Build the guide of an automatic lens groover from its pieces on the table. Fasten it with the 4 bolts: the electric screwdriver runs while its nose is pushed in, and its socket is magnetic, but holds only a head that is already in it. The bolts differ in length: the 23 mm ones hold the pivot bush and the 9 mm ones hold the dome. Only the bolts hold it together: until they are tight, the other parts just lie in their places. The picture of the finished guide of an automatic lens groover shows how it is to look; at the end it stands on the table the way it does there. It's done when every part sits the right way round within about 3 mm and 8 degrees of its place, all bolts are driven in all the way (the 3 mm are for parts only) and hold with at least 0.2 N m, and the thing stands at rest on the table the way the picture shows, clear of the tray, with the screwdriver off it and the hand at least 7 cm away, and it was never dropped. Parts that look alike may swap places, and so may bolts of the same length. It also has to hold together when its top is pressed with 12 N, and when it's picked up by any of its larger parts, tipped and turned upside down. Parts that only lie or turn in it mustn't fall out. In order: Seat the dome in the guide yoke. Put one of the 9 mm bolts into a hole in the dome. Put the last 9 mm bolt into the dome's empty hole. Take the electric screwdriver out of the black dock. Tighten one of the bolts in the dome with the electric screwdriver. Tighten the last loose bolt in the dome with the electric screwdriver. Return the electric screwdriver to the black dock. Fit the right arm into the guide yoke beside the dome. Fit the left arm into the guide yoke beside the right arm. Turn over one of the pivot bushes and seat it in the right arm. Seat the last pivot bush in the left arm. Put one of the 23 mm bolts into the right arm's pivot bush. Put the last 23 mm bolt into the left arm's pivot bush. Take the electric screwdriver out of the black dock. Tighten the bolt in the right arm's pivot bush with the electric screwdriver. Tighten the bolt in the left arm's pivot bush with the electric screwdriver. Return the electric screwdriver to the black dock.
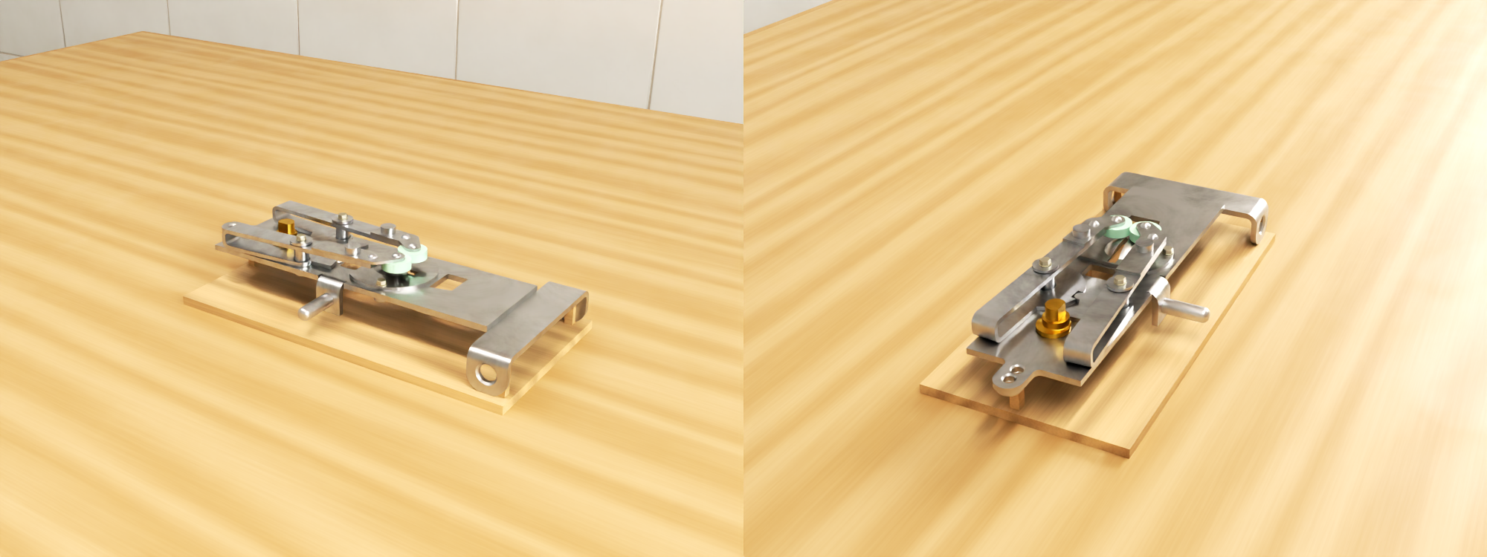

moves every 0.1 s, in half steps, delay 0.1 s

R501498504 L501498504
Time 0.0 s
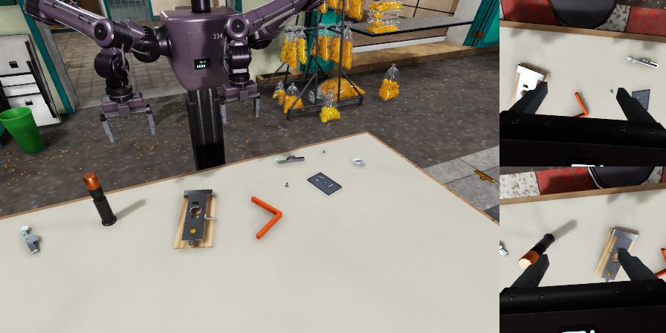C538 R408617437500600500593500537110e351531483 L491621474500600500593500537110e549527515

hold
hold
L500500502
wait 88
R500498502
R498498500500502500500
R494498501500504498500
R490498500498504498500
R485496499498506498500e494500509
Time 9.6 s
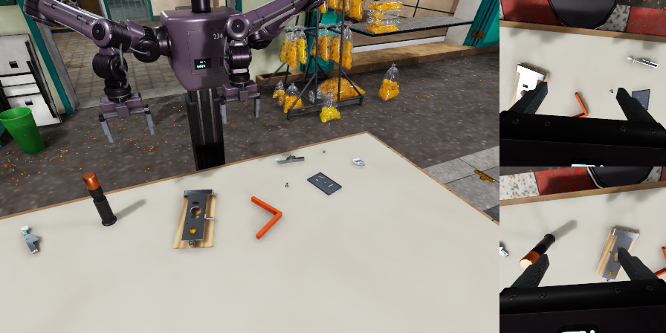C538 R406617437501600499594499534110e350533484 L491621474500600500593500537110e549527515

R482496500500508498500
R480498500499510496500e489504515
R479500498499510494500
R477500499499510494500e483510516
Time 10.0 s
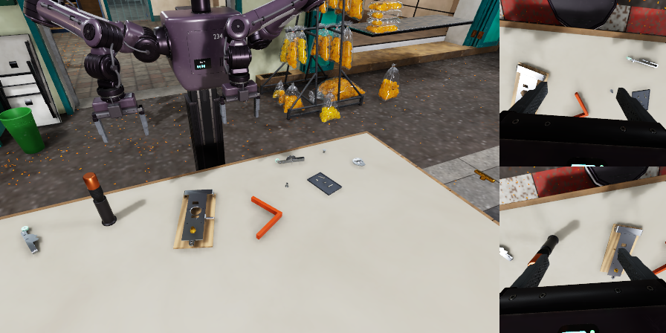C538 R402617436505600499596496528110e346534487 L491621474500600500593500537110e549527515

R475502499499512494500e483508518
R478504501500514492500
R480506502500514492500e481522518
R480508504500512492500e483520518
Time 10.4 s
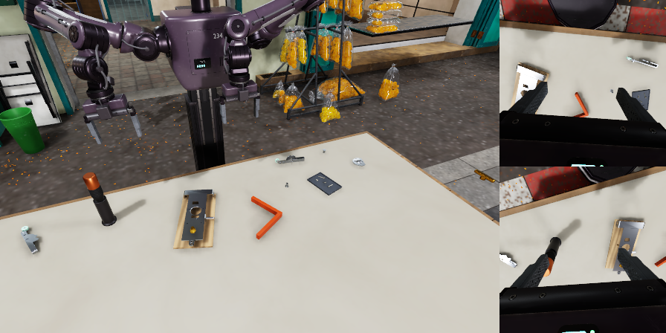C538 R397618435510599498598490519110e341539492 L491621474500600500593500537110e549527515

R485512505502512489500 L503498503
R489514506503510487500e481530514
R493518508503510487500
R500520508503510487500e484538510
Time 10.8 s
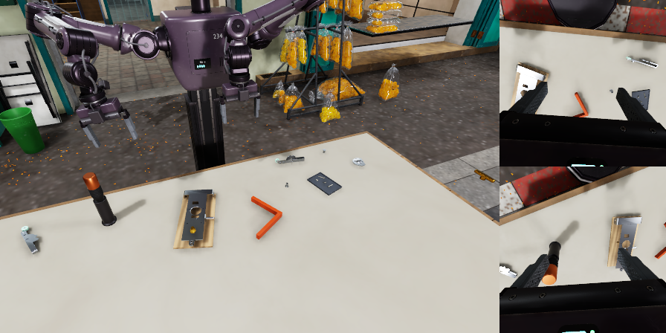C538 R394622436520598499598481510110e337545496 L491621474500600500593500537110e549527515

R508522509503506487500e484546503
R516524509503504487500e487548499
R522524510505502485500e491550494
R528524508505500485500e494550489
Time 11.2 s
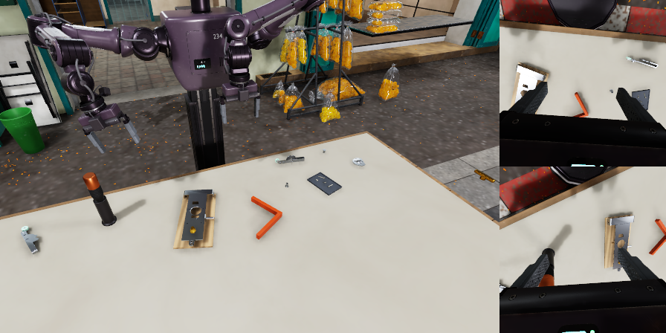C538 R398628437532595502595468505110e334555497 L491621474500600500593500537110e549527515

R537524509505498487500e498550482
R543522509506496489500e503550477
R547520509504494489500
R549518508504492491500
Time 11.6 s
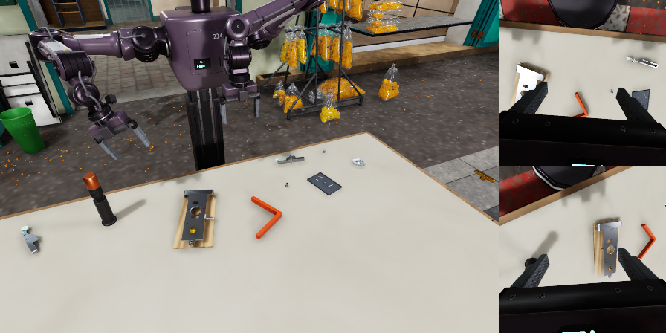C538 R408633438540591507591460508110e334564493 L491621474500600500593500537110e549527516

R551514510503490493500
R551514510503488493500e518530461
R551512508501486496500e522518461 Le497498497
R548510506500484500500
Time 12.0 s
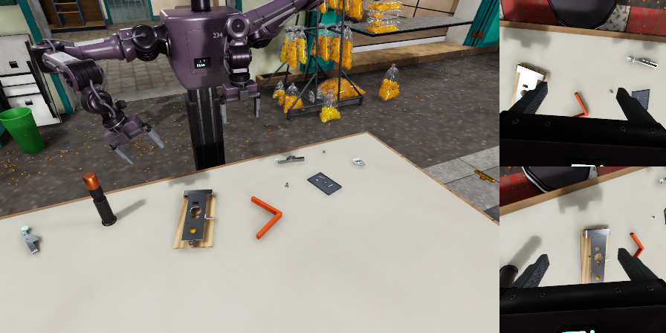C538 R416637439543590512589456513110e337570486 L491621474500600500593500537110e549526515

R553500507498482502500e530504451
R550496506497480505500e534490448 Le500500498
R538502504497482505500e530488457
R527502502497486507500e529486461 Le498506500
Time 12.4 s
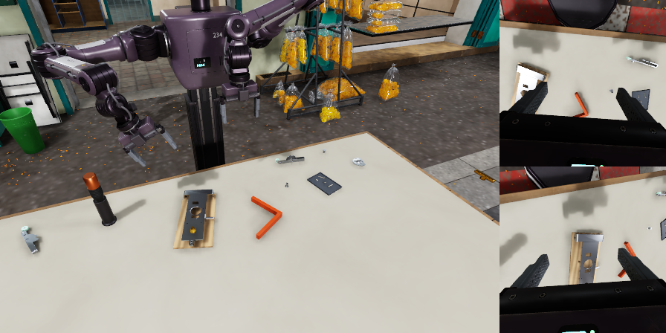C538 R426637440539591516587458526110e343570477 L491621475500600500593500537110e549527515

R520500500496486509500e529478463
R511498496492488512500e528478468
R507498494493488514500e528470469 Le500504500
R502498491493490514500e527468474
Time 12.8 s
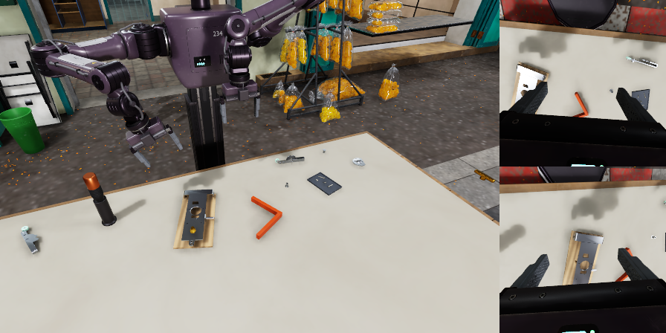C538 R429638438528595515587468537110e349564470 L491621475500600500593500537110e549526515

R497492486491492514500e524468481
R491490488491492514500e523464483
R487492486491494514500e521464485
R485490485491496514500e522462487
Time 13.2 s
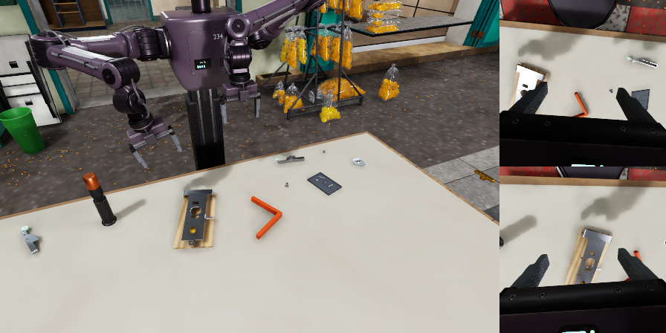C538 R427636435517598510588481543110e353557467 L491621475500600500593500537110e549527515

R482490483493496514500e521466492
R482488483492496512500e519468494
R480488484492498512500e516470497
R481488486492500512500
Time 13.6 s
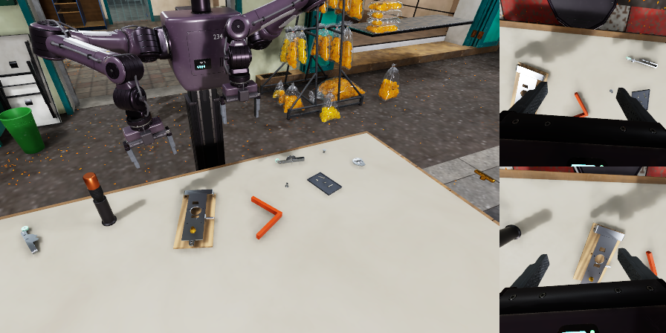C538 R422634430507600505589491546110e356550466 L491621474500600500593500537110e549527515

R481488490494500509500e514476497
R484488491493500508500
R486490493495500507500e512480498
R489492494497500507500
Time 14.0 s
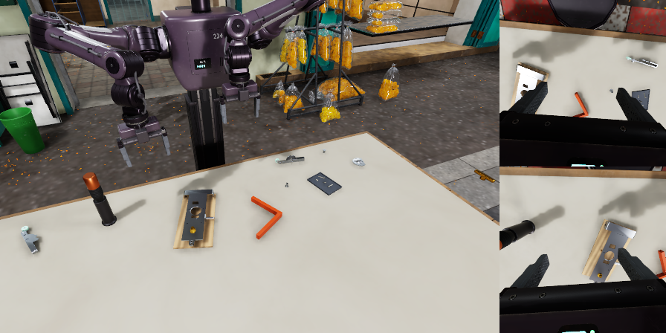C538 R419632428502600501589498546110e357546467 L491621474500600500593500537110e549527515

R495492495497500505500
R498496500
R498498502
hold
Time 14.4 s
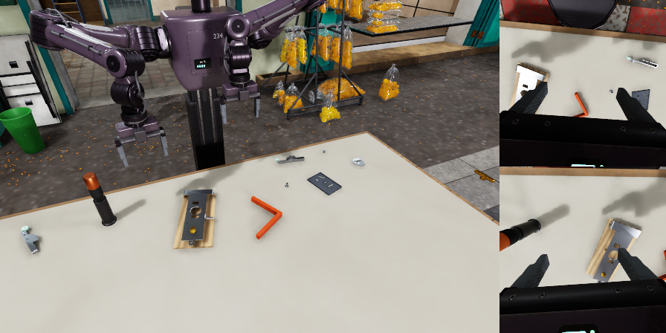C538 R418631427500600500589500546110e358545467 L491621474500600500593500537110e549527515

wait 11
L503500503500500500460
L511504504500494500460
L522508506500486500460
L537512509500478500500
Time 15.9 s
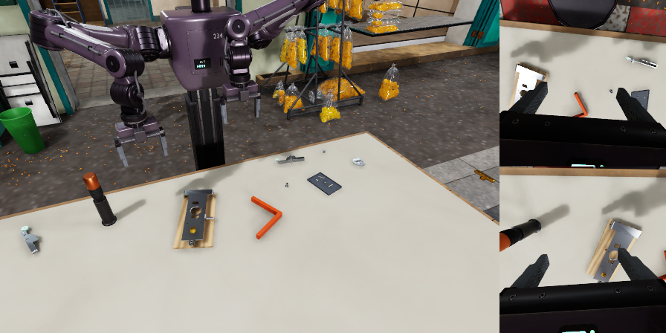C538 R418631427500600500589500546110e358545467 L493622475500600500592500540110e551528516

L550516512498470500500
L556520515498466500465
L558522514500464500500
L558522514500464500500
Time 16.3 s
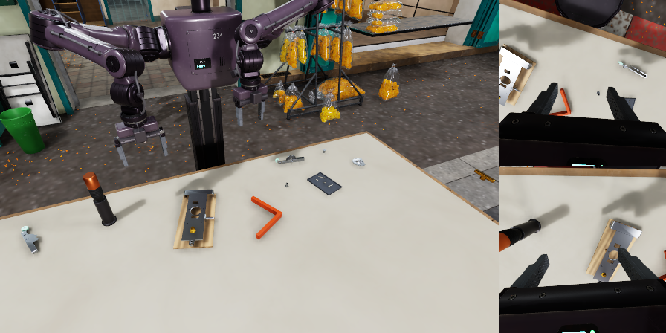C538 R418631427500600500589500546110e358545467 L505626477500600500578500563064e559532522

L556524515500464500500
R500498502 L558524512500462500500
L560522514500462500500
L558522514500464500500e525516531
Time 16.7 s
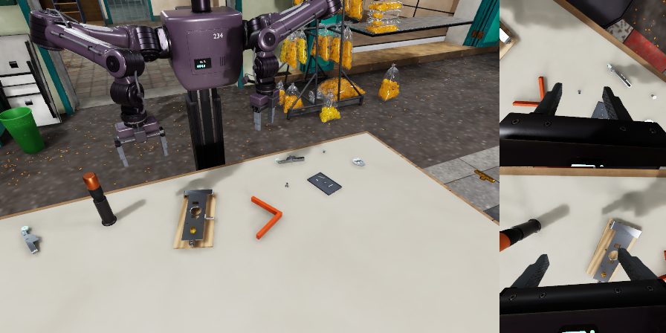C538 R418631427500600500589500546110e358545467 L516631479500600500560500580064e568537529

Re506492499 L558524512500464498500
L560522512500464498500
L560522514500464500500
L560524512500462500500
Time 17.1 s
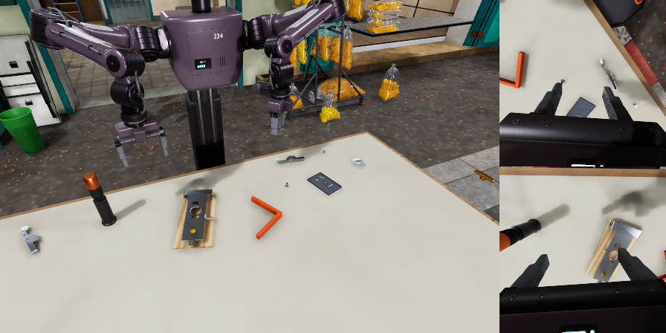C538 R418631427500600500589500546110e358544467 L529636481500600500536500593064e573541536

L560524512500462500500
L560522512500464500500
L560520512500464498500
L558522512500464498500
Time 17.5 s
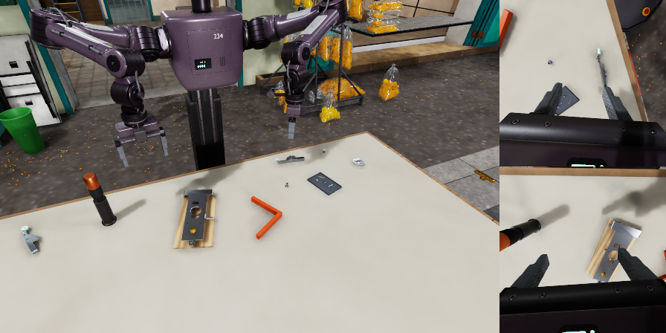C538 R418631427500600500589500546110e358544467 L544642484500600500504500600064e578547544

L558524514500464500500
L560524512500464500500
L560522512500462498500e507514523
L560522512500462498500
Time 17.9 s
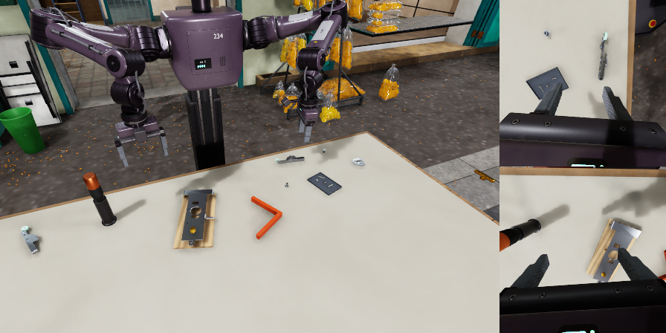C538 R418631427500600500589500546110e358545467 L555647486500600500480499598064e580551550

L557522510500464500500
L557522510500464500500
L560522512500464498500
L560522512498464498500e508526517
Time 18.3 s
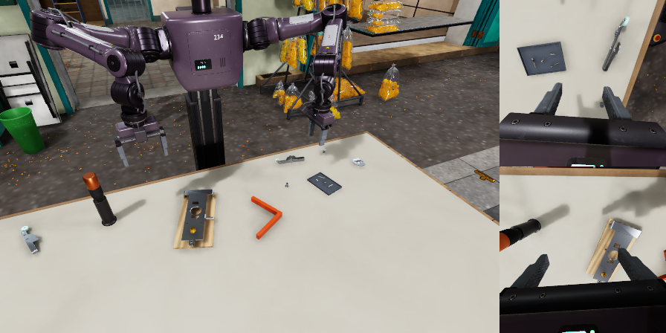C538 R418631427500600500589500546110e358545467 L568652488500600501453500588064e582555555

L558522512498462500500
L558522514500462500500
L558522512500464498500
L558522512500464498500
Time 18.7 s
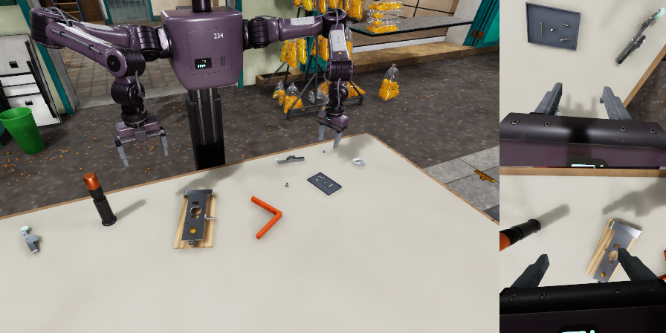C538 R418631427500600500589500546110e358544467 L582657490500600500430500571064e583559558

L558522512500464500500e502522500
L557522510500464500500
L558524512500462500500
L557522510500462498500
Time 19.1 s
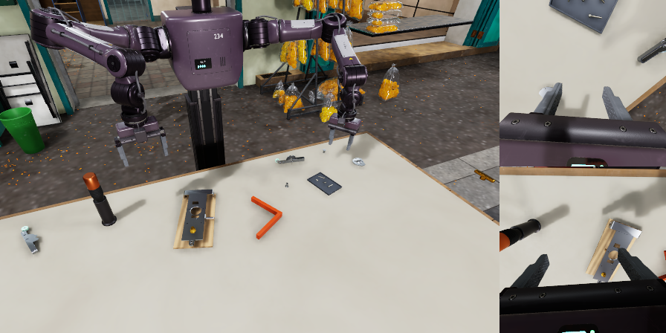C538 R418631427500600500589500546110e358544467 L595663492500600500413499549064e583563558

L555520511500464498500
L553520509500464498500
L553522509500464498500
L550520512500468500500
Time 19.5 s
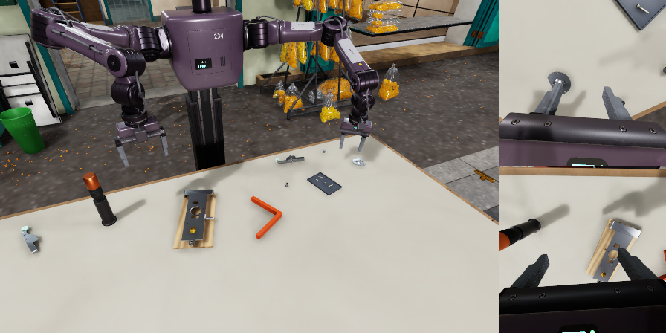C538 R418631427500600500589500546110e358544467 L609669494500600501402500519064e583566556

L546518513500472500500
L535514509498478498500
L524508505500484498500
L513502503500490500500
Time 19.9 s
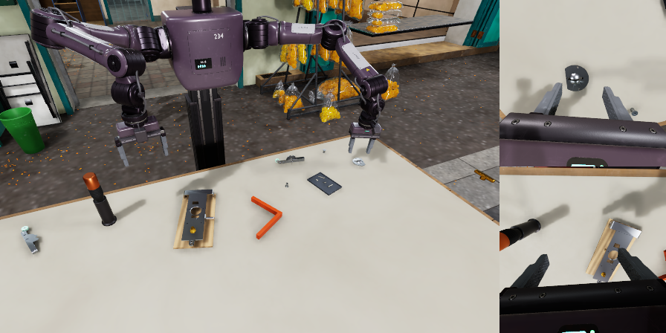C538 R418631427500600500589500546110e358544467 L617672496500600500400500502064e583568553

hold
hold
hold
L498498502
hold
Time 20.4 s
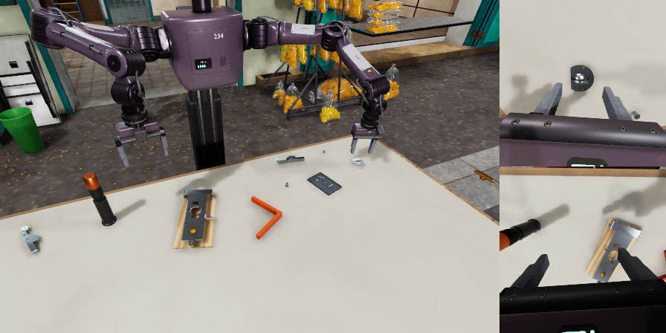C538 R418631427500600500589500546110e358544467 L618673496500600500400500500064e583568552

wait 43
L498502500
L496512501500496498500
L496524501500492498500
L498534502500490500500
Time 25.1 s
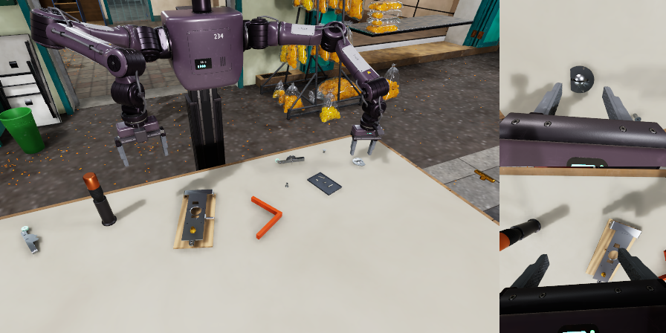C538 R418631427500600500589500546110e358544467 L617676496500600500400500497064e582570552

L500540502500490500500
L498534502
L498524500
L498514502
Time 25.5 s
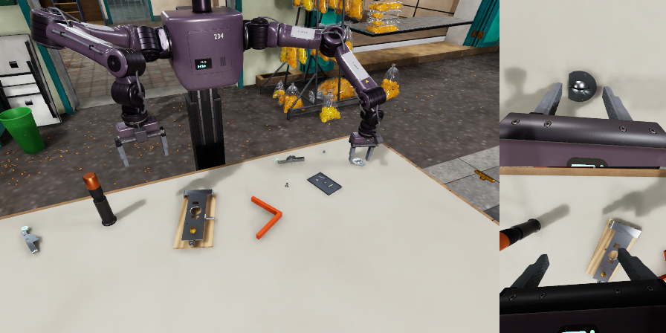C538 R418631427500600500589500546110e358544467 L618684496500600500400500493064e582574548

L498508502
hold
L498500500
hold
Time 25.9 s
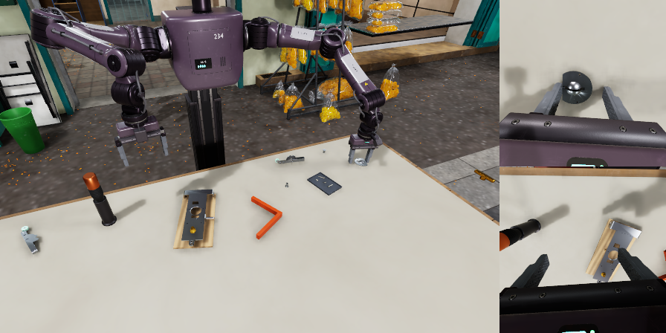C538 R418631427500600500589500546110e358544467 L618685496500600500400500493064e582574548

hold
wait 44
L498488502
L498474502
L498458500
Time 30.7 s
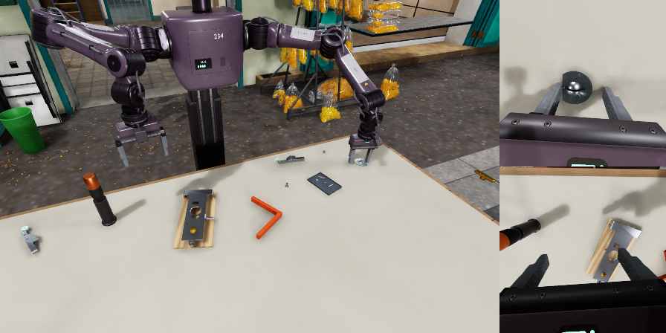C538 R418631427500600500589500546110e358544467 L618684496500600500400500493064e582573549

L498446500
L498450502
L498466502
L498482500
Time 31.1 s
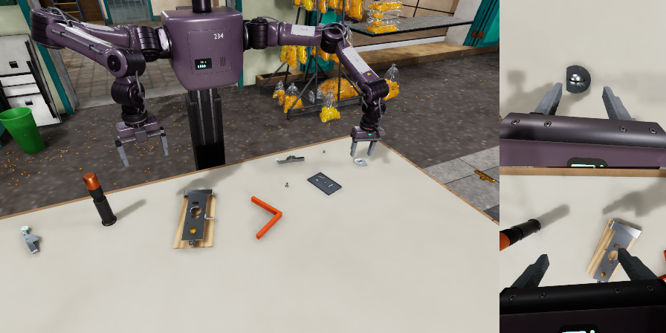C538 R418631427500600500589500546110e358544467 L618673496501600500400501493064e583569553

L498492500
hold
hold
hold
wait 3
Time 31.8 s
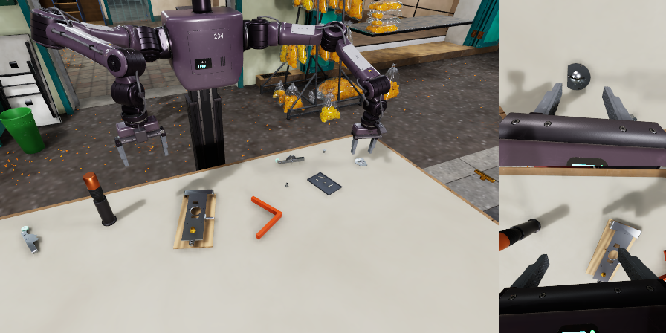C538 R418631427500600500589500546110e358544467 L618672496500600500400500493064e583569553

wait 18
L498500502
L502510502
L506524501
L508538500
L508542500
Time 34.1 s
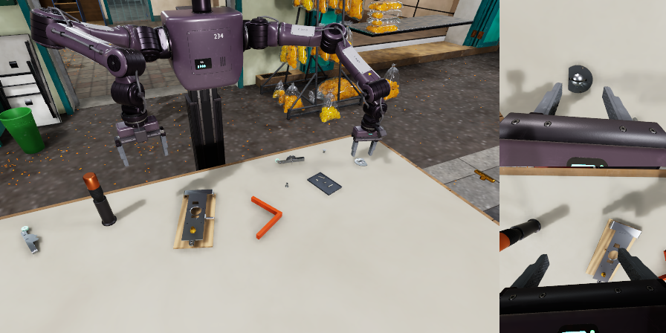C538 R418631427500600500589500546110e358544467 L619678496500600500400500493064e582571550

L504536499
L500526500
L496518501
L498510502
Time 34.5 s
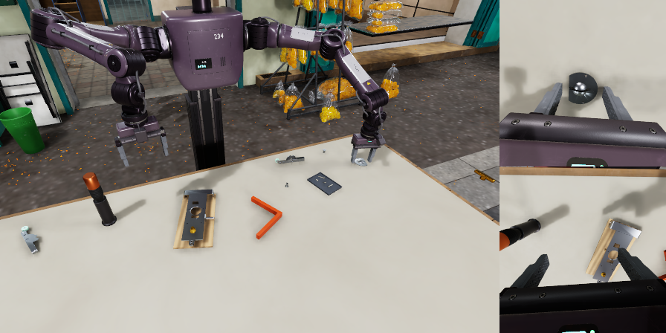C538 R418631427500600500589500546110e358544467 L620685495500600500400500493064e581575546

hold
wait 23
L496498501500500500492
hold
hold
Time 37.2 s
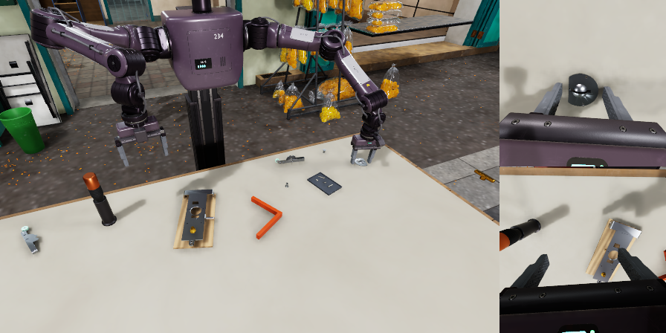C538 R418631427500600500589500546110e358544467 L620685495500600500400500493064e581575546

hold
hold
L498498502500500500492
hold
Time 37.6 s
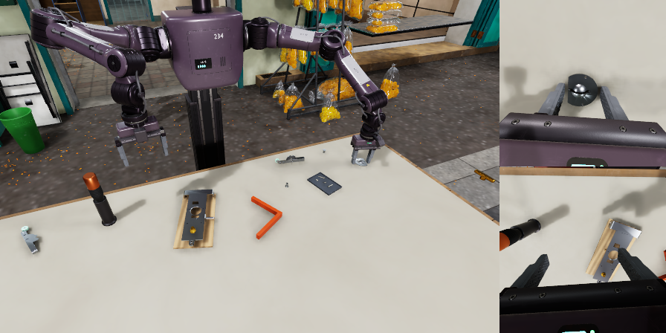C538 R418631427500600500589500546110e358544467 L620685495500600500400500493048e581575546

L498498502500500500492
hold
hold
L498494500
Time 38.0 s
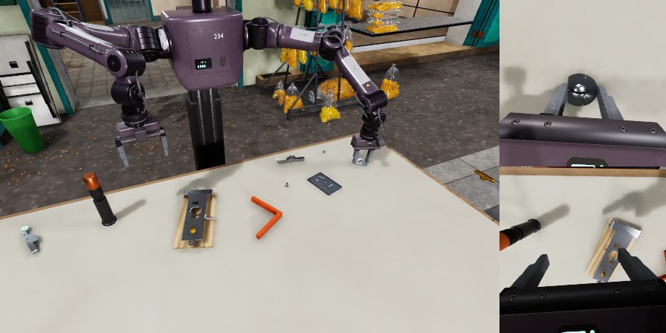C538 R418631427500600500589500546110e358544467 L620685495500600500400500493046e581575546

L498486500500500500492
L498476502
L498460502
L498446502
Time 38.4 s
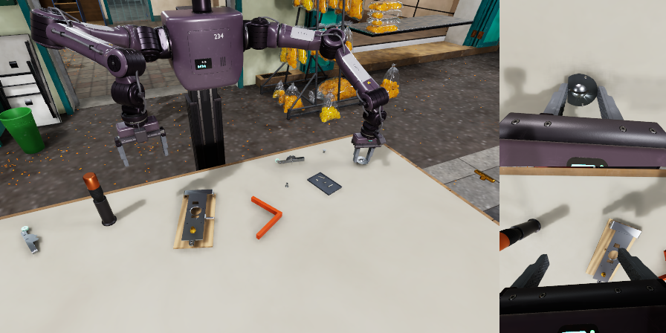C538 R418631427500600500589500546110e358544467 L620681496500600500400500493046e582573548

L498438500
L498438502
L497452503
L497472503
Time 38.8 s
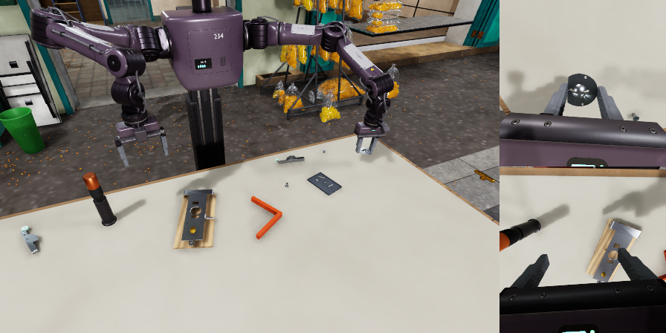C538 R418631427500600500589500546110e358544467 L620668496500600500400500493046e583568552

L498488502500500500500
hold
hold
hold
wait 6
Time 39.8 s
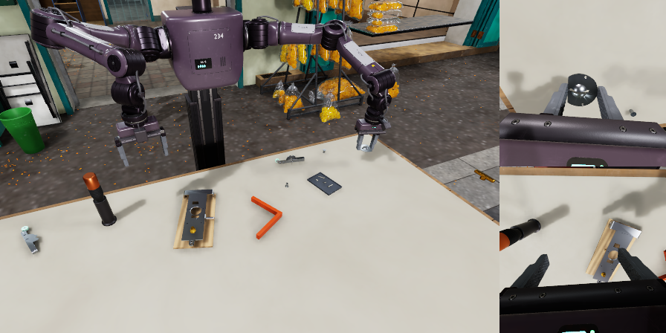C538 R418631427500600500589500546110e358544467 L620667496500600500400500493046e583568553

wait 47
B500499500
B500491500
B500476500
B500462500
B500451500
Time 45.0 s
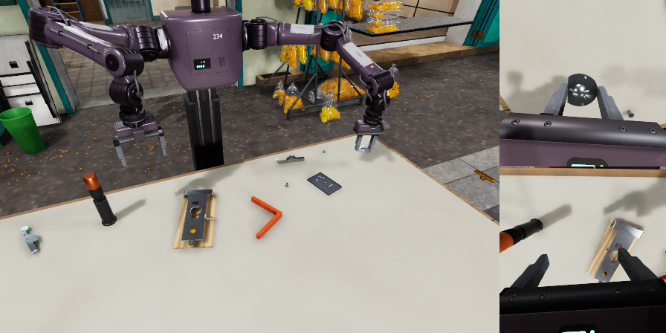C538 R414631425499600500589501546110e349545464 L615668494499600500400499493046e574567550

B500445500
B500445500
B500451500
B500460500
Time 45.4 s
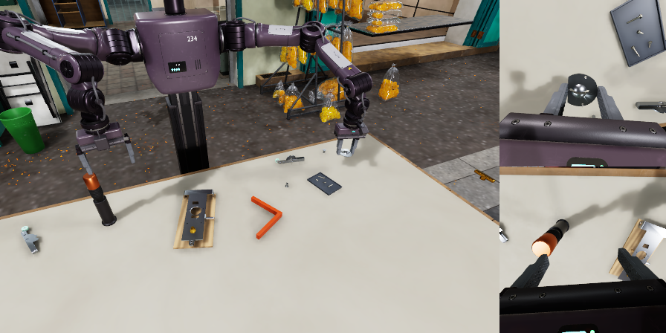C538 R389632416501600500589499546110e328544455 L591666484500600500400500493046e552568541

B500474500
B500489500
hold
hold
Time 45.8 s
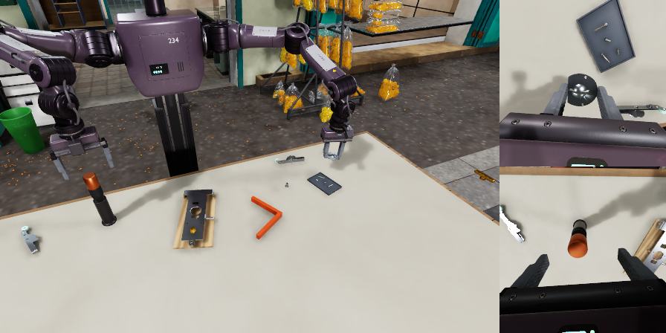C538 R380632412501600500589499546110e321544452 L582667481500600500400500493046e546568538

hold
L494494499
hold
hold
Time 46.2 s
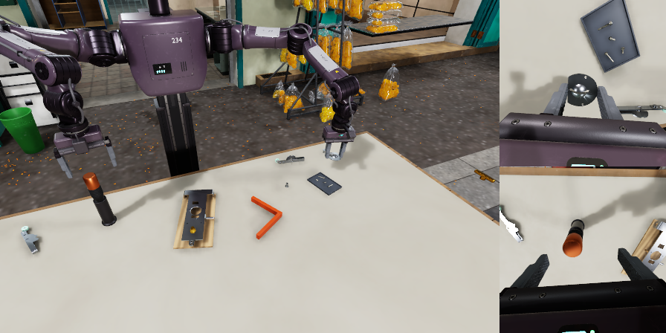C538 R382631413500600500589500546110e321544452 L584667481500600500400500493046e546568538

hold
hold
hold
hold
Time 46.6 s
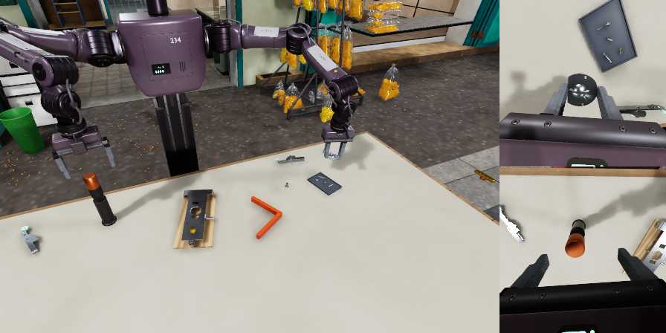C538 R382631413500600500589500546110e321544452 L583667481500600500400500493046e546568538

hold
hold
hold
hold
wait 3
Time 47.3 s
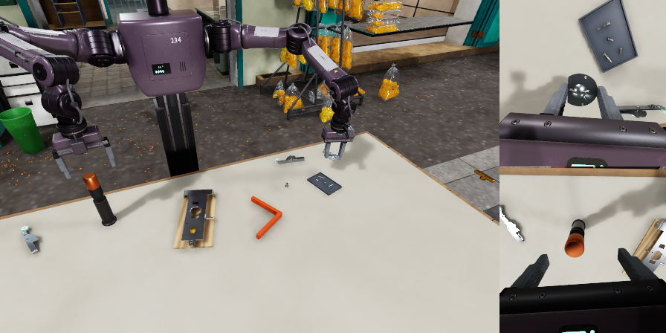C538 R382631413500600500589500546110e321544452 L583667481500600500400500493046e546568538

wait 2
L494498499
L480498494500506500500
L464498485500512500500
L441496474500520500500
L421498464500526500500
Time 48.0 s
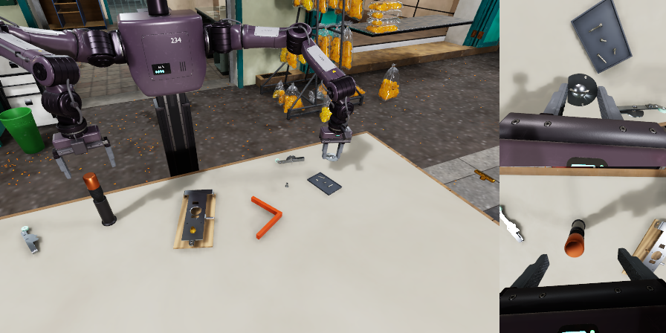C538 R382631413500600500589500546110e321544452 L578667479500600500400500499046e546567538

L412498459500530500500
L410498460500530500500
L411500457500530500500
L411502457500530502500
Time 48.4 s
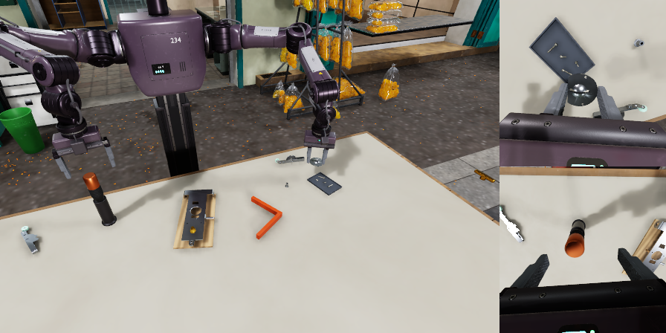C538 R381631413500600500589500546110e321544452 L559667469500600500402500522046e545567534

L411502457498530502500e490494455
Re505500497 L414500461498530500500
L414500461500532500500e485498450
L412502461500532500500
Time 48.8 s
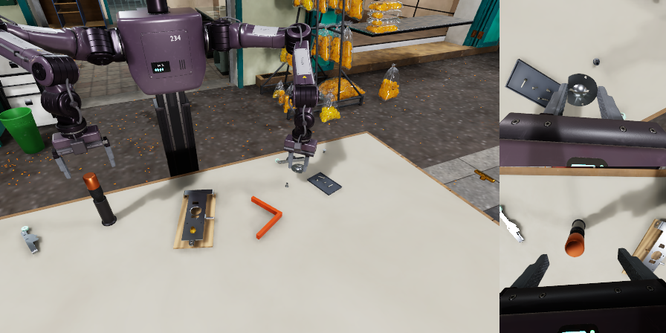C538 R381632413500600500589500546110e321545452 L540668460500600500410500544046e543567526

L411498457498530500500
L410502462500530500500
L412500461500530500500
L414500461500530500500
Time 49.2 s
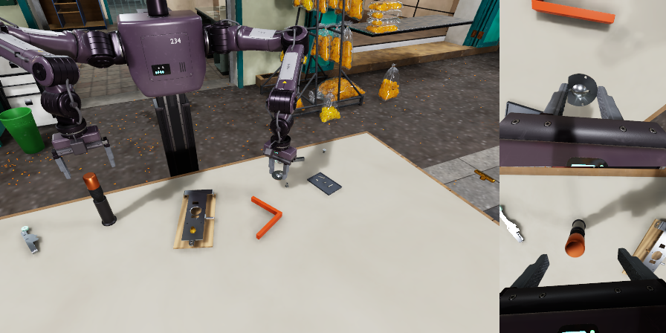C538 R381631413500600500589500546110e321545452 L521669451500600500423500564046e538566513

L414500459498530500500e460498435
L414498459498530500500
L414498461500530502500
L414500463500530502500
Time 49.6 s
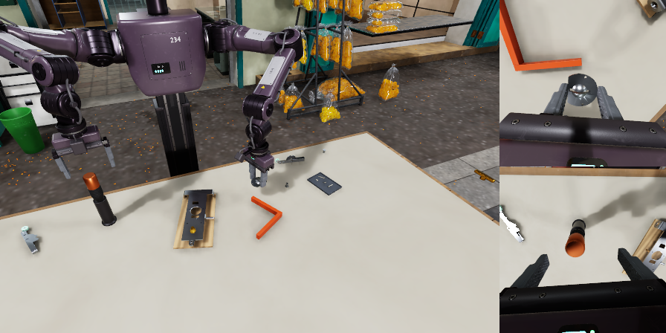C538 R381631413500600500589500546110e321544452 L499669441500600500442500582046e529566500

L414500461498530500500
L412500461498530500500
L412500459500530500500
L414502459500530500500
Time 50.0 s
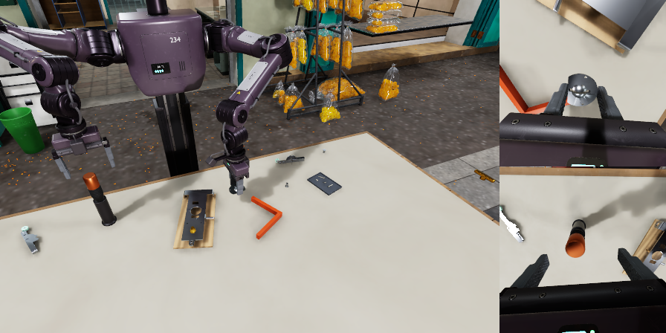C538 R381631412500600500589500546110e321544452 L482669433500600500460500592046e516567488

L414502459500530500500
L416500459498530500500
L420500460498528500500
L429500466498524500500
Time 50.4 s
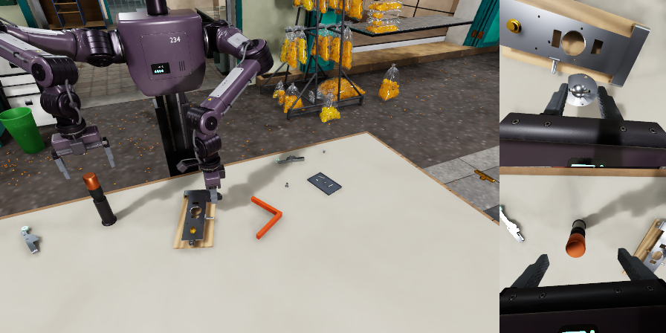C538 R381631412500600500589500546110e321544452 L461670422500600501484499599046e498569478

L448498476498518500500
L467496487500512500500
L487498497500506500500
L498498502
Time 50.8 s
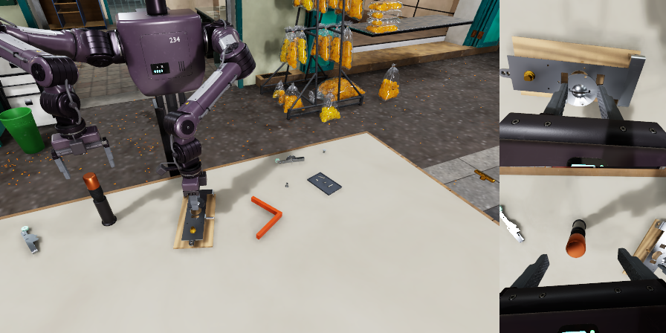C538 R381631412500600500589500546110e321544452 L452670418500600501494499600046e489569475

hold
hold
hold
hold
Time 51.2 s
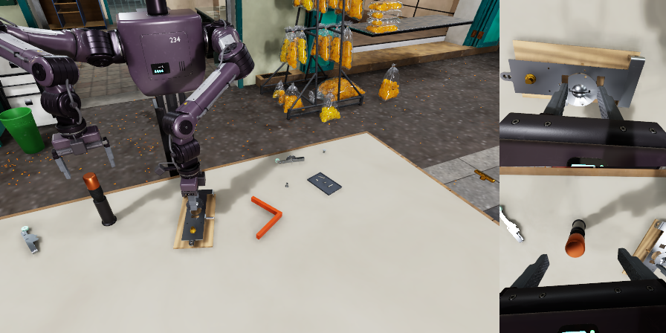C538 R381631413500600500589500546110e321544452 L453670418500600500494500600046e489569475

hold
hold
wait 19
L500504502
L500514502
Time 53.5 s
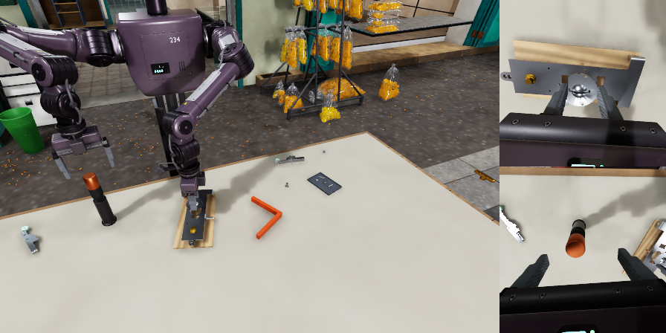C538 R381631412500600500589500546110e321544452 L453670418500600500494500600046e489570475

L500520502
L500520502
L500516502
L501510504
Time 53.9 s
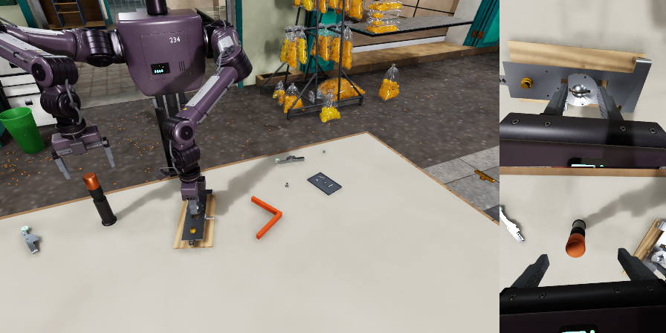C538 R381631412500600500589500546110e321544452 L453675418500600500494500600046e487573475

L501504504
hold
hold
L500498502
hold
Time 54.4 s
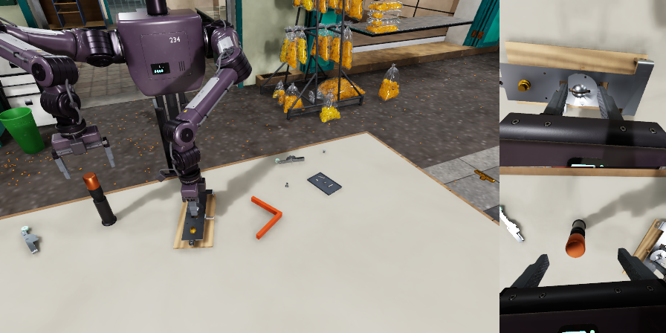C538 R381631412500600500589500546110e321544452 L452676418500600500494500600046e487573475

hold
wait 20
L503502505500502500500
hold
L501502506
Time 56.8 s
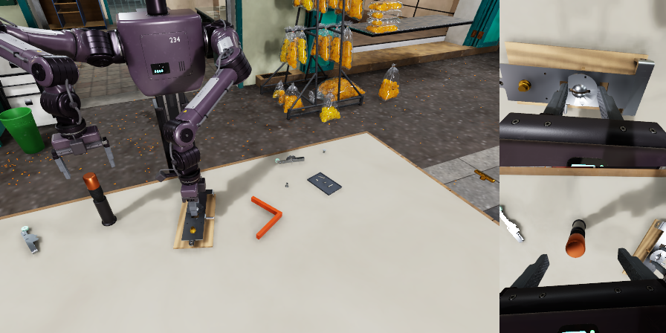C538 R381631412500600500589500546110e321544452 L453676418500600500495500600046e487573475

hold
hold
L503500503
hold
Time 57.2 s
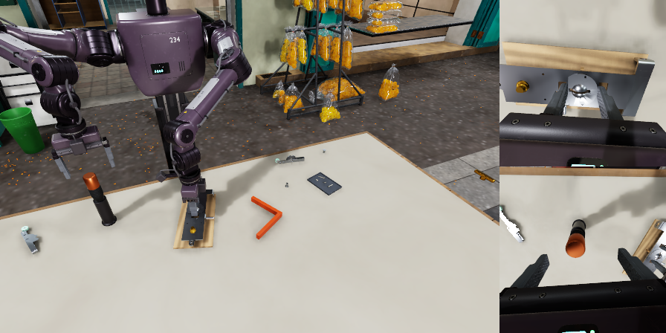C538 R381631412500600500589500546110e321544452 L453677418500600500495500600046e487573475

L503500503
L501500504
L501502504
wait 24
L501500504500500502514
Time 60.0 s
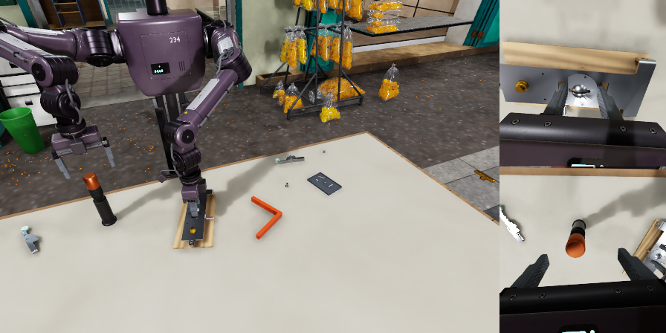C538 R381631413500600500589500546110e321544452 L453677418500600500495500600046e487574475

L501500504500500502510
L501500504500500500500
hold
hold
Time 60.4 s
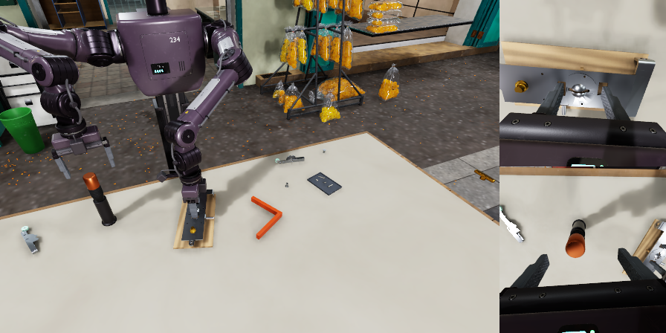C538 R381631413500600500589500546110e321544452 L453677418500600500495500600056e487574475

L500494502
L500484502
L501468504
L501452504
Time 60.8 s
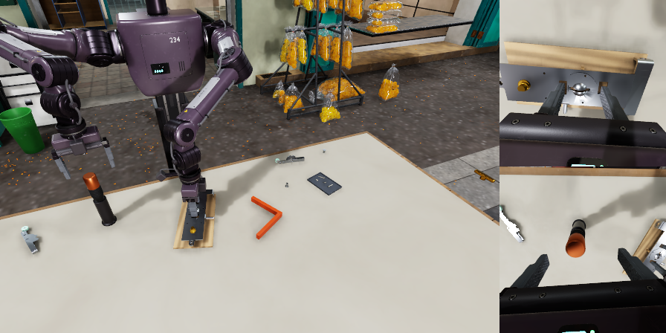C538 R381631412500600500589500546110e321544452 L453674418500600500495500600056e488572475

L501452504
L501464504
L500480502
L500490502
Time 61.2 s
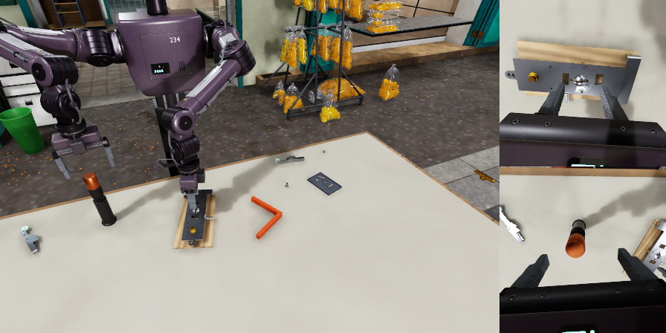C538 R381631413500600500589500546110e321544452 L453666418500600500495500600056e490567476

hold
hold
hold
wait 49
B500508500
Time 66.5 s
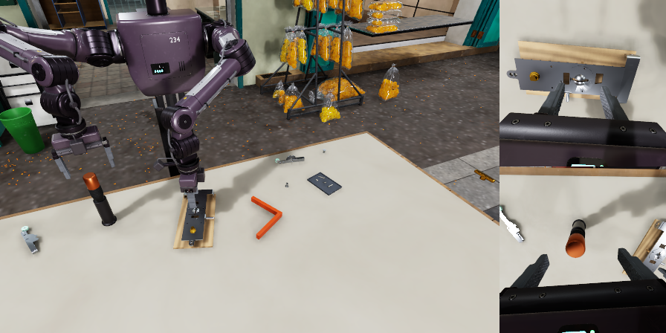C538 R381631412500600500589500546110e321544452 L453666418500600500495500600056e490567476

B500523500
B500538500
B500548500
B501551501
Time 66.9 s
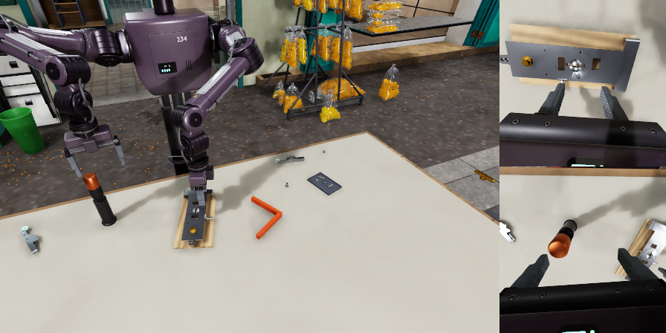C538 R398631419500600500589500546110e335543457 L469666424499600500495500600056e505567481

B501547501
B500535500
B500519499
hold
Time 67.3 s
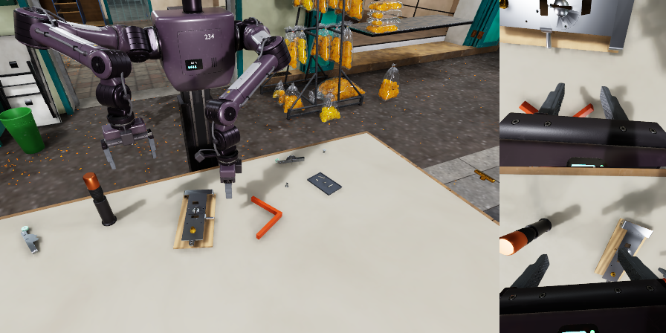C538 R411631424500600500589500546110e350544463 L482666429499600500495500600056e518567487

hold
hold
hold
hold
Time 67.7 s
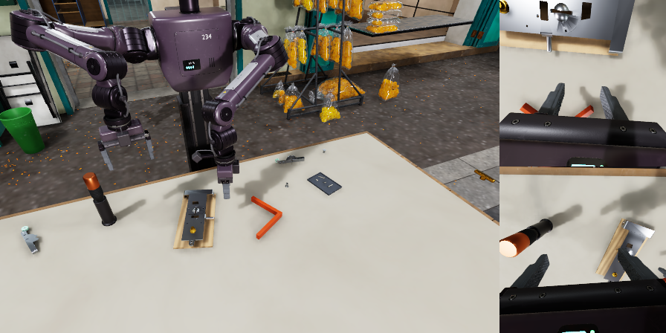C538 R409632423500600500589499546110e349544463 L480666429500600500495500600056e518567486

hold
hold
hold
hold
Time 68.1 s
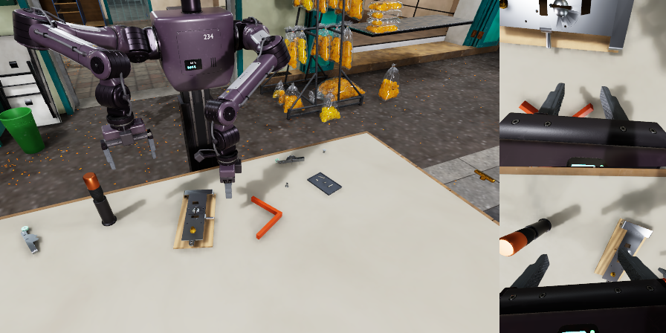C538 R409631423500600500589500546110e349544463 L481666429500600500495500600056e518567487

hold
L503498503
hold
hold
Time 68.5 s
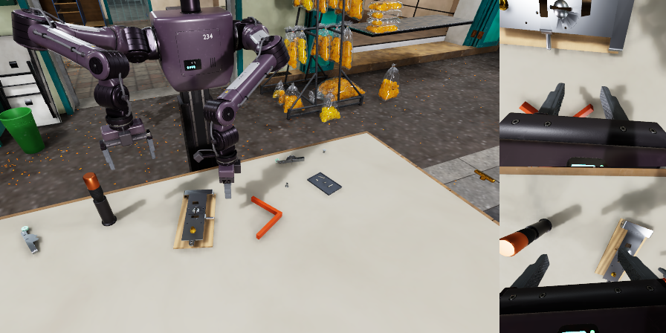C538 R409631423500600500589500546110e349544463 L481666429500600500495500600056e518567487

hold
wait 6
L501498504500500500540
L508500507500496500540
L516500509500490500540
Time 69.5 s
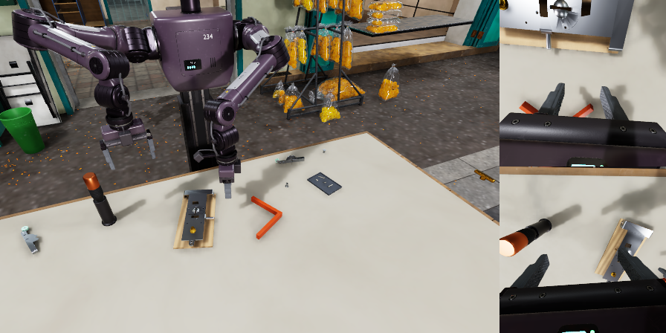C538 R409631423500600500589500546110e349544463 L481666429500600500494500600056e519567487

L532502516500480500540
L547502521500472500536
L558502524500466500500
L558502524498464500500
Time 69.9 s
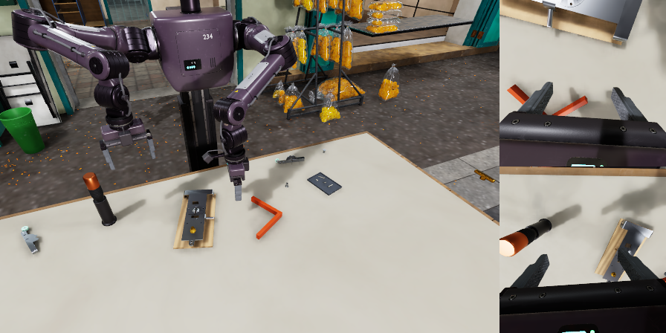C538 R409631423500600500589500546110e349544463 L490667432500600500474500597100e528567490

L556500525498464500500
L557500527500464500500
L559500526500464500500
L559500526500464500500
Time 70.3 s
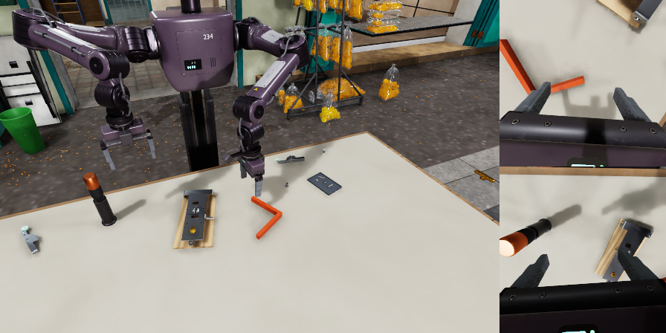C538 R409631423500600500589500546110e349544463 L503667437500600499449500586100e540568496

L559502526500464500500
L557504527502464500500
L557504527500464500500
L559502526500464500500
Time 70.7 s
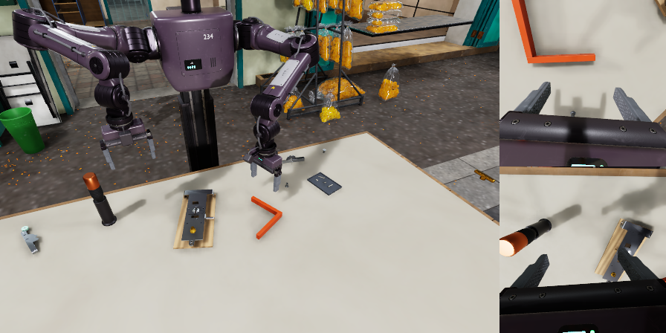C538 R409631423500600500589500546110e349544463 L517668443500600499424500566100e549570503

L559504526500464500500
L556504525500464500500
L556504525500464500500
L556502523500464500500
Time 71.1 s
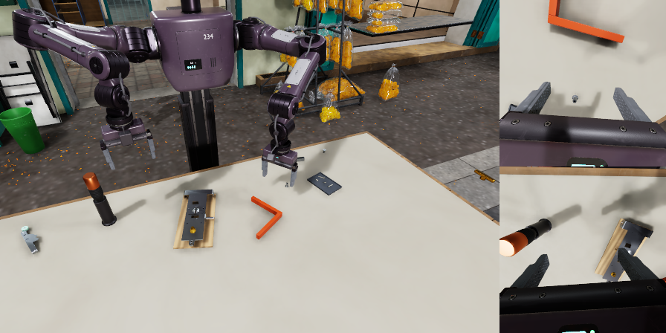C538 R409631423500600500589500546110e349544463 L528669448500600500411500545100e556571510

L556502525500464500500
L557504527500464500500
L557504527500464500500
L555504527500464500500
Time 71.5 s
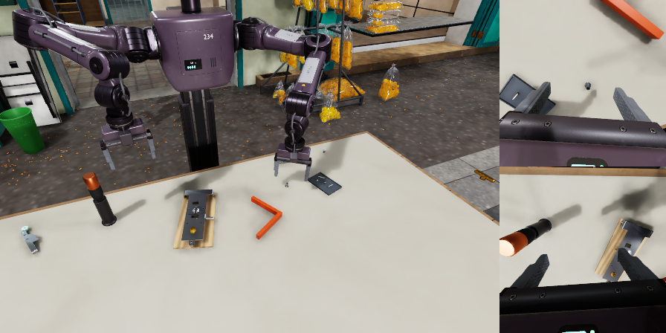C538 R409631423500600500589500546110e349544463 L542670453500600500401500515100e562572518

L554504525500464500500
L554502525500466500500
L556500523500464500500
L556500523500464500500
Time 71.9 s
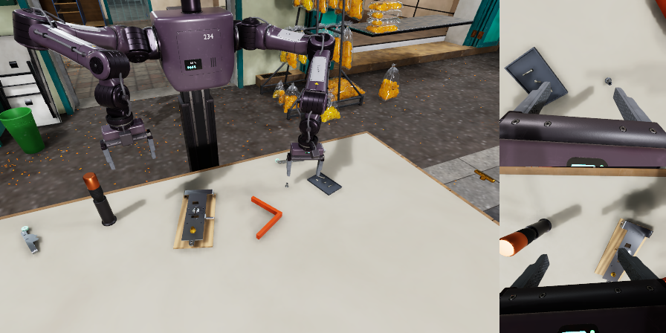C538 R409631423500600500589500546110e349544463 L553670457500600500400500491100e566573525

L554502525500464500500
L554502525500464500500
L552500524500466500500
L546500523500470500500e505496513
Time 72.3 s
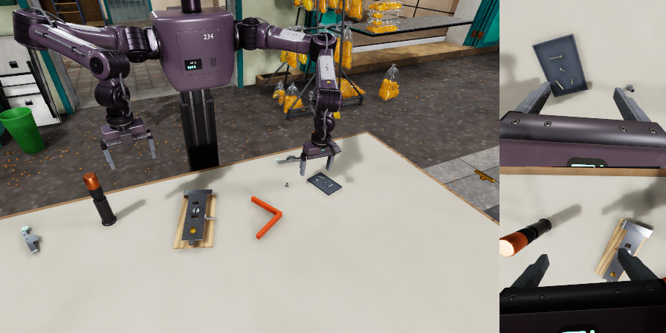C538 R409631423500600500589500546110e349544463 L565671462500600500406499465100e569574531

Re505498497 L537498519500476498500
L527498513500484498500
L514498507500492500500
L504496501
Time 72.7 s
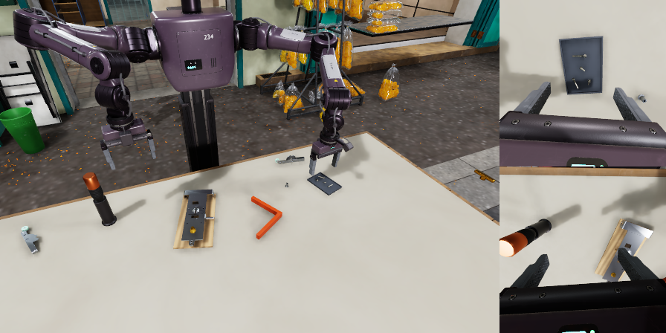C538 R409631423500600500589500546110e349544463 L571671465500600500412500453100e570574534

hold
hold
L498498502
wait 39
L498500502502500500492
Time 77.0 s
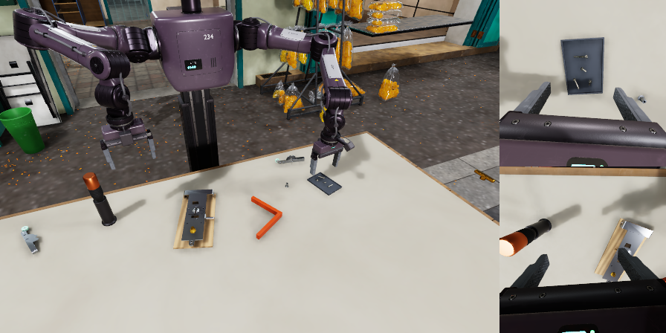C538 R409631423500600500589500546110e349544463 L571671465500600500412500453100e570574534

L495504503504500501500e492496479
Re505500495 L491512506509502504500
L484520510516506509500
L480526510521510510492e470508437
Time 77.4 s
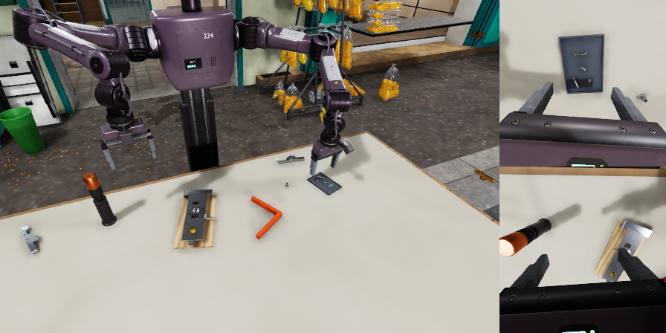C538 R409632424500600500589500546110e349544463 L570674466496600507411500455092e568575529

L479524508521510510500
L484520510518508508492e464502438
L486514511513504505500
L493504506507502503492
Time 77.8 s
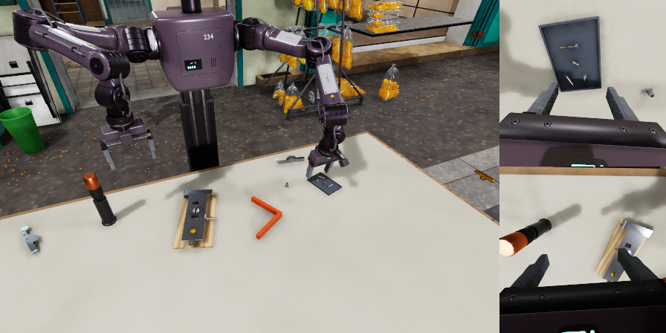C538 R409631423500600500589500546110e349544463 L566679467491597522408500460070e561575517

hold
L499500504502500500492
hold
L498500502500500500492
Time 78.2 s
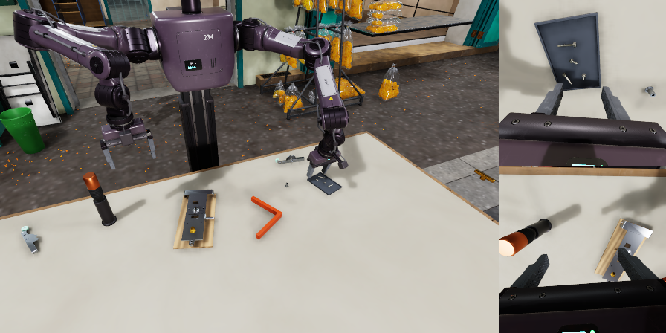C538 R409631423500600500589500546110e349544463 L566679468491597523408501460060e560576516

hold
L500498502498500500492
hold
L498498502500500500492
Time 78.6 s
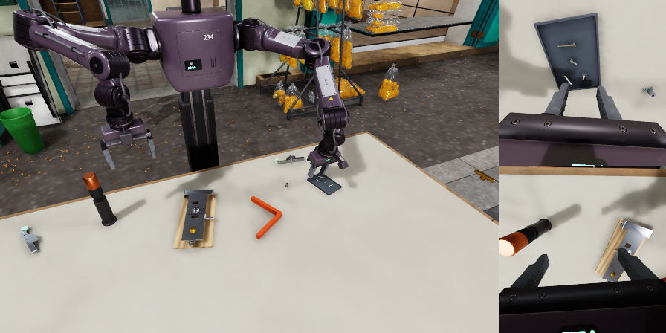C538 R409631423500600500589500546110e349544463 L566679468490597522408500460038e561576516

hold
L498498502500500500492
hold
L500498502500500500492
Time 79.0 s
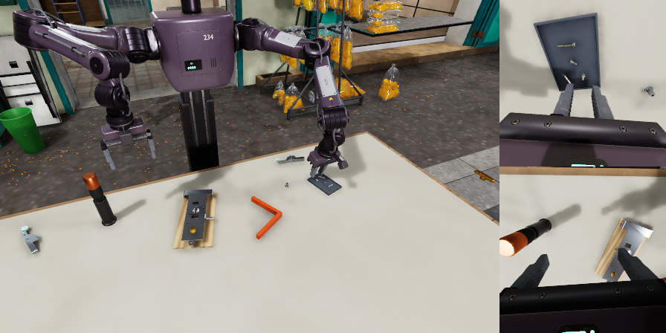C538 R409631423500600500589500546110e349544463 L566679468490597522408500460028e561576516

hold
L498500502500500500492
hold
L498498502500500500497
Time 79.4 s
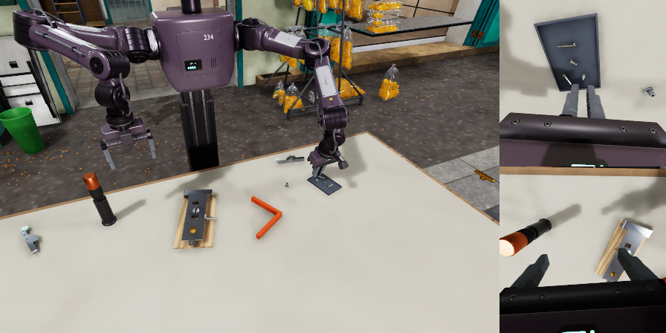C538 R409631423500600500589500546110e349544463 L566679467490597523408500460012e560576516

hold
hold
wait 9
L499504504
L501512504
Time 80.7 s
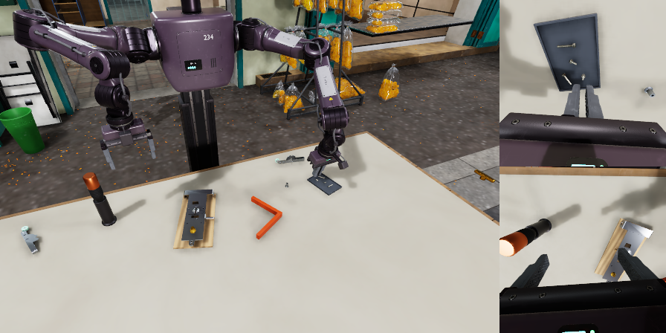C538 R409631423500600500589500546110e349544463 L566680468490597523408500460008e560576516

L501518504
L499518504
L499514504
L500510502
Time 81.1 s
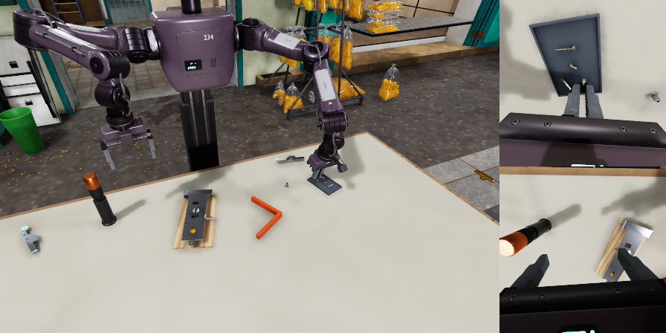C538 R409631423500600500589500546110e349544463 L566684468490597523408500460008e559578515

L498508502
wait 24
L498500502500500500492
hold
hold
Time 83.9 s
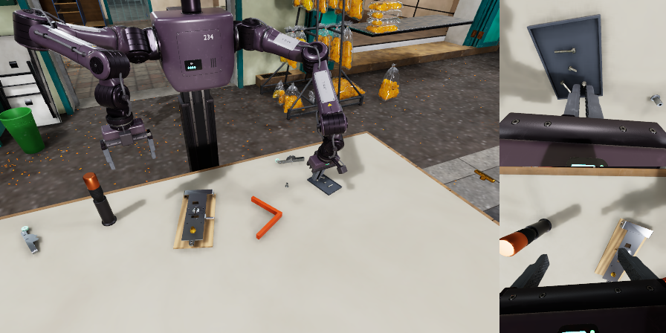C538 R409631423500600500589500546110e349544463 L566684468491597523408500460008e559579515

hold
hold
hold
hold
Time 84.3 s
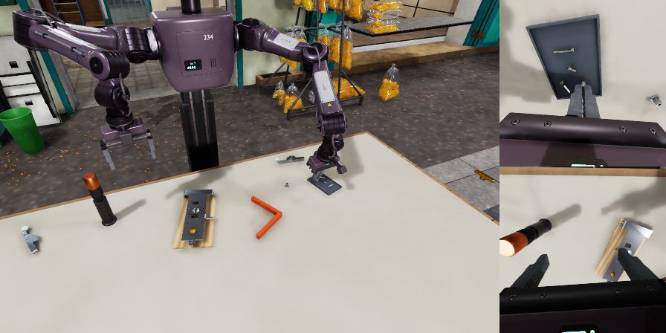C538 R409631423500600500589500546110e349544463 L566684468490597523408500460002e559579515

L501492504
L501482504
L498472502
L498470502e502480498
Re507494494 L500478502
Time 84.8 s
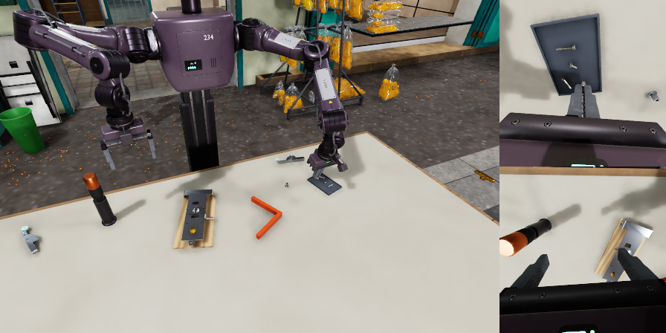C538 R409631423500600500589500546110e349545463 L566680468491597522408500460002e561575516

L498490502
hold
hold
L500498502
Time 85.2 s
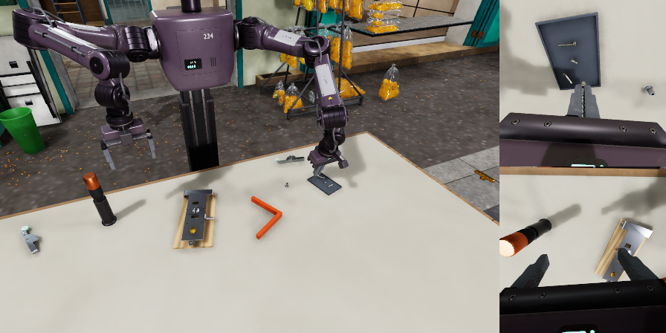C538 R409631423500600500589500546110e349544463 L566679468491597523408500460002e560574516

hold
hold
hold
hold
hold
hold
hold
L498498502
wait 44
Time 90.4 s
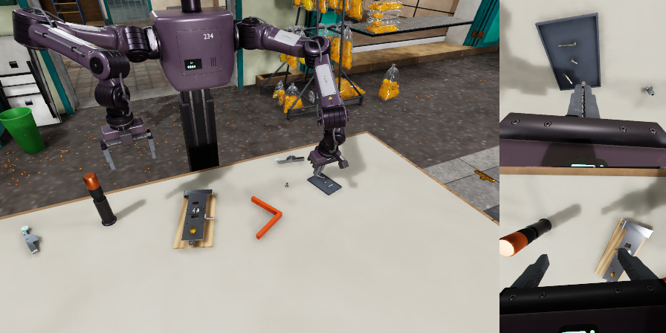C538 R409631423500600500589500546110e349544463 L566679468490597523408500460002e560574516

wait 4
R503500503500498500460 L496494501500502500500
R509500504500492500460 L488482501500506500500
R520502506500484500460 L474468495498512500500
R530506508500476500460 L459454488492518502500
R539508510500468500460 L446454485487522507500
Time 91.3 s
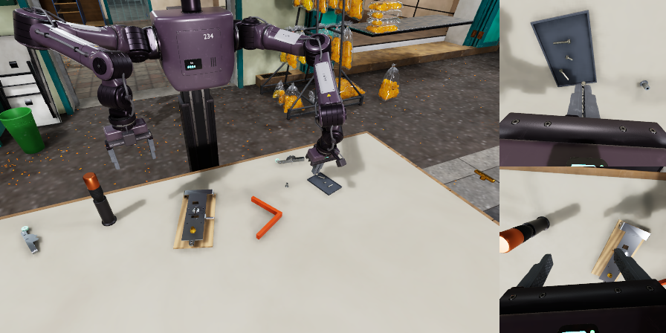C538 R414632424500600500583500556076e352543461 L560672466492597521405499469002e562570517

R545510511500464500460 L442472486480522510500
R547510510500464500460 L441490484477520515500
R547512510500464498460 L443496483473518516500
R545512509500464498468e543490483 L443496483473518516500
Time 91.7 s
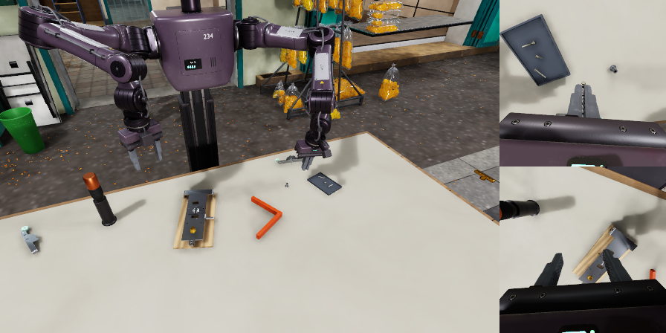C538 R424635426500600500565500576042e360541456 L548669462485599506402486485002e566568525

R543512509500466500500 L443492483472518514500
R542510507498466500500 L445492483470518512500
R540510508500464500500 L445492481470518512500e512504526
R543510509500464498500 L443494481472518512500
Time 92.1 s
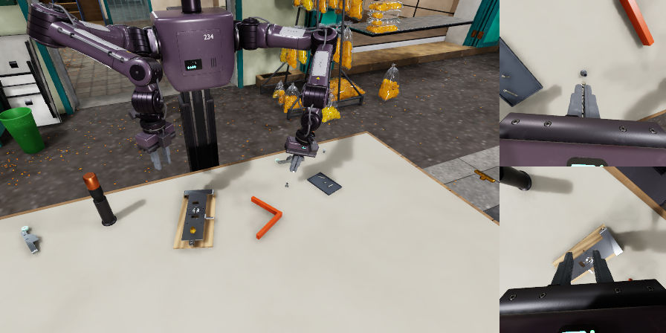C538 R432637427500600500545500589024e370539453 L537667458476597490403476501002e570570533

R545512509500464498500 L443492481470516511500
R544512507500464500500 L443492483469516509500
R545510509500464500500 L443492481469516509500
R543510509498464498500e542510487 L441492482469516509500
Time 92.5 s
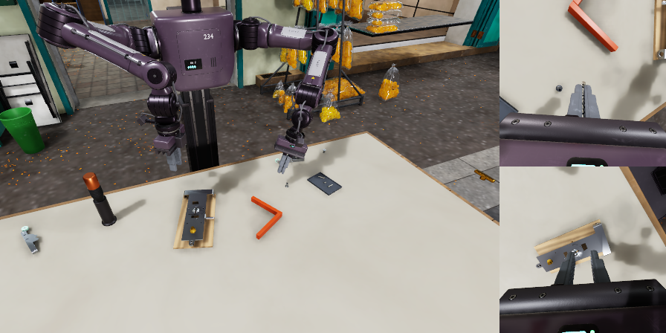C538 R444640429500600500515500599024e379539450 L523666453466589470407471522002e571572538

R543512509500466498500 L444490485469516507500
R540512508500466500500 L444488485466516505500
R540510508500464500500 L444490485466514505500
R543510509500464500500 L445490483466514505500
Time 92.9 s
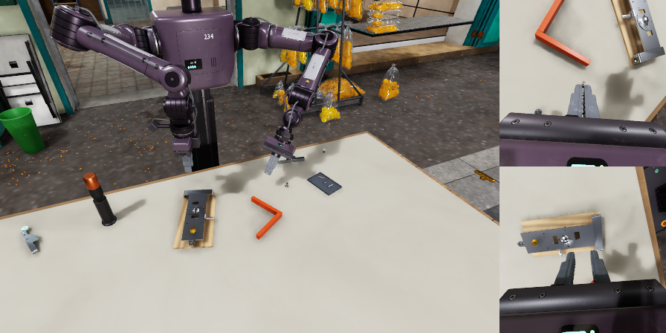C538 R453643430500600500488500599024e388541448 L511664450457578454412475539002e572576542

R545510509500464498500 L445488483466514505500
R545512509500464498500 L443488483466512503500e496518493
R543512511500464500500 L443488483465510501500
R541510512500464500500 L443486483465510501500
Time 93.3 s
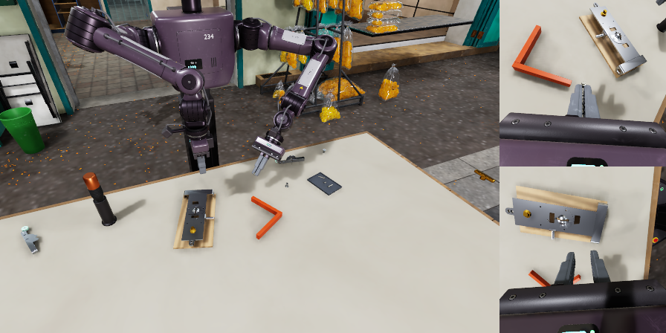C538 R462646432500600500464500593024e399542448 L500662446451565442416483552002e571580541

R543510509500466498500 L444488485465510501500
R543514509500466498500 L445488483467510501500
R543512509500464500500 L446488479472508502500
R542510507498464500500 L452490475478506503500
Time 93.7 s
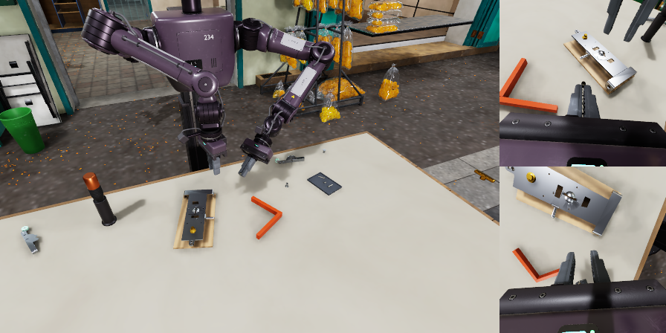C538 R472649434500600501441499580024e409543448 L489660442446549432420496560002e569587537

R538508506498468498500 L464496477
R530508508500474498500 L480498484
R520504506500480500500 L491500494
R511502506500488500500 L496500499
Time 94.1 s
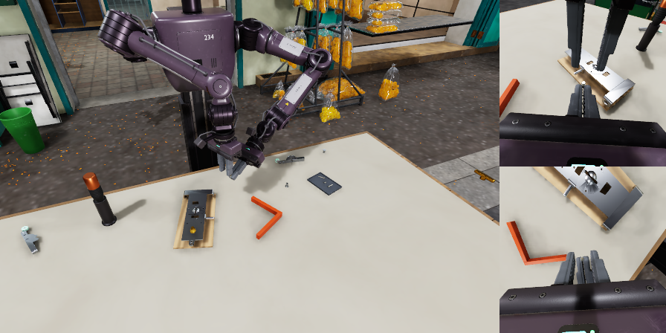C538 R481651435500600500424500565024e416544450 L482659437444544430422500562002e567590533

hold
hold
hold
hold
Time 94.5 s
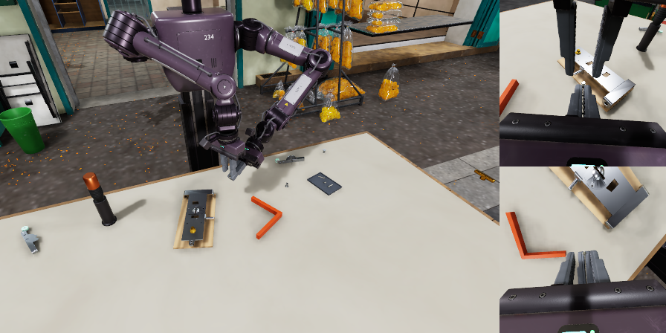C538 R482651435500600500422500562024e417544450 L482659437444544430422500562002e567590533

R498498500
hold
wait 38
R496502501500500500491
R496508501
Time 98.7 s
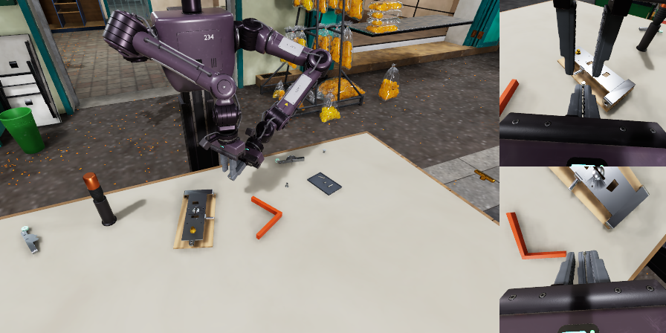C538 R482651435500600500422500562024e417544450 L482659437444544430421500562002e567590533

R494512501
R493516504
R493516504
R497512503
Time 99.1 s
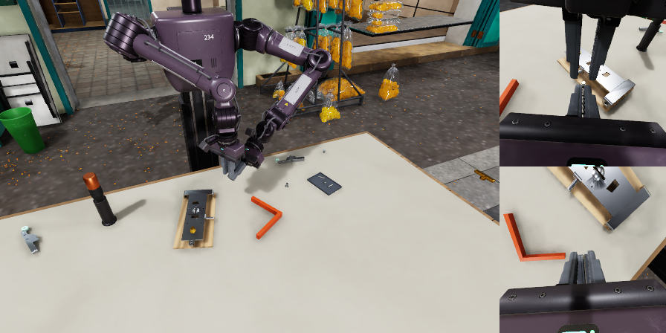C538 R481654435500600500422500562015e417546449 L482659437444544430421500562002e567590533

R498506500
R498504500e506500501
R498504502
hold
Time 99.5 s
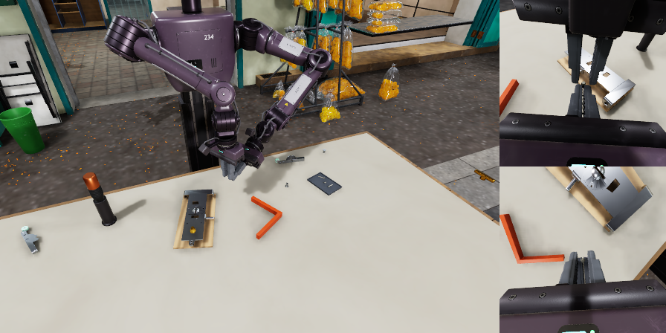C538 R481656435500600500422500562015e418546449 L482659437444544430421500562002e566589533

hold
hold
R496498501
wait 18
R498500500500500500485
hold
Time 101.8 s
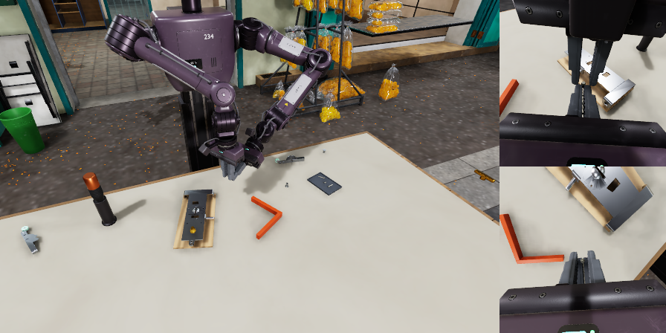C538 R481656435500600500422500562015e418546449 L482659437444544430421500562002e566589533

hold
hold
hold
hold
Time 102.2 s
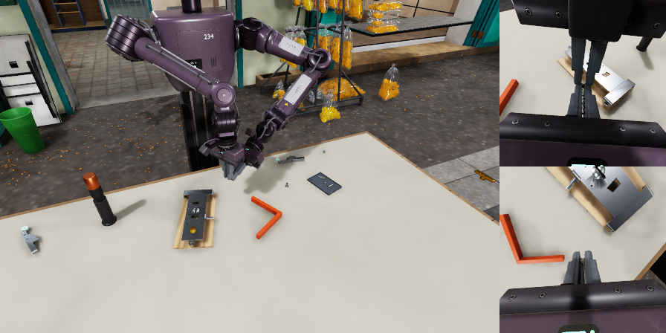C538 R481656435500600500422500562006e418546449 L482659437444544430422500562002e566589533

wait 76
L498498502500500498514
L498498502500500498508
hold
hold
R494500499 L501496506
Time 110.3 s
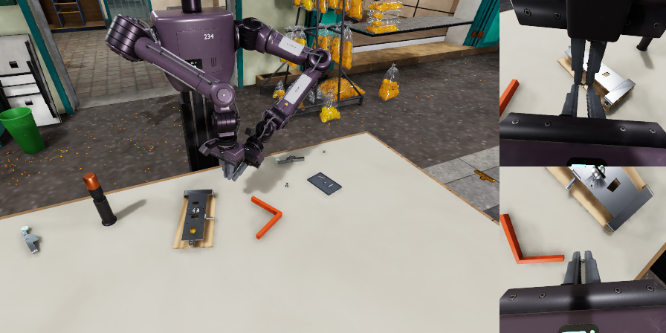C538 R481656435500600500422500562006e418546449 L482659437445544430422500562016e567589533

R483502495 L510488516
R467506487 L522484528502498502500
R447510472e453520481 L538482535511494502500
R433514463e438530476 L548488533521490504500
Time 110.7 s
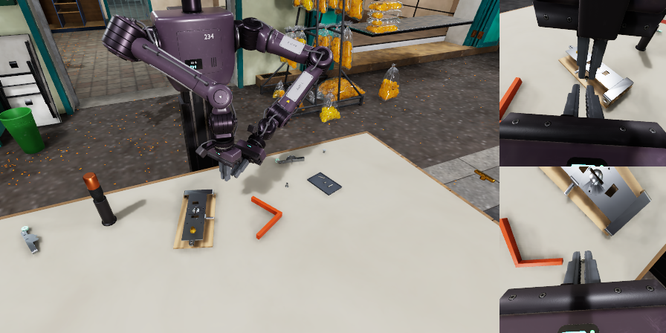C538 R476658433500600500422500562006e412548447 L486657442445545430421499561009e570586540

R422520461e432534480 L545500519528486506500
R420520460 L541510512531484510500
R424520461e439526490 L539512510531482512500
R433518465e445530493 L541510510531480510500
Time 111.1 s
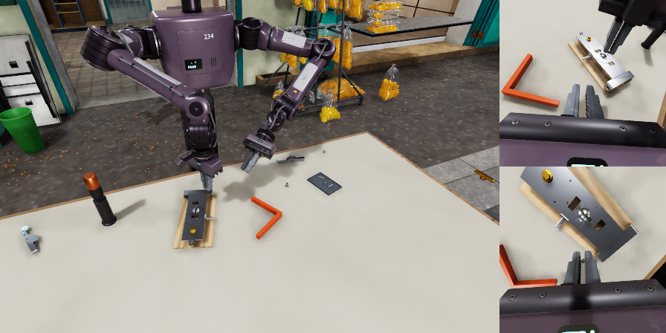C538 R460662424500600500422500562006e397554444 L497657446450557435415482550009e572581545

R445524473500500500500 L541512510530480508500
R459528480 L541512510530480508500
R468532484 L542510507528478508500
R475532489 L543512509528478506500
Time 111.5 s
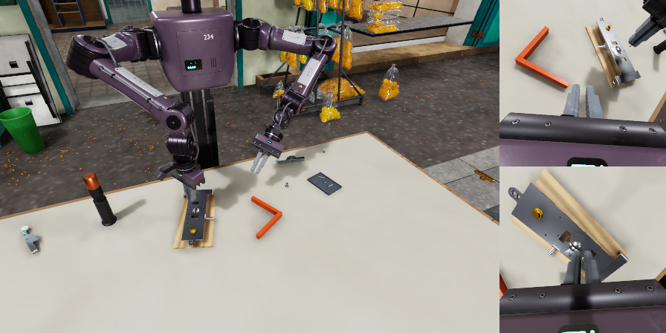C538 R449668418500600501422500562006e390558443 L506660447455567441411467530009e573579546

R482526492 L543510509528476506500
R489516496 L542508507528476506500e499486488
R492508500e498514498 L541510512528476504500
L542510514527474502500
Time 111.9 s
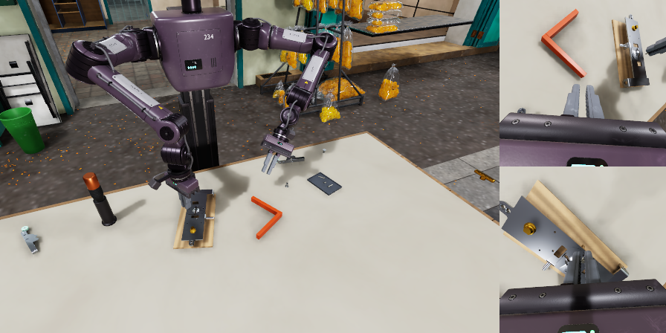C538 R446673416500600501422500562006e389561443 L516662449461577449409458505009e573576546

R498498502 L542510514527474502500
L541510512525474503500
L541510512525472503500
L541508512525472501500
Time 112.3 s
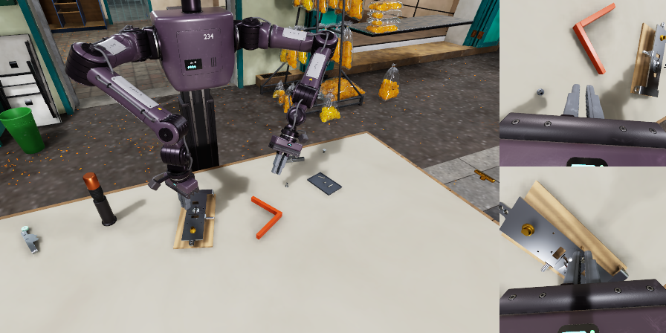C538 R445673416500600500422500562006e389562443 L525665452469585458412457478009e573575544

L541506510522472499500
L541508510522472499500
L541508512524470499500
L541508512522470497500
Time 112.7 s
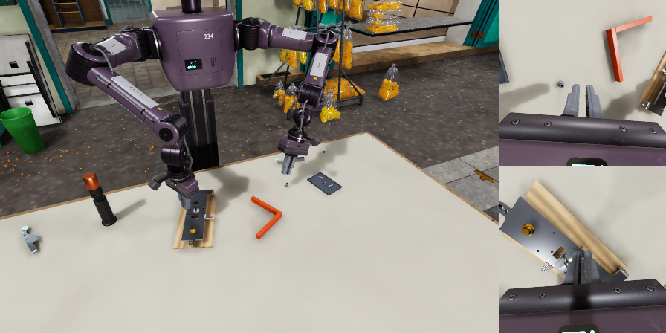C538 R446673416500600500422500562006e389562443 L535667454476592468420463452009e572575541

L541508512520470496500
L544508513520468496500
L546506513520468496500
L543506511520470496500
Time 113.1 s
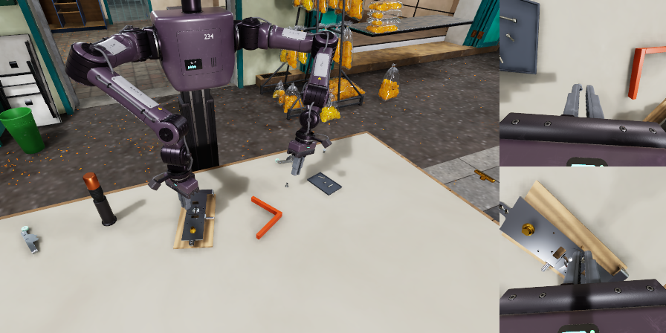C538 R446673416500600500422500562006e389561443 L545669456485597478434474430009e571574538

L541506510519468494500e489494466
L541508512519468492500
L541506512516468490500
L541508512516468490500
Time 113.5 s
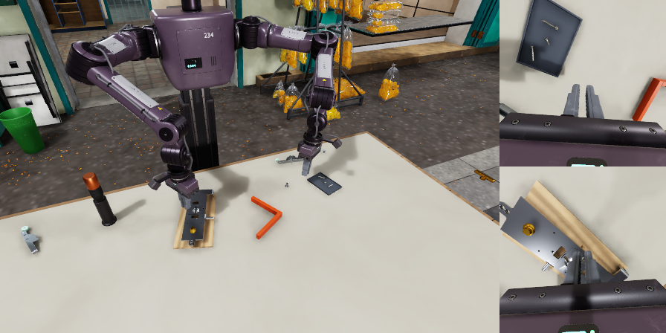C538 R446673416500600500422500562006e389561443 L555671458493599490452488413009e569574533

L545510511515468493500
L546518513513466493500
L548526512507468496500
L543530509504472499500
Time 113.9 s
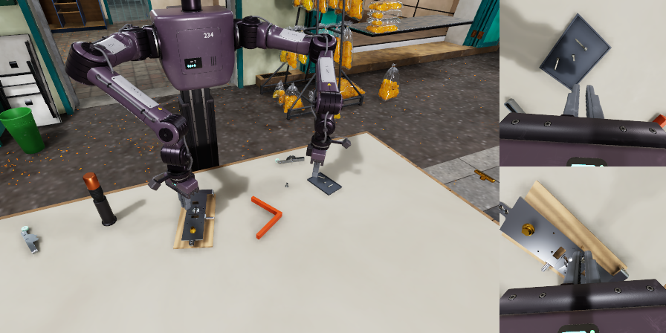C538 R446673416500600500422500562006e389561443 L565675460500600500475500403009e567576529

L530524508502480500500
L518514506500490498500
L507504505498496498500
hold
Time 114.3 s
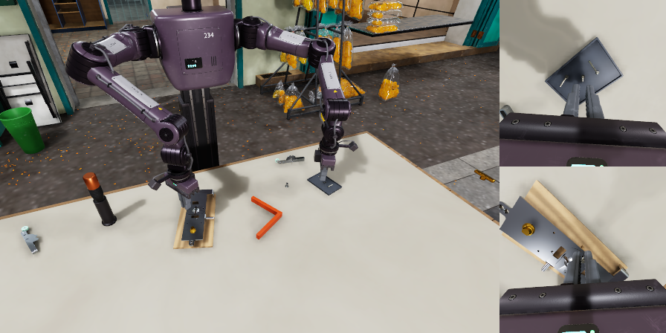C538 R446673416500600500422500562006e389561443 L571680461500600500488500401009e567578529

hold
L498498500
hold
hold
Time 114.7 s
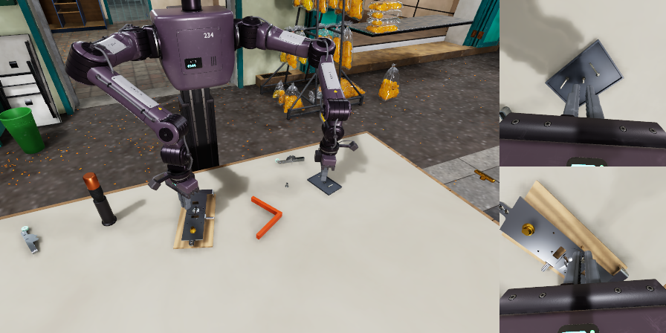C538 R446673416500600500422500562006e389561443 L571680461500600500488500401009e567578529

hold
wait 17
R498502500
R498506502
R500508502
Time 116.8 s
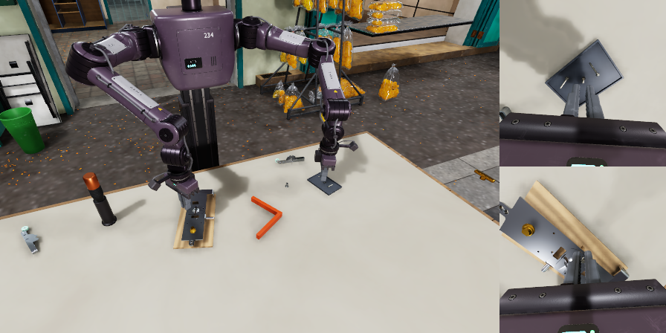C538 R446674416500600501422500562006e389561443 L571680461500600500488500401009e567578529

R500506502
R500504502
hold
R498500500
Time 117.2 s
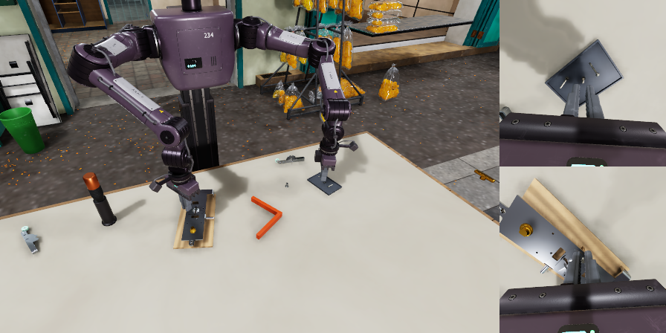C538 R446675416500600500422500562006e390562443 L571680461500600500488500401009e567578529

R498500500
hold
R500500502
hold
R498500502
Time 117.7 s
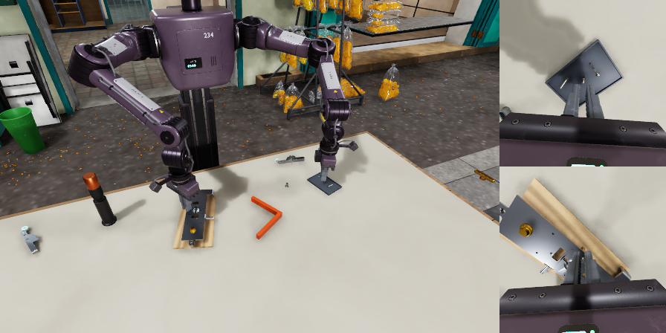C538 R446675416500600500422500562006e390562443 L571680461500600500488500401009e567578528

hold
R497498503
R496498501
hold
R498500500
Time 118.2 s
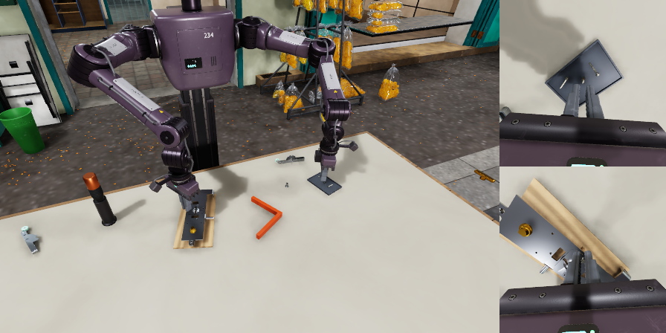C538 R446675416500600500422500562006e390562443 L571680461500600500488500401009e567578529

R500500500
hold
R500498502
R501498504
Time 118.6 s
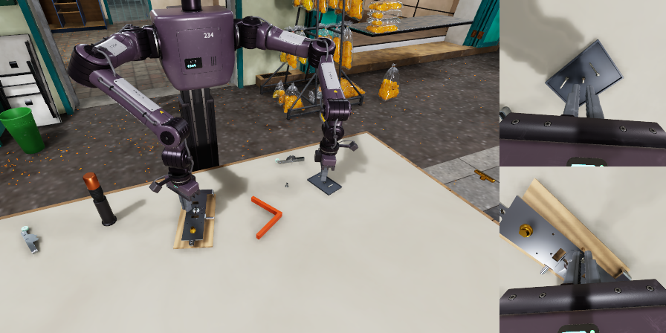C538 R446675416500600500422500562006e390563443 L571680461500600500488500401009e567578529

hold
hold
R498500502
hold
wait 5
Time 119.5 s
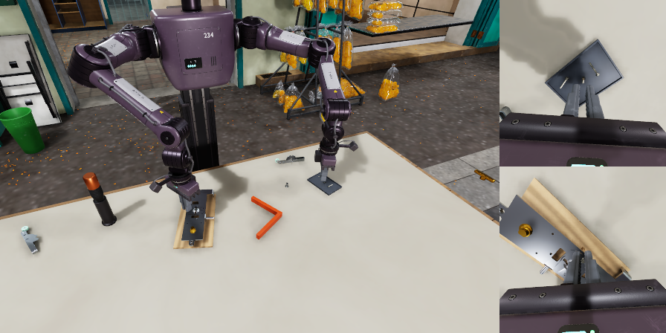C538 R446676416500600500422500562006e390563443 L571680461500600500488500401009e567578529

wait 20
R498500500
R498502500
hold
R498502502
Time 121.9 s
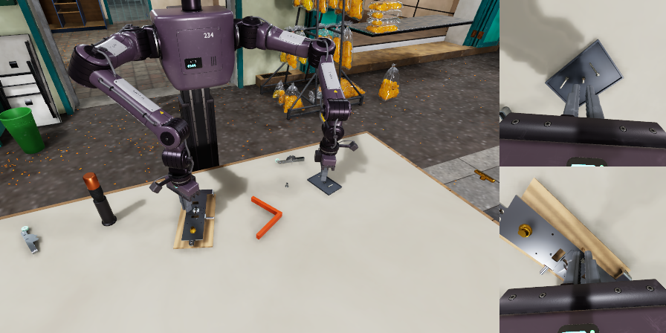C538 R446676416500600500422500562006e390563443 L571680461500600500488500401009e567578529

hold
R498500498
R498500498
R498500500
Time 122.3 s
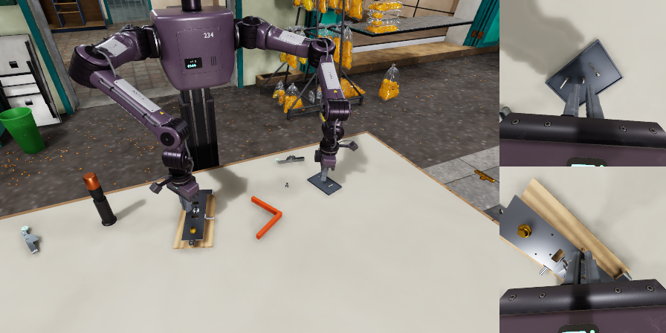C538 R446676416500600500422500562006e390563443 L571680461500600500488500401009e567578529

R497500505
R499502506
hold
R501500504
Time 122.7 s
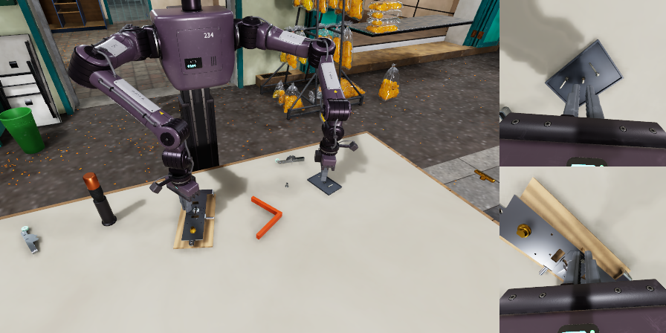C538 R446676416500600500422500562006e390563443 L571680461500600500488500401009e567578528

R500500502
R500500500
hold
R500502498500500498500
R498500498
hold
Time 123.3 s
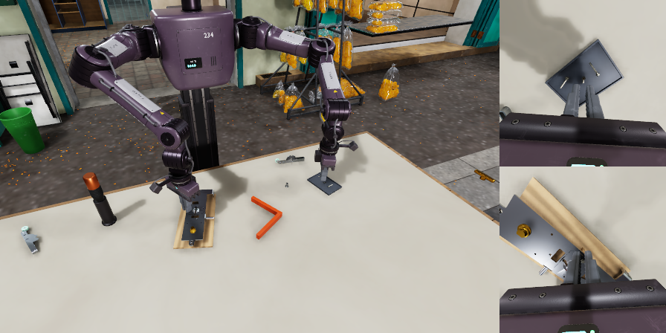C538 R446676416500600501422500562006e390563443 L571680461500600500488500401009e567578528

R498500500
hold
R498500502
R500500502
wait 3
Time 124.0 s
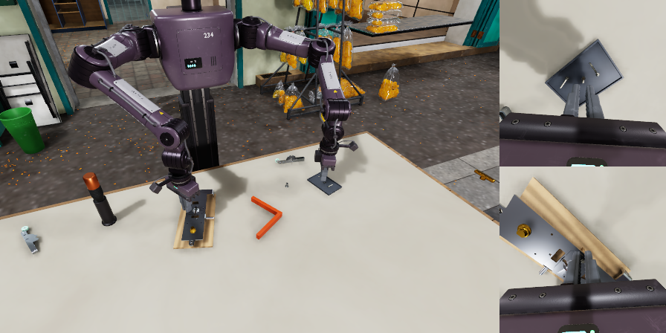C538 R446676416500600501422500562006e390563443 L571680461500600500488500401009e567578528

R498502500
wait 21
R498500500500500500514
R498500500500500500505
hold
hold
R498500502
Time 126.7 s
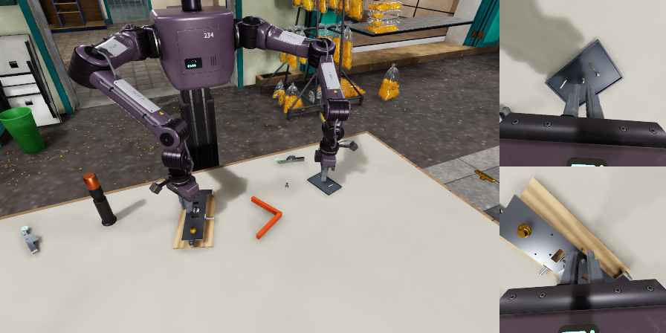C538 R446676416500600501422500562020e390563443 L571680461500600500488500401009e567578529

hold
hold
hold
hold
R498494500
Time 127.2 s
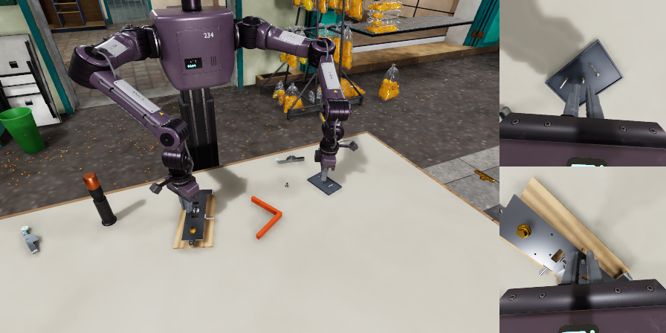C538 R446677416500600501422500562011e390563443 L571680461500600500488500401009e567578529

R498484500
R498470502
R498456502
R497454503
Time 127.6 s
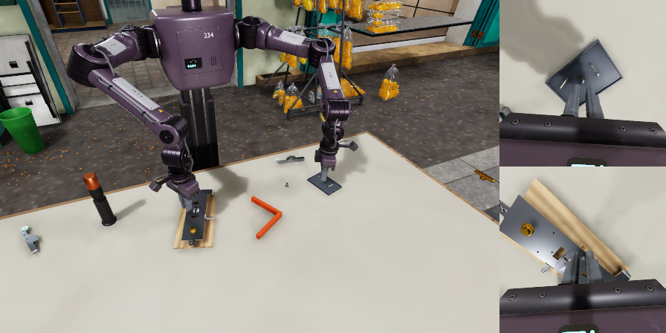C538 R446671416500600501422500562011e388560443 L571680461500600500488500401009e567578529

R497464503
R496480501
R498492500
hold
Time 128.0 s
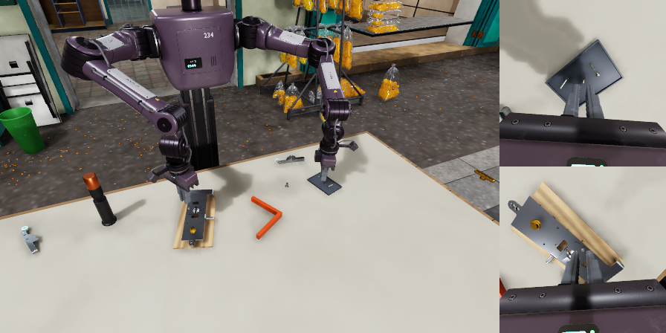C538 R446666416500600501422500562011e387558444 L571680461500600500488500401009e567578529

hold
hold
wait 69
L498502502
L498512502500498500500
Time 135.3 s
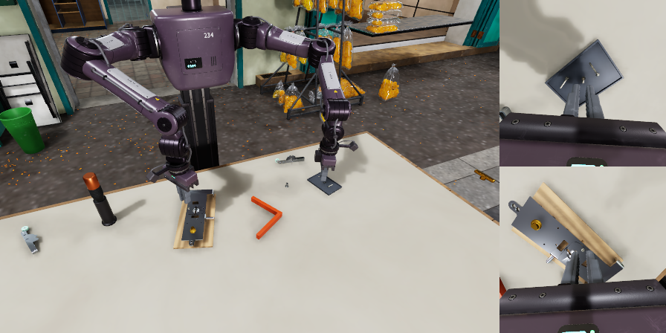C538 R446666416500600501422500562011e387558444 L571680461500600500488500401009e567578529

L496518501
L498516500
L500512502
L498510502
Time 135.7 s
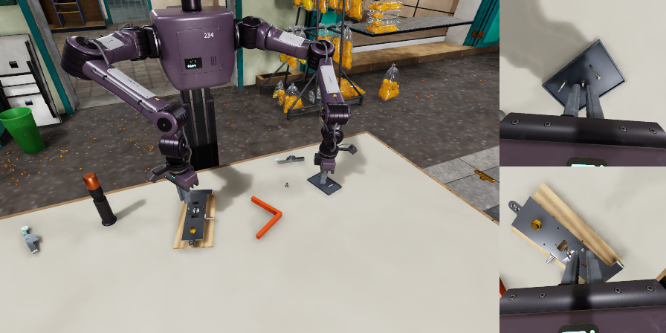C538 R446666416500600501422500562011e387558444 L571684461500600500489500401009e566580527

L497506503
hold
hold
hold
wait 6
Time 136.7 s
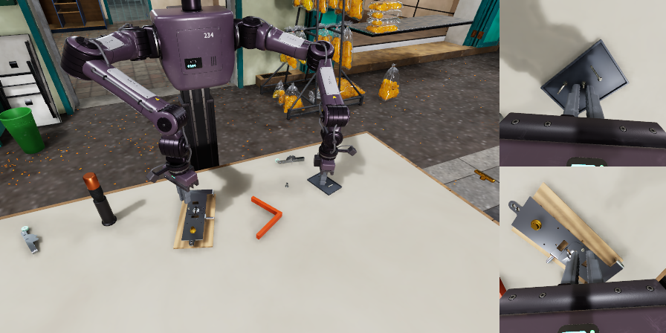C538 R446666416500600501422500562011e387558444 L571685461500600500489500401009e566580527

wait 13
L498498500502498500490
hold
L498498502500500500500
hold
hold
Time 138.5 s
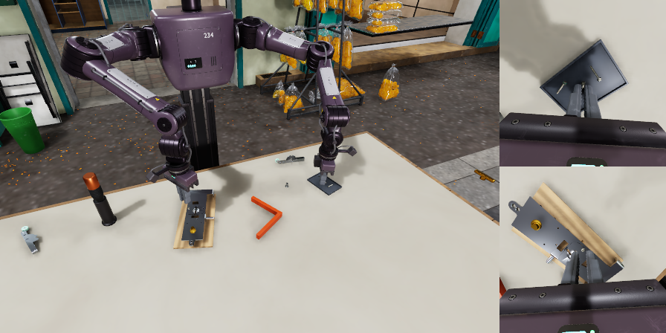C538 R446666416500600501422500562011e387558444 L571685461500600501490501401002e566581527

L498492500
L498480500
L496472501
L497470503
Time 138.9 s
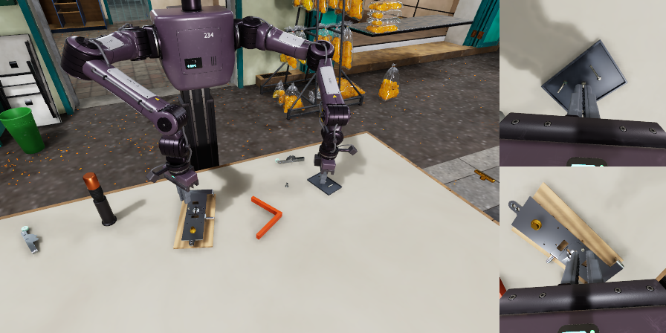C538 R446666416500600501422500562011e387558444 L571682461500600501490501401002e566579528

L498478502
L500488502
hold
hold
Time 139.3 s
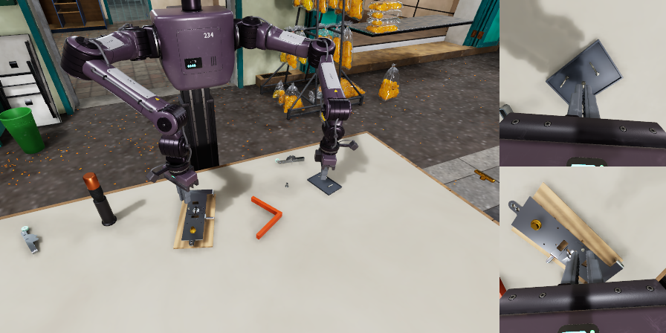C538 R446666416500600501422500562011e387558444 L571679461500600501490501401002e567578528

hold
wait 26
L496498501
L492492500500506498500
L485482499500512498500
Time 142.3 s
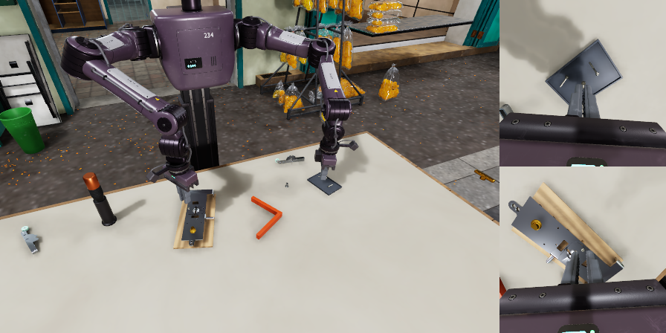C538 R446666416500600501422500562011e387558444 L570678461501600501486501401002e567578528

L475468499498520500500
L465458497498530502500
L458462493495534503500
L453474491489534504500
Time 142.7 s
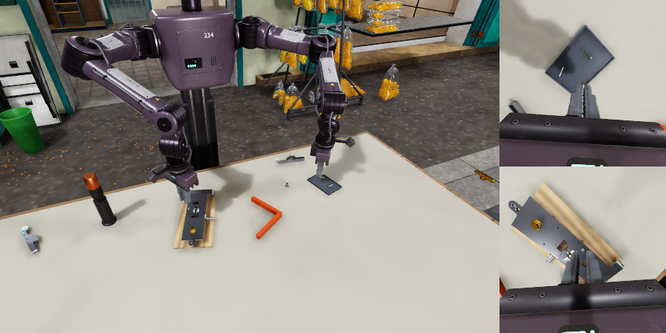C538 R446666416500600501422500562011e387558444 L563671459499600497465497406002e568574530

L453484490483532508500
L453492490482530510500
L453496491480530510500
L456496493479530508500
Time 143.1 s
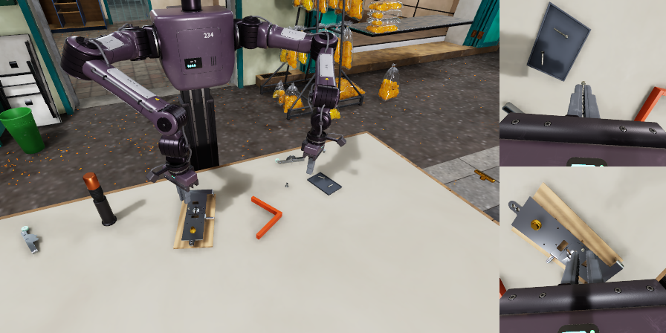C538 R446666416500600501422500562011e387558444 L554669457491599486447483417002e571574536

L455494491479530508500
L453494490479528507500e506500517
Re508496500 L453494490477528507500
L455492491477528505500
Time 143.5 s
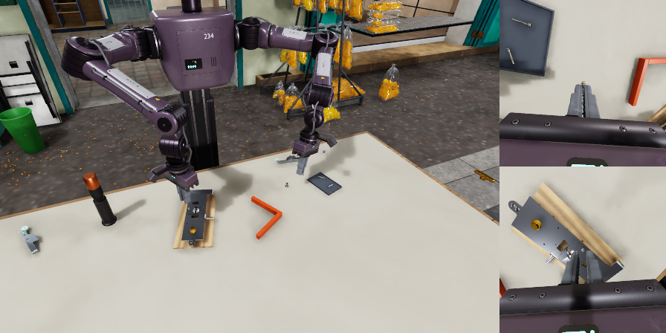C538 R446666416500600501422500562011e387558444 L544668455481595473431468434002e572574541

L455492491477528505500
L455494491476528503500
L455494489474528503500
L455494489474526501500
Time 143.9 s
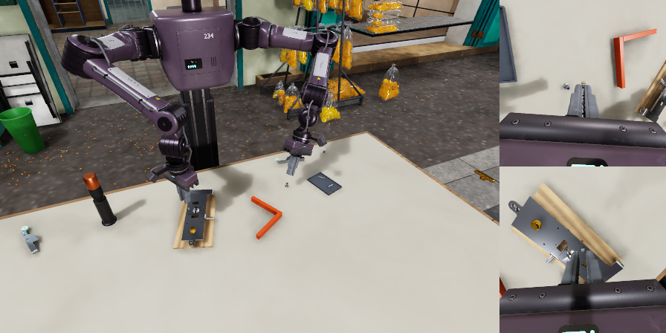C538 R446666416500600501422500562011e387557444 L534667452472588462421456458002e573575546

L455492491473526500500
L456492493473526500500
L456492493473524500500
L455492491471524500500
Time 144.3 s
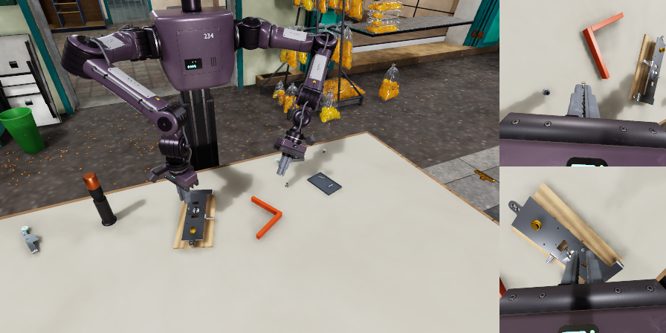C538 R446666416500600501422500562011e387557444 L525666450464579451415450483002e573577549

L455492489471522498500
L455494491471522496500
L456492493471522496500
R498498502500500500513 L456492493469520496500
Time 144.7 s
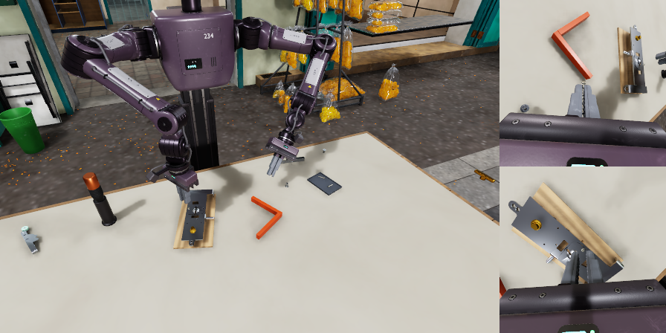C538 R446666416500600501422500562011e387557444 L514664448455567441413452512002e573580550

R506492507 L457492491468520494500
R517482513 L457492491468518494500
R533466522 L457490491468516494500
R549454530 L458490493468516493500
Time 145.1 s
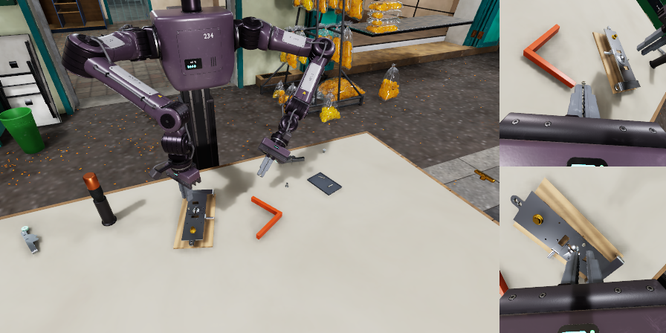C538 R450662419500600501422500562023e389555444 L506663446450555433414460532002e572584549

R558448535 L456490493468516493500e492516481
R563450538 L456492495466516493500
R568462541 L458492495466514493500
R573478544 L460492492467510491500
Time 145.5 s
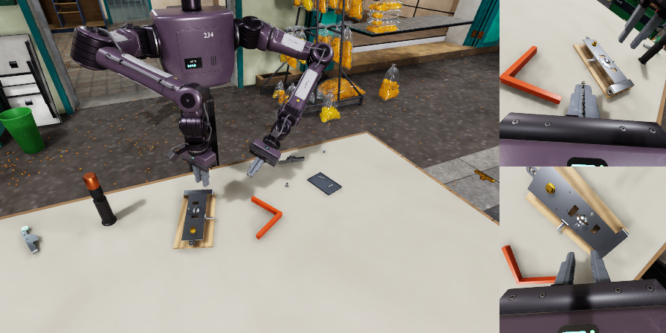C538 R464652427500600501422500562024e398551444 L497661444444541428417476550002e570588546

R572490540 L458490493467510491500
R569498535 L456490493465510491500
R551502528 L456490487468508493500
R531502520 L457490480474508495500
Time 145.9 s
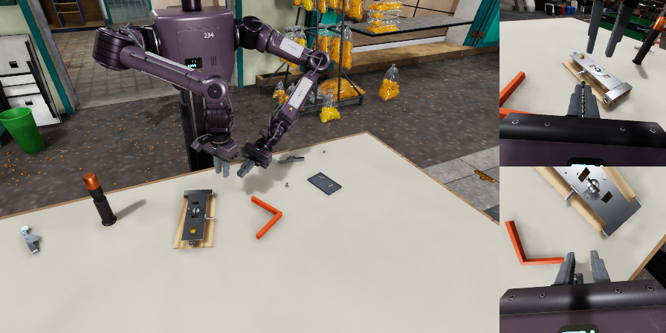C538 R479651434500600501422499562024e411553446 L487659442441526423420495560002e567595541

R512500510 L464494477485504499500
L473498477
L485500487500500500500
hold
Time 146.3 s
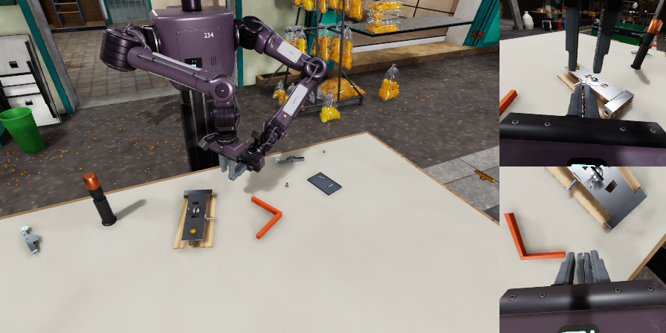C538 R481651435500600501422500562024e412553446 L482659437440521423421500562002e564599537

hold
R498498502498500500500
hold
hold
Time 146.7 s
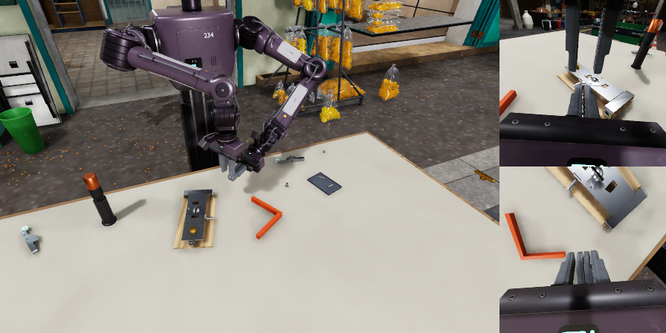C538 R481651435500600500422500562024e413553446 L482659437440521423421499562002e564599537

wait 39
R498500500500500500491
R498506502e506500501
R497516505
R497520503
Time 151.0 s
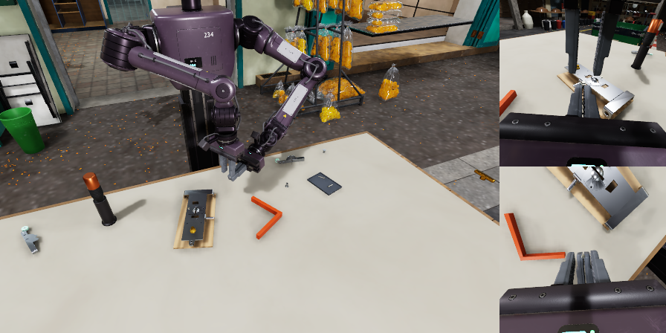C538 R481653436500600500422500562017e413553446 L482659437440521423421499562002e563598536

R498516500
R500510500 L498498500
R498508502
R498504502
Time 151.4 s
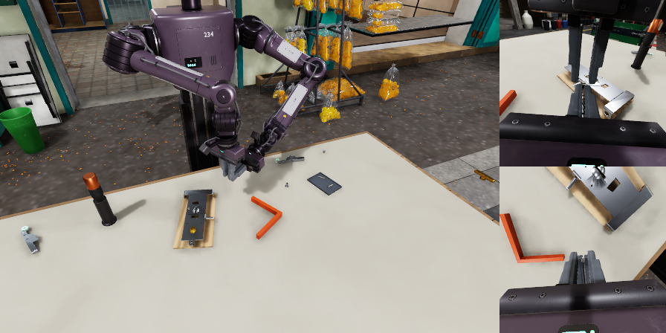C538 R481656436500600500422500562015e414555446 L482659437440521423421499562002e563598536

hold
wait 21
R498498502500500498485
hold
hold
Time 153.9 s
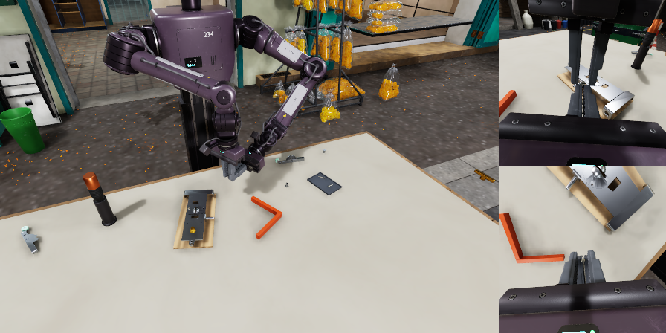C538 R481656436500600500422500562015e414555446 L482659437440521423421499562002e563598536

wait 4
R496500501
hold
hold
hold
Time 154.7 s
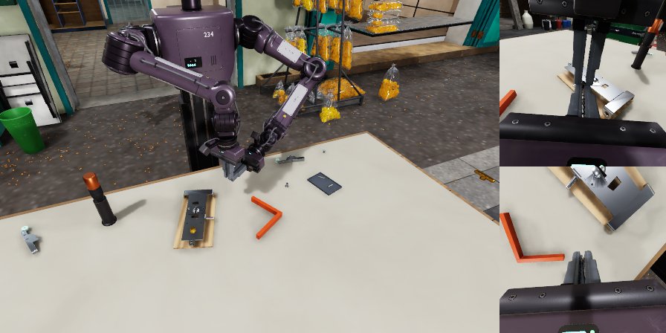C538 R481656436501600500422500562006e414555446 L482659437440521423421499562002e563598536

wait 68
L498498502500500500514
L498498502500500500508
hold
hold
hold
hold
hold
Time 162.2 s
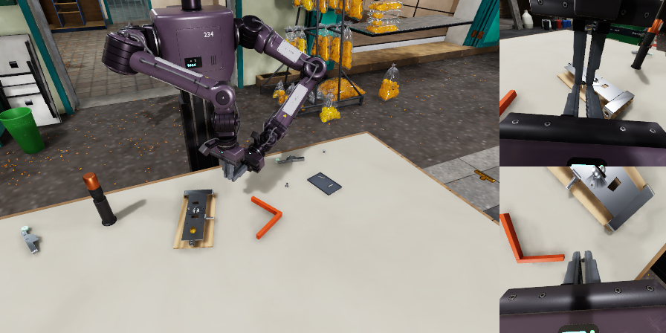C538 R481656436500600500422500562006e414555446 L482659437440521423421499562009e563598536

R494500499500504500500 L504496511
R487502495500508500500 L515492523500500498530
R474506485500518500500 L533484540505500497500
R462512475500526500500 L550476553513500493500
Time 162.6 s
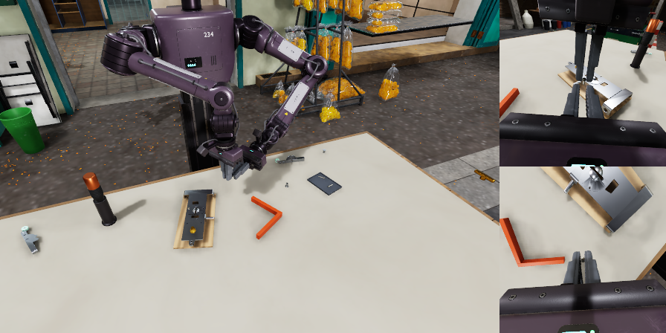C538 R477658433500600500428500570006e411556445 L488657443440525424421499561016e567595541

R455514469500532498500 L555474550522498487500
R452514467500534498500 L555478539529498484500
R454514467500534498500 L556478531531498483500
R454518467500534500500e471510496 L558478531533498481500
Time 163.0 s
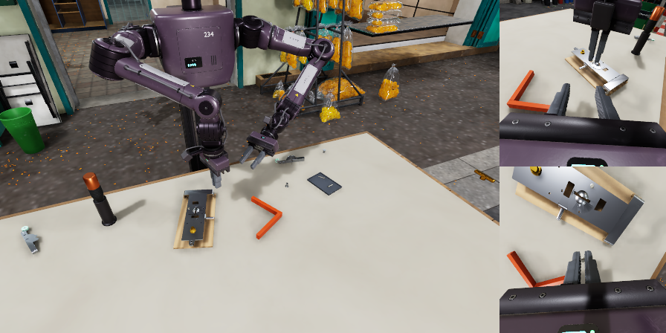C538 R469661426501600500446501584006e402560443 L499652451445544429420496560039e573581554

R455520469500530500500 L558480535533498481500e511448532
R457524472500524500500 L561480536533498481500
R464532477500516500500 L558478535533496481500
R472536481500508498500 L558478535535496480500
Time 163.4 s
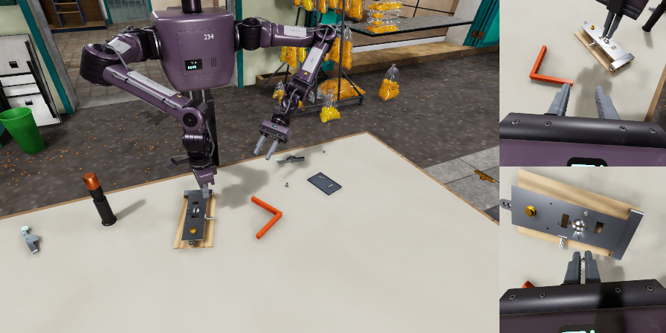C538 R460667420501600500462501593006e397563443 L512648458454566441418494556039e574572562

R479534490 L558478535535496480500
R486526493e506510499 L558474535533494481500
R493516497 L560474534532494479500e501474485
R496506501498500500500e508504500 L560474534532494479500
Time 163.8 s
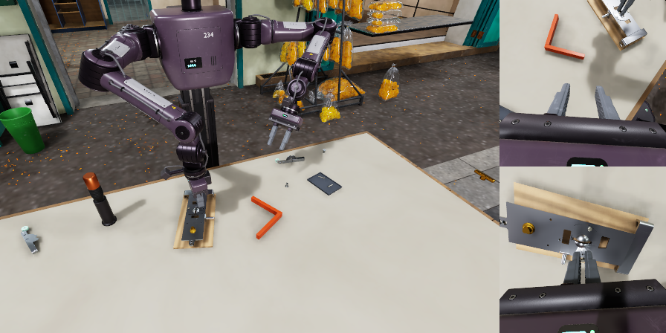C538 R458673418502600500463501593006e396566443 L526643466467584458415493551039e575565563

L561476536532494479500e500484471
L562470534532494479500
L562474540532494479500
L561468536530494477500
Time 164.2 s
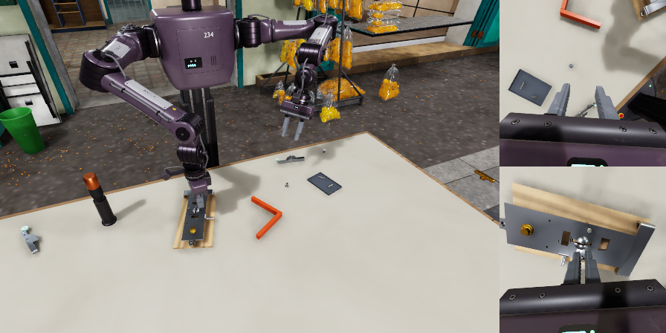C538 R457673418501600499463501593006e396566443 L540637474483596477411495546039e574562559

L557472537530494479500e495462456
L554472534528494480500e491452457
L544476525523496483500e490456463
L528482517516498488500e490462471
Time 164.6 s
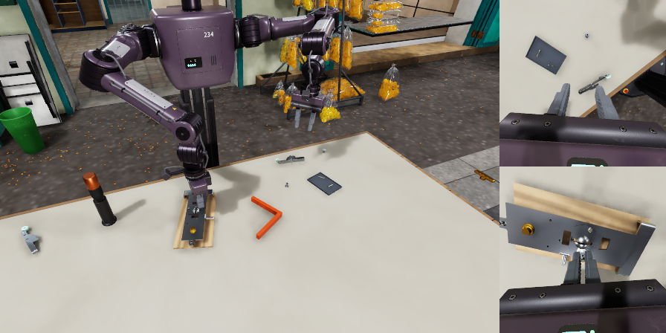C538 R457673418501600499463501593006e396566443 L552632481498600498409499542039e573554553

L514488509509498492500
hold
hold
hold
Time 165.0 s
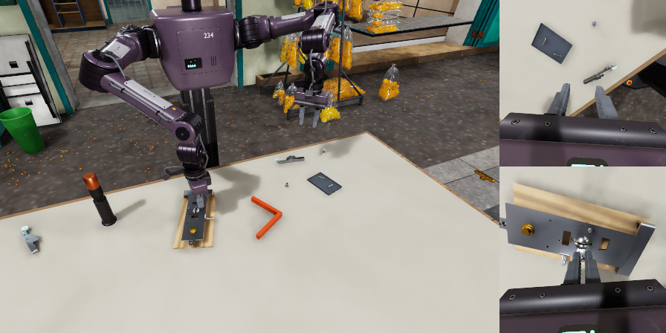C538 R457673418501600499463501593006e396566443 L553631481500600500409500541039e572551551

hold
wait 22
R500502500
R500506500
R500508500
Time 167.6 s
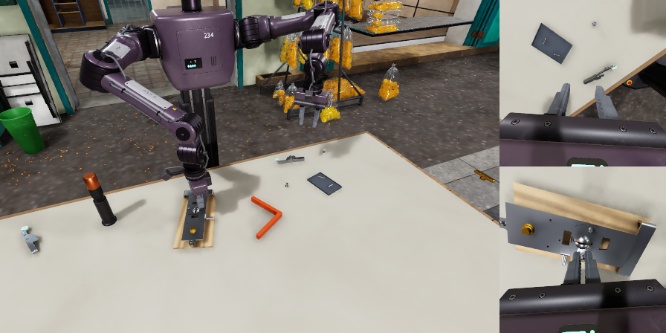C538 R458674418501600499463501593006e396567443 L553631481500600500409500541039e572551551

R500508500
R498504502500500502500
R498502502
hold
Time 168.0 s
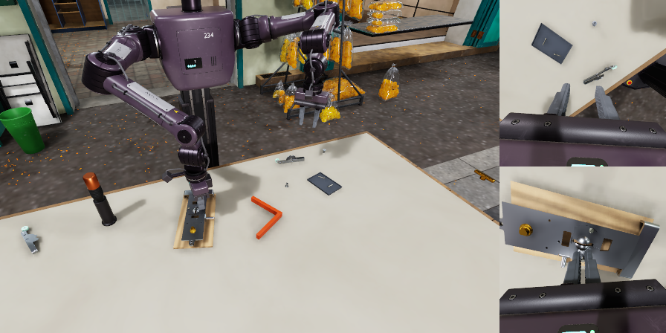C538 R458675418500600500463500593006e397568443 L553631481500600500409500541039e572551551

hold
R500500500
hold
R500500502
R499500504
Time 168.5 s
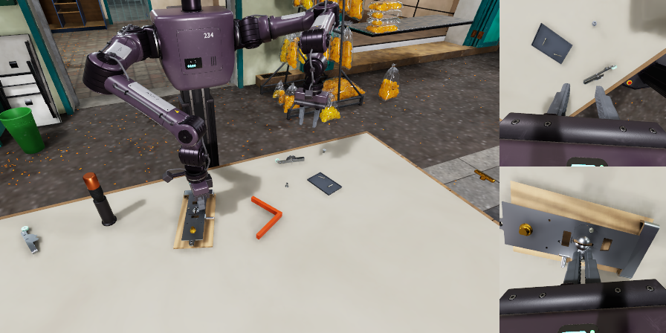C538 R458675418500600500463500593006e398568443 L553631481500600500409500541039e572551551

hold
R497500503
R496502501
hold
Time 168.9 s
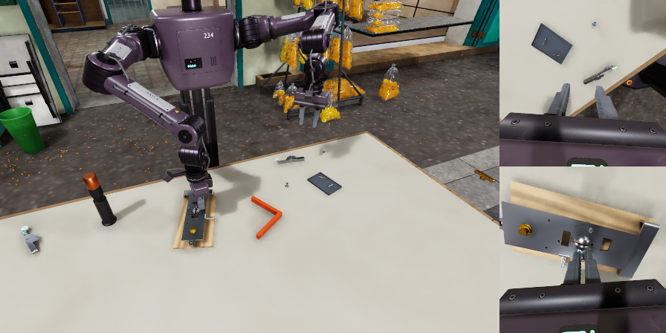C538 R458675418500600499463501593006e397568443 L553631481500600500409500541039e572551551

R498500500
R500498500
hold
R500498502
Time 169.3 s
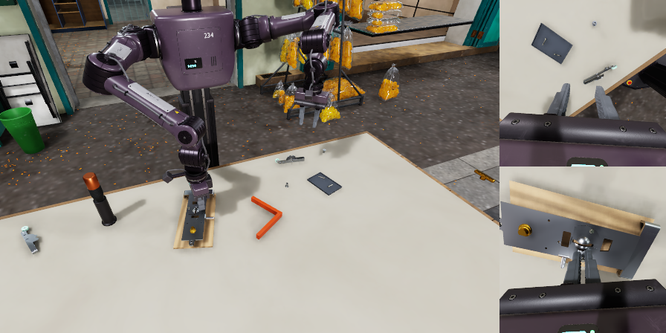C538 R458675418500600500463500593006e398568443 L553631481500600500409500541039e572551551

hold
R501498504
R498498502
hold
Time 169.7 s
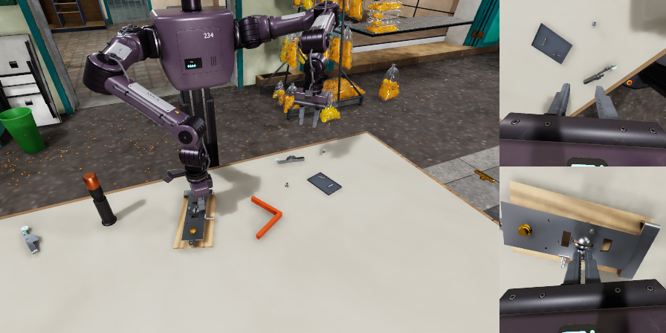C538 R458675418500600499463501593006e398568443 L553631481500600500409500541039e572551551

R498500502
Re508498500
hold
hold
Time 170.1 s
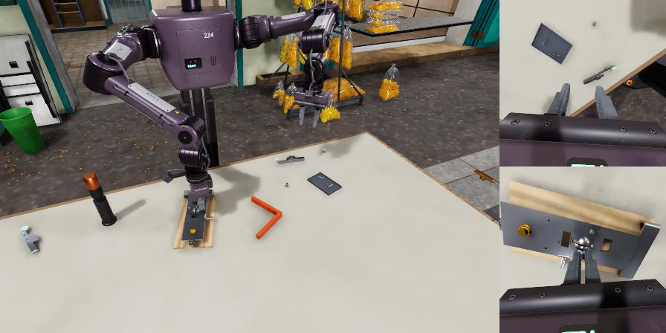C538 R458676418500600499463501593006e398567443 L553631481500600500409500541039e572550551

hold
hold
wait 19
R500500502
R500502502
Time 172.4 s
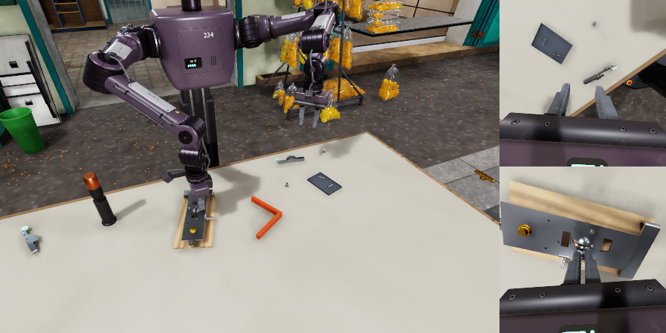C538 R458676418500600499463501593006e398567443 L553631481500600500409500541039e572550551

hold
R498502502
hold
R497502505
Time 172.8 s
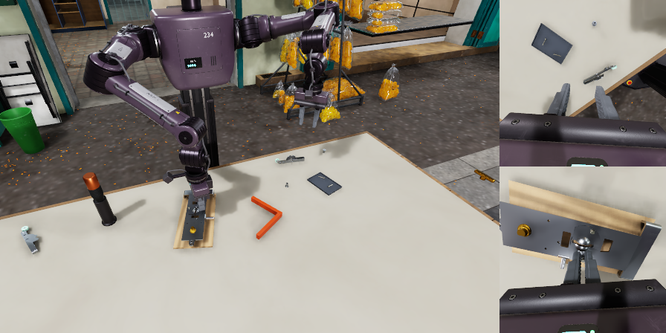C538 R458676418500600499463501593006e398568443 L553631481500600500409500541039e572550551

R499502504
hold
R502500502
R502500500
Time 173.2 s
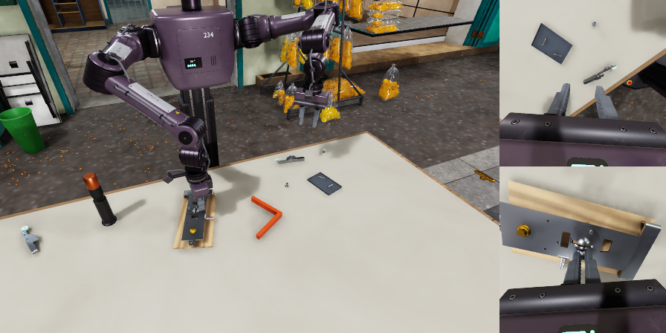C538 R458676418500600499463501593006e398568443 L553631481500600500409500541039e572550551

hold
R500502500
R498502502
hold
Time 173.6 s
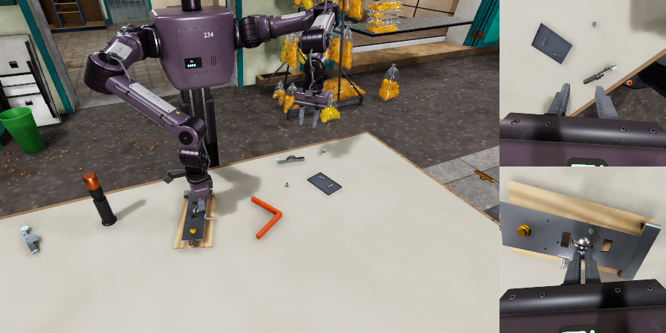C538 R458676418500600500463500593006e398568443 L553631481500600500409500541039e572550551

R499502504
hold
hold
R501502504
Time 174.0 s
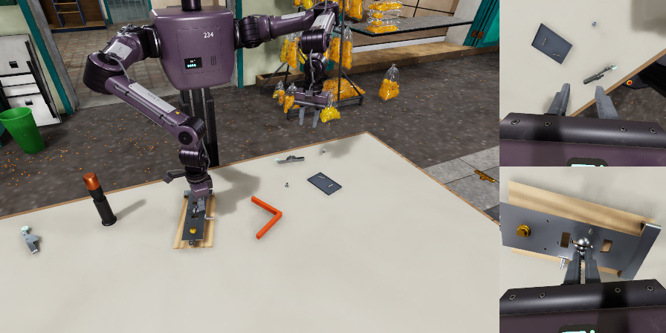C538 R458676418500600499463501593006e398568443 L553631481500600500409500541039e572550551

R500502502
R502502502
hold
R500502500500500498500
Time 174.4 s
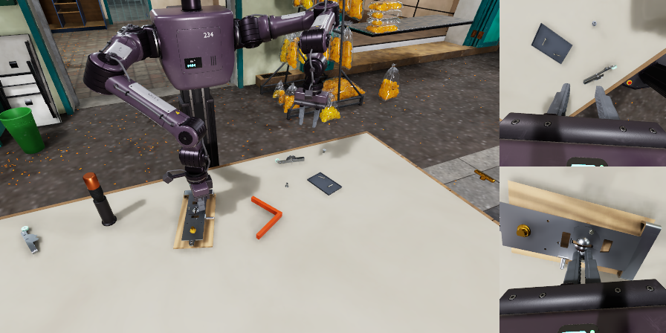C538 R458676418500600500463500593006e399568443 L553631481500600500409500541039e572550551

hold
R500502502
hold
hold
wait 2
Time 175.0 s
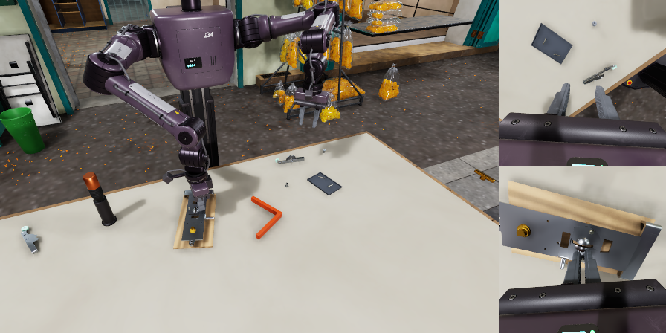C538 R458676418500600499463501593006e398568443 L553631481500600500409500541039e572550551

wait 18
R500502502500500498514
R500502502500500498505
hold
hold
hold
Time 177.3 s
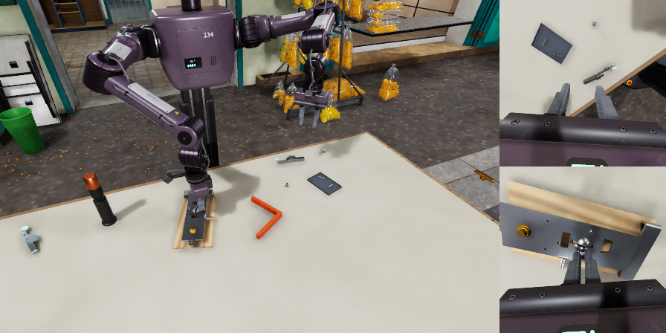C538 R458677418501600499463501593018e398568443 L553631481500600500409500541039e572550551

hold
hold
R496490501
R498480500
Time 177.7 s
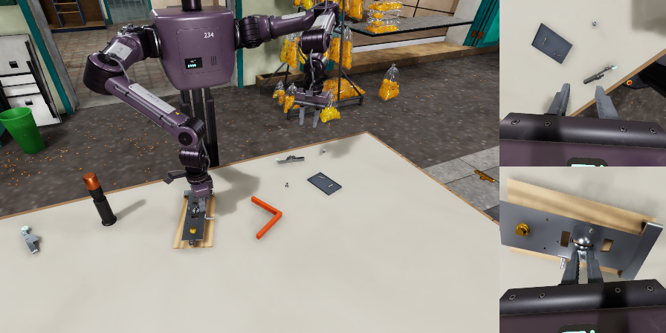C538 R458675418501600499463501593011e398568443 L553631481500600500409500541039e572550551

R498464500
R498452502
R498458502
R498470500
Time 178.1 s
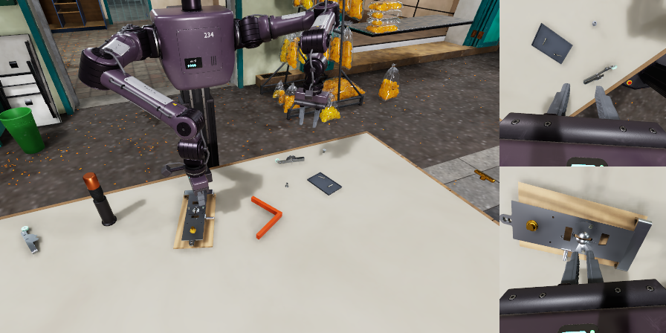C538 R458668418501600499463501593011e395563443 L553631481500600500409500541039e572550551

R496484501
hold
hold
hold
hold
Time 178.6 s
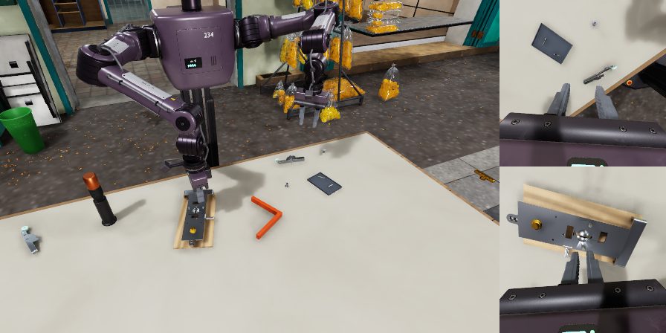C538 R458666418501600499463501593011e395562443 L553631481500600500409500541039e572550551

hold
hold
hold
hold
hold
R498498502
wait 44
R498496500e510494500 L497494503
R498486500 L497486503
R498472502e508474500 L498474502e499478494
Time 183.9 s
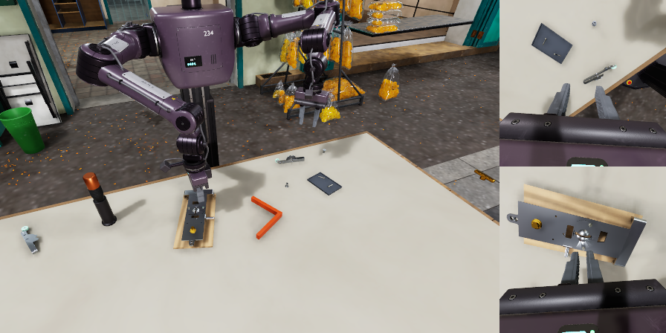C538 R458664418501600499463501593011e395561443 L553629482500600500409500541039e573548551

R497460503e508462500 L498460502e497466497
R498446500500500500500e508448500 L498444500e499448494
R497442503e508444500 L496438501e498440492
R497436503e506438499 L496436501e500434492
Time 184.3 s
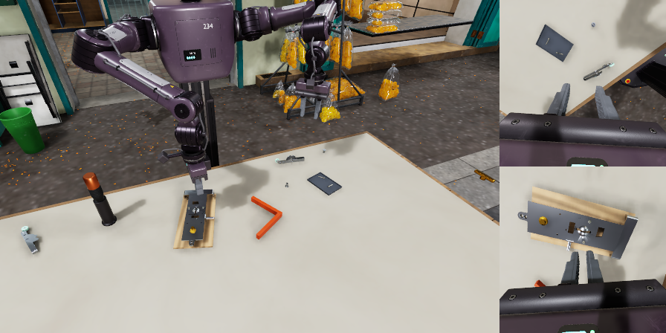C538 R458652418501600499463501593011e396550443 L553617481500600500409500541039e572538551

R497434503e506438499 L497434503e502432491
R498434500e506438499 L498434502e504432491
R498440500e507444496 L498440502e506436491
R498448500e507452496 L498448500e508444490
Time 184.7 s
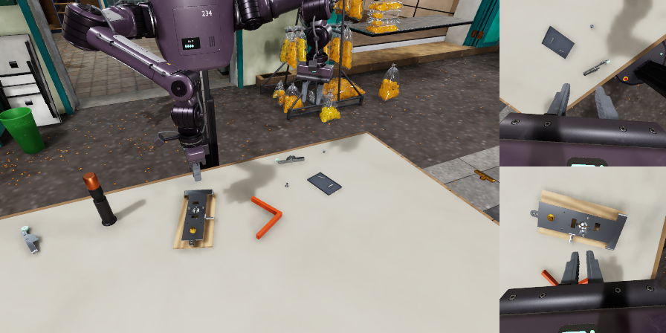C538 R458638418501600499463501593011e396536443 L553603482500600500409500541039e571525552

R497458503e507462494 L496458501e510454488
R497472503 L496470501e510466490
R498486500 L498484502e510482490
R498496500e505502497 L498496502
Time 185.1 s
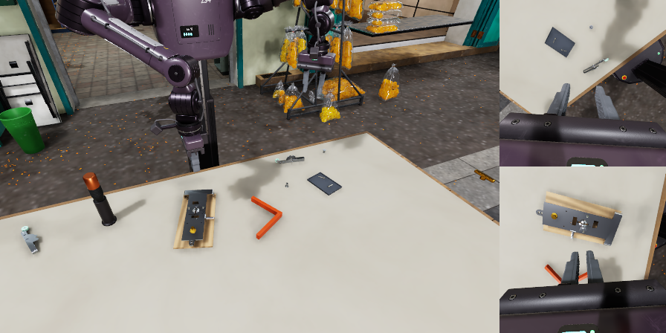C538 R458633418501600499463501593011e396528443 L553598481500600500409500541039e572518551

hold
hold
hold
hold
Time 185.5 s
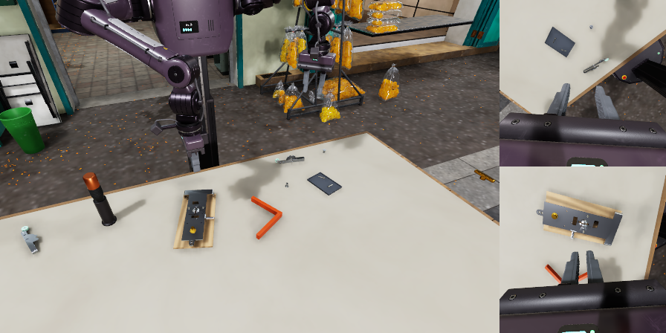C538 R458633418501600499463501593011e396529443 L553599481500600500409500541039e572518551

hold
hold
hold
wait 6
R492498502500500500540
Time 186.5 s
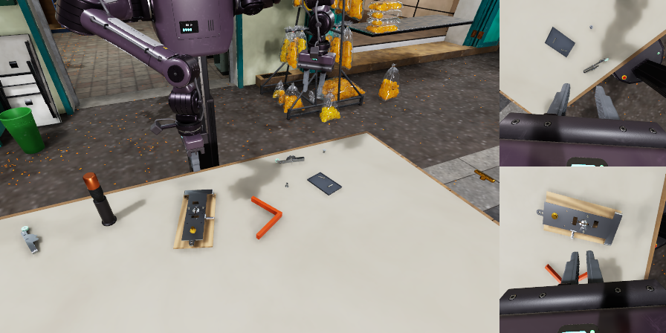C538 R458633418501600500463501593011e396529443 L553598481500600500409500541039e572518551

R479498498500502500540
R458496497500502500540
R429496495500504500540
R409494495500506500540
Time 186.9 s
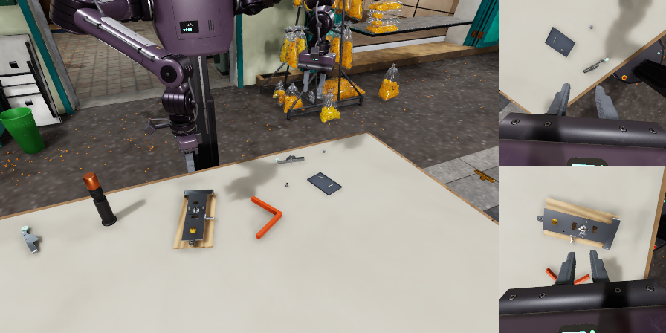C538 R447633417500600499466501594044e388529443 L554599481500600500409500541039e572518551

R401494494500506500533
R401492496500506500500e426490518
R401492496500504500500
R403492496500504500500
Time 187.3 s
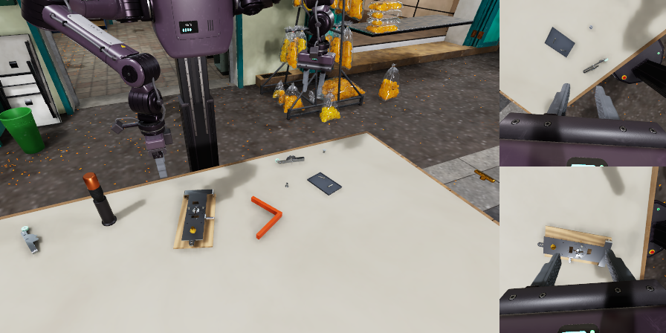C538 R428631416501600499469501595070e369527448 L553598481500600500409500541039e572518551

R403494496502506502500
R405494496502506502500
R405494494500506500500
R403494494500506500500
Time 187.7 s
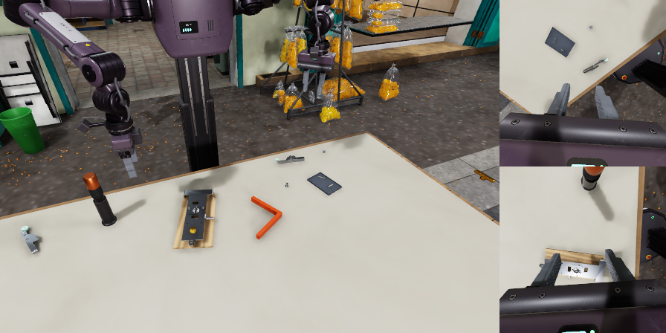C538 R407630414501600500473500596070e354527455 L553598481500600500409500541039e572518551

R403492496500506500500
R403492496500506500500
R407492497500506502500
R420494497
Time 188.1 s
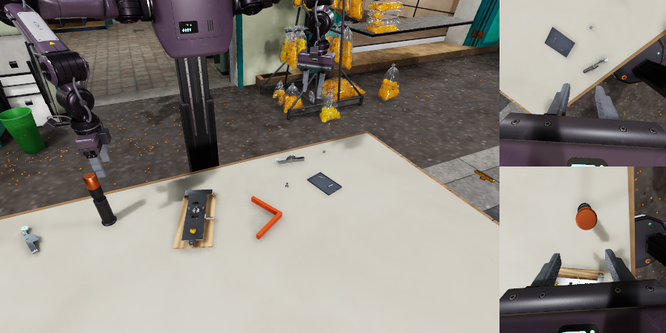C538 R386629413501600501477500597070e342529465 L553598481500600500409500541039e572518551

R444494496500502500500
R467496499500502500500
R486498501
hold
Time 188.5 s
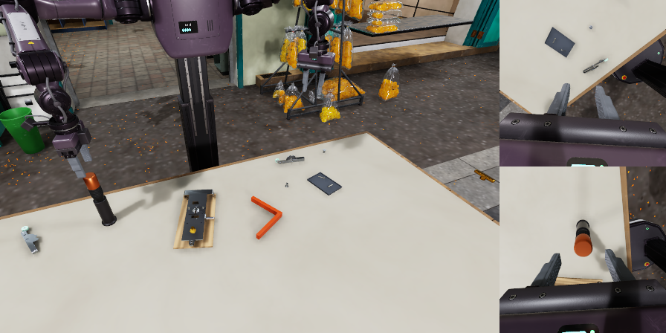C538 R378629412501600501479499598070e338530468 L553598481500600500409500541039e572518551

hold
hold
hold
hold
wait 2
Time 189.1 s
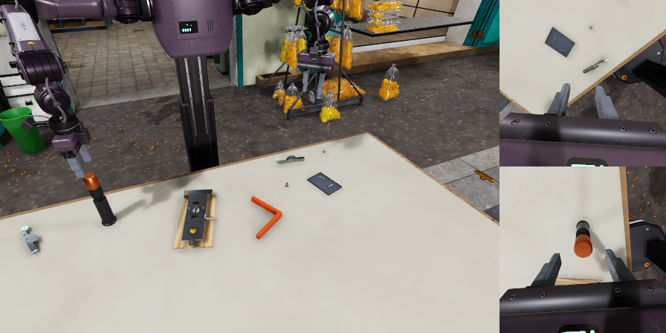C538 R378629412500600501479499598070e338530468 L553598481500600500409500541039e572518551

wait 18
R501510504
R503526503
R503544503
R502560502498500500500
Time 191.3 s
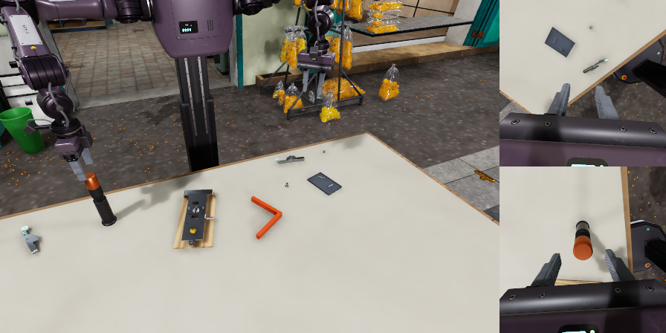C538 R378634412500600501479499598070e340532467 L553598481500600500409500541039e572518551

R502566502
R501564504e519528482
R499552504 Le499498496
R499536504e510524492
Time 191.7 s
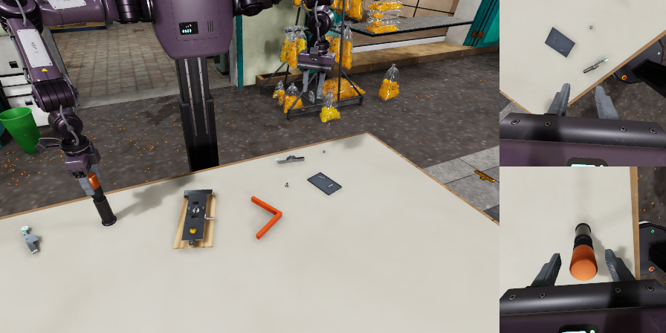C538 R378648412500600500479500598070e343536463 L553598481500600500409500541039e572518551

R498524502
R497520505
R500508502
hold
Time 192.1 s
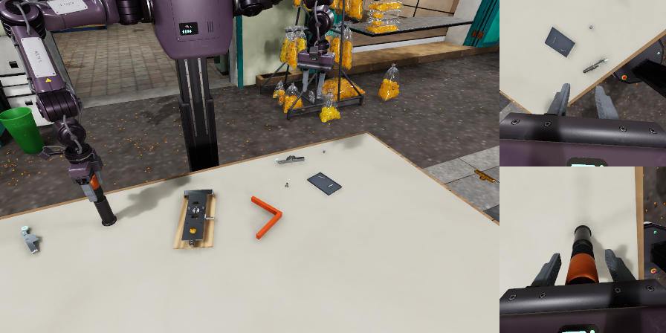C538 R378653413500600500479500598070e344539463 L553598481500600500409500541039e572518551

hold
R500498502
hold
hold
hold
hold
hold
R500498502
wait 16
R500498502500500500460
R500498502500500500460
R500498502500500500460
hold
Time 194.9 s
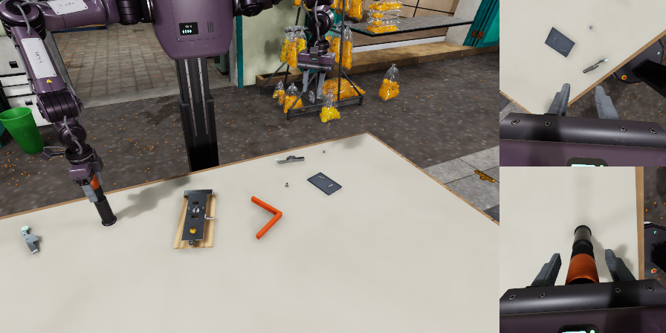C538 R378653412500600500479500598053e344539463 L553598481500600500409500541039e572518551

R500498502500500500460
R500498502500500500460
R500498502500500500464
hold
R498496502
R498486502
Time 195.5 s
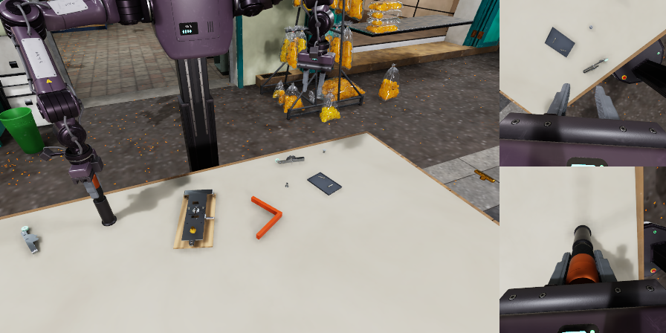C538 R378653412500600500479500598036e344539463 L553598481500600500409500541039e572518551

R498472502
R500458502
R501446504
R503426505
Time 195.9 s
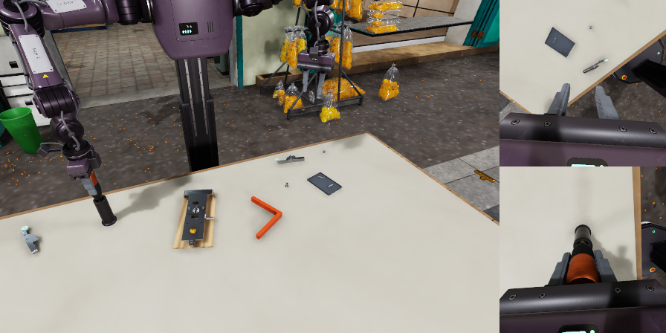C538 R378647412500600500479500598036e341537465 L553598481500600500409500541039e572518551

R503414505
R501414506
R501422504
R500442502
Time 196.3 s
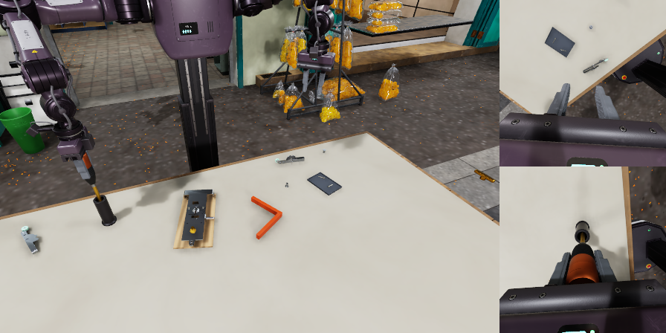C538 R378629413500600500479500598036e337534470 L553598481500600500409500541039e572518551

R500464502
R500482502
R500492502
hold
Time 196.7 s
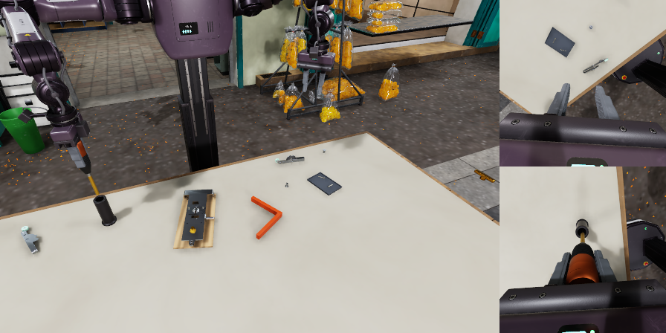C538 R378623413500600501479500598036e337533470 L553598481500600500409500541039e572518551

hold
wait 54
R507494503
R519492504498502500500
R542490505498504500500e522486477
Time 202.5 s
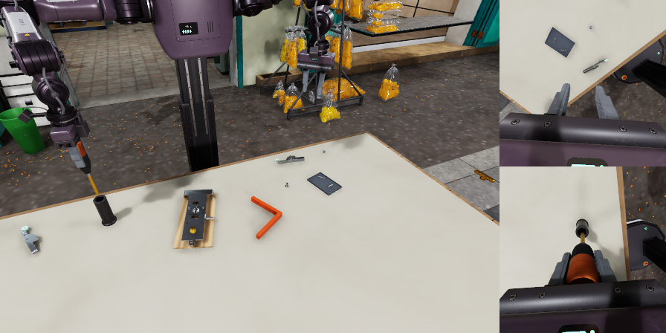C538 R379623413500600500479500598036e337533470 L553598481500600500409500541039e572518551

R571494505500506500500
R591498507500506500500
R599508512500506500500
R599514512500506500500
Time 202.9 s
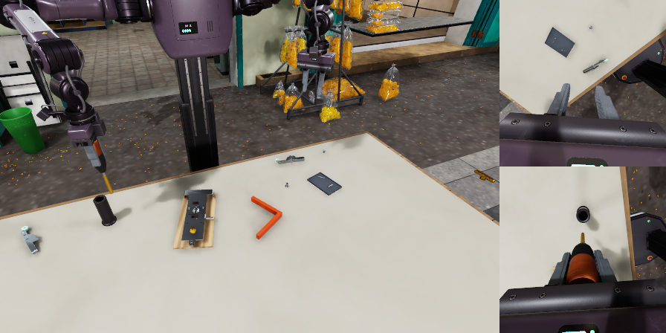C538 R398624414500600500484500599036e346531461 L553598481500600500409500541039e572518551

R596518510500506500500
R594518511500506500500e574500452
R597518512500506500500
R597520512500506500500
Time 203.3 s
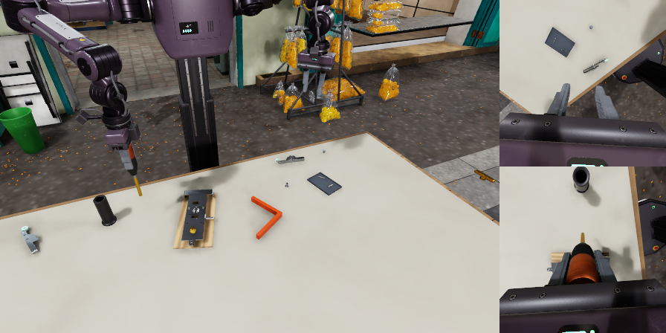C538 R417628415499600500488500599036e361531451 L553598481500600500409500541039e572518551

R598520508500506498500
R593518507500506498500e586512470
R588516508498506500500 Le499502494
R573516509498506500500e574512484
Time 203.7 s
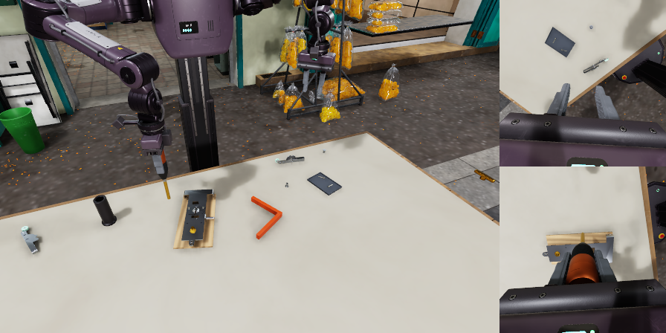C538 R438632417500600500493499600036e378535444 L553598481500600500409500541039e572517551

R551512508
R531498504500502498500
R507500505
hold
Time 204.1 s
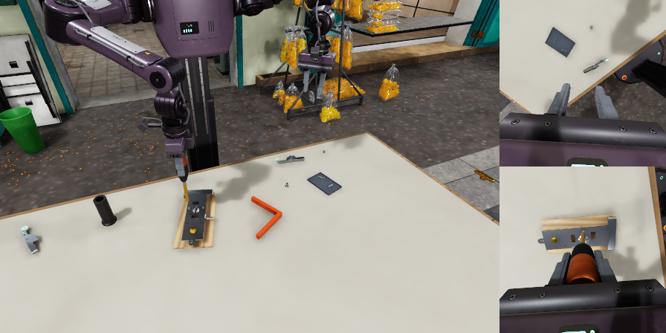C538 R449635418499600500495500600036e385536443 L554598481500600500409500541039e572518551

R496498501
hold
hold
R498496502
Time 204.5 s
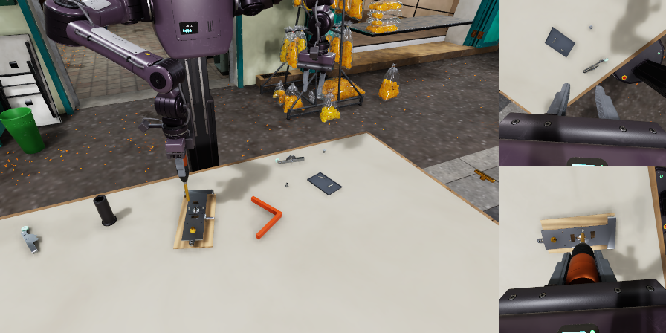C538 R448635418500600500495500600036e385536443 L553598481500600500409500541039e572518551

hold
hold
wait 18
R498498502
R497508503
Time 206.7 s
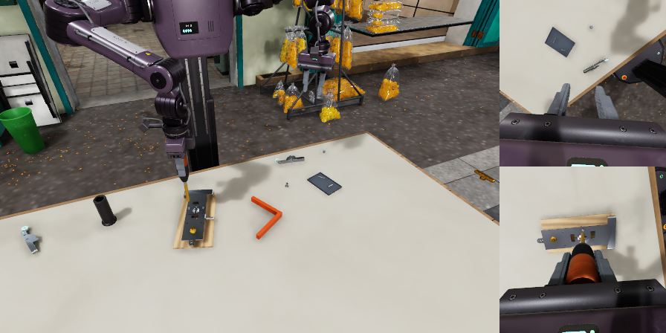C538 R448635418500600500495500600036e385536443 L553598481500600500409500541039e572518551

R493518504
R491524504
R493524504
R495518503
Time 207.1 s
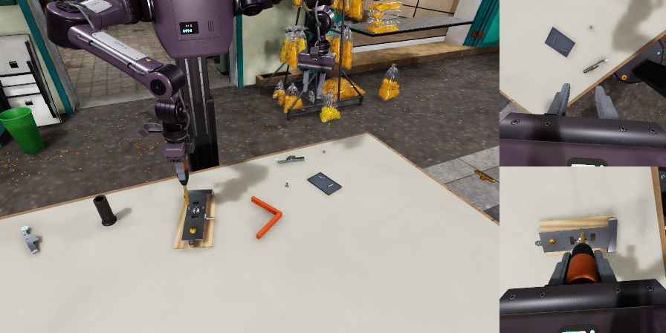C538 R447641418500600500495500600036e385539443 L553598481500600500409500541039e572518551

R497510503
R498504502
hold
hold
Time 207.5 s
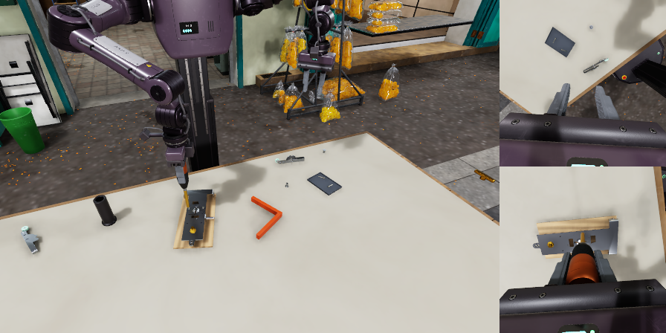C538 R447643418500600500495500600036e386540443 L553598481500600500409500541039e572518551

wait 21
R498500500500500498500
R498506500
R498508502
R498508502
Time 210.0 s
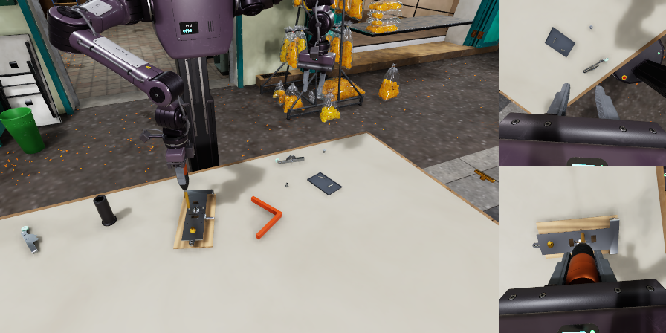C538 R447644418501600500495500600036e385540443 L553598482500600500409500541039e572518551

R496510501
hold
hold
R496506501
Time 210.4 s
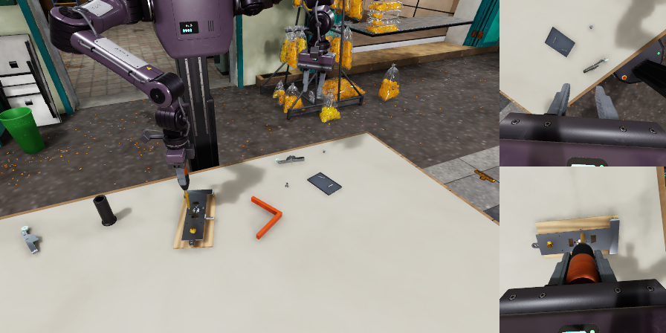C538 R447644418501600501495499600036e386541443 L553598482500600500409500541039e572518551

R496508501
hold
hold
hold
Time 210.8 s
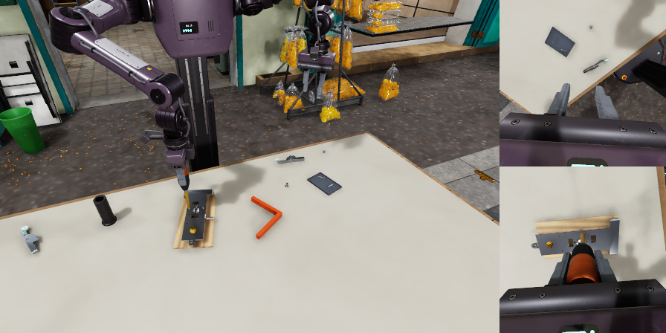C538 R447645418500600501495499600036e386541443 L553598482500600500409500541039e572518551

hold
R496508501
hold
hold
hold
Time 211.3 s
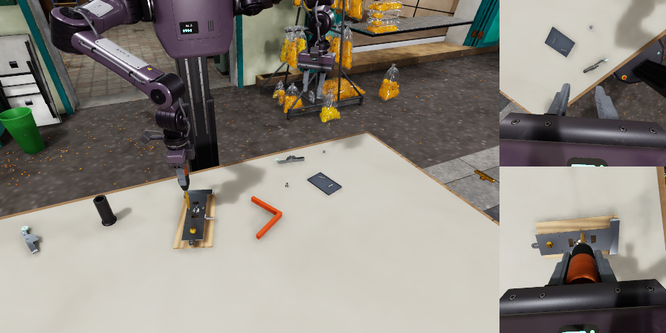C538 R447645418500600501495499600036e386541443 L553598482500600500409500541039e572518551

hold
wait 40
Re470676541
hold
hold
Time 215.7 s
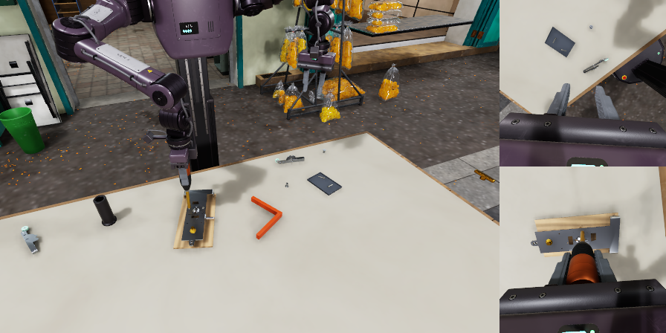C538 R450645419498600498494502600035e386554445 L553598482500600500409500541039e572519551

R475508497
R482508500502500498500
hold
hold
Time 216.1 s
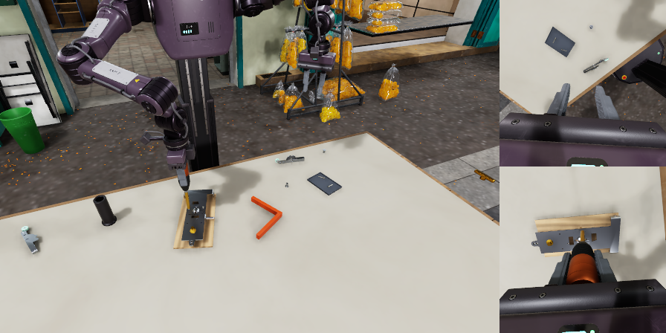C538 R448645418503600500495500600035e381563449 L553598482500600500409500541039e572519551

R490508502
hold
hold
hold
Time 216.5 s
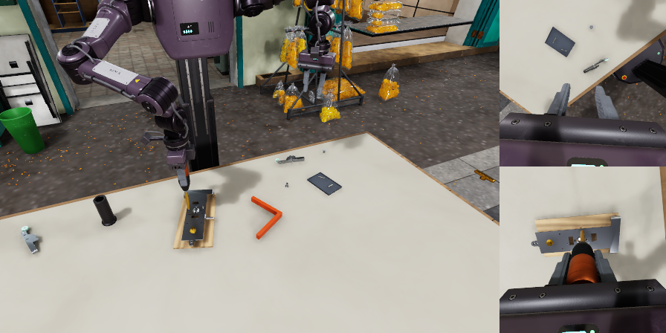C538 R448645418503600500495500600035e381563449 L554598481500600500409500541039e572519551

hold
hold
hold
hold
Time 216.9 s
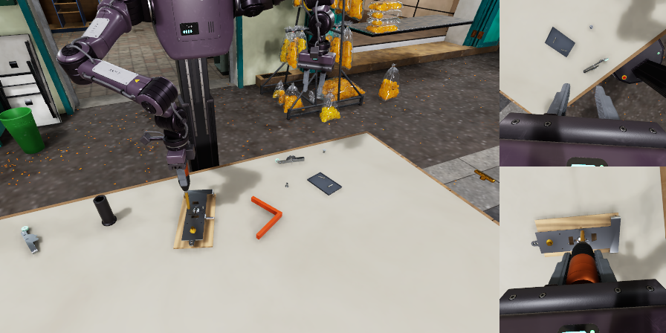C538 R448645418503600500495500600035e381563449 L554598482500600500409500541039e572519551

hold
hold
hold
hold
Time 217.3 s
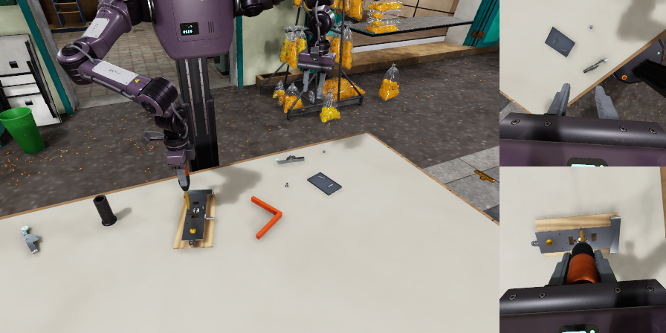C538 R448645418503600500495500600035e381563449 L554598482500600500409500541039e572519551

hold
R488508502
hold
R490510502
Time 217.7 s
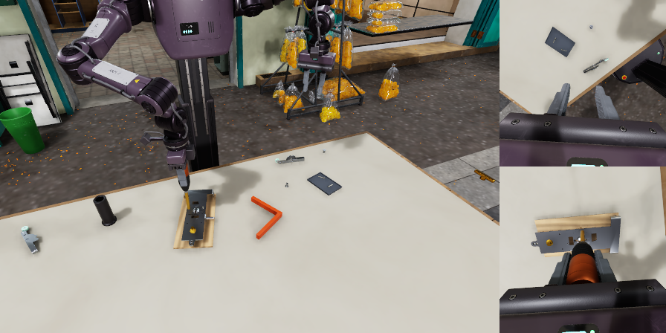C538 R448645418503600500495500600035e381563449 L554598482500600500409500541039e572519551

hold
hold
R488508502
R488510502
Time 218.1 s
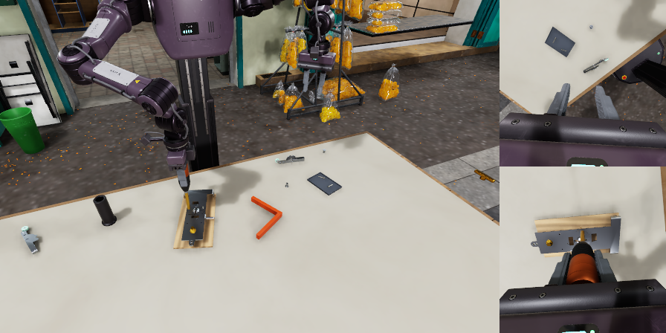C538 R448646418503600500495500600035e381563449 L554598482500600500409500541039e572519551

hold
hold
hold
hold
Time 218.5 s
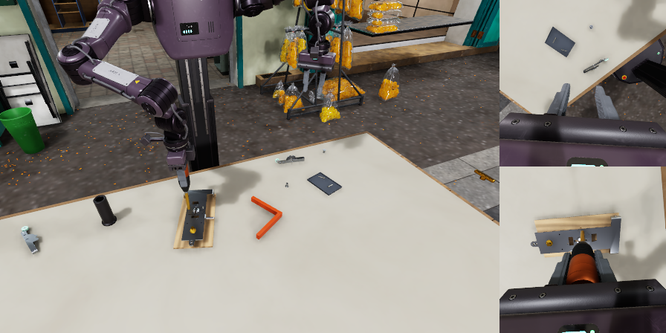C538 R448646418503600500495500600035e381563449 L554598482500600500409500541039e572519551

hold
R490510502
hold
hold
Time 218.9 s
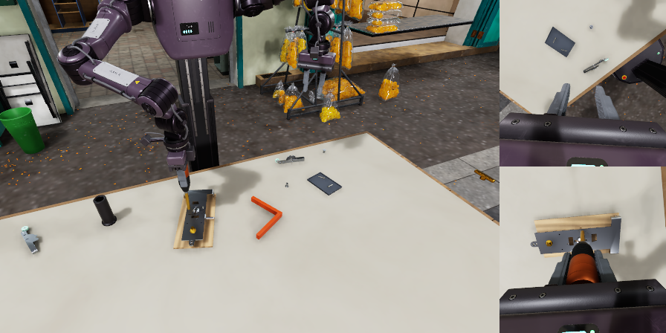C538 R448646418502600500494500600035e381563449 L554598482500600500409500541039e572519551

hold
hold
hold
hold
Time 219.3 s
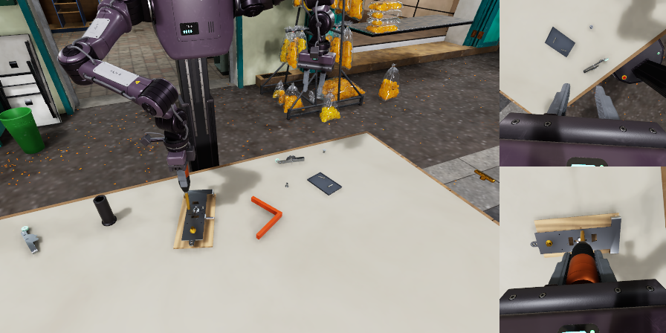C538 R448646418502600500495500600035e381563449 L554598482500600500409500541039e572519551

R488510502
hold
hold
hold
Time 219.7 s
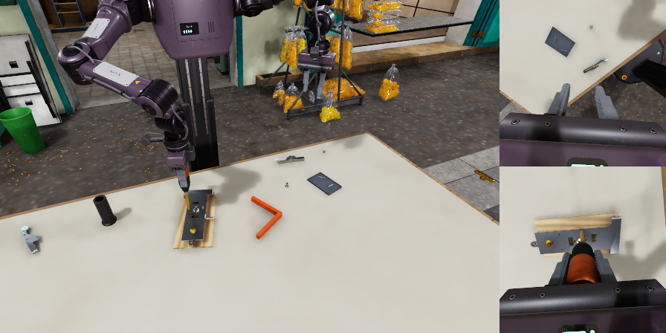C538 R448646418503600500495500600035e381563449 L554598482500600500409500541039e572519551

R490510502
hold
hold
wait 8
Re510520508
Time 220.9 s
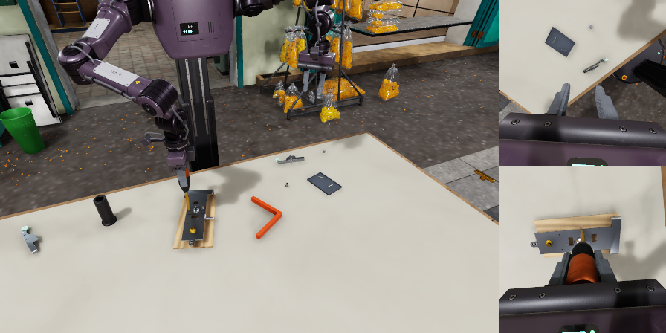C538 R448646418502600500495500600035e381563449 L554598482500600500409500541039e572519551

hold
hold
hold
hold
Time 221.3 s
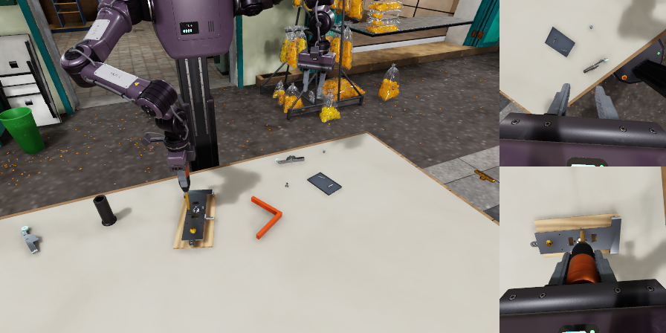C538 R448646418502600500495500600035e382566450 L554598482500600500409500541039e572518551

hold
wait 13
R488506502
R488500502e507492494
R488496502
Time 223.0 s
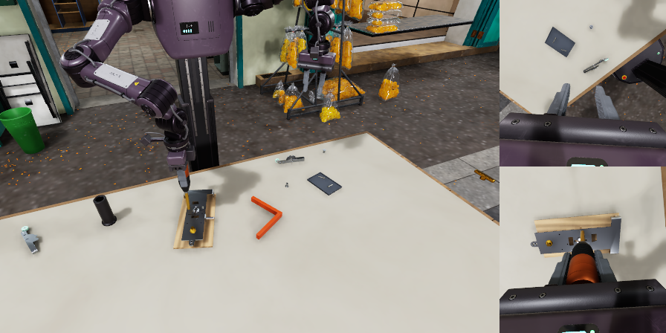C538 R448646418503600500495500600035e381565450 L554598482500600500409500541039e572518551

R490492502e509486492
R491488504
R491480504e510478490
R501464504e513462485
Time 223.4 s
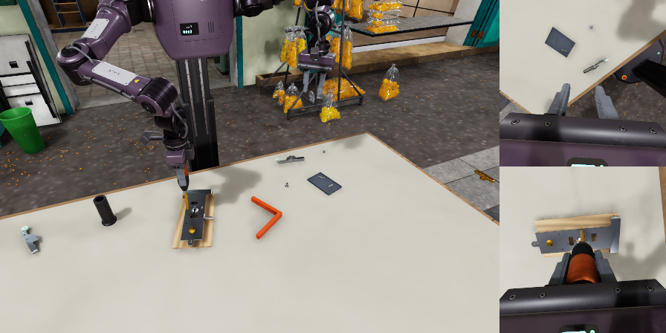C538 R447643418500600500495500600035e381562448 L553598481500600500409500541039e572519551

R511454504e515454483
R531462504e533456483
R554480505e558462484
R554490505e559472488
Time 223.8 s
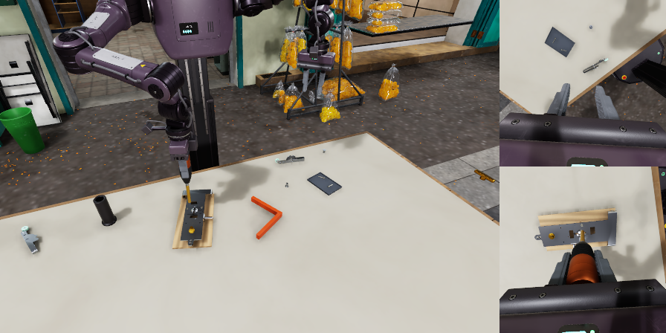C538 R454637418500600500495500600035e387552445 L553598481500600500409500541039e572518551

R535494503
R517494503e522492497
hold
hold
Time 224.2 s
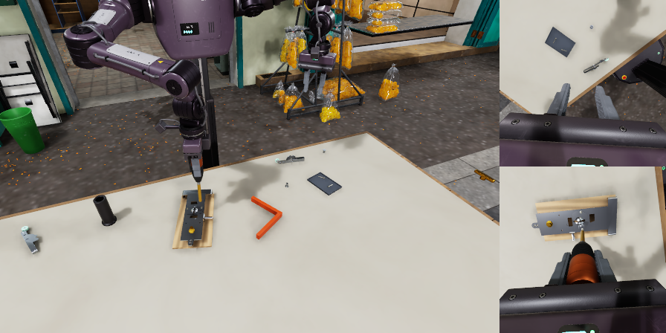C538 R460636419500600500495500600035e392550444 L554598481500600500409500541039e572519552

hold
hold
hold
hold
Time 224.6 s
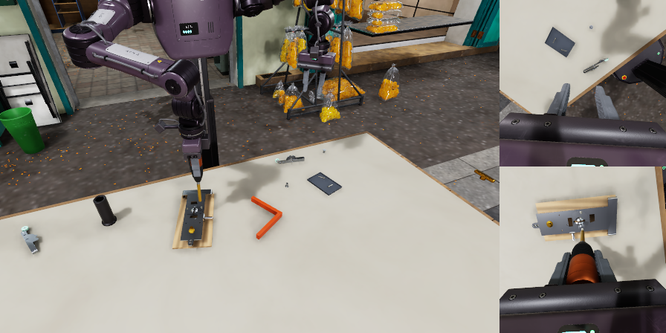C538 R459636419500600500495500600035e392550444 L553598481500600500409500541039e572519551

hold
hold
hold
hold
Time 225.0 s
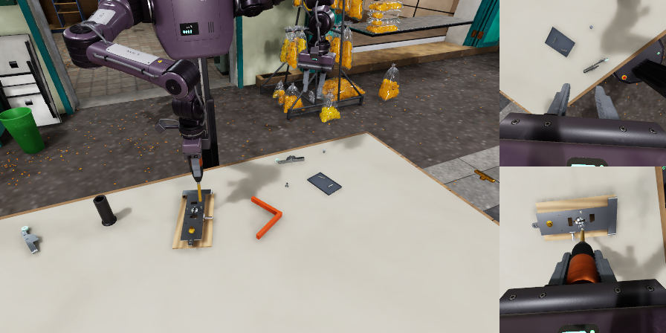C538 R459636419500600500495500600035e392550444 L553598481500600500409500541039e572519552

hold
hold
hold
hold
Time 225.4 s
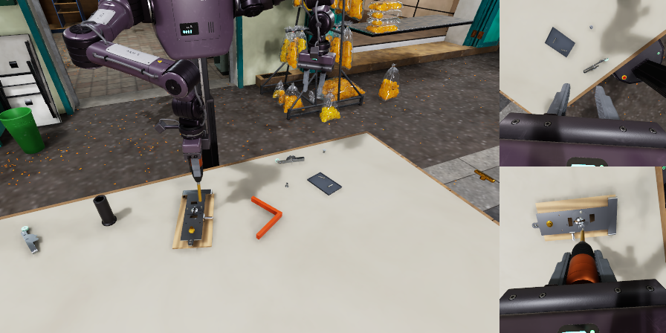C538 R459636419500600500495500600035e392550444 L553598481500600500409500541039e572519551

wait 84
R496498501
R494506501500500498500
R492516502501500496500e494500501
R493520504501498494500
R493518504e494498499
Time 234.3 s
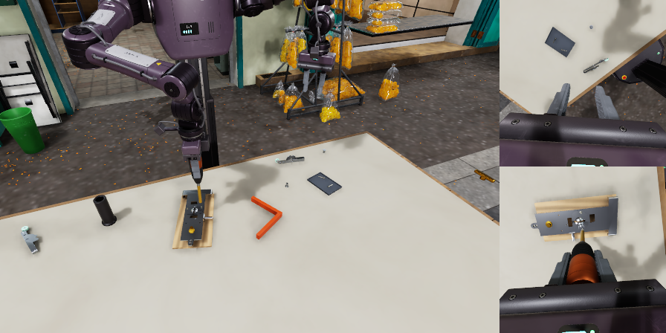C538 R459640418503600500494500600035e390551444 L554598481500600500409500541039e572518551

R495516503
R498508500500500498500
R498502502
hold
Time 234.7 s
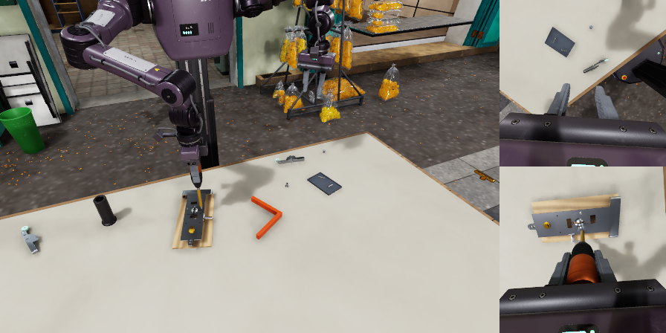C538 R458643419504600501494500600035e389551444 L553598481500600500409500541039e572519552

hold
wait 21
R498500502
R498504502
R498508500
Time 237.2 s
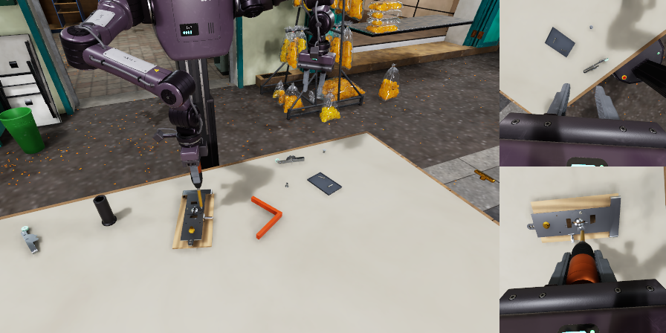C538 R458644419504600501494500600035e390551444 L553598481500600500409500541039e572519552

R498508500
R498510502
hold
hold
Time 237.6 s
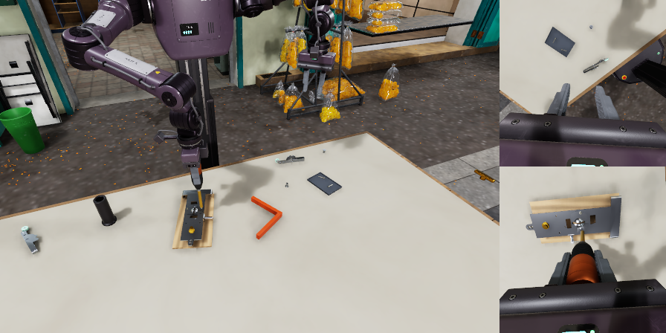C538 R459644419504600500494500600035e390552444 L553598482500600500409500541039e572519551

R496506501
R496506501
R497506503
R497506503
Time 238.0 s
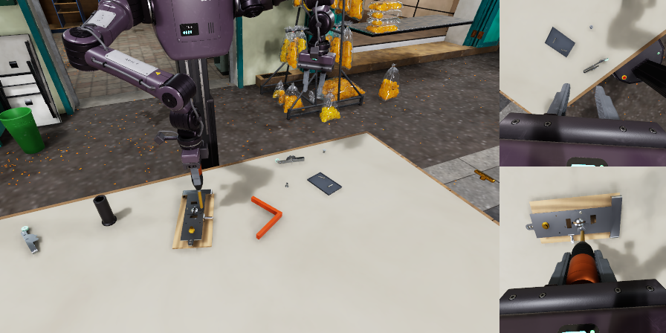C538 R459645418504600501494500600035e390552444 L553598481500600500409500541039e572519551

hold
R498506502
R498508502
hold
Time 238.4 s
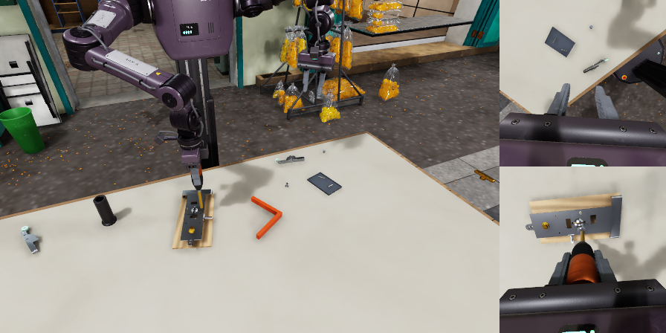C538 R459645419504600501494500600035e391552444 L553598482500600500409500541039e572519551

hold
hold
hold
hold
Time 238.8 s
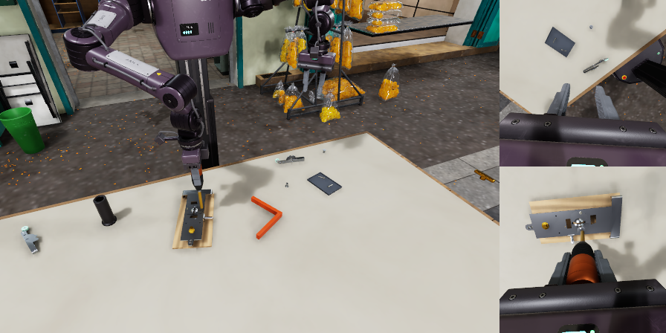C538 R459645419504600501494500600035e391552444 L553598482500600500409500541039e572519551

R498508502
hold
hold
hold
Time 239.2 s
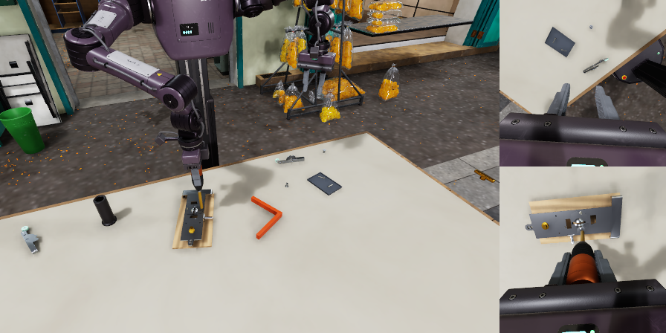C538 R459645419504600501494500600035e391552444 L553598482500600500409500541039e572519551

hold
hold
Re494560518
hold
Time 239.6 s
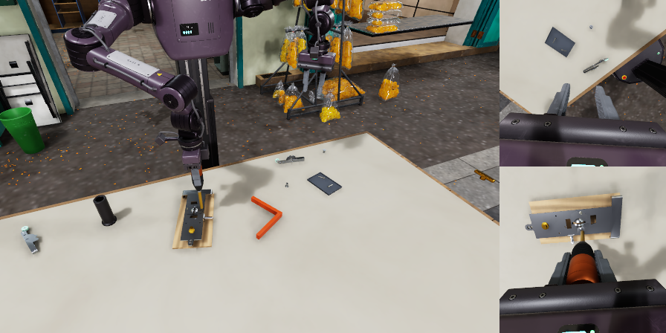C538 R459645419503600500494500600035e391557445 L553598482500600500409500541039e572519551

hold
hold
hold
hold
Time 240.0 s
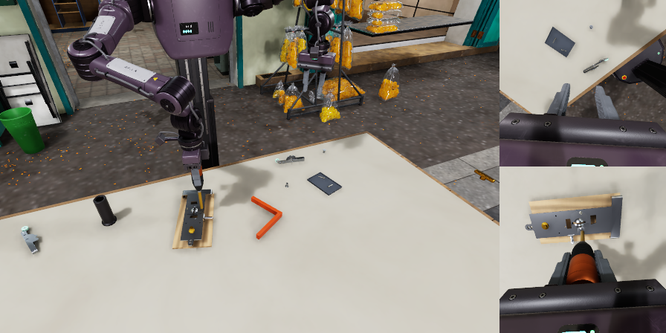C538 R459646419504600501494500600035e390559446 L553598482500600500409500541039e572519551

hold
hold
hold
hold
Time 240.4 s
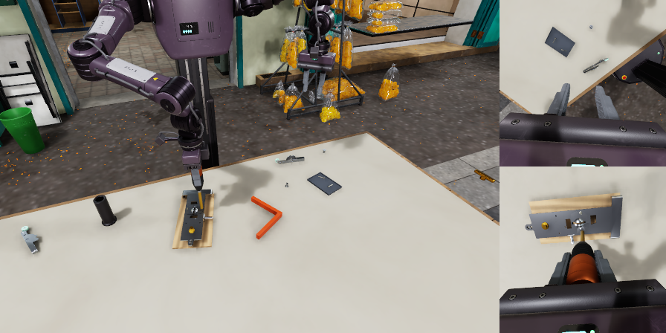C538 R459646419504600501494500600035e390559446 L553598481500600500409500541039e572519551

hold
hold
hold
hold
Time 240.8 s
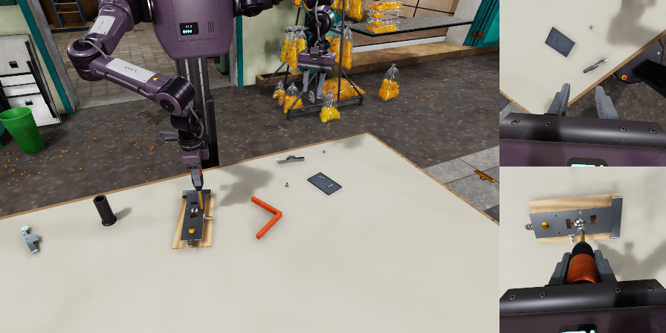C538 R459646419504600501493500600035e390559446 L553598481500600500409500541039e572519551

hold
hold
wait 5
R498502502
R498500502
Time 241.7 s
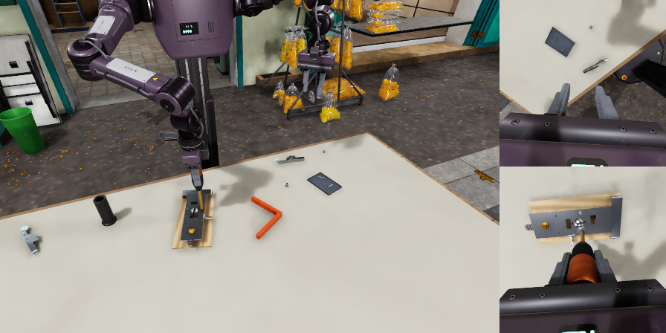C538 R459645419504600501494500600035e390559446 L553598481500600500409500541039e572519551

R498498502e502490498
hold
R498502502e503490497
R498506502
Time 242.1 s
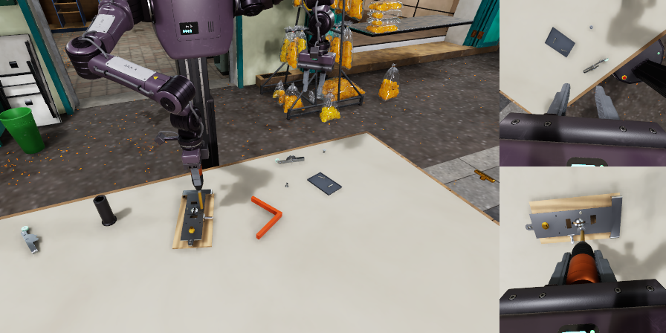C538 R459645419504600501494500600035e390557446 L553598481500600500409500541039e572518551

R498508500e505494497
hold
hold
hold
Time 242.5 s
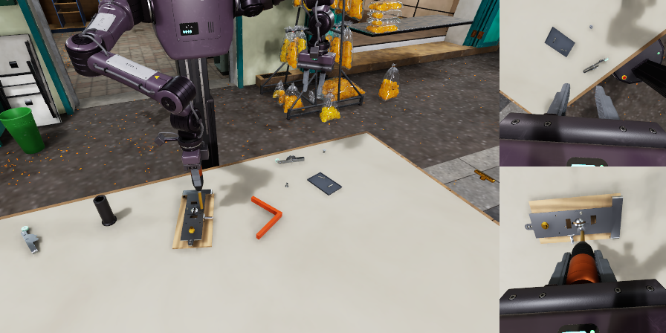C538 R459646418504600501493499600035e391556445 L553598482500600500409500541039e572519551

hold
hold
hold
hold
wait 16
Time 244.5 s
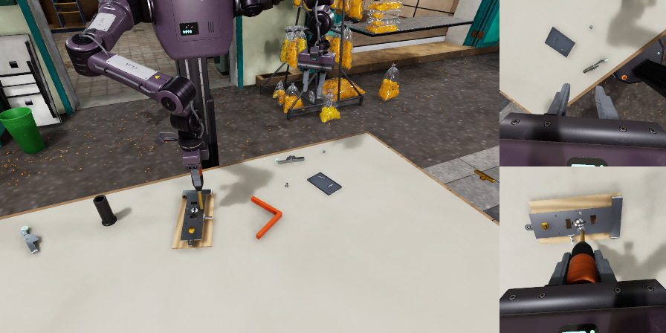C538 R459646418504600501494499600035e391556445 L553598482500600500409500541039e572519551

hold
hold
hold
hold
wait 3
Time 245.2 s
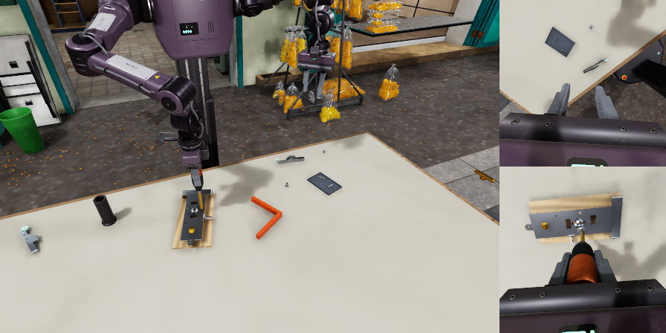C538 R459646418504600501494499600035e391556445 L553598482500600500409500541039e572519551

R497504503
hold
R497502503
R497496503
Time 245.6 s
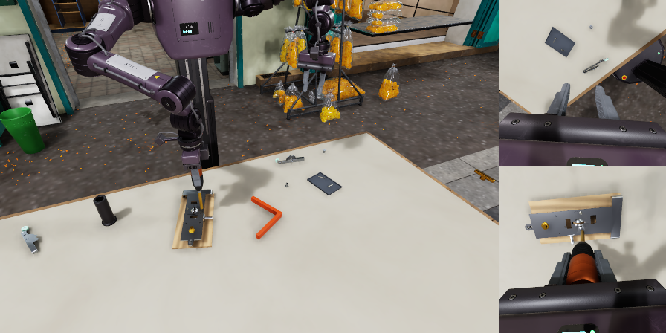C538 R459646419504600501494500600035e390556445 L553598481500600500409500541039e572519551

R497492503
R498488502e505488497
R498478502e507474494
R498464502e507464492
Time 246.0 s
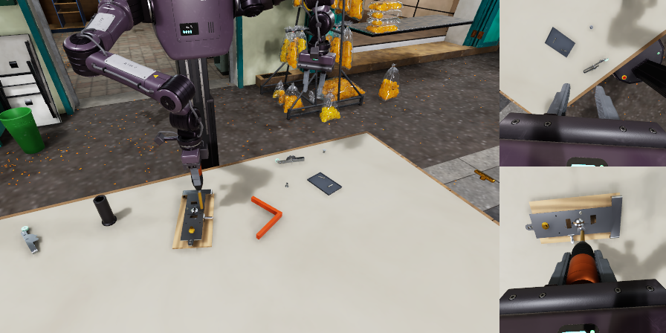C538 R459643418504600501494500600035e390553445 L553598481500600500409500541039e572518551

R499456504e504456491
R498448502e506448491
R496454501e505456495
R496466501
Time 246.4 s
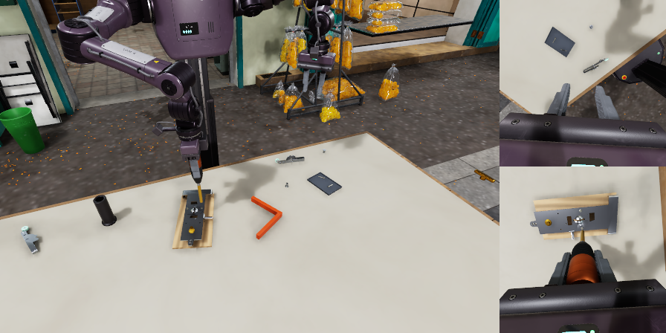C538 R459634419505600500494500600035e389543443 L553598481500600500409500541039e572518551

R496482501e506484499
hold
hold
R497496503
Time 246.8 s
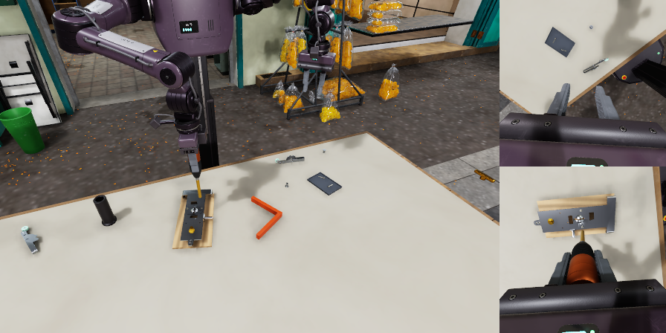C538 R459632418504600501494500600035e389541443 L553598481500600500409500541039e572518551

hold
hold
hold
hold
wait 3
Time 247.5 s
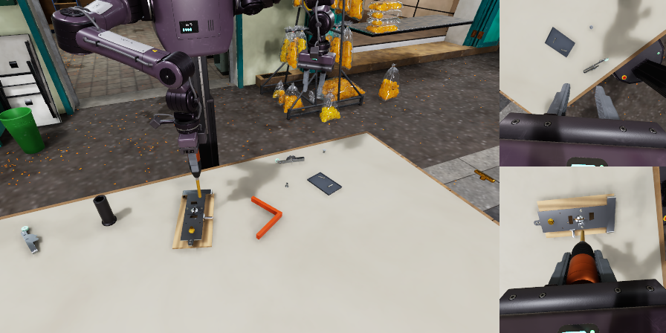C538 R459632419504600500494500600035e389541443 L553598481500600500409500541039e572518551

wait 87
B500499500
B500491500
B500478500
L490496500500500500500 B500465500
B500454500
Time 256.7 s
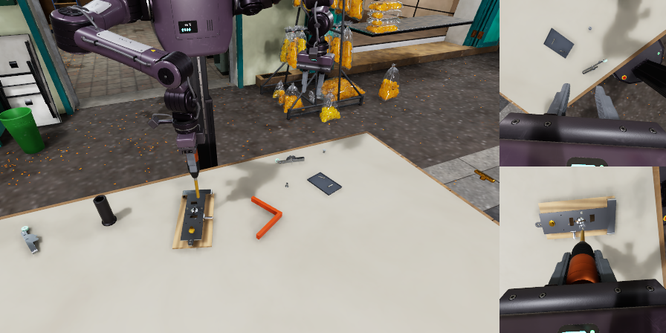C538 R454632417504600500494500600035e381541440 L549599480500600500409500541039e564517548

B500446499
B500443499
B500444500
B500447500
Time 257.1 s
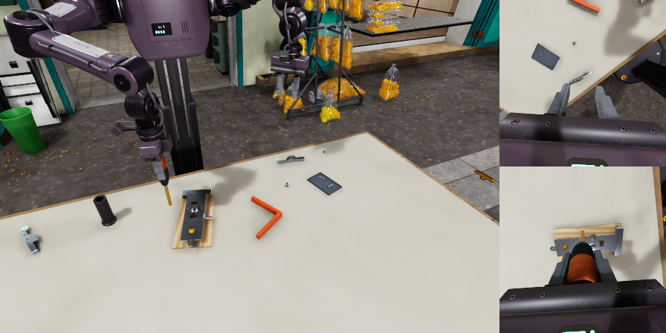C538 R427632406505600501494500600035e358541431 L522598469500600500409500541039e542518539

B500454500
B500463500
B500475500
B500489500
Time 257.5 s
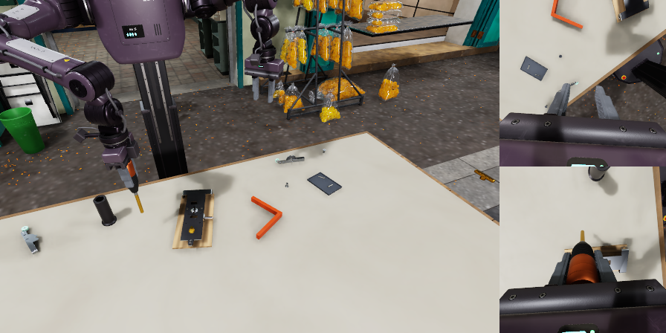C538 R412632400505600501494500600035e343541425 L507598463500600500409500541039e526518533

hold
hold
hold
hold
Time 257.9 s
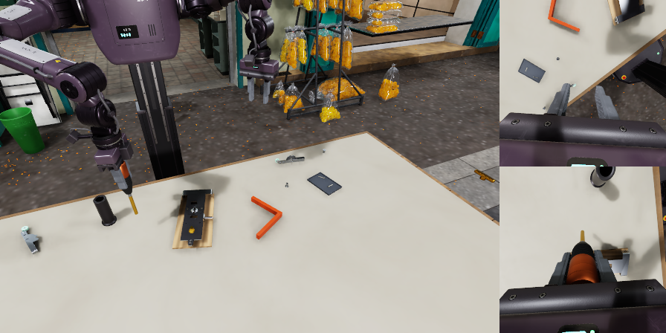C538 R413632400504600500494500600035e343541425 L508599463500600500409500541039e526518533

hold
R492498500
hold
hold
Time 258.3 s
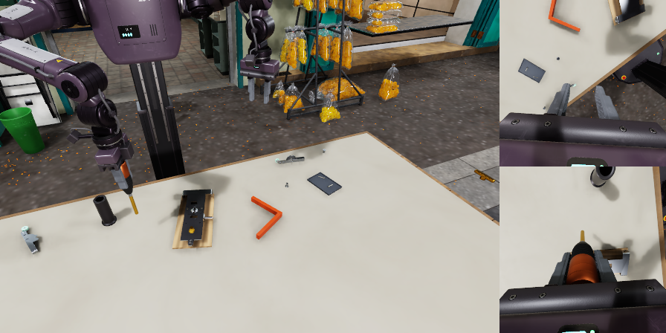C538 R411632400505600501494500600035e342541425 L506598463500600500409500541039e526518533

hold
hold
hold
hold
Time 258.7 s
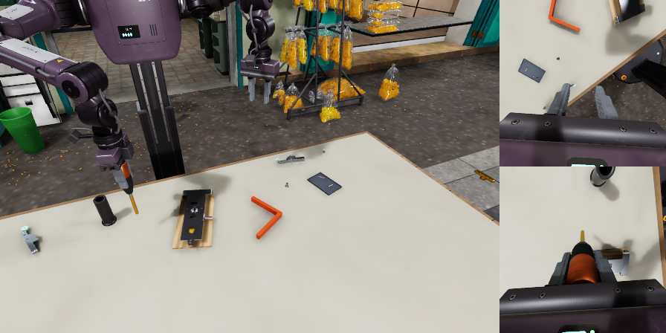C538 R412632400504600500494500600035e343541425 L507598463500600500409500541039e526518533

hold
hold
hold
hold
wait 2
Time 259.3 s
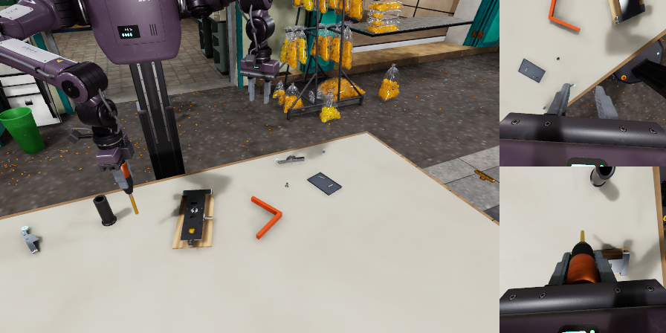C538 R412632400504600500494500600035e342541425 L507598463500600500409500541039e526518533

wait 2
R497496503
R485492507e494490499
R470484511e480474500
R447474521e456458505
R427464530 Le498500492
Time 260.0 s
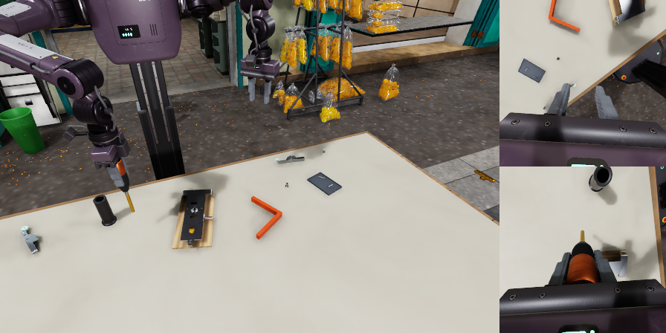C538 R404628403504600500494500600035e336536425 L507598463500600500409500541039e526516533

R413466535e424466518
R409470536e425458524 Le497508495
R417476532
R421492533
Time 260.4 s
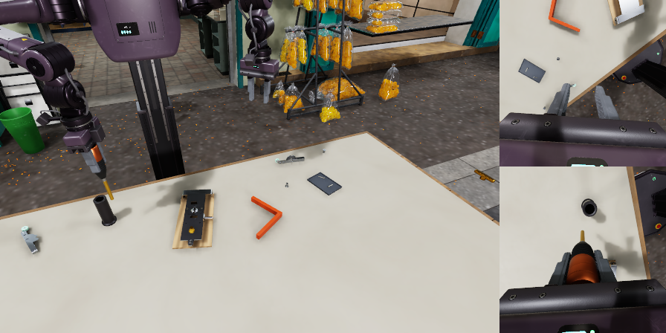C538 R385623411505600500494500600035e318529431 L506598463500600500409500541039e526518533

R443492520
R464500514
R483500508
hold
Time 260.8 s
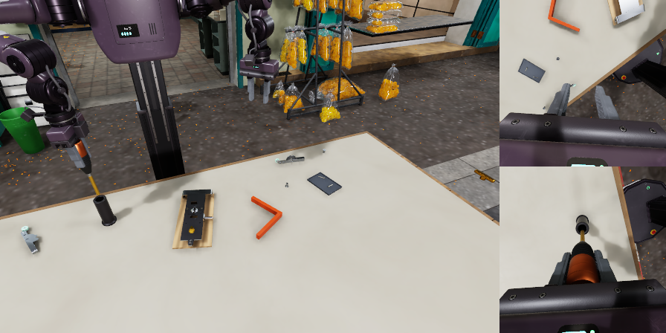C538 R379623413505600501494500600035e309530435 L506598463500600500409500541039e526517533

hold
hold
hold
R498496502
hold
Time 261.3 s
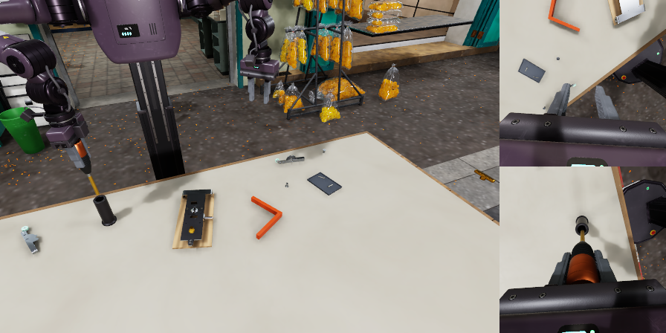C538 R379623413504600501494500600035e309530435 L507598463500600500409500541039e526517533

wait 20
R498500502
R498510500
R498524500
R498540502
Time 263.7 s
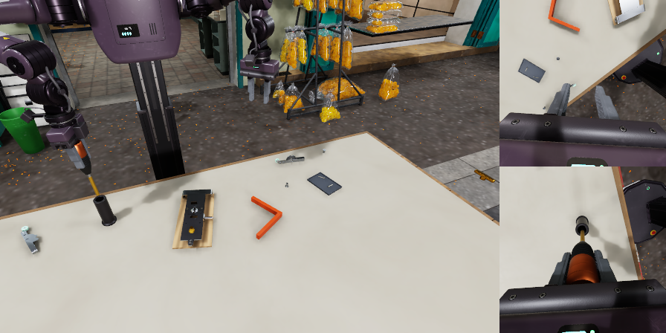C538 R379626412504600501494500600035e310531435 L507598463500600500409500541039e526517533

R497550503
R498558502e520518490
R500560502 Le499500494
R500562502e522524489
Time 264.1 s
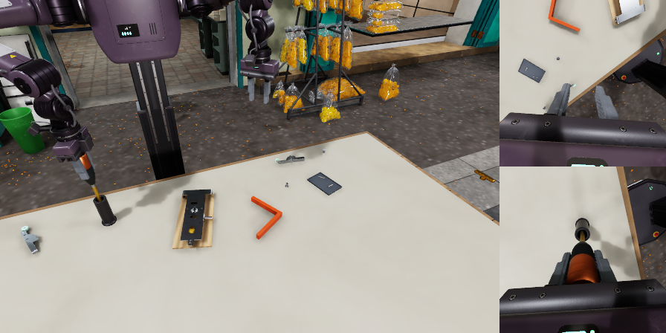C538 R379637412504600501494500600035e313536433 L507598463500600500409500541039e526517533

R499556504
R500538502
R499526504
R498516502
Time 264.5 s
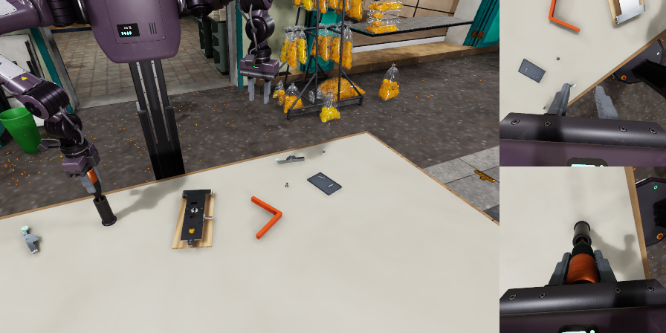C538 R379649413504600501494500600035e316540432 L507598463500600500409500541039e526517533

R498514502
R498512500
R498508500
hold
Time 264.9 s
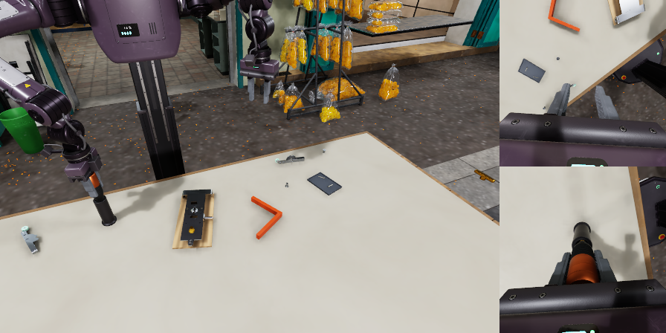C538 R379653413504600501494500600035e316542432 L507598463500600500409500541039e526517533

R500498502
hold
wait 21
R500500502500500500525
hold
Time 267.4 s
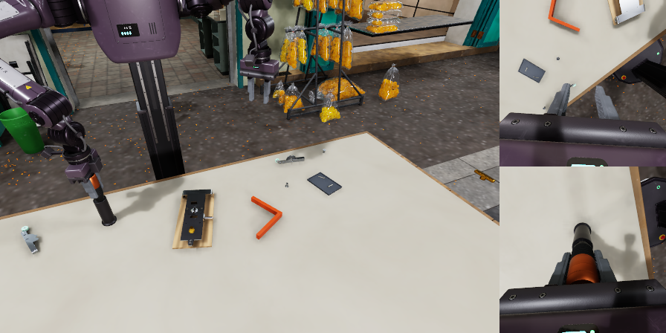C538 R379653412504600501494500600035e317542431 L507598463500600500409500541039e526517533

hold
hold
hold
R497498503
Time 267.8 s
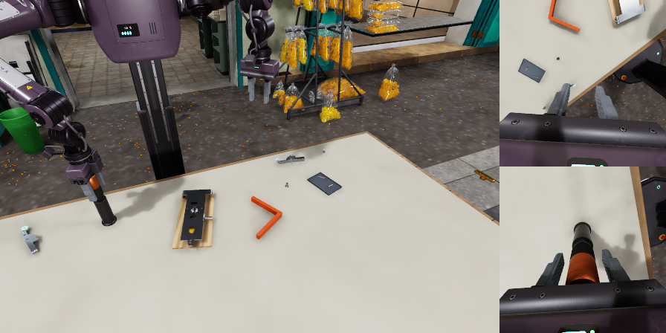C538 R379653412504600501494500600060e317542431 L507598463500600500409500541039e526517533

R497492503
R497480503
R498460502
R498436502
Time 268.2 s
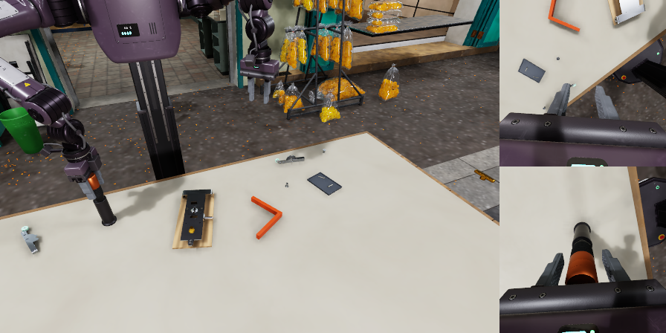C538 R379649413504600500494500600060e315540432 L507598463500600500409500541039e526517533

R498424502
R499424504
R498436502
R498456502
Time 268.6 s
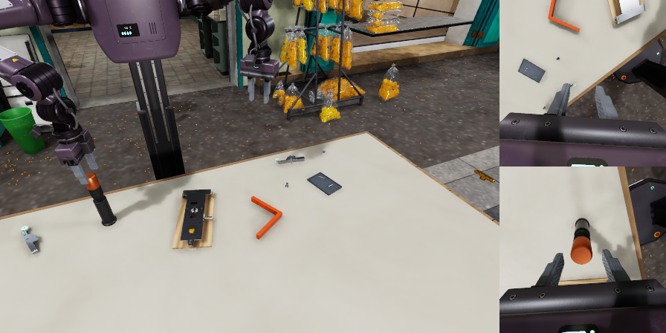C538 R379633413504600500494500600060e311534434 L507598463500600500409500541039e526517533

R498476500e503484497
R500490500 Le499498494
Re507498496
hold
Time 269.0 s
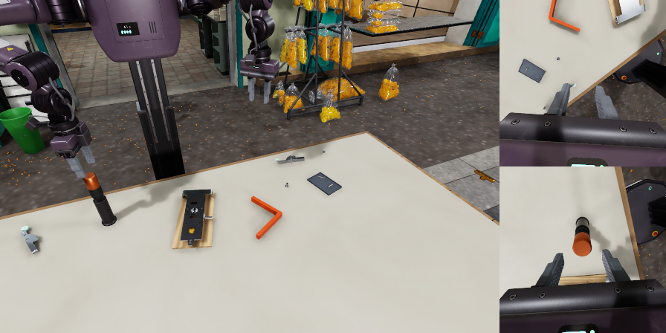C538 R379630413504600501494500600060e311533434 L507598463500600500409500541039e526517533

hold
hold
hold
hold
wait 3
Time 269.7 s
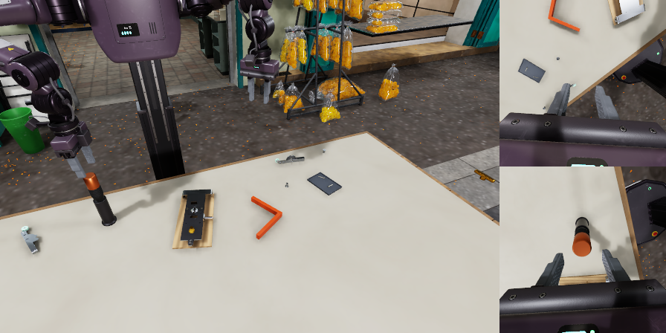C538 R379630413504600501494500600060e311532434 L507598463500600500409500541039e526517533

hold
R498498502
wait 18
R496500501500502500470
R482500494498508500500
R464500485498514500500
R440498476498524500500
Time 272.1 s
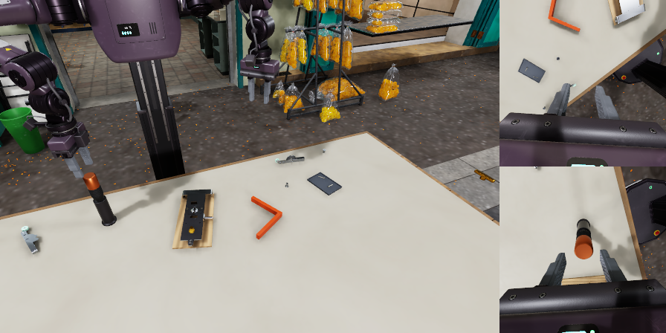C538 R375630411504600500500500600039e308532436 L507598463500600500409500541039e526517533

R419498466498534502500
R410502462498538502500
R410506460498538502500
R410512460498538502500
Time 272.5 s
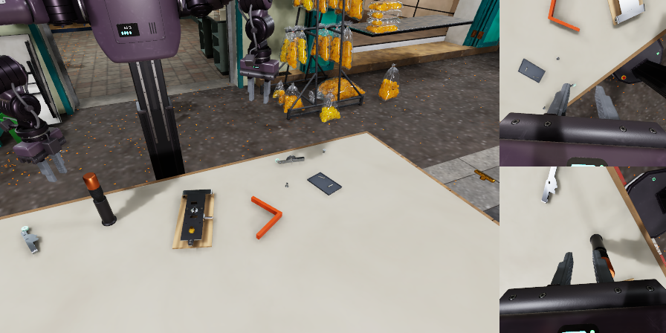C538 R356631402502600498527502596030e299533443 L506598463500600500409500541039e526517533

R409518458498538502500e481500516
R414524459498536502500 Le499502494
R416526462498536502500e493506506
R420528470499536504500
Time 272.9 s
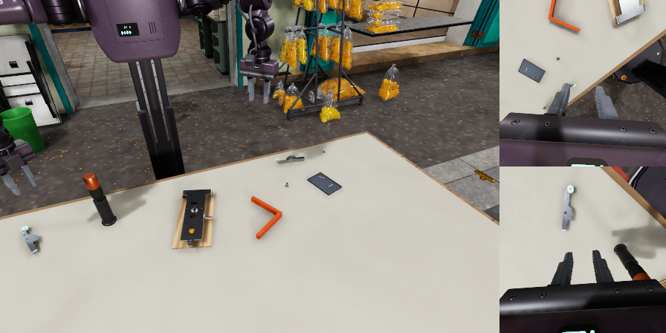C538 R337636393500600497552503585030e294535447 L506598463500600500409500541039e526517532

R429524472498532502500
R445520481498522502500
R467510487498514502500
R487502495
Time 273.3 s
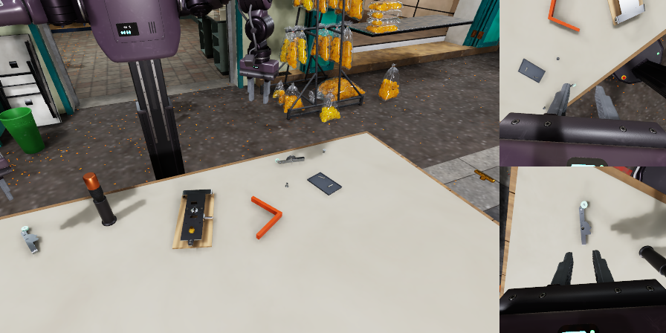C538 R325641388497600497567504574030e294536448 L506598463500600500409500541039e526516532

hold
R501498504500500500500
R501498504
hold
hold
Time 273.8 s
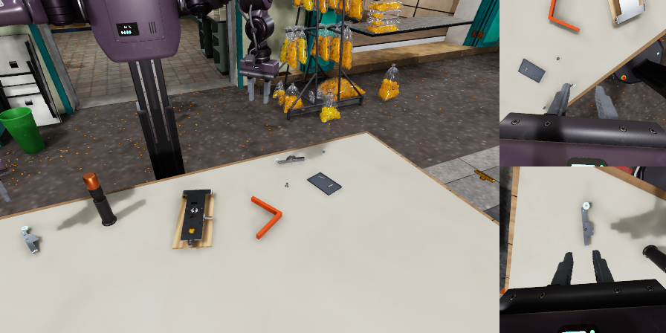C538 R324641388497600497568504574030e294536447 L506598463500600500409500541039e526516532

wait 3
R500500502 L500500502
R500508502 L500508502e499514494
R498520502 L500522502e499528494
R498534502e505534495 L499536504e499538496
R500544502e505542495 L500546502e499546496
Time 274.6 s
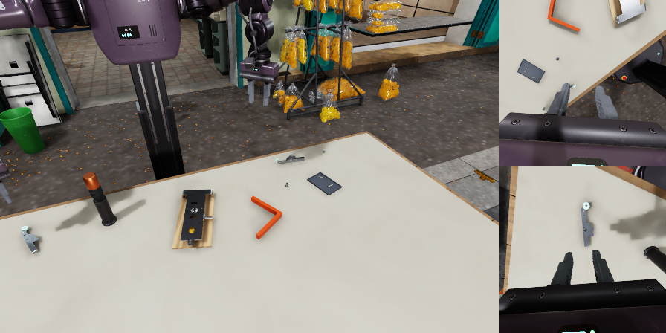C538 R324644388497600497568504574030e294541447 L506602463500600500409500541039e526522532

R502554502e505556495 L501556504e499556494
R501560504e503564495 L501560504e499562496
R500562502e503566497 L498564502e497566497
R498562502e503566497 L500564502e495566495
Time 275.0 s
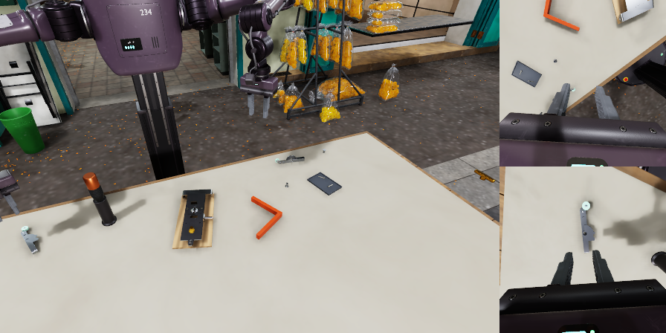C538 R324659388497600497568504574030e294554447 L506617463500600500409500541039e526535532

R498560502e501562496 L500558502e493562497
R500552502e501554496 L501552504e493554497
R500540502e501546496 L499544504e491546498
R500528502 L498530502e491534498
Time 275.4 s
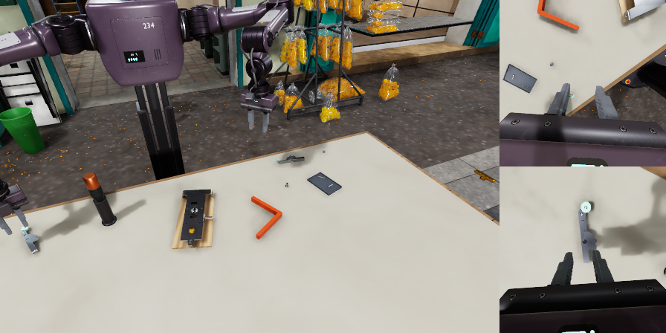C538 R324671388497600497568504574030e294566447 L506629463500600500409500541039e527547532

R500516502 L500516502
R500504502
hold
hold
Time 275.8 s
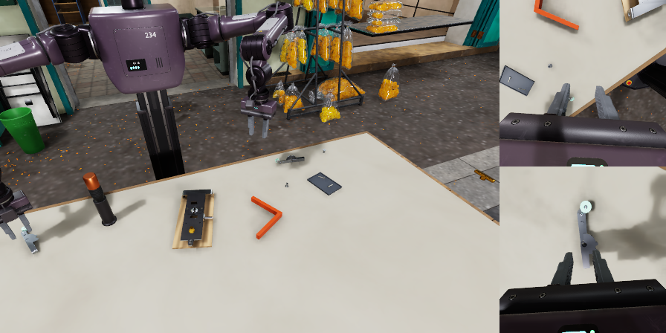C538 R324673388497600497568504574030e294569448 L506631463500600500409500541039e527549532

hold
hold
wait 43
R504500499
R516504488
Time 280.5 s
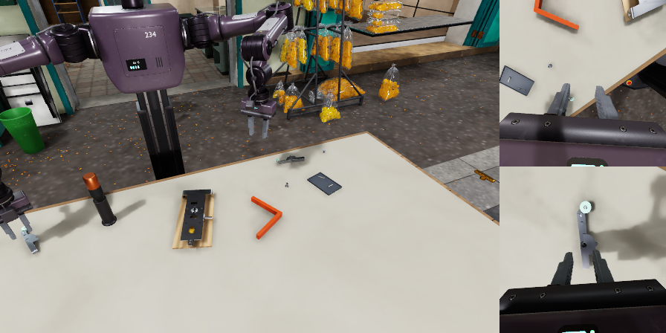C538 R325673388497600497568504574030e295569447 L506631463500600500409500541039e527549532

R524514481500498500500
R528530480
R521542485
R511542494
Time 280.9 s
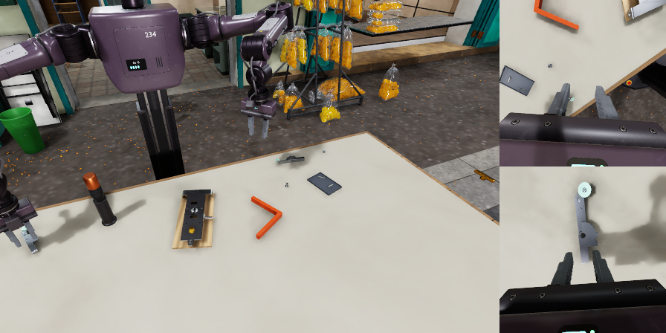C538 R330681383497600498567504574030e301572442 L507631463500600500409500541039e527549532

R504534499
R500522502
R499512504
R500504502
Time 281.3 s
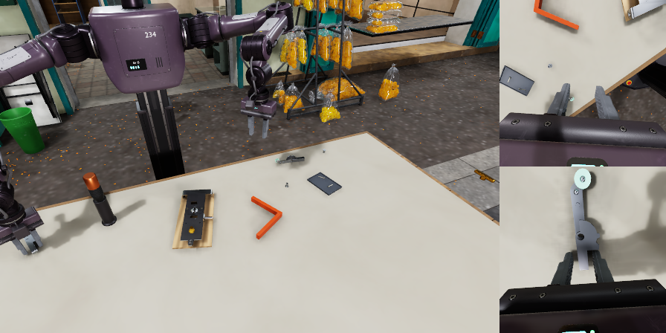C538 R330685383497600497567504574030e303575441 L506631463500600500409500541039e527549532

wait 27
R500498502500500500470
hold
hold
hold
hold
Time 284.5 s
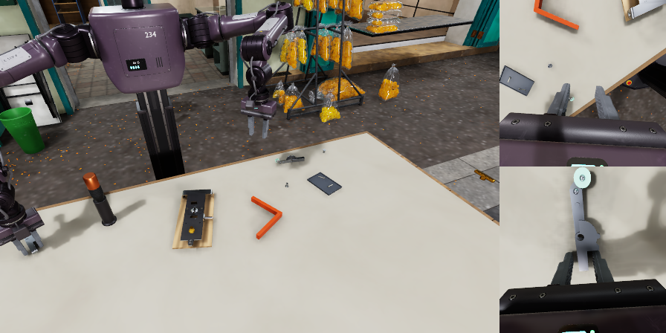C538 R330686383497600497567504574030e303575441 L507631463500600500409500541039e527549532

hold
hold
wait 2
R498492502
R498482502
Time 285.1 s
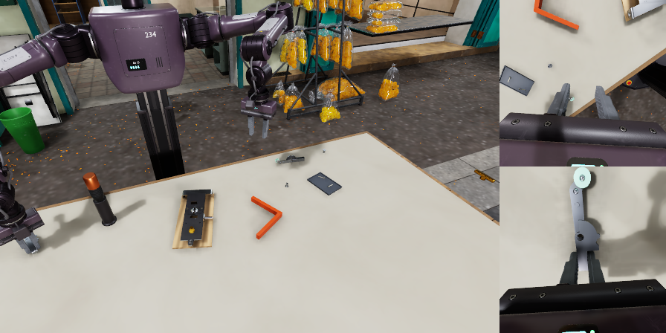C538 R330685383497600497567504574014e303575441 L506631463500600500409500541039e527549532

R500464502
R502448502
R502438502
R500434502
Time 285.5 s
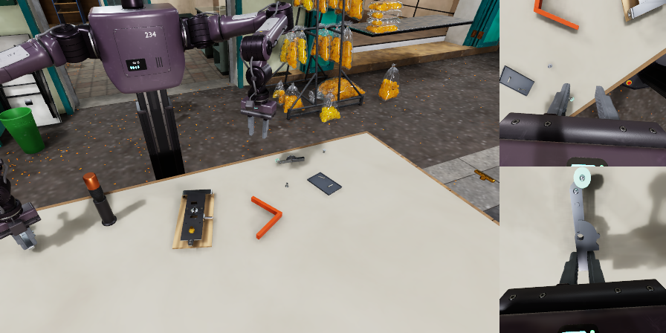C538 R330675383497600497567504574014e300571443 L506631463500600500409500541039e527549532

R501448504
R499468504
R500484502
hold
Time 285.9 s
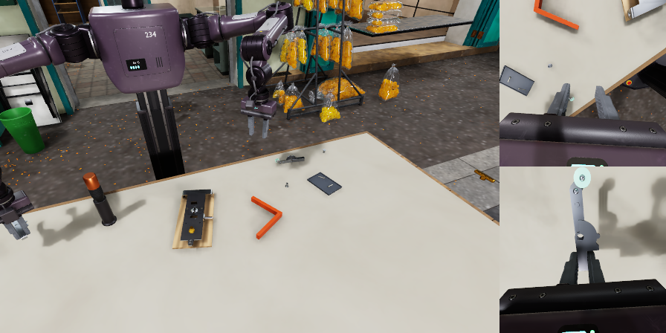C538 R330667383497600497567504574014e298569444 L506631463500600500409500541039e527549532

hold
hold
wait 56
R503496503
R511494504501498496500
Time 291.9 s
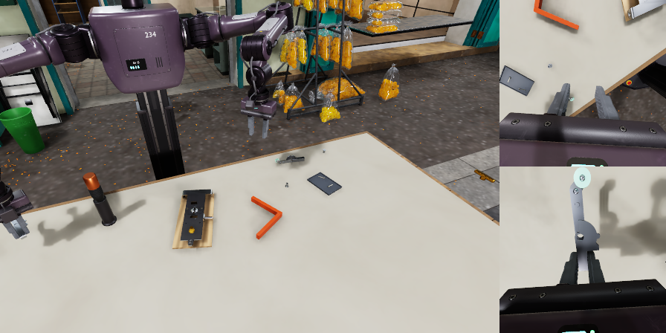C538 R330668383497600497567504574014e298569444 L506631463500600500409500541039e527549532

R526492505504498489500
R547488509508498478500e510496492
R566484513512496471500 L498498502500500500490e499500494
R574482513513496467500e514502487 L491502496497500505500
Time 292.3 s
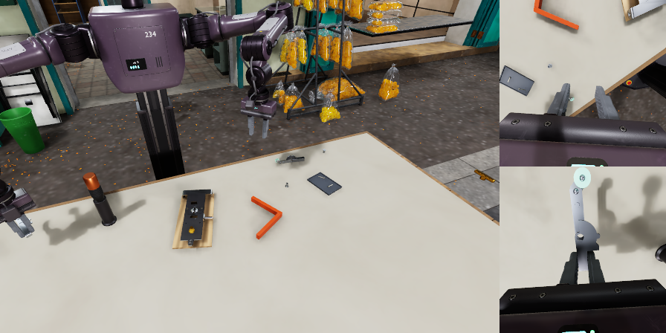C538 R340665384512599503565490575014e299569443 L506631463500600500409500541039e526548532

R574482513513496467500 L481506490494498511500e500502498
R576472511513496465500 L467508478490496521500
R576470512513494465500 L453516471488496529500
R572452511511496467500 L445518465487496533500e502514500
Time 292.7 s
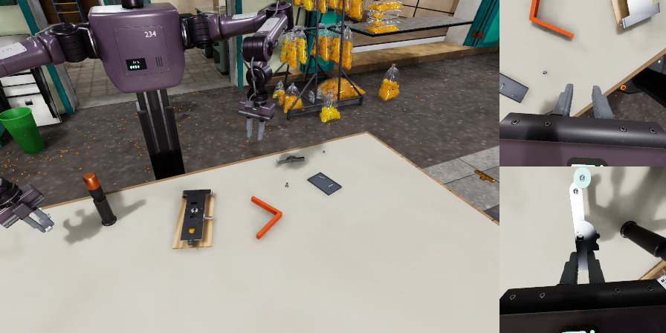C538 R357661386537592514556466575014e302569441 L499633458486599494409489539029e527550533

R566428511510496469500 L445516461485496534500
R553412509509496474500 L445516461485496534500
R542404507508498478500 L443516461485494534500
R539406510506498480500 L443514461485494534500
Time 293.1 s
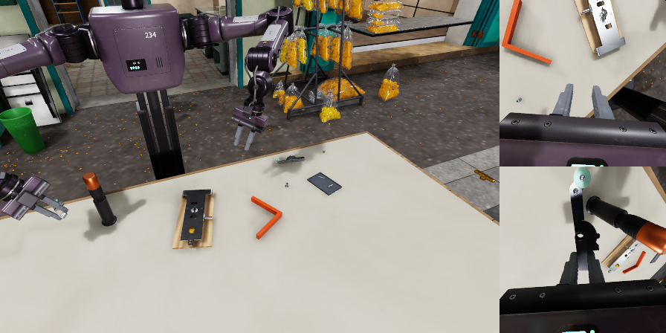C538 R369643388555581520546451574014e301567441 L487637449462591483413470538029e527555532

R539408512506498480500 L444512459485496536500
R550412512510498478500 L442510459485496536500
R559416510510496471500 L441510461485496536500
R568434510509496467500 L443510463485496536500
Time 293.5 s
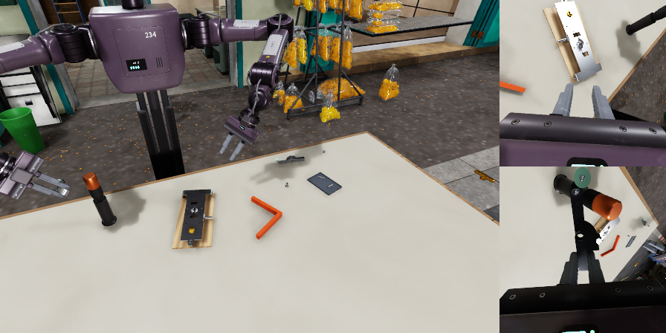C538 R380624390568569526535439571014e301565441 L474640440440576473422452540029e527561530

R571452509511498465500 L447512462485496536500
R572472511511498465500 L445510465487496535500
R570486512511498465500 L445510465487496535500
R570504510511498463500 L445510463487496535500
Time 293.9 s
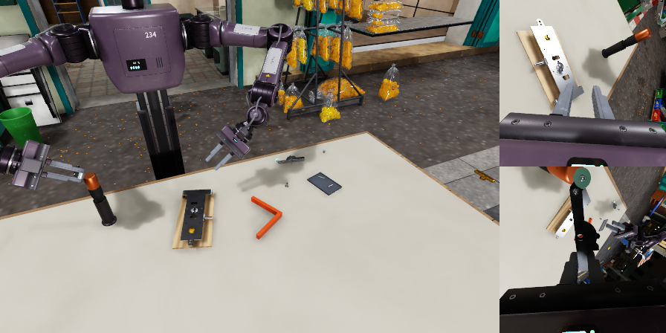C538 R394617391581550531518428567014e304570439 L464642432425557466434439543029e526570526

R570520510511498463500 L447512460487498535500
R565540509509498465500 L447512460487498535500
R561556508509500465500 L447512462487498535500
R557568508509500467500 L447510464487498535500
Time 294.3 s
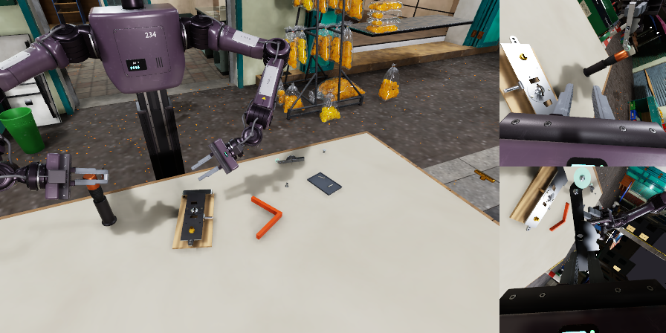C538 R411625392591521536494421561014e312583437 L451645422413529461453426549029e522582518

R555570509508500470500 L448508466487498535500
R556562513505502476500 L448506466489498535500
R555548517505502483500 L448504466489498533500
R545526517504500491500 L444500469491498524500
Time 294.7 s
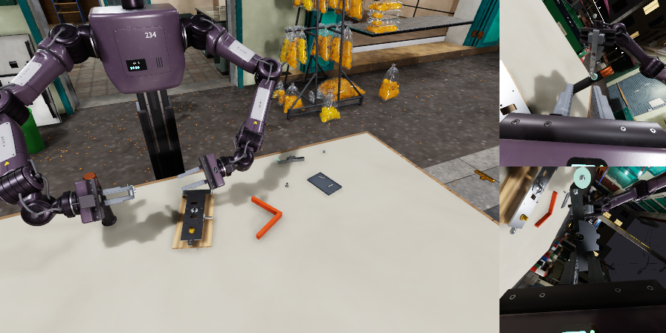C538 R422637394593503537480420557014e325595436 L441647415409505459471421554029e512599511

R532506516502500498500 L443498473497498513500
R519498510 L453496479
R506498507 L467498487
L482500494
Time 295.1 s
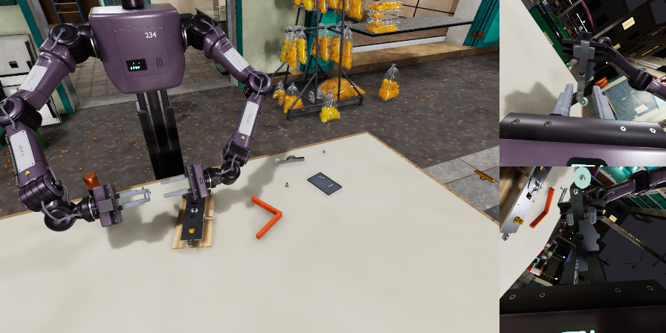C538 R428639396593500537478420556014e328598436 L429647409409496458478420556029e505604506

hold
hold
hold
hold
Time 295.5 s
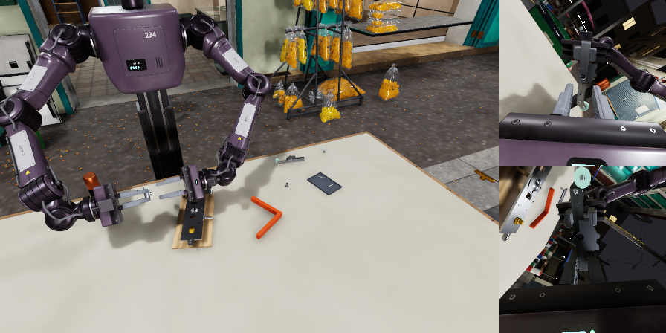C538 R428639396593500537478420556014e328597436 L429647408409496458477420556029e505604506

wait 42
L498498500
L489496496498500500500
L480496492
L473498489
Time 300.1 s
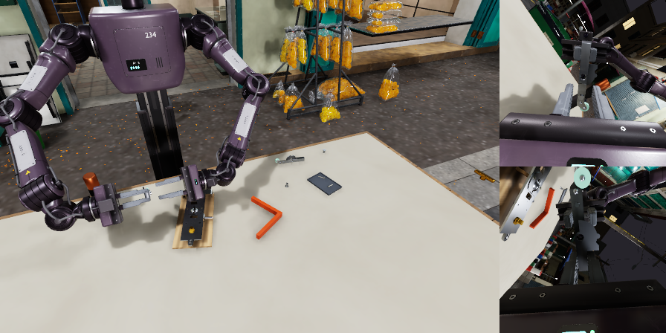C538 R428639396593500537478420556014e328597436 L427647407409496458478421556029e503604505

L473500489
L480498492
L489498496
L496498501
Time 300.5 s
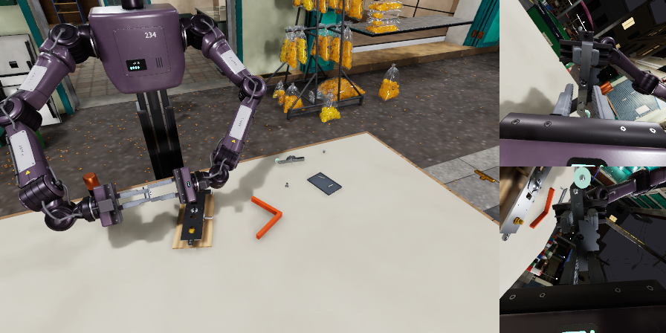C538 R428639396593500537478420556014e328597436 L422647405409496458478421557029e501605502

hold
hold
hold
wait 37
L500498502500502500492
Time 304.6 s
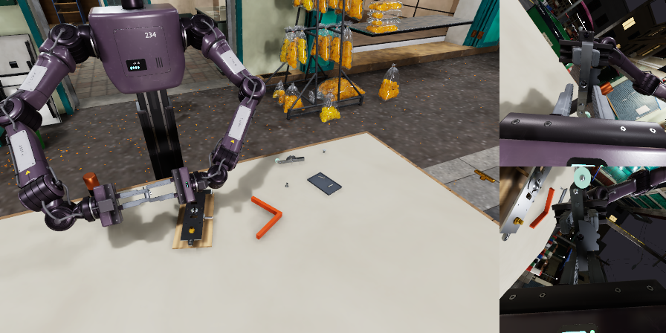C538 R428639396593500537478420556014e328597436 L422647405409496458478421556029e501605502

hold
hold
hold
L501498504500500500492
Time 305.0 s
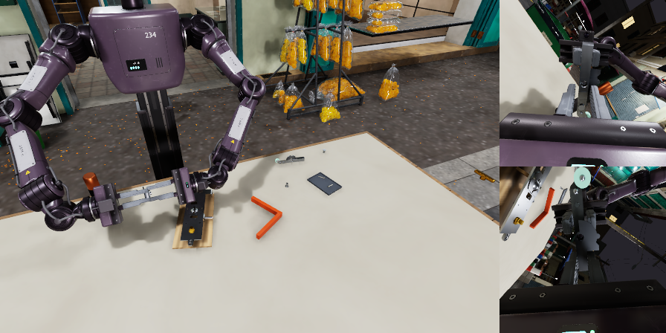C538 R428639396593500537478420556014e328597436 L422647405409496459478420557021e501605502

hold
L500498502500500500494
hold
L500498502500498500494
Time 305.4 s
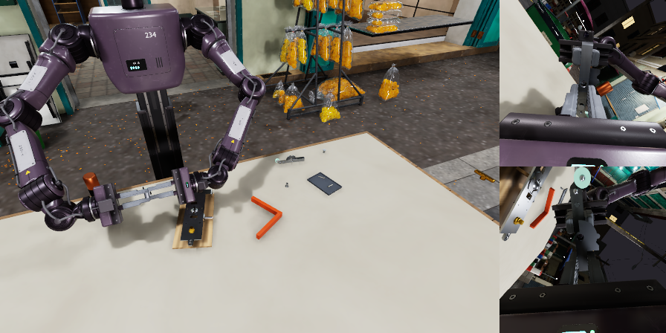C538 R428639396593500537478420556014e328597436 L422647405409496459478420556014e501605502

hold
hold
R501498504
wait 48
R501498504500500500514
R501498504500500500511
hold
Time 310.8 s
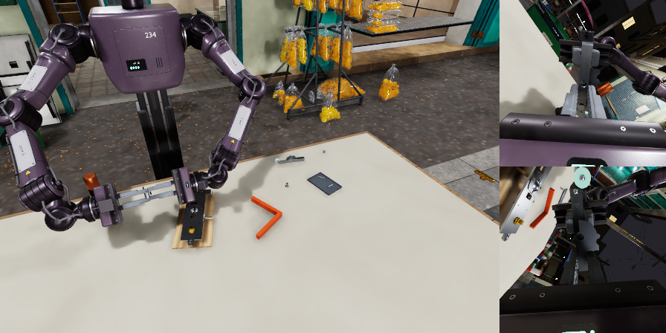C538 R428639396593500537478420556014e328597436 L422647405409496458478420556014e501605502

hold
hold
hold
R498498502
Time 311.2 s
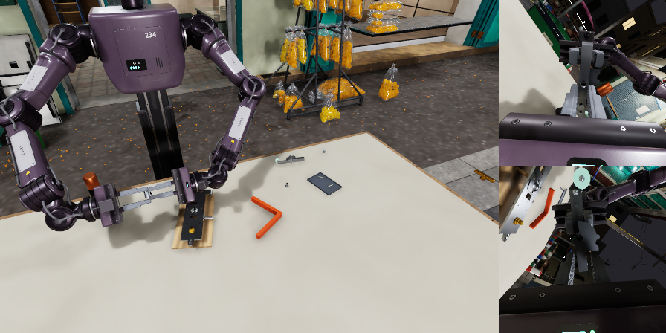C538 R428639396593500537478420556025e328597436 L422647405409496458477420556014e501605502

R485498497
R470496492498500500515
R451494492496500509500
R438492495492500520500
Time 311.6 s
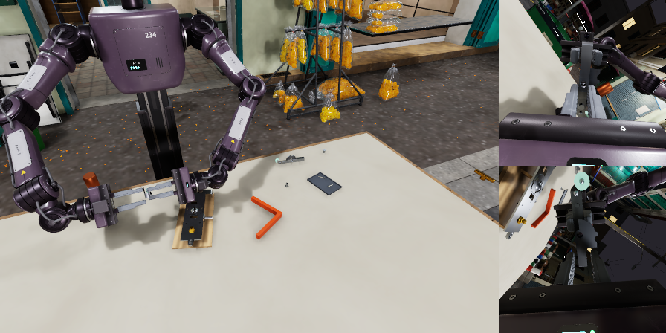C538 R422639394593503537480420557030e325595436 L422647405409496458478420556014e501605502

R442492504489500527500 L503500503503500495500
R451494512486500532500e446452505 L507504503506500489500
R458492515485500536500 L515510501512500481500
R458492515485500536500 L523514501519500475500
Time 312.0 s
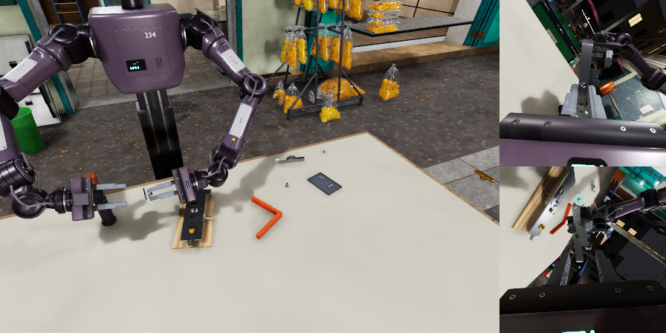C538 R410638395589528535499424565040e312585438 L423649405409506458471420552014e504602502

R456490515487500535500 L527516502520500471500
R454488514487500535500 L527518502522498471500
R453486512485498536500 L525518503522498471500
R453484512485498536500 L528516504522498471500e510448478
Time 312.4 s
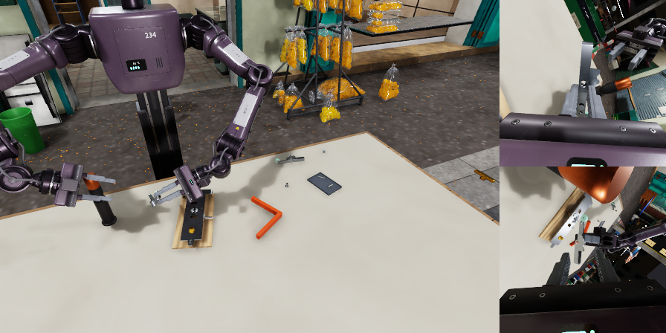C538 R400636398578554530518433572040e304575440 L429653405414532460453420538014e508592499

R454482514487500533500 L528516504522496469500
R454480514487500533500 L529516504522496469500
R454480514485498536500 L529516504522496471500
R454478514485498536500 L529514504520496471500
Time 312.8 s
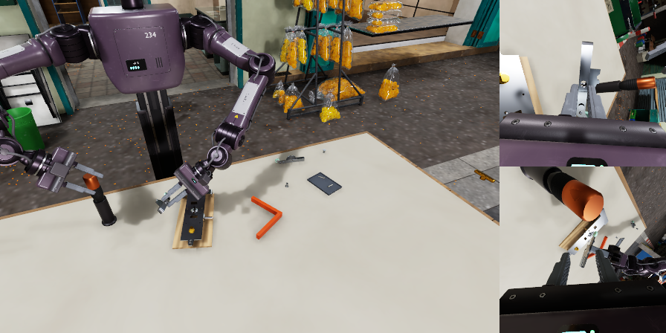C538 R388632400558578522535451579040e299568443 L436657405427560466432430522014e509581495

R453480512487500535500 L528512504520496469500
R454484514487500535500e503470495 L528508504520494469500
R454492514487500535500e505464495 L529506504520494469500e476464466
R454498514485500536500e505464495 L531506504520494469500
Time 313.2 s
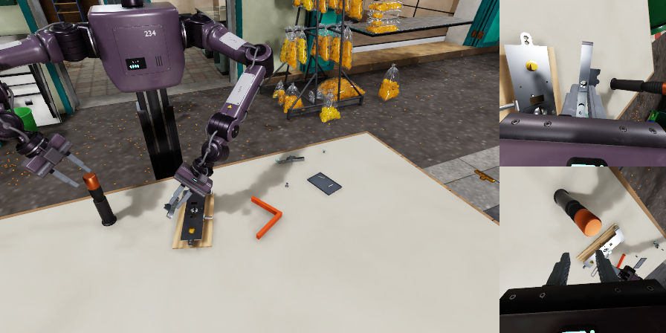C538 R377630403536592514547470583040e298561444 L442660405445579474417445509014e506572489

R451498512485500536500e509468494 L532508506520492467500
R453494510487498535500e513464493 L529502502518492468500e463472463
R453500512487498535500e516462490 L530508506520492467500
R459496511488500531500e517460494 L532508506520492469500
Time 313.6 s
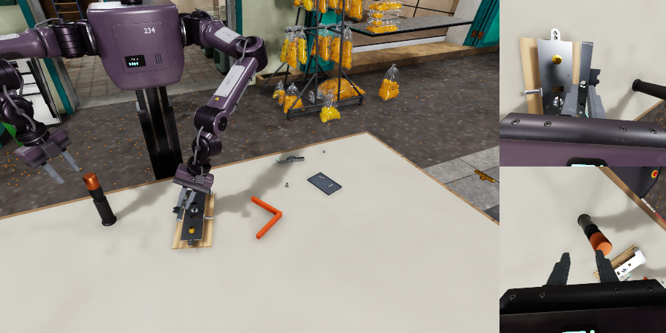C538 R367630404513599505551489586040e299554443 L448662406465592483407464498014e499567482

R471492508490500522500e517460494 L533506503516492470500e444478459
R479494507493500516500 L532516506516492468500
R489498506498500509500e511484496 L530518506516494468500
R497500505 L528520506514494470500
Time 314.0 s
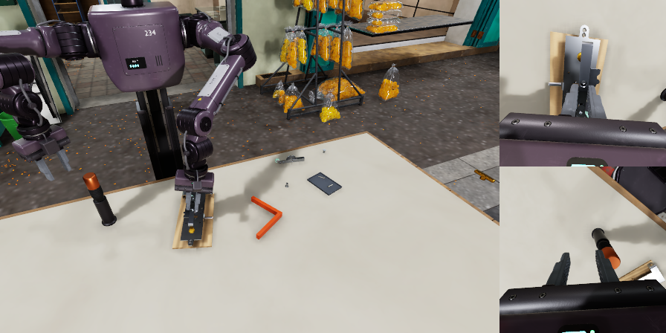C538 R362629405500600500551500586040e300548443 L455666406491599496401490489014e487564474

L522512506510494479500
L513506505507496486500
hold
L501500504
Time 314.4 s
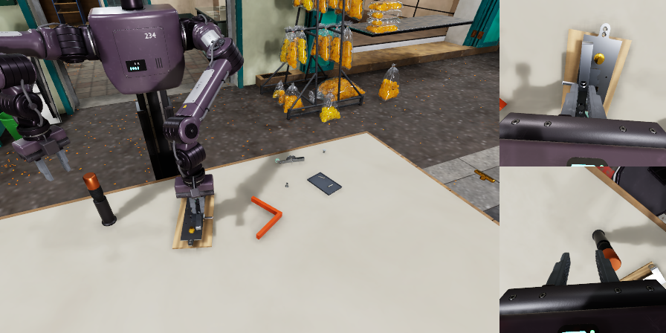C538 R362629405500600500551500586040e301548443 L458667406500600500401500486014e480565471

hold
hold
hold
L501498504
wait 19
L501508504
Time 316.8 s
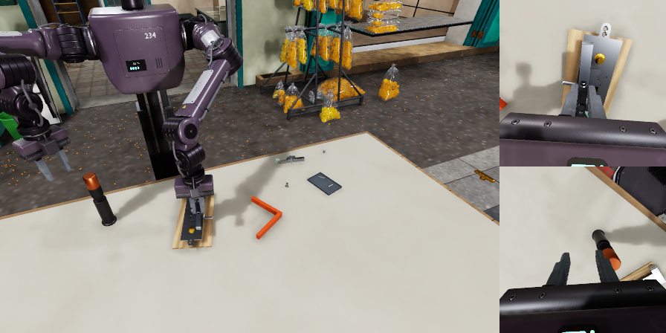C538 R362629405500600500551500586040e301548443 L458668406500600500401500486014e480565471

L501520504502500500500
L499526504
L497526503502500500500
L500522502
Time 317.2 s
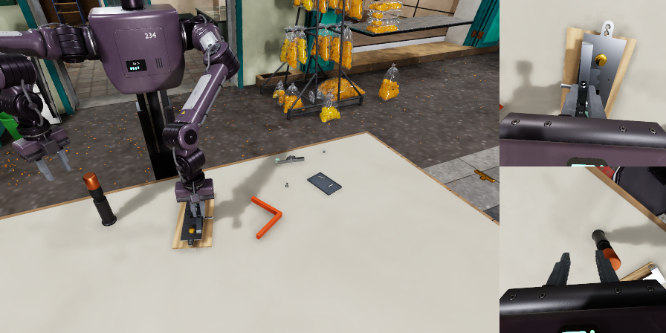C538 R362629405500600500551500586040e301548443 L458673406500600502401500486014e477569470

L503514503
L503506503
L503504503
hold
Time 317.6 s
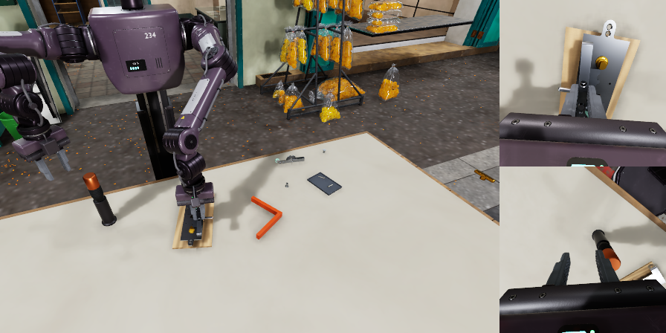C538 R362628405500600500551500586040e301548443 L458675406500600502401500486014e476571470

hold
hold
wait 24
L505504503500498500500
hold
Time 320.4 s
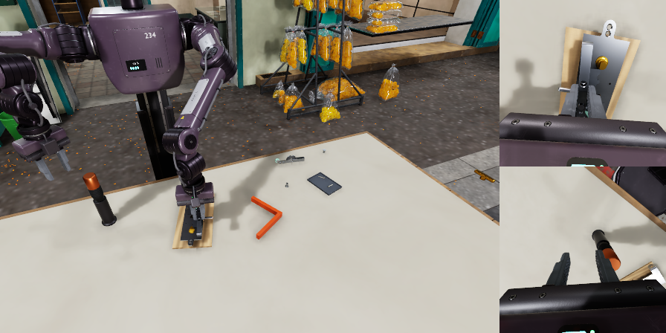C538 R362629405500600500551500586040e301548443 L458675406500600502401500485014e476571470

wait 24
L503502505500500500514
L503502505500500500510
hold
hold
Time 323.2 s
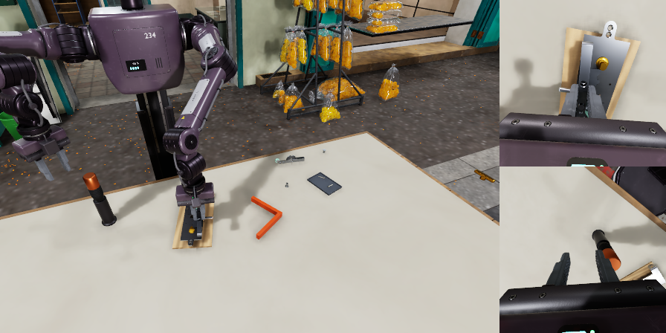C538 R362629405500600500551500586040e301548443 L458675406500600502401500485022e476571470

hold
L499492504
L501482504
L501468504
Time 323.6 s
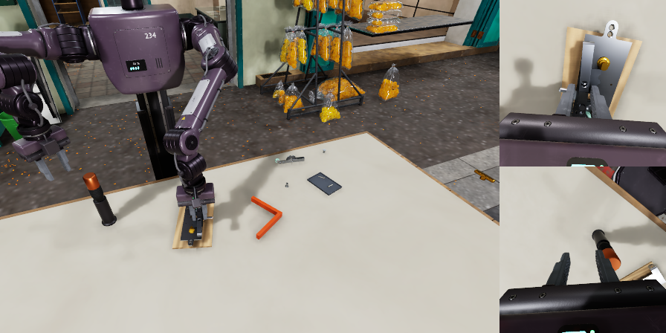C538 R362629405500600500551500586040e301548443 L458675406500600502401500485024e477570470

L501458504
L501462504
L501472504
L500486502
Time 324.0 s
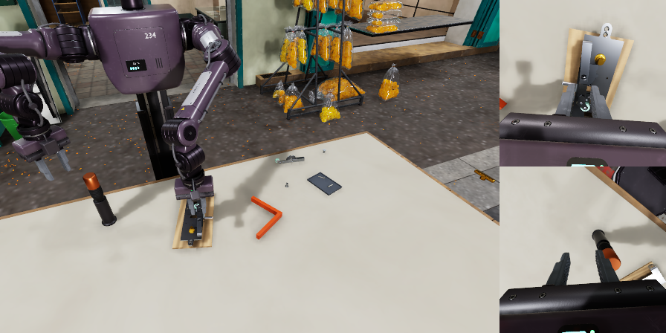C538 R362629405500600500551500586040e301548443 L458667406500600502401500485024e479565470

L500494502
hold
hold
hold
hold
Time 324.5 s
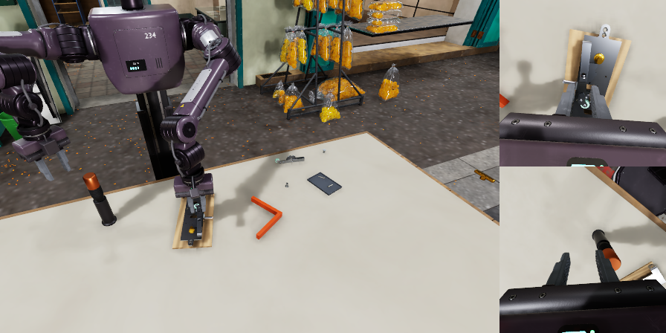C538 R362629405500600500551500586040e301548443 L458666406500600502401500485024e479565470

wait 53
L501498506500500500506
L511498514500496500500
L524500526500490500500
L544502544500480500500e552492524
Re503498495 L560506561500472500500
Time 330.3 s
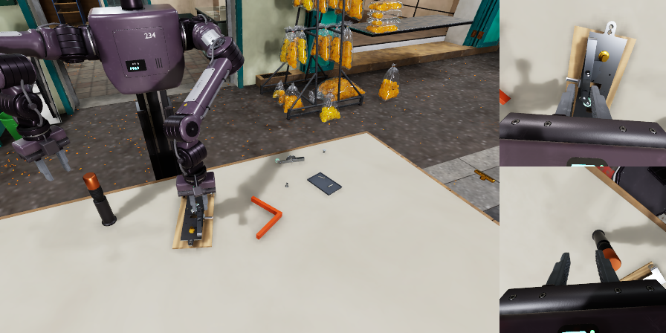C538 R362629405500600500551500586040e301549443 L461666409500600502402500480029e486563473

L567504568498468500500e579498547
L567502568498468500500
L568508571500468500500
L567502568500466500500
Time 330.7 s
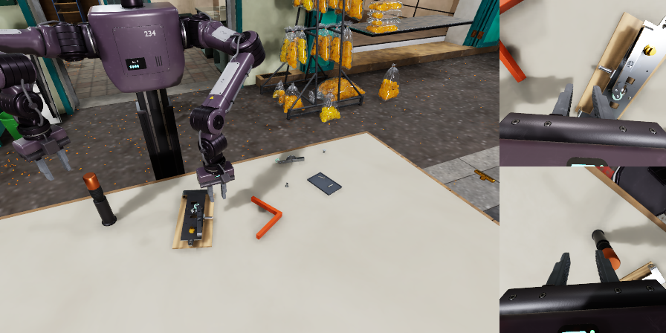C538 R363629405500600500551500586040e301547443 L478668425500600501411500454030e504563486

L567500568500466500500
L566502570500468500500
L566504572500468500500
L566504572500466500500
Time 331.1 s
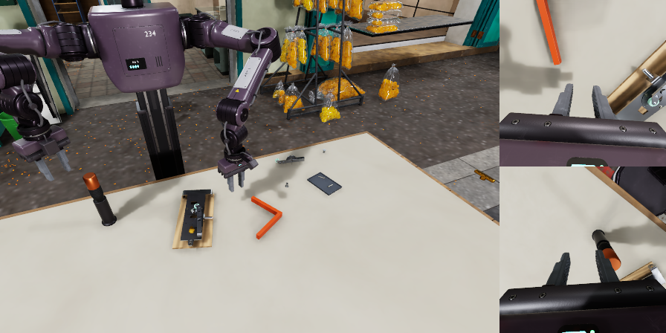C538 R362629405500600500551500586040e301547443 L493668440500600500425500433030e517563501

L567506574500466500500e537498568
Re503506497 L567506576500468500500
L568504571500468500500e527500572
L570502571502468500500
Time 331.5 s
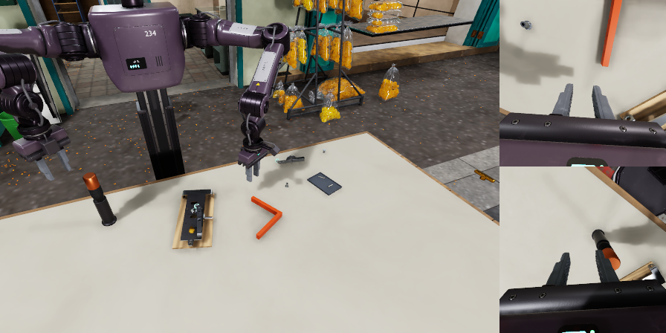C538 R363629405500600500551500586040e301548443 L506670454500600500442500418030e525563519

L569500567500466500500
L566506570500466500500
L566504570500468500500
L566504570500468500500
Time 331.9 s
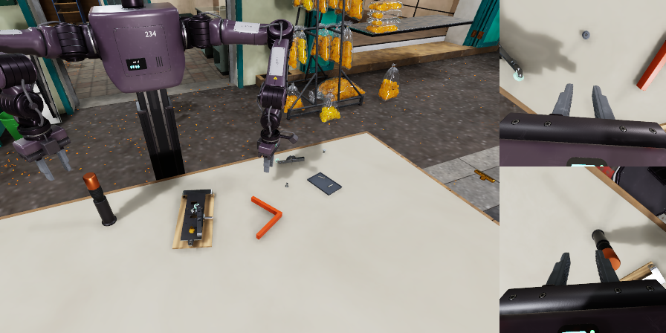C538 R363628405500600500551500586040e301547443 L521670469499600500465500406030e528563535

L566504570500466500500
L566502570502466500500
L566502570502468498500
L567504568500468498500
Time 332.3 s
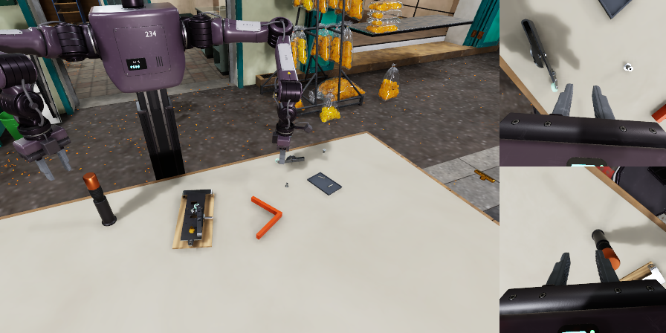C538 R363628405500600500551500586040e301547443 L536671484499600500489500401030e528564549

L563506566500468500500
L559504565500470500500
L545502550500478498500
L529500531500486498500
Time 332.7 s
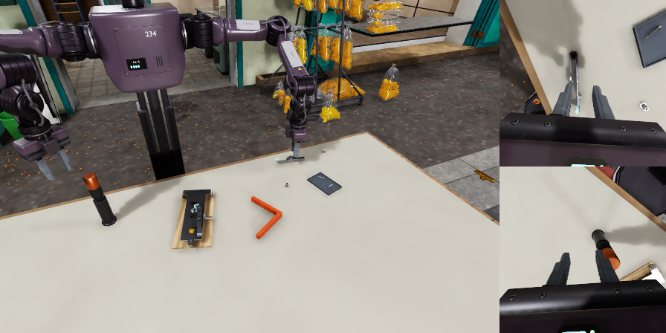C538 R363628405500600500551500586040e301547443 L550673498500600500513500401030e526564558

L513500514
L503498503500498500500
hold
L496498501
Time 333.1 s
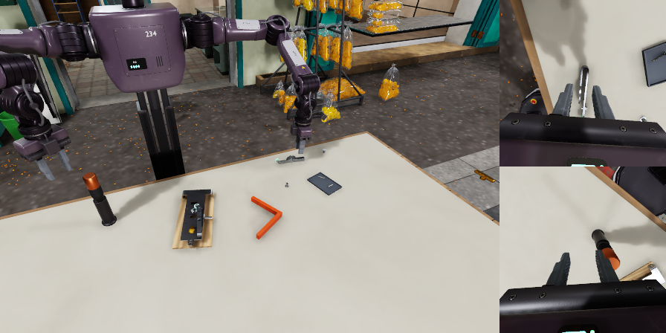C538 R363628405500600500551500586040e301547443 L553673501500600500517500401030e526564558

hold
hold
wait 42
L498500500
L498512498
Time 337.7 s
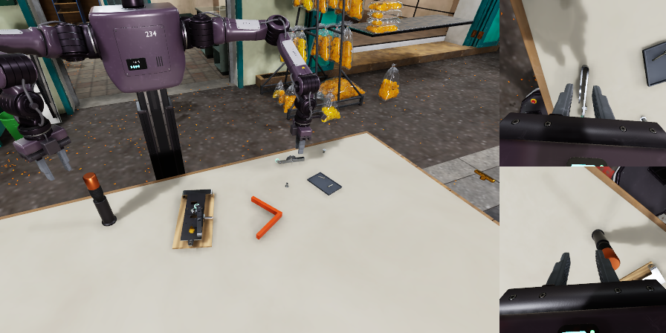C538 R363628405500600500551500586040e301547443 L553673501500600500517500401030e526564558

L496524499
L496536499502500500500
L496540499
L496534499
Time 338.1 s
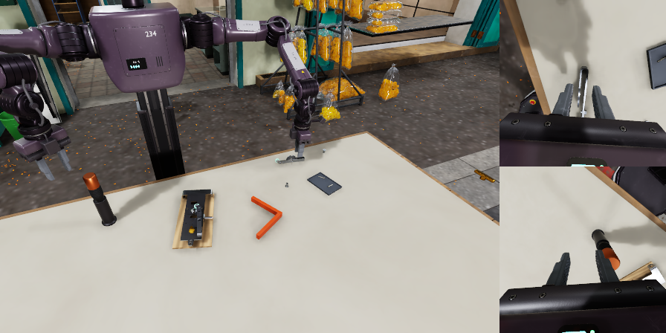C538 R363628405500600500551500586040e301547443 L552681500500600501517501401030e527566554

L498524500
L498516500
L498510502
hold
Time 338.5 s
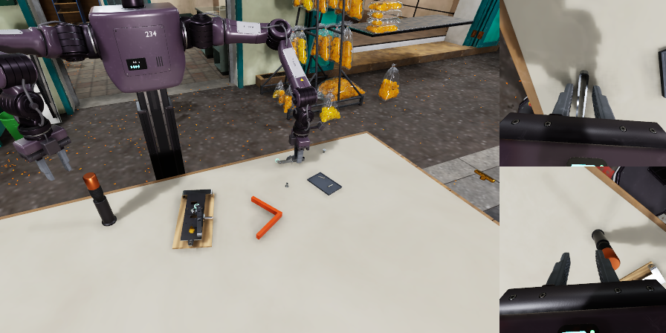C538 R363628405500600500551500586040e301547443 L552685500500600501517501401030e527567551

hold
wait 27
L498498500500500498470
hold
L498498502500500500500
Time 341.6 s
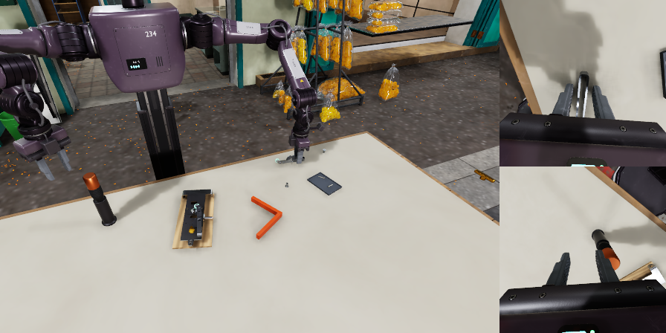C538 R363628405500600500551500586040e301547443 L552685500501600501517500401030e527567551

hold
hold
hold
hold
L496494501
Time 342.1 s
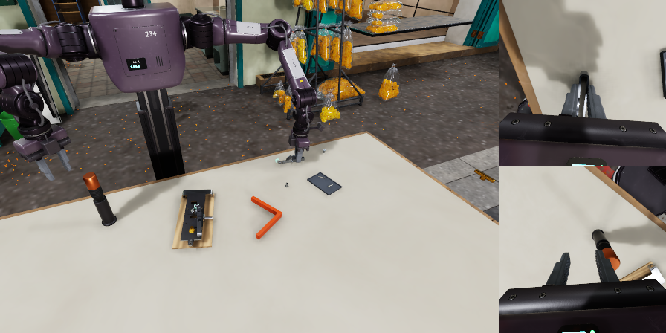C538 R363628405500600500551500586040e301547443 L552685500500600501517501401013e527567551

L496486501
L498468500
L500450500
L500438500
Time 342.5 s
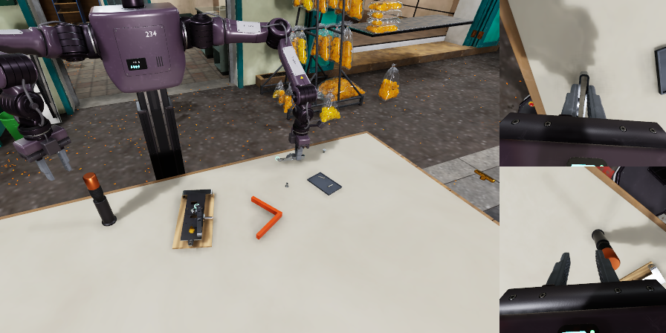C538 R363628405500600500551500586040e301547443 L552679500501600501517500401013e527566555

L498436500
L498448500
L498464500
L498480500
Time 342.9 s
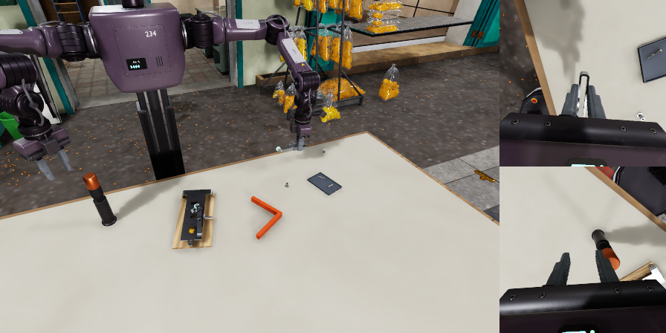C538 R363628405500600500551500586040e301547443 L552668500500600501517500401013e526564560

hold
L498496500
hold
hold
hold
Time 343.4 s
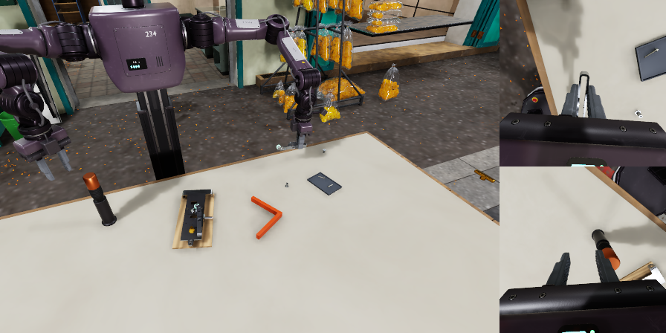C538 R363628405500600500551500586040e301547443 L552667500500600501517501401013e526564560

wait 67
B500502500
B500509500
B500520499
B500531499
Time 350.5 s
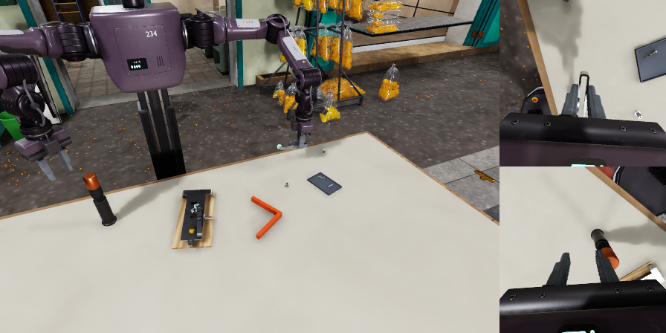C538 R367629407501600500552499586040e305547445 L556666501501600501517501401013e529564561

B500539500
B500547500
B500552500
B500556499
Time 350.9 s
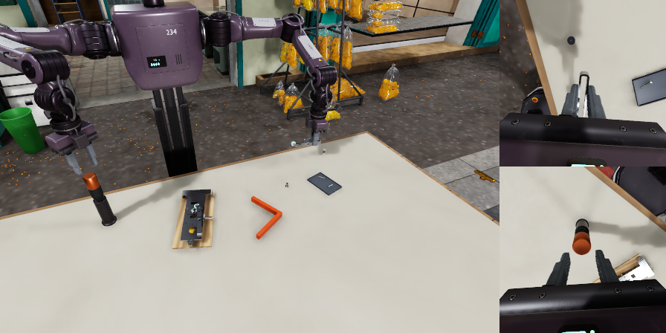C538 R385628414500600500552500586040e323547452 L574667508500600501517501401013e548564568

B500558499
B499558499
B499556500
B500552500
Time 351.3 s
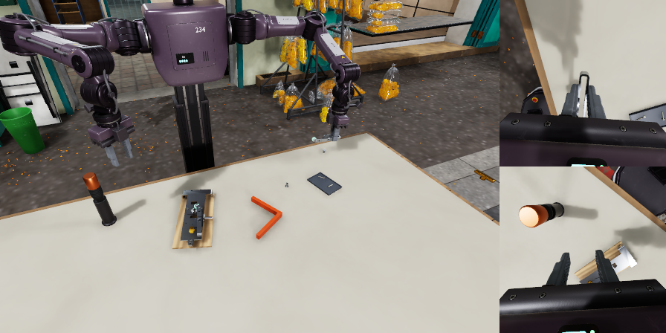C538 R408628424500600500552500586040e346547462 L598667517500600501517501401013e571564578

B500547500
B500539499
B500530499
B500521500
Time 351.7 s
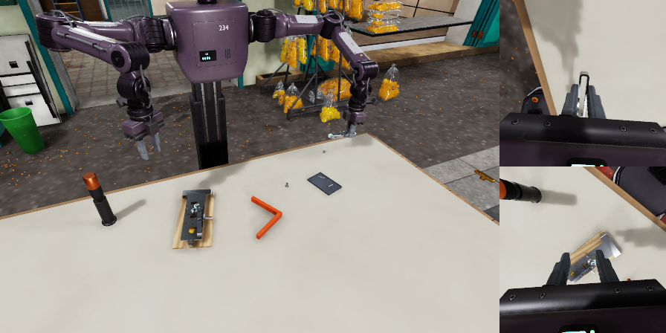C538 R425628430500600500552500585040e362547468 L614668523500600501516501401013e588564584

B500511500
hold
hold
hold
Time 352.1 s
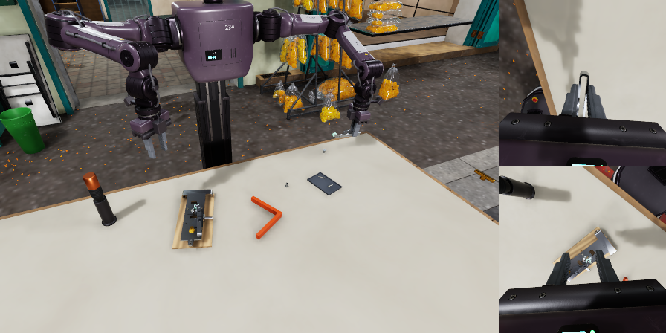C538 R426629431500600500552500585040e365547469 L616667524501600501516501401013e591564585

hold
hold
hold
hold
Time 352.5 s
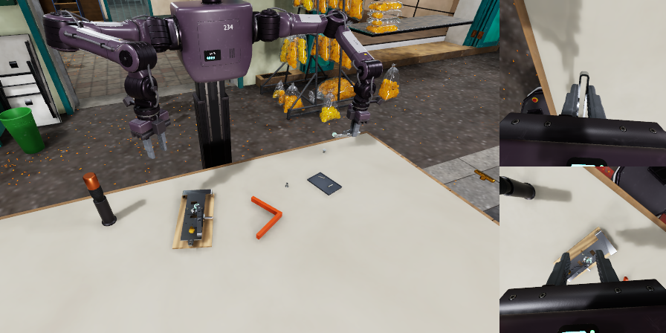C538 R427628431500600500552500585040e365547469 L617667524500600501516501401013e590564585

hold
hold
hold
hold
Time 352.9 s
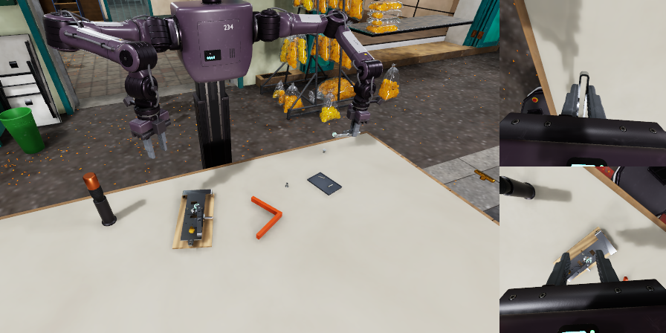C538 R427628431500600500552500585040e365547469 L617667524500600501516501401013e591564585

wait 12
R500498502500496500490 L491496498498502502500
R507498505500490500500 L479496490497506507500
R518500506502482500500e518482490 L460496476497512513500
R528502508502472500500e528472486 L440494459494520520500
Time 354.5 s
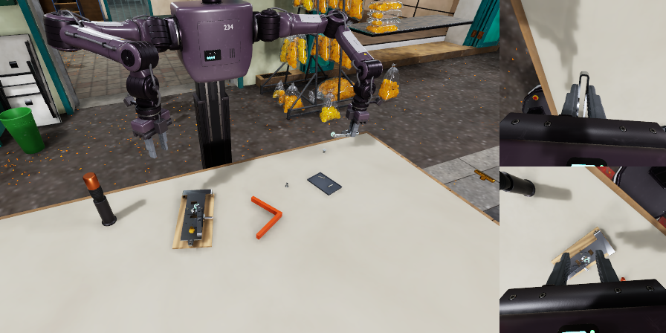C538 R429628432500600501545499589036e367545468 L612667522495600499512500401013e591564584

R535500509502466500500e534468485 L430492449493524524500
R535502511502464500500 L426492448491526526500
R535502511502464500500 L424490449491526526500
R535502511503464497500e535486482 L422488449489524527500
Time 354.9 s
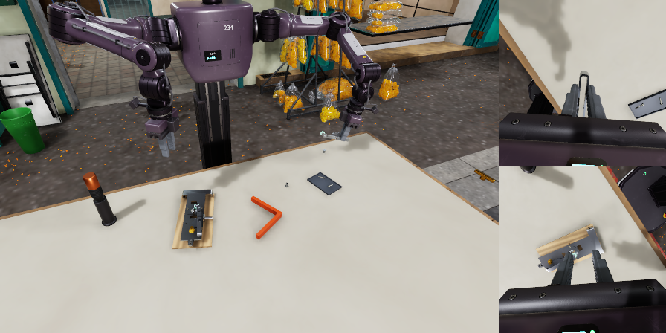C538 R437629434499600502520498598030e374541465 L597666510476597496493494400013e592565576

R537502511503464497500 L422488451487524527500
R535500511502462498500 L424486451487524527500
R535500511502462498500 L426486450487524525500
R537500511502464500500 L424488451485524526500
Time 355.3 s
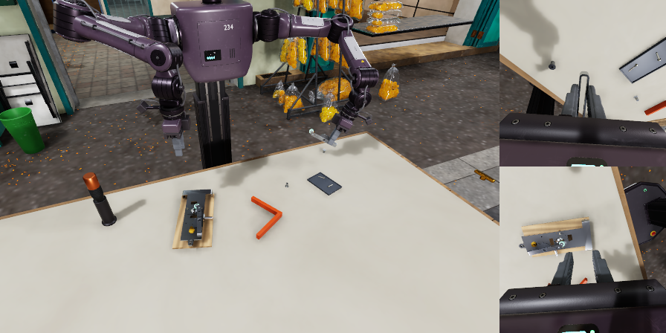C538 R446629436500600504491496600030e380538462 L580663499456590494477482404013e593566568

R537500511502464500500 L424488451483522526500
R537500511502464498500 L424486451481520525500e497506456
R535502511503464497500 L424486449481520525500
R535502511503462497500 L424490449481520525500
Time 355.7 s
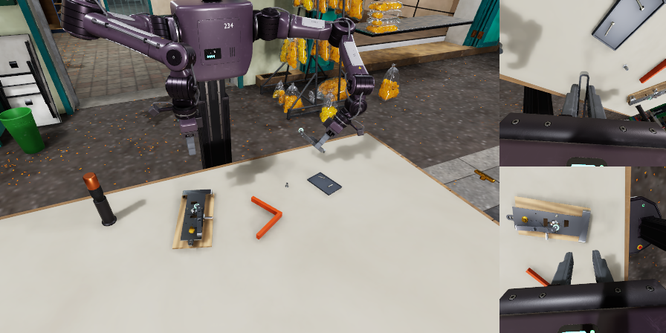C538 R455630438499600507461493592030e389535458 L561661486436577492466462414013e592567559

R537502511502462498500 L426492450481520525500
R537498509501464496500 L430486449479518525500
R535498509503464495500 L428486452477516525500e491520459
R533498509503464497500e539498500 L427486452474516524500
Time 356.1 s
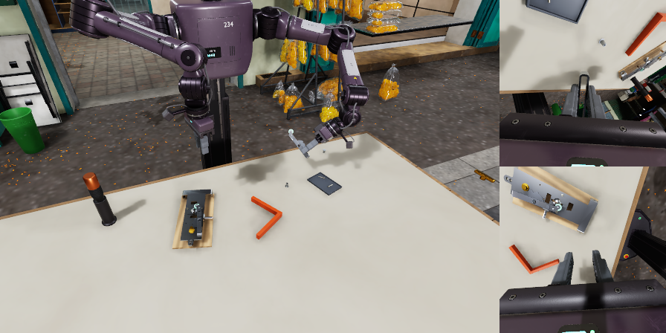C538 R463630439500600508439493579030e396535456 L548659476423564490464445425013e590572549

R533500511502464498500 L426484450474514524500
R537498509501464496500 L428484450477514525500
R537502511503464495500 L430486449474512524500
R535502511503464497500 L432486447472510524500
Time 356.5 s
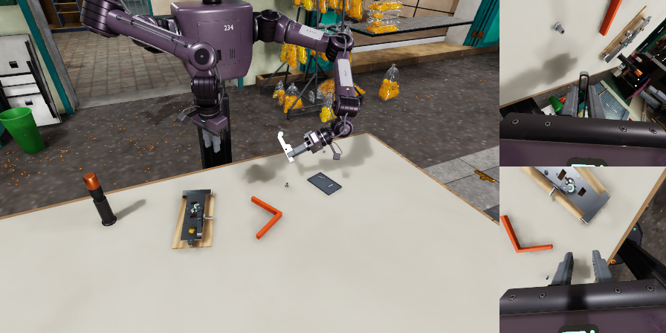C538 R471630441499600510419494559030e404534456 L532656465412546489468425441013e586579541

R535502511502464498500 L432486447472510524500
R535502513501462496500 L428484450474508524500
R535500511503462495500 L428486452472506524500
R535500511503464495500 L428488452472506522500
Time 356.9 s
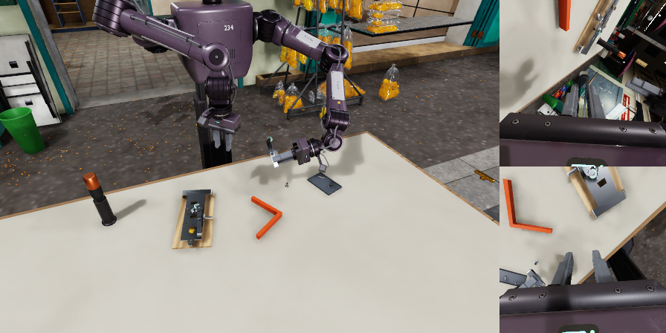C538 R481631444498599512405495530030e413533456 L515653452404524488482409463013e579587532

R535500511503464495500 L430488451472504522500
R535500509503464495500 L432486451470502523500
R535500509503464495500 L434486457474502522500
R535500511501464496500 L433486463481502518500
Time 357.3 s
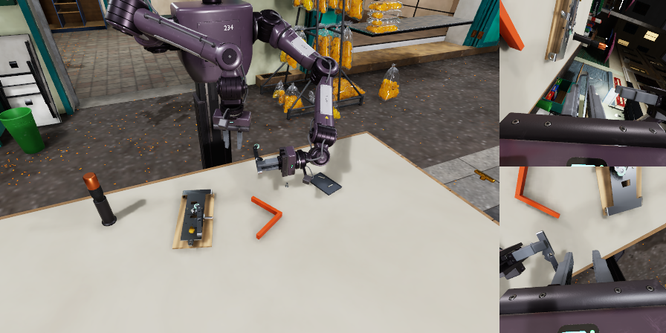C538 R489631445498599514400498502030e421533456 L500650441401505488497402482013e568596522

R527514513501472496500 L442490476488502513500
R517536515501482496500 L457496489
R507546513502490498500 L475498497
R502540510 L488498501500498500500
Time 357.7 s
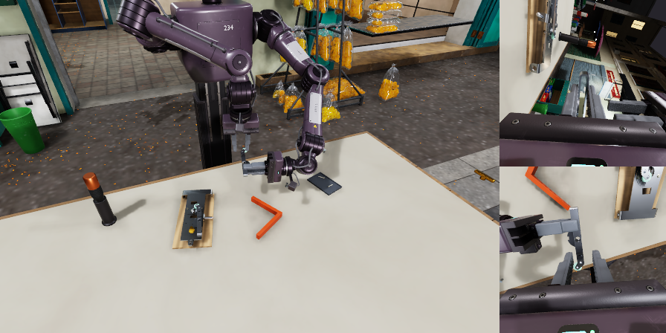C538 R492638448498599514401500490030e427536456 L493650438401500488501401486013e562600519

R499526506
hold
hold
hold
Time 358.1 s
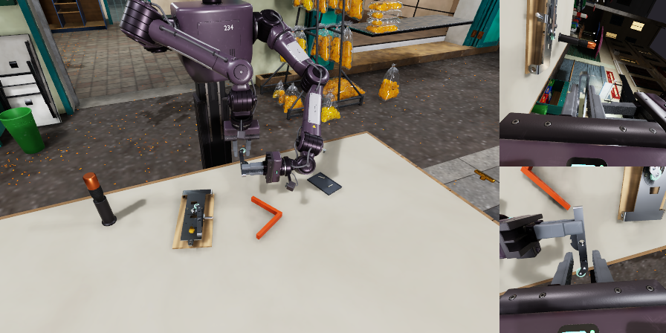C538 R492641448498599514401500490030e427538455 L492650438401500488502401486013e562600519

hold
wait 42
R498502502
R500510500500498500500
R500520500
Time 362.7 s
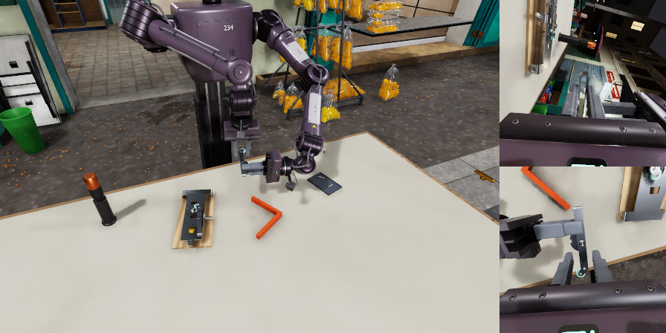C538 R493642448498599514401500489030e428539455 L492650438401500488501401486013e562600519

R499526504498498498500
R497524505
R497518505
R498512502
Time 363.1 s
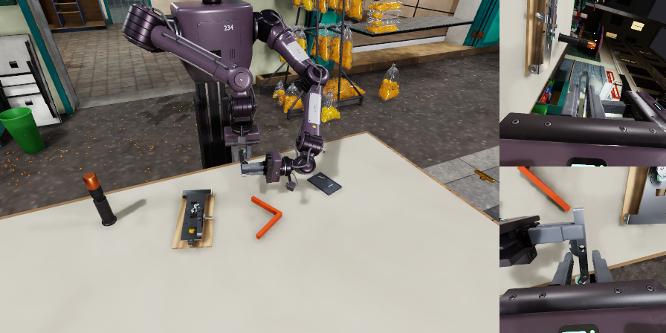C538 R493648448499599514401500488030e428542455 L492650438401500488501401486013e562600519

hold
R498500502
hold
hold
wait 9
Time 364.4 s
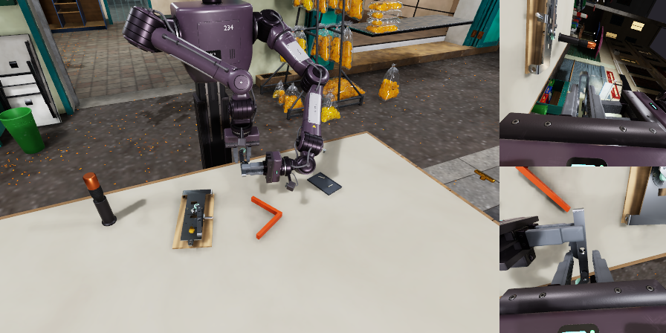C538 R493648449499599514401500488030e428542454 L492650438401500488501401486013e562600519

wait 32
R498498502500500500492
hold
hold
hold
hold
R498498502500500500492
hold
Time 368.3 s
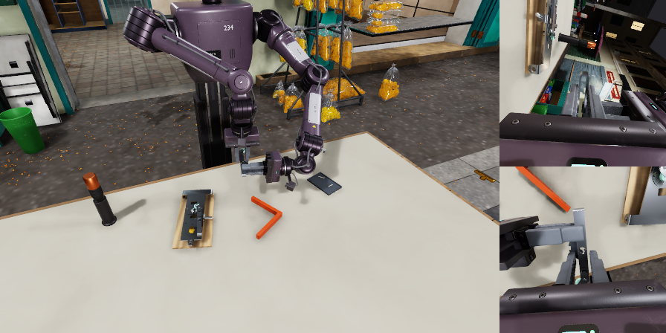C538 R493648449498599514401500488014e428542454 L492650438401500488502401486013e562600519

R498498502500500500494 L498498502
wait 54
L498498502500500500515
L498498502500500500511
hold
hold
hold
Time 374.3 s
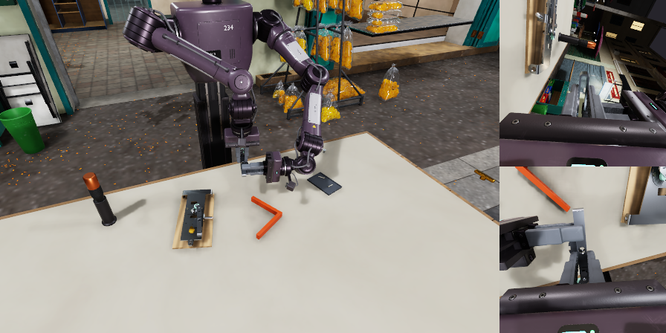C538 R493648449498599514401500488014e429542454 L492650438401500488502401486018e562600519

hold
L507498505
L522498506
L539500508501500494500
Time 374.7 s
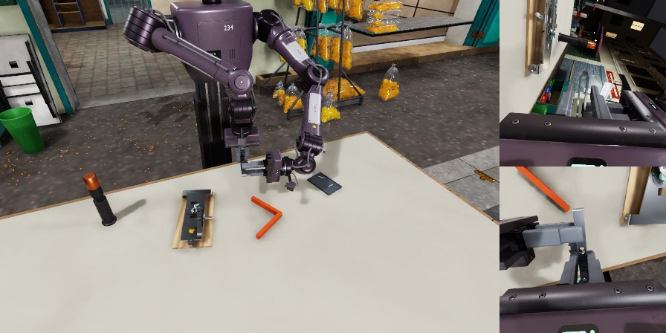C538 R493648449498599514401500488014e429542454 L494650438401500488502401486024e563600519

L550506514503500485500
R493500497 L549512518503500475505
R483506489498502500500 L536516517503500467500
R468512476 L526518515504500462500
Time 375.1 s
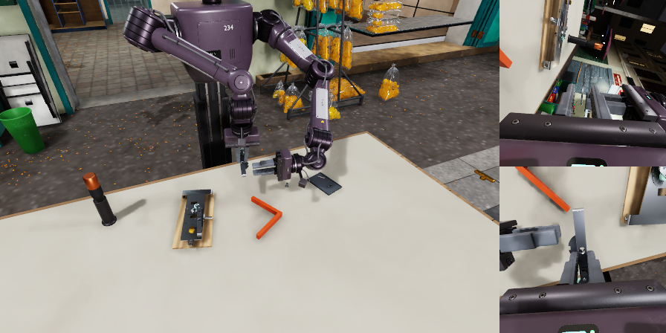C538 R491649447498599513401500489014e428542454 L505653441402518488484403484026e570592522

R452518459496504499500 L522520516504502462500
R442520447493506497500 L522520516504502462497
R435522442494506499500e455522489 L524520515506500462500
R435522442494504499500e455532489 L524520517506500462500
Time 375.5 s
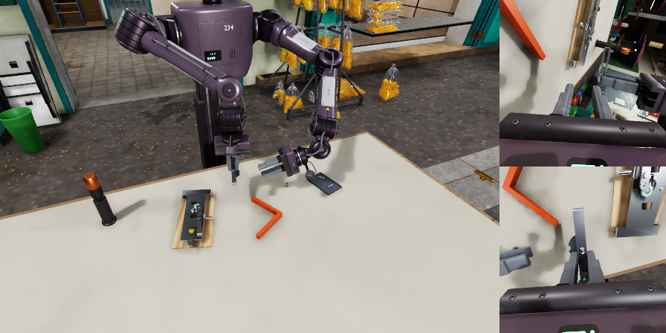C538 R481653438499599510400500492014e419545452 L510657444410542489461410481029e575582522

R434524440494504499500e457534491 L526518517504500462500
R434526440494504499500e460536494 L526516517504500462500
R432526441494506501500e464536495 L526516517504500462500
R432526441494506501500 L526516517506500462500
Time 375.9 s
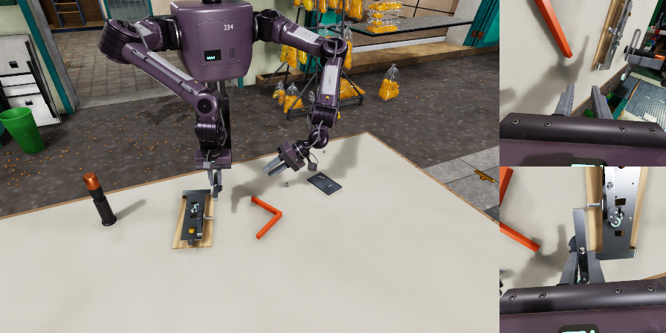C538 R467659425500600506400500495014e408552451 L516661447425566491437425478026e578574522

R436524438494506499500e473532500 L528514517504500462500
R439526441494504499500 L528518519504502462500
R442522447494504499500 L530516518506500462500
R452518457496504499500 L528512519506500462500e482468475
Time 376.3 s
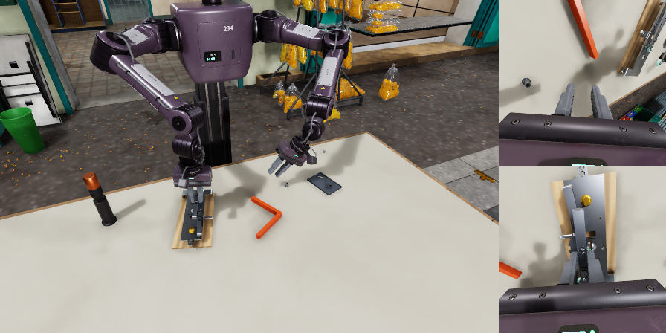C538 R453665411500600502400500499014e402557451 L522665451447585494419447476026e577567520

R466514473496504501500 L528514519504500462500
R483506485 L530514516504500462500
L530514518504500462500
R500498502 L529512520505500464500
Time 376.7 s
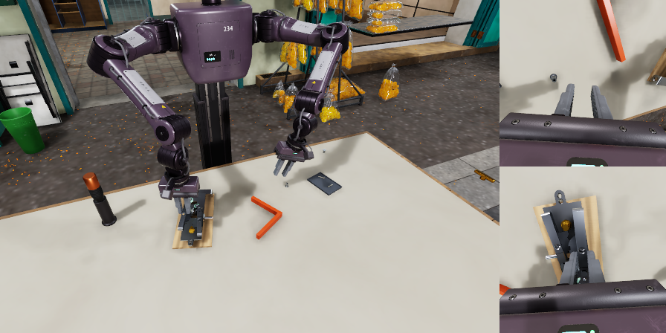C538 R447668405500600500400500501014e401559451 L529668454473596497407473474026e573562516

L528512519505500466500
L524510515504500471500
L517504511504500479500
L510502508501500487500
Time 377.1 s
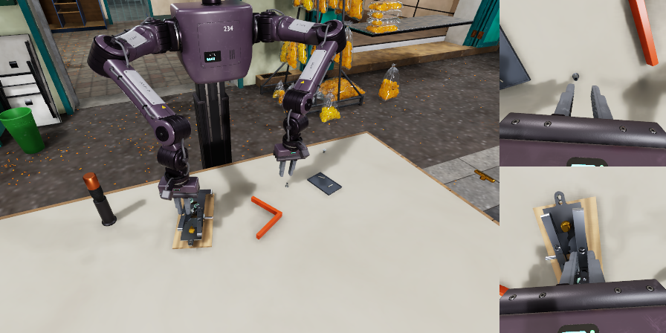C538 R447668405500600500400500501014e401559451 L534671457496600500404496474026e569560511

hold
hold
hold
hold
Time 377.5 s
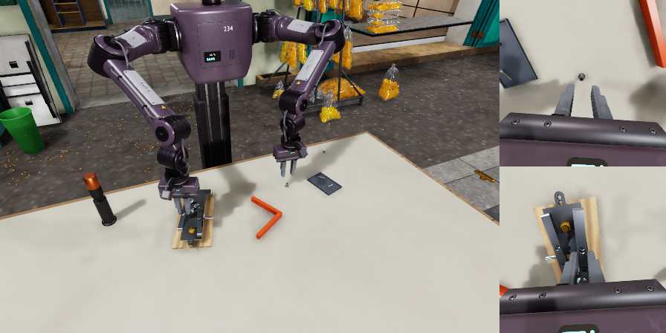C538 R447668405500600500400500501014e401559451 L535671457500600500404500474026e568560511

hold
L500498502
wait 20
R498506502
R499518504e506528499
R499526504
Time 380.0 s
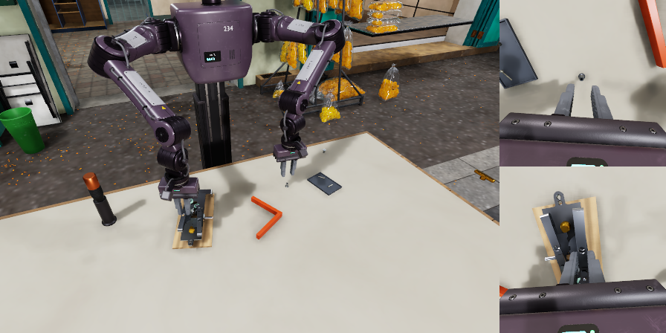C538 R447670406500600500400500501014e401561451 L535671457500600500404500474026e568560511

R497526503500500500500
R499520504
R499514504
hold
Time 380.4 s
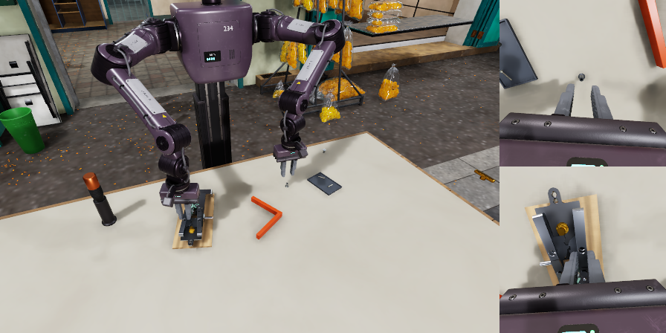C538 R447675406500600500400500501014e402564451 L535671457500600500404500474026e568560510

R500500502
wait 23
R503498503
hold
R503500503
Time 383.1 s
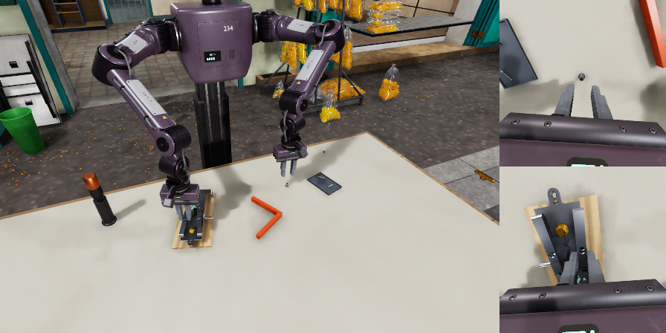C538 R447675406500600500400500501014e402565451 L535671457500600500404500474026e568560510

hold
hold
hold
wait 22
R500500502502500500514
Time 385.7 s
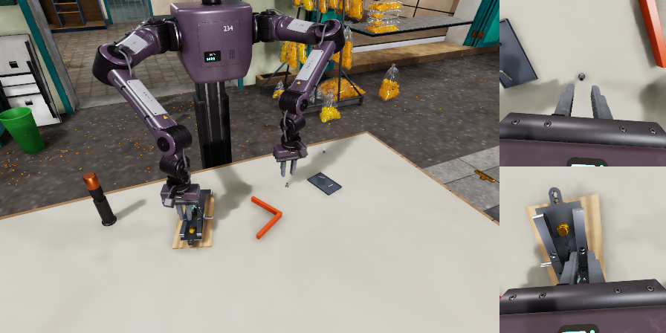C538 R447675406500600500400500501014e402565451 L535671457500600500404500474026e568560510

R500500502502500500510
hold
hold
hold
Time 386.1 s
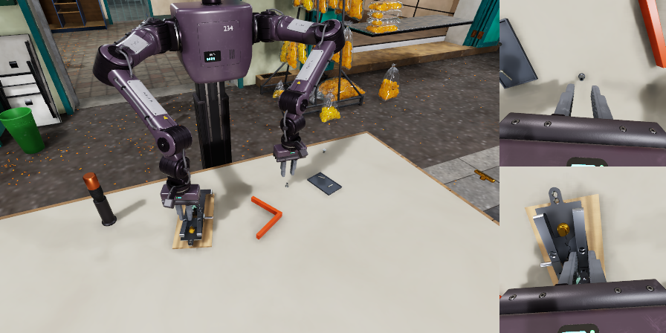C538 R447676406500600501400500501024e403565451 L535671457500600500404500474026e568560510

hold
hold
R500492502
R500484502
R501472504
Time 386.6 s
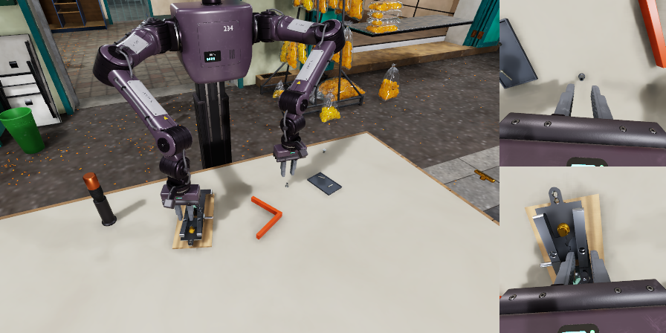C538 R447674406500600501400500501024e402564451 L535671457500600500404500474026e568560510

R501460504
R500460502
R498470502
R500484502
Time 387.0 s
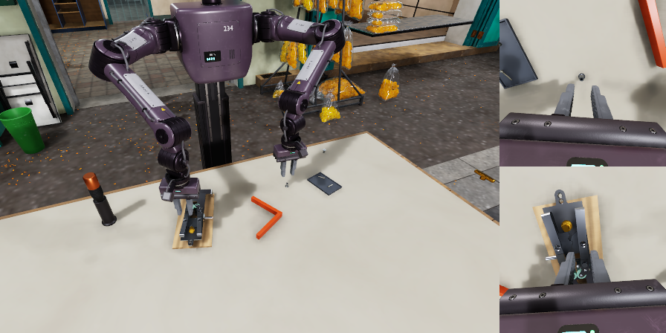C538 R447667406500600501400500501024e400560451 L535671457500600500404500474026e568560510

R500494502
hold
hold
hold
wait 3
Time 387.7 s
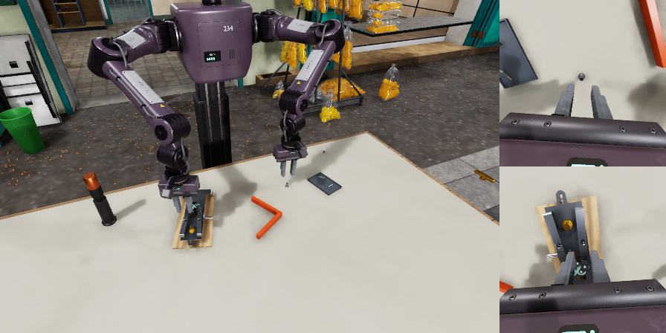C538 R447666406500600501400500501024e400560451 L535671457500600500404500474026e568560510

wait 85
L500508502
L501520504
L503534503
L504542501
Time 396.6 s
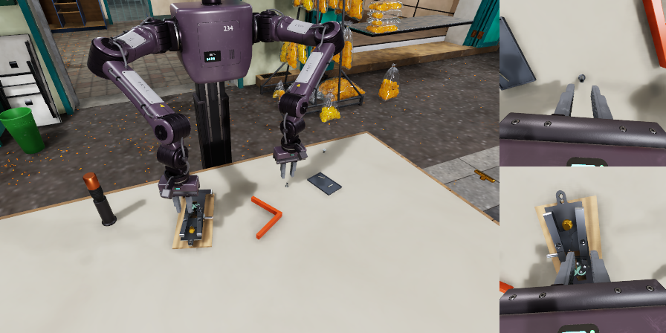C538 R447666406500600501400500501024e400560451 L535677457500600500404500474026e567563510

L502540502500502498500
L500530500
L500520500500500500500
L500514502
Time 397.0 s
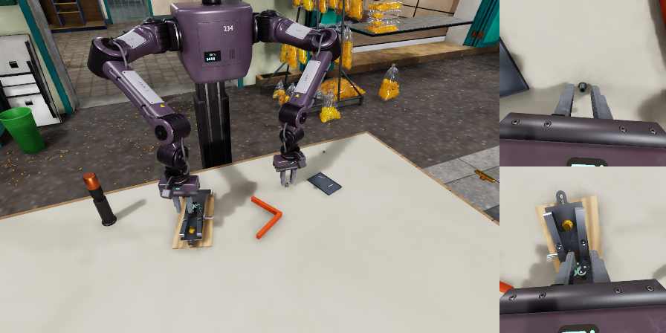C538 R447666406500600501400500501024e400560451 L536683457500600501403500474026e565567508

L500508502
hold
hold
hold
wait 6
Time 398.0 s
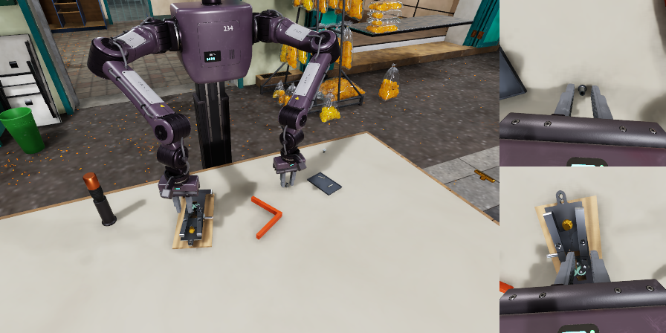C538 R447666406500600501400500501024e400560451 L536684457500600500403500474026e565568508

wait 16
L498498502500500500492
hold
hold
hold
L501498504500500500492
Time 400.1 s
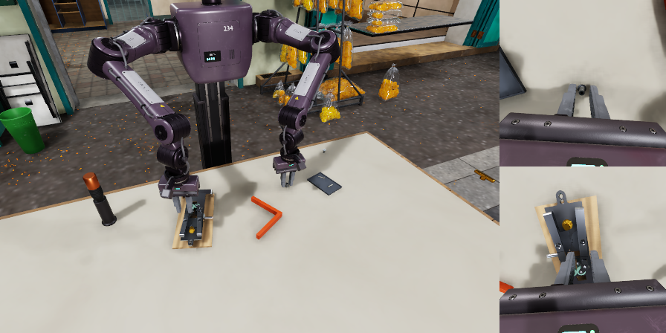C538 R447666406500600501400500501024e400560451 L535684457500600501403500474013e565568508

hold
L500498502500500500495
hold
L500500502500500500497
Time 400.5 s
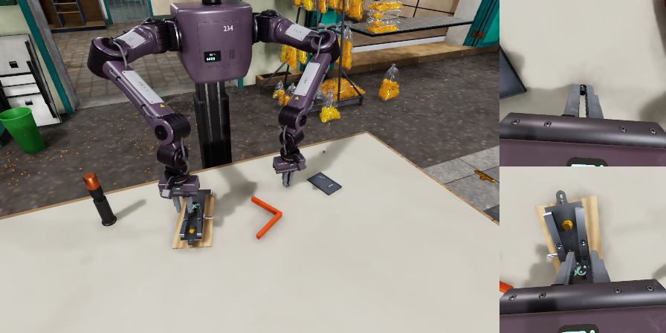C538 R447666406500600501400500501024e400560451 L535684457500600501403500474008e565568508

hold
L501498504498500500497
L501490504498500500497
L500478502500500500497
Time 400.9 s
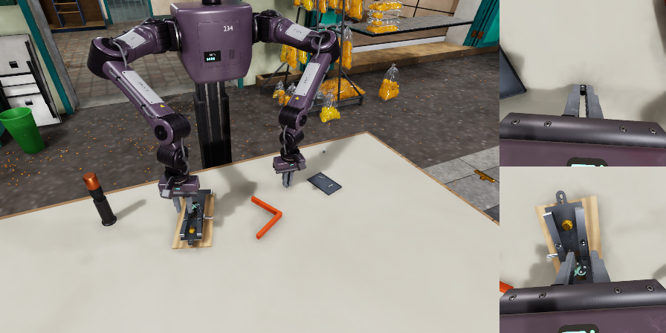C538 R447666406500600501400500501024e400560451 L536683457500600500403500474008e566568508

L500462502500500500497
L500450502500500500497e504468501
L502440502500500500497
L503438503
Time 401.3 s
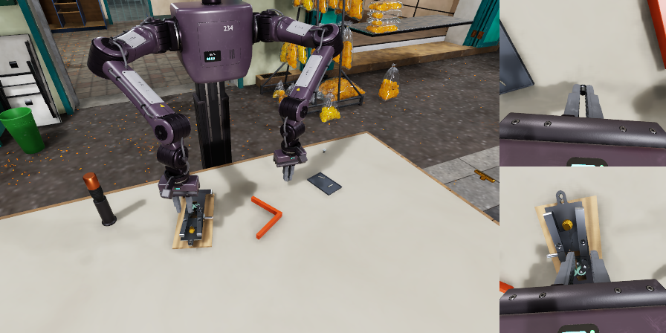C538 R447666406500600501400500501024e400560451 L536673457500600500403500474008e568561510

L499452504
L499470504
L500486502
L500496502500500500497
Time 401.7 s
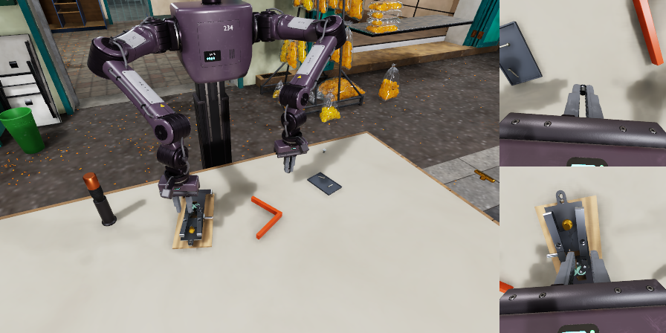C538 R447666406500600501400500501024e400560451 L536666457500600500403500474008e569557511

hold
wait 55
R501498504498500500506
R503496505499498496500 L497496503498498502500
R506496511502498491500 L490494502496498509500
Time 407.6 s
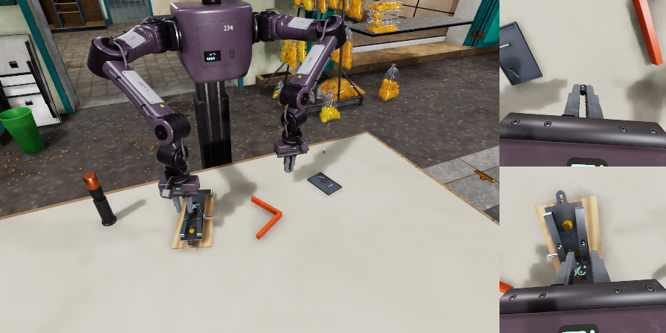C538 R448666406500600500400500501024e399560451 L536666457500600500403500474008e569557512

R512494520506498482500 L481494498494498518500
R518492527511496473500 L474494495490498529500
R523490532512496469500 L469490496487496533500
R525488533511496467500 L469488496487496535500
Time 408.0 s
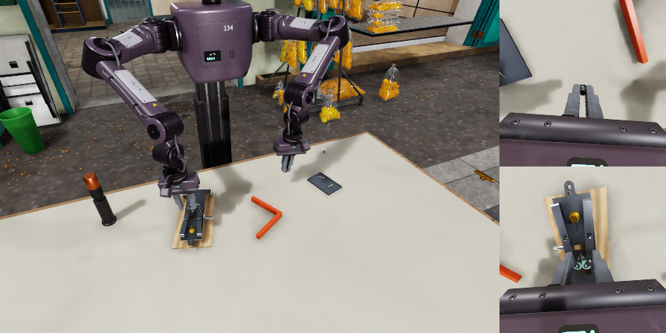C538 R451665410516599506401516499030e391561453 L531665456484599494405483473008e576559519

R525486533511496467500 L469486496487496535500
R523488532511496467500 L469488496487496535500
R525488531513496465500 L466486495487496535500
R527486531513496465500 L467486497487496535500
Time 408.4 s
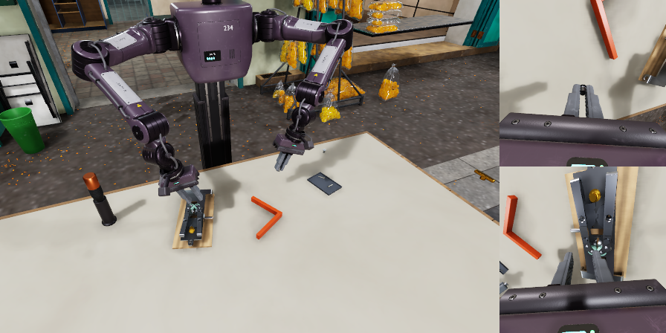C538 R457663417539591516408540498030e382565457 L524662455459590484414456473008e582565528

R525486531511496465500 L469484496487496535500e514524530
R523484532509496465500 L469484496487496537500
R523484532509496465500 L469484496487498537500
R521484532511496465500 L471486498489498537500
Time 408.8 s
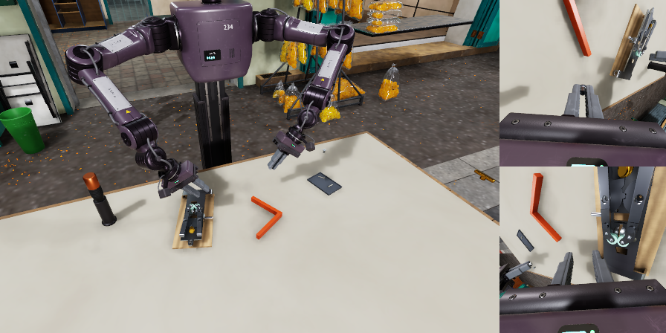C538 R463659424563574525424565500030e376569460 L516659454435571474433430477008e585571534

R523482532511496465500 L471484498489496535500
R521484532509498465500 L469484498489496535500
R522484534509498465500 L469482500489498537500
R521482530509498465500 L471480500487498537500
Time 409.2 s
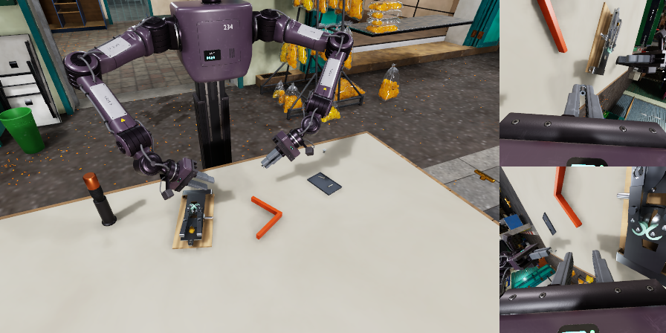C538 R467656430577556531441581504030e372575464 L510656453421552469452415481008e586579539

R523482530509498465500 L471480498487498535500
R521484530509498463500 L473482498489498537500
R519484531509498463500 L473480500489498537500
R518482529509500465500 L473480500489498537500
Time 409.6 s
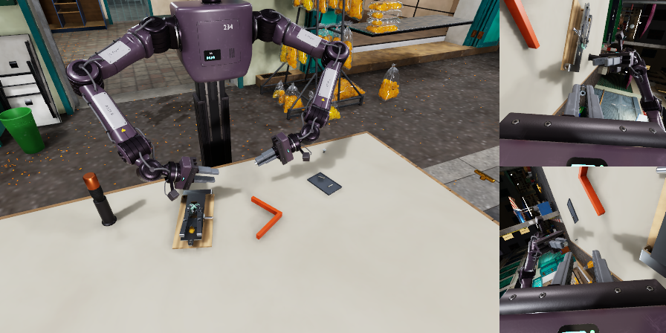C538 R472653436588531535464593508030e371583467 L504652452410525464478403488008e583589541

R521480530509500465500 L471482496491500533500
R521482532509500465500 L464484493492500528500
R531488530507500474500 L463488491494500518500
R545492529505500485500 L467494491
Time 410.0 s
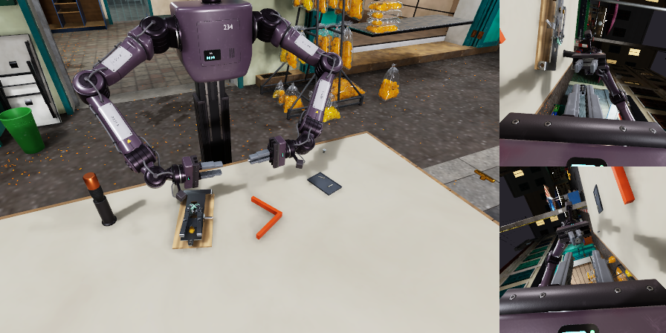C538 R478649443593504537490598515030e372592470 L496648450407501464501400495008e578598540

R548494525502500491500 L480498494500498502500
R539498518 L494500499
R523498512 L498498502500500500500
hold
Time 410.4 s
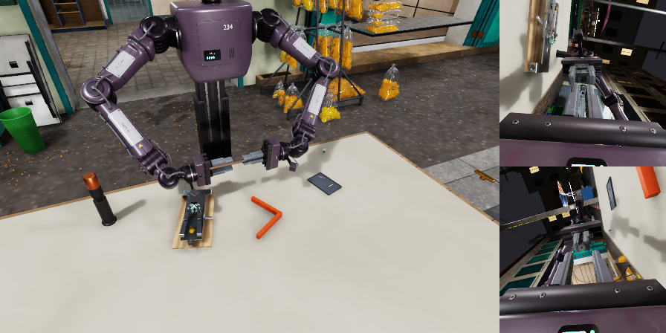C538 R486648447593500537494598516030e375596470 L493648449407500463502400495008e577599539

hold
L500500502
hold
hold
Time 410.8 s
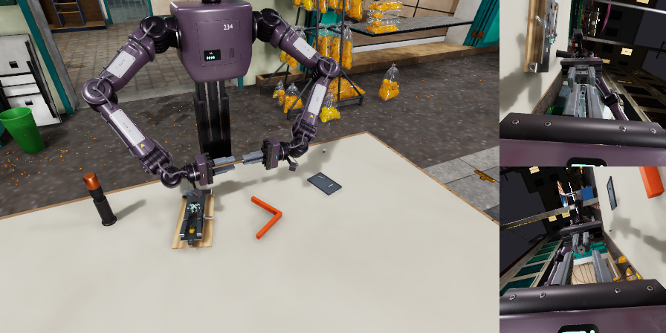C538 R486648447593500537494598516030e375596470 L493648449407500463502400494008e577599539

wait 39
R500498502
R507498503
R518496506
R524494509
R525496511
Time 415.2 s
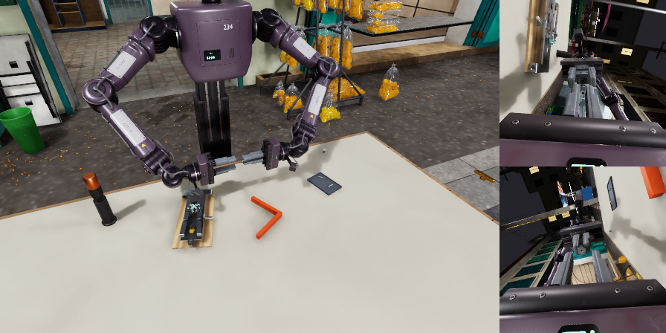C538 R488648447593500537494598516030e376596470 L493648449407500463502400494008e577599539

R521498512
R515498511
R509498506
hold
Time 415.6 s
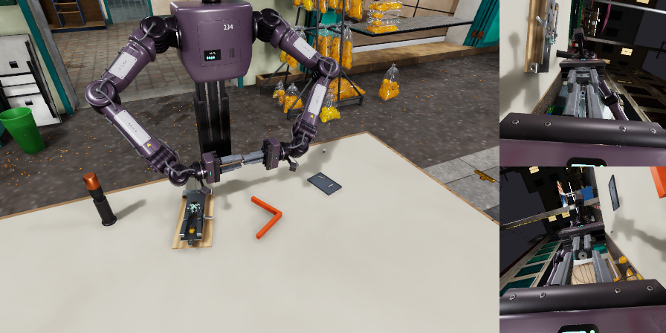C538 R492648449593500537494598516030e378597469 L493648449407500463502400494008e577599539

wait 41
R498498502500500500470
hold
hold
hold
hold
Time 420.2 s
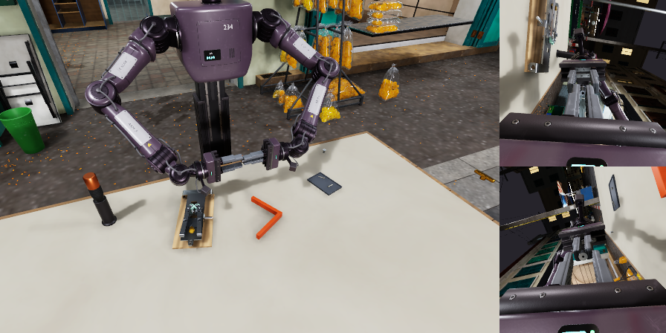C538 R493648449593500537494598516022e378597469 L493648449407500463502400494008e577599539

hold
R500498502
hold
hold
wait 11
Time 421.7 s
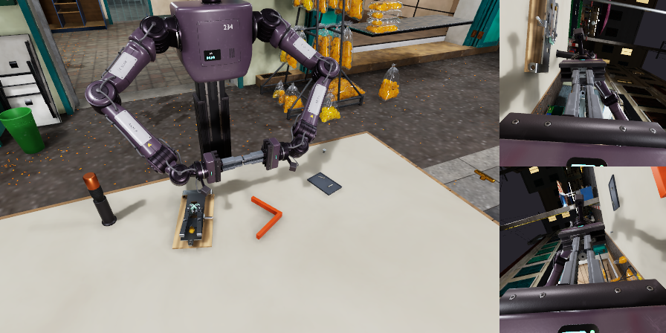C538 R493648449593500537494598516014e378597469 L493648449407500463502400494008e577599539

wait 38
L498498502500500500514
L498498502500500500511
hold
hold
hold
hold
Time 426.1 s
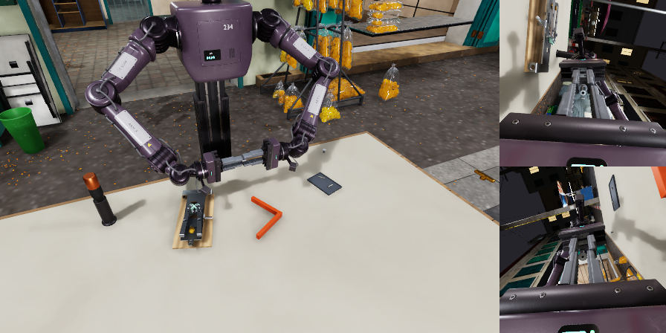C538 R493648449593500537494598516014e378597469 L493648449407500463502400494019e577599539

L503498503
L514498507
L530500514500500498507
L551504528503500493500
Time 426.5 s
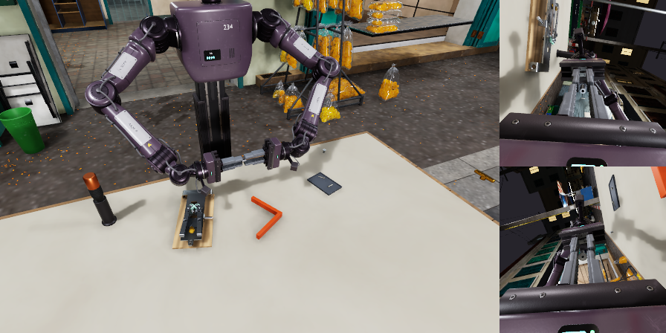C538 R493648449593500537494598516014e378597469 L498648451407501463501400494019e578598541

L570510542507500484500
R498500498497500505500 L574514550509500476500
R494504493496500511500 L568520553512500469500e537434529
R488508482494500520500 L564522552513502465500
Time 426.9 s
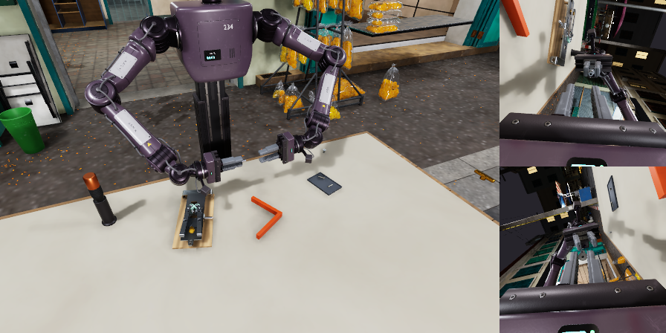C538 R492648448593504537490598515014e377596469 L512652460409519463485402487026e586587549

R481514469490500529500 L564522552515502464500
R478516466489500533500 L564522552515502464500
R477516468489500533500 L566520551515500464500
R475516469487500533500 L568520553515500464500
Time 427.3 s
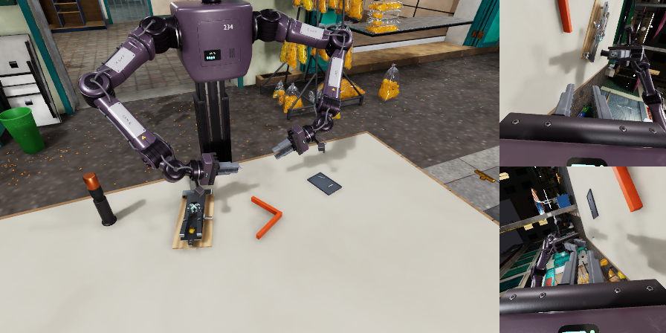C538 R488652441589527535468594508014e377587465 L526656471418547467459412477026e591574557

R473516467487500535500 L569520557515502464500
R473514467487500535500 L567520557513502465500
R470514465487500533500 L567520557513502465500
R472516465489500533500e522460479 L569520557515500464500
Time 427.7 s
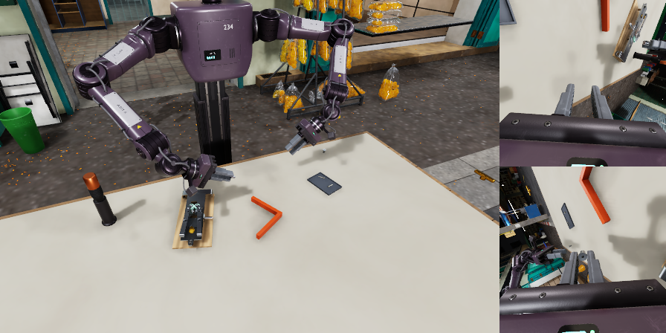C538 R482656433579553531445583499014e378578461 L542661484433570473437428469026e593568566

R473516467489502535500 L571520555515500464500e501480522
R473514467487502535500 L571520555515502464500
R473514467487500533500 L571518555515502464500
R472514463487500533500 L571518556515500464500
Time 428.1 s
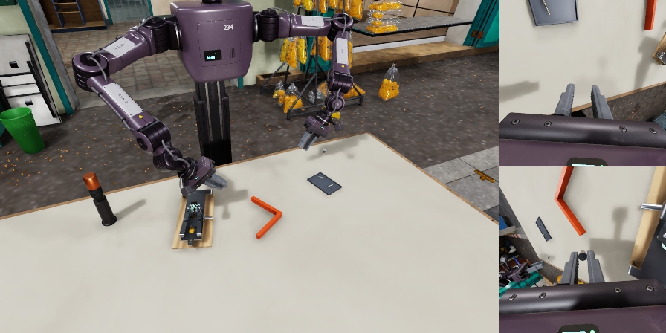C538 R476660426563574525425566493014e383571457 L558666496455587482421451463026e593564572

R474510463487502535500 L570516559515500464500
R474510463487502535500 L570516559515500464500
R472512465487502533500 L571516555515500464500
R470512465487502533500 L568514551515500464500
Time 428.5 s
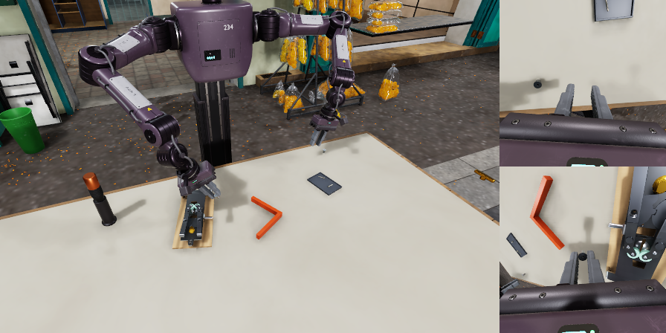C538 R470662417542589516411544489014e391565453 L573669508480598492411478459026e592564578

R468510464487502533500 L563510548513500467500
R468510464489502533500 L547508539511500475500
R466512464487502533500 L530506526507500484500
R470510465486500532500 L515502513502500491500
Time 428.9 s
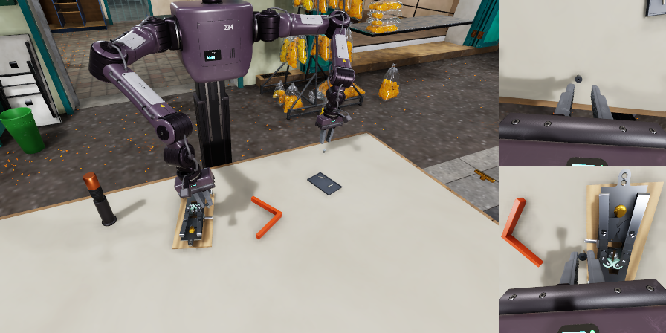C538 R463665409518598507403518487014e402562451 L584672516498600500409498458026e592564580

R473506469488500529500 L503498503501500496500
R479504478490502522500 L498498500
R485502487495502515500
R491500494497500507500
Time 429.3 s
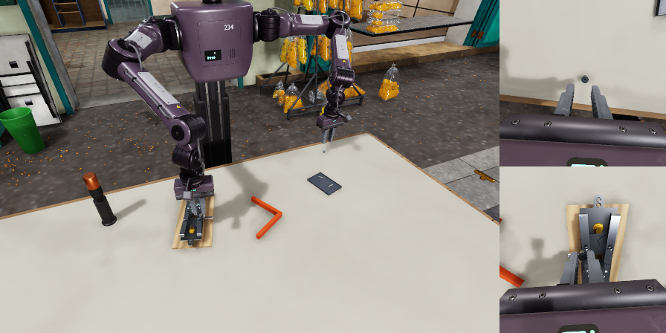C538 R459666403500600500401500487014e411561450 L585672516500600500409500458026e592564580

hold
hold
R498500502500500500500
hold
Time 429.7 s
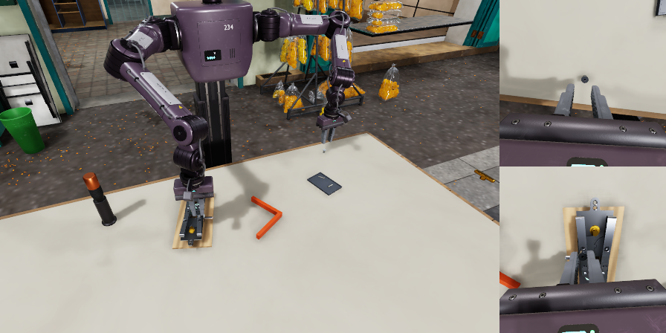C538 R459666403499600500401499487014e412561450 L585672516500600500409500458026e592564580

hold
hold
R497498503
hold
hold
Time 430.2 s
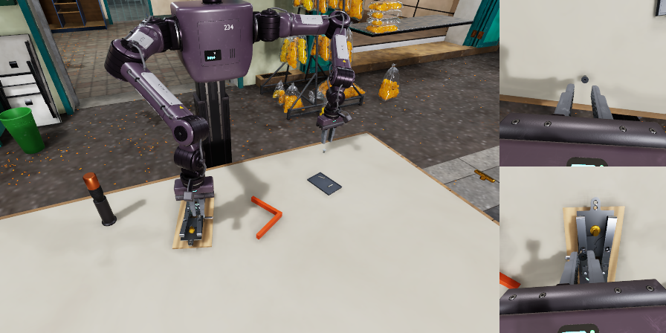C538 R459667403499600500401499487014e412561450 L585672516500600500409500458026e592564580

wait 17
R497504503
R497512505
R497516505
R497514503
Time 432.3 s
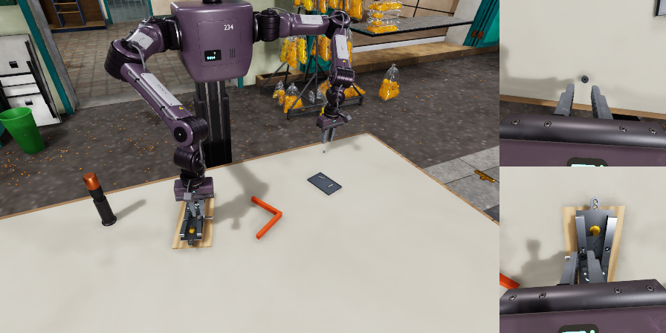C538 R459669403499600500401499487014e412563450 L585672516500600500409500458026e592564580

R496508501
hold
R498498502
R498498502
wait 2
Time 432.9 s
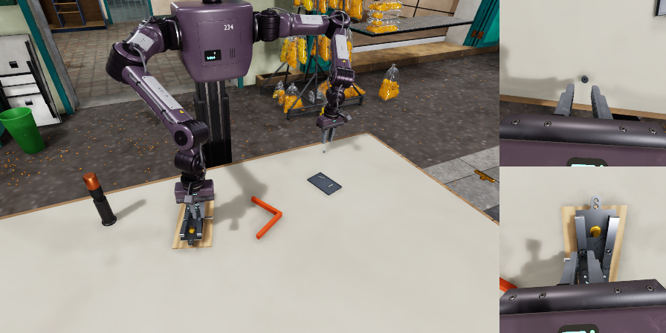C538 R459670403499600500401499487014e412563450 L585672516500600500409500458026e592564580

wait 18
R497500503502500498500
hold
R498502500
R498502500
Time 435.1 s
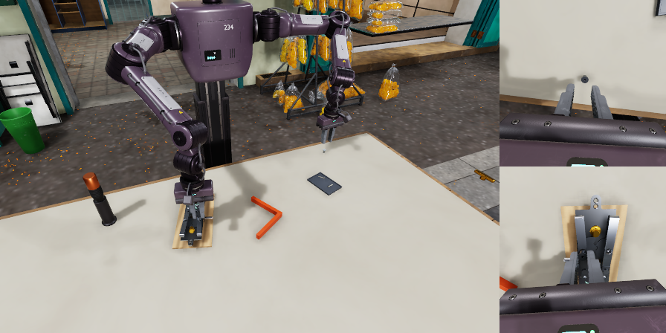C538 R458670403500600500401500487014e412564450 L585672516500600500409500458026e592564580

hold
R498500502
hold
R497500503
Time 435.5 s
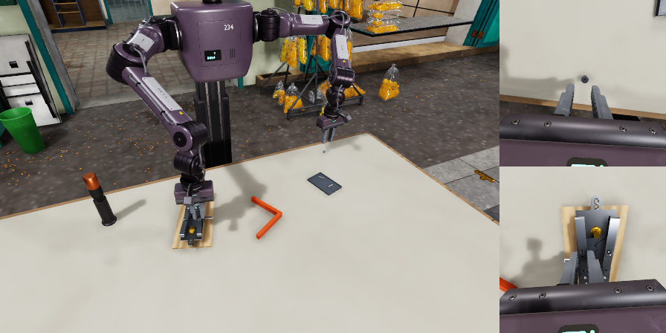C538 R459671403500600500401500487014e412564450 L585672516500600500409500458026e592564580

R497500503
R498502502
hold
hold
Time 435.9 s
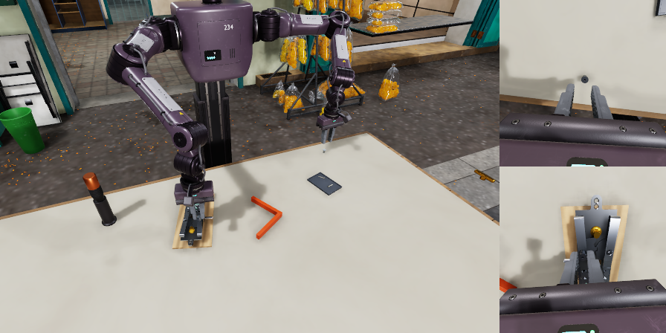C538 R459671403500600501401500487013e412564450 L585672516500600500409500458026e592564580

hold
hold
hold
hold
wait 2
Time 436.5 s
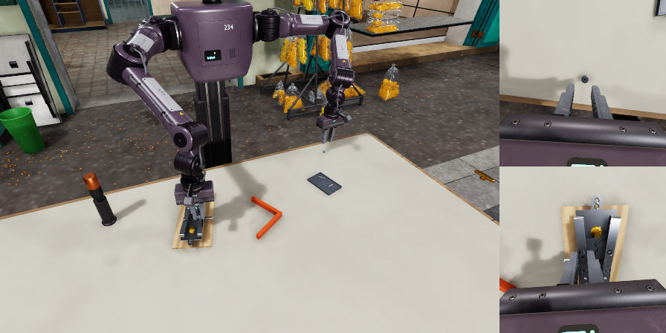C538 R459671403500600501401500487014e412564450 L585672516500600500409500458026e592564580

hold
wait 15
R496496501
R496494501
R498490500
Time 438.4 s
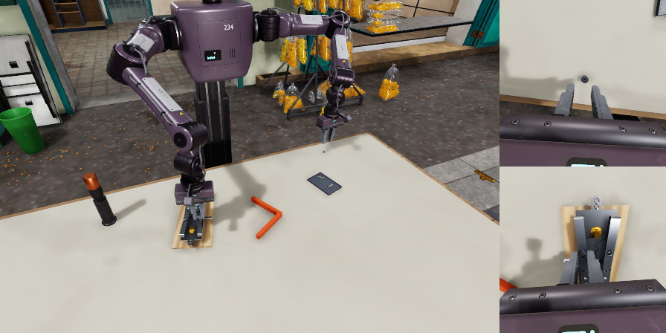C538 R458671403500600500401500487014e412564450 L585672516500600500409500458026e592564580

R498490502
R498488502
R497484503
R496486501
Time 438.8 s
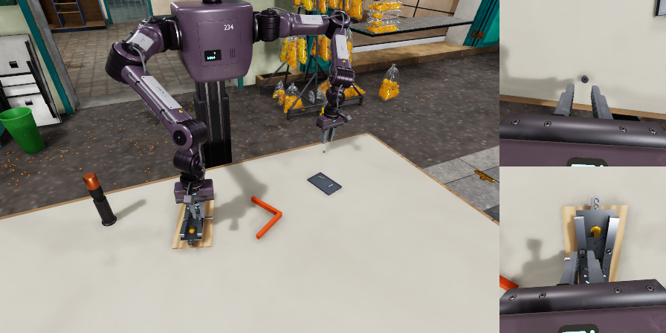C538 R459669403500600500401500487013e411562450 L585672516500600500409500458026e592564580

hold
hold
R498500502
hold
hold
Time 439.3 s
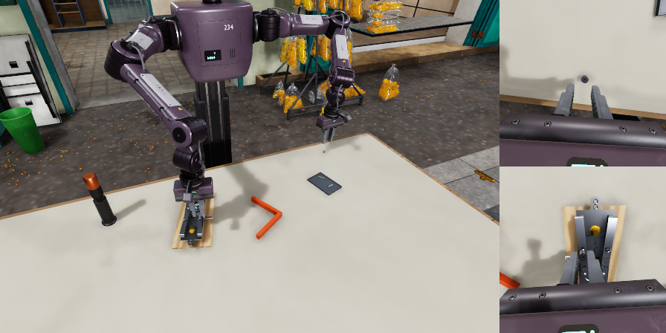C538 R459668403500600501401500487013e411562450 L585672516500600500409500458026e592564580

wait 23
R496496501
R496498501502500502500
R498504502504498501500
R498510502504498501500
R498510500504500501500
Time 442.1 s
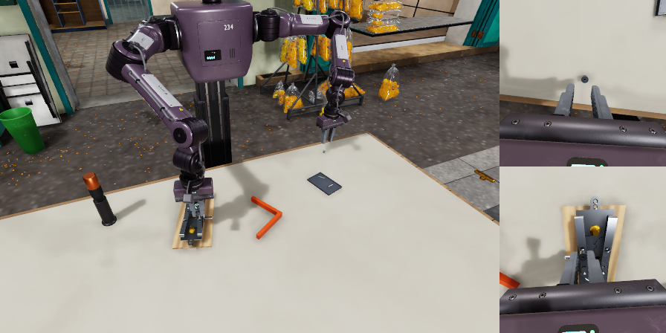C538 R459668403500600503401500486013e414563450 L585672516500600500409500458026e592564580

R497508503504500501500
R497508505504498501500
R497506503
R497504503502500500500
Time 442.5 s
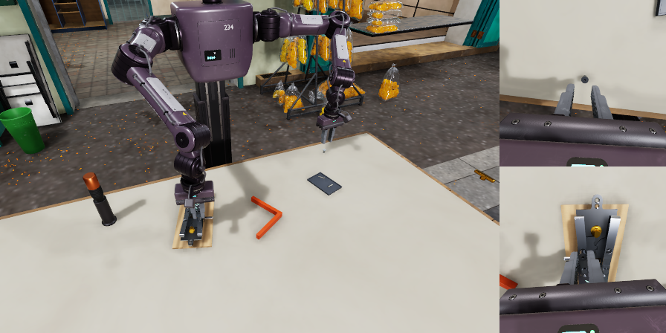C538 R459670403499600506401499486013e417565450 L585672516500600500409500458026e592564580

hold
R498500502
hold
hold
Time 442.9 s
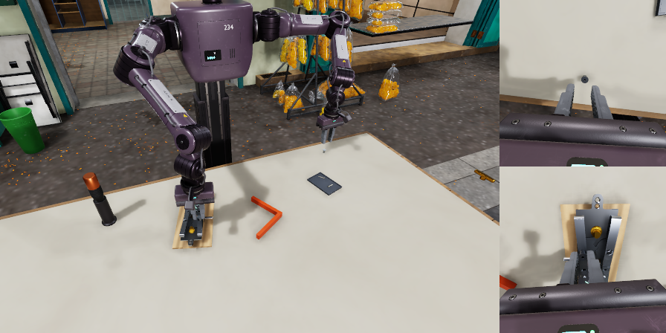C538 R459671403499600507401500486013e417565450 L585672516500600500409500458026e592564580

R497498503
hold
R496498501
R496500499
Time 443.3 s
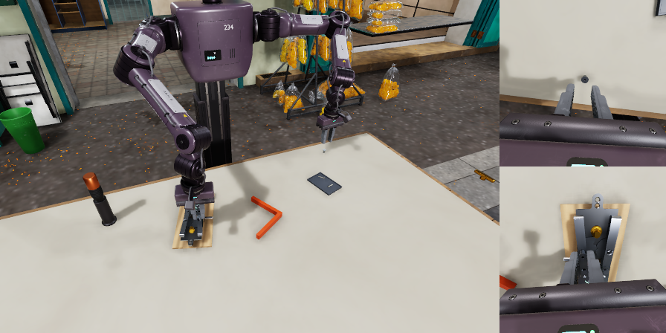C538 R458671403499600507401500486013e417565450 L585672516500600500409500458026e592564580

R498500500
hold
hold
R499498504
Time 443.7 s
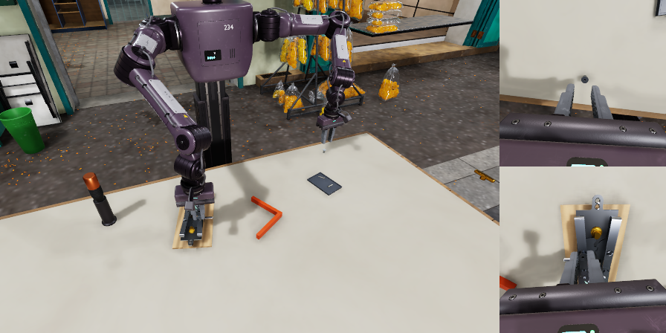C538 R459671403499600507401500486014e417565450 L585672516500600500409500458026e592564580

hold
R497498505
R495498503
hold
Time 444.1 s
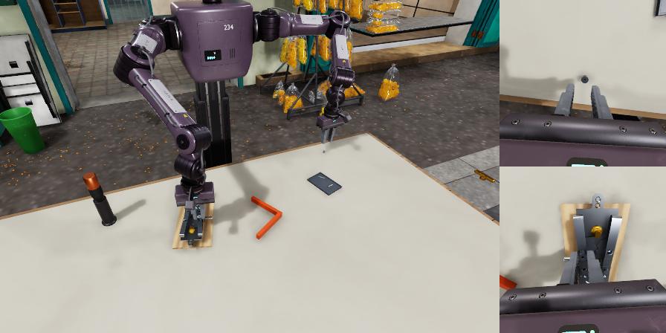C538 R458671403499600507401500486013e417565450 L585672516500600500409500458026e592564580

R496500501
R498500500
hold
hold
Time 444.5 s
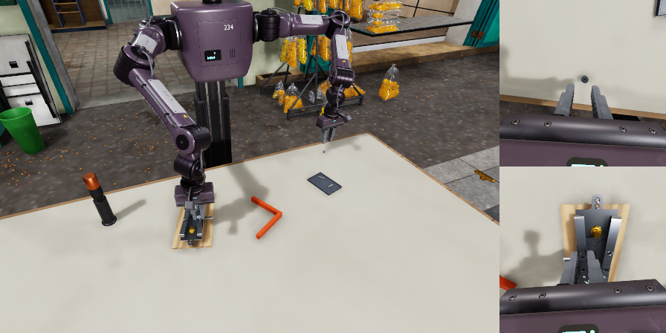C538 R459671403499600507401500486013e417565450 L585672516500600500409500458026e592564580

R498500502
hold
hold
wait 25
R498494502
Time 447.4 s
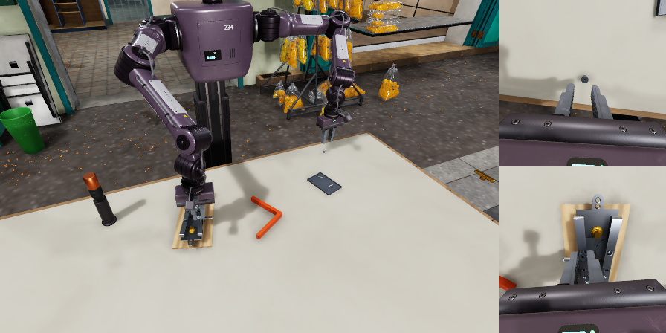C538 R459671403499600507401500486013e417566450 L585672516500600500409500458026e592564580

R498490502
R498488502
R497488503
R497486503
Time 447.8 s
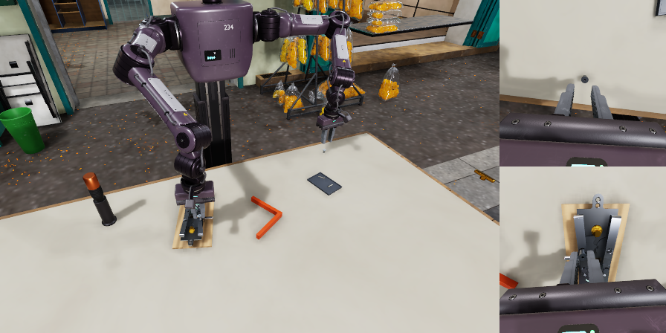C538 R459669403499600507401500486013e416564450 L585672516500600500409500458026e592564580

R497488503
hold
hold
hold
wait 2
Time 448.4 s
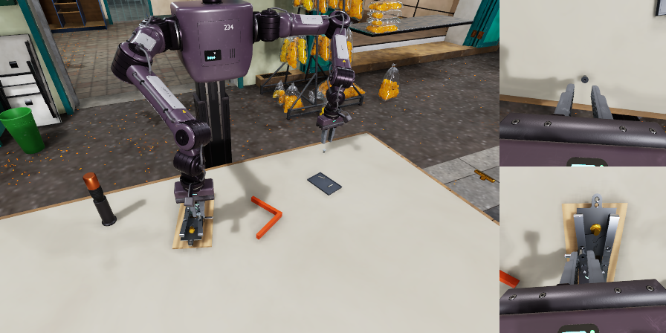C538 R459668403499600507401500486013e416563450 L585672516500600500409500458026e592564580

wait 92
R498496502
R498488502
R501478506
R520478526506500501500
R542486552513500501500
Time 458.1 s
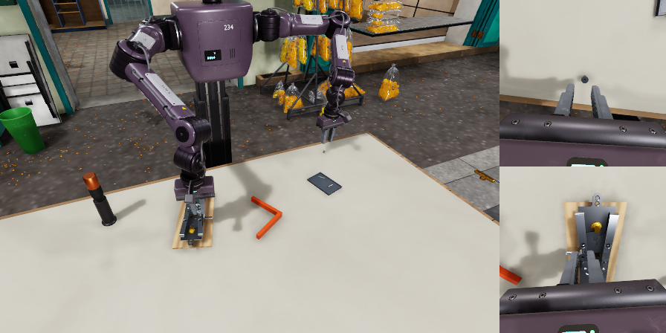C538 R461665405499600508401500486013e416562450 L585672516500600500409500458026e592564580

R555496566517500503500
R555500568519500502500
R553500568519500502500
R551500567517500503500
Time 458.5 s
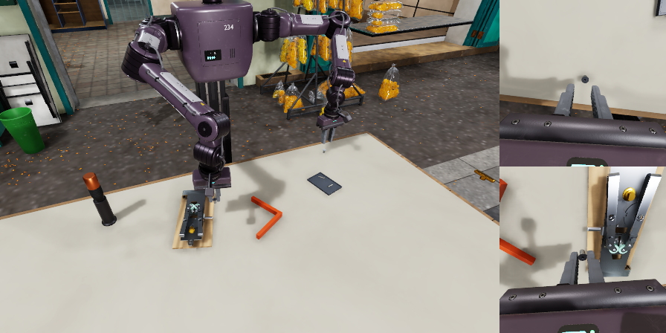C538 R473664420497598521401500486013e425563451 L585672516500600500409500458026e592564580

R540514555515500501500
R529532539510500500500
R515548523504500501500
R504554511
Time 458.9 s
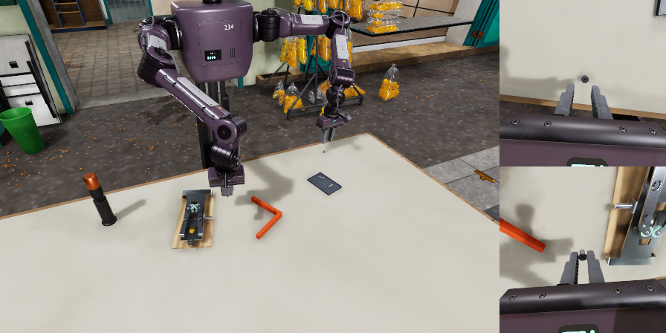C538 R481671428495596529401500486013e434569453 L585672516500600500409500458026e592564580

R499546504
R498530502
R498514502
hold
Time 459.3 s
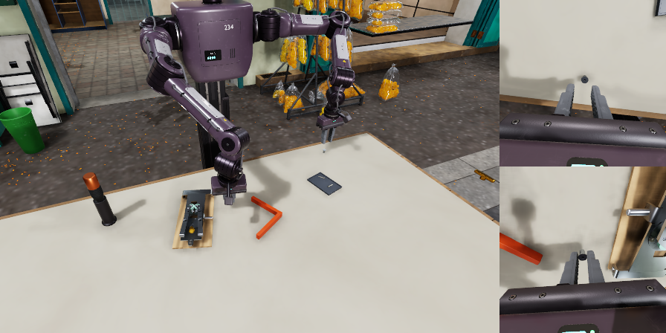C538 R481678429495596529401500486013e437574455 L585672516500600500409500458026e592564580

hold
R496498501
hold
hold
hold
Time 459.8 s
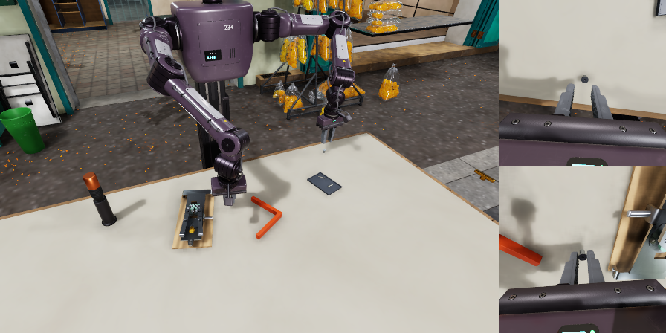C538 R481678429495596529401500486013e437574455 L585672516500600500409500458026e592564580

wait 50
R497504503
R497512505498500498500
R497514505
R497512503498500498500
R497508503
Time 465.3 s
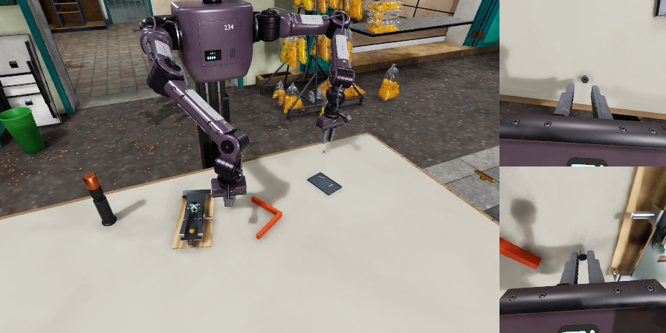C538 R481681429496596527401500486013e436576455 L585672516500600500409500458026e592564580

R497506503
R498504502
R498504502
hold
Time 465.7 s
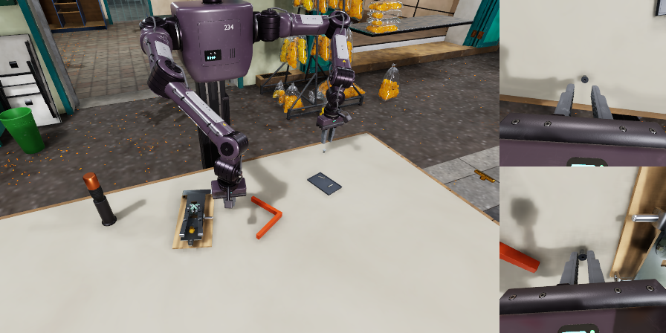C538 R481682429496596527401500486013e437577456 L585672516500600500409500458026e592564580

hold
hold
hold
hold
hold
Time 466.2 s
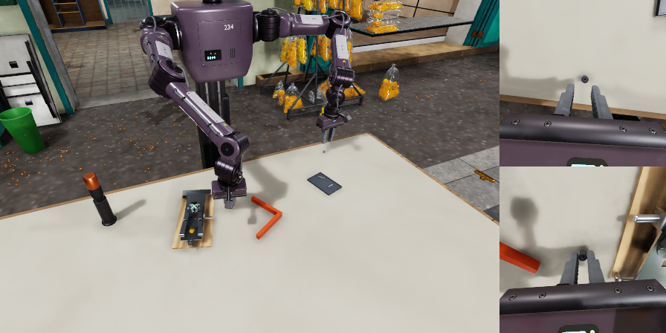C538 R481683429496596527401500486014e437577456 L585672516500600500409500458026e592564580

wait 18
R497500503500500500517
hold
hold
hold
hold
hold
R497498503498500500500
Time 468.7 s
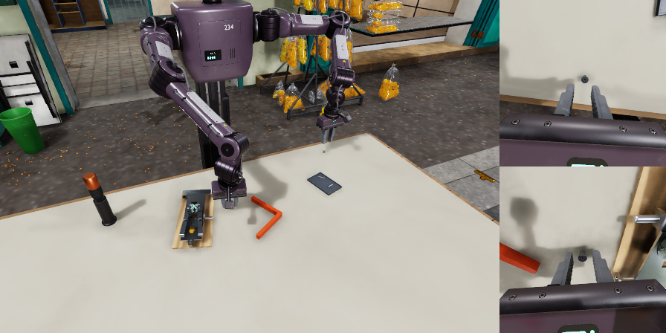C538 R481683429496596527401500486031e437577456 L585672516500600500409500458026e592564580

R495498503496500499500
R495500503491500498500
R496500501481500498500e467484487
R498500500475500497500
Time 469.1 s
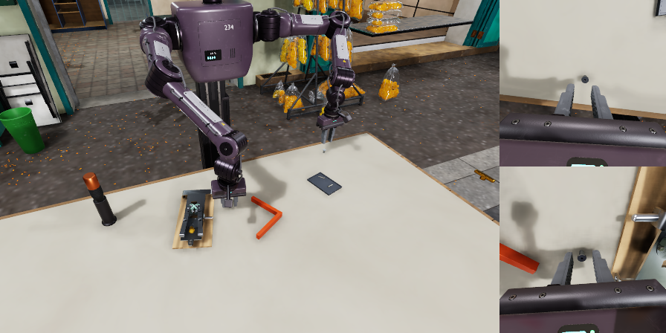C538 R481683429497597522401500486031e431575454 L585672516500600500409500458026e592564580

R497498503474500495500
R498498502476500495500
R500498500483500495500
R500498500489500498500
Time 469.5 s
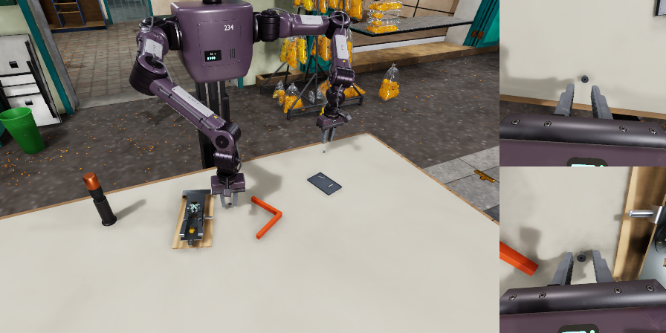C538 R481683429499600504401500485031e423572452 L585672516500600500409500458026e592564580

hold
hold
hold
hold
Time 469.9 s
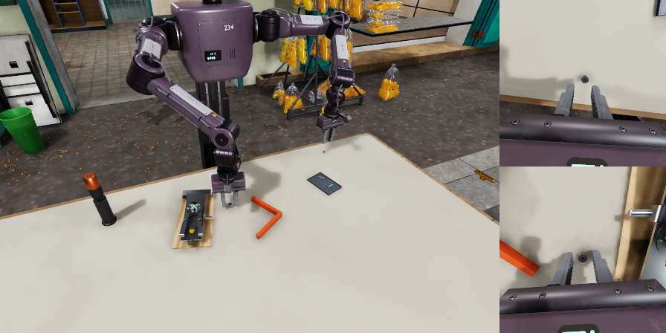C538 R481683429500600501401500486031e423572452 L585672516500600500409500458026e592564580

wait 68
R497500503
hold
R497500503500500500470
hold
hold
hold
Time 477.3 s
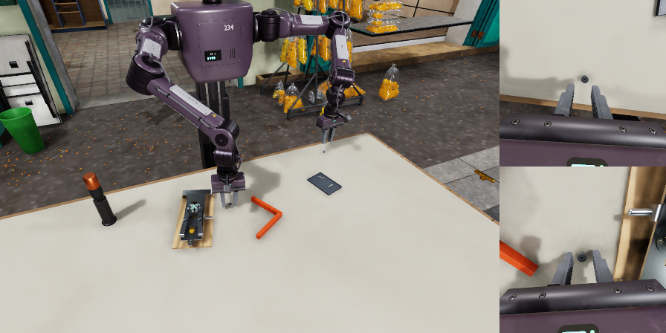C538 R481683429500600501401500486031e423572452 L585672516500600500409500458026e592564580

R498498502
hold
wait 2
R498496500
R498488500
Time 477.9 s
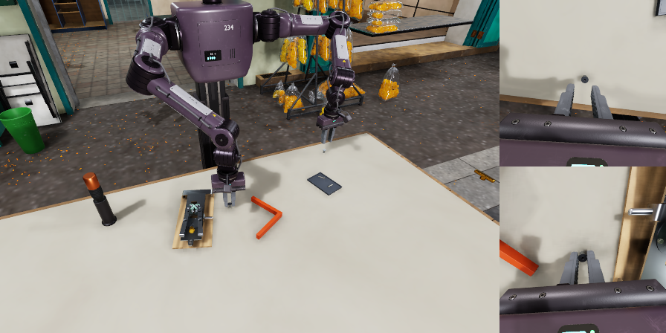C538 R481683429500600501401500486013e423572452 L585672516500600500409500458026e592564580

R497476503
R497460503
R496446501
R498436500
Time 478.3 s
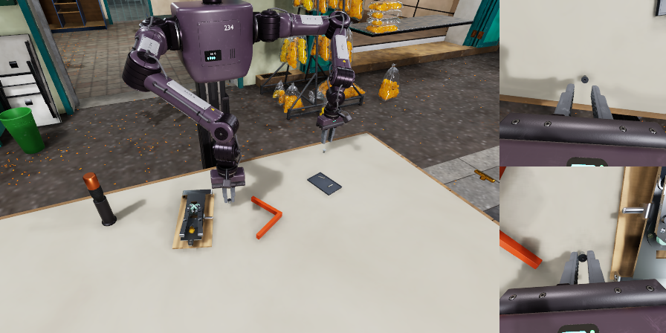C538 R481675429500600501401500486013e420567451 L585672516500600500409500458026e592564580

R498440502
R498458502500500500500
R498474500
hold
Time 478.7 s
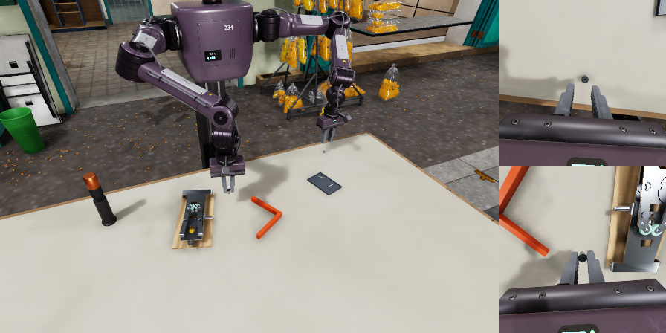C538 R481665429500600501401500486013e418562450 L585672516500600500409500458026e592564580

hold
hold
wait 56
R493498497
R485500489
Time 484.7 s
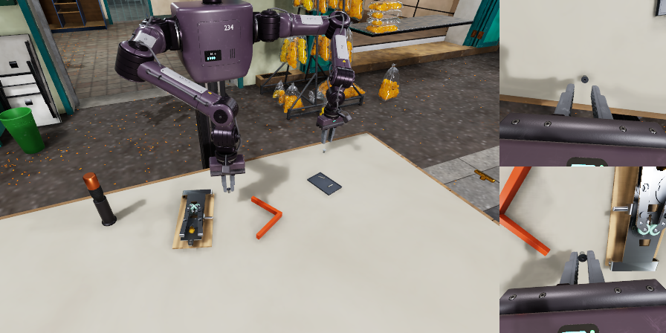C538 R481665429500600501401500486013e418562450 L585672516500600500409500458026e592564580

R472500473500500502500
R456504454
R444504440501500504500e496496501
R439506433499500504500 Le502494491
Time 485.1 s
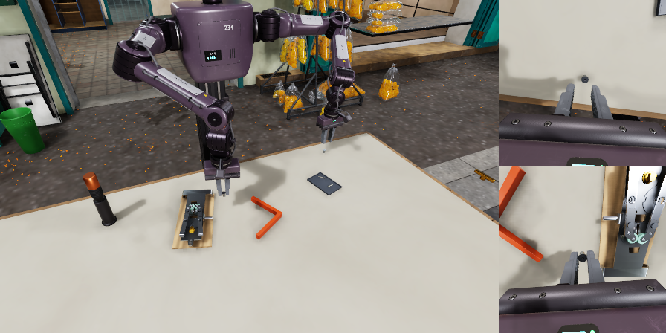C538 R474666421498600501401498486013e416562450 L585672516500600500409500458026e591565581

R441502433499500504500
R444500438499500504500
R452504449501500504500
R468498464
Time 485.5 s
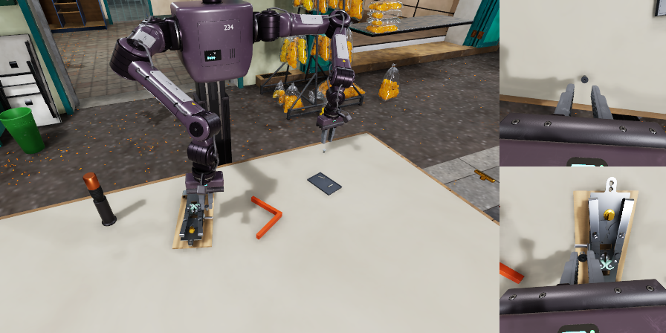C538 R462667407495600501401495485013e416561450 L585672516500600500409500458026e592563579

R480500482498500502500
R491498494
R496498501
hold
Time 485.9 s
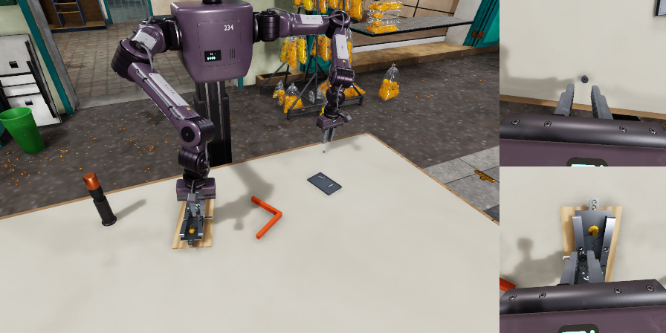C538 R458667403493600501401494486013e417562450 L585672516500600500409500458026e592564580

hold
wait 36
R498500502
R500506502
R500512500502498500500
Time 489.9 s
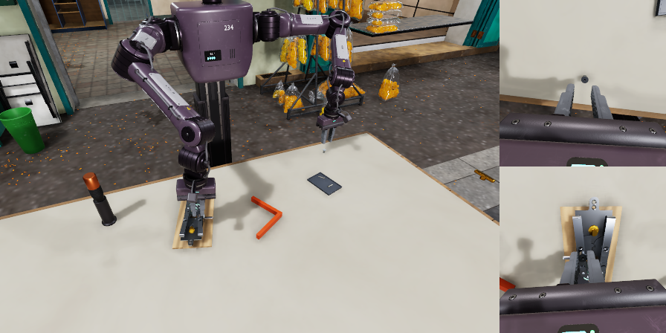C538 R459668403493600501401494486013e417562450 L585672516500600500409500458026e592564580

R500514500
R500512500
hold
hold
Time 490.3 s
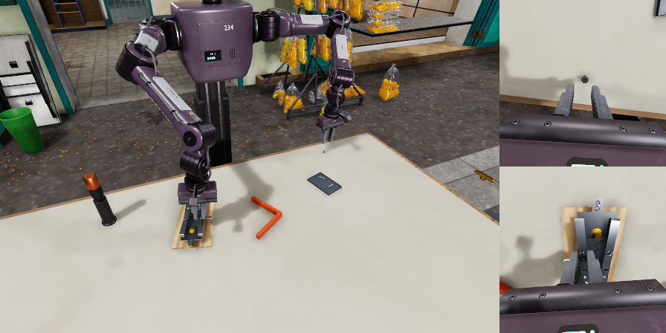C538 R459670402493600502401494485013e419564450 L585672516500600500409500458026e592564580

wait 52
R497500503
R495500503
R495502503
hold
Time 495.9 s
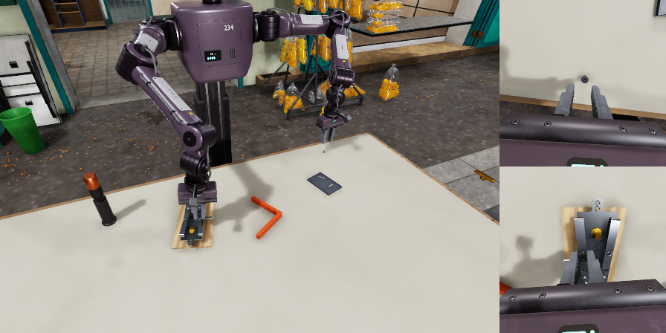C538 R459671403494600502401494485013e419564450 L585672516500600500409500458026e592564580

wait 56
R497500503
hold
R497502503
hold
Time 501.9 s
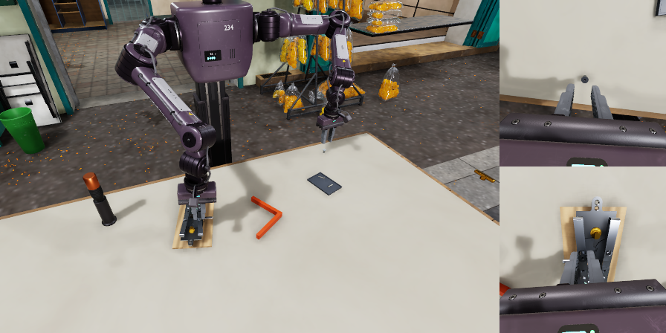C538 R459671403493600502401494485013e419564450 L585672516500600500409500458026e592564580

hold
hold
R497500503
hold
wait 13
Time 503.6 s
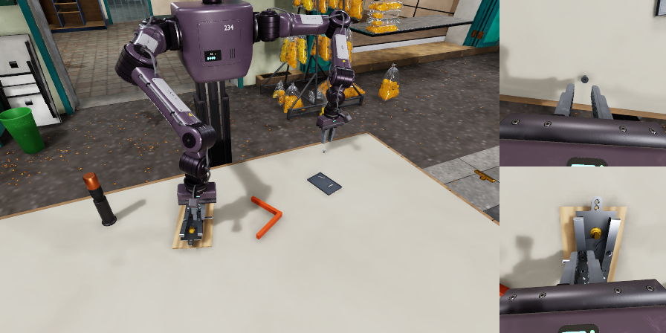C538 R459671403494600502401494485013e418564450 L585672516500600500409500458026e592564580

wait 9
R498502500
R498506500
R497508503
R497506503
R497506503
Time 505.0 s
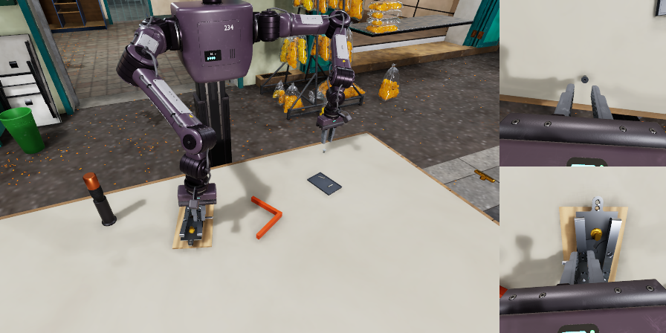C538 R459673403493600502401494485013e419566450 L585672516500600500409500458026e592564580

R497506503498498500500
R496504501
hold
hold
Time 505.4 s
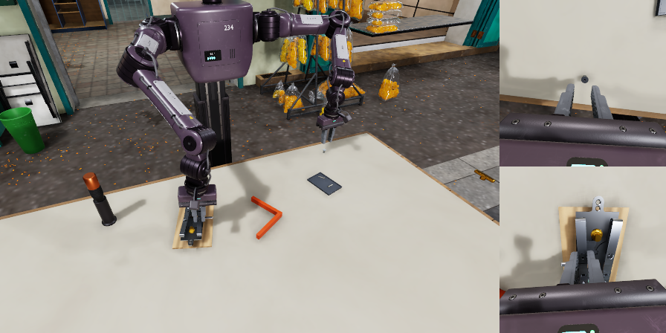C538 R458674403493600501402493484013e419566451 L585672516500600500409500458026e592563580

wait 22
R497500503500500500514
R497500503500500500509
hold
hold
hold
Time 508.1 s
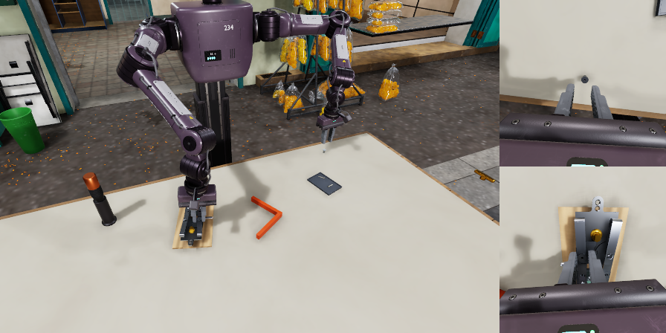C538 R458674403493600501402493484027e419566450 L585672516500600500409500458026e592564580

R498494500
R498486500
R498474502
R497464503
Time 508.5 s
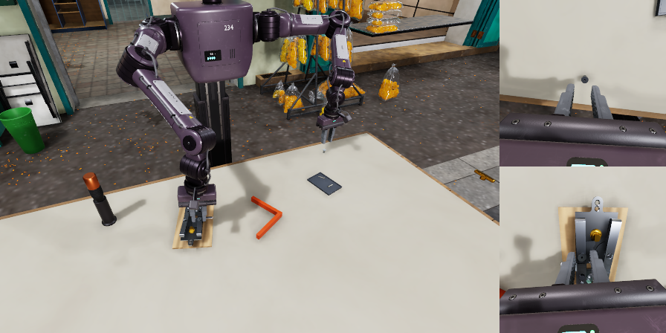C538 R458671403493600501402493484022e418564450 L585672516500600500409500458026e592564580

R497466503
R497474503
R498486502
hold
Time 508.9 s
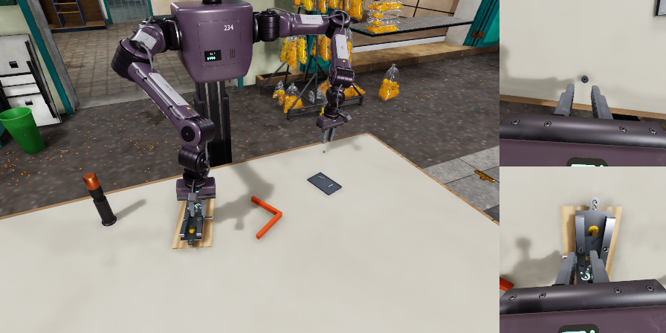C538 R458666403493600501402493484022e416561450 L585672516500600500409500458026e592564580

hold
hold
hold
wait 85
L496504501500500500504
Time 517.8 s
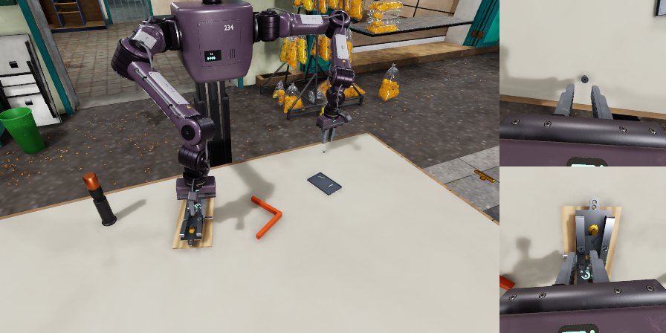C538 R458666403493600501402493484022e417561450 L585672516500600500409500458026e592564580

L494520499
L493534497
L493538497
L496534499
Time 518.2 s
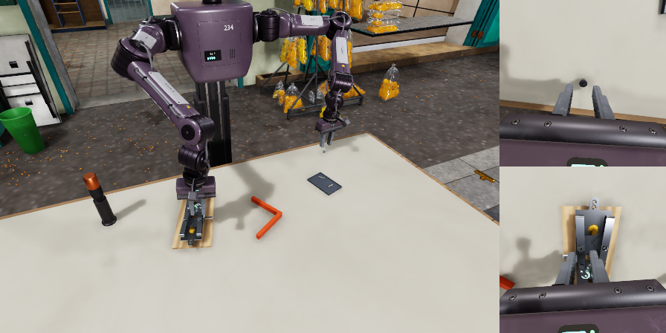C538 R458666403493600501402493484022e417561450 L584678516500600501409500458030e592565575

L496524499
R497498503 L498514498
hold
hold
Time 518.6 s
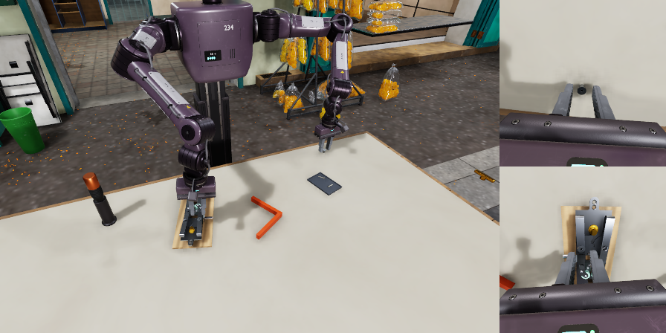C538 R458666403493600501402493484022e416561450 L584682515500600500409500458030e593566573

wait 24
L498498502
hold
L499498504500500500470
hold
hold
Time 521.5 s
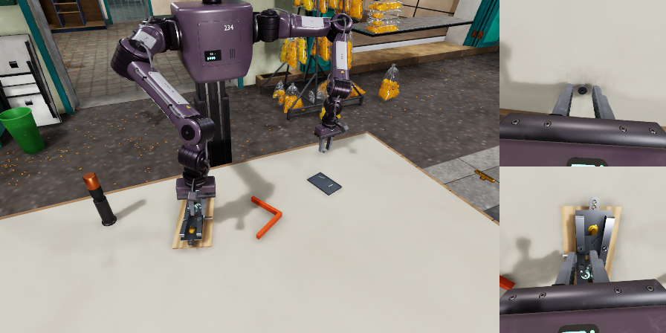C538 R458666403493600501402493484022e417561450 L584682516500600500409500458030e592566573

L496498501
hold
hold
L498494500
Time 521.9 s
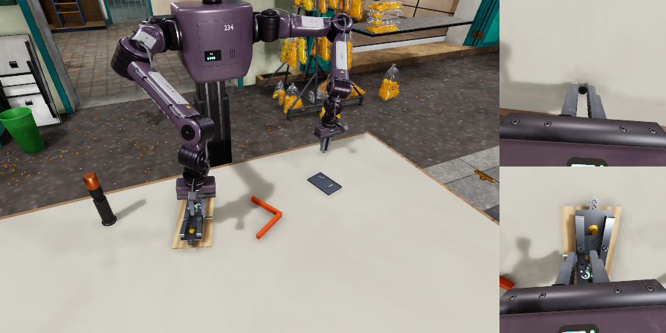C538 R458666403493600501402493484022e417561450 L584682516500600500409500458013e592566573

L498486500
L498474500
L496456501
L496442501
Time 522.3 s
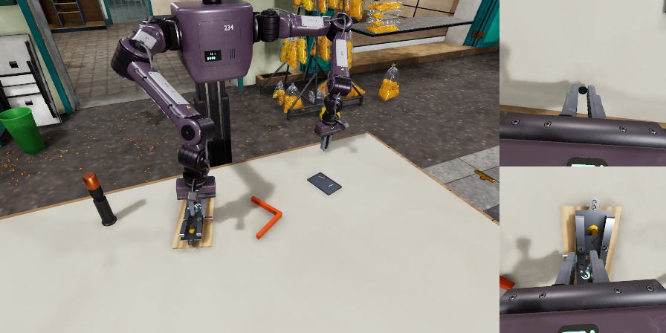C538 R458666403493600501402493484022e417561450 L584677516500600500409500458013e592564576

L498436500
L500444502
L498460502500500500500
L498476502
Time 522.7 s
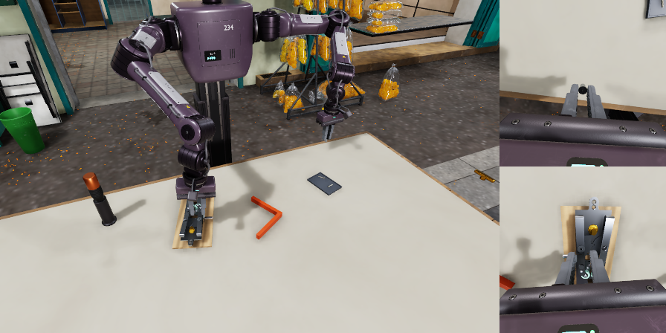C538 R458666403493600501402493484022e417561450 L584665516500600500409500458013e591563582

hold
L498496500
hold
hold
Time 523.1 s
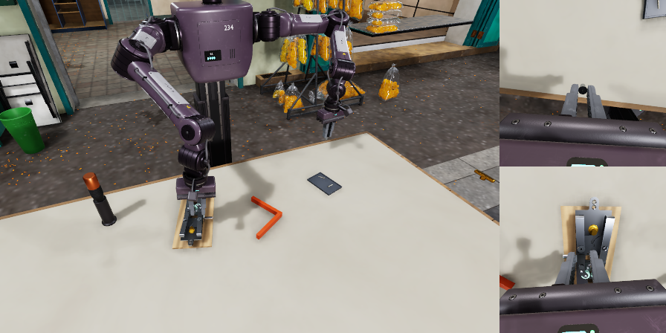C538 R458666403493600501402493484022e417561450 L584664516500600500409500458013e591563582

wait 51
B500496500
B500487500
B500476500
B500465500
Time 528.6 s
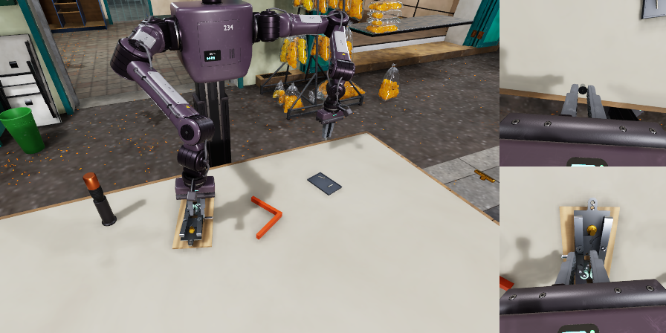C538 R456666402493600501402493484022e411561448 L582665515499600500409499458013e586563580

B500455499
B501446499
B501440499
B500437500
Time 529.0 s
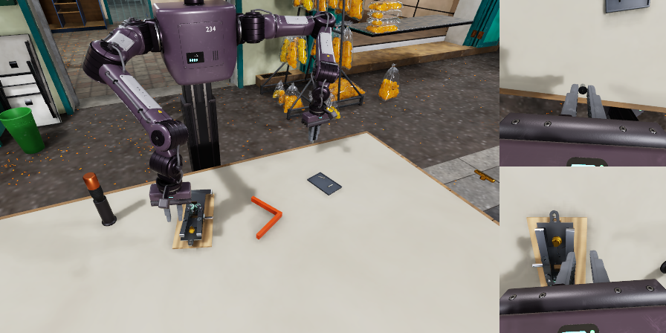C538 R432666392493600501402493484022e390561440 L558664505500600500409500458013e565563571

B500436500
B500436499
B500438499
B501442499
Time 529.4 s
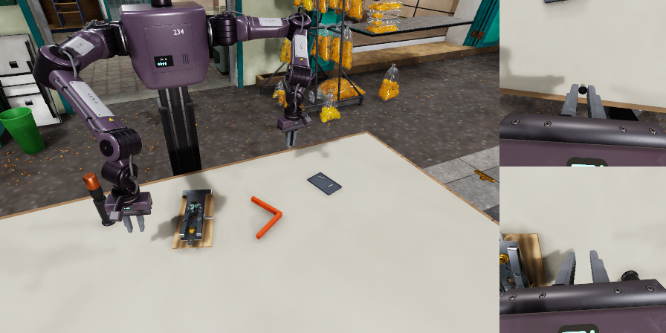C538 R409666384493600501401493484022e364561430 L535664496500600500409500458013e539563561

B501448500
B500457500
B500466500
B500477499
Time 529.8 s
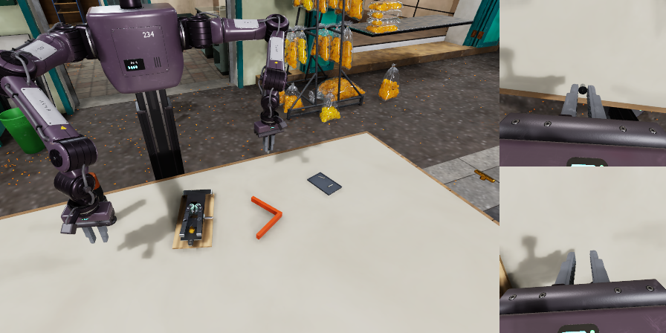C538 R388666375493600501401494484022e345561423 L514664487500600500409500459013e521563554

B500489500
hold
hold
hold
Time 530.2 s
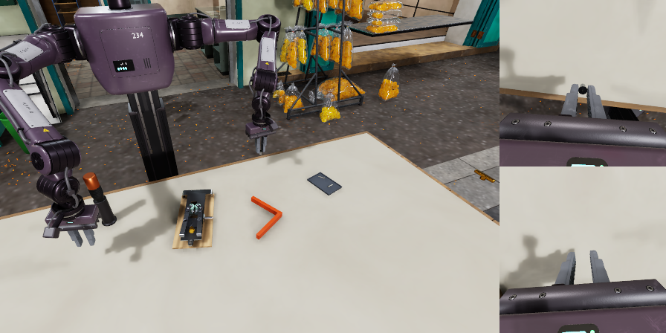C538 R385666374493600501401493484022e343561422 L511664486500600500409500458013e518563553

L496498501
hold
hold
hold
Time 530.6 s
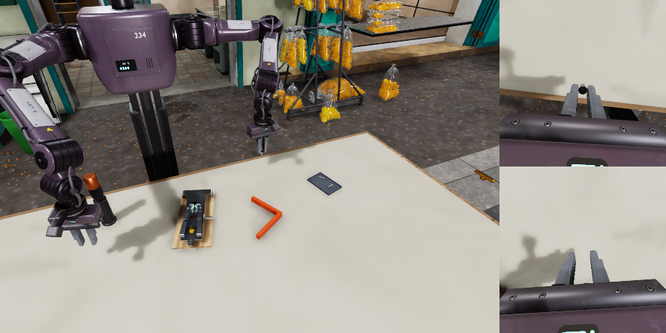C538 R384666374493600501401493484022e343561422 L511664486500600500409500459013e518563553

hold
hold
hold
hold
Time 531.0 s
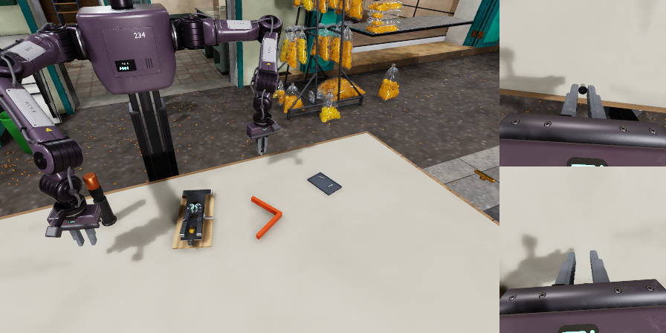C538 R385666374493600501401493484022e343561422 L511664486500600500409500458013e518563553

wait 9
L496498499
L487498488500502500500
L476498474500504500500
L461500451500508500500
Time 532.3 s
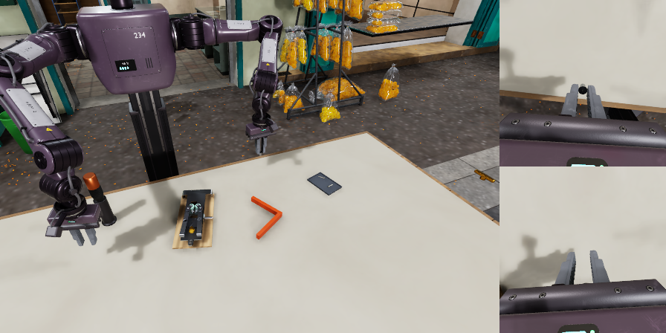C538 R385666374493600501401493484022e343561422 L509664483500600500408500460013e519563549

L447500432500510500500
L439500423500512500500
L436500421500512500500
L437500423500512500500e488496396
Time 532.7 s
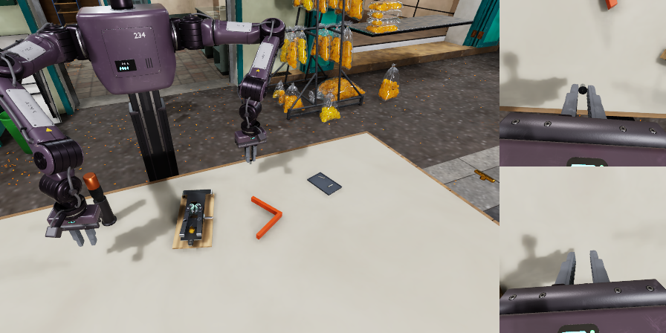C538 R384666374493600501401493484022e343561422 L495665465500600501405500469013e519563529

L437500425500512500500
L437498423498512500500
L437498423498512500500
L436498421500512500500
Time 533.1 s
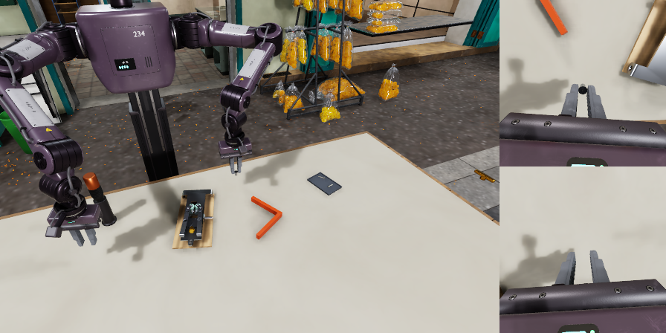C538 R384666374493600501401493484022e343561422 L481665448500600500402500478013e514563509

L436498420500512500500e451502404
L438496419500512500500
L442494418498512500500
L443498422498510500500
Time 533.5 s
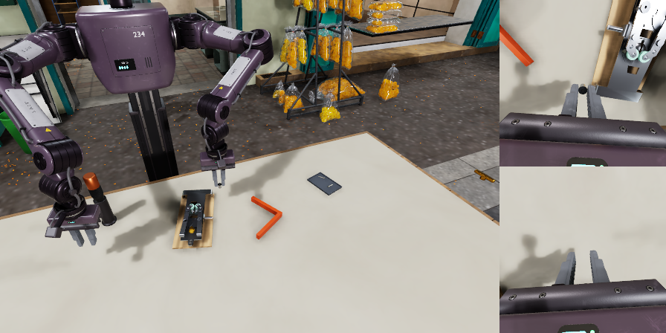C538 R384666374493600501401493484022e343561422 L468665429499600501401499487013e503564490

L441502425500510500500
L441502425500512500500
L442500427498512500500
L444500430498512500500
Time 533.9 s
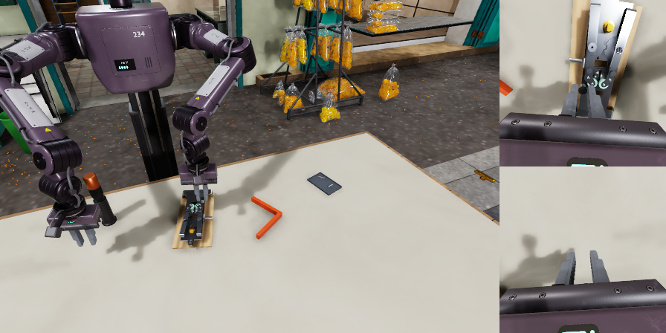C538 R384666374493600501401493484022e343560422 L456666414499600501400499494013e487566475

L449500435500510500500
L461500451500508500500
L475498470498506500500
L489498488
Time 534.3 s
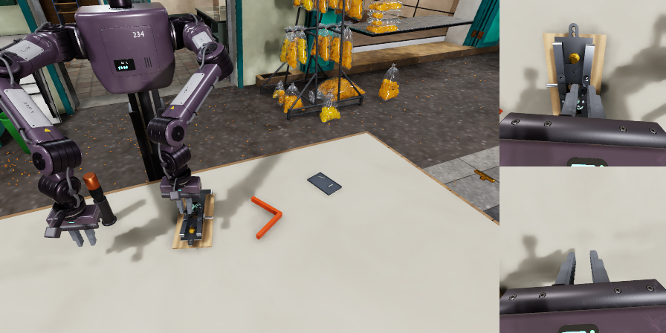C538 R384666374493600501401494484022e343560422 L447666402499600501400499501013e471568467

L498498498
hold
hold
hold
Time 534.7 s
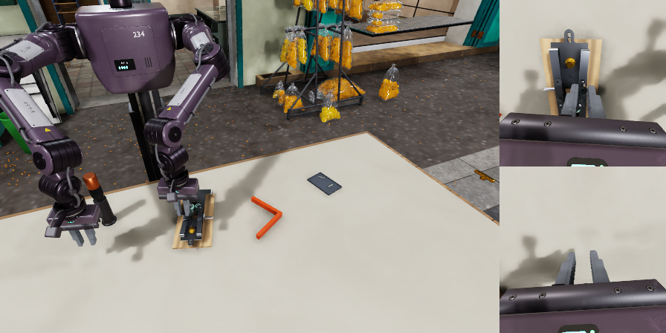C538 R384666374493600501401494484022e343560422 L447666402499600501400499501013e470568467

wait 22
L501500504
L501510504
L501518506
L499516506
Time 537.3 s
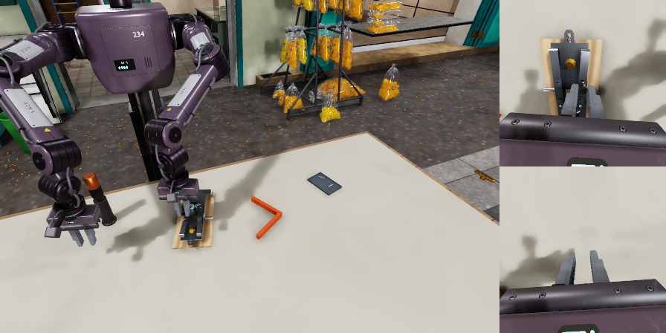C538 R384666374493600501401494484022e343560422 L447668402499600501400499501013e470569467

L499512504
hold
L501500504
hold
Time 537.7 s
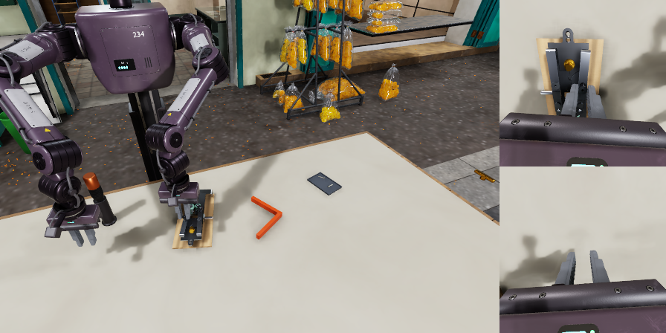C538 R384666374493600501401494484022e343560422 L447670402499600501400499501013e469570467

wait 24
L501500504
hold
L499500504
L501500504
L501500504
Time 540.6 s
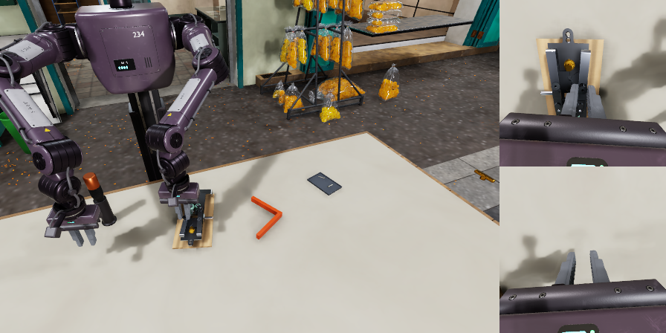C538 R384666374493600501401494484022e343560422 L447670402499600501400499501013e469571467

L501500506
L501500506
L501500504
L501500504
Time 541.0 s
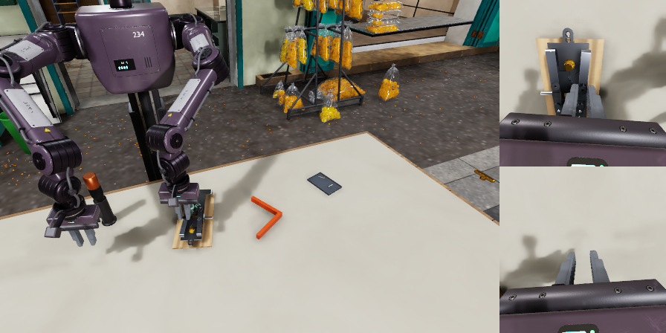C538 R384666374493600501401494484022e343560422 L447671402499600501400499501013e469571467

L499500504
hold
hold
hold
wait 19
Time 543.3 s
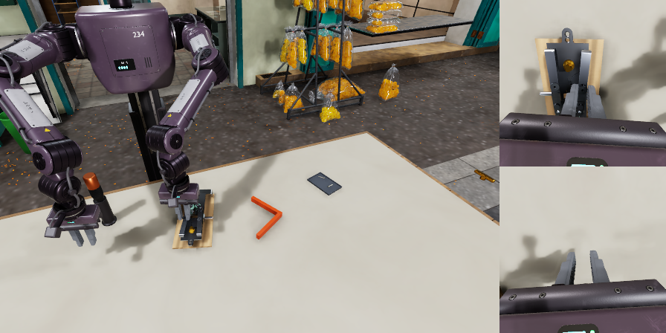C538 R384666374493600501401494484022e343560422 L447671402499600501400499501013e469571467

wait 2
L501502504
L501506504
L501508504
L501508504500500498500
L501508504
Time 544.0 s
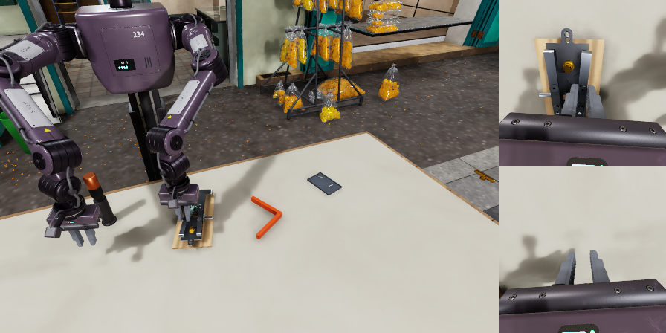C538 R384666374493600501401494484022e343560422 L447673402499600501400499501013e468572466

L501506504
L501504504
L501502504
hold
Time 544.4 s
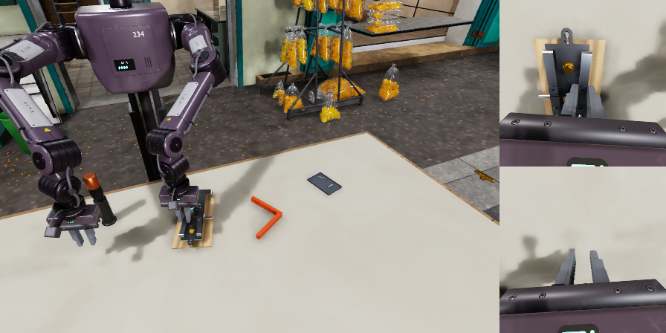C538 R384666374493600501401494484022e343560422 L447674402500600501400500501013e467573466

hold
hold
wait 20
L501502504500502500514
L501502504500502500508
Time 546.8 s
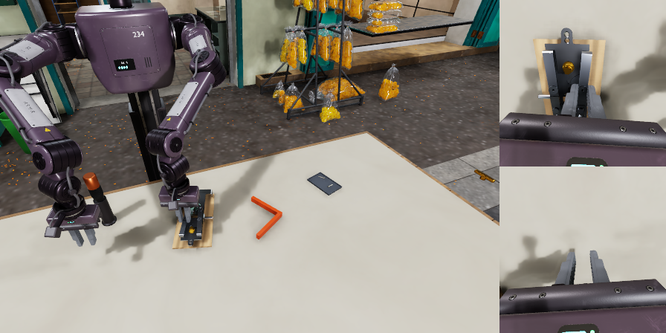C538 R384666374493600501401494484022e343561422 L447674402500600501400500502013e467573466

hold
hold
hold
hold
hold
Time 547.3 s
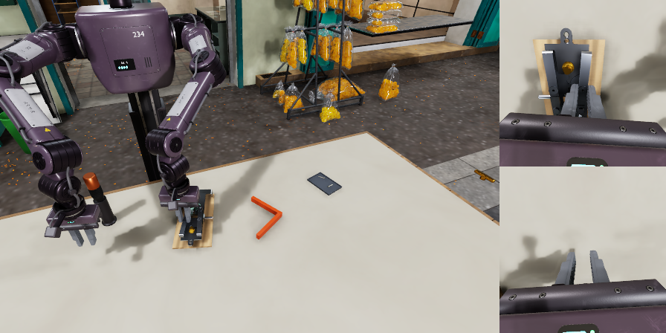C538 R384666374493600501401494484022e343561422 L447674402500600501400500502021e467573466

L501492504
L501484504
L499472504
L499464506
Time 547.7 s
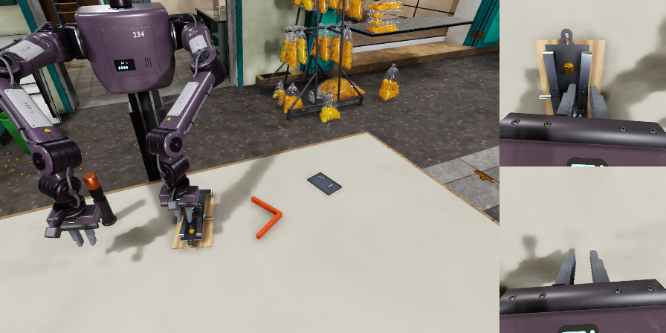C538 R384666374493600501401494484022e343560422 L447672402500600501400500502021e468571466

L501468506
L501476504
L499486504
hold
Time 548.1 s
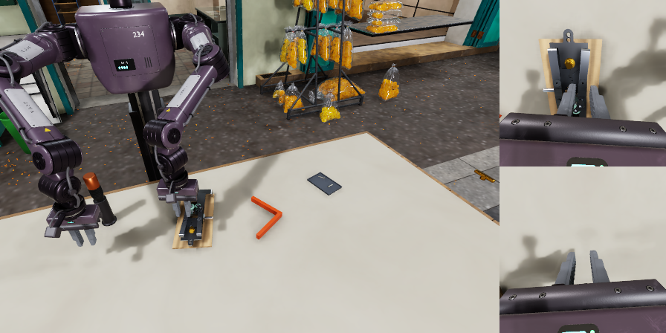C538 R384666374493600501401494484022e343560422 L447666402500600501400500502021e470568467

hold
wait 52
B500501500
B500507500
L501498504 B500517500
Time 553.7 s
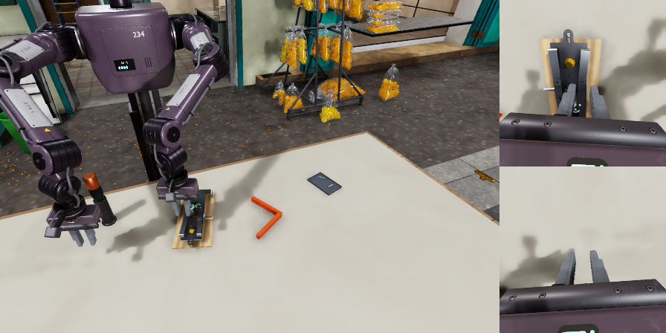C538 R384666374493600501401494484022e344560422 L447666402500600501400500502021e471568467

B500528500
B499539500
B499548500
B499555500
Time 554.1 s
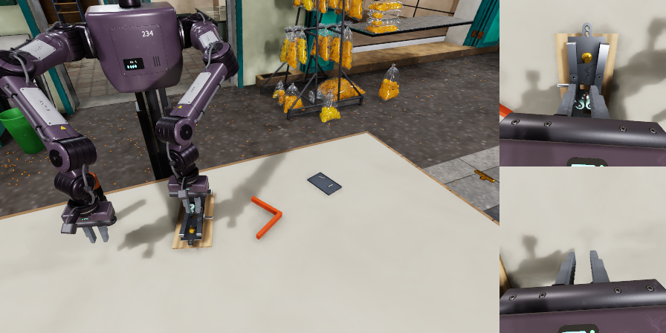C538 R397666379493600501401494484022e359560428 L459666407500600501400500502021e486568473

B499560500
B499563500
B500564500
B500563500
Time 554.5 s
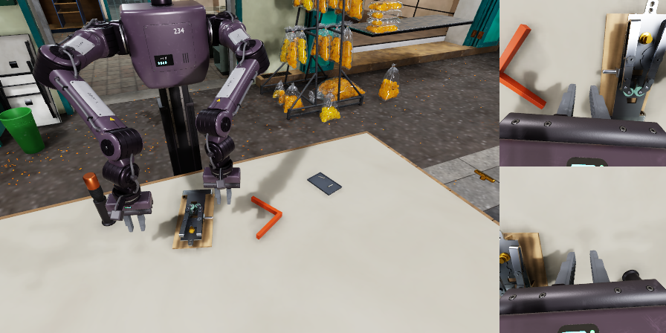C538 R422666389493600501401494484022e384560438 L484666417500600501400500502021e511568483

B499560500
B499555501
B499549501
B499540500
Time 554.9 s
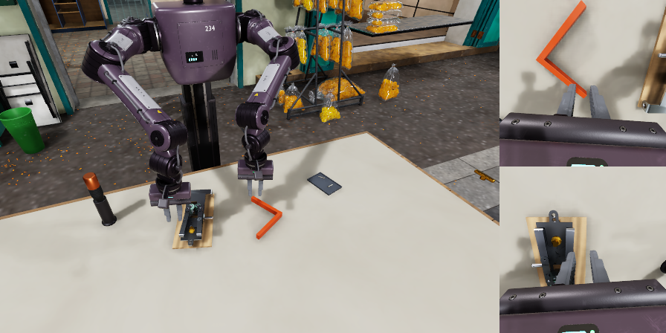C538 R449666400493600501402493484022e407560447 L511666428499600501400499502021e534568492

B500530500
B500519500
B500508500
hold
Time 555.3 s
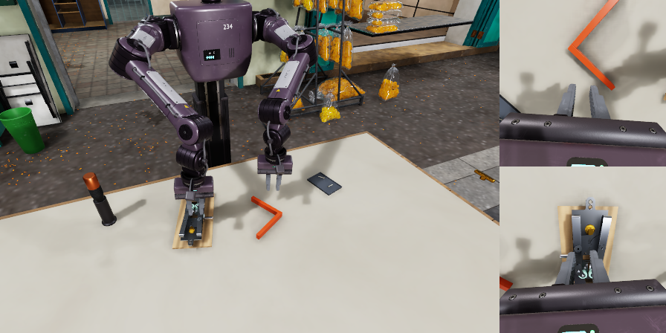C538 R458666403493600501402493484022e416561451 L520666431499600501400499502021e543568496

hold
hold
hold
hold
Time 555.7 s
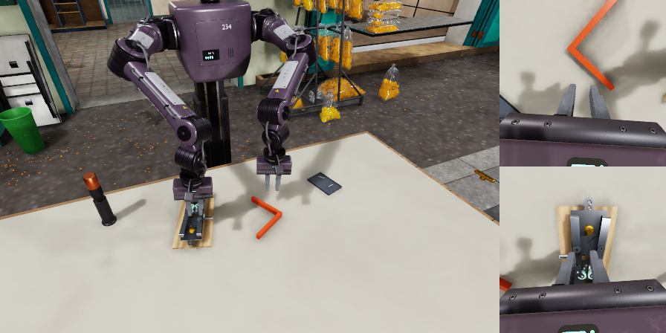C538 R456666403493600501401494484022e415560450 L519666431500600501400500502021e542568496

hold
hold
hold
hold
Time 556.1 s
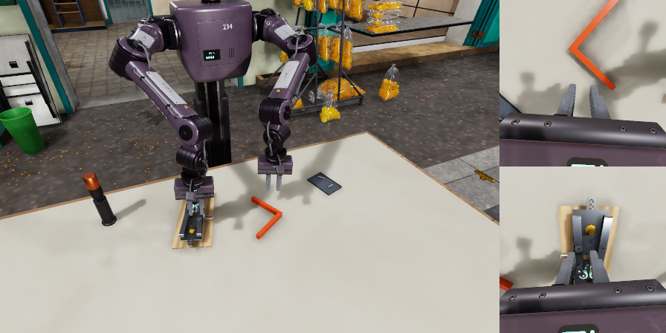C538 R457666403493600501401494484022e415560450 L519666431500600501400500502021e543568496

hold
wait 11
L501498504500500500488
L508498509500504500500
L519500514500510500500
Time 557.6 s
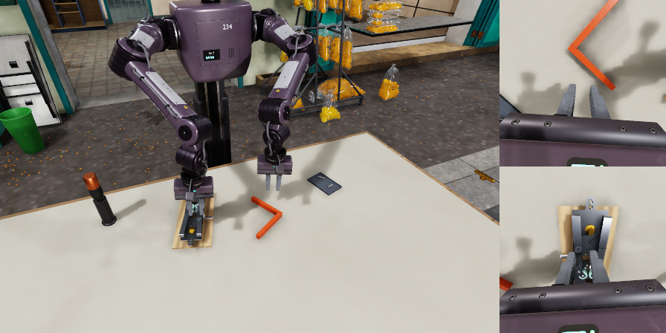C538 R457666403493600501401494484022e415560450 L520666432500600501400500503021e543568496

L541504520498518500500
L559508528498526500500
L573510536500532500500
L576510539500536500500
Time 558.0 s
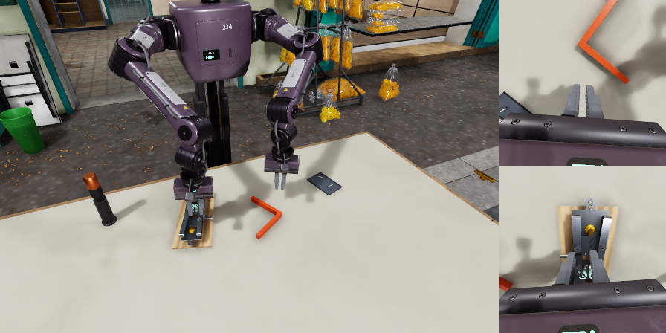C538 R457666403493600501401494484022e415560450 L531668437500600501402500521009e553566500

L575508537500536500500
L575508537500536500500
L577508535500536500500
L577506535500534500500
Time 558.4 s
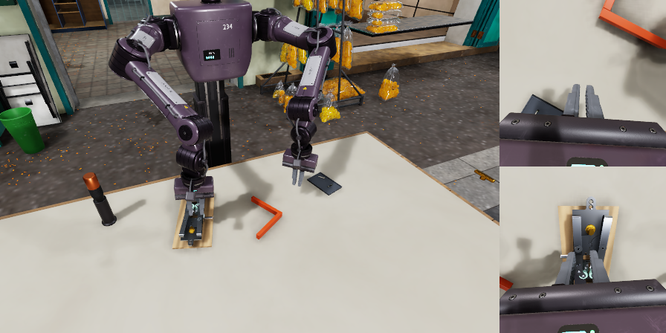C538 R457666403493600501401494484022e415560450 L548670444500600501412500547009e564563507

L577506535500534500500
L575508535498536500500
L575510535498536500500e529504531
L573510536500534500500
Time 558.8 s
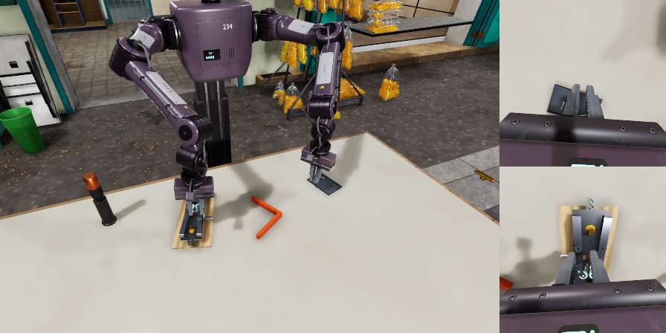C538 R457666403493600501401493484022e416560450 L563672450500600500426500567009e572562515

L564518531500528500500e517516521
L550528526500522500500e512530516
L537530521500516500500
L525522513500510498500
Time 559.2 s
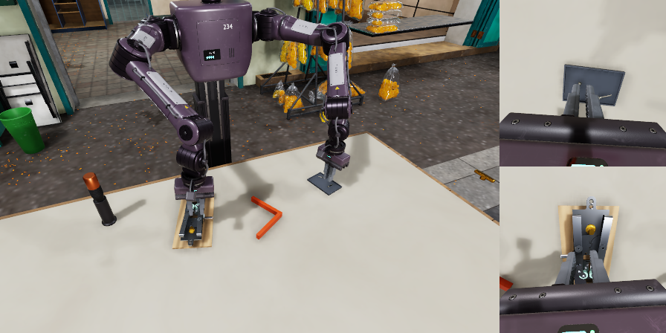C538 R457666403493600501401493484022e415561450 L576677456500600500440500580009e576566520

L514512507
L503504505500502500500
hold
R498498502
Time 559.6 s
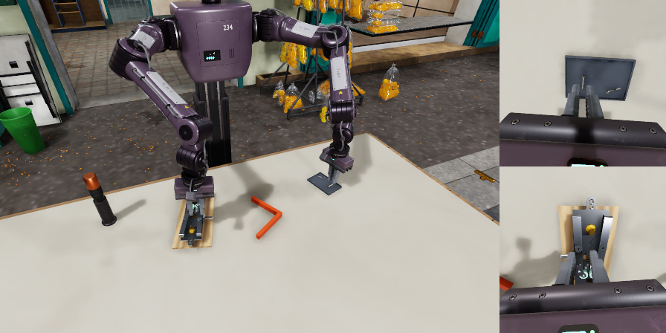C538 R457666403493600501401493484022e415561450 L579680457500600500443500582009e576567520

hold
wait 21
L498504502
L498512500
L498518500
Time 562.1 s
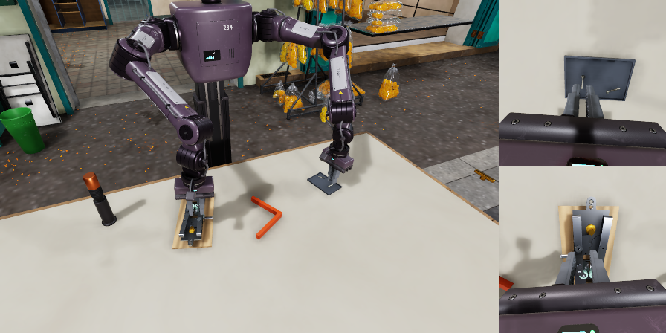C538 R457666403493600501401493484022e415561450 L579680457500600500443500582009e576567519

L498518500
L498514500
L498510500
L498506502
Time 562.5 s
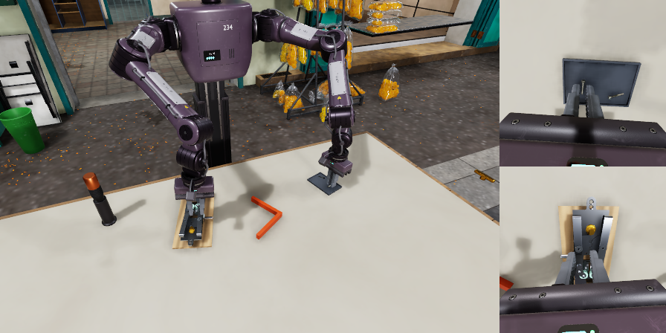C538 R457666403493600501401493484022e415561450 L579684457500600500443500582009e574570518

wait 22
L498498502500500500491
hold
hold
hold
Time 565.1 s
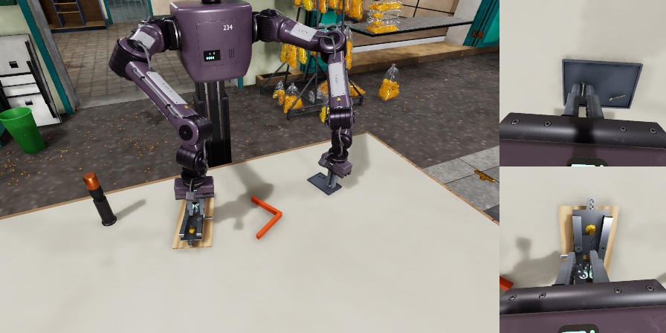C538 R457666403493600501401493484022e415561450 L579685457500600500443500582003e574570518

hold
hold
L498496502
L499488504
L499476504
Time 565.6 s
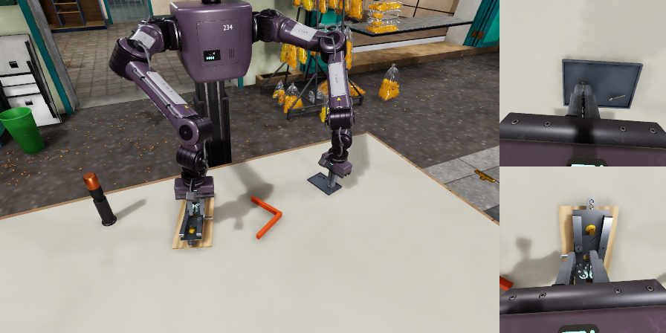C538 R457666403493600501401493484022e415561450 L579685457500600500443500582002e575569518

L498470502
L498470502
L498482502
hold
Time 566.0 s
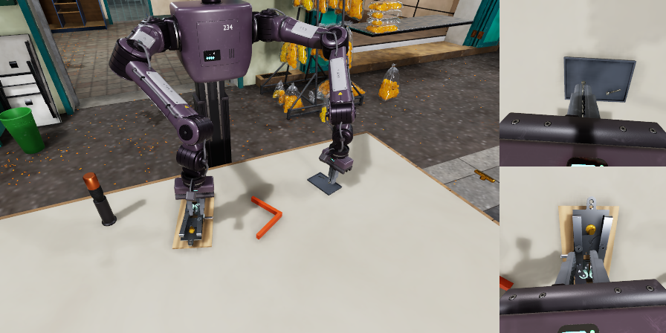C538 R457666403493600501401493484022e415561450 L579679457500600500443500582002e576566520

hold
hold
hold
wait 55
L497494503
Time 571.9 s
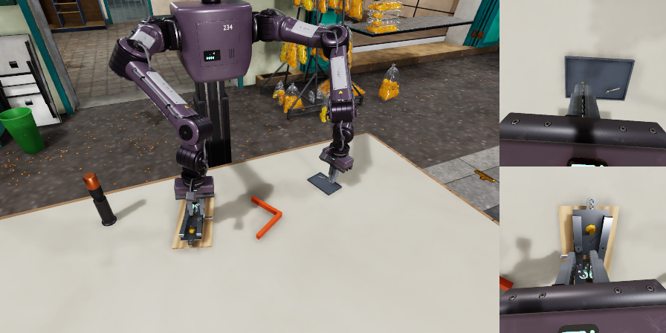C538 R457666403493600501401493484022e415561450 L579679457500600500443500582002e576566520

L488484501500498500500
L475472497
L454458493497496503500
L436452489490494508500
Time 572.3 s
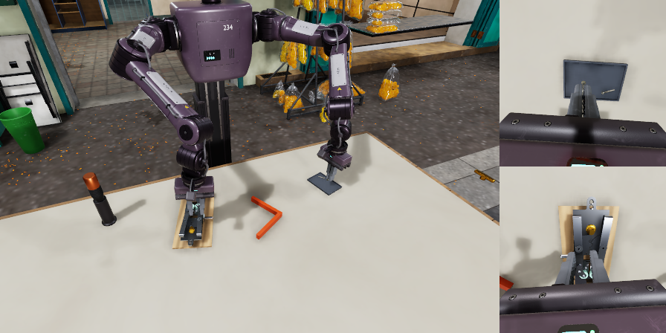C538 R457666403493600501401493484022e415561450 L571672456498600498441501581002e577563521

L428468489483492514500
L424486488476492521500
L424494488474494524500
L426492487472494524500
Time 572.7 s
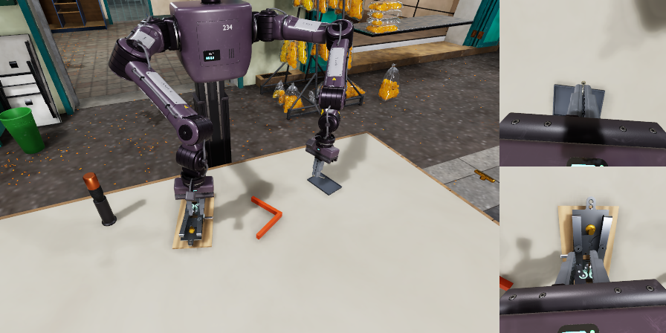C538 R457666403493600501401493484022e415561450 L555669453484597480437505577002e582564529

L424492488472494524500
R499498504500502500505 L422490488472494524500
R504490509500506500500 L424490488472494524500
R510480518500512498500 L426492489473494526500
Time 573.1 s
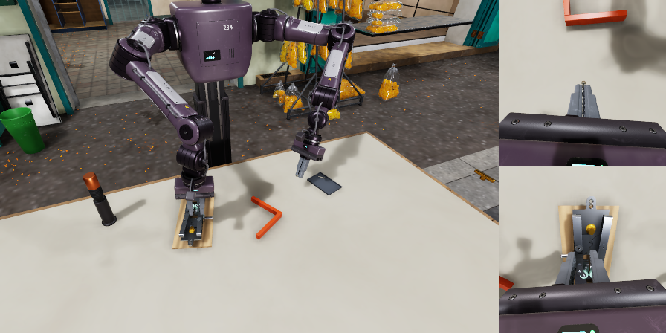C538 R458665404493600501401493486022e415560450 L541667450470588462432508573002e586569537

R519468531500520498500 L427492491475494526500
R524460544500528498505 L425490491475496526500
R529458549500532498497 L425490491473496526500e496532509
R529458549500534498500 L426490489473496526500
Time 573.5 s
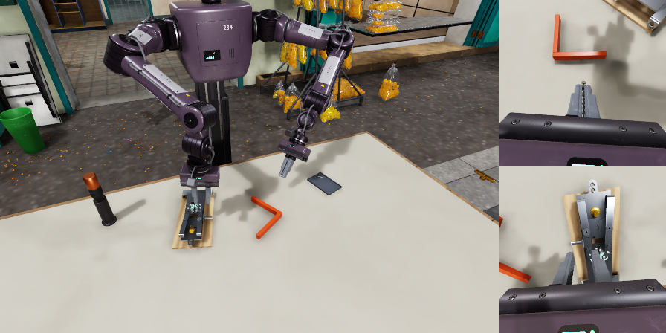C538 R464656413495600502401495509027e411557451 L523665447455569444427508568002e587576542

R531462549500534498500 L426490487474496524500
R531470549500534498500 L426488487475496526500
R528478547498534498500e504490501 L426486489475496526500
R528488547498534498500e508486500 L427488491475496526500
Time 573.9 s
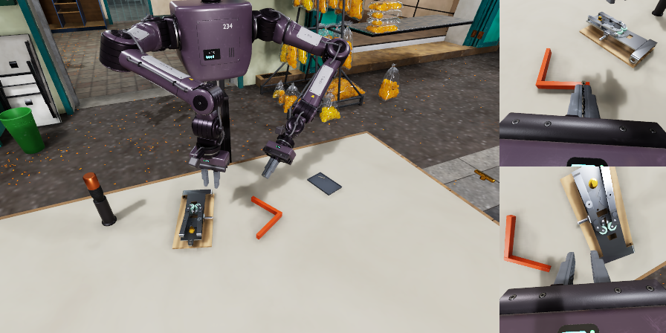C538 R471650423497600501406497534024e409554451 L506663444445548431424506565002e584585542

R528496547500532498500 L429486493475496528500
R528502547500532498500 L433484492475498528500
R526504544500532498500 L431488492475498526500
R524502538500528498500e515498501 L432488490475498526500
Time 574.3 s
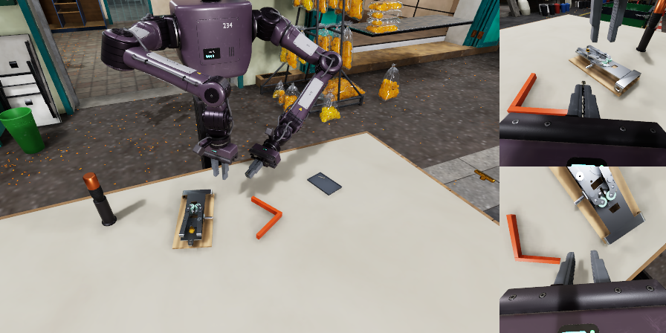C538 R478651432499600501417499556024e411555451 L491660442439523424422502563002e577597539

R516502529500518498500 L435490483480498521500e454556475
R510500518498510498500e513492501 L444490479485498515500
L461492478
R499500504500502500500 L478498482498500502500
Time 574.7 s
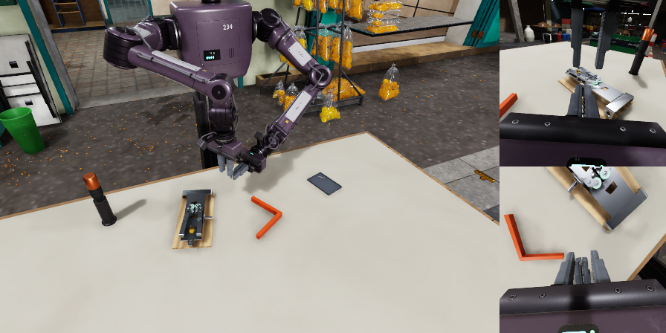C538 R480651435500600500421500562024e413553451 L482659438439510422421500562002e568607535

L492496490
R500498502
hold
hold
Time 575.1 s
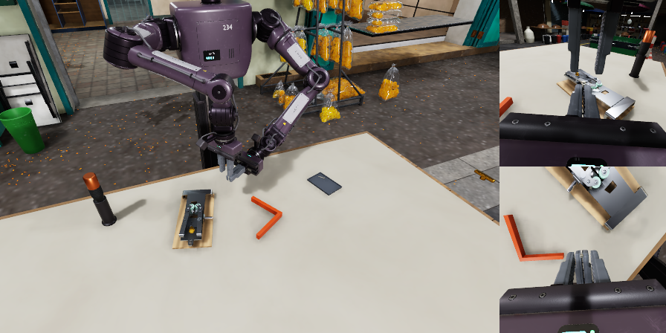C538 R480651435500600500422500562024e413553451 L481659436438510422421500562002e567607534

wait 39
R498500502500500500491
R500508502
R502516502
R502516502
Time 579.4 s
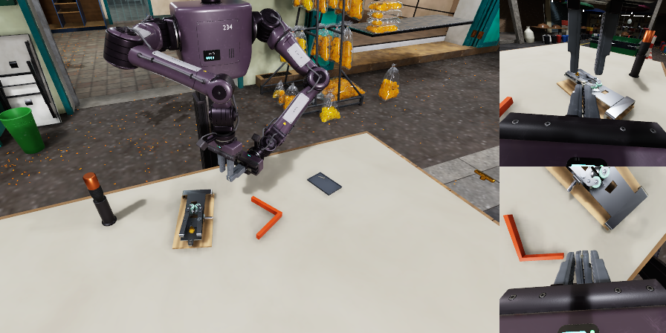C538 R480653435500600500422500562024e414554451 L481659436438510422421500562002e567607534

R502512502
R500508502
R498506502
R498504502
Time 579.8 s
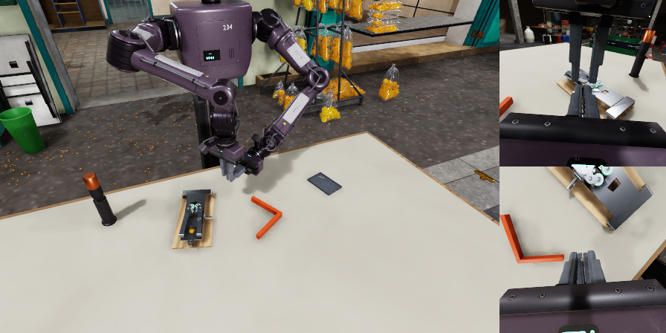C538 R480655435500600500422500562015e414555451 L481659436438510422421500562002e567607534

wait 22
R498498502500500500485
hold
hold
hold
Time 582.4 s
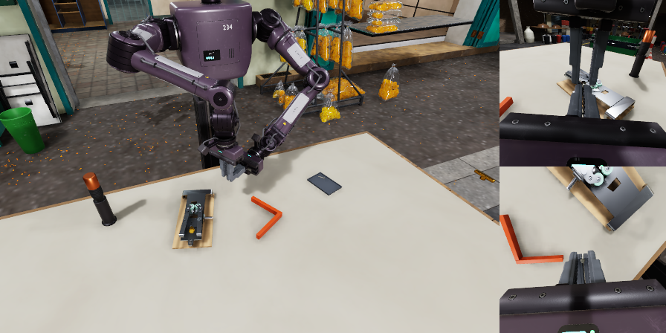C538 R480656435500600500422500562015e414556451 L481659436438510422421500562002e567607534

hold
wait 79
L498500500500500500514
L498500500500500500508
hold
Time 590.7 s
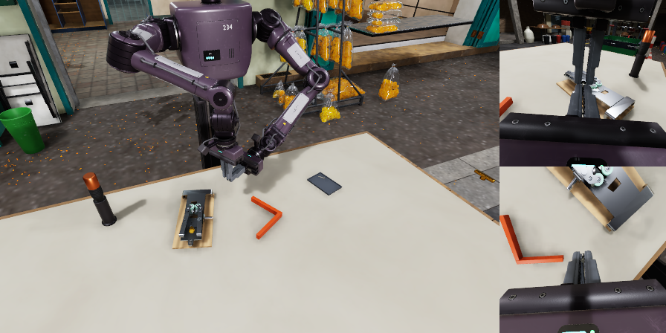C538 R480656435500600500422500562006e414556451 L481659436438510422422500562002e567607534

R500498502 L500498502
hold
hold
L499498504
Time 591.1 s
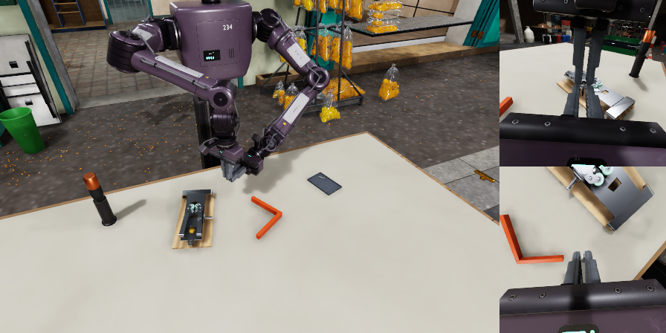C538 R480656435500600500422500562006e414556451 L481659436438510422421500562009e567607534

R492498493 L507498515
R484500481 L518496527
R473500459 L534498536508498500500
R463498440 L548502541518498500500
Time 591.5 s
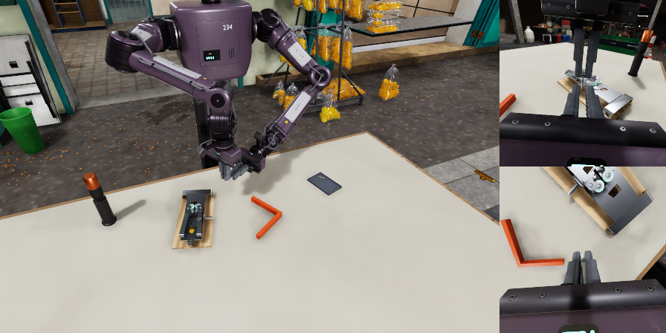C538 R476656428500600500422500562006e413556451 L486659442439513422421497561009e571605538

R455500432 L550506532527496500500
R453502430 L545510519533494503500
R453502430e498498500 L544512513536494505500
R453502432 L546510513536492505500e525460511
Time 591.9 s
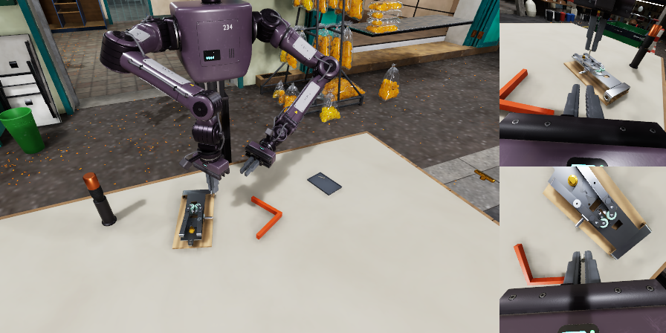C538 R466657413500600501422499562006e410555451 L497661446442531425419480555009e580597544

R461510443 L544508515535490503500
R469520458 L544508515535490503500
R477530470 L546512515535490503500
R483532477 L546510515535488503500
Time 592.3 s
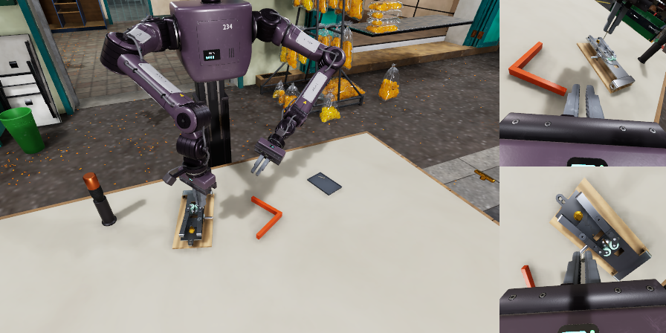C538 R460661404500600501422500562006e411558450 L506663449446547430416467542009e584589547

R486530484 L546510517535486501500
R490520490 L546508517533486501500
R493510497 L546508515533484499500
L545508517533482499500
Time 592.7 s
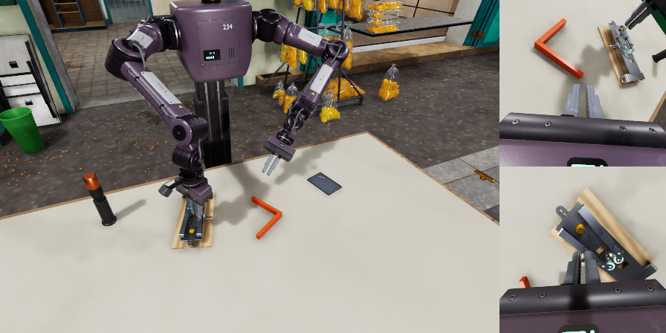C538 R458666401500600500422500562006e413561450 L516665452453564439412458523009e587584549

L545508517533482499500
L546510517533482499500
L546510517532480497500
L546508517532480495500
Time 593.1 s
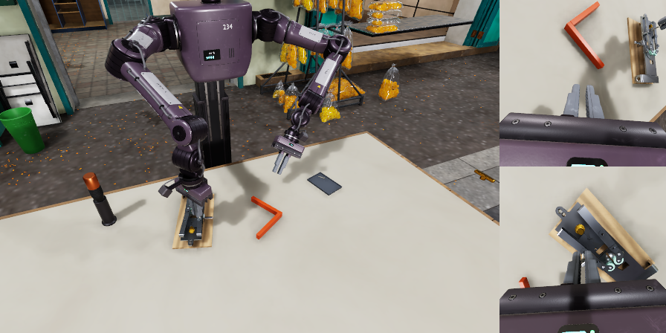C538 R458666401500600500422500562006e412561450 L528668456463579452410456495009e588580549

L546506517530480496500
L546508517529478494500
L546508517529476494500e497486474
L547508519527476492500
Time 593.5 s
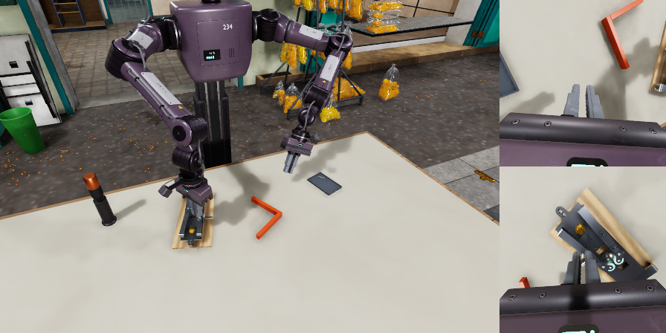C538 R458666401500600500422500562006e412561450 L539670459474590465412463471009e588577546

L549506518527476492500
R498498502 L546506517527476492500
L545506517527476490500
L545504517524474489500
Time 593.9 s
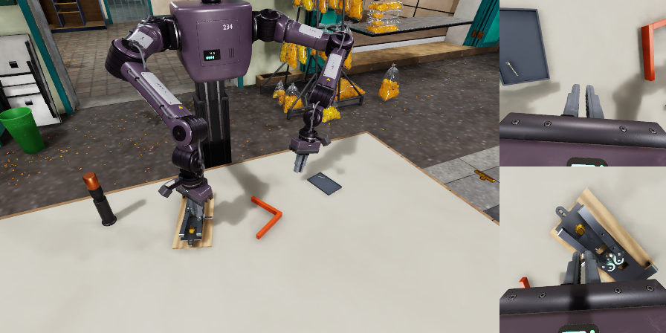C538 R458666401500600500422500562006e412561450 L548671463484596478416475451009e587576542

L545504517524474487500
L546506517524474487500
L549506518522474487500
L551510520520474488500
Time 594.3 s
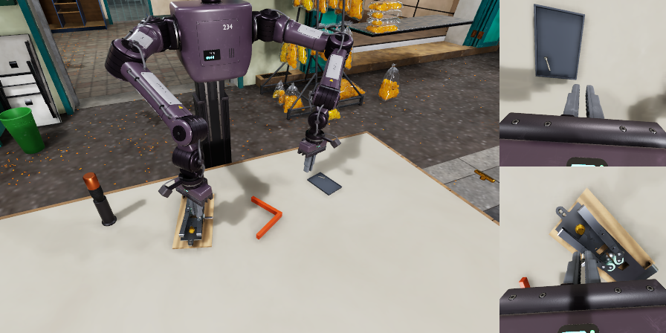C538 R458666401500600500422500562006e412561450 L559673466496600493427492432009e585575536

L551522520515474493500
L547532519507476496500
L539528518502482498500
L527518513500488500500
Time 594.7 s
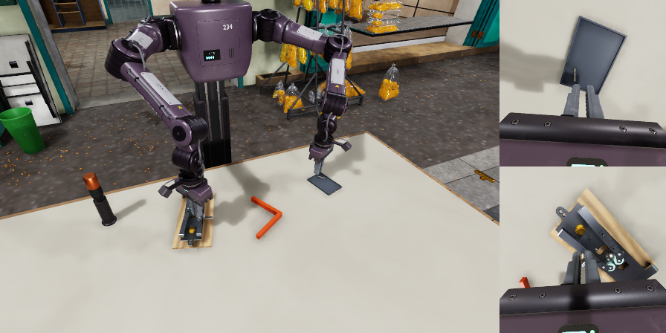C538 R458666401500600500422500562006e412561450 L569679470500600500440500420009e584577535

L514508507
L502502502
L498498500500500498500
hold
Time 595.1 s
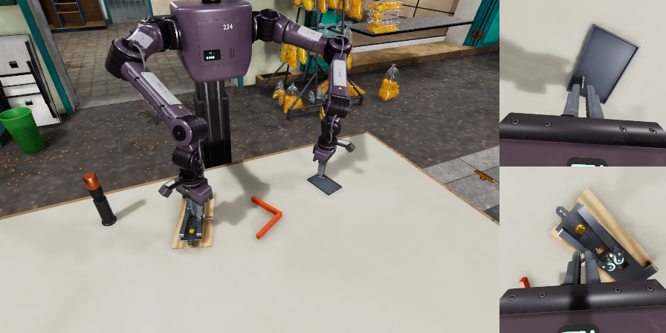C538 R458666401500600500422500562006e412561450 L571680470500600500442500419009e584578536

hold
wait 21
R498500502
R497504503
R495506505
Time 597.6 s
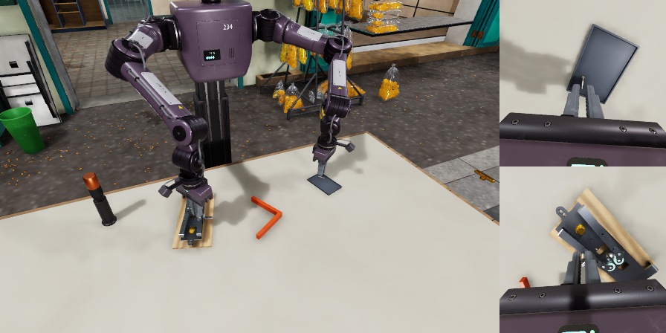C538 R458666401500600500422500562006e412561450 L571680470500600500442500419009e584578536

R495508503
R497506503
hold
hold
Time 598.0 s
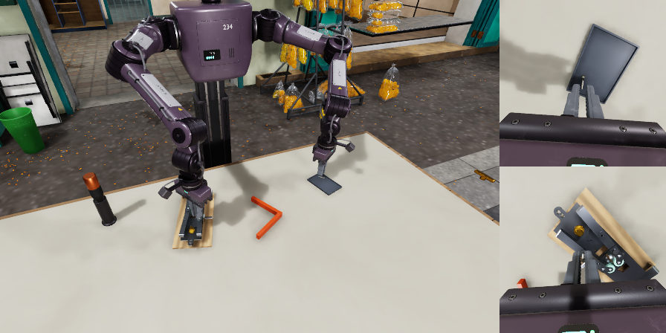C538 R458667401500600500422500562006e412562450 L571680470500600500442500419009e584578536

R498504502
hold
hold
R497504505
hold
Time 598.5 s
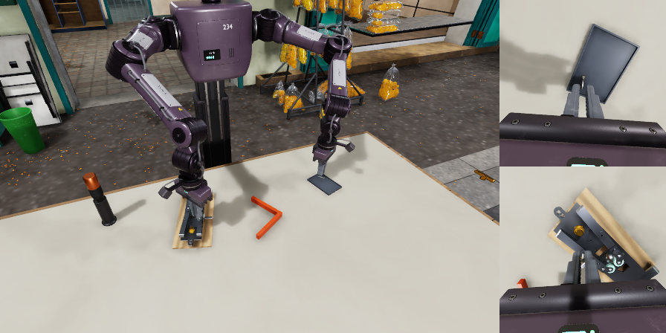C538 R458667401500600500422500562006e412562450 L571680470500600500442500419009e584578536

R495504505
hold
hold
R495504503
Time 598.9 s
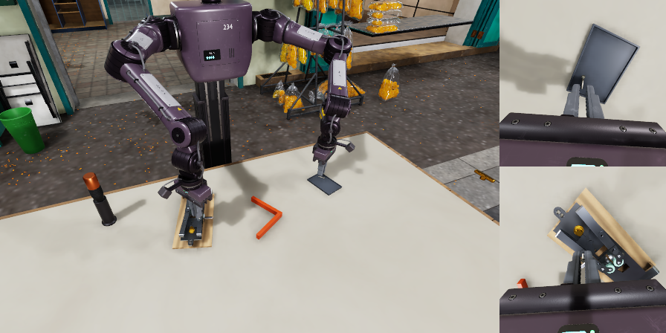C538 R458667402500600500422500562006e412562450 L571680470500600500442500419009e584578536

R496504501
hold
R498504502
R500506502
R501506504
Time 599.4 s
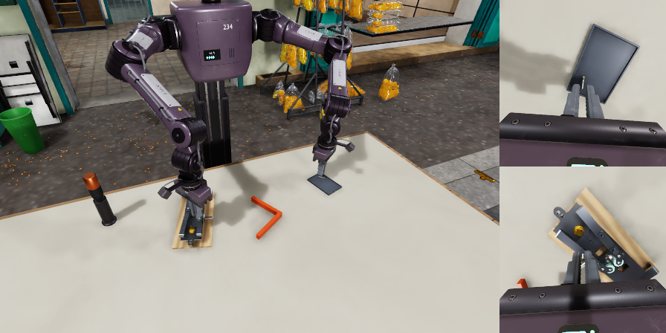C538 R458667401500600500422500562006e412562450 L571680470500600500442500419009e584578536

hold
R497506507
R497506505
hold
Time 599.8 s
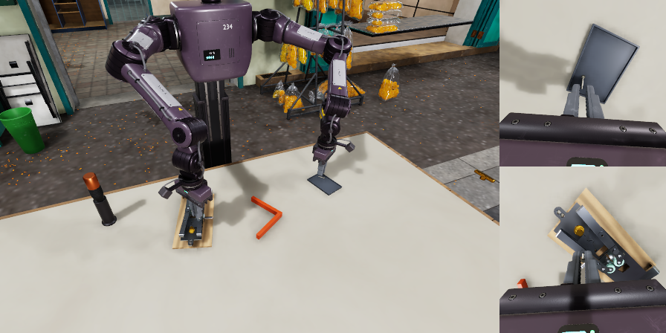C538 R458667401500600500422500562006e412562450 L571680470500600500442500419009e584578536

hold
hold
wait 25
R497502505
R497500505
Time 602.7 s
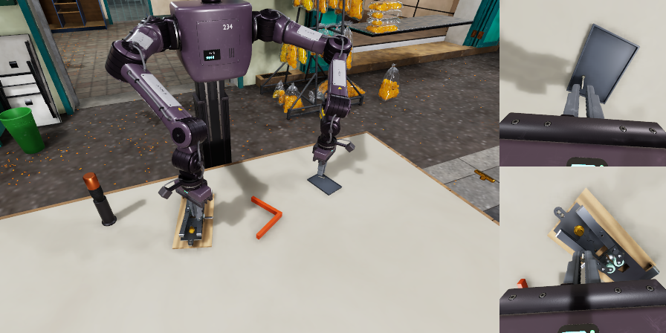C538 R458667401500600500422500562006e412562450 L571680470500600500442500419009e584578536

hold
R497502505
R497502507
hold
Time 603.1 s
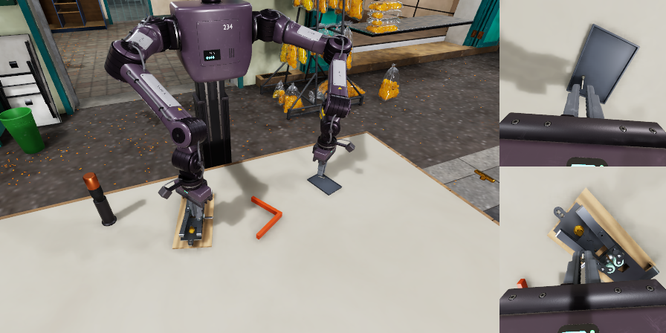C538 R458667402500600500422500562006e412562450 L571680470500600500442500419009e584578536

hold
R497502503
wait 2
R498502500
hold
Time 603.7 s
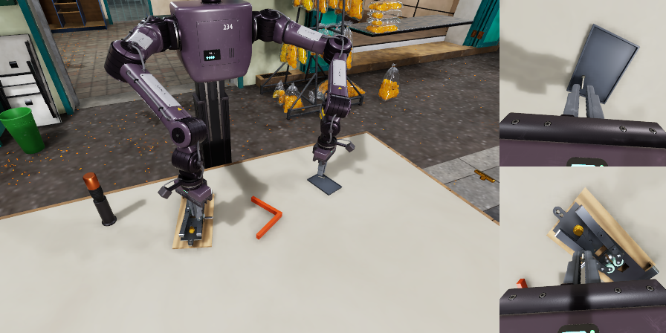C538 R458667402500600500422500562006e412562450 L571680470500600500442500419009e584578536

R500502502
hold
R499502504
hold
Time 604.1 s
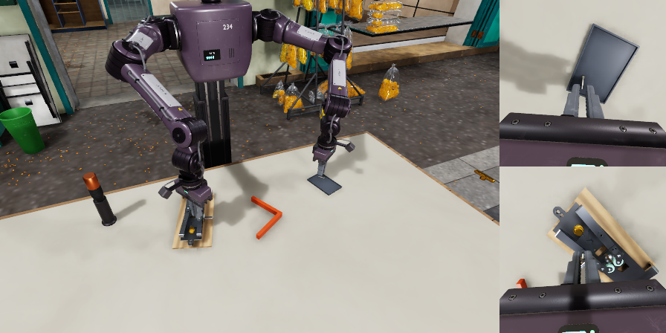C538 R458667402499600500422500562006e412562450 L571680470500600500442500419009e584578536

R497502505
R497502503
R495502503
R496502501
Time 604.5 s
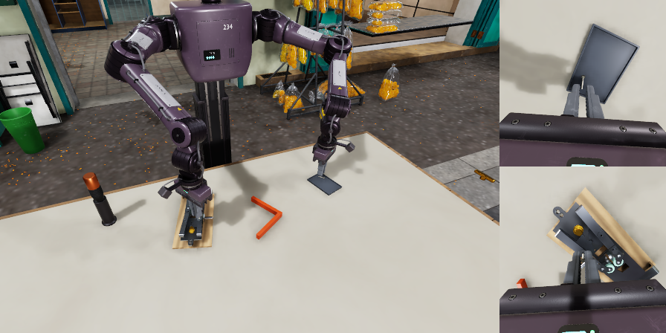C538 R457668402500600500422500562006e411562450 L571680470500600500442500419009e584578536

hold
R500502502
hold
hold
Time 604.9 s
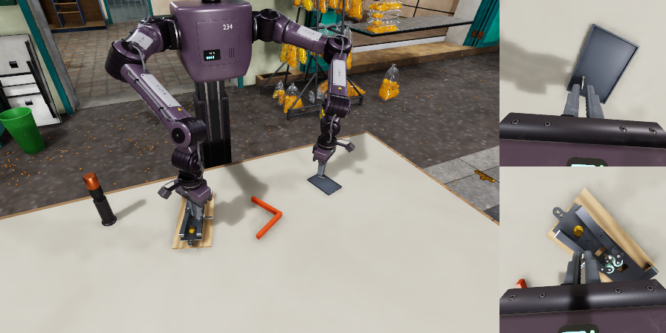C538 R457668402499600500422499562006e412562450 L571680470500600500442500419009e584578536

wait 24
R498502502
R498500502
R498494502
R498490502
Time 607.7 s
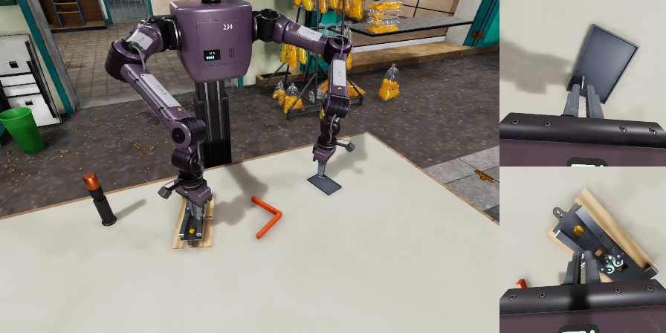C538 R458667402500600500422499562006e412562450 L571680470500600500442500419009e584578536

R498488500
R498492502
hold
hold
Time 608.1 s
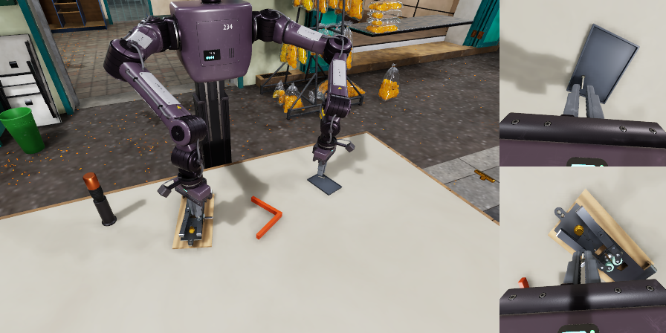C538 R458666401500600500422500562006e411561450 L571680470500600500442500419009e584578536

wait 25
R498500502
R498504502
R499506504
R499504504498500500500
R498502502
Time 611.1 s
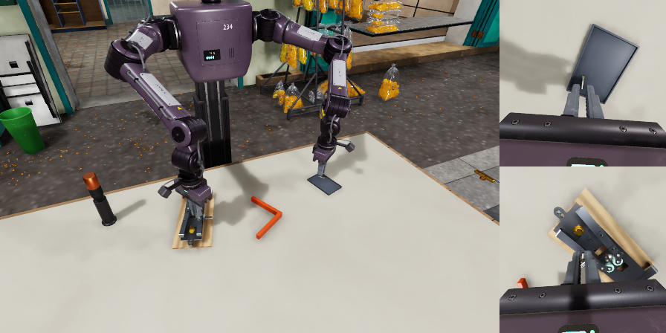C538 R458667402499600500422500562006e412562450 L571680470500600500442500419009e584578536

R498502502
hold
R498500502
hold
hold
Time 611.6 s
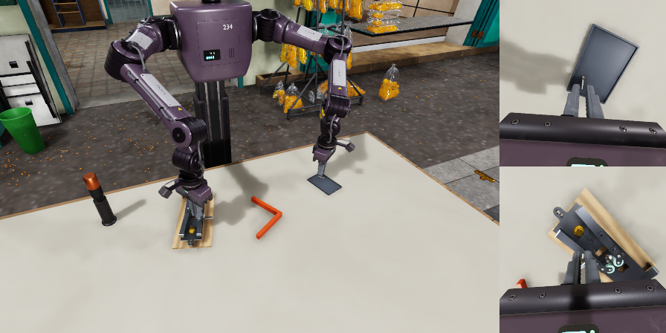C538 R458667402499600499422500562006e412562450 L571680470500600500442500419009e584578536

hold
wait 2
R499500504
hold
R499502504
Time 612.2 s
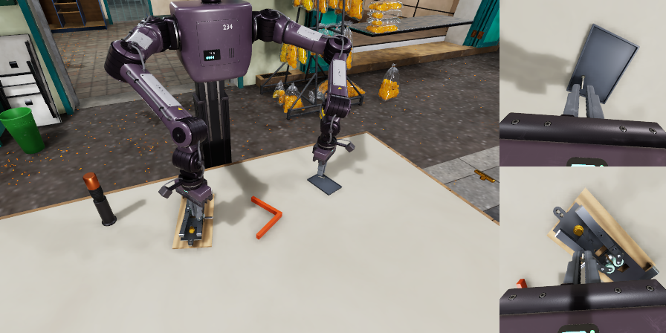C538 R458667402499600499422500562006e412562450 L571680470500600500442500419009e584578536

R497502505
R497502503
R496502501
hold
R498502500
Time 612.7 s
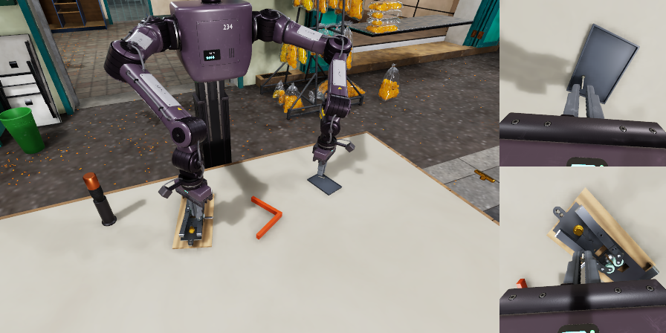C538 R458667402500600500422500562006e412562450 L571680470500600500442500419009e584578536

R500502500
hold
hold
R498504502
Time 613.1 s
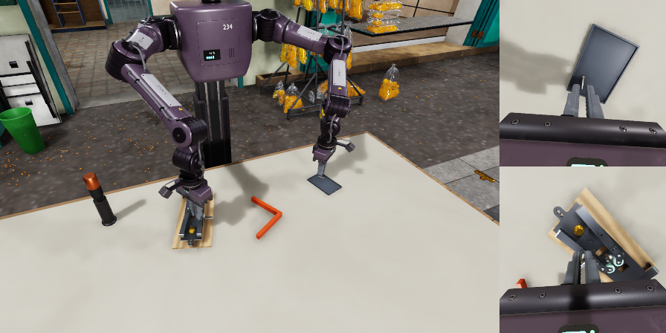C538 R458668402499600500422500562006e412562450 L571680470500600500442500419009e584578536

hold
hold
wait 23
R498502502
R497500503
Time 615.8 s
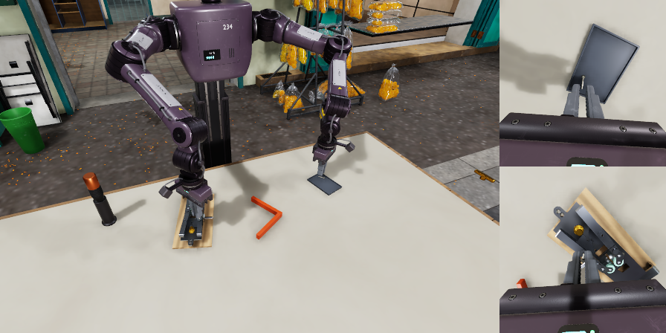C538 R458668402499600499422500562006e412562450 L571680470500600500442500419009e584578536

R496498501
R496500501
hold
R500500502
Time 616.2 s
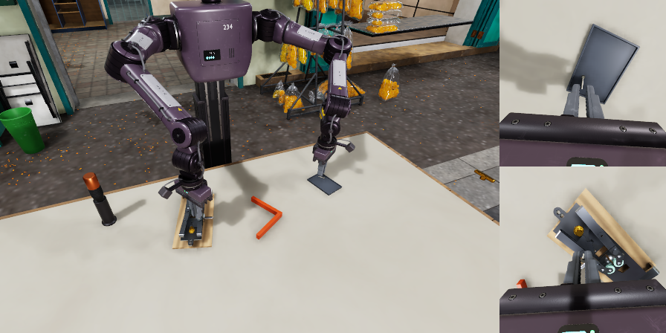C538 R458668402499600500422500562006e412562450 L571680470500600500442500419009e584578536

hold
hold
R497498505
hold
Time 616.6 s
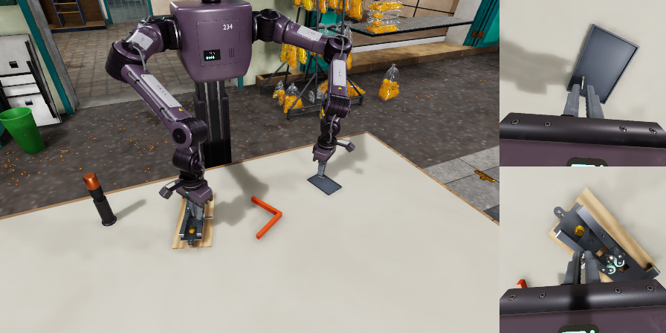C538 R458668402499600499422500562006e412562450 L571680470500600500442500419009e584578536

R497498503
R496498501
hold
R496500501
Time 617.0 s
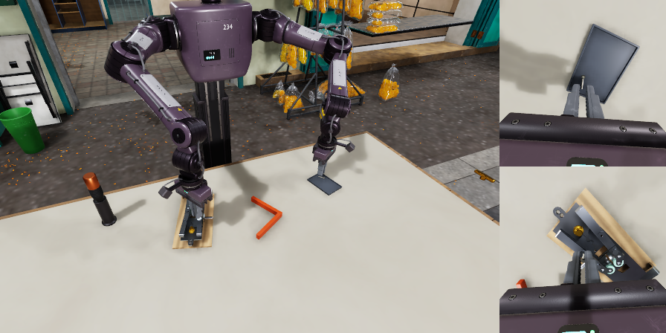C538 R458668402499600499422500562006e412562450 L571680470500600500442500419009e584578536

R498500500
R500498500
R502498502
R501498504
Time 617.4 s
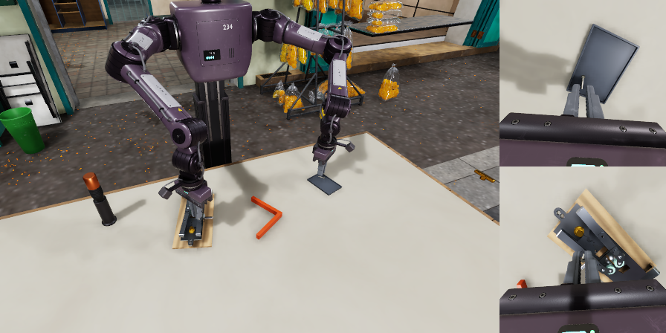C538 R458668401499600499422500562006e412563450 L571680470500600500442500419009e584578536

R499498506
R497498507
R495498503
R494500501
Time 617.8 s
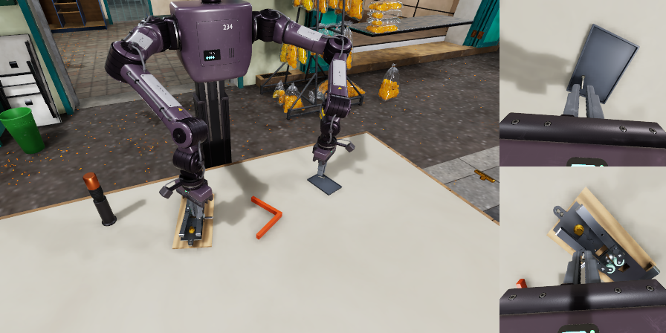C538 R458668402499600499422500562006e412562450 L571680470500600500442500419009e584578536

hold
R498502502
hold
hold
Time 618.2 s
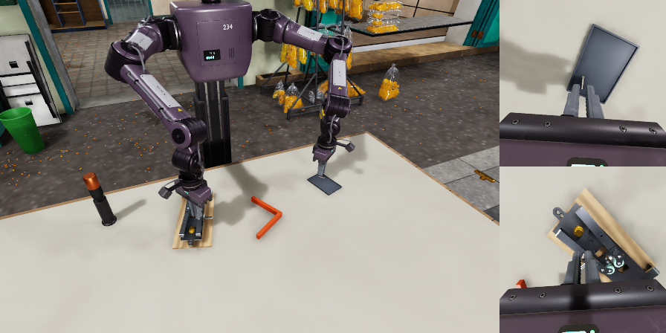C538 R458668402499600499422500562006e412563450 L571680470500600500442500419009e584578536

R498500502
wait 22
R498502502
R498506502
R498512502
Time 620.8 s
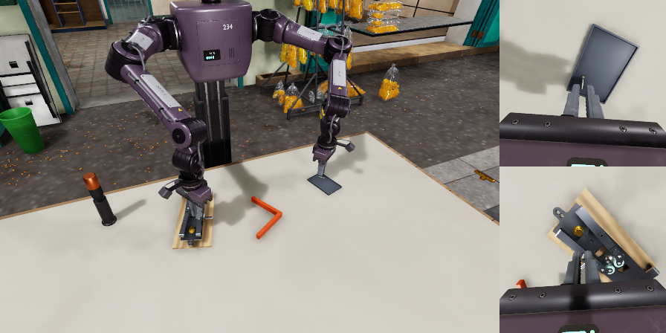C538 R458668402499600499422500562006e412563450 L571680470500600500442500419009e584578536

R498516502
R497520503 L498500500
R495522505
R491522508
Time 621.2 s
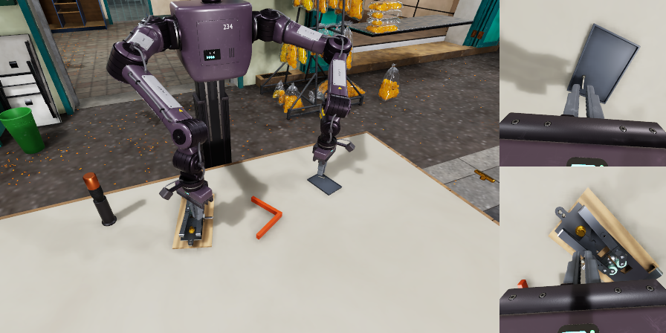C538 R459669401500600499422501562007e413564450 L571680470500600500442500419009e584578536

R491520508
hold
R493516506
hold
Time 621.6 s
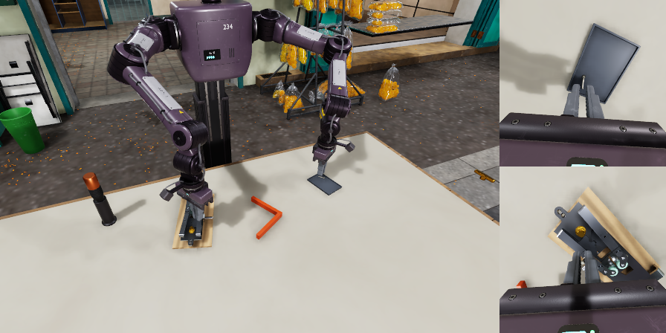C538 R458670401500600499422501562006e413564450 L571680470500600500442500419009e584578536

R493514508
hold
hold
R491514508
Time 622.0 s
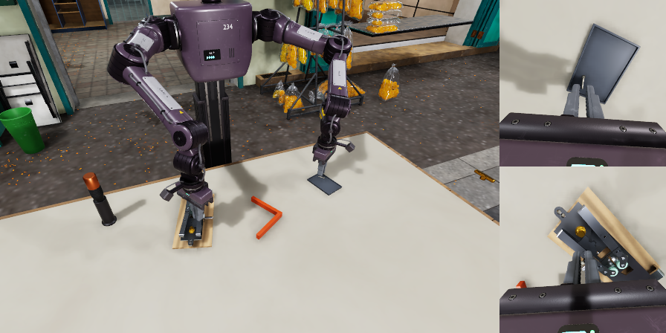C538 R458670401500600499422501562006e413564450 L571680470500600500442500419009e584578536

hold
R491514506
hold
hold
R493514504
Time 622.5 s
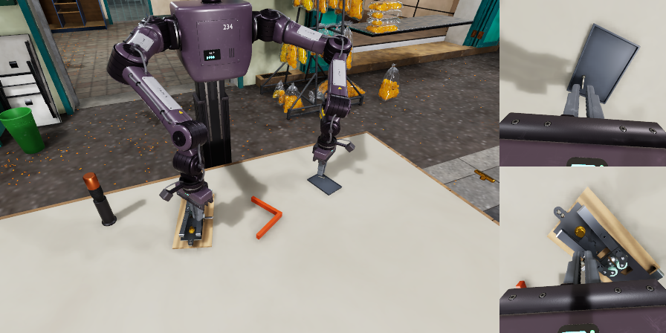C538 R458670401500600499422501562006e413564450 L571680470500600500442500419009e584578536

hold
R493514506
hold
hold
hold
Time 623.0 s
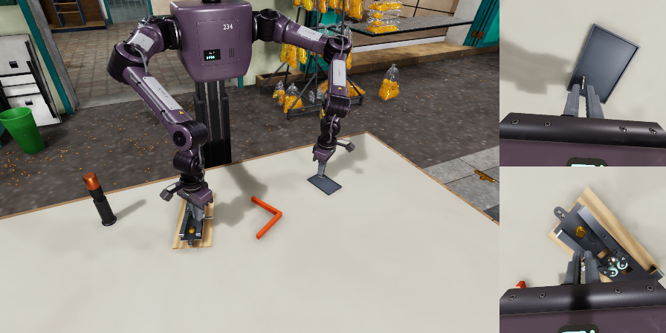C538 R458670401500600499422501562006e413564450 L571680470500600500442500419009e584578536

hold
hold
hold
hold
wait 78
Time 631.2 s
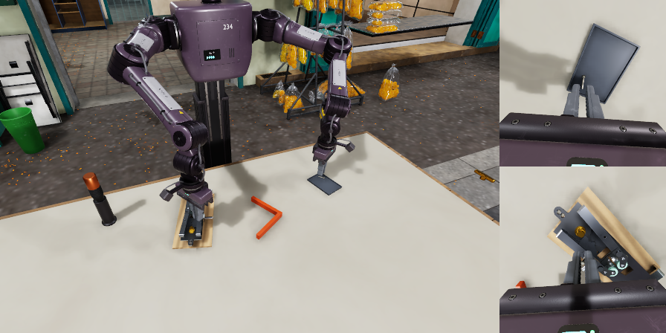C538 R458670401500600499422501562006e413564450 L571680470500600500442500419009e584578536

hold
hold
hold
hold
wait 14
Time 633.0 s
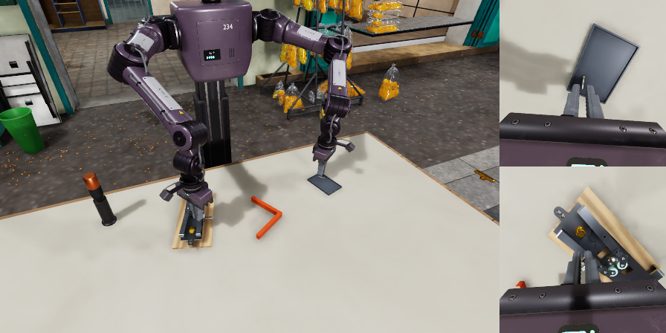C538 R458670401500600499422501562006e413564450 L571680470500600500442500419009e584578536

R493510506
R495508505
hold
R497504505
hold
R497502503
hold
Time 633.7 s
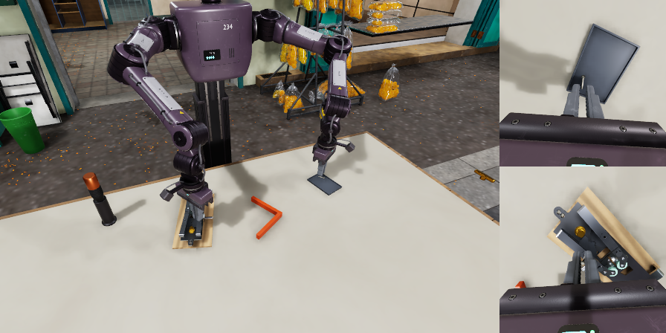C538 R458670401500600499422500562006e413564450 L571680470500600500442500419009e584578536

hold
hold
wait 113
L494494501500502500507
R497500505 L485482499500508500500
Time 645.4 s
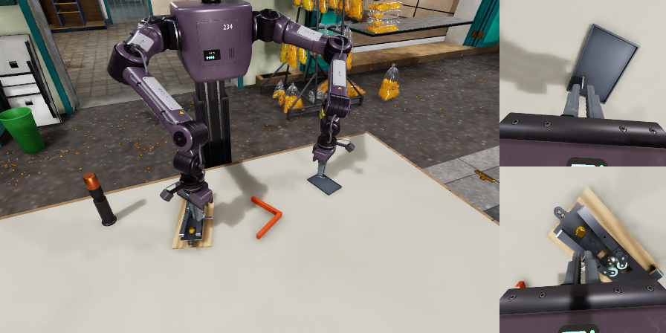C538 R458670401499600499422500562006e413564450 L571680470500600500441500419009e584578536

R497498505 L476466495498514500500
R497496503 L461452490496524501500e500476490
R498492502 L450450488493530504500
R498486502 L448466486485530507500
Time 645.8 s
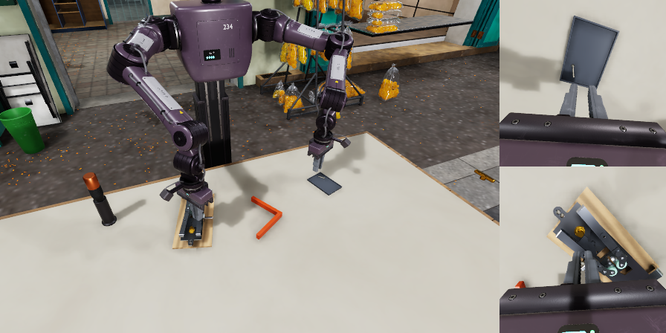C538 R458669401499600500422500562006e413563450 L562670467498600495427495432016e585573536

R499478504 L450486486480528510500
R502464508 L452496486478526513500
R510458516 L452496484476526513500
R525468540 L450494484474526514500
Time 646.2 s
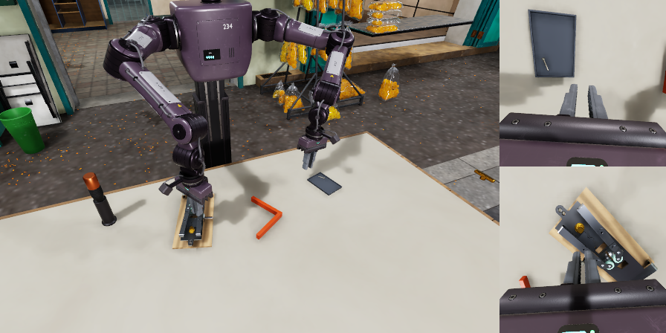C538 R459663403500600499422500562006e410560450 L552669464488598482417480448016e587574541

R535482560 L450494486474524512500
R542490573e506490501 L450494486473524510500
R545492576 L448494488473524508500e503508514
R547492578502500500500 L450494486473524508500
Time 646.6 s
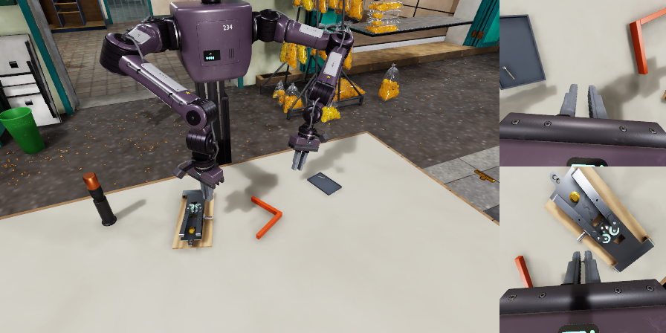C538 R470660419499600499422500562006e410557451 L540668461474590465411464473016e588576547

R547490576 L450492484473524508500
R542494571 L450496488473522506500
R535494558 L450494486468520505500
R523494542 L450494488468520505500
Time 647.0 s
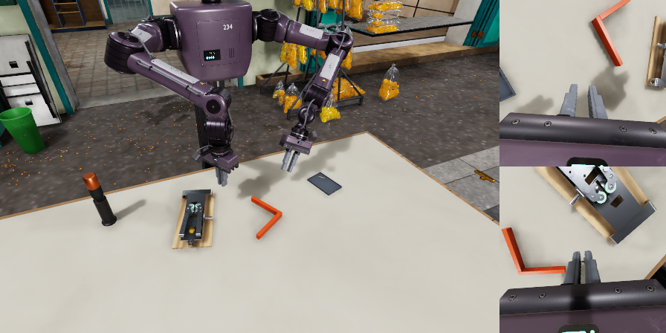C538 R478658432500600500422500562006e413557451 L531667457465581453410458494016e589578550

R514494526 L450492488470522504500
L452492486468520503500
R498500502 L450494484467518501500
L448494486467518501500
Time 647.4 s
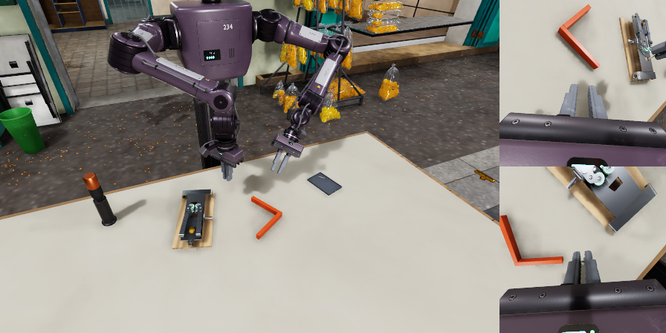C538 R480658435500600500422500562006e415557451 L520666454455568442411457518016e588582551

L448492488467516501500
L450492488465514501500
L450492488465514499500
L453492490465514497500
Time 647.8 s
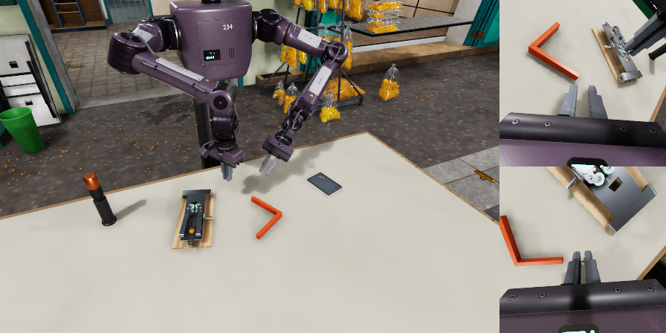C538 R480658435500600500422500562006e415557451 L508664451447550431415466541016e585588550

L453490490465512499500e481526479
L453490490465510499500
L450488488465510497500
L451490492464508495500
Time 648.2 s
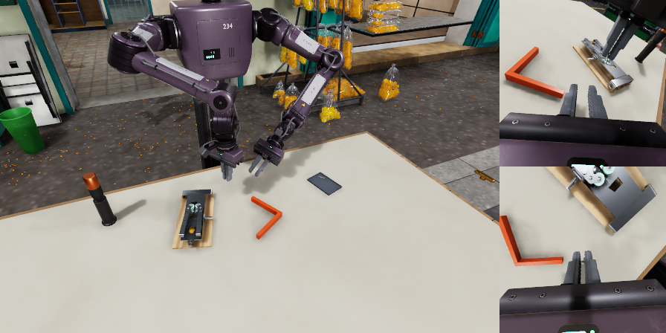C538 R480658435500600500422500562006e415557451 L499662449442534426419478554016e581595546

L453488490462506496500
L453492490465506497500
R498498502 L454494487467506499500
L459496480475504499500
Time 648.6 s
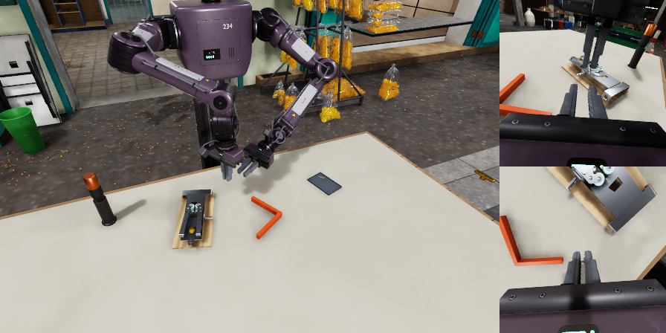C538 R480658435500600500422500562006e415556451 L489661446439515422421496561016e574603541

L464498475486502501500
L472498475
L480500482498500500500
L490500492
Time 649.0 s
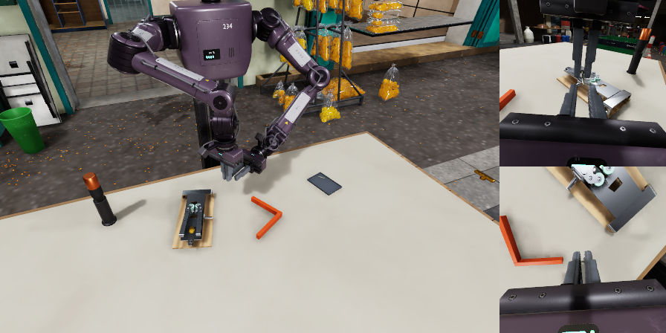C538 R480658435500600500422500562006e415556451 L482661440438509422422500562016e568608537

hold
hold
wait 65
L498498500
L495498495
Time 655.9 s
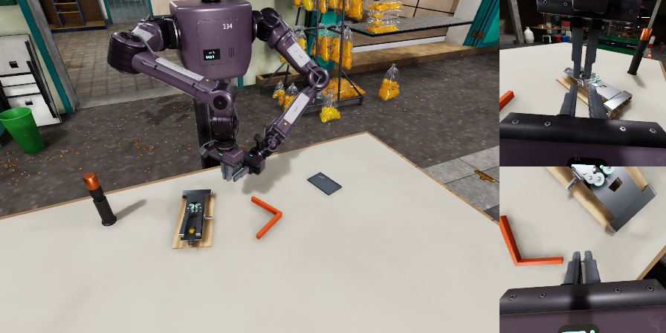C538 R480658435500600500422500562006e415556451 L482661440438509422422500562016e568608537

L491498488
L488500484
L489500486
L492498490
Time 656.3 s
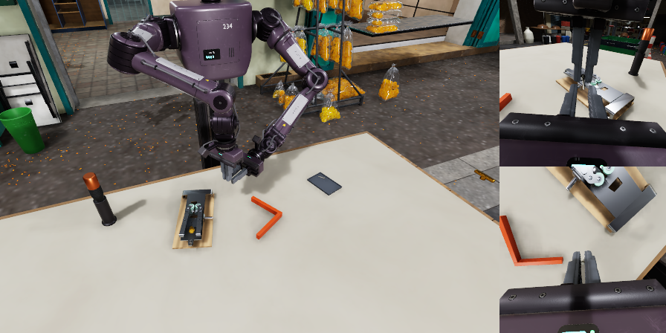C538 R480658435500600500422500562006e415556451 L480661437438509422422500562016e566609534

L494498493
hold
hold
hold
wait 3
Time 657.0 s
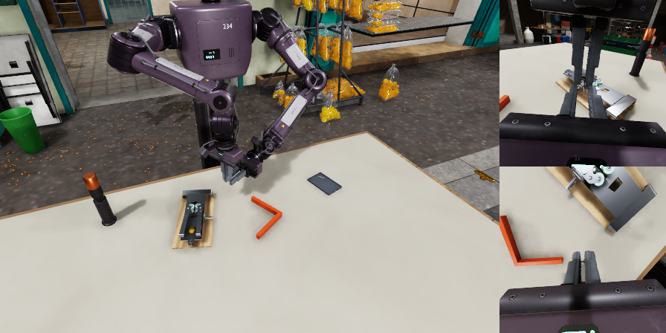C538 R480658435500600500422500562006e415556451 L480661436438509422422500562016e565609534

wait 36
L500498500500500498483
hold
L498498502500500500500
hold
hold
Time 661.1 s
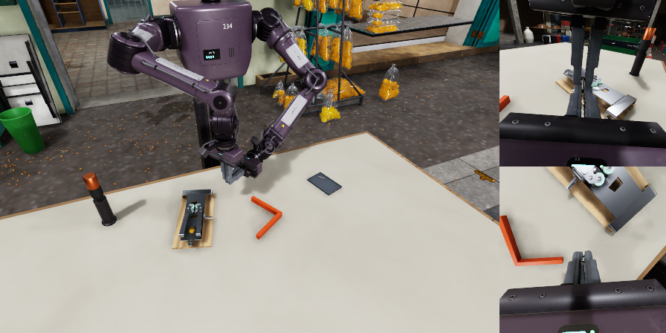C538 R480658435500600500422500562006e415556451 L480661436438509422422500562002e565609534

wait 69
R500498502500500500515
R500498502500500500509
hold
hold
hold
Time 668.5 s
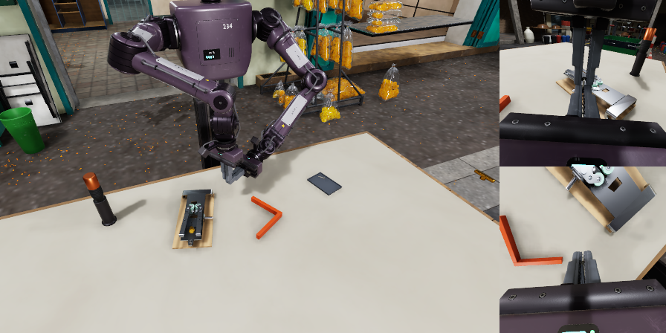C538 R480658435500600500422500562015e415556451 L480661436438509422422500562002e565609534

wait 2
R498496502
R498492502
R498490500
R498492500
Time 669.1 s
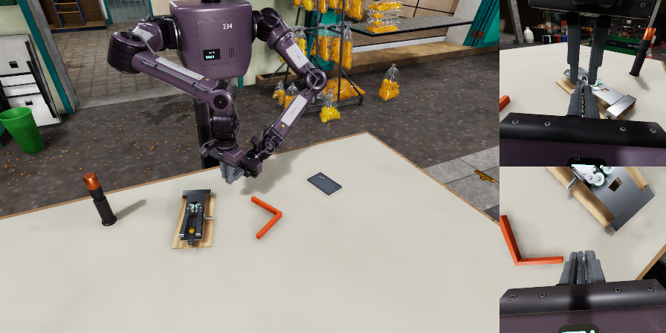C538 R480657435500600500422500562015e415556451 L480661436438509422422500562002e565609534

R498494502
hold
hold
hold
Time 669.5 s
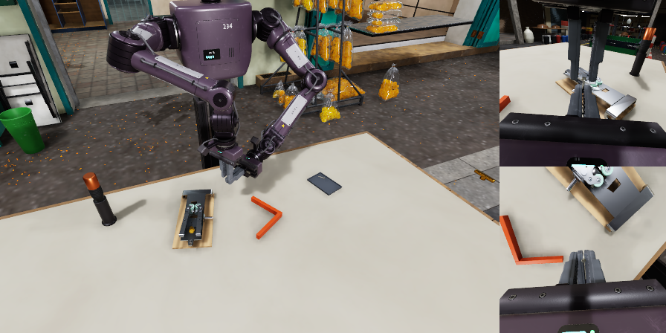C538 R480656435500600500422499562015e414556451 L480661436438509422422500562002e565609534

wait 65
R498498502500500498485
hold
hold
hold
R500500502
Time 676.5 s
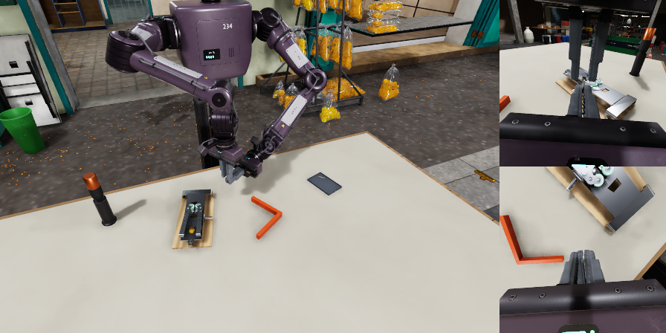C538 R480656435500600500422500562007e414556451 L480661436438509422422500562002e565609534

hold
hold
L498498502
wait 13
L498498502500500500514
L498498502500500500508
hold
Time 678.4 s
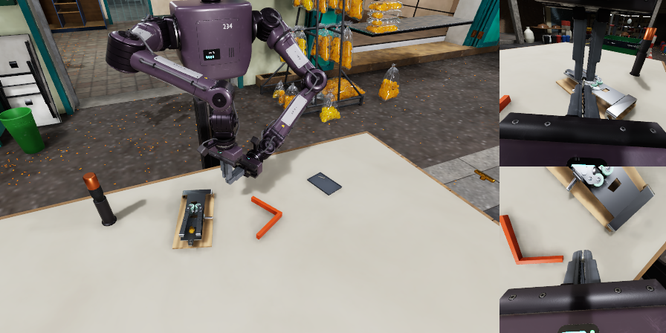C538 R480656435500600500422500562006e414556451 L480661436438509422422500562007e565609534

hold
hold
hold
R496498501 L503498503
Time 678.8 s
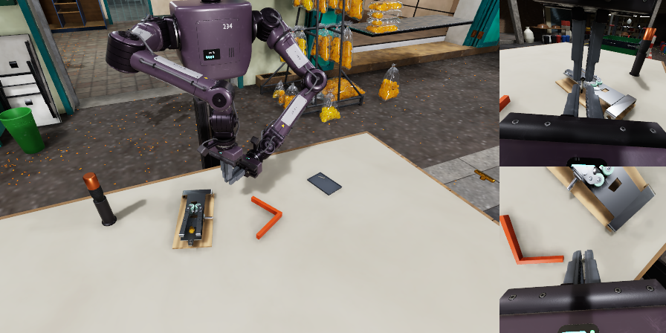C538 R480656435500600500422500562006e414556451 L480661436438509422422500562009e565609534

R489498488 L511498514
R479500470 L520496526502500500500
R464502446 L537498539510498500500
R452502428502500500500 L550502543518496500500
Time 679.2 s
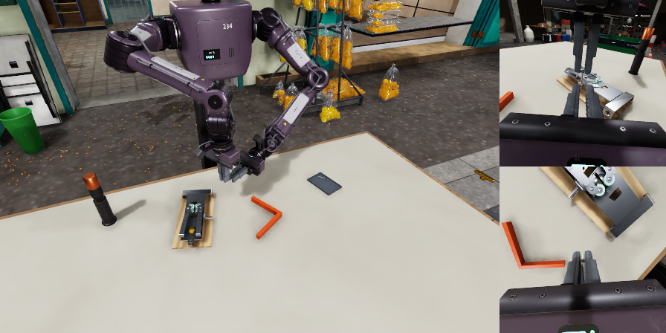C538 R476657428500600500422500562006e411556451 L484661441439512422421498561009e570606538

R446500419 L552506534527496500500
R448500419502502498500 L547506521533496503500
R452506428 L544508513536494505500
R459514439 L546508513536492505500e528460508
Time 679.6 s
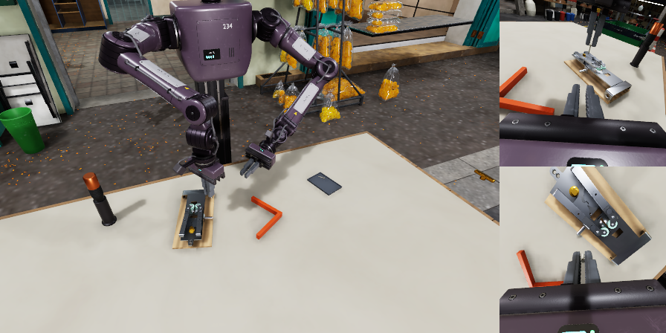C538 R464658411501600502422500563006e409557451 L495662446441529424419482556009e578598544

R468524456 L546506515535490503500
R475530469 L548508514535490503500
R482530481 L548508516535490503500
R487524488 L546508517535488503500
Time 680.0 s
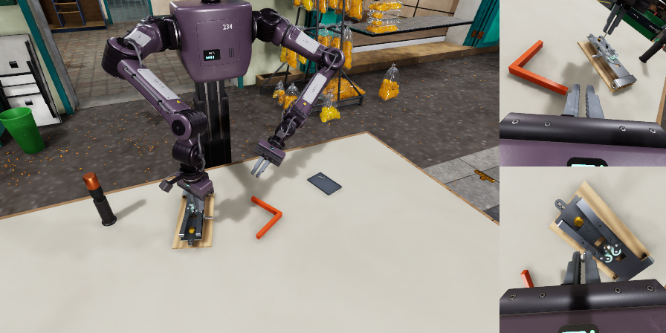C538 R459664403501600502422500563006e411561450 L506665449446548430416467542009e584590547

R491514494 L546508515535486501500
L546510515535486501500
L546508517535484501500
L546506517533482499500
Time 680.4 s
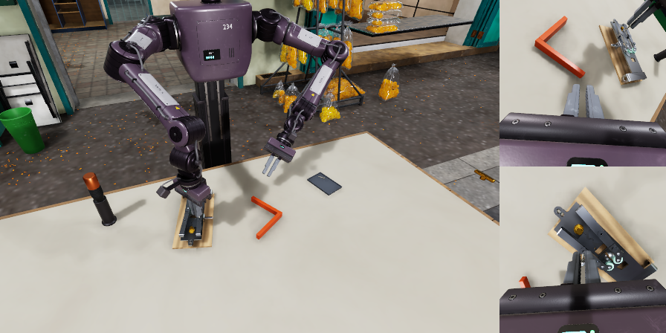C538 R458666402501600502422500563006e411562450 L517667452453564440412457522009e587584549

L546506515532482497500
L546506515532482497500
L546506515530480498500
L546508517530480496500
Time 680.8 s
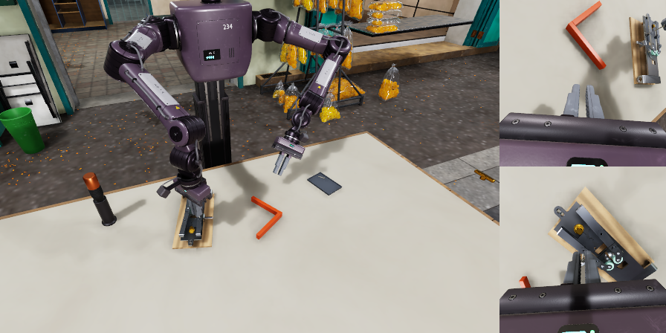C538 R458666402501600502422500563006e411562450 L527668455462578450410456498009e588581549

L546508517530478496500
L546504515530478496500
L545506517529478494500
L546506517529476492500e494486471
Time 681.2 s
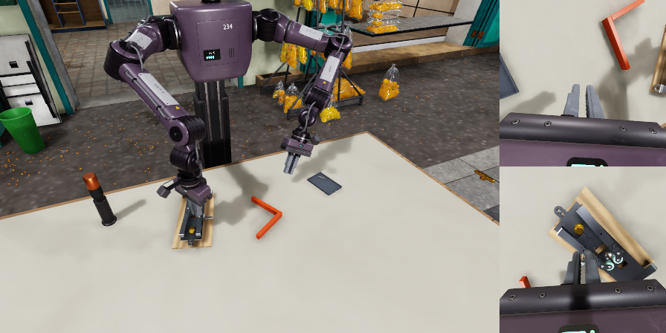C538 R458666402501600502422500563006e411562450 L539670459474590465412463471009e587578546

L549506518527476492500
L549504518527476490500
L547506519527474490500
L546504517524474489500
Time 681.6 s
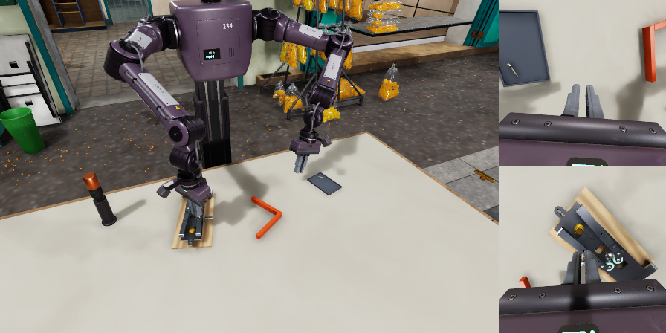C538 R458666402501600502422500563006e411562450 L549671462484596478417475451009e586576541

L549504518524474487500
L548502516524474487500
L549506518522474487500
L549512520520474490500
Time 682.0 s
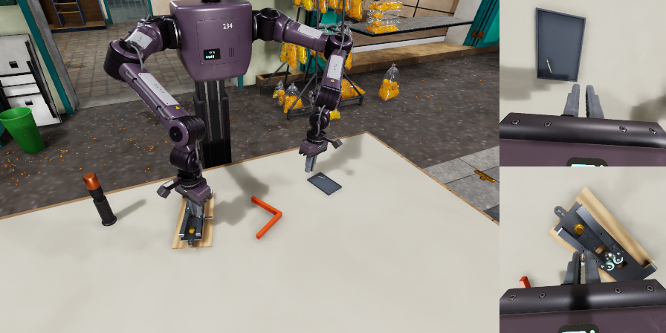C538 R458666402501600502422500563006e411562450 L560673465496600494427493432009e584576535

L552520522513474493500
L550528522507478496500
L539528518503484497500
L525520511500488498500
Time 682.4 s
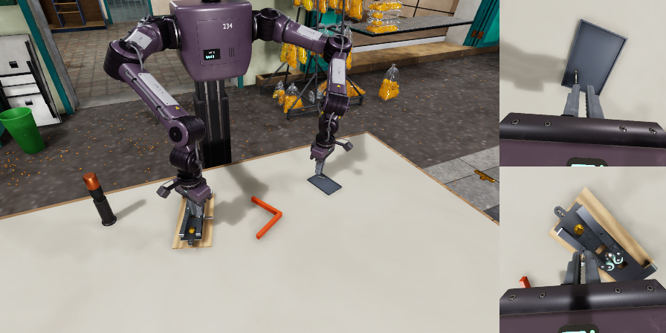C538 R458666402501600502422500563006e411562450 L570678469500600501439500421009e583577535

L511508506
hold
hold
L498498502500500500500
hold
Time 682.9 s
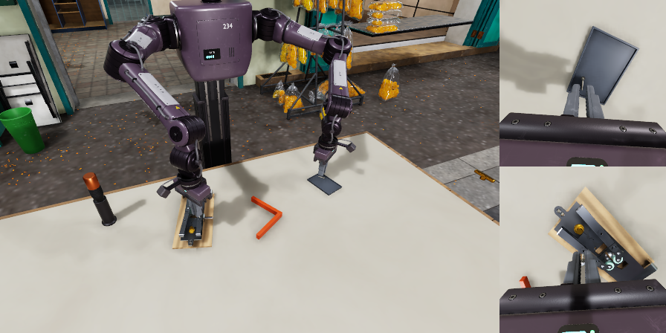C538 R458666402501600502422500563006e411562450 L572680470500600500441500419009e584578536

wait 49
R498500502
R497502503497498503500
R497506503495498505500
R498506502495500505500
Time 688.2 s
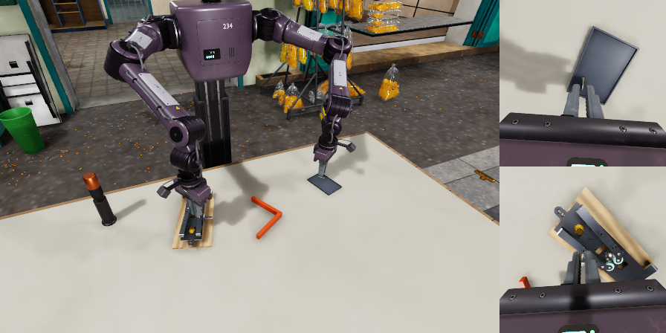C538 R458666402500600500421500562006e412562450 L572680470500600500441500419009e584578536

R497504503495500505500
hold
hold
hold
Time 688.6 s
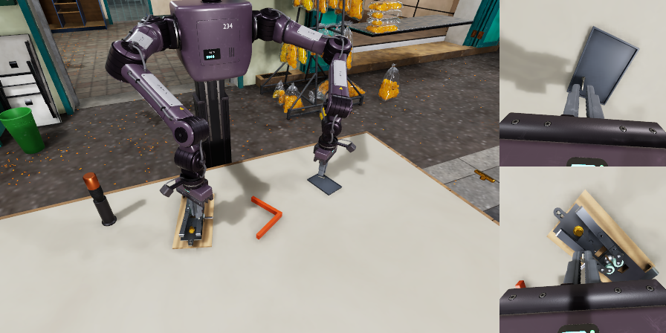C538 R457667402497600498421499562006e412562450 L572680470500600500441500419009e584578536

hold
hold
hold
hold
hold
hold
hold
hold
hold
hold
hold
hold
hold
hold
hold
hold
hold
hold
hold
hold
R498500502
hold
R498500502
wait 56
R498500502
hold
R498500502
R498500502
hold
R498502502
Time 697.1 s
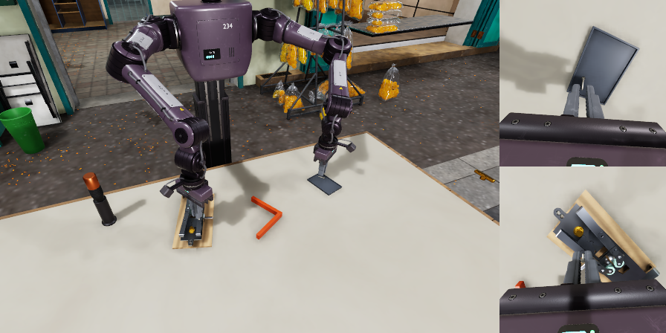C538 R458668402497600498421499562006e412563450 L572680470500600500441500419009e584578536

hold
hold
hold
hold
hold
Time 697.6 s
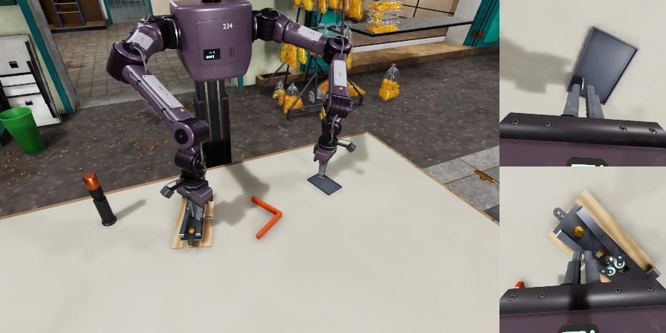C538 R458668402497600498421499562006e413563450 L572680470500600500441500419009e584578536

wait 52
R497502503
R497504503
R497508503
R499510504
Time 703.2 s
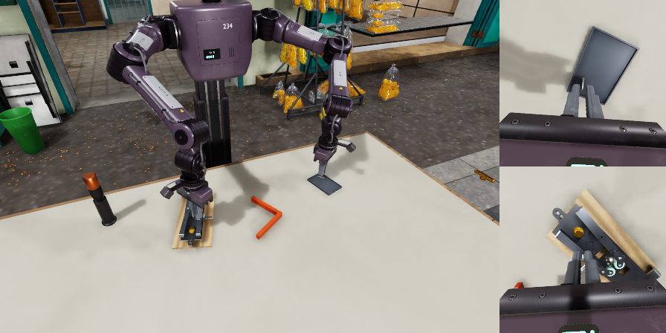C538 R457670402497600498422499562006e413564450 L572680470500600500441500419009e584578536

R499510504
R498508502
R498504502
R499502504
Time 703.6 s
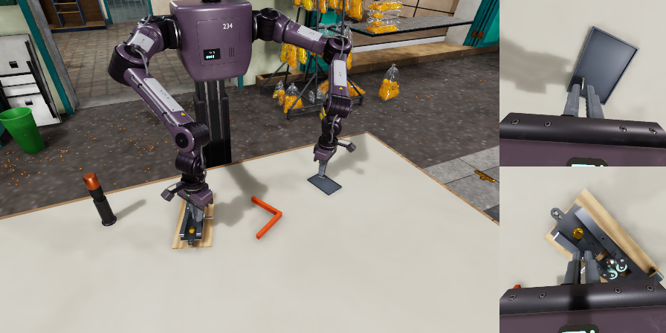C538 R458672402497600498421499562006e413565451 L572680470500600500441500419009e584578536

R498502502
R500502502
hold
L498500500
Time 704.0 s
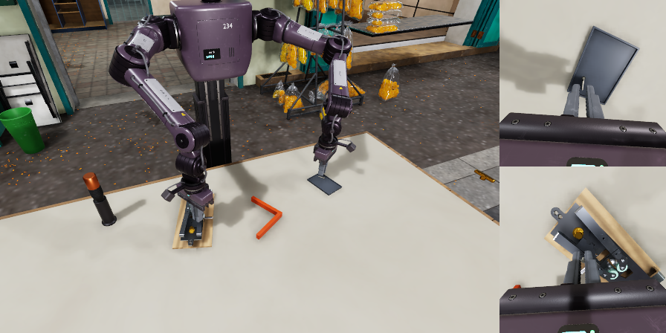C538 R458672402497600497422499562006e414565451 L572680470500600500441500419009e584578536

hold
hold
R497502505
hold
hold
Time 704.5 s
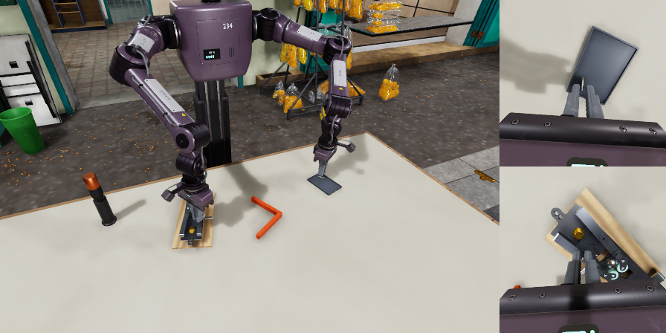C538 R458672402497600497421499562006e413565451 L572680470500600500441500419009e584578536

hold
R498502502
hold
hold
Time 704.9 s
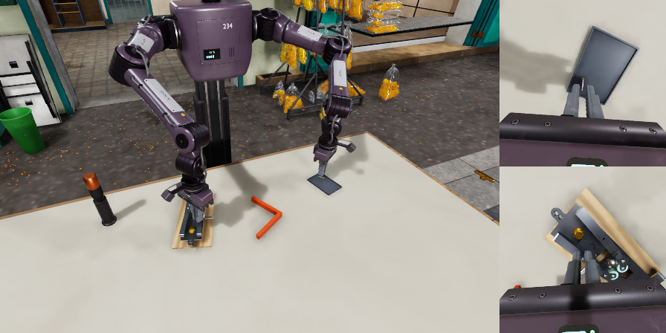C538 R458672402497600498421499562006e414565451 L572680470500600500441500419009e584578536

hold
hold
R499500504
R499502504
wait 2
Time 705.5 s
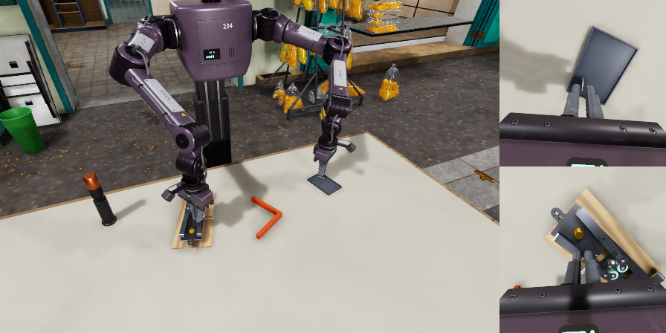C538 R458672402497600497422499562006e414565451 L572680470500600500441500419009e584578536

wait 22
R498502502500500500514
R498502502500500500505
hold
hold
hold
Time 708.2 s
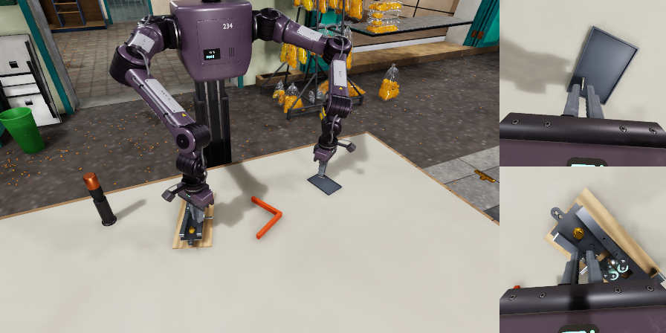C538 R458673402497600498421499562011e414565451 L572680470500600500441500419009e584578536

R497492503
R497486505
R498478502
R498472502
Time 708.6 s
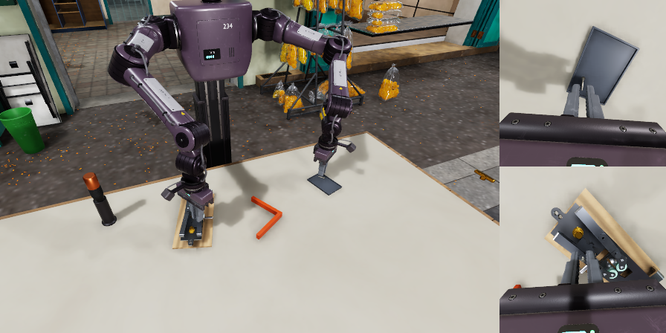C538 R458670402497600497422499562011e413564450 L572680470500600500441500419009e584578536

R498472502
R497480503
R498490502
hold
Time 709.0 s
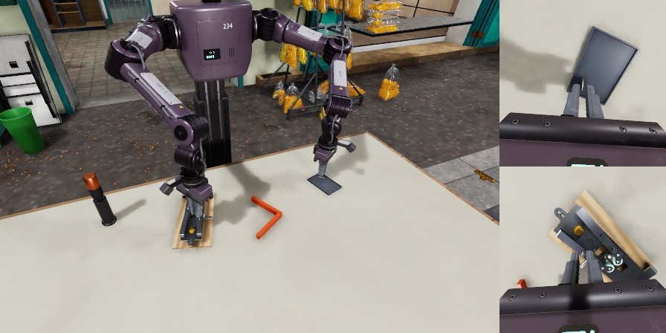C538 R458666402497600497422499562011e412562450 L572680470500600500441500419009e584578536

R498498502
hold
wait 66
L497506503
L497516503500502500500
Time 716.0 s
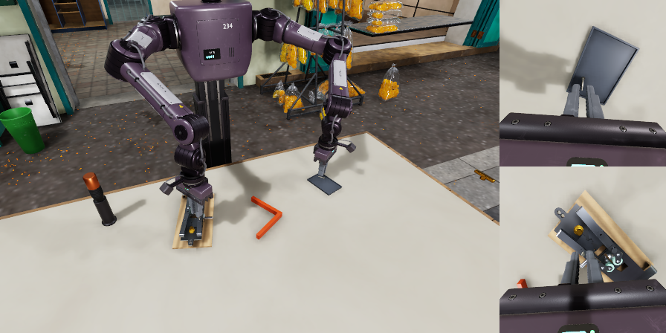C538 R458666402497600497422499562011e412561450 L572680470500600500441500419009e583578536

L497518503
L498514502
L498512502
L498508502
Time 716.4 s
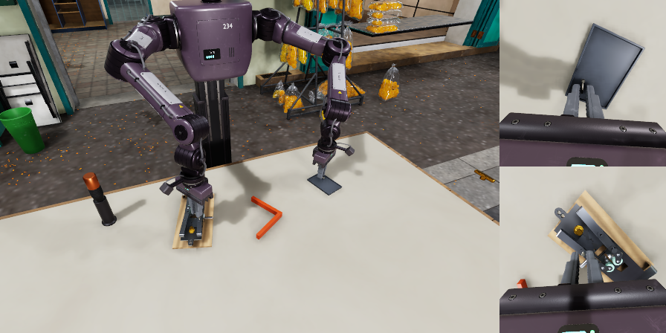C538 R458666402497600497422499562011e412561450 L571684470500600500441500419009e583580535

L498504502
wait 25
L498498502500500500490
hold
hold
hold
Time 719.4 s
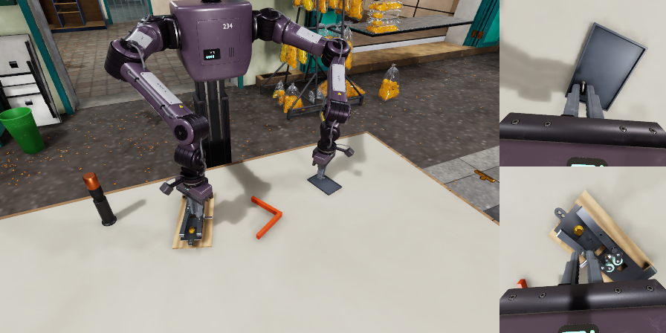C538 R458666402497600497422499562011e412562450 L571685470500600500441500419009e583580535

hold
hold
L498496500
L498486500
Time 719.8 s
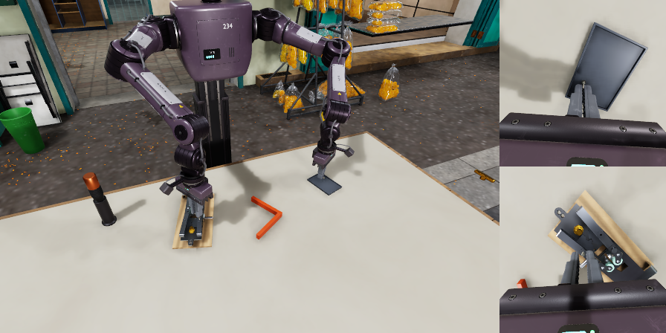C538 R458666402497600497422499562011e412561450 L571685470500600500441500419002e583580535

L497476503
L497470503e503484497
Re510498500 L498474502
L498484500e501492494
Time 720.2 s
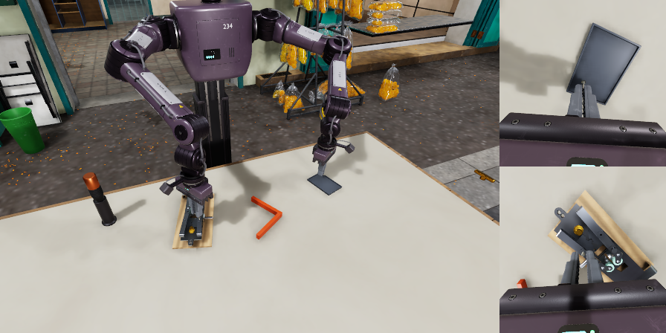C538 R458666402497600497421499562011e412561450 L571680470500600500441500419002e584578536

L498494502
hold
hold
hold
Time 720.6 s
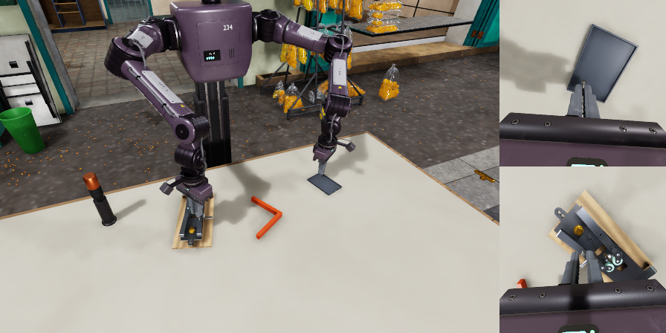C538 R458666402497600497421499562011e412560450 L571679470500600500441500419002e584577535

hold
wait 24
L494488499500504498500
L485476497500510498500
L470460492498520500500
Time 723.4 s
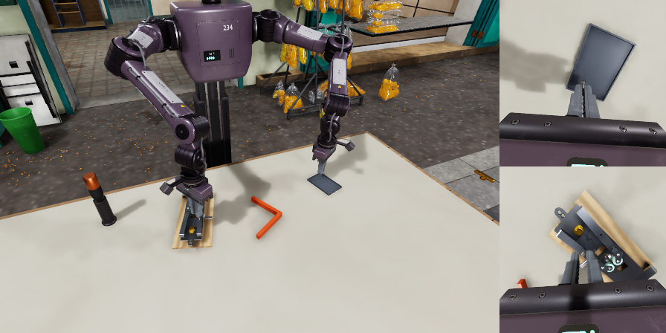C538 R458666402497600497422499562011e412560450 L570677470501600500438501422002e584576535

L454450485495528503500
L447460483489530506500
L448480484482528510500
L448492484478526511500
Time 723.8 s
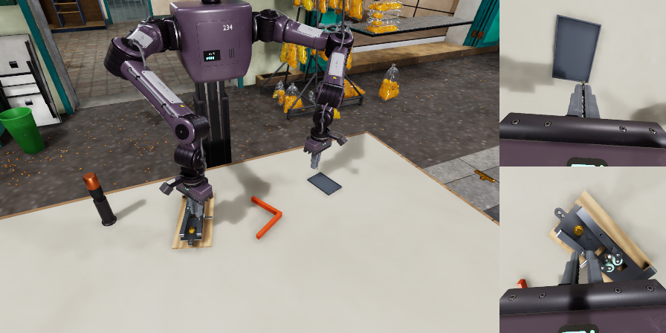C538 R458666402497600497422499562011e412560450 L558669465494599490421489439002e585573537

L447496483478524513500
L449496482476524513500
L447494483476526511500
L448494486475526509500
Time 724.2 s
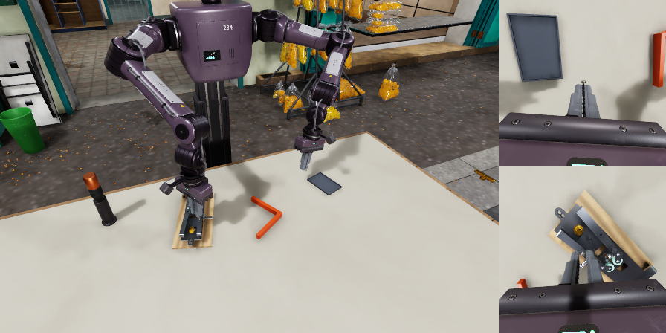C538 R458666402497600497422499562011e412560450 L548668462484596477414475456002e587575542

L448494484473524510500
L448494484473522510500
L449494482473522508500
L449494482471522506500
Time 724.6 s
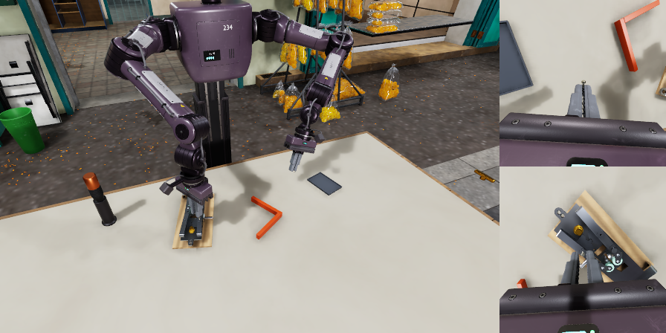C538 R458666402497600497422499562011e412560450 L537667458472589463410463478002e588577546

L452492484471522506500
L452492486470522504500e497508505
Re506510501 L452492486470520504500
L450492484470520504500
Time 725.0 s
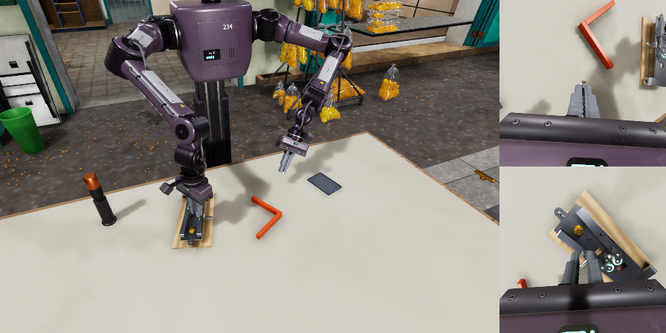C538 R458666402497600497421499562011e412560450 L526666454462578450410457502002e588579548

L450492486468518503500
L450492486468518503500
R498498502500500500513 L450494486467518501500
R502492510 L450492486467516501500
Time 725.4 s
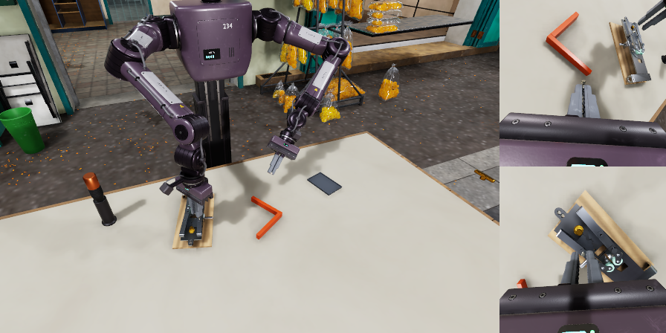C538 R458666402497600498421499562011e412561450 L514665450452562438413460528002e586584548

R508482521 L450490488467514501500
R520468535500502498500 L450490488465514499500
R531454549502500498500 L452490488465512497500
R539448559 L452490488465510497500
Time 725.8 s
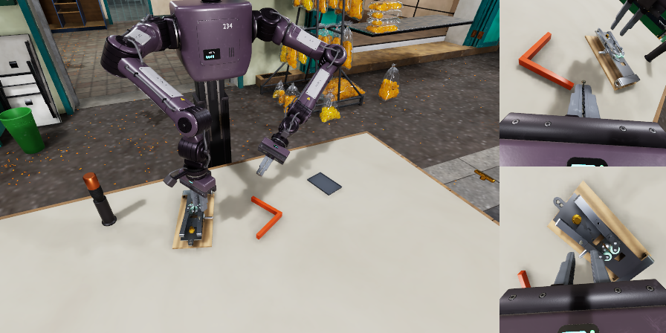C538 R463658410498600498422500562024e409557451 L503663447446545429416470545002e583590546

R542450565502500498500 L452490486465510499500
R544464571 L452490486465510499500
R544476574502500500500 L450490486465508497500e471534471
R543490577504500499500e520494500 L452490488464506495500
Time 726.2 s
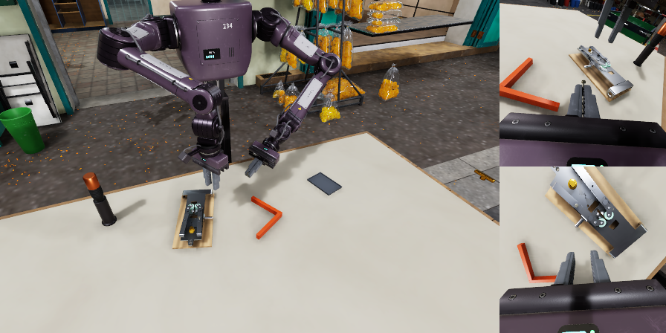C538 R472651423499600499422500562024e409553451 L494661444441528424419483556002e578598542

R541498569503500497500 L455492489464506495500
R534502552 L454494485469506498500
R522502536 L455492479476504501500
R510500520 L462494475486502501500
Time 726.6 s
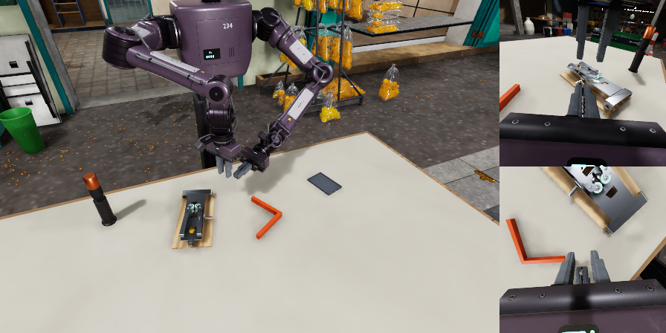C538 R480652435500600500422500562024e413553451 L483659439438510422421499562002e570606537

L473498479
R498498502 L487498486
hold
hold
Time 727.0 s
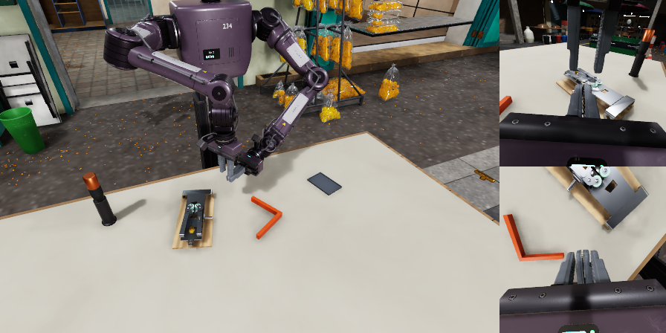C538 R480652436500600500422500562024e413554451 L481659437438510422422499562002e566607534

L498498502
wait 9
L500498502
hold
hold
hold
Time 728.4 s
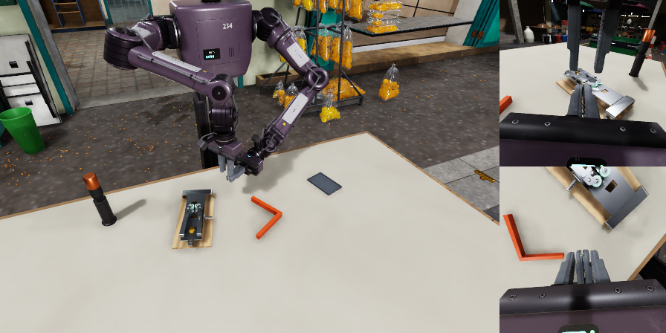C538 R480652436500600500422500562024e413554451 L481659437438510422422499562002e566607534

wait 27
R498498502500500500491
R500504502
R500514502
R500518502
R500514500
R500510502
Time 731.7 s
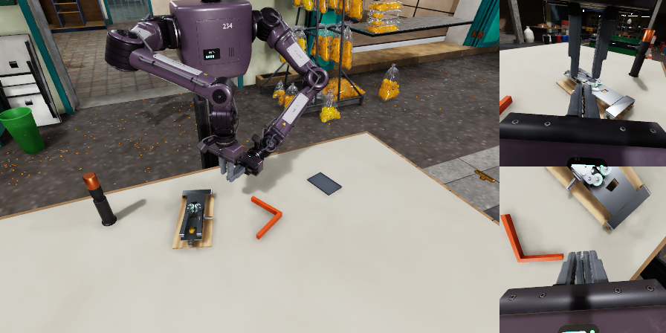C538 R480655435500600500422500562015e414555451 L481659437438510422422499562002e566607534

R498508502
R498504502
hold
hold
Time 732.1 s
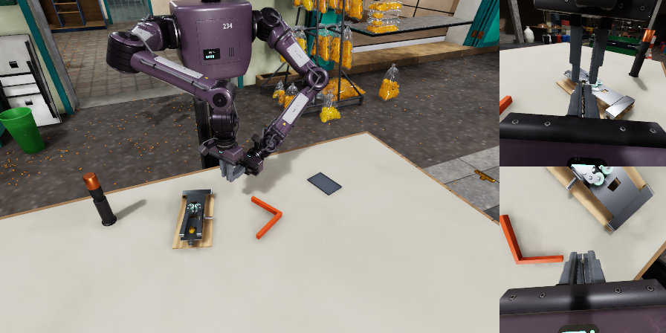C538 R480656435500600500422500562015e414556451 L481659437438510422422499562002e566607534

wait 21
R498500502500500500485
hold
hold
hold
hold
hold
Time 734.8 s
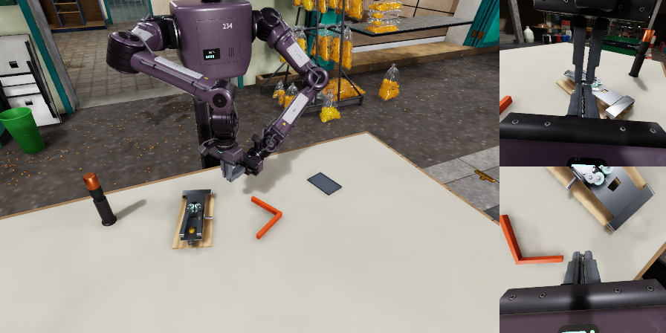C538 R480656435500600500422500562006e414556451 L481659437438510422422499562002e566607534

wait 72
L498498502500500498514
L498498502500500498508
hold
hold
R498498500 L501498504
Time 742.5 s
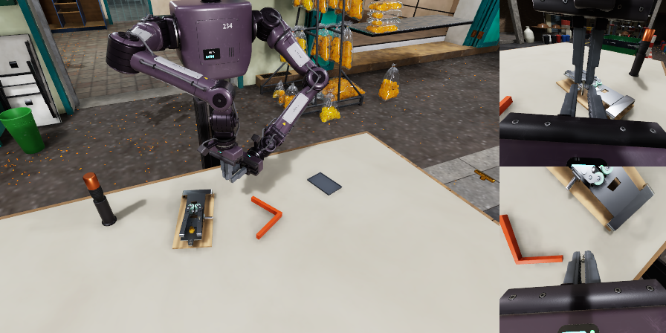C538 R480656436500600500422500562006e414556451 L480659437438510422422500562013e567607534

R488498490 L511498514
R475500477 L522496526500500500530
R457500460 L539492541505500497500
R443500445 L556488552515500493500
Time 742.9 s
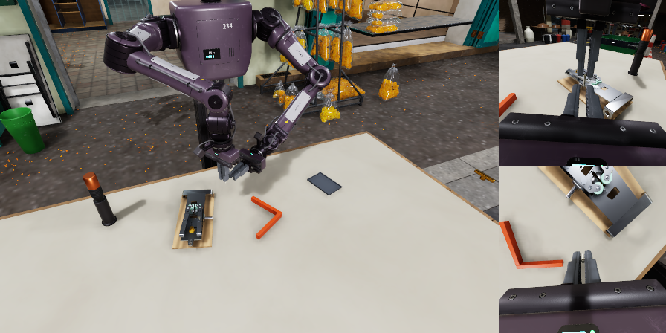C538 R475657430500600500422500562006e410556451 L486659442438512422421500562013e572604538

R435500436 L565484546524498487500
R433500432500500498500e472494504 L565480537529498484500
R430500431 L567478535531500483500e553422536
R433500432 L568476539533500481500
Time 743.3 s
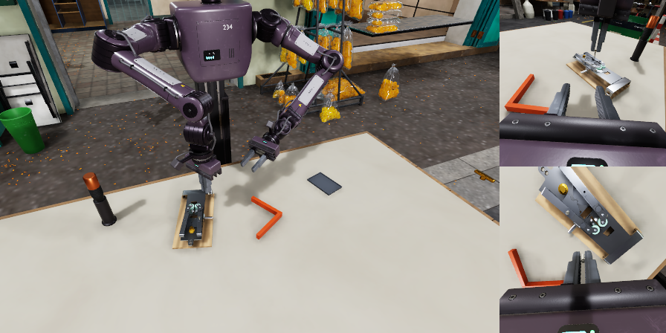C538 R458657413501600501422500562006e403555451 L502654452443537427420496560039e585589548

R443508443 L569474536533498481500
R452520455 L571480538533498481500
R463526463 L571478538531496481500
R471532471 L571476538531496481500
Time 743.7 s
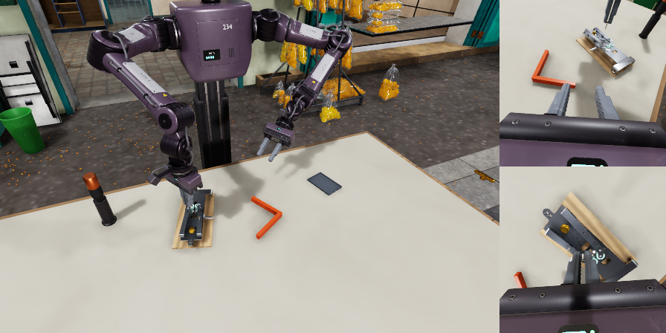C538 R449662403501600501422500562006e401557451 L518649460452561437418494557039e591575558

R480530482 L571476538533496483500
R486522491 L571476538533496481500
R491510496 L572476540533496481500
L572474540533496481500
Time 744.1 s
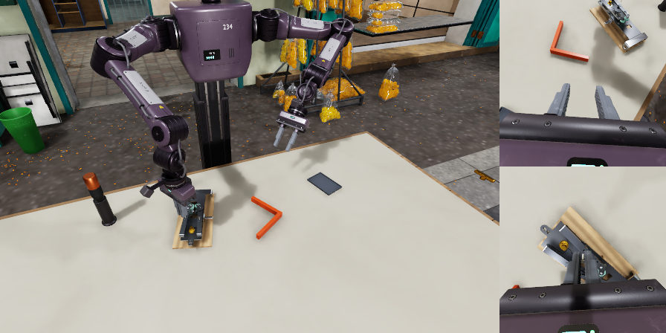C538 R446666401501600500422500562006e402560451 L534644468463580453415492552039e592567565

R498500502 L572474540532496479500e502468491
L572474540532494479500
L572474540532494479500
L572472540532494479500
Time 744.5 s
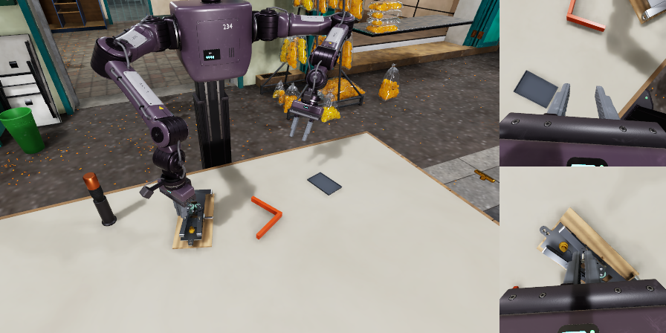C538 R446666401501600500422500562006e402560451 L548639476476592469412494548039e592561565

L570472540532494479500
L568472541530494479500e497470466
Re508504498 L566474539528496480500e495460466
R498498502 L561476536526496480500
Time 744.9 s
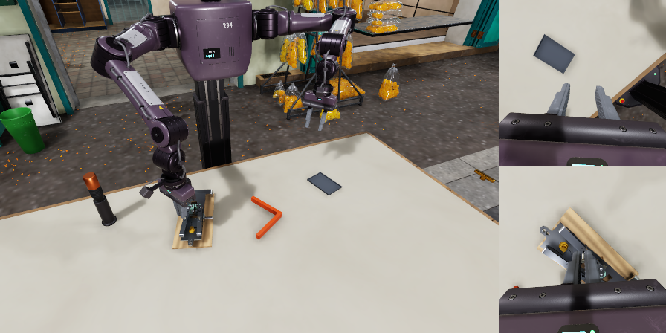C538 R446666401501600500422500562006e403560451 L565633485494599492410498543039e592554561

L546480525519496484500e494474471
L528486515512498489500
L512494510507498494500e496482482
hold
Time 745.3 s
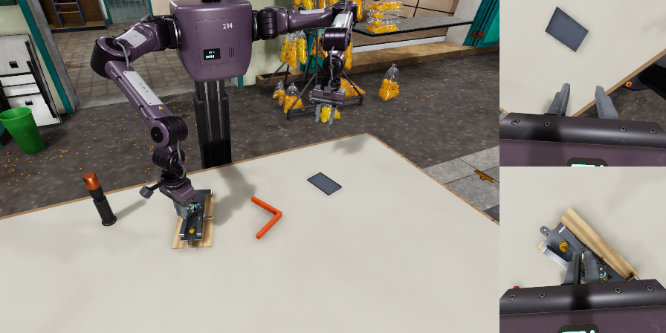C538 R446666401501600500422500562006e402560451 L570631488500600500409500541039e591550558

hold
L498498500
hold
hold
hold
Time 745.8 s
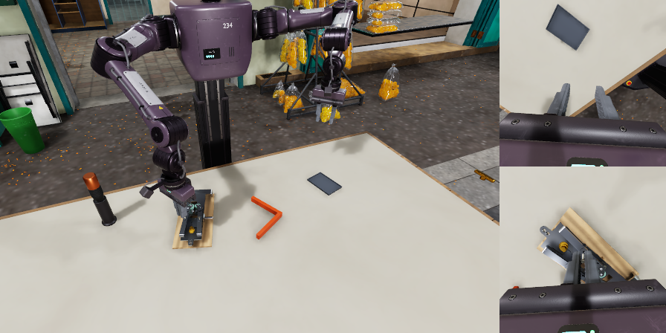C538 R446666401501600500422500562006e402560451 L570631488500600500409500541039e591550557

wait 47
R498500502
R498504502500500502500
R497506503
R497506503500500502500
R497504503500500502500
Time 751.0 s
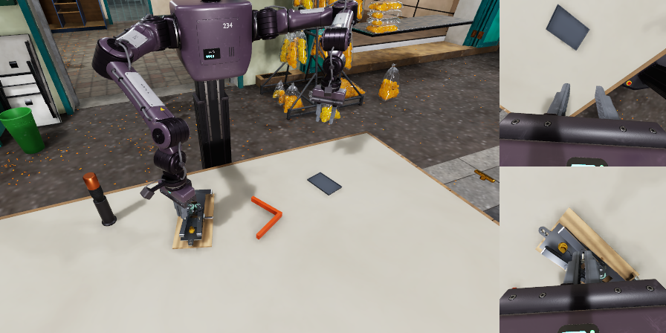C538 R446667401499600501422499562006e404561451 L570631488500600500409500541039e591550557

R497500503
hold
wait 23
R500500502
hold
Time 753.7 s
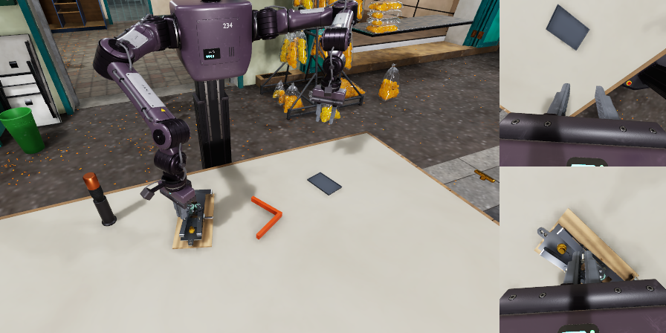C538 R446668401499600501422498562006e404561451 L570631488500600500409500541039e591550557

R498502502
hold
hold
R498500502
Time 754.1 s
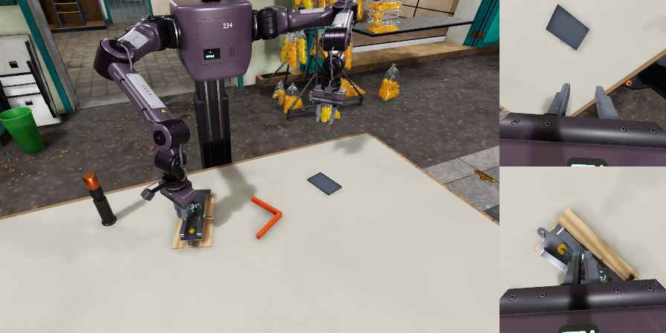C538 R446668401499600501422498562006e404561451 L570631488500600500409500541039e591550557

hold
R498500502
hold
hold
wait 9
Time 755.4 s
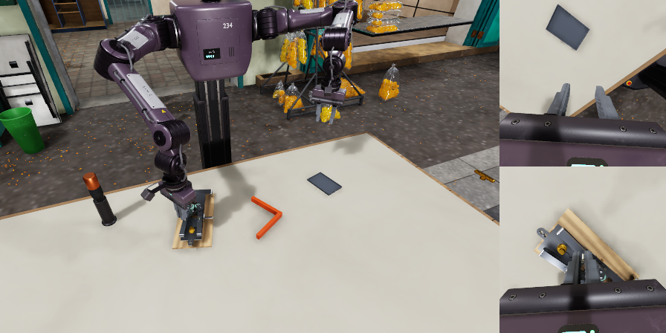C538 R446668401499600501422498562006e404561451 L570631488500600500409500541039e591550557

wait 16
R498502502
R498506502498500500500
R498508502
R498510502
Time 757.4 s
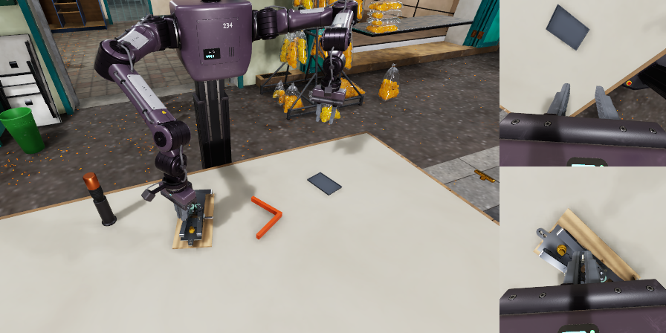C538 R446670401499600500422499562006e404562451 L570631488500600500409500541039e591550557

R500510502
R500508502
R498504502
R498502502
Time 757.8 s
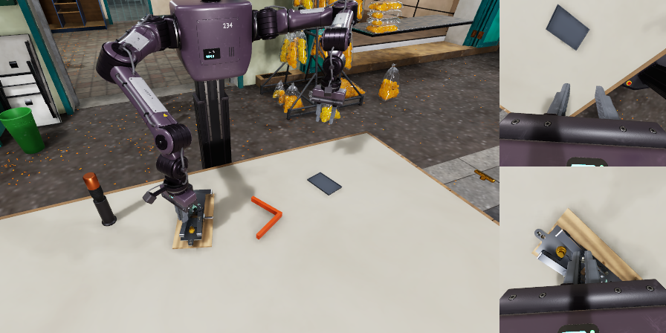C538 R446672401498600500422499562006e405563451 L570631488500600500409500541039e591550557

hold
R498500500
R500500500
R500500502
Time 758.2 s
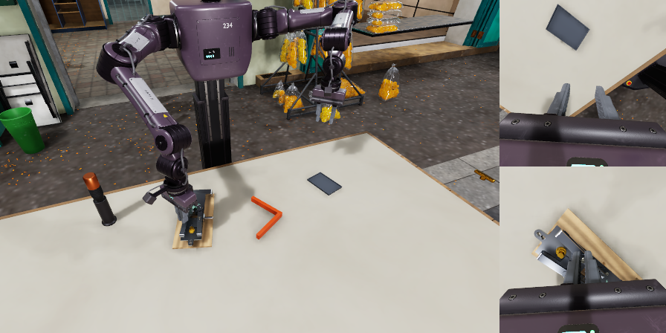C538 R446672401499600500422499562006e406564451 L570631488500600500409500541039e591550557

hold
R499500504
hold
R497500505
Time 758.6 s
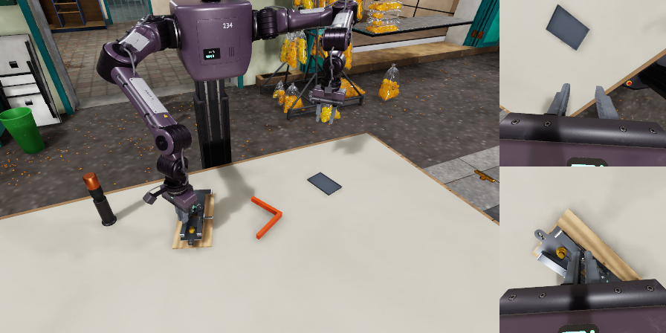C538 R446672401498600500422499562006e405564451 L570631488500600500409500541039e591550557

R497498503
hold
hold
R498500500
hold
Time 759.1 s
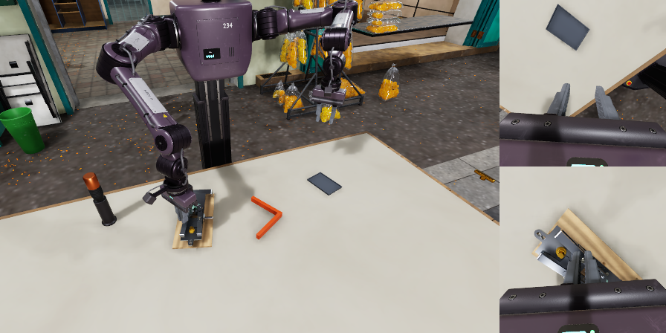C538 R446672401499600500422499562006e405564451 L570631488500600500409500541039e591550557

R500500502
hold
R499500504
hold
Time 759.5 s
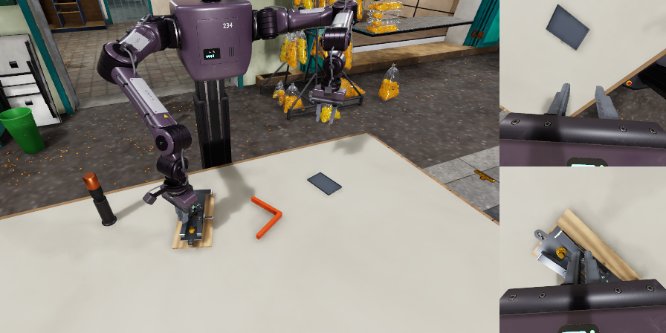C538 R446672401498600500422499562006e406564451 L570631488500600500409500541039e591550557

hold
hold
hold
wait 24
R498500502502500500515
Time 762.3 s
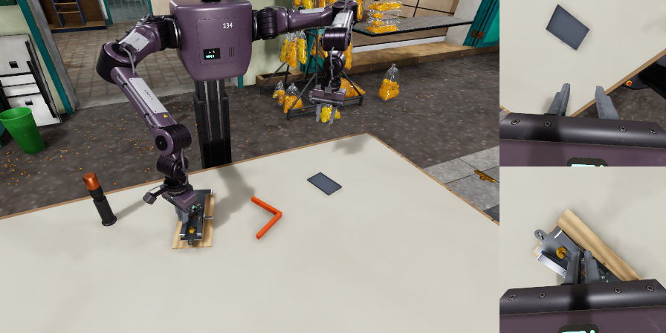C538 R446672401498600500422499562006e405564451 L570631488500600500409500541039e591550557

R498500502502500500505
hold
hold
hold
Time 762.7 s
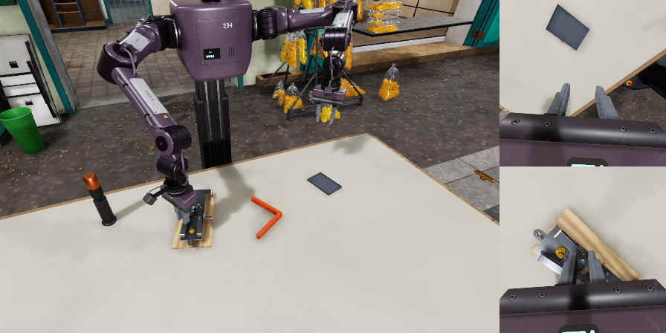C538 R446672401499600501422498562011e406564451 L570631488500600500409500541039e591550557

R498492502
R498484502
R496476501
R497472503
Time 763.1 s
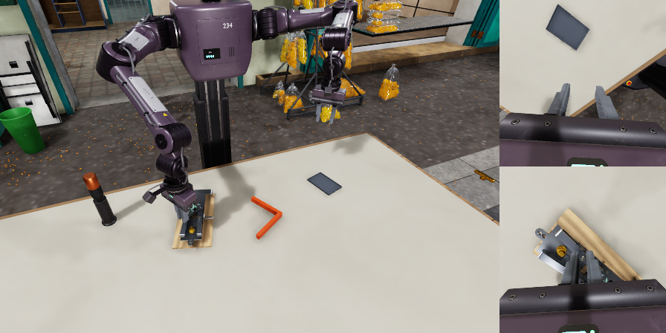C538 R446670401499600501422499562011e405562451 L570631488500600500409500541039e591550557

R497474503
R498482502
R498492502
hold
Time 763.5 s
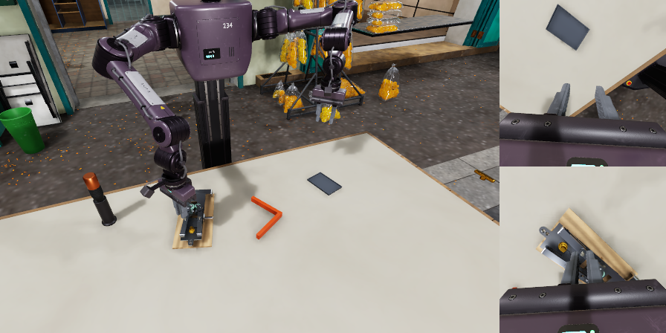C538 R446666401499600501422499562011e403560451 L570631488500600500409500541039e591550557

hold
R498498502
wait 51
B500493500
B500481500
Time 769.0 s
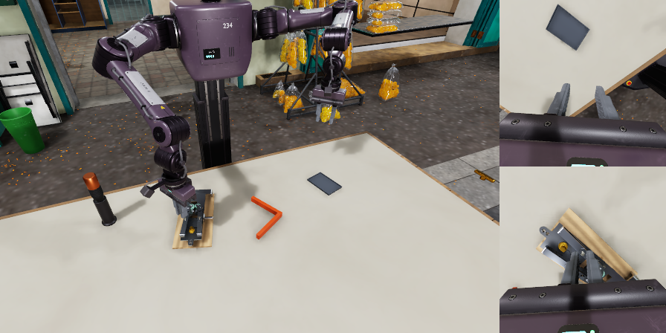C538 R446666401498600501422498562011e403560451 L570631488500600500409500541039e590550557

B500467500
B501455500
B501447499
B500444499
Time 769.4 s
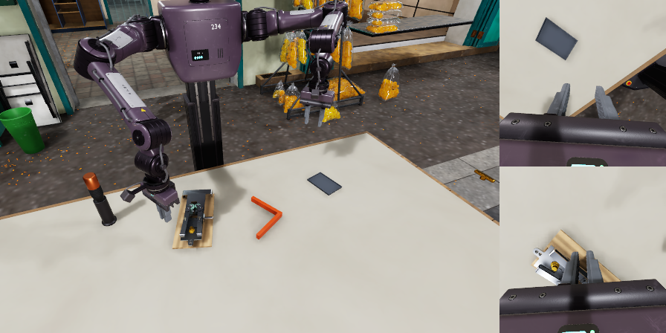C538 R428666394499600501422498562011e385560444 L552631481500600500409500541039e573549549

B500446500
B501452501
B501462500
B500474499
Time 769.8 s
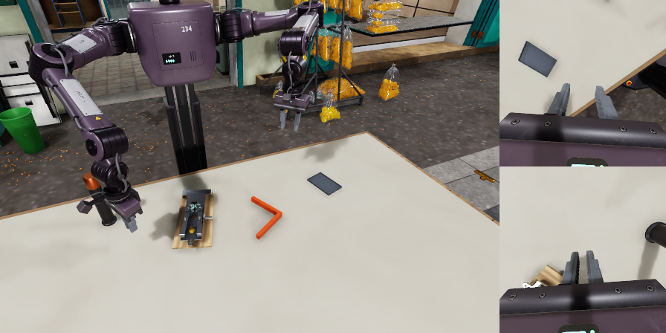C538 R408666386499600501422499562011e366560436 L532631473501600500409501541039e554550542

B500488500
hold
hold
hold
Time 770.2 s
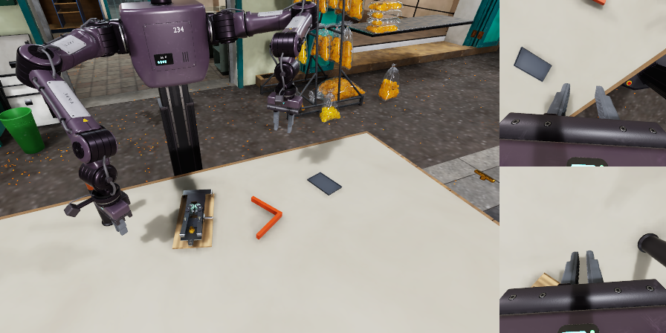C538 R406666385499600501422498562011e363560435 L530631472500600500409500541039e551550541

hold
hold
hold
hold
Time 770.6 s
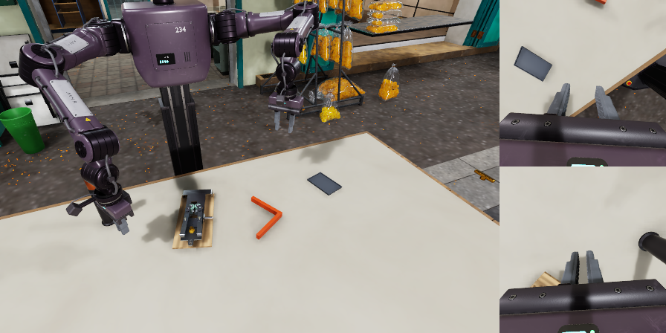C538 R405666385499600501422498562011e363560435 L530631472500600500409500541039e551550541

hold
hold
hold
hold
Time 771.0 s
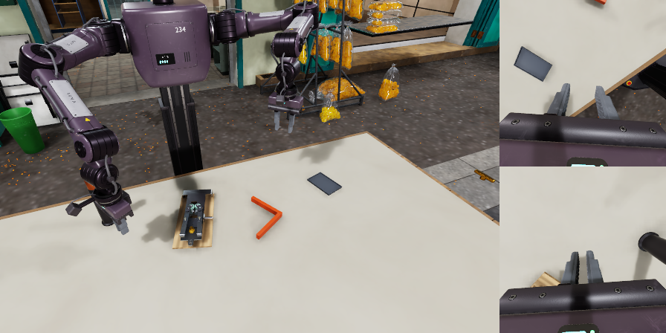C538 R406666385499600501422498562011e363560435 L530631472500600500409500541039e551550541

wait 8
R498498502500500500540
R497490503500500500540
R495474505500502500540
R491448508500502500540
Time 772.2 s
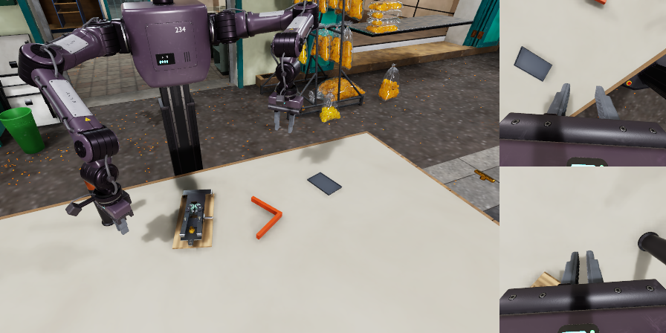C538 R405663385498600501422498563019e362559435 L530631472500600500409500541039e551550541

R490422508500502500540
R488408511500504500536
R488408513500504500500
R485412515500506500500
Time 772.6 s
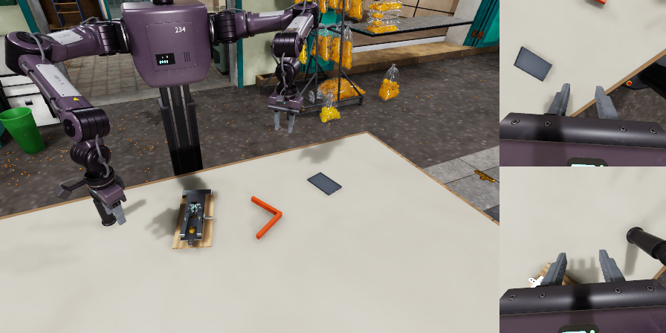C538 R403647387499600500423499564051e355549437 L530631472500600500409500541039e551550541

R480414523500510500500e472458514
R465432536500514500500e458456523
R446460554502522498500
R434482567502528498500e420494537
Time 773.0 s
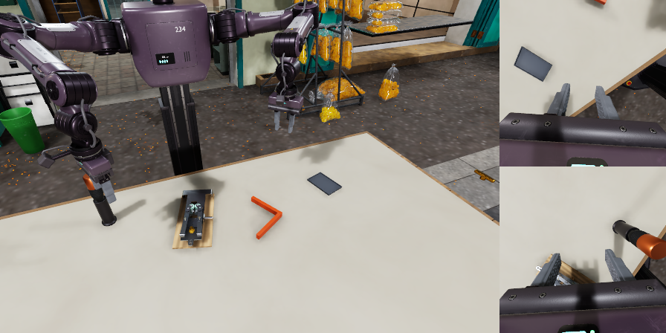C538 R398631393499600500429499571070e343542443 L530631472500600500409500541039e551550541

R429492568500528500500
R432498565500528500500
R441500559500526500500
R455494548500520500500
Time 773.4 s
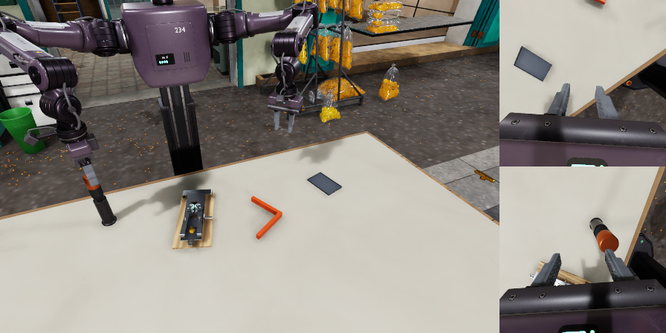C538 R382630408500600499448500586070e325544453 L530631472500600500409500541039e551550541

R474488530502512500500
R487488515502506500500
R495494507
hold
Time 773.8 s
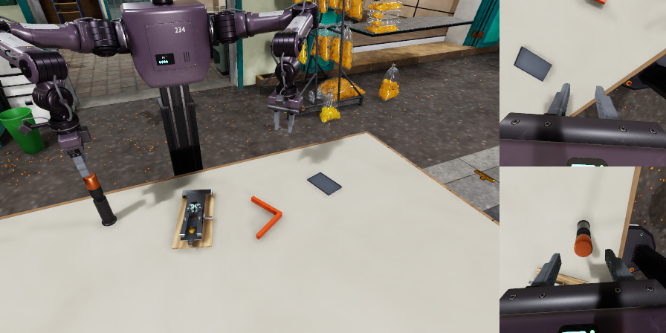C538 R378628412501600500454500589070e320546457 L530631472500600500409500541039e551550541

hold
hold
hold
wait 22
R498506502
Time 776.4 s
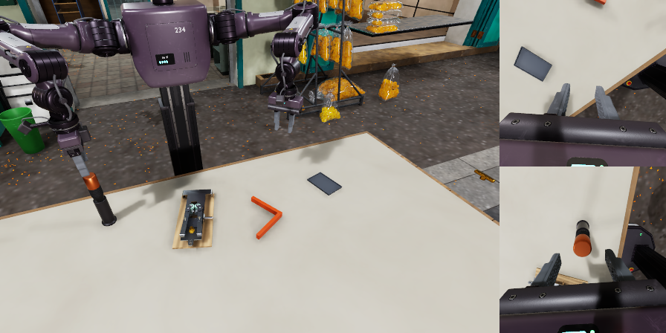C538 R378628412500600500454500589070e320546457 L530631472500600500409500541039e551550541

R500520502
R501540504
R501558504e512506487
R500566502
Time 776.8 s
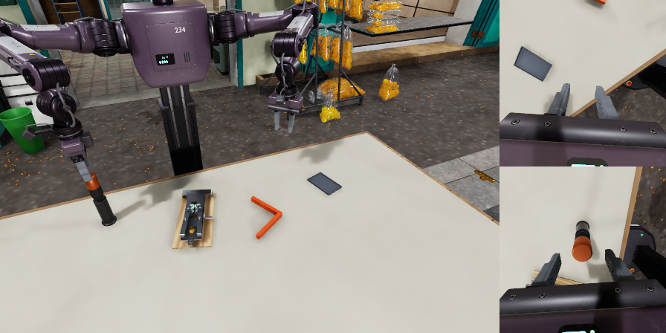C538 R378637413500600501454500589070e321547455 L530631472500600500409500541039e551550541

R500566500498502500500
R500558500
R500544502
R501532504
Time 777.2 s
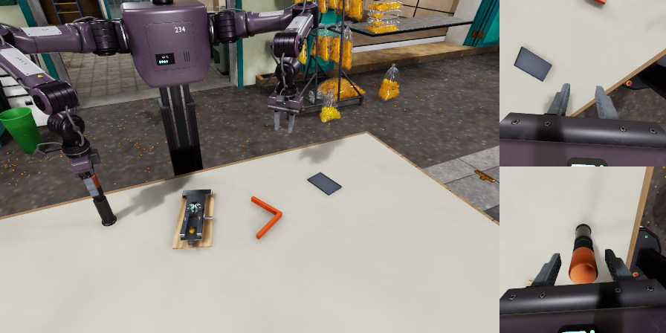C538 R378650412500600500454500589070e323551453 L530631472500600500409500541039e551550541

R501524504
R498514502
hold
hold
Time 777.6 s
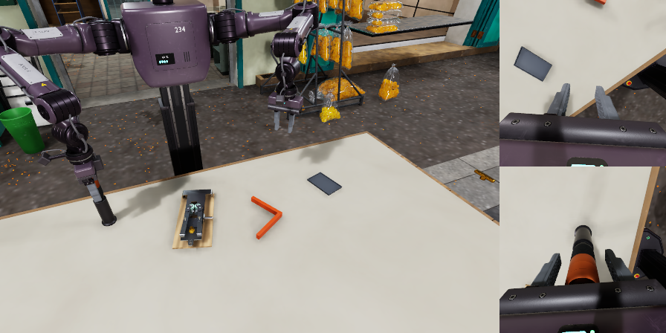C538 R378653412500600500454500589070e324552452 L530631472500600500409500541039e551550541

hold
hold
hold
hold
hold
hold
hold
hold
hold
R500500502
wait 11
R498498502500500500460
R498498502500500500460
R498498502500500500460
hold
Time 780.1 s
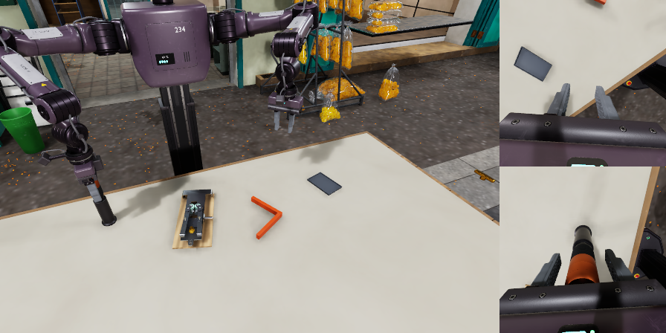C538 R378653413500600500454500589066e324552452 L530631472500600500409500541039e551550541

R500498502500500500460
R500498502500500500460
R500498502500500500490
R500498502500500500490
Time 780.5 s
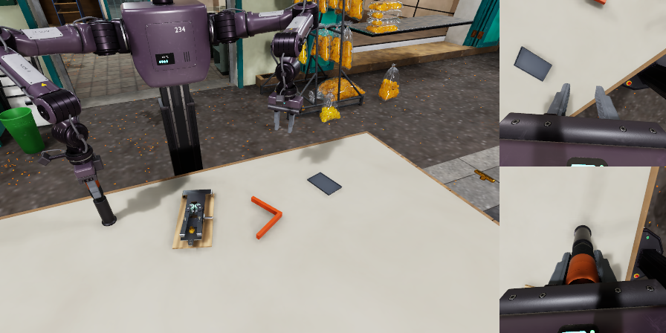C538 R378653413500600500454500589036e324552452 L530631472500600500409500541039e551550541

R500494502500500500490
R500484502
R500470502
R498456502
R498442502
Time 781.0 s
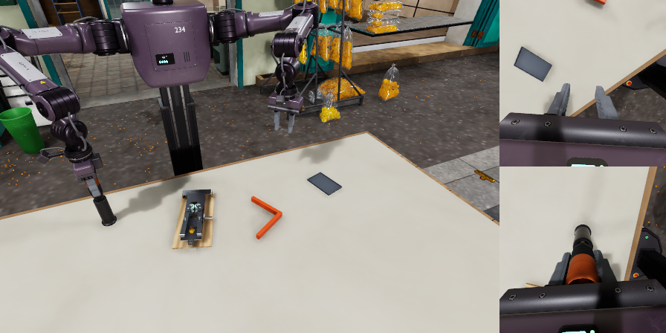C538 R378648413500600500454500589036e323551453 L530631472500600500409500541039e551550541

R500422502e494474509
R500412502
R500414500500500500500
R500426500e503470505
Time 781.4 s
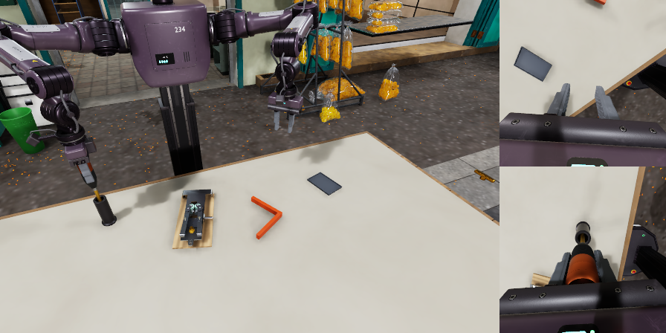C538 R378633412500600500454500589036e321546456 L530631472500600500409500541039e551550541

R500448502
R500468502e506478501
R500486502
hold
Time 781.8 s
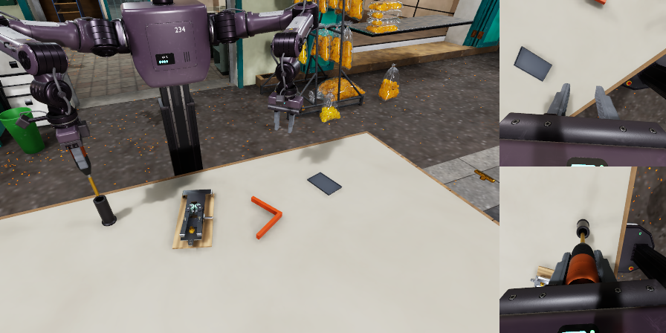C538 R378623412500600500454500589036e321542457 L530631472500600500409500541039e551550541

hold
R498496502
hold
hold
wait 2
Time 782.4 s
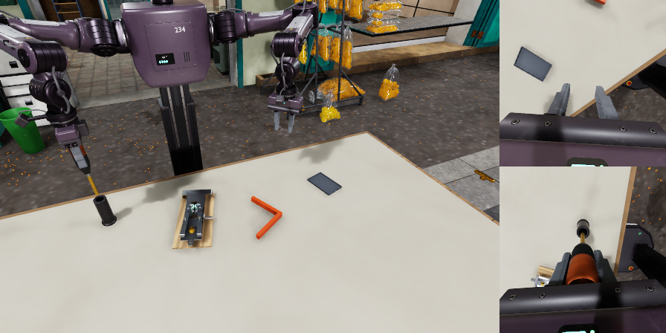C538 R378623412500600500454500589036e321542457 L530631472500600500409500541039e551550541

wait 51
R507496503
R520496500500502500500
R542494497500506500500
R571496495500512500500
R591500493500514500500
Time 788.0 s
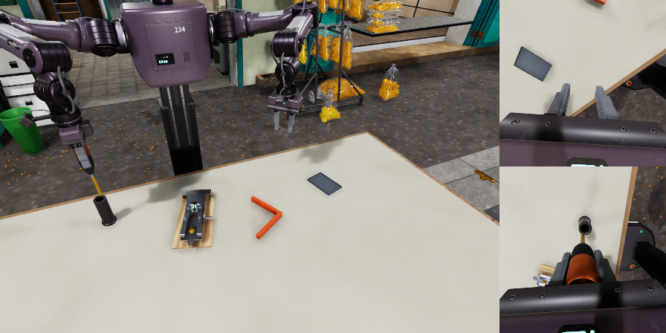C538 R387623411500600500459500591036e328539452 L530631472500600500409500541039e551550541

R598504491498514500500e587468457
R598506491498514500500
R594508490500514498500e591486464
R592510491500514498500
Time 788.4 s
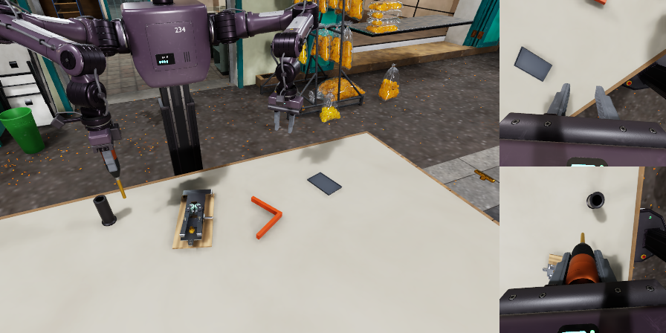C538 R407625409499600500467500595036e347535443 L530631472500600500409500541039e551550541

R590510491500514500500
R592510493500514500500
R594510492498514498500
R596510492498514498500e598512491
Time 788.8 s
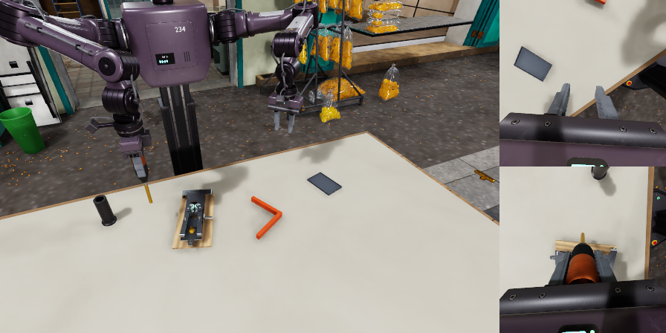C538 R427628406500600501478499598036e366537438 L530631472500600500409500541039e551550541

R594508490500514500500
R592508491500514500500
R586508492498512498500
R573508495498512498500
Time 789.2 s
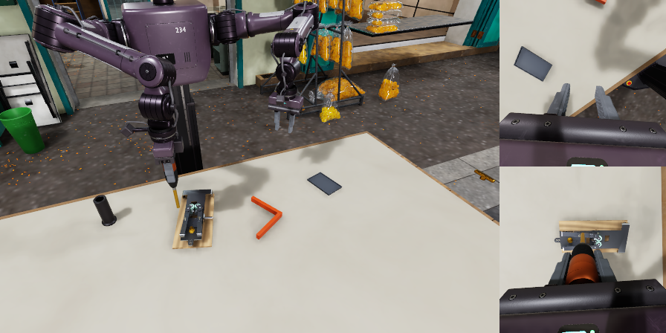C538 R451631404500600500489500599036e388541439 L530631472500600500409500541039e551550541

R548504496500508498500
R527502500500504498500
R508498500
hold
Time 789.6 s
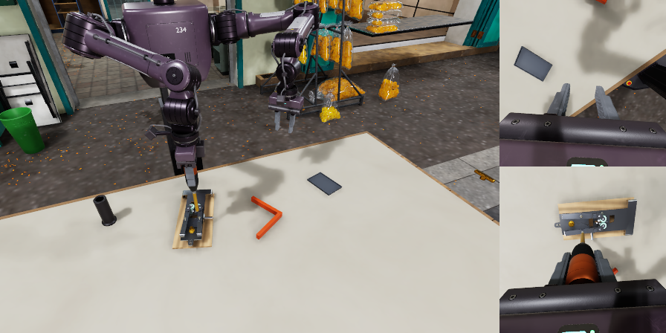C538 R459632403500600500494500600036e396543440 L530631472500600500409500541039e551550541

hold
R497498503
hold
hold
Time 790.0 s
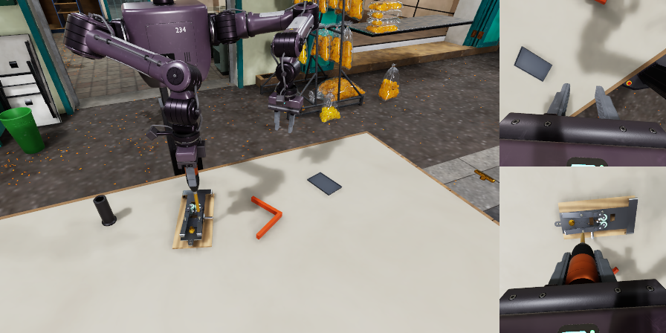C538 R459632403500600500493500600036e396543440 L530631472500600500409500541039e551550541

hold
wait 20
R497498503
R497506503
R497516503500502502500
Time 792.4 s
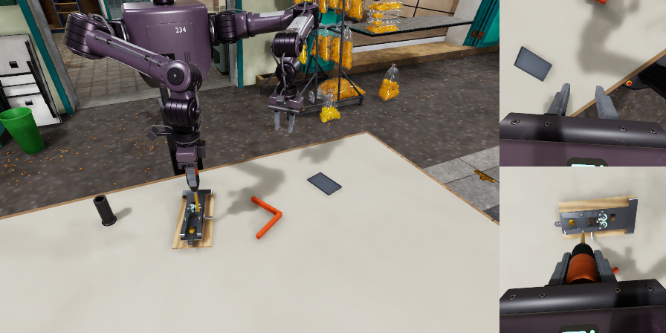C538 R459634403500600500494500600036e396544440 L530631472500600500409500541039e551550541

R495522503
R497520503500500500500
R497514503
R497508503
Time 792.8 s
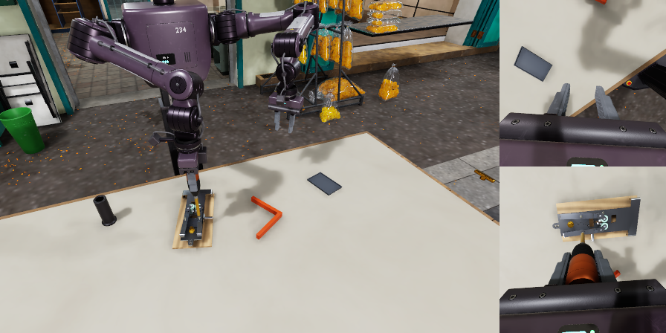C538 R459638403499600500494500600036e397547440 L530631472500600500409500541039e551550541

R497502503
hold
hold
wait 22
R497500503
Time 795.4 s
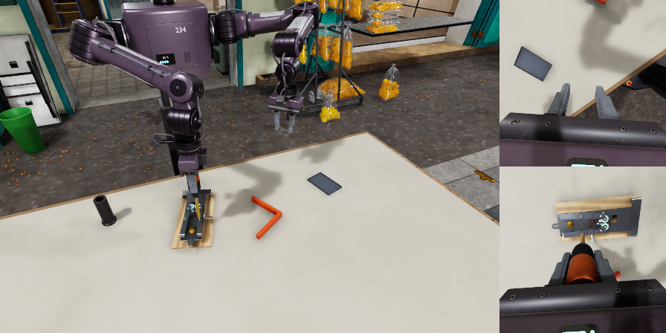C538 R459639403500600500494500600036e397547440 L530631472500600500409500541039e551550541

R497504503
R496508501
R496510501
R495512503
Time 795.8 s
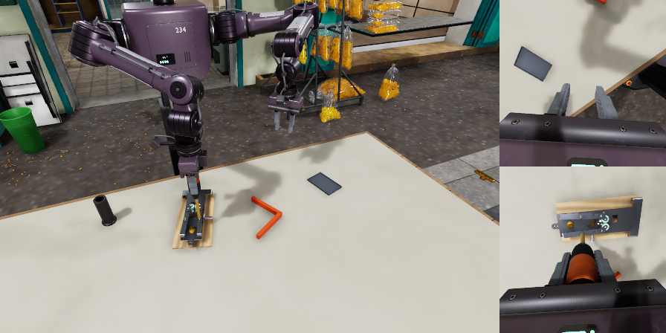C538 R459640403500600500494500600036e398548440 L530631472500600500409500541039e551550541

R495512503
hold
hold
R495510503
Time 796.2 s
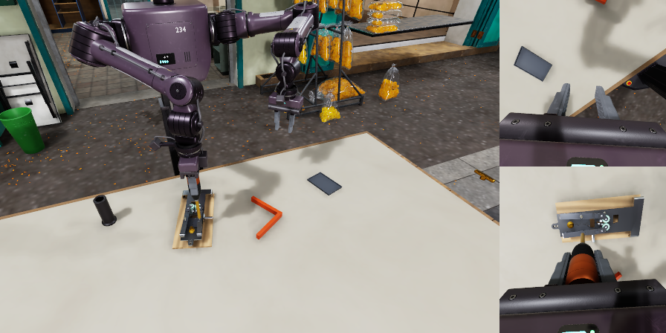C538 R459641403500600500494500600036e397548440 L530631472500600500409500541039e551550541

hold
R497510505
R497508503
R497508503
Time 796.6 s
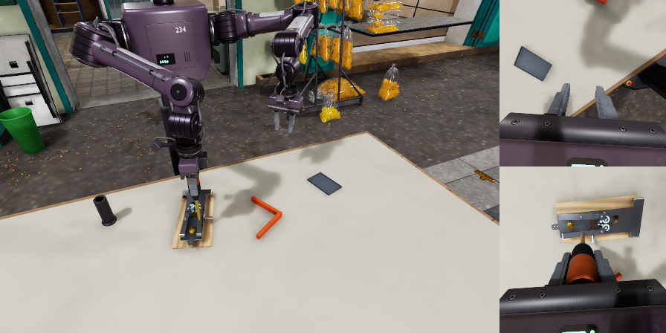C538 R459641403499600500494500600036e398549440 L530631472500600500409500541039e551550541

R495510503
hold
R495510503
hold
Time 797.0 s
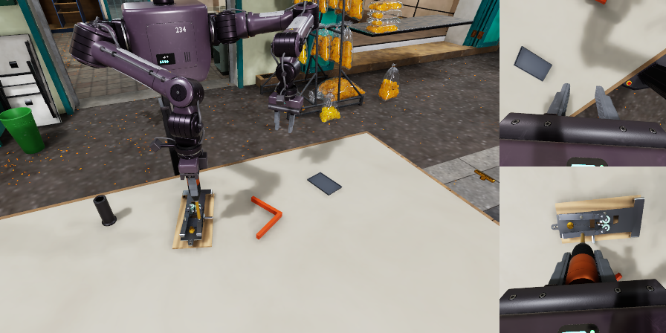C538 R459642403500600500494500600036e398549440 L530631472500600500409500541039e551550541

hold
R496510501
hold
hold
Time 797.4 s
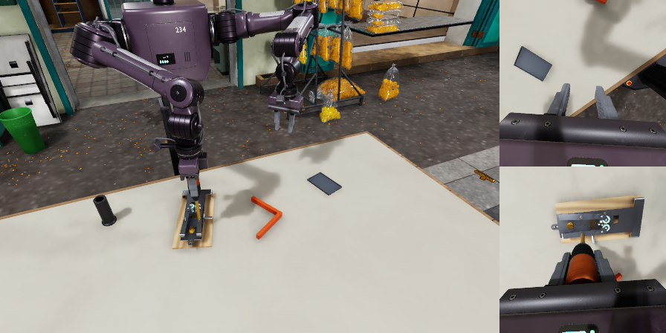C538 R459642403500600500494500600036e398549440 L530631472500600500409500541039e551550541

hold
hold
hold
hold
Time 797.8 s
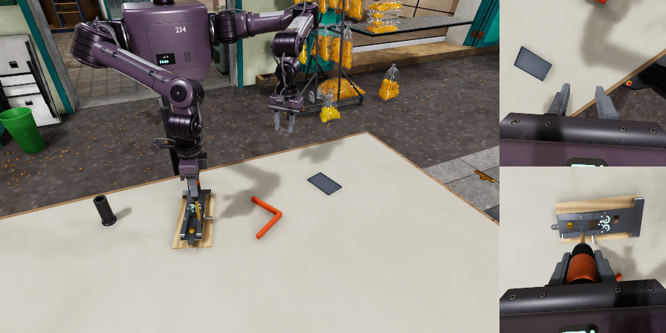C538 R459642403500600500494500600036e398549440 L530631472500600500409500541039e551550541

Re490566490
Re490566490
Re492566490
Re492566490
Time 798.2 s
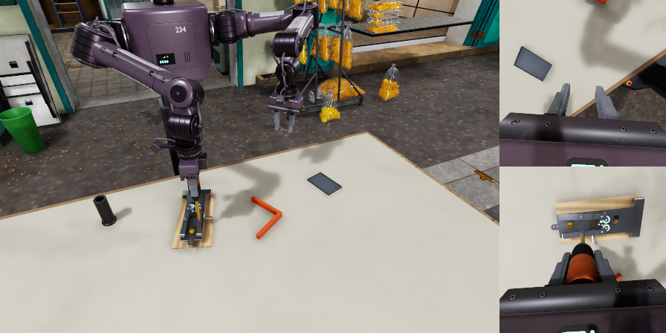C538 R459642403500600500494500600036e398549440 L530631472500600500409500541039e551550541

hold
hold
hold
hold
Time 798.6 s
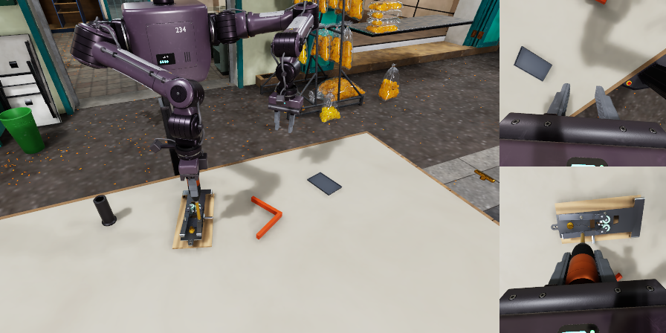C538 R459642403500600500494500600036e398549440 L530631472500600500409500541039e551550541

hold
hold
hold
hold
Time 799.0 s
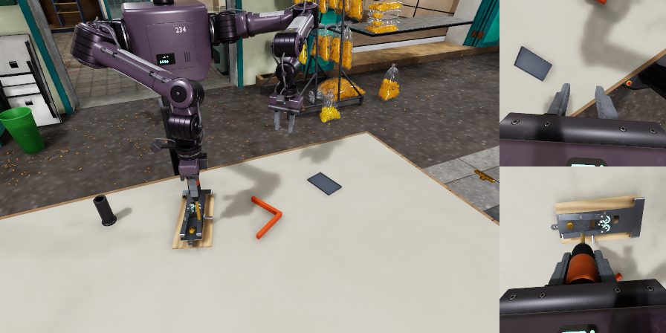C538 R459642403500600500494500600036e398549440 L530631472500600500409500541039e551550541

hold
hold
hold
hold
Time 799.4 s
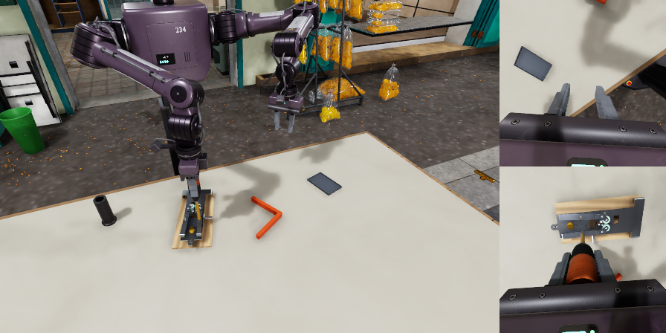C538 R459642403500600500494500600036e398549440 L530631472500600500409500541039e551550541

hold
hold
hold
R495508503
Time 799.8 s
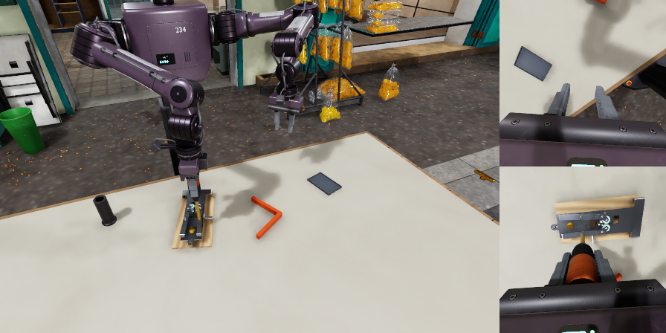C538 R459642403500600500494500600036e398549440 L530631472500600500409500541039e551550541

hold
R497508503
R497508503
R497510503
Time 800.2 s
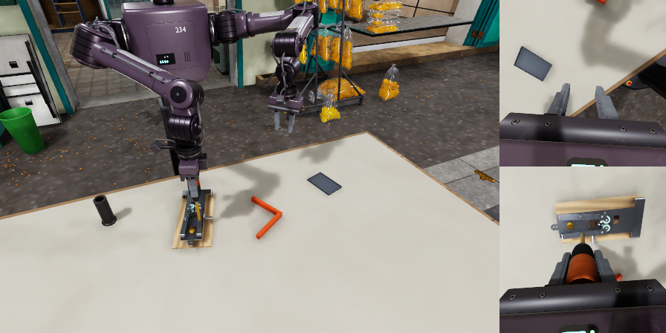C538 R459643403500600500494500600036e398550440 L530631472500600500409500541039e551550541

hold
hold
hold
R495510503
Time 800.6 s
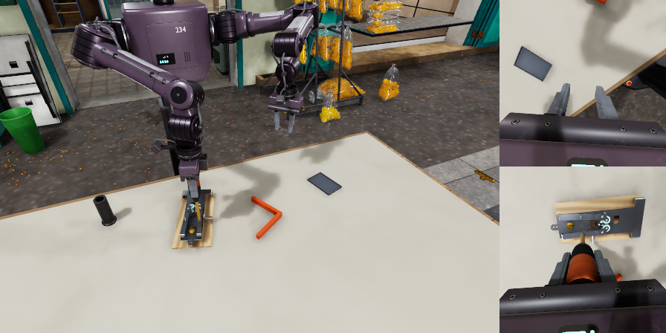C538 R459643403500600500494500600036e398550440 L530631472500600500409500541039e551550541

hold
hold
hold
R497510503
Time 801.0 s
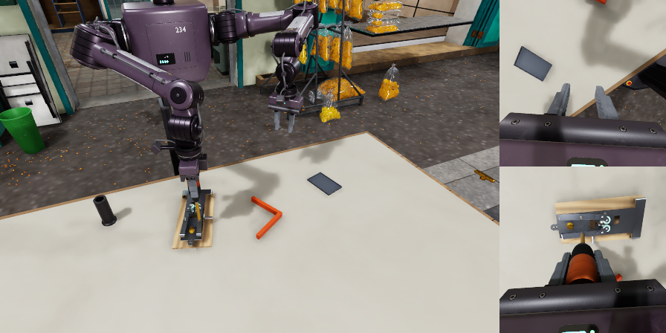C538 R459643403500600500494500600036e398550440 L530631472500600500409500541039e551550541

hold
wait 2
R497512503
hold
hold
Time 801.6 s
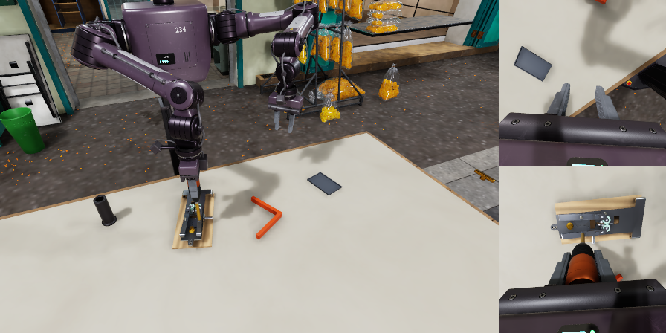C538 R459643403500600500494500600036e398550440 L530631472500600500409500541039e551550541

hold
R497510503
hold
hold
R495510503500500498500
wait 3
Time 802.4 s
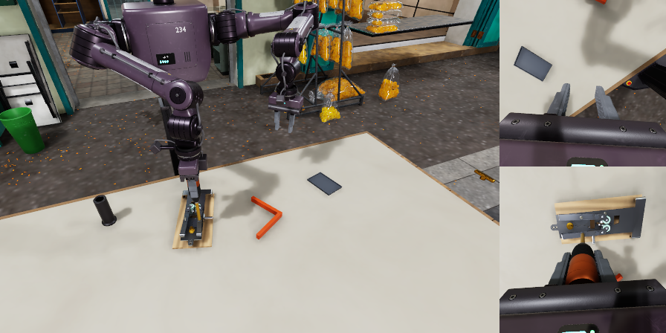C538 R459643403500600500494500600036e397550440 L530631472500600500409500541039e551550541

hold
hold
R497512503
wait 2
Re494592491
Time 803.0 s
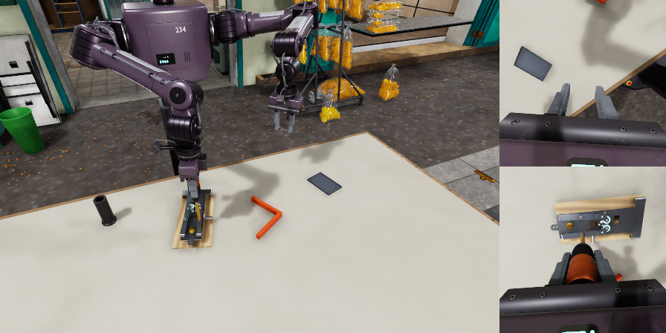C538 R459643403500600500494500600036e398550440 L530631472500600500409500541039e551550541

Le499500494
hold
R492512500
hold
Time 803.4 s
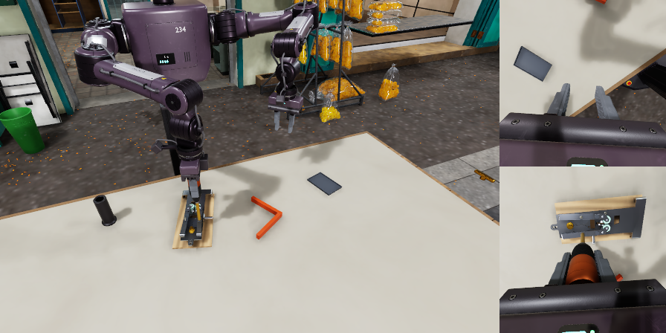C538 R459643403500600500493500600036e396561438 L530631472500600500409500541039e551550541

hold
hold
hold
hold
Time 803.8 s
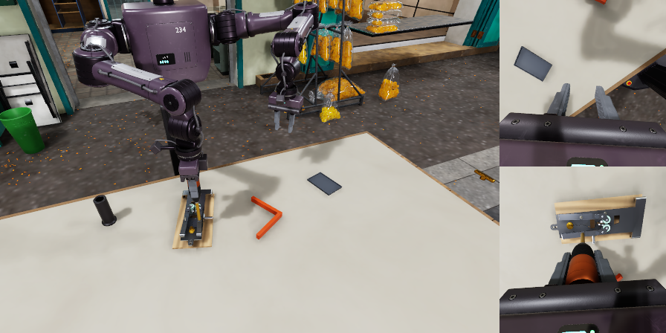C538 R459643403500600500494500600036e396562438 L530631472500600500409500541039e551550541

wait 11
R495506503e507496503
R495502503 Le499500494
R494498501e507490503
R495494503 Le499508496
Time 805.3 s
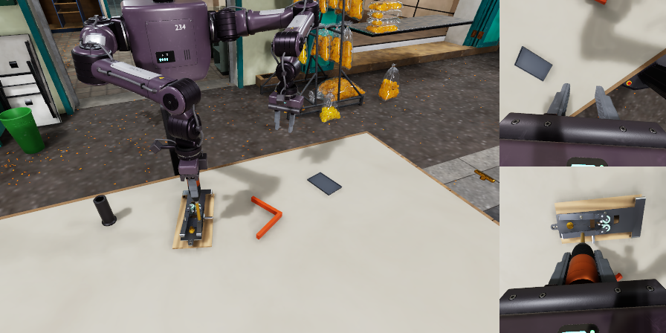C538 R459643403500600500494500600036e395560438 L530632472500600500409500541039e551549541

R495486503e509480504
R497486503 Le499508496
R494470501e511470506
R491458506e505458505 Le499506494
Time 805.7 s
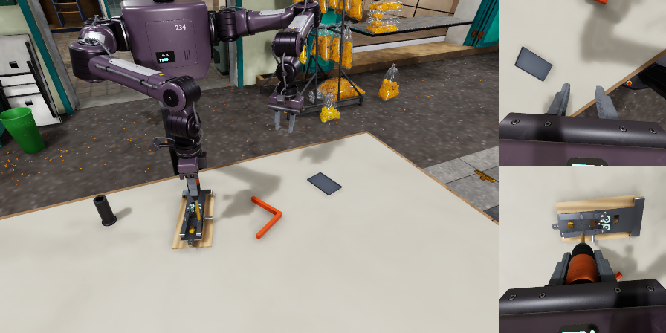C538 R459640403500600500494500600036e395556438 L530631472500600500409500541039e551549541

R476452501e484450501
R449472501e460464494
R444480497e458468495
R455492499
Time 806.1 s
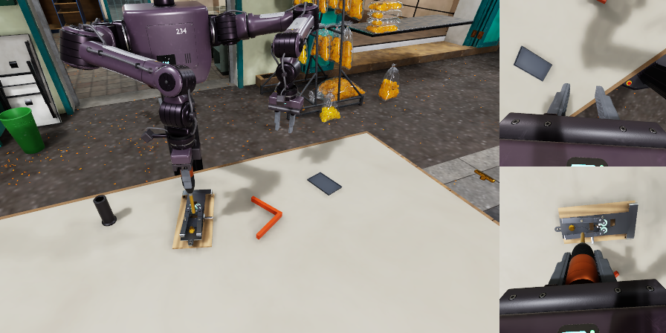C538 R452633402500600500494500600036e387546437 L530631472500600500409500541039e551550541

R474498501
hold
hold
hold
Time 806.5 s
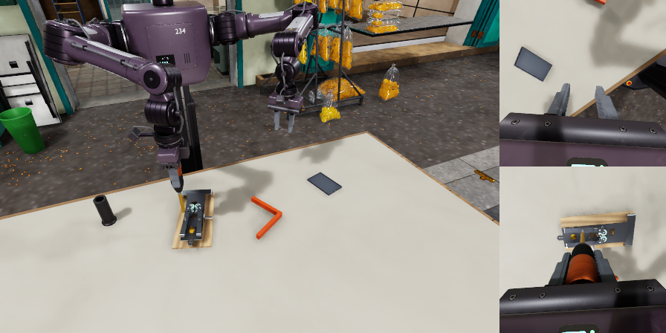C538 R448633402500600500494500600036e384546437 L530631472500600500409500541039e551550541

hold
hold
hold
R497496503
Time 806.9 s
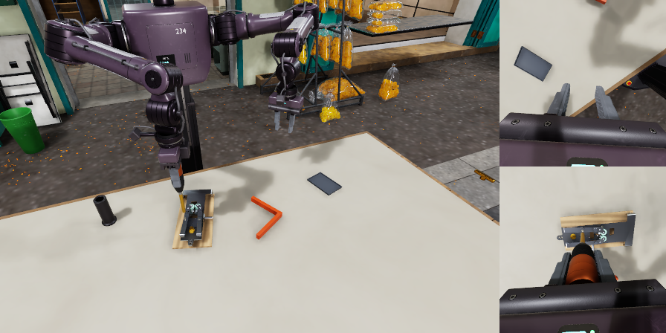C538 R448633402500600500494500600036e384546437 L530631472500600500409500541039e551550541

hold
hold
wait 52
R497498503e511496502
R497506503
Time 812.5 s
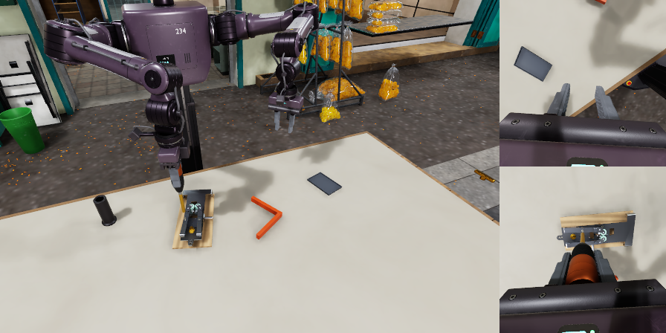C538 R448633402500600500494500600036e384545437 L530631472500600500409500541039e551550541

R496514501e510502500
R494520501
R496520501e511504502
R494518501
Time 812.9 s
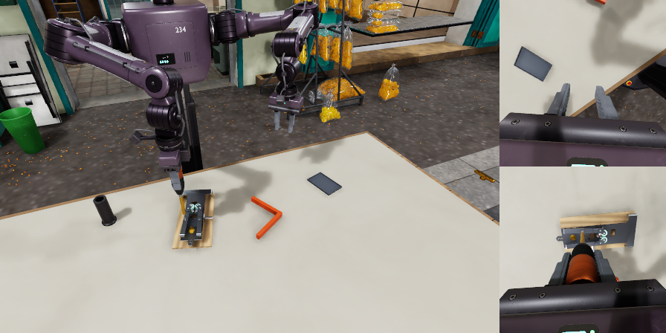C538 R448637402500600500494500600036e385546437 L530631472500600500409500541039e551550541

R498510502
hold
R497500503
hold
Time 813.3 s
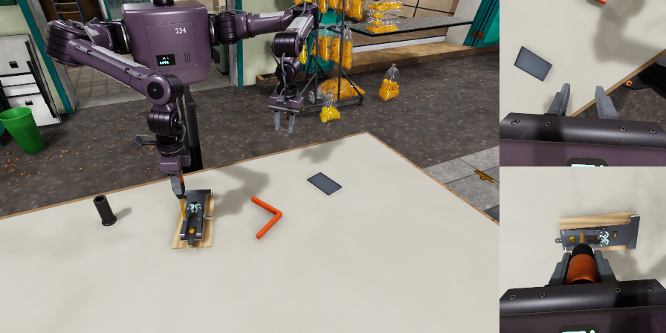C538 R448639402500600500494500600036e385547437 L530631472500600500409500541039e551550541

hold
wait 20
R497502503
R497508505
R497510503
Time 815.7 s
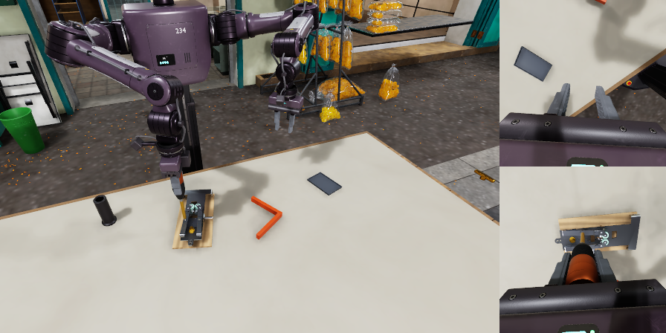C538 R448640402500600500494500600036e385547437 L530631472500600500409500541039e551550541

R498512502
hold
hold
R494508501
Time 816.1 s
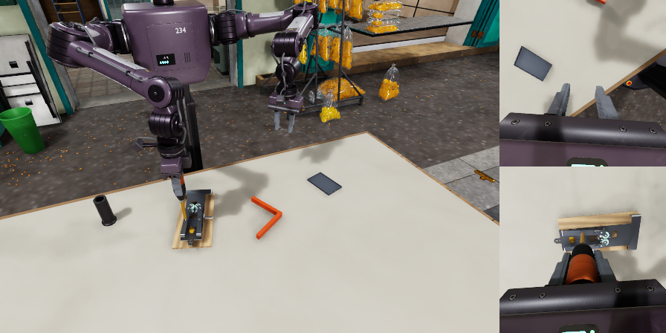C538 R448641402500600500494500600036e385548437 L530631472500600500409500541039e551550541

R495508503
hold
R497508503
hold
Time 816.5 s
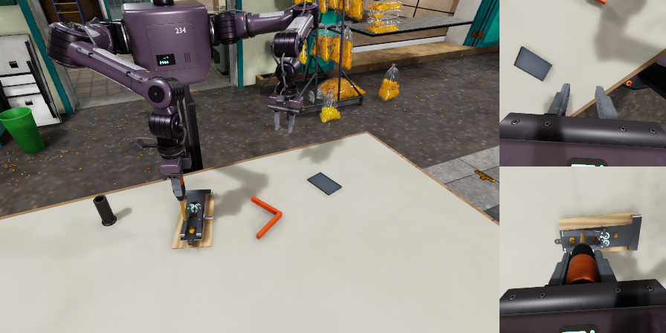C538 R448641402500600500494500600036e385548437 L530631472500600500409500541039e551550541

R497510503
hold
hold
R495508503
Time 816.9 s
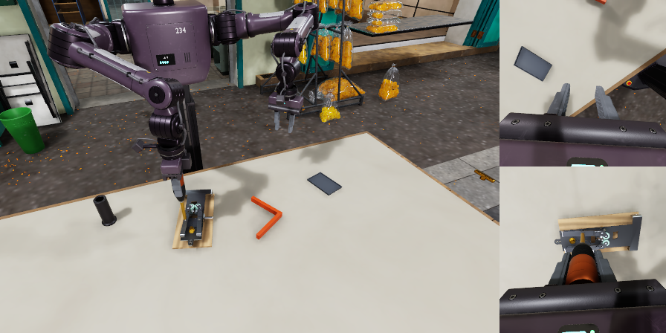C538 R448642402500600500494500600036e386548437 L530631472500600500409500541039e551550541

R495510503
hold
hold
hold
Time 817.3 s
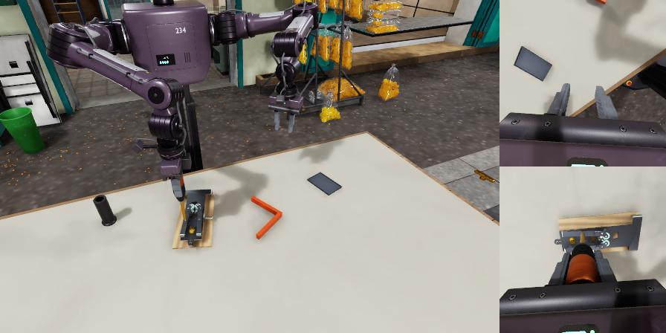C538 R448642402500600500494500600036e385548437 L530631472500600500409500541039e551550541

hold
hold
R497508503
hold
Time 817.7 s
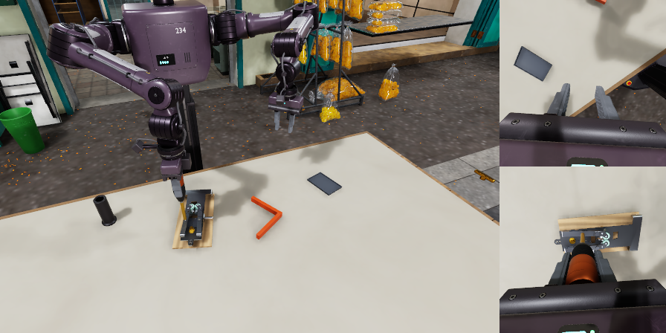C538 R448642402500600500494500600036e385548437 L530631472500600500409500541039e551550541

hold
Re488580490
hold
hold
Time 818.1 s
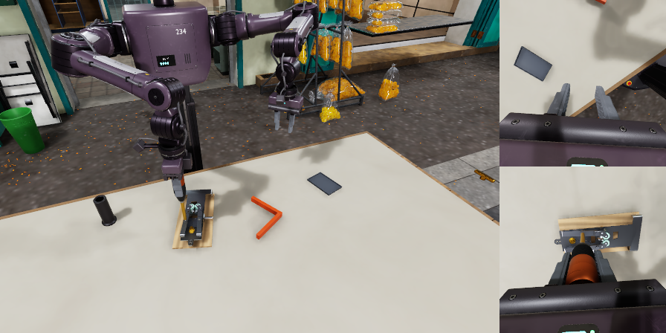C538 R448642402500600500494500600036e384558436 L530631472500600500409500541039e550550541

hold
hold
hold
hold
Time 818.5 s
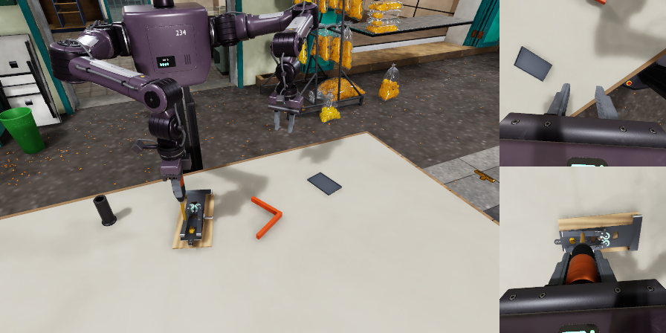C538 R448642402500600500494500600036e383558435 L530631472500600500409500541039e550550541

hold
hold
hold
hold
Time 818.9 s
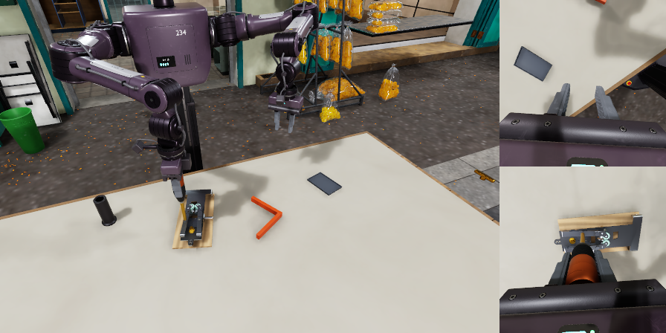C538 R448642402500600500494500600036e383558435 L530631472500600500409500541039e550550541

hold
hold
hold
hold
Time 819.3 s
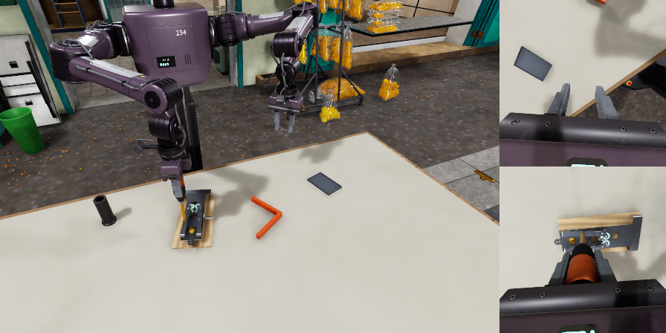C538 R448642402500600500494500600036e383558435 L530631472500600500409500541039e550550541

hold
hold
hold
hold
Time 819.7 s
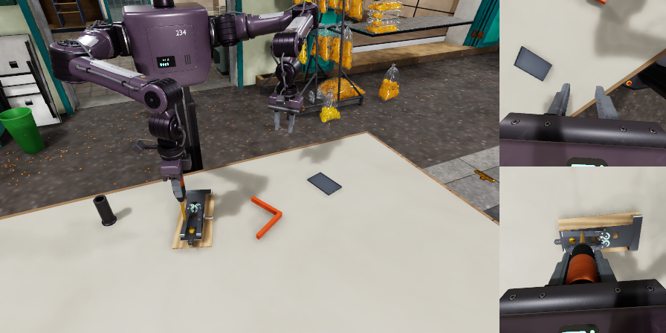C538 R448642402500600500494500600036e383558435 L530631472500600500409500541039e550550541

R497508503
hold
R497508503
R495510503
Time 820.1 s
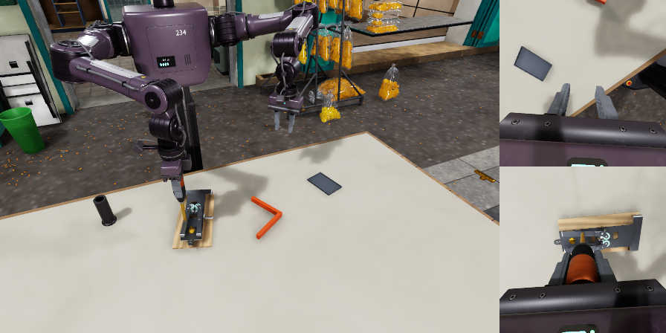C538 R448643402500600500494500600036e384558435 L530631472500600500409500541039e550550541

hold
hold
R497510503
hold
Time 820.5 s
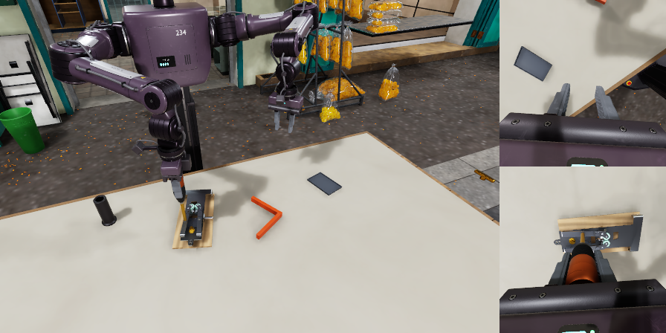C538 R448643402500600500494500600036e383558435 L530631472500600500409500541039e550550541

hold
R497510503
hold
R495510503
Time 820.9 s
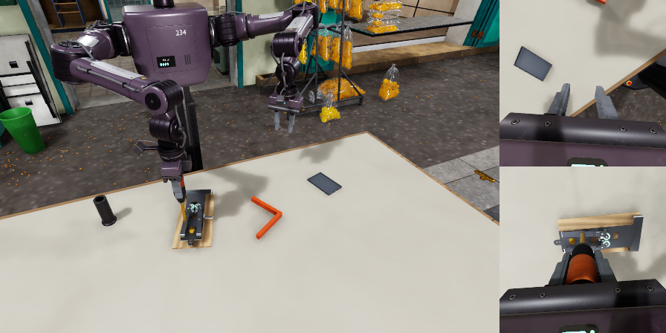C538 R448643402500600500493500600036e384558435 L530631472500600500409500541039e550550541

R495512503
hold
hold
hold
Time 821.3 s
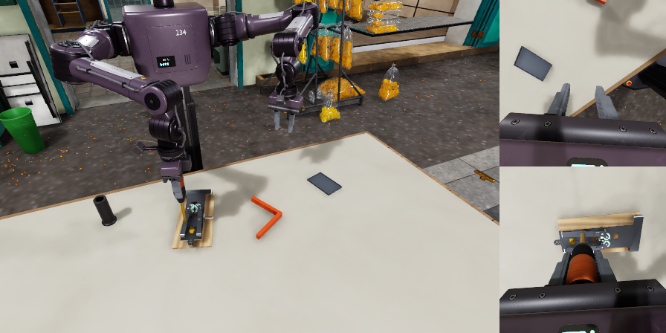C538 R448643402500600500494500600036e384559435 L530631472500600500409500541039e550550541

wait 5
R497510503
hold
R497512503
hold
hold
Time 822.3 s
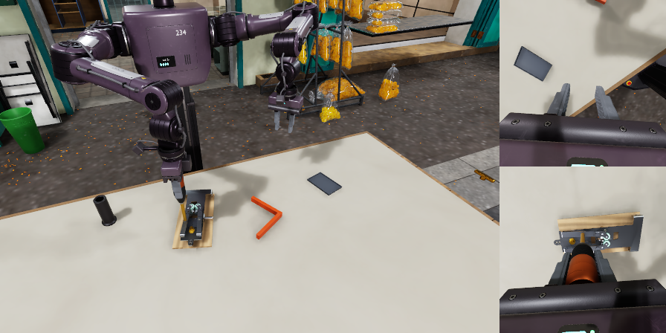C538 R448643402500600500494500600036e384559435 L530631472500600500409500541039e550550541

hold
hold
hold
hold
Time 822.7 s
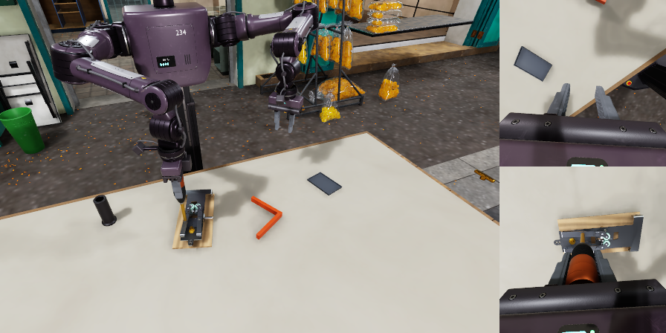C538 R448643402500600500494500600036e384559435 L530631472500600500409500541039e550550541

hold
hold
R495510503
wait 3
Re502538500
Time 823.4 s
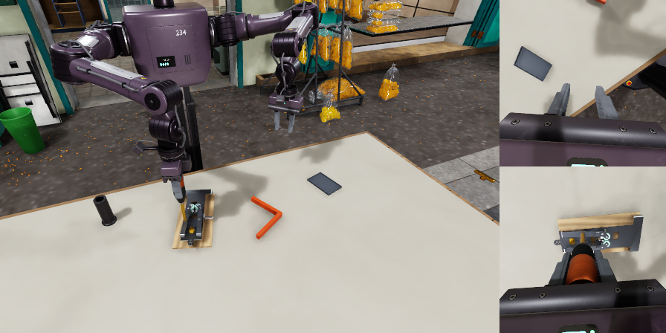C538 R448643402500600500494500600036e383559435 L530631472500600500409500541039e550550541

hold
hold
hold
hold
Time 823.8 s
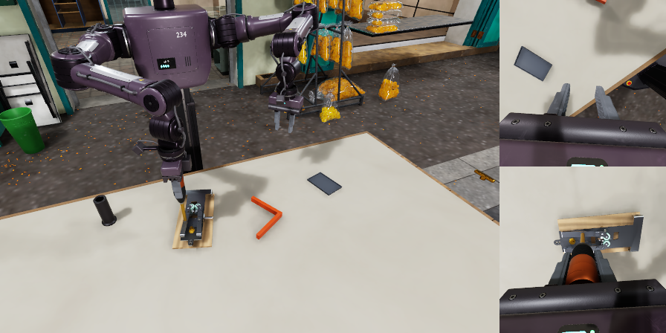C538 R448643402500600500494500600036e383562435 L530631472500600500409500541039e550551541

hold
hold
hold
hold
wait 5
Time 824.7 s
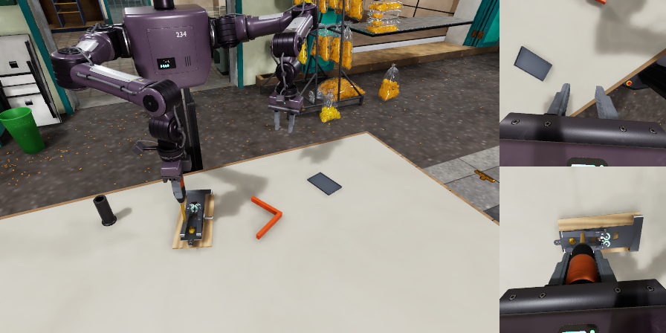C538 R448643402500600500494500600036e383562435 L530631472500600500409500541039e550551541

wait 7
R497510503
R497506503
R497502503e504496501
R495496503 Le499496494
R495490503
R495484505e504484501
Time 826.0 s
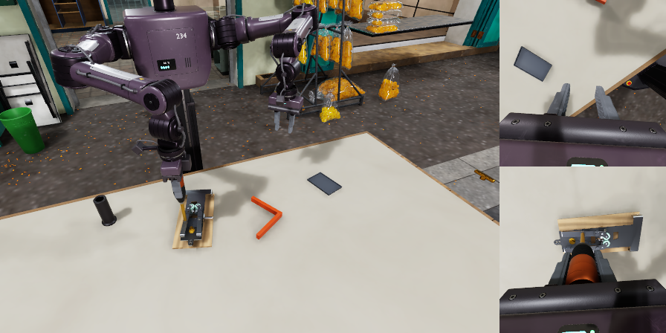C538 R448642402501600500494500600036e383560435 L530631472500600500409500541039e550550541

R495470505
R495450505e509458506
R497440505e510444510
R498444502e510448510
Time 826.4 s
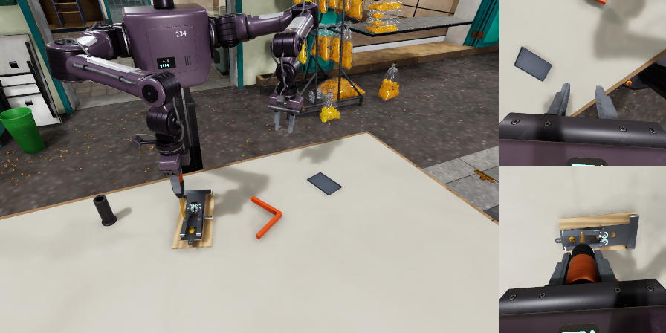C538 R447635402500600500494500600036e382552436 L530631472500600500409500541039e550551542

R498460502e510462508
R496480501
hold
hold
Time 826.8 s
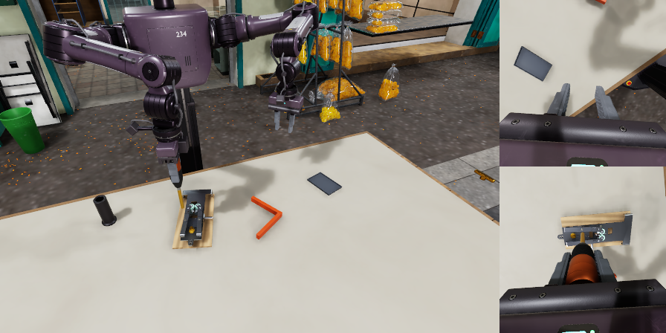C538 R448628402500600500494500600036e383547437 L530631472500600500409500541039e550550541

hold
hold
hold
R497498503
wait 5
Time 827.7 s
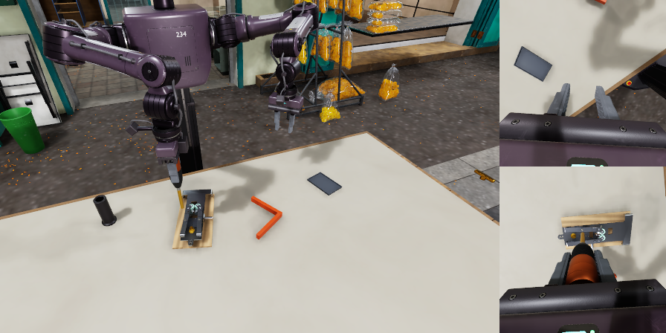C538 R448628402500600500494500600035e383547437 L530631472500600500409500541039e550550541

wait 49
R495496503
R482494504e492488502
R464494505e476478503
R440492509e452466506
R417490513e433458510
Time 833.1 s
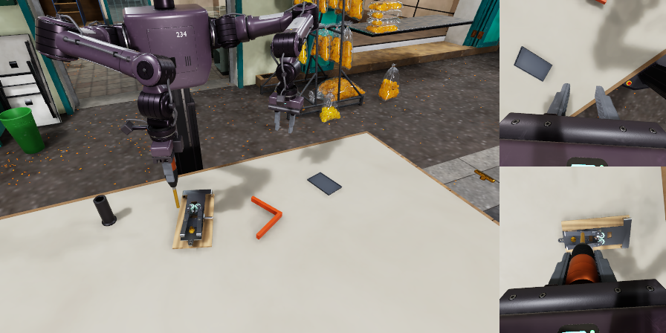C538 R441628403500600500494500600035e376542438 L530631472500600500409500541039e550551541

R405488516e419466513
R401490517
R401492515502500500500
R403492514
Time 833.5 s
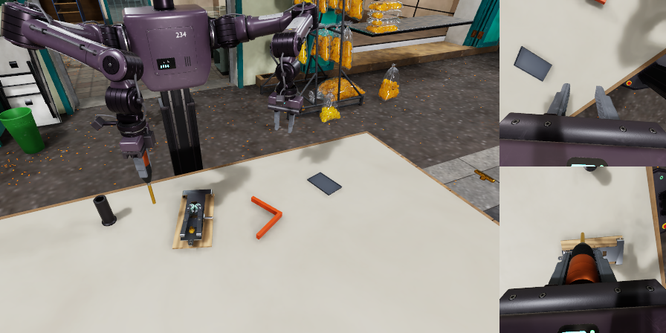C538 R420626406501600500494500600035e355538441 L530631472500600500409500541039e550551541

R403488514e421498525
R401486517
R404488518
R406490518
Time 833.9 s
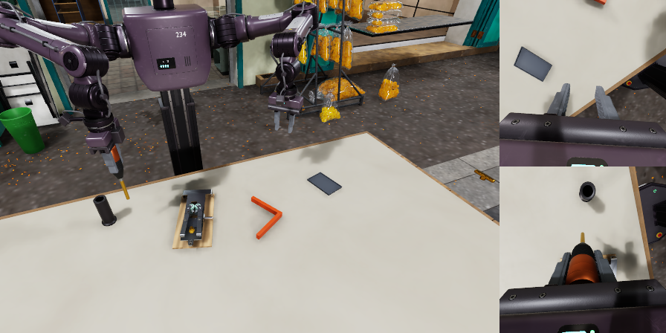C538 R399624410501600501494499600035e336539448 L530631472500600500409500541039e550550541

R409490515e435512538
R415490514
R435492512
R459494509
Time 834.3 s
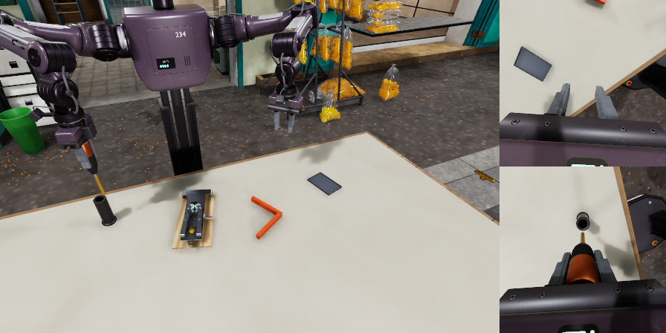C538 R380623413501600501494499600035e323542457 L530631472500600500409500541039e550550541

R480496504
hold
hold
hold
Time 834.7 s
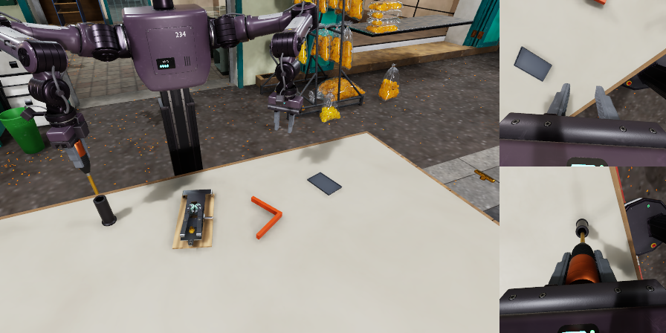C538 R378623413501600501494499600035e321543458 L530631472500600500409500541039e550550541

hold
hold
hold
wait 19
R498506502
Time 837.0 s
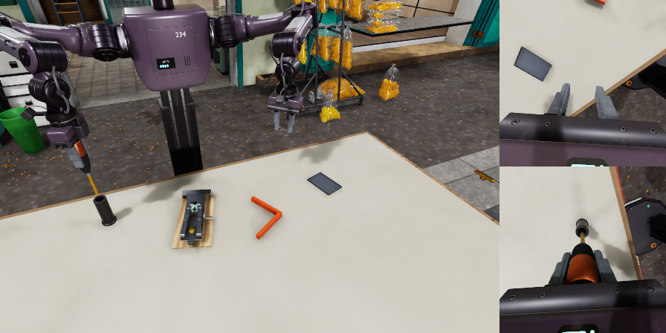C538 R378623413501600501494499600035e321543458 L530631472500600500409500541039e550550541

R498518502498500500500
R500534502
R500548502
R498558502e508510488
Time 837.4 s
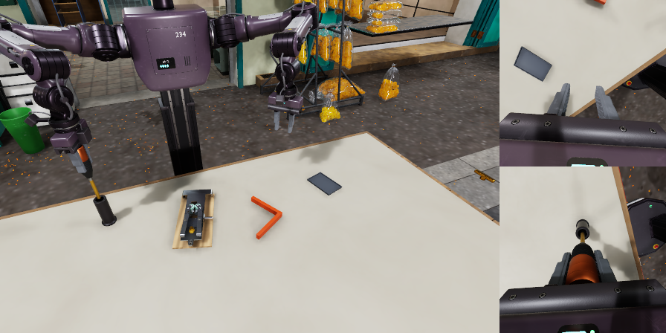C538 R378631412500600500494500600035e321546457 L530631472500600500409500541039e550550541

R498562502
R500560500
R500560500
R500546502
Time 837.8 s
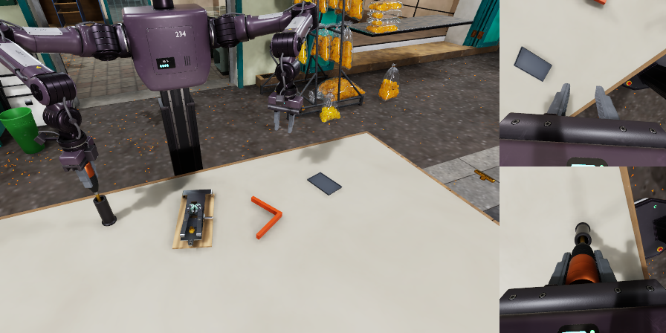C538 R378645412500600500494500600035e323549454 L530631472500600500409500541039e550550541

R498530502e505520493
R498518502
R499514504
R501512504
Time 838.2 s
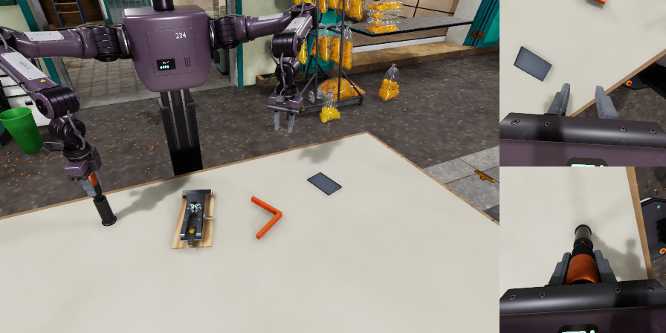C538 R378652412501600500494500600035e323552454 L530631472500600500409500541039e550551541

R501512504
R500508502
hold
hold
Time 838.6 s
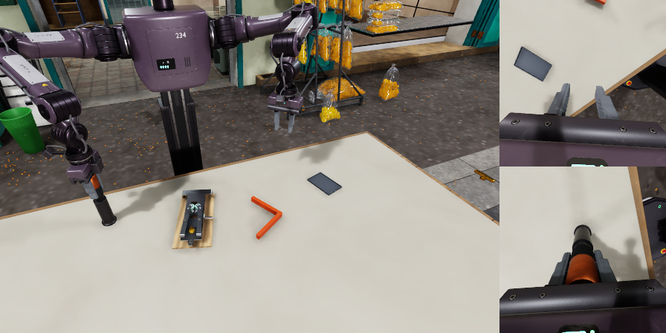C538 R378653412501600500494500600035e324553453 L530631472500600500409500541039e550551541

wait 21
R498500502500500500525
hold
hold
hold
hold
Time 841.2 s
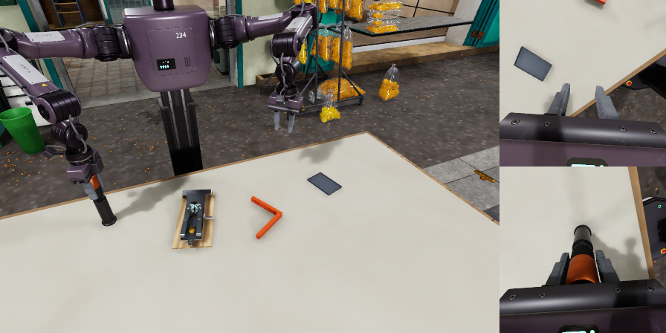C538 R378654412501600500494500600055e324553453 L530631472500600500409500541039e550551541

hold
R500494502
R500484502
R500468500
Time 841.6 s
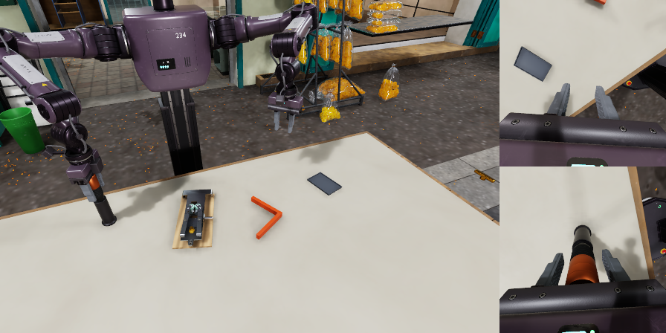C538 R378652412501600500494500600060e323553453 L530631472500600500409500541039e550551541

R498444502
R497426503
R498422502
R501430504
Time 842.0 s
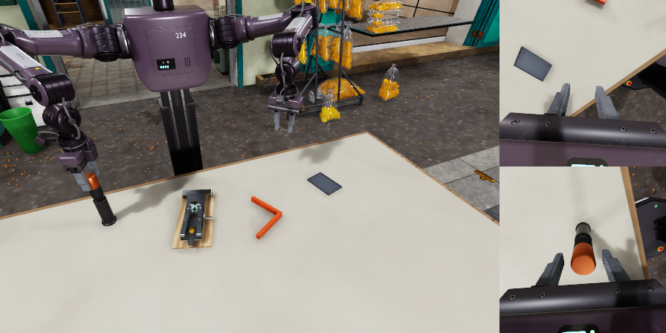C538 R378636412501600500494500600060e321550456 L530631472500600500409500541039e550551541

R500450502
R500470502
R498486502
R498494502
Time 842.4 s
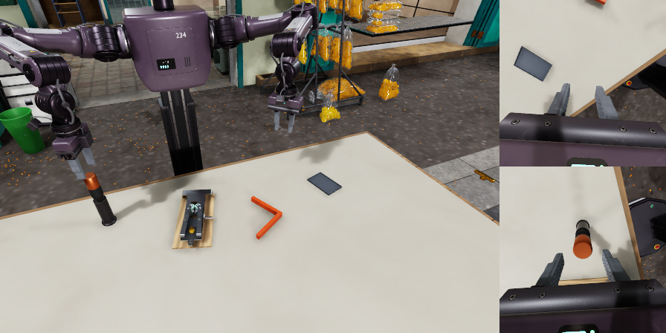C538 R378631412501600500494500600060e320548457 L530631472500600500409500541039e550551541

R498498502
hold
hold
hold
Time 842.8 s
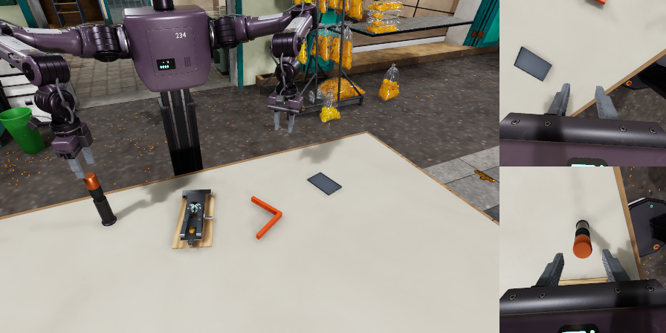C538 R378630413501600500494500600060e321548457 L530631472500600500409500541039e550551541

hold
hold
hold
hold
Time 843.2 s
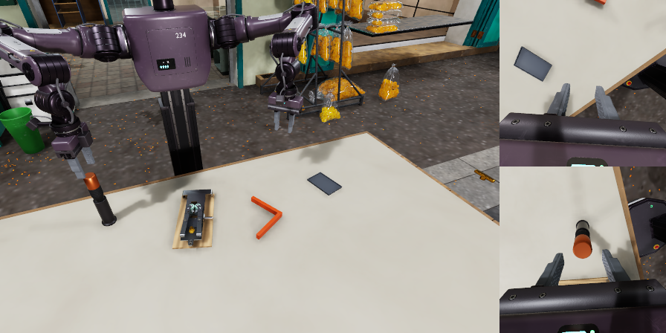C538 R378630412501600500494500600060e321548457 L530631472500600500409500541039e550551541

done
